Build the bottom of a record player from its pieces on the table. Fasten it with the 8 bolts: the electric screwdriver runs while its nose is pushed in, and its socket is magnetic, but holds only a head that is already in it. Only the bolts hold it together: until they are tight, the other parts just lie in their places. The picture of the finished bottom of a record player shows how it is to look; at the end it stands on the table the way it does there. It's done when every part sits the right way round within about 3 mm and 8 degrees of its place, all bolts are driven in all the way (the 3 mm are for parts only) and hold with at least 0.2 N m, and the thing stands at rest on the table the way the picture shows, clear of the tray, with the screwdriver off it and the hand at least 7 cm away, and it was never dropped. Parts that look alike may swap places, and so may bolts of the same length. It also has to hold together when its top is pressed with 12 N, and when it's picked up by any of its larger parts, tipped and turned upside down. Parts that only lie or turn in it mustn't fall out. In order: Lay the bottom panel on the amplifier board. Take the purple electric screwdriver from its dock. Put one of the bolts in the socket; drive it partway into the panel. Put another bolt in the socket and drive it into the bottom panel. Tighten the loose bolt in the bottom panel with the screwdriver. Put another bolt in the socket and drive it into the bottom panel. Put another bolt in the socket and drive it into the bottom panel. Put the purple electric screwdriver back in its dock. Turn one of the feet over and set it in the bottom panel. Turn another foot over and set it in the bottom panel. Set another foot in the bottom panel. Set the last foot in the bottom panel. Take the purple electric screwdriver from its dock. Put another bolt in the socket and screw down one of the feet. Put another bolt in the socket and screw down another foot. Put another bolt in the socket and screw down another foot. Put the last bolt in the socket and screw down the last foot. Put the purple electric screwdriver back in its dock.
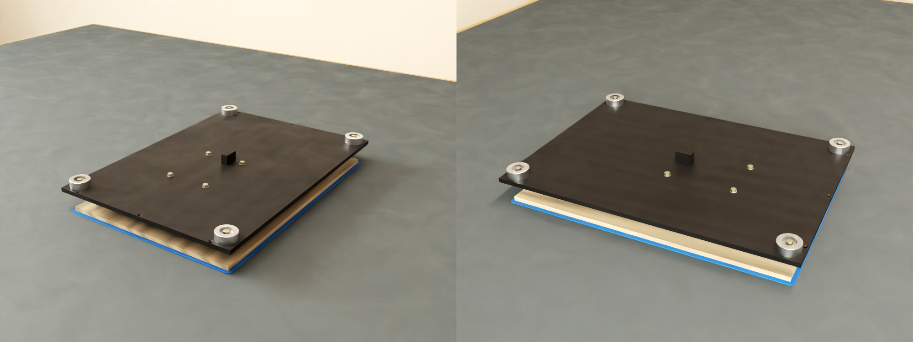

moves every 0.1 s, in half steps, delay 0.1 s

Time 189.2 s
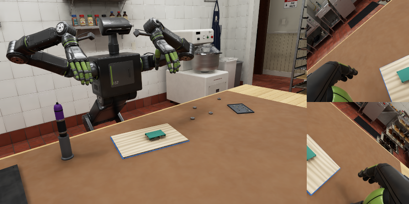C518 R425545477500600500558500419096t515488623i521606624m504606625r487607622l472604602e340517517 L510545510500600500442500581096t515512623i521394624m504394625r487393622l472396602e546532576

R501498502 L501498502
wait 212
R500494504 L500496504
R500484504 L500486504
R501468502e500470500 L501468502e500470500
R501456502e498454497 L501454502e502452499
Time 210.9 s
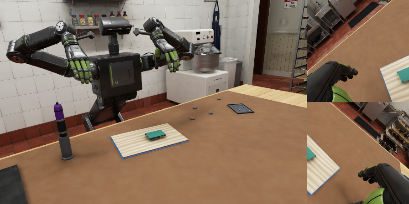C518 R425543477500600500558500419096t515488623i521606624m504606625r487607622l472604602e340517517 L510543510500600500442500581096t515512623i521394624m504394625r487393622l472396602e546532576

R501450502e497450495 L499450503e503450498
R502458503e497456495 L501460502e503458498
R501468502e495466496 L501470502
hold
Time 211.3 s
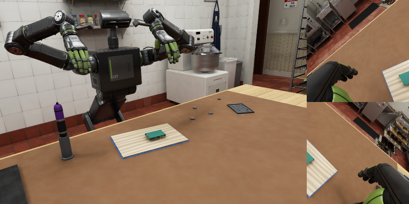C518 R425534477500600500558500419096t515488623i521606624m504606625r487607622l472604602e340507517 L510533510500600500442500581096t515512623i521394624m504394625r487393622l472396602e545522576

hold
R500498504
L500494504
hold
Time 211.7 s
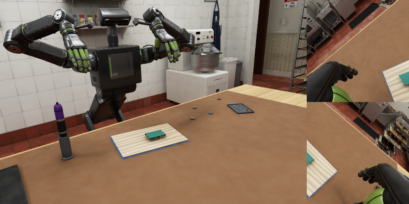C518 R425533477500600500558500419096t515488623i521606624m504606625r487607622l472604602e340505517 L510533510500600500442500581096t515512623i521394624m504394625r487393622l472396602e546520576

hold
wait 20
Ri499500500m500495500r500499500
Ri497500500m500471496r500482501l500495503
Ri495500500m501447477r501452490l503467506
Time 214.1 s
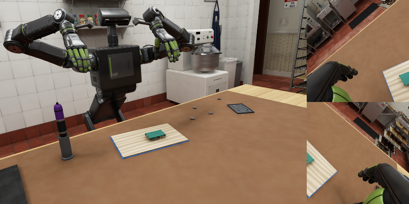C518 R425533477500600500558500419096t515488623i521606624m504603625r487606622l472604602e340505517 L510532510500600500442500581096t515512623i521394624m504394625r487393622l472396602e546519576

Ri495500500m502448460r502438461l507440489
Rm502469455r502456449l507443460
Rl502471455
Rr501498481
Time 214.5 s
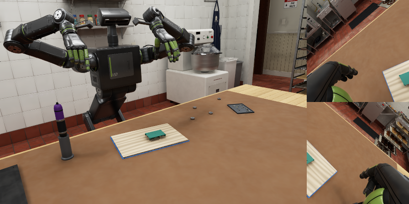C518 R425533477500600500558500419072t515488623i515605624m506545581r489541579l478539580e340505517 L510532510500600500442500581096t515512623i521394624m504394625r487393622l472396602e546519576

Rm500499497l501501489
Rr500500495l501500495
hold
B500496500
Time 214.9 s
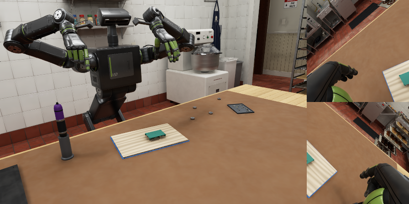C518 R425533477500600500558500419072t515488623i515605624m506544574r490540567l479539560e340505517 L510532510500600500442500581096t515512623i521394624m504394625r487393622l472396602e546519576

B500488500
B501479500
B502470500
B502463500
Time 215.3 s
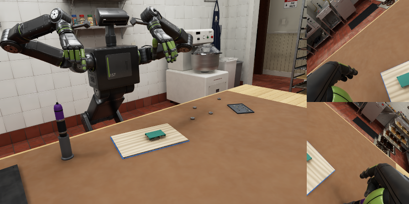C518 R421533474500600500558500419072t515488623i515605624m506544574r490540566l479539559e336505514 L506532507500600500442500581096t515512623i521394624m504394625r487393622l472396602e542519573

B502456500
B502451500
B502447500
B502443500
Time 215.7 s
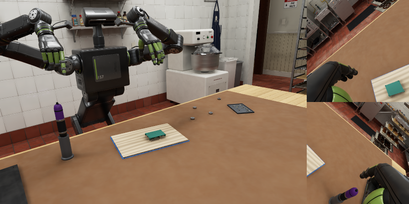C518 R405533461500600500558500419072t515488623i515605624m506544574r490540566l479539559e321505502 L490532494500600500442500581096t515512623i521394624m504394625r487393622l472396602e528519561

B502440500
B502439500
B502439500
B502441501
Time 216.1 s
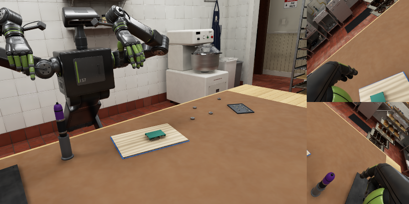C518 R383533445500600500558500419072t515488623i515605624m506544574r490540566l479539559e301505487 L469532478500600500442500581096t515512623i521394624m504394625r487393622l472396602e507519546

B502444501
B502448500
B502453500
B502458500
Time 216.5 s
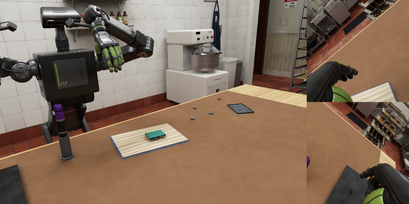C518 R365533430500600500558500419072t515488623i515605624m506544574r490540566l479539559e282505472 L450532463500600500442500581096t515512623i521394624m504394625r487393622l472396602e488519531

B502466500
B501474500
B501482500
B501490500
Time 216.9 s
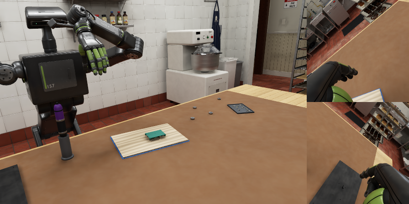C518 R354533421500600500558500419072t515488623i515605624m506544574r490540566l479539559e270504462 L439532454500600500442500581096t515512623i521394624m504394625r487393622l472396602e476520522

hold
hold
hold
hold
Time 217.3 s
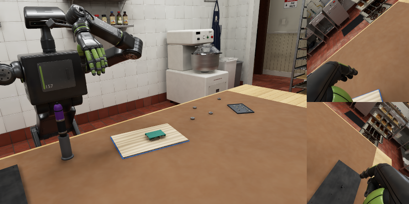C518 R353533421500600500558500419072t515488623i515605624m506544574r490540566l479539559e268504460 L438532454500600500442500581096t515512623i521394624m504394625r487393622l472396602e474520520

hold
hold
hold
hold
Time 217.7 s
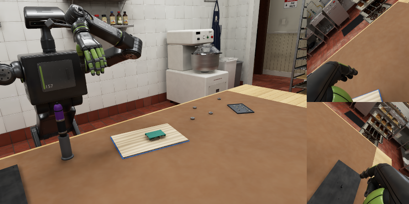C518 R353533420500600500558500419072t515488623i515605624m506544574r490540566l479539559e267505460 L438532453500600500442500581096t515512623i521394624m504394625r487393622l472396602e474519519

hold
hold
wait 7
R500496504502500496500t500510502i500484502
R502496508507500489500t500512502i500483502
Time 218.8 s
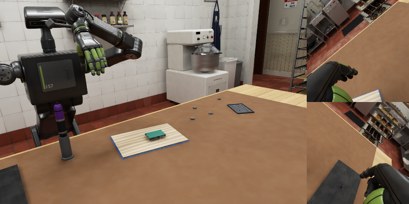C518 R353533421500600500558500419072t515488623i515605624m506544574r490540566l479539559e267505460 L438532453500600500442500581096t515512623i521394624m504394625r487393622l472396602e474519520

R503492510514500476500t500513501i500485501
R505486513523498461500t500510500i500489500
R506478515531498450500t500509500i500490500
R508470514536500439500t500510500i500489500
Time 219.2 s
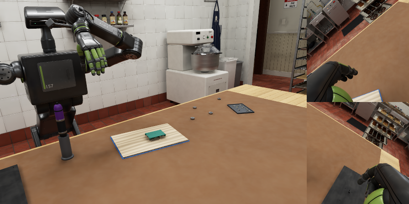C518 R354531423518598511559498419047t515503625i515586626m506544574r490540566l479539559e264515458 L438532453500600500442500581096t515512623i521394624m504394625r487393622l472396602e474519520

R510460508539502433500t500510500i500489500
R508452502540502435500t500509500i500488500
R504444495539502436500t500509500i500489500
R498438489539504436500t500509500i500493500
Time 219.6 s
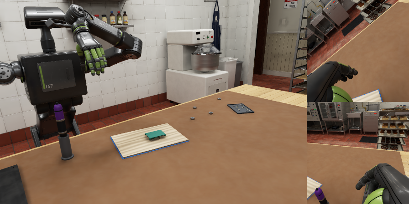C518 R357523425560572536556494417029t515514625i515572626m506543574r490540566l479539559e263540453 L438532453500600500442500581096t515512623i521394624m504394625r487393622l472396602e474519520

R493432481540504435500t500510499i500496499e520578491
R488428472540504437500t500503499i500495499
R483428463540504437500t501513497i502485496m500500498r500500498l500500499
R476428456541504436500t502523493i504475491m500500497r500500497l500500497
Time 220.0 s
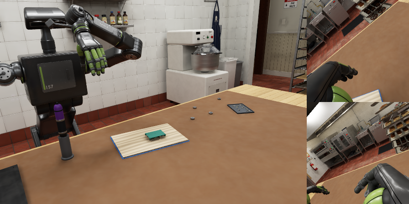C518 R357507420585523548550494414014t515524624i515564625m506543574r490540566l479539559e267557450 L438533453500600500442500581096t515512623i521394624m504394625r487393622l472396602e474520520

R472436449542504441500t503530489i505472486m500500497r500500497l501500497
R469442447540506442500t499495503i498514504m500500502r500500502l500500501
R464448442541506443500i497517505m500500502r500500502l500500502
R461454437542504445500t499492503m500500502r500500502
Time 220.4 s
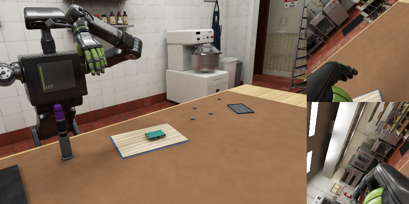C518 R351490409584468544545499411000t516538621i518549621m506543572r490540563l479539557e272567449 L438532453500600500442500581096t515512623i521394624m504394625r487393622l472396602e474520520

R458460432540502446500r500500501
R456470429540502446500t500499500l501500501
R456480424543502447500
R456490421544500449500
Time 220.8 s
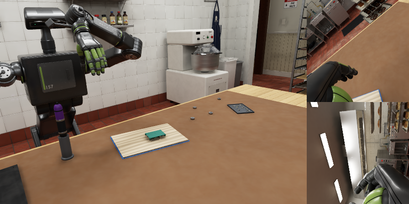C518 R341481393563427526545508411009t515530624i515564625m506544574r490540566l478539559e276571447 L438532453500600500442500581096t515512623i521394624m504394625r487393622l472396602e474520520

R456498421543500451500
R458508425543500454500
R458518425545498455500
R461528426545496455500
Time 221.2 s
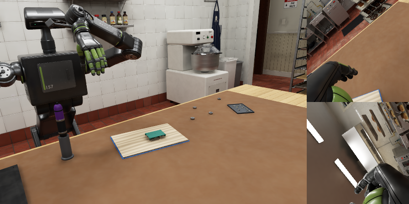C518 R330480374531405498550519416009t515529625i515564625m506544574r490540566l479539560e277571446 L438532453500600500442500581096t515512623i521394624m504394625r487393622l472396602e474520520

R466538427544496456500
R473546430545494458500
R478556434547494461500e489474502
R480564442545492462500
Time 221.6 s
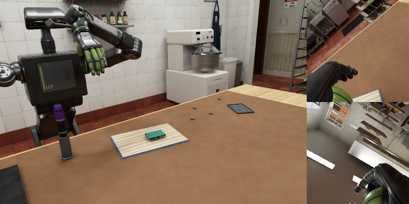C518 R321488356500406466561527426009t515529625i515564625m506544574r490540566l479539560e274566446 L438532453500600500442500581096t515512623i521394624m504394625r487393622l472396602e474520520

R489572449544490465500
R497578455545490467500
R501576462544490468500
R505578469543490470500
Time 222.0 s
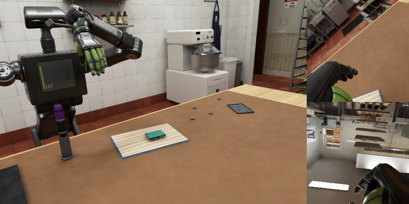C518 R317505342480426436574531440009t515529625i515564625m506544574r490540566l479539560e273561446 L438532453500600500442500581096t515512623i521394624m504394625r487393622l472396602e474519520

R510580478542488473500
R515580486541486476500
R519582493542486477500
R522580499542486477500
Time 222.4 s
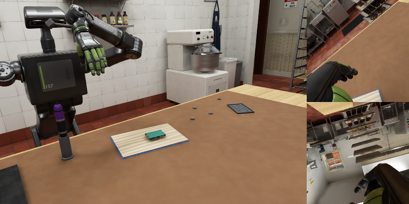C518 R319525336474455415585531457009t515529625i515564625m506544574r490540566l479539560e271556447 L438532453500600500442500581096t515512623i521394624m504394625r487393622l472396602e474519520

R527580503542486480500
R533580509543486482500
R537578515544484484500
R541576522542482485500
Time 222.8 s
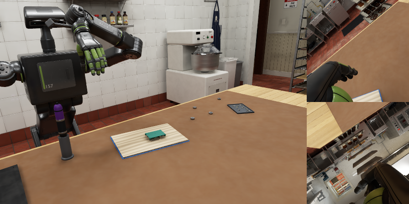C518 R325544335478489403593528476009t515529625i515564625m506544574r490540566l479539560e269551447 L438532453500600500442500581096t515512623i521394624m504394625r487393622l472396602e474519520

R543572530543482486500
R546570535546482487500
R548568539547482489500
R551566544549480492500
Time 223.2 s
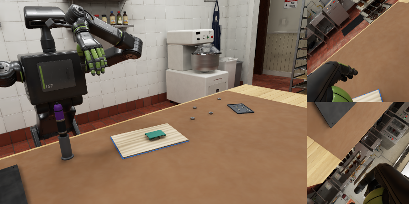C518 R334562340491522403597522497009t515529625i515564625m506544574r490540566l479539560e270550446 L438532453500600500442500581096t515512623i521394624m504394625r487393622l472396602e474519520

R554558549550478494500
R556550555549478497500
R555544558550480498500
R553540559552480502500
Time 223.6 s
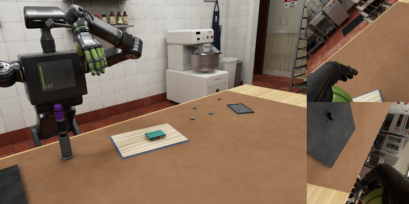C518 R346577351507556417597515519009t515529625i515564625m506544574r490540566l479539560e275554442 L438532453500600500442500581096t515512623i521394624m504394625r487393622l472396602e474519520

R551534563556478504500
R551528567559476510500
R549522568562474515500
R547514568564474518500
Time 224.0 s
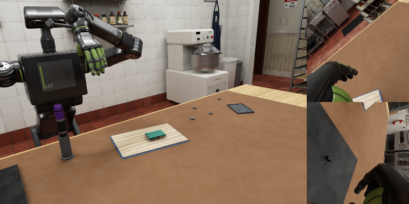C518 R358587365516585449592506539009t515529625i515564625m506544574r490540566l479539560e286558436 L438532453500600500442500581096t515512623i521394624m504394625r487393622l472396602e474519520

R540512565561476520500
R531514553551480519500
R521514536537486515500
R510512522520492511500
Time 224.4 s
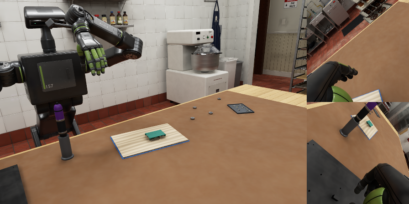C518 R367591380509599492583497556009t515529625i515564625m506544574r490540566l479539560e306558428 L438532453500600500442500581096t515512623i521394624m504394625r487393622l472396602e474519520

R504508511510496506500
hold
hold
R499498503
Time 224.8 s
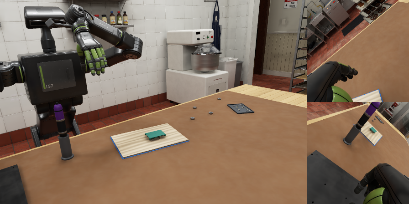C518 R368594383504600503580494559009t515529625i515564625m506544574r490540566l479539560e312558427 L438532453500600500442500581096t515512623i521394624m504394625r487393622l472396602e474519520

hold
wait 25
R501502502
R500512500
R499526498
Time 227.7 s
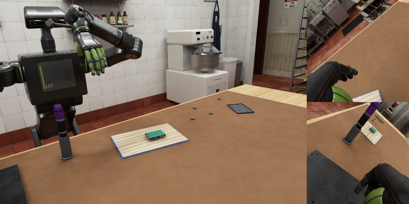C518 R368594383504600503581495559009t515529625i515564625m506544574r490540566l479539560e312558427 L438532453500600500442500581096t515512623i521394624m504394625r487393622l472396602e474519520

R495536496498500501500
R496542498
R497542499
R500536500
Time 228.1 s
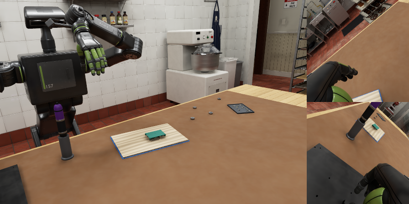C518 R367602381504600503581495559009t515529625i515564625m506544574r490540566l479539560e313561427 L438532453500600500442500581096t515512623i521394624m504394625r487393622l472396602e474519520

R501528502
R502518503
R499508503
R499502503
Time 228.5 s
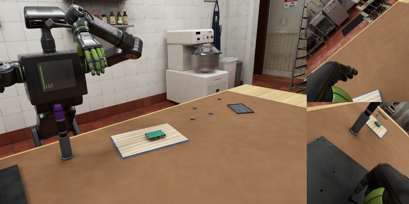C518 R367609381504600503581495559009t515529625i515564625m506544574r490540566l479539560e314563428 L438532453500600500442500581096t515512623i521394624m504394625r487393622l472396602e474519520

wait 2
Rt500499500
hold
Rt500502500i500499500
Rt500504500i501496500
Rt500505500
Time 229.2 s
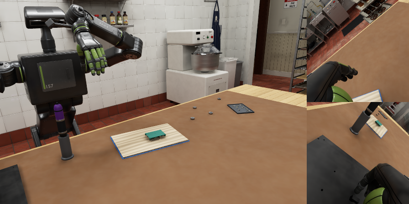C518 R367609381504600502581495559008t515530624i515563625m506544574r490540566l479539560e314564428 L438532453500600500442500581096t515512623i521394624m504394625r487393622l472396602e474519520

Rt500505500i500496500
Rt500505500i500496500
Rt500505500i500496500
Rt500506499i501496500
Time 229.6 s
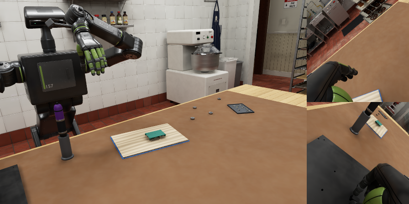C518 R367609381504600502581496559001t515535625i516558625m506543574r490540566l479539560e314564428 L438532453500600500442500581096t515512623i521394624m504394625r487393622l472396602e474519520

Rt500504499i501496500
Rt500501499i500497500
Rt500506498i500496498l500500499
Rt501511497i501492497m500500497r500500497l500500497
Rt501515495i502489495
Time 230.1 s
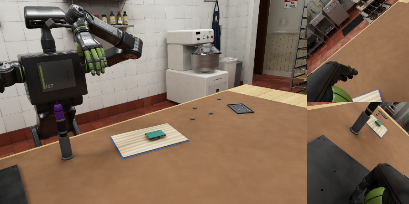C518 R367609381504600502581495559000t515536624i516555625m506543574r490540566l479539559e314564428 L438532453500600500442500581096t515512623i521394624m504394625r487393622l472396602e474519520

Rm500500497r500500497
Ri502489496m500500497r500500497l501501498
Rm500500497l501501498
Rt501513496i502488496m500500497r500500497l501501498
Rm500500497r500500497l500500498
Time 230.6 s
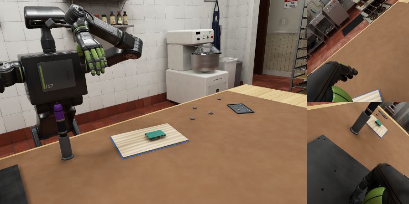C518 R367609381504600502581495559000t515538624i516555625m506544569r490540561l479540556e314564428 L438532453500600500442500581096t515512623i521394624m504394625r487393622l472396602e474519520

Rm500500497l500500498
Rm500500497r500501497l500500498
Rm500500497l500501498
hold
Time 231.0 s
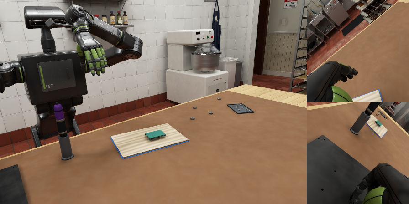C518 R367609381504600503581495559000t515537624i516555625m506544566r490540558l479540553e314564428 L438532453500600500442500581096t515512623i521394624m504394625r487393622l472396602e474519520

Rm500501498r500501499l500501499
Rl500501499
Rr499501499
Rr499501499
Rr500502499
hold
Rr500501500
hold
hold
Rt502513496i502488495
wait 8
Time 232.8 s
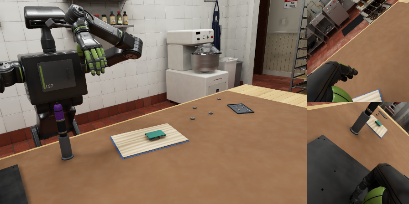C518 R367609381504600503581495559000t515537624i516555625m506545563r490543556l478542551e314564428 L438532453500600500442500581096t515512623i521394624m504394625r487393622l472396602e474519520

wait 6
Lt500494501i500506501m500507500r500507500l500505503
R499496503 L505502504497504499500t500489501i500512501m500512500r500512500l500509505
R499494503498500501500 L509510507495508499500t500488501i500514501m500512500r500512500l500509504e516504519
R499490503 L516520511493512500500t500487500i500512500m500512500r500512500l501510504
R499484503 L523528516490518499500t500488500i500511500m500512500r500512500l501508503
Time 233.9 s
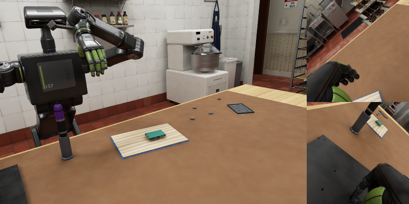C518 R367609381503600502581496559000t515538624i516555625m506545563r490543556l478542551e314564428 L439534454501600498445502583078t515500624i521408626m504406625r488405622l472405607e476520522

R501476502 L533538520486524496500t500488500i500511500m500512500r500512500l500516502
R502468503 L541546522484530496500t500488500i500511500m500512500r500512500l500514501
R502462503500502500500 L547558526479538496500t500489500i500512500m500512500r500512500l500510499
R502454503 L553566527476542495500t500490500i500512500m500512500r500512500l500509499
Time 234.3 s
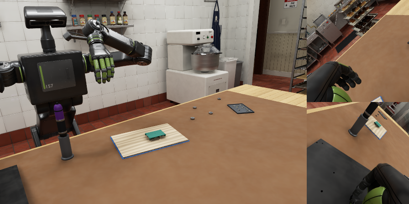C518 R367605381503600502581496559000t515538624i516555625m506545563r490543556l478542551e313562427 L447543457502599487463513592049t515485624i521422626m504421625r488421622l472422610e485530533

R504448507500504500500e493478495 L556570528476544495500t500491500i500513500m500512500r500512500l500511500
R504444507500506500500 L555568526476542495500t500491500i500512500m500512500r500512500l500512500
R507438508500510500500 L549560525479538496500t500490500i500506500m500505500r500505500l500505500
R511436510500512500500 L543552521482534497500t500494500i500504500m500505500r500505500l500504500
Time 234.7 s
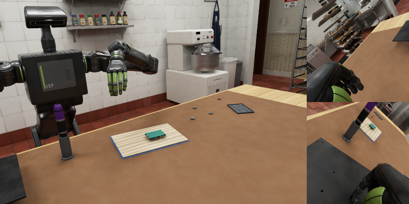C518 R368594382503600502583496556000t515538624i516555625m506545563r490543556l478542551e311558427 L458559462499595470494530595022t515474625i521437626m504436626r488436622l472435609e492547559

R513434511500516500500 L534540515485526497500t501491498i500507498m500504499
R514434512502518499500 L526530513487520498500t502480493i499513496m500508498
R515434514502518499500 L518520508492514498500t503473489i499515494m500509497
R514434515500520500500 L510512506495508499500t501483493i500508497m500505498
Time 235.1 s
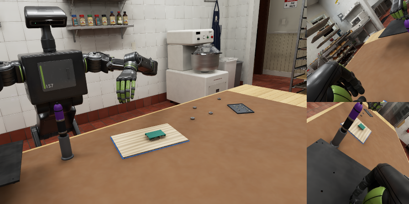C518 R371580384504600502589496545000t515538624i516555625m506545563r490543556l478542551e309555426 L465567464494592461512539591000t516458621i520447623m504443624r488439622l472437609e491553575

R514434515500522500500 L504504502t499510504i501493502m500495501
R515434517500522500500
R516436516500520500500e494476497 Lm500495502
R518438515499522498500 L499498503e502496499
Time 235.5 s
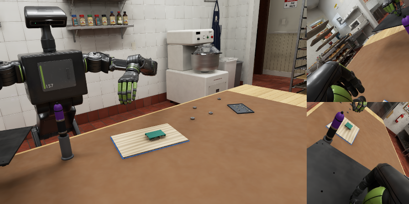C518 R374566387504600501595496530000t515538624i516555625m506545563r490543556l478542551e307551426 L466568464494591460515541590008t515464624i521441625m504440624r488439622l472437609e491553577

R516440516500522500500
R519438517499522498500
R520446518500522500500
R519446517500522500500
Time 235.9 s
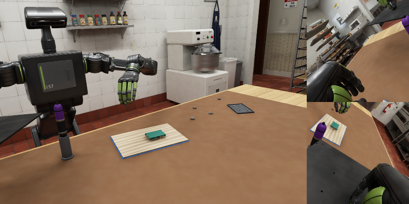C518 R378554390504600500599496514000t515538624i516555625m506545563r490543556l478542551e306546426 L466568464494591460515541590011t515466624i521440625m504440625r488439622l472437609e491553577

R519450517500522500500
R519454517500522500500
R516456516500522500500
R516458516499524498500t501512496
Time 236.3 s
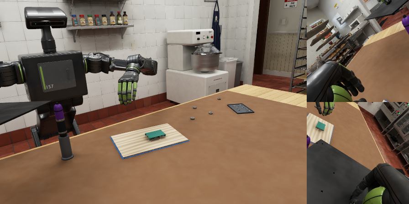C518 R383544393504600499600496497000t515538624i516555625m506545563r490543556l478542551e307541425 L466568464494591460515541590011t515466624i521440625m504440625r488439622l472437609e491553577

R517460518499524498500
R519464517500522500500
R519468517500522500500t502512496
R516470516500522500500
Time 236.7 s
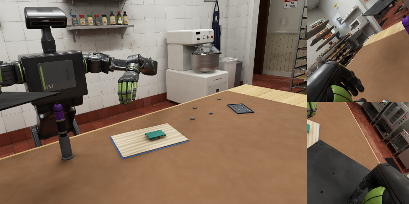C518 R387536396504600499598496480000t515538624i516555625m506545563r490543556l478542551e309538425 L466568465494591460515541590011t515466624i521440625m504440625r488439622l472437609e491553577

R516472516500522500500
R517474518500522500500
R517480518500522500500
R517482518499522498500
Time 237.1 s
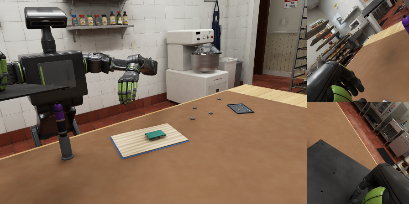C518 R391531400504600498593496463000t515538624i516555625m506545563r490543556l478542551e312534425 L466568464494591460515541590011t515466624i521440625m504440625r488439622l472437609e491553577

R517484518499522498500
R516486516500522500500
R518490515500522500500
R518492515500522500500
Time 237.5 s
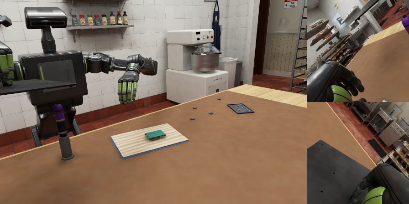C518 R395529403504600497585495448000t515537624i516555625m506545563r490543556l478542551e315531424 L466568465494591460515541590011t515466624i521440625m504440625r488439622l472437609e491553577

R516494516500522500500
R517498518500522500500
R517502518500524500500
R516504516500524500500
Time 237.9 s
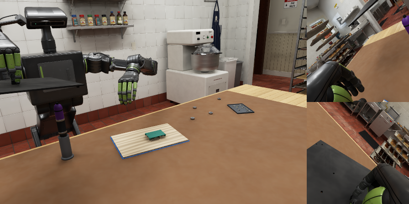C518 R399529406503600497575495434000t515537624i516555625m506545563r490543556l478542551e319529424 L466568465494591460515541590011t515466624i521440625m504440625r488439622l472437609e491553577

R516506516500522500500
R516508516500522500500
R516512516500522500500
R516514516500522500500
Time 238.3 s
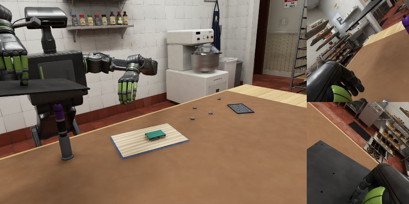C518 R403531409503600496563496422000t515538624i516555625m506545563r490543556l478542551e324528424 L466568465494591460515541590011t515466624i521440625m504440625r488439622l472437609e491553577

R516518516500522500500e514488501
R515520514500522500500e508480502
R513516514499518498500
R510518513500516500500e511490503
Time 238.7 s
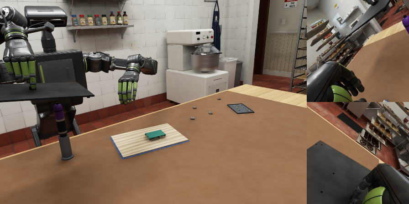C518 R407535412502600496549495413000t515537624i516555625m506545563r490543556l478542551e327526425 L466568465494591460515541590011t515466624i521440625m504440625r488439622l472437609e491552577

R509514511500514500500
R507508508500510500500e507488505
R505506504500506500500
R502502503500504500500
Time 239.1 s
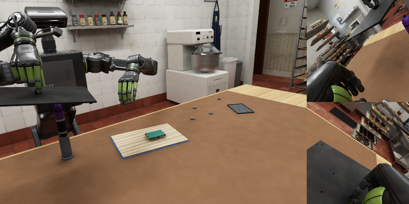C518 R409539414502600496541495409000t515537624i516555625m506545563r490543556l478542551e329524425 L466568465494591460515541590011t515466624i521440625m504440625r488439622l472437609e491553577

hold
hold
hold
hold
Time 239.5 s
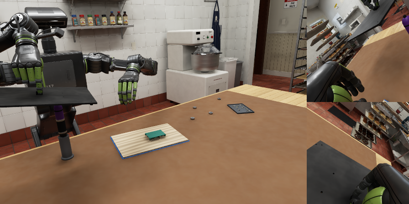C518 R410539414501600496540496408000t515537624i516555625m506545563r490543556l478542551e330524425 L466568465494591460515541590011t515466624i521440625m504440625r488439622l472437609e491553577

hold
B500501500
B500507500
B500517500
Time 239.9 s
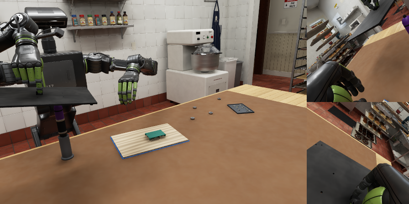C518 R410539414501600496540496408000t515537624i516555625m506545563r490543556l478542551e330524426 L466568465494591460515541590011t515466624i521440625m504440625r488439622l472437609e491553577

B500528500
B500537500
B500545500
B499551500
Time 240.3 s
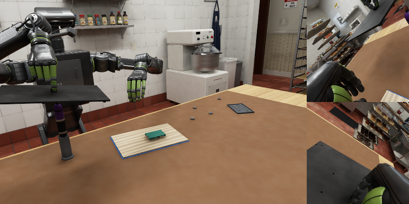C518 R420539422502600496540496408000t515537624i516555625m506545563r490543556l478542551e339524432 L477568472494591460515541590011t515466624i521440625m504440625r488439622l472437609e500553583

B499556500
B500560499
B500562499
B500562500
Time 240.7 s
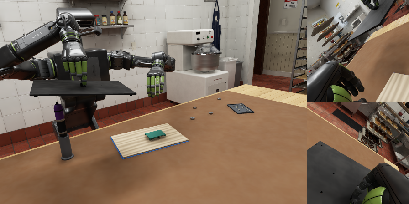C518 R440539436502600496540495408000t515537624i516555625m506545563r490543556l478542551e358524446 L497568487494591460515541590011t515466624i521440625m504440625r488439622l472437609e520553597

B499561500
B499557500
B500552500
B500546500
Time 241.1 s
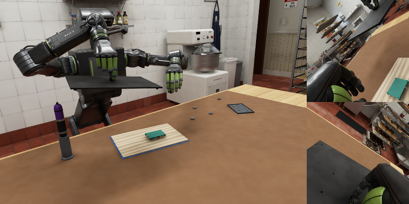C518 R462539452501600496540495408000t515537624i516555625m506545563r490543556l478542551e380524462 L519568503493591460515541590011t515466624i521440625m504440625r488439622l472437609e541553613

B500539500
B500530500
B500520500
B500510500
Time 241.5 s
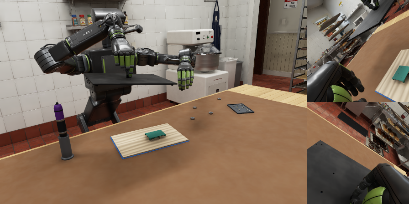C518 R475539461501600496540495408000t515537624i516555625m506545563r490543556l478542551e393524472 L532568512493591460515541590011t515466624i521440625m504440625r488439622l472437609e555553623

Ri502487495
hold
hold
hold
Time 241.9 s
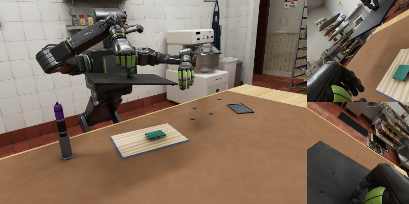C518 R475539461502600496540496408000t515537624i516555625m506545563r490543556l478542551e395524473 L531568512494591460515541590011t515466624i521440625m504440625r488439622l472437609e557553624

hold
hold
hold
hold
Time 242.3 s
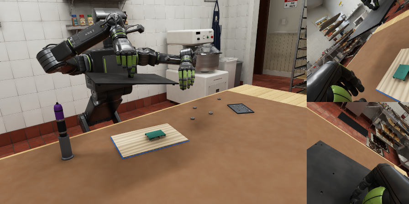C518 R475539462501600496540496408000t515537624i516555625m506545563r490543556l478542551e396524473 L532568512494591460515541590011t515466624i521440625m504440625r488439622l472437609e557553624

hold
hold
hold
hold
hold
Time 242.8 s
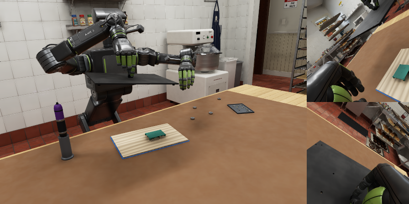C518 R475539462501600496540496408000t515537624i516555625m506545563r490543556l478542551e396524473 L532568512494591460515541590011t515466624i521440625m504440625r488439622l472437609e557553624

hold
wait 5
R499502503
R500508504
R503518505
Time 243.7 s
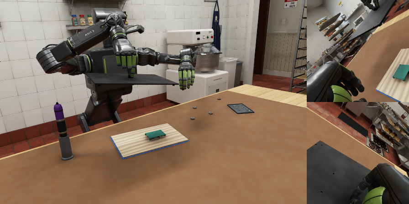C518 R476540462501600496540495408000t515537624i516555625m506545563r490543556l478542551e396524473 L532568512494591460515541590011t515466624i521440625m504440625r488439622l472437609e557553624

R506526506501500497500
R508540509502500496500
R509550511502502496500
R512560512501500495500
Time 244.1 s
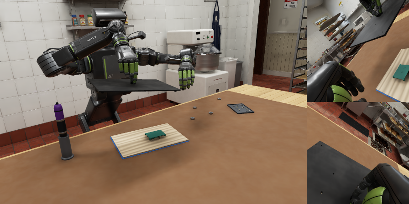C518 R477548463503600497539496408000t515537624i516555625m506545563r490543556l478542551e396528473 L532568512494591460515541590011t515466624i521440625m504440625r488439622l472437609e557553624

R513566514501500495500
R514568515501502495500
R514568515501502495500e501534497
R514566512501500495500
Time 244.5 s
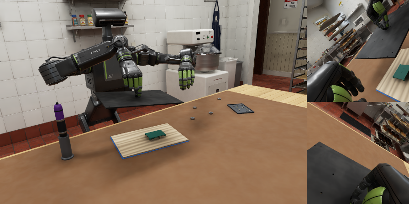C518 R481563466507600498538495408000t515537624i516555625m506545563r490543556l478542551e396536472 L532568512494591460515541590011t515466624i521440625m504440625r488439622l472437609e557553624

R513566511501500495500
R513570514503500494500
R513566514503502494500
R513564514501502495500e504532502
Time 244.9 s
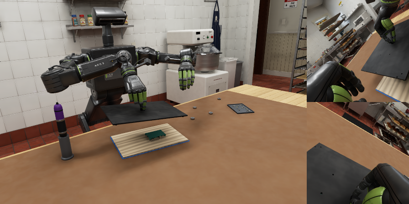C518 R485578469511599500538495408000t515537624i516555625m506545563r490543556l478542551e396544472 L532568512494591460515541590011t515466624i521440625m504440625r488439622l472437609e557552625

R511562515500500496500
R507558512500500496500
R507552508
R503544505501500497500
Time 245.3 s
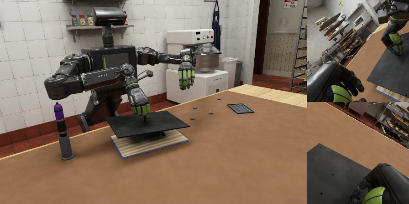C518 R487592471514599500537495407000t515537624i516555625m506545563r490543556l478542551e397552472 L532568512494591460515541590011t515466624i521440625m504440625r488439622l472437609e557552625

R500536504
R498528501
R498520501
R498512501
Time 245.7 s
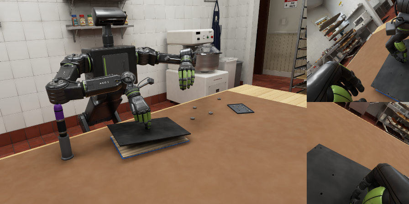C518 R488600472514599500537495407000t515537624i516555625m506545563r490543556l478542551e397557473 L532568512494591460515541590011t515466624i521440625m504440625r488439622l472437609e557552625

R498506501
R498502501
hold
hold
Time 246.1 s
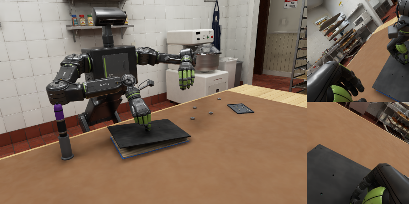C518 R488602472514599500537495407000t515537624i516555625m506545563r490543556l478542551e397558474 L532568512494591460515541590011t515466624i521440625m504440625r488439622l472437609e557552625

hold
hold
hold
hold
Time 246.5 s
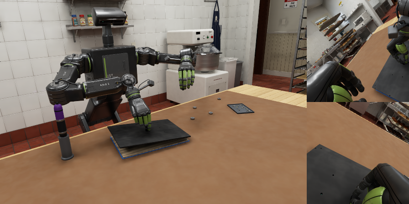C518 R488602472514599500537495407000t515537624i516555625m506545563r490543556l478542551e397558474 L532568512494591460515541590011t515466624i521440625m504440625r488439622l472437609e557552625

hold
hold
hold
hold
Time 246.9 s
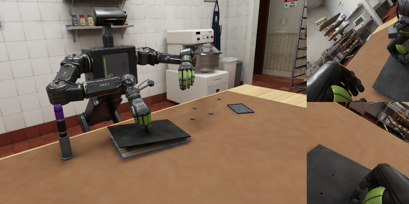C518 R488602472514599500537495407000t515537624i516555625m506545563r490543556l478542551e397558474 L532568512494591460515541590011t515466624i521440625m504440625r488439622l472437609e557552625

hold
hold
hold
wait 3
R498498501501500497500
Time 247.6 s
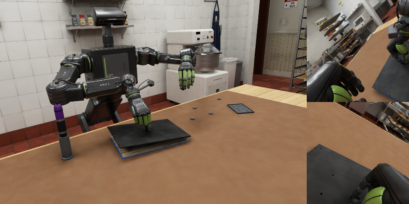C518 R488602472514599500537495407000t515537624i516555625m506545563r490543556l478542551e397558474 L532568512494591460515541590011t515466624i521440625m504440625r488439622l472437609e557552625

R498498501502500496500
R497498499502500496500
R497498499
R498498501500502496500
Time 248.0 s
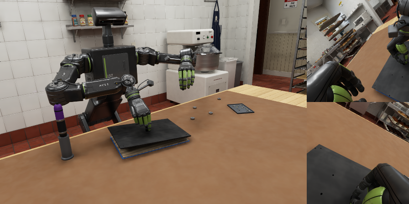C518 R488602472516599501537495407000t515537624i516555625m506545563r490543556l478542551e396559474 L532568512494591460515541590011t515466624i521440625m504440625r488439622l472437609e557552625

R498498501501502495500e496498498
R498500501
R498498501502500496500
R498498501
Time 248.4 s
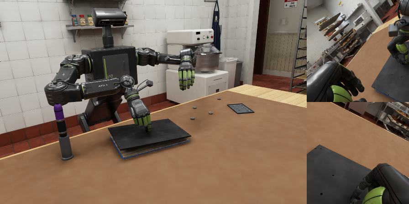C518 R488603472519598502536495407000t515537624i516555625m506545563r490543556l478542551e395559473 L532568512494591460515541590011t515466624i521440625m504440625r488439622l472437609e557553624

R497500499501500497500
R497500499501500497500
R497500499502502496500
R498502501
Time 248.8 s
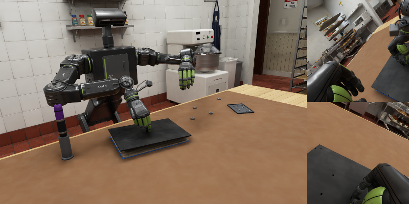C518 R488603472521598503536495407000t515537624i516555625m506545563r490543556l478542551e394559474 L532568512494591460515541590011t515466624i521440625m504440625r488439622l472437609e557553624

R498502501499500498500
R498502501
hold
hold
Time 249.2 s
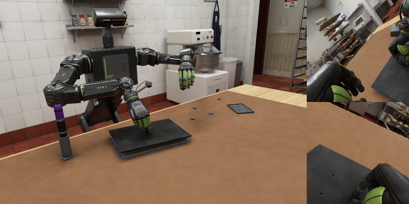C518 R488604472522597503535495407000t515537624i516555625m506545563r490543556l478542551e394560474 L532568512494591460515541590011t515466624i521440625m504440625r488439622l472437609e557553624

hold
hold
hold
hold
hold
R498500501
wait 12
Rt501510497i502488495
Rt501508497i502490496
R498502501t501505499i501494498
R498500501t500502500i500498500
Rt500499500i500501500
Rt500497500i500502500
hold
hold
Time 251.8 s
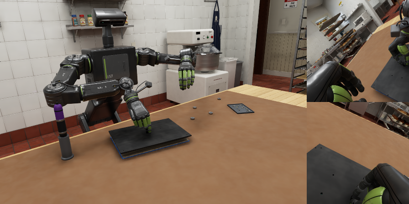C518 R488604472522598503535495407000t515536624i516557625m506545563r490543556l478542551e394560474 L532568512494591460515541590011t515466624i521440625m504440625r488439622l472437609e557553624

hold
Rt500498500
R498498501t500495500i499502499
R498494501i499502500
R498488501t500491501i499505500m500500502r500499502l500499501
R498480501t500495500i499505500m500499505r500497503l500498503
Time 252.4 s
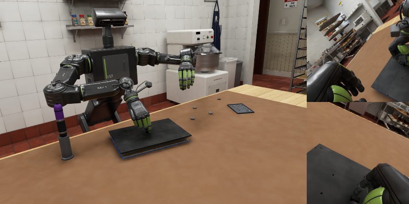C518 R488604472522598503535495407005t515532624i516559625m506545563r490543556l478542551e394560474 L532568512494591460515541590011t515466624i521440625m504440625r488439622l472437609e557553624

R497474499t500498500m500497506r500498506l501498506
R497466499t500501500i500502500m500499506r500500505l501499503
R498464501m500501504r500500503l500500502
R498470501m500501504r500500502l500500502
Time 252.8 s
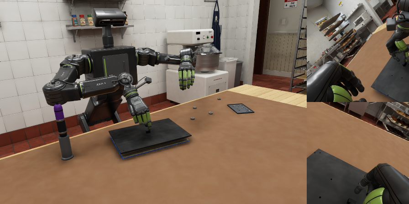C518 R488598472522597503535495407009t515529624i515564625m507543570r490541562l479540556e394558473 L532568512494591460515541590011t515466624i521440625m504440625r488439622l472437609e557553624

R500478500r500500502
R498488501r500500502
Rm500500502r500500502l500500502
hold
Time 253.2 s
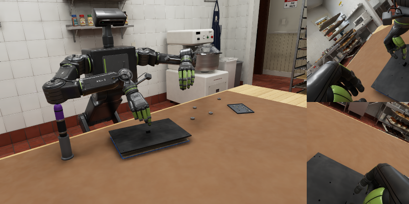C518 R488595472522597503535495407009t515529625i515564625m507543574r490541565l478540559e395556473 L532568512494591460515541590011t515466624i521440625m504440625r488439622l472437609e557553624

hold
Rr500499501l501499501
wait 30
Rt501500500i500501500
Rt517506499i501504498m499501504r500500501
Rt541525490i502509492m499507515r499502510l499501504
Rt549543475i505510485m498524529r498513526l496506512
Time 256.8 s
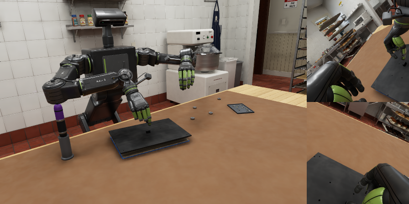C518 R488595472522597503535495407008t525532624i516566624m506544577r490540567l479539560e395556473 L532568512494591460515541590011t515466624i521440625m504440625r488439622l472437609e557553624

Rt531556460i506513484m498536530r497527533l493516525
Rt511544464i504509491m499527519r498534528l491527526
Rt501523478i503506496m501515507
Rt497510491i501502497m501509502r499513505l495513506
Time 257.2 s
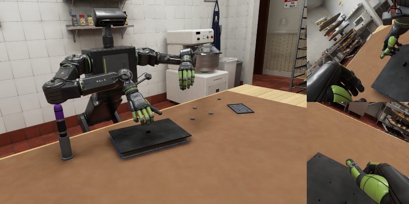C518 R488595472522597503535495407000t568589585i522579607m504577609r487569604l471559588e395556473 L532568512494591460515541590011t515466624i521440625m504440625r488439622l472437609e557553624

Rt497504497r500506501l498505501
Rt496502501r500503500
Rt498501500
Rl500501500
hold
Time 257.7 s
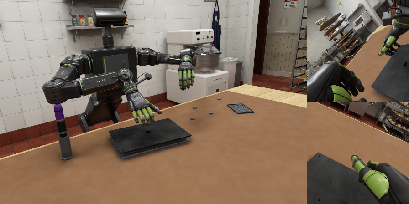C518 R488595472522597503535495407000t564595580i523580605m505584611r487578606l468568591e395556473 L532568512494591460515541590011t515466624i521440625m504440625r488439622l472437609e557553624

hold
B500500499
B500500490
B500500473
B501500455
B501500444
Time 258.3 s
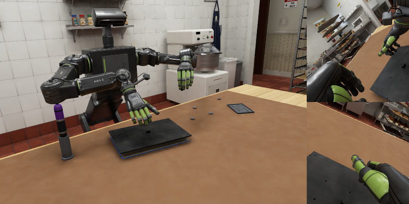C518 R484595470522598502532495405000t564595580i523580605m505584611r487578606l468569591e390556474 L529568509492591460518541589011t515466624i521440625m504440625r488439622l472437609e558553620

B501500440
B501500443
B501499453
B501499469
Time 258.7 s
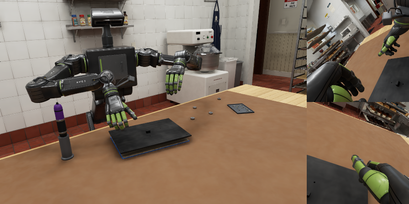C518 R462595462522597498515495401000t564595580i523580605m505584611r487578606l468569591e371556482 L514568492485591462533541585011t515466624i521440625m504440625r488439622l472437609e562553597

hold
hold
hold
hold
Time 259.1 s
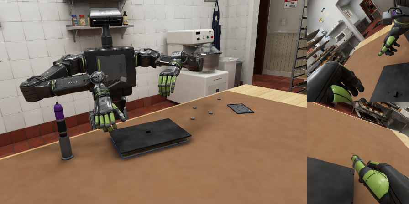C518 R455595460522597497510495401000t564595580i523580605m505584611r487578606l468569591e365556485 L508568487483591463538541583011t515466624i521440625m504440625r488439622l472437609e562553589

hold
hold
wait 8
R498496501
R498486501501502497500
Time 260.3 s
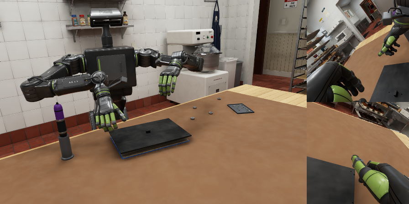C518 R455595460522597497510495401000t564595580i523580605m505584611r487578606l468569591e365556485 L508568487483591463538541583011t515466624i521440625m504440625r488439622l472437609e562553589

R500472500501506495500
R502452499503510489500
R503432498502514483500
R499416491501518478500
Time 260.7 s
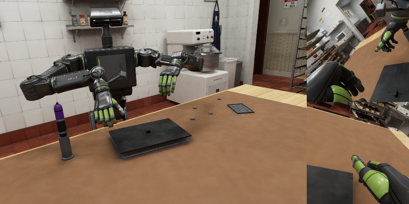C518 R456587459528596497504496400000t564595580i523580605m505584611r487578606l468569591e365555485 L508568487483591463538541583011t515466624i521440625m504440625r488439622l472437609e562553589

R497408488501520474500e494472497
R493406481501520469500
R491408477499518466500
R485412470497518463500
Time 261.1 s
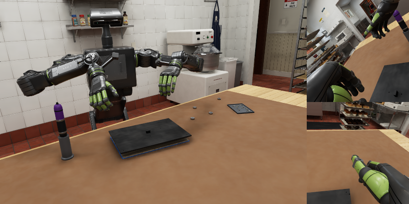C518 R456567456546588492489497401000t564595580i523580605m505584611r487578606l468569591e364550484 L508568487483591463538541583011t515466624i521440625m504440625r488439622l472437609e562553589

R479418464496516461500
R473426458495514459500e459498513
R467430452493512456500
R461436446489510453500
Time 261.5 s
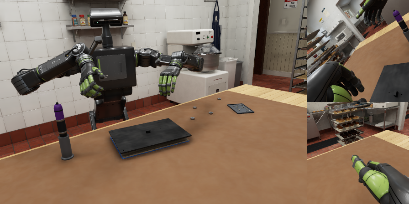C518 R453550447569570483477499403000t564595580i523580605m505584611r487578606l468569591e357548486 L508568487483591463538541583011t515466624i521440625m504440625r488439622l472437609e562553589

R456446445488508452500
R448452443487506450500
R440460440487506450500
R436474442487502450500
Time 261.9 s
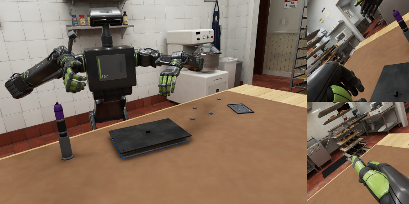C518 R443537434588539473471500404000t564595580i523580605m505584611r487578606l468569591e346554492 L508568487483591463538541583011t515466624i521440625m504440625r488439622l472437609e562553589

R433484444485500451500e449534539
R427498450484498454500
R422508458484494456500
R420520466483490459500
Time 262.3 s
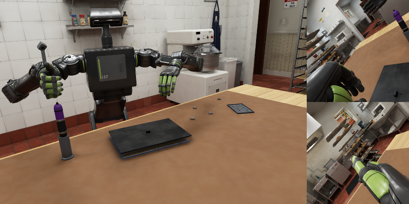C518 R429534422596503472472500404000t564595580i523580605m505584611r487578606l468569591e335561500 L508568487483591463538541583011t515466624i521440625m504440625r488439622l472437609e562553589

R418534474483488463500
R419546485486488471500
R422552497487486478500
R427558510486484485500
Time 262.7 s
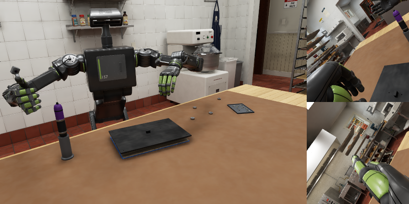C518 R411541417596478482480494402000t564595580i523580605m505584611r487578606l468569591e328568509 L508568487483591463538541583011t515466624i521440625m504440625r488439622l472437609e562553589

R432564519488484491500
R437568527489484497500
R440566533492482502500
R446566539492482507500
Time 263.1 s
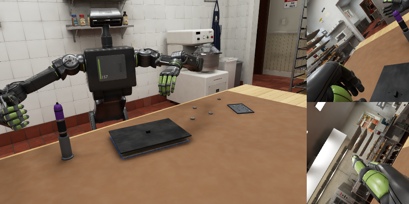C518 R396556422596472496492487401000t564595580i523580605m505584611r487578606l468569591e323568515 L508568487483591463538541583011t515466624i521440625m504440625r488439622l472437609e562553589

R455566542494484510500
R470556541495486512500
R489544537497488511500
R513526530498490508500
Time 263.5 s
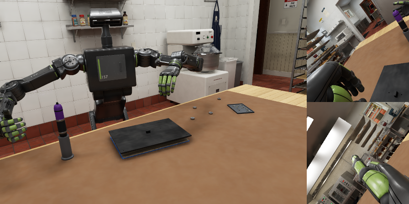C518 R387570430598479507504483401000t564595580i523580605m505584611r487578606l468569591e319566519 L508568487483591463538541583011t515466624i521440625m504440625r488439622l472437609e562553589

R530510520499494505500
R532500511
R525496506
R514494504
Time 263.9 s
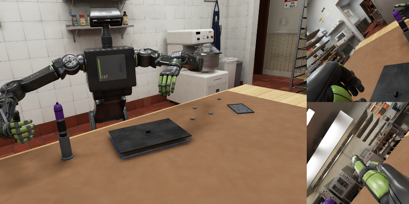C518 R393573434598483511508483402000t564595580i523580605m505584611r487578606l468569591e319566519 L508568487483591463538541583011t515466624i521440625m504440625r488439622l472437609e562553589

hold
hold
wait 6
R504498502
R514496504
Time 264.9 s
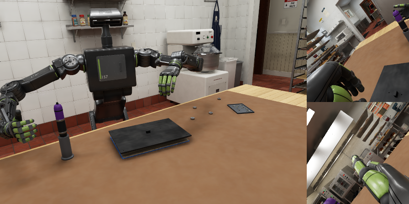C518 R394572434598483511508483402000t564595580i523580605m505584611r487578606l468569591e319566519 L508568487483591463538541583011t515466624i521440625m504440625r488439622l472437609e562553589

R526494505
R539492507499500503500
R548490511
R550490515
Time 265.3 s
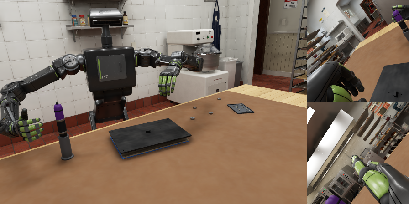C518 R400572435598484511508483402000t564595580i523580605m505584611r487578606l468569591e320567518 L508568487483591463538541583011t515466624i521440625m504440625r488439622l472437609e562553589

R547492517
R542492520
R540492521
R535494521
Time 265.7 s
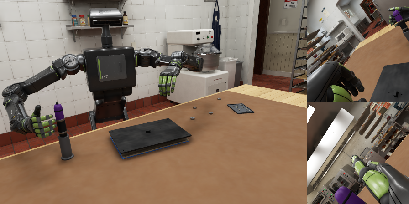C518 R410570438598484511508483402000t564595580i523580605m505584611r487578606l468569591e321570518 L508568487483591463538541583011t515466624i521440625m504440625r488439622l472437609e562553589

R533496520
R528496521
R525496523
R518498522
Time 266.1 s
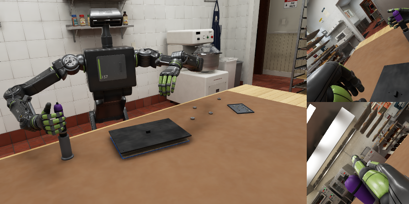C518 R417570442598484511508483402000t564595580i523580605m505584611r487578606l468569591e323572518 L508568487483591463538541583011t515466624i521440625m504440625r488439622l472437609e562553589

R510500524
R502500524
R499500522i500487493m500485492r501486492l501489493e494506513
R500500516
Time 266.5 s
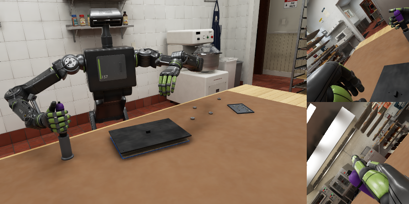C518 R419570447598484511508483402000t564595580i523580604m505584611r487578606l468568591e322574520 L508568487483591463538541583011t515466624i521440625m504440625r488439622l472437609e562553589

R500500512i500488492m500486492r500487492l501490493
Ri499490491m500489490r500490490l500502502
Ri500501501m500490490r500491490
Rm500491489r500492489
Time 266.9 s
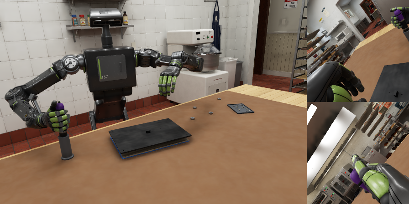C518 R419570448598483511508483402000t565596579i522565596m505564598r488560593l469561587e321575522 L508568487483591463538541583011t515466624i521440625m504440625r488439622l472437609e562553589

Rm500493489r500497496
R501500502i500498498m500499499r501499499l501498498
R500500500m500499498r501499498
R500500500i500496497m500498498l500497498
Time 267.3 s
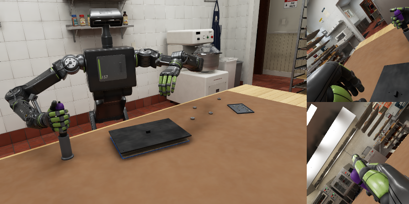C518 R419570448598483512509483402000t565596578i523567598m505559593r488556589l469562587e321575522 L508568487483591463538541583011t515466624i521440625m504440625r488439622l472437609e562553589

R500498500i500496497m500498497l500497498
R502498499i500496497m500498497r500498497l500497498
R502498499i500496497m500498497l500497498
R502496499i500497497
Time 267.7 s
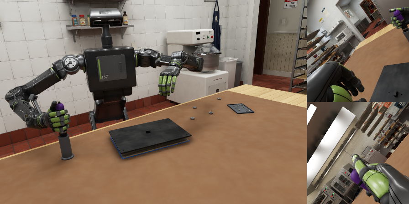C518 R420570448598483511509483402000t565596578i523564596m505558592r488554587l470559585e322575521 L508568487483591463538541583011t515466624i521440625m504440625r488439622l472437609e562553589

R501496497499500503500m500498497r500499498
R501496497i500498497r500499498
R501494497i500498497m500498497r500499498l501499499
R501492497r500499498
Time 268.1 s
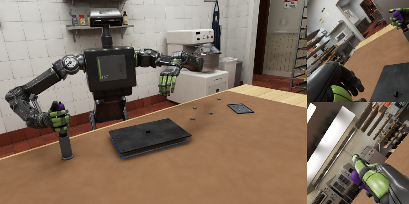C518 R420570447598483512509483402000t565596578i523562595m505556590r488552586l469557584e322575520 L508568487483591463538541583011t515466624i521440625m504440625r488439622l472437609e562553589

R501490497i499498498m500498497r500499498
R501490497r500499498l500499499
R500488500i500498498r500499498
R500486500i500498498m500498497r500499498
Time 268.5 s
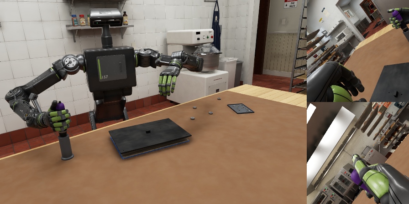C518 R421569446598483511509484402000t564597578i522561594m505554589r488551585l470556583e323575520 L508568487483591463538541583011t515466624i521440625m504440625r488439622l472437609e562553589

R502486499r500499498l500499499
R503490501i500498498r500499498
Rm500499497r500499498
Ri500498498m500499497r500499498l500499499
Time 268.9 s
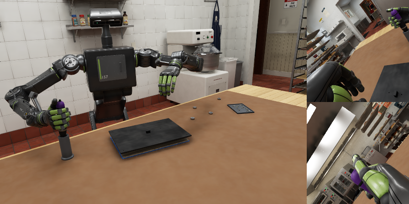C518 R421567446598483511508484402000t564597578i522559594m505552588r488549584l470555582e323574519 L508568487483591463538541583011t515466624i521440625m504440625r488439622l472437609e562553589

Rm500499497r500499498
Ri500498497m500499497r500499498
Rm500499497r500499498l500499499
R498496501i500498497m500499497
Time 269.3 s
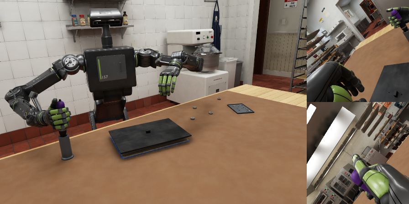C518 R421567446598483511508483402000t564597578i522558593m505551588r488548583l470554581e323574519 L508568487483591463538541583011t515466624i521440625m504440625r488439622l472437609e562553589

Rm500499497r500499498
Ri500498498m500499497l500499499
Rm500499497r500499498
Ri500498498m500499497
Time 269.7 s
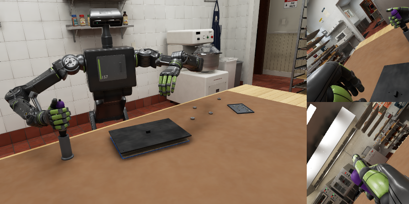C518 R421567445598483511508483402000t564597578i522556593m505550587r488547582l470553580e323574519 L508568487483591463538541583011t515466624i521440625m504440625r488439622l472437609e562553589

Ri500498497m500499497r500499498
Rm500499497
Ri500498497m500499497r500499498l500499499
Rm500499497
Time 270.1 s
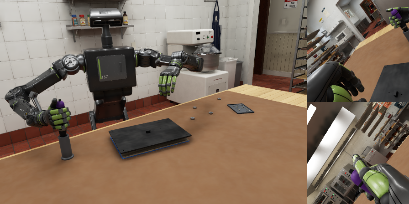C518 R421567445598482511508483402000t564597578i522555592m505549586r488546582l470553579e323574519 L508568487483591463538541583011t515466624i521440625m504440625r488439622l472437609e562553589

Ri500498497m500499497r500499497
Rm500499497
Rm500499497
Ri501498497m500499497r500499497
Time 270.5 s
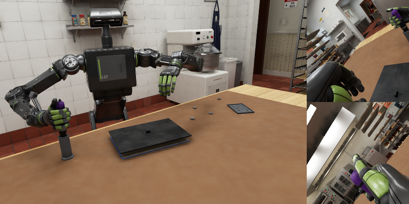C518 R422567446598482511508483402000t564597578i521554592m505547586r488544581l470552579e323575519 L508568487483591463538541583011t515466624i521440625m504440625r488439622l472437609e562553589

hold
Rm500499497l501499499
Ri499498497m500499497
Rr500499497
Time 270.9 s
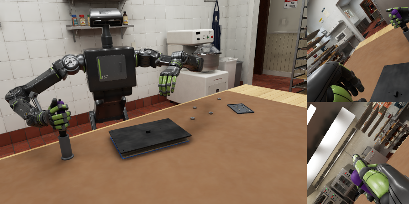C518 R422567446598482511508483402000t564597578i523553591m505546585r489543580l471551579e323575519 L508568487483591463538541583011t515466624i521440625m504440625r488439622l472437609e562553589

Rm500499497
Ri500498497l500499499
Rm500499497
Rm500499496r500499497
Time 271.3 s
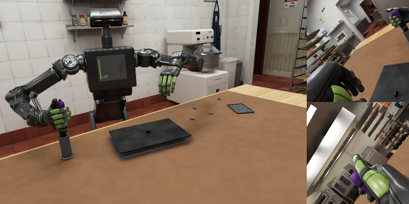C518 R422567446598482511508483402000t564597578i522551591m505545584r489542579l471550578e323575519 L508568487483591463538541583011t515466624i521440625m504440625r488439622l472437609e562553589

Ri500498497
Rl500499499
Rm500499496
Ri500498497
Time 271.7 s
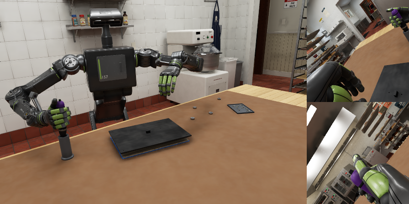C518 R422567446598482511508483402000t564597578i522550590m505544584r489541579l471550578e323575519 L508568487483591463538541583011t515466624i521440625m504440625r488439622l472437609e562553589

Rr500499497
Rl500499499
Ri500498497m500499496
hold
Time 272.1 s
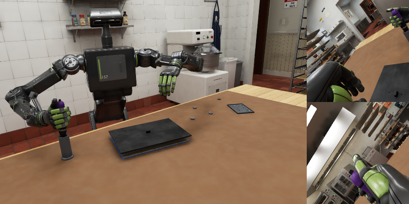C518 R422567446598482511508483402000t564597578i522549589m505543583r489540578l471549577e323575519 L508568487483591463538541583011t515466624i521440625m504440625r488439622l472437609e562553589

Rr500500497
Ri500498497l500499499
Rr500500497
hold
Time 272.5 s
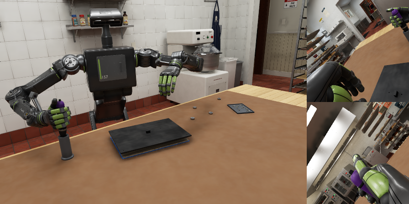C518 R422567446598482512508483402000t564597578i522548589m505543582r489540577l471548577e323575519 L508568487483591463538541583011t515466624i521440625m504440625r488439622l472437609e562553589

Ri500498497m500499496r500500497
R497498502
Rr500500497
Ri500498496r500500497l500499499
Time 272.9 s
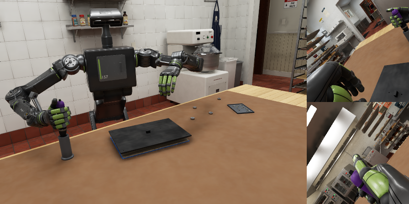C518 R422567446598482512508483402000t564597578i522547588m505542582r489539577l471547577e323575519 L508568487483591463538541583011t515466624i521440625m504440625r488439622l472437609e562553589

Rm500500496
Rr500500497
Rm500500496l500499499
Rr500500497
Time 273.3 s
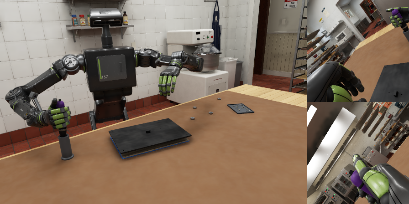C518 R422567446598482512508483402000t564597578i522546588m505541581r489539576l471546577e323575519 L508568487483591463538541583011t515466624i521440625m504440625r488439622l472437609e562553589

hold
Rm500500496r500500497l500499498
hold
hold
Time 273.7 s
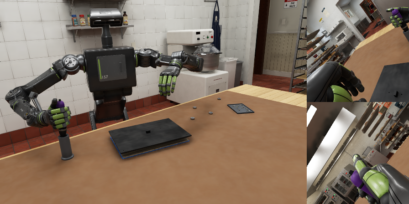C518 R422567446598482512508483402000t564597578i521546588m505541581r489538576l471546576e323575519 L508568487483591463538541583011t515466624i521440625m504440625r488439622l472437609e562553589

Rm500500496r500500497
hold
hold
Ri500499496m500500496
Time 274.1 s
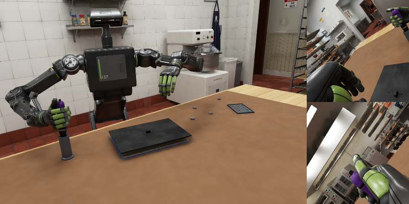C518 R422567446598481512508483402000t564597578i521545587m505540581r489538576l471545576e323575519 L508568487483591463538541583011t515466624i521440625m504440625r488439622l472437609e562553589

Rr500500497
hold
Ri500499497m500500496 Lt500504501i500495501m500502499
Lt499516503i498481503m501511489r500506497l501503499
Rr500500497 Lt500531502i497466502m501518470r502520478l505516490
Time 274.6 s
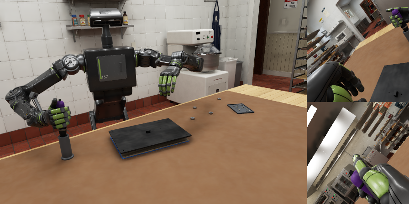C518 R422567446598481512508483402000t564597578i521545587m505540580r489537575l471545576e323575519 L508568487483591463538541583012t515467624i521439625m504440625r488439622l472437609e562553589

Lt500538499i495463498m502514460r503521459l507523473
Rm500500496 Lt501531496i496473495m501503464r502512452l506519458
Li497487496m501499479r500500471l501507466
Lr499497488
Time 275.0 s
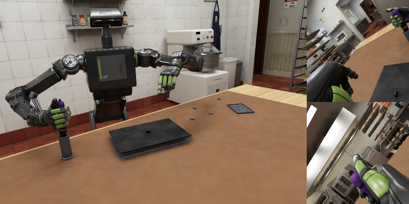C518 R422567446598481512508483402000t564597578i521545587m505540580r489537575l471545576e323575519 L508568487483591463538541583061t515505625i517399625m506457583r490462581l479461581e562553589

Lr500499496l500500495
Lm500500499r500500498l501500498
Lr500500498l501500498
Lr500500498
Ll500500498
Ll500500498
hold
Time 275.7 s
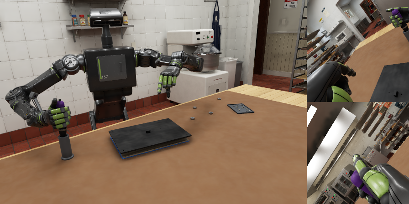C518 R422567446598481512508483402000t564597578i521545587m505540580r489537575l471545576e323575519 L508568487483591463538541583072t515512623i515394624m506456574r490459566l479461561e562553589

Ll500500499
hold
Re491474493
Re488462488
Ri500499497m500500496r500500497e487458486
Re490458487
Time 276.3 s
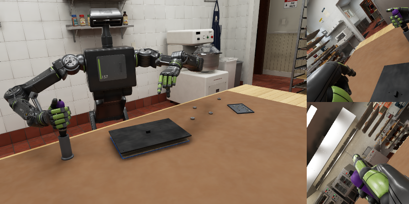C518 R422567446598481512508483402000t564597578i521545587m505540580r489537575l471545576e323572518 L508568487483591463538541583072t515512623i515394624m506456574r490459566l479461560e562553589

Re493458488
Ri500499496e493460488
Rm500500496r500500497e493460488
Re496462489
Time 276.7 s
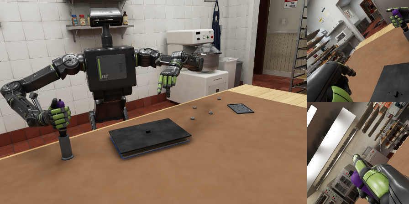C518 R422567446598481512508483402000t564597578i521544587m505540580r489537575l471545576e322565515 L508568487483591463538541583072t515512623i515394624m506456574r490459566l479461560e562553589

Re496462489
Ri500499497m500500496r500500497e498464489
R497498502e498466489
Re498466489
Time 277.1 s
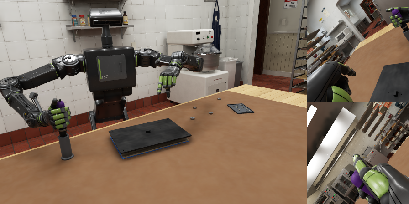C518 R422567446598481512509483402000t564597578i521544586m505539580r489537574l471545576e322559512 L508568487483591463538541583072t515512623i515394624m506456574r490459566l479461560e562553589

Ri500499496m500500496r500500497e499470491
Re502468492
Re504468491
Rm500500496r500500497l500500499
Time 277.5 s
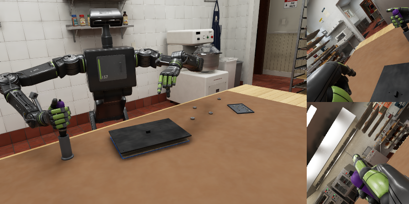C518 R422567446598481512509483402000t564597578i521543586m505539579r489536574l471545576e323553509 L508568487483591463538541583072t515512623i515394624m506456574r490459566l479461560e562553589

Ri500499497
hold
Rr500500497
Ri500499496m500500496
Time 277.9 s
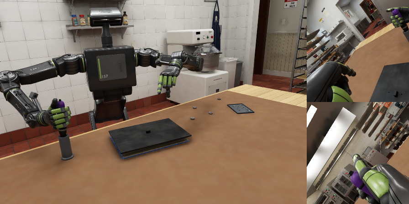C518 R422567446598482512509483402000t564597578i521543586m505539579r489536574l471545575e323551508 L508568487483591463538541583072t515512623i515394624m506456574r490459566l479461560e562553589

hold
hold
Rr500500497
Rm500500496
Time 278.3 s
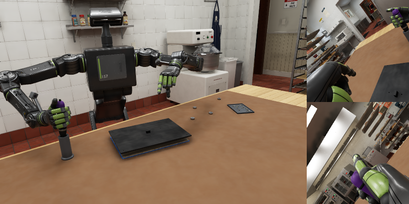C518 R422567446598481512509483402000t564597578i521543585m505538579r489536574l471545575e323551508 L508568487483591463538541583072t515512623i515394624m506456574r490459566l479461560e562553589

R497496502 L505500504500496500500t500488501i500516500
R497490502499500503500i500499496 L516504507503492501500i500518498
R497482502r500500497l500500499 L535510512505482501500t500487501i500515495
R498474501499500503500m500500496 L557518518510472501500t500491496i501514483
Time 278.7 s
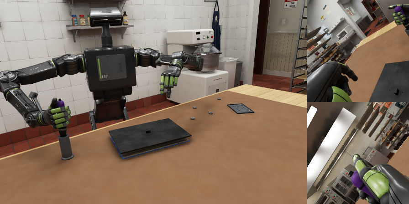C518 R422566446597481512508483402000t564597578i521542585m505538578r489535573l471545575e323551508 L511569488485592463534540585052t515501624i516411623m506456574r490459566l479461560e562553590

R499462503i500499496r500500497 L573526522514464504500t500489490i501511486
R499452503m500500496r500500497 L589530525514456504500t501487483i501510490
R498442501 L594532526515452503500t501490486i501509498
R497434502i500499496m500500496r500500497 L597534527516452504500t500489491i501512499
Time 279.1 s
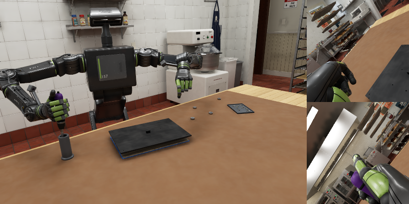C518 R422558446597480512509483402000t564597578i521542585m505537578r489535572l471544575e321549510 L528575493492595469506531595030t517486612i517425608m506456574r490459566l479461560e563551599

R498430501501502502500 L597534527516452504500t500490497i501512500
R506434499502502499500m500500496r500500496e495478503 L597534527517454502500t501488499i500505500
R515442494505502493500i500499496m500500496 L594532526517454502500i500504500
R530454487510502482500m500500496 L597532527515452503500t501494500
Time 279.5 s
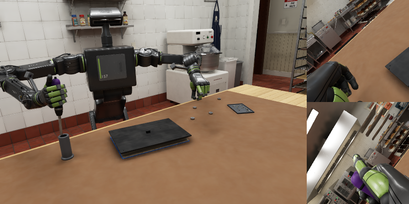C518 R422543445597478510507484401000t563597578i521541584m505536577r489534571l471544575e320545512 L550583499499598480471519594012t517473607i518437608m506457574r490459566l479461560e563550605

R547472482517502474500m500500495 L599534526515452503500t500498500i500502499
R560484476521504465500i500499496r500500497 L598532524517452502500t500497497i502509496m500500498r500500498l500500498
R566496470524506458500 L589530522515456503500t501489494i503516492m500500497r500500497l501500497
R568504469526508457500r500500497e578534440 L581526520514460504500t502485492i504517491m500500497r500500497
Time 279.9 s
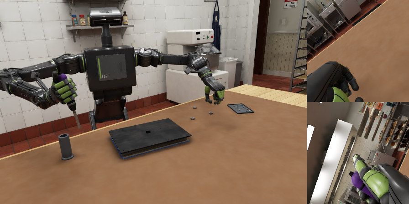C518 R433537440590456504503497400000t563597578i521540583m505536576r489533570l471544575e327547504 L571591504501600492439507579003t517468605i519443606m506457573r490459565l478461559e563550605

R567508472526508457500r500501496 L566522517513466502500t501489495i501508496m500500497r500500497l501499497e501504478
R568510474526508457500m500501495 L543512514509478499500t499504503i498489505m500500502r500500502l500500502
R565514473526506457500i500499496 L523502507503488498500m500500502r500500502l500500502
R567524472526506457500r499501497 L506502503t499505504r500499503
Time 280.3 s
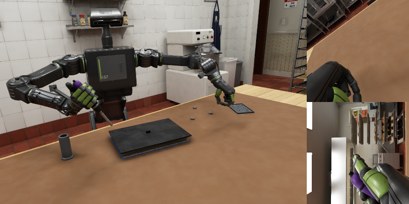C518 R447539433571430489500515401000t563597578i521540583m505535575r489533570l471544575e346555492 L584595508500600500424500565000t518462603i519446605m506457572r490460563l479461558e563551601

R567528472526506457500m500501496l500499499 Lt500503502m500500502r500500502l500500501
R569532471526506457500
R564532474524506458500e617540498
R557530478523506464500m500501495r500501497
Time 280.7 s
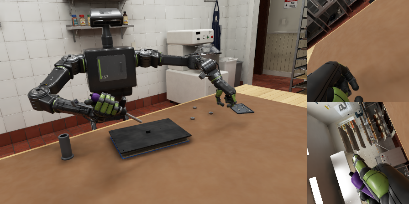C518 R461546425544415472504533406000t563597578i521539583m505535575r489533569l471544574e370567487 L584596508501600500423500564004t517467606i518439607m506457574r490460566l479461559e563552601

R544524484518504471500
R528518488514502480500
R512506493507502489500m500501496r500501497l500500499
R503500498
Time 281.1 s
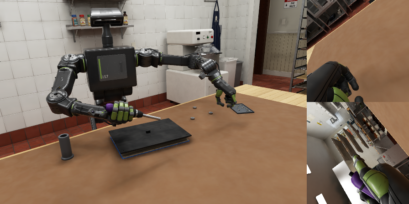C518 R469551421527412461509542410000t563597578i521539582m505535574r489532569l471544574e388572489 L584596508501600500423500564004t518467606i518439607m506457574r490460566l479461559e563551601

R498498501502500499500
hold
R498496501502500499500
hold
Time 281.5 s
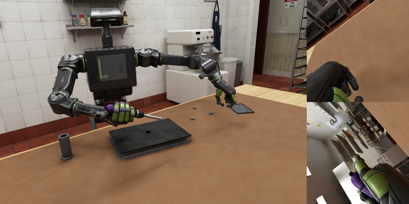C518 R470551421526412461509543410000t563597578i521539582m505534574r489532569l471544574e389573489 L584596508501600500423500564004t518467606i518439607m506457574r490460566l479461559e563551601

B499504505
B498514518
B496528535
Rm500501496 B493540550
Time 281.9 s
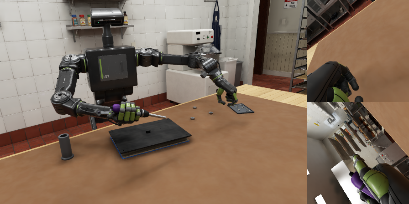C518 R478551423527412461512543411000t563597578i521539582m505534574r489532569l471544574e394573490 L589595514501600501421501561004t518467606i518439607m506457574r490460566l479461559e565551605

B491546558
B491546558
R494494501501500497500r500501497 B492541551
R487498494 L491492496500500500500 B494530538
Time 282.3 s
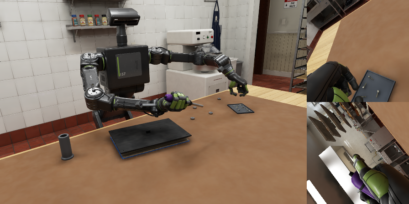C518 R524551447534412467527543414000t563597578i521539582m505534574r489532569l471544574e427573496 L618596555500600500412500547004t518467606i518439607m506457574r490460566l479461559e576551637

B497516520
hold
Rm500501496
hold
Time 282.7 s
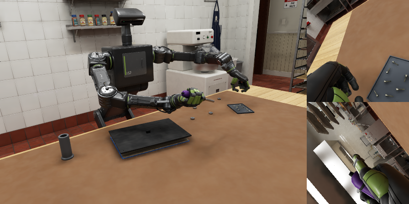C518 R535551454535412468532543415000t563597578i521539582m505534574r489532569l471544574e441573500 L624596568500600500409500542004t518467606i518439607m506457574r490460566l479461559e580551652

hold
hold
hold
hold
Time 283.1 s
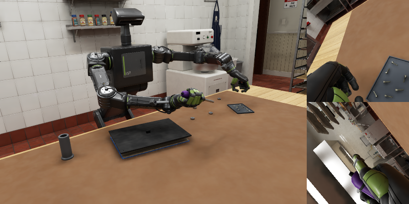C518 R536551455535412469532543415000t563597578i521539582m505534574r489532569l471544574e441573500 L624596568500600500409500542004t518467606i518439607m506457574r490460566l479461559e580551652

hold
hold
hold
hold
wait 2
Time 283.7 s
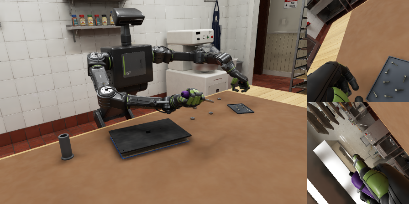C518 R536551454535412468532543415000t563597578i521539582m505534574r489532569l471544574e441573500 L624596568500600500409500542004t518467606i518439607m506457574r490460566l479461559e580551652

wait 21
R497492506496498500500 L498494501500504500500
R497486515492494502500 L499492498500512500500
R499478531481490504500 L501488497497524499500
R500470547471484506500 L502484496497536499500
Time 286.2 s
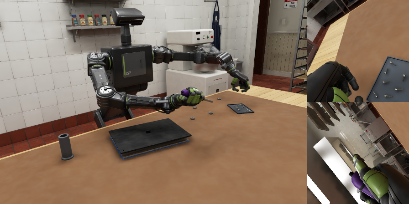C518 R536550457537411474534539414000t563597578i521539582m505534574r489532569l471544574e440573500 L624595567500600500412500548004t518467606i518439607m506457574r490460566l479461559e580551652

R500466563463480503500 L507484496498546501500
R501464573457480502500e487478486 L509486495497552502500
R503468580454480501500r500501497 L509492495496554500500
R502472582452482501500 L509500495496556500500
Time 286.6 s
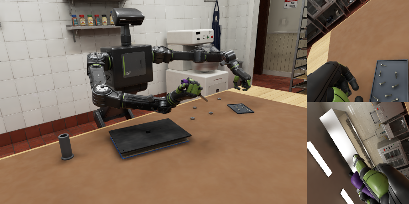C518 R537543472542409506545515412000t563597578i521539582m505534574r489532569l471544574e436570497 L626593566498600498434500575004t518467606i518439607m506457574r490460566l479461559e579550654

R499478586451484499500 L508510493496556500500
R497484585450486497500i500499496m500501496e510476497 L508516493496556500500
R497492585450488494500 L506524494497556499500
R496496588449490493500 L506532494497556499500
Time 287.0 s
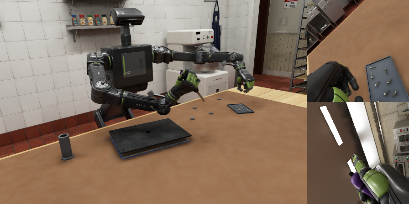C518 R537540492538418543555483418000t563597578i521538582m505534573r489532569l471543574e436565495 L629596564496600496471502596004t518467606i518439607m506457574r490460566l479461559e580552651

R495504591448490494500m500501496r500501496 L506538494498550501500
R493506587447492492500e520478498 L504538495498542501500
R493514587448494491500 L500532496497530499500
R493520587448496491500m500501496 L499524498499516498500
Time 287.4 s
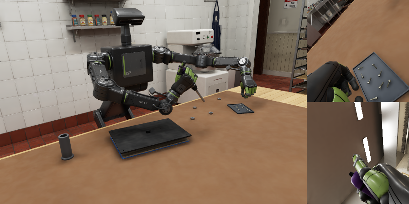C518 R536543512531439573558452435000t563597578i521538582m505534573r489532568l471543574e439562495 L630605563494600496505504600004t518467606i518439607m506457574r490460566l479461559e581557639

R493524587447496489500 L498510501499506498500
R495528586447496489500l500500499e526476505
R497534583447496489500m500501495
R497538578447498489500 L498498501
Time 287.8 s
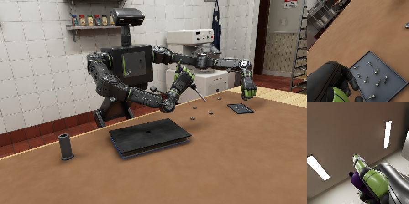C518 R536550532525469592556427460000t563597578i521538582m505534573r489532568l471543574e443558496 L630607563494600496510505599004t518467606i518439607m506457574r490460566l479461559e581559636

R498544575450498490500
R498546575450498490500r500501496
R501550573448498491500
R508550569450498490500l500500499e532470511
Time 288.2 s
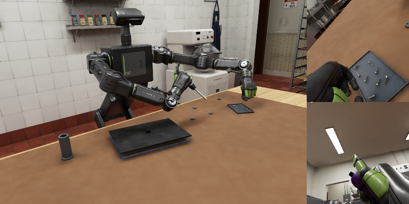C518 R536563549523503597550414491000t563597578i521538582m505533572r489531568l471543574e447555497 L630607563494600496510505599004t518467606i518439607m506457574r490460566l479461559e581559636

R511550563453496491500
R511546554457496490500i500499496
R509534539468498493500m500501496
R504520523479500496500
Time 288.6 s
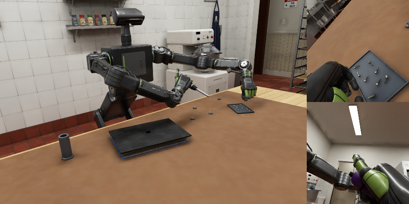C518 R539575562522532592544413520000t563597578i521538581m505533572r489531567l471543574e454550500 L630607563494600496510505599004t518467606i518439607m506457574r490460566l479461559e581559636

R500508512487500498500l500500499
hold
Rm500501496
hold
R497496499497500499500
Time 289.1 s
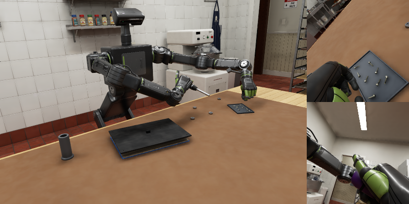C518 R539577564522539590544414526000t563597578i521537581m505533572r489531567l471543574e456548500 L630607563494600496510505599004t518467606i518439607m506457574r490460566l479461559e581559636

hold
Rr499501497
hold
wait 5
L496500500500506500500
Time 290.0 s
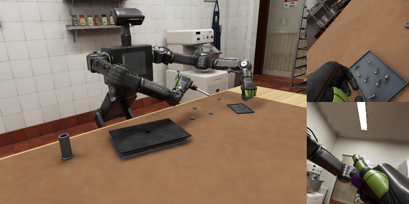C518 R539577564522539589544414527000t563597578i521537581m505533572r489531567l471543574e456548500 L630607563494600496510505599004t518467606i518439607m506457574r490460566l479461559e581559636

L491506501500514500500
L488516500500520500500
Rr500501496 L485526502502526499500
L487528501502524499500
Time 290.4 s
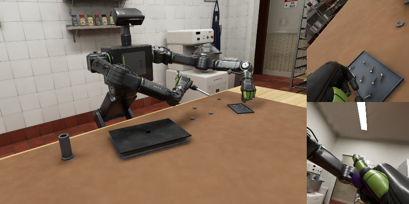C518 R539577564522539589544414527000t563597578i521537581m505533572r489531567l471543574e456548500 L629611563494600496521505598004t518467606i518439607m506457574r490460566l479461559e581560633

Rm500501496 L489524502500514500500
Rl500500499 L494518501500506500500
L497510502
L497502502
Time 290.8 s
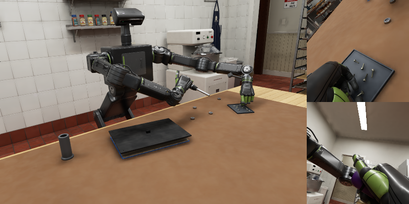C518 R539577564522539589544414527000t563597578i521537581m505533571r489531566l471543573e456548500 L628616563493600497531505595004t518467606i518439607m506457574r490460566l479461559e580562628

Rm500501495
Lt500500501
hold
Rl500500499
Lt500499501i500502501
L497502499t500496500i500504500
Li500505500
Li501505500
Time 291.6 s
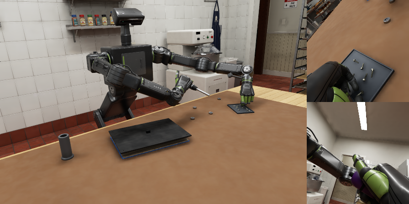C518 R539577564522539589544414527000t563597578i521537581m505532571r489530566l472542573e456548500 L628616563494600498530504595001t518465606i518441608m506457574r490460566l479461559e580562628

Li501505500
Lt499498500i500505500
Li500504500
Lt499497500
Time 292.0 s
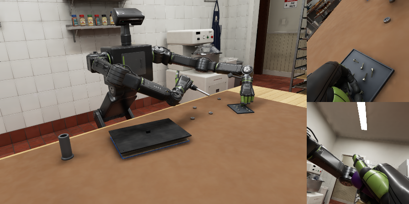C518 R539577564522539589544414527000t563597578i521537581m505532571r489530566l472542573e456548500 L628616563494600498530504595000t518462606i519447608m506457574r490460566l479461559e580562628

Lt500501500i500501500
Ri500499496 Lt500499499i500502499m500500499
Lt501496498i501505497m500500497r500500497l501500497
hold
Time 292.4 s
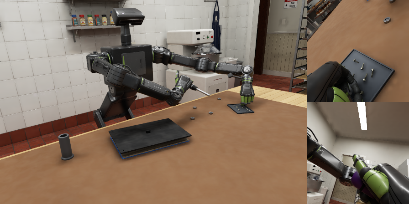C518 R539577564522539589544414527000t563597578i521537581m505532571r489530566l472542573e456548500 L628616563494600497530504595000t518462606i519448608m506457574r490460566l479461559e580562628

L497498502m500500497r500500497
L498492501t500495498m500500497r500500497l501500497
Rl500500499 L498484501m500500497
L496474500m500500497r500500497
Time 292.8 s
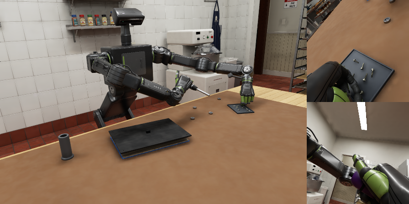C518 R539577564522539589544414527000t563597578i521537580m505532571r489530566l472542573e456548500 L628616563494600498530504595000t518461606i519449608m507457570r490460562l479461556e580562628

L489466497500500500500m500500497r500500497l500500498
L484460493504502502500m500500497
L474458487506504506500m500500497r500499497l500499498
L461460481507504508500m500500497e504482495
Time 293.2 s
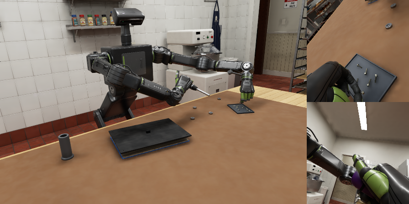C518 R539577564522539589544414527000t563597578i521537580m505532571r489530566l472542573e456548500 L627610562493600499531503595000t518461606i519449608m507456566r490460559l479461553e581559629

L448466475511506510500m500499498
L441472470513506514500r499499499l500499499
R498498501 L436476466514508515500m500499499
L436476466514508515500r499499499
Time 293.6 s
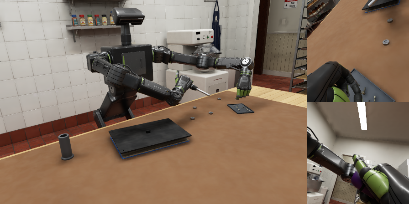C518 R539577564522539589544414527000t563597578i521537580m505532571r489530566l472542573e456548500 L616603557485599507535499594000t518461606i519449608m507456563r490459557l479460552e581557627

L435476464514508515500r500498499l500499500
L435478464514508515500
L433478465514506515500
L434480467514506515500t501496498
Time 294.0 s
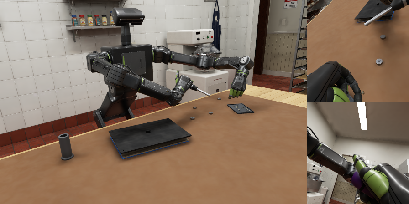C518 R539577564522539589544414527000t563597578i521537580m505532571r489530566l472542573e456548501 L602598550475595518541494591000t518461606i519449608m507455563r490457556l478458551e581556620

L435480468514508515500e496492461
L438480469513508514500
L448482475512506512500
L457484479509504511500
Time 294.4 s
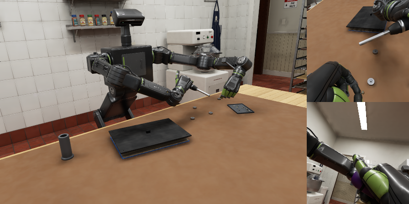C518 R539578564522539589544414527000t563597578i521537580m505532571r489530566l472542573e456549500 L589594543466590529546489588000t518461606i519449608m507455563r490457556l478458551e580555612

L470490485505502509500
L481494491502502503500
L489496497
hold
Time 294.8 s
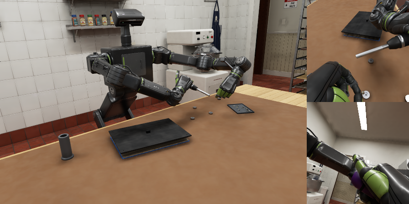C518 R540577564522539589544414527000t563597578i521537580m505532571r489530566l472542573e456548500 L582592540462586534549488586000t518461606i519449608m507455563r490457556l478458551e578555607

hold
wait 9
L497496499
L494496494
L491494489
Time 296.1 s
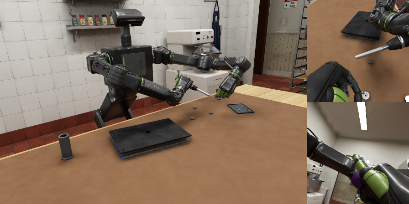C518 R539577564522539589544414527000t563597578i521537580m505532571r489530566l472542573e456548500 L582592539462586534549488586000t518461606i519449608m507455563r490457556l478458551e578555607

L485492479500502500500
L480492470
L474490460500502500500
L471488454499502498500
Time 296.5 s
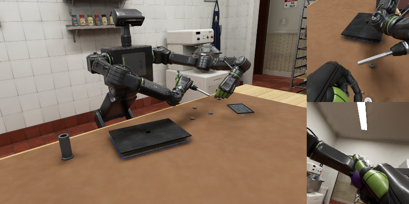C518 R539577564522539589544414527000t563597578i521537580m505532571r489530566l472542573e456548500 L579591535462586534550488586000t518461606i519449608m507455563r490457556l478458551e577555603

L472488456499504498500
L475488466
L478490478
L483492487
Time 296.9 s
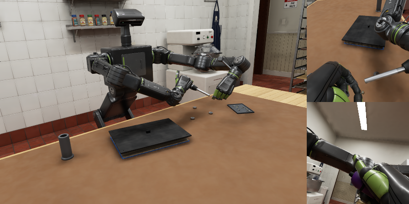C518 R539577564522539589544414527000t563597578i521537580m505532571r489530566l472542573e456548500 L574589526463586535552488585000t518461606i519449608m507455563r490457556l478458551e573553594

L487494494
L492492498
hold
hold
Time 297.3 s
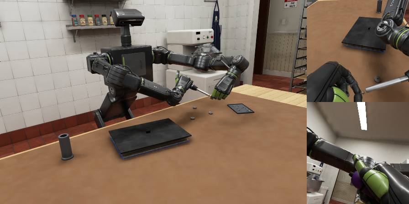C518 R540577564522539589544414527000t563597578i521537580m505532571r489530566l472542573e456548500 L572588524463586535552488585000t518461606i519449608m507455563r490457556l478458551e572553592

hold
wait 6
L496496500i501505497
L494494501499498498500
L491494501
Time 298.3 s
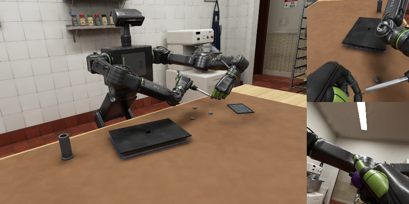C518 R540577564522539589544414527000t563597578i521537580m505532571r489530566l472542573e456548500 L572588523463586535552488585000t518461606i519449608m507455563r490457556l478458551e572553592

L492496502499498498500
L492496502499498498500
L493496504
hold
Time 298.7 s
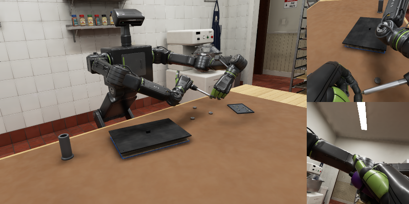C518 R539577564522539589544414527000t563597578i521537580m505532571r489530566l472542573e456548500 L571588524464587534550488586000t518461606i519449608m507455563r490457556l478458551e573553595

L497494502
L497496502
L498496504
L498498504
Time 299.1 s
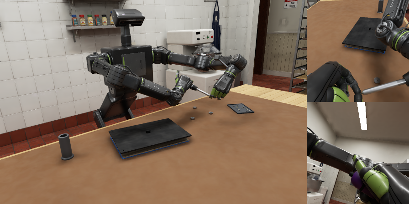C518 R539577564522539589544414527000t563597578i521537580m505532571r489530566l472542573e456548500 L571588524464587534550488586000t518461606i519449608m507455563r490457556l478458551e574553595

L496500505
hold
L497496502
L497494502
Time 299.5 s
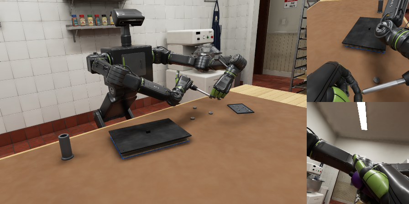C518 R539577564522539590544414527000t564597578i521537580m505532571r489530566l472542573e456548500 L571588525464587534550488586000t518461606i519449608m507455563r490457556l478458551e574554596

hold
L495496503500504500500
L493496504498506501500
L493496504491506508500
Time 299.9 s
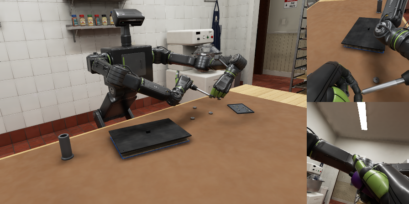C518 R539577564522539589543414527000t564597578i521537580m505532571r489530566l472542573e456548500 L570587525464587534552488585000t518461606i519449608m507455563r490457556l478458551e574554596

L495498503481506516500
L498500504475504521500
L498498504472500523500e506526526
L498498504470494524500
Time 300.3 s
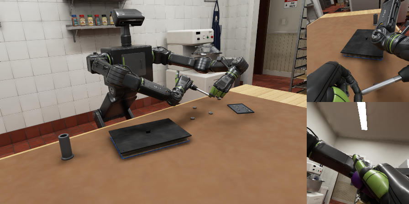C518 R539577564522539589543414527000t564597578i521537580m505532571r489530566l472542573e456548500 L570587524454586523555507583000t518461606i519449608m507455563r490457556l478458551e574557597

L498498504470492524500
L498498504471492522500
L498500504472490523500
L498500504472488523500
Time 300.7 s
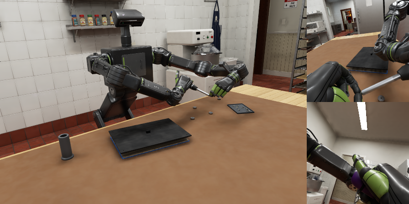C518 R539577564522539589544414527000t564597578i521537580m505532571r489530566l472542573e456549500 L569587524439580502547534582000t518461606i519449608m507455563r490457556l478458551e575564605

L496500505472488523500
L497500506472488523500
L496500505473488525500
L495500503473488525500
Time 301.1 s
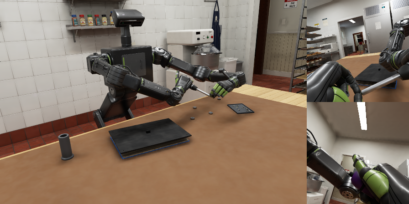C518 R539577564522539589544414527000t564597578i521537580m505532571r489530566l472542573e456549500 L569587524427566481531557576000t518461606i519449608m507455563r490457556l478458551e574573612

L495500503472488523500
L495500503472488523500
L495500503474488522500
L497502502481492516500
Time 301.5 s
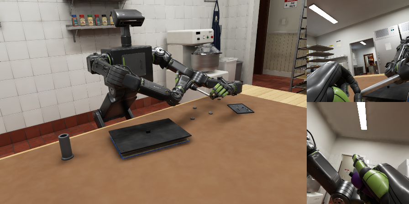C518 R539577564522539589544414527000t564597578i521537580m505532571r489530566l472542573e456549500 L569587523420546462513576564000t518461606i519449608m507455563r490457556l478458551e570583615

hold
hold
hold
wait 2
L501498497499500498500i501504497
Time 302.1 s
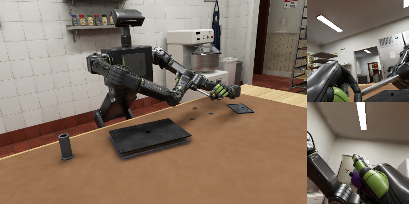C518 R539578564522539590544414526000t564597578i521537580m505532571r489530566l472542573e456549500 L569587523419540458508580560000t518461606i519449608m507455563r490457556l478458551e568586616

L503498494497502495500t501497499i501504498
Rr500501497 L504498491506506487500m500500501r500500501
L504498491519512482500i501503498r500501501l500500501
L507498491526512478500i500503498m500500502
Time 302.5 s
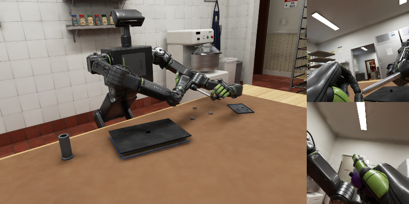C518 R540578564522539590544414527000t564597578i521537580m505532571r489530566l472542573e456549500 L570587522420546462515577562000t519462607i520449608m507455563r490457556l478458551e569584613

Rr500501496 L505498493527512475500r500501501l501501501
L505500493527512475500
L504498491528512477500r500500501
L502498492528512477500t499497499m500500501l500500501
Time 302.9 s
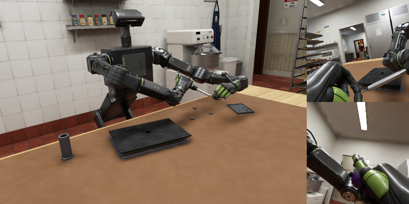C518 R539577564522539590544414527000t564597578i521536580m505532570r489530565l472542573e456549500 L572589521427566481533559574000t519460606i519450607m507455565r490458558l479459552e572574606

L500498496527512475500
L499498498527512475500
Ri500500496 L498496497526510478500
L496496498517506485500
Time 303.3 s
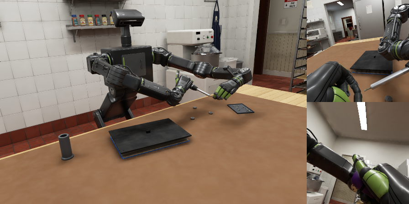C518 R539577564522539589544414527000t564597578i521536580m505532570r489530565l472542573e456549500 L573589520439579502549535580000t518460606i519450607m507455565r490458558l478459553e572564597

hold
hold
hold
hold
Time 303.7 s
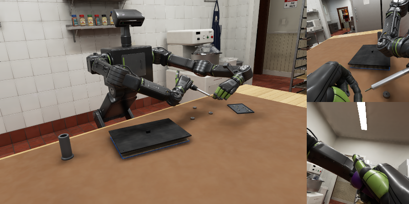C518 R540577564522539589544414527000t564597578i521536580m505532570r489530565l472542573e456549500 L573589520442581507551529581000t518460606i519450607m507455565r490458558l478459553e571561594

hold
Lr500500501
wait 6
L498496501
L501494497
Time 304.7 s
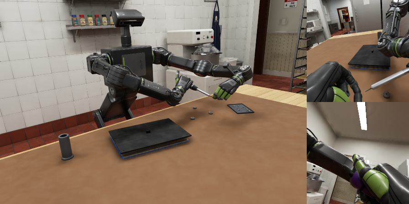C518 R539577564522539589544414527000t564597578i521536580m505532570r489530565l472542573e456549500 L573589520442581507551529581000t518460606i519450607m507455565r490458559l478459553e571561594

R497496499497500499500 L500490493499500498500
R496494498 L495474484497500495500t500500499i500500499m500500502r500501501l501501501
R495492496500502500500 L490456476494500494500t499504499i499494500m499499504r500502503l501501504
R493482483505506501500 L475440466489498490500t500507501i499490501m499500505r500501503l500500504
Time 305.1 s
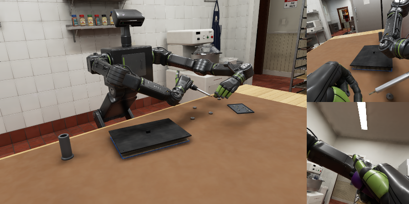C518 R539577563522539589544414527000t564597578i521536580m505532570r489530565l472542573e456548500 L574586518444583506552529580000t518460606i519449607m507455566r490459560l479460554e571559592

R489470469512510500500 L460430459486498488500t500506501m500500504l500500503
R482456450520514502500 L447432452482498485500r500500502l500500502
R477448437526518505500 L439440448481496483500m500500502r500500502e501488497
R475446429531522505500 L436458442478496483500r500500502
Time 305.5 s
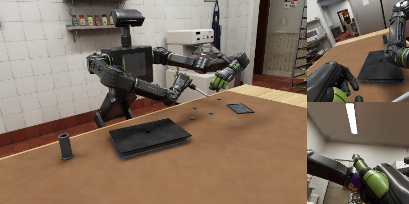C518 R537570555529529591548413512000t564597578i521536580m505532570r489530565l472542573e449549497 L565573507452588496554533578003t518466607i518440608m506455571r490459563l479460558e571556591

R476448428531522505500 L433478442478496483500m500500502r500500502l500501501
R477450425531522505500l500500499 L432508440478496483500r500500502
R476450424533522504500e440506484 L435526441478496483500m500501501
R473456423535524505500 L443540450481496483500m500501501
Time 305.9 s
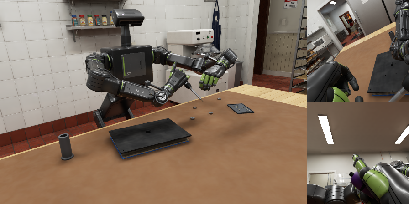C518 R533558539544508590551416483000t564597578i521536580m505532570r489530565l472542573e435550491 L552571493465592480557537574004t518466607i518440608m506455573r490460566l479461559e569557589

R472460421536526507500 L452544458483498487500
R473464418536526507500 L468536473488498491500
R472468417536526507500m500501496e441508498 L478524483493498495500
R473472418536526507500 L490512494
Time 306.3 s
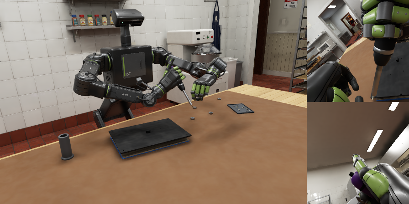C518 R528549520560487579548428451000t564597578i521536580m505532570r489530565l472542573e420553489 L543579485473592470559540571003t518466607i518440608m506456574r490459566l479461559e566563586

R473478418536526507500 L496504500497500499500
R474486420536526507500m500501495
R474488420538526506500e457508502
R474494420537526508500 Le503496498
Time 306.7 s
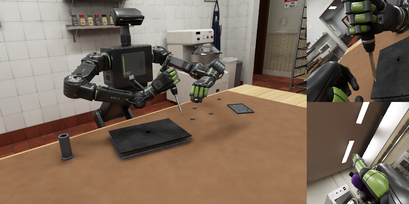C518 R523545501575470559539448424000t564597578i521536580m505532570r489530565l472542573e408556490 L543581484474591469559541570003t518466607i518440608m506456574r490459566l479461559e565564586

R475496422537528508500
R475500422536528507500
R478514423537526508500
R479518424536526507500
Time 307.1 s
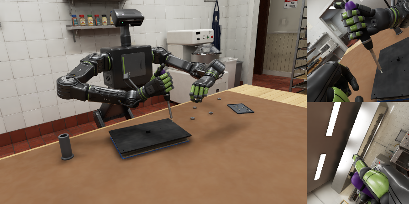C518 R518546482586461532524475406000t564597578i521536580m505532570r489530565l472542573e400556491 L543581484474591469559541570003t518466607i518440608m506456574r490459566l479461559e566564586

R478522432534524506500
R483526447526518505500
R491524466516512504500e500498500
R497520483508508502500
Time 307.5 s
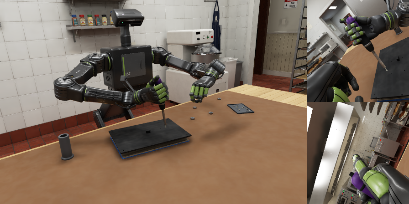C518 R514551467591460510510498401000t564597578i521536580m505532570r489530565l472542573e397558492 L543581484474591469559541570003t518466607i518440608m506456574r490459566l479461559e566564586

R500512496
R501506502501502502500
R500498504501500502500
R500496504
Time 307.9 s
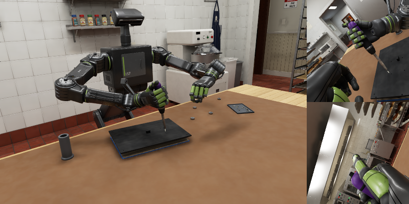C518 R514554465591460506507500400000t564597578i521536580m505532570r489530565l472542573e397558492 L543581484474591469559541570003t518466607i518440608m506456574r490459566l479461559e565564587

hold
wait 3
R499496503501500502500
hold
hold
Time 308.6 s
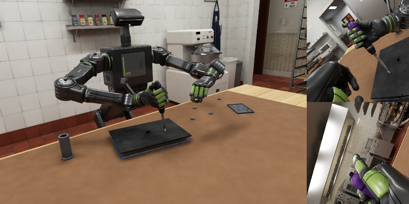C518 R513554465592460506507501400000t564597578i521536580m505532570r489530565l472542573e397558492 L543581484474591469559541570003t518466607i518440608m506456574r490459566l479461559e566564586

hold
hold
hold
hold
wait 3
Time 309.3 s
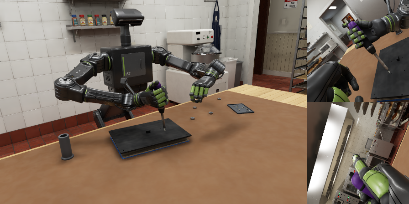C518 R513554465592461506507501400000t564597578i521536580m505532570r489530565l472542573e397558492 L543581484474591469559541570003t518466607i518440608m506456574r490459566l479461559e566564586

hold
hold
hold
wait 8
R501496502
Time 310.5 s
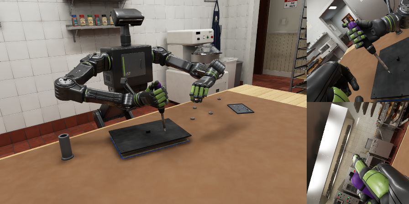C518 R513554465592461506507501400000t564597578i521536580m505532570r489530565l472542573e397558492 L543581484474591469559541570003t518466607i518440608m506456574r490459566l479461559e566564586

R500500504
R500502507
R500504507
R501504506
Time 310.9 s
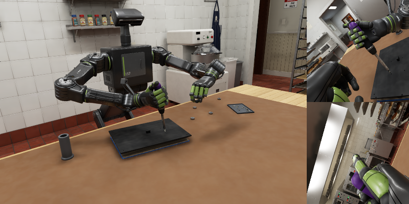C518 R513555466592461506507501400000t564597578i521536580m505532570r489530565l472542573e397558492 L543581484474591469559541570003t518466607i518440608m506456574r490459566l479461559e566564586

R500504504
R498500501
R497498499
R500498500
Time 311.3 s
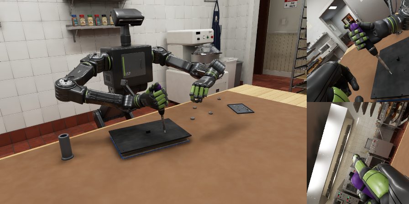C518 R513556466592461506507501400000t564597578i521536580m505532570r489530565l472542573e397559492 L543581484474591469559541570003t518466607i518440608m506456574r490459566l479461559e566564586

R500498500
R500498500
R498498501
R498498504
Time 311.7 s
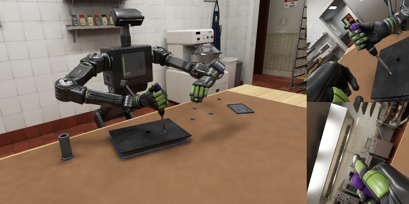C518 R513557465592460506507502400000t564597578i521536580m505532570r489530565l472542573e397559492 L543581484474591469559541570003t518466607i518440608m506456574r490459566l479461559e565564587

R498496501
R499496498
hold
R497498502
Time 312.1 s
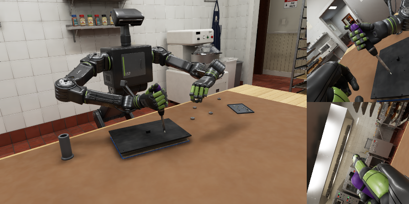C518 R513557465592460506507502400000t564597578i521536580m505532570r489530565l472542573e397559492 L543581484474591469559541570003t518466607i518440608m506456574r490459566l479461559e565564587

R501498509495500503500
R510498513492500507500
R518498519490500511500
R521498527486500513500
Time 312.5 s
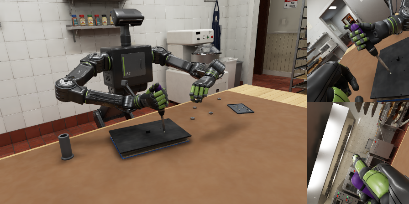C518 R514557467593463507507499400000t564597578i521536580m505532570r489530565l472542573e397559492 L543581484474591469559541570003t518466607i518440608m506456574r490459566l479461559e565564587

R516498528485500511500
R514500524487500510500i501499496e513492495
R513500522489500509500
R513500514493500509500
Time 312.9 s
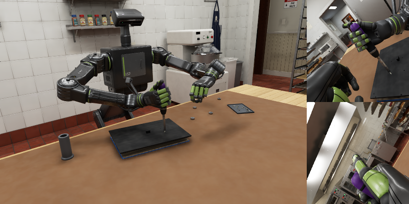C518 R518558472595470510507490401000t564597578i521536579m505532570r489530565l472542573e400559491 L543581484474591469559541570003t518466607i518440608m506456574r490459566l479461559e566564586

R505498509496500505500
R501498506
hold
R499496503
hold
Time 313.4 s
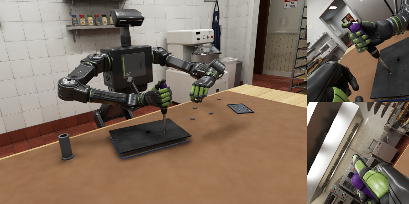C518 R519558473596473511508487401000t564597578i522536579m505531569r489530565l472542573e401558491 L543581484474591469559541570003t518466607i518440608m506456574r490459566l479461559e566564586

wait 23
R501496502501500502500
hold
R500498504
R499500505
hold
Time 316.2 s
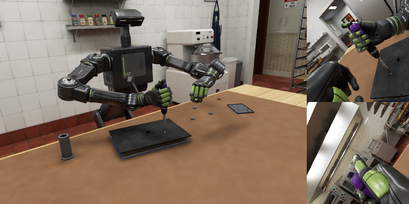C518 R519558473596473511508488401000t564597578i522536579m505531569r489530565l472542573e401558491 L543581484474591469559541570003t518466607i518440608m506456574r490459566l479461559e566564586

R499500503
R499500503
R499500503
hold
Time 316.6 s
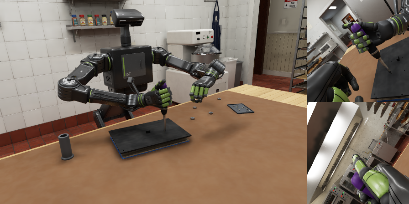C518 R519559474596473511508488401000t564597578i522536579m505531569r489530565l472542573e401559491 L543581484474591469559541570003t518466607i518440608m506456574r490459566l479461559e566564586

R499500503
hold
R501500502
hold
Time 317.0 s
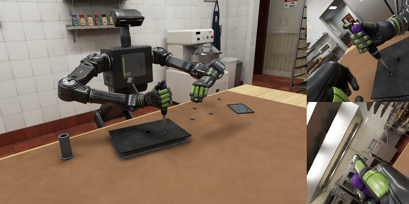C518 R519560474596473511508488401000t564597578i522536579m505531569r489530565l472542573e401559491 L543581484474591469559541570003t518466607i518440608m506456574r490459566l479461559e566564586

hold
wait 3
Re482584529
hold
hold
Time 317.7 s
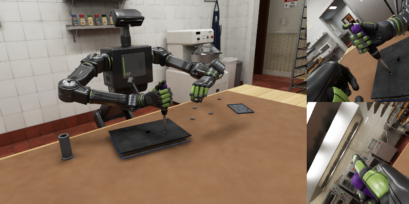C518 R520560474596474511508488401000t564597578i522536579m505531569r489530564l472542573e400564493 L543581484474591469559541570003t518466607i518440608m506456574r490459566l479461559e566564586

hold
hold
hold
hold
hold
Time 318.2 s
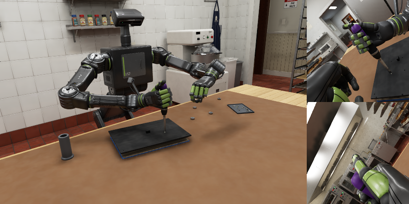C518 R519560474596474511508488401000t565597578i522536579m505531569r489530564l472542573e399569495 L543581484474591469559541570003t518466607i518440608m506456574r490459566l479461559e565564586

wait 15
R499500503
R501502502
R502504503
R502504503
R502504503
hold
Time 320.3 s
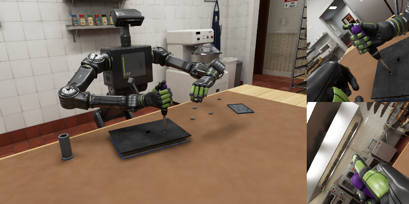C518 R520560474596474511508487401000t565596578i522536579m505531569r489530564l472542573e399569495 L543581484474591469559541570003t518466607i518440608m506456574r490459566l479461559e565564586

R501504502
R501504502
hold
R499504503
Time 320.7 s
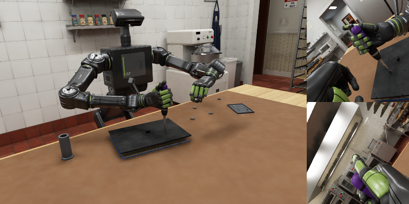C518 R520561474596474511508488401000t565596578i522536579m505531569r489530564l472542573e399569495 L543581484474591469559541570003t518466607i518440608m506456574r490459566l479461559e565564586

R499506503
hold
hold
hold
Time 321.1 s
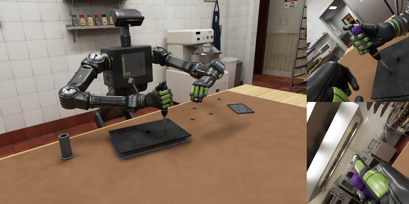C518 R520561474596474511508487401000t565596578i522536579m505531569r489530564l472542573e399570495 L543581484474591469559541570003t518466607i518440608m506456574r490459566l479461559e565564586

hold
hold
R499506503
hold
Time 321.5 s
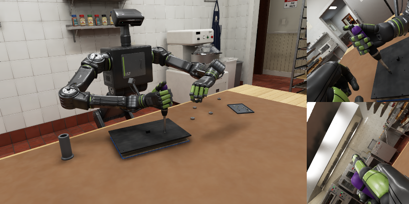C518 R520561474596475511508487401000t565596578i522536579m505531569r489530564l472542573e399570495 L543581484474591469559541570003t518466607i518440608m506456574r490459566l479461559e565564586

hold
hold
hold
hold
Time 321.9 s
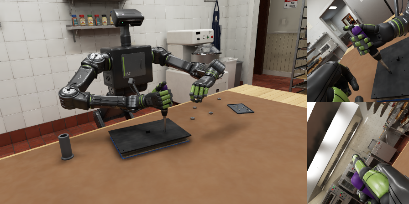C518 R520561474596474511508488401000t565596578i522536579m505531569r489530564l472542573e399570495 L543581484474591469559541570003t518466607i518440608m506456574r490459566l479461559e565564586

hold
hold
hold
Re500604551
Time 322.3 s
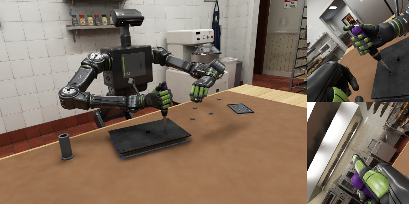C518 R520561474596474511508488401000t565596578i522536579m505531569r489530564l472542573e399570495 L543581484474591469559541570003t518466607i518440608m506456574r490459566l479461559e565564586

R499500503
R493494500502500499500r500501497
R497484502500502500500
R499480503i500500496
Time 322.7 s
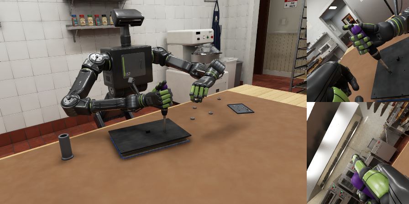C518 R520561474596475511509488401000t565596578i522535579m505531569r489529564l472542573e399581500 L543581484474591469559541570003t518466607i518440608m506456574r490459566l479461559e565564586

R499476503
R498484504r500501497
hold
hold
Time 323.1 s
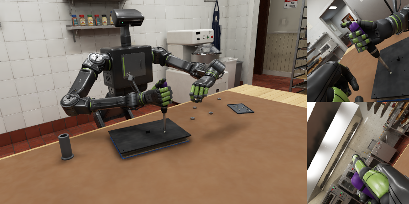C518 R520558474596475510508488401000t565596578i521535579m505531569r489529564l472542573e399580500 L543580484474591469559541570003t518466607i518440608m506456574r490459566l479461559e566564586

hold
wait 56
R501494502 L500496504502498499500t500502500i500498500
R499488503 L500492504504494500500
R500480500502498499500 L504484507508488502500
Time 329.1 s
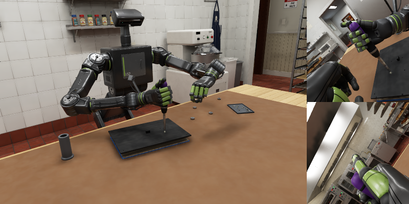C518 R520558474596475510508488401000t565596578i521535579m505531569r489529564l472542573e399580500 L543581484474592469558540571004t518467607i518439608m506456574r490459566l479461559e566564587

R509474495507496496500 L511478510514476504500
R517472485515494489500 L514472515519468505500
R525478476523492480500 L518470519522460506500
R536488467530488473500 L522470522524456505500
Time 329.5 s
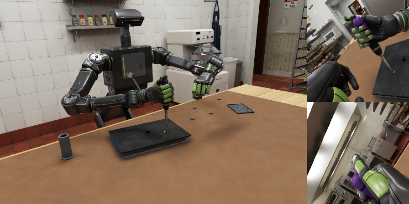C518 R521553472595470512510493401000t565596578i521535579m505531569r489529564l472542573e401579499 L545577486477594475545533583006t518468607i518438608m506456574r490459566l479461559e569560589

R543496466535486468500e570548524 L526474524524454505500
R540500465537486464500 L530480527522454506500
R541502462539486463500e586548540 L532484530521452504500
R545504462540484465500 L531490533519452505500
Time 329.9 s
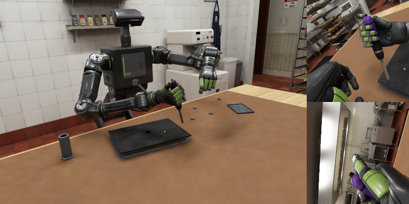C518 R529551464583445510521514403000t565596578i521535579m505531569r489529564l472542573e415589504 L551572491480597484513519597006t518468607i518438608m506456574r490459566l479461559e573552594

R546502464540484465500r500501497e581500515 L533492536516452504500
R546502464540484465500 L537500539516452504500
R547498461540484465500 L538502541515452503500
R545500462540484465500 L540510541514452504500
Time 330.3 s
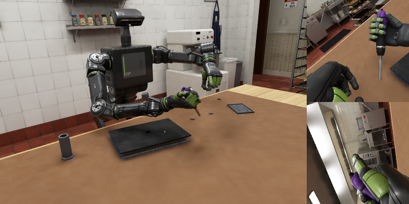C518 R539551455565424500539533414000t565596578i521535579m505531569r489529564l472542573e432590508 L559571499482598490476506597006t518468607i518438608m506456574r490459566l479461559e576548599

R540496470535486468500m500501496 L542514545513452502500
R531494475530490476500 L544518548513452502500e511492526
R519496482522492482500e541474504 L548522551511450503500
R507500489515496489500m500501496 L550528554510448501500
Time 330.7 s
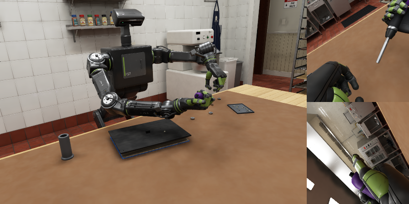C518 R547551447546412485556542428000t565596578i521535579m505531569r489529564l472542573e446583507 L568575508483598493443496582006t518468607i518438608m506456574r490459566l479461559e579546605

R501492497r500501497 L553530555509448499500
R498500501 L557542557510446501500
R498492501 L557538554507446500500
L555538554506448499500
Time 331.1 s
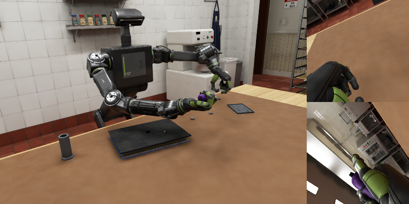C518 R549552446542411480559543432000t565596578i521535579m505531569r489529564l472542573e449580508 L581582520485599493415491553006t518468607i518438608m506456574r490459566l479461559e581546612

R497496499502500499500 L554536552508450498500
L553534550508450498500
L552534549507452496500
L551534547508452493500
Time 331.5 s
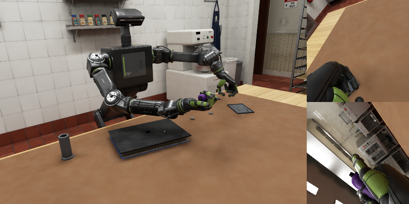C518 R549551445542411480559543432000t565596578i521535579m505531569r489529564l472542573e449580508 L593591531488599492402490516006t518468607i518438608m506456574r490459566l479461559e581549616

L547534544507452491500
L545532541506450490500
L544530539506450490500
L542528536506454490500e496508481
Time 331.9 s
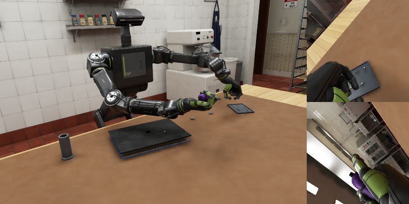C518 R549551445542411480559543432000t565596578i521535579m505531569r489529564l472542573e449580508 L605599541496600494402495479006t518468607i518438608m506456574r490459566l479461559e581553616

L533528529505462488500
L522524522504472491500
L513518514501482495500
L506510506501492497500
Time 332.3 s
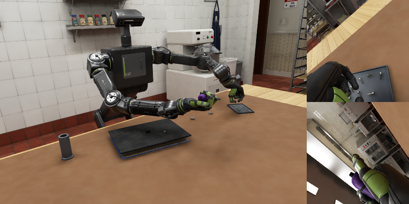C518 R549552445542411480559543432000t565596578i521535579m505531569r489529564l472542573e449581508 L613605548505600497413503451006t518468607i518438608m506456574r490459566l479461559e580555613

L499504503
hold
hold
hold
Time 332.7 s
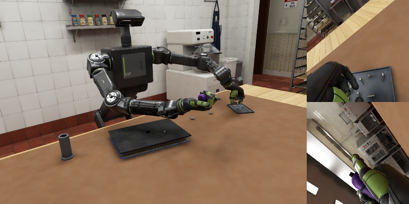C518 R549551445542411480559543432000t565596578i521535579m505531569r489529564l472542573e449581508 L614607548506600498414504448006t518468607i518438608m506456574r490459566l479461559e580556613

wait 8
L499502498
L502510496
L503522494
L505530493
L503530494499500498500
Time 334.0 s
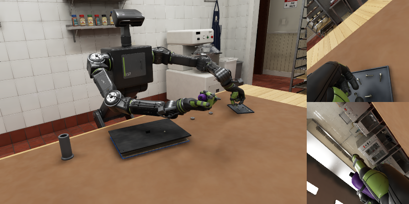C518 R549551445542411480559543432000t565596578i521535579m505531569r489529564l472542573e449581508 L615610548506600498414504448006t518468607i518438608m506456574r490459566l479461559e579557612

L501524497
L497514499
L498506501
hold
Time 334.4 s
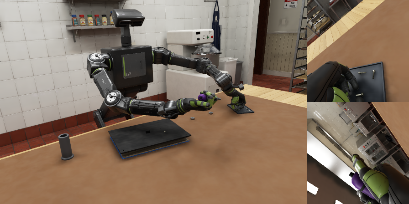C518 R549551445542411480559543432000t565596578i521535579m505531569r489529564l472542573e449581508 L616616546507600497414504448006t518468606i518438608m506456574r490459566l479461559e578560610

hold
R498496501
hold
L497502502502498499500
Lt500498500i500503499
Lt500495500i500506499
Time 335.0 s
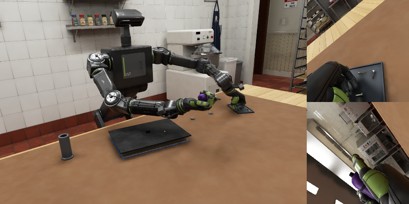C518 R549551445542411480559543432000t565596578i521535579m505531569r489529564l472542573e449581508 L616616546507600497415504448006t518468606i518438608m506456574r490459566l479461559e578560610

Li500505500
Li500505500
Li501505500
Lt500499500i501505500
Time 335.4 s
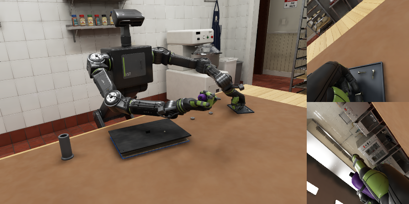C518 R549551445542411480559543432000t565596578i521535579m505531569r489529564l472542573e449581508 L616616546507600497415504448000t518464606i518443608m506456574r490459566l479461559e578560610

Lt500502500i500501500
Lt500499499i500503499m500500499r500500499
Lt501496498i501504497m500500497r500500497l501500497
hold
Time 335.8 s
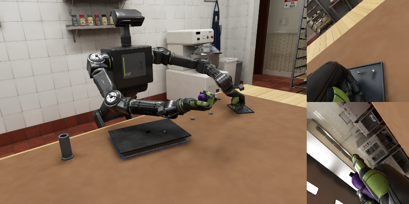C518 R549551445542411480559543432000t565596578i521535579m505531569r489529564l472542573e449581508 L616616546507600498415505448000t518464606i519447608m506456574r490459566l479461559e578560610

Lt500496498i500503498m500500497r500500497
Lt500497499i500502499m500500497r500500497l500500498
Li500502500m500500497l500500498
Lm500500497r500500497l500499498
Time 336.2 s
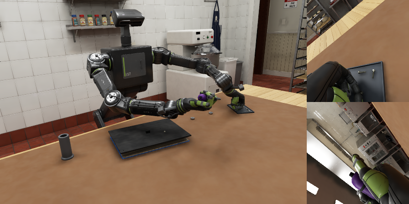C518 R549551445542411480559543432000t565596578i521535579m505531569r489529564l472542573e449581508 L616616547507600498415505448000t518463605i519449606m507456570r490460562l479461556e578560610

Lm500500497r500499498
Lt500496499i501503499l500499499
Ll500499499
hold
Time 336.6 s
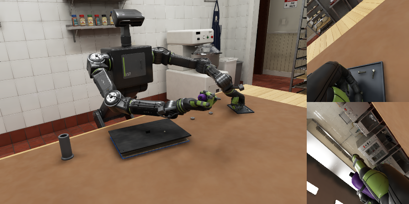C518 R549551445542411480559543432000t565596578i521535579m505531569r489529564l472542573e449581508 L616616547507600498415505448000t518462606i519449607m507456566r490459559l479460554e578560610

L498498501i500503498
L498496501
L498490501
L498482501
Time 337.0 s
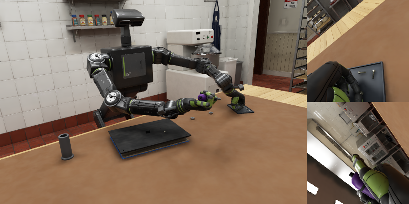C518 R549551445542411480559543432000t565596578i521535579m505531569r489529564l472542573e449581508 L616616547507600498415505448000t518462606i519449608m507456566r490459559l479459553e578560610

L495472499t500496498i501504498m500499500r499499499
L491464496497502499500m500499499r499499498l500500499
L485460490496506500500m500499498l500499498
L477460484496508500500r500499498e503480498
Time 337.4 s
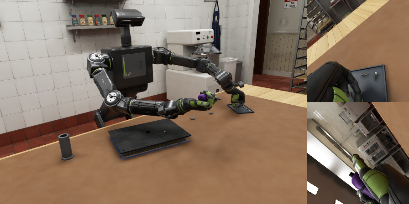C518 R549551445542411480559543432000t565596578i521535579m505531569r489529564l472542573e449581508 L615611546507600497415504448000t518462606i520449608m507456566r490458558l479459553e579558610

L467462475494512501500i500504497m500500498
L456470468492514502500
L450476462490516503500
L446480460488520503500
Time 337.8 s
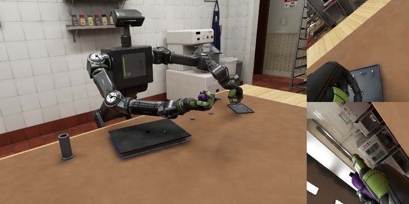C518 R549551445542411480559543432000t565596578i521535579m505531569r489529564l472542573e449581508 L609604541505600492410501456000t518462606i519449608m507455563r490457557l478458551e579555610

L443480459488520503500r500500499
L443482459488520503500
L445482458488520503500e496496486
L446482460488518503500
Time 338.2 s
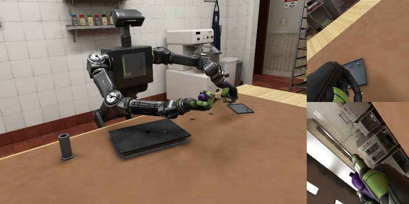C518 R549551445542411480559543432000t565596578i521535579m505531569r489529564l472542573e449581508 L597600531501598482405496469000t518462606i519449608m507455563r490457556l478458551e579556608

L443480459488520503500
L443480459489520504500
L445478458489520504500
L445480458488520503500
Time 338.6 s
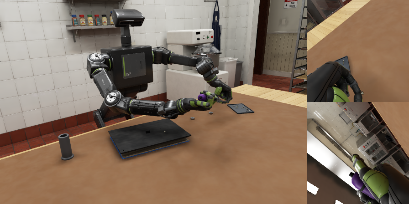C518 R549551445542411480559543432000t565596578i521535579m505531569r489529564l472542573e449581508 L585597522496596474402492484000t518462606i519449608m507455563r490457556l478458551e578555605

L445480458488520503500e492496479
L445480458488520503500
L445480458488518503500
L445482458488518503500
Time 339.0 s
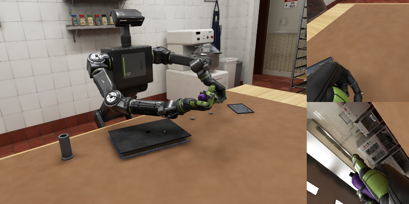C518 R549551445542411480559543432000t565596578i521535579m505531569r489529564l472542573e449581508 L573592512489594467401489500000t518462606i519449608m507455563r490457556l478458551e576555601

L445480458488520503500
L446482460488520503500
L446482460488520503500e488496475
L446482460488518503500
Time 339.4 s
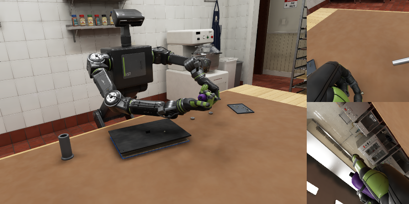C518 R549551445542411480559543432000t565596578i521535579m505531569r489529564l472542573e449581508 L562589502482590461402487515000t518462606i519449608m507455563r490457556l478458551e573556596

L451484464489516502500
L459488470492514502500
L471488478494512501500
L479490484494508501500
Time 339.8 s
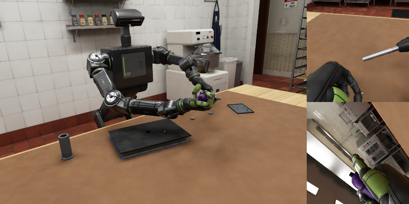C518 R548551445542411480559543432000t565596578i521535579m505531569r489529564l472542573e449581508 L551586494476587457405487529000t518462606i519449608m507455563r490457556l478458551e571556591

L489494493
L495496499498502501500
hold
hold
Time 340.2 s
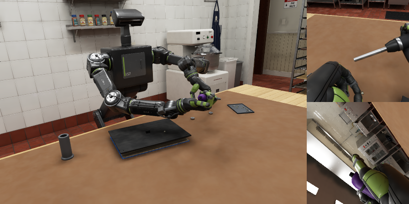C518 R548551445542411480559543432000t565596578i521535579m505531569r489529564l472542573e449581508 L548585491473585455406488533000t518462606i519449608m507455563r490457556l478458551e570556589

hold
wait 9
L503496501
L511496498
L523494496
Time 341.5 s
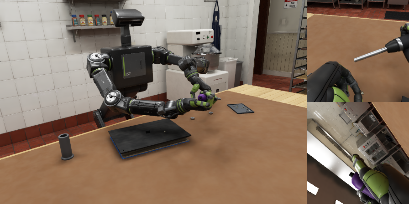C518 R548551445542411480559543432000t565596578i521535579m505531569r489529564l472542573e449581508 L549585491473585455406487533000t518462606i519449608m507455563r490457556l478458551e570556590

L534494494498502501500
L543492491
L548492491497502499500
L544490488497504499500t501496498e506490506
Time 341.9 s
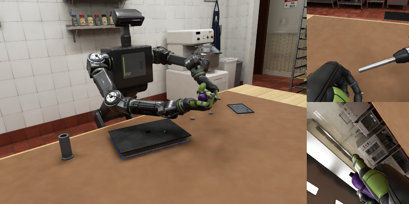C518 R548551445542411480559543432000t565596578i521535579m505531569r489529564l472542573e449581508 L557584489472585455407487534000t518462606i519449608m507455563r490457556l478458551e571556591

L538492489
Rm500501496 L526490489
L516490491
L506492494
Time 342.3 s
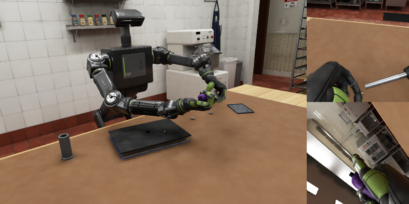C518 R549551445542411480559543432000t565596578i521535579m505531569r489529564l472542573e449581508 L565582487471585455407487536000t518462606i519449608m507455563r490457556l478458551e572554592

L502494496
hold
hold
hold
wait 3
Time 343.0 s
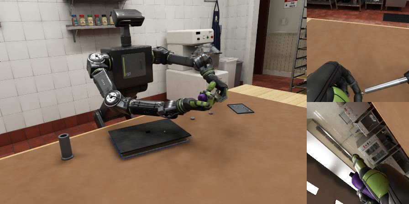C518 R548551445542411480559543432000t565596578i521535579m505531569r489529563l472542573e449581508 L566582486471585455407488536000t518462606i519449608m507455563r490457556l478458551e571553591

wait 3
L498496501
L499494498502498499500
L498494497
L498494497502498499500
L498494497
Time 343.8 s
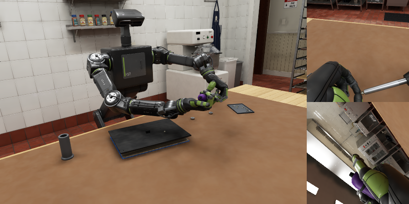C518 R548551445542411480559543432000t565596578i521535579m505531569r489529563l472542573e449581508 L566582485472585456407488534000t518462606i519449608m507455563r490457556l478458551e571553590

hold
L496496500
hold
L494496501
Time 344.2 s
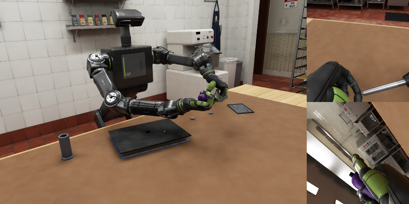C518 R548551445542411480559543432000t565596578i521535579m505531569r489529564l472542573e449581508 L566581485472585456407488534000t518462606i519449608m507455563r490457556l478458551e570553589

hold
L496498500
hold
L496496500
hold
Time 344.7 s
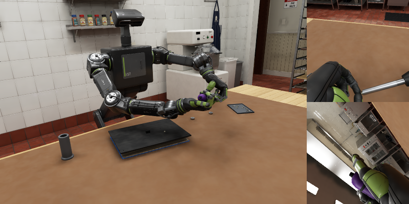C518 R548551445542411480559543432000t565596578i521535579m505531569r489529563l472542573e448581508 L565581484473585456407488534000t518462606i519449608m507455563r490457556l478458551e570553589

L497494502
L497494502
L496496500499504498500
L497496499496508493500
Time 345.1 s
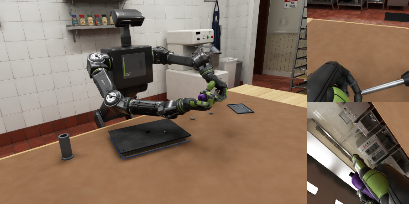C518 R548551445542412480560544432000t565596578i521535579m505531569r489529563l472542573e448581507 L565581485472585456407488534000t518462606i519449608m507455563r490457556l478458551e570553589

Rr500501497 L499498498491506484500
L497498499486502476500
L497498502482500469500
L497498502481496467500
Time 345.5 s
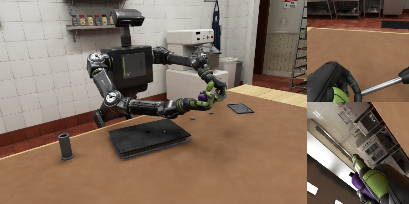C518 R548551445542412480560544433000t565596578i521535579m505531568r489529563l472542573e448581507 L565581484480585451408500538000t518462606i519449608m507455563r490457556l478458551e571554590

L497500502481492467500e498512501
L497500502484490468500
L497498502484490468500
Ri500500496 L496500500482488469500
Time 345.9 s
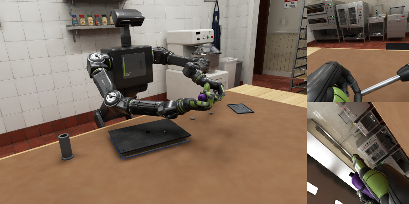C518 R549551445542412480560544433000t565596578i521535579m505531568r489529563l472542573e448581508 L566581484503580440409528532000t518461606i519449608m507455563r490457556l478458551e571557591

L494500501482486469500
L494500501483486471500
Rm500501496 L495498503483486471500
Rr500501497 L497500502482486469500e480516482
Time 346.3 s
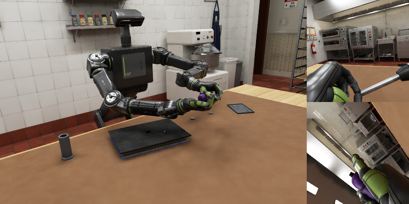C518 R548552445542412480559544432000t565596578i521535579m505531568r489529563l472542573e448581507 L566581483526568431416551518000t518461606i519449608m507455563r490457556l478458551e568561589

L497500502482488469500
L497500499482488469500i501505497
R499496503 L496502500482486469500
L497500502483488475500
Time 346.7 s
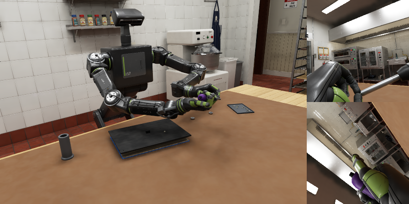C518 R548551445542412480559543432000t565596578i521535579m505531568r489529563l472542573e448580508 L566580483547549427429571503000t518462606i519449608m507455563r490457556l478458551e564565585

L498498501490494487500
L498498501
hold
Rm500501496
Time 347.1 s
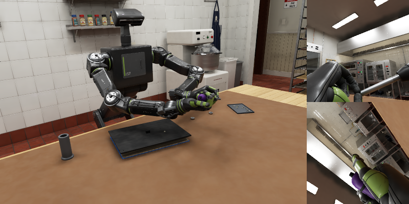C518 R548551445542412480559543432000t565596578i521535579m505531568r489529563l472542573e448580507 L566580483556538426438578493000t518462606i519449607m507455563r490457556l478458551e561568582

Rl500500499
L499498503502500499500
Rr500501497 L503498505504502495500i501504498
L505498509507506500500t501497499e516486511
Ri500500496 L507498512514510515500t500497499m500500501r500500501
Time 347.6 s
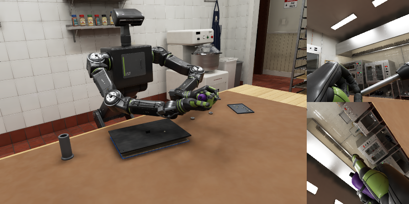C518 R549552445542412481559543432000t565596578i521535578m505531568r489529563l472542573e448580508 L566580484555539426439579496000t518462606i519449608m507455563r490457556l478458551e561568583

R498494501 L507500512518512527500i500503498l500501501
R498494501502500499500 L507498512518512531500m500500502
L507500512518512531500r500500501
L509500511518514531500l501500501e526478529
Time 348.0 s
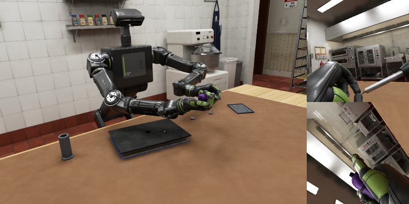C518 R549551445542411480560543432000t565596578i521535578m505531568r489529563l472542573e449580508 L568581486539557428425565511000t518461606i519449607m507455564r490457557l478459552e567564589

L505498509517514529500m500500501
L504498507517514529500r500500501
L498498501500500500500
hold
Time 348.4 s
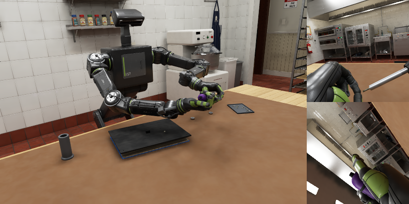C518 R549551445542411480560543432000t565596578i521535578m505531568r489529563l472542573e449581508 L569582487520571433415547525000t518460606i519450607m507456565r490458558l479459553e572560594

hold
hold
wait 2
Lm500500501
hold
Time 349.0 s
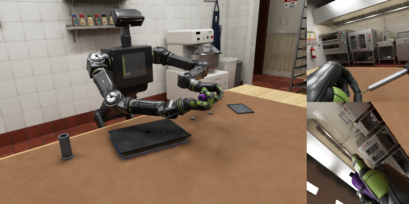C518 R549551445542411480560543432000t565596578i521535578m505531568r489529563l472542573e449581508 L568582487526568431418553521000t518460606i519450607m507456565r490458558l479459553e571561593

hold
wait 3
Lr500501500
L498496504
L498494508
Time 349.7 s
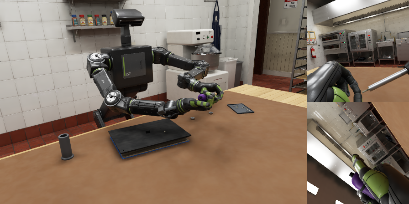C518 R549551445542411480560543432000t565596578i521535578m505531568r489529563l472542573e449581508 L568582487526568431418553521000t518460606i519450607m507456566r490458559l479459553e571561593

L494494513502504499500i500502499l500500501
R496496500 L482492517507512496500t500500499i500498500m500500502r500500502
R490492499498500501500 L468488521515520494500t500504500i499493501m499499504l501502503e516476519
R472490496496502505500 L451484519523530491500t500506501i499490501m499501507r500501506l500501503
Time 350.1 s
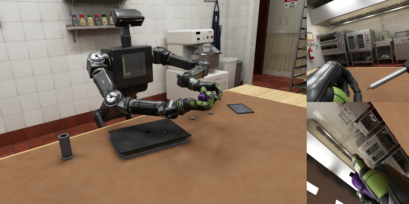C518 R548551445542411480560543432000t565596578i521535578m505531568r489529563l472542573e449581508 L567581489524569432419553526000t518460606i519450607m507456567r490459559l478459553e572561596

R451488492493504509500 L434480518527538491500l501502504
R430488483491504512500 L426480516531542489500m500501504r500501505
R412484480488506514500 L422480513532546488500r500500502l500501502e507450500
R402482483484508516500 L424482512532546488500l500500501
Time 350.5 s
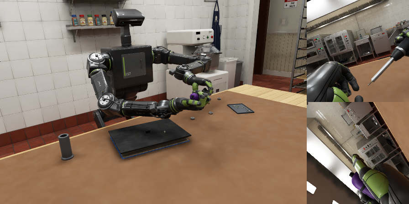C518 R539550443547413483555543429000t565596578i521535578m505531568r489529563l472542573e438584505 L554579493513580442434551555002t518466606i519440608m506457573r490460565l479461558e575553598

R402480488482508520500 L424482512532546488500l500500501
R402478495478508522500m500501496 L421482512531546489500
R401482500477510525500e396498493 L424480512531544489500e489444477
R403486508476510526500 L430482511529540490500
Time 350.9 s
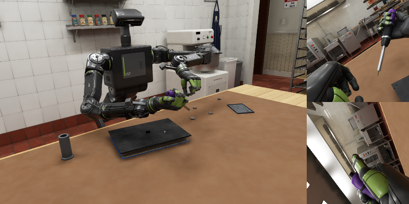C518 R518547440559420492544541420000t565596578i521535578m505531568r489529563l472542573e417588503 L536576496504592460463538584003t518466607i519440608m506457574r490460566l479461559e575542596

R410486520472512531500 L441484509525534492500
R422488537468512533500 L457490509518524494500
R435492552466512534500 L476492507510516497500
R456500563467514535500 L491496505
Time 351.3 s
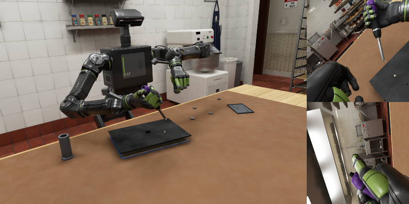C518 R499546444575434501528531409000t565596578i521535578m505531568r489529563l472542573e393583503 L523573499502597477488523596003t518466607i519440608m506457574r490460566l479461559e572533591

R475504572469514534500r500501497 L498498504
R492512577472512531500 L499498503500500500500
R503518572476510526500 L501498502
R509522555483508519500
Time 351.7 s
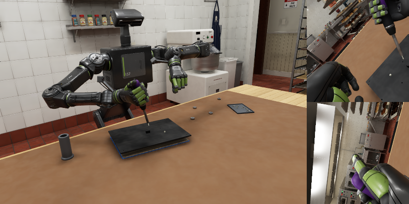C518 R493548459590456506513515402000t565596578i521535578m505531568r489529563l472542573e377570503 L522573499502598479491521597003t518466607i519440608m506457574r490460566l479461559e571532590

R507522535490506511500
R507518519494502506500m500501496
R505512509
R502502503
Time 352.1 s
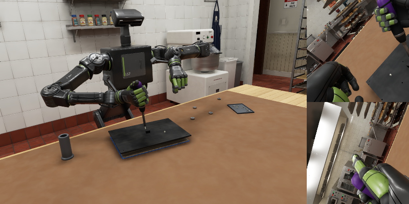C518 R495554467594465505508507401000t565596578i521535578m505530568r489529563l472542573e376569504 L522573499502598479491521597003t518466607i519440608m506457574r490460566l479461559e571532590

hold
R498496501
hold
hold
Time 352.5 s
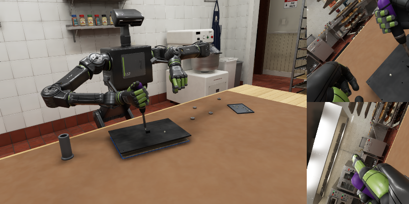C518 R495555468594465505508507401000t565596578i521535578m505530568r489529563l472542573e376570504 L522573499502598479491521597003t518466607i519440608m506457574r490460566l479461559e571532590

hold
hold
hold
hold
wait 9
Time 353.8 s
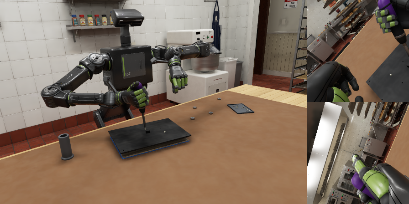C518 R495555467594465505508507401000t565596578i521535578m505530568r489529563l472542573e376569504 L522573499502598479491521597003t518466607i519440608m506457574r490460566l479461559e571532590

hold
hold
hold
hold
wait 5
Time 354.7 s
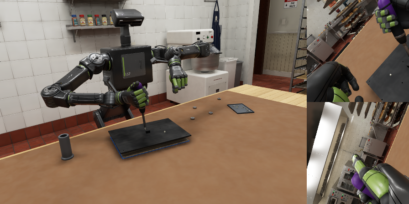C518 R495555467594465505508507401000t565596578i521535578m505530568r489529563l472542573e376569504 L522573499502598479491521597003t518466607i519440608m506457574r490460566l479461559e571532590

hold
R499500503
R500504504
R500506504
R499506503
hold
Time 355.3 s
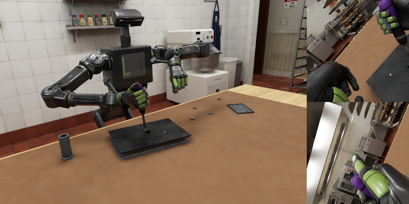C518 R494556468594465505508507401000t565596578i521535578m505530568r489529563l472542573e376570504 L522573499502598479491521597003t518466607i519440608m506457574r490460566l479461559e571532590

R501500502
R501498502
R500498500
R500500500
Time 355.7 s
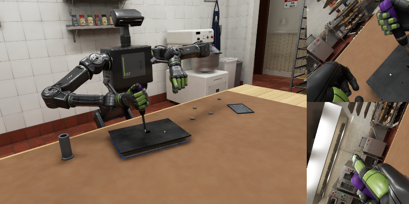C518 R494557467594465505508507401000t565596578i521535578m505530568r489529563l472542573e376571504 L522573499502598479491521597003t518466607i519440608m506457574r490460566l479461559e571532590

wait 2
R499500503
R501500502
R502500499
R500500500
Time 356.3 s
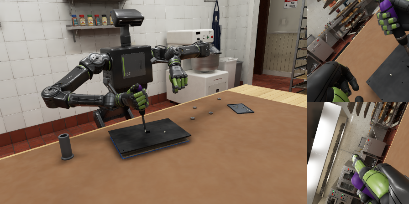C518 R494557467594465505508507401000t565596578i521535578m505530568r489529563l472542573e376571504 L522573499502598479491521597003t518466607i519440608m506457574r490460566l479461559e571532590

R499500503498500501500
R507502512493500504500r500501496
R509500520489500504500
R508500530484500505500
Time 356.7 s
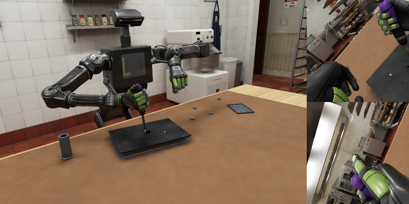C518 R495557467594467505508506400000t565596578i521535578m505530568r489528563l472542573e376571504 L522573499502598479491521597003t518466607i519440608m506457574r490460566l479461559e571532590

R510502533482500506500
R508502530484500505500
R507502528486498504500
R505504527488498503500
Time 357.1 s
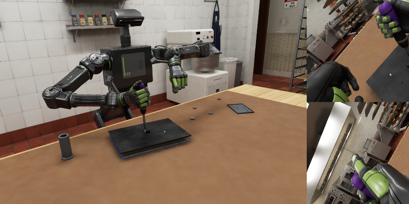C518 R497557473595471509508495400000t565596578i521535578m505530568r489528562l472542573e377571504 L522573499502598479491521597003t518466607i519440608m506457574r490460566l479461559e571532590

R504504519492500502500i500500496
hold
hold
R500504504500500500500m500501495
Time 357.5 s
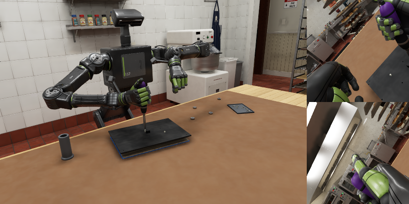C518 R497558476596473511508489401000t566596578i521535578m505530568r489528562l472542573e377572504 L522573499502598479491521597003t518466607i519440608m506457574r490460566l479461559e571532590

hold
hold
R501500502
R498494501i500500496
R496490500
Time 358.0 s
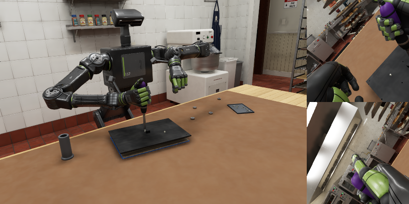C518 R498558477596473511508489401000t566596578i521535578m505530567r489528562l472542573e377572504 L522573499502598479491521597003t518466607i519440608m506457574r490460566l479461559e571532590

R501486497503500501500
R500484493506500499500
R497486483511500496500
R491490477515500494500
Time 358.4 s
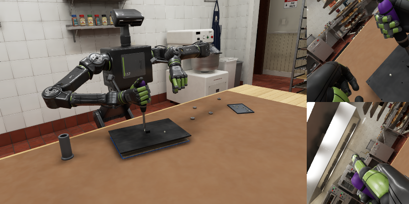C518 R497556475596473510508491401000t565596578i521534578m505530567r489528562l472542573e377571504 L522573499502598479491521597003t518466607i519440608m506457574r490460566l479461559e571532590

R493494472518500494500
R491498473518500494500
R493496483511500496500
R496496493506500499500
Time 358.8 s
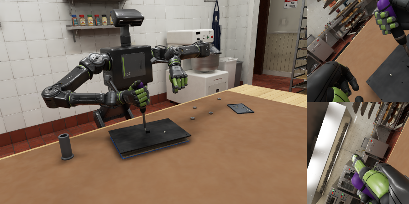C518 R495555469594467507508504400000t565596578i521534578m505530567r489528562l472542573e376570504 L522573499502598479491521597003t518466607i519440608m506457574r490460566l479461559e571532590

hold
hold
hold
hold
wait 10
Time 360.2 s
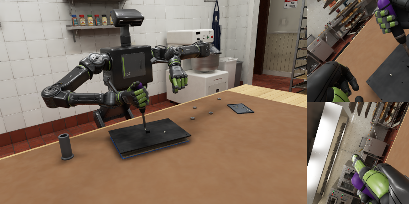C518 R495555468594466506508506401000t565596578i521534578m505530567r489528562l472542573e376570504 L522573499502598479491521597003t518466607i519440608m506457574r490460566l479461559e571532590

hold
hold
hold
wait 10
R500498504
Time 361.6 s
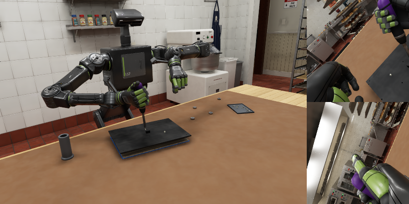C518 R495555468594466506508506401000t565596578i521534578m505530567r489528562l472542573e376570504 L522573499502598479491521597003t518466607i519440608m506457574r490460566l479461559e571532590

R501502506
R501504506
R501504506
R500502504
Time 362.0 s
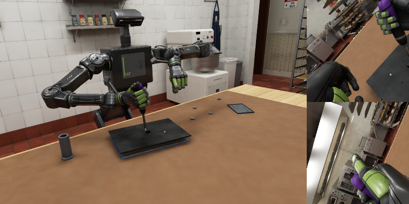C518 R495556468594466506508506401000t565596578i521534578m505530567r489528562l472542573e376571504 L522573499502598479491521597003t518466607i519440608m506457574r490460566l479461559e571532590

R501500502
R500500500
hold
hold
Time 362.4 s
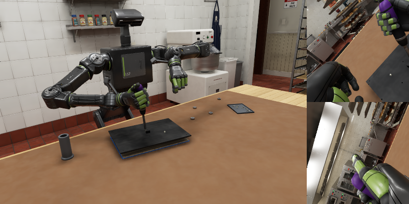C518 R495557468594466506508506401000t565596578i521534578m505530567r489528562l472542573e376571504 L522573499502598479491521597003t518466607i519440608m506457574r490460566l479461559e571532590

R501498502
hold
R499498503
hold
R500498500
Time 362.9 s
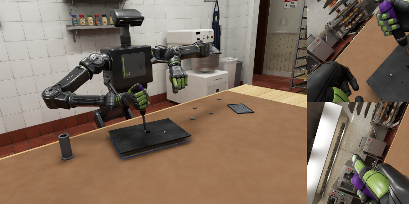C518 R495557468594466506508506401000t565596578i521534578m505530567r489528562l472542573e376571505 L522573499502598479491521597003t518466607i519440608m506457574r490460566l479461559e571532590

hold
R498496501
R497496502
R503496510495500503500
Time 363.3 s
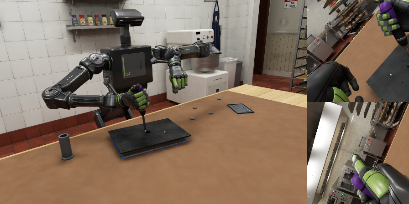C518 R495557467594466505508507401000t565596578i521534578m505530567r489528562l472542573e376571505 L522573499502598479491521597003t518466607i519440608m506457574r490460566l479461559e571532590

R508496521489500504500
R512496528485500506500
R510498533483500507500
R509498532485500506500
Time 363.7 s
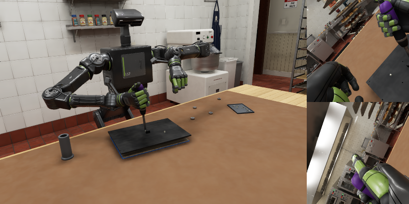C518 R496557471594468508508500400000t565596578i521534578m505530567r489528562l472542573e377572505 L522573499502598479491521597003t518466607i519440608m506457574r490460566l479461559e571532590

R507498528487500505500
R507498524489500504500
R501500518492500502500
hold
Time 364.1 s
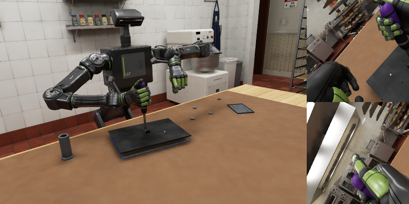C518 R498558476596472510508490401000t565596578i521534578m505530567r489528562l472542573e377573505 L522573499502598479491521597003t518466607i519440608m506457574r490460566l479461559e571532590

R499496503
hold
hold
hold
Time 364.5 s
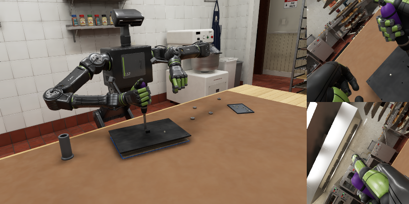C518 R497558477595472511508489401000t565596578i521534578m505530567r489528562l472542573e377573505 L522573499502598479491521597003t518466607i519440608m506457574r490460566l479461559e571532590

hold
hold
R502498503499500503500
hold
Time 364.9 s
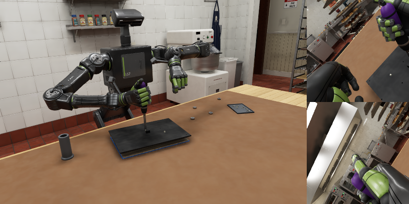C518 R497558477595472511508489401000t565596578i521534578m505530567r489528562l472542573e377573505 L522573499502598479491521597003t518466607i519440608m506457574r490460566l479461559e571532590

hold
R499496503
hold
hold
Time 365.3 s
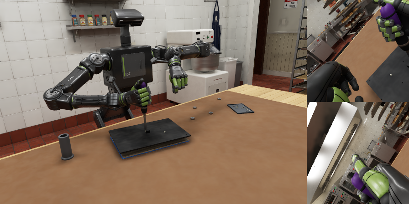C518 R498558477596473511508489401000t565596578i521534578m505530567r489528562l472542573e377573505 L522573499502598479491521597003t518466607i519440608m506457574r490460566l479461559e571532590

hold
hold
hold
hold
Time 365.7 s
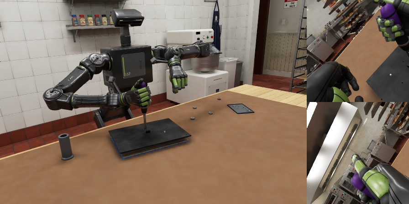C518 R498558477596473511508489401000t565596578i521534578m505530567r489528562l472542573e377573505 L522573499502598479491521597003t518466607i519440608m506457574r490460566l479461559e571532590

hold
hold
hold
hold
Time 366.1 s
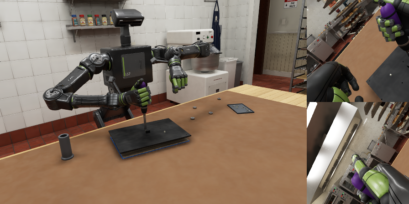C518 R498558477596473511508489401000t565596578i521534578m505530567r489528562l472542573e377573505 L522573499502598479491521597003t518466607i519440608m506457574r490460566l479461559e571532590

hold
hold
hold
hold
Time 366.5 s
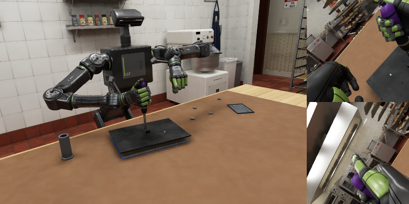C518 R498558477596473511508489401000t565596578i521534578m505530567r489528562l472542573e377573505 L522573499502598479491521597003t518466607i519440608m506457574r490460566l479461559e571532590

hold
hold
R500496500
R500498500
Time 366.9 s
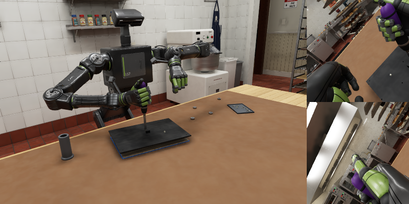C518 R498558477596473511508489401000t565596578i521534578m505530567r489528562l472542573e377573505 L522573499502598479491521597003t518466607i519440608m506457574r490460566l479461559e571532590

R500500500
hold
hold
R499498503
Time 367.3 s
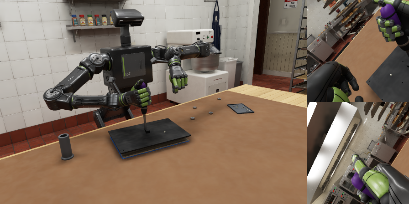C518 R498558477596473511508489401000t565596578i521534578m505530567r489528562l472542573e377573505 L522573499502598479491521597003t518466607i519440608m506457574r490460566l479461559e571532590

R499500503
hold
R499500503
hold
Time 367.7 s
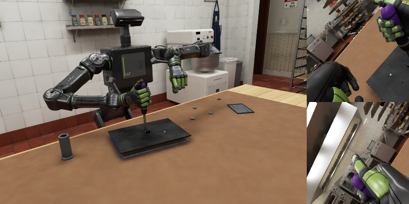C518 R498559477596473511508489401000t565596578i521534578m505530567r489528562l472542573e377573505 L522573499502598479491521597003t518466607i519440608m506457574r490460566l479461559e571532590

hold
R501498502
hold
hold
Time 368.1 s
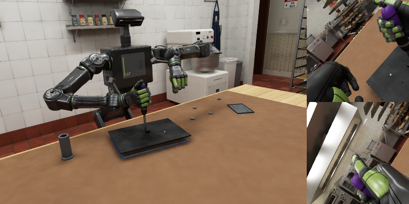C518 R498559477596472511508489401000t565596578i521534578m505530567r489528562l472542573e377574505 L522573499502598479491521597003t518466607i519440608m506457574r490460566l479461559e571532590

hold
Re501528513
hold
R500500504
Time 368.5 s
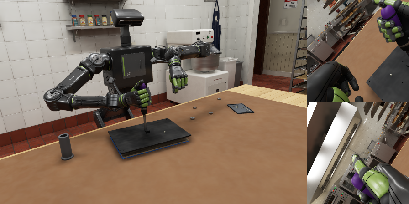C518 R498559477596473511508489401000t565596578i521534578m505530567r489528562l472542573e377576506 L522573499502598479491521597003t518466607i519440608m506457574r490460566l479461559e571532590

Ri500500496
R499500503
hold
hold
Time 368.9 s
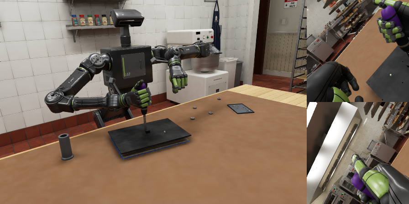C518 R498559477596473511508489401000t566596578i521534578m505530567r489528562l472542573e377578507 L522573499502598479491521597003t518466607i519440608m506457574r490460566l479461559e571532590

hold
hold
hold
hold
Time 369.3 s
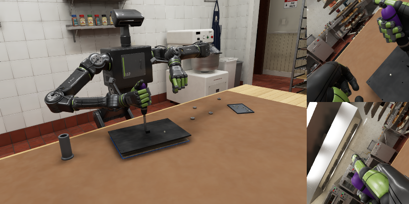C518 R498559477596473511508489401000t566596578i521534578m505530567r489528562l472542573e377577507 L522573499502598479491521597003t518466607i519440608m506457574r490460566l479461559e571533590

hold
hold
hold
hold
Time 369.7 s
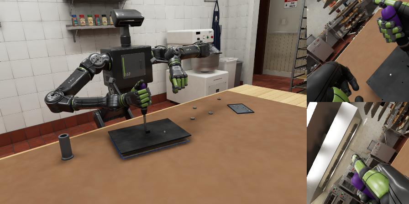C518 R498559477596473511508489401000t566596578i521534578m505530567r489528562l472542573e377577507 L522573499502598479491521597003t518466607i519440608m506457574r490460566l479461559e571533590

hold
hold
hold
hold
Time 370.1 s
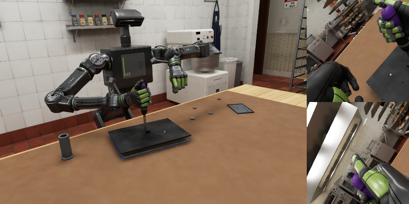C518 R498559477596473511508489401000t566596578i521534578m505530567r489528562l472542573e377577507 L522573499502598479491521597003t518466607i519440608m506457574r490460566l479461559e571533590

hold
hold
hold
hold
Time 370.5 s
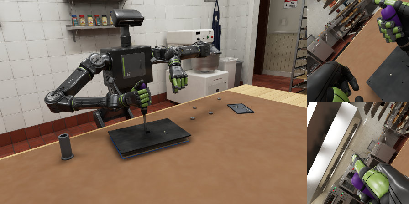C518 R498559477596473511508489401000t566596578i521534578m505530567r489528562l472542573e377577507 L522573499502598479491521597003t518466607i519440608m506457574r490460566l479461559e571533590

hold
hold
hold
hold
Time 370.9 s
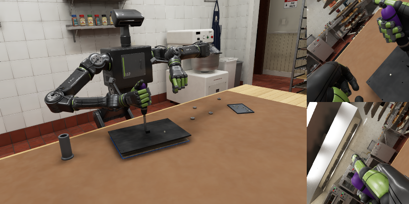C518 R498559477596473511508489401000t566596578i521534578m505530567r489528562l472542573e377577507 L522573499502598479491521597003t518466607i519440608m506457574r490460566l479461559e571533590

hold
hold
hold
hold
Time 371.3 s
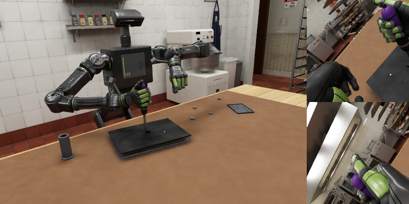C518 R498559477596473511508489401000t566596578i521534578m505530567r489528562l472542573e377577507 L522573499502598479491521597003t518466607i519440608m506457574r490460566l479461559e571533590

R502502503
R503504505
R503504505
hold
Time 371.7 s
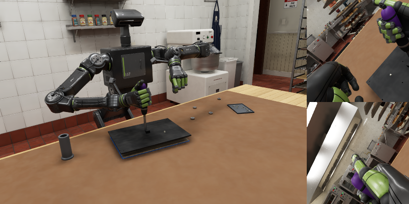C518 R498560477596473511508488401000t566596578i521534578m505530567r489528562l472542573e378578507 L522573499502598479491521597003t518466607i519440608m506457574r490460566l479461559e571533590

R502504503
hold
R502504503
R501504502
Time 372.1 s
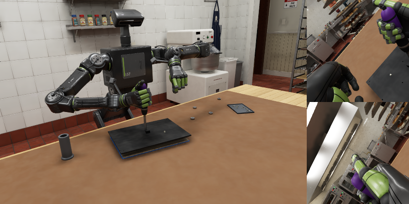C518 R498560477596474511508488401000t566596578i521534578m505530567r489528562l472542573e378578507 L522573499502598479491521597003t518466607i519440608m506457574r490460566l479461559e571533590

hold
R501504502
hold
R502504503
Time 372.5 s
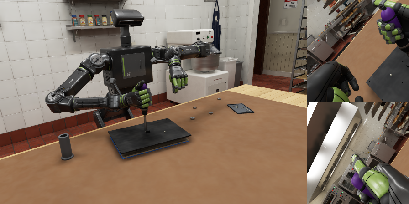C518 R498560477596474511508488401000t566596578i521534578m505530567r489528562l472542573e378578507 L522573499502598479491521597003t518466607i519440608m506457574r490460566l479461559e571533590

R500504504
R500504504
R500504504
hold
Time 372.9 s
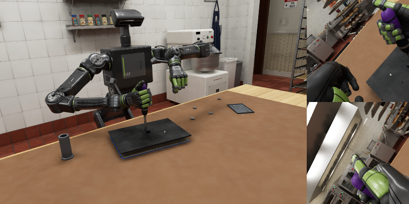C518 R499560477596474511508488401000t566596578i521534578m505530567r489528562l472542573e378578507 L522573499502598479491521597003t518466607i519440608m506457574r490460566l479461559e571533590

R498504504
hold
R499506503
R498506501
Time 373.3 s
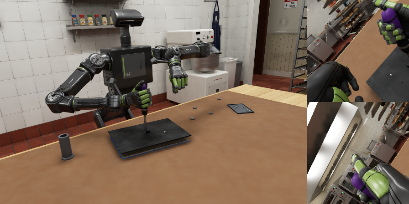C518 R498561477596474511508488401000t566596578i521534577m505530567r489528562l472542573e378578507 L522573499502598479491521597003t518466607i519440608m506457574r490460566l479461559e571533590

R498504501
R500504500
R503504501
hold
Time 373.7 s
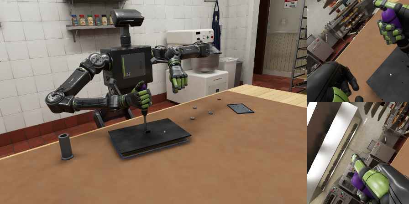C518 R498561477596474511508488401000t566596578i521534577m505530567r489528562l472542573e378578507 L522573499502598479491521597003t518466607i519440608m506457574r490460566l479461559e571533590

R502506503
hold
R500504504
hold
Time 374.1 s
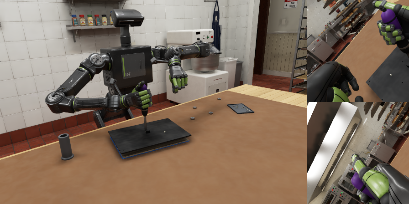C518 R499561477596474511508488401000t566596578i521534577m505530567r489528562l472542573e378578507 L522573499502598479491521597003t518466607i519440608m506457574r490460566l479461559e571533590

R500504504
hold
R499504503
hold
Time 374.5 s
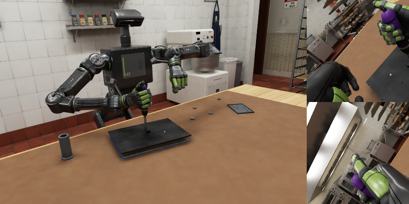C518 R499561477596474511508488401000t566596578i521534577m505530567r489528562l472542573e378578507 L522573499502598479491521597003t518466607i519440608m506457574r490460566l479461559e571533590

hold
hold
hold
hold
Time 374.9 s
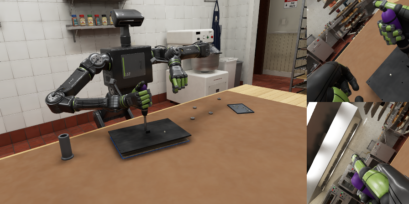C518 R498561477596474511508488401000t566596578i521534577m505530567r489528562l472542573e378578507 L522573499502598479491521597003t518466607i519440608m506457574r490460566l479461559e571533590

R500504504
hold
R502504503
R502504503
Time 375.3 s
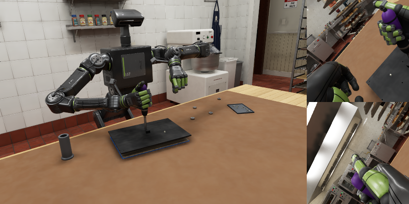C518 R498561477596474511508488401000t566596578i521534577m505530567r489528562l472542573e378578507 L522573499502598479491521597003t518466607i519440608m506457574r490460566l479461559e571533590

hold
R500504504
hold
hold
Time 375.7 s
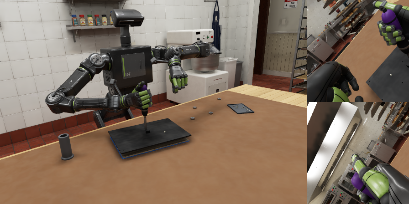C518 R499561477596474511508488401000t566596578i521534577m505530567r489528562l472542573e378578507 L522573499502598479491521597003t518466607i519440608m506457574r490460566l479461559e571533590

R500506504
hold
hold
hold
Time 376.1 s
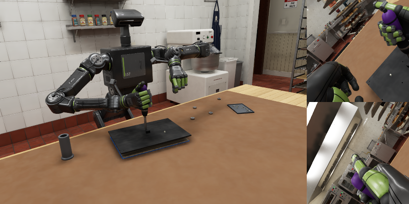C518 R499562477596474511508488401000t566596578i521534577m505530567r489528562l472542573e378579507 L522573499502598479491521597003t518466607i519440608m506457574r490460566l479461559e571533590

hold
hold
hold
hold
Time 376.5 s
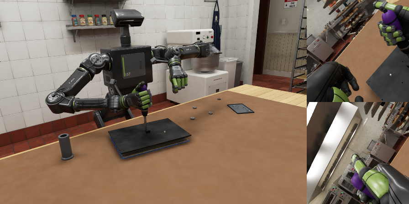C518 R499562477596474511508488401000t566596578i521534577m505530567r489528562l472542573e378579507 L522573499502598479491521597003t518466607i519440608m506457574r490460566l479461559e571533590

hold
R502506503
hold
hold
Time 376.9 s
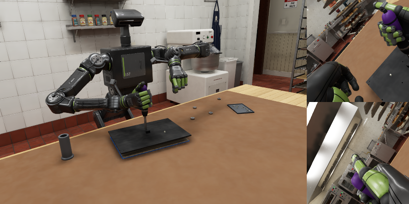C518 R499562477596474511508488401000t566596578i521534577m505530567r489528562l472542573e378579507 L522573499502598479491521597003t518466607i519440608m506457574r490460566l479461559e571533590

hold
hold
R499504503
hold
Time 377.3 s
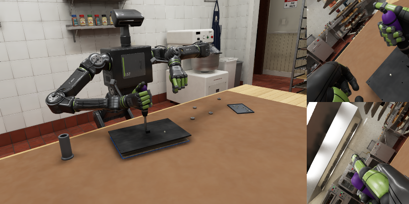C518 R499562477596474511508488401000t566596578i521534577m505530567r489528562l472542573e378579507 L522573499502598479491521597003t518466607i519440608m506457574r490460566l479461559e571533590

hold
Ri500500496m500501496r499501497
R500506504
hold
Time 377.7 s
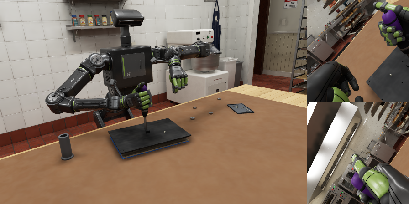C518 R499562477596474511508488401000t566596578i521534577m506530566r489528561l472542573e378579507 L522573499502598479491521597003t518466607i519440608m506457574r490460566l479461559e571533590

hold
hold
hold
hold
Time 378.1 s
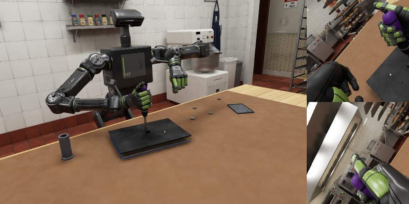C518 R499562477596474511508488401000t566596578i521534577m506529566r489528561l472542573e378579507 L522573499502598479491521597003t518466607i519440608m506457574r490460566l479461559e571533590

hold
hold
hold
hold
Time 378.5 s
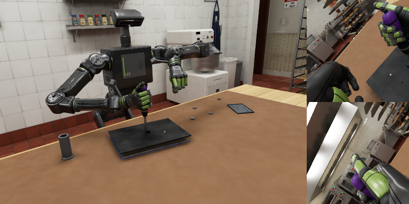C518 R499562477596474511508488401000t566596578i521534577m506529566r489528561l472542573e378579507 L522573499502598479491521597003t518466607i519440608m506457574r490460566l479461559e571533590

hold
hold
hold
hold
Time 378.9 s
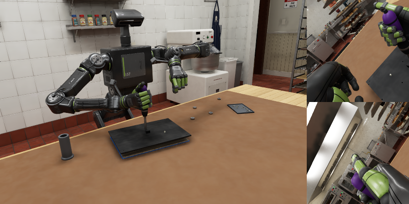C518 R499562477596474511508488401000t566596578i521534577m506529566r489528561l472542573e378579507 L522573499502598479491521597003t518466607i519440608m506457574r490460566l479461559e571533590

hold
hold
hold
hold
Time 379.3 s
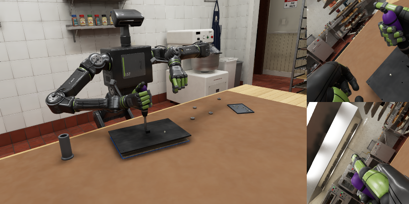C518 R499562477596474511508488401000t566596578i521534577m506529566r489528561l472542573e378579507 L522573499502598479491521597003t518466607i519440608m506457574r490460566l479461559e571533590

Re512572544
hold
hold
hold
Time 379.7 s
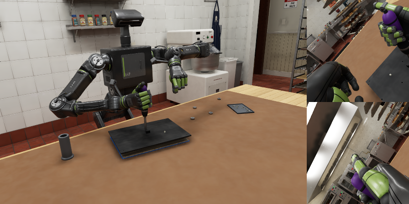C518 R499562477596474511508488401000t566596578i521534577m506529566r489528561l472542573e379587512 L522573499502598479491521597003t518466607i519440608m506457574r490460566l479461559e571533590

hold
hold
hold
hold
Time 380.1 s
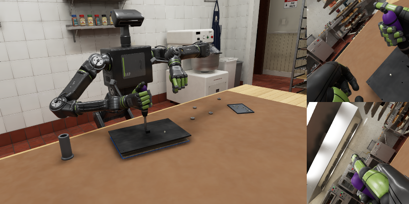C518 R499562477596474511508488401000t566596578i521534577m506529566r489528561l472542573e379587512 L522573499502598479491522597003t518466607i519440608m506457574r490460566l479461559e571533590

hold
hold
hold
hold
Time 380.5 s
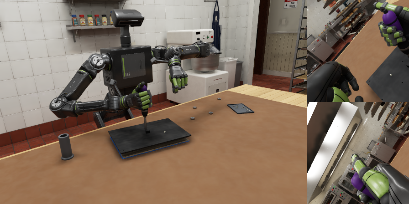C518 R499562477596474511508488401000t566596578i521534577m506529566r489528561l472542573e379587512 L522573499502598479491521597003t518466607i519440608m506457574r490460566l479461559e571533590

hold
hold
hold
hold
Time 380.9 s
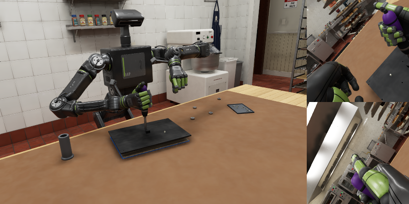C518 R499562477596474511508488401000t566596578i521534577m506529566r489528561l472542573e379587512 L522573499502598479491521597003t518466607i519440608m506457574r490460566l479461559e571533590

hold
hold
hold
hold
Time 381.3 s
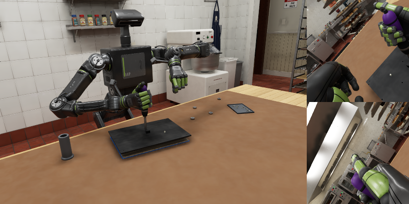C518 R499562477596474511508488401000t566596578i521534577m506529566r489528561l472542573e379587512 L522573499502598479491521597003t518466607i519440608m506457574r490460566l479461559e571533590

hold
hold
hold
hold
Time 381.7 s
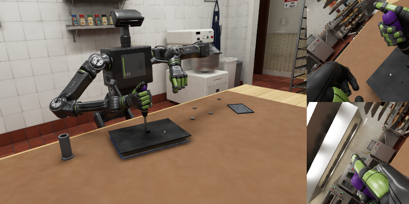C518 R499562477596474511508488401000t566596578i521534577m506529566r489528561l472542573e379587512 L522573499502598479491521597003t518466607i519440608m506457574r490460566l479461559e571533590

hold
R498500501502500499500
R500496500501500502500
R500492500
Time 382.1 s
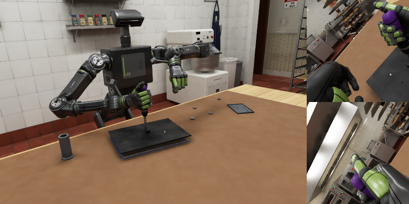C518 R499562477596475511508488401000t566596578i521534577m506529566r489528561l472542573e379587512 L522573499502598479491521597003t518466607i519440608m506457574r490460566l479461559e571533590

R498488501
R498476501
R501462502
R515462503498500501500
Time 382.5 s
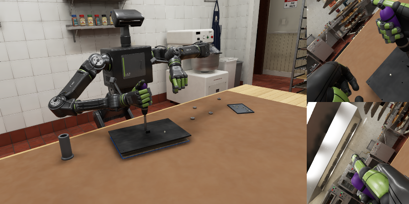C518 R499558477596474511508489401000t566596578i521534577m505529566r489528561l472542573e379585511 L522573499502598479491521597003t518466607i519440608m506457574r490460566l479461559e571533590

R536468498
R557484490500500500500
R572502488m500502495r500502496
R569512492500500500500
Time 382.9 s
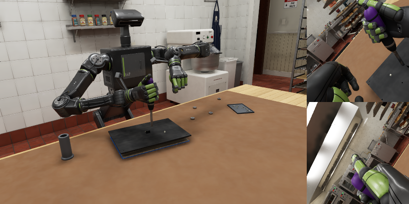C518 R508554475596474511508488401000t566596578i521534577m505529566r489528561l472542573e386583506 L522573499502598479491521597003t518466607i519440608m506457574r490460566l479461559e571533590

R558516496
R537516499
R516512500
R504506500
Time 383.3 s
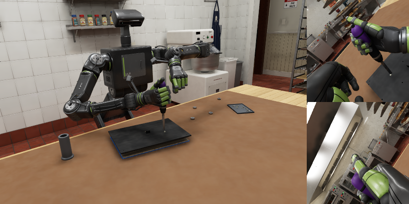C518 R519558473596473511508488401000t566596578i521534577m505529566r489528561l472542573e399589505 L522573499502598479491521597003t518466607i519440608m506457574r490460566l479461559e571533590

hold
hold
R498496504500500500500
hold
hold
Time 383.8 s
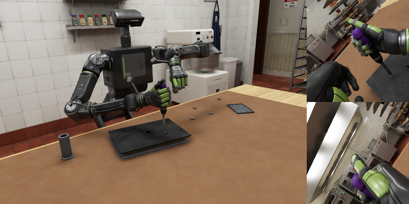C518 R519559473596473511508489401000t566596578i521534577m505529566r489528561l472542573e400590506 L522573499502598479491521597003t518466607i519440608m506457574r490460566l479461559e571532590

hold
R501498502
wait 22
R501496502
R503496501
R503498501
R503500501
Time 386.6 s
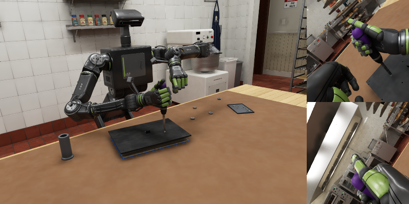C518 R519559473596473511508489401000t566596578i521534577m505529566r489528561l472542573e400590506 L522573499502598479491521597003t518466607i519440608m506457574r490460566l479461559e571533590

hold
R501498502
R499500503
R499500503
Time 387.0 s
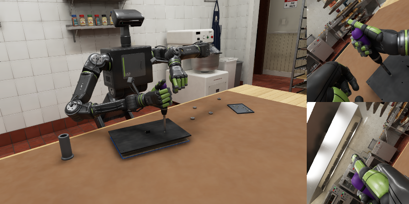C518 R519559473596473511508489401000t566596578i521534577m505529566r489528561l472542573e400590506 L522573499502598479491521597003t518466607i519440608m506457574r490460566l479461559e571533590

hold
R501500502
hold
hold
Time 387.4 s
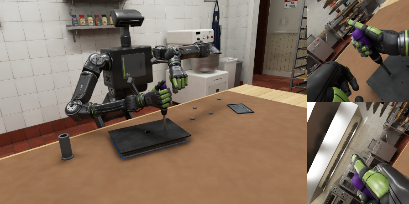C518 R519559473596473511508489401000t566596578i521534577m505529566r489528561l472542573e400590506 L522573499502598479491521597003t518466607i519440608m506457574r490460566l479461559e571533590

R499502503
hold
hold
hold
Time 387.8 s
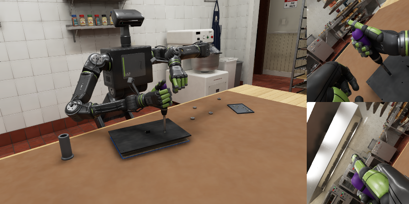C518 R519560473596473511508488401000t566596578i521534577m506529566r489528561l472542573e400590506 L522573499502598479491521597003t518466607i519440608m506457574r490460566l479461559e571533590

hold
hold
hold
R501504502
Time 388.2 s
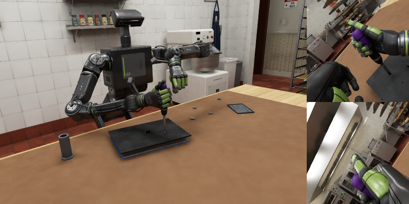C518 R519560473596473511508488401000t566596578i521534577m506529566r489528561l472542573e400590506 L522573499502598479491521597003t518466607i519440608m506457574r490460566l479461559e571533590

hold
R501504502
R502506503
hold
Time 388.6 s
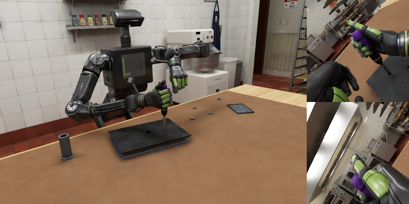C518 R520560473596474511508488401000t566596578i521534577m506529566r489528561l472542573e400590506 L522573499502598479491521597003t518466607i519440608m506457574r490460566l479461559e571533590

hold
R498504501
R498504501
R500504500
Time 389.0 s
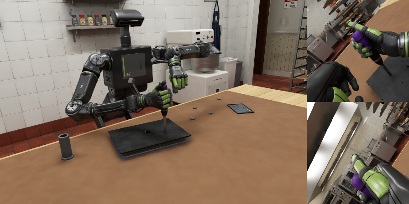C518 R520560473596474511508489401000t566596578i521534577m506529566r489528561l472542573e401590506 L522573499502598479491521597003t518466607i519440608m506457574r490460566l479461559e571533590

R501504502
R501504502
R502506503
hold
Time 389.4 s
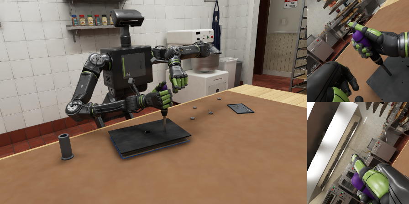C518 R520561473596474511508489401000t566596578i521534577m506529566r489528561l472542573e401591506 L522573499502598479491522597003t518466607i519440608m506457574r490460566l479461559e571533590

hold
R498504504
hold
hold
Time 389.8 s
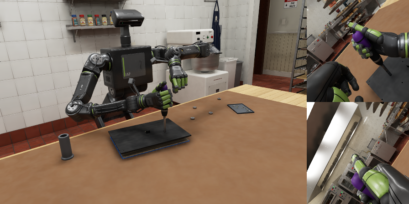C518 R520561473596474511508488401000t566596578i521534577m506529566r489528561l472542573e401591506 L522573499502598479491521597003t518466607i519440608m506457574r490460566l479461559e571533590

R497506502
hold
R498506501
R499506498
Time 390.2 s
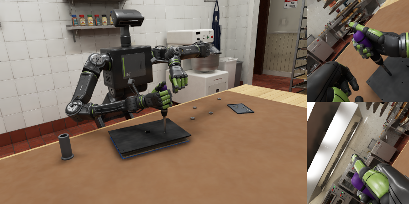C518 R520561473596474511508488401000t566596578i521534577m506529566r489528561l472542573e400591507 L522573499502598479491521597003t518466607i519440608m506457574r490460566l479461559e571533590

R501506497
R502506499
R503506501
R502506503
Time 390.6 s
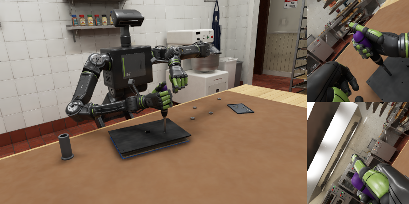C518 R520561473596474511508489401000t566596578i521534577m506529566r489528561l472542573e401591507 L522573499502598479491522597003t518466607i519440608m506457574r490460566l479461559e571533590

hold
hold
R498504504
R498506504
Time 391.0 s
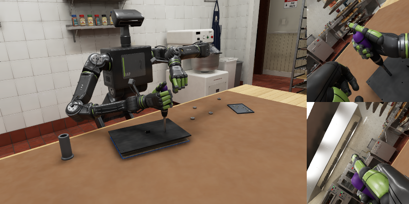C518 R520562473596474511508489401000t566596578i521534577m506529566r489528561l472542573e401591506 L522573499502598479491521597003t518466607i519440608m506457574r490460566l479461559e571533590

hold
hold
hold
hold
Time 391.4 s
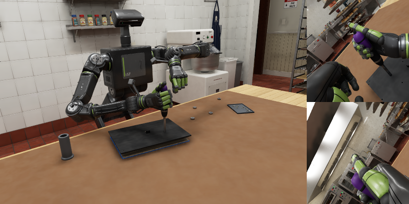C518 R520562473596474511508488401000t566596578i521534577m506529566r489528561l472542573e401591507 L522573499502598479491521597003t518466607i519440608m506457574r490460566l479461559e571533590

hold
R498506501
hold
hold
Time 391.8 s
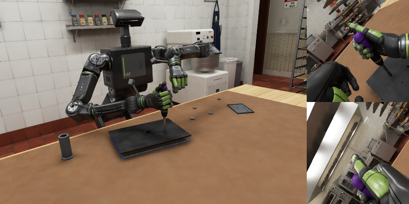C518 R520562473596474511508488401000t566596578i521534577m506529566r489528561l472542573e401591507 L522573499502598479491522597003t518466607i519440608m506457574r490460566l479461559e571533590

R501506502
hold
hold
R498508501i500500496m499501495r500501496
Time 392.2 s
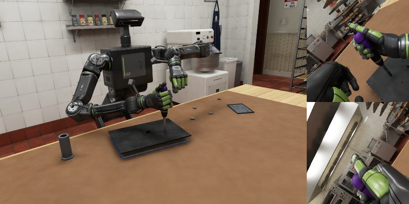C518 R520562473596474511509488401000t566596578i521533577m506529565r489527560l472542573e401592507 L522573499502598479491522597003t518466607i519440608m506457574r490460566l479461559e571533590

hold
hold
hold
hold
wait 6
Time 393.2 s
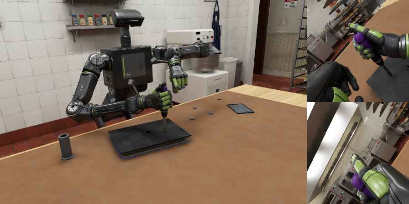C518 R520562473596474511508488401000t566596578i521533577m505529565r489527560l472542573e401592507 L522573499502598479491521597003t518466607i519440608m506457574r490460566l479461559e571533590

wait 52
R499504503 L502498503t500502500i499497500
R499500503500500500500 L511500510
R499496503 L525506518
R498492504 L542512529503502501500
R497484502 L557516538
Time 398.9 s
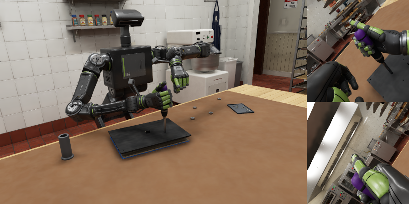C518 R520561473596474511508488401000t566596578i521533577m505529565r489527560l472542573e401591506 L525574501502598479491522597006t518468607i518437608m506457574r490460566l479461559e573533593

R498470501 L572520548503502501500
R500452500500496500500 L579522556504504502500e531510584
R502438496498488501500 L583524558504504502500
R505426488497478499500 L581524555504502502500
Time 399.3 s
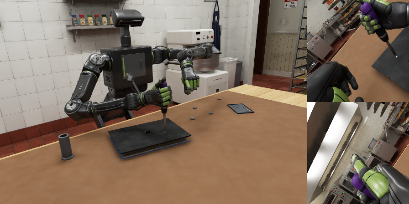C518 R520556473596473512509489401000t566596578i521533577m505529565r489527560l472542573e400587504 L540579510501598481493519598006t518468607i518437608m506457574r490460566l479461559e580536608

R512416481497466499500 L582526554505502501500
R513408479496460498500 L582526554504504500500
R514404476500460496500 L581524555503504501500e505506571
R512404477503466494500 L581524555504502502500
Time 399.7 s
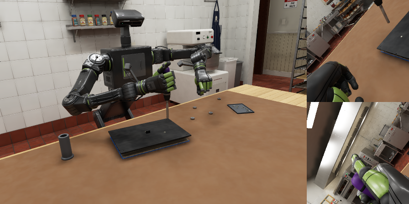C518 R522539470590472534531486406000t566596578i521533577m505529565r489527560l472542573e403578497 L558584522499599484495516599006t518468607i518437608m506457574r490460566l479461559e583540626

R511402484507476491500e550468482 L581522555504502502500
R511408491513486490500 L578526554505502501500
R503410498519500484500 L580524553504504500500
R498416504523514480500 L580522553503504501500
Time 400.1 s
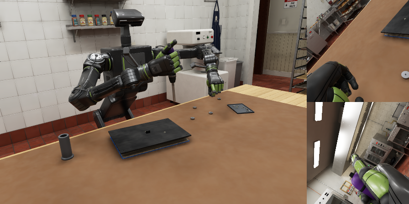C518 R525519466580464549548489413000t566596578i521533577m505529565r489527560l472542573e413571494 L576590534497599487497513599006t518468607i518437608m506457574r490460566l479461559e583542640

R496432509526526478500e493444483 L580524553503502501500
R496446509528534477500 L581524552504502500500
R497466515526540478500 L581524552504504500500
R494478517525542476500 L581524552503504501500
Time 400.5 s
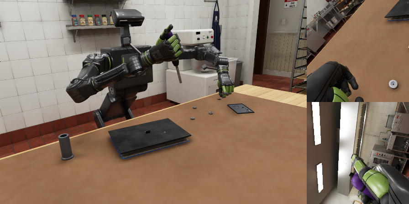C518 R525503467578443527532499405000t566596578i521533577m505529565r489527560l472542573e413560490 L593596545496599490499510599006t518468607i518437608m506457574r490460566l479461559e581544647

R493488523523542475500 L579524551503504501500e499504505
R494496522523544475500 L573524550504502500500
R492504521522544473500 L561524541504502500500
R493510523519542473500 L547526533
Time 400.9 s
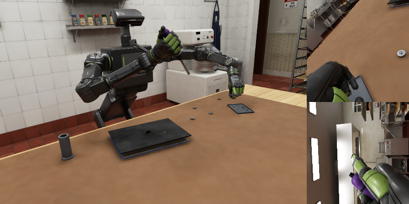C518 R523500469569428492502513401000t566596578i521533577m505529565r489527560l472542573e425562492 L611602556495600492501508600006t518468607i518437608m506457574r490460566l479461559e581546649

R491520524518542471500 L527518519
R489532525517542469500 L511512510
R486548524516540468500 L502504503
R490560522514534469500e570534549
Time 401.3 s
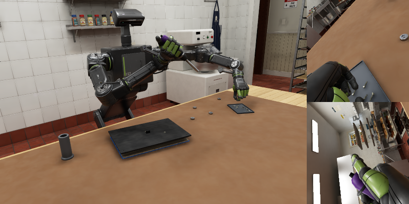C518 R521504473546419463476529407000t566596578i521533576m505529565r489527560l472542573e443570499 L618607561494600494502506600006t518468607i518437608m506457574r490460566l479461559e581548648

R491572524510524469500
R492582521506514471500e530540540
R489588516505502474500
R488594512503490477500e486548524
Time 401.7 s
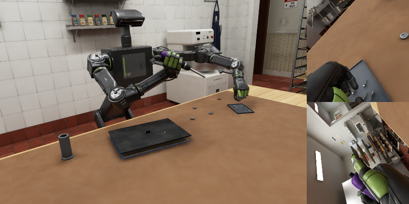C518 R518520478519415450467542415000t566596578i521533576m505529564r489527560l472542573e453578509 L619607561495600494502506600006t518468607i518437608m506457574r490460566l479461559e581548648

R488594507499478482500
R488586507497472488500
R490578506497468490500e445540502
R492566502498470492500
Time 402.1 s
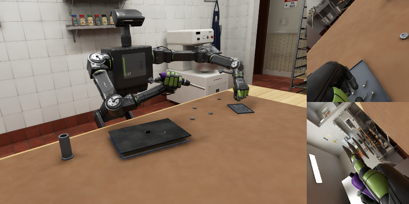C518 R516540480515413453485545412000t566596578i521533576m505529564r489527560l472542573e446590512 L619607561495600494502506600006t518468607i518437608m506457574r490460566l479461559e581548648

R493548500499478494500
R497526502498486497500
R497508502499494498500
R497498502
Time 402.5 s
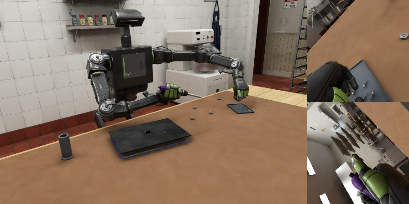C518 R515552480519412457503544410000t566596578i521533576m505529564r489527560l472542573e437594512 L619607561495600494502506600006t518468607i518437608m506457574r490460566l479461559e581548648

R497496499502500499500
hold
hold
hold
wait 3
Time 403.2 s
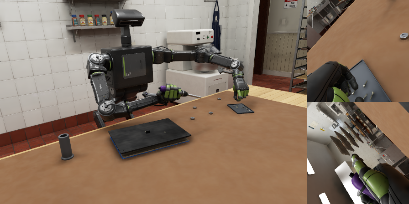C518 R515552480519412457503544410000t566596578i521533576m505529564r489527560l472542573e437595512 L619607561495600494502506600006t518468607i518437608m506457574r490460566l479461559e581548648

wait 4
L496500500
L493506500
L488514500
L486526499
L486532499
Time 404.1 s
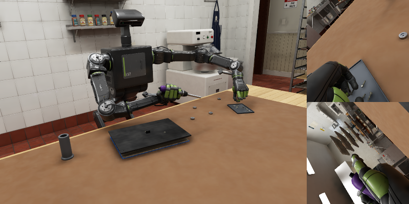C518 R515552480519412457503544410000t566596578i521533576m505529564r489527560l472542573e437595512 L618609561495600494502506600006t518468607i518437608m506457574r490460566l479461559e581549648

R498496501 L488528500e500502493
Re502494496 L494522501
L498512501500500500500e501502495
L497508502
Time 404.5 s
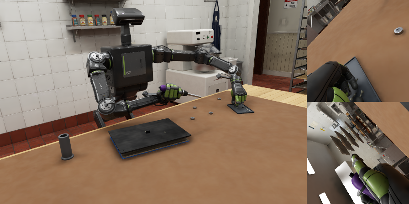C518 R516552480519412457504544410000t566596578i521533576m505529564r489527560l472542573e437593512 L616615561495600493502507600006t518468607i518437608m506457574r490460566l479461559e581550648

hold
Lt500501500
hold
Lt500502501
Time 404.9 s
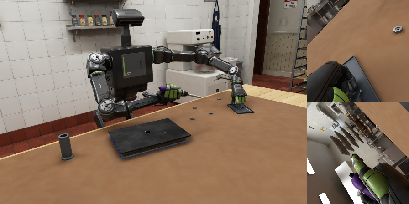C518 R515552480519412457503544410000t566596578i521533576m505529564r489527560l472542573e437593512 L616616561494600494502506600006t517468606i518437608m506457574r490460566l479461559e581550647

hold
Lt500496501i501505500
hold
Li500505500
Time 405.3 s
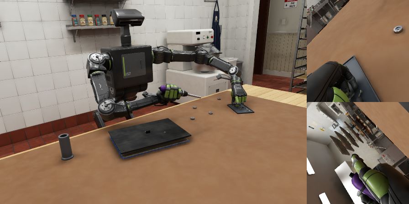C518 R515552480519412457503544410000t566596578i521533576m505529564r489527560l472542573e437594512 L616616561494600494502506600006t517468606i518438608m506457574r490460566l479461559e581550647

Lt500497500i500505500
R497496499 Li500505500
Lt500503500i501505500
Lt500502499i500501499
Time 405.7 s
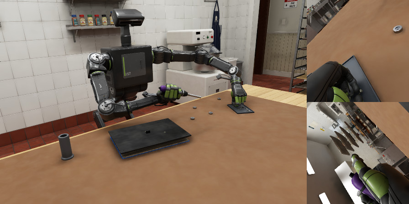C518 R516552480519412457503544410000t566596578i521533576m505529564r489527560l472542573e437594512 L616616561494600494502506600000t517464607i519444608m506457574r490460566l479461559e581550647

Lt500498499i500503498m500500499r500500499
Lt501495498i501504497m500500497r500500497l500500498
Ll501500497
L497496499t501496499m500500497r500500497
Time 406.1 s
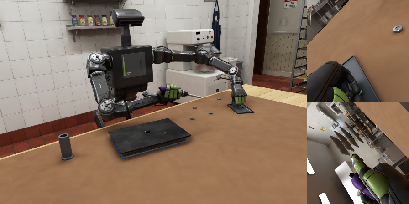C518 R515552480519412457503544410000t566596578i521533576m505529564r489527560l472542573e437593512 L616616561494600494502506600000t517464605i519448607m506457573r490460565l479461559e581550647

Li500502500m500500497r500500497l501499497
Lm500500497r500500497
Lt500497499m500500497r500500497l500499498
Li500502500m500500497r500499498l500499498
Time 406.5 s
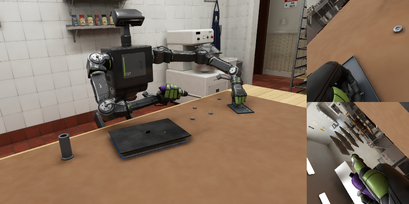C518 R516552480519412457503544410000t566596578i521533576m505529564r489527560l472542573e437593512 L616616561494600494502506600000t518463606i520449606m506457569r490460561l480461555e581550647

Lt500496499
Lm500499498r499499499l500499499
Lt500496498i500503499r499499499
hold
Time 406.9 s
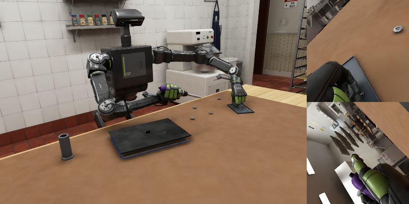C518 R515552480519412457503544410000t566596578i521533576m505529564r489527560l472542573e437593512 L616616561494600494502506600000t518462606i519449607m506456566r490459559l479459553e581550647

L498496501r500499499
L498490501
L498482501
L496472500t501496499
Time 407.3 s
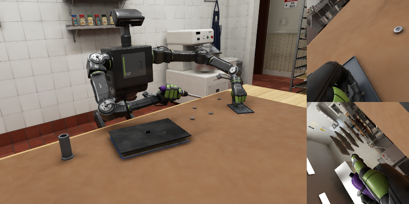C518 R516552480519412457503544410000t566596578i521533576m505529564r489527560l472542573e437594512 L616615561494600494502506600000t517461605i520450607m506456565r490458558l479459553e581550648

L491462496501498502500i501503499m500500499r500500499l500500499
L482458490500496504500t501496498i501504498l500499499
L471460482500494504500t501495498m500500498r500499498
L458464476501492506500l500499499
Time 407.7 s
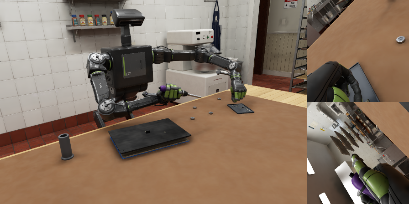C518 R516552480519412457503544410000t566596578i521533576m505529564r489527560l472542573e437593512 L613608559492600494500506600000t518461606i520450607m506456564r490458557l478459552e581548649

L447470469502488511500m500499499
L442474464501486513500
L439478464501486513500
L438480462501488513500e504488486
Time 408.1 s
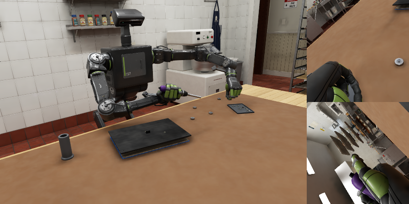C518 R515552480519412457503544410000t566596578i521533576m505529564r489527560l472542573e437594512 L602602552485599494490504599000t518461606i520450607m506455563r490457556l478458551e581546648

L437480460501488513500
L437480460502486511500
L437482463503486512500
L437480463501486513500
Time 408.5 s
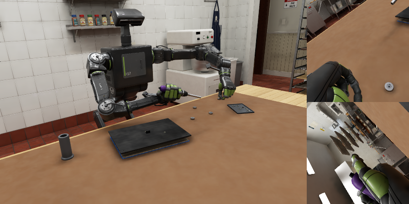C518 R516552480519412457503544410000t566596578i521533576m505529564r489527560l472542573e437593512 L589598544477597494480502598000t518461606i520450607m506455563r490457556l478458551e582543645

L438478462501486513500
L438478462501486513500
L439480464501486513500e502486468
Re502502499 L437480463500486512500
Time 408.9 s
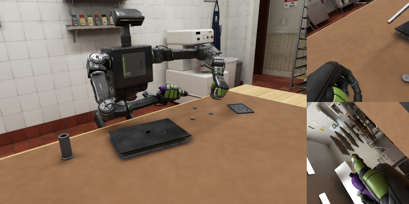C518 R516552480519412457503544410000t566596578i521533576m505529564r489527560l472542573e437593512 L575594535468594492470498595000t518461606i520450607m506455563r490457556l478458551e583542639

L438480462500486512500e502488464
Re502508499 L438484465503486512500
L438474462501486513500e501484458
Re502506499 L438484465503486512500
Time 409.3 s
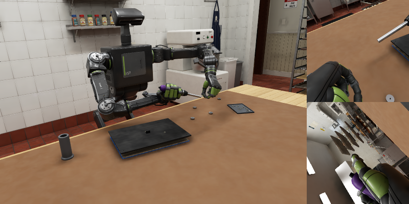C518 R515552480519412457503544410000t566596578i521533576m505529564r489527560l472542573e437593512 L562590527460591489460494592000t518461606i520450607m506455563r490457556l478458551e583540632

L439476464500486512500e497486455
L442486469503488512500
L453480472499490510500
L465490479500492507500
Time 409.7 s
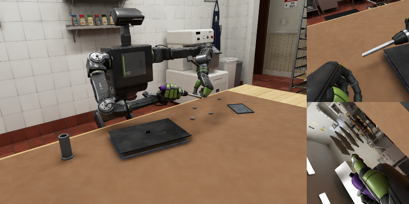C518 R515552480519412457504544410000t566596578i521533576m505529564r489527560l472542573e437593512 L550586519453587485452489587000t518461606i520450607m506455563r490457556l478458551e583538622

L476490486500494504500
L484494493
L492496498
hold
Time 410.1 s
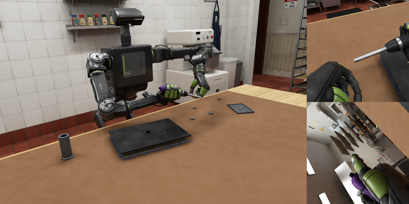C518 R515552480519412457503544410000t566596578i521533576m505529564r489527560l472542573e437593512 L545585516451586484450488585000t518461606i520450607m506455563r490457556l478458551e582537618

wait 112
L498498501
R502498499506502499500 L506500506t500498499i500500499m500501502r500501501l501501501
R507500496515504498500 L519502512500504496500t500502500i499494501m500501506r500502504l500501503
R511500498526510496500 L537506524499508491500t500506501i499490501m500503509r500501506l501503506
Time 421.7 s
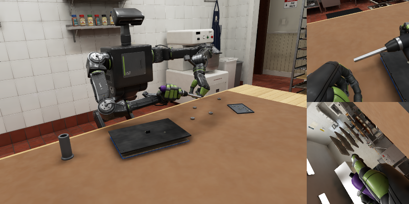C518 R516552480519412456503546411000t566596578i521533576m505529564r489527560l472542573e437593513 L546585517451586484450488586000t518461606i520450607m506455563r490457556l478458551e582538618

R515496498534514494500 L556510537500512488500t500507502i499491501m500501508r500501505l501502507
R517486513533518490500 L569514547499516487500t500505500i499494500m500500506l500501505
R512478528530520485500e575484537 L579518551498518485500t500502500r500500502
R505468548518518483500e563472521 L581518552499518482500i499499500r500500502l500500501
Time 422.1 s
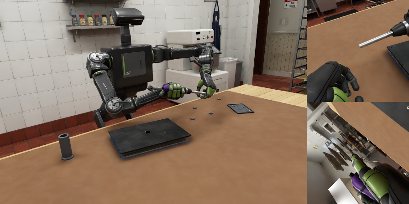C518 R519552480510423437497563423000t566595578i521533576m505529564r489527560l472542573e448593519 L558588524457590488457492590003t518467607i519440608m506457573r490459563l479461558e583539627

R499464561501512481500e548462502 L581518552499518482500
R495474563485502486500e519472489 L579518551499518482500r500500502
R497490550475490494500 L579518551499520482500
R502514527472478503500e464526493 L579520551499520482500r500501501
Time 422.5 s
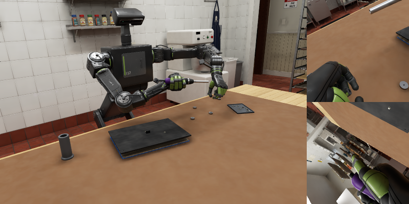C518 R519547492496424435498565424000t566595578i521533576m505529564r489527560l472542573e458587520 L577593536467594492468497595005t518467607i518439608m506457574r490459565l479461559e583541639

R507530512469470511500 L580522553499518482500r500501501
R510544497474468515500 L581520552499518482500
R513548483481468516500 L581518552499518482500e497504518
R514538480488474514500 L580518550501518481500
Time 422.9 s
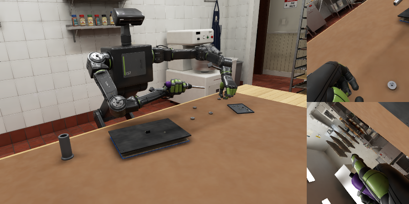C518 R522552496513413453511549413000t566595578i521533576m505529564r489527560l472542573e448592517 L595598547479598494482502598005t518467607i518439608m506457574r490460566l479461559e582544646

R507524484494484510500 L578520550499518482500
R500512493498492504500 L566524545498516485500
L553524539499514487500
R498496501500500500500 L532518523501510490500
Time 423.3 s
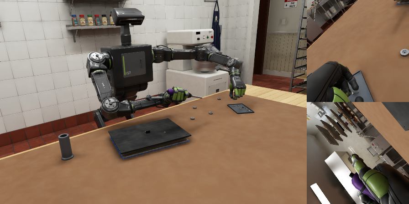C518 R525559493526412461519544412000t566595578i521533576m505529564r489527560l472542573e440592513 L612603557490599495495504600005t518467607i518439608m506457574r490460566l479461559e581546648

L516514511
L505506504
L499500503499500498500
hold
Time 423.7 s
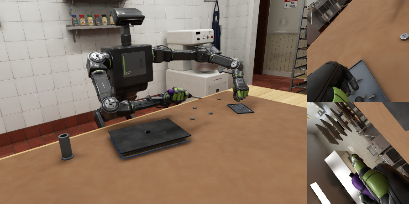C518 R525559493526412461519544412000t566595578i521533576m505529564r489527560l472542573e440592513 L618607561494600496500504600005t518467607i518439608m506457574r490460566l479461559e581547647

hold
L497498499
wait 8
L496502500500504500500t500499500i500501500
L491508501500510500500
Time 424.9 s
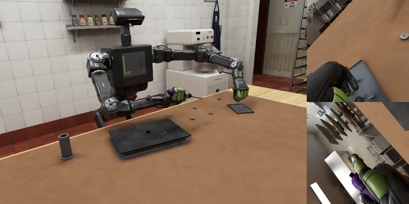C518 R525559493526412461519544412000t566595578i521533576m505529564r489527560l472542573e440592513 L618607561494600496500504600005t518467607i518439608m506457574r490460566l479461559e581547648

L487520501499516498500
L486530499499520498500
L488530500502516499500
L493524500500508500500
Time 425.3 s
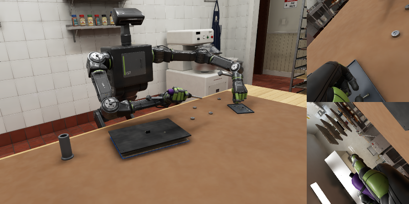C518 R525559493526412461519544412000t566595578i521533576m505529564r489527560l472542573e440592513 L616612561494600496511504599003t518467607i518439608m506457574r490460566l479461559e581549646

L497516502
L496508500
L497502499
R497496499
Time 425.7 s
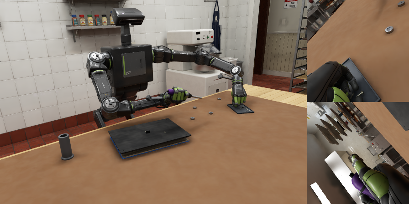C518 R525559493526412461519544412000t566595578i521533576m505529564r489527560l472542573e440592513 L615616561494600496514505599003t518466607i518439608m506457574r490460566l479461559e581551644

hold
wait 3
Lt500496500i501505500
hold
Li501505500
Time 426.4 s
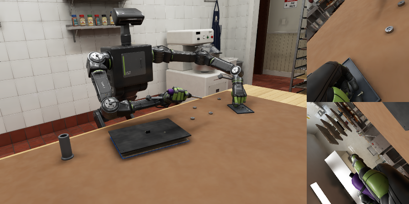C518 R525559493526412461519544412000t566595578i521533576m505529564r489527560l472542573e440592513 L615616561494600496514504599003t518466606i518440608m506457574r490460566l479461559e581551644

Lt500497500i500505500
Li500505500
Lt500498500
L497502502t500497500
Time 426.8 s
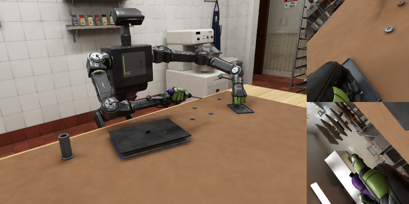C518 R525559493526412461519544412000t566595578i521533576m505529564r489527560l472542573e440592513 L615616561494600496514504599000t518462606i519447608m506457574r490460566l479461559e581551644

Lt500501500
Lt500498498i500503498m500500498r500500499l500500499
Li501504497m500500497r500500497l500500497
Lt501497499i501504498m500500497
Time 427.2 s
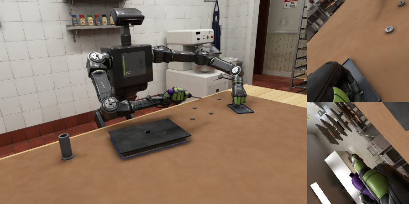C518 R525559493526412461519544412000t566595578i521533576m505529564r489527560l472542573e440592513 L615616561494600496514505599000t518462606i519448608m506457574r490460566l479461559e581551644

Lt501496499i501505498m500500497r500500497
Lm500500497r500500497l501499498
Lt500496498m500500497r500500497l501499498
Lm500500497r500500497l501499498
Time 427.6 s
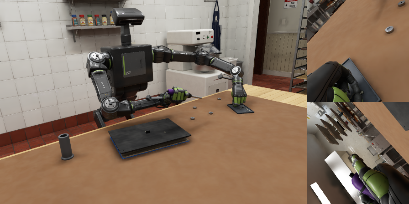C518 R525559493526412461519544412000t566595578i521533576m505529564r489527560l472542573e440592513 L615616560494600496514505599000t518462606i519449608m507456570r490460562l479461556e581551644

Lm500500497r500500497l500500498
L498498501m500500497l500500498e502494496
L497494499m500500497r500499498l500500498
L498486501m500500497l500499498
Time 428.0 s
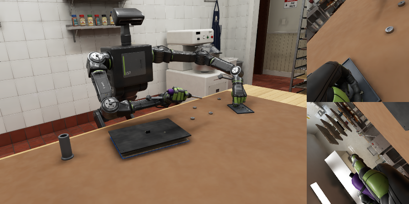C518 R525559493526412461519544412000t566595578i521533576m505529564r489527560l472542573e440592513 L615616560494600496514505599000t518462606i519449608m507456566r490460559l479460553e581551644

L498478501m500499498r499499499
L494468497500498500500t501496498r499499499
L488462495499496503500m500499499l500499499
L480460493500492504500r500499499
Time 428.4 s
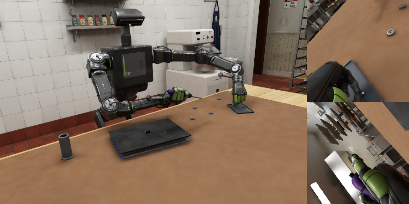C518 R525559493526412461519544412000t566595578i521533576m505529564r489527560l472542573e440593513 L615612560494600496514504599000t517462606i519449608m507456563r490459557l479459551e582549645

L468464489501488506500r500499499
L455472482501486509500
L447478480500482512500r500499499
L443482478500480512500
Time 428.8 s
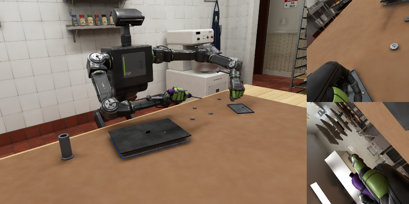C518 R525559493526412461519544412000t566595578i521533576m505529564r489527560l472542573e440593513 L609605558489599496505505600000t518462606i519449608m507455563r490458556l478458551e581547648

L442484476500480512500
L440486477501478513500e499486505
L438484478501478513500
L440484477501478513500
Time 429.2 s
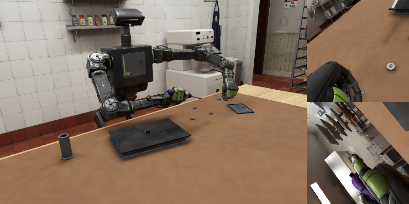C518 R525559493526412461519544412000t566595578i521533576m505529564r489527560l472542573e440592513 L596603553481598494489504599000t518462606i519449608m507455563r490457556l478458551e581545650

L438488478501478513500
L438484478499478514500
L438484478499478514500
L440486477501478513500
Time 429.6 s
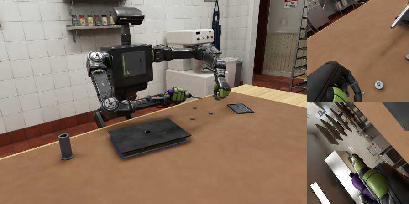C518 R525559493526412461519544412000t566595578i521533576m505529564r489527560l472542573e440591513 L583600547472596491473502596000t518462606i519449608m507455563r490457556l478458551e581543650

L439486475501478513500
L438486478501478513500
L438486478501480513500e506492478
L440484477501480513500
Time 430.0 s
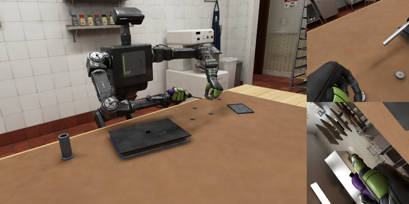C518 R525559493526412461519544412000t566595578i521533576m505529564r489527560l472542573e440591513 L570597542465593486457498590000t518462606i519449608m507455563r490457556l478458551e581543647

L440484477501478513500
L440486477501478513500
L444488480501480513500
L450490483502482511500
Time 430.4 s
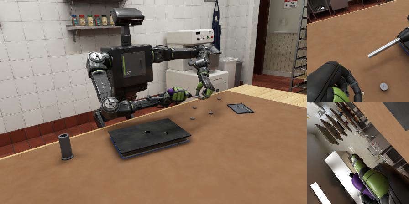C518 R525559493526412461519544412000t566595578i521533576m505529564r489527560l472542573e440592513 L557594537459589480444492582000t518462606i519449608m507455563r490457556l478458551e583542641

L460492487501486509500
L472492491500490504500
L481494495499494503500
hold
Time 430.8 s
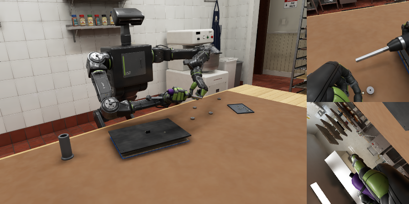C518 R525559493526412461519544412000t566595578i521533576m505529564r489527560l472542573e440592513 L549593534456586476436488576000t518462606i519449608m507455563r490457556l478458551e583543635

hold
hold
hold
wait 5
Li501504497
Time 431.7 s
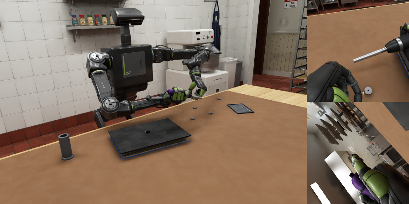C518 R525559493526412461519544412000t566595578i521533576m505529564r489527560l472542573e440592513 L548592533455586475435488575000t518462606i519449608m507455563r490457556l478458551e583543635

hold
hold
hold
L501496497
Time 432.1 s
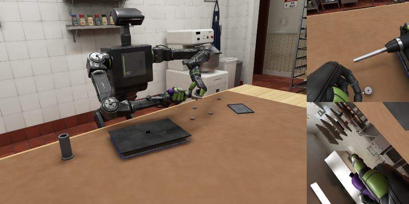C518 R525559493526412461519544412000t566595578i521533576m505529564r489527560l472542573e440592513 L548592533455586475435488575000t518462606i520449608m507455563r490457556l478458551e583543635

L508496490
L518494480
L531492470499500503500
L537488464499502503500e501490478
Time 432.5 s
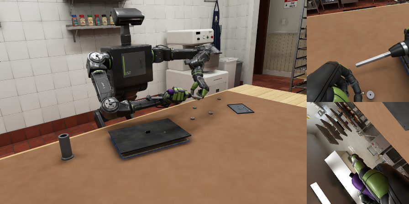C518 R525559493526412461519544412000t566595578i521533576m505529564r489527560l472542573e440592513 L551592530455586475435488575000t518462606i520449608m507455563r490457556l478458551e583543633

L538488462
L531488466
L519488473498500501500t501496498
L509492483
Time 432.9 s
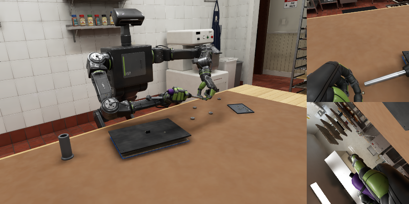C518 R525559493526412461519544412000t566595578i521533576m505529564r489527560l472542573e440592513 L559590522453585476436487576000t518462606i520449608m507455563r490457556l478458551e583541628

L501494490
L498494497
hold
hold
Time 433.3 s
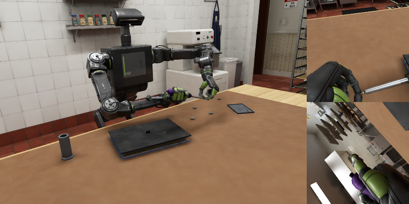C518 R525559493526412461519544412000t566595578i521533576m505529564r489527560l472542573e440592513 L560589520453585475436487576000t518462606i520449608m507455563r490457556l478458551e583541626

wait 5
L497498499
L496496498501498497500
L495494496
L494492497501498497500t502496499
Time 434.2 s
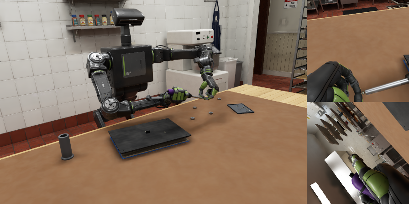C518 R525559493526412461519544412000t566595578i521533576m505529564r489527560l472542573e440592513 L560589520454585475436487575000t518462606i520449608m507455563r490457556l478458551e583541626

L495494499
hold
L494496501t501496498
hold
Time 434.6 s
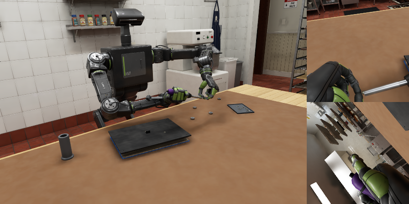C518 R525559493526412461519544412000t566595578i521533576m505529564r489527560l472542573e440592513 L559588520455586475435488575000t519462606i520449608m507455563r490457556l478458551e583541625

L494496501i500505497
L494498501
L494498501
Li501504497
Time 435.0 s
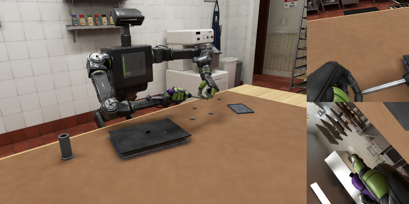C518 R525559493526412461519544412000t566595578i521533576m505529564r489527560l472542573e440592513 L559588520455586475435488575000t519462606i519449608m507455563r490457556l478458551e583541625

L496496500
hold
L496494500500502500500t500496498
L496494500499504498500
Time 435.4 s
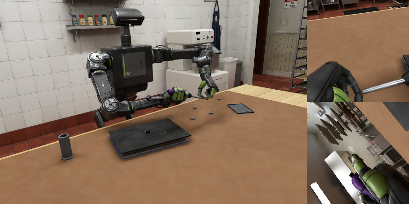C518 R525559493526412461519544412000t566595578i521533576m505529564r489527560l472542573e440592513 L558588520455586475435488575000t519462606i519449608m507455563r490457556l478458551e583541625

L495496499495506499500i501505497
L495498499486506492500
L495498499478504485500
L496498500471500482500
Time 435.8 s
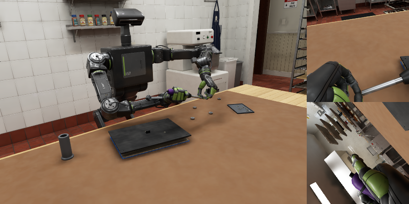C518 R525559493526412461519544412000t566595578i521533576m505529564r489527560l472542573e440592513 L558588519457586471438496578000t518461606i519449608m507455563r490457556l478458551e583542626

L497498502468496481500
L497498502467494480500
L496500500469492479500
L496500500470490480500
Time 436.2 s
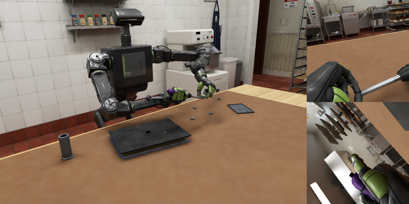C518 R525559493526412461519544412000t566595578i521533576m505529564r489527560l472542573e440592513 L558588519471581450437523574000t518462606i519449608m507455563r490457556l478458551e583548632

L494498501468488481500e493544511
L495498503468486481500
L497498502468486481500
L496500500468486481500
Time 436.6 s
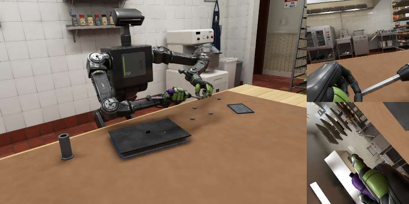C518 R525559493527412461519544412000t566595578i521533576m505529564r489527560l472542573e440592513 L559588518487571430436547560000t518462606i519449608m507455563r490457556l478458551e581557635

L496500500468486481500
R498496501 L496500500470486480500
L496500500470486480500
L496500500468486481500e480544489
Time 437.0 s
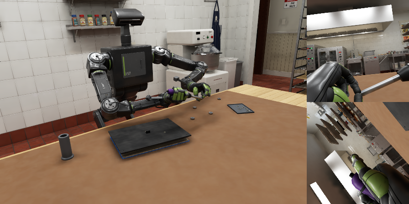C518 R525559493526412461519544412000t566595578i521533576m505529564r489527560l472542573e440592513 L559587518503553416438568540000t518462606i519449608m507455563r490457556l478458551e578569636

L496500500472488484500
L497500499484494489500
L497500499495498496500
L497498499
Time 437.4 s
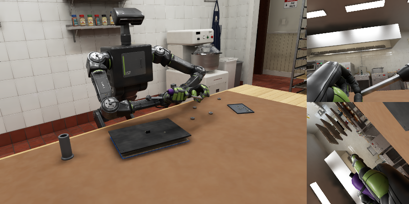C518 R525559493527412461519544412000t566595578i521533576m505529564r489527560l472542573e440592513 L559587518513539409443578525000t518462606i519449608m507455563r490457556l478458551e574576634

hold
hold
L498498501t501497499i501504497
L504498502501502495500
L507500505503504494500t501498499m500500501r500500501l500500501
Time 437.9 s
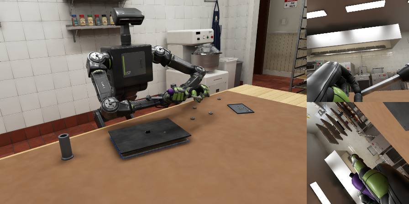C518 R525559493527412462519544412000t566595578i521533576m505529564r489527559l472542573e440592513 L559587518513539409443578525000t518462606i520449608m507455563r490457556l478458551e574577634

L510500506510504501500
L507500505514506508500i500503498m500500502
Rl500500499 L507498505517508509500r500500501l501501501
L509500507517508509500
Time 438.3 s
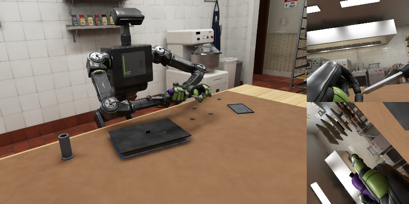C518 R525559493526412461519544412000t566595578i521533576m505529564r489527559l472542573e440592513 L561588519508546411443575533000t519462606i520449607m507455564r490457557l478458551e576573636

L509500507517508509500l501501501
L506500506518508510500t499497499m500501501r500500501
L505500504518508510500t499497499l500500501
L504498502517506509500
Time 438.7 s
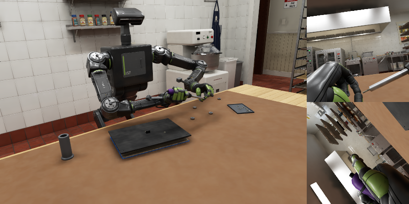C518 R525559493526412461519544412000t566595578i521533576m505529564r489527559l472542572e440592513 L563589520499557418440566546000t519461606i520451607m507456565r490458558l479459552e578567640

L501498502517506509500
L501498502515506510500i500502499
L498496501507504505500
hold
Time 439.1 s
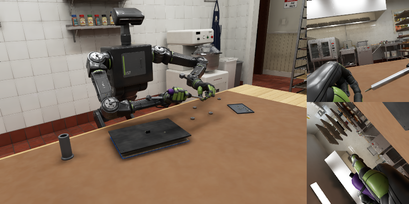C518 R525559493526412461519544412000t566595578i521533576m505529564r489527559l472542572e440592513 L564590521492566425438556556000t518460606i520450607m507456565r490458558l478459553e580562641

Lm500500501r500501500
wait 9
L498498501
L499496503
L501494506503500498500
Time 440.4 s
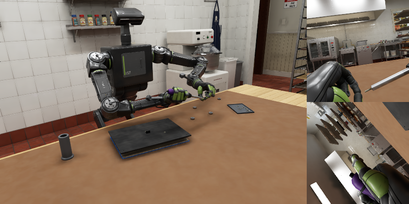C518 R525559493526412461519544412000t566595578i521533576m505529564r489527559l472542572e440592513 L564590521492566425439556556000t518460606i519450607m507456566r490458559l478459553e580561641

R497494499501500502500 L495484503509498495500t500499499i500499500m500500502r500500502l500500501
R495494496500500504500 L486474496517498493500t499503500i499494501m500499504l501501504
R489490490494498513500 L472466479528502488500t500506501i499490501m500500504r500501506l500501504e515456450
R480490482487496521500 L458462464535508484500i499491501l500500503
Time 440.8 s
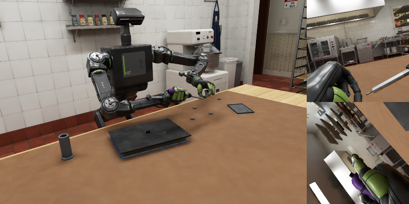C518 R525559493528412461518544412000t566595578i521533576m505529564r489527559l472542572e440592513 L563587521495571430440554559000t518461606i519449607m507456568r490459560l478459554e581558639

R471486471483494533500e434470451 L450464450538518485500t500504500m499500502r500501505l500500502
R467478468477494544500 L450468446538528489500m499500502r500500502l500500502
R468474465473492548500 L452476445534536494500m500500502
R467474464473492548500e405434453 L453484444526542496500m500500502l500501501
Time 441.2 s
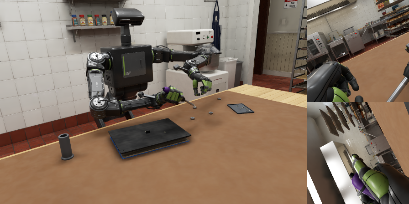C518 R521557488550418474512536408000t566595578i521533576m505529564r489527559l472542572e426586503 L554581512495587452454541579003t518466606i518440608m506456571r490460566l478460558e582546622

R464476463473492548500 L452494442520546498500m500500502
R465476465473492548500 L452502442512548497500
R470478464474492547500 L453512447504550495500e479478440
R471480466477494544500e427428487 L451520452499550494500
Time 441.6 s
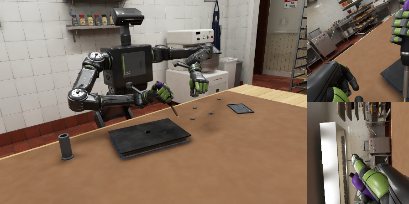C518 R515553480578438493507520402000t566595578i521533576m505528564r489527559l472542572e405571495 L543580500484594470485527595004t518467606i518439608m506456574r490460566l478461559e579537607

R477492476481496534500 L450534458490546492500
R486500485486496524500 L447546464484542489500
R496510493493498516500 L452554473480536486500
R498508497 L458550480480530486500
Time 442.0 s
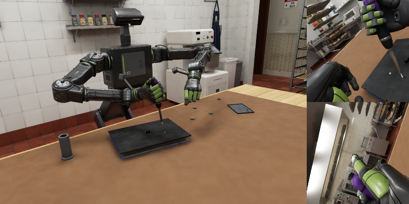C518 R510553475592461504508508401000t566595578i521533576m505528564r489527559l472542572e393560494 L532587490481594472520532593004t518467606i518439608m506456574r490460566l478461559e575539595

R498504501 L469538490484520489500
L480524498489512493500
R500496507498500501500 L491512501
R500496504
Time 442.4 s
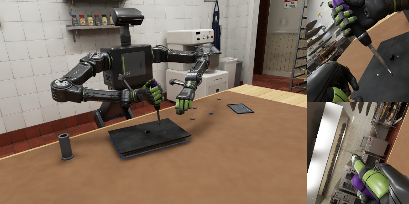C518 R510554474593463504507507400000t566595578i521533576m505528564r489527559l472542572e392560494 L525596486483592464538540584004t518467606i518439608m506456574r490460566l478461559e572546591

L499498503498500501500
hold
hold
hold
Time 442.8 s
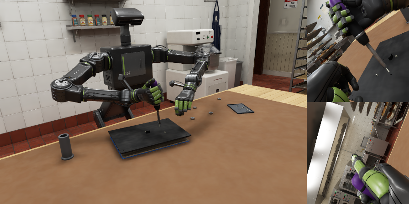C518 R510554474593463505507506400000t566595578i521533576m505528564r489527559l472542572e392560494 L525597486483591463538541583004t518467606i518439608m506456574r490460566l478461559e572547591

hold
hold
hold
hold
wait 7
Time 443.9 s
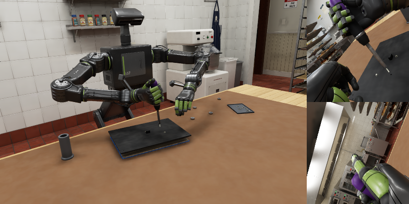C518 R510554474593463505507506400000t566595578i521533576m505528564r489527559l472542572e392560494 L525597486483591463538541583004t518467606i518439608m506456574r490460566l478461559e572547591

hold
hold
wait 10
R500500504
R501502506
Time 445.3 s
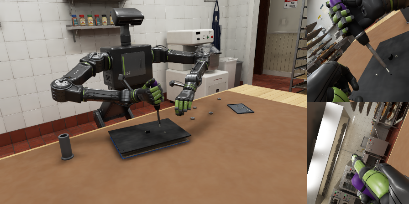C518 R510554474593463505507506400000t566595578i521533576m505528564r489527559l472542572e392560494 L525597486483591463538541583004t518467606i518439608m506456574r490460566l478461559e572547591

R504504507
R503506505
hold
R498502501
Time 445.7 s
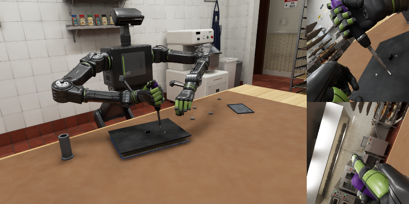C518 R510556475593463505507506400000t566595578i521533576m505528564r489527559l472542572e393561494 L525597486483591463538541583004t518467606i518439608m506456574r490460566l478461559e572547591

hold
R500498500
R500498500
hold
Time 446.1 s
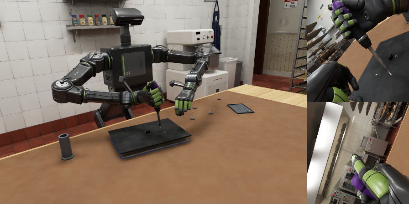C518 R510557474593463505507506400000t566595578i521533576m505528564r489527559l472542572e393561494 L525597486483591463538541583004t518467606i518439608m506456574r490460566l478461559e572547591

hold
R498498501
hold
R502496499
R499496498
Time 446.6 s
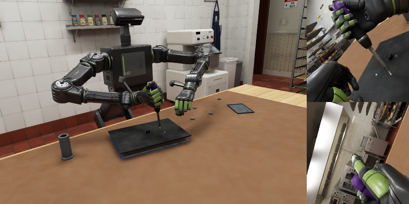C518 R510557474593463505507506400000t566595578i521533576m505528564r489527559l472542572e392561494 L525597486483591463538541583004t518467606i518439608m506456574r490460566l478461559e572547591

R496496500
R502496511495500503500
R511496515491500505500
R515498521488500507500
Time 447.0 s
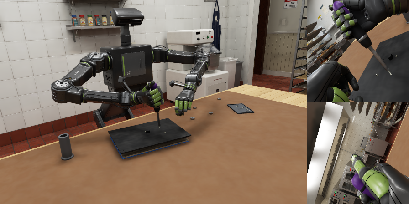C518 R510557474593464505507505400000t566595578i521533576m505528564r489527559l472542572e392561494 L525597486483591463538541583004t518467606i518439608m506456574r490460566l478461559e572547591

R511498531483500507500
R510498533483498507500
R510498529485498506500
R508498525487500505500
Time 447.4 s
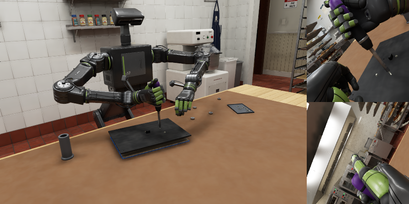C518 R513557480595469508507496400000t566595578i521533576m505528564r489527559l472542572e394562494 L525597486483591463538541583004t518467606i518439608m506456574r490460566l478461559e572547591

R506498518491500505500e510494497
R504498511495500503500
hold
hold
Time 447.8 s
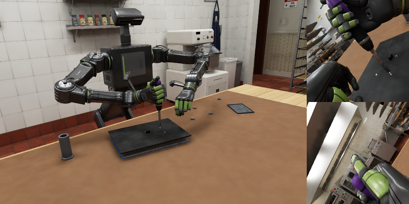C518 R514558483595472510507489401000t566595578i521533576m505528564r489527559l472542572e396562493 L525597486483591463538541583004t518467606i518439608m506456574r490460566l478461559e572547591

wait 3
R499498503
R499500503
hold
hold
R500500504
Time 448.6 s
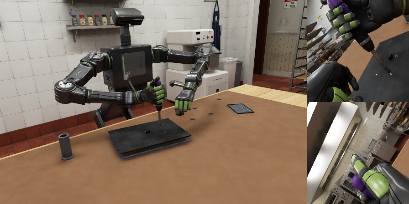C518 R514558483595472510508489401000t566595578i521533576m505528564r489527559l472542572e396562493 L525597486483591463538541583004t518467606i518439608m506456574r490460566l478461559e572547591

hold
R501500502
hold
hold
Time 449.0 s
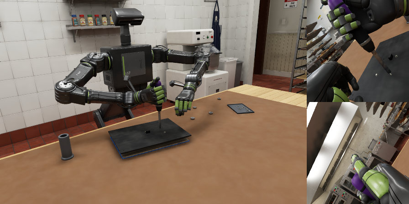C518 R514559483595472510508489401000t566595578i521533576m505528564r489527559l472542572e396562494 L525597486483591463538541583004t518467606i518439608m506456574r490460566l478461559e572547591

hold
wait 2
Re491550519
hold
R497500502
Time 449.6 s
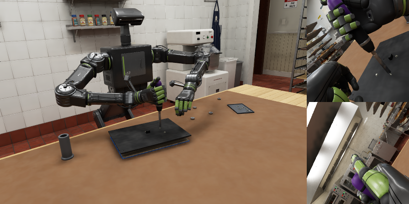C518 R514559483596472510508489401000t566595578i521533576m505528564r489527559l472542572e395566495 L525597486483591463538541583004t518467606i518439608m506456574r490460566l478461559e572547591

R499498503
hold
hold
hold
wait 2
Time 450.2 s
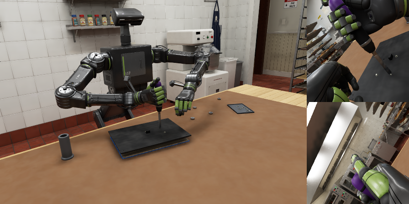C518 R514559483595472510508489401000t566595578i521533576m505528564r489527559l472542572e394569496 L525597486483591463538541583004t518467606i518439608m506456574r490460566l478461559e572547591

hold
Re499522510
R499500503
hold
hold
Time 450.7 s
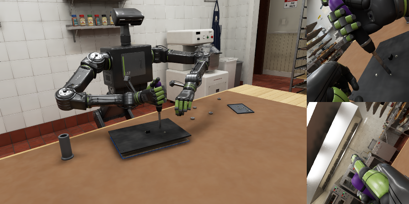C518 R514559484595472510508489401000t566595578i521533576m505528564r489527559l472542572e394572497 L525597486483591463538541583004t518467606i518439608m506456574r490460566l478461559e572547591

hold
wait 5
Re499522510
hold
R499502503
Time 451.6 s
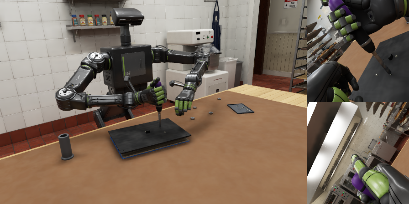C518 R514559484595472511508489401000t566595578i521533576m505528564r489527559l472542572e394573498 L525597486483591463538541583004t518467606i518439608m506456574r490460566l478461559e572547591

R501502502
R504504502
R504504502
hold
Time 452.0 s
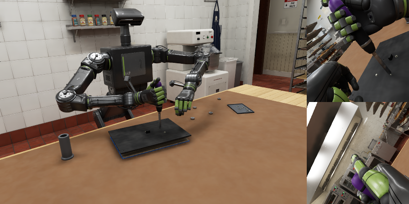C518 R515560484596472510508489401000t566595578i521533576m505528564r489527559l472542572e394574499 L525597486483591463538541583004t518467606i518439608m506456574r490460566l478461559e572547591

R501504502
hold
R501504502
hold
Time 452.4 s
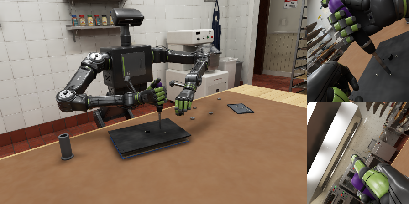C518 R515560484596473510508489401000t566595578i521533576m505528564r489527559l472542572e394574499 L525597486483591463538541583004t518467606i518439608m506456574r490460566l478461559e572547591

R499506503
hold
hold
hold
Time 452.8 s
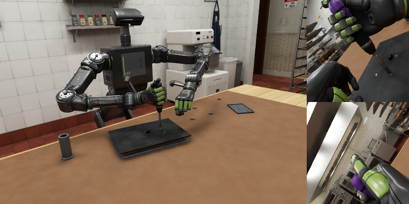C518 R515560484596473510508489401000t566595578i521533576m505528564r489527559l472542572e394575499 L525597486483591463538541583004t518467606i518439608m506456574r490460566l478461559e572547591

hold
hold
R501506502
hold
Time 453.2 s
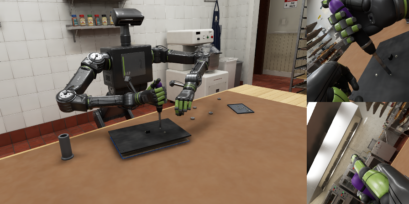C518 R515560484596473510508489401000t566595578i521533576m505528564r489527559l472542572e394575499 L525597486483591463538541583004t518467606i518439608m506456574r490460566l478461559e572547591

hold
hold
hold
R499504503
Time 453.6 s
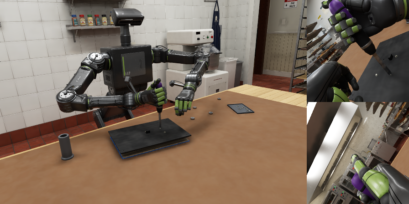C518 R515561484596473510508489401000t566595578i521533576m505528564r489527559l472542572e394575499 L525597486483591463538541583004t518467606i518439608m506456574r490460566l478461559e572547591

hold
hold
hold
R499506503
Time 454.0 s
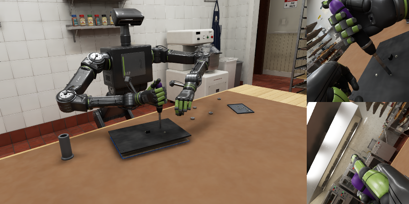C518 R515561484596473510508489401000t566595578i521533576m505528564r489527559l472542572e394575499 L525597486483591463538541583004t518467606i518439608m506456574r490460566l478461559e572547591

hold
hold
hold
hold
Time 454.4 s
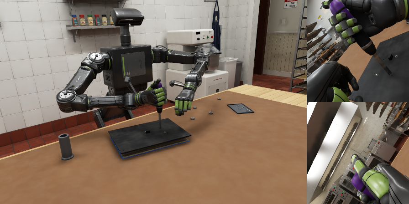C518 R515561484596473511508489401000t566595578i521533576m505528564r489527559l472542572e394575499 L525597486483591463538541583004t518467606i518439608m506456574r490460566l478461559e572547591

hold
hold
R501506502
hold
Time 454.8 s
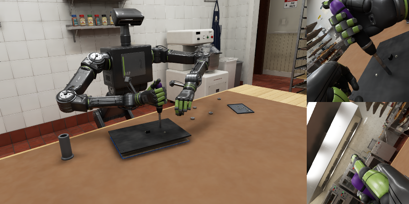C518 R515561484596473510508489401000t566595578i521533576m505528564r489527559l472542572e394575499 L525597486483591463538541583004t518467606i518439608m506456574r490460566l478461559e572547591

hold
R499504503
hold
hold
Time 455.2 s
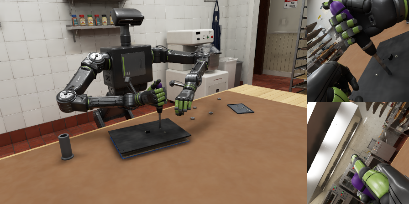C518 R515561484596473510508489401000t566595578i521533576m505528564r489527559l472542572e394575499 L525597486483591463538541583004t518467606i518439608m506456574r490460566l478461559e572547591

hold
R499506503
hold
hold
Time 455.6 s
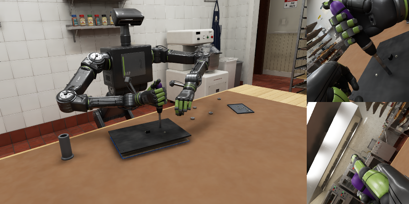C518 R515561484596473510508489401000t566595578i521533576m505528564r489527559l472542572e394575499 L525597486483591463538541583004t518467606i518439608m506456574r490460566l478461559e572547591

hold
hold
hold
hold
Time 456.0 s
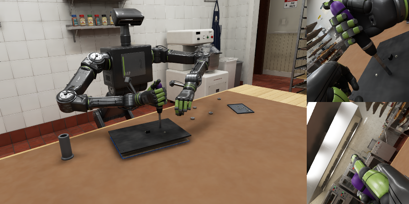C518 R515561484596473510508489401000t566595578i521533576m505528564r489527559l472542572e394575499 L525597486483591463538541583004t518467606i518439608m506456574r490460566l478461559e572547591

hold
R499506503
hold
hold
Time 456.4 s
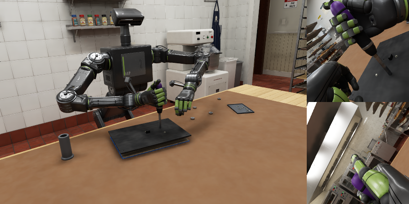C518 R515561484596473510508489401000t566595578i521533576m505528564r489527559l472542572e394575499 L525597486483591463538541583004t518467606i518439608m506456574r490460566l478461559e572547591

hold
hold
R501506502
hold
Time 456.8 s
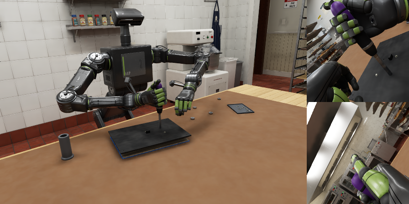C518 R515561484596473510508489401000t566595578i521533576m505528564r489527559l472542572e394575499 L525597486483591463538541583004t518467606i518439608m506456574r490460566l478461559e572547591

hold
hold
hold
hold
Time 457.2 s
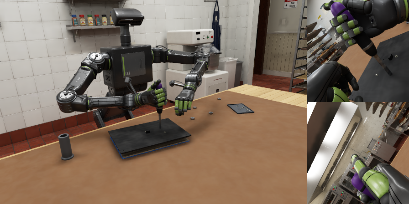C518 R515562484596473510508489401000t566595578i521533576m505528564r489527559l472542572e394575499 L525597486483591463538541583004t518467606i518439608m506456574r490460566l478461559e572547591

Ri500500496m500502496r499502496
R499506503
R499506503
hold
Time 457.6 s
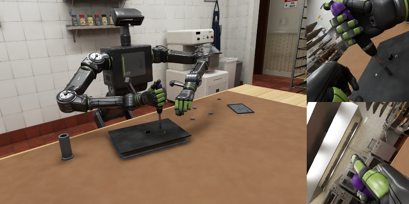C518 R515562484596473511508489401000t566595578i521533576m505528564r489527559l472542572e394575499 L525597486483591463538541583004t518467606i518439608m506456574r490460566l478461559e572547591

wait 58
L500498504i500499500
R499502503500500500500 L502496511504498500500
R499496503 L503494521513492502500
R499492503500500500500 L511492538521486504500
R499486503 L520490553526480505500
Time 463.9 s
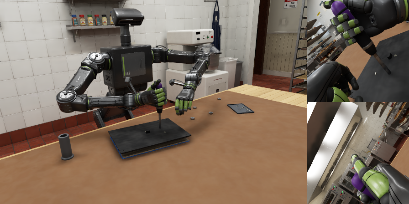C518 R515561484596474510508489401000t566595578i521533576m505528564r489527559l472542572e394575499 L525596488483593467536537586004t518467606i518438608m506456574r490460566l478461559e573546592

R502474503 L529488562531470505500
R504458500502498496500 L536488562533464504500
R517458497508496493500 L541486557529458502500
R530466492515492486500 L546488552525456499500e509470527
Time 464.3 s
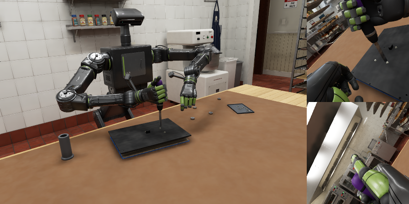C518 R515557483595472511508490401000t566595578i521533576m505528563r489527559l472542572e395574498 L531595501485598484515518597004t518467606i518438608m506456574r490460566l478461559e577540600

R547474482525488479500e554518496 L551492544521454500500
R559482475532484472500 L554492540519452501500
R569486471536482467500 L553490536514450501500
R574496473539482468500 L555496535513448499500
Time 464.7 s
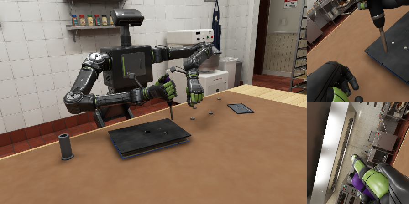C518 R525550479589455513517505401000t566595578i521533576m505528563r489527559l472542572e406577497 L543593511488599495480503598004t518467606i518438608m506456574r490460566l478461559e578534605

R574490475538482466500e595530523 L554494533511448498500
R575488474538480466500 L553494531508448498500
R573490471540480465500 L556494528505448497500
R571490475539482468500e599500526 L556496525503446498500
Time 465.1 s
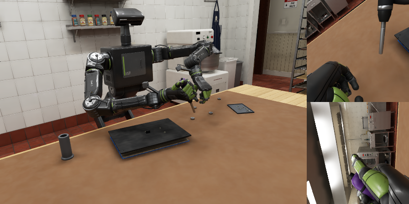C518 R541548473572431509535525410000t566595578i521533576m505528563r489527559l472542572e426585503 L555592518489599498444496583004t518467606i518438608m506456574r490460566l478461559e579532609

R564490479536484470500 L558496524502446499500
R556488485530486476500 L558498524502446499500
R538492489522490482500 L556500525501446497500e498496497
R523494491515494489500 L556500525499444498500
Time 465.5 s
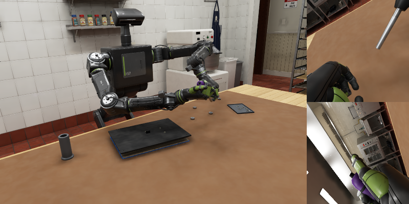C518 R555546467554416497553537424000t566595578i521533576m505528563r489527559l472542572e445583508 L568592523491599495416495553004t518467606i518438608m506456574r490460566l478461559e580532610

R510496494507496496500 L555500523496444498500
R502492499 L557500522496444498500
L555502523498446497500e497502488
R496498500502500499500 L555504523496446498500
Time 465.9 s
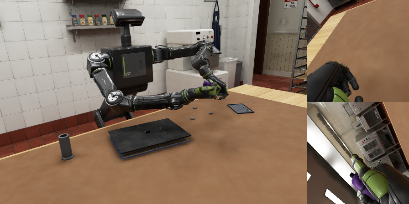C518 R558546466550414493557539428000t566595578i521533576m505528563r489527559l472542572e450581509 L581592528495599490401497514004t518467606i518438608m506456574r490460566l478461559e580532610

R496496500 L553506522496446498500
L550508522497446499500
L548506523497446499500
L546508524499448498500e493506481
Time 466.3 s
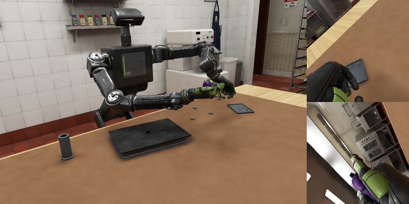C518 R558546466550413493557539428000t566595578i521533576m505528563r489527559l472542572e449581509 L594594533501599487404497473004t518467606i518438608m506456574r490460566l478461559e579534608

Re502496499 L545508525499450498500
L543508526501448497500
L540512528502448499500
L536518530505448501500
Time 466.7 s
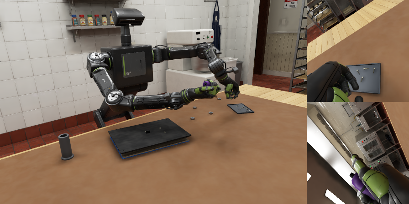C518 R558545466549413493557539428000t566595578i521533576m505528563r489527559l472542572e449580508 L605596538507599487422498438004t518467606i518438608m506456574r490460566l478461559e578535604

L533518532508450502500
L526522533511452503500
L520526530513458502500
L512528525513468502500
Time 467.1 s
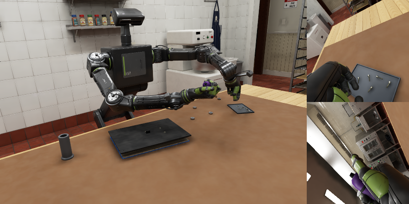C518 R558546466550413493557539428000t566595578i521533576m505528563r489527559l472542572e449581509 L612601545508600496451501413004t518467606i518438608m506456574r490460566l478461559e576540597

L506522518508480502500
L501514509503490501500
L498506504
hold
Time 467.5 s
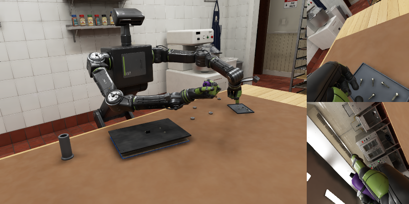C518 R558546466550413493557539428000t566595578i521533576m505528563r489527559l472542572e449581509 L615607549506600504467506406004t518467606i518438608m506456574r490460566l478461559e573545592

hold
R498496501
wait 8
L498498501
L501504502502504499500
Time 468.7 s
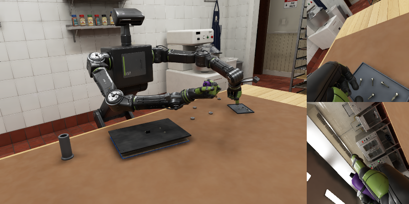C518 R558546466550413493557539428000t566595578i521533576m505528563r489527559l472542572e450581509 L615607549507600504467506406004t518467606i518438608m506456574r490460566l478461559e573545592

L504512500502510499500
L508520498500514500500
L508526498500514500500
L504526500499510498500
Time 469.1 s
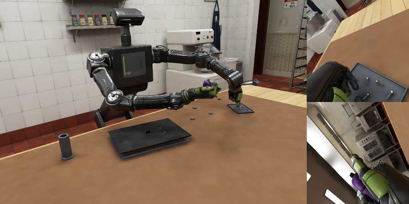C518 R558546466550413493557539428000t566595578i521533576m505528563r489527559l472542572e450581509 L616611549507600504459506409004t518467606i518438608m506456574r490460566l478461559e572547592

L500522500
L499514503
L497504502
hold
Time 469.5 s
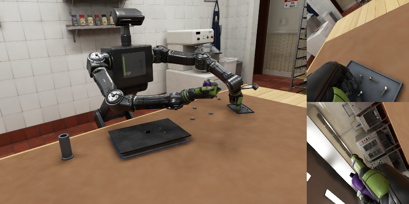C518 R558546466550413493557539428000t566595578i521533576m505528563r489527559l472542572e450581509 L617616549508600504457506410004t518467606i518438608m506456574r490460566l478461559e572550592

Lt500501501
L498498501
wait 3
Lt500496500i500505499
hold
Lt500496500i500505500
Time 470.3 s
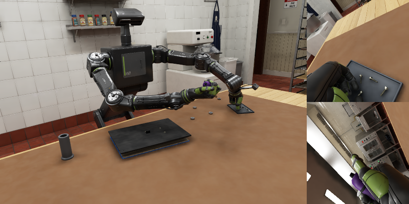C518 R558546466550413493557539428000t566595578i521533576m505528563r489527559l472542572e450581509 L617616549508600503457506410002t517465606i518441608m506456574r490460566l478461559e572550592

Li501505500
Li501505500
Lt500499501i501505500
Lt500498501
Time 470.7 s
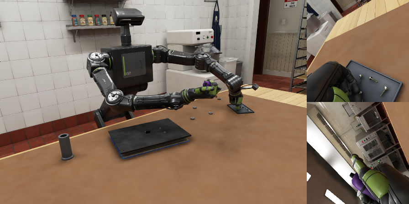C518 R558546466550413493557539428000t566595578i521533576m505528563r489527559l472542572e450581509 L617616549508600503457506410000t518462606i519447608m506456574r490460566l478461559e572550592

Lt500497501
Lt500500499i500501499
L498500501t500498498i500504497m500500499r500500499l501500499
Lm500500497r500500497l501500497
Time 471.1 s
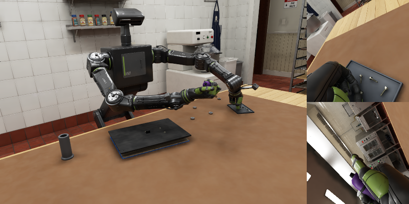C518 R558546466550413493557539428000t566595578i521533576m505528563r489527559l472542572e450581509 L617616549508600503457506410000t517461606i519448608m506456574r490460566l478461559e572550592

Lt501497499i501504498
Lt501496498i501505497m500500497r500500497
L497496502m500500497r500500497l500500498
L497492502t500497499i500504498m500500497l500499498
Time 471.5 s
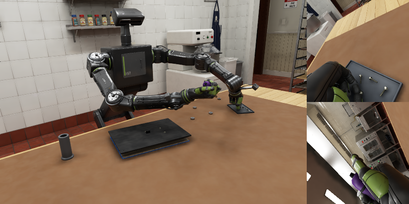C518 R558546466550413493557539428000t566595578i521533576m505528563r489527559l472542572e450581509 L617616549508600503457506410000t518461605i519449608m506456570r490460562l479461556e572550591

L497484502i501504498m500500497r500500497l500499498
L497476499m500500497r500499498l500499498
L495466499
L491460496498502501500m500500498r499499499l500499499e503474501
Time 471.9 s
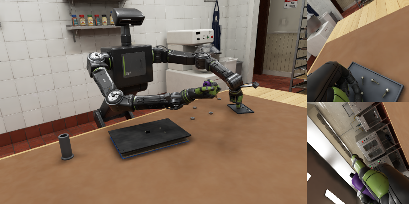C518 R558546466550413493557539428000t566595578i521533576m505528563r489527559l472542572e450581509 L617613549508600503457506410000t518461606i520449608m506456567r490459559l479460553e572548592

L485454490494502501500t501496498i501505497r499499498l500499499
L478448483490502503500m500499498l500499499
L470450476489506504500m500499498r500499498l500499499
L462454474484510505500t500495498l500500499
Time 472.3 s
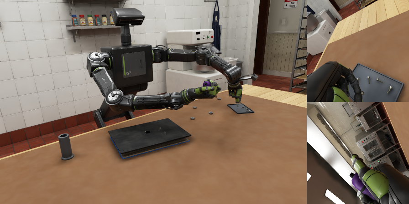C518 R558546466550413493557539428000t566595578i521533576m505528563r489527559l472542572e450580509 L614603546506600498455501411000t518461606i520449608m506455564r490458558l478458552e574542594

L457458470482512506500m500500499l500500499
L455462471482514506500r500499499
L455470471485516506500
L459474473487520505500
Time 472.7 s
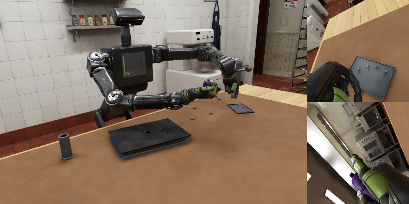C518 R558546466550413493557539428000t566595578i521533576m505528563r489527559l472542572e450580509 L605595538501599485446488416000t518461606i521449608m506455563r490457556l478458551e576538598

L462476474487522505500e503486510
L462480478487522505500
L463484480489522504500
L466488481489522502500
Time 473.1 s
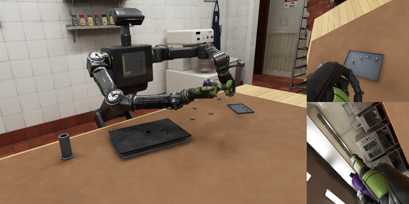C518 R558546466550413493557539428000t566595578i521533576m505528563r489527559l472542572e450580509 L596591533494597476434478428000t518461606i521449608m506455563r490457556l478458551e577535601

L467488483489522502500
L468490484490524503500
L469492486490524503500
L469494486490524503500
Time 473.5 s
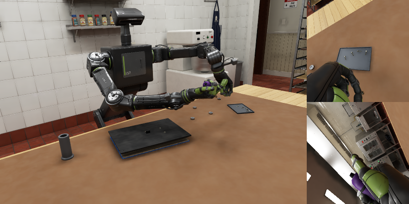C518 R558546466550413493557539428000t566595578i521533576m505528563r489527559l472542572e450580509 L590589528488595470423472442000t518461606i521449608m506455563r490457556l478458551e578535604

L469494486489522502500t501495498
L469494486489522502500e503496510
L470496488489522502500
L470496488488522500500
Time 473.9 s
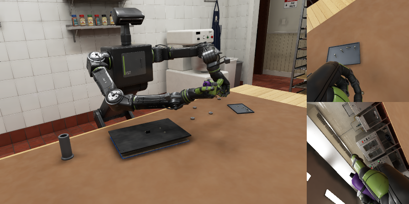C518 R558545466550413493557539428000t566595578i521533576m505528563r489527559l472542572e450580509 L583588525481592466415467458000t518461606i521449608m506455563r490457556l478458551e579535607

L470498488488522500500
L469496486488524500500
L469496486488522500500
L470496485487522498500
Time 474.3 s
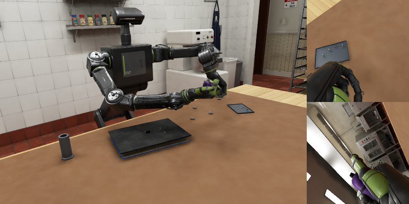C518 R558546466550413493557539428000t566595578i521533576m505528563r489527559l472542572e450580509 L576588522475589462410464477000t518461606i521449608m506455563r490457556l478458551e580536609

L470496485486522496500
L469496486486522496500
L466494485486520496500
L468494484485520495500
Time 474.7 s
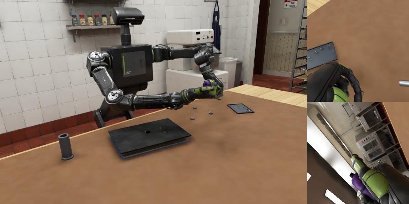C518 R558546466550413493557539428000t566595578i521533576m505528563r489527559l472542572e450580509 L570588518470586458406465495000t518461606i521449608m506455563r490457556l478458551e581538611

L468494481485520495500
L468494481484518493500e501502502
Re502506499 L468494481482518492500
L468494481482518492500e501506502
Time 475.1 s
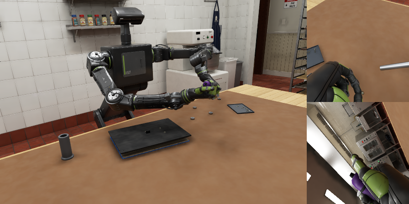C518 R558546466550413493557539428000t566595578i521533576m505528563r489527559l472542572e450579509 L563587514468582453405470513000t518461606i521449608m506455563r490457556l478458551e581539612

L468494484483516491500
L468488481482516490500
L472496484485514490500
L476494486486510492500t502495497
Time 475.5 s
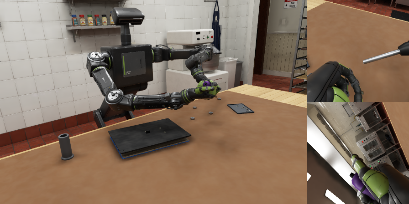C518 R558546466550413493557539428000t566595578i521533576m505528563r489527559l472542572e450580509 L557586510467578447406479528000t518461606i521449608m506455563r490457556l478458551e581540612

L482494490490508494500
L487494494494506497500
L492496498496502498500
hold
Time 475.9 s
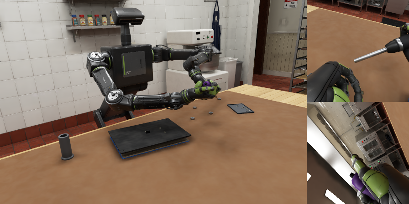C518 R558546466550413493557539428000t566595578i521533576m505528563r489527559l472542572e450580509 L554585508467575444407485534000t518461606i521449608m506455563r490457556l478458551e581542612

hold
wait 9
L500498500
L508498498
L521496497
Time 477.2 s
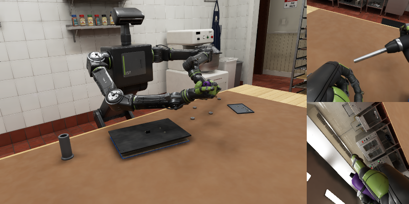C518 R558546466550413493557539428000t566595578i521533576m505528563r489527559l472542572e450580509 L554585507467575443407485534000t518461606i521449608m506455563r490457556l478458551e581542612

L538496494498502501500
L548496491
L551496489498502501500
L548494488
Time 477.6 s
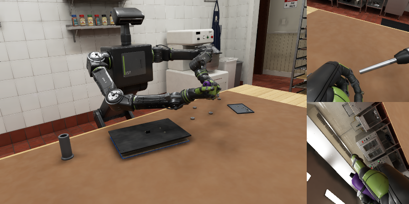C518 R558546466550413493557539428000t566595578i521533576m505528563r489527559l472542572e450580509 L563585505466575443408485535000t518461606i521449608m506455563r490457556l478458551e581542614

L535492489497500499500
L522490490e500492496
L510492494
L502492496500500500500
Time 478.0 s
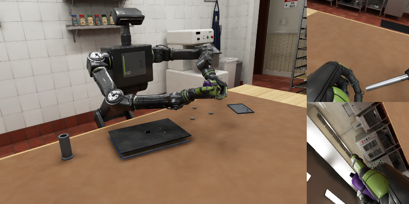C518 R558546466550413493557539428000t566595578i521533576m505528563r489527559l472542572e450580509 L571584503466574442408485536000t518461606i521449608m506455563r490457556l478458551e581542615

hold
hold
hold
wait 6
L497496499502498499500
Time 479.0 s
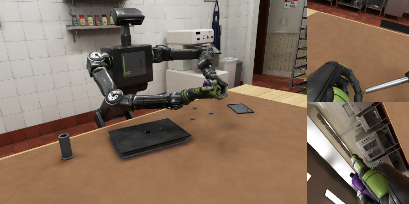C518 R558546466550413493557539428000t566595578i521533576m505528563r489527559l472542572e450580509 L571583503465574442408485536000t518461606i521449608m506455563r490457556l478458551e581541614

L498494497503496498500
L497494495
L495494496502498499500
hold
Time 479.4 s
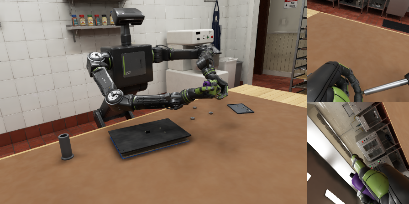C518 R558546466550413493557539428000t566595578i521533576m505528563r489527559l472542572e450580509 L571583502467575443407485534000t518461606i521449608m506455563r490457556l478458551e581541613

L495494499
hold
L494496501
L493496500
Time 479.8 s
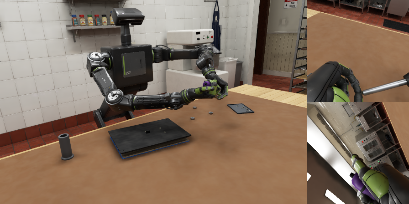C518 R558546466550413493557539428000t566595578i521533576m505528563r489527559l472542572e450580509 L571583501467576443407485533000t518461606i521449608m506455563r490457556l478458551e581540612

hold
L495498499
hold
L496494500
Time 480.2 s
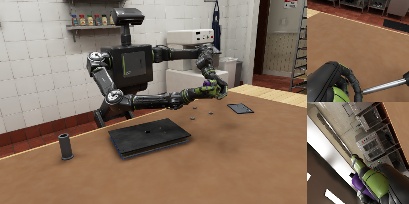C518 R558546466550414493557539428000t566595578i521533576m505528563r489527559l472542572e449580508 L571583501467575443407485533000t518461606i520449608m506455563r490457556l478458551e581540612

hold
L496492500
L496496500499504498500
L495496499497506495500
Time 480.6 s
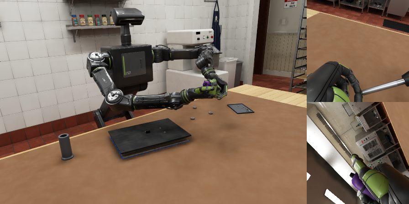C518 R558546466550414493557539428000t566595578i521533576m505528563r489527559l472542572e449580508 L570582501467575443407485533000t518461606i520449608m506455563r490457556l478458551e581540612

L496498498495504487500
L496498498489500477500
L496498498485496470500
L495498499484492468500
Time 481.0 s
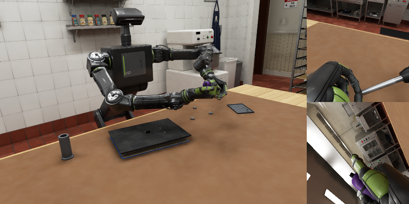C518 R558546466550414493557539428000t566595578i521533576m505528563r489527559l472542572e449580508 L571582501476575439407499536000t518461606i521449608m506455563r490457556l478458551e581542612

L495498499484488468500
L495496499484486468500e494518478
Re504504502 L493498500484484468500
L493498500483482471500
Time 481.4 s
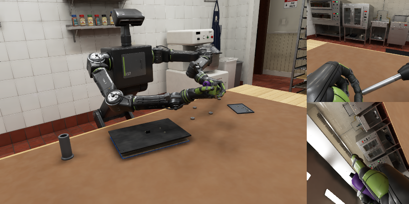C518 R558546466550414494557539428000t566595578i521533576m505528563r489527559l472542572e449581508 L571582500499571429407525526000t518461606i521449608m506455563r490457556l478458551e580546610

L495494499483480471500
L494502501485480470500
L493498500483480471500
L495498499483480471500
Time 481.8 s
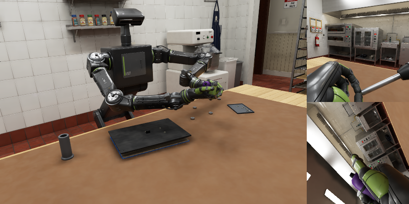C518 R558546466550414493557539428000t566595578i521533576m505528563r489527559l472542572e449580508 L572582500524559423412547509000t518461606i521449608m506455563r490457556l478458551e578551604

L496500500483480471500
L496500500483480471500
L496500500485480470500
L495500499486482471500e472538468
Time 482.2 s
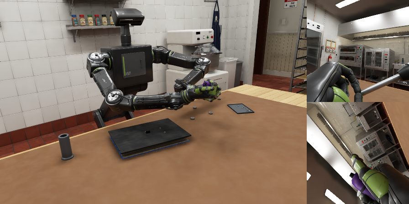C518 R558546466550414493557538428000t567595578i521533576m505528563r489527559l472542572e449580508 L572581500546542422424564490000t519461606i521449608m506455563r490457556l478458551e573557596

L496500500489488481500
hold
hold
hold
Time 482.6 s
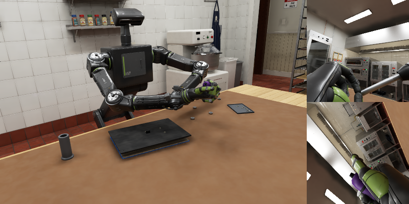C518 R558546466550414494557538427000t567595578i521533576m505528563r489527558l472542572e449580508 L572581500555532423432571481000t519461606i520449608m506455563r490457556l478458551e569562592

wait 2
L502498503503502498500t501496498i499504498
L504500507507504496500
L506502510507506500500m500500501
L503502510506508510500t500496498i501503498r500500501l501500501
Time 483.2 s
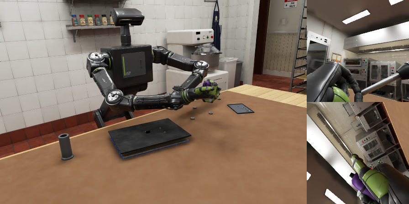C518 R558546466550413494557538428000t567595578i521533576m505528563r489527558l472542572e450580509 L573581501555533423433572484000t519461606i519449608m506455563r490457556l478458551e570562593

L503502510507510517500r500501501
L503502510509510516500t499497498m500500501l501501501
L506502510509510516500r500501501
L505502509509510516500m500500501l500501501
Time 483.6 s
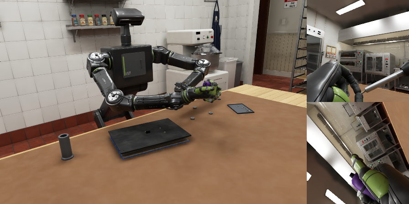C518 R558546466549413493557538428000t566595578i521533576m505528563r489527558l472542572e450580509 L573583503546542422426566492000t519461606i520449608m506455564r490458557l479459552e574560599

L502502508509510516500t499497499i500502499l500500501
L501500506509510516500m500501501
L501498506507510517500
L500498504506510515500
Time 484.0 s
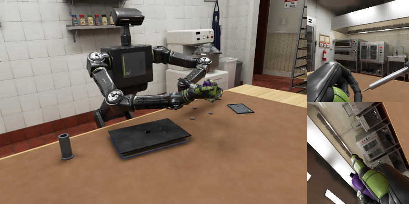C518 R558546466550413493557539428000t566595578i521533576m505528563r489527558l472542572e450580509 L574584504534552422418557503000t518460606i520450607m506455565r490458558l478459553e577557605

L499498503505508509500
Lr500500501
hold
hold
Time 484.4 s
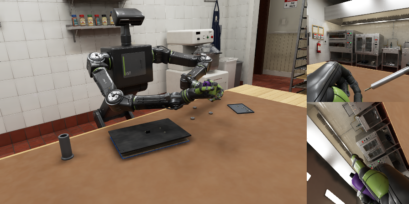C518 R558546466550413493557539428000t566595578i521533576m505528563r489527558l472542572e450580509 L574585505526557422414551509000t518460606i520450607m506456566r490458558l478459553e578556608

hold
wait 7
L498496504
R498496501 L498494508m500500501e503490505
R498498501 L494482510503504498500t500499499i500500499m500500502r500500501l501500501
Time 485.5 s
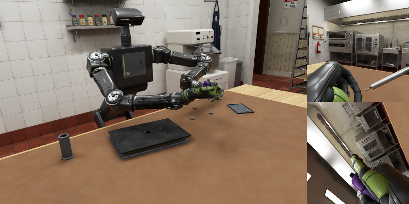C518 R558546466550413493557539428000t566595578i521533576m505528563r489527558l472542572e450580509 L574585505526557422414551509000t518460606i520450607m506456566r490458559l478459553e578556608

R492498502500502500500 L489466509504510495500t499502499i499495500m500500505r500500502l500500502
R478498499496504505500 L479448503508518493500t500506501i499491501m500500504r500500504l501502505
R462496494490506511500 L470428492511524491500t500507501i499491501r500500504e510452513
R440496489483510519500 L460416484515528489500t500505501m500500502r500500502l500501504
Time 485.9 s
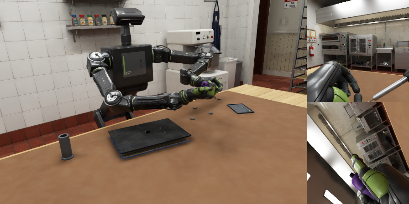C518 R556546466552415494555538426000t566595578i521533576m505528563r489527558l472542572e448581508 L572576506521560423418553520000t518463606i519444608m506456570r490458562l479460557e580551612

R415500482479514524500e410518474 L454412481517532485500m500500502r500500502
R404500482474514527500 L449414476517536485500m500500502
R401500486472516531500 L447420473519538484500m500500502e496434498
R400498484472516531500 L449430472519540484500m500500502r500501501
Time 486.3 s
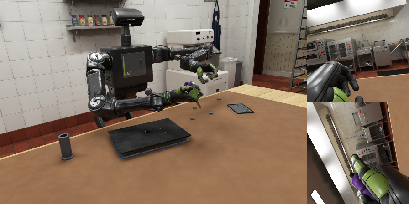C518 R538547463567426502540534415000t566595578i521533576m505528563r489527558l472542572e429585503 L561559501508568427432557546003t518467607i518440608m506456572r490458565l478461559e581538613

R398498484471516529500 L449442472519540484500
R399498485469518530500 L447456473519540484500r500501501
R401500486470518532500 L447468473520542483500e482440481
R405502488472516528500 L447480473520540483500
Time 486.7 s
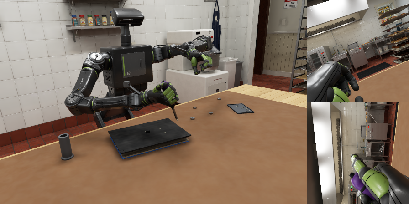C518 R517549460583444506521521405000t566595578i521533576m505528563r489527558l472542572e405579499 L549548495497578438457555571004t518467607i518440608m506457574r490460566l479461559e579525610

R414504488476514526500 L447492473519540484500
R432510491480512521500 L449510472519540484500
R453512495485508514500 L450520474519540484500
R475514496492504507500e479490503 L448534475519540484500
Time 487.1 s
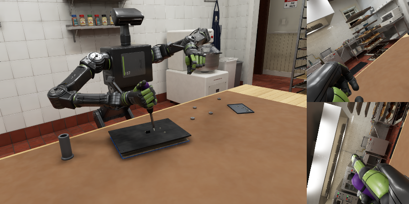C518 R501552457592461505509508401000t566595578i521533576m505528563r489527558l472542572e385570500 L538549489490587452488546588004t518467607i518440608m506457574r490460566l479461559e573514604

R492510498498502504500 L448546475519540484500
R500506500 L450558474519540484500
R502498503498500501500 L450564474517538485500
L455568478516534488500
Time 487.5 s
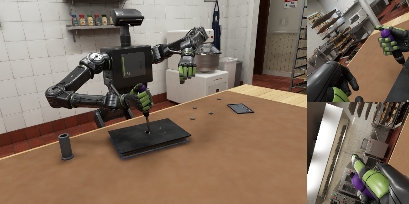C518 R499555456593463505507506400000t566595578i521533576m505528563r489527558l472542572e382569500 L526560483489594469520533592004t518467607i518440608m506457574r490460566l479461559e566512592

L462564483515530489500e479552445
R500496504 L471550489509522492500
L481532495506514494500
L491516501
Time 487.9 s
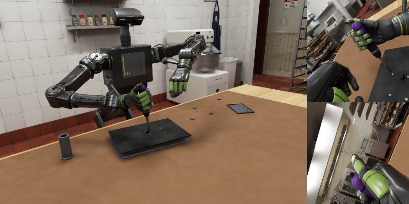C518 R499555456593463505507505400000t566595578i521533576m505528563r489527558l472542572e383569501 L519573479490598481539522589004t518467607i518440608m506457574r490460566l479461559e562522581

L498504504499502498500
hold
hold
hold
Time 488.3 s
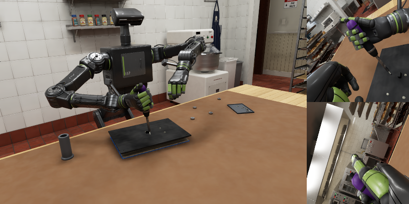C518 R499554457593463505507505400000t566595578i521533576m505528563r489527558l472542572e383569501 L518575479491598481541521589004t518467607i518440608m506457574r490460566l479461559e561524579

hold
hold
hold
hold
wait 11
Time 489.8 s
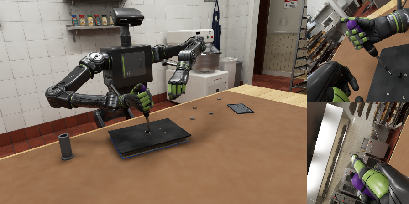C518 R499554457593463505507505400000t566595578i521533576m505528563r489527558l472542572e383569501 L518575479491598481541521589004t518467607i518440608m506457574r490460566l479461559e561524579

hold
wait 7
R500498504
R499502505
R499504505
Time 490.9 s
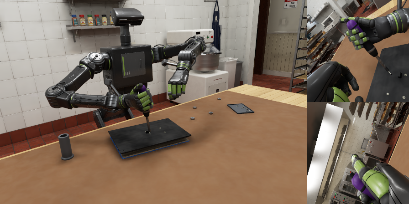C518 R499555457593463505507505400000t566595578i521533576m505528563r489527558l472542572e382569501 L518575479491598481541521589004t518467607i518440608m506457574r490460566l479461559e561524579

R499502503
R501502502
hold
R501498502
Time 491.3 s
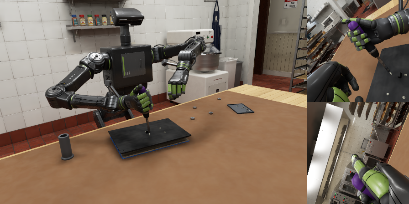C518 R498556457593463505507505400000t566595578i521533576m505528563r489527558l472542572e382570501 L518575479491598481541521589004t518467607i518440608m506457574r490460566l479461559e561524579

R501498502
R501498502
hold
R498496501
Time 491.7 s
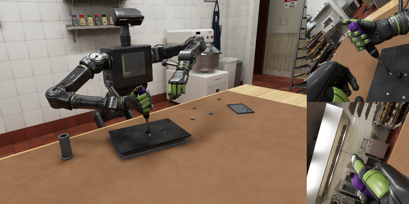C518 R499557456593463505507505400000t566595578i521533576m505528563r489527558l472542572e383570501 L518575479491598481541521589004t518467607i518440608m506457574r490460566l479461559e561524579

R497498502
R500498500
hold
R500496500
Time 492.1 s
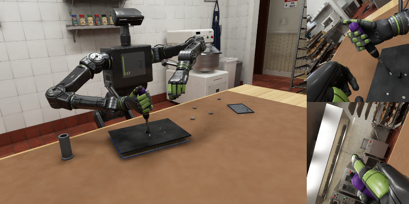C518 R498557456593463505507505400000t566595578i521533576m505528563r489527558l472542572e382570501 L518575479491598481541521589004t518467607i518440608m506457574r490460566l479461559e561524579

R496496500
R502496508495500503500
R513498518490500506500
R515498526486500508500
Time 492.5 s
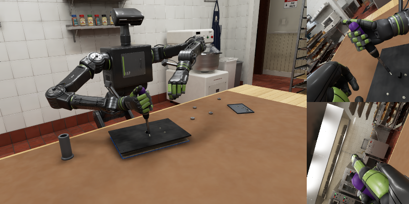C518 R499557457593464506507503400000t566595578i521533576m505528563r489527558l472542572e382570501 L518575479491598481541521589004t518467607i518440608m506457574r490460566l479461559e561524579

R513496530484500509500
R509496532483500507500
R510498533483500507500
R511500526488498507500
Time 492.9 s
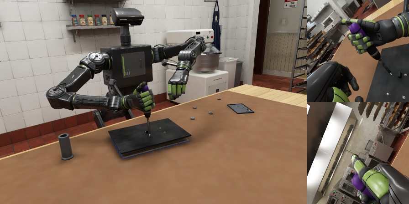C518 R501557463595469509507493400000t567595578i521533576m505528563r489527558l472542572e383570501 L518575479491598481541521589004t518467607i518440608m506457574r490460566l479461559e561524579

R508500518491498505500
hold
hold
hold
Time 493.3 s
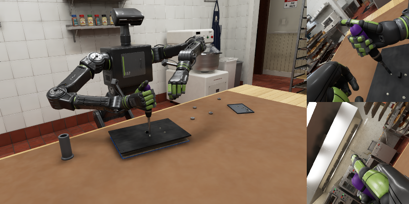C518 R503558466595472511508488401000t567595578i521533576m505528563r489527558l472542572e384571501 L518575479491598481541521589004t518467607i518440608m506457574r490460566l479461559e561524579

R499496503
hold
hold
R499498503
R499500503
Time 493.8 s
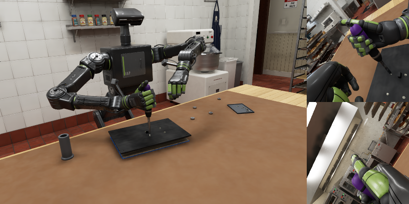C518 R503558466595472511508488401000t567595578i521533576m505528563r489527558l472542572e384571501 L518575479491598481541521589004t518467607i518440608m506457574r490460566l479461559e561524579

hold
R502498503
R502500503
hold
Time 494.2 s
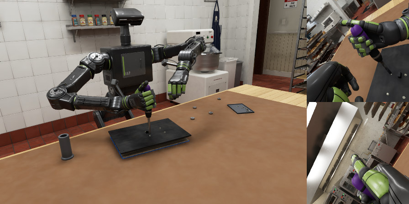C518 R503558466595472511508488401000t567595578i521533576m505528563r489527558l472542572e384571501 L518575479491598481541521589004t518467607i518440608m506457574r490460566l479461559e561524579

R499498503
R499498503
hold
hold
hold
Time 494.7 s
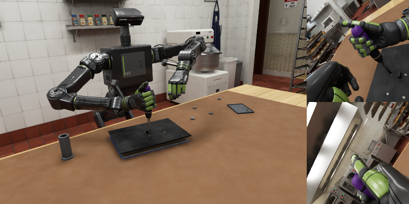C518 R503559466595472511508488401000t567595578i521533576m505528563r489527558l472542572e384571501 L518575479491598481541521589004t518467607i518440608m506457574r490460566l479461559e561524579

hold
Re503530512
hold
R500500504 L499496503
R499498503
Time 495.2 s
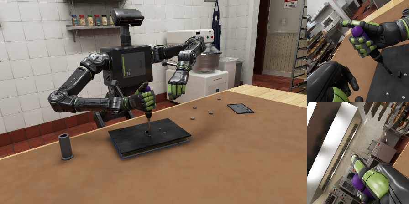C518 R503559466595472511508488401000t567595578i521533576m505528563r489527558l472542572e384575503 L518575479491598481541521589004t518467607i518440608m506457574r490460566l479461559e561524579

R499500503
R501500502
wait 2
R499500503
hold
Re502516508
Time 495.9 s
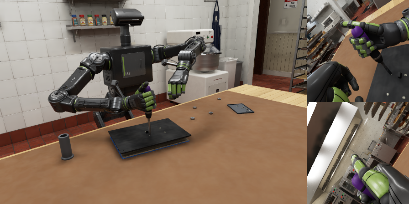C518 R503559466595472511508488401000t567595578i521533576m505528563r489527558l472542572e384575503 L518574479491598481541521589004t518467607i518440608m506457574r490460566l479461559e561524579

hold
R502502503
R504504502
R504506502
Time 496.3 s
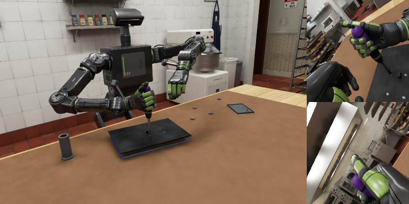C518 R503559466595472511508488401000t567595578i521533576m505528563r489527558l472542572e384578504 L518574479491598481541521589004t518467607i518440608m506457574r490460566l479461559e561524579

hold
R502504503
hold
hold
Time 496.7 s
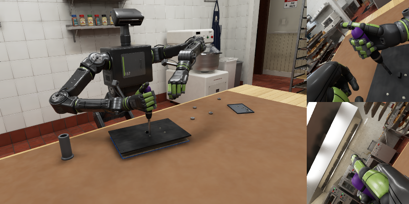C518 R503560466596473511508488401000t567595578i521533576m505528563r489527558l472542572e384578504 L518574479491598481541521589004t518467607i518440608m506457574r490460566l479461559e561524579

R501504502
hold
R500504504
R500504504 L501498502
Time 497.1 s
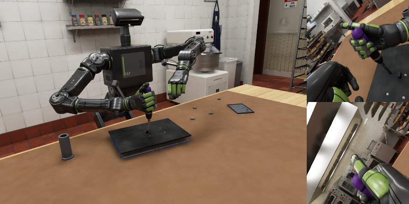C518 R503560466596473511508488401000t567595578i521533576m505528563r489527558l472542572e385578504 L518574479491598481541521589004t518467607i518440608m506457574r490460566l479461559e561524579

hold
hold
hold
R502506503
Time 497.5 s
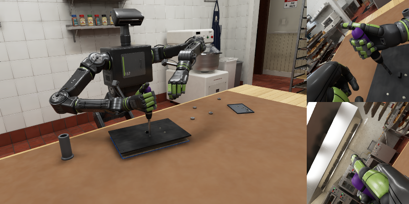C518 R503560466596473511508488401000t567595578i521533576m505528563r489527558l472542572e384578504 L518575479491598481541521589004t518467607i518440608m506457574r490460566l479461559e561524579

hold
hold
R499504503
hold
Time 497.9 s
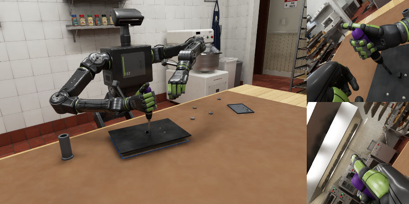C518 R503560466596473511508488401000t567595578i521533576m505528563r489527558l472542572e385578504 L518574479491598481541521589004t518467607i518440608m506457574r490460566l479461559e561524579

hold
hold
hold
R500506504
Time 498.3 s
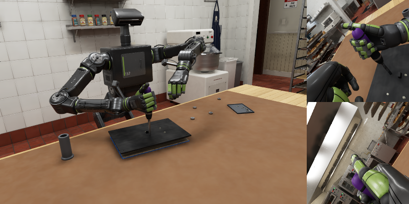C518 R503561466596473511508488401000t567595578i521533576m505528563r489527558l472542572e384578504 L518574479491598481541521589004t518467607i518440608m506457574r490460566l479461559e561524579

hold
hold
hold
hold
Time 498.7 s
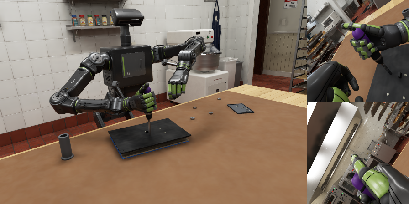C518 R503561466596473511508488401000t567595578i521533576m505528563r489527558l472542572e384578504 L518574479491598481541521589004t518467607i518440608m506457574r490460566l479461559e561524579

hold
R502506503
hold
hold
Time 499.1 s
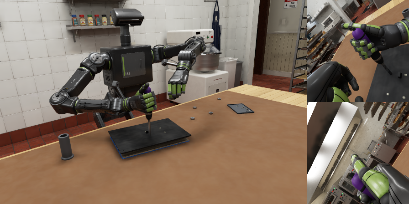C518 R503561466596473511508488401000t567595578i521533576m505528563r489527558l472542572e385578504 L518574479491598481541521589004t518467607i518440608m506457574r490460566l479461559e561524579

hold
hold
R499506503
hold
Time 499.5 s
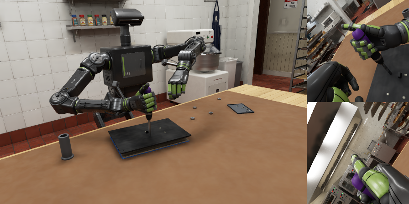C518 R503561466596473511508488401000t567595578i521533576m505528563r489527558l472542572e385578504 L518574479491598481541521589004t518467607i518440608m506457574r490460566l479461559e561524579

hold
hold
hold
hold
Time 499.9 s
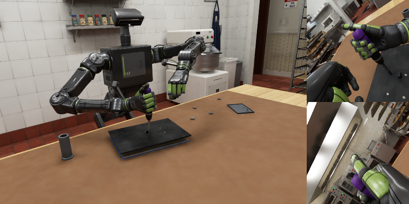C518 R503561466596473511508488401000t567595578i521533576m505528563r489527558l472542572e385578504 L518574479491598481541521589004t518467607i518440608m506457574r490460566l479461559e561524579

hold
hold
R502506503
hold
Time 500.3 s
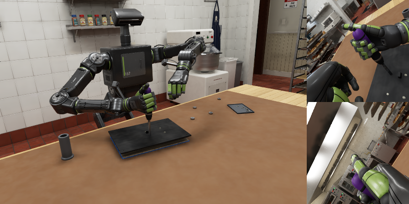C518 R503561466596473511508488401000t567595578i521533576m505528563r489527558l472542572e385578504 L518574479491598481541521589004t518467607i518440608m506457574r490460566l479461559e561524579

hold
hold
R499506503
hold
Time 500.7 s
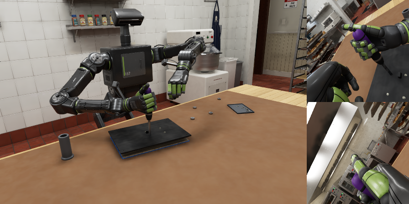C518 R503561466596473511508488401000t567595578i521533576m505528563r489527558l472542572e385578504 L518574479491598481541521589004t518467607i518440608m506457574r490460566l479461559e561524579

hold
hold
hold
hold
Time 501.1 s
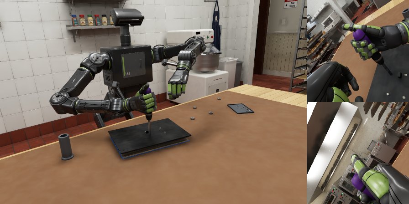C518 R503561466596473511508488401000t567595578i521533576m505528563r489527558l472542572e385579504 L518574479491598481541521589004t518467607i518440608m506457574r490460566l479461559e561524579

hold
hold
R502506503
hold
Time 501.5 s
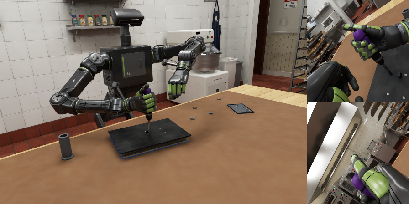C518 R503562466596473511508488401000t567595578i521533576m505528563r489527558l472542572e385579504 L518574479491598481541521589004t518467607i518440608m506457574r490460566l479461559e561524579

hold
Rl500500499
R499506503
hold
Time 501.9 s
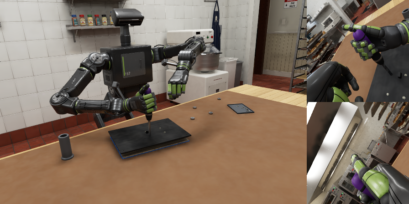C518 R503562466596473512508488401000t567595578i521533576m505528563r489527558l472542572e385579504 L518574479491598481541521589004t518467607i518440608m506457574r490460566l479461559e561524579

hold
hold
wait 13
Re530606566
hold
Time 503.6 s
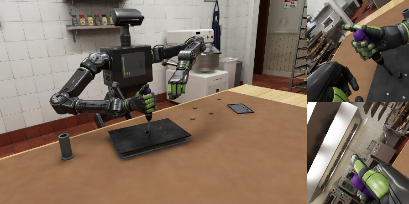C518 R504562466596474512508487401000t567595578i521533576m505528563r489527558l472542572e385579504 L518574479491598481541521589004t518467607i518440608m506457574r490460566l479461559e561524579

hold
hold
hold
hold
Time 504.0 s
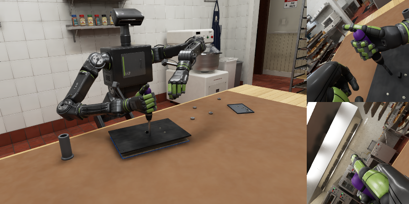C518 R503562466596473511508488401000t567595578i521533576m505528563r489527558l472542572e388591512 L518574479491598481541521589004t518467607i518440608m506457574r490460566l479461559e561524579

hold
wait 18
L503496501
R504500502501500502500 L508490498502496499500
R501496502 L517482493506492499500
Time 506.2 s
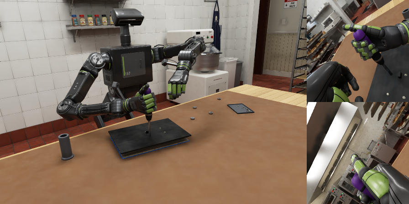C518 R503562466596473511508488401000t567595578i521533576m505528563r489527558l472542572e388591512 L518574479491598481541521589004t518467607i518440608m506457574r490460566l479461559e561524579

R499492503500500500500 L526478485510488497500
R499484503 L536482479514484496500
R499474503 L545490474518478494500
R504454502 L549502476518478494500
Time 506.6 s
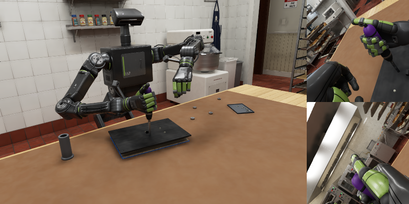C518 R504561466596474511508489401000t567595578i521533576m505528563r489527558l472542572e387588510 L524571476495599488533513593004t518467607i518440608m506457574r490460566l479461559e558522576

R513446499 L543514482513480495500
R527440495 L534522487511484496500
R542434492 L523520491507490496500e477506481
R546434487500500500500 L511514496503494498500
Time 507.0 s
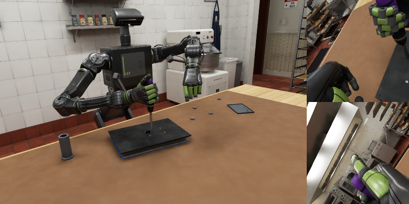C518 R506550465596473511508488401000t567595578i521533576m505528563r489527558l472542572e389580504 L533574471499600499519501598004t518467607i518440608m506457574r490460566l479461559e552524570

R546440487
R541450490
R525464492500502500500
R511480496
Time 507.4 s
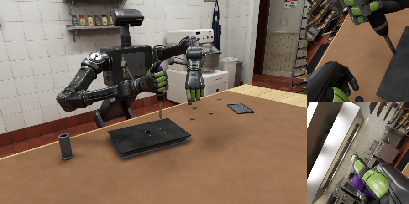C518 R516538461595472511508488401000t567595578i521533576m505528563r489527558l472542572e398572496 L535576470500600501517499599004t518467607i518440608m506457574r490460566l479461559e550524569

R504490500
hold
hold
hold
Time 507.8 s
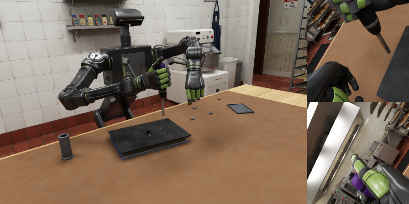C518 R518536460595472510508489401000t567595578i521533576m505528563r489527558l472542572e400571495 L535576470500600501517499599004t518467607i518440608m506457574r490460566l479461559e550524569

hold
B500499496
B501496485
B502493471
B503489457
B503486445
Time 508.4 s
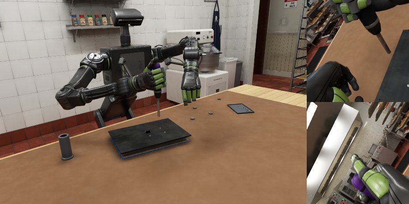C518 R511536457596472506503488401000t567595578i521533576m505528563r489527558l472542572e394571497 L528576466500600500521500598004t518467607i518440608m506457574r490460566l479461559e547524564

B503484436
B503482430
B504481428
B504482429
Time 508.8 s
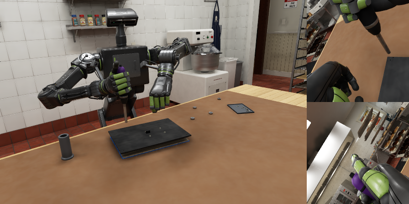C518 R476536443595472488484489402000t567595578i521533576m505528563r489527558l472542572e369571505 L495576449500600501539500592004t518467607i518440608m506457574r490460566l479461559e532524542

B503483432
B503484438
B503487448
B502490460
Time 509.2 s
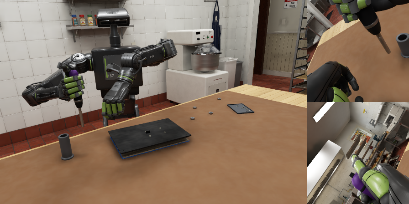C518 R436536437591472469465489407000t567595578i521533576m505528563r489527558l472542572e344570519 L456576439500600501557499582004t518467607i518440608m506457574r490460566l479461559e512524522

B501493474
B501497489
hold
hold
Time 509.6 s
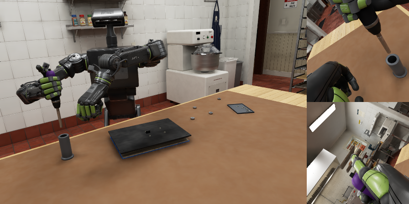C518 R419536437588472461457489410000t567595578i521533576m505528563r489527558l472542572e335570526 L439576437500600501564499577004t518467607i518440608m506457574r490460566l479461559e502524515

hold
hold
hold
hold
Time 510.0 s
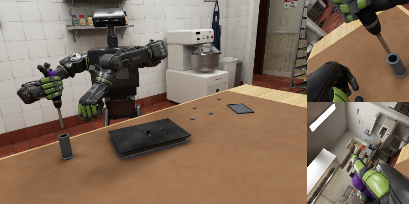C518 R420536436588472462457489410000t567595578i521533576m505528563r489527558l472542572e335571526 L440576437500600501564500577004t518467607i518440608m506457574r490460566l479461559e502524515

hold
hold
hold
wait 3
R498496501
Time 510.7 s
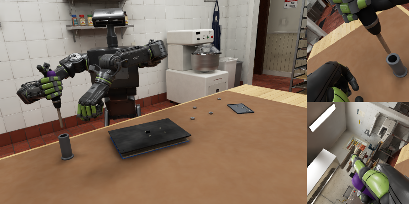C518 R420536437588472462457489410000t567595578i521533576m505528563r489527558l472542572e335571526 L440576437500600501564499577004t518467607i518440608m506457574r490460566l479461559e502524515

R488494503498498501500
R473492505497494502500
R453486502497490502500
R442482499498488501500
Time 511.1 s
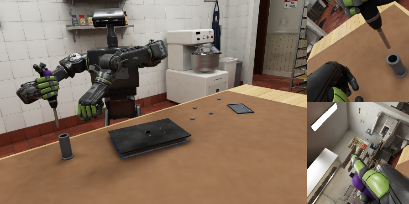C518 R416535437589472465460487409000t567595578i521533576m505528563r489527558l472542572e334571527 L440576437500600501564500577004t518467607i518440608m506457574r490460566l479461559e502524515

R444478496503490501500
R470480492508494502500
R507482489513502502500e485436486
R539496491513510502500e499438475
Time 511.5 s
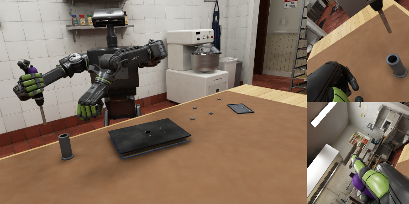C518 R406532435591473469465490407000t567595578i521533576m505528563r489527558l472542572e328568531 L439576437500600500564499577004t518467607i518440608m506457574r490460566l479461559e502524515

R558510501505512501500
R563522512497510502500e530512476
R550526517491506501500
R530524512491504501500
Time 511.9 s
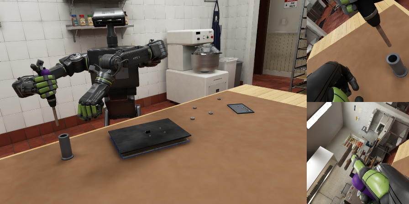C518 R418535435589474462459492409000t567595578i521533576m505528563r489527558l472542572e331562526 L440576437500600501564500577004t518467607i518440608m506457574r490460566l479461559e502524515

R517518509494502501500
R509508504
R506502503
hold
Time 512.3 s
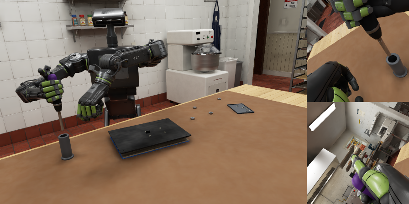C518 R421539436588472462457488410000t567595578i521533576m505528563r489527558l472542572e335568525 L440576437500600501564499577004t518467607i518440608m506457574r490460566l479461559e502523515

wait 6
R501498502
R501502502
R499510503
R498516504
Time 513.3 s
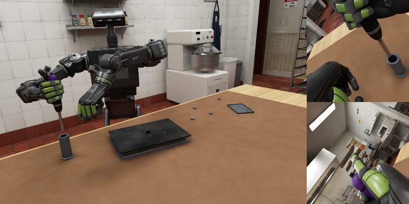C518 R421540436588472462457489410000t567595578i521533576m505528563r489527558l472542572e335569525 L440576437500600501564500577004t518467607i518440608m506457574r490460566l479461559e502523515

R497520502500500500500
R499524503
R502528503e506522506
R504532502
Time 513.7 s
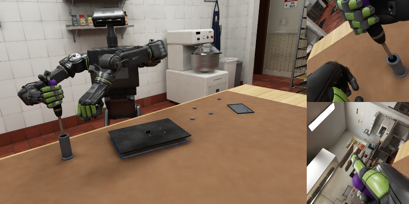C518 R420545436588472462457489410000t567595578i521533576m505528563r489527558l472542572e335573527 L440576437500600501564499577004t518467607i518440608m506457574r490460566l479461559e502523515

R504538502
R502540503
R502542503e512530512
R502540503
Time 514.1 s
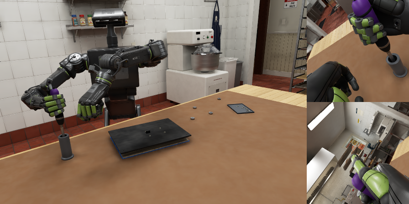C518 R420553436588472462457489410000t567595578i521533576m505528563r489527558l472542572e337580529 L440576437500600501564500577004t518467607i518440608m506457574r490460566l479461559e502524515

R501532502
R501520502
R502510503
hold
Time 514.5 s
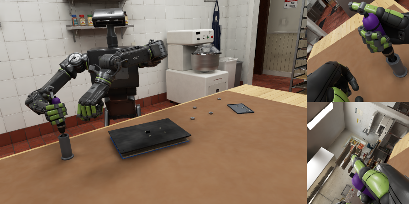C518 R420561436588472462458489410000t567595578i521533576m505528563r489527558l472542572e340585532 L440576437500600501564499577004t518467607i518440608m506457574r490460566l479461559e502524515

hold
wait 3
R501498502
R501502502
R503506501
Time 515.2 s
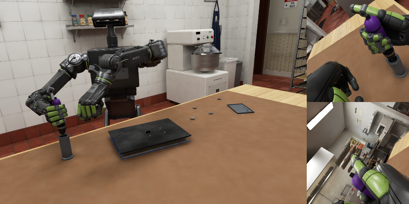C518 R420562436588472462457489410000t567595578i521533576m505528563r489527558l472542572e340585532 L440576437500600501564499577004t518467607i518440608m506457574r490460566l479461559e502524515

R503506501
R504506502
R502506503
R502506503
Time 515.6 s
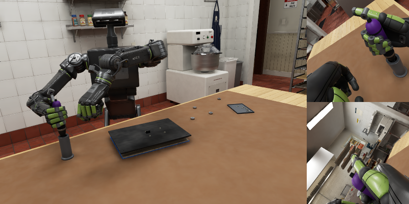C518 R420564436588472462457489410000t567595578i521533576m505528563r489527558l472542572e340587532 L440576437500600501564499577004t518467607i518440608m506457574r490460566l479461559e502524515

R501506502
R501506502
R501506502
hold
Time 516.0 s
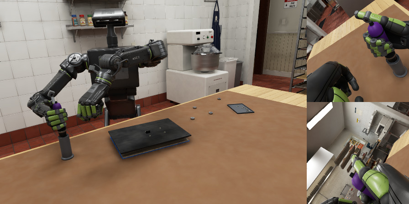C518 R420566436588472462457489410000t567595578i521533576m505528563r489527558l472542572e341588533 L440576437500600501564499577004t518467607i518440608m506457574r490460566l479461559e502524515

hold
R501498502
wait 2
Rm500502496
Ri500503503m500504508r500503508l500502503
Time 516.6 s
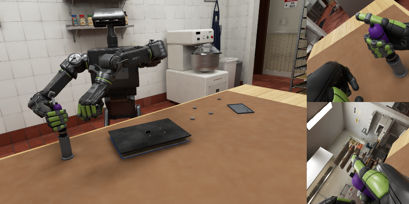C518 R420567436588472461457489410000t567595578i521533576m505528563r489526558l472542572e341588533 L440576437500600500564500577004t518467607i518440608m506457574r490460566l479461559e502524515

Ri501522520m500519531r500517531l499512512
Ri502541526m500546545r499542544l497522517
R504494502499498498500i502541521m500549535r498547536l497520513
Ri501530510m500535517r498535516l498512506
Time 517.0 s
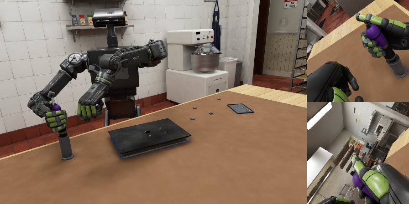C518 R420567436588472461457489410000t565595579i522552595m505546594r489542589l471553584e341588533 L440576437500600501564499577004t518467607i518440608m506457574r490460566l479461559e502524515

Ri500513503m500513504r499516504l499508502
Ri500504500m500507502r500506501
hold
Ri500499500
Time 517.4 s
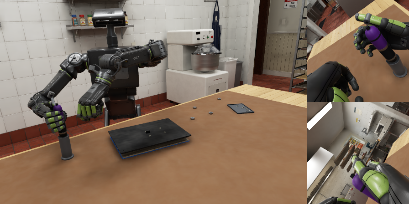C518 R420567436588471462458489410000t565595580i523581605m505580611r487577605l468568591e341588533 L440576437500600501564499577004t518467607i518440608m506457574r490460566l479461559e502524515

hold
R498498501
R496498500
R487500498
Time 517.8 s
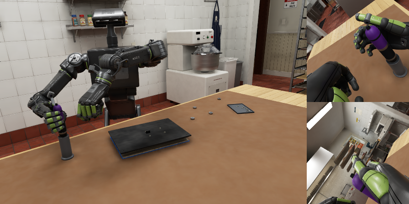C518 R419567436588472462458489410000t565595580i523580605m505584611r487578606l468569591e341588533 L440576437500600500564500577004t518467607i518440608m506457574r490460566l479461559e502524515

R480502498
R470502501
R463500503e476484510
R455500510
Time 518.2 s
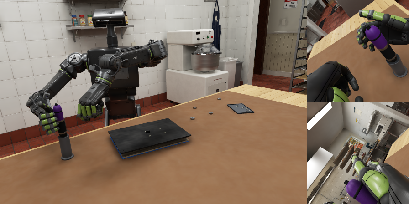C518 R414568435588472462458489410000t565595580i523580605m505584611r487578606l468569591e339587535 L440576437500600501564500577004t518467607i518440608m506457574r490460566l479461559e502524515

R447500517
R442502520
R442498520
R444500519
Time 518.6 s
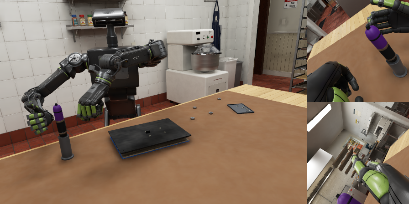C518 R402568438588471462458489410000t565595580i523580605m505584611r487578606l468569591e331583539 L440576437500600501564499577004t518467607i518440608m506457574r490460566l479461559e502524515

R446500518
R455498515498500501500
R471498510
R488498507
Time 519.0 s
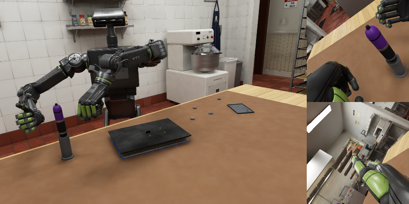C518 R391569442588472462458489410000t565595580i523580605m505584611r487578606l468569591e323577545 L440576437500600500564500577004t518467607i518440608m506457574r490460566l479461559e502524515

R498498504
hold
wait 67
Rt504496503i500501504m500499499
Rt512475517i498508513m499490495r500493498l500498500
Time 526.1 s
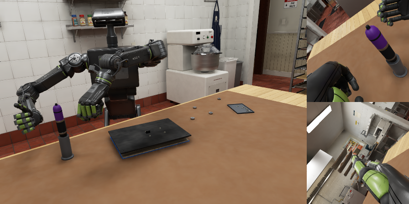C518 R390569442588472462458489410000t565595580i523580605m505584611r487578606l468569591e322576545 L440576437500600501564500577004t518467607i518440608m506457574r490460566l479461559e502524515

Rt503443535i495517518m500471485r501477489l502489497
Rt472418541i494521513m501466473r502467473l506477488
Rt442417527i494512506m501474473r502472469l508475476
Rt452446510i497504501r502485476l511484476
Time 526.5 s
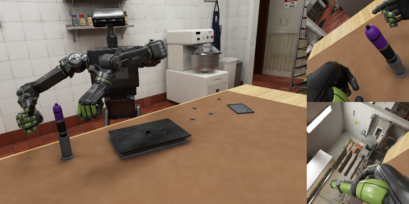C518 R390569442588472462458489410033t559529621i517602624m505552590r488549587l469550583e322576545 L440576437500600501564500577004t518467607i518440608m506457574r490460566l479461559e502524515

Rt470472498i499502500m501497492r501495488l507494484
Rt488490497m500498494r501499494l503498492
Rm500498496r500499496l502499496
Rl500499497
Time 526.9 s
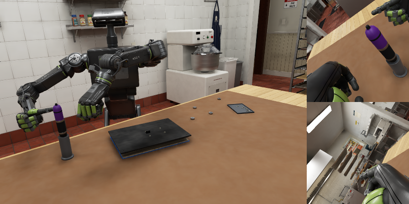C518 R390569442588472462458489410071t517488623i515603625m506545576r490541568l479540562e322576546 L440576437500600501564500577004t518467607i518440608m506457574r490460566l479461559e502524515

Rl500500498
Rl500500499
R501494506 L505498504t500508500i499491500
R501488513 L515500505502498499500t499510499i498489500
R501478525 L530500508502494499500t499509500
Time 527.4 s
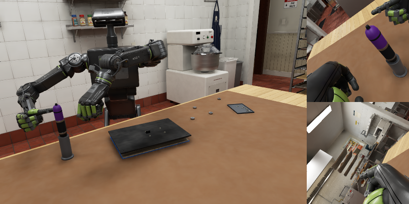C518 R390569442588472462458489410071t515488623i515604624m506544575r490540566l479539559e322576546 L440576437500600501564499577006t518468607i518438608m506456574r490460566l479461559e502524515

R498464540e475478524 L551502516504490500500
R496448556 L571504523504488500500
R495436566 L585508531502486503500
R496426565 L590510540499486505500e590482535
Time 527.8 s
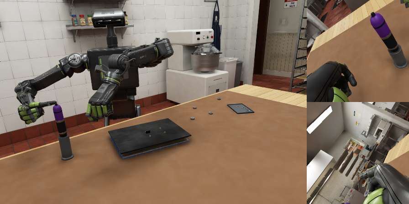C518 R389562450588472462457489410071t515488623i515604624m506544575r490540566l479539559e317571551 L450577440501600503559497581019t517477607i517429608m506456574r490460566l479461559e512522517

R498418557 L588516548498488508500
R498412540 L580518557494490510500
R501412513 L574520568491490512500e594490561
R504416486 L566522573490488515500
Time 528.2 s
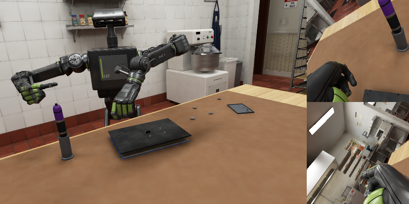C518 R387545462588472462457489410071t515487623i515604624m506544575r490540566l479539559e310559559 L468581450495600500551503586020t517477607i517429608m506456574r490460566l479461559e533519527

R505424458 L549530576490484515500e577506564
R508436438 L525536574492482510500e559526549
R508452430 L490532554497476502500
R508466435 L464528530501472495500
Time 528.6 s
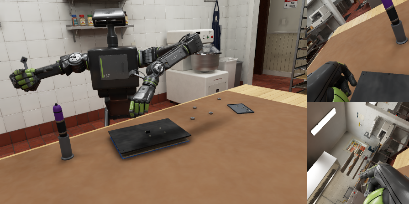C518 R388529454588472462458489410071t515487623i516604624m506544575r490540566l479539559e312557552 L479587465486599491540514591020t517477607i517429608m506456574r490460566l479461559e550520540

R503478450 L443522506506472487500
R501488469 L437516491510474485500
R500496488 L451508487508482486500
L470504492504490491500
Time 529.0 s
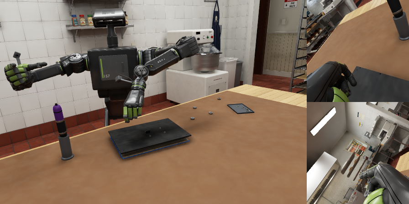C518 R390524442588472462458489410071t515487623i516604624m506544575r490540566l479539559e316557542 L469593467495600493521508597020t517477607i517429608m506456574r490460566l479461559e540522531

L489500497502496496500
hold
hold
hold
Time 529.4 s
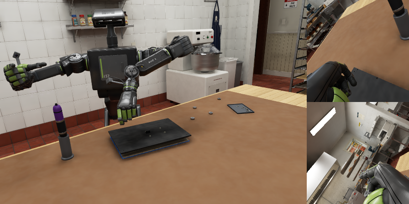C518 R390524442588472462458489410071t515487623i516604624m506544575r490540566l479539559e317557542 L465593466499600495517505598020t517477607i517429608m506456574r490460566l479461559e534521527

hold
B500500501
B500500507
B500500518
B500500530
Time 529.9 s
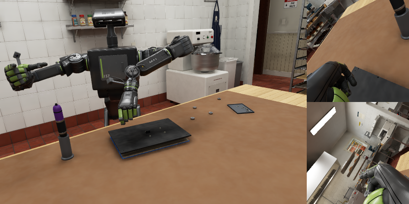C518 R392524441589472463459489410071t515487623i516604624m506544575r490540566l479539559e317557541 L466593466499600495516505599020t517477607i517429608m506456574r490460566l479461559e535521528

B500500541
B500500551
B500500560
B500500566
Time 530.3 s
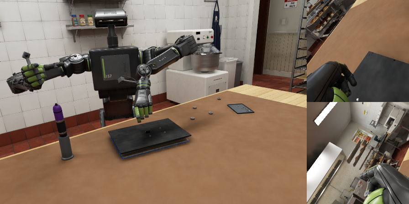C518 R413524436593472476471489405071t515487623i516604624m506544575r490540566l479539559e324557527 L484593471500600495502505600020t517477607i517429608m506456574r490460566l479461559e542521540

B500500571
B500500576
B501500578
B501500578
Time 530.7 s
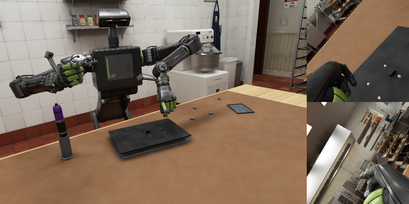C518 R449524435596472497493489401071t515487623i516604624m506544575r490540566l479539559e342557505 L510593485501600495480505598020t517477607i517429608m506456574r490460566l479461559e552521563

B500500577
B500501574
B500501569
L499498503 B500500561
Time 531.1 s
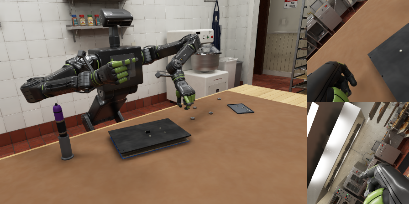C518 R486524442594472519516489402071t515487623i516604624m506544575r490540566l479539559e366557485 L534593504502600495458505591020t517477607i517429608m506456574r490460566l479461559e557521590

B500500554
B500500545
B500500535
B500500523
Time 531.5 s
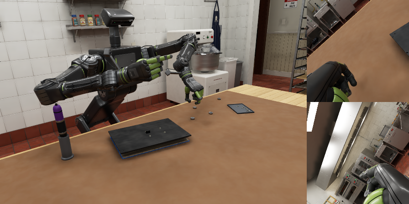C518 R509524451590472533531489406071t515487623i516604624m506544575r490540566l479539559e386557475 L547593520503600496445505583020t517477607i517429608m506456574r490460566l479461559e556521610

B500500511
hold
hold
hold
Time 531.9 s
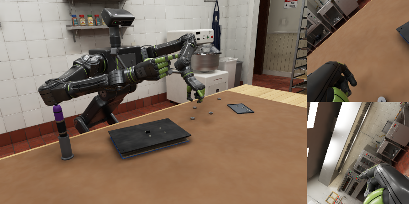C518 R513524453589472535534489407071t515487623i516604624m506544575r490540566l479539559e391557472 L549593523503600496442505582020t517477607i517429608m506456574r490460566l479461559e555521616

hold
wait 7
L499502503
L499512503
L498524504
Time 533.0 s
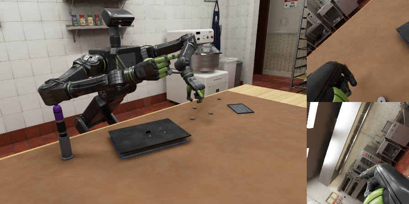C518 R513524453589472535534489406071t515487623i516604624m506544575r490540566l479539559e391557472 L549594523503600496442505582020t517477607i517429608m506456574r490460566l479461559e555521615

L498536501
L498540501
L499532503
L500520504
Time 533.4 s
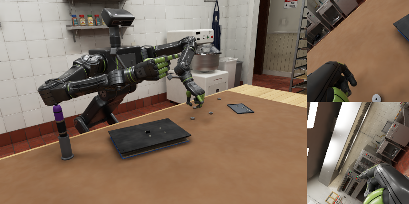C518 R513524453589472535534489406071t515487623i516604624m506544575r490540566l479539559e391557472 L549601523503600496442505582020t517477607i517429608m506456574r490460566l479461559e556526614

L499508503
hold
hold
hold
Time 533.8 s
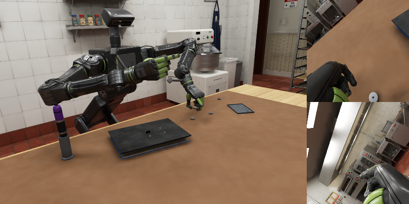C518 R513524453589472535534489406071t515487623i516604624m506544575r490540566l479539559e391557472 L549604523503600496442505582020t517477607i517429608m506456574r490460566l479461559e556528613

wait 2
L499498503
L498504501
L496510500
L492522498e499510487
L491532496
L494536497
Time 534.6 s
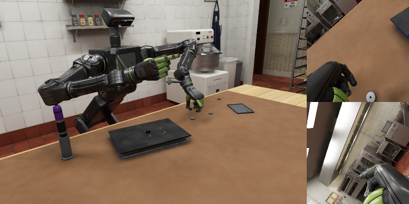C518 R513524453589472535534489406071t515487623i516604624m506544575r490540566l479539559e391557472 L548607523503600496442505582020t517477607i517429608m506456574r490460566l479461559e556529612

L496536500
L497528502
L499522503
L499512503
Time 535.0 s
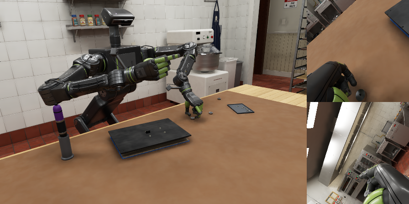C518 R513524453589472535534489406071t515487623i516604624m506544575r490540566l479539559e391557472 L547615522503600496442505582020t517477607i517429608m506456574r490460566l479461559e556535610

L499506503
hold
L501500502
hold
hold
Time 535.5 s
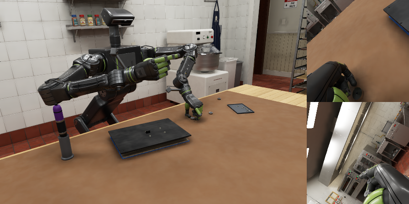C518 R513524453589472535534489406071t515487623i516604624m506544575r490540566l479539559e391557472 L547617522503600496442505582020t517477606i517429608m506456574r490460566l479461559e556536609

hold
Lt501495500i501505500
hold
Li501505500
Li500505500
Li500505500
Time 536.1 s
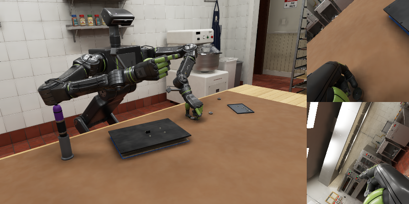C518 R513524453589472535534489406071t515487623i516604624m506544575r490540566l479539559e391557472 L547617522503600496442505582013t517473606i518433608m506456574r490460566l479461559e556536609

Lt500498500i500505500
Lt500497500
Lt500499500i500502499
Lt500496498i501505497m500500498r500500498l500500498
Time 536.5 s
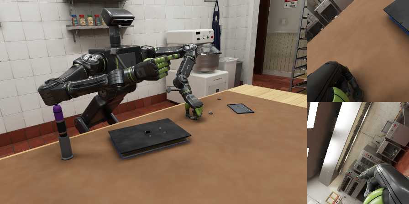C518 R513524453589472535534489406071t515487623i516604624m506544575r490540566l479539559e391557472 L547617522503600496442505582010t517472606i518438609m507456574r490460566l479461559e556536609

Lt501493497i502508495m500500497r500500497l501500497
Lm500500497
Lt501493497i502509496m500500497r500500497l501499497
Lm500500497r500500497
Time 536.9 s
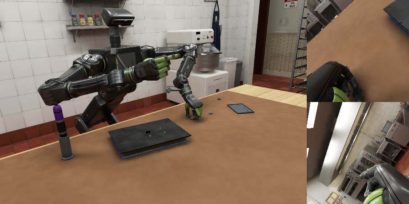C518 R513524453589472535534489406071t515487623i516604624m506544575r490540566l479539559e391557472 L547617522503600496442505582008t518470606i518438608m507456571r490460563l479461557e556536609

Lm500500497l500500498
Lm500500497r500500497l500500498
Lm500500497l500500498
Lm500500497r500499497l500499498
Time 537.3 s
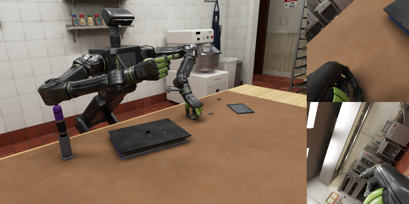C518 R513524453589472535534489406071t515487623i516604624m506544575r490540566l479539559e391557472 L547617522503600496442505582008t518470606i519438608m507456567r490460560l479460554e556536609

Lm500500497l500499498
Lm500499498
Lm500499498r499499499l500499499
hold
Rt500507502i500497501
R499502505503498498500t500516501i499488501 L499498503r500499499
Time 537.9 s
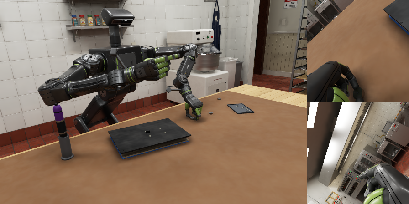C518 R513524453589472535534489406071t515487623i516604624m506544575r490540566l479539559e391557472 L547617522503600496442505582008t518470606i519438608m507455563r490458557l478458551e556536609

R497508506510496497500t500516500 L499494503
R497522506519490493500t500511497i500489497 L499486503r500499499e498486501
R496534509527482491500t500509491i500490489 L499476503
R503548512534472491500t501511484i501488483 L499466503498500501500
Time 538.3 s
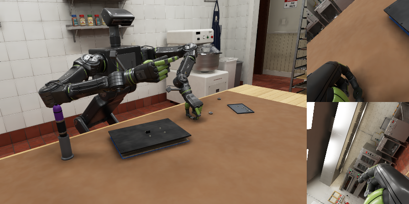C518 R513526454587466536537495407048t515504623i515591625m506544575r490540566l479539559e391561473 L547616522503600496442505582008t518470606i519438608m507455563r490458556l478458551e556535609

R508552514540466493500t501509486i501490486 L502456499496500505500
R520562518539460500500t501511490i502490492 L503456501494500510500
R530558527536456507500t499503498i500499500m500500499r500500499 L503454498489500513500
R538552538530458515500t500509497i501493497m500500497r500500497l500500498 L505456497485500518500e508488533
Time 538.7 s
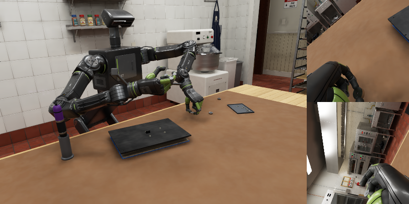C518 R514538457575452545559518421028t517517608i516576608m506544575r490540566l479539559e396580479 L547608522499600493442505581008t518470606i519438608m507455563r490457556l478458551e556531613

R542546547522462522500t501514496i502487495 L503464498482500525500
R541544555520468526500t502517494i503485493m500500497r500500497l501500497 L506468499479500528500
R541548557517472529500t501512497i501490497m500500497r500500497 L507474500479500531500
R537544564515476530500t499491503i498508504m500500502r500500502l500500502 L507468496478498529500
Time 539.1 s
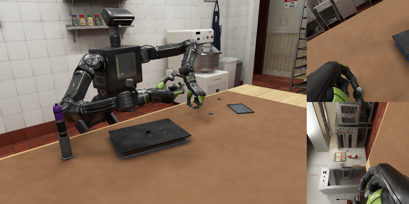C518 R523549466568452556574542447007t517531603i518563604m506544571r490540563l479539557e402579478 L547600520482597481441505581008t518470606i519438608m507455563r490457556l478458551e558531621

R535544568515480533500t499487504i498511505m500500502r500501503l500500502 L507470496478498529500e504508530
R533544571515482533500 L504470495478500529500
R530544575516486532500m500500502l500500501 L505472497478500529500
R528544579516488532500r500500501 L505474497478498529500
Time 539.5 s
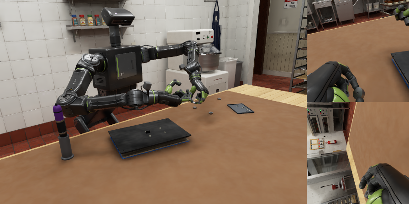C518 R531560481568460561568564465018t517523606i517571607m506544572r490540565l479539558e406571474 L548593518462586466440505579008t518470606i519438608m507455563r490457556l478458551e559532628

R528542579515488530500 L506472494478498529500
R526542580517490529500e541462487 L504472495478500529500
R524542576516492528500 L504472495478500529500
R518534566514494524500 L502474496477498532500
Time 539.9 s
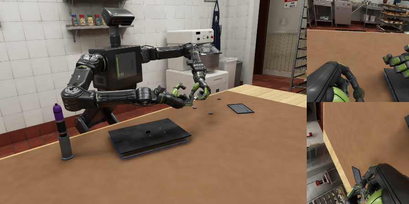C518 R537570498571468563554582480020t517522606i517571607m506543574r490540566l478539559e413563471 L549587517445569453438505578008t518470606i519438608m507455563r490457556l478458551e560538633

R515528556512494521500 L501474495476498530500
R509520539508496514500 L501476495478500529500
R504512526505498509500 L503476494479500528500
R501504513503498505500 L501478495482498525500
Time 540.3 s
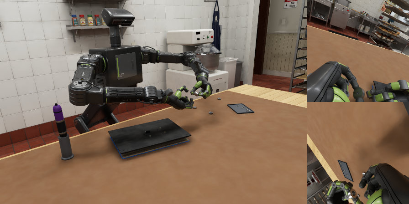C518 R541577510573473563542590490020t517522606i517571607m506543574r490540566l478539559e421558471 L549581515432546442437503577008t518470606i519438608m507455563r490457556l478458551e559554637

L500480496485498518500
L498486497489500513500i501509496
R498498501 L499492498492500510500
L499494498
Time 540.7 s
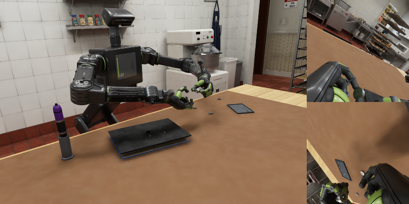C518 R541578511573474563540591491020t517522606i517571607m506543574r490540566l478539559e422558471 L549576514427529438436502576008t518470606i519438608m507455563r490457556l478458551e556564637

hold
hold
hold
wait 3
R502496503
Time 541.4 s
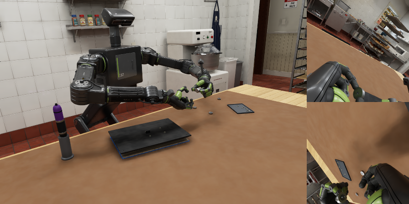C518 R541578511573474563540591491020t517522606i517571607m506543574r490540566l478539559e422558471 L550576513427526437435502576008t518470606i519438608m507455563r490457556l478458551e556565637

R507494505
R518490508
R528488509
R532486511
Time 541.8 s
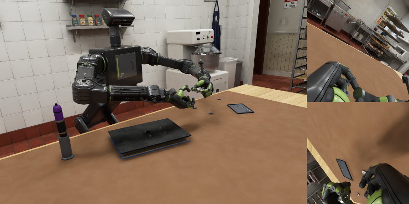C518 R544577512573474563540591492020t517522606i517571607m506543574r490540566l478539559e424557471 L549576513427526437435502576008t518470606i519438608m507455563r490457556l478458551e556565637

R528486512
R521488513
R516490516
R513492514
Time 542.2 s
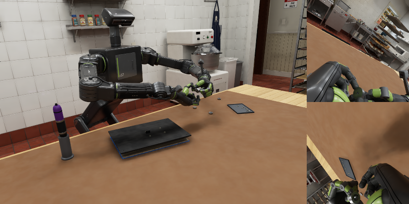C518 R551575515573474563540591492020t517522606i517571607m506543574r490540566l478539559e431555472 L550576513427526437435502576008t518470606i519438608m507455563r490457556l478458551e556565637

R508494509e514484501
hold
R499498503
hold
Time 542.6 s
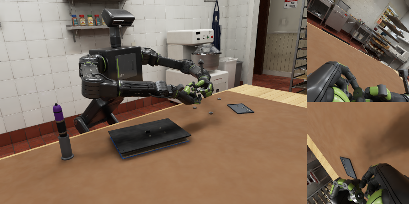C518 R552574516573474563540591491020t517522606i517571607m506543574r490540566l478539559e434553472 L550576513427526437435502576008t518470606i519438608m507455563r490457556l478458551e556565637

R498498501
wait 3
R497498499
Rt500505500i500495500
hold
hold
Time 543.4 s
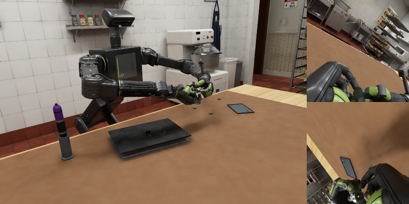C518 R552574516573474563540591491017t517524606i517569607m506543574r490540566l478539559e434553472 L550576513427526437435502576008t518470606i519438608m507455563r490457556l478458551e556565637

Rt501502500i501495500
hold
Rt500497500i501495500
Ri500495500
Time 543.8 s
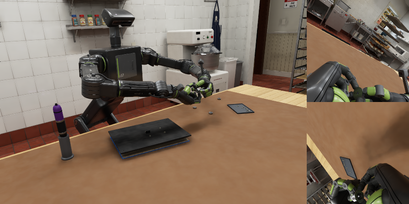C518 R552574516573474563540591491011t517527606i518564608m506543574r490540566l478539559e434553472 L550576513427526437435502576008t518470606i518438608m507455563r490457556l478458551e556565637

Ri500495500
Rt500501500i500499500
Rt500505499i500498498m500500499r500500498l501500499
Rt501507498i501496497m500500497r500500497l501500497
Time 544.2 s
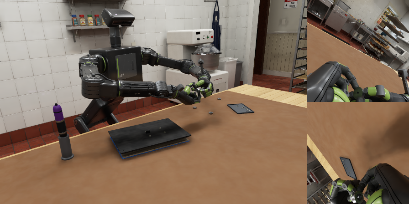C518 R552574516573474563540591491012t517525606i518561608m506543574r490540566l478539559e434553472 L550576513427526437435502576008t518470606i518438608m507455563r490457556l478458551e556565637

hold
Rt500506498i501493497m500500497r500500497l501500497
Rm500500497r500500497
Rm500500497l500500498
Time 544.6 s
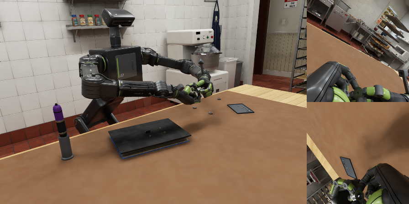C518 R552574516573474563540591491008t518529606i518561607m506543570r490540562l479539556e434553472 L550576513427526437435502576008t518470606i518438608m507455563r490457556l478458551e556565637

Rt500504498m500500497r500500497l500500498
Ri501493497m500500497l500500498
Rm500500497r500501497l500501498
Rm500500497l500501498
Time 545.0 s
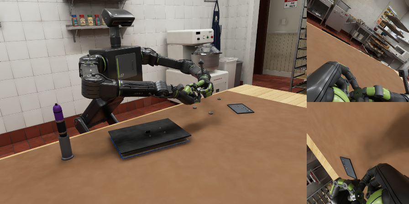C518 R552574516573474563540591491008t518530607i518562608m506544566r490540559l479539553e434553472 L550576513427526437435502576008t518470606i518438608m507455563r490457556l478458551e556565637

Rr500501498
Rm500501498r500501499l500501499
hold
Rm500501499r499501499l500501499
Rr499501499 Lt500495498i500507498
L498498501t500499499i500502499
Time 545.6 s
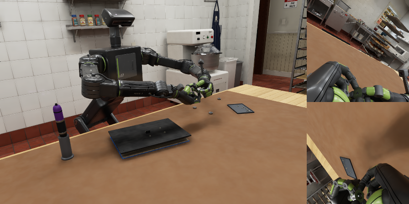C518 R552574516573474563540591491008t518530607i518562608m506545563r490542557l478541551e434552472 L550576513427526437435502576008t518470606i518438608m507455563r490457556l478458551e556565637

Rr500501499 Lt500501500i500499500
Lt500504500i500497499
L499498503t500506500i500494499m500500501r500500501
Rr500501500 Lt499510500i499490499m500501505r500502503l500500503
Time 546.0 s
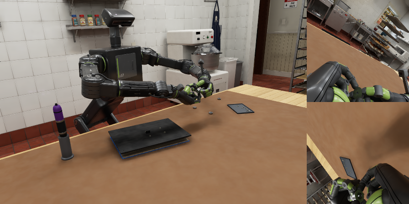C518 R552574516573474563540591491008t518530607i518562608m506545563r490542556l478542551e434553472 L550576513427526437435502576011t518471606i518436608m507455563r490457556l478458551e556566637

Rt499503498 L503496505t499506500i499493500m500501506r500502506l500501504
R496498500 L508494509m500500506r500501504l501503504
R492498498497500502500 L514492515m500500506l501502504
R484500493492502502500 L518490519m500500505r500500502l500500503e500494512
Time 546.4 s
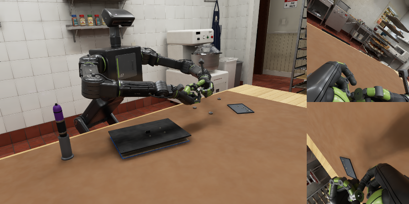C518 R552574516573474563540591491008t518530607i518562608m506545563r490543556l478542551e434553472 L551575514427526437435502576023t517479606i517427608m507456569r490459561l478460555e556565638

R476502486486502504500 L522488522l500500503
R464506477481502507500 L524486521m500500502r500500502
R455510471476502510500 L521490520r500500502
R450510467473502509500 L513492514r500500502l500500501
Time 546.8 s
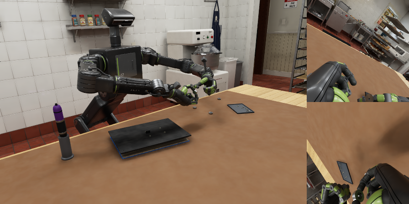C518 R547576513575483564537591482008t517530607i518562608m506545563r490543556l478542551e430545471 L556574519427526437435502576023t517479606i517427608m507456574r490459563l479461559e556565641

R446510462471500510500 L505496509r500500502
R444512461469498511500
R446512460471496510500
R448510459471494510500
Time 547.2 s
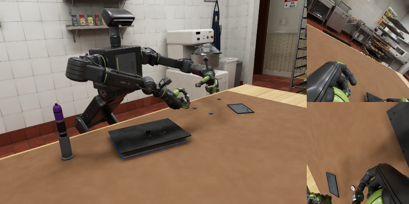C518 R536580505576502565530588462008t517530607i518562608m506545563r490543556l478542551e422533470 L558573521427526437435502576023t517479606i517427608m507456574r490459565l478461560e556565642

R450510458471494510500
R451508457474492511500t499503497
R452506458474490511500
R453504456473488509500
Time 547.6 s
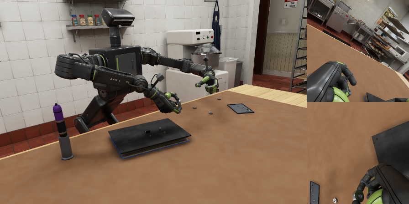C518 R525583495572522566526580446008t517530607i518562608m506545563r490543556l478542551e412531469 L558573521427526437435502576023t517479606i517427608m507456574r490459566l478461560e556565642

R455506455473486509500
R456504452475484508500t500503498e469498502
R457502454475482508500
R457502454475482508500
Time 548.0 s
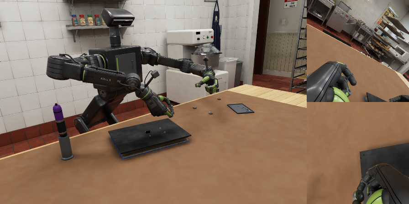C518 R515585485563540567527570434008t517530606i518562608m506545563r490543556l478542551e403531469 L558573520427526437435502576023t517479606i517427608m507456574r490459566l478461560e556565642

R458502453475482508500
R457500451474480506500
R457500451473478505500
R457500451473476505500
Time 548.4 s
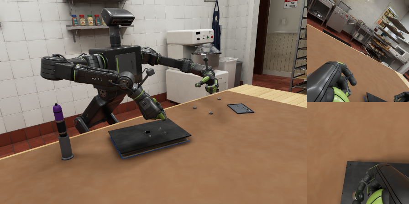C518 R505587474550556566533558425008t517530606i518562608m506545563r490543556l478542551e397531470 L558573520427526437435502576023t517479606i517427608m507456574r490459566l478461560e556565642

R457500451474476506500
R458500453473476505500e484498505
R458502453470476504500t499503498
R459500454470476504500
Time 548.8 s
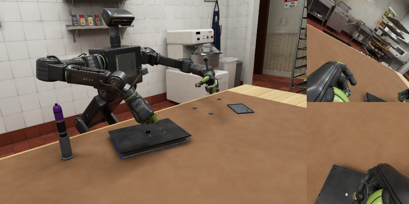C518 R495588463537570561545544422008t517530606i518562608m506545563r490543556l478542551e392532471 L558573520427526437435502576023t517479606i517427608m507456574r490459566l478461560e556565642

R459498457470476504500
R461500460470478504500
R462502462470480504500
R463502464471482506500
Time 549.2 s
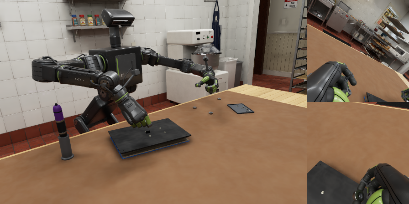C518 R486589452525584549558527423008t517530606i518562608m506545563r490543556l478542551e387533472 L558573520427526437435502576023t517479606i517427608m507456574r490459566l478461560e556565642

R461502465471482506500
R460502468470482504500
R460504468468484505500
R459506470467486508500
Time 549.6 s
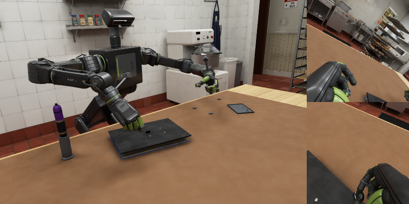C518 R477590443516594531568513428008t517530606i518562608m506545563r490543556l478542551e382535474 L558573520427526437435502576023t517479606i517427608m507456574r490459566l478461560e556565642

R459506473467486508500
R461510477470488508500
R465514479473492509500
R473516486478494506500
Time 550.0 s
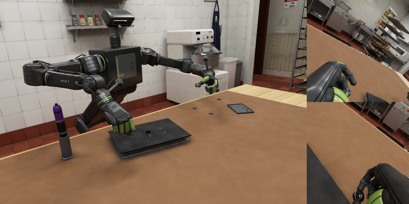C518 R468593436508599509575500433008t517530606i518562608m506545563r490543556l478542551e375538477 L558573520427526437435502576023t517479606i517427608m507456574r490459566l478461560e556565642

R481514491484496505500
R489510497490498503500
R496506500
R498502501
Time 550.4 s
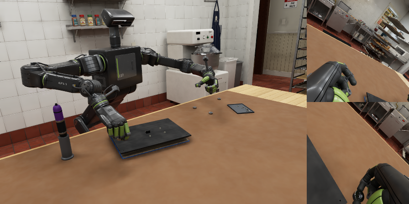C518 R463596433504600497577495436008t517530606i518562608m506545563r490543556l478542551e372539478 L558573520427526437435502576023t517479606i517427608m507456574r490459566l478461560e556565642

hold
hold
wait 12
R499498503
R500504504
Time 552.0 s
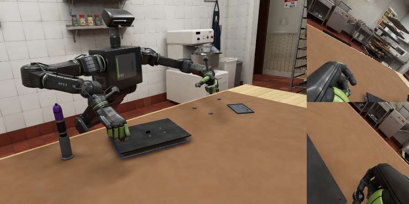C518 R463597433504600497577495436008t517530606i518562608m506545563r490543556l478542551e372539478 L558573520427526437435502576023t517479606i517427608m507456574r490459566l478461560e556565642

R502510508e505492497
R506520510
R510530513
R505536513
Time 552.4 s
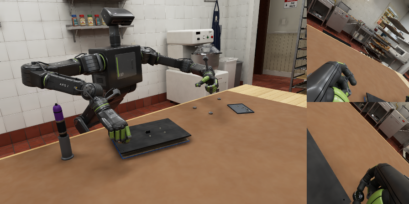C518 R464601434504600497577495436008t517530606i518562608m506545563r490543556l478542551e373538478 L558573520427526437435502576023t517479606i517427608m507456574r490459566l478461560e556564642

R504532511
R502526508t500503498
R502520503
R501512502
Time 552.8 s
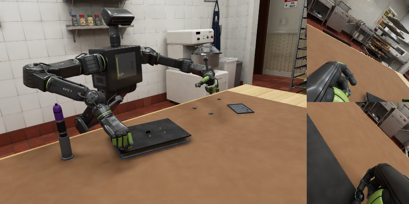C518 R465608435504600497577495436008t517530606i518562608m506545563r490543556l478542551e375539477 L558573520427526437435502576023t517479606i517427608m507456574r490459566l478461560e556564642

R499504503
R498500501
hold
hold
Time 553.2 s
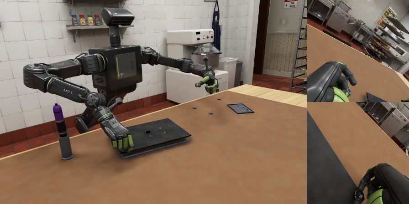C518 R465609435504600497577495436008t517530606i518562608m506545563r490543556l478542551e375539476 L558573520427526437435502576023t517479606i517427608m507456574r490459566l478461560e556564642

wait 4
R499500503
hold
hold
hold
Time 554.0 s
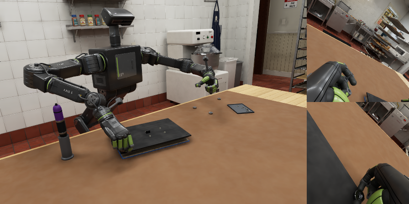C518 R465609435504600497577495436008t517530606i518562608m506545563r490543556l478542551e376539476 L558573520427526437435502576023t517479606i517427608m507456574r490459566l478461560e556564642

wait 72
Ri502492496
hold
hold
hold
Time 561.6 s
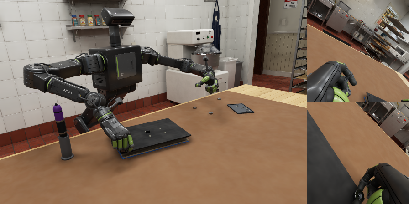C518 R465609435504600497577495436008t517531606i519562608m506545563r490543556l478542551e376539476 L558573520427526437435502576023t517479606i517427608m507456574r490459566l478461560e556564642

hold
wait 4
Rt500502499i500493497
Rt500501500i500497499 L500500507502500496500t500497499i500503499m500500499
R499498503t500499500i500501500 L498504517507500491500t500494499i501505498m500500497r500500498l501500498
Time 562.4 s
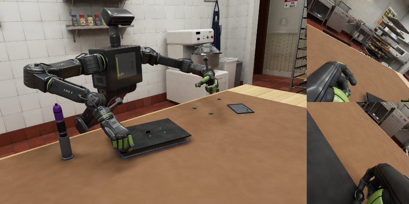C518 R465609435504600497577495436008t517531606i518562608m506545563r490543556l478542551e376539476 L558573520427527437435502576022t517479606i517427608m507456574r490459566l478461560e556564642

Rt500497500i501503500 L498510529513500483500t500492498i501508497r500500497l501500497
Rt499495500i500504500 L500518539519500473500t500501501i500499501m500500501r500500501l500500501
R498498501t499491500i499509499m500499505r500500503l500499501 L499524549526502466500r500500502l500500502
R498496501t499490501i498509499m500500506r500497506l501498505 L498528557531502461500l500500502
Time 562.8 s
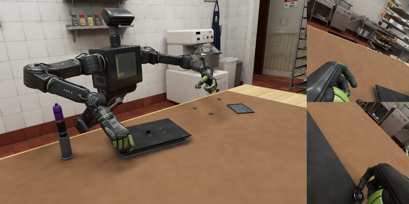C518 R465609436504600497577495436013t516527606i518566608m506545563r490543556l478542551e375540476 L558577527432545441436503577015t517475606i517432607m507456573r490459565l479461559e556558647

R500490500t500491501i498505499m500500506r500497507l501497506 L499530558531502458500
R500482500i499500500m500500506r500498506l501498505 L498532559531502458500
R499468503t501501500m500499505r500500504l500500504 L495532559531502458500e494454529
R499456503t501504499e491494505 L495532559530502457500
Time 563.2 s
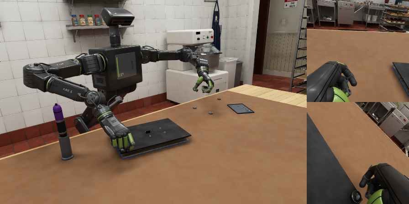C518 R465607435504600497577495436026t516517607i517572608m506544571r490540564l479538557e375539477 L558586540450575456438504578020t517478607i517429608m507456574r490459566l479461560e556547655

R501448502m500500502r500500502 L498532559530502457500e494476522
R498450504t500503500l500500501 L496538560533502457500
R499458503 L497532555531502458500
R498484501 L496538553531502461500
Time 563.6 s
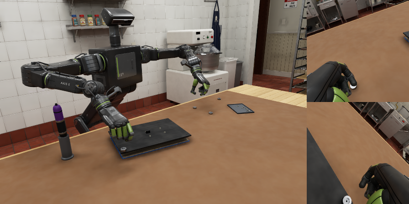C518 R465597436504600497577495436021t517522606i517572608m506544574r490540566l479539559e373538478 L558594554478595477440506580020t517478607i517429608m507456574r490459566l479461560e555541660

R501502502 L497538546526502466500
R501512502 L498534536519500473500
R501510502 L500526523513500483500
L499518514508500490500
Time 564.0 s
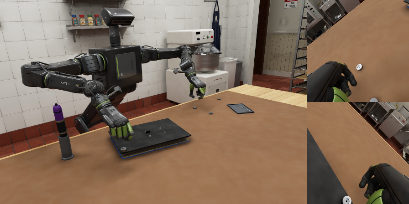C518 R465598436504600497577495436020t516522607i517572608m506544574r490540566l479539559e373538478 L559602563500600493442506581020t517478607i517429608m507456574r490459566l479461560e554542662

L497510506
R498498501
hold
hold
hold
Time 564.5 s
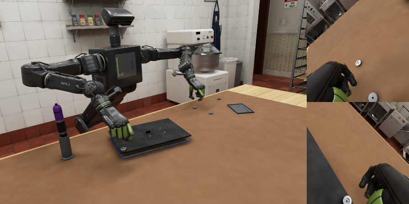C518 R465598436504600497577495436020t516522607i517572608m506544574r490540566l479539559e373538478 L559604564503600496442505581020t517478607i517429608m507456574r490459566l479461560e554543661

L501498502
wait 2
L498502501
L496508500
L492520498
L493530495
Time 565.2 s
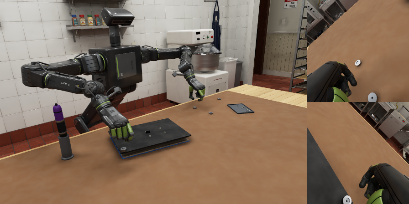C518 R465598436504600497577495436020t516522607i517572608m506544574r490540566l479539559e373538478 L559605564503600496442505581020t517478607i517429608m507456574r490459566l479461560e554543661

L494536497
L495536499e503510489
L497530499
L500524500
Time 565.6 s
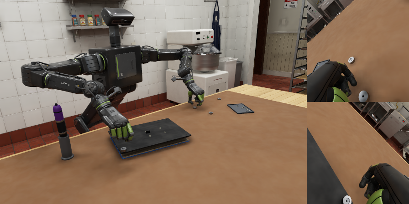C518 R465598435504600497577495436020t516522607i517572608m506544574r490540566l479539559e373538478 L557613563503600496442505581020t517478607i517429608m507456574r490459566l479461560e555546659

L498516501
L498508501
hold
L499500503
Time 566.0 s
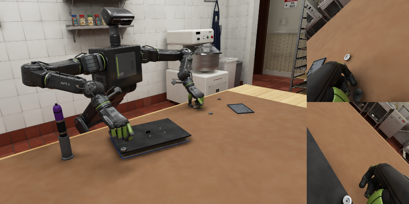C518 R465598435504600497577495436020t516522607i517572608m506544574r490540566l479539559e373538478 L557617563503600496442505581020t517478607i517429608m507456574r490459566l479461560e555548658

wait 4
Lt500495500i500505500
hold
L501500502i500505500
Li501505500
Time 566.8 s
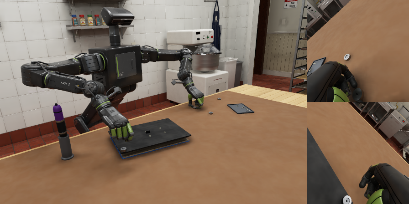C518 R465598436504600497577495436020t516522607i517572608m506544574r490540566l479539559e373538478 L557617563503600496442505581014t517474606i517433608m507456574r490459566l479461560e555548658

Li501505500
Lt500503500i501505500
Li500503500
Lt500498499i500502498l500500499
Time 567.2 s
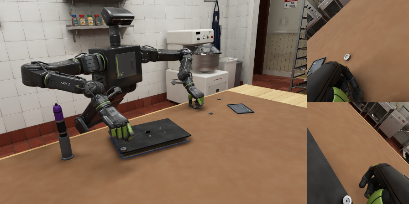C518 R465598435504600497577495436020t516522607i517572608m506544574r490540566l479539559e373538478 L557617563503600496442505581011t517474606i518438608m507456574r490459566l479461560e555548658

Lt501493498i501504497m500500497r500500497l500500497
Lt501491498i501506497
Lm500500497r500500497l501500497
Lt500493498i501509497m500500497r500500497l501499498
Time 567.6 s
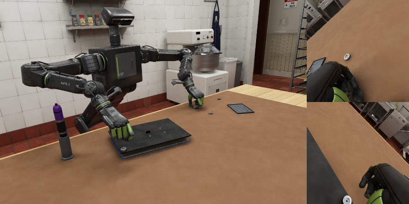C518 R465598436504600497577495436020t516522607i517572608m506544574r490540566l479539559e373538478 L557617563503600496442505581009t517471606i518438607m507456571r490459563l479461557e555548658

Lm500500497l501499498
Li502509496m500500497r500500497l500500498
Lm500500497l500500498
Lm500500497r500499497l500500498
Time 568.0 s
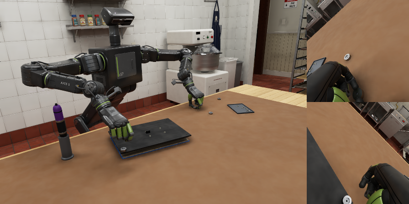C518 R465598436504600497577495436020t516522607i517572608m506544574r490540566l479539559e373538478 L557617563503600496442505581008t517470607i518438608m507456568r490459560l479460554e555548658

Lm500500497l500500498
Lm500500497r500499497l500499498
Lm500499498
Lm500499498r500499498
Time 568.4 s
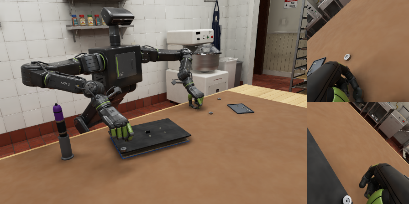C518 R465598436504600497577495436020t516522607i517572608m506544574r490540566l479539559e373538478 L557617563503600496442505581008t517470607i518438608m507456564r490458557l479459552e555548658

Ll499499499
hold
R504492507503500501500 L501498502r499499500
R509486511506502499500 L501494502
R520476518515506498500 L501484502
R529468529523510496500 L498474501
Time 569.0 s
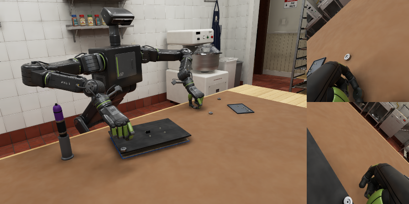C518 R466597437504600499576496436020t516522607i517572608m506544574r490540566l479539559e374538477 L557616563503600496442505581008t517470607i518438608m507455562r490457556l478458550e555548658

R541458538529514494500 L499466498498500501500
R548452546536518495500 L499458494496500505500
R554448552541520495500 L499454487493500511500
R556450555545520494500 L498454480490500515500
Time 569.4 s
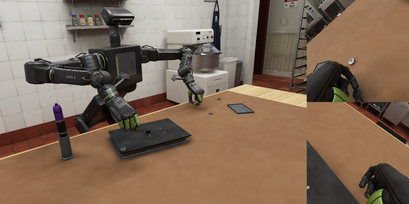C518 R474589445509598520569508429020t516522607i517572608m506544574r490540566l479539559e380535475 L557610562501600495442505581008t517470607i518438608m507455562r489457556l478458550e555545659

R556454555545520494500 L497460472486500520500t500494496
R556460555544522493500e541480490 L496466465482500525500
R557466557544522493500 L497468460478500527500e503494494
R557470557546522492500 L496468458478498529500
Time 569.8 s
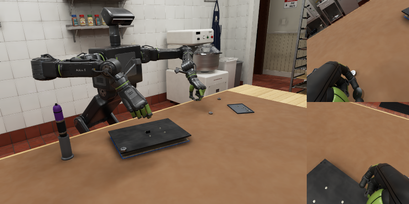C518 R487579458519585549558530425020t516522607i517572608m506544574r490540566l479539559e389531472 L556601555487598485441505581008t517470607i518438608m507455562r489457556l478458550e555543658

R558476559547522493500 L495468456476498530500
R559480558545522494500 L494472457476500530500
R559484558544520493500 L494470457477500528500
R558486559546520492500 L495472456478498529500
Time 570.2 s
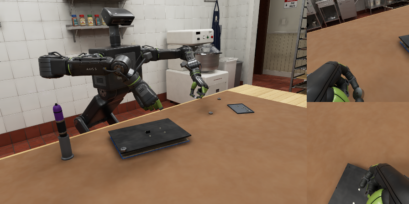C518 R501573471533563571548553430020t516522607i517572608m506544574r490540566l479539559e397530470 L554595545466589469440505580008t517470607i518438608m507455562r489457556l478458550e556543656

R556494560546522492500e532508495 L495472456478498529500
R556498560544522493500 L495474456478498529500
R557504562544522493500 L494472455478500529500i501508496
R558510563544522493500 L494472455478500529500
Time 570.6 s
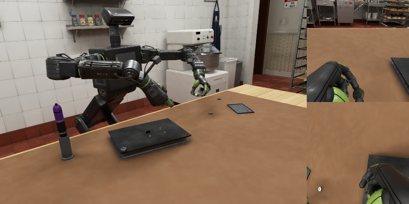C518 R515570484548534581542572445020t516522607i517572608m506544574r490540566l479539559e405532469 L553588535448573455438504578008t517470607i518438608m507455562r489457556l478458550e557546651

R555514563546522492500 L493474456478498529500
R554520564546522492500 L493476456478498529500
R554524564544522493500e542534501 L493474456477498528500
R553526562543520494500 L493476456478498527500e494548466
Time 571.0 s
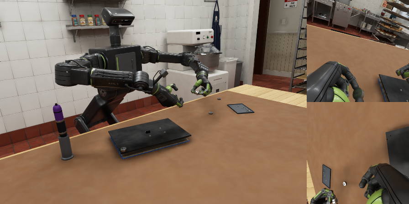C518 R528572498562503578539586466020t516522607i517572608m506544574r490540566l479539559e412539468 L551582524434551444437503577008t517470606i518438608m507455562r489457556l478458550e557554645

R543526554536518495500 L493480465482500525500
R535520544529516494500 L494480471483500519500
R525518531521510497500 L493490481489498513500
R516508519514506496500 L496490489493498509500
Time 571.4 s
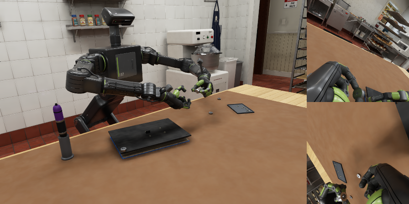C518 R539577509572479566539591486020t516522607i517572608m506544574r490540566l479539559e421546469 L550577515427530439436502577008t517470606i518438608m507455562r489457556l478458550e556564638

R505502509
R500500504 L497498499
R499498503500500500500
R498498501
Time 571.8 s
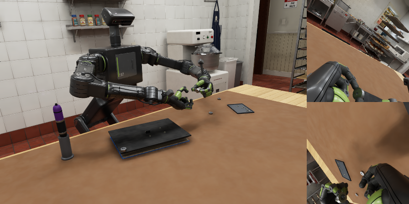C518 R541578511573474563540591491020t516522607i517572608m506544574r490540566l479539559e423550470 L549576514427526437435502576008t517470606i518438608m507455562r489457556l478458550e555566637

hold
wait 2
R501496502
R507494505
R518492508
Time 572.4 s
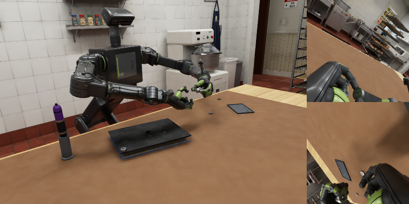C518 R541578511573474563540591491020t516522607i517572608m506544574r490540566l479539559e423550470 L549576514427526437435502576008t517470606i518438608m507455562r489457556l478458550e555566637

R529488511
R533486513
R529486513
R522488515 L498496501
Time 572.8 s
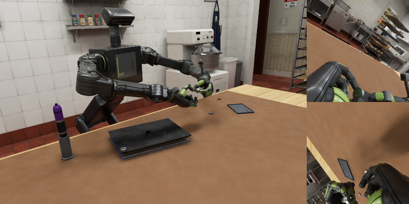C518 R548576514573474563540591491020t516522607i517572608m506544574r490540566l479539559e429548471 L549576514427526437435502576008t517470606i518438608m507455562r489457556l478458550e555566637

R518490515
R512492512
R507494508
R503496505
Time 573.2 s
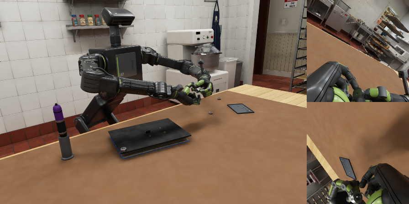C518 R552575516573474563540591491020t516522607i517572608m506544574r490540566l479539559e434546472 L549576514427526437435502576008t517470606i518438608m507455562r489457556l478458550e555566637

hold
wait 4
R498496501
Ri500499500
Rt501504500i501495500
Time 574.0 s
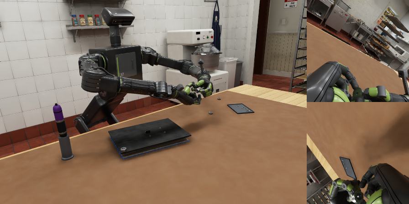C518 R552575517573474563540591491020t516522607i517572608m506544574r490540566l479539559e435546472 L549576514427526437435502576008t517470606i518438608m507455562r489457556l478458550e555566637

hold
Rt501504500i501495500
Ri500495500
Rt500502500i500495500
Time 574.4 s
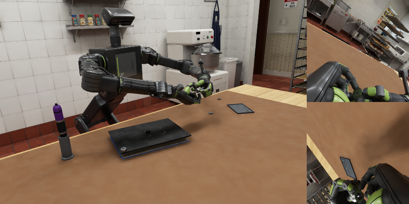C518 R552574517573474563540591491014t517526607i518567608m506544574r490540566l479539559e435546472 L549576514427526437435502576008t517470606i518438608m507455562r489457556l478458550e555566637

Rt500502500i500495500
Rt500498500i501495500
Rt500500499i500499499
Rt500503498i500498498m500500499r500500499
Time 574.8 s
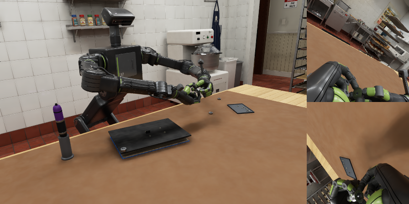C518 R552575517573474563540591491011t517526607i518562608m506544574r490540566l479539559e435546472 L549576514427526437435502576008t517470606i518438608m507455562r489457556l478458550e555566637

R500496500t500506498i500496498m500500497r500500497l500500498
Rt500506498i501495498
R498498501m500500497r500500497l501500497
Rt500505498i501493497m500500497r500500497
Rm500500497l501501498
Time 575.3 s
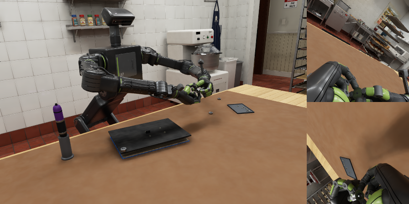C518 R552574517573474563540591491008t517529606i518562608m506544571r490540563l479539557e435546472 L550576514427526437435502576008t517470606i518437608m507455562r489457556l478458550e555566637

Rm500500497r500500497l500500498
Rm500500497l500500498
Rm500500497r500501497l500500498
Rm500500497r500501497l500500498
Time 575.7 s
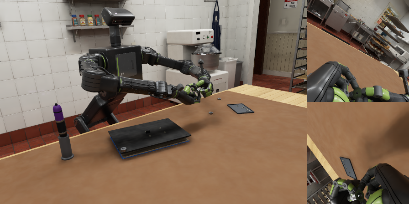C518 R552574517573474563540591491008t518530606i518562608m506544567r490540560l479539554e435546472 L550576514427526437435502576008t517469606i518437608m507455562r489457556l478458550e555566637

Rm500500497l500501498
Rm500501498r500501498
hold
Rm500501499l500501499
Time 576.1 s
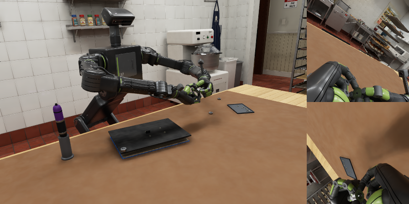C518 R552574517573474563540591491008t518530606i518562608m506545563r490542557l479540552e435546472 L550576514427526437435502576008t517469606i518437608m507455562r489457556l478458550e555566637

Rr499501499
Lt500497498i501505498
Rl500501500 L498498501t500499500i500501500
Lt500502500i500498500
Lt500505502i500497500
Lt499508500i499492499m500500502r500501501l500501501
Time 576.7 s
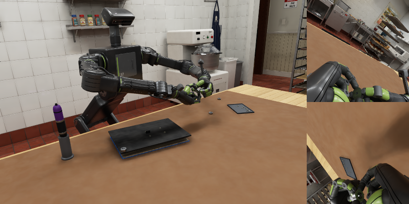C518 R552574517573474563540591491008t518530606i518562608m506545563r489543556l478542551e435546472 L550576514427526437435502576009t517470607i518436609m507455562r489457556l478458550e555566637

L501496502t500509501i499491499m500501506r500500503l501503503
R498496501 L503496505t500505499i499494499m500502507r500502506l500501504
R497496499 L509494511m500501507r500501503l501502504
R494496494497498499500 L515494517m500500506r501503504l501501505
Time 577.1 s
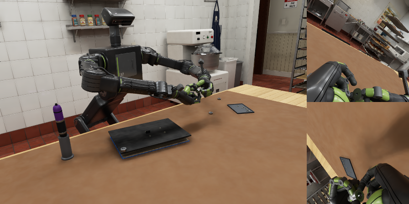C518 R552574517573474563540591491008t518530606i518562608m506545563r489543556l478542551e435546472 L550576514427526437435502576022t516479607i517427608m507456568r490458559l478460553e555566637

R487496486493496500500t500504498 L522490522r500501505
R483496475488494500500 L525488523l500499503
R476494463484492500500 L521488520r500500502l500500502
R470496453479490500500 L517492518r500500501l500500501
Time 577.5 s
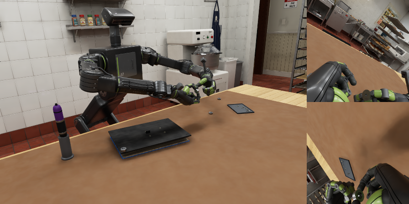C518 R550574514572477566540591488008t518530606i518562608m506545563r489543556l478542551e433546472 L555574518427526437435502576022t516479606i517427607m507457574r490460565l479461558e555566640

R466494446475486501500 L512492512
R464496442473484502500e473490493 L506494506
R465496440470484501500 L501496502e502494499
R466496441469484499500
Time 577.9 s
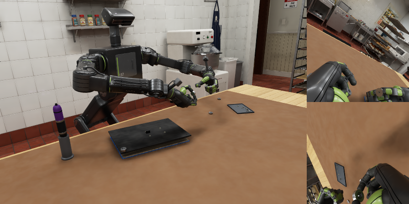C518 R543574502565490575541588476008t518530606i518562608m506545563r489543556l478542551e426544470 L558573521427526437435502576022t516479606i517427607m507456574r490460566l478461559e555567642

R468494445469484499500
R466502446469484502500
R469496447468482500500
R471498447465482500500
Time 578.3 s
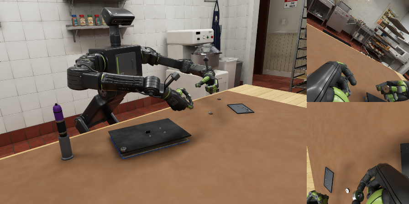C518 R536575490555509583545581461008t518530606i518562608m506545563r489543556l478542551e422542469 L558573521427526437435502576022t516479606i517427607m507456574r490460566l478461559e555566642

R475498450465482500500
R474500452466482501500
R477502458466482501500
R479500461466482501500
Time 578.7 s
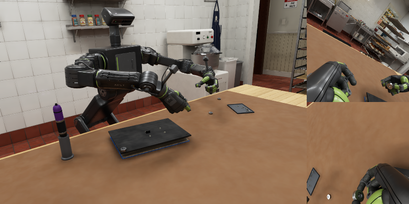C518 R529576479543531584551569448008t518530606i518562608m506545563r489543556l478542551e421540469 L558573521427526437435502576022t516479606i517427607m507456574r490460566l478461559e555566642

R482500464466482501500 L499498503
R485502467468482500500
R487504470468482500500e508484502
R489506474465482500500
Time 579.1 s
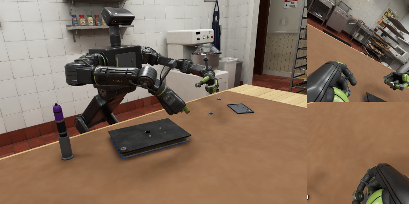C518 R525578470532552579558555440008t518530606i518562608m506545563r489543556l478542551e421538469 L558573521427526437435502576022t516479606i517427607m507456574r490460566l478461559e555566642

R490508476465482500500
R494508478466482501500
R496508481466482501500
R498508485465482500500
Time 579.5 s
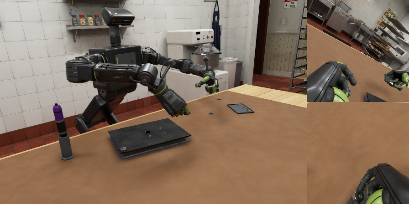C518 R523581464521571567567540437008t518530606i518562608m506545563r489543556l478542551e422535469 L558573521427526437435502576022t516479606i517427607m507456574r490460566l478461559e555566642

R498510489465482500500
R500512493466484501500
R504514495466484501500
R508514498468482500500
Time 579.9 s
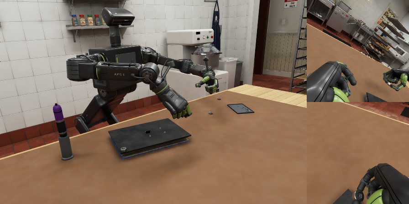C518 R522584460513586549575524438008t518530606i518562608m506545563r489543556l478542551e423533470 L558573521427526437435502576022t516479606i517427607m507456574r490460566l478461559e555566642

R507514500466482501500
R509514504465482500500e511488503
R511516507467482499500
R514518508468482500500
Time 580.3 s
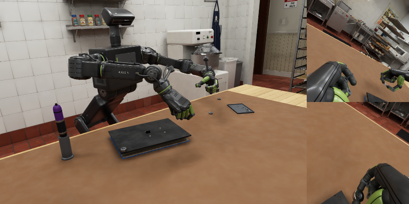C518 R524588458507596526583509445008t518530606i518562608m506545563r489543556l478542551e425532470 L558573521427526437435502576022t516479606i517427607m507456574r490460566l478461559e555566642

R515520510469484499500
R512522509472486500500
R510522508479490500500
R509518507487494501500
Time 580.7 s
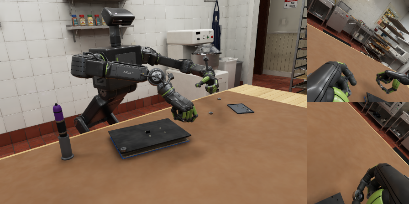C518 R527593459505600505589498455008t518530606i518562608m506545563r489543556l478542551e428531471 L558573521427526437435502576022t516479606i517427607m507456574r490460566l478461559e555566642

R502514503493496500500
R499508503
hold
hold
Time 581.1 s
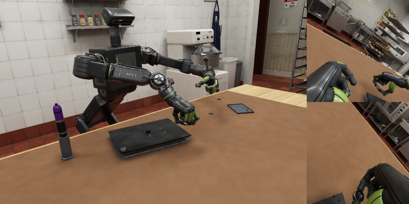C518 R529597460505600498591495458008t518530606i518562608m506545563r489543556l478542551e429532471 L558573521427526437435502576022t516479606i517427607m507456574r490460566l478461559e555566642

hold
R498498501
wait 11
R499502503
R499508505
R499518510
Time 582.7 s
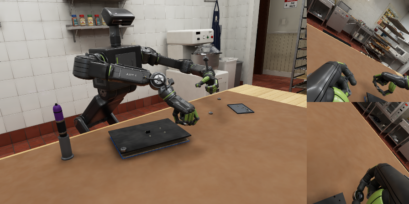C518 R529597460505600498591495458008t518530606i518562608m506545563r489543556l478542551e429532471 L558573521427526437435502576022t516479606i517427607m507456574r490460566l478461559e555566642

R502528515
R502534515498500501500e514510504
R501536513
R498530508
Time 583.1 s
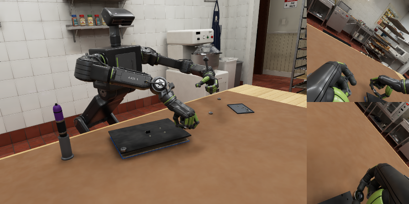C518 R529603462505600498591495458008t518530606i518562608m506545563r489543556l478542551e431535471 L558573521427526437435502576022t516479606i517427607m507456574r490460566l478461559e555566642

R498522504
R498516501i502492496
R498508501
R498502501
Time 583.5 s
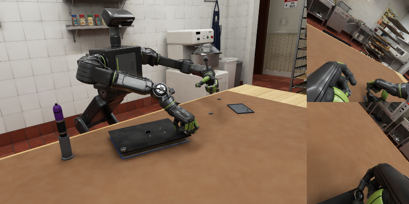C518 R529609463504600498591495458008t518530606i518562608m506545563r489543556l478542551e432537471 L558573521427526437435502576022t516479606i517427607m507456574r490460566l478461559e555566642

Ri501492496
hold
hold
hold
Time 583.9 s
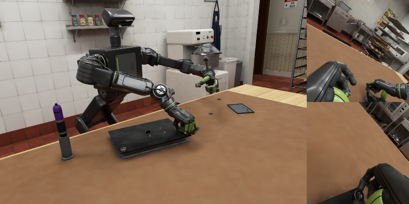C518 R529609463504600498591495458008t518530606i518562608m506545563r489543556l478542551e432538471 L558573521427526437435502576022t516479606i517427607m507456574r490460566l478461559e555566642

hold
R498500501
hold
R498502501
hold
Rt500503499
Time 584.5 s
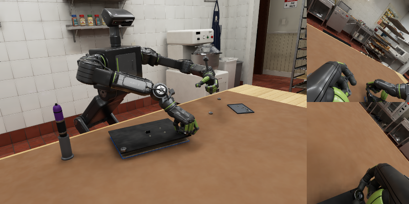C518 R529609463504600498591495458008t518530606i518562608m506545563r489543556l478542551e432538471 L558573521427526437435502576022t516479606i517427607m507456574r490460566l478461559e555566642

hold
hold
hold
hold
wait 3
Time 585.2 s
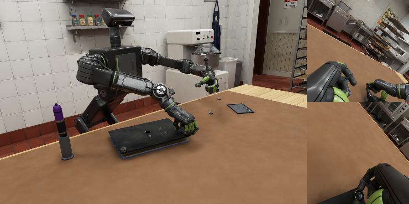C518 R529609463504600498591495458008t518530606i518562608m506545563r489543556l478542551e432538471 L558573521427526437435502576022t516479606i517427607m507456574r490460566l478461559e555566642

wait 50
R498500501t500502500i501495498 L500498504502500499500t500498500i500501500
Rt500501500i500499500 L506500515504500495500t500495499i500504499m500500499r500500499l500499499
Rt500498500i500502500 L517506529507500489500t501493498i501507498m500500497r500500497l501500497
Rt500496500i500504500 L528512548512500481500t501493498i501507498l501499497
Rt499491501i499508499m500499502r500499502l500499501 L536516565518502475500t500503501i500498501m500500502r500500501l500500501
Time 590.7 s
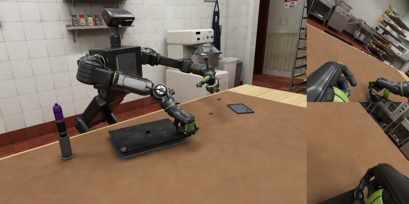C518 R529609463504600498591495458009t518530606i518564609m506545563r489543556l478542551e432538471 L560574524428531438435502576016t517475606i517431606m507456572r490460565l479461558e555564644

R497498502t499490501i499509499m500499506r500500504l500498503 L540520576521502472500i499495502l500500502
R497494502t499490502i499505500m500498507r500499505l500499504 L544522583524502470500l500500503
R497490499t499493500m500499507r500499505l500499505 L547522584525502467500e493464548
R499482498i500499500m500500506r500499505l500499505 L546522582523500468500l500500501
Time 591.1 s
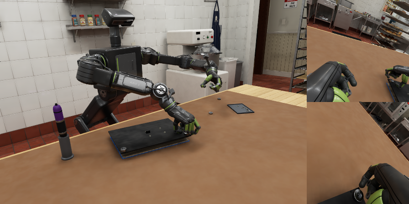C518 R529609463504600498591495458022t517521607i517573607m506544568r489542560l478540554e432537471 L569580540436554445437504577019t517477606i517429608m507456574r490460566l479461559e555558655

R498470501t500503499r501499505 L545524580523500468500
R498460501t501505500l500499502 L545524580526502469500
R498458501m500500501 L546522582526502469500
R497466499 L543524581523502468500
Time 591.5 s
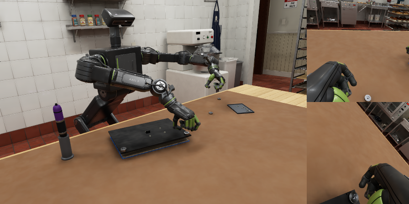C518 R529603463505600498591495458022t516520606i517572608m506544574r490540566l478539559e431535471 L581586558451576457438505578020t517478607i517428608m507456574r490460566l479461560e552553664

R497476499t500501500 L543526581523502468500
R497484499 L544526579523500468500
L547524579525500467500e485482530
Re504494502 L544526579526502469500
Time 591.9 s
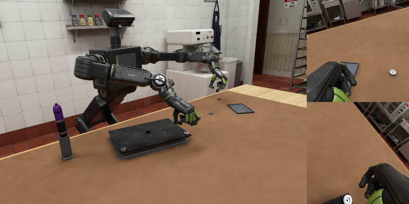C518 R529598463504600497591495458020t517523607i517572608m506543574r490540566l478539559e430533471 L592593577471592472440506580020t517478607i517428608m507456574r490460566l479461560e548550672

L543526577524502470500
L538528573521500472500
L534526561518500475500
L523524542514500480500
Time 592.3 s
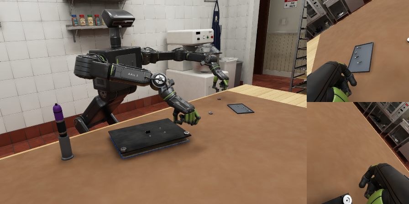C518 R529598463504600497591495458020t517523607i517572608m506543574r490540566l478539559e430532471 L602599594493599489442505581020t517478607i517428608m507456574r490460566l479461560e545548678

L512518525509500488500
L504510511
L500504504
hold
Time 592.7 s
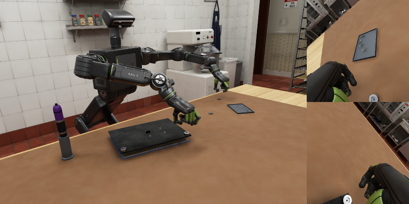C518 R529598463504600498591495458020t517523607i517572608m506543574r490540566l478539559e430532471 L606604601502600496442505582020t517478607i517428608m507456574r490460566l479461560e543548680

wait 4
L497498499
L496504500
L495512499
L491522496
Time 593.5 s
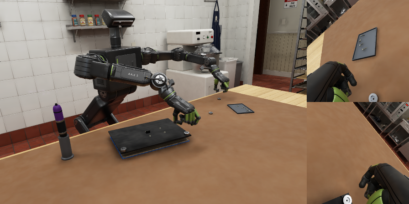C518 R529598463504600498591495458020t517523607i517572608m506543574r490540566l478539559e430532471 L606605601502600496442505582020t517478607i517428608m507456574r490460566l479461560e543548680

L488532495
L490534494
L492534498
L495528499
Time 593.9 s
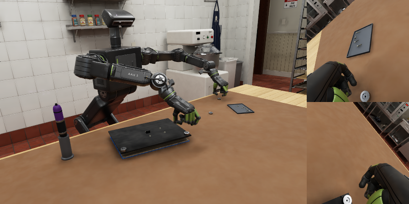C518 R529598463504600498591495458020t517523607i517572608m506543574r490540566l478539559e430532471 L605611600502600496442505581020t517478607i517428608m507456574r490460566l479461560e544549680

L497520499501500497500
L498510501
L498504501
hold
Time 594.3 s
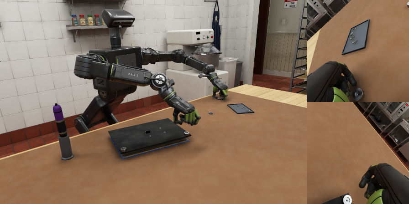C518 R529598463504600498591495458020t517523607i517572608m506543574r490540566l478539559e430532471 L605617600503600496442505582020t517478606i517428608m507456574r490460566l479461560e544550679

hold
hold
L497500499
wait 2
Lt501495500i501505500
hold
Li501505500
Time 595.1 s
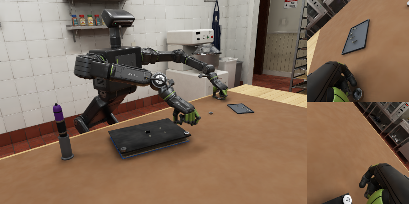C518 R529598463504600498591495458020t517523607i517572608m506543574r490540566l478539559e430532471 L604617600503600496442505582017t517476606i517431608m507456574r490460566l479461560e544551679

Li500505500
Li500505500
Lt500498500i500505500
Lt500497500i500505500
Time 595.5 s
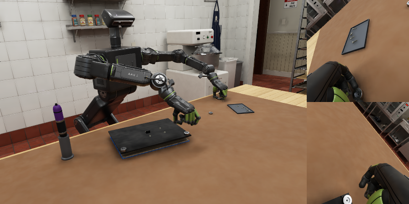C518 R529598463504600498591495458020t517523607i517572608m506543574r490540566l478539559e430532471 L604617600503600496442505582011t517473606i518437608m507456574r490460566l479461560e544551679

Lt500499500i500501499
Lt501497499i501503498m500500498r500500499l500500499
Lt500494498i501506496m500500497r500500497l500500497
Lt501493497i502508496m500500497l501500497
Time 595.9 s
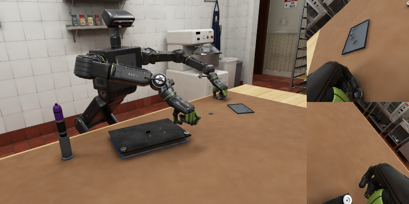C518 R529598463504600498591495458020t517523607i517572608m506543574r490540566l478539559e430532471 L604617600503600496442505582009t518471606i518438608m507456573r490460565l479461559e544551679

Li501509496m500500497r500500497
Lt500493497m500500497r500500497l501500498
Lm500500497l500500498
Lm500500497r500500497l500500498
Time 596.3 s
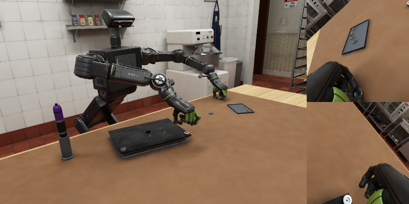C518 R529598463504600498591495458020t517523607i517572608m506543574r490540566l478539559e430532471 L604617600503600496442505582008t518470606i518438608m507456569r490460561l479461556e544551679

Lm500500497r500499497l500500498
Lt500494497m500500497l500499498
Lm500500497r500499498l500499498
Lm500500497r500499498l500499498
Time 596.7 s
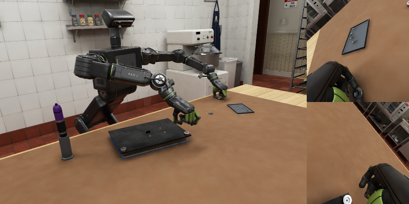C518 R529598463504600498591495458020t517523607i517572608m506543574r490540566l478539559e430532471 L604617600503600496442505582008t518470606i518438608m507456566r490459558l479460553e544551679

Lm500499498
Lr500499499l500499499
Lm500499499r500499499
Ll500499499
Lr500499499
R500496500
R498490501 L498496501
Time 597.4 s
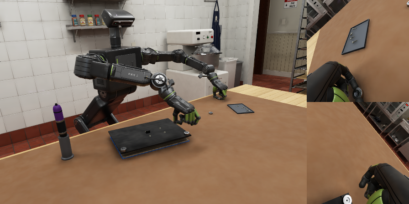C518 R529598463504600498591495458020t517523607i517572608m506543574r490540566l478539559e430532471 L604617600503600496442505582009t518470606i518438608m507455563r490457556l478458551e544551679

R497478499 L498490501
R496462500 L498480501
R496446500 L496468498
R497428499 L490462494
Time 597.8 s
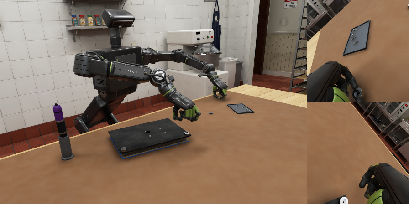C518 R529592463505600498591495458020t517523607i517572608m506543574r490540566l478539559e430531472 L605614600503600496442505581009t518470606i518438608m507455563r490457556l478458551e544550680

R498416501e497462506 L485460490
R498410501 L478460483
R498414501 L466466474
R497428499 L456476465
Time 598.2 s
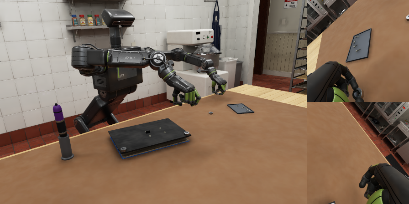C518 R529575463505600497591495458020t517523607i517572608m506543574r490540566l478539559e428523473 L601606598503600496442505581009t518470606i518438608m507455562r490457556l478458551e543548681

R498442501 L450484458
R498460501 L446490455
R497476499 L444492456
R497488499 L443492454
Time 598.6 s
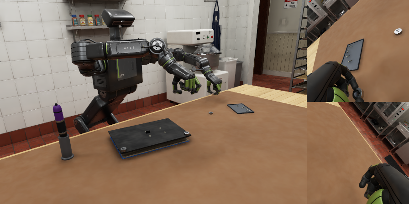C518 R529564464504600497591495458020t517523607i517572608m506543574r490540566l478539559e428519474 L590604589504600496442505581009t518470606i518438608m507455562r490457556l478458551e544548680

L443490454
L443490454
L443490454
L443490454e519504468
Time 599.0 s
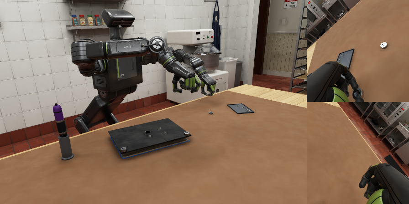C518 R529563464504600498591495458020t517523607i517572608m506543574r490540566l478539559e428519474 L578602579504600496442506581009t518470606i518438608m507455562r490457556l478458551e546550676

L443490454
L443492454
L443492454
L443490454
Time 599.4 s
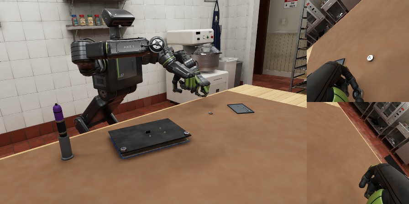C518 R529563463504600498591495458020t517523607i517572608m506543574r490540566l478539559e428518474 L566601569504600496442506581009t518470606i518438608m507455562r490457556l478458551e550552669

L444490456
L444492456e521506446
Re500496504 L443492454
L443490454
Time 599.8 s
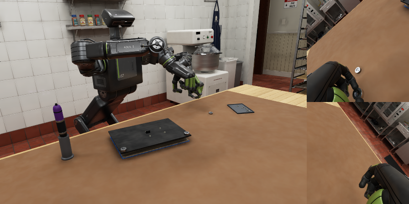C518 R529563464504600498591495458020t517523607i517572608m506543574r490540566l478539559e428519474 L554599559504600496442506581009t518470606i518438608m507455562r490457556l478458551e555554658

L444488456
L444490456
L444492456
L444492456
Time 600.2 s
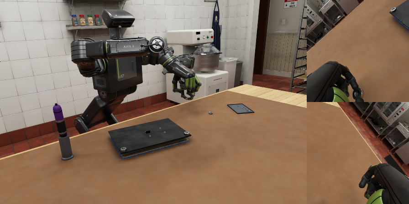C518 R529563463504600498591495458020t517523607i517572608m506543574r490540566l478539559e428518474 L542597549504600496442506581008t518470606i518438608m507455562r490457556l478458551e558557643

L444494456i502509496
L444494456
L445492458e495500424
L445492458
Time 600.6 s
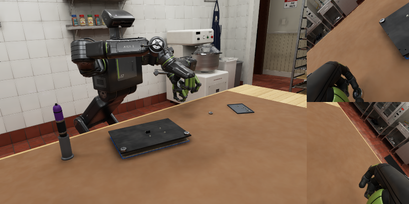C518 R529563463504600498591495458020t517523607i517572608m506543574r490540566l478539559e428518474 L530596539504600496442506581008t518470606i518438608m507455562r490457556l478458551e558559627

L445492458i501510496
L444490456
L447490457
L447490457i502509496
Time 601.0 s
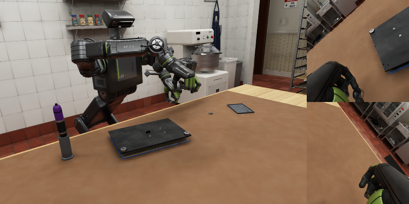C518 R529563463504600498591495458020t517523607i517572608m506543574r490540566l478539559e428518474 L519595529504600496442505581008t518470606i518438608m507455562r490457556l478458551e555559610

L448490459e473492435
L456492465
L466494474
L475498485i501510495
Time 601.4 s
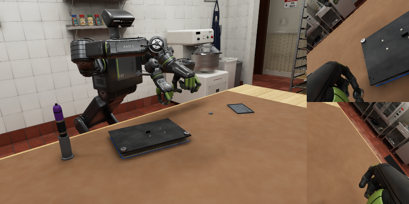C518 R529563463505600498591495458020t517523607i517572608m506543574r490540566l478539559e428517474 L508593521504600496442506581008t518470606i518438608m507455562r490457556l478458551e549558596

L486498492
L495498499i501509496
L498498501
hold
hold
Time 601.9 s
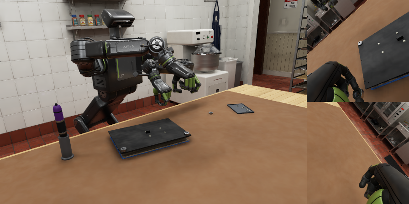C518 R529563463505600498591495458020t517523607i517572608m506543574r490540566l478539559e428517474 L506593519504600496442506581008t518470606i518438608m507455562r490457556l478458551e547558591

hold
B500498498
B499490491
B497478480
Lt499494496 B494465467
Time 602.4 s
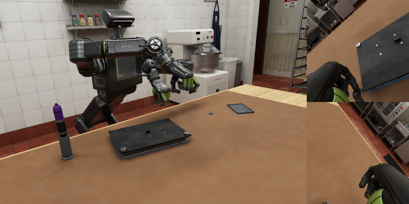C518 R526563461504600497590495456020t517523607i517572608m506543574r490540566l478539559e426517473 L503593516503600495444506582008t518470606i518438608m507455562r490457556l478458551e545558589

B492455458
B491448452
B491447451
B492450454
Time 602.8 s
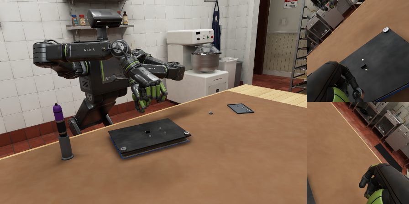C518 R490563436504600497583495445020t517523607i517572608m506543574r490540566l478539559e396518464 L475593494503600495455506589008t517470606i518438608m507455562r490457556l478458551e529558564

B493458460
B495468469
B497481482
hold
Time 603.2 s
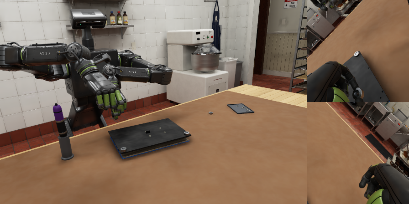C518 R459563420504600497577495436020t517523607i517572608m506543574r490540566l478539559e367517458 L450593480503600495465506593008t517470606i518438608m507455562r490457556l478458551e511558542

hold
hold
R496498500
hold
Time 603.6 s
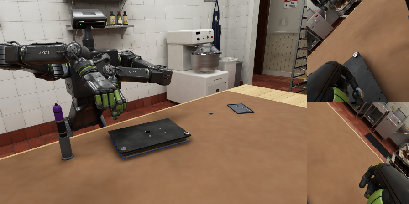C518 R459563421503600496577495436020t517523607i517572608m506543574r490540566l478539559e364517457 L451593480502600495465506594008t517470606i518438608m507455562r490457556l478458551e509559540

L496496500500500500500
hold
hold
hold
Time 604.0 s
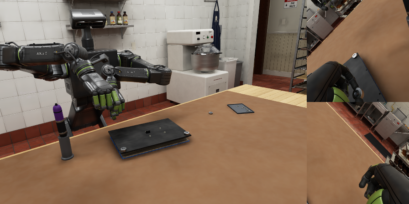C518 R458563420504600497577495436020t517523607i517572608m506543574r490540566l478539559e363518457 L450593480502600495465505594008t517470606i518438608m507455562r490457556l478458551e509558540

hold
hold
hold
L501502502
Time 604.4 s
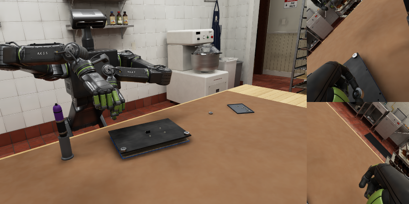C518 R458563420504600497577495436020t517523607i517572608m506543574r490540566l478539559e364517457 L450593480502600495465505594008t517470606i518438608m507455562r490457556l478458551e509558540

L502506503
L502510503
L502510503
L502508503
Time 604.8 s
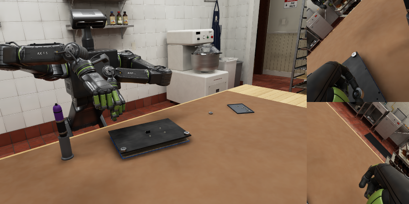C518 R458563420504600497577495436020t517523607i517572608m506543574r490540566l478539559e364517457 L450595480502600495465505594008t517470606i518438608m507455562r490457556l478458551e509559540

L502506503
Lt501494497
hold
hold
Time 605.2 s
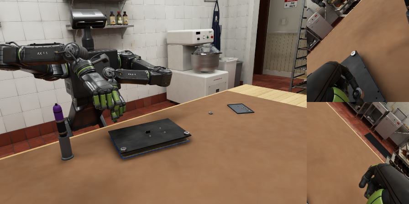C518 R458563420504600497577495436020t517523607i517572608m506543574r490540566l478539559e364517457 L451597480502600495465505594008t517470606i518438608m507455562r490457556l478458551e509560541

hold
Lt500494496i502510495
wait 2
Li502509496
hold
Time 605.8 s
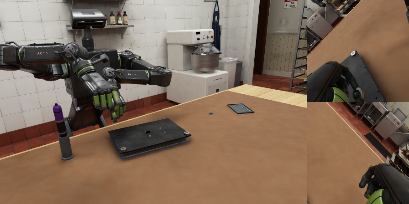C518 R458563420504600497577495436020t517523607i517572608m506543574r490540566l478539559e364517457 L451596480502600495465505594008t518470606i518438608m507455562r490457556l478458551e509560541

hold
hold
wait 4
L498502501
L496508500
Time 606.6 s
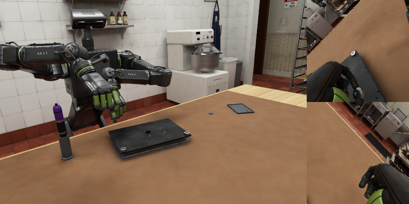C518 R458563420504600497577495436020t517523607i517572608m506543574r490540566l478539559e364517457 L451596480502600495465505594008t518470606i519438608m507455562r490457556l478458551e509560541

L492518502
L489528502
L487534501
L488534500
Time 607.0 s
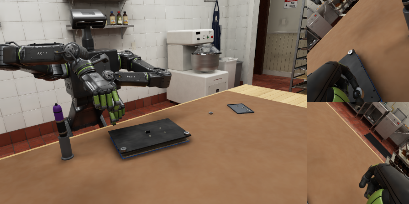C518 R458563420504600497577495436020t517523607i517572608m506543574r490540566l478539559e364517457 L449601480502600495465505594008t518470606i519438608m507455562r490457556l478458551e508563540

L492530502
L498524501
L501516502
L501508502t500494497
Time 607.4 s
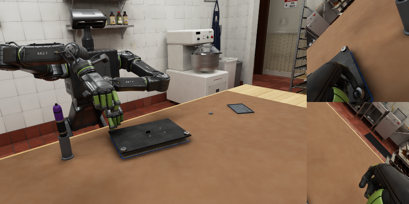C518 R458563420504600497577495436020t517523607i517572608m506543574r490540566l478539559e364517457 L447608479502600495465505594008t518470606i519438608m507455562r490457556l478458551e506567540

hold
L499500503
hold
hold
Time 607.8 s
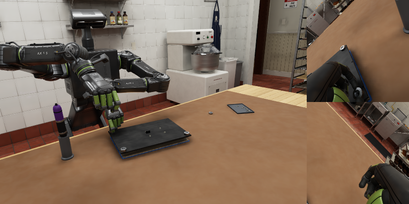C518 R458563420504600497577495436020t517523607i517572608m506543574r490540566l478539559e364517457 L447609479502600495465505594008t518470606i519438608m507455562r490457556l478458551e506568541

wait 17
Lt501494497
hold
hold
hold
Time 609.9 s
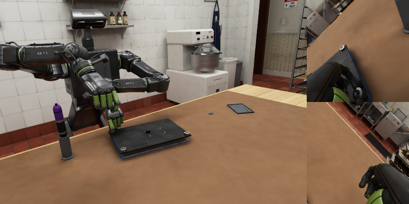C518 R458563420504600497577495436020t517523607i517572608m506543574r490540566l478539559e364517457 L447609479502600495465505594008t518470606i519438608m507455562r490457556l478458551e506568541

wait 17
Lt501494498
Lt500497498i500504498
L501498502t500501500i500499500
Lt500503500i500498500
Lt500505501i500496500
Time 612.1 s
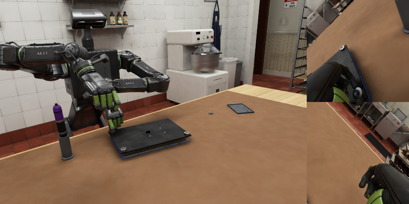C518 R458563420504600497577495436020t517523607i517572608m506543574r490540566l478539559e364518457 L447609479502600495465505594009t518470606i518436609m507455562r490457556l478458551e506568541

Lt499508499i499491499m500501503r500502502l500501502
L501496502t499506500i499493499m500501506r500501505l500501504
L500488504t499503500m500500507r500501506l500501505
L500478504m500500506r500501506l500501505e502484496
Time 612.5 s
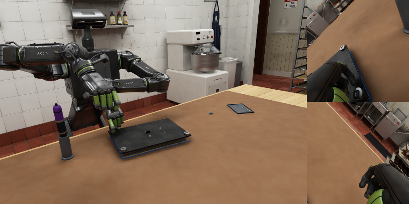C518 R458563420504600497577495436020t517523607i517572608m506543574r490540566l478539559e364517457 L447609479502600495465505594021t517478606i517428608m507456567r490458559l479459553e506568541

L502468503m499500505r500501505l500501504
L506460503i499500500m499501504r500501504l500501503
L522460510l500501502
L543464521
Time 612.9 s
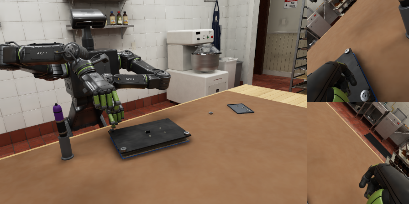C518 R458563420504600497577495436020t517523607i517572608m506543574r490540566l478539559e364517457 L448602480502600495465506594020t517478607i517428608m506457573r490460565l479461558e507564540

L565478532m500500501
L583490539e563488572
L593498543
L595500544
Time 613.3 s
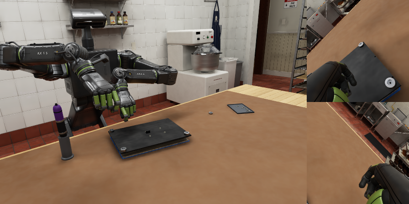C518 R458563420504600497577495436020t517523607i517572608m506543574r490540566l478539559e364517457 L464598487502600495465506594020t517478607i517428608m506457574r490460566l479461559e517561551

L596502546
L596500546e547484607
L595500547
L595500547
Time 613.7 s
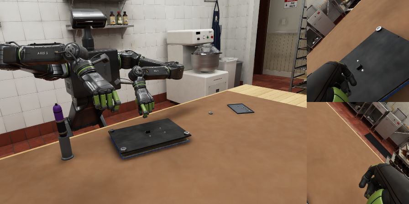C518 R458563420504600497577495436020t517523607i517572608m506543574r490540566l478539559e363517457 L485599496502600495465506594020t517478607i517428608m506457574r490460566l479461559e529559573

L594502545
L595502544
L595502547
L595500547
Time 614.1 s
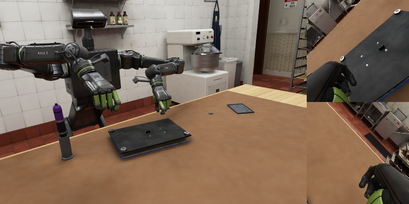C518 R458563421504600497577495436020t517523607i517572608m506543574r490540566l478539559e364517457 L506599506502600495465505594020t517478607i517428608m506457574r490460566l479461559e533556596

L595498544
L595498544
L594500545
L593500543
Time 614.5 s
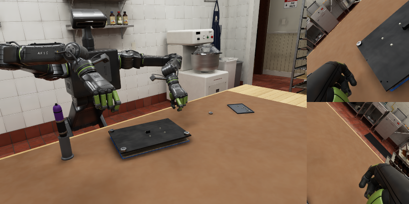C518 R459563421504600497577495436020t517523607i517572608m506543574r490540566l478539559e364517457 L527600516502600495465505594020t517478607i517428608m506457574r490460566l479461559e532551615

L594500542
L594500542
L593500543
L594500545
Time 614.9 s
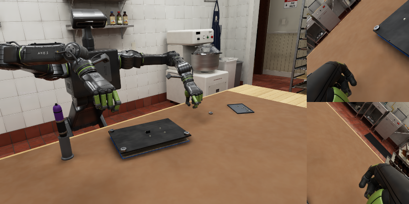C518 R459563421504600496577495436020t517523607i517572608m506543574r490540566l478539559e364517457 L548600525502600495465505594020t517478607i517428608m506457574r490460566l479461559e529548625

L594500545
L594502542
L585504538
L568508532e504498491
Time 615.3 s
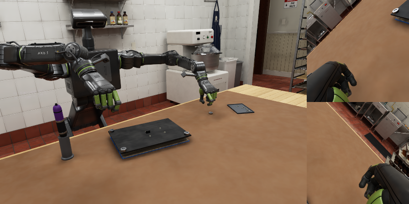C518 R459563421504600496577495436020t517523607i517572608m506543574r490540566l478539559e364517457 L569601534501600495465505594020t517478607i517428608m506457574r490460566l479461559e528548627

L546512524
L527512514
L510508506
hold
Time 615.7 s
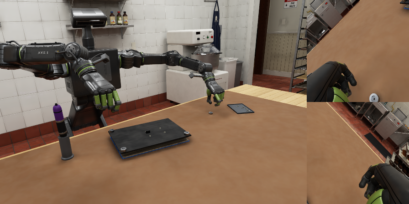C518 R459563421504600496577495436020t517523607i517572608m506543574r490540566l478539559e364517457 L578604539501600495465505594020t517478607i517428608m506457574r490460566l479461559e529548626

hold
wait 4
L497498502
L494504501
L493512500
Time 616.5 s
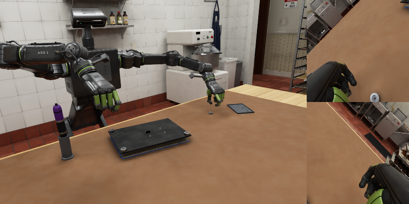C518 R459563421504600496577495436020t517523607i517572608m506543574r490540566l478539559e364517457 L578604539502600495465505594020t517478607i517428608m506457574r490460566l479461559e529548626

L488522500
L485530497
L486534499
L490534499
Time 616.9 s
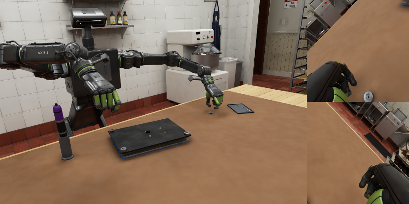C518 R459563421504600496577495436020t517523607i517572608m506543574r490540566l478539559e364517457 L576609538502600495465505594020t517478607i517428608m506457574r490460566l479461559e528549626

L496528500
L497518499
L498510501
L498504501
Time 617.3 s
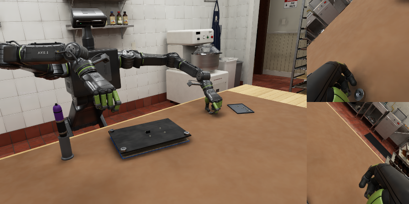C518 R459563421504600496577495436020t517523607i517572608m506543574r490540566l478539559e364517457 L575616538502600495465505594020t517478607i517428608m506457574r490460566l479461559e529550625

hold
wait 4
Lt500495500i500505500
hold
L497500499i501505500
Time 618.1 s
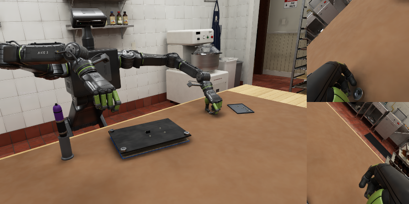C518 R459563421504600496577495436020t517523607i517572608m506543574r490540566l478539559e364517457 L575617538502600495465505594019t517477606i517429608m506457574r490460566l479461559e529551625

Li501505500
Li501505500
Lt500498500i500505500
Lt501497500i500505500
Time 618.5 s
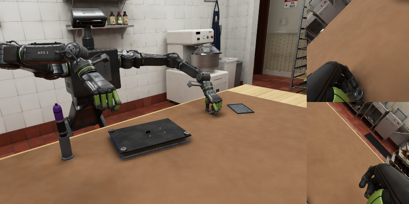C518 R459563421504600496577495436020t517523607i517572608m506543574r490540566l478539559e364517457 L575617538502600495465505594012t517473606i518436608m506457574r490460566l479461559e529551625

Li500501500
Li501503498m500500499
Lt501496498i501505497m500500497r500500497l500499498
Lt500494497i501508495l501500497
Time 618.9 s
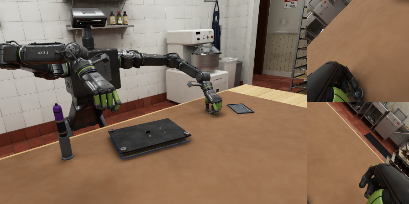C518 R459563421504600496577495436020t517523607i517572608m506543574r490540566l478539559e364517457 L575617538502600495465505594009t517471606i518437608m506457574r490460566l479461559e529551625

Li501508496m500500497r500500497l501499497
Lt500493498i502510497m500500497r500500497l501499498
Lm500500497r500500497l500500498
Lm500500497r500500497l500500498
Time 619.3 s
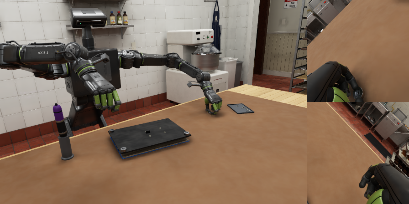C518 R459563421504600496577495436020t517523607i517572608m506543574r490540566l478539559e364517457 L575617538502600495465505594008t517470606i518438608m506457570r490460562l479460556e529551625

Li501509495m500500497r500500497l500500498
Lt500493497m500500497l500499498
Lm501500497r500499498l500499498
Ll500499498
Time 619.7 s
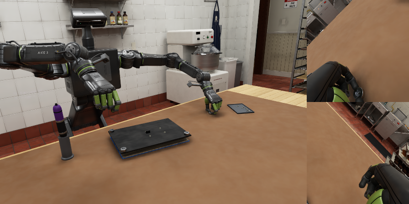C518 R459563421504600496577495436020t517523607i517572608m506543574r490540566l478539559e364517457 L575617538502600495465505594007t517470607i518438608m506457566r490460559l479460553e529551625

Lm500499498r500499498
Lr499499499l500499499
hold
L498496501m500499499r499498499
L498494501
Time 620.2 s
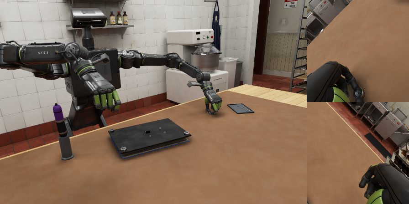C518 R459563421504600496577495436020t517523607i517572608m506543574r490540566l478539559e364517457 L575617538502600495465505594008t517470606i518438608m506456563r490458556l478458551e529551625

L498484501
L498474501
L493464500
L489458497
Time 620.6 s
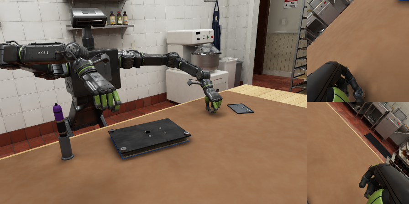C518 R459563421504600496577495436020t517523607i517572608m506543574r490540566l478539559e364517457 L575613538502600495465505594008t517470607i518438608m506455563r489457556l478458551e528550626

L479458492
L468460484t500493496
L457468479i502509496
L447476473
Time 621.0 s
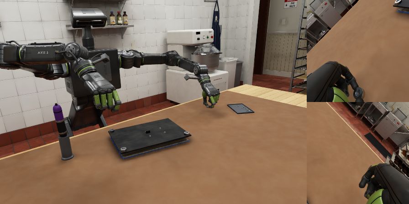C518 R459563421504600496577495436020t517523607i517572608m506543574r490540566l478539559e364517457 L570605536502600495465505594008t517470607i518438608m506455563r489457556l478458551e528548627

L439482471
L436484470
L436484470
L438484469
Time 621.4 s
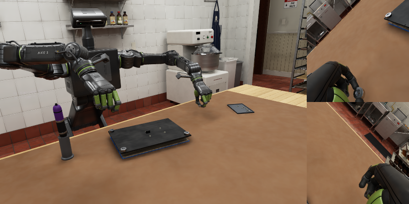C518 R459563421504600496577495436020t517523607i517572608m506543574r490540566l478539559e364517457 L557602529502600495465505594008t517470607i518438608m506455563r489457556l478458551e528547627

L438486469
L437486467
L435486468
L436486470e508500474
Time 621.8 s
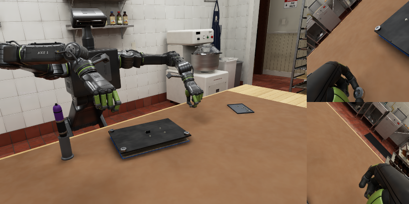C518 R459563421504600496577495436020t517523607i517572608m506543574r490540566l478539559e364517457 L544599522502600495465505594008t517470607i518438608m506455563r489457556l478458551e529549624

L436486470
L438486469
L438488469
L438486469
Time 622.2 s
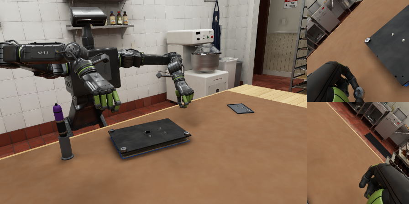C518 R459563421504600497577495436020t517523607i517572608m506543574r490540566l478539559e364516457 L531597516502600495465505594008t517470607i518438608m506455563r489457556l478458551e531550618

L439490471
L444494475e508506458
L454498481
L467500487
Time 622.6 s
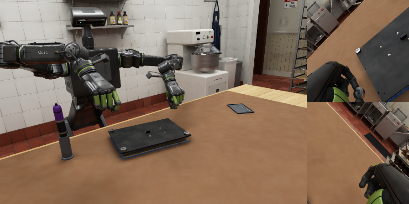C518 R458563421504600497577495436020t517523607i517572608m506543574r490540566l478539559e364516457 L519595509502600495465506594008t517470607i518438608m506455563r489457556l478458551e533552609

L479504492
L491506496
hold
L498500501
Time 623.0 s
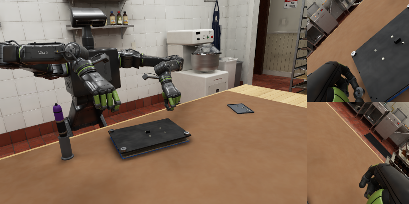C518 R458563421504600496577495436020t517523607i517572608m506543574r490540566l478539559e364516457 L515596508502600495465505594008t517470607i518438608m506455563r489457556l478458551e533553605

hold
L498498501
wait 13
L497502502
L494508501
L491518501
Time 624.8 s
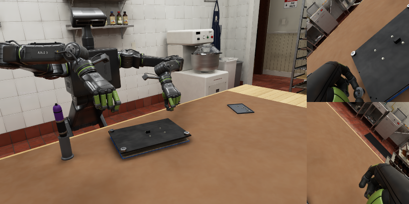C518 R458563421504600497577495436020t517523607i517572608m506543574r490540566l478539559e364516457 L515597508502600495465505594008t517470607i518438608m506455563r489457556l478458551e533554605

L488530500
L487536501
L489534502
L494530501
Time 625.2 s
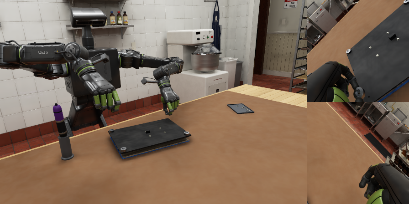C518 R458563421504600497577495436020t517523607i517572608m506543574r490540566l478539559e364516457 L513603508502600495465505594008t517470607i518438608m506455563r489457556l478458551e533556604

L497524502
L498514501
L498508501
hold
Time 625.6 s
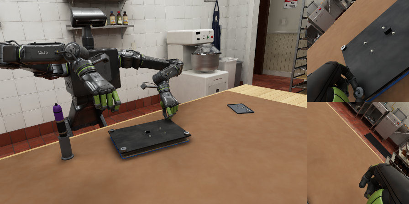C518 R458563421504600497577495436020t517523607i517572608m506543574r490540566l478539559e364516457 L512609508502600495465505594008t517470607i518438608m506455563r489457556l478458551e532559604

hold
hold
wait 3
L498500501
hold
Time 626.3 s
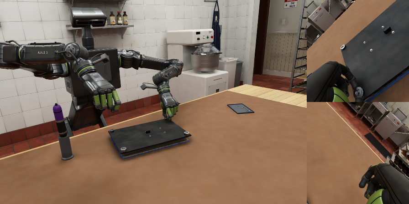C518 R458563421504600497577495436020t517523607i517572608m506543574r490540566l478539559e364516457 L512609508502600495465505594008t517470606i518438608m506455563r489457556l478458551e532559604

L498502501
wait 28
Rt507504502i500501500m500501502
Rt527516503i502504499m499505512r499501506l500500502
Rt544535496i504506498m498517525r498508517l498502510
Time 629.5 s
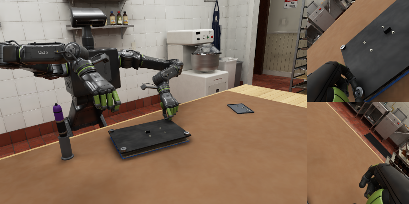C518 R458563421504600497577495436018t521524608i517572608m506544575r490540566l478539559e364516457 L512609508502600495465505594008t517469606i518438608m506455563r489457556l478458551e532559604

Rt543551482i505507498m499531531r497519530l494512523
Rt523558469i504505498m499533523r498530531l491523527
Rm500523511r498526520l490524519
Rt495522485m500513504r499517509
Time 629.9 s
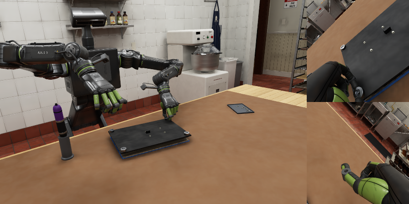C518 R458563421504600497577495436000t572582588i522580605m505576609r487563601l472554586e364516457 L512609508502600495465505594008t517469606i518438608m506455563r489457556l478458551e532559604

Rt494508495m500505501r500511503l498509503
Rt496502500l499504502
Rl500503501
Rt499500501r500501500
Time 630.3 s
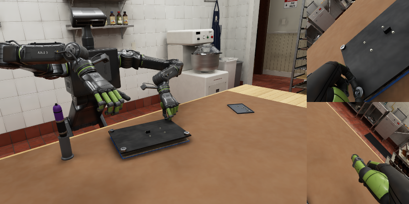C518 R458563421504600497577495436000t565596579i523580605m504584611r487578606l468568591e364516457 L512609508502600495465505594008t517469606i518438608m506455563r489457556l478458551e532559604

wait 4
L498500501t500497498i500505498
R499498503 L498498501t499500500i500501500
Lt500502500i500498500
Lt500505500i500496500
Lt499509500i499491499m500501503r500501502l500501501
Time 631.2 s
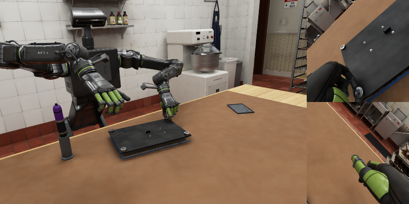C518 R459563421504600497577495436000t564596580i523580605m504584611r487578606l469569591e364516457 L512609508502600495465505594009t517470607i518437609m506455563r489457556l478458551e532559604

Lt500509501i499490499m500501506r501503503l500500503
L498494501t500504500i499493499r500501505l500501504
L498488501t501500500i499499500m500500506r500501503l501503504
L498478501m500500506r500500502l501502505
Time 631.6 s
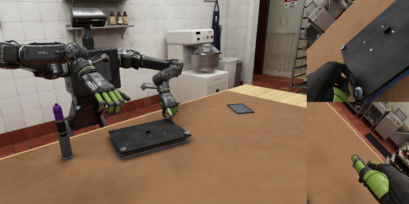C518 R459563421504600497577495436000t564596580i523580605m504584611r487578606l469569591e364516457 L512609508502600495465505594023t516480607i517427607m506456568r490459559l478459554e532559604

L498468501t500499500r500500502
L498462501i500501500r500500502
L498460501r500500502l500500502
L498464501r500500502
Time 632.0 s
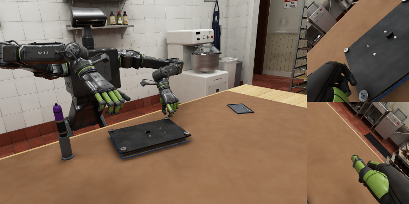C518 R459563421504600497577495436000t564596580i523580605m504584611r487578606l469569591e364516457 L512603508502600495465505594021t517478607i517428608m506456573r490459562l479461558e533557604

L500474500r500500502
L500486500r500500502
hold
Lm500500501
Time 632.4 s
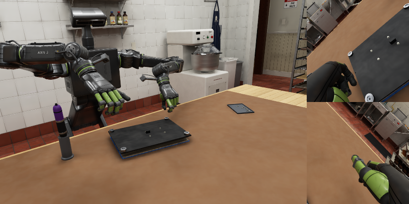C518 R459563421504600497577495436000t564596580i523580605m504584611r487578606l469569591e364516457 L512598508502600495465505594021t517478607i517428608m506456574r490459565l479461560e533555604

hold
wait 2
B500500495
B500500482
B500501464
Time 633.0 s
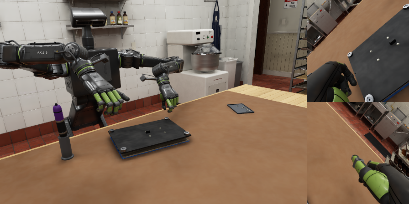C518 R457563420504600496576495435000t564596580i523580605m504584611r487578606l469569591e363516457 L511598506502600495466505594021t517478607i517428608m506456574r490459565l479461560e533555603

B500501449
B500501441
B500500441
B500500447
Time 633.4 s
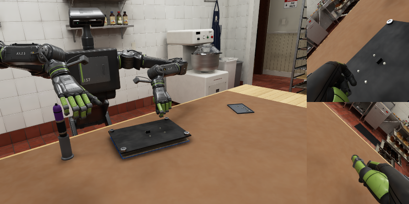C518 R433563414503600496565495424000t564596580i523580605m504584611r487578606l469569591e348516464 L500598491501600495481505598021t517478607i517428608m506456574r490459565l479461560e536555585

B500501459
B500501477
hold
hold
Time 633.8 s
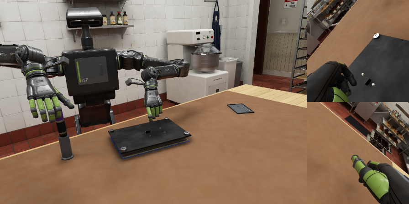C518 R416563412503600496557495418000t564596580i523580605m504584611r487578606l469569591e335516472 L491598482501600495491505600021t517478607i517428608m506456574r490459565l479461560e537555569

hold
hold
R498498501
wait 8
R494496501502502499500
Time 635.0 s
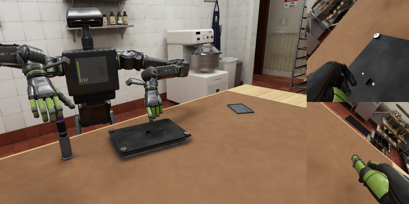C518 R417563412503600496557495418000t564596580i523580605m504584611r487578606l469569591e335516472 L492598482501600495491505599021t517478607i517428608m506456574r490459565l479461560e537555569

R488494500503506498500
R478492499505512493500
R467490499508518482500
R456492500508522470500
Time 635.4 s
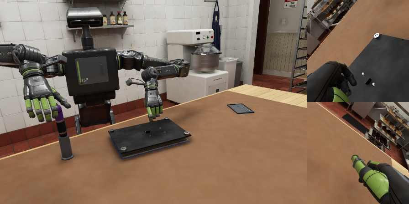C518 R414562412507600498551495414000t564596580i523580605m504584611r487578606l469569591e333517473 L492598482501600495491505599021t517478607i517428608m506456574r490459565l479461560e537555569

R452498501504522459500
R453506502500520449500
R459510505498516441500
R462516511495510436500e416558547
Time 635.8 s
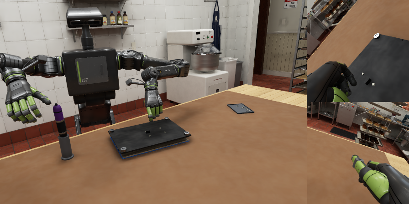C518 R406562412539592497534483407000t564596580i523580605m504584611r487578606l469569591e317523478 L491598482501600495491505599021t517478607i517428608m506456574r490459565l479461560e537555569

R464522514494504430500
R465526520495500429500
R466528525499498427500e456542540
R466528529503496426500
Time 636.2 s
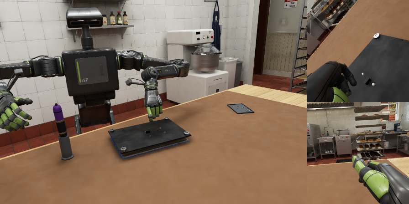C518 R399566415579560493517466408000t564596580i523580605m504584611r487578606l469569591e301537488 L491598482501600495491505599021t517478607i517428608m506456574r490459565l479461560e537555569

R463530536509490428500
R459532545515486431500
R459528552523484436500
R468522551524486446500
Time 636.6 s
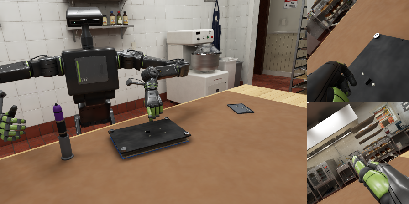C518 R392571423599512502506468405000t564596580i523580605m504584611r487578606l469569591e297543493 L491598482501600495491505599021t517478607i517428608m506456574r490459565l479461560e537555569

R485516546522488459500
R505506536519490473500
R524498525512492486500
R530494515
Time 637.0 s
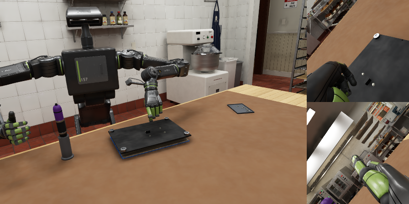C518 R390573433598484510507482402000t564596580i523580605m504584611r487578606l469569591e296547494 L491598482501600495491505599021t517478607i517428608m506456574r490459565l479461560e537555569

R526494508
R516494504499500498500
R508496502
R501498502500500500500
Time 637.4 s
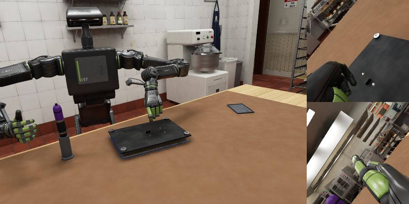C518 R394572434598482511508482402000t564596580i523580605m504584611r487578606l469569591e298548492 L491598482501600495491505599021t517478607i517428608m506456574r490459565l479461560e537555569

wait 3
R501498502
hold
hold
R510496501503500501500
R522494501508500502500
R536492502511502503500
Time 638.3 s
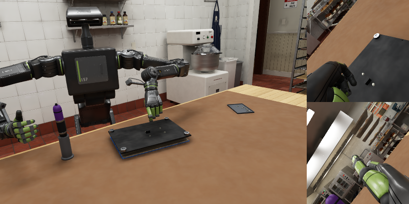C518 R395573434598482510508484402000t564596580i523580605m504584611r487578606l469569591e298548492 L491598482501600495491505599021t517478607i517428608m506456574r490459565l479461560e537555569

R546492503512502505500e515494482
R549492508
R548490514
R543490519
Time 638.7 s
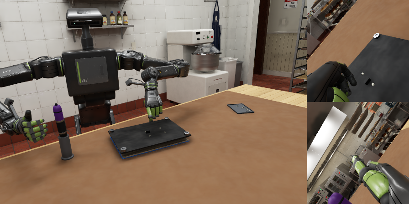C518 R404572434598484508507491401000t564596580i523580605m504584611r487578606l469569591e301547489 L491598482501600495491505599021t517478607i517428608m506456574r490459565l479461560e537556569

R541494518501500502500
R537494520
R533494520500500500500
R529494522
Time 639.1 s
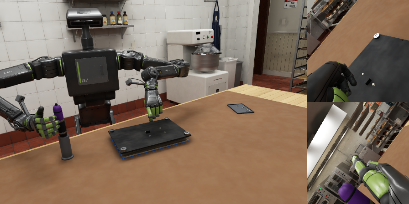C518 R413570437598485508507492401000t564596580i523580605m504584611r487578606l469569591e305549485 L491598482501600495491505599021t517478607i517428608m506456574r490459565l479461560e537556569

R527494522
R518496522
R509498523
R501498522
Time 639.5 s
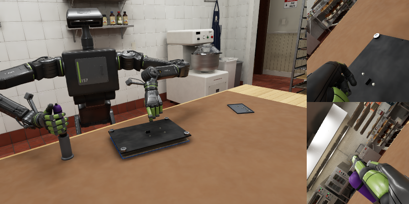C518 R419570442598484508507492401000t564596580i523580605m504584611r487578606l469569591e307550484 L492598482501600495491505599021t517478607i517428608m506456574r490459565l479461560e537556569

R499500522i500487493m500486492r500486492l501489494
R498500517
R499500510i500488492m500486492r501487492l501490493
R499498505i499490491m500488490r501489490l500502501
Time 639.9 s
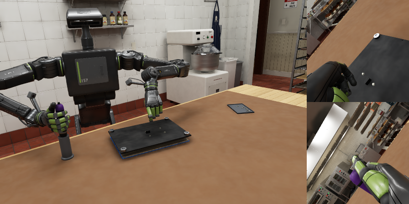C518 R419570446598484508507492401000t564596580i523570599m504573605r487567599l469561587e306551484 L491598482501600495491505599021t517478607i517428608m506456574r490459565l479461560e537556569

Ri499491491m500490490r501491490
Ri500499500m501491489r500492489
Rm501493489r500494489
Ri500499499m500496495r500499499l500498498
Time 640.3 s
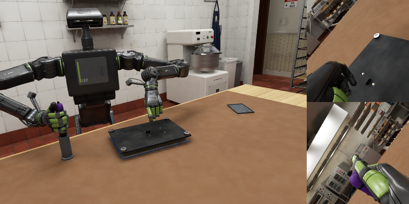C518 R419570446598484509507492401000t564596579i522562593m505560593r488556589l469562588e306551484 L492598482501600495491505599021t517478607i517428608m506456574r490459565l479461560e537556569

R499500503i500498498m500499499r500499499
R498500501i500498498m500499498r500499498l500497498
R500498500i500497497r500499498l500497498
R501498497m500498497r500498497l500497498e504492495
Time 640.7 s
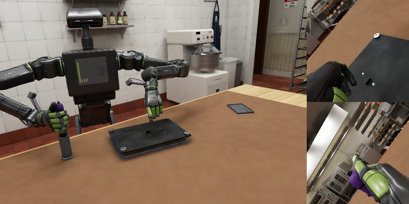C518 R420570446598483509508492401000t565596579i522562593m505558591r488555587l469560586e307551484 L492598482501600495491505599021t517478607i517428608m506456574r490459565l479461560e537555569

Ri500497497m501498497l501497498
R499498498i500497497l501497498
R500498496r501499498
R500496496m500498497r500499498
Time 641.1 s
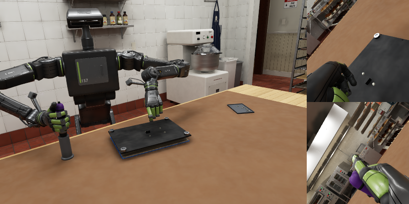C518 R420570446598484509507492401000t565596579i522560592m505556590r488553586l470557583e307550483 L492598482501600495491505599021t517478607i517428608m506456574r490459565l479461560e537556569

R498496497i500498497r500499498l500499499
R498494497r500499498
R500492496i500498497l500499499
R500490496m500499497r500499498
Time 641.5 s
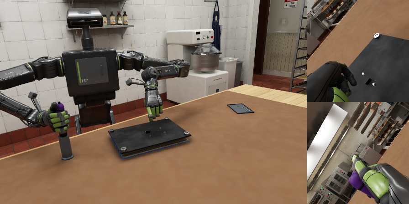C518 R421569445598484509507492401000t565596579i522559591m505554589r488551585l470555582e308550483 L492598482501600495491505599021t517478607i517428608m506456574r490459565l479461560e537556569

R500488496i500498497m500499497r500499498
R500486496m500499497r500499498l500499499
R501484497m500499497r500499498
R499488498i500498497m500499497r500499498
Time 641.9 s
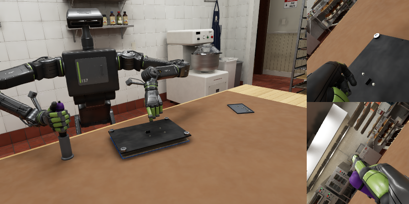C518 R421568444598483508507492401000t565596579i522558591m505553588r488550584l470554581e308550483 L492598482501600495491505599021t517478607i517428608m506456574r490459565l479461560e537556569

R500492500m500499497r500499498l500499499
Rm500499497r500499498
R498496501m500499497r500499498
Ri500498497m500499497l500499499
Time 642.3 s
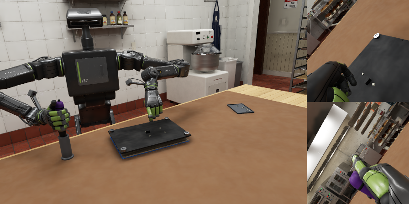C518 R422567443598483508507492401000t565596579i522557590m505552587r488548583l470553580e308549482 L492598482501600495491505599021t517478607i517428608m506456574r490459565l479461560e537556569

Rm500499497r500499498
Rm500499497
Rm500499497r500499498l500499499
Ri501498497m500499497
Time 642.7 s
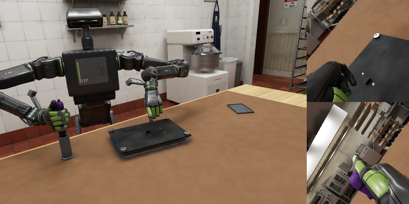C518 R422567443598483508507492401000t565596578i521556590m505551587r488547582l470552579e308549482 L492598482501600495491505599021t517478607i517428608m506456574r490459565l479461560e537556569

Rm500499497r500499498
Rm500499497l501499499
Rm500499497r500499498
Ri499498497m500499497
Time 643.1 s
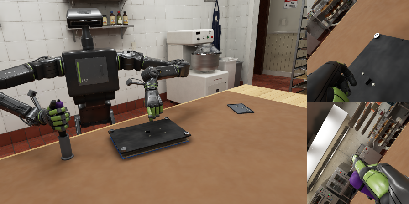C518 R422567443598483508507492401000t565596578i523555590m505550586r488546581l470551578e308549482 L492598482501600495491505599021t517478607i517428608m506456574r490459565l479461560e537556569

Rr500499497l500499499
Rm500499497
hold
Rm500499497r500499497
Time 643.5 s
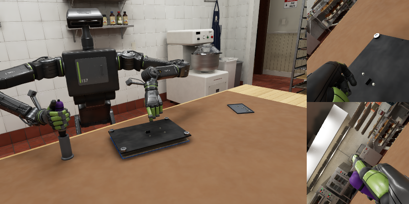C518 R422567443598483508507492401000t565596578i522554589m505549586r488545581l471550578e308549482 L492598482501600495491505599021t517478607i517428608m506456574r490459565l479461560e537556569

Ri500498497l500499499
hold
Rm500499497
Rr500499497
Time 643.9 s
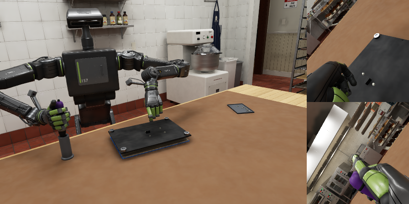C518 R422567443598483508507492401000t565596578i522553589m505548585r488544580l471550577e308549482 L492598482501600495491505599021t517478607i517428608m506456574r490459565l479461560e537556569

Rm500499496l500499499
hold
Ri500499497
Rm500499496
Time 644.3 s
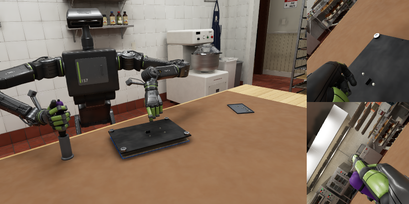C518 R422567443598483508507492401000t565596578i522553589m505547585r488543580l471549577e308549482 L492598482501600495491505599021t517478607i517428608m506456574r490459565l479461560e537556569

Ri500498497
hold
hold
hold
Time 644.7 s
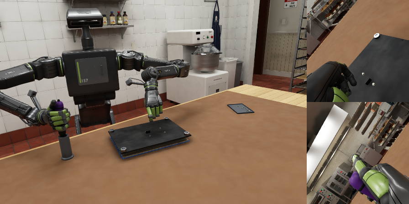C518 R422567443598483508507492401000t565596578i522552589m505547585r488543579l471549577e308549482 L492598482501600495491505599021t517478607i517428608m506456574r490459565l479461560e537556569

Ri500498497l500499499
Rr500499497
hold
Ri500499496m500499496
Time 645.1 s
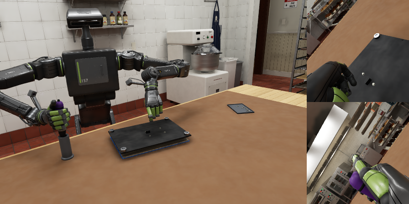C518 R422567443598483508507492401000t565597578i522551588m505547584r488542579l471548576e308549482 L492598482501600495491505599021t517478607i517428608m506456574r490459565l479461560e537556569

Rr500500497
Ri500499496
Rr500500497
hold
hold
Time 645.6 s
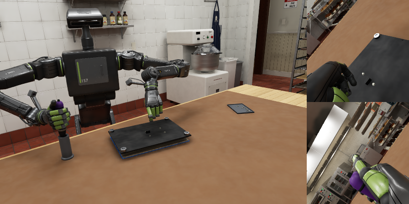C518 R422567443598482509507492401000t564597578i522551588m505546584r489541579l471548576e309549482 L492598482501600495491505599021t517478607i517428608m506456574r490459565l479461560e537556569

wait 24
Lt500499500i500501500
R497494502 L499498505503502498500t501495500i501505500
R498490501499500503500 L499496510507506496500
R498480501 L502496520514512492500i500505500
R498470501r500500497 L506498534522518487500i500505500
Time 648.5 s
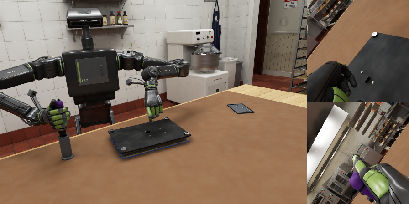C518 R422566443598482509507492401000t564597578i522551588m505546584r489541578l471548576e308549482 L492598483503600498495502600014t517474607i517433608m506456574r490459565l479461560e537555569

R499458503 L510498545531522482500t500499500
R498448504 L512498553535526477500t500498500
R497438502 L516498555538530478500t500497500
R498428501e487464510 L521498560539530479500t500500499i500501499
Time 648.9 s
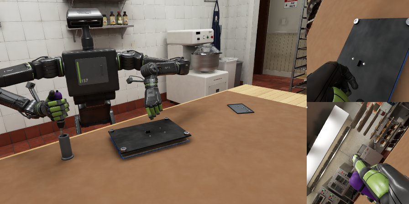C518 R422556444598482508507492401000t564597578i522551588m505546584r489541578l471548576e307546484 L495598494519596520511478597010t518472607i518437608m506456574r490459565l479461560e537552567

R499422503 L527498563539530479500t500498498i501504498m500500498r500500499l500500499
R502420508496498500500 L534496561540530481500t500495497i501507497m500500497r500500497l501500497
R507422519490496499500r500500497l500499499 L537498564540530486500t500493497i501508497m500500497
R514414529481494495500 L545494564540530488500t501494498i501505498m500500497r500500497l501500497
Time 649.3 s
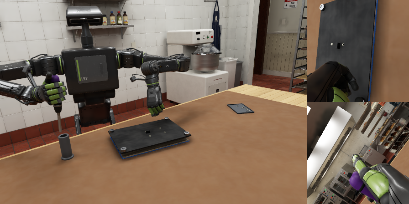C518 R422540445598482510508490401000t564597578i522550588m505546584r489541578l471548576e304540485 L502597508539583540526448581004t518468604i519442605m506456572r490459563l479461558e537548567

R522416541474490492500e511482491 L552494565537528492500t500502503i499495503m500500502r500500502l500500502
R528418548467486487500i500499496r500500497 L560496562536528498500t500504503r500500502l500500502
R533428557461484486500 L567498558534528503500i499494503
R536442562460482484500m500499496e536498474 L572500555532528511500m500500502r500500502l500500501
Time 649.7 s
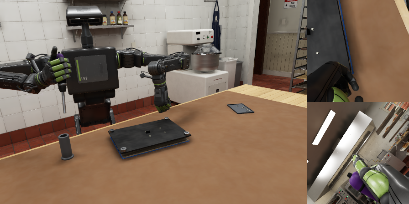C518 R427523454595478522514468406000t564597578i522550588m505545584r489541578l471547575e306537483 L515596522552568551539428557005t518468606i518439608m506456573r490459564l479461559e539545572

R537458564457480481500r500500497 L576500551524528521500
R539476567454480481500 L580500546516528528500
R540496569454480481500i500499496 L584500537510528533500
R539526567457480481500r500500497e567516463 L583506530504528539500
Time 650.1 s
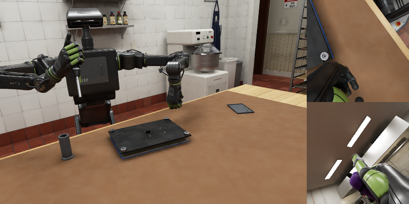C518 R436515469587476543520437425000t564597578i522550588m505545583r489540578l471547575e316538477 L532596532551569551561429534006t518468606i518438608m506456575r490459566l479461559e539546584

R537546564459482482500 L576506523495530542500
R534558561460484484500 L568508518488530542500
R529570557463484485500i500499496r500500497e567530477 L562510515483528542500
R526574552466484485500m500500496l500499499 L559508510480526542500e501506497
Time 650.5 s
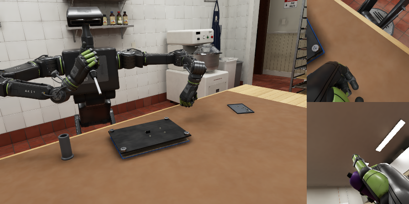C518 R444527483577481560518416450000t564597578i522550588m505545583r489540577l471547575e330543470 L548599536536585538586454521006t518468606i518438608m506456575r490459566l479461559e539544592

R525578546468486489500 L555506507478526541500
R523582542471488489500i500499496 L551506505475526540500
R520586537476490491500r500500497 L544512504476524537500
R517574534479490492500 L539508503477520532500
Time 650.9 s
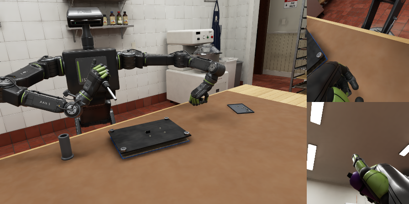C518 R449545493569489571514405471000t564597578i522549588m505544583r489540577l471546575e344550467 L559602537511598518599487508006t518468606i518438608m506456575r490459566l479461559e539545589

R512556525483494494500i500499496 L528506504484516523500
R507536517488496495500m500500496 L518504503490510515500
R502518511492498498500 L507500500495506507500
hold
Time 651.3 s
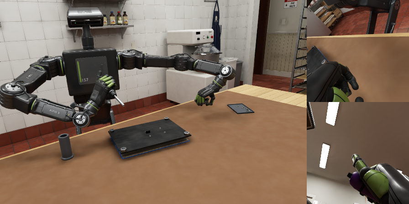C518 R452557498566493575511402481000t564597578i522549587m505544583r489540577l471546575e352557467 L565604537496600506600504499006t518468606i518438608m506456575r490459566l479461559e539548581

R497498502i500499496r500500497
hold
hold
hold
Rm500500496 B499503498
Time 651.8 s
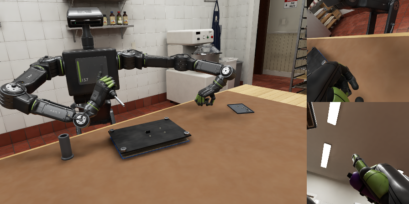C518 R452557498566493575511402482000t564597578i522549587m505544583r489539577l471546575e352557467 L565604536496600506600505498006t518468606i518438608m506456575r490459566l479461559e539549580

R498496501497500499500 B496511495
B491520491
Ri500499496 L501500506498500501500 B488529487
L502500508 B485537484
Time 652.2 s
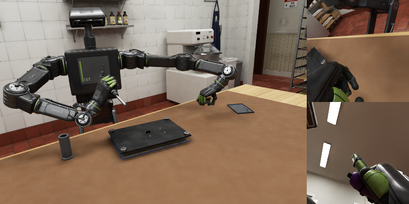C518 R455557501567493574510402482000t564597578i522549587m505544583r489539577l471546575e355557471 L568604537496600506600504496006t518468606i518438608m506456575r490459566l479461559e543549581

B482545481
B480550478
B479554475
R498498501 B477558474
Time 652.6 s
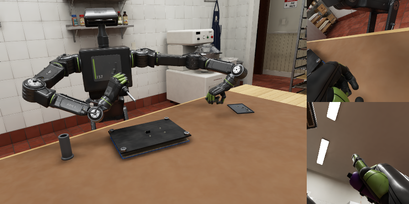C518 R467557513572494570509402482000t564597578i522549587m505544583r489539577l471546575e364557487 L582604542496600506599505490006t518468606i518438608m506456575r490459566l479461559e558549587

B476560473
B477560474
B477559474
B478557475
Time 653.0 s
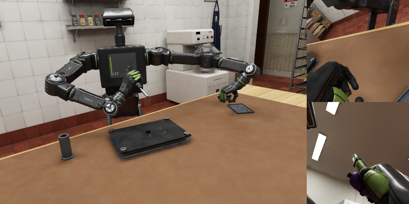C518 R484557526577494564508402481000t564597578i522549587m505544583r489539577l471546575e378557509 L601604546496600506598505482006t518468606i518438608m506456575r490459566l479461559e580549592

B479553476
B481547479
B483541482
B486534485
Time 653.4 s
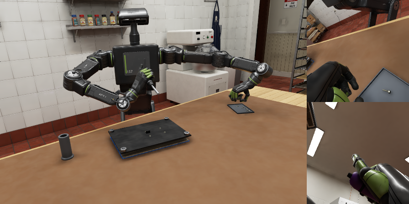C518 R498557536581494558506402481000t564597578i522549587m505544583r489539577l471546575e392557528 L617604548497600506597505475006t518468606i518438608m506456575r490459566l479461559e599549596

B490525488
B494516492
B497508497
hold
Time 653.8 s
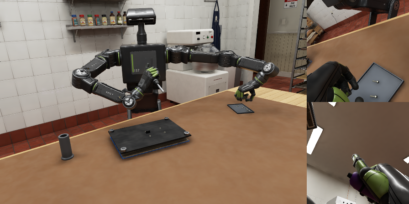C518 R505557541583494555506402480000t564597578i522549587m505544583r489539577l471546575e400557536 L624604549497600506596505472006t518468606i518438608m506456575r490459566l479461559e610549597

hold
hold
hold
hold
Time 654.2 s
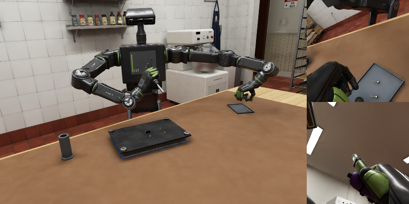C518 R505557540583494555506402480000t564597578i522549587m505544583r489539577l471546575e400557537 L623604549497600506596505472006t518468606i518438608m506456575r490459566l479461559e610549598

hold
hold
hold
hold
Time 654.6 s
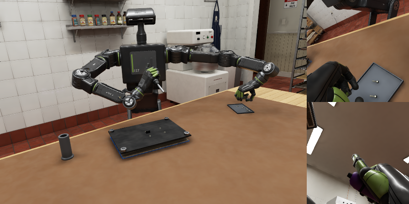C518 R505557541583494556506402480000t564597578i522549587m505544583r489539577l471546575e401557537 L624604549497600506596505472006t518468606i518438608m506456575r490459566l479461559e610549597

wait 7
R498502501 L498498501
R497510502 L496502498
R497518502 L494504497
R496522500 L494506497
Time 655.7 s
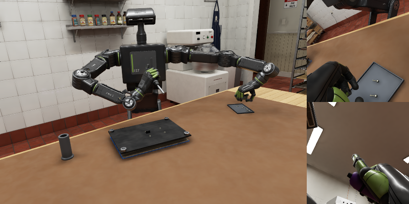C518 R505559541583494555506402480000t564597578i522549587m505544583r489539577l471546575e401558537 L623605548497600506596505472006t518468606i518438608m506456575r490459566l479461559e610549597

R495522499 L496506498
R495520499 L496506498
R496514500 L497504499
hold
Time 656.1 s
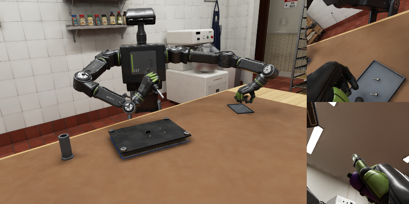C518 R504564540583494555506402480000t564597578i522549587m505544583r489539577l471546575e402561537 L623607548497600507596505472006t518468606i518438608m506456575r490459566l479461559e610550596

hold
hold
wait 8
L499500505
L499506510
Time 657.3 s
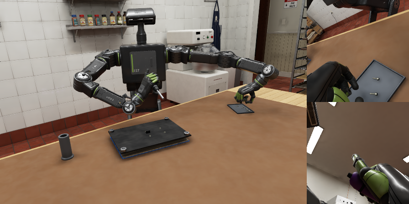C518 R504565540583494556506402480000t564597578i522549587m505544583r489539577l471546575e402561537 L623607548497600506596505472006t518468606i518438608m506456575r490459566l479461559e609550596

L498516517500498500500
L499526522500496500500
L499530519
L498528513500498500500
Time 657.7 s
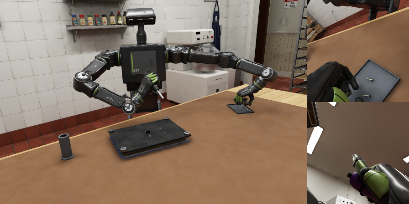C518 R504565540583494556506402480000t564597578i522549587m505544583r489539577l471546575e402561537 L623612551497600507596505474006t518468606i518438608m506456575r490459566l479461559e610551599

R498498501 L497520506
L498510504
L498504501
hold
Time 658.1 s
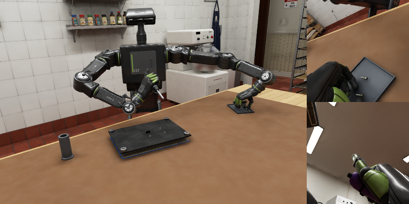C518 R504565540583494555506402480000t564597578i522549587m505544583r489539577l471546575e402561537 L623616552497600507597505475006t518468606i518438608m506456575r490459566l479461559e610552599

hold
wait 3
Lt499496501i500505500
L499502503
Lt500496500i501505500
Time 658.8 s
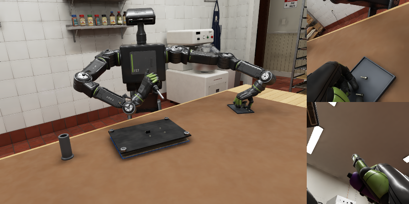C518 R504565540583494555506402480000t564597578i522549587m505544583r489539577l471546575e402561537 L623616552497600506597504475004t518467606i518440608m507456575r490459566l479461559e610552599

L497502502t500497500i501505500
Li500505500
Lt500503500i500505500
Lt500501499i500502499m500500499
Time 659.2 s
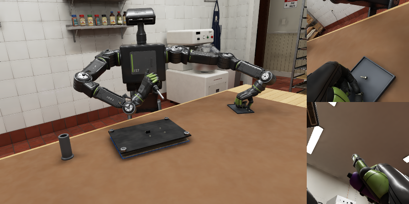C518 R504565540583494556506402480000t564597578i522549587m505544583r489539577l471546575e402561537 L623616552497600506597504475000t517464606i519446608m507456575r490459566l479461559e610552599

Lt501497499i501503498m500500497r500500498l500500498
Lt501496498i501504497r500500497
Lt501496499m500500497r500500497l501500497
Lt500497499i500503499m500500497r500500497
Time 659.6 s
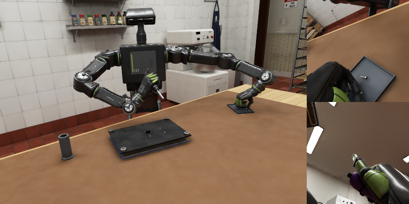C518 R504565540583494555506402480000t564597578i522549587m505544583r489539577l471546575e402561537 L623616552497600506597505475000t518463605i520449607m507456572r490459564l479461558e610552599

Lm500500497r500500497l501499498
Lt500496499m500500497r500500497l500500498
Li501504498m500500497r500500497l500500498
Lm500500497l500500498
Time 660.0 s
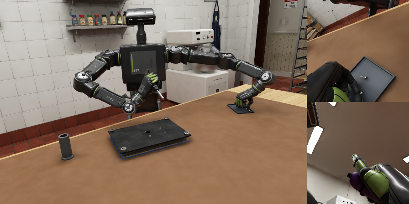C518 R504565540583494556506402480000t564597578i522549587m505544583r489539577l471546575e402561537 L623616552497600506597505475000t518462605i519449607m507456568r490460560l479460555e610552599

Lm500500497r500499497l500499498
Lm500500497l500499498
Ll500499498
L499496503m500499498r500499499
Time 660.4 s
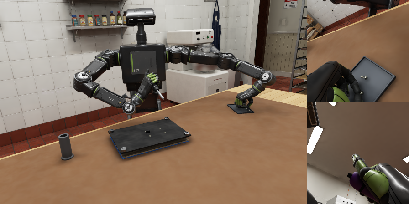C518 R504565540583494555506402480000t564597578i522549587m505544583r489539577l471546575e402561537 L623616552497600506597505475000t518462605i520449607m507456564r490459557l479460552e610552599

L498492501l500499499
L498484501r499499499
L497474502r499499499
L493466500
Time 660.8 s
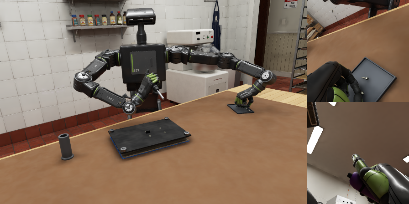C518 R504565540583494556506402480000t564597578i522549587m505544583r489539577l471546575e402561537 L623614552497600507597505475000t517462605i520449607m507455563r490458556l478458551e610552599

L485462495502498499500
L474462487503494498500
L462466483506492499500
L451472475506490499500
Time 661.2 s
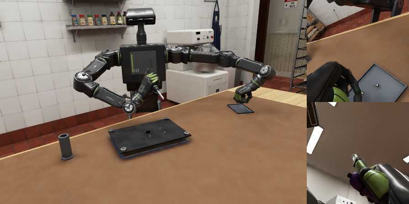C518 R504565540583494556506402480000t564597578i522549587m505544583r489539577l471546575e402561537 L619607550498600508597504478000t517462605i520449607m507455563r490457556l478458551e611550601

L442478469508488498500
L437482467509486499500
L434482467509484499500
L435484468509484499500e496496481
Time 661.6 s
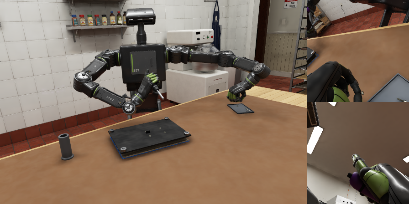C518 R504565540583494555506402480000t564597578i522549587m505544583r489539577l471546575e402561537 L607603543498599515599504487000t517462605i520449607m507455563r490457556l478458551e611549599

L438484469509486499500
L437484467508486498500
L436484466508486498500
L439484466509486499500
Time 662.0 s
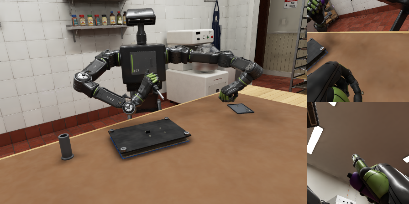C518 R504565540583494556506402480000t564597578i522549587m505544583r489539577l471546575e402562537 L593600536498598521600503498000t517462605i520449607m507455563r490457556l478458551e609549595

L439486466509486499500t501497499
L437486467508486498500
L437484467508486498500
L437484467508486498500
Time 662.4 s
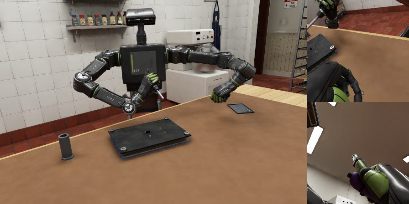C518 R504565540583494555506402480000t564597578i522549587m505544583r489539577l471546575e402562537 L580597528496596528600501509000t518462606i520449607m507455563r490457556l478458551e607550589

L436484466508486498500e482496464
L436484466509486499500
L437484467509486499500
L437484467508484498500
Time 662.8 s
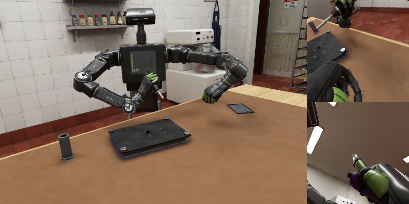C518 R504565540583494555506402480000t564597578i522549587m505544583r489539577l471546575e402561537 L566594521494594534598499520000t518462606i520449607m507455563r490457556l478458551e603550581

L437482467508484498500
L437484467508486498500
L437484467508486498500e472492461
L437484467508486498500
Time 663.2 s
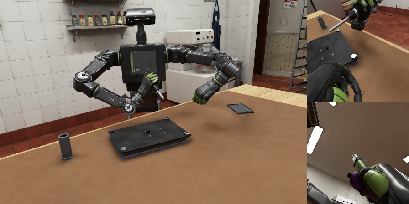C518 R504565540583494556506402480000t564597578i522549587m505544583r489539577l471546575e402561537 L553591513492591540595496530000t518462606i520449607m507455563r490457556l478458551e597550573

L437484467509486499500
L436484466509486499500
L437486467508486498500
L438486469508486498500
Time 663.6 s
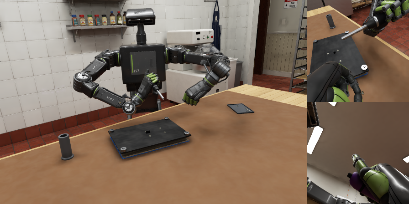C518 R504565540583494556506402480000t564597578i522549587m505544583r489539577l471546575e402562537 L539588506488589545591492540000t518462606i520449607m507455563r490457556l478458551e590549564

L441486470508486498500
L451486475506488499500e465488472
L462490483503492498500
L475492489502494499500
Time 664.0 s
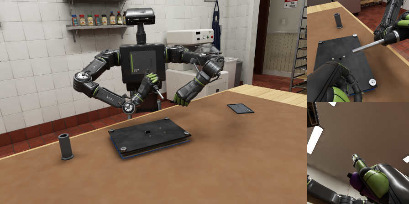C518 R504565540583494555506402480000t564597578i522549587m505544583r489539577l471546575e402561537 L527585500485586549587488547000t518462606i520449607m507455563r490457556l478458551e582547557

L485498495
L495496499500498500500
hold
hold
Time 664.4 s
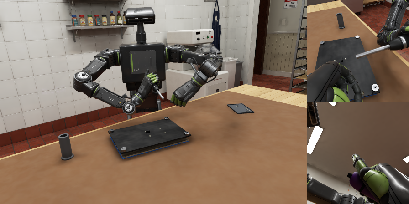C518 R504565540583494556506402480000t564597578i522549587m505544583r489539577l471546575e402561537 L525585498484586549586487549000t518462606i520449607m507455563r490457556l478458551e579546555

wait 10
L496496500
L491494496
L482492492500502500500
L472490488497504499500
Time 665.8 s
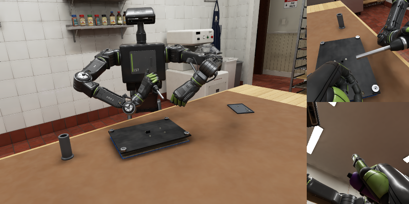C518 R504565540583494555506402480000t564597578i522549587m505544583r489539577l471546575e402561537 L524585498484586549586487549000t518462606i520449607m507455563r490457556l478458551e578546554

L464488482
L455486475496504498500
L454484476496504498500
L457484481497504499500
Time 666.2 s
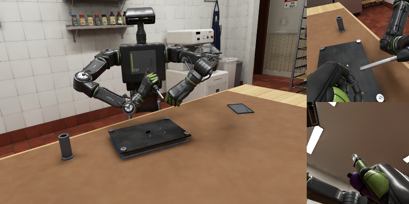C518 R504565540583494556506402480000t564597578i522549587m505544583r489539577l471546575e402561537 L517583493486587548587488547000t518462606i520449607m507455563r490457556l478458551e571545550

L465488488
L475490494497502499500
L484492500
L490494503
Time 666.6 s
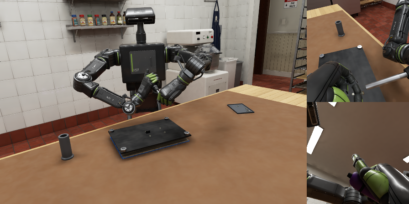C518 R504565540583494556506402480000t564597578i522549587m505544583r489539577l471546575e402561537 L509581490488587547588488545000t518462606i520449607m507455563r490457556l478458551e563543546

L495494503
hold
Li501505497
hold
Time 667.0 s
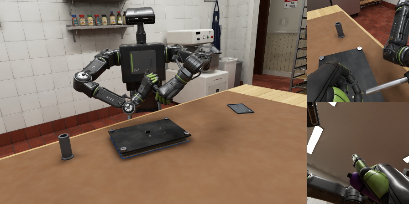C518 R504565540583494556506402480000t564597578i522549587m505544583r489539577l471546575e402561537 L508580490488587547588488545000t518462606i520449607m507455563r490457556l478458551e562543546

hold
hold
hold
hold
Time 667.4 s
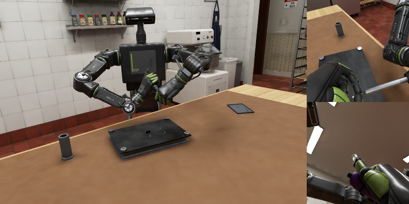C518 R504565540583494555506402480000t564597578i522549587m505544583r489539577l471546575e402561537 L508580490488587547588488545000t518462606i521450607m507455563r490457556l478458551e562543546

hold
L499498503497496499500
L498496504495494499500
L499494505492494498500
L497494506493494500500e521492508
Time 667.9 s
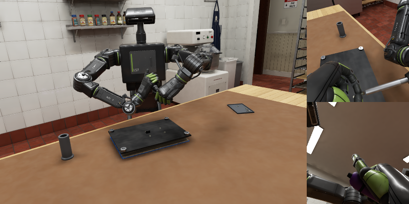C518 R504565540583494555506402480000t564597578i522549587m505544583r489539577l471546575e402561537 L508580490487588545587488547000t518462606i521450607m507455563r490457556l478458551e564543547

L498496508496494500500
L498496508
L499494505500500500500
hold
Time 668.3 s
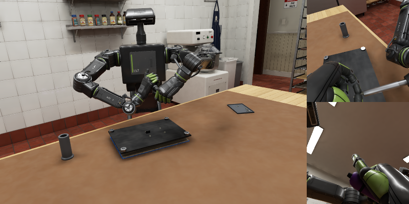C518 R504565540583494556506402480000t564597578i522549587m505544583r489539577l471546575e402561537 L507579491486590541585490551000t518462606i521450607m507455563r490457556l478458551e568542548

L500496504
Lt501496499
L500498504
L499500505
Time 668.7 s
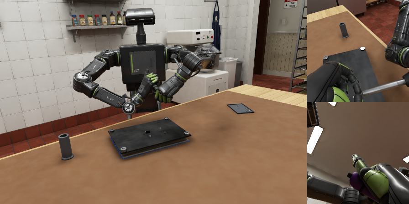C518 R504565540583494555506402480000t564597578i522549587m505544583r489539577l471546575e402561537 L508579491486590542586489551000t518462606i521450607m507455563r490457556l478458551e568542548

hold
L500498504
L500496504
L500494504
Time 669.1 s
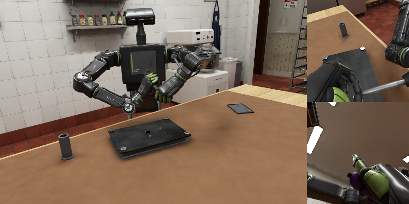C518 R504565540583494555506402480000t564597578i522549587m505544583r489539577l471546575e402561537 L508579491486590542586490551000t518462606i521449608m507455563r490457556l478458551e569542549

L500496504500504500500t502496498
L499498505499508503500
L497498506495508512500
L499498505490506522500
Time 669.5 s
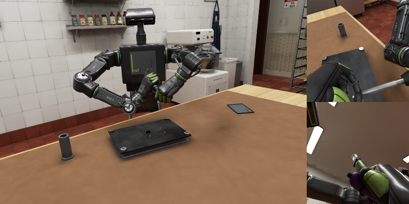C518 R504565540583494556506402480000t564597578i522549587m505544583r489539577l471546575e402561537 L508579492487590542587490548000t518462606i521449608m507455563r490457556l478458551e568542548

L500498504488504530500
L500500504486500536500
L502500503486498536500
L502498503485496534500
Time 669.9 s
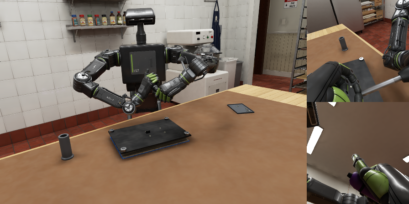C518 R504565540583493555506402480000t564597578i522549587m505544583r489539577l471546575e402561537 L507579492469588535588513546000t519462606i521449608m507455563r490457556l478458551e574549552

Rr500500496 L500498504486492536500
L501500506486490536500
L503500505488490535500e522546529
L500500504488492535500
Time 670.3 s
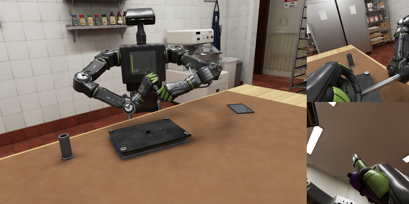C518 R504565540583493555506402480000t564597578i522549587m505544583r489539577l471546575e402561537 L506579491445580524579540547000t519462606i521449607m507455563r490457556l478458551e580560558

Rm500500496 L500502504488490535500
L500502504488490535500
L500500504487490533500
Ri500499496 L499500505487490533500e483566526
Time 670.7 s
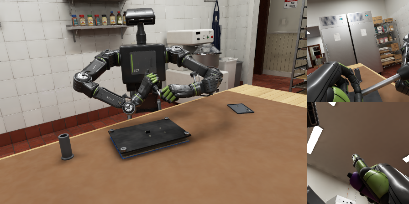C518 R504565540583493555506402480000t564597578i522549587m505544583r489539577l471546575e402561537 L506579491425565513562562548000t519462606i521449608m507455563r490457556l478458551e582570564

L499502505488492535500e470576527
L498502504488492535500e459576524
L499502503492494521500
hold
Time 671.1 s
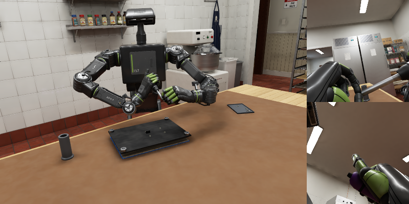C518 R504565540583493555506402480000t564597578i522548587m505544583r489539576l471546575e402562537 L506578491411545502541580545000t519462606i521450607m507455563r490457556l478458551e577585570

Rl500499499 L498498504499500503500
hold
Rm500500496 L498500504500500500500
Lt501497498
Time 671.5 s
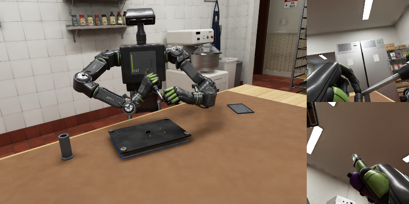C518 R504565540583493555506402480000t564597578i522548587m505544583r489539576l471545574e402562537 L506578491409541500537582544000t519462606i521449607m507455563r490457556l478458551e576587571

L499498498496502498500i500504497
L499498494494504497500t500498499i499503498
Ri500499496 L499498491498504492500m500500501r500500501l500500501
L502498492504504484500
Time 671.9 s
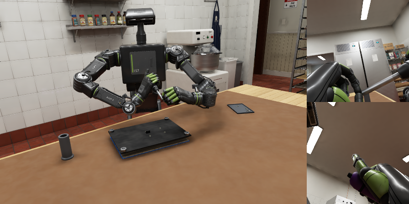C518 R504565540583493555506402480000t564597578i522548587m505544583r489539576l471545574e402562537 L506578490409542501539582541000t519462606i520450607m507455563r490457556l478458551e575587570

L502498492507506480500m500500502
L504498491508506482500i501502499r500500501
L501498490506504483500l501501501
L502500492505504481500t500497499i500503499m500501501
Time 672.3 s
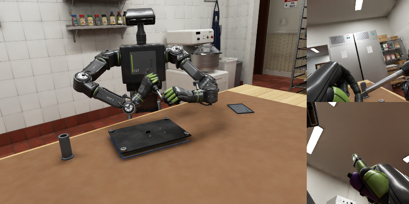C518 R504565540583494556506402480000t564597578i522548587m505544583r489539576l471545574e402561537 L507579488416553506550575543000t519462606i519450607m507455565r490458557l478458552e576581565

L500500493507506480500t499497499i500502499r500500501
L500498496508506482500
L499496505498498504500
Lt500497499
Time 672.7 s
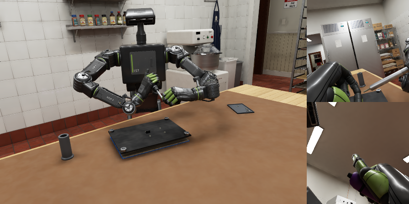C518 R504565540583494556506402480000t564597578i522548587m505544583r489539576l471545574e402561537 L508580486424564513562565544000t518461606i520451607m507456566r490458558l478459553e575574561

L500500504497498506500
hold
hold
hold
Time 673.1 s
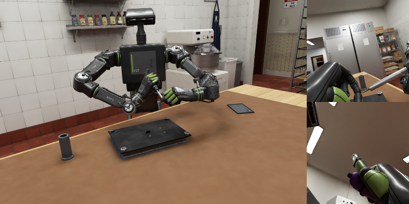C518 R504565540583494555506402480000t564597578i522548587m505544583r489539576l471545574e402561537 L508580487421560510557569544000t518460606i520450607m507456566r490458559l478459553e575577563

hold
hold
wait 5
L502496499
R499496503 L503496494501498497500m500500501
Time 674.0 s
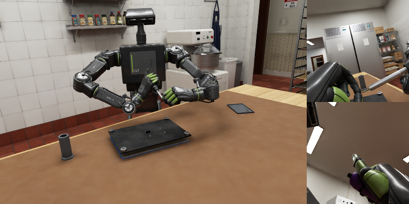C518 R504565540583494556506402480000t564597578i522548587m505544583r489539576l471545574e402561537 L507580487420560510557569544000t518460606i520450607m507456566r490458559l478459553e575577563

L501492478503492494500t500499499i500500499m500500502r500501501l500500502
R496494498501502502500 L498490464506486490500t500503499i499494500m500500505r500500503l501502503
R485488483509504499500 L490488455509478483500t499506501i498490501m500500503r500502506l500501505
R476482468518508499500 L481490448511472480500t500506501i499491501r500501505
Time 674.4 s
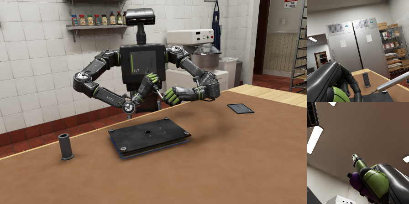C518 R504565540583494555506402480000t564597578i522548587m505544583r489539576l471545574e401561537 L508579482423563507558566548000t518461606i519449607m507456568r490458560l479460554e574574560

R466476450530512499500 L474490448514466476500t500504501m499500502r500502503l500500504
R456470437538516498500 L469492455514464473500i500498500r500500502l500500502e505448481
R451468429541518499500 L468494465513464471500m500500502
R452468426544518500500e454492520 L469498474513462471500m500500502
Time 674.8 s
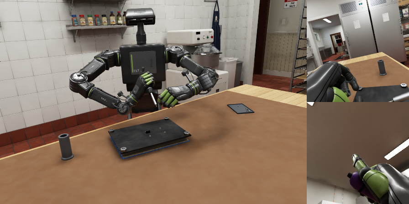C518 R497560528587481545502409459000t564597578i522548587m505544583r489539576l471545574e394562540 L503578470434575497554550568003t518466607i518440608m506456571r490460565l478461559e574566556

R451470424546520499500 L466502485514462473500m500500502l501500500
R451474424543520498500 L465504495514464473500m500500502
R452478426543518498500e463488520 L464508505514464473500
R452478426546518499500 L463510512514462473500m500500501
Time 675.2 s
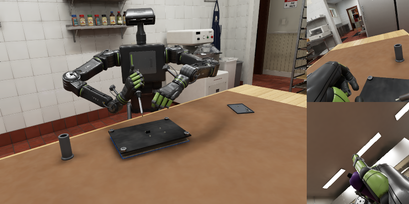C518 R487553511592469524493428431000t564597578i522548587m505544583r489539576l471545574e384561545 L497580466453588491542531585004t518467607i518439608m506456573r490460566l479461560e574551552

R453482428546520499500 L462512522514462473500
R453486428544520500500e471482517 L462514529514464473500
R454490425544520500500 L460520539514464473500
R456488424544520500500 L461522548514462473500
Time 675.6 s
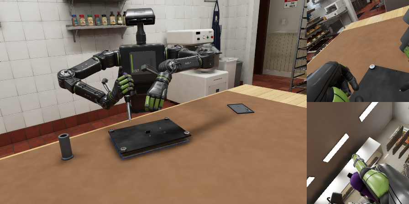C518 R476550493593463499481456412000t564597578i522548587m505544583r489539576l471545574e377557550 L489583470475596491521514597004t518467607i518439608m506457574r490460566l479461560e566540547

R456492424544518500500 L464522553513466474500
R457494426546518499500e487470505 L466522552512470477500
R459500429544520500500 L474518543510478482500
R461504433540518502500 L485510530506486490500
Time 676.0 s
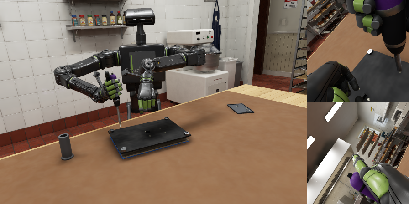C518 R466549475590466474469488406000t564597578i522548587m505544583r489539576l471545574e373553552 L482589481495600497498503600004t518467607i518439608m506457574r490460566l479461560e553536543

R471512447533514501500 L497506518504492495500
R480516463523510500500
R491518480513506502500
R496512493 L499498503
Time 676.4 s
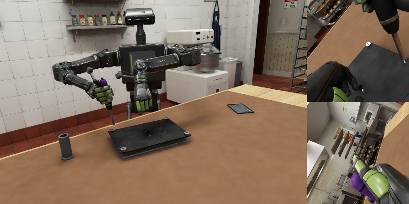C518 R458553462587473458459512409000t564597578i522548587m505544583r489539576l471545574e372549552 L480591485500600500491500600004t518467607i518439608m506457574r490460566l479461560e548536542

R501506502
hold
R502496503501500502500
hold
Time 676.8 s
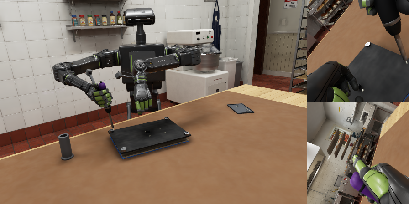C518 R457555461586475456458513410000t564597578i522548587m505544583r489539576l471545574e373549552 L480591485500600500491500600004t518467607i518439608m506457574r490460566l479461560e548536542

hold
hold
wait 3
R504496502503500501500
hold
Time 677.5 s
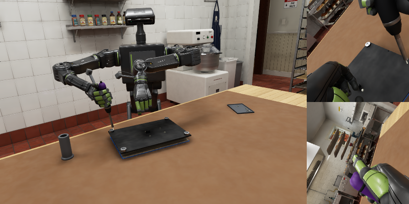C518 R457555461586475456458513410000t564597578i522548587m505544583r489539576l471545574e372549552 L480591485500600500491500600004t518467607i518439608m506457574r490460566l479461560e548536542

hold
hold
R501496502
hold
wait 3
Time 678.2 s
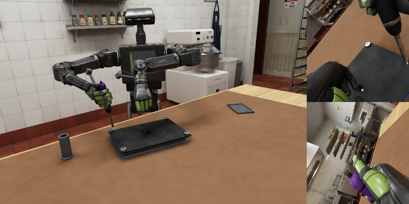C518 R458555461586475456458514410000t564597578i522548587m505544583r489539576l471545574e372548552 L480591485500600500491500600004t518467607i518439608m506457574r490460566l479461560e548536542

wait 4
R500496507
R495498515
R492500518
R491500517
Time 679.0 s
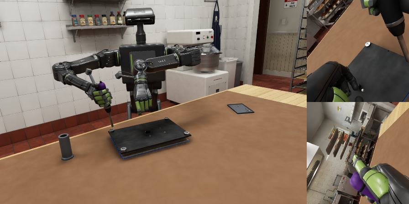C518 R457555463586475456458514410000t564597578i522548587m505544583r489539576l471545574e371549552 L480591485500600500491500600004t518467607i518439608m506457574r490460566l479461560e548536542

R492502514
R494504510
R497504506e498498501
R500502504
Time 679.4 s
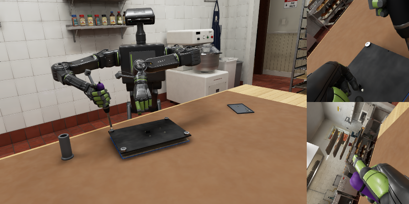C518 R455557465586475456458514410000t564597578i522548587m505544583r489539576l471545574e369549555 L480591485500600500491500600004t518467607i518439608m506457574r490460566l479461560e548536542

R502500503
hold
R501498502
R503500501
hold
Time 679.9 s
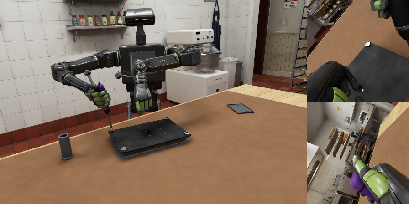C518 R454557465586475456458514410000t564597578i522548587m505544583r489539576l471545574e369549555 L480591485500600500491500600004t518467607i518439608m506457574r490460566l479461560e548536542

hold
R501498502
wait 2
R502498499
R500498500
R500498504498500501500
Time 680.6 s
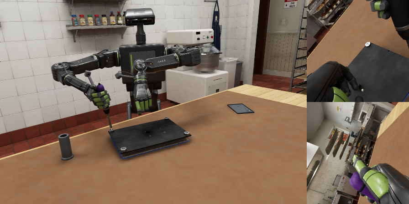C518 R455558465586476456458514410000t564597578i522548587m505544583r489539576l471545574e369549554 L480591485500600500491500600004t518467607i518439608m506457574r490460566l479461560e548536542

R504496511495500503500
R512494516491500505500
R515494521488500507500
R513494530485500506500
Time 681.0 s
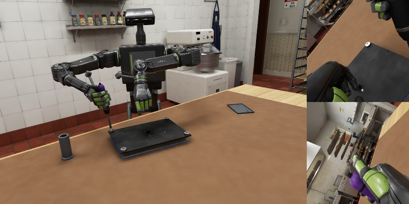C518 R455558466587475457458510410000t564597578i522548587m505544583r489539576l471545574e369550555 L480591485500600500491500600004t518467607i518439608m506457574r490460566l479461560e548536542

R511494531485500506500
R512496525488500507500
R512496521490500506500
R508496514493500504500
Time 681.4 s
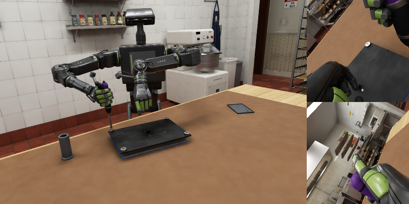C518 R457558472588475459458499409000t564597578i522548587m505544583r489539576l471545574e369552555 L480591485500600500491500600004t518467607i518439608m506457574r490460566l479461560e548536542

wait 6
R502496503
hold
hold
hold
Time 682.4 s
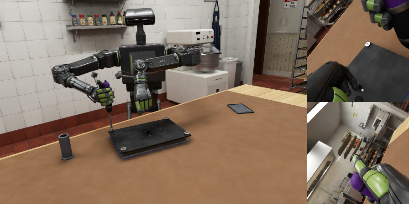C518 R458557474588475460458496410000t564597578i522548587m505544583r489539576l471545574e369552555 L480591485500600500491500600004t518467607i518439608m506457574r490460566l479461560e548536542

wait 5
R503496501
R502496499
R502496499
R502498499
R502500499
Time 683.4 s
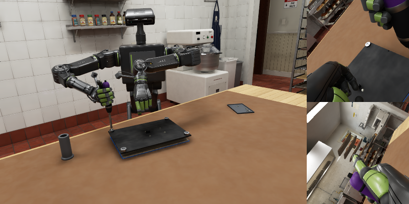C518 R458557473588475460458496410000t564597578i522548587m505544583r489539576l471545574e369552555 L480591485500600500491500600004t518467607i518439608m506457574r490460566l479461560e548536542

R503502501
R502502503
R502502503
R501500502
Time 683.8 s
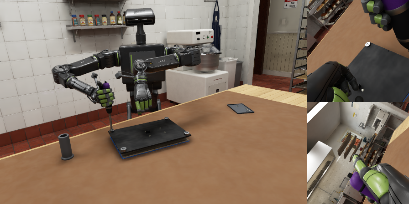C518 R458558473588475460458496410000t564597578i522548587m505544583r489539576l471545574e369553555 L480591485500600500491500600004t518467607i518439608m506457574r490460566l479461560e548536542

R501500502
R501500502
R501502502
hold
hold
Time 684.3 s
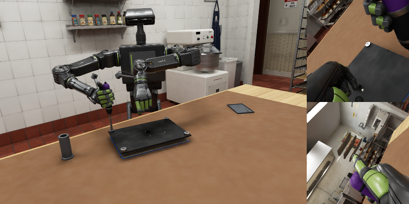C518 R458559473588475460457496410000t564597578i522548587m505544583r489539576l471545574e370553555 L480591485500600500491500600004t518467607i518439608m506457574r490460566l479461560e548536542

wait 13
R504502502
R504504502
R504506502
R504506502
hold
R504506502
hold
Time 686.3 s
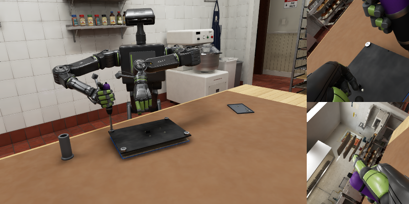C518 R459560473588476460457496410000t564597578i522548587m505544583r489539576l471545574e370553555 L480591485500600500491500600004t518467607i518439608m506457574r490460566l479461560e548536542

hold
R502506503
R502508503
hold
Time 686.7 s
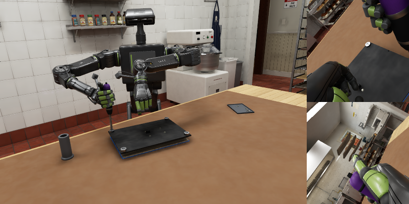C518 R459560473588476460457495410000t565597578i522548587m505544583r489539576l471545574e370553555 L480591485500600500491500600004t518467607i518439608m506457574r490460566l479461560e548536542

hold
hold
hold
R503508501
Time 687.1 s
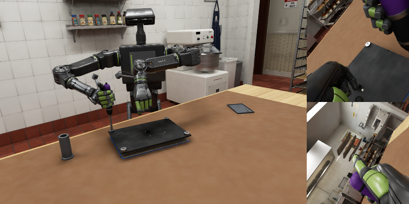C518 R459560473588476460457495410000t565597578i522548587m505544583r489539576l471545574e370554555 L480591485500600500491500600004t518467607i518439608m506457574r490460566l479461560e548536542

hold
hold
R502506503
hold
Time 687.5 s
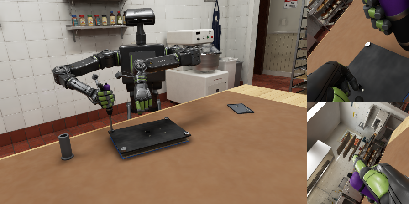C518 R459560473588476460457496410000t565597578i522548587m505544583r489539576l471545574e370554555 L480591485500600500491500600004t518467607i518439608m506457574r490460566l479461560e548536542

hold
hold
R502508503
hold
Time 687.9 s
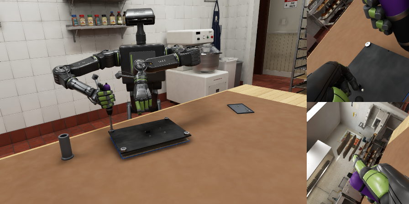C518 R459560473588476460457496410000t565597578i522548587m505544583r489539576l471545574e370554555 L480591485500600500491500600004t518467607i518439608m506457574r490460566l479461560e548536542

hold
hold
hold
hold
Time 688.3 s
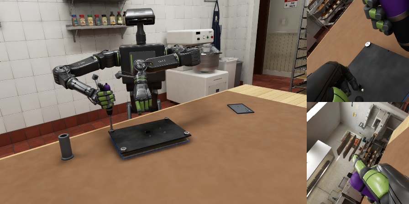C518 R459561473588476460457495410000t565597578i522548587m505544583r489539576l471545574e370554555 L480591485500600500491500600004t518467607i518439608m506457574r490460566l479461560e548536542

hold
R501508502
hold
Rr500500496
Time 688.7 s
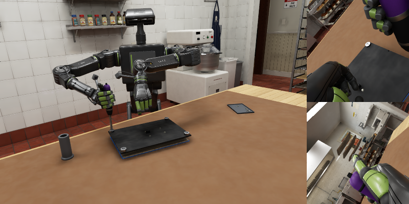C518 R459561473588476460457495410000t565597578i522548587m505544583r489539576l471545574e370554555 L480591485500600500491500600004t518467607i518439608m506457574r490460566l479461560e548536542

hold
hold
R504508502
hold
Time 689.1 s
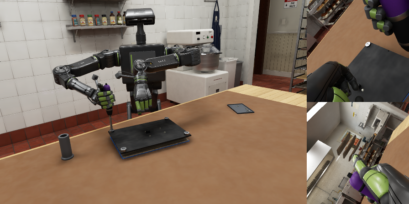C518 R459561473588476460457496410000t565597578i522548587m505544583r489538576l471545574e370554555 L480591485500600500491500600004t518467607i518439608m506457574r490460566l479461560e548536542

hold
hold
hold
R502508503
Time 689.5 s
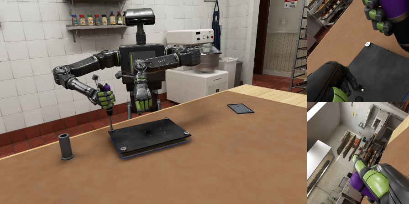C518 R459561473588476460457495410000t565597578i522548587m505543582r489538576l471545574e370554555 L480591485500600500491500600004t518467607i518439608m506457574r490460566l479461560e548536542

hold
hold
hold
hold
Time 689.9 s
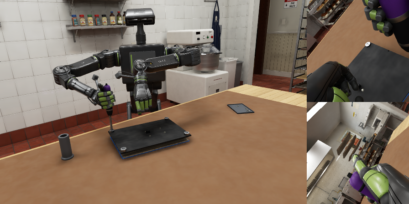C518 R459561473588476460457495410000t565597578i522548587m505543582r489538576l471545574e370554555 L480591485500600500491500600004t518467607i518439608m506457574r490460566l479461560e548536542

hold
R502508503
hold
hold
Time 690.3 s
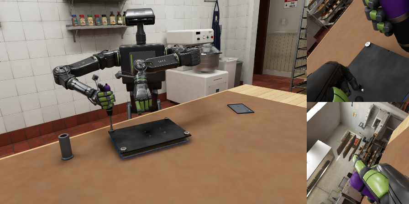C518 R459561473588476460457495410000t565597578i522548587m505543582r489538576l471545574e370554555 L480591485500600500491500600004t518467607i518439608m506457574r490460566l479461560e548536542

hold
R501508502
hold
hold
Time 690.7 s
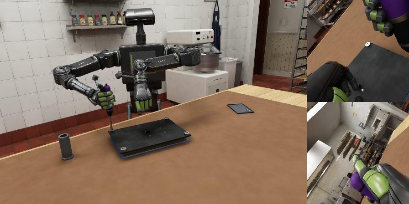C518 R459561473588476460457495410000t565597578i522548587m505543582r489538576l471545574e370554555 L480591485500600500491500600004t518467607i518439608m506457574r490460566l479461560e548536542

hold
R502508503
hold
hold
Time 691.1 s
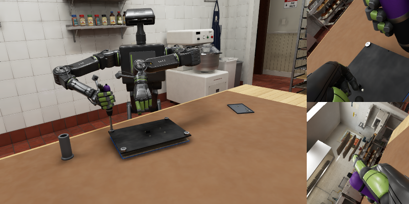C518 R459561473588476460457496410000t565597578i522548587m505544582r489538576l471545574e370554555 L480591485500600500491500600004t518467607i518439608m506457574r490460566l479461560e548536542

hold
hold
Ri500499496m500500496r500501496l501500499
R502508503
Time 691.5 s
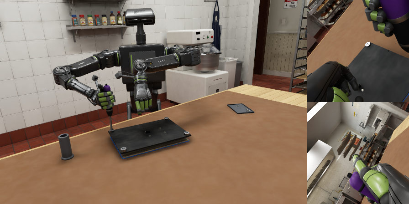C518 R459561473589476460458495409000t565597578i522548587m505543582r489537576l471545574e370554555 L480591485500600500491500600004t518467607i518439608m506457574r490460566l479461560e548536542

hold
hold
R504508502
hold
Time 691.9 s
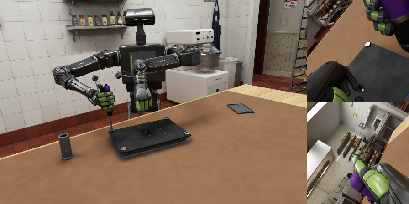C518 R459561473588476460457495410000t565596578i521547587m505543582r489537576l472545574e370554555 L480591485500600500491500600004t518467607i518439608m506457574r490460566l479461560e548536542

hold
R502508503
hold
hold
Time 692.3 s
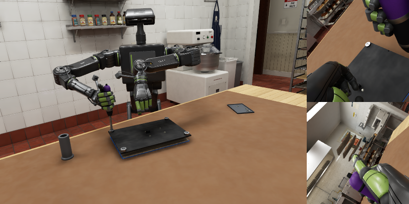C518 R459562473588476460457495410000t565596578i521547587m505543582r489537576l472545574e370554555 L480591485500600500491500600004t518467607i518439608m506457574r490460566l479461560e548536542

hold
hold
hold
hold
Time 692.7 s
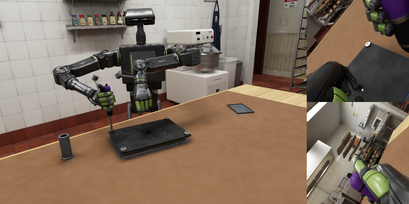C518 R459562473588476460457495410000t565596578i521547587m505543582r489537576l472545574e370554555 L480591485500600500491500600004t518467607i518439608m506457574r490460566l479461560e548536542

hold
hold
hold
hold
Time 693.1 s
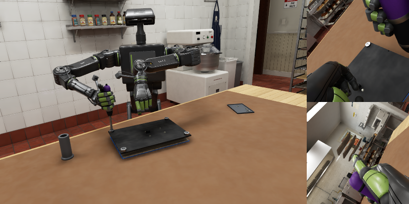C518 R459562473588476460457495410000t565596578i521547587m505543582r489537576l472545574e370554555 L480591485500600500491500600004t518467607i518439608m506457574r490460566l479461560e548536542

hold
R502504503500500500500
R504494502501500502500
R501488502
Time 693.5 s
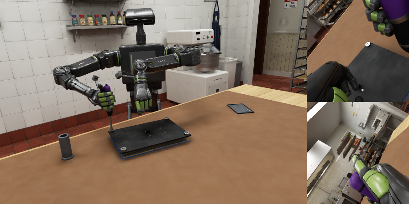C518 R459561473588477460457495410000t565596578i521547587m505543582r489537576l472545574e370554555 L480591485500600500491500600004t518467607i518439608m506457574r490460566l479461560e548536542

R499484503
R500482504
hold
R502492503
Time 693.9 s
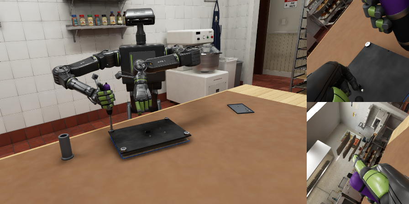C518 R459559472588476459457496410000t565597578i521547587m505543582r489537575l472545574e370553555 L480591484500600500491500600004t518467607i518439608m506457574r490460566l479461560e548536542

hold
L503498501
hold
hold
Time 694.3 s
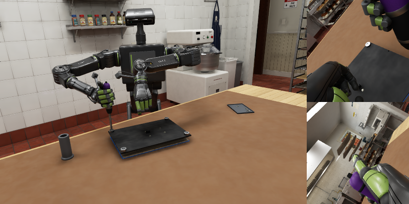C518 R459559473588477460457495410000t565597578i521547587m505543582r489537575l472545574e370553555 L480591485500600500491500600004t518467607i518439608m506457574r490460566l479461560e548536542

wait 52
Lt500502500i500498500
R502490503 L511496503500504500500
R503484505 L521494504498510501500
R503472505501502497500 L544494504498518501500
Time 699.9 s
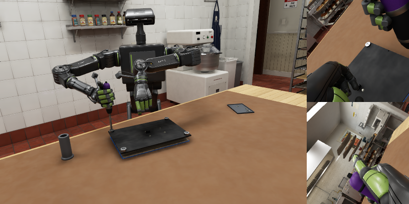C518 R459558473588477460457495410000t565597578i521547587m505543582r489537575l472545574e370553555 L480591485500600500492500600006t518468607i518438608m506456574r490460566l479461560e549536542

R503462510499502491500 L568494504501528502500
R508460518498504480500 L587496507501536502500
R514466524498506469500 L597496511499540503500e603504546
R517478529498508457500e528530481 L599496514499542503500
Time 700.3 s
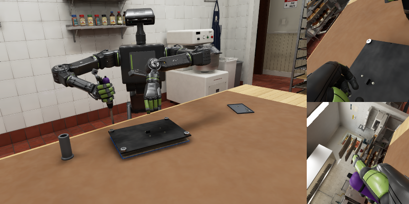C518 R459552474585469458455498411000t565597578i521547587m505543582r489537575l472545574e369552555 L494590485500600500512500599007t518469607i518438608m506456574r490460566l479461560e565537547

R518488531498508450500 L599496519501542502500
R520492535496510446500 L597494520501542502500
R521512536498510445500 L599506526502542503500
R521508536496510446500e567562477 L597500527499542503500
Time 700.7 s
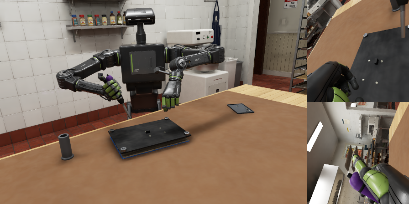C518 R462548481566441454452514413000t565597578i521547587m505543582r489537575l472545574e377561551 L515590489498600501542500591007t518469607i518438608m506456574r490460566l479461560e585537559

R521514536496510446500 L597502531501542502500
R521522539496512446500e580564486 L596504537501542502500
R518532536498512445500 L596502541501542502500
R518532531497510448500 L593504543500542500500
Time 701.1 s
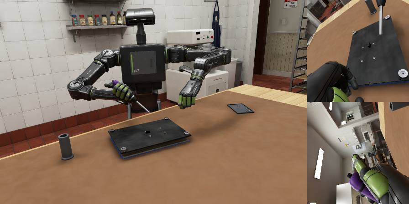C518 R465551488534420451454531417000t565597578i521547587m505543582r489537575l472545574e392575547 L536591495496600502568501574007t518469607i518438608m506456574r490460566l479461560e598541573

R518532527497508455500e574548503 L585506543500540500500
R512524521499506466500 L583508546501540502500
R505516516499504478500 L580508550501540502500
R501508509499502487500e519520509 L578508554501538502500
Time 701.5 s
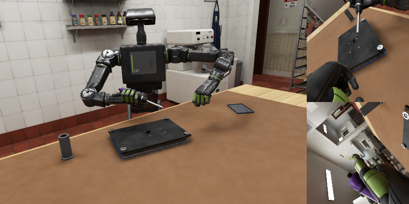C518 R468558494503413451461544419000t565597578i521547587m505543582r489537575l472545574e407586548 L556592505496600503587502550007t518469607i518438608m506456574r490460566l479461560e605545583

R499500503 L577508557500538500500
L578510558502538499500
L578512558502536499500
L578512561501536502500e508496521
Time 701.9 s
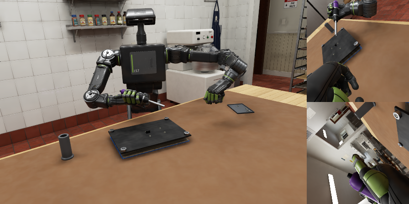C518 R468560495497412452463546419000t565597578i521547587m505543582r489537575l472545574e409589549 L574595517495600504597504524007t518469607i518438608m506456574r490460566l479461560e608546591

L574512563501536502500
L572512564502534499500
L570514568502534499500
L568512569502534499500
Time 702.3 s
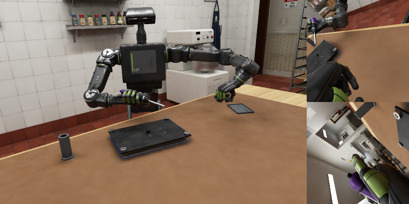C518 R468560495498412452463546419000t565597578i521547587m505543582r489537575l472545574e409588549 L590598530495600505600505498007t518469607i518438608m506456574r490460566l479461560e610546596

R498494501 L567514570502532499500
L568516572502532499500
L566516573500532500500
L555518563501528502500
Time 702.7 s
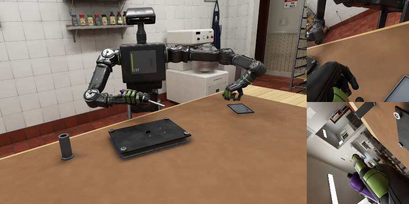C518 R468559494498412452463546419000t565597578i521547587m505543582r489537575l472545574e409588549 L606601545496600507596506474007t518469607i518438608m506456574r490460566l479461560e611546602

L544520551502522499500
L529518534502514499500
R497496502 L514514520502508499500
L505508509
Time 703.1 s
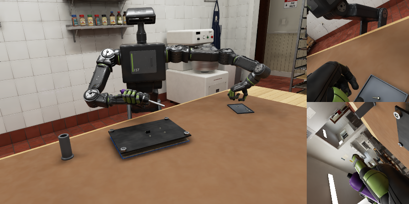C518 R468559494498412452463546419000t565597578i521547587m505543582r489537575l472545574e409588549 L616606556496600508591507458007t518469607i518438608m506456574r490460566l479461560e612546605

hold
L498498501
hold
hold
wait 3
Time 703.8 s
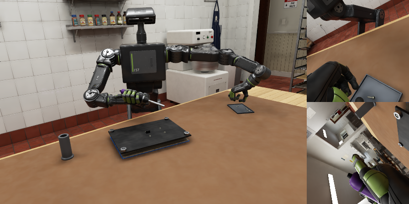C518 R468559495498412452463546419000t565597578i521547587m505543582r489537575l472545574e409588549 L617607557497600508590507457007t518469607i518438608m506456574r490460566l479461560e612547605

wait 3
L498502504
L500508507
L502518511
L502528511499498498500
L501530509
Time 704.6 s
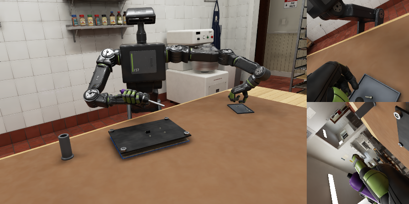C518 R468559495498412452463546419000t565597578i521547587m505543582r489537575l472545574e409588549 L617610558497600508590507457007t518469607i518438608m506456574r490460566l479461560e612547606

L499526505
L499518503
L498508501
L498502501
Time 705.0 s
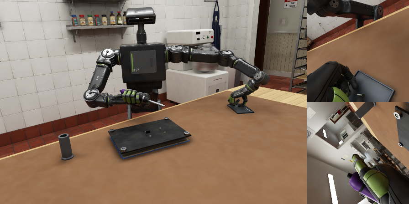C518 R468559495498412452463546419000t565597578i521547587m505543582r489537575l472545574e409588549 L618616559497600508590506457007t518469607i518438608m506456574r490460566l479461560e612549606

hold
Li499500500
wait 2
Lt499501501
Lt499497501i500504500
Lt500495501i501505500
L497502502t500496500i501505500
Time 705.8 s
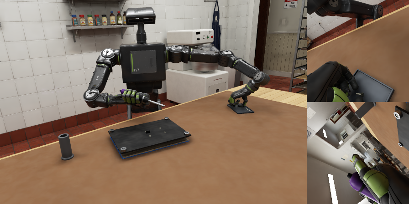C518 R468559495498412452463546419000t565597578i521547587m505543582r489537575l472545574e409588549 L618616559497600508590506458004t517467606i518439608m506456574r490460566l479461560e612549605

Li501505500
Lt500499501i500505500
Lt500499501i500505500
Lt500502501i500501500
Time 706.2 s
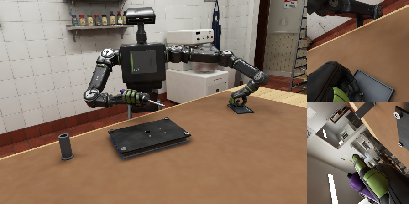C518 R468559495498412452463546419000t565597578i521547587m505543582r489537575l472545574e409588549 L618616559497600508590506458000t518463606i519446608m506456574r490460566l479461560e612549605

Lt500499499i500503498m500500499r500500499l500500499
Lt501496498i501505497m500500497r500500497l500500497
hold
Lm500500497r500500497l501500497
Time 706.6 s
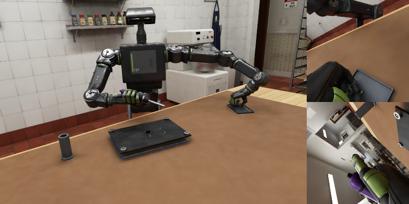C518 R468559495498412452463546419000t565597578i521547587m505543582r489537575l472545574e409588549 L618616559497600508590506457000t518462605i519448607m506457572r490460564l479461558e612549605

Lt500497499m500500497r500500497l501499498
Lm500500497l501499498
Lm500500497r500500497l500500498
Lm500500497l500500498
Lm500500497r500499497l500500498
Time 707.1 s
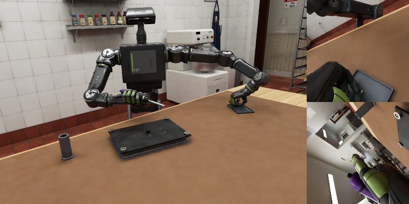C518 R468559495498412452463546419000t565597578i521547587m505543582r489537575l472545574e409588549 L618616559497600508590506457000t518462605i519449607m506456568r490460560l479460555e612549605

Lm500500497l500499498
Lm500500497r500499498
Lm500499498r500499498l500499499
Ll500499499
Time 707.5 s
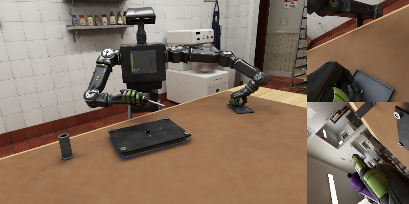C518 R468559495498412452463546419000t565597578i521547587m505543582r489537575l472545574e409588549 L618616559497600508590506457000t518462605i519449607m507456564r490459557l479459552e612549605

Lm500499499r499499499
Lr499498499
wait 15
R497492502498500501500 L498496501
R491486505497500502500 L498494501
R483474510490500506500 L498488501
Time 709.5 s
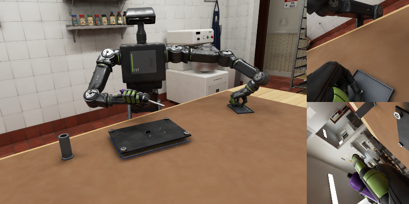C518 R468559495498412452463545419000t565597578i521547587m505543582r489537575l472545574e409588549 L618616559497600508590506457000t518462605i519448607m507455563r490457556l478458551e612549605

R474460515484500512500 L497478502
R462446518478500518500 L494468501
R458436523472500523500e435456496 L489462497502498499500i501504498
R456434528467500526500 L481462491502494499500
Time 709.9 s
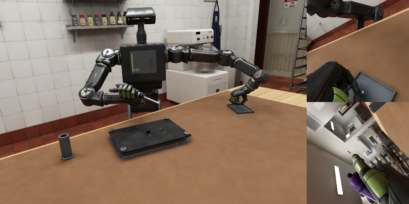C518 R463551498506408462459532415000t565597578i521547587m505543582r489537575l472545574e401584549 L617613559497600508590506457000t518462605i519449607m507455562r490457556l478458551e612548606

R458434527463498528500 L469464483503492498500
R462442527463498528500i500499495 L456470477506490499500t500496499
R473448532462500529500e444450507 L443476471508486498500
R483458533462500529500 L437482467508484498500
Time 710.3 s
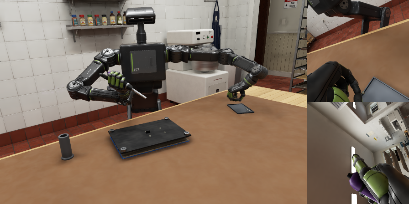C518 R455538504527405487457500410000t565597578i521547587m505543582r489537575l472545574e386573550 L611605555498599511593506463000t518462605i520449607m507455562r490457556l478458551e612546606

R491466533463500531500 L437484467508484498500
R500478532463500531500 L436486466508484498500
R507488535462500529500 L436486466508484498500
R515498538462498529500 L436484466508484498500
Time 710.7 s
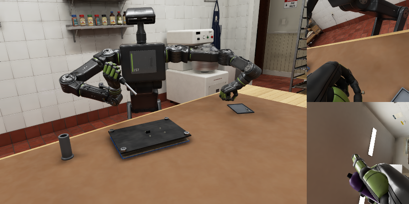C518 R455531512549414513461465415000t565597578i521547587m505543582r489537575l472545574e377565552 L598602548499599517597506474000t518461606i520449607m507455562r490457556l478458551e611547602

R525508539461498532500 L436484466508484498500e493498472
R536518542461500532500e501478490 L436484466508482498500
R540526541462500529500 L436484466508482498500
R549532541463500528500 L436484466506484499500t501497498
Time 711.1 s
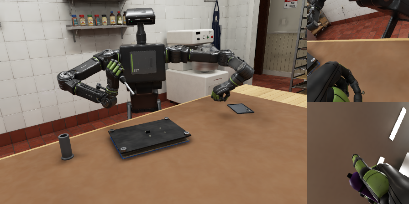C518 R461535521567434535473435429000t565597578i521547587m505543582r489537575l472545574e376561552 L584599540498597523599505487000t518461606i520449607m507455562r490457556l478458551e610547595

R557542538466500529500 L436486466508484498500
R558548540465500527500 L436486466508484498500
R556548537469498525500 L436486466508484498500
R556550532472498523500e531494477 L436486466507484496500
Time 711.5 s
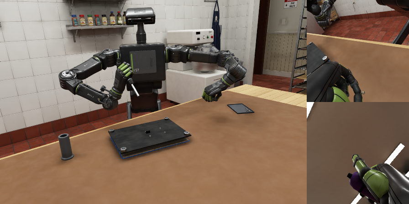C518 R473545530578461549489415448000t565597578i521547587m505543582r489537575l472545574e380560548 L570597532497596529600503500000t518462605i520449607m507455562r490457556l478458551e606548588

R559550530474500522500 L436486466507484496500
R554548529476500519500 L436486466508484498500
R542540524480500514500 L436484466508482498500
R529528518485500511500 L436484466506482499500
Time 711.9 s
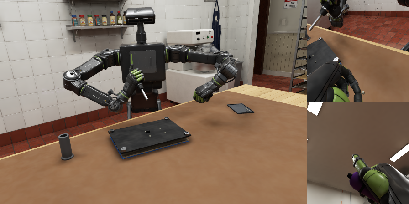C518 R486557537582483555504406465000t565597578i521547587m505543582r489537575l472545574e387560544 L556594525495594535599500512000t518462605i520449607m507455562r490457556l478458551e602549579

R519516512491500508500 L437484467506484499500
R509504507 L437484467508484498500
R501500502497500502500 L436484466507484496500e469490458
L434486467507484496500
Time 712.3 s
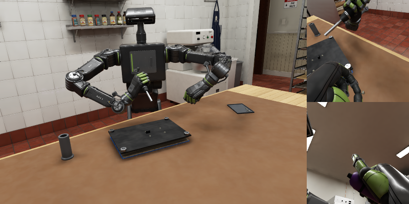C518 R491562539583491556509405471000t565597578i521547587m505543582r489537575l472545574e389561543 L542591517492591540597498525000t518462605i520449607m507455562r490457556l478458551e596549571

R497496502 L434486467508484498500
R498494504498500501500 L437486467508482498500
L437486467508482498500
L438486469508484498500
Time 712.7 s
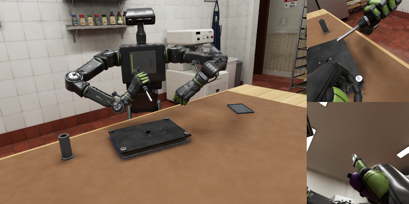C518 R491562539583492556509405472000t565597578i521547587m505543582r489537575l472545574e389561543 L528588509489589544593493536000t518462605i520449607m507455562r490457556l478458551e588547562

L440486468507484496500e456488465
L447488473505486497500
L455488478503488498500
L469492486504492500500
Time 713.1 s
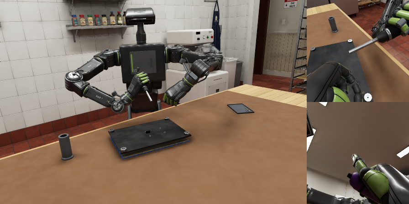C518 R491562539583492556510404472000t565597578i521547587m505543582r489537575l472545574e389561543 L515586502486587548588489546000t518462605i520449607m507455562r490457556l478458551e579545555

L481494491502496499500
L491496496500498500500
hold
hold
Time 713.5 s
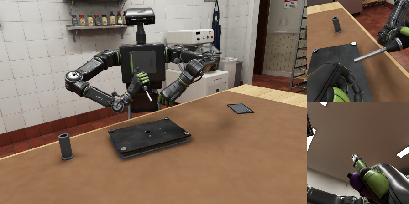C518 R491562539583492556510405472000t565597578i521547587m505543582r489537575l472545574e389561543 L510585500484586549586487549000t518462605i520449607m507455562r490457556l478458551e575545552

hold
hold
hold
B503495500
B510483500
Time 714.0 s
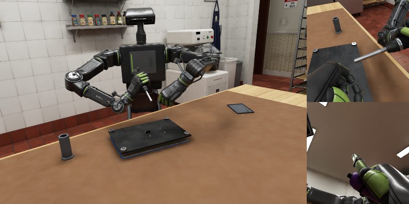C518 R491562539583492556510405472000t565597578i521547587m505543582r489537575l472545574e389561543 L510585500484586549586488550000t518462605i520449607m507455562r490457556l478458551e575545552

B518470499
B522462499
R490500494 B521463499
B515473499
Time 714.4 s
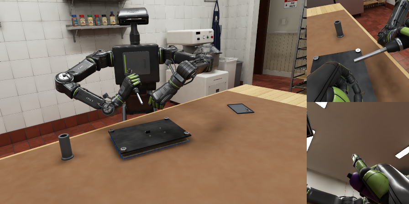C518 R478563530583491556509405472000t565597578i521547587m505543582r489537575l472545574e378561536 L497585490484585549586487549000t518462605i520449607m507455562r490457556l478458551e564545544

R512494512497500502500 B507487500
R515494514
hold
hold
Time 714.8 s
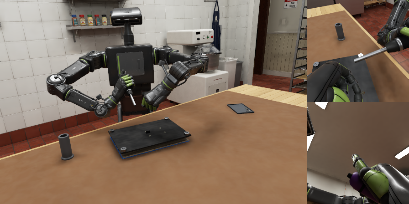C518 R474562527583492556510404472000t565597578i521547587m505543582r489537575l472545574e371561530 L493585488484586549586488549000t518462605i520449607m507455562r490457556l478458551e558545540

hold
hold
hold
hold
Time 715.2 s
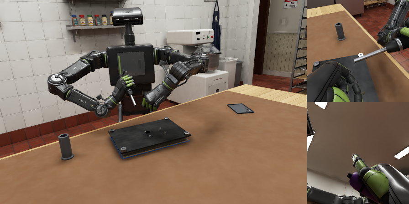C518 R473563527583492555510404472000t565597578i521547587m505543582r489537575l472545574e372561531 L492585487484586549586487549000t518462605i520449607m507455562r490457556l478458551e558545540

hold
hold
hold
hold
hold
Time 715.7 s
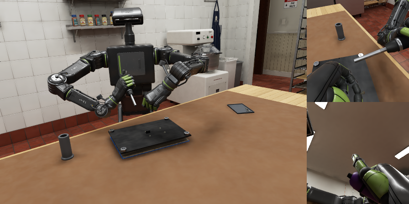C518 R473563527583492555510404472000t565597578i521547587m505543582r489537575l472545574e372561531 L493585487484586549586487549000t518462605i520449607m507455562r490457556l478458551e558545540

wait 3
Lt501497499
L498498501
L492496498
L484496493
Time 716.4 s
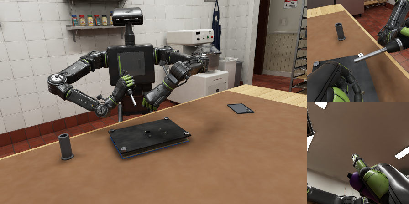C518 R474563527583492556510404472000t565597578i521547587m505543582r489537575l472545574e372561531 L492585487484586549586487549000t518462605i520449607m507455562r490457556l478458551e558545540

L473494481
L463492473499498498500
L455490471
L455490471498496501500
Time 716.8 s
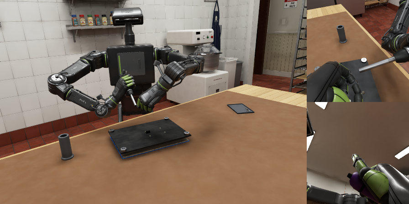C518 R474563527583492556510404472000t565597578i521547587m505543582r489537575l472545574e372561531 L486584482484586549586487550000t518462605i520449607m507455562r490457556l478458551e551544536

L463490480
L473492490
L485494497
L492496502
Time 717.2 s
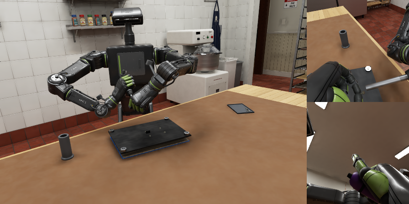C518 R473563527583492556510404472000t565597578i521547587m505543582r489537575l472545574e372561531 L478582478483586549585488551000t518462605i520449607m507455562r490457556l478458551e542544533

L497494502
L499496503499500498500
hold
hold
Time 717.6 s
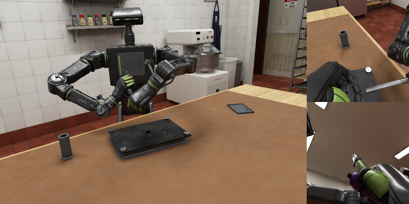C518 R473563527583492556510404472000t565597578i521547587m505543582r489537575l472545574e372561531 L478582478484586548585487551000t518462605i520449607m507455562r490457556l478458551e541543532

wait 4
L498498504501502502500
L495498503504504502500
L495498503504504502500
L497498502504502502500
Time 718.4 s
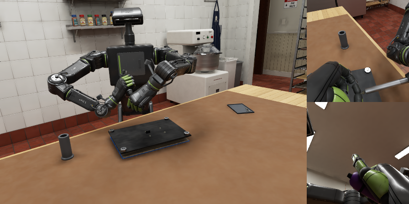C518 R473563527583492555510404472000t565597578i521547587m505543582r489537575l472545574e372561531 L477582478484585550586487550000t518462605i520449607m507455562r490457556l478458551e540543532

L496498505503502501500
L498496508
hold
L503494505
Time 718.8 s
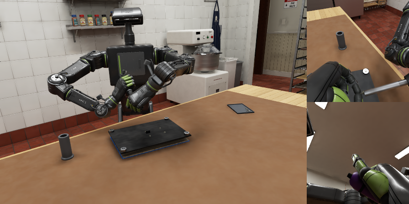C518 R473563527583492556510404472000t565597578i521547587m505543582r489537575l472545574e372561531 L476582479484584552587487548000t518462605i520449607m507455562r490457556l478458551e538544531

Lt500496498i500505497
L503498505
hold
L501500506
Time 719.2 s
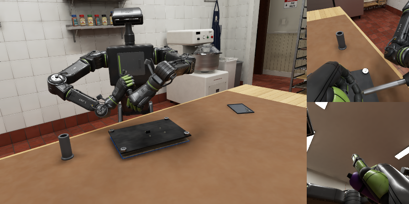C518 R473563527583492555510404472000t565597578i521547587m505543582r489537575l472545574e371561531 L477582479484584552587487548000t518462606i519449607m507455562r490457556l478458551e539544532

hold
L500496504
L502494503
L502494503
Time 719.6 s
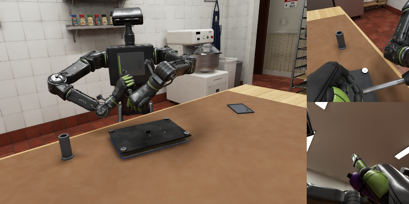C518 R473563527583492556510404472000t565597578i521547587m505543582r489537575l472545574e372561531 L477582480484584552587487548000t518462606i519449607m507455562r490457556l478458551e540544532

L500496504499504503500
L499496505499506505500
L499496505495506515500i501505497
L499496505491504524500e524520509
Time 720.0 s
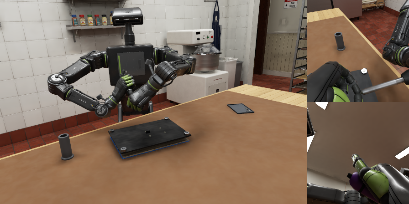C518 R473562527583492556510404473000t565596578i521547587m505543582r489537575l472545574e372561531 L477581480483584552588489546000t518462606i519449607m507455562r490457556l478458551e539544532

L501498506488500530500
L503498505487496533500
L502498503486492536500
L500498504486490536500
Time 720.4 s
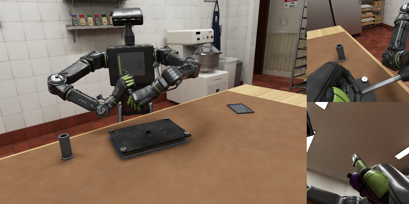C518 R473563527583492556510404472000t565596578i521547586m505543582r489537575l472545574e371561531 L476581480466583545588511546000t518462606i519449607m507455562r490457556l478458551e547550535

L500498504488488535500
L500498504488488535500e532546530
L501500506488486535500
L503500505488486535500
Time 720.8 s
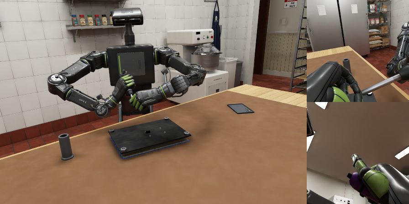C518 R474562527583492556510404472000t565596578i521547586m505543582r489537575l472545574e371561531 L475581480443575533578537550000t518462606i519449607m507455562r490457556l478458551e555561541

L503500505490486534500
L500500504489486532500
L500500504487486533500
L500500504488486535500e486572536
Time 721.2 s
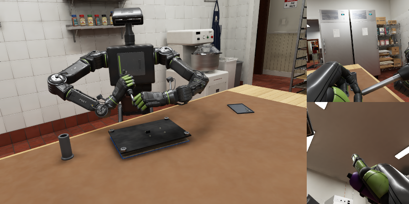C518 R474563527583492556510404472000t565596578i521547586m505543582r489537575l472545574e371561531 L475581479423560520560559554000t518462606i519449608m507455562r490457556l478458551e558572548

L499500505488486535500
L499500505489486532500e465572535
L500500504493492520500
hold
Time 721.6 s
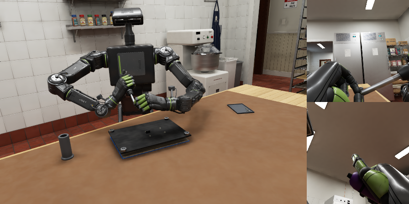C518 R474562527583492555510404472000t565596578i521547586m505543582r489537575l472545574e371561531 L475580479409541507538576553000t518462606i519449608m507455562r490457556l478458551e554587556

hold
hold
hold
hold
L499498498496502500500i501504498
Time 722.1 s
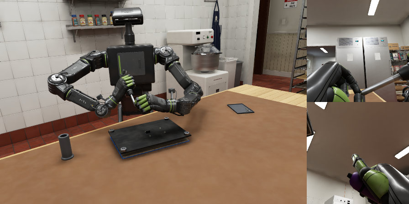C518 R474563527583492556510405472000t565597578i521547586m505543582r489537575l472545574e372561531 L475581479408538506535578552000t518462606i519449608m507455562r490457556l478458551e553589557

L499498494495504499500t501497499m500500501r500500501
L501500490499506491500
L502502492504508484500t500497499i500503498m500500502r500501501l500501501
L502500492505508481500r500501501
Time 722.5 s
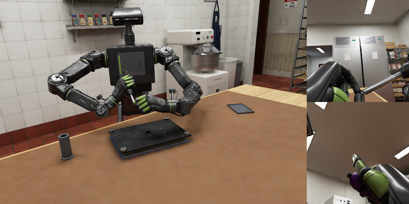C518 R473563527583492555510404472000t565597578i521547586m505543582r489537575l472545574e372561531 L475581478410542509540577550000t518462606i520449608m507455563r490457557l478458551e552588555

L504500491505506481500
L504500491506506483500m500500501r500500501l501500501
L502502492508508482500
L501500495507508480500
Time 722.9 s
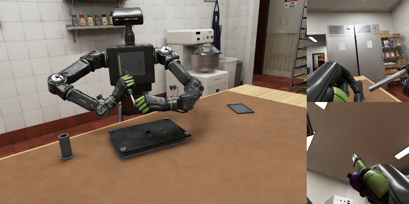C518 R474563527583492555510404472000t565597578i521547586m505543582r489537575l472545574e372561531 L476582476417553516553568551000t518462606i519449608m507455565r490458558l478459552e552581550

L501498495505508481500m500500501
L501498497505508481500
L498498501504506484500
L498496501504504491500
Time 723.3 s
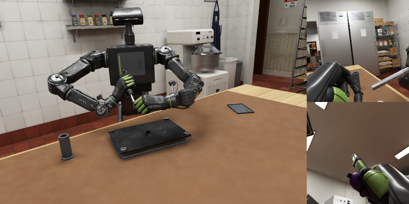C518 R473563527583492555510404472000t565597578i521547586m505543582r489537575l472545574e372561531 L477583474426563523565557550000t518462606i519449608m507455565r490458558l478459553e551574545

Lr500500501
L501498502
hold
hold
hold
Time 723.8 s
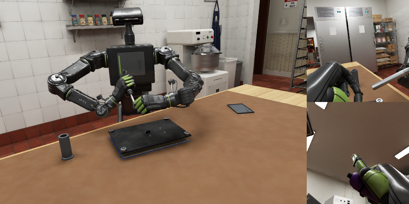C518 R474563527583492556510404472000t565597578i521547586m505543582r489537575l472545574e372561531 L477583474428565525567555550000t518462606i519449608m507455566r490458559l479459553e550572543

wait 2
L499496503501500497500t501496497i501504497r500500499
L498496504503500494500m500500499r500500498l500500499
L496496505505502488500t500495498i501505497m500500498
L497496506506504483500r500499498l500499498
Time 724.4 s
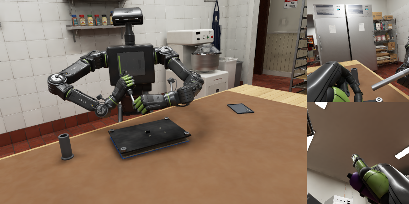C518 R474563527583492555510404472000t565597578i521547586m505543582r489537575l472545574e372561531 L477583475430567526569552551000t518462606i519449607m507455565r490458558l478459552e551571543

L499494505509504481500m500500498
L499494505509502481500
L497494506507502480500
L497494506507504480500
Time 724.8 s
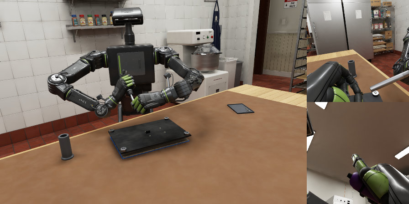C518 R473563527583492555510404472000t565597578i521547586m505543582r489537575l472545574e372561531 L477583476441574532576538552000t518462606i519449608m507455563r490457556l478458551e550566541

L497494506508504482500
L499496505508502482500
L499496505507502480500
L497496506508502479500e486466485
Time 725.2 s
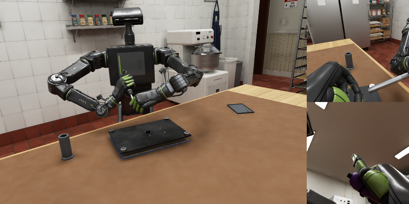C518 R473563527583492556510404472000t565597578i521547586m505543582r489537575l472545574e372561531 L477583477453580538582524552000t518462606i519449608m507455563r490457556l478458551e549560538

L497494506509502481500
L499496505508504482500
L499494505507504480500
L497496506507504480500
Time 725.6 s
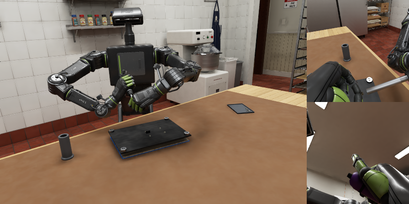C518 R473563527583492556510404472000t565597578i521547586m505543582r489537575l472545574e372561531 L477582478466583544586508551000t518462606i519449608m507455563r490457556l478458551e546554535

L497494506508502482500
L497496506508502482500
L498496504506502483500t501495497
L499498505505502485500
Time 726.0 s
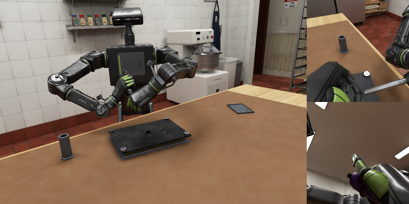C518 R473563527583492556510404472000t565597578i521547586m505543582r489537575l472545574e372561531 L476582479479584549586492550000t518462606i519449608m507455563r490457556l478458551e541549533

L500496507
L500496507
L501496506500502500500
L500496504
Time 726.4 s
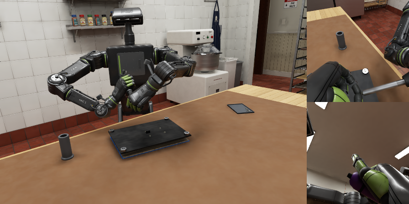C518 R473563527583492556510404472000t565597578i521547586m505543582r489537575l472545574e372561531 L476582480484584551586487549000t518462606i519449608m507455563r490457556l478458551e539547532

L500496504
hold
L503498505
L501498506
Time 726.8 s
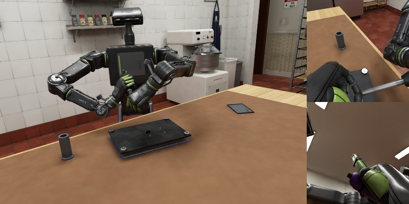C518 R473563527583492556510404472000t565597578i521547586m505543582r489537575l472545574e372561531 L476581480484584551587487548000t518462606i519449608m507455563r490457556l478458551e539547532

Lt500495497
hold
L502496503
hold
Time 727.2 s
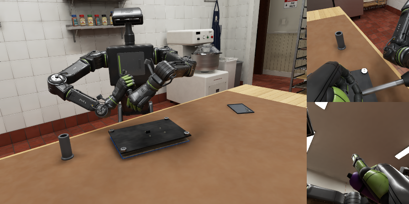C518 R473563527583492556510404472000t565597578i521547586m505543582r489537575l472545574e372561531 L477582480484584551587487548000t518461606i519449608m507455563r490457556l478458551e539547532

L502496503498502501500
L502496503499506503500
L500498504497506511500
L498498504492504521500
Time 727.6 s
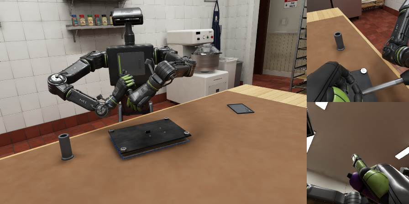C518 R474562527582492556509404472000t565596578i521547586m505543582r489537575l472545574e372561531 L477581480484584552588489546000t518461606i519449608m507455563r490457556l478458551e539547532

L500498504488500530500
L503498505488498535500e540538521
L503498505486494536500
L502498503486492536500
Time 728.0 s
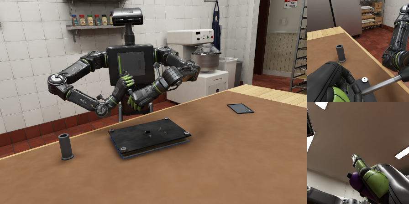C518 R474563527583492556510404472000t565596578i521547586m505543582r489537575l472545574e372561531 L476581480465583544588512546000t517461606i519449608m507455563r490457556l478458551e545553535

L503498505486490536500
L503498505488486535500
L503498505488486535500
L503500505488486535500
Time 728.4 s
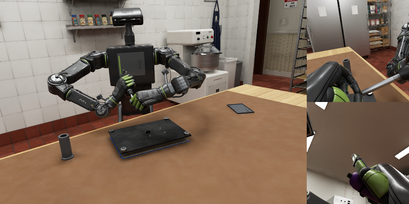C518 R474562527583492556510404472000t565596578i521547586m505543582r489537575l472545574e371561531 L476581480442574533577538551000t517461606i519449608m507455563r490457556l478458551e553564541

L500500504488486535500
L500500504489486532500
L501500506489486532500e504552535
L501500506488484535500t501495497
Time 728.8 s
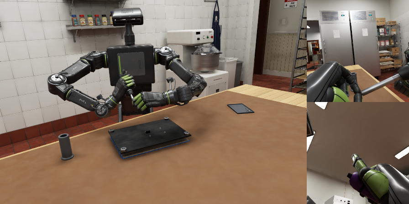C518 R474563527583492556510404472000t565597578i521547586m505543582r489537575l472545574e371561531 L475581480422560520560560553000t517461606i519449608m507455563r490457556l478458551e556576548

L502502503488484535500
L502502503488486535500
L502500503491490524500
hold
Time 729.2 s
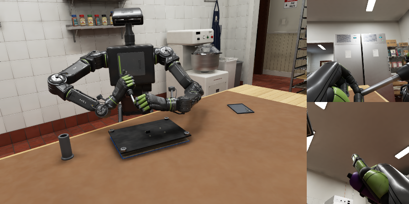C518 R474563527583492556510405472000t565597578i521547586m505543582r489537575l472545574e372561531 L475581480408540507537577553000t518461606i519449608m507455563r490457556l478458551e554588556

hold
hold
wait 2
L498498501498502501500t501496498i501504498
L498498497495504499500
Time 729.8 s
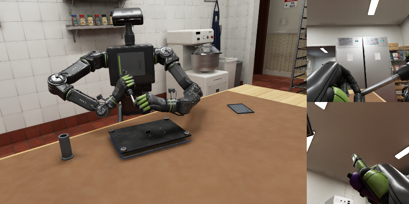C518 R474563527583492556510405472000t565597578i521547586m505543582r489537575l472545574e372561531 L475581480408538505535578552000t518461606i519449608m507455563r490457556l478458551e553590557

R498496501 L500498493498508489500m500500501l500500501
L502498492506510475500t500496498i500503498r500501501
L504500491511512468500m500500502l501501501e514440464
L504500491510514466500l501501501
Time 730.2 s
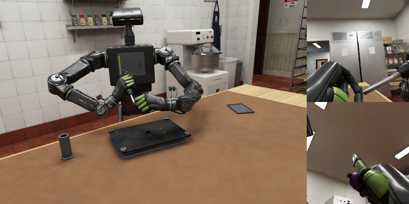C518 R473562527583492556510404472000t565597578i521547586m505543582r489537575l472545574e372561531 L475581478413548512547572551000t518462606i519449608m507455564r490457557l478458552e553586553

L502500492510514466500r500500501
L502500492513514467500t500497498m500500501
L500498493511514468500t500497498l500500501
L499498494510514466500t500498499
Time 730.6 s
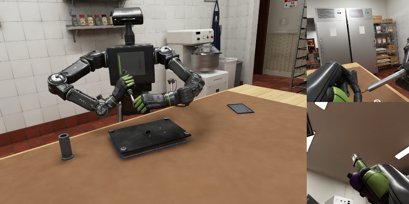C518 R473563527583492556510404472000t565597578i521547586m505543582r489537575l472545574e372561531 L477583476430566526568553550000t518460606i519450607m507456565r490458558l479459552e552573545

R499498503 L498498497512514465500
L498498497510514466500m500500501
L499498498507510477500
L499496503
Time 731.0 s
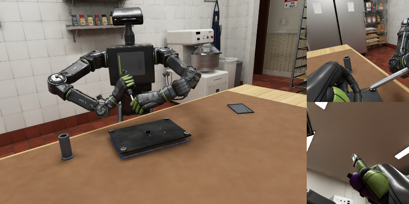C518 R473563527583492555510404472000t565597578i521547586m505543582r489537575l472545574e372561531 L477583475451578538584531546000t518460606i519450607m507456566r490458558l478459553e546562537

L500498504501500497500
hold
hold
Lr500500501
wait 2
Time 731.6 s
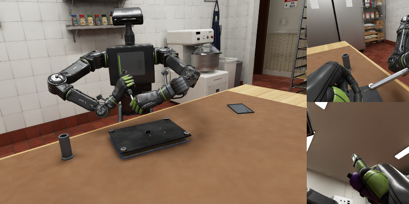C518 R473563527583492555510404472000t565597578i521547586m505543582r489537575l472545574e372561531 L477583475453579539584528546000t518460606i519450607m507456566r490458558l478459553e544560536

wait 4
L501498502
L503496498
R499498503 L506494494499496498500
R497498502500500500500 L509486492499488494500t500500499i500499500m500500502r500501501l500500501
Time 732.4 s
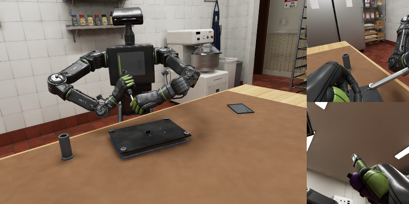C518 R473563527583492555510404472000t565597578i521547586m505543582r489537575l472545574e372561531 L477583475453579539584528546000t518460606i519450607m507456566r490458559l478459553e544559536

R497492499504502500500 L517480493500480488500t500503500i499493501m499501505r500502503l500500503e535480508
R500488496512506500500 L521474497500468479500t500506501i499490501m499500505r500501503l501502505
R505480488522512501500 L521470504499458475500i499491501m499499504
R502474476532518500500 L518466508496454474500m500500502r500500502
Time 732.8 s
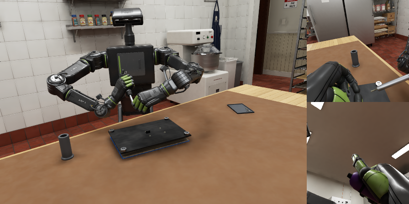C518 R473562526584489553509406467000t565597578i521547586m505543582r489537575l472545574e370562532 L481580473455583532579520558000t518463606i519444608m506456570r490459562l478460556e552556538

R499472463541522499500 L518468508497452472500m500500502r500500502l500500502
R501470446547524500500e481508516 L518466508497452472500r500500502
R502474436547524500500 L518466508498452473500m500500502r500500502
R501476427546522499500 L518468508498450473500
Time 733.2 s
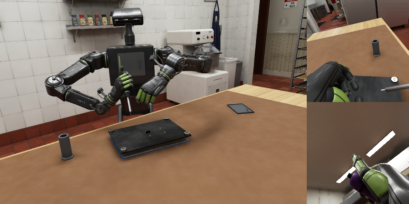C518 R474556517591475535501420440000t565597578i521547586m505543582r489537575l472545574e366564535 L485574473465592515557508582004t518466607i518439608m506456573r490459564l479461559e563544543

R504482419544522500500e501506502 L517468506499450470500r500501501
R506484415539522500500 L517466506499450470500
R508486412538520501500e516498491 L515466505500452472500r500500501
R506488411535518500500 L513470506499456475500
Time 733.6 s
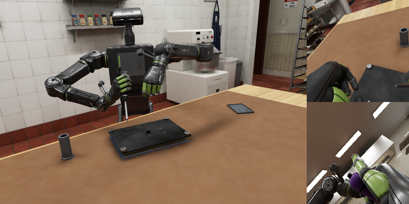C518 R475552498594467510489444418000t565597578i521547586m505543582r489537575l472545574e366566536 L490567474482598504523501597004t518467607i518439608m506456574r490460566l479461560e563531544

R506486411532518500500 L512474505499462478500
R507492410531518501500e526492480 L509482504499472482500
R510492411529516502500 L505488504500482488500
R512494410527516503500 L502494503
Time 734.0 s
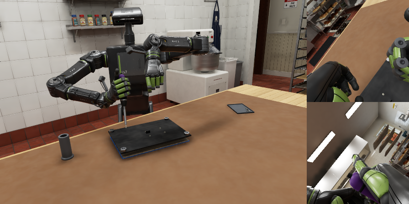C518 R476550478594466490478467408000t565597578i521547586m505543582r489537575l472545574e370565533 L493562474498600500495500600004t518467607i518439608m506456574r490460566l479461560e557522542

R512494405527514503500e539480475 L501496502499498498500
R509494404526514501500
R509492404524514502500
R508494403524514502500e549470473
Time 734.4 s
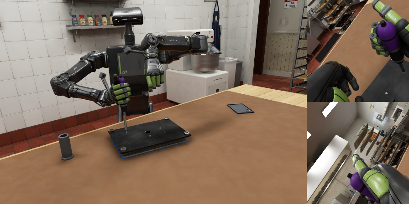C518 R478550457592470475470486406000t565597578i521547586m505543582r489537575l472545574e378562528 L494562474500600499491501600004t518466607i518439608m506456574r490460566l479461560e556521541

R508496403524514502500
R505500409522514501500
R505502418519512501500 L499496503
R505510434515510503500
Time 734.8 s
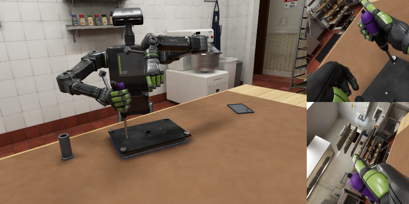C518 R480551435589475462461503408000t565597578i521547586m505543582r489537575l472545574e389557523 L494562474500600499491501600004t518466607i518439608m506456574r490460566l479461560e556521542

R506514455511506503500
R500512477505504501500
R498508492
Re508492498
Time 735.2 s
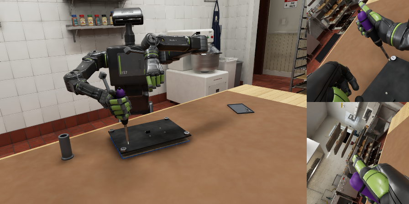C518 R481554424587479457458510410000t565597578i521547586m505543582r489537575l472545574e398557521 L494562474500600499492501600004t518466607i518439608m506456574r490460566l479461560e556521541

R498498501501502502500
R499494503
hold
R499496503501500502500
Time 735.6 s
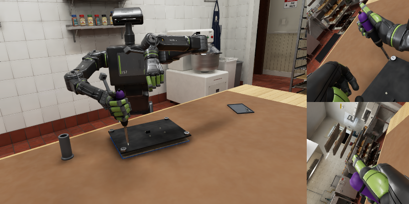C518 R481555424587479456457510410000t565597578i521547586m505543582r489537575l472545574e399556521 L494562474500600499492501600004t518466607i518439608m506456574r490460566l479461560e556521541

hold
hold
hold
hold
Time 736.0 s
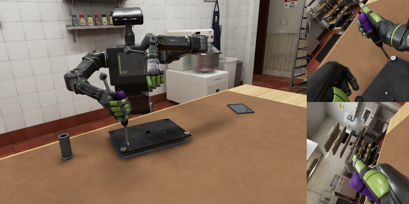C518 R481555424587479456457510410000t565597578i521547586m505543582r489537575l472545574e398555521 L494562474500600499492501600004t518466607i518439608m506456574r490460566l479461560e556521541

hold
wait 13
R498496501
R495498499
R489498497
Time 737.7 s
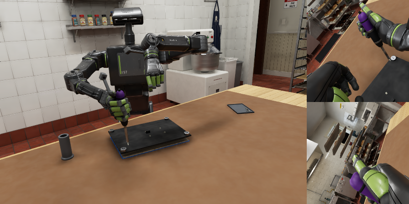C518 R480555424587479456457510410000t565597578i521547586m505543582r489537575l472545574e398555521 L494562474500600499492501600004t518466607i518439608m506456574r490460566l479461560e556521541

R484500496
R484502496
R486504496
R489504497
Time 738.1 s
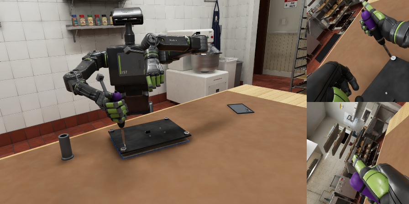C518 R477556423587479456457510410000t565597578i521547586m505543582r489537575l472545574e397556521 L494562474500600499492501600004t518466607i518439608m506456574r490460566l479461560e556521541

R493506500
R497504502
R498502501
hold
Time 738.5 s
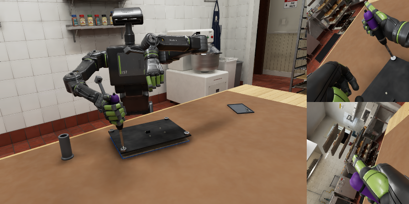C518 R476558422587479456457510410000t565597578i521547586m505543582r489537575l472545574e397558522 L494562474500600499492501600004t518466607i518439608m506456574r490460566l479461560e556521541

R501498502
R501498502
R501498502
R501498502
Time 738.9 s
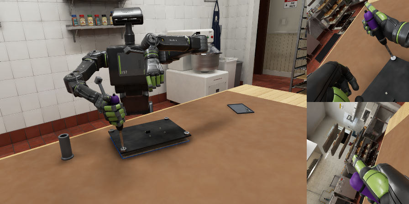C518 R476558422587479456457510410000t565597578i521547586m505543582r489537575l472545574e398558522 L494562474500600499492501600004t518466607i518439608m506456574r490460566l479461560e556521541

R498498501
hold
R498496501
R500496500
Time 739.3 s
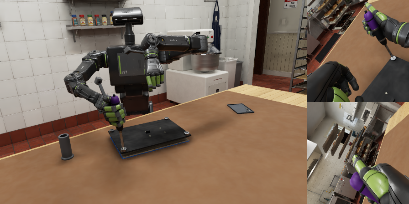C518 R476559421587479456457511410000t565597578i521547586m505543582r489537575l472545574e398559522 L494562474500600499492501600004t518466607i518439608m506456574r490460566l479461560e556521541

R500496500
R498498501
R501498509497500502500
R503496517492500502500
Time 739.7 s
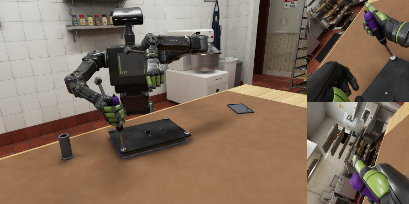C518 R476559421587479456457510410000t565597578i521547586m505543582r489537575l472545574e398559522 L494562474500600499492501600004t518466607i518439608m506456574r490460566l479461560e556521541

R504492526488500503500
R502490531485500502500
R504492535483500503500
R500494532485500502500
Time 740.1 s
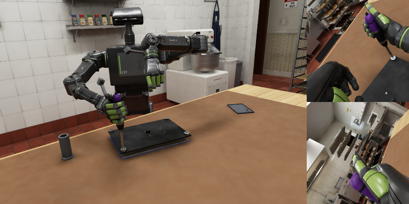C518 R477558426587476458457501410000t565597578i521547586m505543582r489537575l472545574e396561523 L494562474500600499492501600004t518467607i518439608m506456574r490460566l479461560e556521541

R501494525488500503500
R503498517492498502500
R502496511496498500500
hold
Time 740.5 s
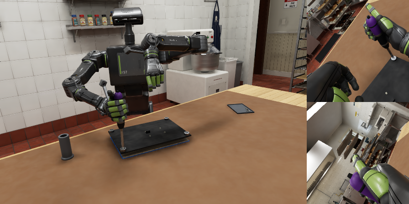C518 R477558431588474460457493410000t565597578i521547586m505543582r489537575l472545574e394564524 L494562474500600499492501600004t518466607i518439608m506456574r490460566l479461560e556521541

hold
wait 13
R500496500
R499498498
R499500498
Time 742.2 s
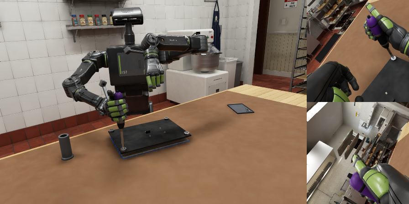C518 R477558431588474460457493410000t565597578i521547586m505543582r489537575l472545574e394564524 L494562474500600499492501600004t518466607i518439608m506456574r490460566l479461560e556521541

hold
R499500503
R499500503
R499502503
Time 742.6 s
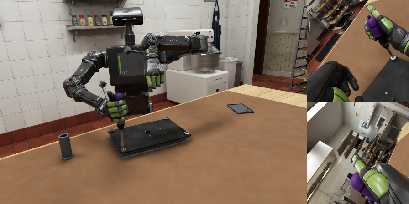C518 R477558430588474460457493410000t565597578i521547586m505543582r489537575l472545574e395564524 L494562474500600499492501600004t518466607i518439608m506456574r490460566l479461560e556521541

R499502503
hold
R501502502
hold
R499502503
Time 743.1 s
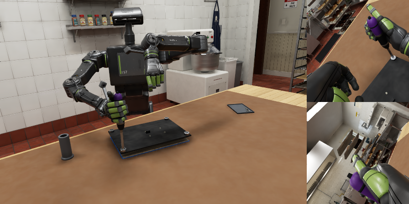C518 R477559430588474460457493410000t565596578i521547586m505543582r489537575l472545574e395565524 L494562474500600499492501600004t518466607i518439608m506456574r490460566l479461560e556521541

hold
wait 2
Re524584530
hold
hold
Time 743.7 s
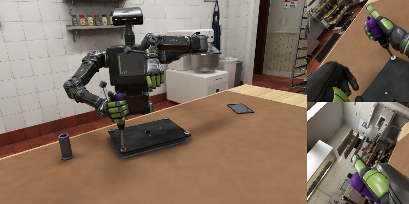C518 R478559431588474461458493410000t565596578i521547586m505543582r489537575l472545574e396569525 L494562474500600499492501600004t518466607i518439608m506456574r490460566l479461560e556521541

hold
hold
hold
hold
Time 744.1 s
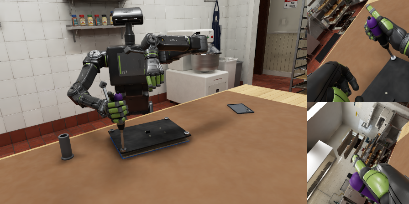C518 R477559430588474460457493410000t565596578i521547586m505543582r489537575l472545574e398575528 L494562474500600499492501600004t518466607i518439608m506456574r490460566l479461560e556521541

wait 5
R499502503
R499504503
R501504502
R501504502
R499504503
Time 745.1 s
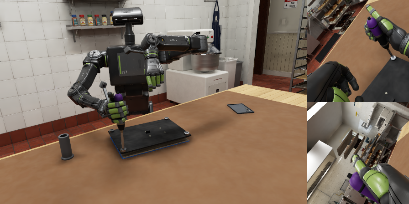C518 R478559430588474460457493410000t565596578i521547586m505543582r489537575l472545574e398575528 L494562474500600499492501600004t518466607i518439608m506456574r490460566l479461560e556521541

R499506503
hold
hold
Rm500500496r500500496
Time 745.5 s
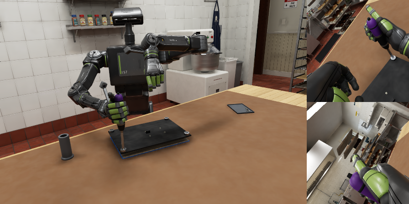C518 R478560430588475460457493410000t565597578i521546586m505543582r489537575l472545574e398575528 L494562474500600499492501600004t518466607i518439608m506456574r490460566l479461560e556521541

R499506505i500499496m500500496
hold
hold
R499506503
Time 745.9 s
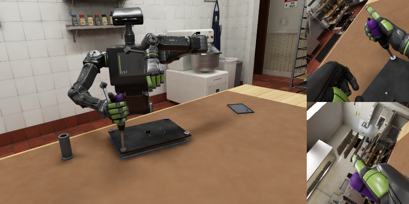C518 R478560430588475460457492410000t565596578i521546586m505542582r489536575l472545574e398575528 L494562474500600499492501600004t518466607i518439608m506456574r490460566l479461560e556521541

hold
R498506504
R498506504
hold
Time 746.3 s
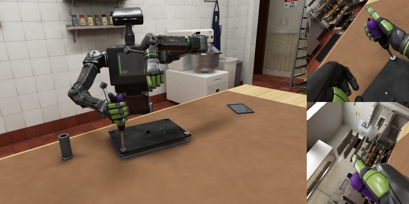C518 R478560430588475460457492410000t565596578i521546586m505542582r489536575l472545574e398575528 L494562474500600499492501600004t518466607i518439608m506456574r490460566l479461560e556521541

hold
hold
hold
R499506503
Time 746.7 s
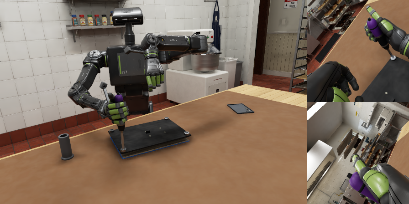C518 R478560430588475460457492410000t565596578i521546586m505542582r489536575l472545574e398575528 L494562474500600499492501600004t518466607i518439608m506456574r490460566l479461560e556521541

hold
hold
R499506505
hold
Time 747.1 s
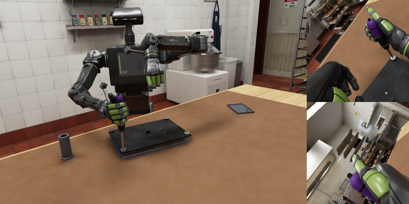C518 R478560430588475460457493410000t565596578i521546586m505542582r489536575l472545574e399575528 L494562474500600499492501600004t518466607i518439608m506456574r490460566l479461560e556521541

R498506504
hold
hold
hold
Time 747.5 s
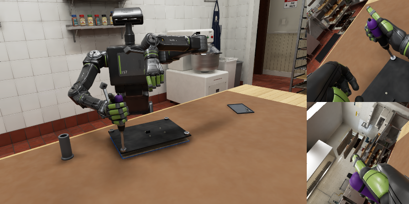C518 R478560430588475460457492410000t565596578i521546586m505542582r489536575l472545574e399575528 L494562474500600499492501600004t518466607i518439608m506456574r490460566l479461560e556521541

hold
R498506504
hold
hold
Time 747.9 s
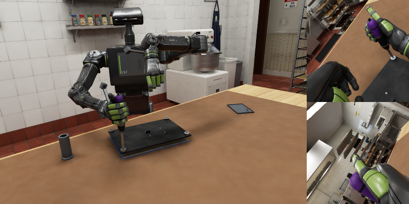C518 R478560430588475460457492410000t565596578i521546586m505542582r489536575l472545574e399575528 L494562474500600499492501600004t518466607i518439608m506456574r490460566l479461560e556521541

hold
hold
R499506503
hold
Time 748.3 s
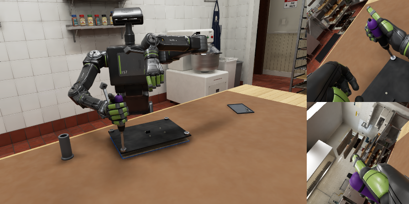C518 R478560430588475460457492410000t565596578i521546586m505542582r489536575l472545574e399576528 L494562474500600499492501600004t518466607i518439608m506456574r490460566l479461560e556521541

R499506505
hold
R498506504
hold
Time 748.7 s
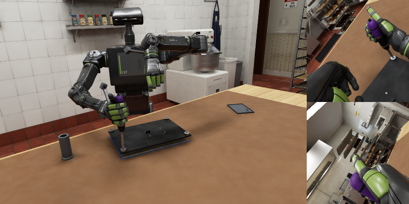C518 R478561430588475460457492410000t565596578i521546586m505542582r489536575l472545574e399576528 L494562474500600499492501600004t518466607i518439608m506456574r490460566l479461560e556521541

hold
hold
hold
hold
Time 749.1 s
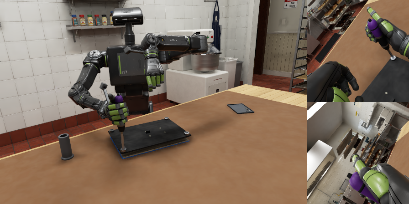C518 R478561430588475460457492410000t565596578i521546586m505542581r489536575l472545574e399576528 L494562474500600499492501600004t518466607i518439608m506456574r490460566l479461560e556521541

hold
R498506504
hold
hold
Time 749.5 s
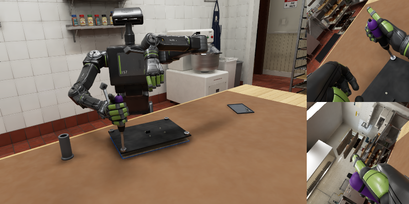C518 R478561430588475460457492410000t565596578i521546586m505542581r489536575l472545574e399576528 L494562474500600499492501600004t518466607i518439608m506456574r490460566l479461560e556521541

hold
R500506504
hold
hold
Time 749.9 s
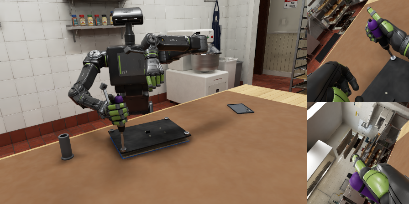C518 R478561430588475460457492410000t565596578i521546586m505542581r489536575l472545574e399576528 L494562474500600499492501600004t518466607i518439608m506456574r490460566l479461560e556521541

R498506504
hold
hold
hold
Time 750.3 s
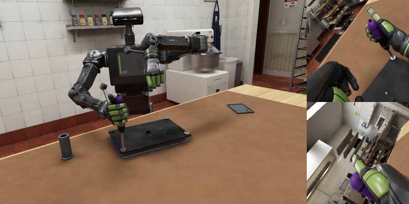C518 R478561430588475460457492410000t565596578i521546586m505542581r489536575l472545574e399576528 L494562474500600499492501600004t518466607i518439608m506456574r490460566l479461560e556521541

hold
hold
R499506503i500499495r499501496
R499508503m500500495r499501495
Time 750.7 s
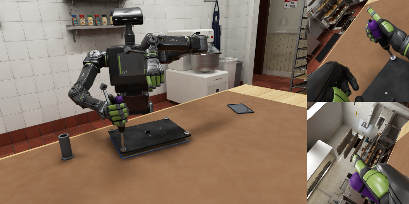C518 R478561430588475461458492410000t564597578i521545586m505541581r489535574l472545574e399576528 L494562474500600499492501600004t518466607i518439608m506456574r490460566l479461560e556521541

Rl500499499
hold
hold
hold
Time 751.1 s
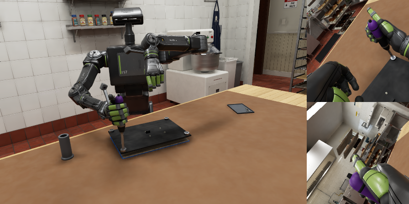C518 R478561430588475460457492410000t565596578i521545586m505541581r489535574l472544573e399576528 L494562475500600499492501600004t518466607i518439608m506456574r490460566l479461560e556521541

hold
hold
hold
hold
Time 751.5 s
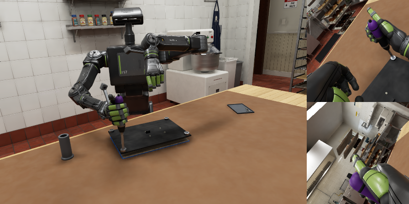C518 R478561430588475460457492410000t565596578i521545586m505541581r489535574l472544573e399576528 L494562474500600499492501600004t518466607i518439608m506456574r490460566l479461560e556521541

hold
hold
hold
hold
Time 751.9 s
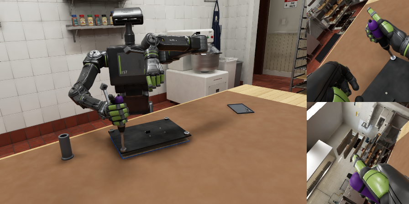C518 R478561430588475460457492410000t565596578i521545586m505541581r489535574l472544573e399576528 L494562474500600499492501600004t518466607i518439608m506456574r490460566l479461560e556521541

hold
Re605612568
R500504504500500500500
R485504497l500499499
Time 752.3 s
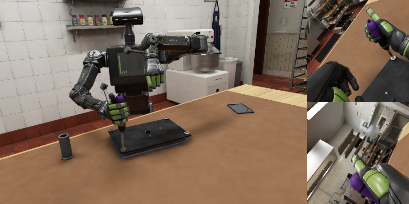C518 R479560431589474463460490409000t565596579i521545586m505541581r489535574l472544573e402580530 L493562474500600499492501600004t518466607i518439608m506456574r490460566l479461560e556521541

R482494497 L503496505500500500500
R492486502
R495480503
hold
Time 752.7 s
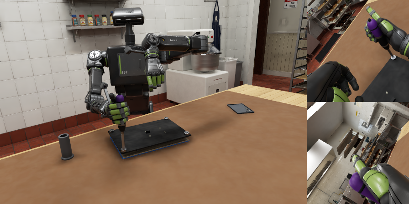C518 R478560430588475460457492410000t565596579i521545586m505541581r488535574l472544573e415591538 L494562474500600500491500600004t518466607i518439608m506456574r490460566l479461560e556521542

hold
R504496502501500502500
hold
hold
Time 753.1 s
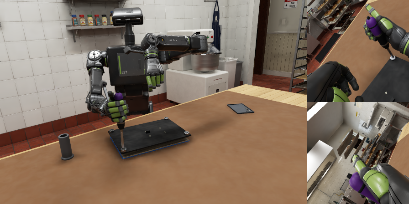C518 R478559430588475460457492410000t564596579i521545586m505541581r488535574l472543573e416591538 L494562474500600500492500600004t518466607i518439608m506456574r490460566l479461560e556521541

hold
hold
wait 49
R498494501 Lt500503500i500498500
R499490503 L507500505500502500500
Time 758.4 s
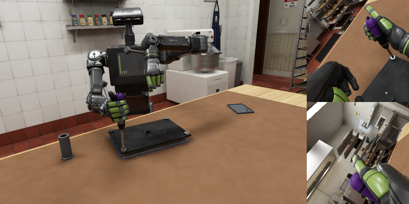C518 R478559430588475460457492410000t564596579i521545586m505541581r488535574l472543573e417591538 L494562474500600500492500600004t518467607i518439608m506456574r490460566l479461560e556521541

R500482504 L521506508500506500500
R501474513498498501500 L542514512500512500500
R499466519497496502500e497502502 L561522517498518501500e562520538
R492466535493494500500 L578530522499524503500
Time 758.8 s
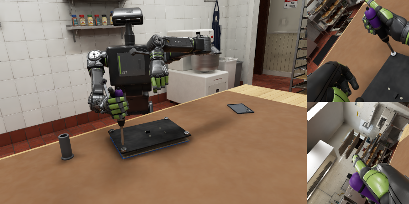C518 R478555432589475461458491410000t564596579i521545586m505541581r488535574l472543573e419592539 L500564476500600500498500600007t518469607i518437608m506456574r490460566l479461560e561523544

R492470553488488500500 L589534525501526502500
R494482573482484501500 L591536525501526502500
R494488585478480501500 L590534524499528503500
R491498591477478500500e366474493 L590536524499528503500e554528568
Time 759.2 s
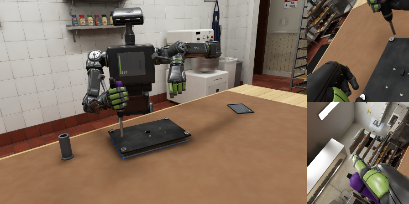C518 R477550444592471472466481408000t564596579i521545586m505541581r488535574l472543573e409595541 L520572481499600500518500598008t518469607i518437608m506456574r490460566l479461560e577530557

R489500592477476500500 L590538524498526501500
R490502594475474501500 L593536524498526501500
R489502592472474500500 L593536524501528502500
R489500588472472500500 L593536524501528502500
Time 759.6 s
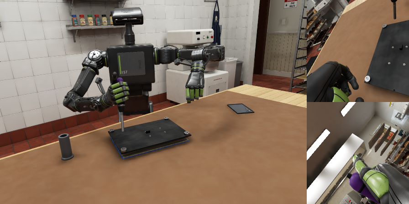C518 R476550465595468494482465408000t564596579i521545586m505541581r488535574l472543573e385589541 L540581486497600500537502593008t518469607i518437608m506456574r490460566l479461560e588536572

R492500586470472501500 L592538523498528501500
R490502585468470500500 L592536523498528501500
R491502579468470500500 L592536523500528500500
R490504573468468500500 L592534523500528500500
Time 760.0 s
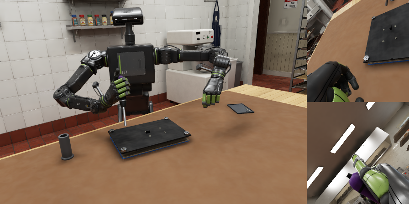C518 R474552484593469520500446416000t564596579i521545586m505541581r488535574l472543573e373581540 L561589490495600500556502583008t518469607i518437608m506456574r490460566l479461560e592541582

R491508572465468500500 L590536524500528500500
R491510563465468500500 L589536522498526501500e497510490
R494512557465468500500 L589536522498526501500
R494512550465468500500 L581532520500526500500
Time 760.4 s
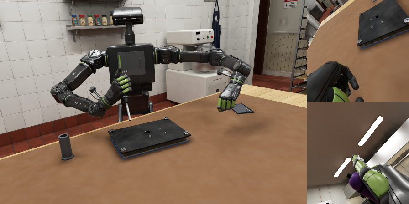C518 R473554500585477547517428433000t564596579i521545586m505541581r488535574l472543573e371575538 L581597495494600501571504570008t518469607i518437608m506456574r490460566l479461560e592544583

R499514542466470501500 L571530519500524500500
R501512534466470501500 L550518515500516500500
R496518528465468500500 L532512511500510500500
R496518521465468500500 L516504507
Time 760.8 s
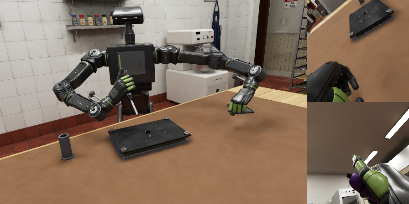C518 R473558509572491569530414458000t564596579i521545586m505541581r488535574l472543573e377572533 L595604498493600502580505559008t518469607i518437608m506456574r490460566l479461560e590548577

R500520516465470500500
R500516512469472499500
R500518507472476500500
R499510503479482500500
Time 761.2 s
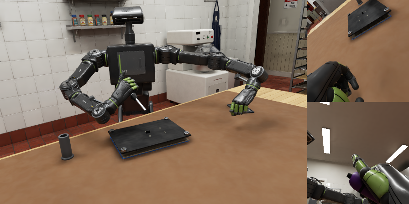C518 R472564512556508583535408485000t564596578i521545586m505541581r488535574l472543573e388569527 L596604499493600502581505558008t518469607i518437608m506456574r490460566l479461560e589548575

R500504500487488501500
R501498502
hold
R497498502497500499500
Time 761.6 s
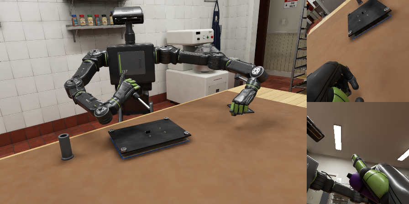C518 R472566512549515586536407495000t564597578i521545586m505541581r488535574l472543573e395567525 L596604499493600502581504558008t518469607i518437608m506456574r490460566l479461560e589548575

R497498502
R498498501497500499500
hold
R497496502 B499502509
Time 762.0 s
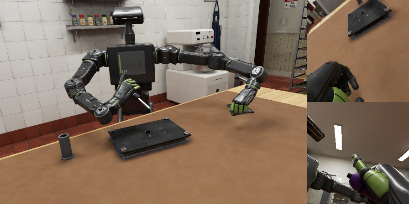C518 R472566512549515586536407496000t564597578i521545586m505541581r488535574l472543573e396567525 L596604499493600502581504558008t518469607i518437608m506456574r490460566l479461560e589548575

B497506526
B495511543
B494514555
B493515560
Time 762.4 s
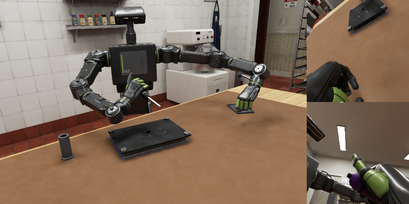C518 R484566515542515590536407499000t564597578i521545586m505541581r488535574l472543573e404566522 L609604513493600501576504565008t518469607i518437608m506456574r490460566l479461560e593548586

B493514557
B494512547
B496508531
hold
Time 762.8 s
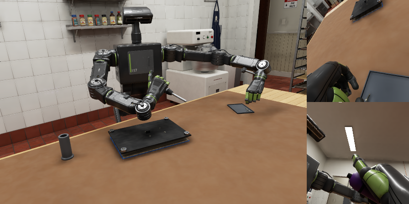C518 R505566524526516595536407505000t564597578i521545586m505541581r488535574l472543573e426566517 L629604542493600500564505577008t518469607i518437608m506456574r490460566l479461560e602548612

hold
hold
hold
hold
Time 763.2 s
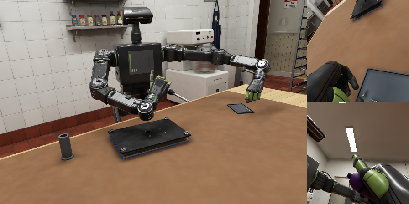C518 R506566524526515595536407505000t564597578i521545586m505541581r488535574l472543573e428566517 L629604542493600500564504577008t518469607i518437608m506456574r490460566l479461560e603548615

hold
hold
hold
hold
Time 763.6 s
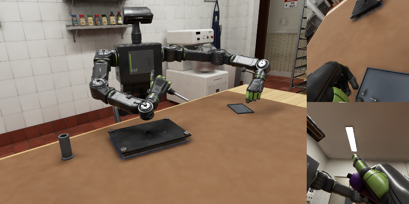C518 R506566524526516595536407505000t564597578i521545586m505541581r488535574l472543573e428566517 L629604543493600500564504577008t518469607i518437608m506456574r490460566l479461560e603548615

hold
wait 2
L498500501
L498504501
L497506502
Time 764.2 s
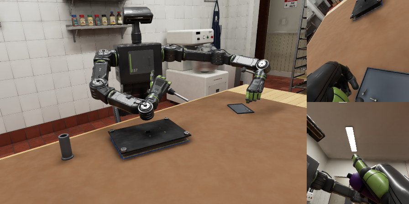C518 R506566524526515595536407505000t564597578i521545586m505541581r488535574l472543573e428566517 L629605543493600500564504577008t518469607i518437608m506456574r490460566l479461560e603548615

L497506502
L498506504
L498506504
L498502501
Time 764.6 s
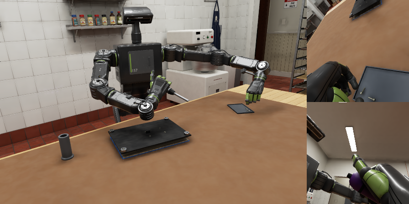C518 R506566524526515595536407505000t564597578i521545586m505541581r488535574l472543573e428566517 L629607543493600500564504577008t518469607i518437608m506456574r490460566l479461560e602549615

hold
hold
L497496502
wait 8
L497500502
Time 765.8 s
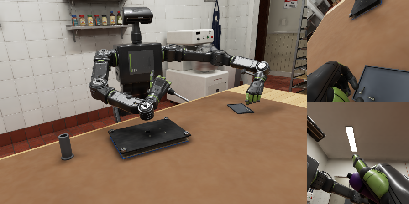C518 R506566524526515595536407505000t564597578i521545586m505541581r488535574l472543573e428566517 L629607543493600500564504577008t518469607i518437608m506456574r490460566l479461560e602549615

L496508505
L493518509
L490526511
L491530508500498500500
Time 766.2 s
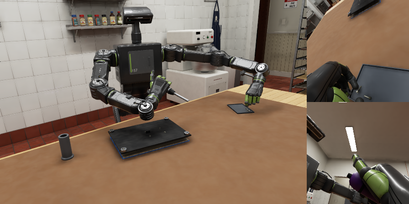C518 R506566524526515595536407505000t564597578i521545586m505541581r488535574l472543573e428566517 L629611544493600500564504577008t518469607i518437608m506456574r490460566l479461560e602550615

L493526504
L497518502
L498510501
L497506502
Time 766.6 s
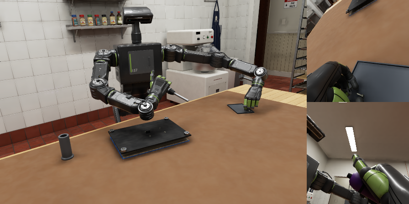C518 R506566524526515595536407505000t564597578i521545586m505541581r488535574l472543573e428566517 L628615545493600500563505578007t518469606i518437608m506456574r490460566l479461560e602553616

Li499500500
Lt499501501
hold
hold
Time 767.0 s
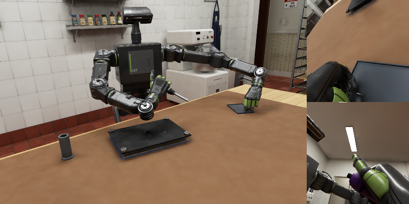C518 R506566524526515595536407505000t564597578i521545586m505541581r488535574l472543573e429566517 L628616545493600500563504578007t518468605i518437608m506456574r490460566l479461560e602553616

hold
Lt500496502i501505500
Lt500496501
Li501506500
Lt499498501i500506500
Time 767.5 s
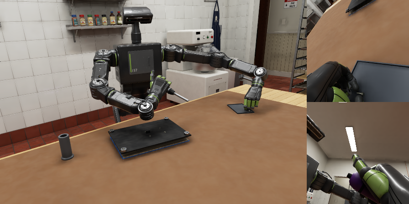C518 R506566524526515595536407505000t564597578i521545586m505541581r488535574l472543573e429566517 L628616545493600500563504578001t518465606i519441608m506456574r490460566l479461560e602553616

Li500506500
Lt499504501i500505499
Lt499500500i501503498m500500499r500500499l500500499
Lt500497499i501504497m500500497r500500497l500500497
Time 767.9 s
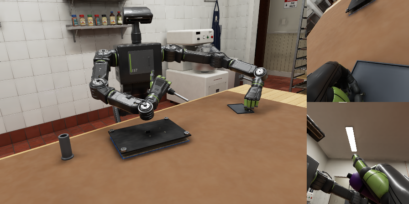C518 R506566524526515595536407505000t564597578i521545586m505541581r488535574l472543573e429566517 L628616545493600500563504578000t518464605i519447608m506456574r490460566l479461560e602553616

Lt500496499l501500497
L498502501i500503499m500500497r500500497
Lm500500497r500500497l501499498
Lm500500497l500500498
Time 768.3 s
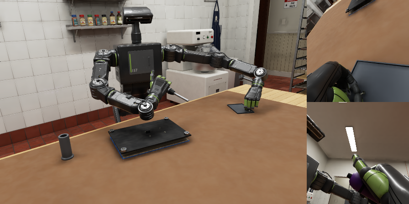C518 R506566524526515595536407505000t564597578i521545586m505541581r488535574l472543573e429566517 L628616545493600500563504578000t518463605i519449606m506456571r490460563l479461557e602553616

Lm500500497r500500497l500500498
Lm500500497l500500498
Lr500499498
Ll500499499
hold
Lr499499499
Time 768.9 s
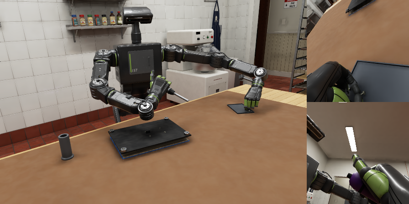C518 R506566524526515595536407505000t564597578i521545586m505541581r488535574l472543573e429566517 L628616545493600500563505578000t518463605i519450606m506456566r490459559l479459553e602553616

L498496501
L498490501
L497482502t500496499
L494472501i501503499
L490464499t500496499m500499499r500499499l500500499
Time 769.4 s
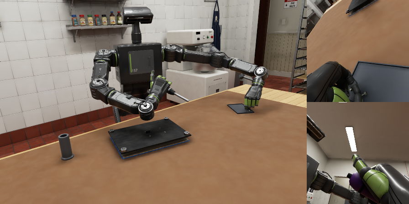C518 R506566524526515595536407505000t564597578i521545586m505541581r488535574l472543573e429566517 L628614545493600500563504577000t518462605i519450607m506456566r490458558l479459553e602552616

L497500502i501504498m500499498r500499498l500499499
Lt500496498m500499498l500499498
Lm500500498
Lr500499499
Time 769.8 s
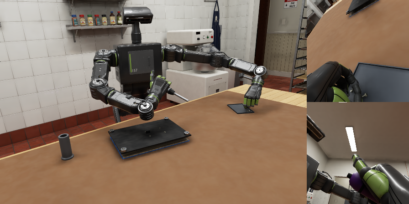C518 R506566524526515595536407505000t564597578i521545586m505541581r488535574l472543573e428566517 L628614545493600500563504577000t518461605i520450607m506455564r490457557l478458552e602552617

hold
hold
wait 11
L498494501i500503498
L500484500t500499499i499499499m500501503r500502502l500501501
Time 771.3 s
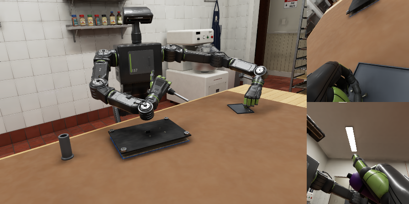C518 R506566524526515595536407505000t564597578i521545586m505541581r488535574l472543573e429566517 L628614545493600500563504577000t518461605i520450607m506455563r490457556l478458551e602552617

L503470498t500503500i499493500m500502507r500501503l500501503
L505456497t500505501i498490501m500500507r500502505l501502507
L504450495t500505501i499491501m500500505r500502508l501502507
L503458498i499495501
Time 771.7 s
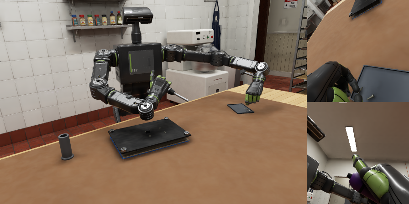C518 R506566524526515595536407505000t564597578i521545586m505541581r488535574l472543573e429566517 L629607544493600500563505577000t518464606i519442607m506456570r490459561l479460556e602550616

L503470498m500500502
L500484500m500500502l500500501
Lm500500502
Lm500500502
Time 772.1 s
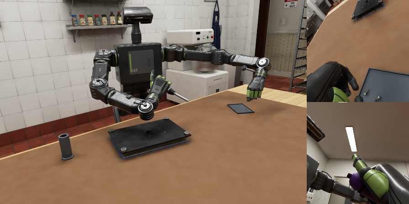C518 R506566524526515595536407505000t564597578i521545586m505541581r488535574l472543573e428566517 L630602543493600500563504578003t518466606i518439608m506457573r490460566l479461560e603548615

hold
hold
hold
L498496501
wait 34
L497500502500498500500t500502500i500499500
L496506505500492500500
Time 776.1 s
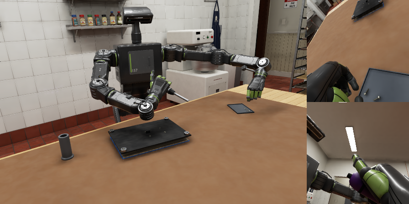C518 R506566524526515595536407505000t564597578i521545586m505541581r488535574l472543573e428566517 L630602543493600500563504578004t518467606i518439608m506456574r490460566l479461560e603548615

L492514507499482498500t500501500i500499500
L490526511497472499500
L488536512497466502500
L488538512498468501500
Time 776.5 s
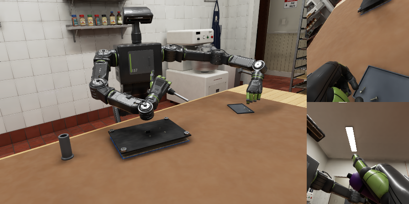C518 R506566524526516595536407505000t564597578i521545586m505541581r488535574l472543573e428566517 L629607544493600498550505587006t517468606i518438608m506456574r490460566l479461560e603549622

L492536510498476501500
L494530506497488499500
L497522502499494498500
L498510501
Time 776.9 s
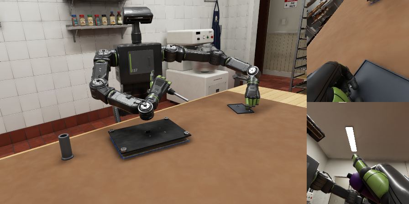C518 R506566524526515595536407505000t564597578i521545586m505541581r488535574l472543573e429566517 L628615546493600496536506593006t517468606i518438608m506456574r490460566l479461560e603550630

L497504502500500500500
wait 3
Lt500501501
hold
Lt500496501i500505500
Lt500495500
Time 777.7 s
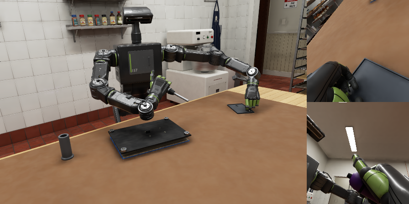C518 R506566524526515595536407505000t564597578i521545586m505541581r488535574l472543573e429566517 L628616546493600496536506593006t517468606i518438608m506456574r490460566l479461560e603551630

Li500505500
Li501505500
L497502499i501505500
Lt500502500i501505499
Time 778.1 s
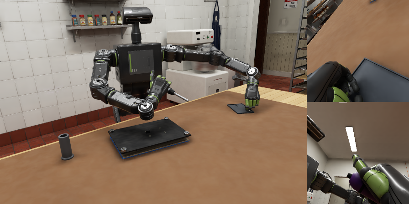C518 R506566524526515595536407505000t564597578i521545586m505541581r488535574l472543573e429566517 L628616546493600496536506593000t517464606i518444608m506456574r490460566l479461560e603551630

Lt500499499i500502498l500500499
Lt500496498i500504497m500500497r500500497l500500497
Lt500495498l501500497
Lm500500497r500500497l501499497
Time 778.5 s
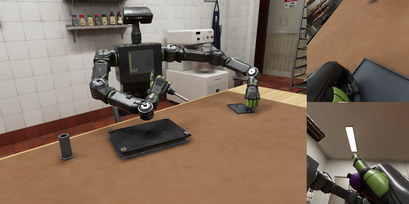C518 R506566524526515595536407505000t564597578i521545586m505541581r488535574l472543573e429566517 L628616546493600496536506593000t518463605i519449606m507456572r490460564l479461558e603551629

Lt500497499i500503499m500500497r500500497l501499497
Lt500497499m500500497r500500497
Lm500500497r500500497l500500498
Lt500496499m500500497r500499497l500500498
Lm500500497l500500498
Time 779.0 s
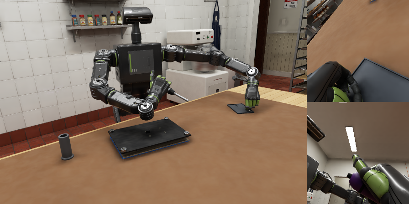C518 R506566524526515595536407505000t564597578i521545586m505541581r488535574l472543573e429566517 L628616546493600496536506593000t518462605i520450606m507456568r490460560l479460554e603551630

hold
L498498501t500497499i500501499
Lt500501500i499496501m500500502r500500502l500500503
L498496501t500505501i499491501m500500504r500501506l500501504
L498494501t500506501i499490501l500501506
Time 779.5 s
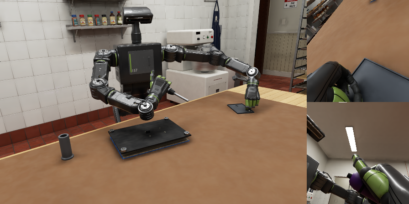C518 R506566524526515595536407505000t564597578i521545586m505541581r488535574l472543573e429566517 L628616546493600496536506593000t518461605i519449607m507456566r490459559l479460553e603551630

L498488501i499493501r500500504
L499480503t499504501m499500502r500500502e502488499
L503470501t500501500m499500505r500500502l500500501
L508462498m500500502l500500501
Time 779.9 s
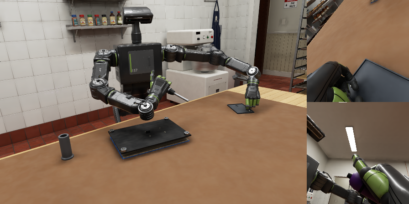C518 R506566524526515595536407505000t564597578i521545586m505541581r488535574l472543573e429566517 L628614546493600496536506593004t518467606i518439608m507456570r490460564l479461559e603550630

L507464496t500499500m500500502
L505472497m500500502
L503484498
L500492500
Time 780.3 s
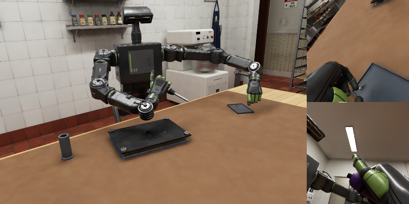C518 R506566524526515595536407505000t564597578i521545586m505541581r488535574l472543573e429566517 L630608545493600496536506593004t518467606i518439608m506457573r490460566l479461560e604548629

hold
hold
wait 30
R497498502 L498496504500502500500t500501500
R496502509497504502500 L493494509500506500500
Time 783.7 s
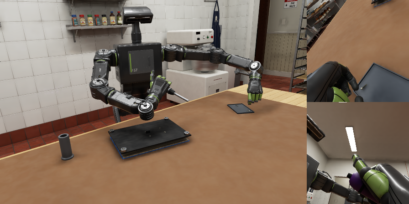C518 R506566524526515595536407505000t564597578i521545586m505541581r488535574l472543573e429566517 L630607545493600496536506593004t518467606i518439608m506457574r490460566l479461560e604548629

R492506518494508506500 L489494516500514500500
R485516534489516509500 L477490532500528500500
R479524547483522515500 L469488546500540500500
R473528553481524516500 L467490550500542500500
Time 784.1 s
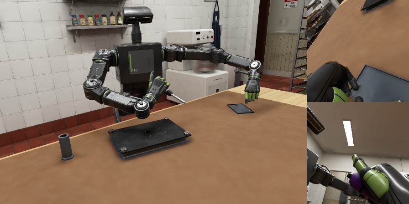C518 R505569529533522592542409507000t564597578i521545586m505541581r488535574l472543573e421566517 L627606550493600498550506586004t517467606i518439608m506457574r490460566l479461560e604547630

R475528552481524516500 L469496546500538500500
R481524539485520511500 L480504533500528500500
R489514525490514506500 L488506519501516502500
R493506511493506504500 L493504509501506502500
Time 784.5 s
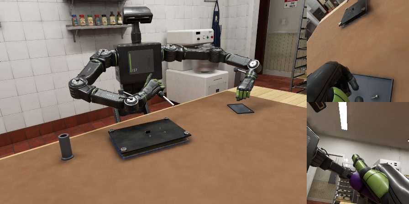C518 R501576539544535583552415509000t564597578i521545586m505541581r488535574l472543573e403565519 L622606558492600499570506572004t517467606i518439608m506457574r490460566l479461560e604547634

hold
hold
R497496502
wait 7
L497500502
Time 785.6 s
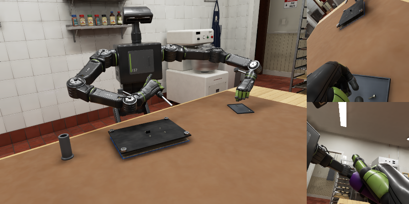C518 R500576539544537582553416510000t564597578i521545586m505541581r488535574l472543573e400564519 L622607559492600499571506571004t517467606i518439608m506457574r490460566l479461560e604547634

L495506503500502500500
L492514507
L489524509500502500500
L489530509
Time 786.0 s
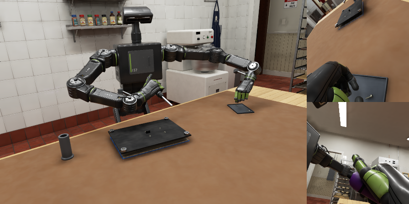C518 R500576539544537582553416510000t564597578i521545586m505541581r488535574l472543573e400564519 L621609559492600500571506570004t517467606i518439608m506457574r490460566l479461560e604548634

L492528507499502498500
L496522505
L497512502
L498504501
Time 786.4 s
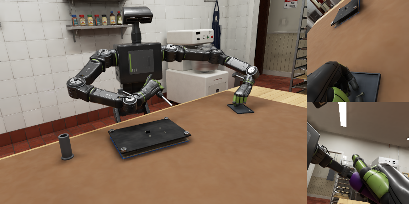C518 R500576539544537582553416510000t564597578i521545586m505541581r488535574l472543573e400564519 L620616561492600499572506569004t517467606i518439608m506457574r490460566l479461560e603549634

L498500501
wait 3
Lt500500501
Lt500496501i501505500
L497500499
Lt500496500i501505500
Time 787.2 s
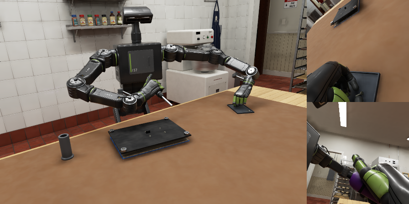C518 R500576539544537582553416510000t564597578i521545586m505541581r488535574l472543573e400564519 L620616561492600499572506569001t518465606i519441608m506457574r490460566l479461560e603549634

Li500505499
Li500505499
Lt500499501i500504500
Lt500498501
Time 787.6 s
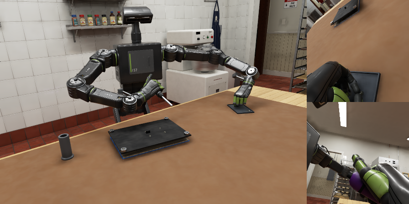C518 R500576539544537582553416510000t564597578i521545586m505541581r488535574l472543573e400565519 L620616560492600499572506569000t518462606i519447608m506457574r490460566l479461560e603549634

Lt500497501
Lt500500499i500501499
Lt500498498i501504498m500500498r500499498l500499498
Li501504497m500500497r500500497l501500497
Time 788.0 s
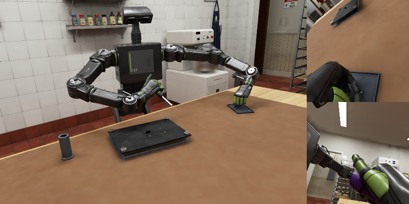C518 R500576539544537582553416510000t564597578i521545586m505541581r488535574l472543573e400564519 L620616560492600499572506569000t518461606i519448608m506457574r490460566l479461560e603549634

Lt501496498i501505497m500500497r500500497l501500497
Lm500500497r500500497l501499497
Lm500500497r500500497l501500498
Lm500500497r500500497l500500498
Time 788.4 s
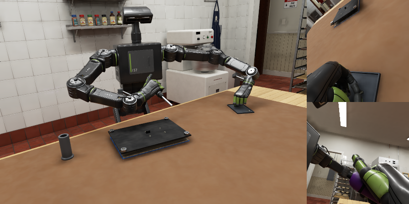C518 R500576539544537582553416510000t564597578i521545586m505541581r488535574l472543573e400564519 L620616560492600499572506569000t518461605i519448607m506457570r490460562l479460556e603549634

Lm500500497r500500497l500500498
L498496501m500500497l500500498
L498490501m500500497r500499497l500499498
L498480501m500500497l500499498
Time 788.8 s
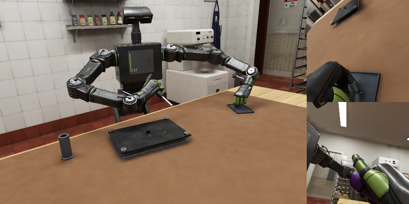C518 R500576539544537582553416510000t564597578i521545586m505541581r488535574l472543573e400564519 L620616560492600499572506569000t518461605i519448607m506456567r490460559l479460553e603549634

L496470500i501504498
L489462497m500499498r499499499l500499499
L481460491503500501500
L470462480505500501500t500496498r499499499l500499499
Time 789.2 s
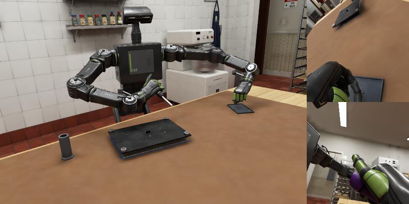C518 R500576539544537582553416510000t564597578i521545586m505541581r488535574l472543573e400564519 L618610560492600500572506569000t518461606i520449607m506456564r490459557l479459551e603548635

L459468473506500503500m500499499r500498499
L448478466507500505500e503494482
Re502500499 L441484463509500504500
L437484460509498504500e501502474
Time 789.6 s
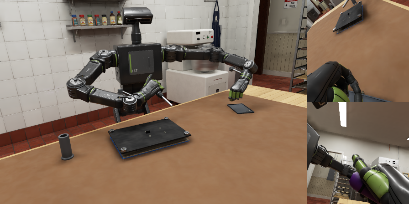C518 R500577539544537582553416510000t564597578i521545586m505541581r488535574l472543573e400565519 L609605553490599505572504569000t518461606i520449608m506455563r490457556l478458551e604546633

Re502494499 L435486460509498504500
L434492462510500506500
L435486460507500505500
L433488461509498504500
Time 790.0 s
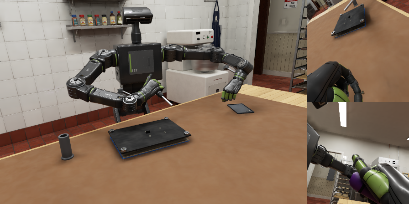C518 R500576539544537582553416510000t564597578i521545586m505541581r488535574l472543573e400565519 L595602545486598512571501570000t518461606i520449608m506455562r490457556l478458551e604546626

L434486462509498504500
L436486461509500504500
L435486460509500504500
L435488460509498504500
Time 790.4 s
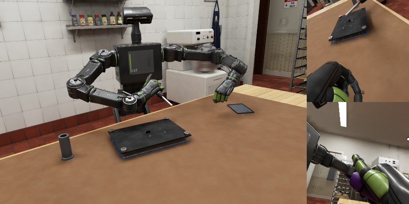C518 R500576539544537582553416510000t564597578i521545586m505541581r488535574l472543573e400565519 L581600536484597520571498570000t518461606i520449608m506455562r490457556l478458551e603547617

L436488461509498504500
L437486460509500504500
L437486460509500504500
L437488460509498504500
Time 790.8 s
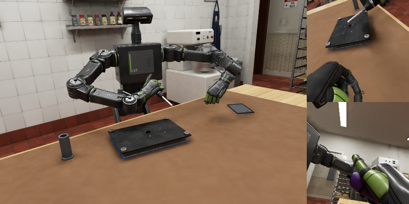C518 R500576539544537582553416510000t564597578i521545586m505541581r488535574l472543573e400565519 L567598527480594527571495571000t518461606i520449608m506455562r490457556l478458551e600548606

L437490463507498505500
L438490462507500505500
L437488460509500504500e471494438
L436488461509498504500
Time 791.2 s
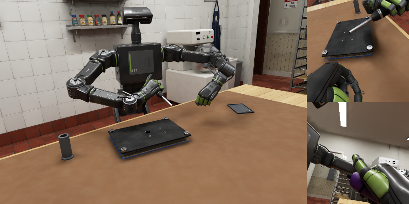C518 R500576539544537582553416510000t564597578i521545586m505541581r488535574l472543573e400565519 L554596519477591533570492571000t518461606i520449608m506455562r490457556l478458551e596549594

L436488461509498504500
L436488461509500504500
L439488464507500505500
L451492471506500503500
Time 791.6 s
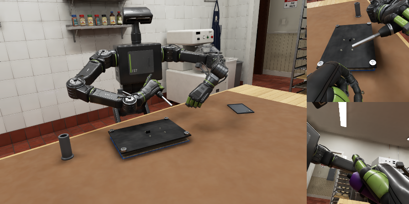C518 R500576539544537582553416510000t564597578i521545586m505541581r488535574l472543573e400565519 L540593510474588540570489570000t518461606i520449608m506455562r490457556l478458551e588549581

L464494477505498501500
L476494486504498502500
L484494493
hold
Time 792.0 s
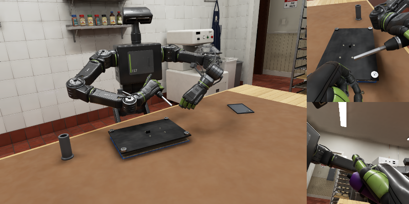C518 R500576539544537582553416510000t564597578i521545586m505541581r488535574l472543573e400565519 L533592506472586543570487570000t518461606i520449608m506455562r490457556l478458551e582549574

L498498501
hold
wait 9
L496498498
L489496490500502500500
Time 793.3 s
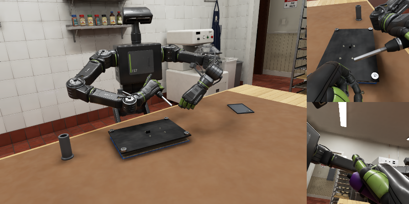C518 R500576539544537582553416510000t564597578i521545586m505541581r488535574l472543573e400565519 L532592505472586543570488570000t518461606i520449608m506455562r490457556l478458551e581549573

L478494478503502501500e468490470
L468492465503502501500
L461492458
L460492459503502501500
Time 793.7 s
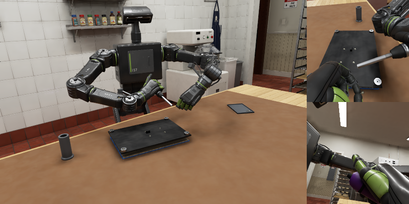C518 R500576539544537582553416510000t564597578i521545586m505541581r488535574l472543573e400564519 L528591500472585545571487569000t518461606i520449608m506455562r490457556l478458551e575547568

L466490469501504502500
L473490481
L483492491500500500500
L491494496
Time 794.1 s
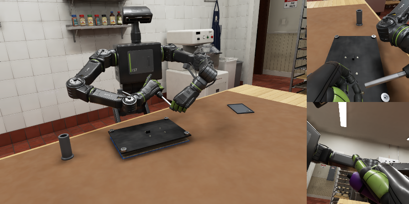C518 R500576539544537582553416510000t564597578i521545586m505541581r488535574l472543573e400564519 L521590493472584546572487568000t518461606i520449608m506455562r490457556l478458551e564547560

L496494500
hold
hold
hold
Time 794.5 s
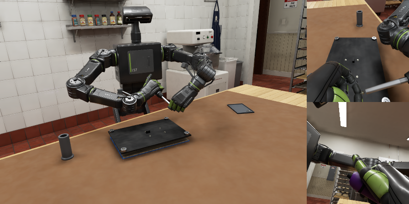C518 R500576539544537582553416510000t564597578i521545586m505541581r488535574l472543573e400564519 L519589492472584546572487568000t518461606i520449608m506455562r490457556l478458551e563546559

hold
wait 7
L498496504497498499500
L495496503
L496496505497498499500
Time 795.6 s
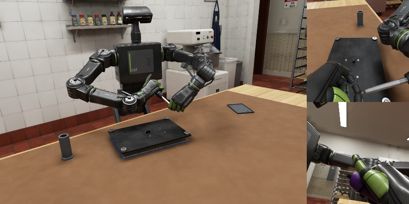C518 R500576539544537582553416510000t564597578i521545586m505541581r488535574l472543573e400564519 L519589492472585545572487569000t518461606i520449608m506455562r490457556l478458551e563546559

L496496505499498498500
L499496505499498498500
L499496505
L501496506
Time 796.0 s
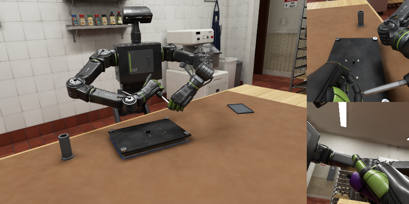C518 R500576539544537582553416510000t564597578i521545586m505541581r488535574l472543573e400564519 L518589493472585544571487570000t518461606i520449608m506455562r490457556l478458551e565546560

hold
L500496504
hold
L499498505
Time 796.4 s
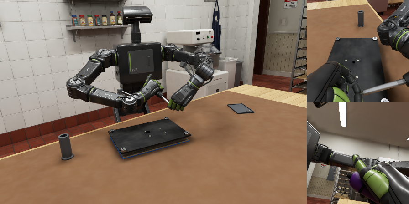C518 R500576539544537582553416510000t564597578i521545586m505541581r488535574l472543573e400564519 L518589493472585544571487570000t518461606i520449608m506455562r490457556l478458551e566546561

L500498507
Li500505497
L500496504
L502496503
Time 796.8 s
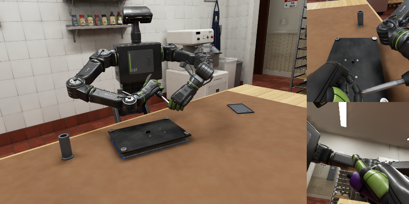C518 R500576539544537582553416510000t564597578i521545586m505541581r488535574l472543573e400564519 L518589494472585544571487570000t518461606i519449608m506455562r490457556l478458551e566546561

L500496504498502501500
L499496505499506503500
L499496505495506507500
L498498504489506516500
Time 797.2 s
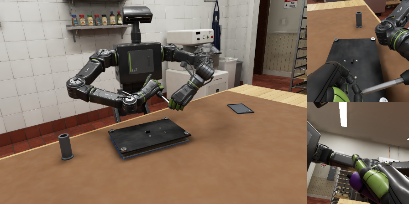C518 R500576539544537582553416510000t565596578i521545586m505541581r488535574l472543573e400564519 L518588494472585544573489568000t518461606i519449608m506455562r490457556l478458551e566546561

L499498505482502525500
R501498502 L500498504478498529500t501496498e532534527
L500498504477496532500
L500498504479492531500
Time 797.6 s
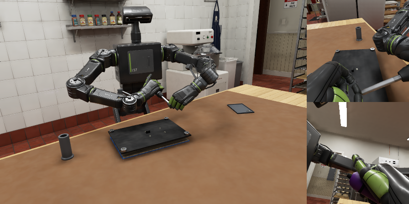C518 R500576539544537581553416510000t565596578i521545586m505541581r488535574l472543573e400564519 L518588493457584533573511567000t518462606i519449608m506455562r490457556l478458551e571552565

L500498504478490529500
L501498506478488529500
L501498506479488531500
L500500504480488530500
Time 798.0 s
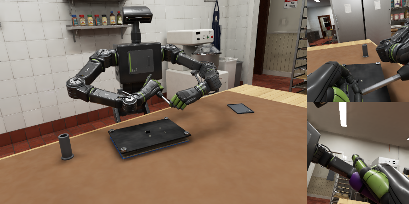C518 R500576539544537581553416510000t565596578i521545586m505541581r488535574l472543573e400564519 L517588493437576516562538569000t518461606i519449608m506455562r490457556l478458551e577562573

L500500504480486530500e509550534
L499500505480486530500
L499500505479486528500
L499500505478486529500
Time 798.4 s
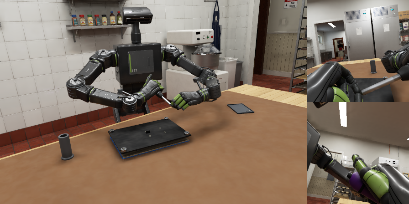C518 R500577540544537581553416510000t565596578i521545586m505541581r488535574l472543573e400565519 L517588493421561499545559567000t518461606i519449608m506455562r490457556l478458551e578573581

L499500505479488531500e466572529
L498500504480488530500e452576526
L498502504485490522500
L499500503493494511500
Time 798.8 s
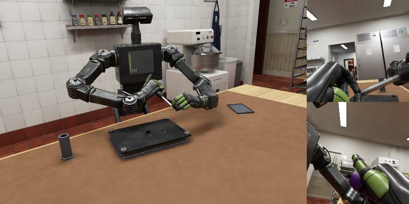C518 R500577539544537581553416510000t564597578i521545586m505541581r488535574l472543573e400565519 L517588493411542483524576560000t518461606i519449608m506455562r490457556l478458551e572587587

L499498503498498504500
hold
hold
hold
L500498500497502499500t501497499i501504498
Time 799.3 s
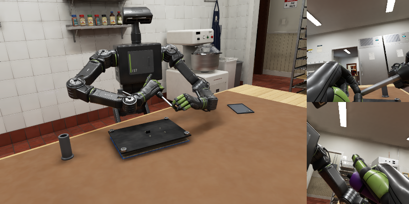C518 R500577539544537582553416509000t564597578i521545586m505541581r488535574l472543573e400565519 L517588493410539481521578559000t518461606i519449608m506455562r490457556l478458551e570591588

L502498496495502499500
R498496501 L503500494498506492500i501503498m500500501r500500501l500500501
L504500491509510481500t500497499m500501502
L505500493519512473500r500501501
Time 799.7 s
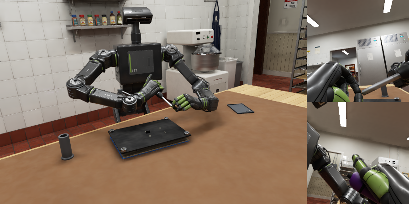C518 R500577539544537582553416509000t564597578i521545586m505541581r488535574l472543573e400565519 L517588492410540482524579557000t519462606i520449608m506455563r490457556l478458551e569589586

L507498491520512470500r500501501l501501501
L505500493520512470500t500498499m500500501
L504500491520512470500r500500501
L504498491521514472500t499497499i500502499m500500501l500500501
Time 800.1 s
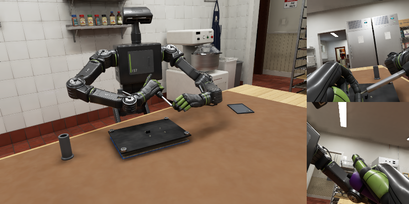C518 R500576539544537582553416510000t564597578i521545586m505541581r488535574l472543573e400565519 L519589490420560497545563564000t518460606i520450607m506456564r490458557l479459552e573579579

L502498492521514472500
L500498496520514470500m500500501
L499498498520514470500
L500496500515510475500
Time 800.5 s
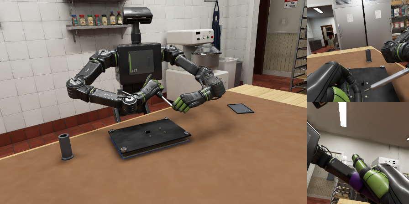C518 R500576539544537582553416510000t564597578i521545586m505541581r488535574l472543573e400565519 L520590489435575516563541566000t518460606i520450607m506456565r490458558l478459553e571567570

hold
Lr500500501
L499498503500500500500
hold
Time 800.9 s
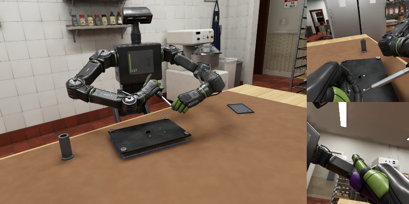C518 R500576539544537582553416510000t564597578i521545586m505541581r488535574l472543573e400565519 L520591489445580524570529565000t518460606i520450607m506456566r490458558l478459553e568562566

hold
hold
hold
hold
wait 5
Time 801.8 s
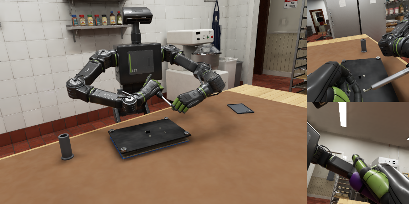C518 R500576539544537582553416510000t564597578i521545586m505541581r488535574l472543573e400565519 L520591489445580524570529565000t518460606i520450607m506456566r490458559l478459553e568562566

L501498502
L506496499
R499498503 L512494493497500499500
R497494502500500500500 L529494486493496495500t500499499i500500499m500500502r500501501l501500501
R497492502502502499500 L547492477487490489500t500503500i499494501m500502504r500502503l500500503
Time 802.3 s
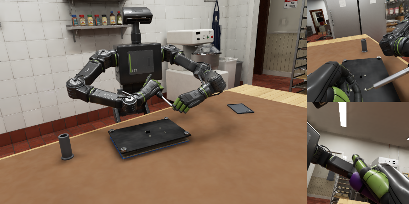C518 R500576539544537582553416510000t564597578i521545586m505541581r488535574l472543573e400565519 L522590488445580523570529565000t518460606i520450607m506456566r490458559l478459553e567561565

R491482501508504493500 L569490471477484484500t500506501i499490501m500500503r500501503l500502505
R481470499514506487500 L585490467470480480500t500507501i499491501m500500502l500501503e532482519
R470452497524508481500 L591490465466478478500m500500502r500500502
R464438493533510478500 L591490465465478476500m500500502r500500502l500500502
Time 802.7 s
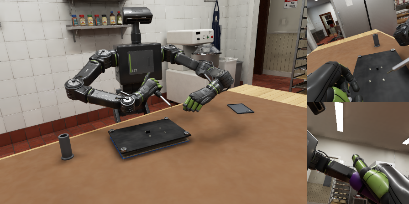C518 R498573539548530583549413502000t564597578i521545586m505541581r488535574l472543573e397566521 L536589480453588505566532568001t518465607i519441608m506456569r490459562l478460557e572558567

R465434492537514476500 L583492468466478478500m500500505r500500502
R470428488540516477500 L573492471471480482500r500500502
R475426482542516477500 L553494480480486486500m500500502r500500502
R484424477544516481500 L533496490487490489500
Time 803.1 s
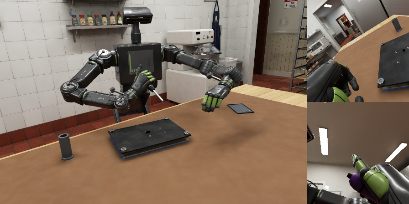C518 R491558537559497581533409473000t564597578i521545586m505541581r488535574l472543573e388571527 L555588472468592476561539569004t518467607i518440608m507457574r490459564l478461559e578557572

R494424471545516485500e489516516 L516496495
R501424467544516488500 L504498500497498499500
R515428459544518493500
R529430455543520498500 L499498503
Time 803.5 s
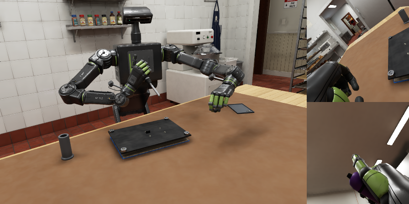C518 R490540529566465566517421441000t564597578i521545586m505541581r488535574l472543573e385575531 L560588469474592469559540570004t518467607i518440608m507457574r490459566l478460559e579557573

R539436452540520502500
R544444444540520505500e545538501
R549454441536520507500
R554464445531520510500e573546506
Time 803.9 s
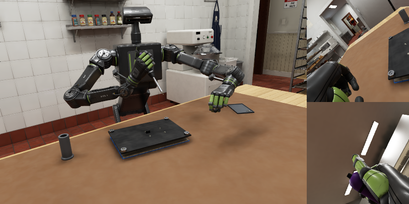C518 R498526517574447542507444418000t564597578i521545586m505541581r488535574l472543573e392582532 L560588469474591469559540570004t518467607i518440608m507457574r490459566l478460559e579558573

R557472439530518512500e577534501
R558478441526518513500e568502481
R560486440524518514500
R560494437523518516500
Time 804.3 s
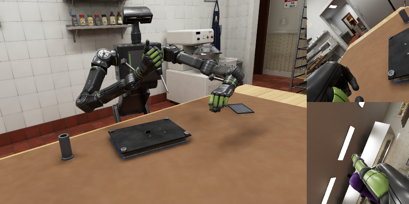C518 R510520502582446520499464407000t564597578i521545586m505541581r488535574l472543573e407588531 L560588469474591469559540570004t518467607i518440608m507457574r490459566l478460559e579557573

R554502434522516515500
R551510437520516514500
R549520434520516514500
R548526432520514514500
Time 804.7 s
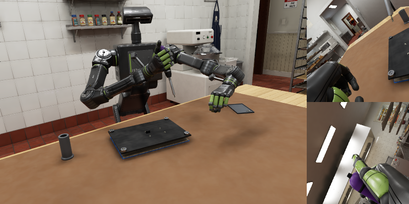C518 R522521488588452502491480402000t564597578i521545586m505541581r488535573l472543573e416580523 L560588469474591469559540570004t518467607i518440608m507457574r490459566l478460559e579558573

R542536434519512512500
R536544435518512510500
R526554438517510509500
R519558442516506507500
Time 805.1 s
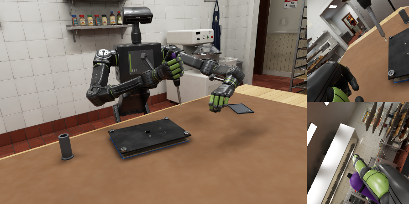C518 R532530472591460488484493402000t564597578i521545586m505541581r488535573l472543573e425576521 L560588469474591469559540570004t518467607i518440608m507457574r490459566l478460559e579558573

R508564447515504503500
R500564453514502501500
R499560463513500502500
R499548478508500502500
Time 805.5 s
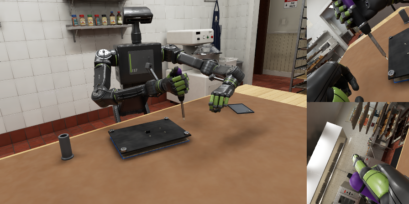C518 R534544460591464481481504402000t564597578i521545586m505541581r488535573l472543573e430579523 L560588469474591469559540570004t518467607i518440608m507457574r490459566l478460559e579558573

R498534492
R496516500
R498504504
R497500499503500501500
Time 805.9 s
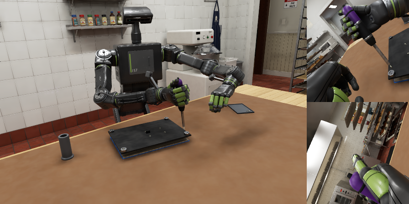C518 R534553457591465480481507402000t564597578i521545586m505541581r488535574l472543573e431582525 L560588469474591469559540570004t518467607i518440608m507457574r490459566l478460559e579558573

hold
hold
hold
hold
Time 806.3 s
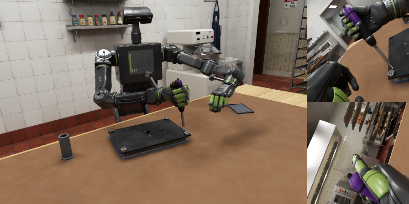C518 R534553456591465480481509402000t564597578i521545586m505541581r488535573l472543573e431582525 L560588469474591469559540570004t518467607i518440608m507457574r490459566l478460559e579558573

hold
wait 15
R502496499
R505498497e510494497
R508500498
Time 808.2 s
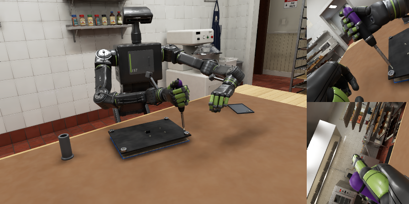C518 R534553456591465480481509402000t564597578i521545586m505541581r488535573l472543573e431582525 L560588469474591469559540570004t518467607i518440608m507457574r490459566l478460559e579558573

R508502498
R507502496
R506504499
R503504501
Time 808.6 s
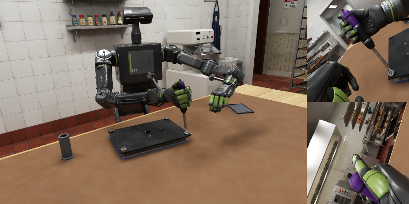C518 R537554455591465480482508402000t564597578i521545586m505541581r488535574l472543573e434582525 L560588469474591469559540570004t518467607i518440608m507457574r490459566l478460559e579558573

R500504500
R497502499
R496500500
R495498499
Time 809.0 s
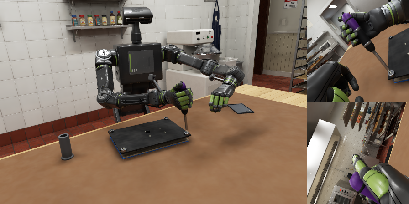C518 R537556455591465480481509402000t564597578i521545586m505541581r488535573l472543573e435583526 L560588469474591469559540570004t518467607i518440608m507457574r490459566l478460559e579558573

R496498498
hold
R498498501
R496498500
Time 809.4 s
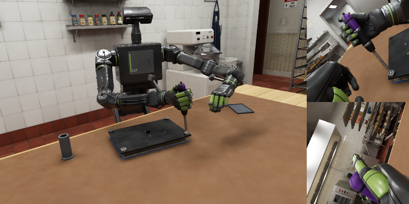C518 R537556454591465480481509402000t564597578i521545586m505541581r488535573l472543573e435583526 L560588469474591469559540570004t518467607i518440608m507457574r490459566l478460559e579558573

hold
R497498499
R499498498
R497498499
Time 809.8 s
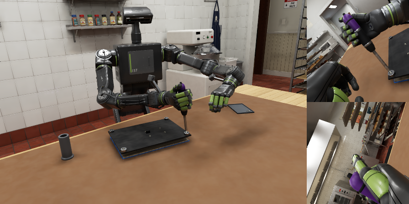C518 R537556454591465480481509402000t564597578i521545585m505541581r488535573l472543573e435583526 L560588469474591469559540570004t518467607i518440608m507457574r490459566l478460559e579558573

R496496505498500501500
R500496512495500503500
R512496516492500507500
R516494523489500509500
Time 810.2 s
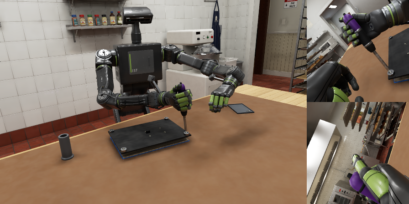C518 R537557455592466480481507402000t564597578i521545585m505541581r488535573l472543573e435583527 L560588469474591469559540570004t518467607i518440608m507457574r490459566l478460559e579558573

R515494526487500510500
R517498525488500512500
R519498524488500512500
R511496519491500508500
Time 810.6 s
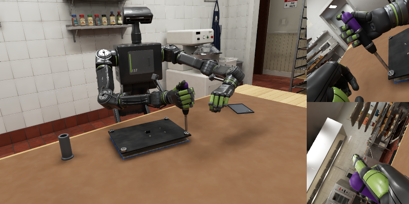C518 R541557459594471483481497402000t564597578i521545585m505541581r488535574l472543573e436583527 L560588469474591469559540570004t518467607i518440608m507457574r490459566l478460559e579558573

R504496514493500504500
hold
hold
hold
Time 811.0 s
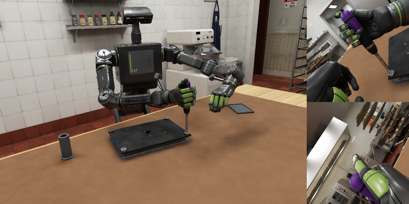C518 R543557462595473484481491402000t564597578i521545585m505541581r488535574l472543573e436584527 L560588469474591469559540570004t518467607i518440608m507457574r490459566l478460559e579558573

R502498503499500503500
hold
hold
hold
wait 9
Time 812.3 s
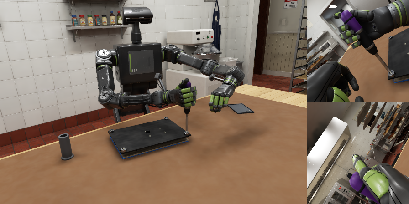C518 R543557462595474484481491402000t564597578i521545585m505541581r488535574l472543573e437583527 L560588469474591469559540570004t518467607i518440608m507457574r490459566l478460559e579558573

hold
R499496503
R501496502
R504498502
R503500501
R501500502
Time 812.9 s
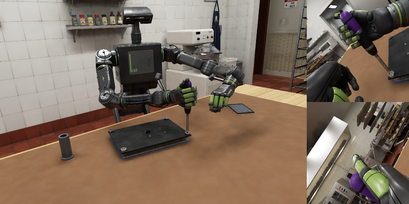C518 R544557463595474484481491402000t564597578i521545585m505541581r488535574l472543573e437583527 L560588469474591469559540570004t518467607i518440608m507457574r490459566l478460559e579558573

R498502501
R497502502
R497502502
hold
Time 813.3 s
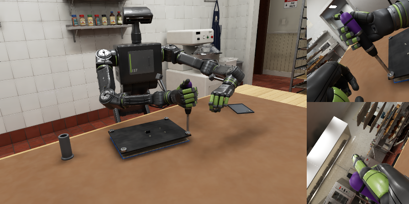C518 R544558463595474484481491402000t565596578i521545585m505541581r488535574l472543573e438584527 L560588470474591469559541570004t518467607i518440608m507457574r490459566l478460559e579558573

hold
hold
hold
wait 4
Re520532530
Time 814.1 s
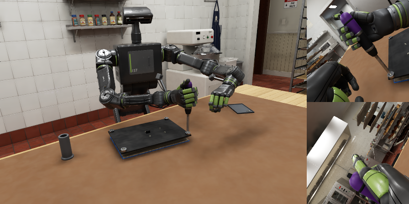C518 R545558463595474484481491402000t565596578i521545585m505541581r488535574l472543573e438584527 L560588470474591469559541570004t518467607i518440608m507457574r490459566l478460559e579558573

hold
hold
hold
hold
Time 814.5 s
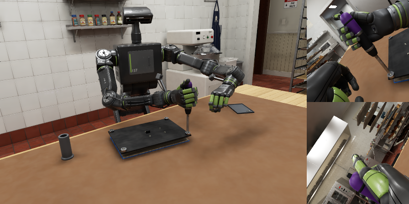C518 R545558463595474484481490402000t565596578i521545585m505541581r488535574l472543573e440587531 L560588470474591469559541570004t518467607i518440608m507457574r490459566l478460559e579558573

hold
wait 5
R493502500
R489504497
hold
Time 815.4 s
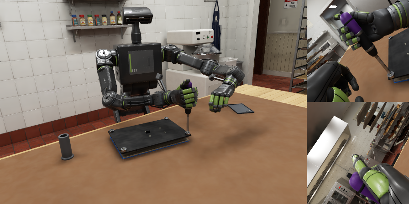C518 R544558462595474484481491402000t565596578i521545585m505541581r488535574l472543573e440587531 L560588470474591469559541570004t518467607i518440608m507457574r490459566l478460559e579558573

R495506499
hold
R496506500
hold
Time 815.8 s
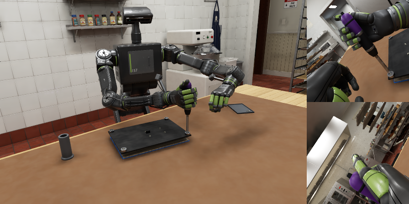C518 R544559462595474484481491402000t565596578i521545585m505541581r488535574l472543573e440588531 L560588470474591469559541570004t518467607i518440608m507457574r490459566l478460559e579558573

R497504502
R497506502
hold
hold
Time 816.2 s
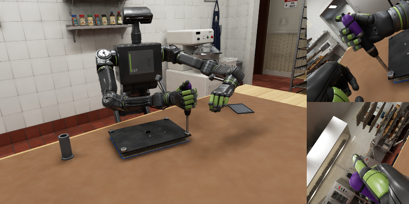C518 R544559462595474484481491402000t565596578i521545585m505541581r488535574l472543573e440588531 L560588470474591469559541570004t518467607i518440608m507457574r490459566l478460559e579558573

R494504501
R494506501
hold
hold
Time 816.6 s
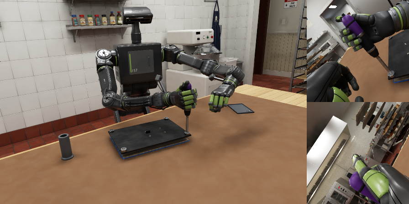C518 R544560462595475484481491402000t565596578i521545585m505541581r488535574l472543573e440588531 L560588470474591469559541570004t518467607i518440608m507457574r490459566l478460559e579558573

hold
hold
hold
hold
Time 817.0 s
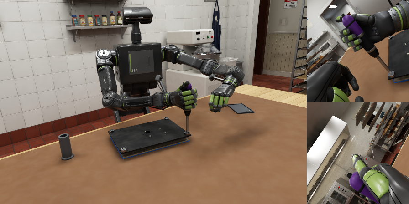C518 R544560462595475484481491402000t565596578i521545585m505541581r488535574l472543573e440588531 L560588470474591469559541570004t518467607i518440608m507457574r490459566l478460559e579558573

R494504501
hold
hold
hold
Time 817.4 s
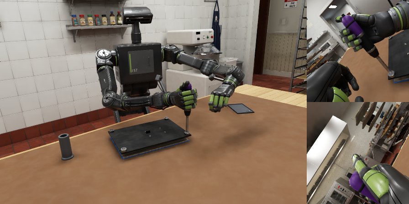C518 R544560462595475484481491402000t565596578i521545585m505541581r488535574l472543573e440588531 L560588470474591469559541570004t518467607i518440608m507457574r490459566l478460559e579558573

hold
Re529534541
R495504503
R496506505499500498500
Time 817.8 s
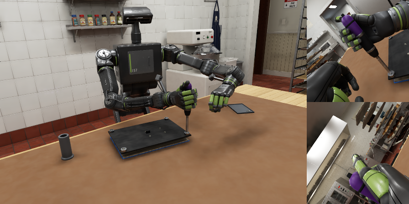C518 R544560462595475484481491402000t565596578i521545586m505541581r488535574l472543573e442590534 L560588470474591469559540570004t518467607i518440608m507457574r490459566l478460559e579558573

Rl500500499
R493502504
hold
hold
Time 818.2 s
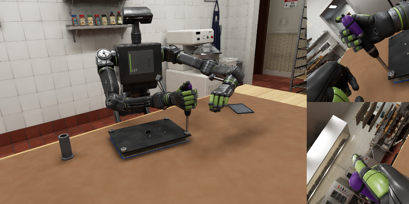C518 R544560462596475484481491402000t565596578i521545586m505541581r488535574l472543573e443591535 L560588470474591469559540570004t518467607i518440608m507457574r490459566l478460559e579558573

hold
hold
R495502503
hold
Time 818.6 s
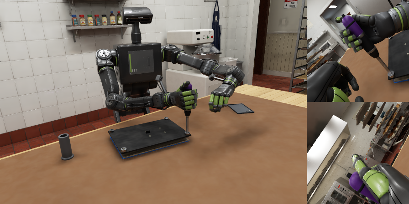C518 R544560462596475484481491402000t565596578i521545586m505541581r488535574l472543573e443591536 L560588470474591469559541570004t518467607i518440608m507457574r490459566l478460559e579558573

R495502503
hold
hold
hold
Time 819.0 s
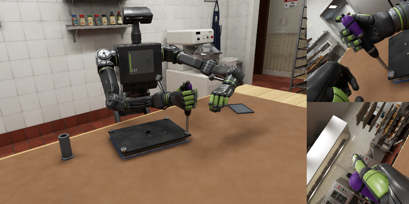C518 R544560462596475484481491402000t565596578i521545586m505541581r488535574l472543573e443591535 L560588470474591469559541570004t518467607i518440608m507457574r490459566l478460559e579558573

hold
hold
hold
hold
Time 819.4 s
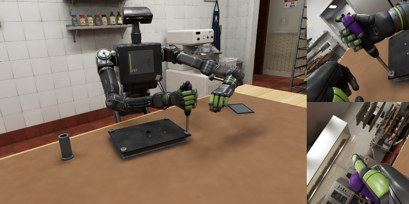C518 R544560462596475484481491402000t565596578i521545586m505541581r488535574l472543573e443591536 L560588470474591469559540570004t518467607i518440608m507457574r490459566l478460559e579558573

R493502504
hold
hold
R495506503
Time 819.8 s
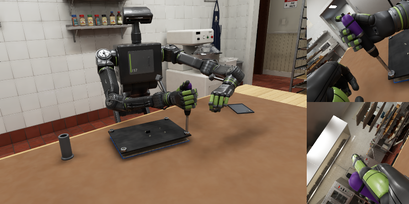C518 R544560462596475484481491402000t565596578i521545586m505541581r488535574l472543573e443591535 L560588470474591469559541570004t518467607i518440608m507457574r490459566l478460559e579558573

hold
hold
hold
hold
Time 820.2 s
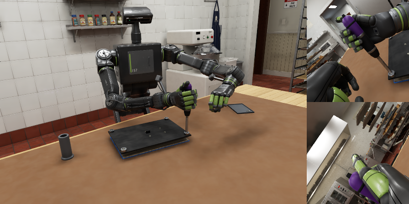C518 R544560462596475484481490402000t565596578i521545586m505541581r488535574l472543573e443592536 L560587470474591469559541570004t518467607i518440608m507457574r490459566l478460559e579558573

R495502503
R495504503
hold
hold
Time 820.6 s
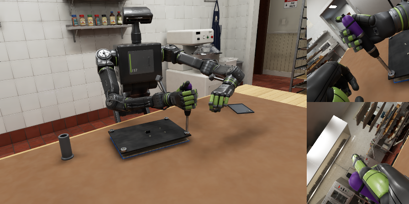C518 R544560462596475484481491402000t565596578i521545586m505541581r488535574l472543573e443592536 L560587470474591469559541570004t518467607i518440608m507457574r490459566l478460559e579558573

R494504501
Rr500501495
R493502504
hold
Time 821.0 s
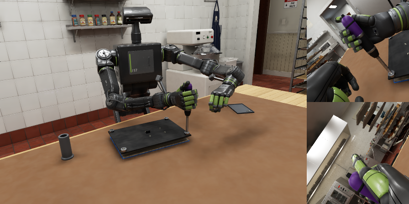C518 R544560462596475484482491402000t566596578i521545586m505541581r489535574l472543573e444591536 L560588470474591469559541570004t518467607i518440608m507457574r490459566l478460559e579558573

hold
hold
hold
hold
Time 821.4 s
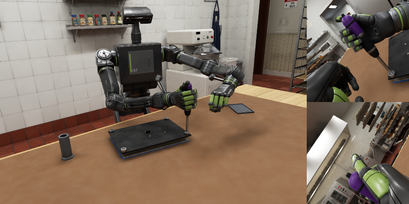C518 R544560462595475484481491402000t566596578i521545586m505541581r489535574l472543573e443591536 L560588470474591469559541570004t518467607i518440608m507457574r490459566l478460559e579558573

hold
hold
hold
hold
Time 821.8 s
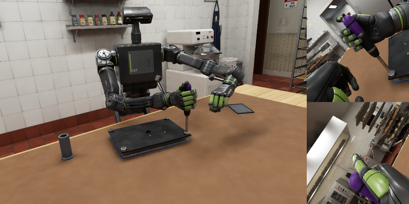C518 R543560462595474484481491402000t565597578i521545586m505541581r489534574l472543573e443592536 L560588469474591469559540570004t518467607i518440608m507457574r490459566l478460559e579558573

Rr500501495
Re518514522
R497500502
R494494501
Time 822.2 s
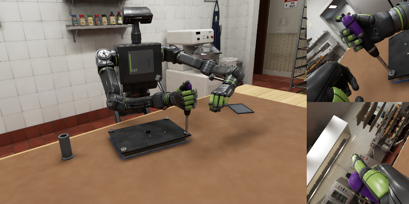C518 R544560462596475484482491402000t566596578i521545586m505541581r489534574l472543572e444592537 L560587470474591469559541570004t518467607i518440608m507457574r490459566l478460559e579558573

R493484500501500497500
R494480501
R495478503
hold
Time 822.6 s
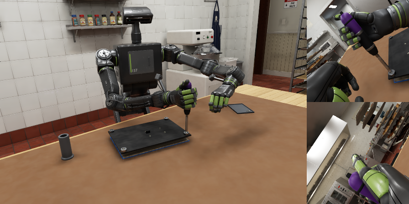C518 R544558462595475484481491402000t565596578i521545586m505541581r489534574l472543572e443591536 L560588469474591469559540570004t518467607i518440608m507457574r490459566l478460559e579558573

hold
R499494503
hold
hold
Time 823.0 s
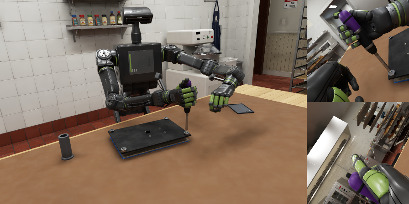C518 R544557462595474484481491402000t565596578i521545586m505541581r489534574l472543572e443591535 L560588470474591469559540570004t518467607i518440608m507457574r490459566l478460559e579558573

R497496502
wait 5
R497496502
hold
hold
hold
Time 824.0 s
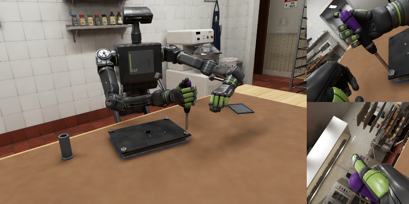C518 R543557462595474484481491402000t565596578i521545586m505541581r489534574l472543572e443591535 L560588469474591469559540570004t518467607i518440608m507457574r490459566l478460559e579558573

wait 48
R498494501
R498490501
R496482500
R497478502
R497482502
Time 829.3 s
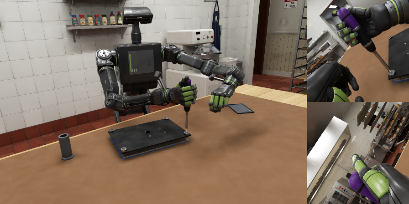C518 R543555462595474484481491402000t565596578i521545586m505541581r489534574l472543572e442590534 L560588469474591469559540570004t518467607i518440608m507457574r490459566l478460559e579558573

R498488501
hold
hold
hold
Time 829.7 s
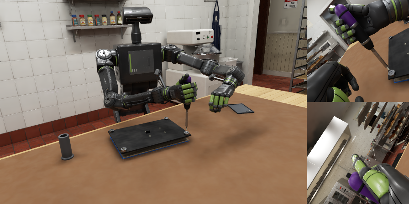C518 R543553462595474484481491402000t565596578i521545586m505541581r489534574l472543572e442589533 L560588469474591469559540570004t518467607i518440608m507457574r490459566l478460559e579558573

hold
hold
hold
hold
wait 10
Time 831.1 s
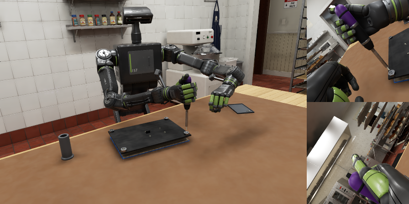C518 R543553462595474484481491402000t565596578i521545586m505541581r489534574l472543572e442589533 L560588469474591469559540570004t518467607i518440608m507457574r490459566l478460559e579558573

hold
hold
hold
hold
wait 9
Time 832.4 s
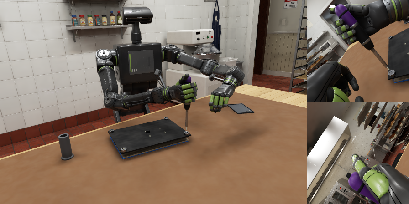C518 R543553462595474484481491402000t565596578i521545586m505541581r489534574l472543572e442589533 L560588469474591469559540570004t518467607i518440608m507457574r490459566l478460559e579558573

hold
hold
hold
hold
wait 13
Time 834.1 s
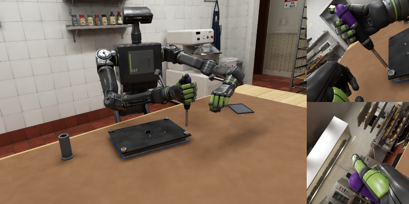C518 R543553462595474484481491402000t565596578i521545586m505541581r489534574l472543572e442589533 L560588469474591469559540570004t518467607i518440608m507457574r490459566l478460559e579558573

hold
hold
hold
hold
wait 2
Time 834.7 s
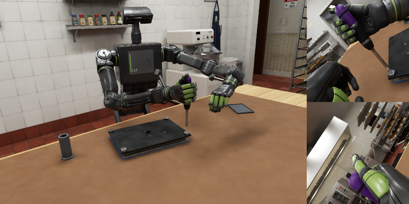C518 R543553462595474484481491402000t565596578i521545586m505541581r489534574l472543572e442589533 L560588469474591469559540570004t518467607i518440608m507457574r490459566l478460559e579558573

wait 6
R499496498
R504496491
R516494479502498503500
R527494468504494507500 L495496503
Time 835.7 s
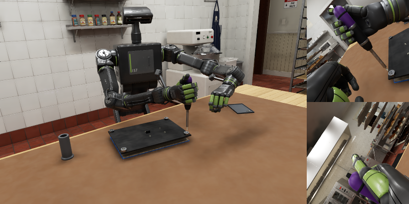C518 R544553460595474484482491402000t565596578i521545586m505541581r489534574l472543572e443588533 L560588469474591469559540570004t518467607i518440608m507457574r490459566l478460559e579558573

R542494469504488514500 L494496501
R549496476503482521500
R539490484504482523500
R512486497506486518500
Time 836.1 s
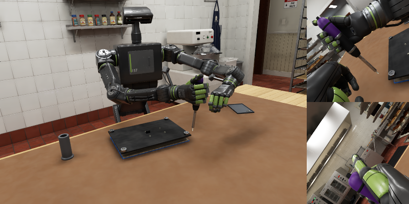C518 R554553455599485494493492401000t565596578i521545586m505541581r489534574l472543572e448577527 L560588469474591469559540570004t518467607i518440608m507457574r490459566l478460559e579558573

R474488504509496504500e453456463
R441492509512506488500
R425492511512514477500e443544506
R423494511511518471500
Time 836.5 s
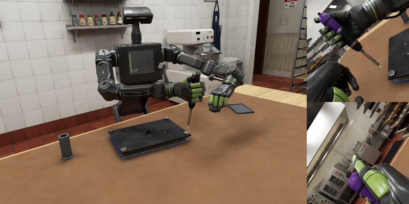C518 R548551455598483493493500400000t565596578i521545586m505541581r489534573l472543572e439569520 L559588469474591469559540570004t518467607i518440608m507457574r490459566l478460559e579558573

R433498509507518473500
R453506507505514481500
R470510504504508486500
R486510504
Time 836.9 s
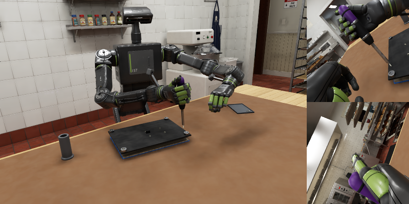C518 R535551456592467481482507402000t565596578i521545586m505541581r489534573l472543572e432582525 L559588469474591469559540570004t518467607i518440608m507457574r490459566l478460559e579558573

R495506503
R499500503
hold
hold
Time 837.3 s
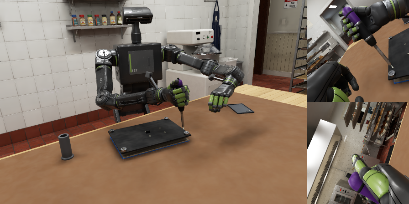C518 R534553457592465480482508402000t565596578i521545586m505541581r489534573l472543572e433585528 L559588469474591469559540570004t518467607i518440608m507457574r490459566l478460559e579558573

hold
hold
hold
hold
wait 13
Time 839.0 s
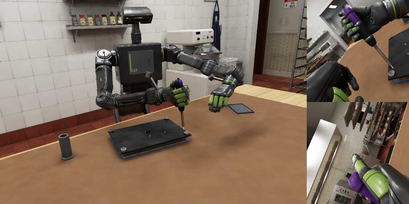C518 R534553457592465480482508402000t565596578i521545586m505541581r489534573l472543572e433585528 L559588469474591469559540570004t518467607i518440608m507457574r490459566l478460559e579558573

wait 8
R502498499
R508498498
R511500498
R511500498
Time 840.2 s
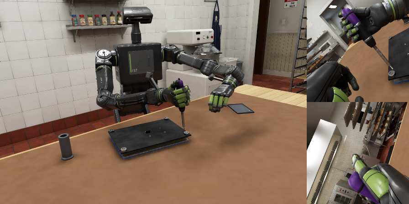C518 R535553456592465480482508402000t565596578i521545586m505541581r489534573l472543572e434585528 L559588469474591469559540570004t518467607i518440608m507457574r490459566l478460559e579558573

R508504498
R503504498500502500500
R500506500
R501504502
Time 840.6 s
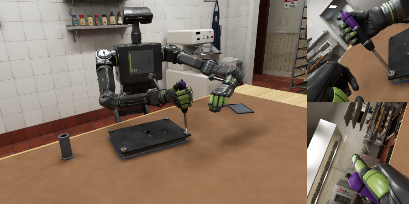C518 R538555455592465480482508402000t565596578i521545586m505541581r489534573l472543572e437586529 L559588469474591469559540570004t518467607i518440608m507457574r490459566l478460559e579558573

R498502501
R497500499
R496498498
R496500498
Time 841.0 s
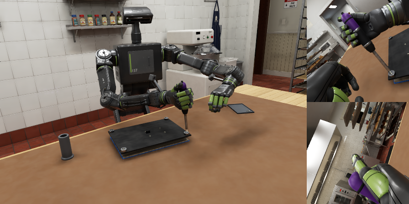C518 R538556455591465480481508402000t565596578i521545586m505541581r489534573l472543572e438587530 L559588469474591469559540570004t518467607i518440608m507457574r490459566l478460559e579558573

hold
hold
R497496502
hold
R496498500
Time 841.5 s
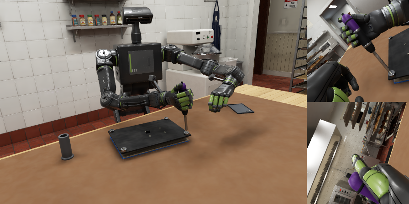C518 R537556455591465480481508402000t565596578i521545586m505541581r489534573l472543572e438587530 L559588469474591469559540570004t518467607i518440608m507457574r490459566l478460559e579558573

R496498498
hold
R496496500
R501498506498500504500
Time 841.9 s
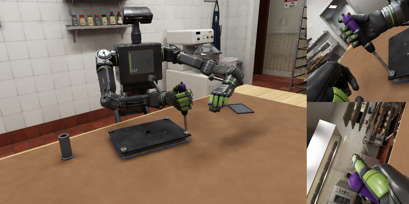C518 R537557454591465480481508402000t565596578i521545586m505541581r489534573l472543572e438587530 L559588469474591469559540570004t518467607i518440608m507457574r490459566l478460559e579558573

R511496515492500507500
R518496522489500509500
R515496526487500510500
R512496525487500510500
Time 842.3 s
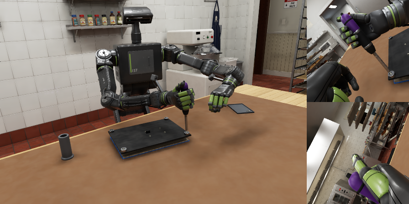C518 R540557457593469482481501402000t565596578i521545586m505541581r489534573l472543572e439587530 L559588469474591469559540570004t518467607i518440608m507457574r490459566l478460559e579558573

R511498523489498509500
R512498521491498508500e501496497
R508498514494500506500
hold
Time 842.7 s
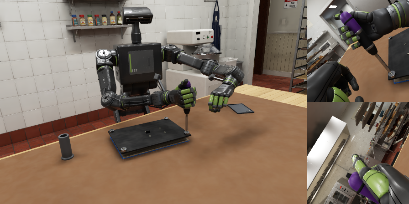C518 R543557462595473485482492402000t565596578i521545586m505541581r489534573l472543572e439587530 L559588469474591469559540570004t518467607i518440608m507457574r490459566l478460559e579558573

R498496504498500501500
hold
hold
hold
hold
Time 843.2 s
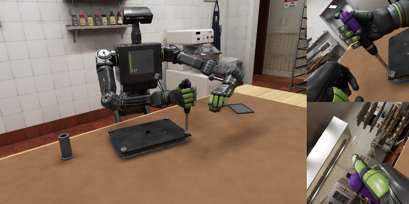C518 R543557462595473485482491402000t565596578i521545586m505541581r489534573l472543572e439587530 L559588469474591469559540570004t518467607i518440608m507457574r490459566l478460559e579558573

hold
hold
hold
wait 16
R496496498
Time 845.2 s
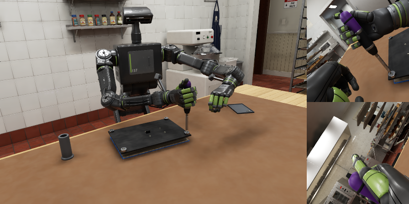C518 R543557462595473485482491402000t565596578i521545586m505541581r489534573l472543572e439587530 L559588469474591469559540570004t518467607i518440608m507457574r490459566l478460559e579558573

R495496496
R496498498
R497500499
R497502499
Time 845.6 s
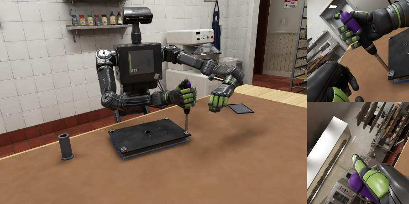C518 R543558461595473485482491402000t565596578i521545586m505541581r489534573l472543572e439587530 L559588469474591469559540570004t518467607i518440608m507457574r490459566l478460559e579558573

R498502501
R498502501
R497500502
R497500502
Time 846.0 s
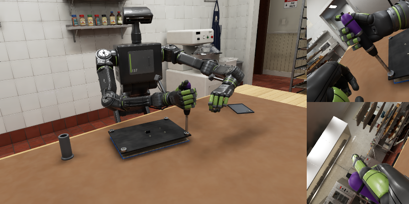C518 R543559461595473485482491402000t565596578i521545586m505541581r489534573l472543572e439587531 L559588469474591469559540570004t518467607i518440608m507457574r490459566l478460559e579558573

R498500501
R498502501
hold
hold
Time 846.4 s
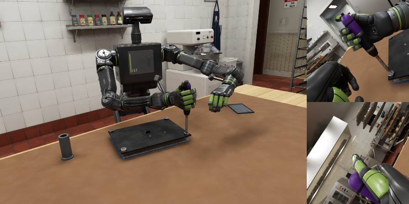C518 R543559461595473485482491402000t565596578i521545586m505541581r489534573l472543572e439588531 L559587470474591469559541570004t518467607i518440608m507457574r490459566l478460559e579558573

hold
R497502502
hold
Re520522526
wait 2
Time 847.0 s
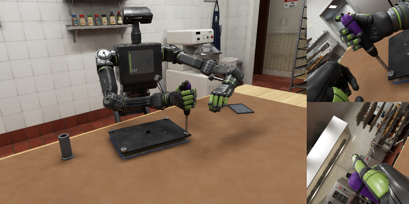C518 R543559461595474485482491402000t565596578i521545586m505541581r489534573l472543572e441589533 L559587469474591469559540570004t518467607i518440608m507457574r490459566l478460559e579558573

hold
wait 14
R497504502
hold
R498506504
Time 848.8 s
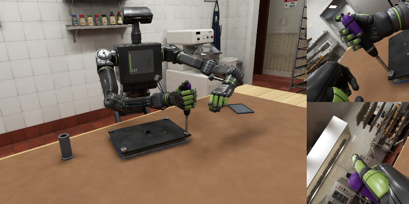C518 R543559461595474485482491402000t565596578i521545586m505541581r489534573l472543572e442590534 L559587469474591469559540570004t518467607i518440608m507457574r490459566l478460559e579558573

hold
R497506502
hold
hold
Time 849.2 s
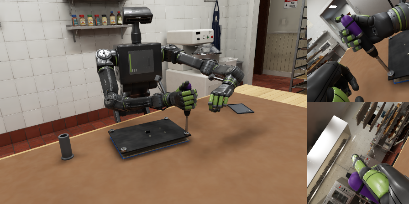C518 R544560461595474485482491402000t565596578i521545586m505541581r489534573l472543572e442590534 L559587470474591469559541570004t518467607i518440608m507457574r490459566l478460559e579558573

R495504503
hold
R495504503
hold
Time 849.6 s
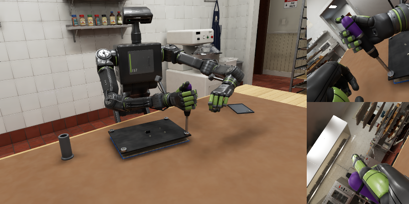C518 R544560461595474485482491402000t565596578i521545586m505541581r489534573l472543572e442590534 L559587470474591469559541570004t518467607i518440608m507457574r490459566l478460559e579558573

R495506503
hold
Rr500501495
Rm500500495
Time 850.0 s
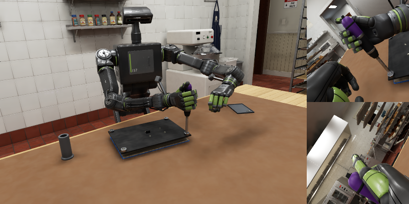C518 R544560461596474486483490402000t565596578i521545586m505541581r489534573l472543572e442590534 L559587470474591469559541570004t518467607i518440608m507457574r490459566l478460559e579558573

hold
R494506506
hold
R495506503
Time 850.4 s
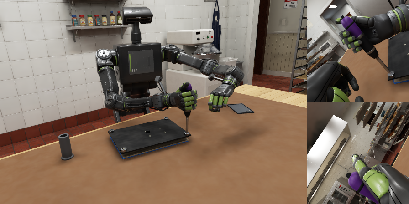C518 R544560461595474485482491402000t565596578i521545586m505541581r489534573l472543572e442590534 L559587470474591469559541570004t518467607i518440608m507457574r490459566l478460559e579558573

hold
hold
hold
hold
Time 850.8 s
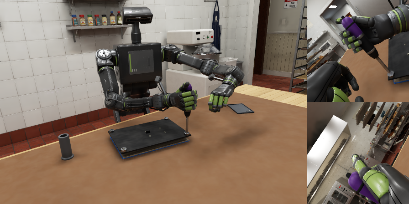C518 R544561461595474485482491402000t565596578i521545586m505541581r489534573l472543572e443590534 L559587470474591469559541570004t518467607i518440608m507457574r490459566l478460559e579558573

hold
R495506503
hold
hold
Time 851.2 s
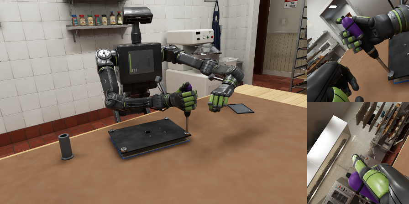C518 R544561461595474485482491402000t565596578i521545586m505541581r489534573l472543572e443590534 L559587470474591469559541570004t518467607i518440608m507457574r490459566l478460559e579558573

hold
hold
hold
hold
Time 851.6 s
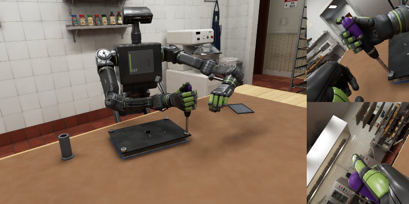C518 R544561461595474485482491402000t565596578i521545586m505541581r489534573l472543572e443590534 L559587470474591469559541570004t518467607i518440608m507457574r490459566l478460559e579558573

hold
R494506506
hold
hold
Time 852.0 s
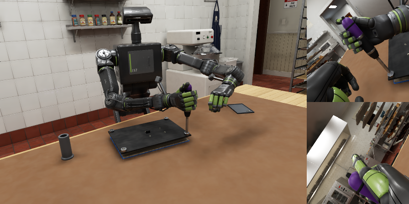C518 R544561461595474485482491402000t565596578i521545586m505541581r489534573l472543572e443590535 L559587470474591469559541570004t518467607i518440608m507457574r490459566l478460559e579558573

hold
R495504503
hold
hold
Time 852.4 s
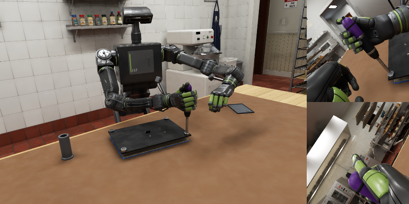C518 R544561461595474485482491402000t565596578i521545586m505541581r489534573l472543572e443591535 L559587470474591469559541570004t518467607i518440608m507457574r490459566l478460559e579558573

hold
hold
R494506506
hold
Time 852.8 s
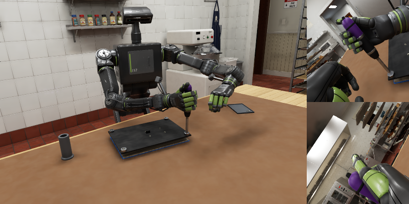C518 R544561461595474485482491402000t565596578i521545586m505541581r489534573l472543572e443590535 L559587470474591469559541570004t518467607i518440608m507457574r490459566l478460559e579558573

R495504503
hold
R495506503
hold
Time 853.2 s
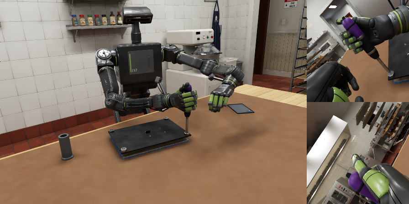C518 R544561461595474485482491402000t565596578i521545586m505541581r489534573l472543572e443591535 L559587470474591469559541570004t518467607i518440608m507457574r490459566l478460559e579558573

hold
hold
hold
hold
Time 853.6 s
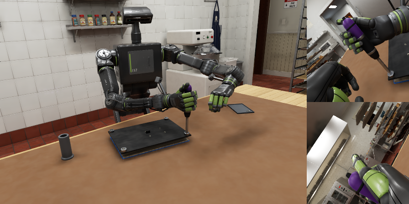C518 R544561461595474485482491402000t565596578i521545586m505541581r489534573l472543572e443591535 L559587470474591469559541570004t518467607i518440608m507457574r490459566l478460559e579558573

hold
hold
hold
R496506505
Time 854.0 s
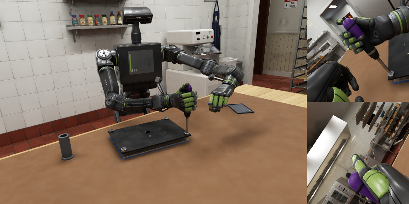C518 R544561461595474485482491402000t565596578i521545586m505541581r489534573l472543572e443591535 L559587470474591469559541570004t518467607i518440608m507457574r490459566l478460559e579558573

hold
hold
hold
hold
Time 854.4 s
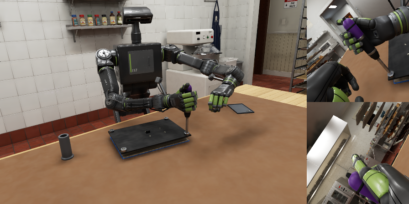C518 R544562461595474485482491402000t565596578i521545586m505541581r489534573l472543572e443591535 L559587470474591469559541570004t518467607i518440608m507457574r490459566l478460559e579558573

hold
Ri501499495r500502495
R495506503l500499499
hold
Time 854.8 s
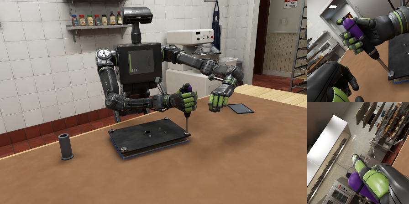C518 R544562461595474485482491402000t565596578i521545586m505541581r489533573l472543572e443591535 L559587470474591469559541570004t518467607i518440608m507457574r490459566l478460559e579558573

hold
hold
hold
hold
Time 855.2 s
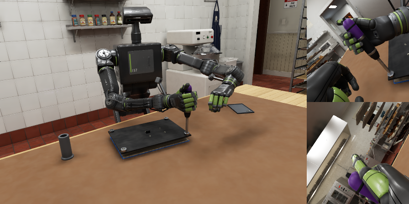C518 R544562461595474485482491402000t565596578i522545586m505541581r489533573l472543572e443591535 L559587470474591469559541570004t518467607i518440608m507457574r490459566l478460559e579558573

hold
hold
hold
hold
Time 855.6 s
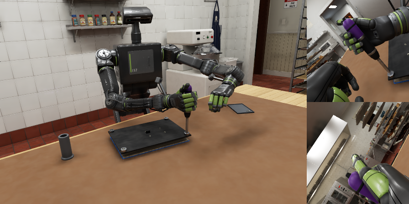C518 R544562461595474485482491402000t565596578i522545586m505541581r489533573l472543572e443591535 L559587470474591469559541570004t518467607i518440608m507457574r490459566l478460559e579558573

hold
hold
hold
Re558538568
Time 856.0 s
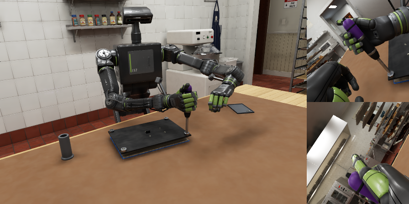C518 R544562461595474485482491402000t565596578i522545586m505541581r489533573l472543572e443591535 L559587470474591469559541570004t518467607i518440608m507457574r490459566l478460559e579558573

R493498504
R490494503
R491480505499502498500
R493478504499502498500i500500494l500500499
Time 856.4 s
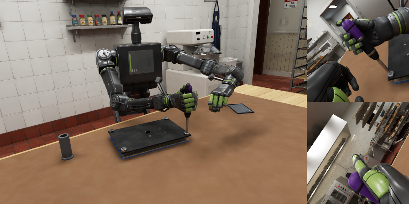C518 R544561461596475485482491402000t565597578i522544586m505540581r489533573l472542572e447593539 L559587470474591469559541570004t518467607i518440608m507457574r490459566l478460559e579558573

R496476505499500498500m500500494r500501494
hold
hold
hold
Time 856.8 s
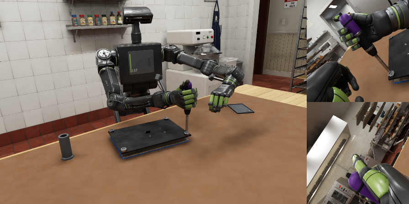C518 R544558461595474485482491402000t565596578i522544586m505540581r489533573l472543572e445592537 L559587469474591469559540570004t518467607i518440608m507457574r490459566l478460559e579558573

hold
hold
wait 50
L498498504i500501500
R498490501 L504498511502498499500t500497499i500503499m500500499r500500499l501500499
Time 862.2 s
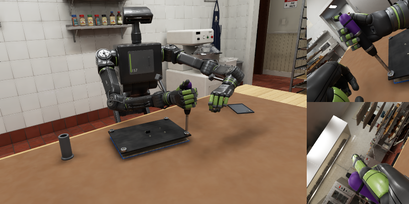C518 R544558461595474485482491402000t565596578i522544586m505540581r489533573l472543572e445592537 L559588469474591469559540570004t518467607i518440608m507457574r490459566l478460559e579558573

R497480502 L513500522503494498500t500496498m500500497r500500497l501500498
R495466507498502501500 L525506539504488500500i500503499m500500497l501500497
R492458521494502501500 L533510552506482499500t500500501i500499501m500500502r500500501l500500501e549502560
R485452537489504502500 L543512565511478498500t500501501m500500502
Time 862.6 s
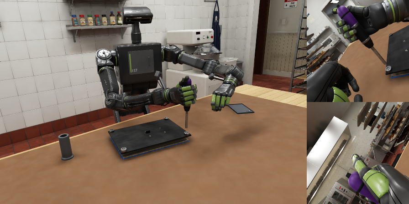C518 R543554462595474484481490402000t565596578i522544586m505540581r489533573l472543572e443590534 L564589475476593470555538575000t518464605i519443607m507457571r490459563l479460557e584559579

R480450549485508502500 L550512573511474498500
R478450566478510501500 L554514577512474497500m500500501
R477452579472510500500 L554516577513474499500
R476454581468508498500 L553516575513474499500
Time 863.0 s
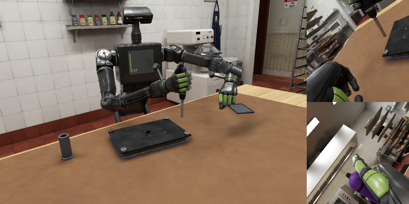C518 R540544474595473482475477406000t565596578i522544586m505540581r489533573l472543572e437591533 L576592491483595474540530587001t518465606i518441608m507457574r490459566l479460559e595557596

R476454581466504494500 L553516575512474497500e526478573
R477454583464500491500 L555514574512474497500
R478456585463496489500e493520516 L554514573512474497500
R484462584463492489500 L552518574513474499500
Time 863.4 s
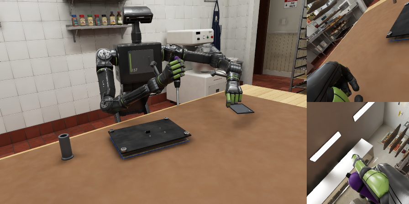C518 R535534492593464487471456415000t565596578i522544586m505540581r489533573l472543572e435596538 L588597508489597480521521595001t518465606i518441608m507457574r490459566l479460559e601553613

R489468583462488490500e481494488 L553516575513474499500
R495476586460482491500 L553514575512474497500
R494484585460478491500 L553516575512474497500
R491498584460472491500 L548514567511476498500
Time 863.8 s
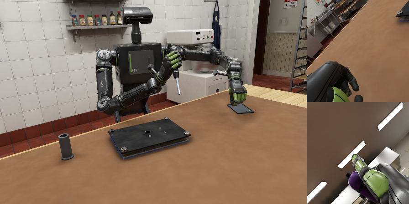C518 R533528511590457507475435428000t565596578i522544586m505540581r489533573l472543572e430596537 L601601524494599488502512599001t518465606i518441608m507457574r490459566l479460559e604549627

R493510583459468494500 L540510556509480499500
R492520574461464497500 L528508539506486499500
R491526568463462501500 L517504525504492500500
R487538561464460502500 L507500512
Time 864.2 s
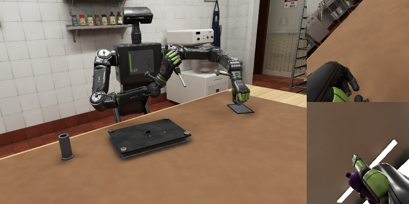C518 R531531530582459540487418444000t565596578i522544586m505540581r489533573l472543572e424586527 L609604535495600492488507599001t518465606i518441608m507457574r490459566l479460559e603546637

R489546553466460506500e501438462 L500498504502500499500
R488554542468460509500 L498496501
R480558533469458511500
R480558526472462512500
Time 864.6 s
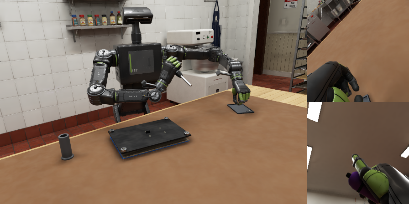C518 R528543541567475570504407463000t565596578i522544586m505540581r489533573l472543572e424575520 L610604536495600494488506599001t518465606i518441608m507457574r490459566l479460559e603546638

R484552516477468511500
R487536510483476510500
R492522507488486507500
hold
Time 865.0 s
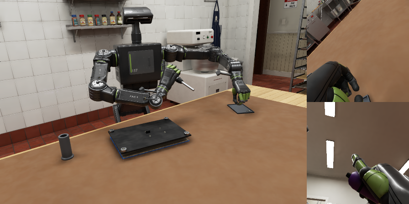C518 R525554545552491585517404479000t565596578i522544586m505540581r489533573l472543572e426569517 L610604536496600494488506599001t518465606i518441608m507457574r490459566l479460559e603546638

R497502502496498500500
hold
R498496501
R498494501
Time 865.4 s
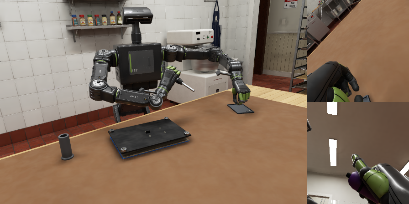C518 R524555545550493586518404481000t565596578i522544586m505540581r489533573l472543572e427568517 L610604536496600494488506599001t518465606i518441608m507457574r490459566l479460559e603546638

B500501499
R497498502497500499500 B497507495
B493517489
B488529481
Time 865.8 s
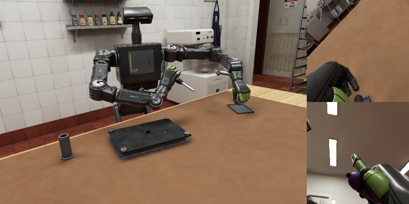C518 R525555546551492586518403481000t565596578i522544586m505540581r489533573l472543572e427568518 L610604535496600494489505599001t518465606i518441608m507457574r490459566l479460559e604546638

B484539474
B481547469
B479553465
B479556463
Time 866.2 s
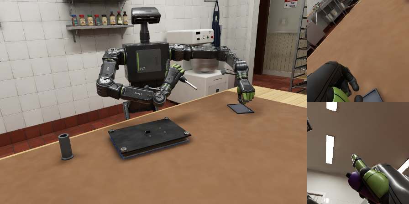C518 R533555555558493581516403480000t565596578i522544586m505540581r489533573l472543572e433568533 L618603537495600494497506600001t518465606i518441608m507457574r490459566l479460559e618546639

R497498499499500498500 B479556463
B479554464
R496498500 B481548467
B484541472
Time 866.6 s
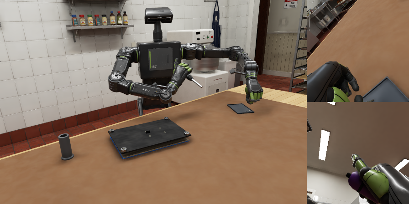C518 R546555564567493574514403478000t565596578i522544586m505540581r489533573l472543572e444568554 L628604538494600495508506600001t518465606i518441608m507457574r490459566l479460559e639546639

B487532479
B491522486
B496510493
hold
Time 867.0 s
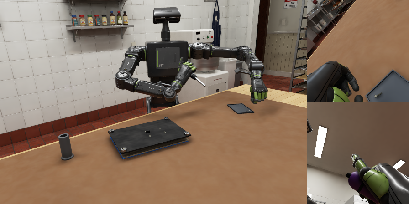C518 R553555569571493570512403477000t565596578i522544586m505540581r489533573l472543572e451568566 L633604538494600495514506599001t518465606i518441608m507457574r490459566l479460559e652546637

hold
hold
hold
hold
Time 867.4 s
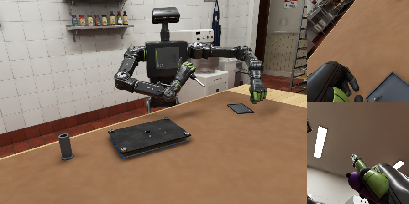C518 R552555568571492570512403477000t565596578i522544586m505540581r489533573l472543572e451568567 L632604537494600495514506599001t518465606i518441608m507457574r490459566l479460559e653546637

hold
hold
hold
hold
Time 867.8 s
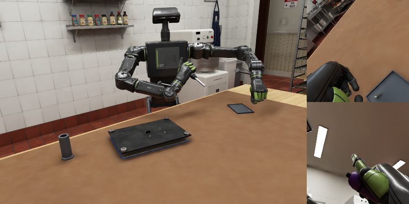C518 R552555569571492570512403477000t565596578i522544586m505540581r489533573l472543572e451568567 L633604537494600495514506599001t518465606i518441608m507457574r490459566l479460559e653546637

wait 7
R498500504 L499498503
R498510504 L498502504
R498518504 L498506504
R498524504 L498506504
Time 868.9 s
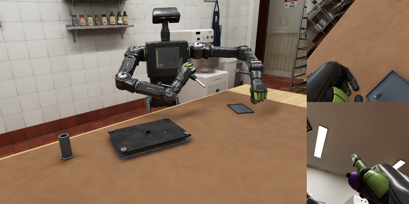C518 R552557569571492570512403477000t565596578i522544586m505540581r489533573l472543572e451569567 L633604538494600495514506599001t518465606i518441608m507457574r490459566l479460559e653546637

R498524504 L497506502
R498520504 L497508502
R497512502 L497506502
hold
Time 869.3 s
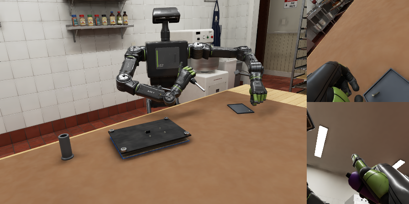C518 R552562569571492570512403477000t565596578i522544586m505540581r489533573l472543572e452571568 L632607538494600495514506599001t518465606i518441608m507457574r490459566l479460559e653547637

hold
hold
hold
hold
hold
hold
hold
hold
hold
hold
R498498504
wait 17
L497498502
L492504502
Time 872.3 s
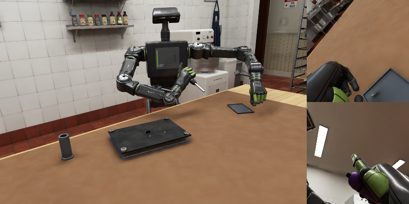C518 R552563569571492570512403477000t565596578i522544586m505540581r489533573l472543572e452572568 L632607538494600495514506599001t518465606i518441608m507457574r490459566l479460559e653547637

L485512502
L479522503
L475528505500498500500
L481526504
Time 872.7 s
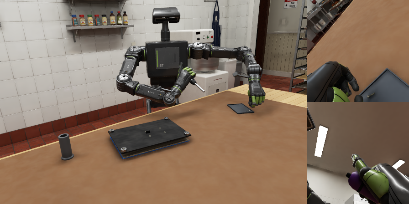C518 R552563569571492570512403477000t565596578i522544586m505540581r489533573l472543572e452572568 L630610538494600495514506599001t518465606i518441608m507457574r490459566l479460559e652548636

L490522503
L498514508
L500506512
L501500513
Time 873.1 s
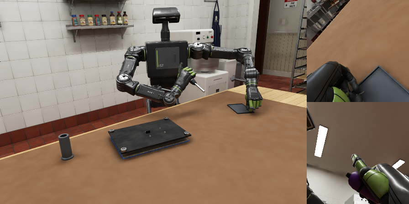C518 R552563569571492570512403477000t565596578i522544586m505540581r489533573l472543572e452572568 L628615539494600495513506599001t518465606i518441608m507457574r490459566l479460559e652549636

L500500516
L499498519
L500496516
L501496513
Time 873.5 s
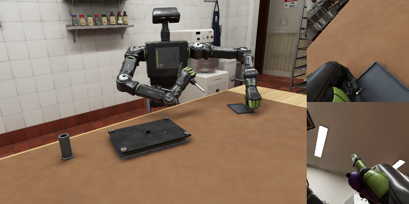C518 R552563569571492570512403477000t565596578i522544586m505540581r489533573l472543572e452572568 L628616542494600495513506599001t518465606i518441608m507457574r490459566l479460559e653548639

L499498510
L499498505
hold
hold
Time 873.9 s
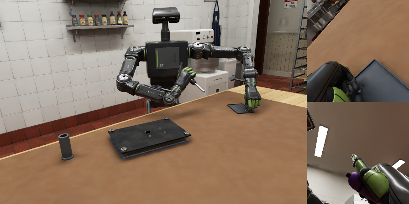C518 R552563569571492570512403477000t565596578i522544586m505540581r489533573l472543572e453572568 L628616544494600495513506599001t518465606i518441608m507457574r490459566l479460559e653547640

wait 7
Lt500502500i500499499
L497494502
L497490502
L499484503500502500500
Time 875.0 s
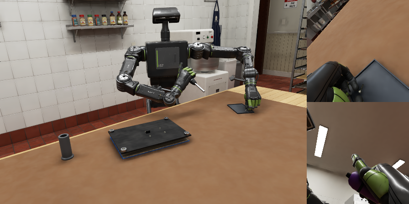C518 R552563569571492570512403477000t565596578i522544586m505540581r489533573l472543572e453572568 L628615544494600495513506599003t518466606i518440607m507457574r490459566l479460559e653547640

L498478501500506500500t500502500i500497500
L497476499500514500500
L497478499500522500500i499498500
L495484499500534500500
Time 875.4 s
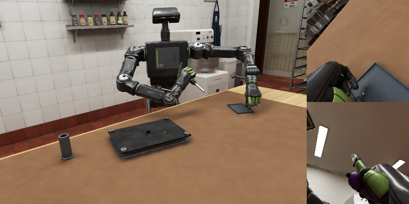C518 R552563569571492570512403477000t565596578i522544586m505540581r489533573l472543572e453572568 L628611543494600496520506598006t518468606i518437607m507457574r490459566l479460559e653546641

L494488497500546500500
L494490497500552500500
L494492497500552500500
L493494495498554501500
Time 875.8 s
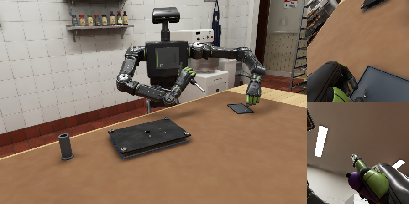C518 R552563569571492570512403477000t565596578i522544586m505540581r489533573l472543572e453572568 L627610543492600498552505585006t518468606i518437607m507457574r490459566l479460559e652548637

L493494495497554499500
L491494496499554498500
L491492496500554500500e482512446
L494494497500554500500
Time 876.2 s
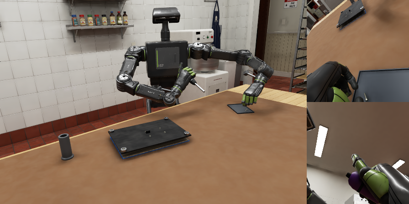C518 R552563569571492570512403477000t565596578i522544586m505540581r489533573l472543572e452572568 L626609541492600501582506558006t518468606i518437607m507457574r490459566l479460559e650552628

R498496501 L495492496500552500500
L494494497500552500500
L492494498499554498500
L492494498501554497500
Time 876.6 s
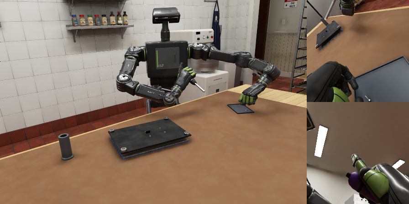C518 R552563569571492570512403477000t565596578i522544586m505540581r489533573l472543572e452572568 L625608541492600504597507521006t518468606i518437607m507457574r490459566l479460559e645555615

L493494495501552497500
L493494495500546500500
L495494499500540500500
L496496500501528497500
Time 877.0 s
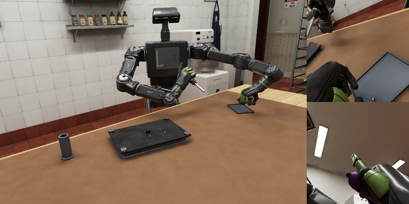C518 R552563569571492570512403477000t565596578i522544586m505540581r489533573l472543572e452572568 L624607539494600506599507484006t518468606i518437607m507457574r490459566l479460559e637555602

L496496500501518497500
hold
L497496502500502500500
hold
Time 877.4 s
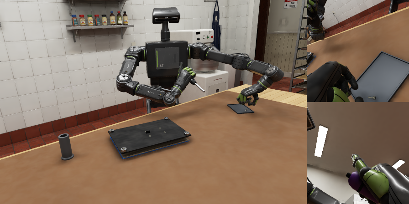C518 R552563569571492570512403477000t565596578i522544586m505540581r489533573l472543572e453572568 L623607539495600507596506473006t518468606i518437607m507457574r490459566l479460559e633554597

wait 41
L499498503
L500504504
L501514509499498498500
L501524513499496498500
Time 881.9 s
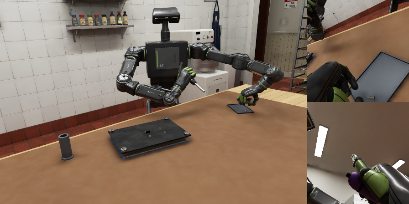C518 R552563569571492570512403477000t565596578i522544586m505540581r489533573l472543572e453572568 L624608539495600507596506473006t518468606i518437607m507457574r490459566l479460559e633555597

L501530513499494498500e507508512
L500528507499496498500
L499524505
L497516502
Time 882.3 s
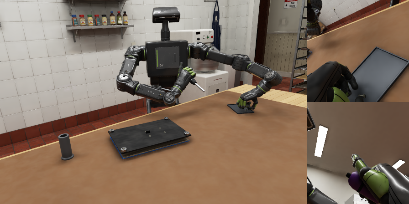C518 R552563569571492570512403477000t565596578i522544586m505540581r489533573l472543572e453571568 L624615541497600506597505476006t518468606i518437607m507457574r490459566l479460559e634557600

L497506502
hold
L499502503t499501501
hold
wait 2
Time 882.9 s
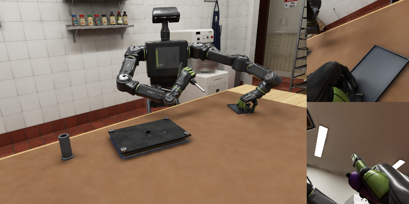C518 R552563569571492570512403477000t565596578i522544586m505540581r489533573l472543572e453572568 L624616541497600506597504476006t518468606i518437607m507457574r490459566l479460559e634558600

Lt499496501i500504501
hold
Lt500496500i501505500
Li501506500
Lt500498500i501505500
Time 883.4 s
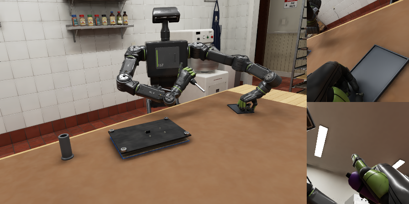C518 R552563569571492570512403477000t565596578i522544586m505540581r489533573l472543572e453572568 L624616541497600506597504476001t517465606i518442608m507457574r490459566l479460559e634557600

Lt500498500i500505500
Lt500502500i500501500
Lt500499498i500503498m500500499r500500499l500500499
Lt501496498i501505497m500500497r500500497l500500497
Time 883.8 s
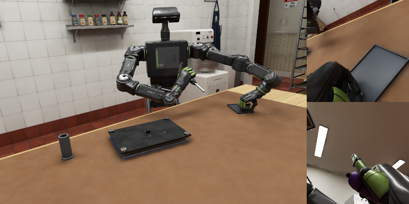C518 R552563569571492570512403477000t565596578i522544586m505540581r489533573l472543572e453572568 L624616541497600506597505476000t517464606i519447608m507457574r490459566l479460559e634558600

Ll501500497
Lm500500497r500500497
Lt500496499m500500497r500500497l501499498
Lm500500497l500500498
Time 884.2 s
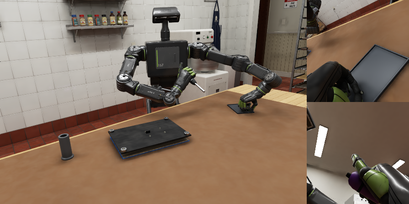C518 R552563569571492570512403477000t565596578i522544586m505540581r489533573l472543572e453572568 L624616541497600506597505476000t518463605i519449607m507457571r490459562l479460556e634558600

Li500504499m500500497r500500497l500500498
Li501504498m500500497l500500498
Lm500500497r500499497l500499498
Lt501496498m500500497l500499498
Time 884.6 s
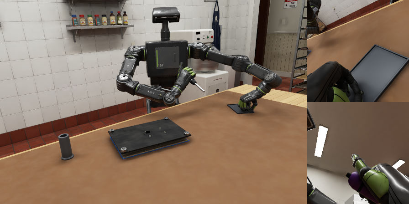C518 R552563569571492570512403477000t565596578i522544586m505540581r489533573l472543572e453572568 L624616541497600506597505476000t518462605i519449607m507457567r490459559l479460553e634558600

Lm500500497l500499498
Lm500499498r499499498
L498500504l500499499
Lm500499499r499499499
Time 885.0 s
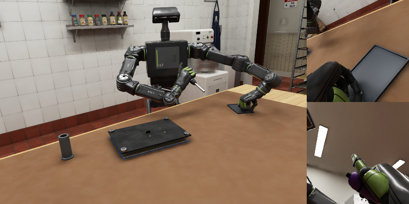C518 R552563569571492570512403477000t565596578i522544586m505540581r489533573l472543572e453572568 L624616541497600506597505476000t518462605i520449607m507456563r490458557l478459551e634558600

Lr500499499
hold
hold
R495500503498500501500 L499498503
R496504505498502504500 L499496503
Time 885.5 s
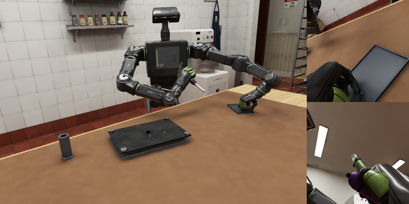C518 R552563569571492570512403477000t565596578i522544586m505540581r489533573l472543572e453572568 L624616541497600506597505476000t518462605i520449607m507455563r490457556l478458551e634558600

R487512505493504509500 L499488503
R475518505489506513500 L499480503
R467520503489508516500 L494470501500498500500
R464522502489508520500 L488462500502496499500
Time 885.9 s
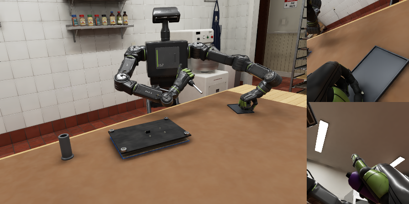C518 R550566570573499568517404480000t565596578i522544586m505540581r489533573l472543572e448570569 L624614541497600506597505476000t518462605i520449607m507455563r490457556l478458551e635557600

R469522502489506520500 L480460498503494498500
R482516501492506518500 L472462496506490499500
R493512500495504512500 L461468493509486499500
R501508502 L451476492511484498500
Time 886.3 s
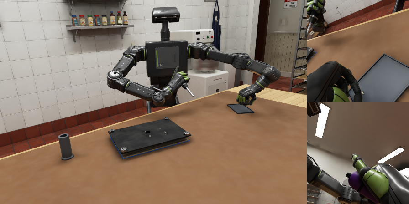C518 R544572570576514564530406485000t565596578i522544586m505540581r489533573l472543572e439566570 L621607541497600509598504481000t518462605i520449607m507455563r490457556l478458551e636555601

R503506501 L443482489512480497500e494494490
R502500503498500501500 L442484488514478496500
L442484488515478498500
L440484489513480499500t500496499
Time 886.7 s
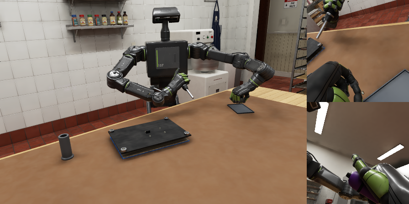C518 R545574570576516563532406485000t565596578i522544586m505540581r489533573l472543572e439566570 L610603538497598518600503496000t518462605i520449607m507455563r490457556l478458551e634554599

L440482489512480497500
L440482489512478497500
L443484489514478496500
L442486488515478498500
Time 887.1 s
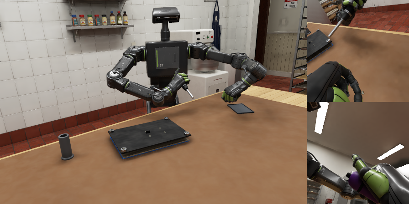C518 R545573570576516563532406485000t565596578i522544586m505540581r489533573l472543572e439566570 L597600536495596528599501512000t518462606i520449607m507455563r490457556l478458551e632554596

L442484488513478499500e483492480
L443484489512480497500
L443484489512480497500i500505497
L443486489512478497500
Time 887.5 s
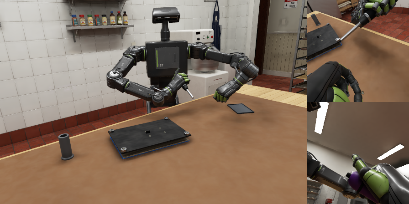C518 R545573570576516563532406485000t565596578i522544586m505540581r489533573l472543572e439566570 L584597533492593537596497528000t518462606i520449607m507455563r490457556l478458551e628553592

L443484489514478496500
L443484489514480496500
L451486492511482498500
L461490493509484499500
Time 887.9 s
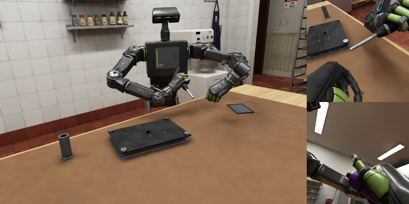C518 R545573570576516563532406485000t565596578i522544586m505540581r489533573l472543572e439566570 L572594531488588545590491542000t518462606i519449608m507455563r490457556l478458551e624552588

L472492496506488499500
L480494498504494500500
L488496500502496499500
hold
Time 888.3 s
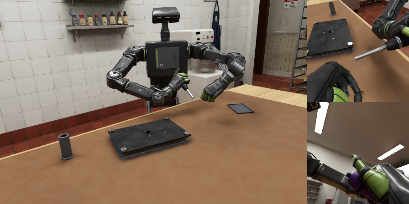C518 R545573570576516563532406485000t565596578i522544586m505540581r489533573l472543572e439566570 L565592529484586549586488549000t518462606i519449608m507455563r490457556l478458551e621552586

L498498501500500500500
hold
hold
hold
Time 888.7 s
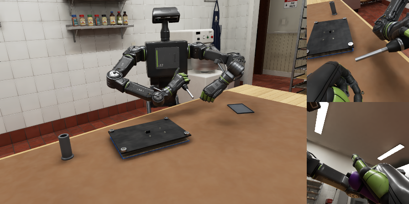C518 R545573570576516563532406485000t565596578i522544586m505540581r489533573l472543572e439566570 L565592529484586549586488550000t518462606i519449608m507455563r490457556l478458551e621552585

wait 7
L495496499
L488496495
L477496488502502499500
L469496483503504501500e460490472
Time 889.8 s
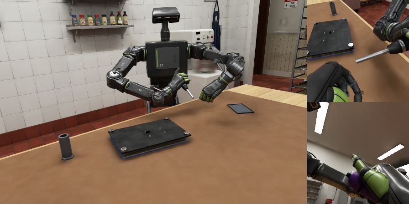C518 R545573570576516563532406485000t565596578i522544586m505540581r489533573l472543572e439566570 L563592528484586549586487549000t518462606i519449608m507455563r490457556l478458551e620552585

L459494478504504502500
L454492473503504501500i501505497
L455494478503504501500
L460492484503504501500
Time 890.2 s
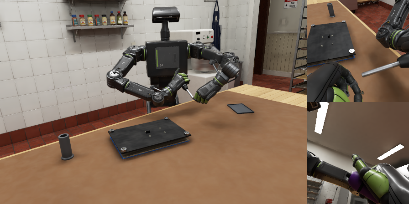C518 R545573570576516563532406485000t565596578i522544586m505540581r489533573l472543572e439566570 L554591523485584552588487546000t518462606i519449608m507455563r490457556l478458551e609550578

L472492491
L481492495
L488494500500500500500
L493494504
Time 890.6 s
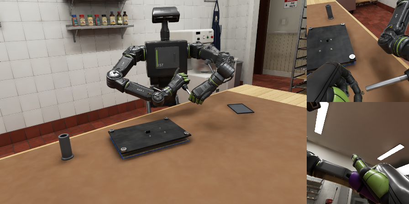C518 R545573570576516563532406485000t565596578i522544586m505540581r489533573l472543572e439566570 L549590520486583554588487545000t518462606i519449608m507455563r490457556l478458551e601549575

hold
L499496503
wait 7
L498496504
L496496505497498499500
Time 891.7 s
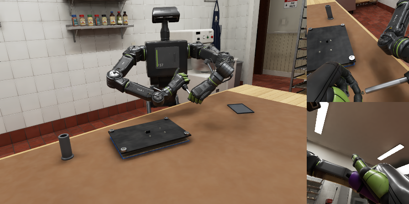C518 R545573570576516563532406485000t565596578i522544586m505540581r489533573l472543572e439566570 L548590520485583554588487545000t518462606i519449608m507455563r490457556l478458551e601549574

L496496505
L496496505
L497496506
hold
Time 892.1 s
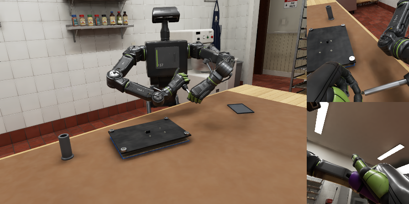C518 R545573570576516563532406485000t565596578i522544586m505540581r489533573l472543572e439566570 L547590521485584553588487546000t518462606i519449608m507455563r490457556l478458551e602549575

L500496504
L500496504500498500500
L501496506
L501498506
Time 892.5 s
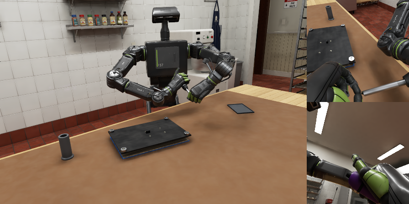C518 R545573570576516563532406485000t565596578i522544586m505540581r489533573l472543572e439566570 L547589521485584553588487546000t518462606i519449608m507455563r490457556l478458551e603549575

L500500504
hold
L500498504
L500496504
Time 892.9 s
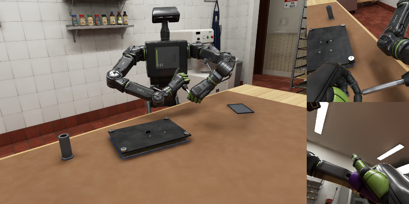C518 R545573570576516563532406485000t565596578i522544586m505540581r489533573l472543572e439566570 L547589522485584553588487546000t517462606i519449608m507455563r490457556l478458551e604549576

L502494503
L501494502498502501500
L499496503498506501500i501505496
L499498505498506508500
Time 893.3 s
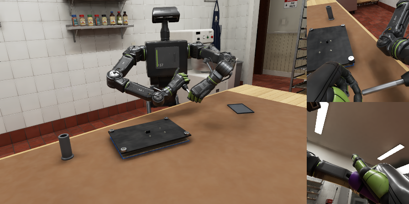C518 R545573570576516563532406485000t565596578i522544586m505540581r489533573l472543572e439566570 L548589522485584552588487546000t517462606i519449608m507455563r490457556l478458551e604549576

L497498506493504520500
L499498505489502529500
L500498504488498535500
L500500504488494535500e534536522
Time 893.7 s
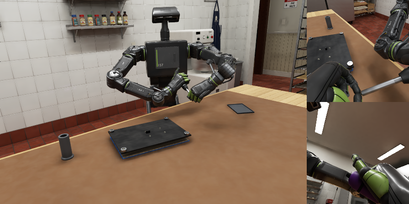C518 R545573570576516563532406485000t565596578i522544586m505540581r489533573l472543572e439566570 L547589522476584549590501543000t517462606i519449607m507455563r490457556l478458551e606553577

L503500505488492535500
L503500505488490535500t501498499i501504497m500500501r500500501l500500501
L502498503490486534500m500500502l500501501
L502500503490486534500t500497499i501505497
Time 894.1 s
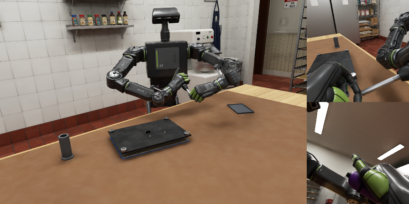C518 R545573570576516564532406485000t565596578i522544586m505540581r489533573l472543572e439567570 L547589522452578539584528546000t517461606i519449607m507455563r490457556l478458551e613562583

L502500503490486534500t500497499m499500500
L500500504489486532500l501500499
L500500504489486532500i501506496r500500499
L500500504490486534500m500499499l500499499
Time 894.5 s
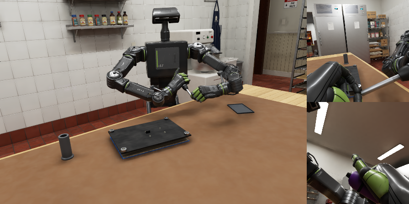C518 R545573570576515564532407485000t565596578i522544586m505540581r489533573l472543572e439567570 L546589522430566527569551551000t517462606i519449608m506455564r490457557l478459552e618572590

L500502504490486534500
L499502503490486534500
L498500504490486534500r500499500e467562531
L498500504492490526500t501496498
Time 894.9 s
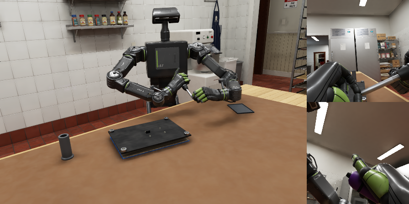C518 R545573570576515564532407484000t565596578i522544586m505540581r489533573l472543572e439567570 L546589522413548514548570553000t517462606i519449608m506455563r490457556l478458551e617583597

L498500504495496512500t501497499i501505497
L499498503499498503500m500501501r500501501l501501501
L499498503m500501502r500501502l501501502
R498496501
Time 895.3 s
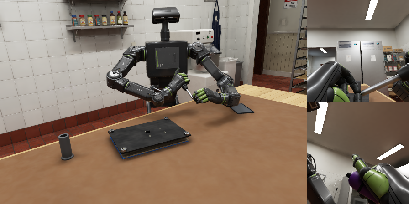C518 R545573570576515563532407484000t565596578i522544586m505540581r489533573l472543572e439567570 L546588522408538508536577552000t517462606i519449608m506455563r490457556l478458551e613589601

Lm500500502
L497500499497502499500
L500500496495504499500
L500500493497506490500
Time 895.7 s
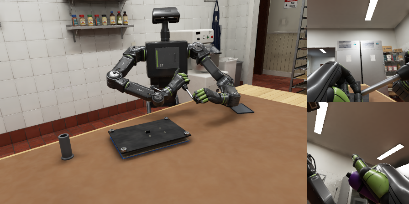C518 R545573570576515563532407484000t565596578i522544586m505540580r489533573l472543572e439567570 L546589521408538509537578551000t518462606i519449608m506456565r490458558l478459553e612589600

L499498491504510479500i501504497
L501498490510514469500t499497499
L501498490510514466500
L501500490510514466500
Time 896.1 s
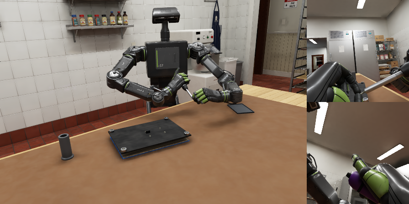C518 R545573570576515563532406485000t565596578i522544586m505540580r489533573l472543572e439567570 L546590519417553518554568550000t518462606i519449607m506455565r490458558l478459553e612583595

L499500491510514466500
L499500491510514466500t501498499i500502499
L500500493510514466500
L499496505496496509500l500500501
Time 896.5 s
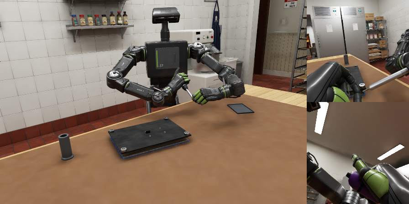C518 R545573570576516563532406485000t565596578i522544586m505540580r489533572l472543572e439566570 L547591517435569531573548548000t517460606i519450607m506455566r490458558l478459553e610572586

Lr500500501
hold
hold
hold
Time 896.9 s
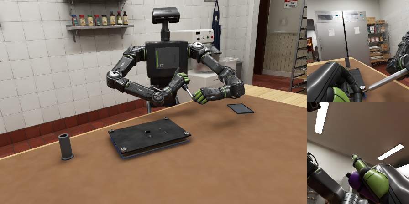C518 R545573570576516563532406485000t565596578i522544586m505540580r489533572l472543572e439566570 L547590518429565527568555548000t517460606i519450607m506455566r490458559l478459553e611574587

hold
hold
hold
hold
hold
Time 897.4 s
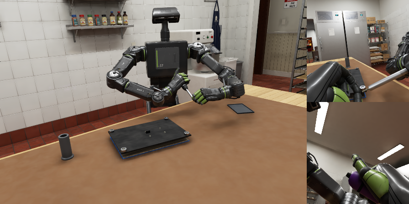C518 R545573570576516563532406485000t565596578i522544586m505540580r489533572l472543572e439566570 L547591518429565527568555549000t517460606i519450607m506455566r490458559l478459553e611574588

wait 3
L502496499
R499498503 L503496494499498498500
R498496501500500500500 L499494487495494496500t500500499i500499500m500500502r500501501l501501501
R496494498502502499500 L493492481491488489500t500503500i499494501m500499503r500500502l501502503
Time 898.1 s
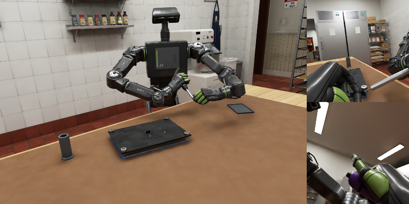C518 R545573570576516563532406485000t565596578i522544586m505540580r489533572l472543572e439566570 L548591516429566526568554549000t517460606i519450607m506455566r490458559l478459553e611574587

R489482481511506498500 L485492474489480481500t500506501i498490501m500501507r500503504l500501502
R483474466519512496500 L477492469485472474500i499491501m500500504r500502504l500500502
R473466451526518494500 L469492467480468470500r500501505l500500502
R466462441533522492500 L465492467479466468500m500500502e522470499
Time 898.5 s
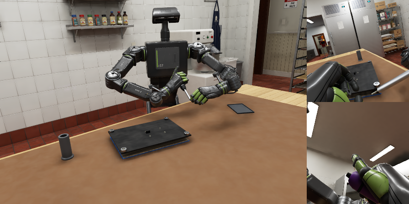C518 R542569564580507560528408473000t565596578i522544586m505540580r489533572l472543572e436567571 L544590509438578508568549555002t517466606i518441608m506456571r490460563l478460556e613572588

R461458433539524491500 L462492467479464468500m500501503l500500502
R465460428542526492500 L462492467479464468500l500500502
R466464427542526492500 L465492472478468471500
R466468434539524491500 L471494478481474476500
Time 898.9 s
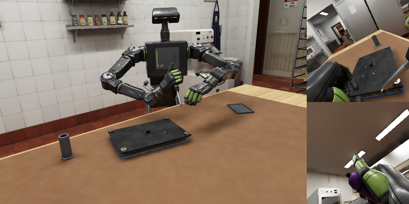C518 R535560548589486543515420442000t565596578i522544586m505540580r489533572l472543572e429570576 L537589501459589481563542565003t517467607i518439608m506457574r490460566l478461559e616564586

R466470434539526491500e477508520 L478494483487482482500
R465472432541526490500 L487494489491488489500
R467474431541526490500 L494496497
R468478430542526492500 L498500501499498498500
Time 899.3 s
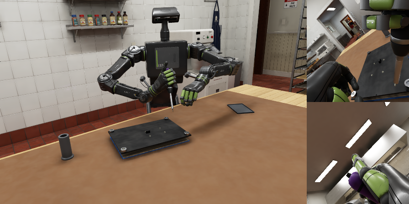C518 R527554531593469518496441419000t565596578i522544586m505540580r489533572l472543572e424572580 L533589496473591469559541569003t517467607i518439608m506457574r490460566l478461559e614558583

R470480434540526493500e490516515 L501498502
R469482435540526493500
R467484431542526492500
R468488430542526492500e505508501
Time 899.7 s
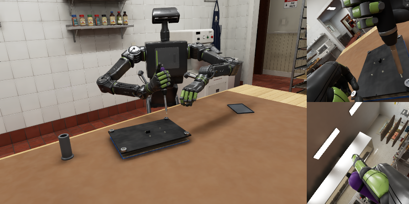C518 R520550515592462490477469408000t565596578i522544586m505540580r489533572l472543572e422576584 L533589496473591469559541570003t517467607i518439608m506457574r490460566l478461559e613559582

R470494437539524491500
R474498443535524493500
R483508455528520497500
R487514470520514498500
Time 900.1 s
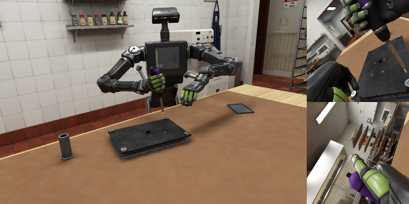C518 R513550500585462464460498408000t565596578i522544586m505540580r489533572l472543572e422576583 L533589496473591469559541570003t517467607i518439608m506457574r490460566l478461559e613559582

R494512485511508498500
R500510496
hold
R500500500503500501500
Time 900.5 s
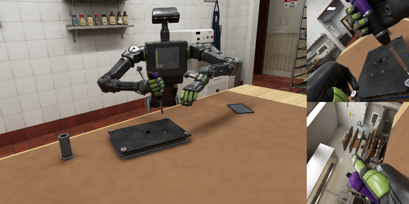C518 R511553497583464457456504410000t565596578i522544586m505540580r489533572l472543572e423575582 L533589496473591469559541570003t517467607i518439608m506457574r490460566l478461559e613559582

hold
hold
hold
hold
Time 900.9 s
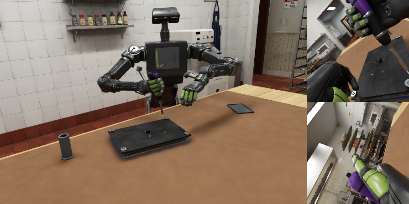C518 R511554496583464457456505410000t565596578i522544586m505540580r489533572l472543572e423575582 L533589496473591469559541570003t517467607i518439608m506457574r490460566l478461559e614559582

hold
hold
R500496504
hold
R503498501501500502500
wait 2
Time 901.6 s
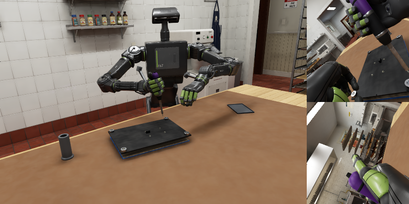C518 R511554497583465457456505411000t565596578i522544586m505540580r489533572l472543572e423575582 L533589496473591469559541570003t517467607i518439608m506457574r490460566l478461559e614559582

hold
hold
hold
hold
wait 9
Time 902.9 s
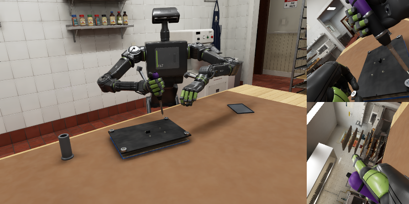C518 R512554496583465457456505411000t565596578i522544586m505540580r489533572l472543572e423575582 L533589496473591469559541570003t517467607i518439608m506457574r490460566l478461559e614559582

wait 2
R504496502
R510498501
R514500501
R515502503
R514502504
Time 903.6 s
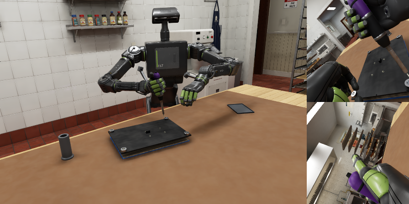C518 R513554496583465457456505411000t565596578i522544586m505540580r489533572l472543572e425575581 L533589496473591469559541570003t517467607i518439608m506457574r490460566l478461559e614559582

R511504503
R505506501
R503506501
hold
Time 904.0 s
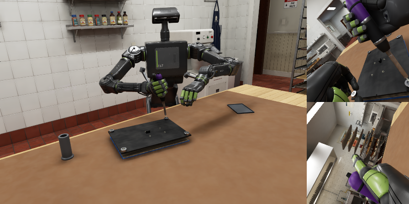C518 R515556496583465457456505410000t565596578i522544586m505540580r489533572l472543572e427577581 L533589496473591469559541570003t517467607i518439608m506457574r490460566l478461559e614559582

R501500502
R498498501
R498498501
R500498500
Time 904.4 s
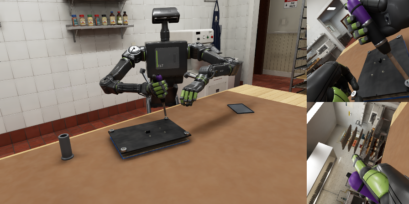C518 R515557496583465457456505410000t565596578i522544586m505540580r489533572l472543572e427577581 L533589496473591469559541570003t517467607i518439608m506457574r490460566l478461559e614559582

hold
R498498501
R498498501
R500498500
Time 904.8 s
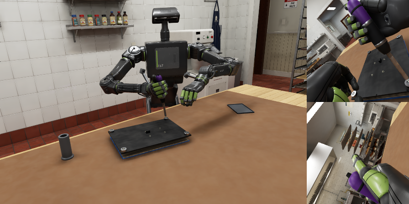C518 R515557496583465457456506411000t565596578i522544586m505540580r489533572l472543572e427577581 L533589496473591469559541570003t517467607i518439608m506457574r490460566l478461559e614559582

R502498499
R498496501
R498496504
R505496509498500504500
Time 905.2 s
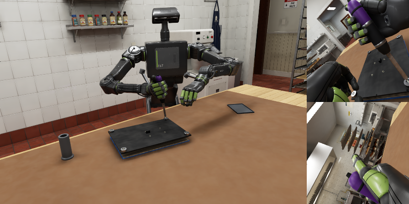C518 R515557495583465457456505410000t565596578i522544586m505540580r489533572l472543572e427577581 L533589496473591469559541570003t517467607i518439608m506457574r490460566l478461559e614559582

R513498511495500507500
R520496518490500511500
R522496522489500513500e504496495
R523498524489500513500
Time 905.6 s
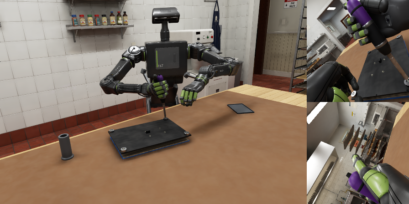C518 R517557497584467458456500410000t565596578i522544586m505540580r489533572l472543572e427578581 L533589496473591469559541570003t517467607i518439608m506457574r490460566l478461559e614559582

R520498518491500512500
R516500519492500510500
R514496515493500509500
hold
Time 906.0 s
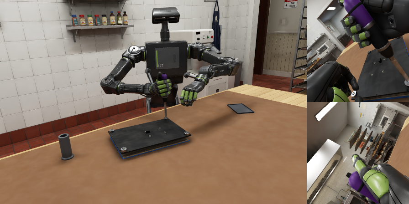C518 R521558502587471460456489411000t565596578i522544586m505540580r489533572l472543572e428578581 L533589496473591469559541570003t517467607i518439608m506457574r490460566l478461559e613559582

hold
hold
R498498501
hold
hold
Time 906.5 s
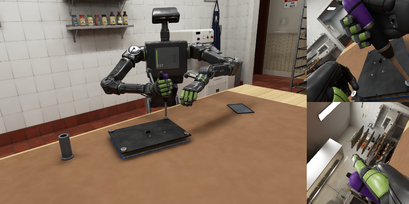C518 R523558502588472461456488411000t565596578i522544586m505540580r489533572l472543572e428578581 L533589496473591469559541570003t517467607i518439608m506457574r490460566l478461559e613559582

hold
hold
hold
hold
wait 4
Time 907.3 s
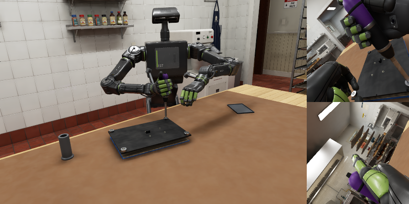C518 R522558502588472461456488411000t565596578i522544586m505540580r489533572l472543572e428578581 L533589496473591469559541570003t517467607i518439608m506457574r490460566l478461559e613559582

hold
hold
hold
hold
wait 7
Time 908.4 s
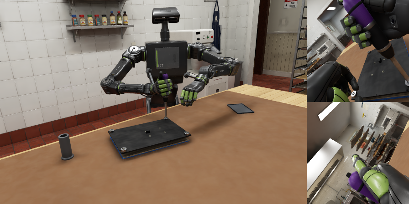C518 R522558502588472461456488411000t565596578i522544586m505540580r489533572l472543572e428578581 L533589496473591469559541570003t517467607i518439608m506457574r490460566l478461559e613559582

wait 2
R501496502
R503496501
hold
R503500501
hold
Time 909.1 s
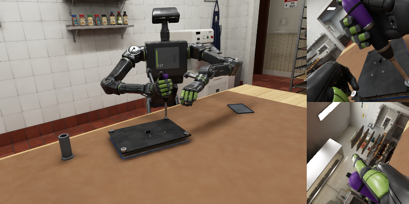C518 R523558502588472461456488411000t565596578i522544586m505540580r489533572l472543572e429578581 L533589496473591469559541570003t517467607i518439608m506457574r490460566l478461559e613559582

R501502502
R501502502
R501502502
R501500502
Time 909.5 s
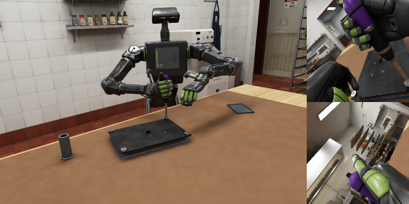C518 R523559502588472461456488411000t565596578i522544586m505540580r489533572l472543572e429578581 L533589496473591469559541570003t517467607i518439608m506457574r490460566l478461559e613559582

R501502502
hold
hold
R499502503
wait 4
Re522554529
hold
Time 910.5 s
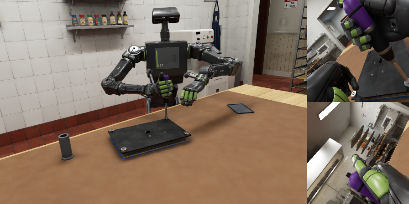C518 R523559502588472461456487411000t565596578i522544586m505540580r489533572l472543572e429578581 L533589496473591469559541570003t517467607i518439608m506457574r490460566l478461559e613559582

hold
hold
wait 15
R500502500
R503504501
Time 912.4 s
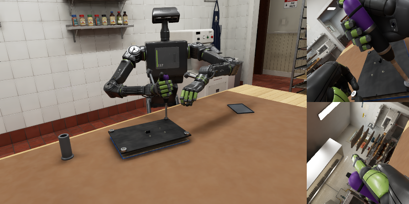C518 R523559502588473461456487411000t565596578i522544586m505540580r489533572l472543572e431585584 L533589496473591469559541570003t517467607i518439608m506457574r490460566l478461559e613558582

R503506501
hold
R501506502
R501506502
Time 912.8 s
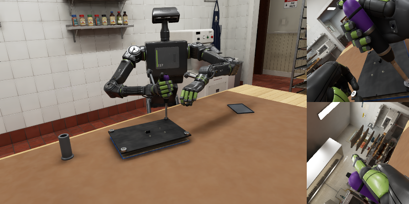C518 R523560502588473461456487411000t565596578i522544586m505540580r489533572l472543572e432585584 L533589497473591469559541570003t517467607i518439608m506457574r490460566l478461559e613558582

hold
hold
R498506501
hold
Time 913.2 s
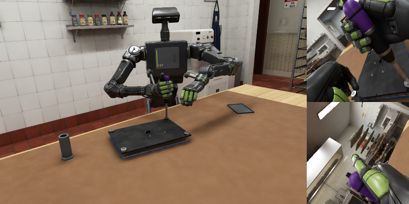C518 R524560502588473461456487411000t565596578i522544586m505540580r489533572l472543572e432585584 L533589497473591469559541570003t517467607i518439608m506457574r490460566l478461559e613558582

R499506503
R499506503
hold
hold
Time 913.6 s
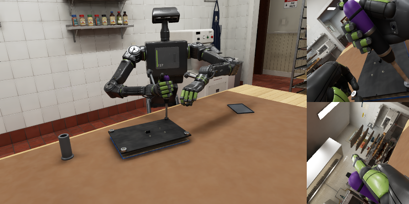C518 R524560502588473461456487411000t565596578i522544586m505540580r489533572l472543572e432585584 L533589497473591469559541570003t517467607i518439608m506457574r490460566l478461559e613558582

hold
R498508501
hold
R499506503
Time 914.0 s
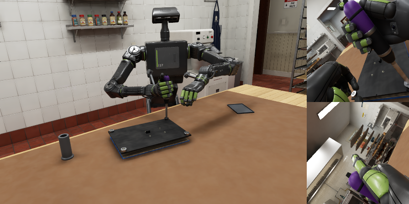C518 R524560502588473461456488411000t565596578i522544586m505540580r489533572l472543572e432585584 L533589497473591469559541570003t517467607i518439608m506457574r490460566l478461559e613558582

hold
hold
hold
hold
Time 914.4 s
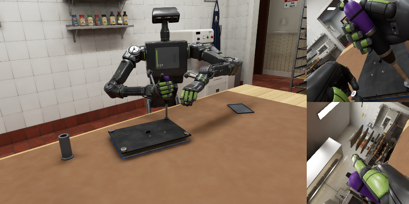C518 R524560502588473461456488411000t565596578i522544586m505540580r489533572l472543572e432585584 L533589496473591469559541570003t517467607i518439608m506457574r490460566l478461559e613558582

R499508503
hold
R500506500
hold
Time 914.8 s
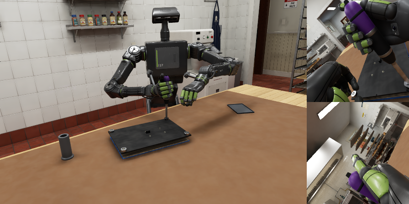C518 R524561502588473461456487411000t565596578i522544586m505540580r489533572l472543572e432586584 L533589497473591469559541569003t517467607i518439608m506457574r490460566l478461559e613558582

R499506503
hold
hold
hold
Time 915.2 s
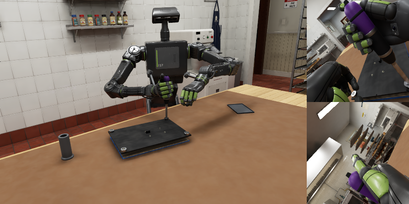C518 R524561502588473461456488411000t565596578i522544586m505540580r489533572l472543572e432585584 L533589497473591469559541570003t517467607i518439608m506457574r490460566l478461559e613558582

hold
hold
hold
R499508503
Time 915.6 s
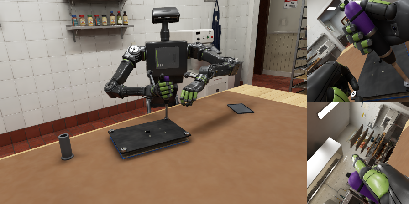C518 R524561502588473461456488411000t565596578i522544586m505540580r489533572l472543572e432586584 L533589497473591469559541570003t517467607i518439608m506457574r490460566l478461559e613558582

hold
hold
hold
hold
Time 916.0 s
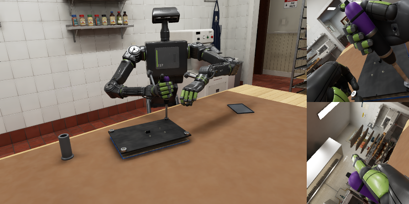C518 R524561502588473461456487411000t565596578i522544586m505540580r489533572l472543572e432586585 L533589497473591469559541570003t517467607i518439608m506457574r490460566l478461559e613558582

hold
hold
hold
hold
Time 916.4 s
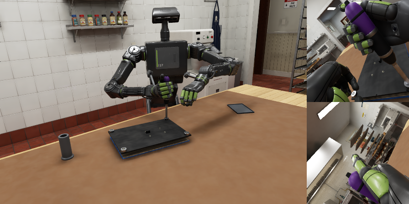C518 R524561502588473461456487411000t565596578i522544586m505540580r489533572l472543572e432586585 L533589497473591469559541570003t517467607i518439608m506457574r490460566l478461559e613558582

hold
hold
R500508500
hold
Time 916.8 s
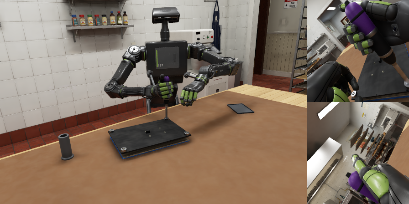C518 R524561502588473461456487411000t565596578i522544586m505540580r489533572l472543572e432586585 L533589497473591469559541570003t517467607i518439608m506457574r490460566l478461559e613558582

R499506503
hold
hold
hold
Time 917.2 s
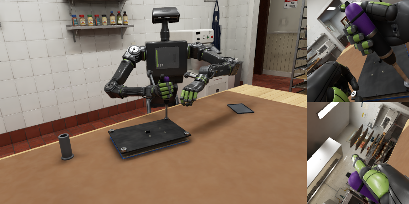C518 R524561502588473461456488411000t565596578i522544586m505540580r489533572l472543572e432586585 L533589497473591469559541570003t517467607i518439608m506457574r490460566l478461559e613558582

hold
R499506503
hold
R499508503
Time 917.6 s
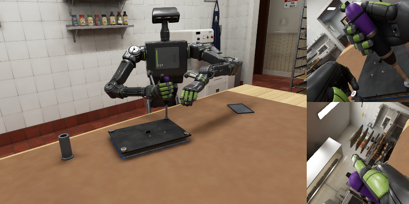C518 R524561502588473461456487411000t565596578i522544586m505540580r489533572l472543572e432586585 L533589497473591469559541570003t517467607i518439608m506457574r490460566l478461559e613558582

hold
hold
hold
hold
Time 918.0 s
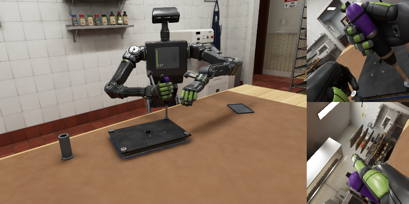C518 R524562502588473461456487411000t565596578i522544586m505540580r489533572l472543572e432586585 L533589497473591469559541570003t517467607i518439608m506457574r490460566l478461559e613558582

hold
hold
hold
Ri500499494r500502494
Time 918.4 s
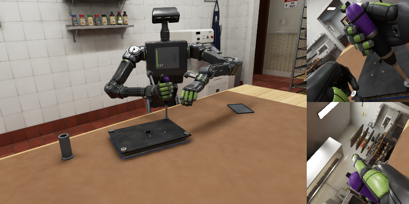C518 R524562502588473461457487411000t565596578i522544586m505540581r489532572l472542572e432586585 L533589496473591469559541570003t517467607i518439608m506457574r490460566l478461559e613558582

hold
hold
hold
R501508502
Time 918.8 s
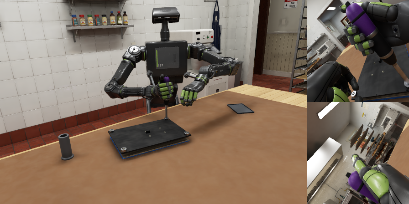C518 R524562502588473461456487411000t565596578i521544586m505540581r489533572l472543572e432586585 L533589497473591469559541570003t517467607i518439608m506457574r490460566l478461559e613558582

hold
hold
R499506503
hold
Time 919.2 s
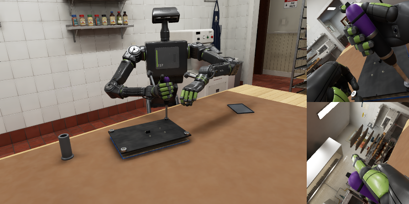C518 R524562502588474461456487411000t565596578i521544586m505540581r489533572l472543572e432586585 L533589497473591469559541570003t517467607i518439608m506457574r490460566l478461559e613558582

hold
hold
hold
hold
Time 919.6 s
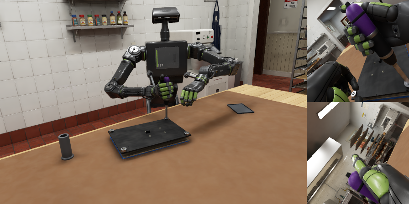C518 R524562502588474461456487411000t565596578i521544586m505540581r489533572l472543572e432586585 L533589497473591469559541570003t517467607i518439608m506457574r490460566l478461559e613558582

hold
hold
R497500502
R498490501500500500500
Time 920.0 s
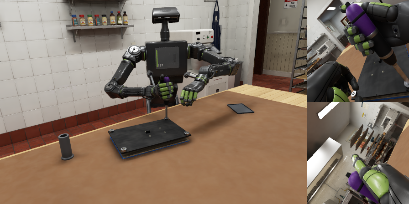C518 R524562502588474461456487411000t565596578i521544586m505540581r489533572l472543572e432586585 L533589497473591469559541570003t517467607i518439608m506457574r490460566l478461559e613558582

R498484504
R496482505
R500482504498500501500
R502488503
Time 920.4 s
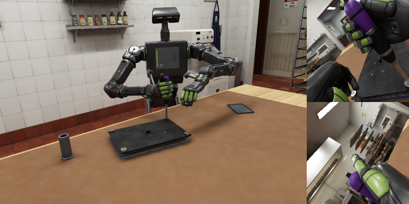C518 R523560502588473460456488411000t565596578i521544586m505540581r489533572l472543572e432585584 L533589496473591469559541570003t517467607i518439608m506457574r490460566l478461559e613558582

hold
hold
hold
hold
hold
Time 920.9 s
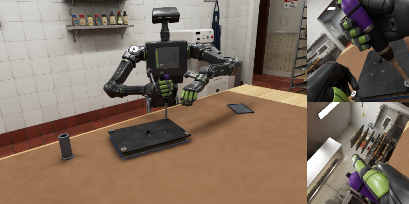C518 R524559502588474461456487411000t565596578i521544586m505540581r489533572l472543572e432584584 L533589496473591469559541570003t517467607i518439608m506457574r490460566l478461559e613558582

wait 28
R499496503
R499492503 L500494496
R498484504 L496488486502500499500
R495472507498498504500 L495480468504500495500
R488462512494498506500 L493474453508500493500
R476458519486494513500 L489466442510498489500
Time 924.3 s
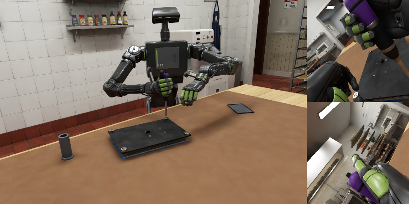C518 R523556503588474461457486411000t565596578i521544586m505540581r489533572l472543572e430583583 L533587492475592471560539570003t517467607i518439608m506457574r490460566l478461559e610556580

R462458522481490518500 L484458437514498487500
R452456512479488519500 L475456454517500485500
R448454498480488517500 L471460478519500482500
R451454468491492508500 L469470511520500479500
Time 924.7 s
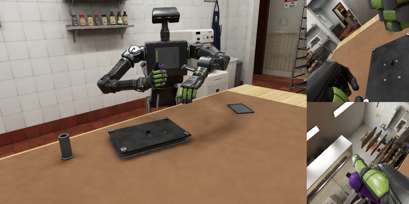C518 R516548506593480470465471411000t565596578i521544586m505540581r489533572l472543572e421577586 L530580480483597481562525574003t517467607i518439608m506457574r490460566l478461559e592547572

R460456447501498497500 L470480541519500482500
R470458441509504488500 L477490555517498485500
R478468446518508483500 L483496558512498488500
R484476468519510484500 L489500548508500493500e514490501
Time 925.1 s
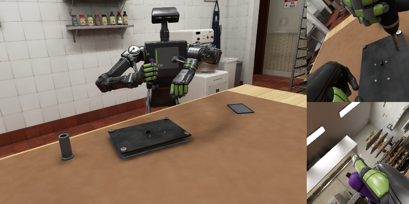C518 R506539496594478472466470411000t565596578i521544586m505540581r489533572l472543572e421575584 L523575487496600495564506576003t517467607i518439608m506457574r490460566l478461559e583539570

R483488491518510487500e480460493 L491498533505500497500
R485496511513510490500 L496498516e500496500
R491508517510508497500 L501504509502500499500
R494492513503504498500
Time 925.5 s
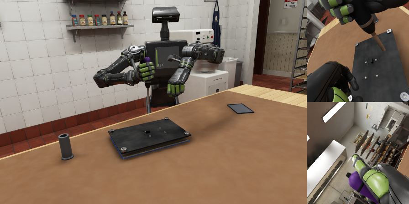C518 R502537492589472463458486410000t565596578i521544586m505540581r489533572l472543572e418567583 L522577494500600500564500577003t517467607i518439608m506457574r490460566l478461559e586538570

hold
hold
hold
hold
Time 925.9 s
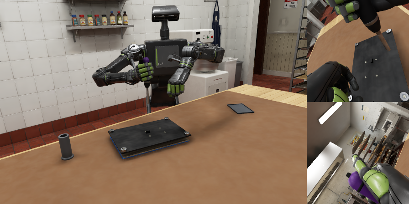C518 R501536493587471461456488411000t565596578i521544586m505540581r489533572l472543572e417566584 L522576494500600500564500577003t517467607i518439608m506457574r490460566l478461559e586537570

R503496505
B502497500
B505491500
B510482500
B516474500
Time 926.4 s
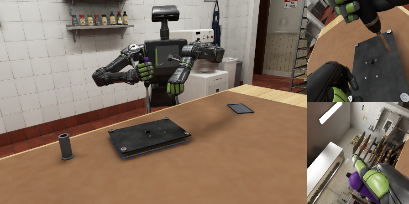C518 R500536493588472461456488411000t565596578i521544586m505540581r489533572l472543572e415566583 L521576494500600500564501577003t517467607i518439608m506457574r490460566l478461559e584537569

B521466500
B524459500
B528453500
R498496504 B530449500
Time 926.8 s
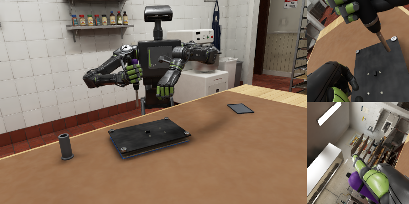C518 R487537483587472461456488411000t565596578i521544586m505540581r489533572l472543572e402566573 L507576484500600500564500577003t517467607i518439608m506457574r490460566l478461559e571538559

B532446500
B534443500
B535441500
B535441500
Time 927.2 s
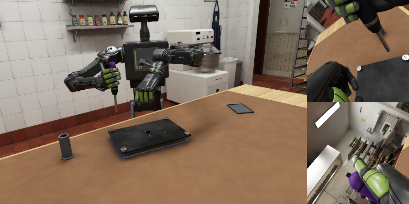C518 R464536467587471461456488411000t565596578i521544586m505540581r489533572l472543572e380566557 L485576468500600500564500577003t517467607i518439608m506457574r490460566l478461559e549537544

B534444500
B532446500
L505496504 B530450500
B527454500
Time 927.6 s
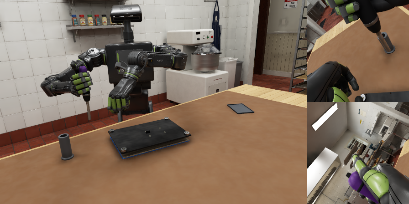C518 R440537450587471461456488411000t565596578i521544586m505540581r489533572l472543572e356566541 L461576451500600500564500577003t517467607i518439608m506457574r490460566l478461559e526537527

B524460500
B520467500
B515475500
B510483500
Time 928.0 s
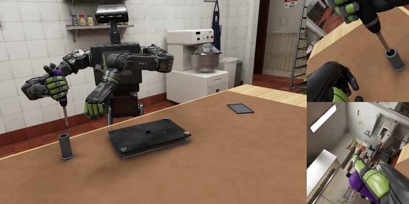C518 R423537438587471461456488411000t565596578i521544586m505540581r489533572l472543572e339566528 L443576438500600500564500577003t517467607i518439608m506457574r490460566l478461559e509537515

B505492500
hold
hold
hold
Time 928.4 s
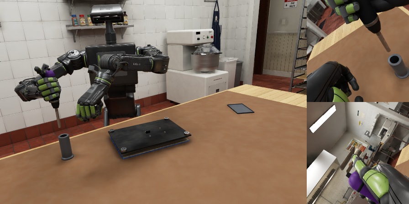C518 R419536435588471461456488411000t565596578i521544586m505540581r489533572l472543572e335566525 L440576436500600500564500577003t517467607i518439608m506457574r490460566l478461559e505537511

hold
hold
hold
hold
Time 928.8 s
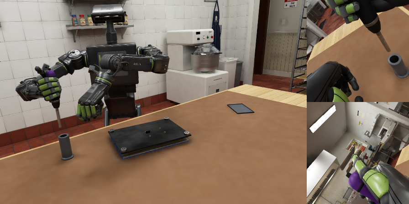C518 R419537435587471461456488411000t565596578i521544586m505540581r489533572l472543572e335566525 L440576436500600500564500577003t517467607i518439608m506457574r490460566l478461559e504537511

hold
hold
hold
hold
R499498503
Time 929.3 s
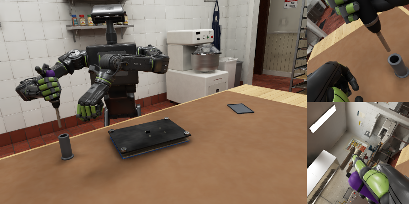C518 R419536435587471461456488411000t565596578i521544586m505540581r489533572l472543572e335566525 L440576436500600500564500577003t517467607i518439608m506457574r490460566l478461559e504537511

R498500504
R499504505
R500508507
R501510506
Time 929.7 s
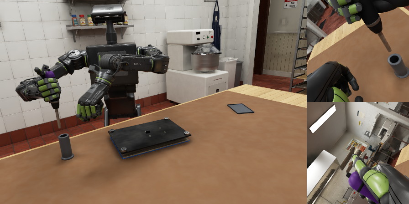C518 R419538435587471461456488411000t565596578i521544586m505540581r489533572l472543572e335567526 L440576436500600500564500577003t517467607i518439608m506457574r490460566l478461559e504537511

R503510505
R502506503
hold
hold
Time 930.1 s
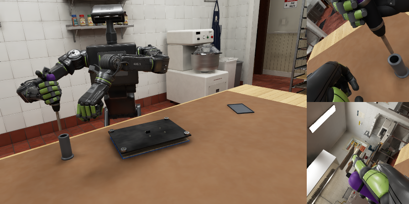C518 R419540436587471461456488411000t565596578i521544586m505540581r489533572l472543572e335569527 L440576436500600500564500577003t517467607i518439608m506457574r490460566l478461559e504537511

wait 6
R504500502
R500506500502500499500
R505514501
R508518502502500499500
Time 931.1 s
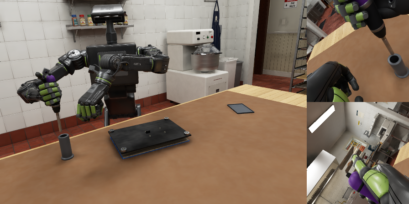C518 R418542435587471461456489411000t565596578i521544586m505540581r489533572l472543572e335570527 L440576436500600500564500577003t517467607i518439608m506457574r490460566l478461559e504537511

R506522503
R504526502
R504530502
R504536502
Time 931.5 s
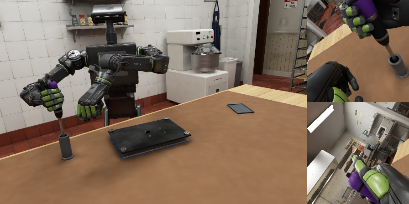C518 R420548436587471461456490411000t565596578i521544586m505540581r489533572l472543572e337574528 L440576436500600500564500577003t517467607i518439608m506457574r490460566l478461559e504537511

R502540503
R502542503
R501542502
R501538502
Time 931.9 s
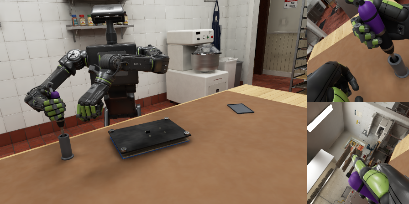C518 R420557436587471461456489411000t565596578i521544586m505540581r489533572l472543572e340580531 L440576436500600500564500577003t517467607i518439608m506457574r490460566l478461559e504537511

R501526502
R501514502
hold
hold
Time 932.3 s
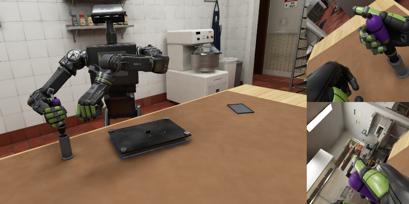C518 R419563436587471461456490411000t565596578i521544586m505540581r489533572l472543572e342584533 L440576436500600500564500577003t517467607i518439608m506457574r490460566l478461559e504537511

hold
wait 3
R501500502
R501504502
R501508502
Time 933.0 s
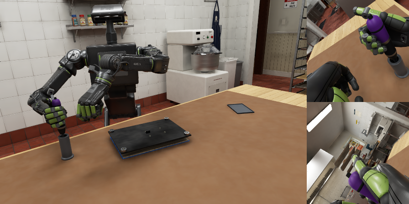C518 R419563435587471461456490411000t565596578i521544586m505540581r489533572l472543572e342584533 L440576436500600500564500577003t517467607i518439608m506457574r490460566l478461559e504537511

R501506502
R502506503
R504506502
R504506502
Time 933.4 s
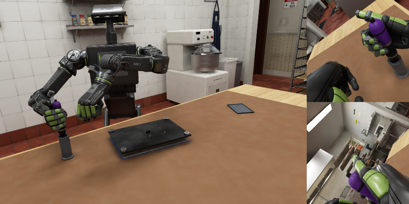C518 R419565436587471461456490411000t565596578i521544586m505540581r489533572l472543572e342585534 L440576436500600500564500577003t517467607i518439608m506457574r490460566l478461559e504537511

R504506502
R504506502
R503504501
R501500502
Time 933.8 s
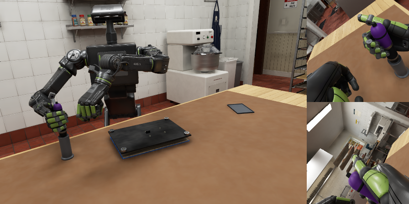C518 R420567436587470461456490411000t565596578i521544586m505540581r489533572l472543572e343586534 L440576436500600500564500577003t517467607i518439608m506457574r490460566l478461559e504537511

hold
hold
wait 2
R499498503500500500500i500500496m500501497r500502497l500501500
Ri500506504m500510511r500510513l499506506
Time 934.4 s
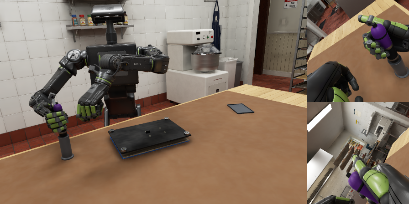C518 R420568436587470461456489411000t565596578i521544586m505540581r489533572l472543572e343586534 L440576436500600500564500577003t517467607i518439608m506457574r490460566l478461559e504537511

R501498502i501525516m500525524r499531529l498516514
Ri503529517m500538527r498538528l497521515
Ri501527512m500530518r498532516l498516511
R503498501i500516504r499519507
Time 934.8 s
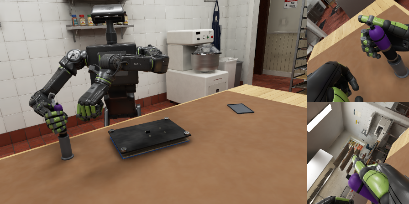C518 R419568436587470461456490411000t564596580i523564601m505563604r488558599l470557585e343586534 L440576436500600500564500577003t517467607i518439608m506457574r490460566l478461559e504537511

Rm500509502r499509503l499506503
hold
hold
hold
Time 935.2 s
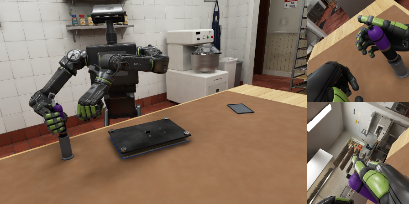C518 R419568435587470461456490411000t564596580i523580605m505583611r487578606l468568591e343586534 L440576436500600500564500577003t517467607i518439608m506457574r490460566l478461559e504537511

R501498502
R497498502
R491498501
R483500498
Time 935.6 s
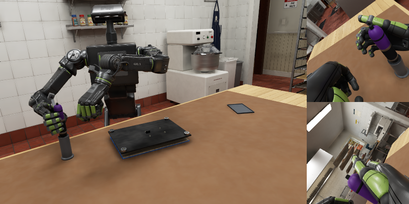C518 R419568435587470461456490411000t564596580i523580605m505584611r486578606l468569591e342586534 L440576436500600500564500577003t517467607i518439608m506457574r490460566l478461559e504537511

R477502500
R470502504
R460502507e470480508
R452500512
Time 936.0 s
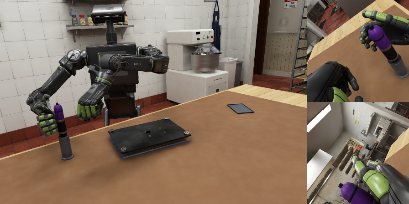C518 R413569435587470461456490411000t564596580i523580605m505584611r486578606l468569591e339584535 L440576436500600500564500577003t517467607i518439608m506457574r490460566l478461559e504537511

R446500518
R442500520
R442500520
R444502519
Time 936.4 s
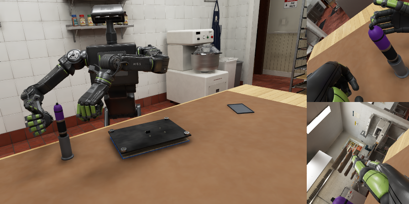C518 R400570438587470460456490411000t564596580i523580605m505584611r486578606l468569591e330579540 L440576436500600500564500577003t517467607i518439608m506457574r490460566l478461559e504537511

R450502518
R464500514
R480498509
R491498505
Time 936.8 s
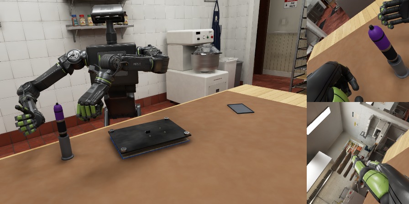C518 R390570441587470461456490411000t564596580i523580605m505584611r486578606l468569591e324574544 L440576436500600500564500577003t517467607i518439608m506457574r490460566l478461559e504537511

hold
hold
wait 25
L505498504t500510500i499491500
L513496506500504500500i498489500
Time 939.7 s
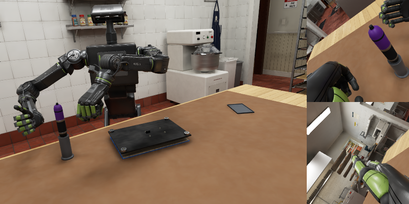C518 R389570442587470461456490411000t564596580i523580605m505584611r486578606l468569591e323573545 L440576436500600500564500577003t517467607i518439608m506457574r490460566l478461559e504537511

L528496509498510501500t500509501
L545494513498518501500t499504500
L564492518500524500500
L580492522502530499500
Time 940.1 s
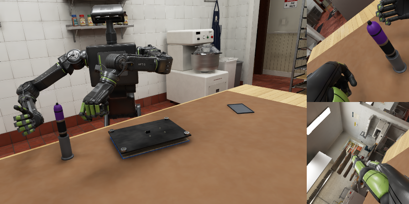C518 R389570442587470461456490411000t564596580i523580605m505584611r486578606l468569591e323573545 L445575437500600499570501571019t517477607i517429608m506457574r490460566l478461559e510539512

L589492525501534502500
L590490526501536502500
L586490524502534499500
L574494519502530499500e528496512
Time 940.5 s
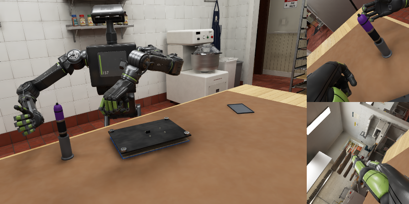C518 R390570442587470461456490411000t564596580i523580605m505584611r486578606l468569591e323573545 L463574442499600499585501552020t516478607i517428608m506457574r490460566l478461559e522541516

Re500496496 L558494517500524500500
L540494513500516500500
L525492506500510500500
L512502505
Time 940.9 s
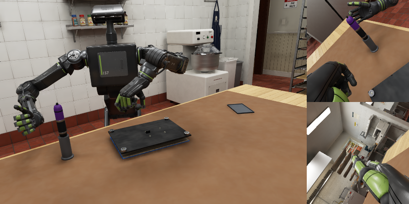C518 R389570442587470461456489411000t564596580i523580605m505584611r486578606l468569591e323572545 L476572445499600499593501536020t516478607i517428608m506457574r490460566l478461559e528540519

hold
hold
hold
hold
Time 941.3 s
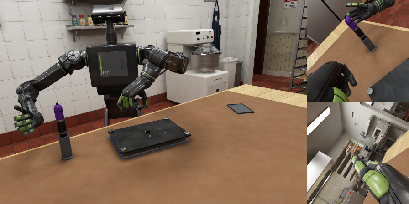C518 R389570442587470461456490411000t564596580i523580605m505584611r486578606l468569591e323573545 L477573445500600500594501534020t516478607i517428608m506457574r490460566l478461559e528540519

hold
hold
hold
hold
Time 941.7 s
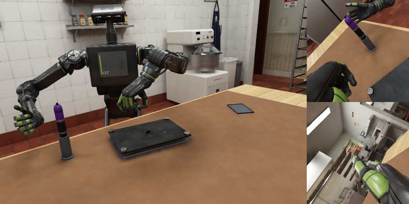C518 R389570442587470461456490411000t564596580i523580605m505584611r486578606l468569591e323573545 L477573445500600500594500534020t516478607i517428608m506457574r490460566l478461559e528540519

hold
hold
hold
hold
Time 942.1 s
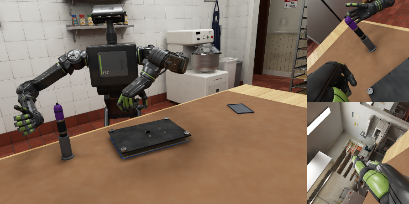C518 R389570442587470461456490411000t564596580i523580605m505584611r486578606l468569591e323573545 L477573445500600500594500534020t516478607i517428608m506457574r490460566l478461559e528540519

done
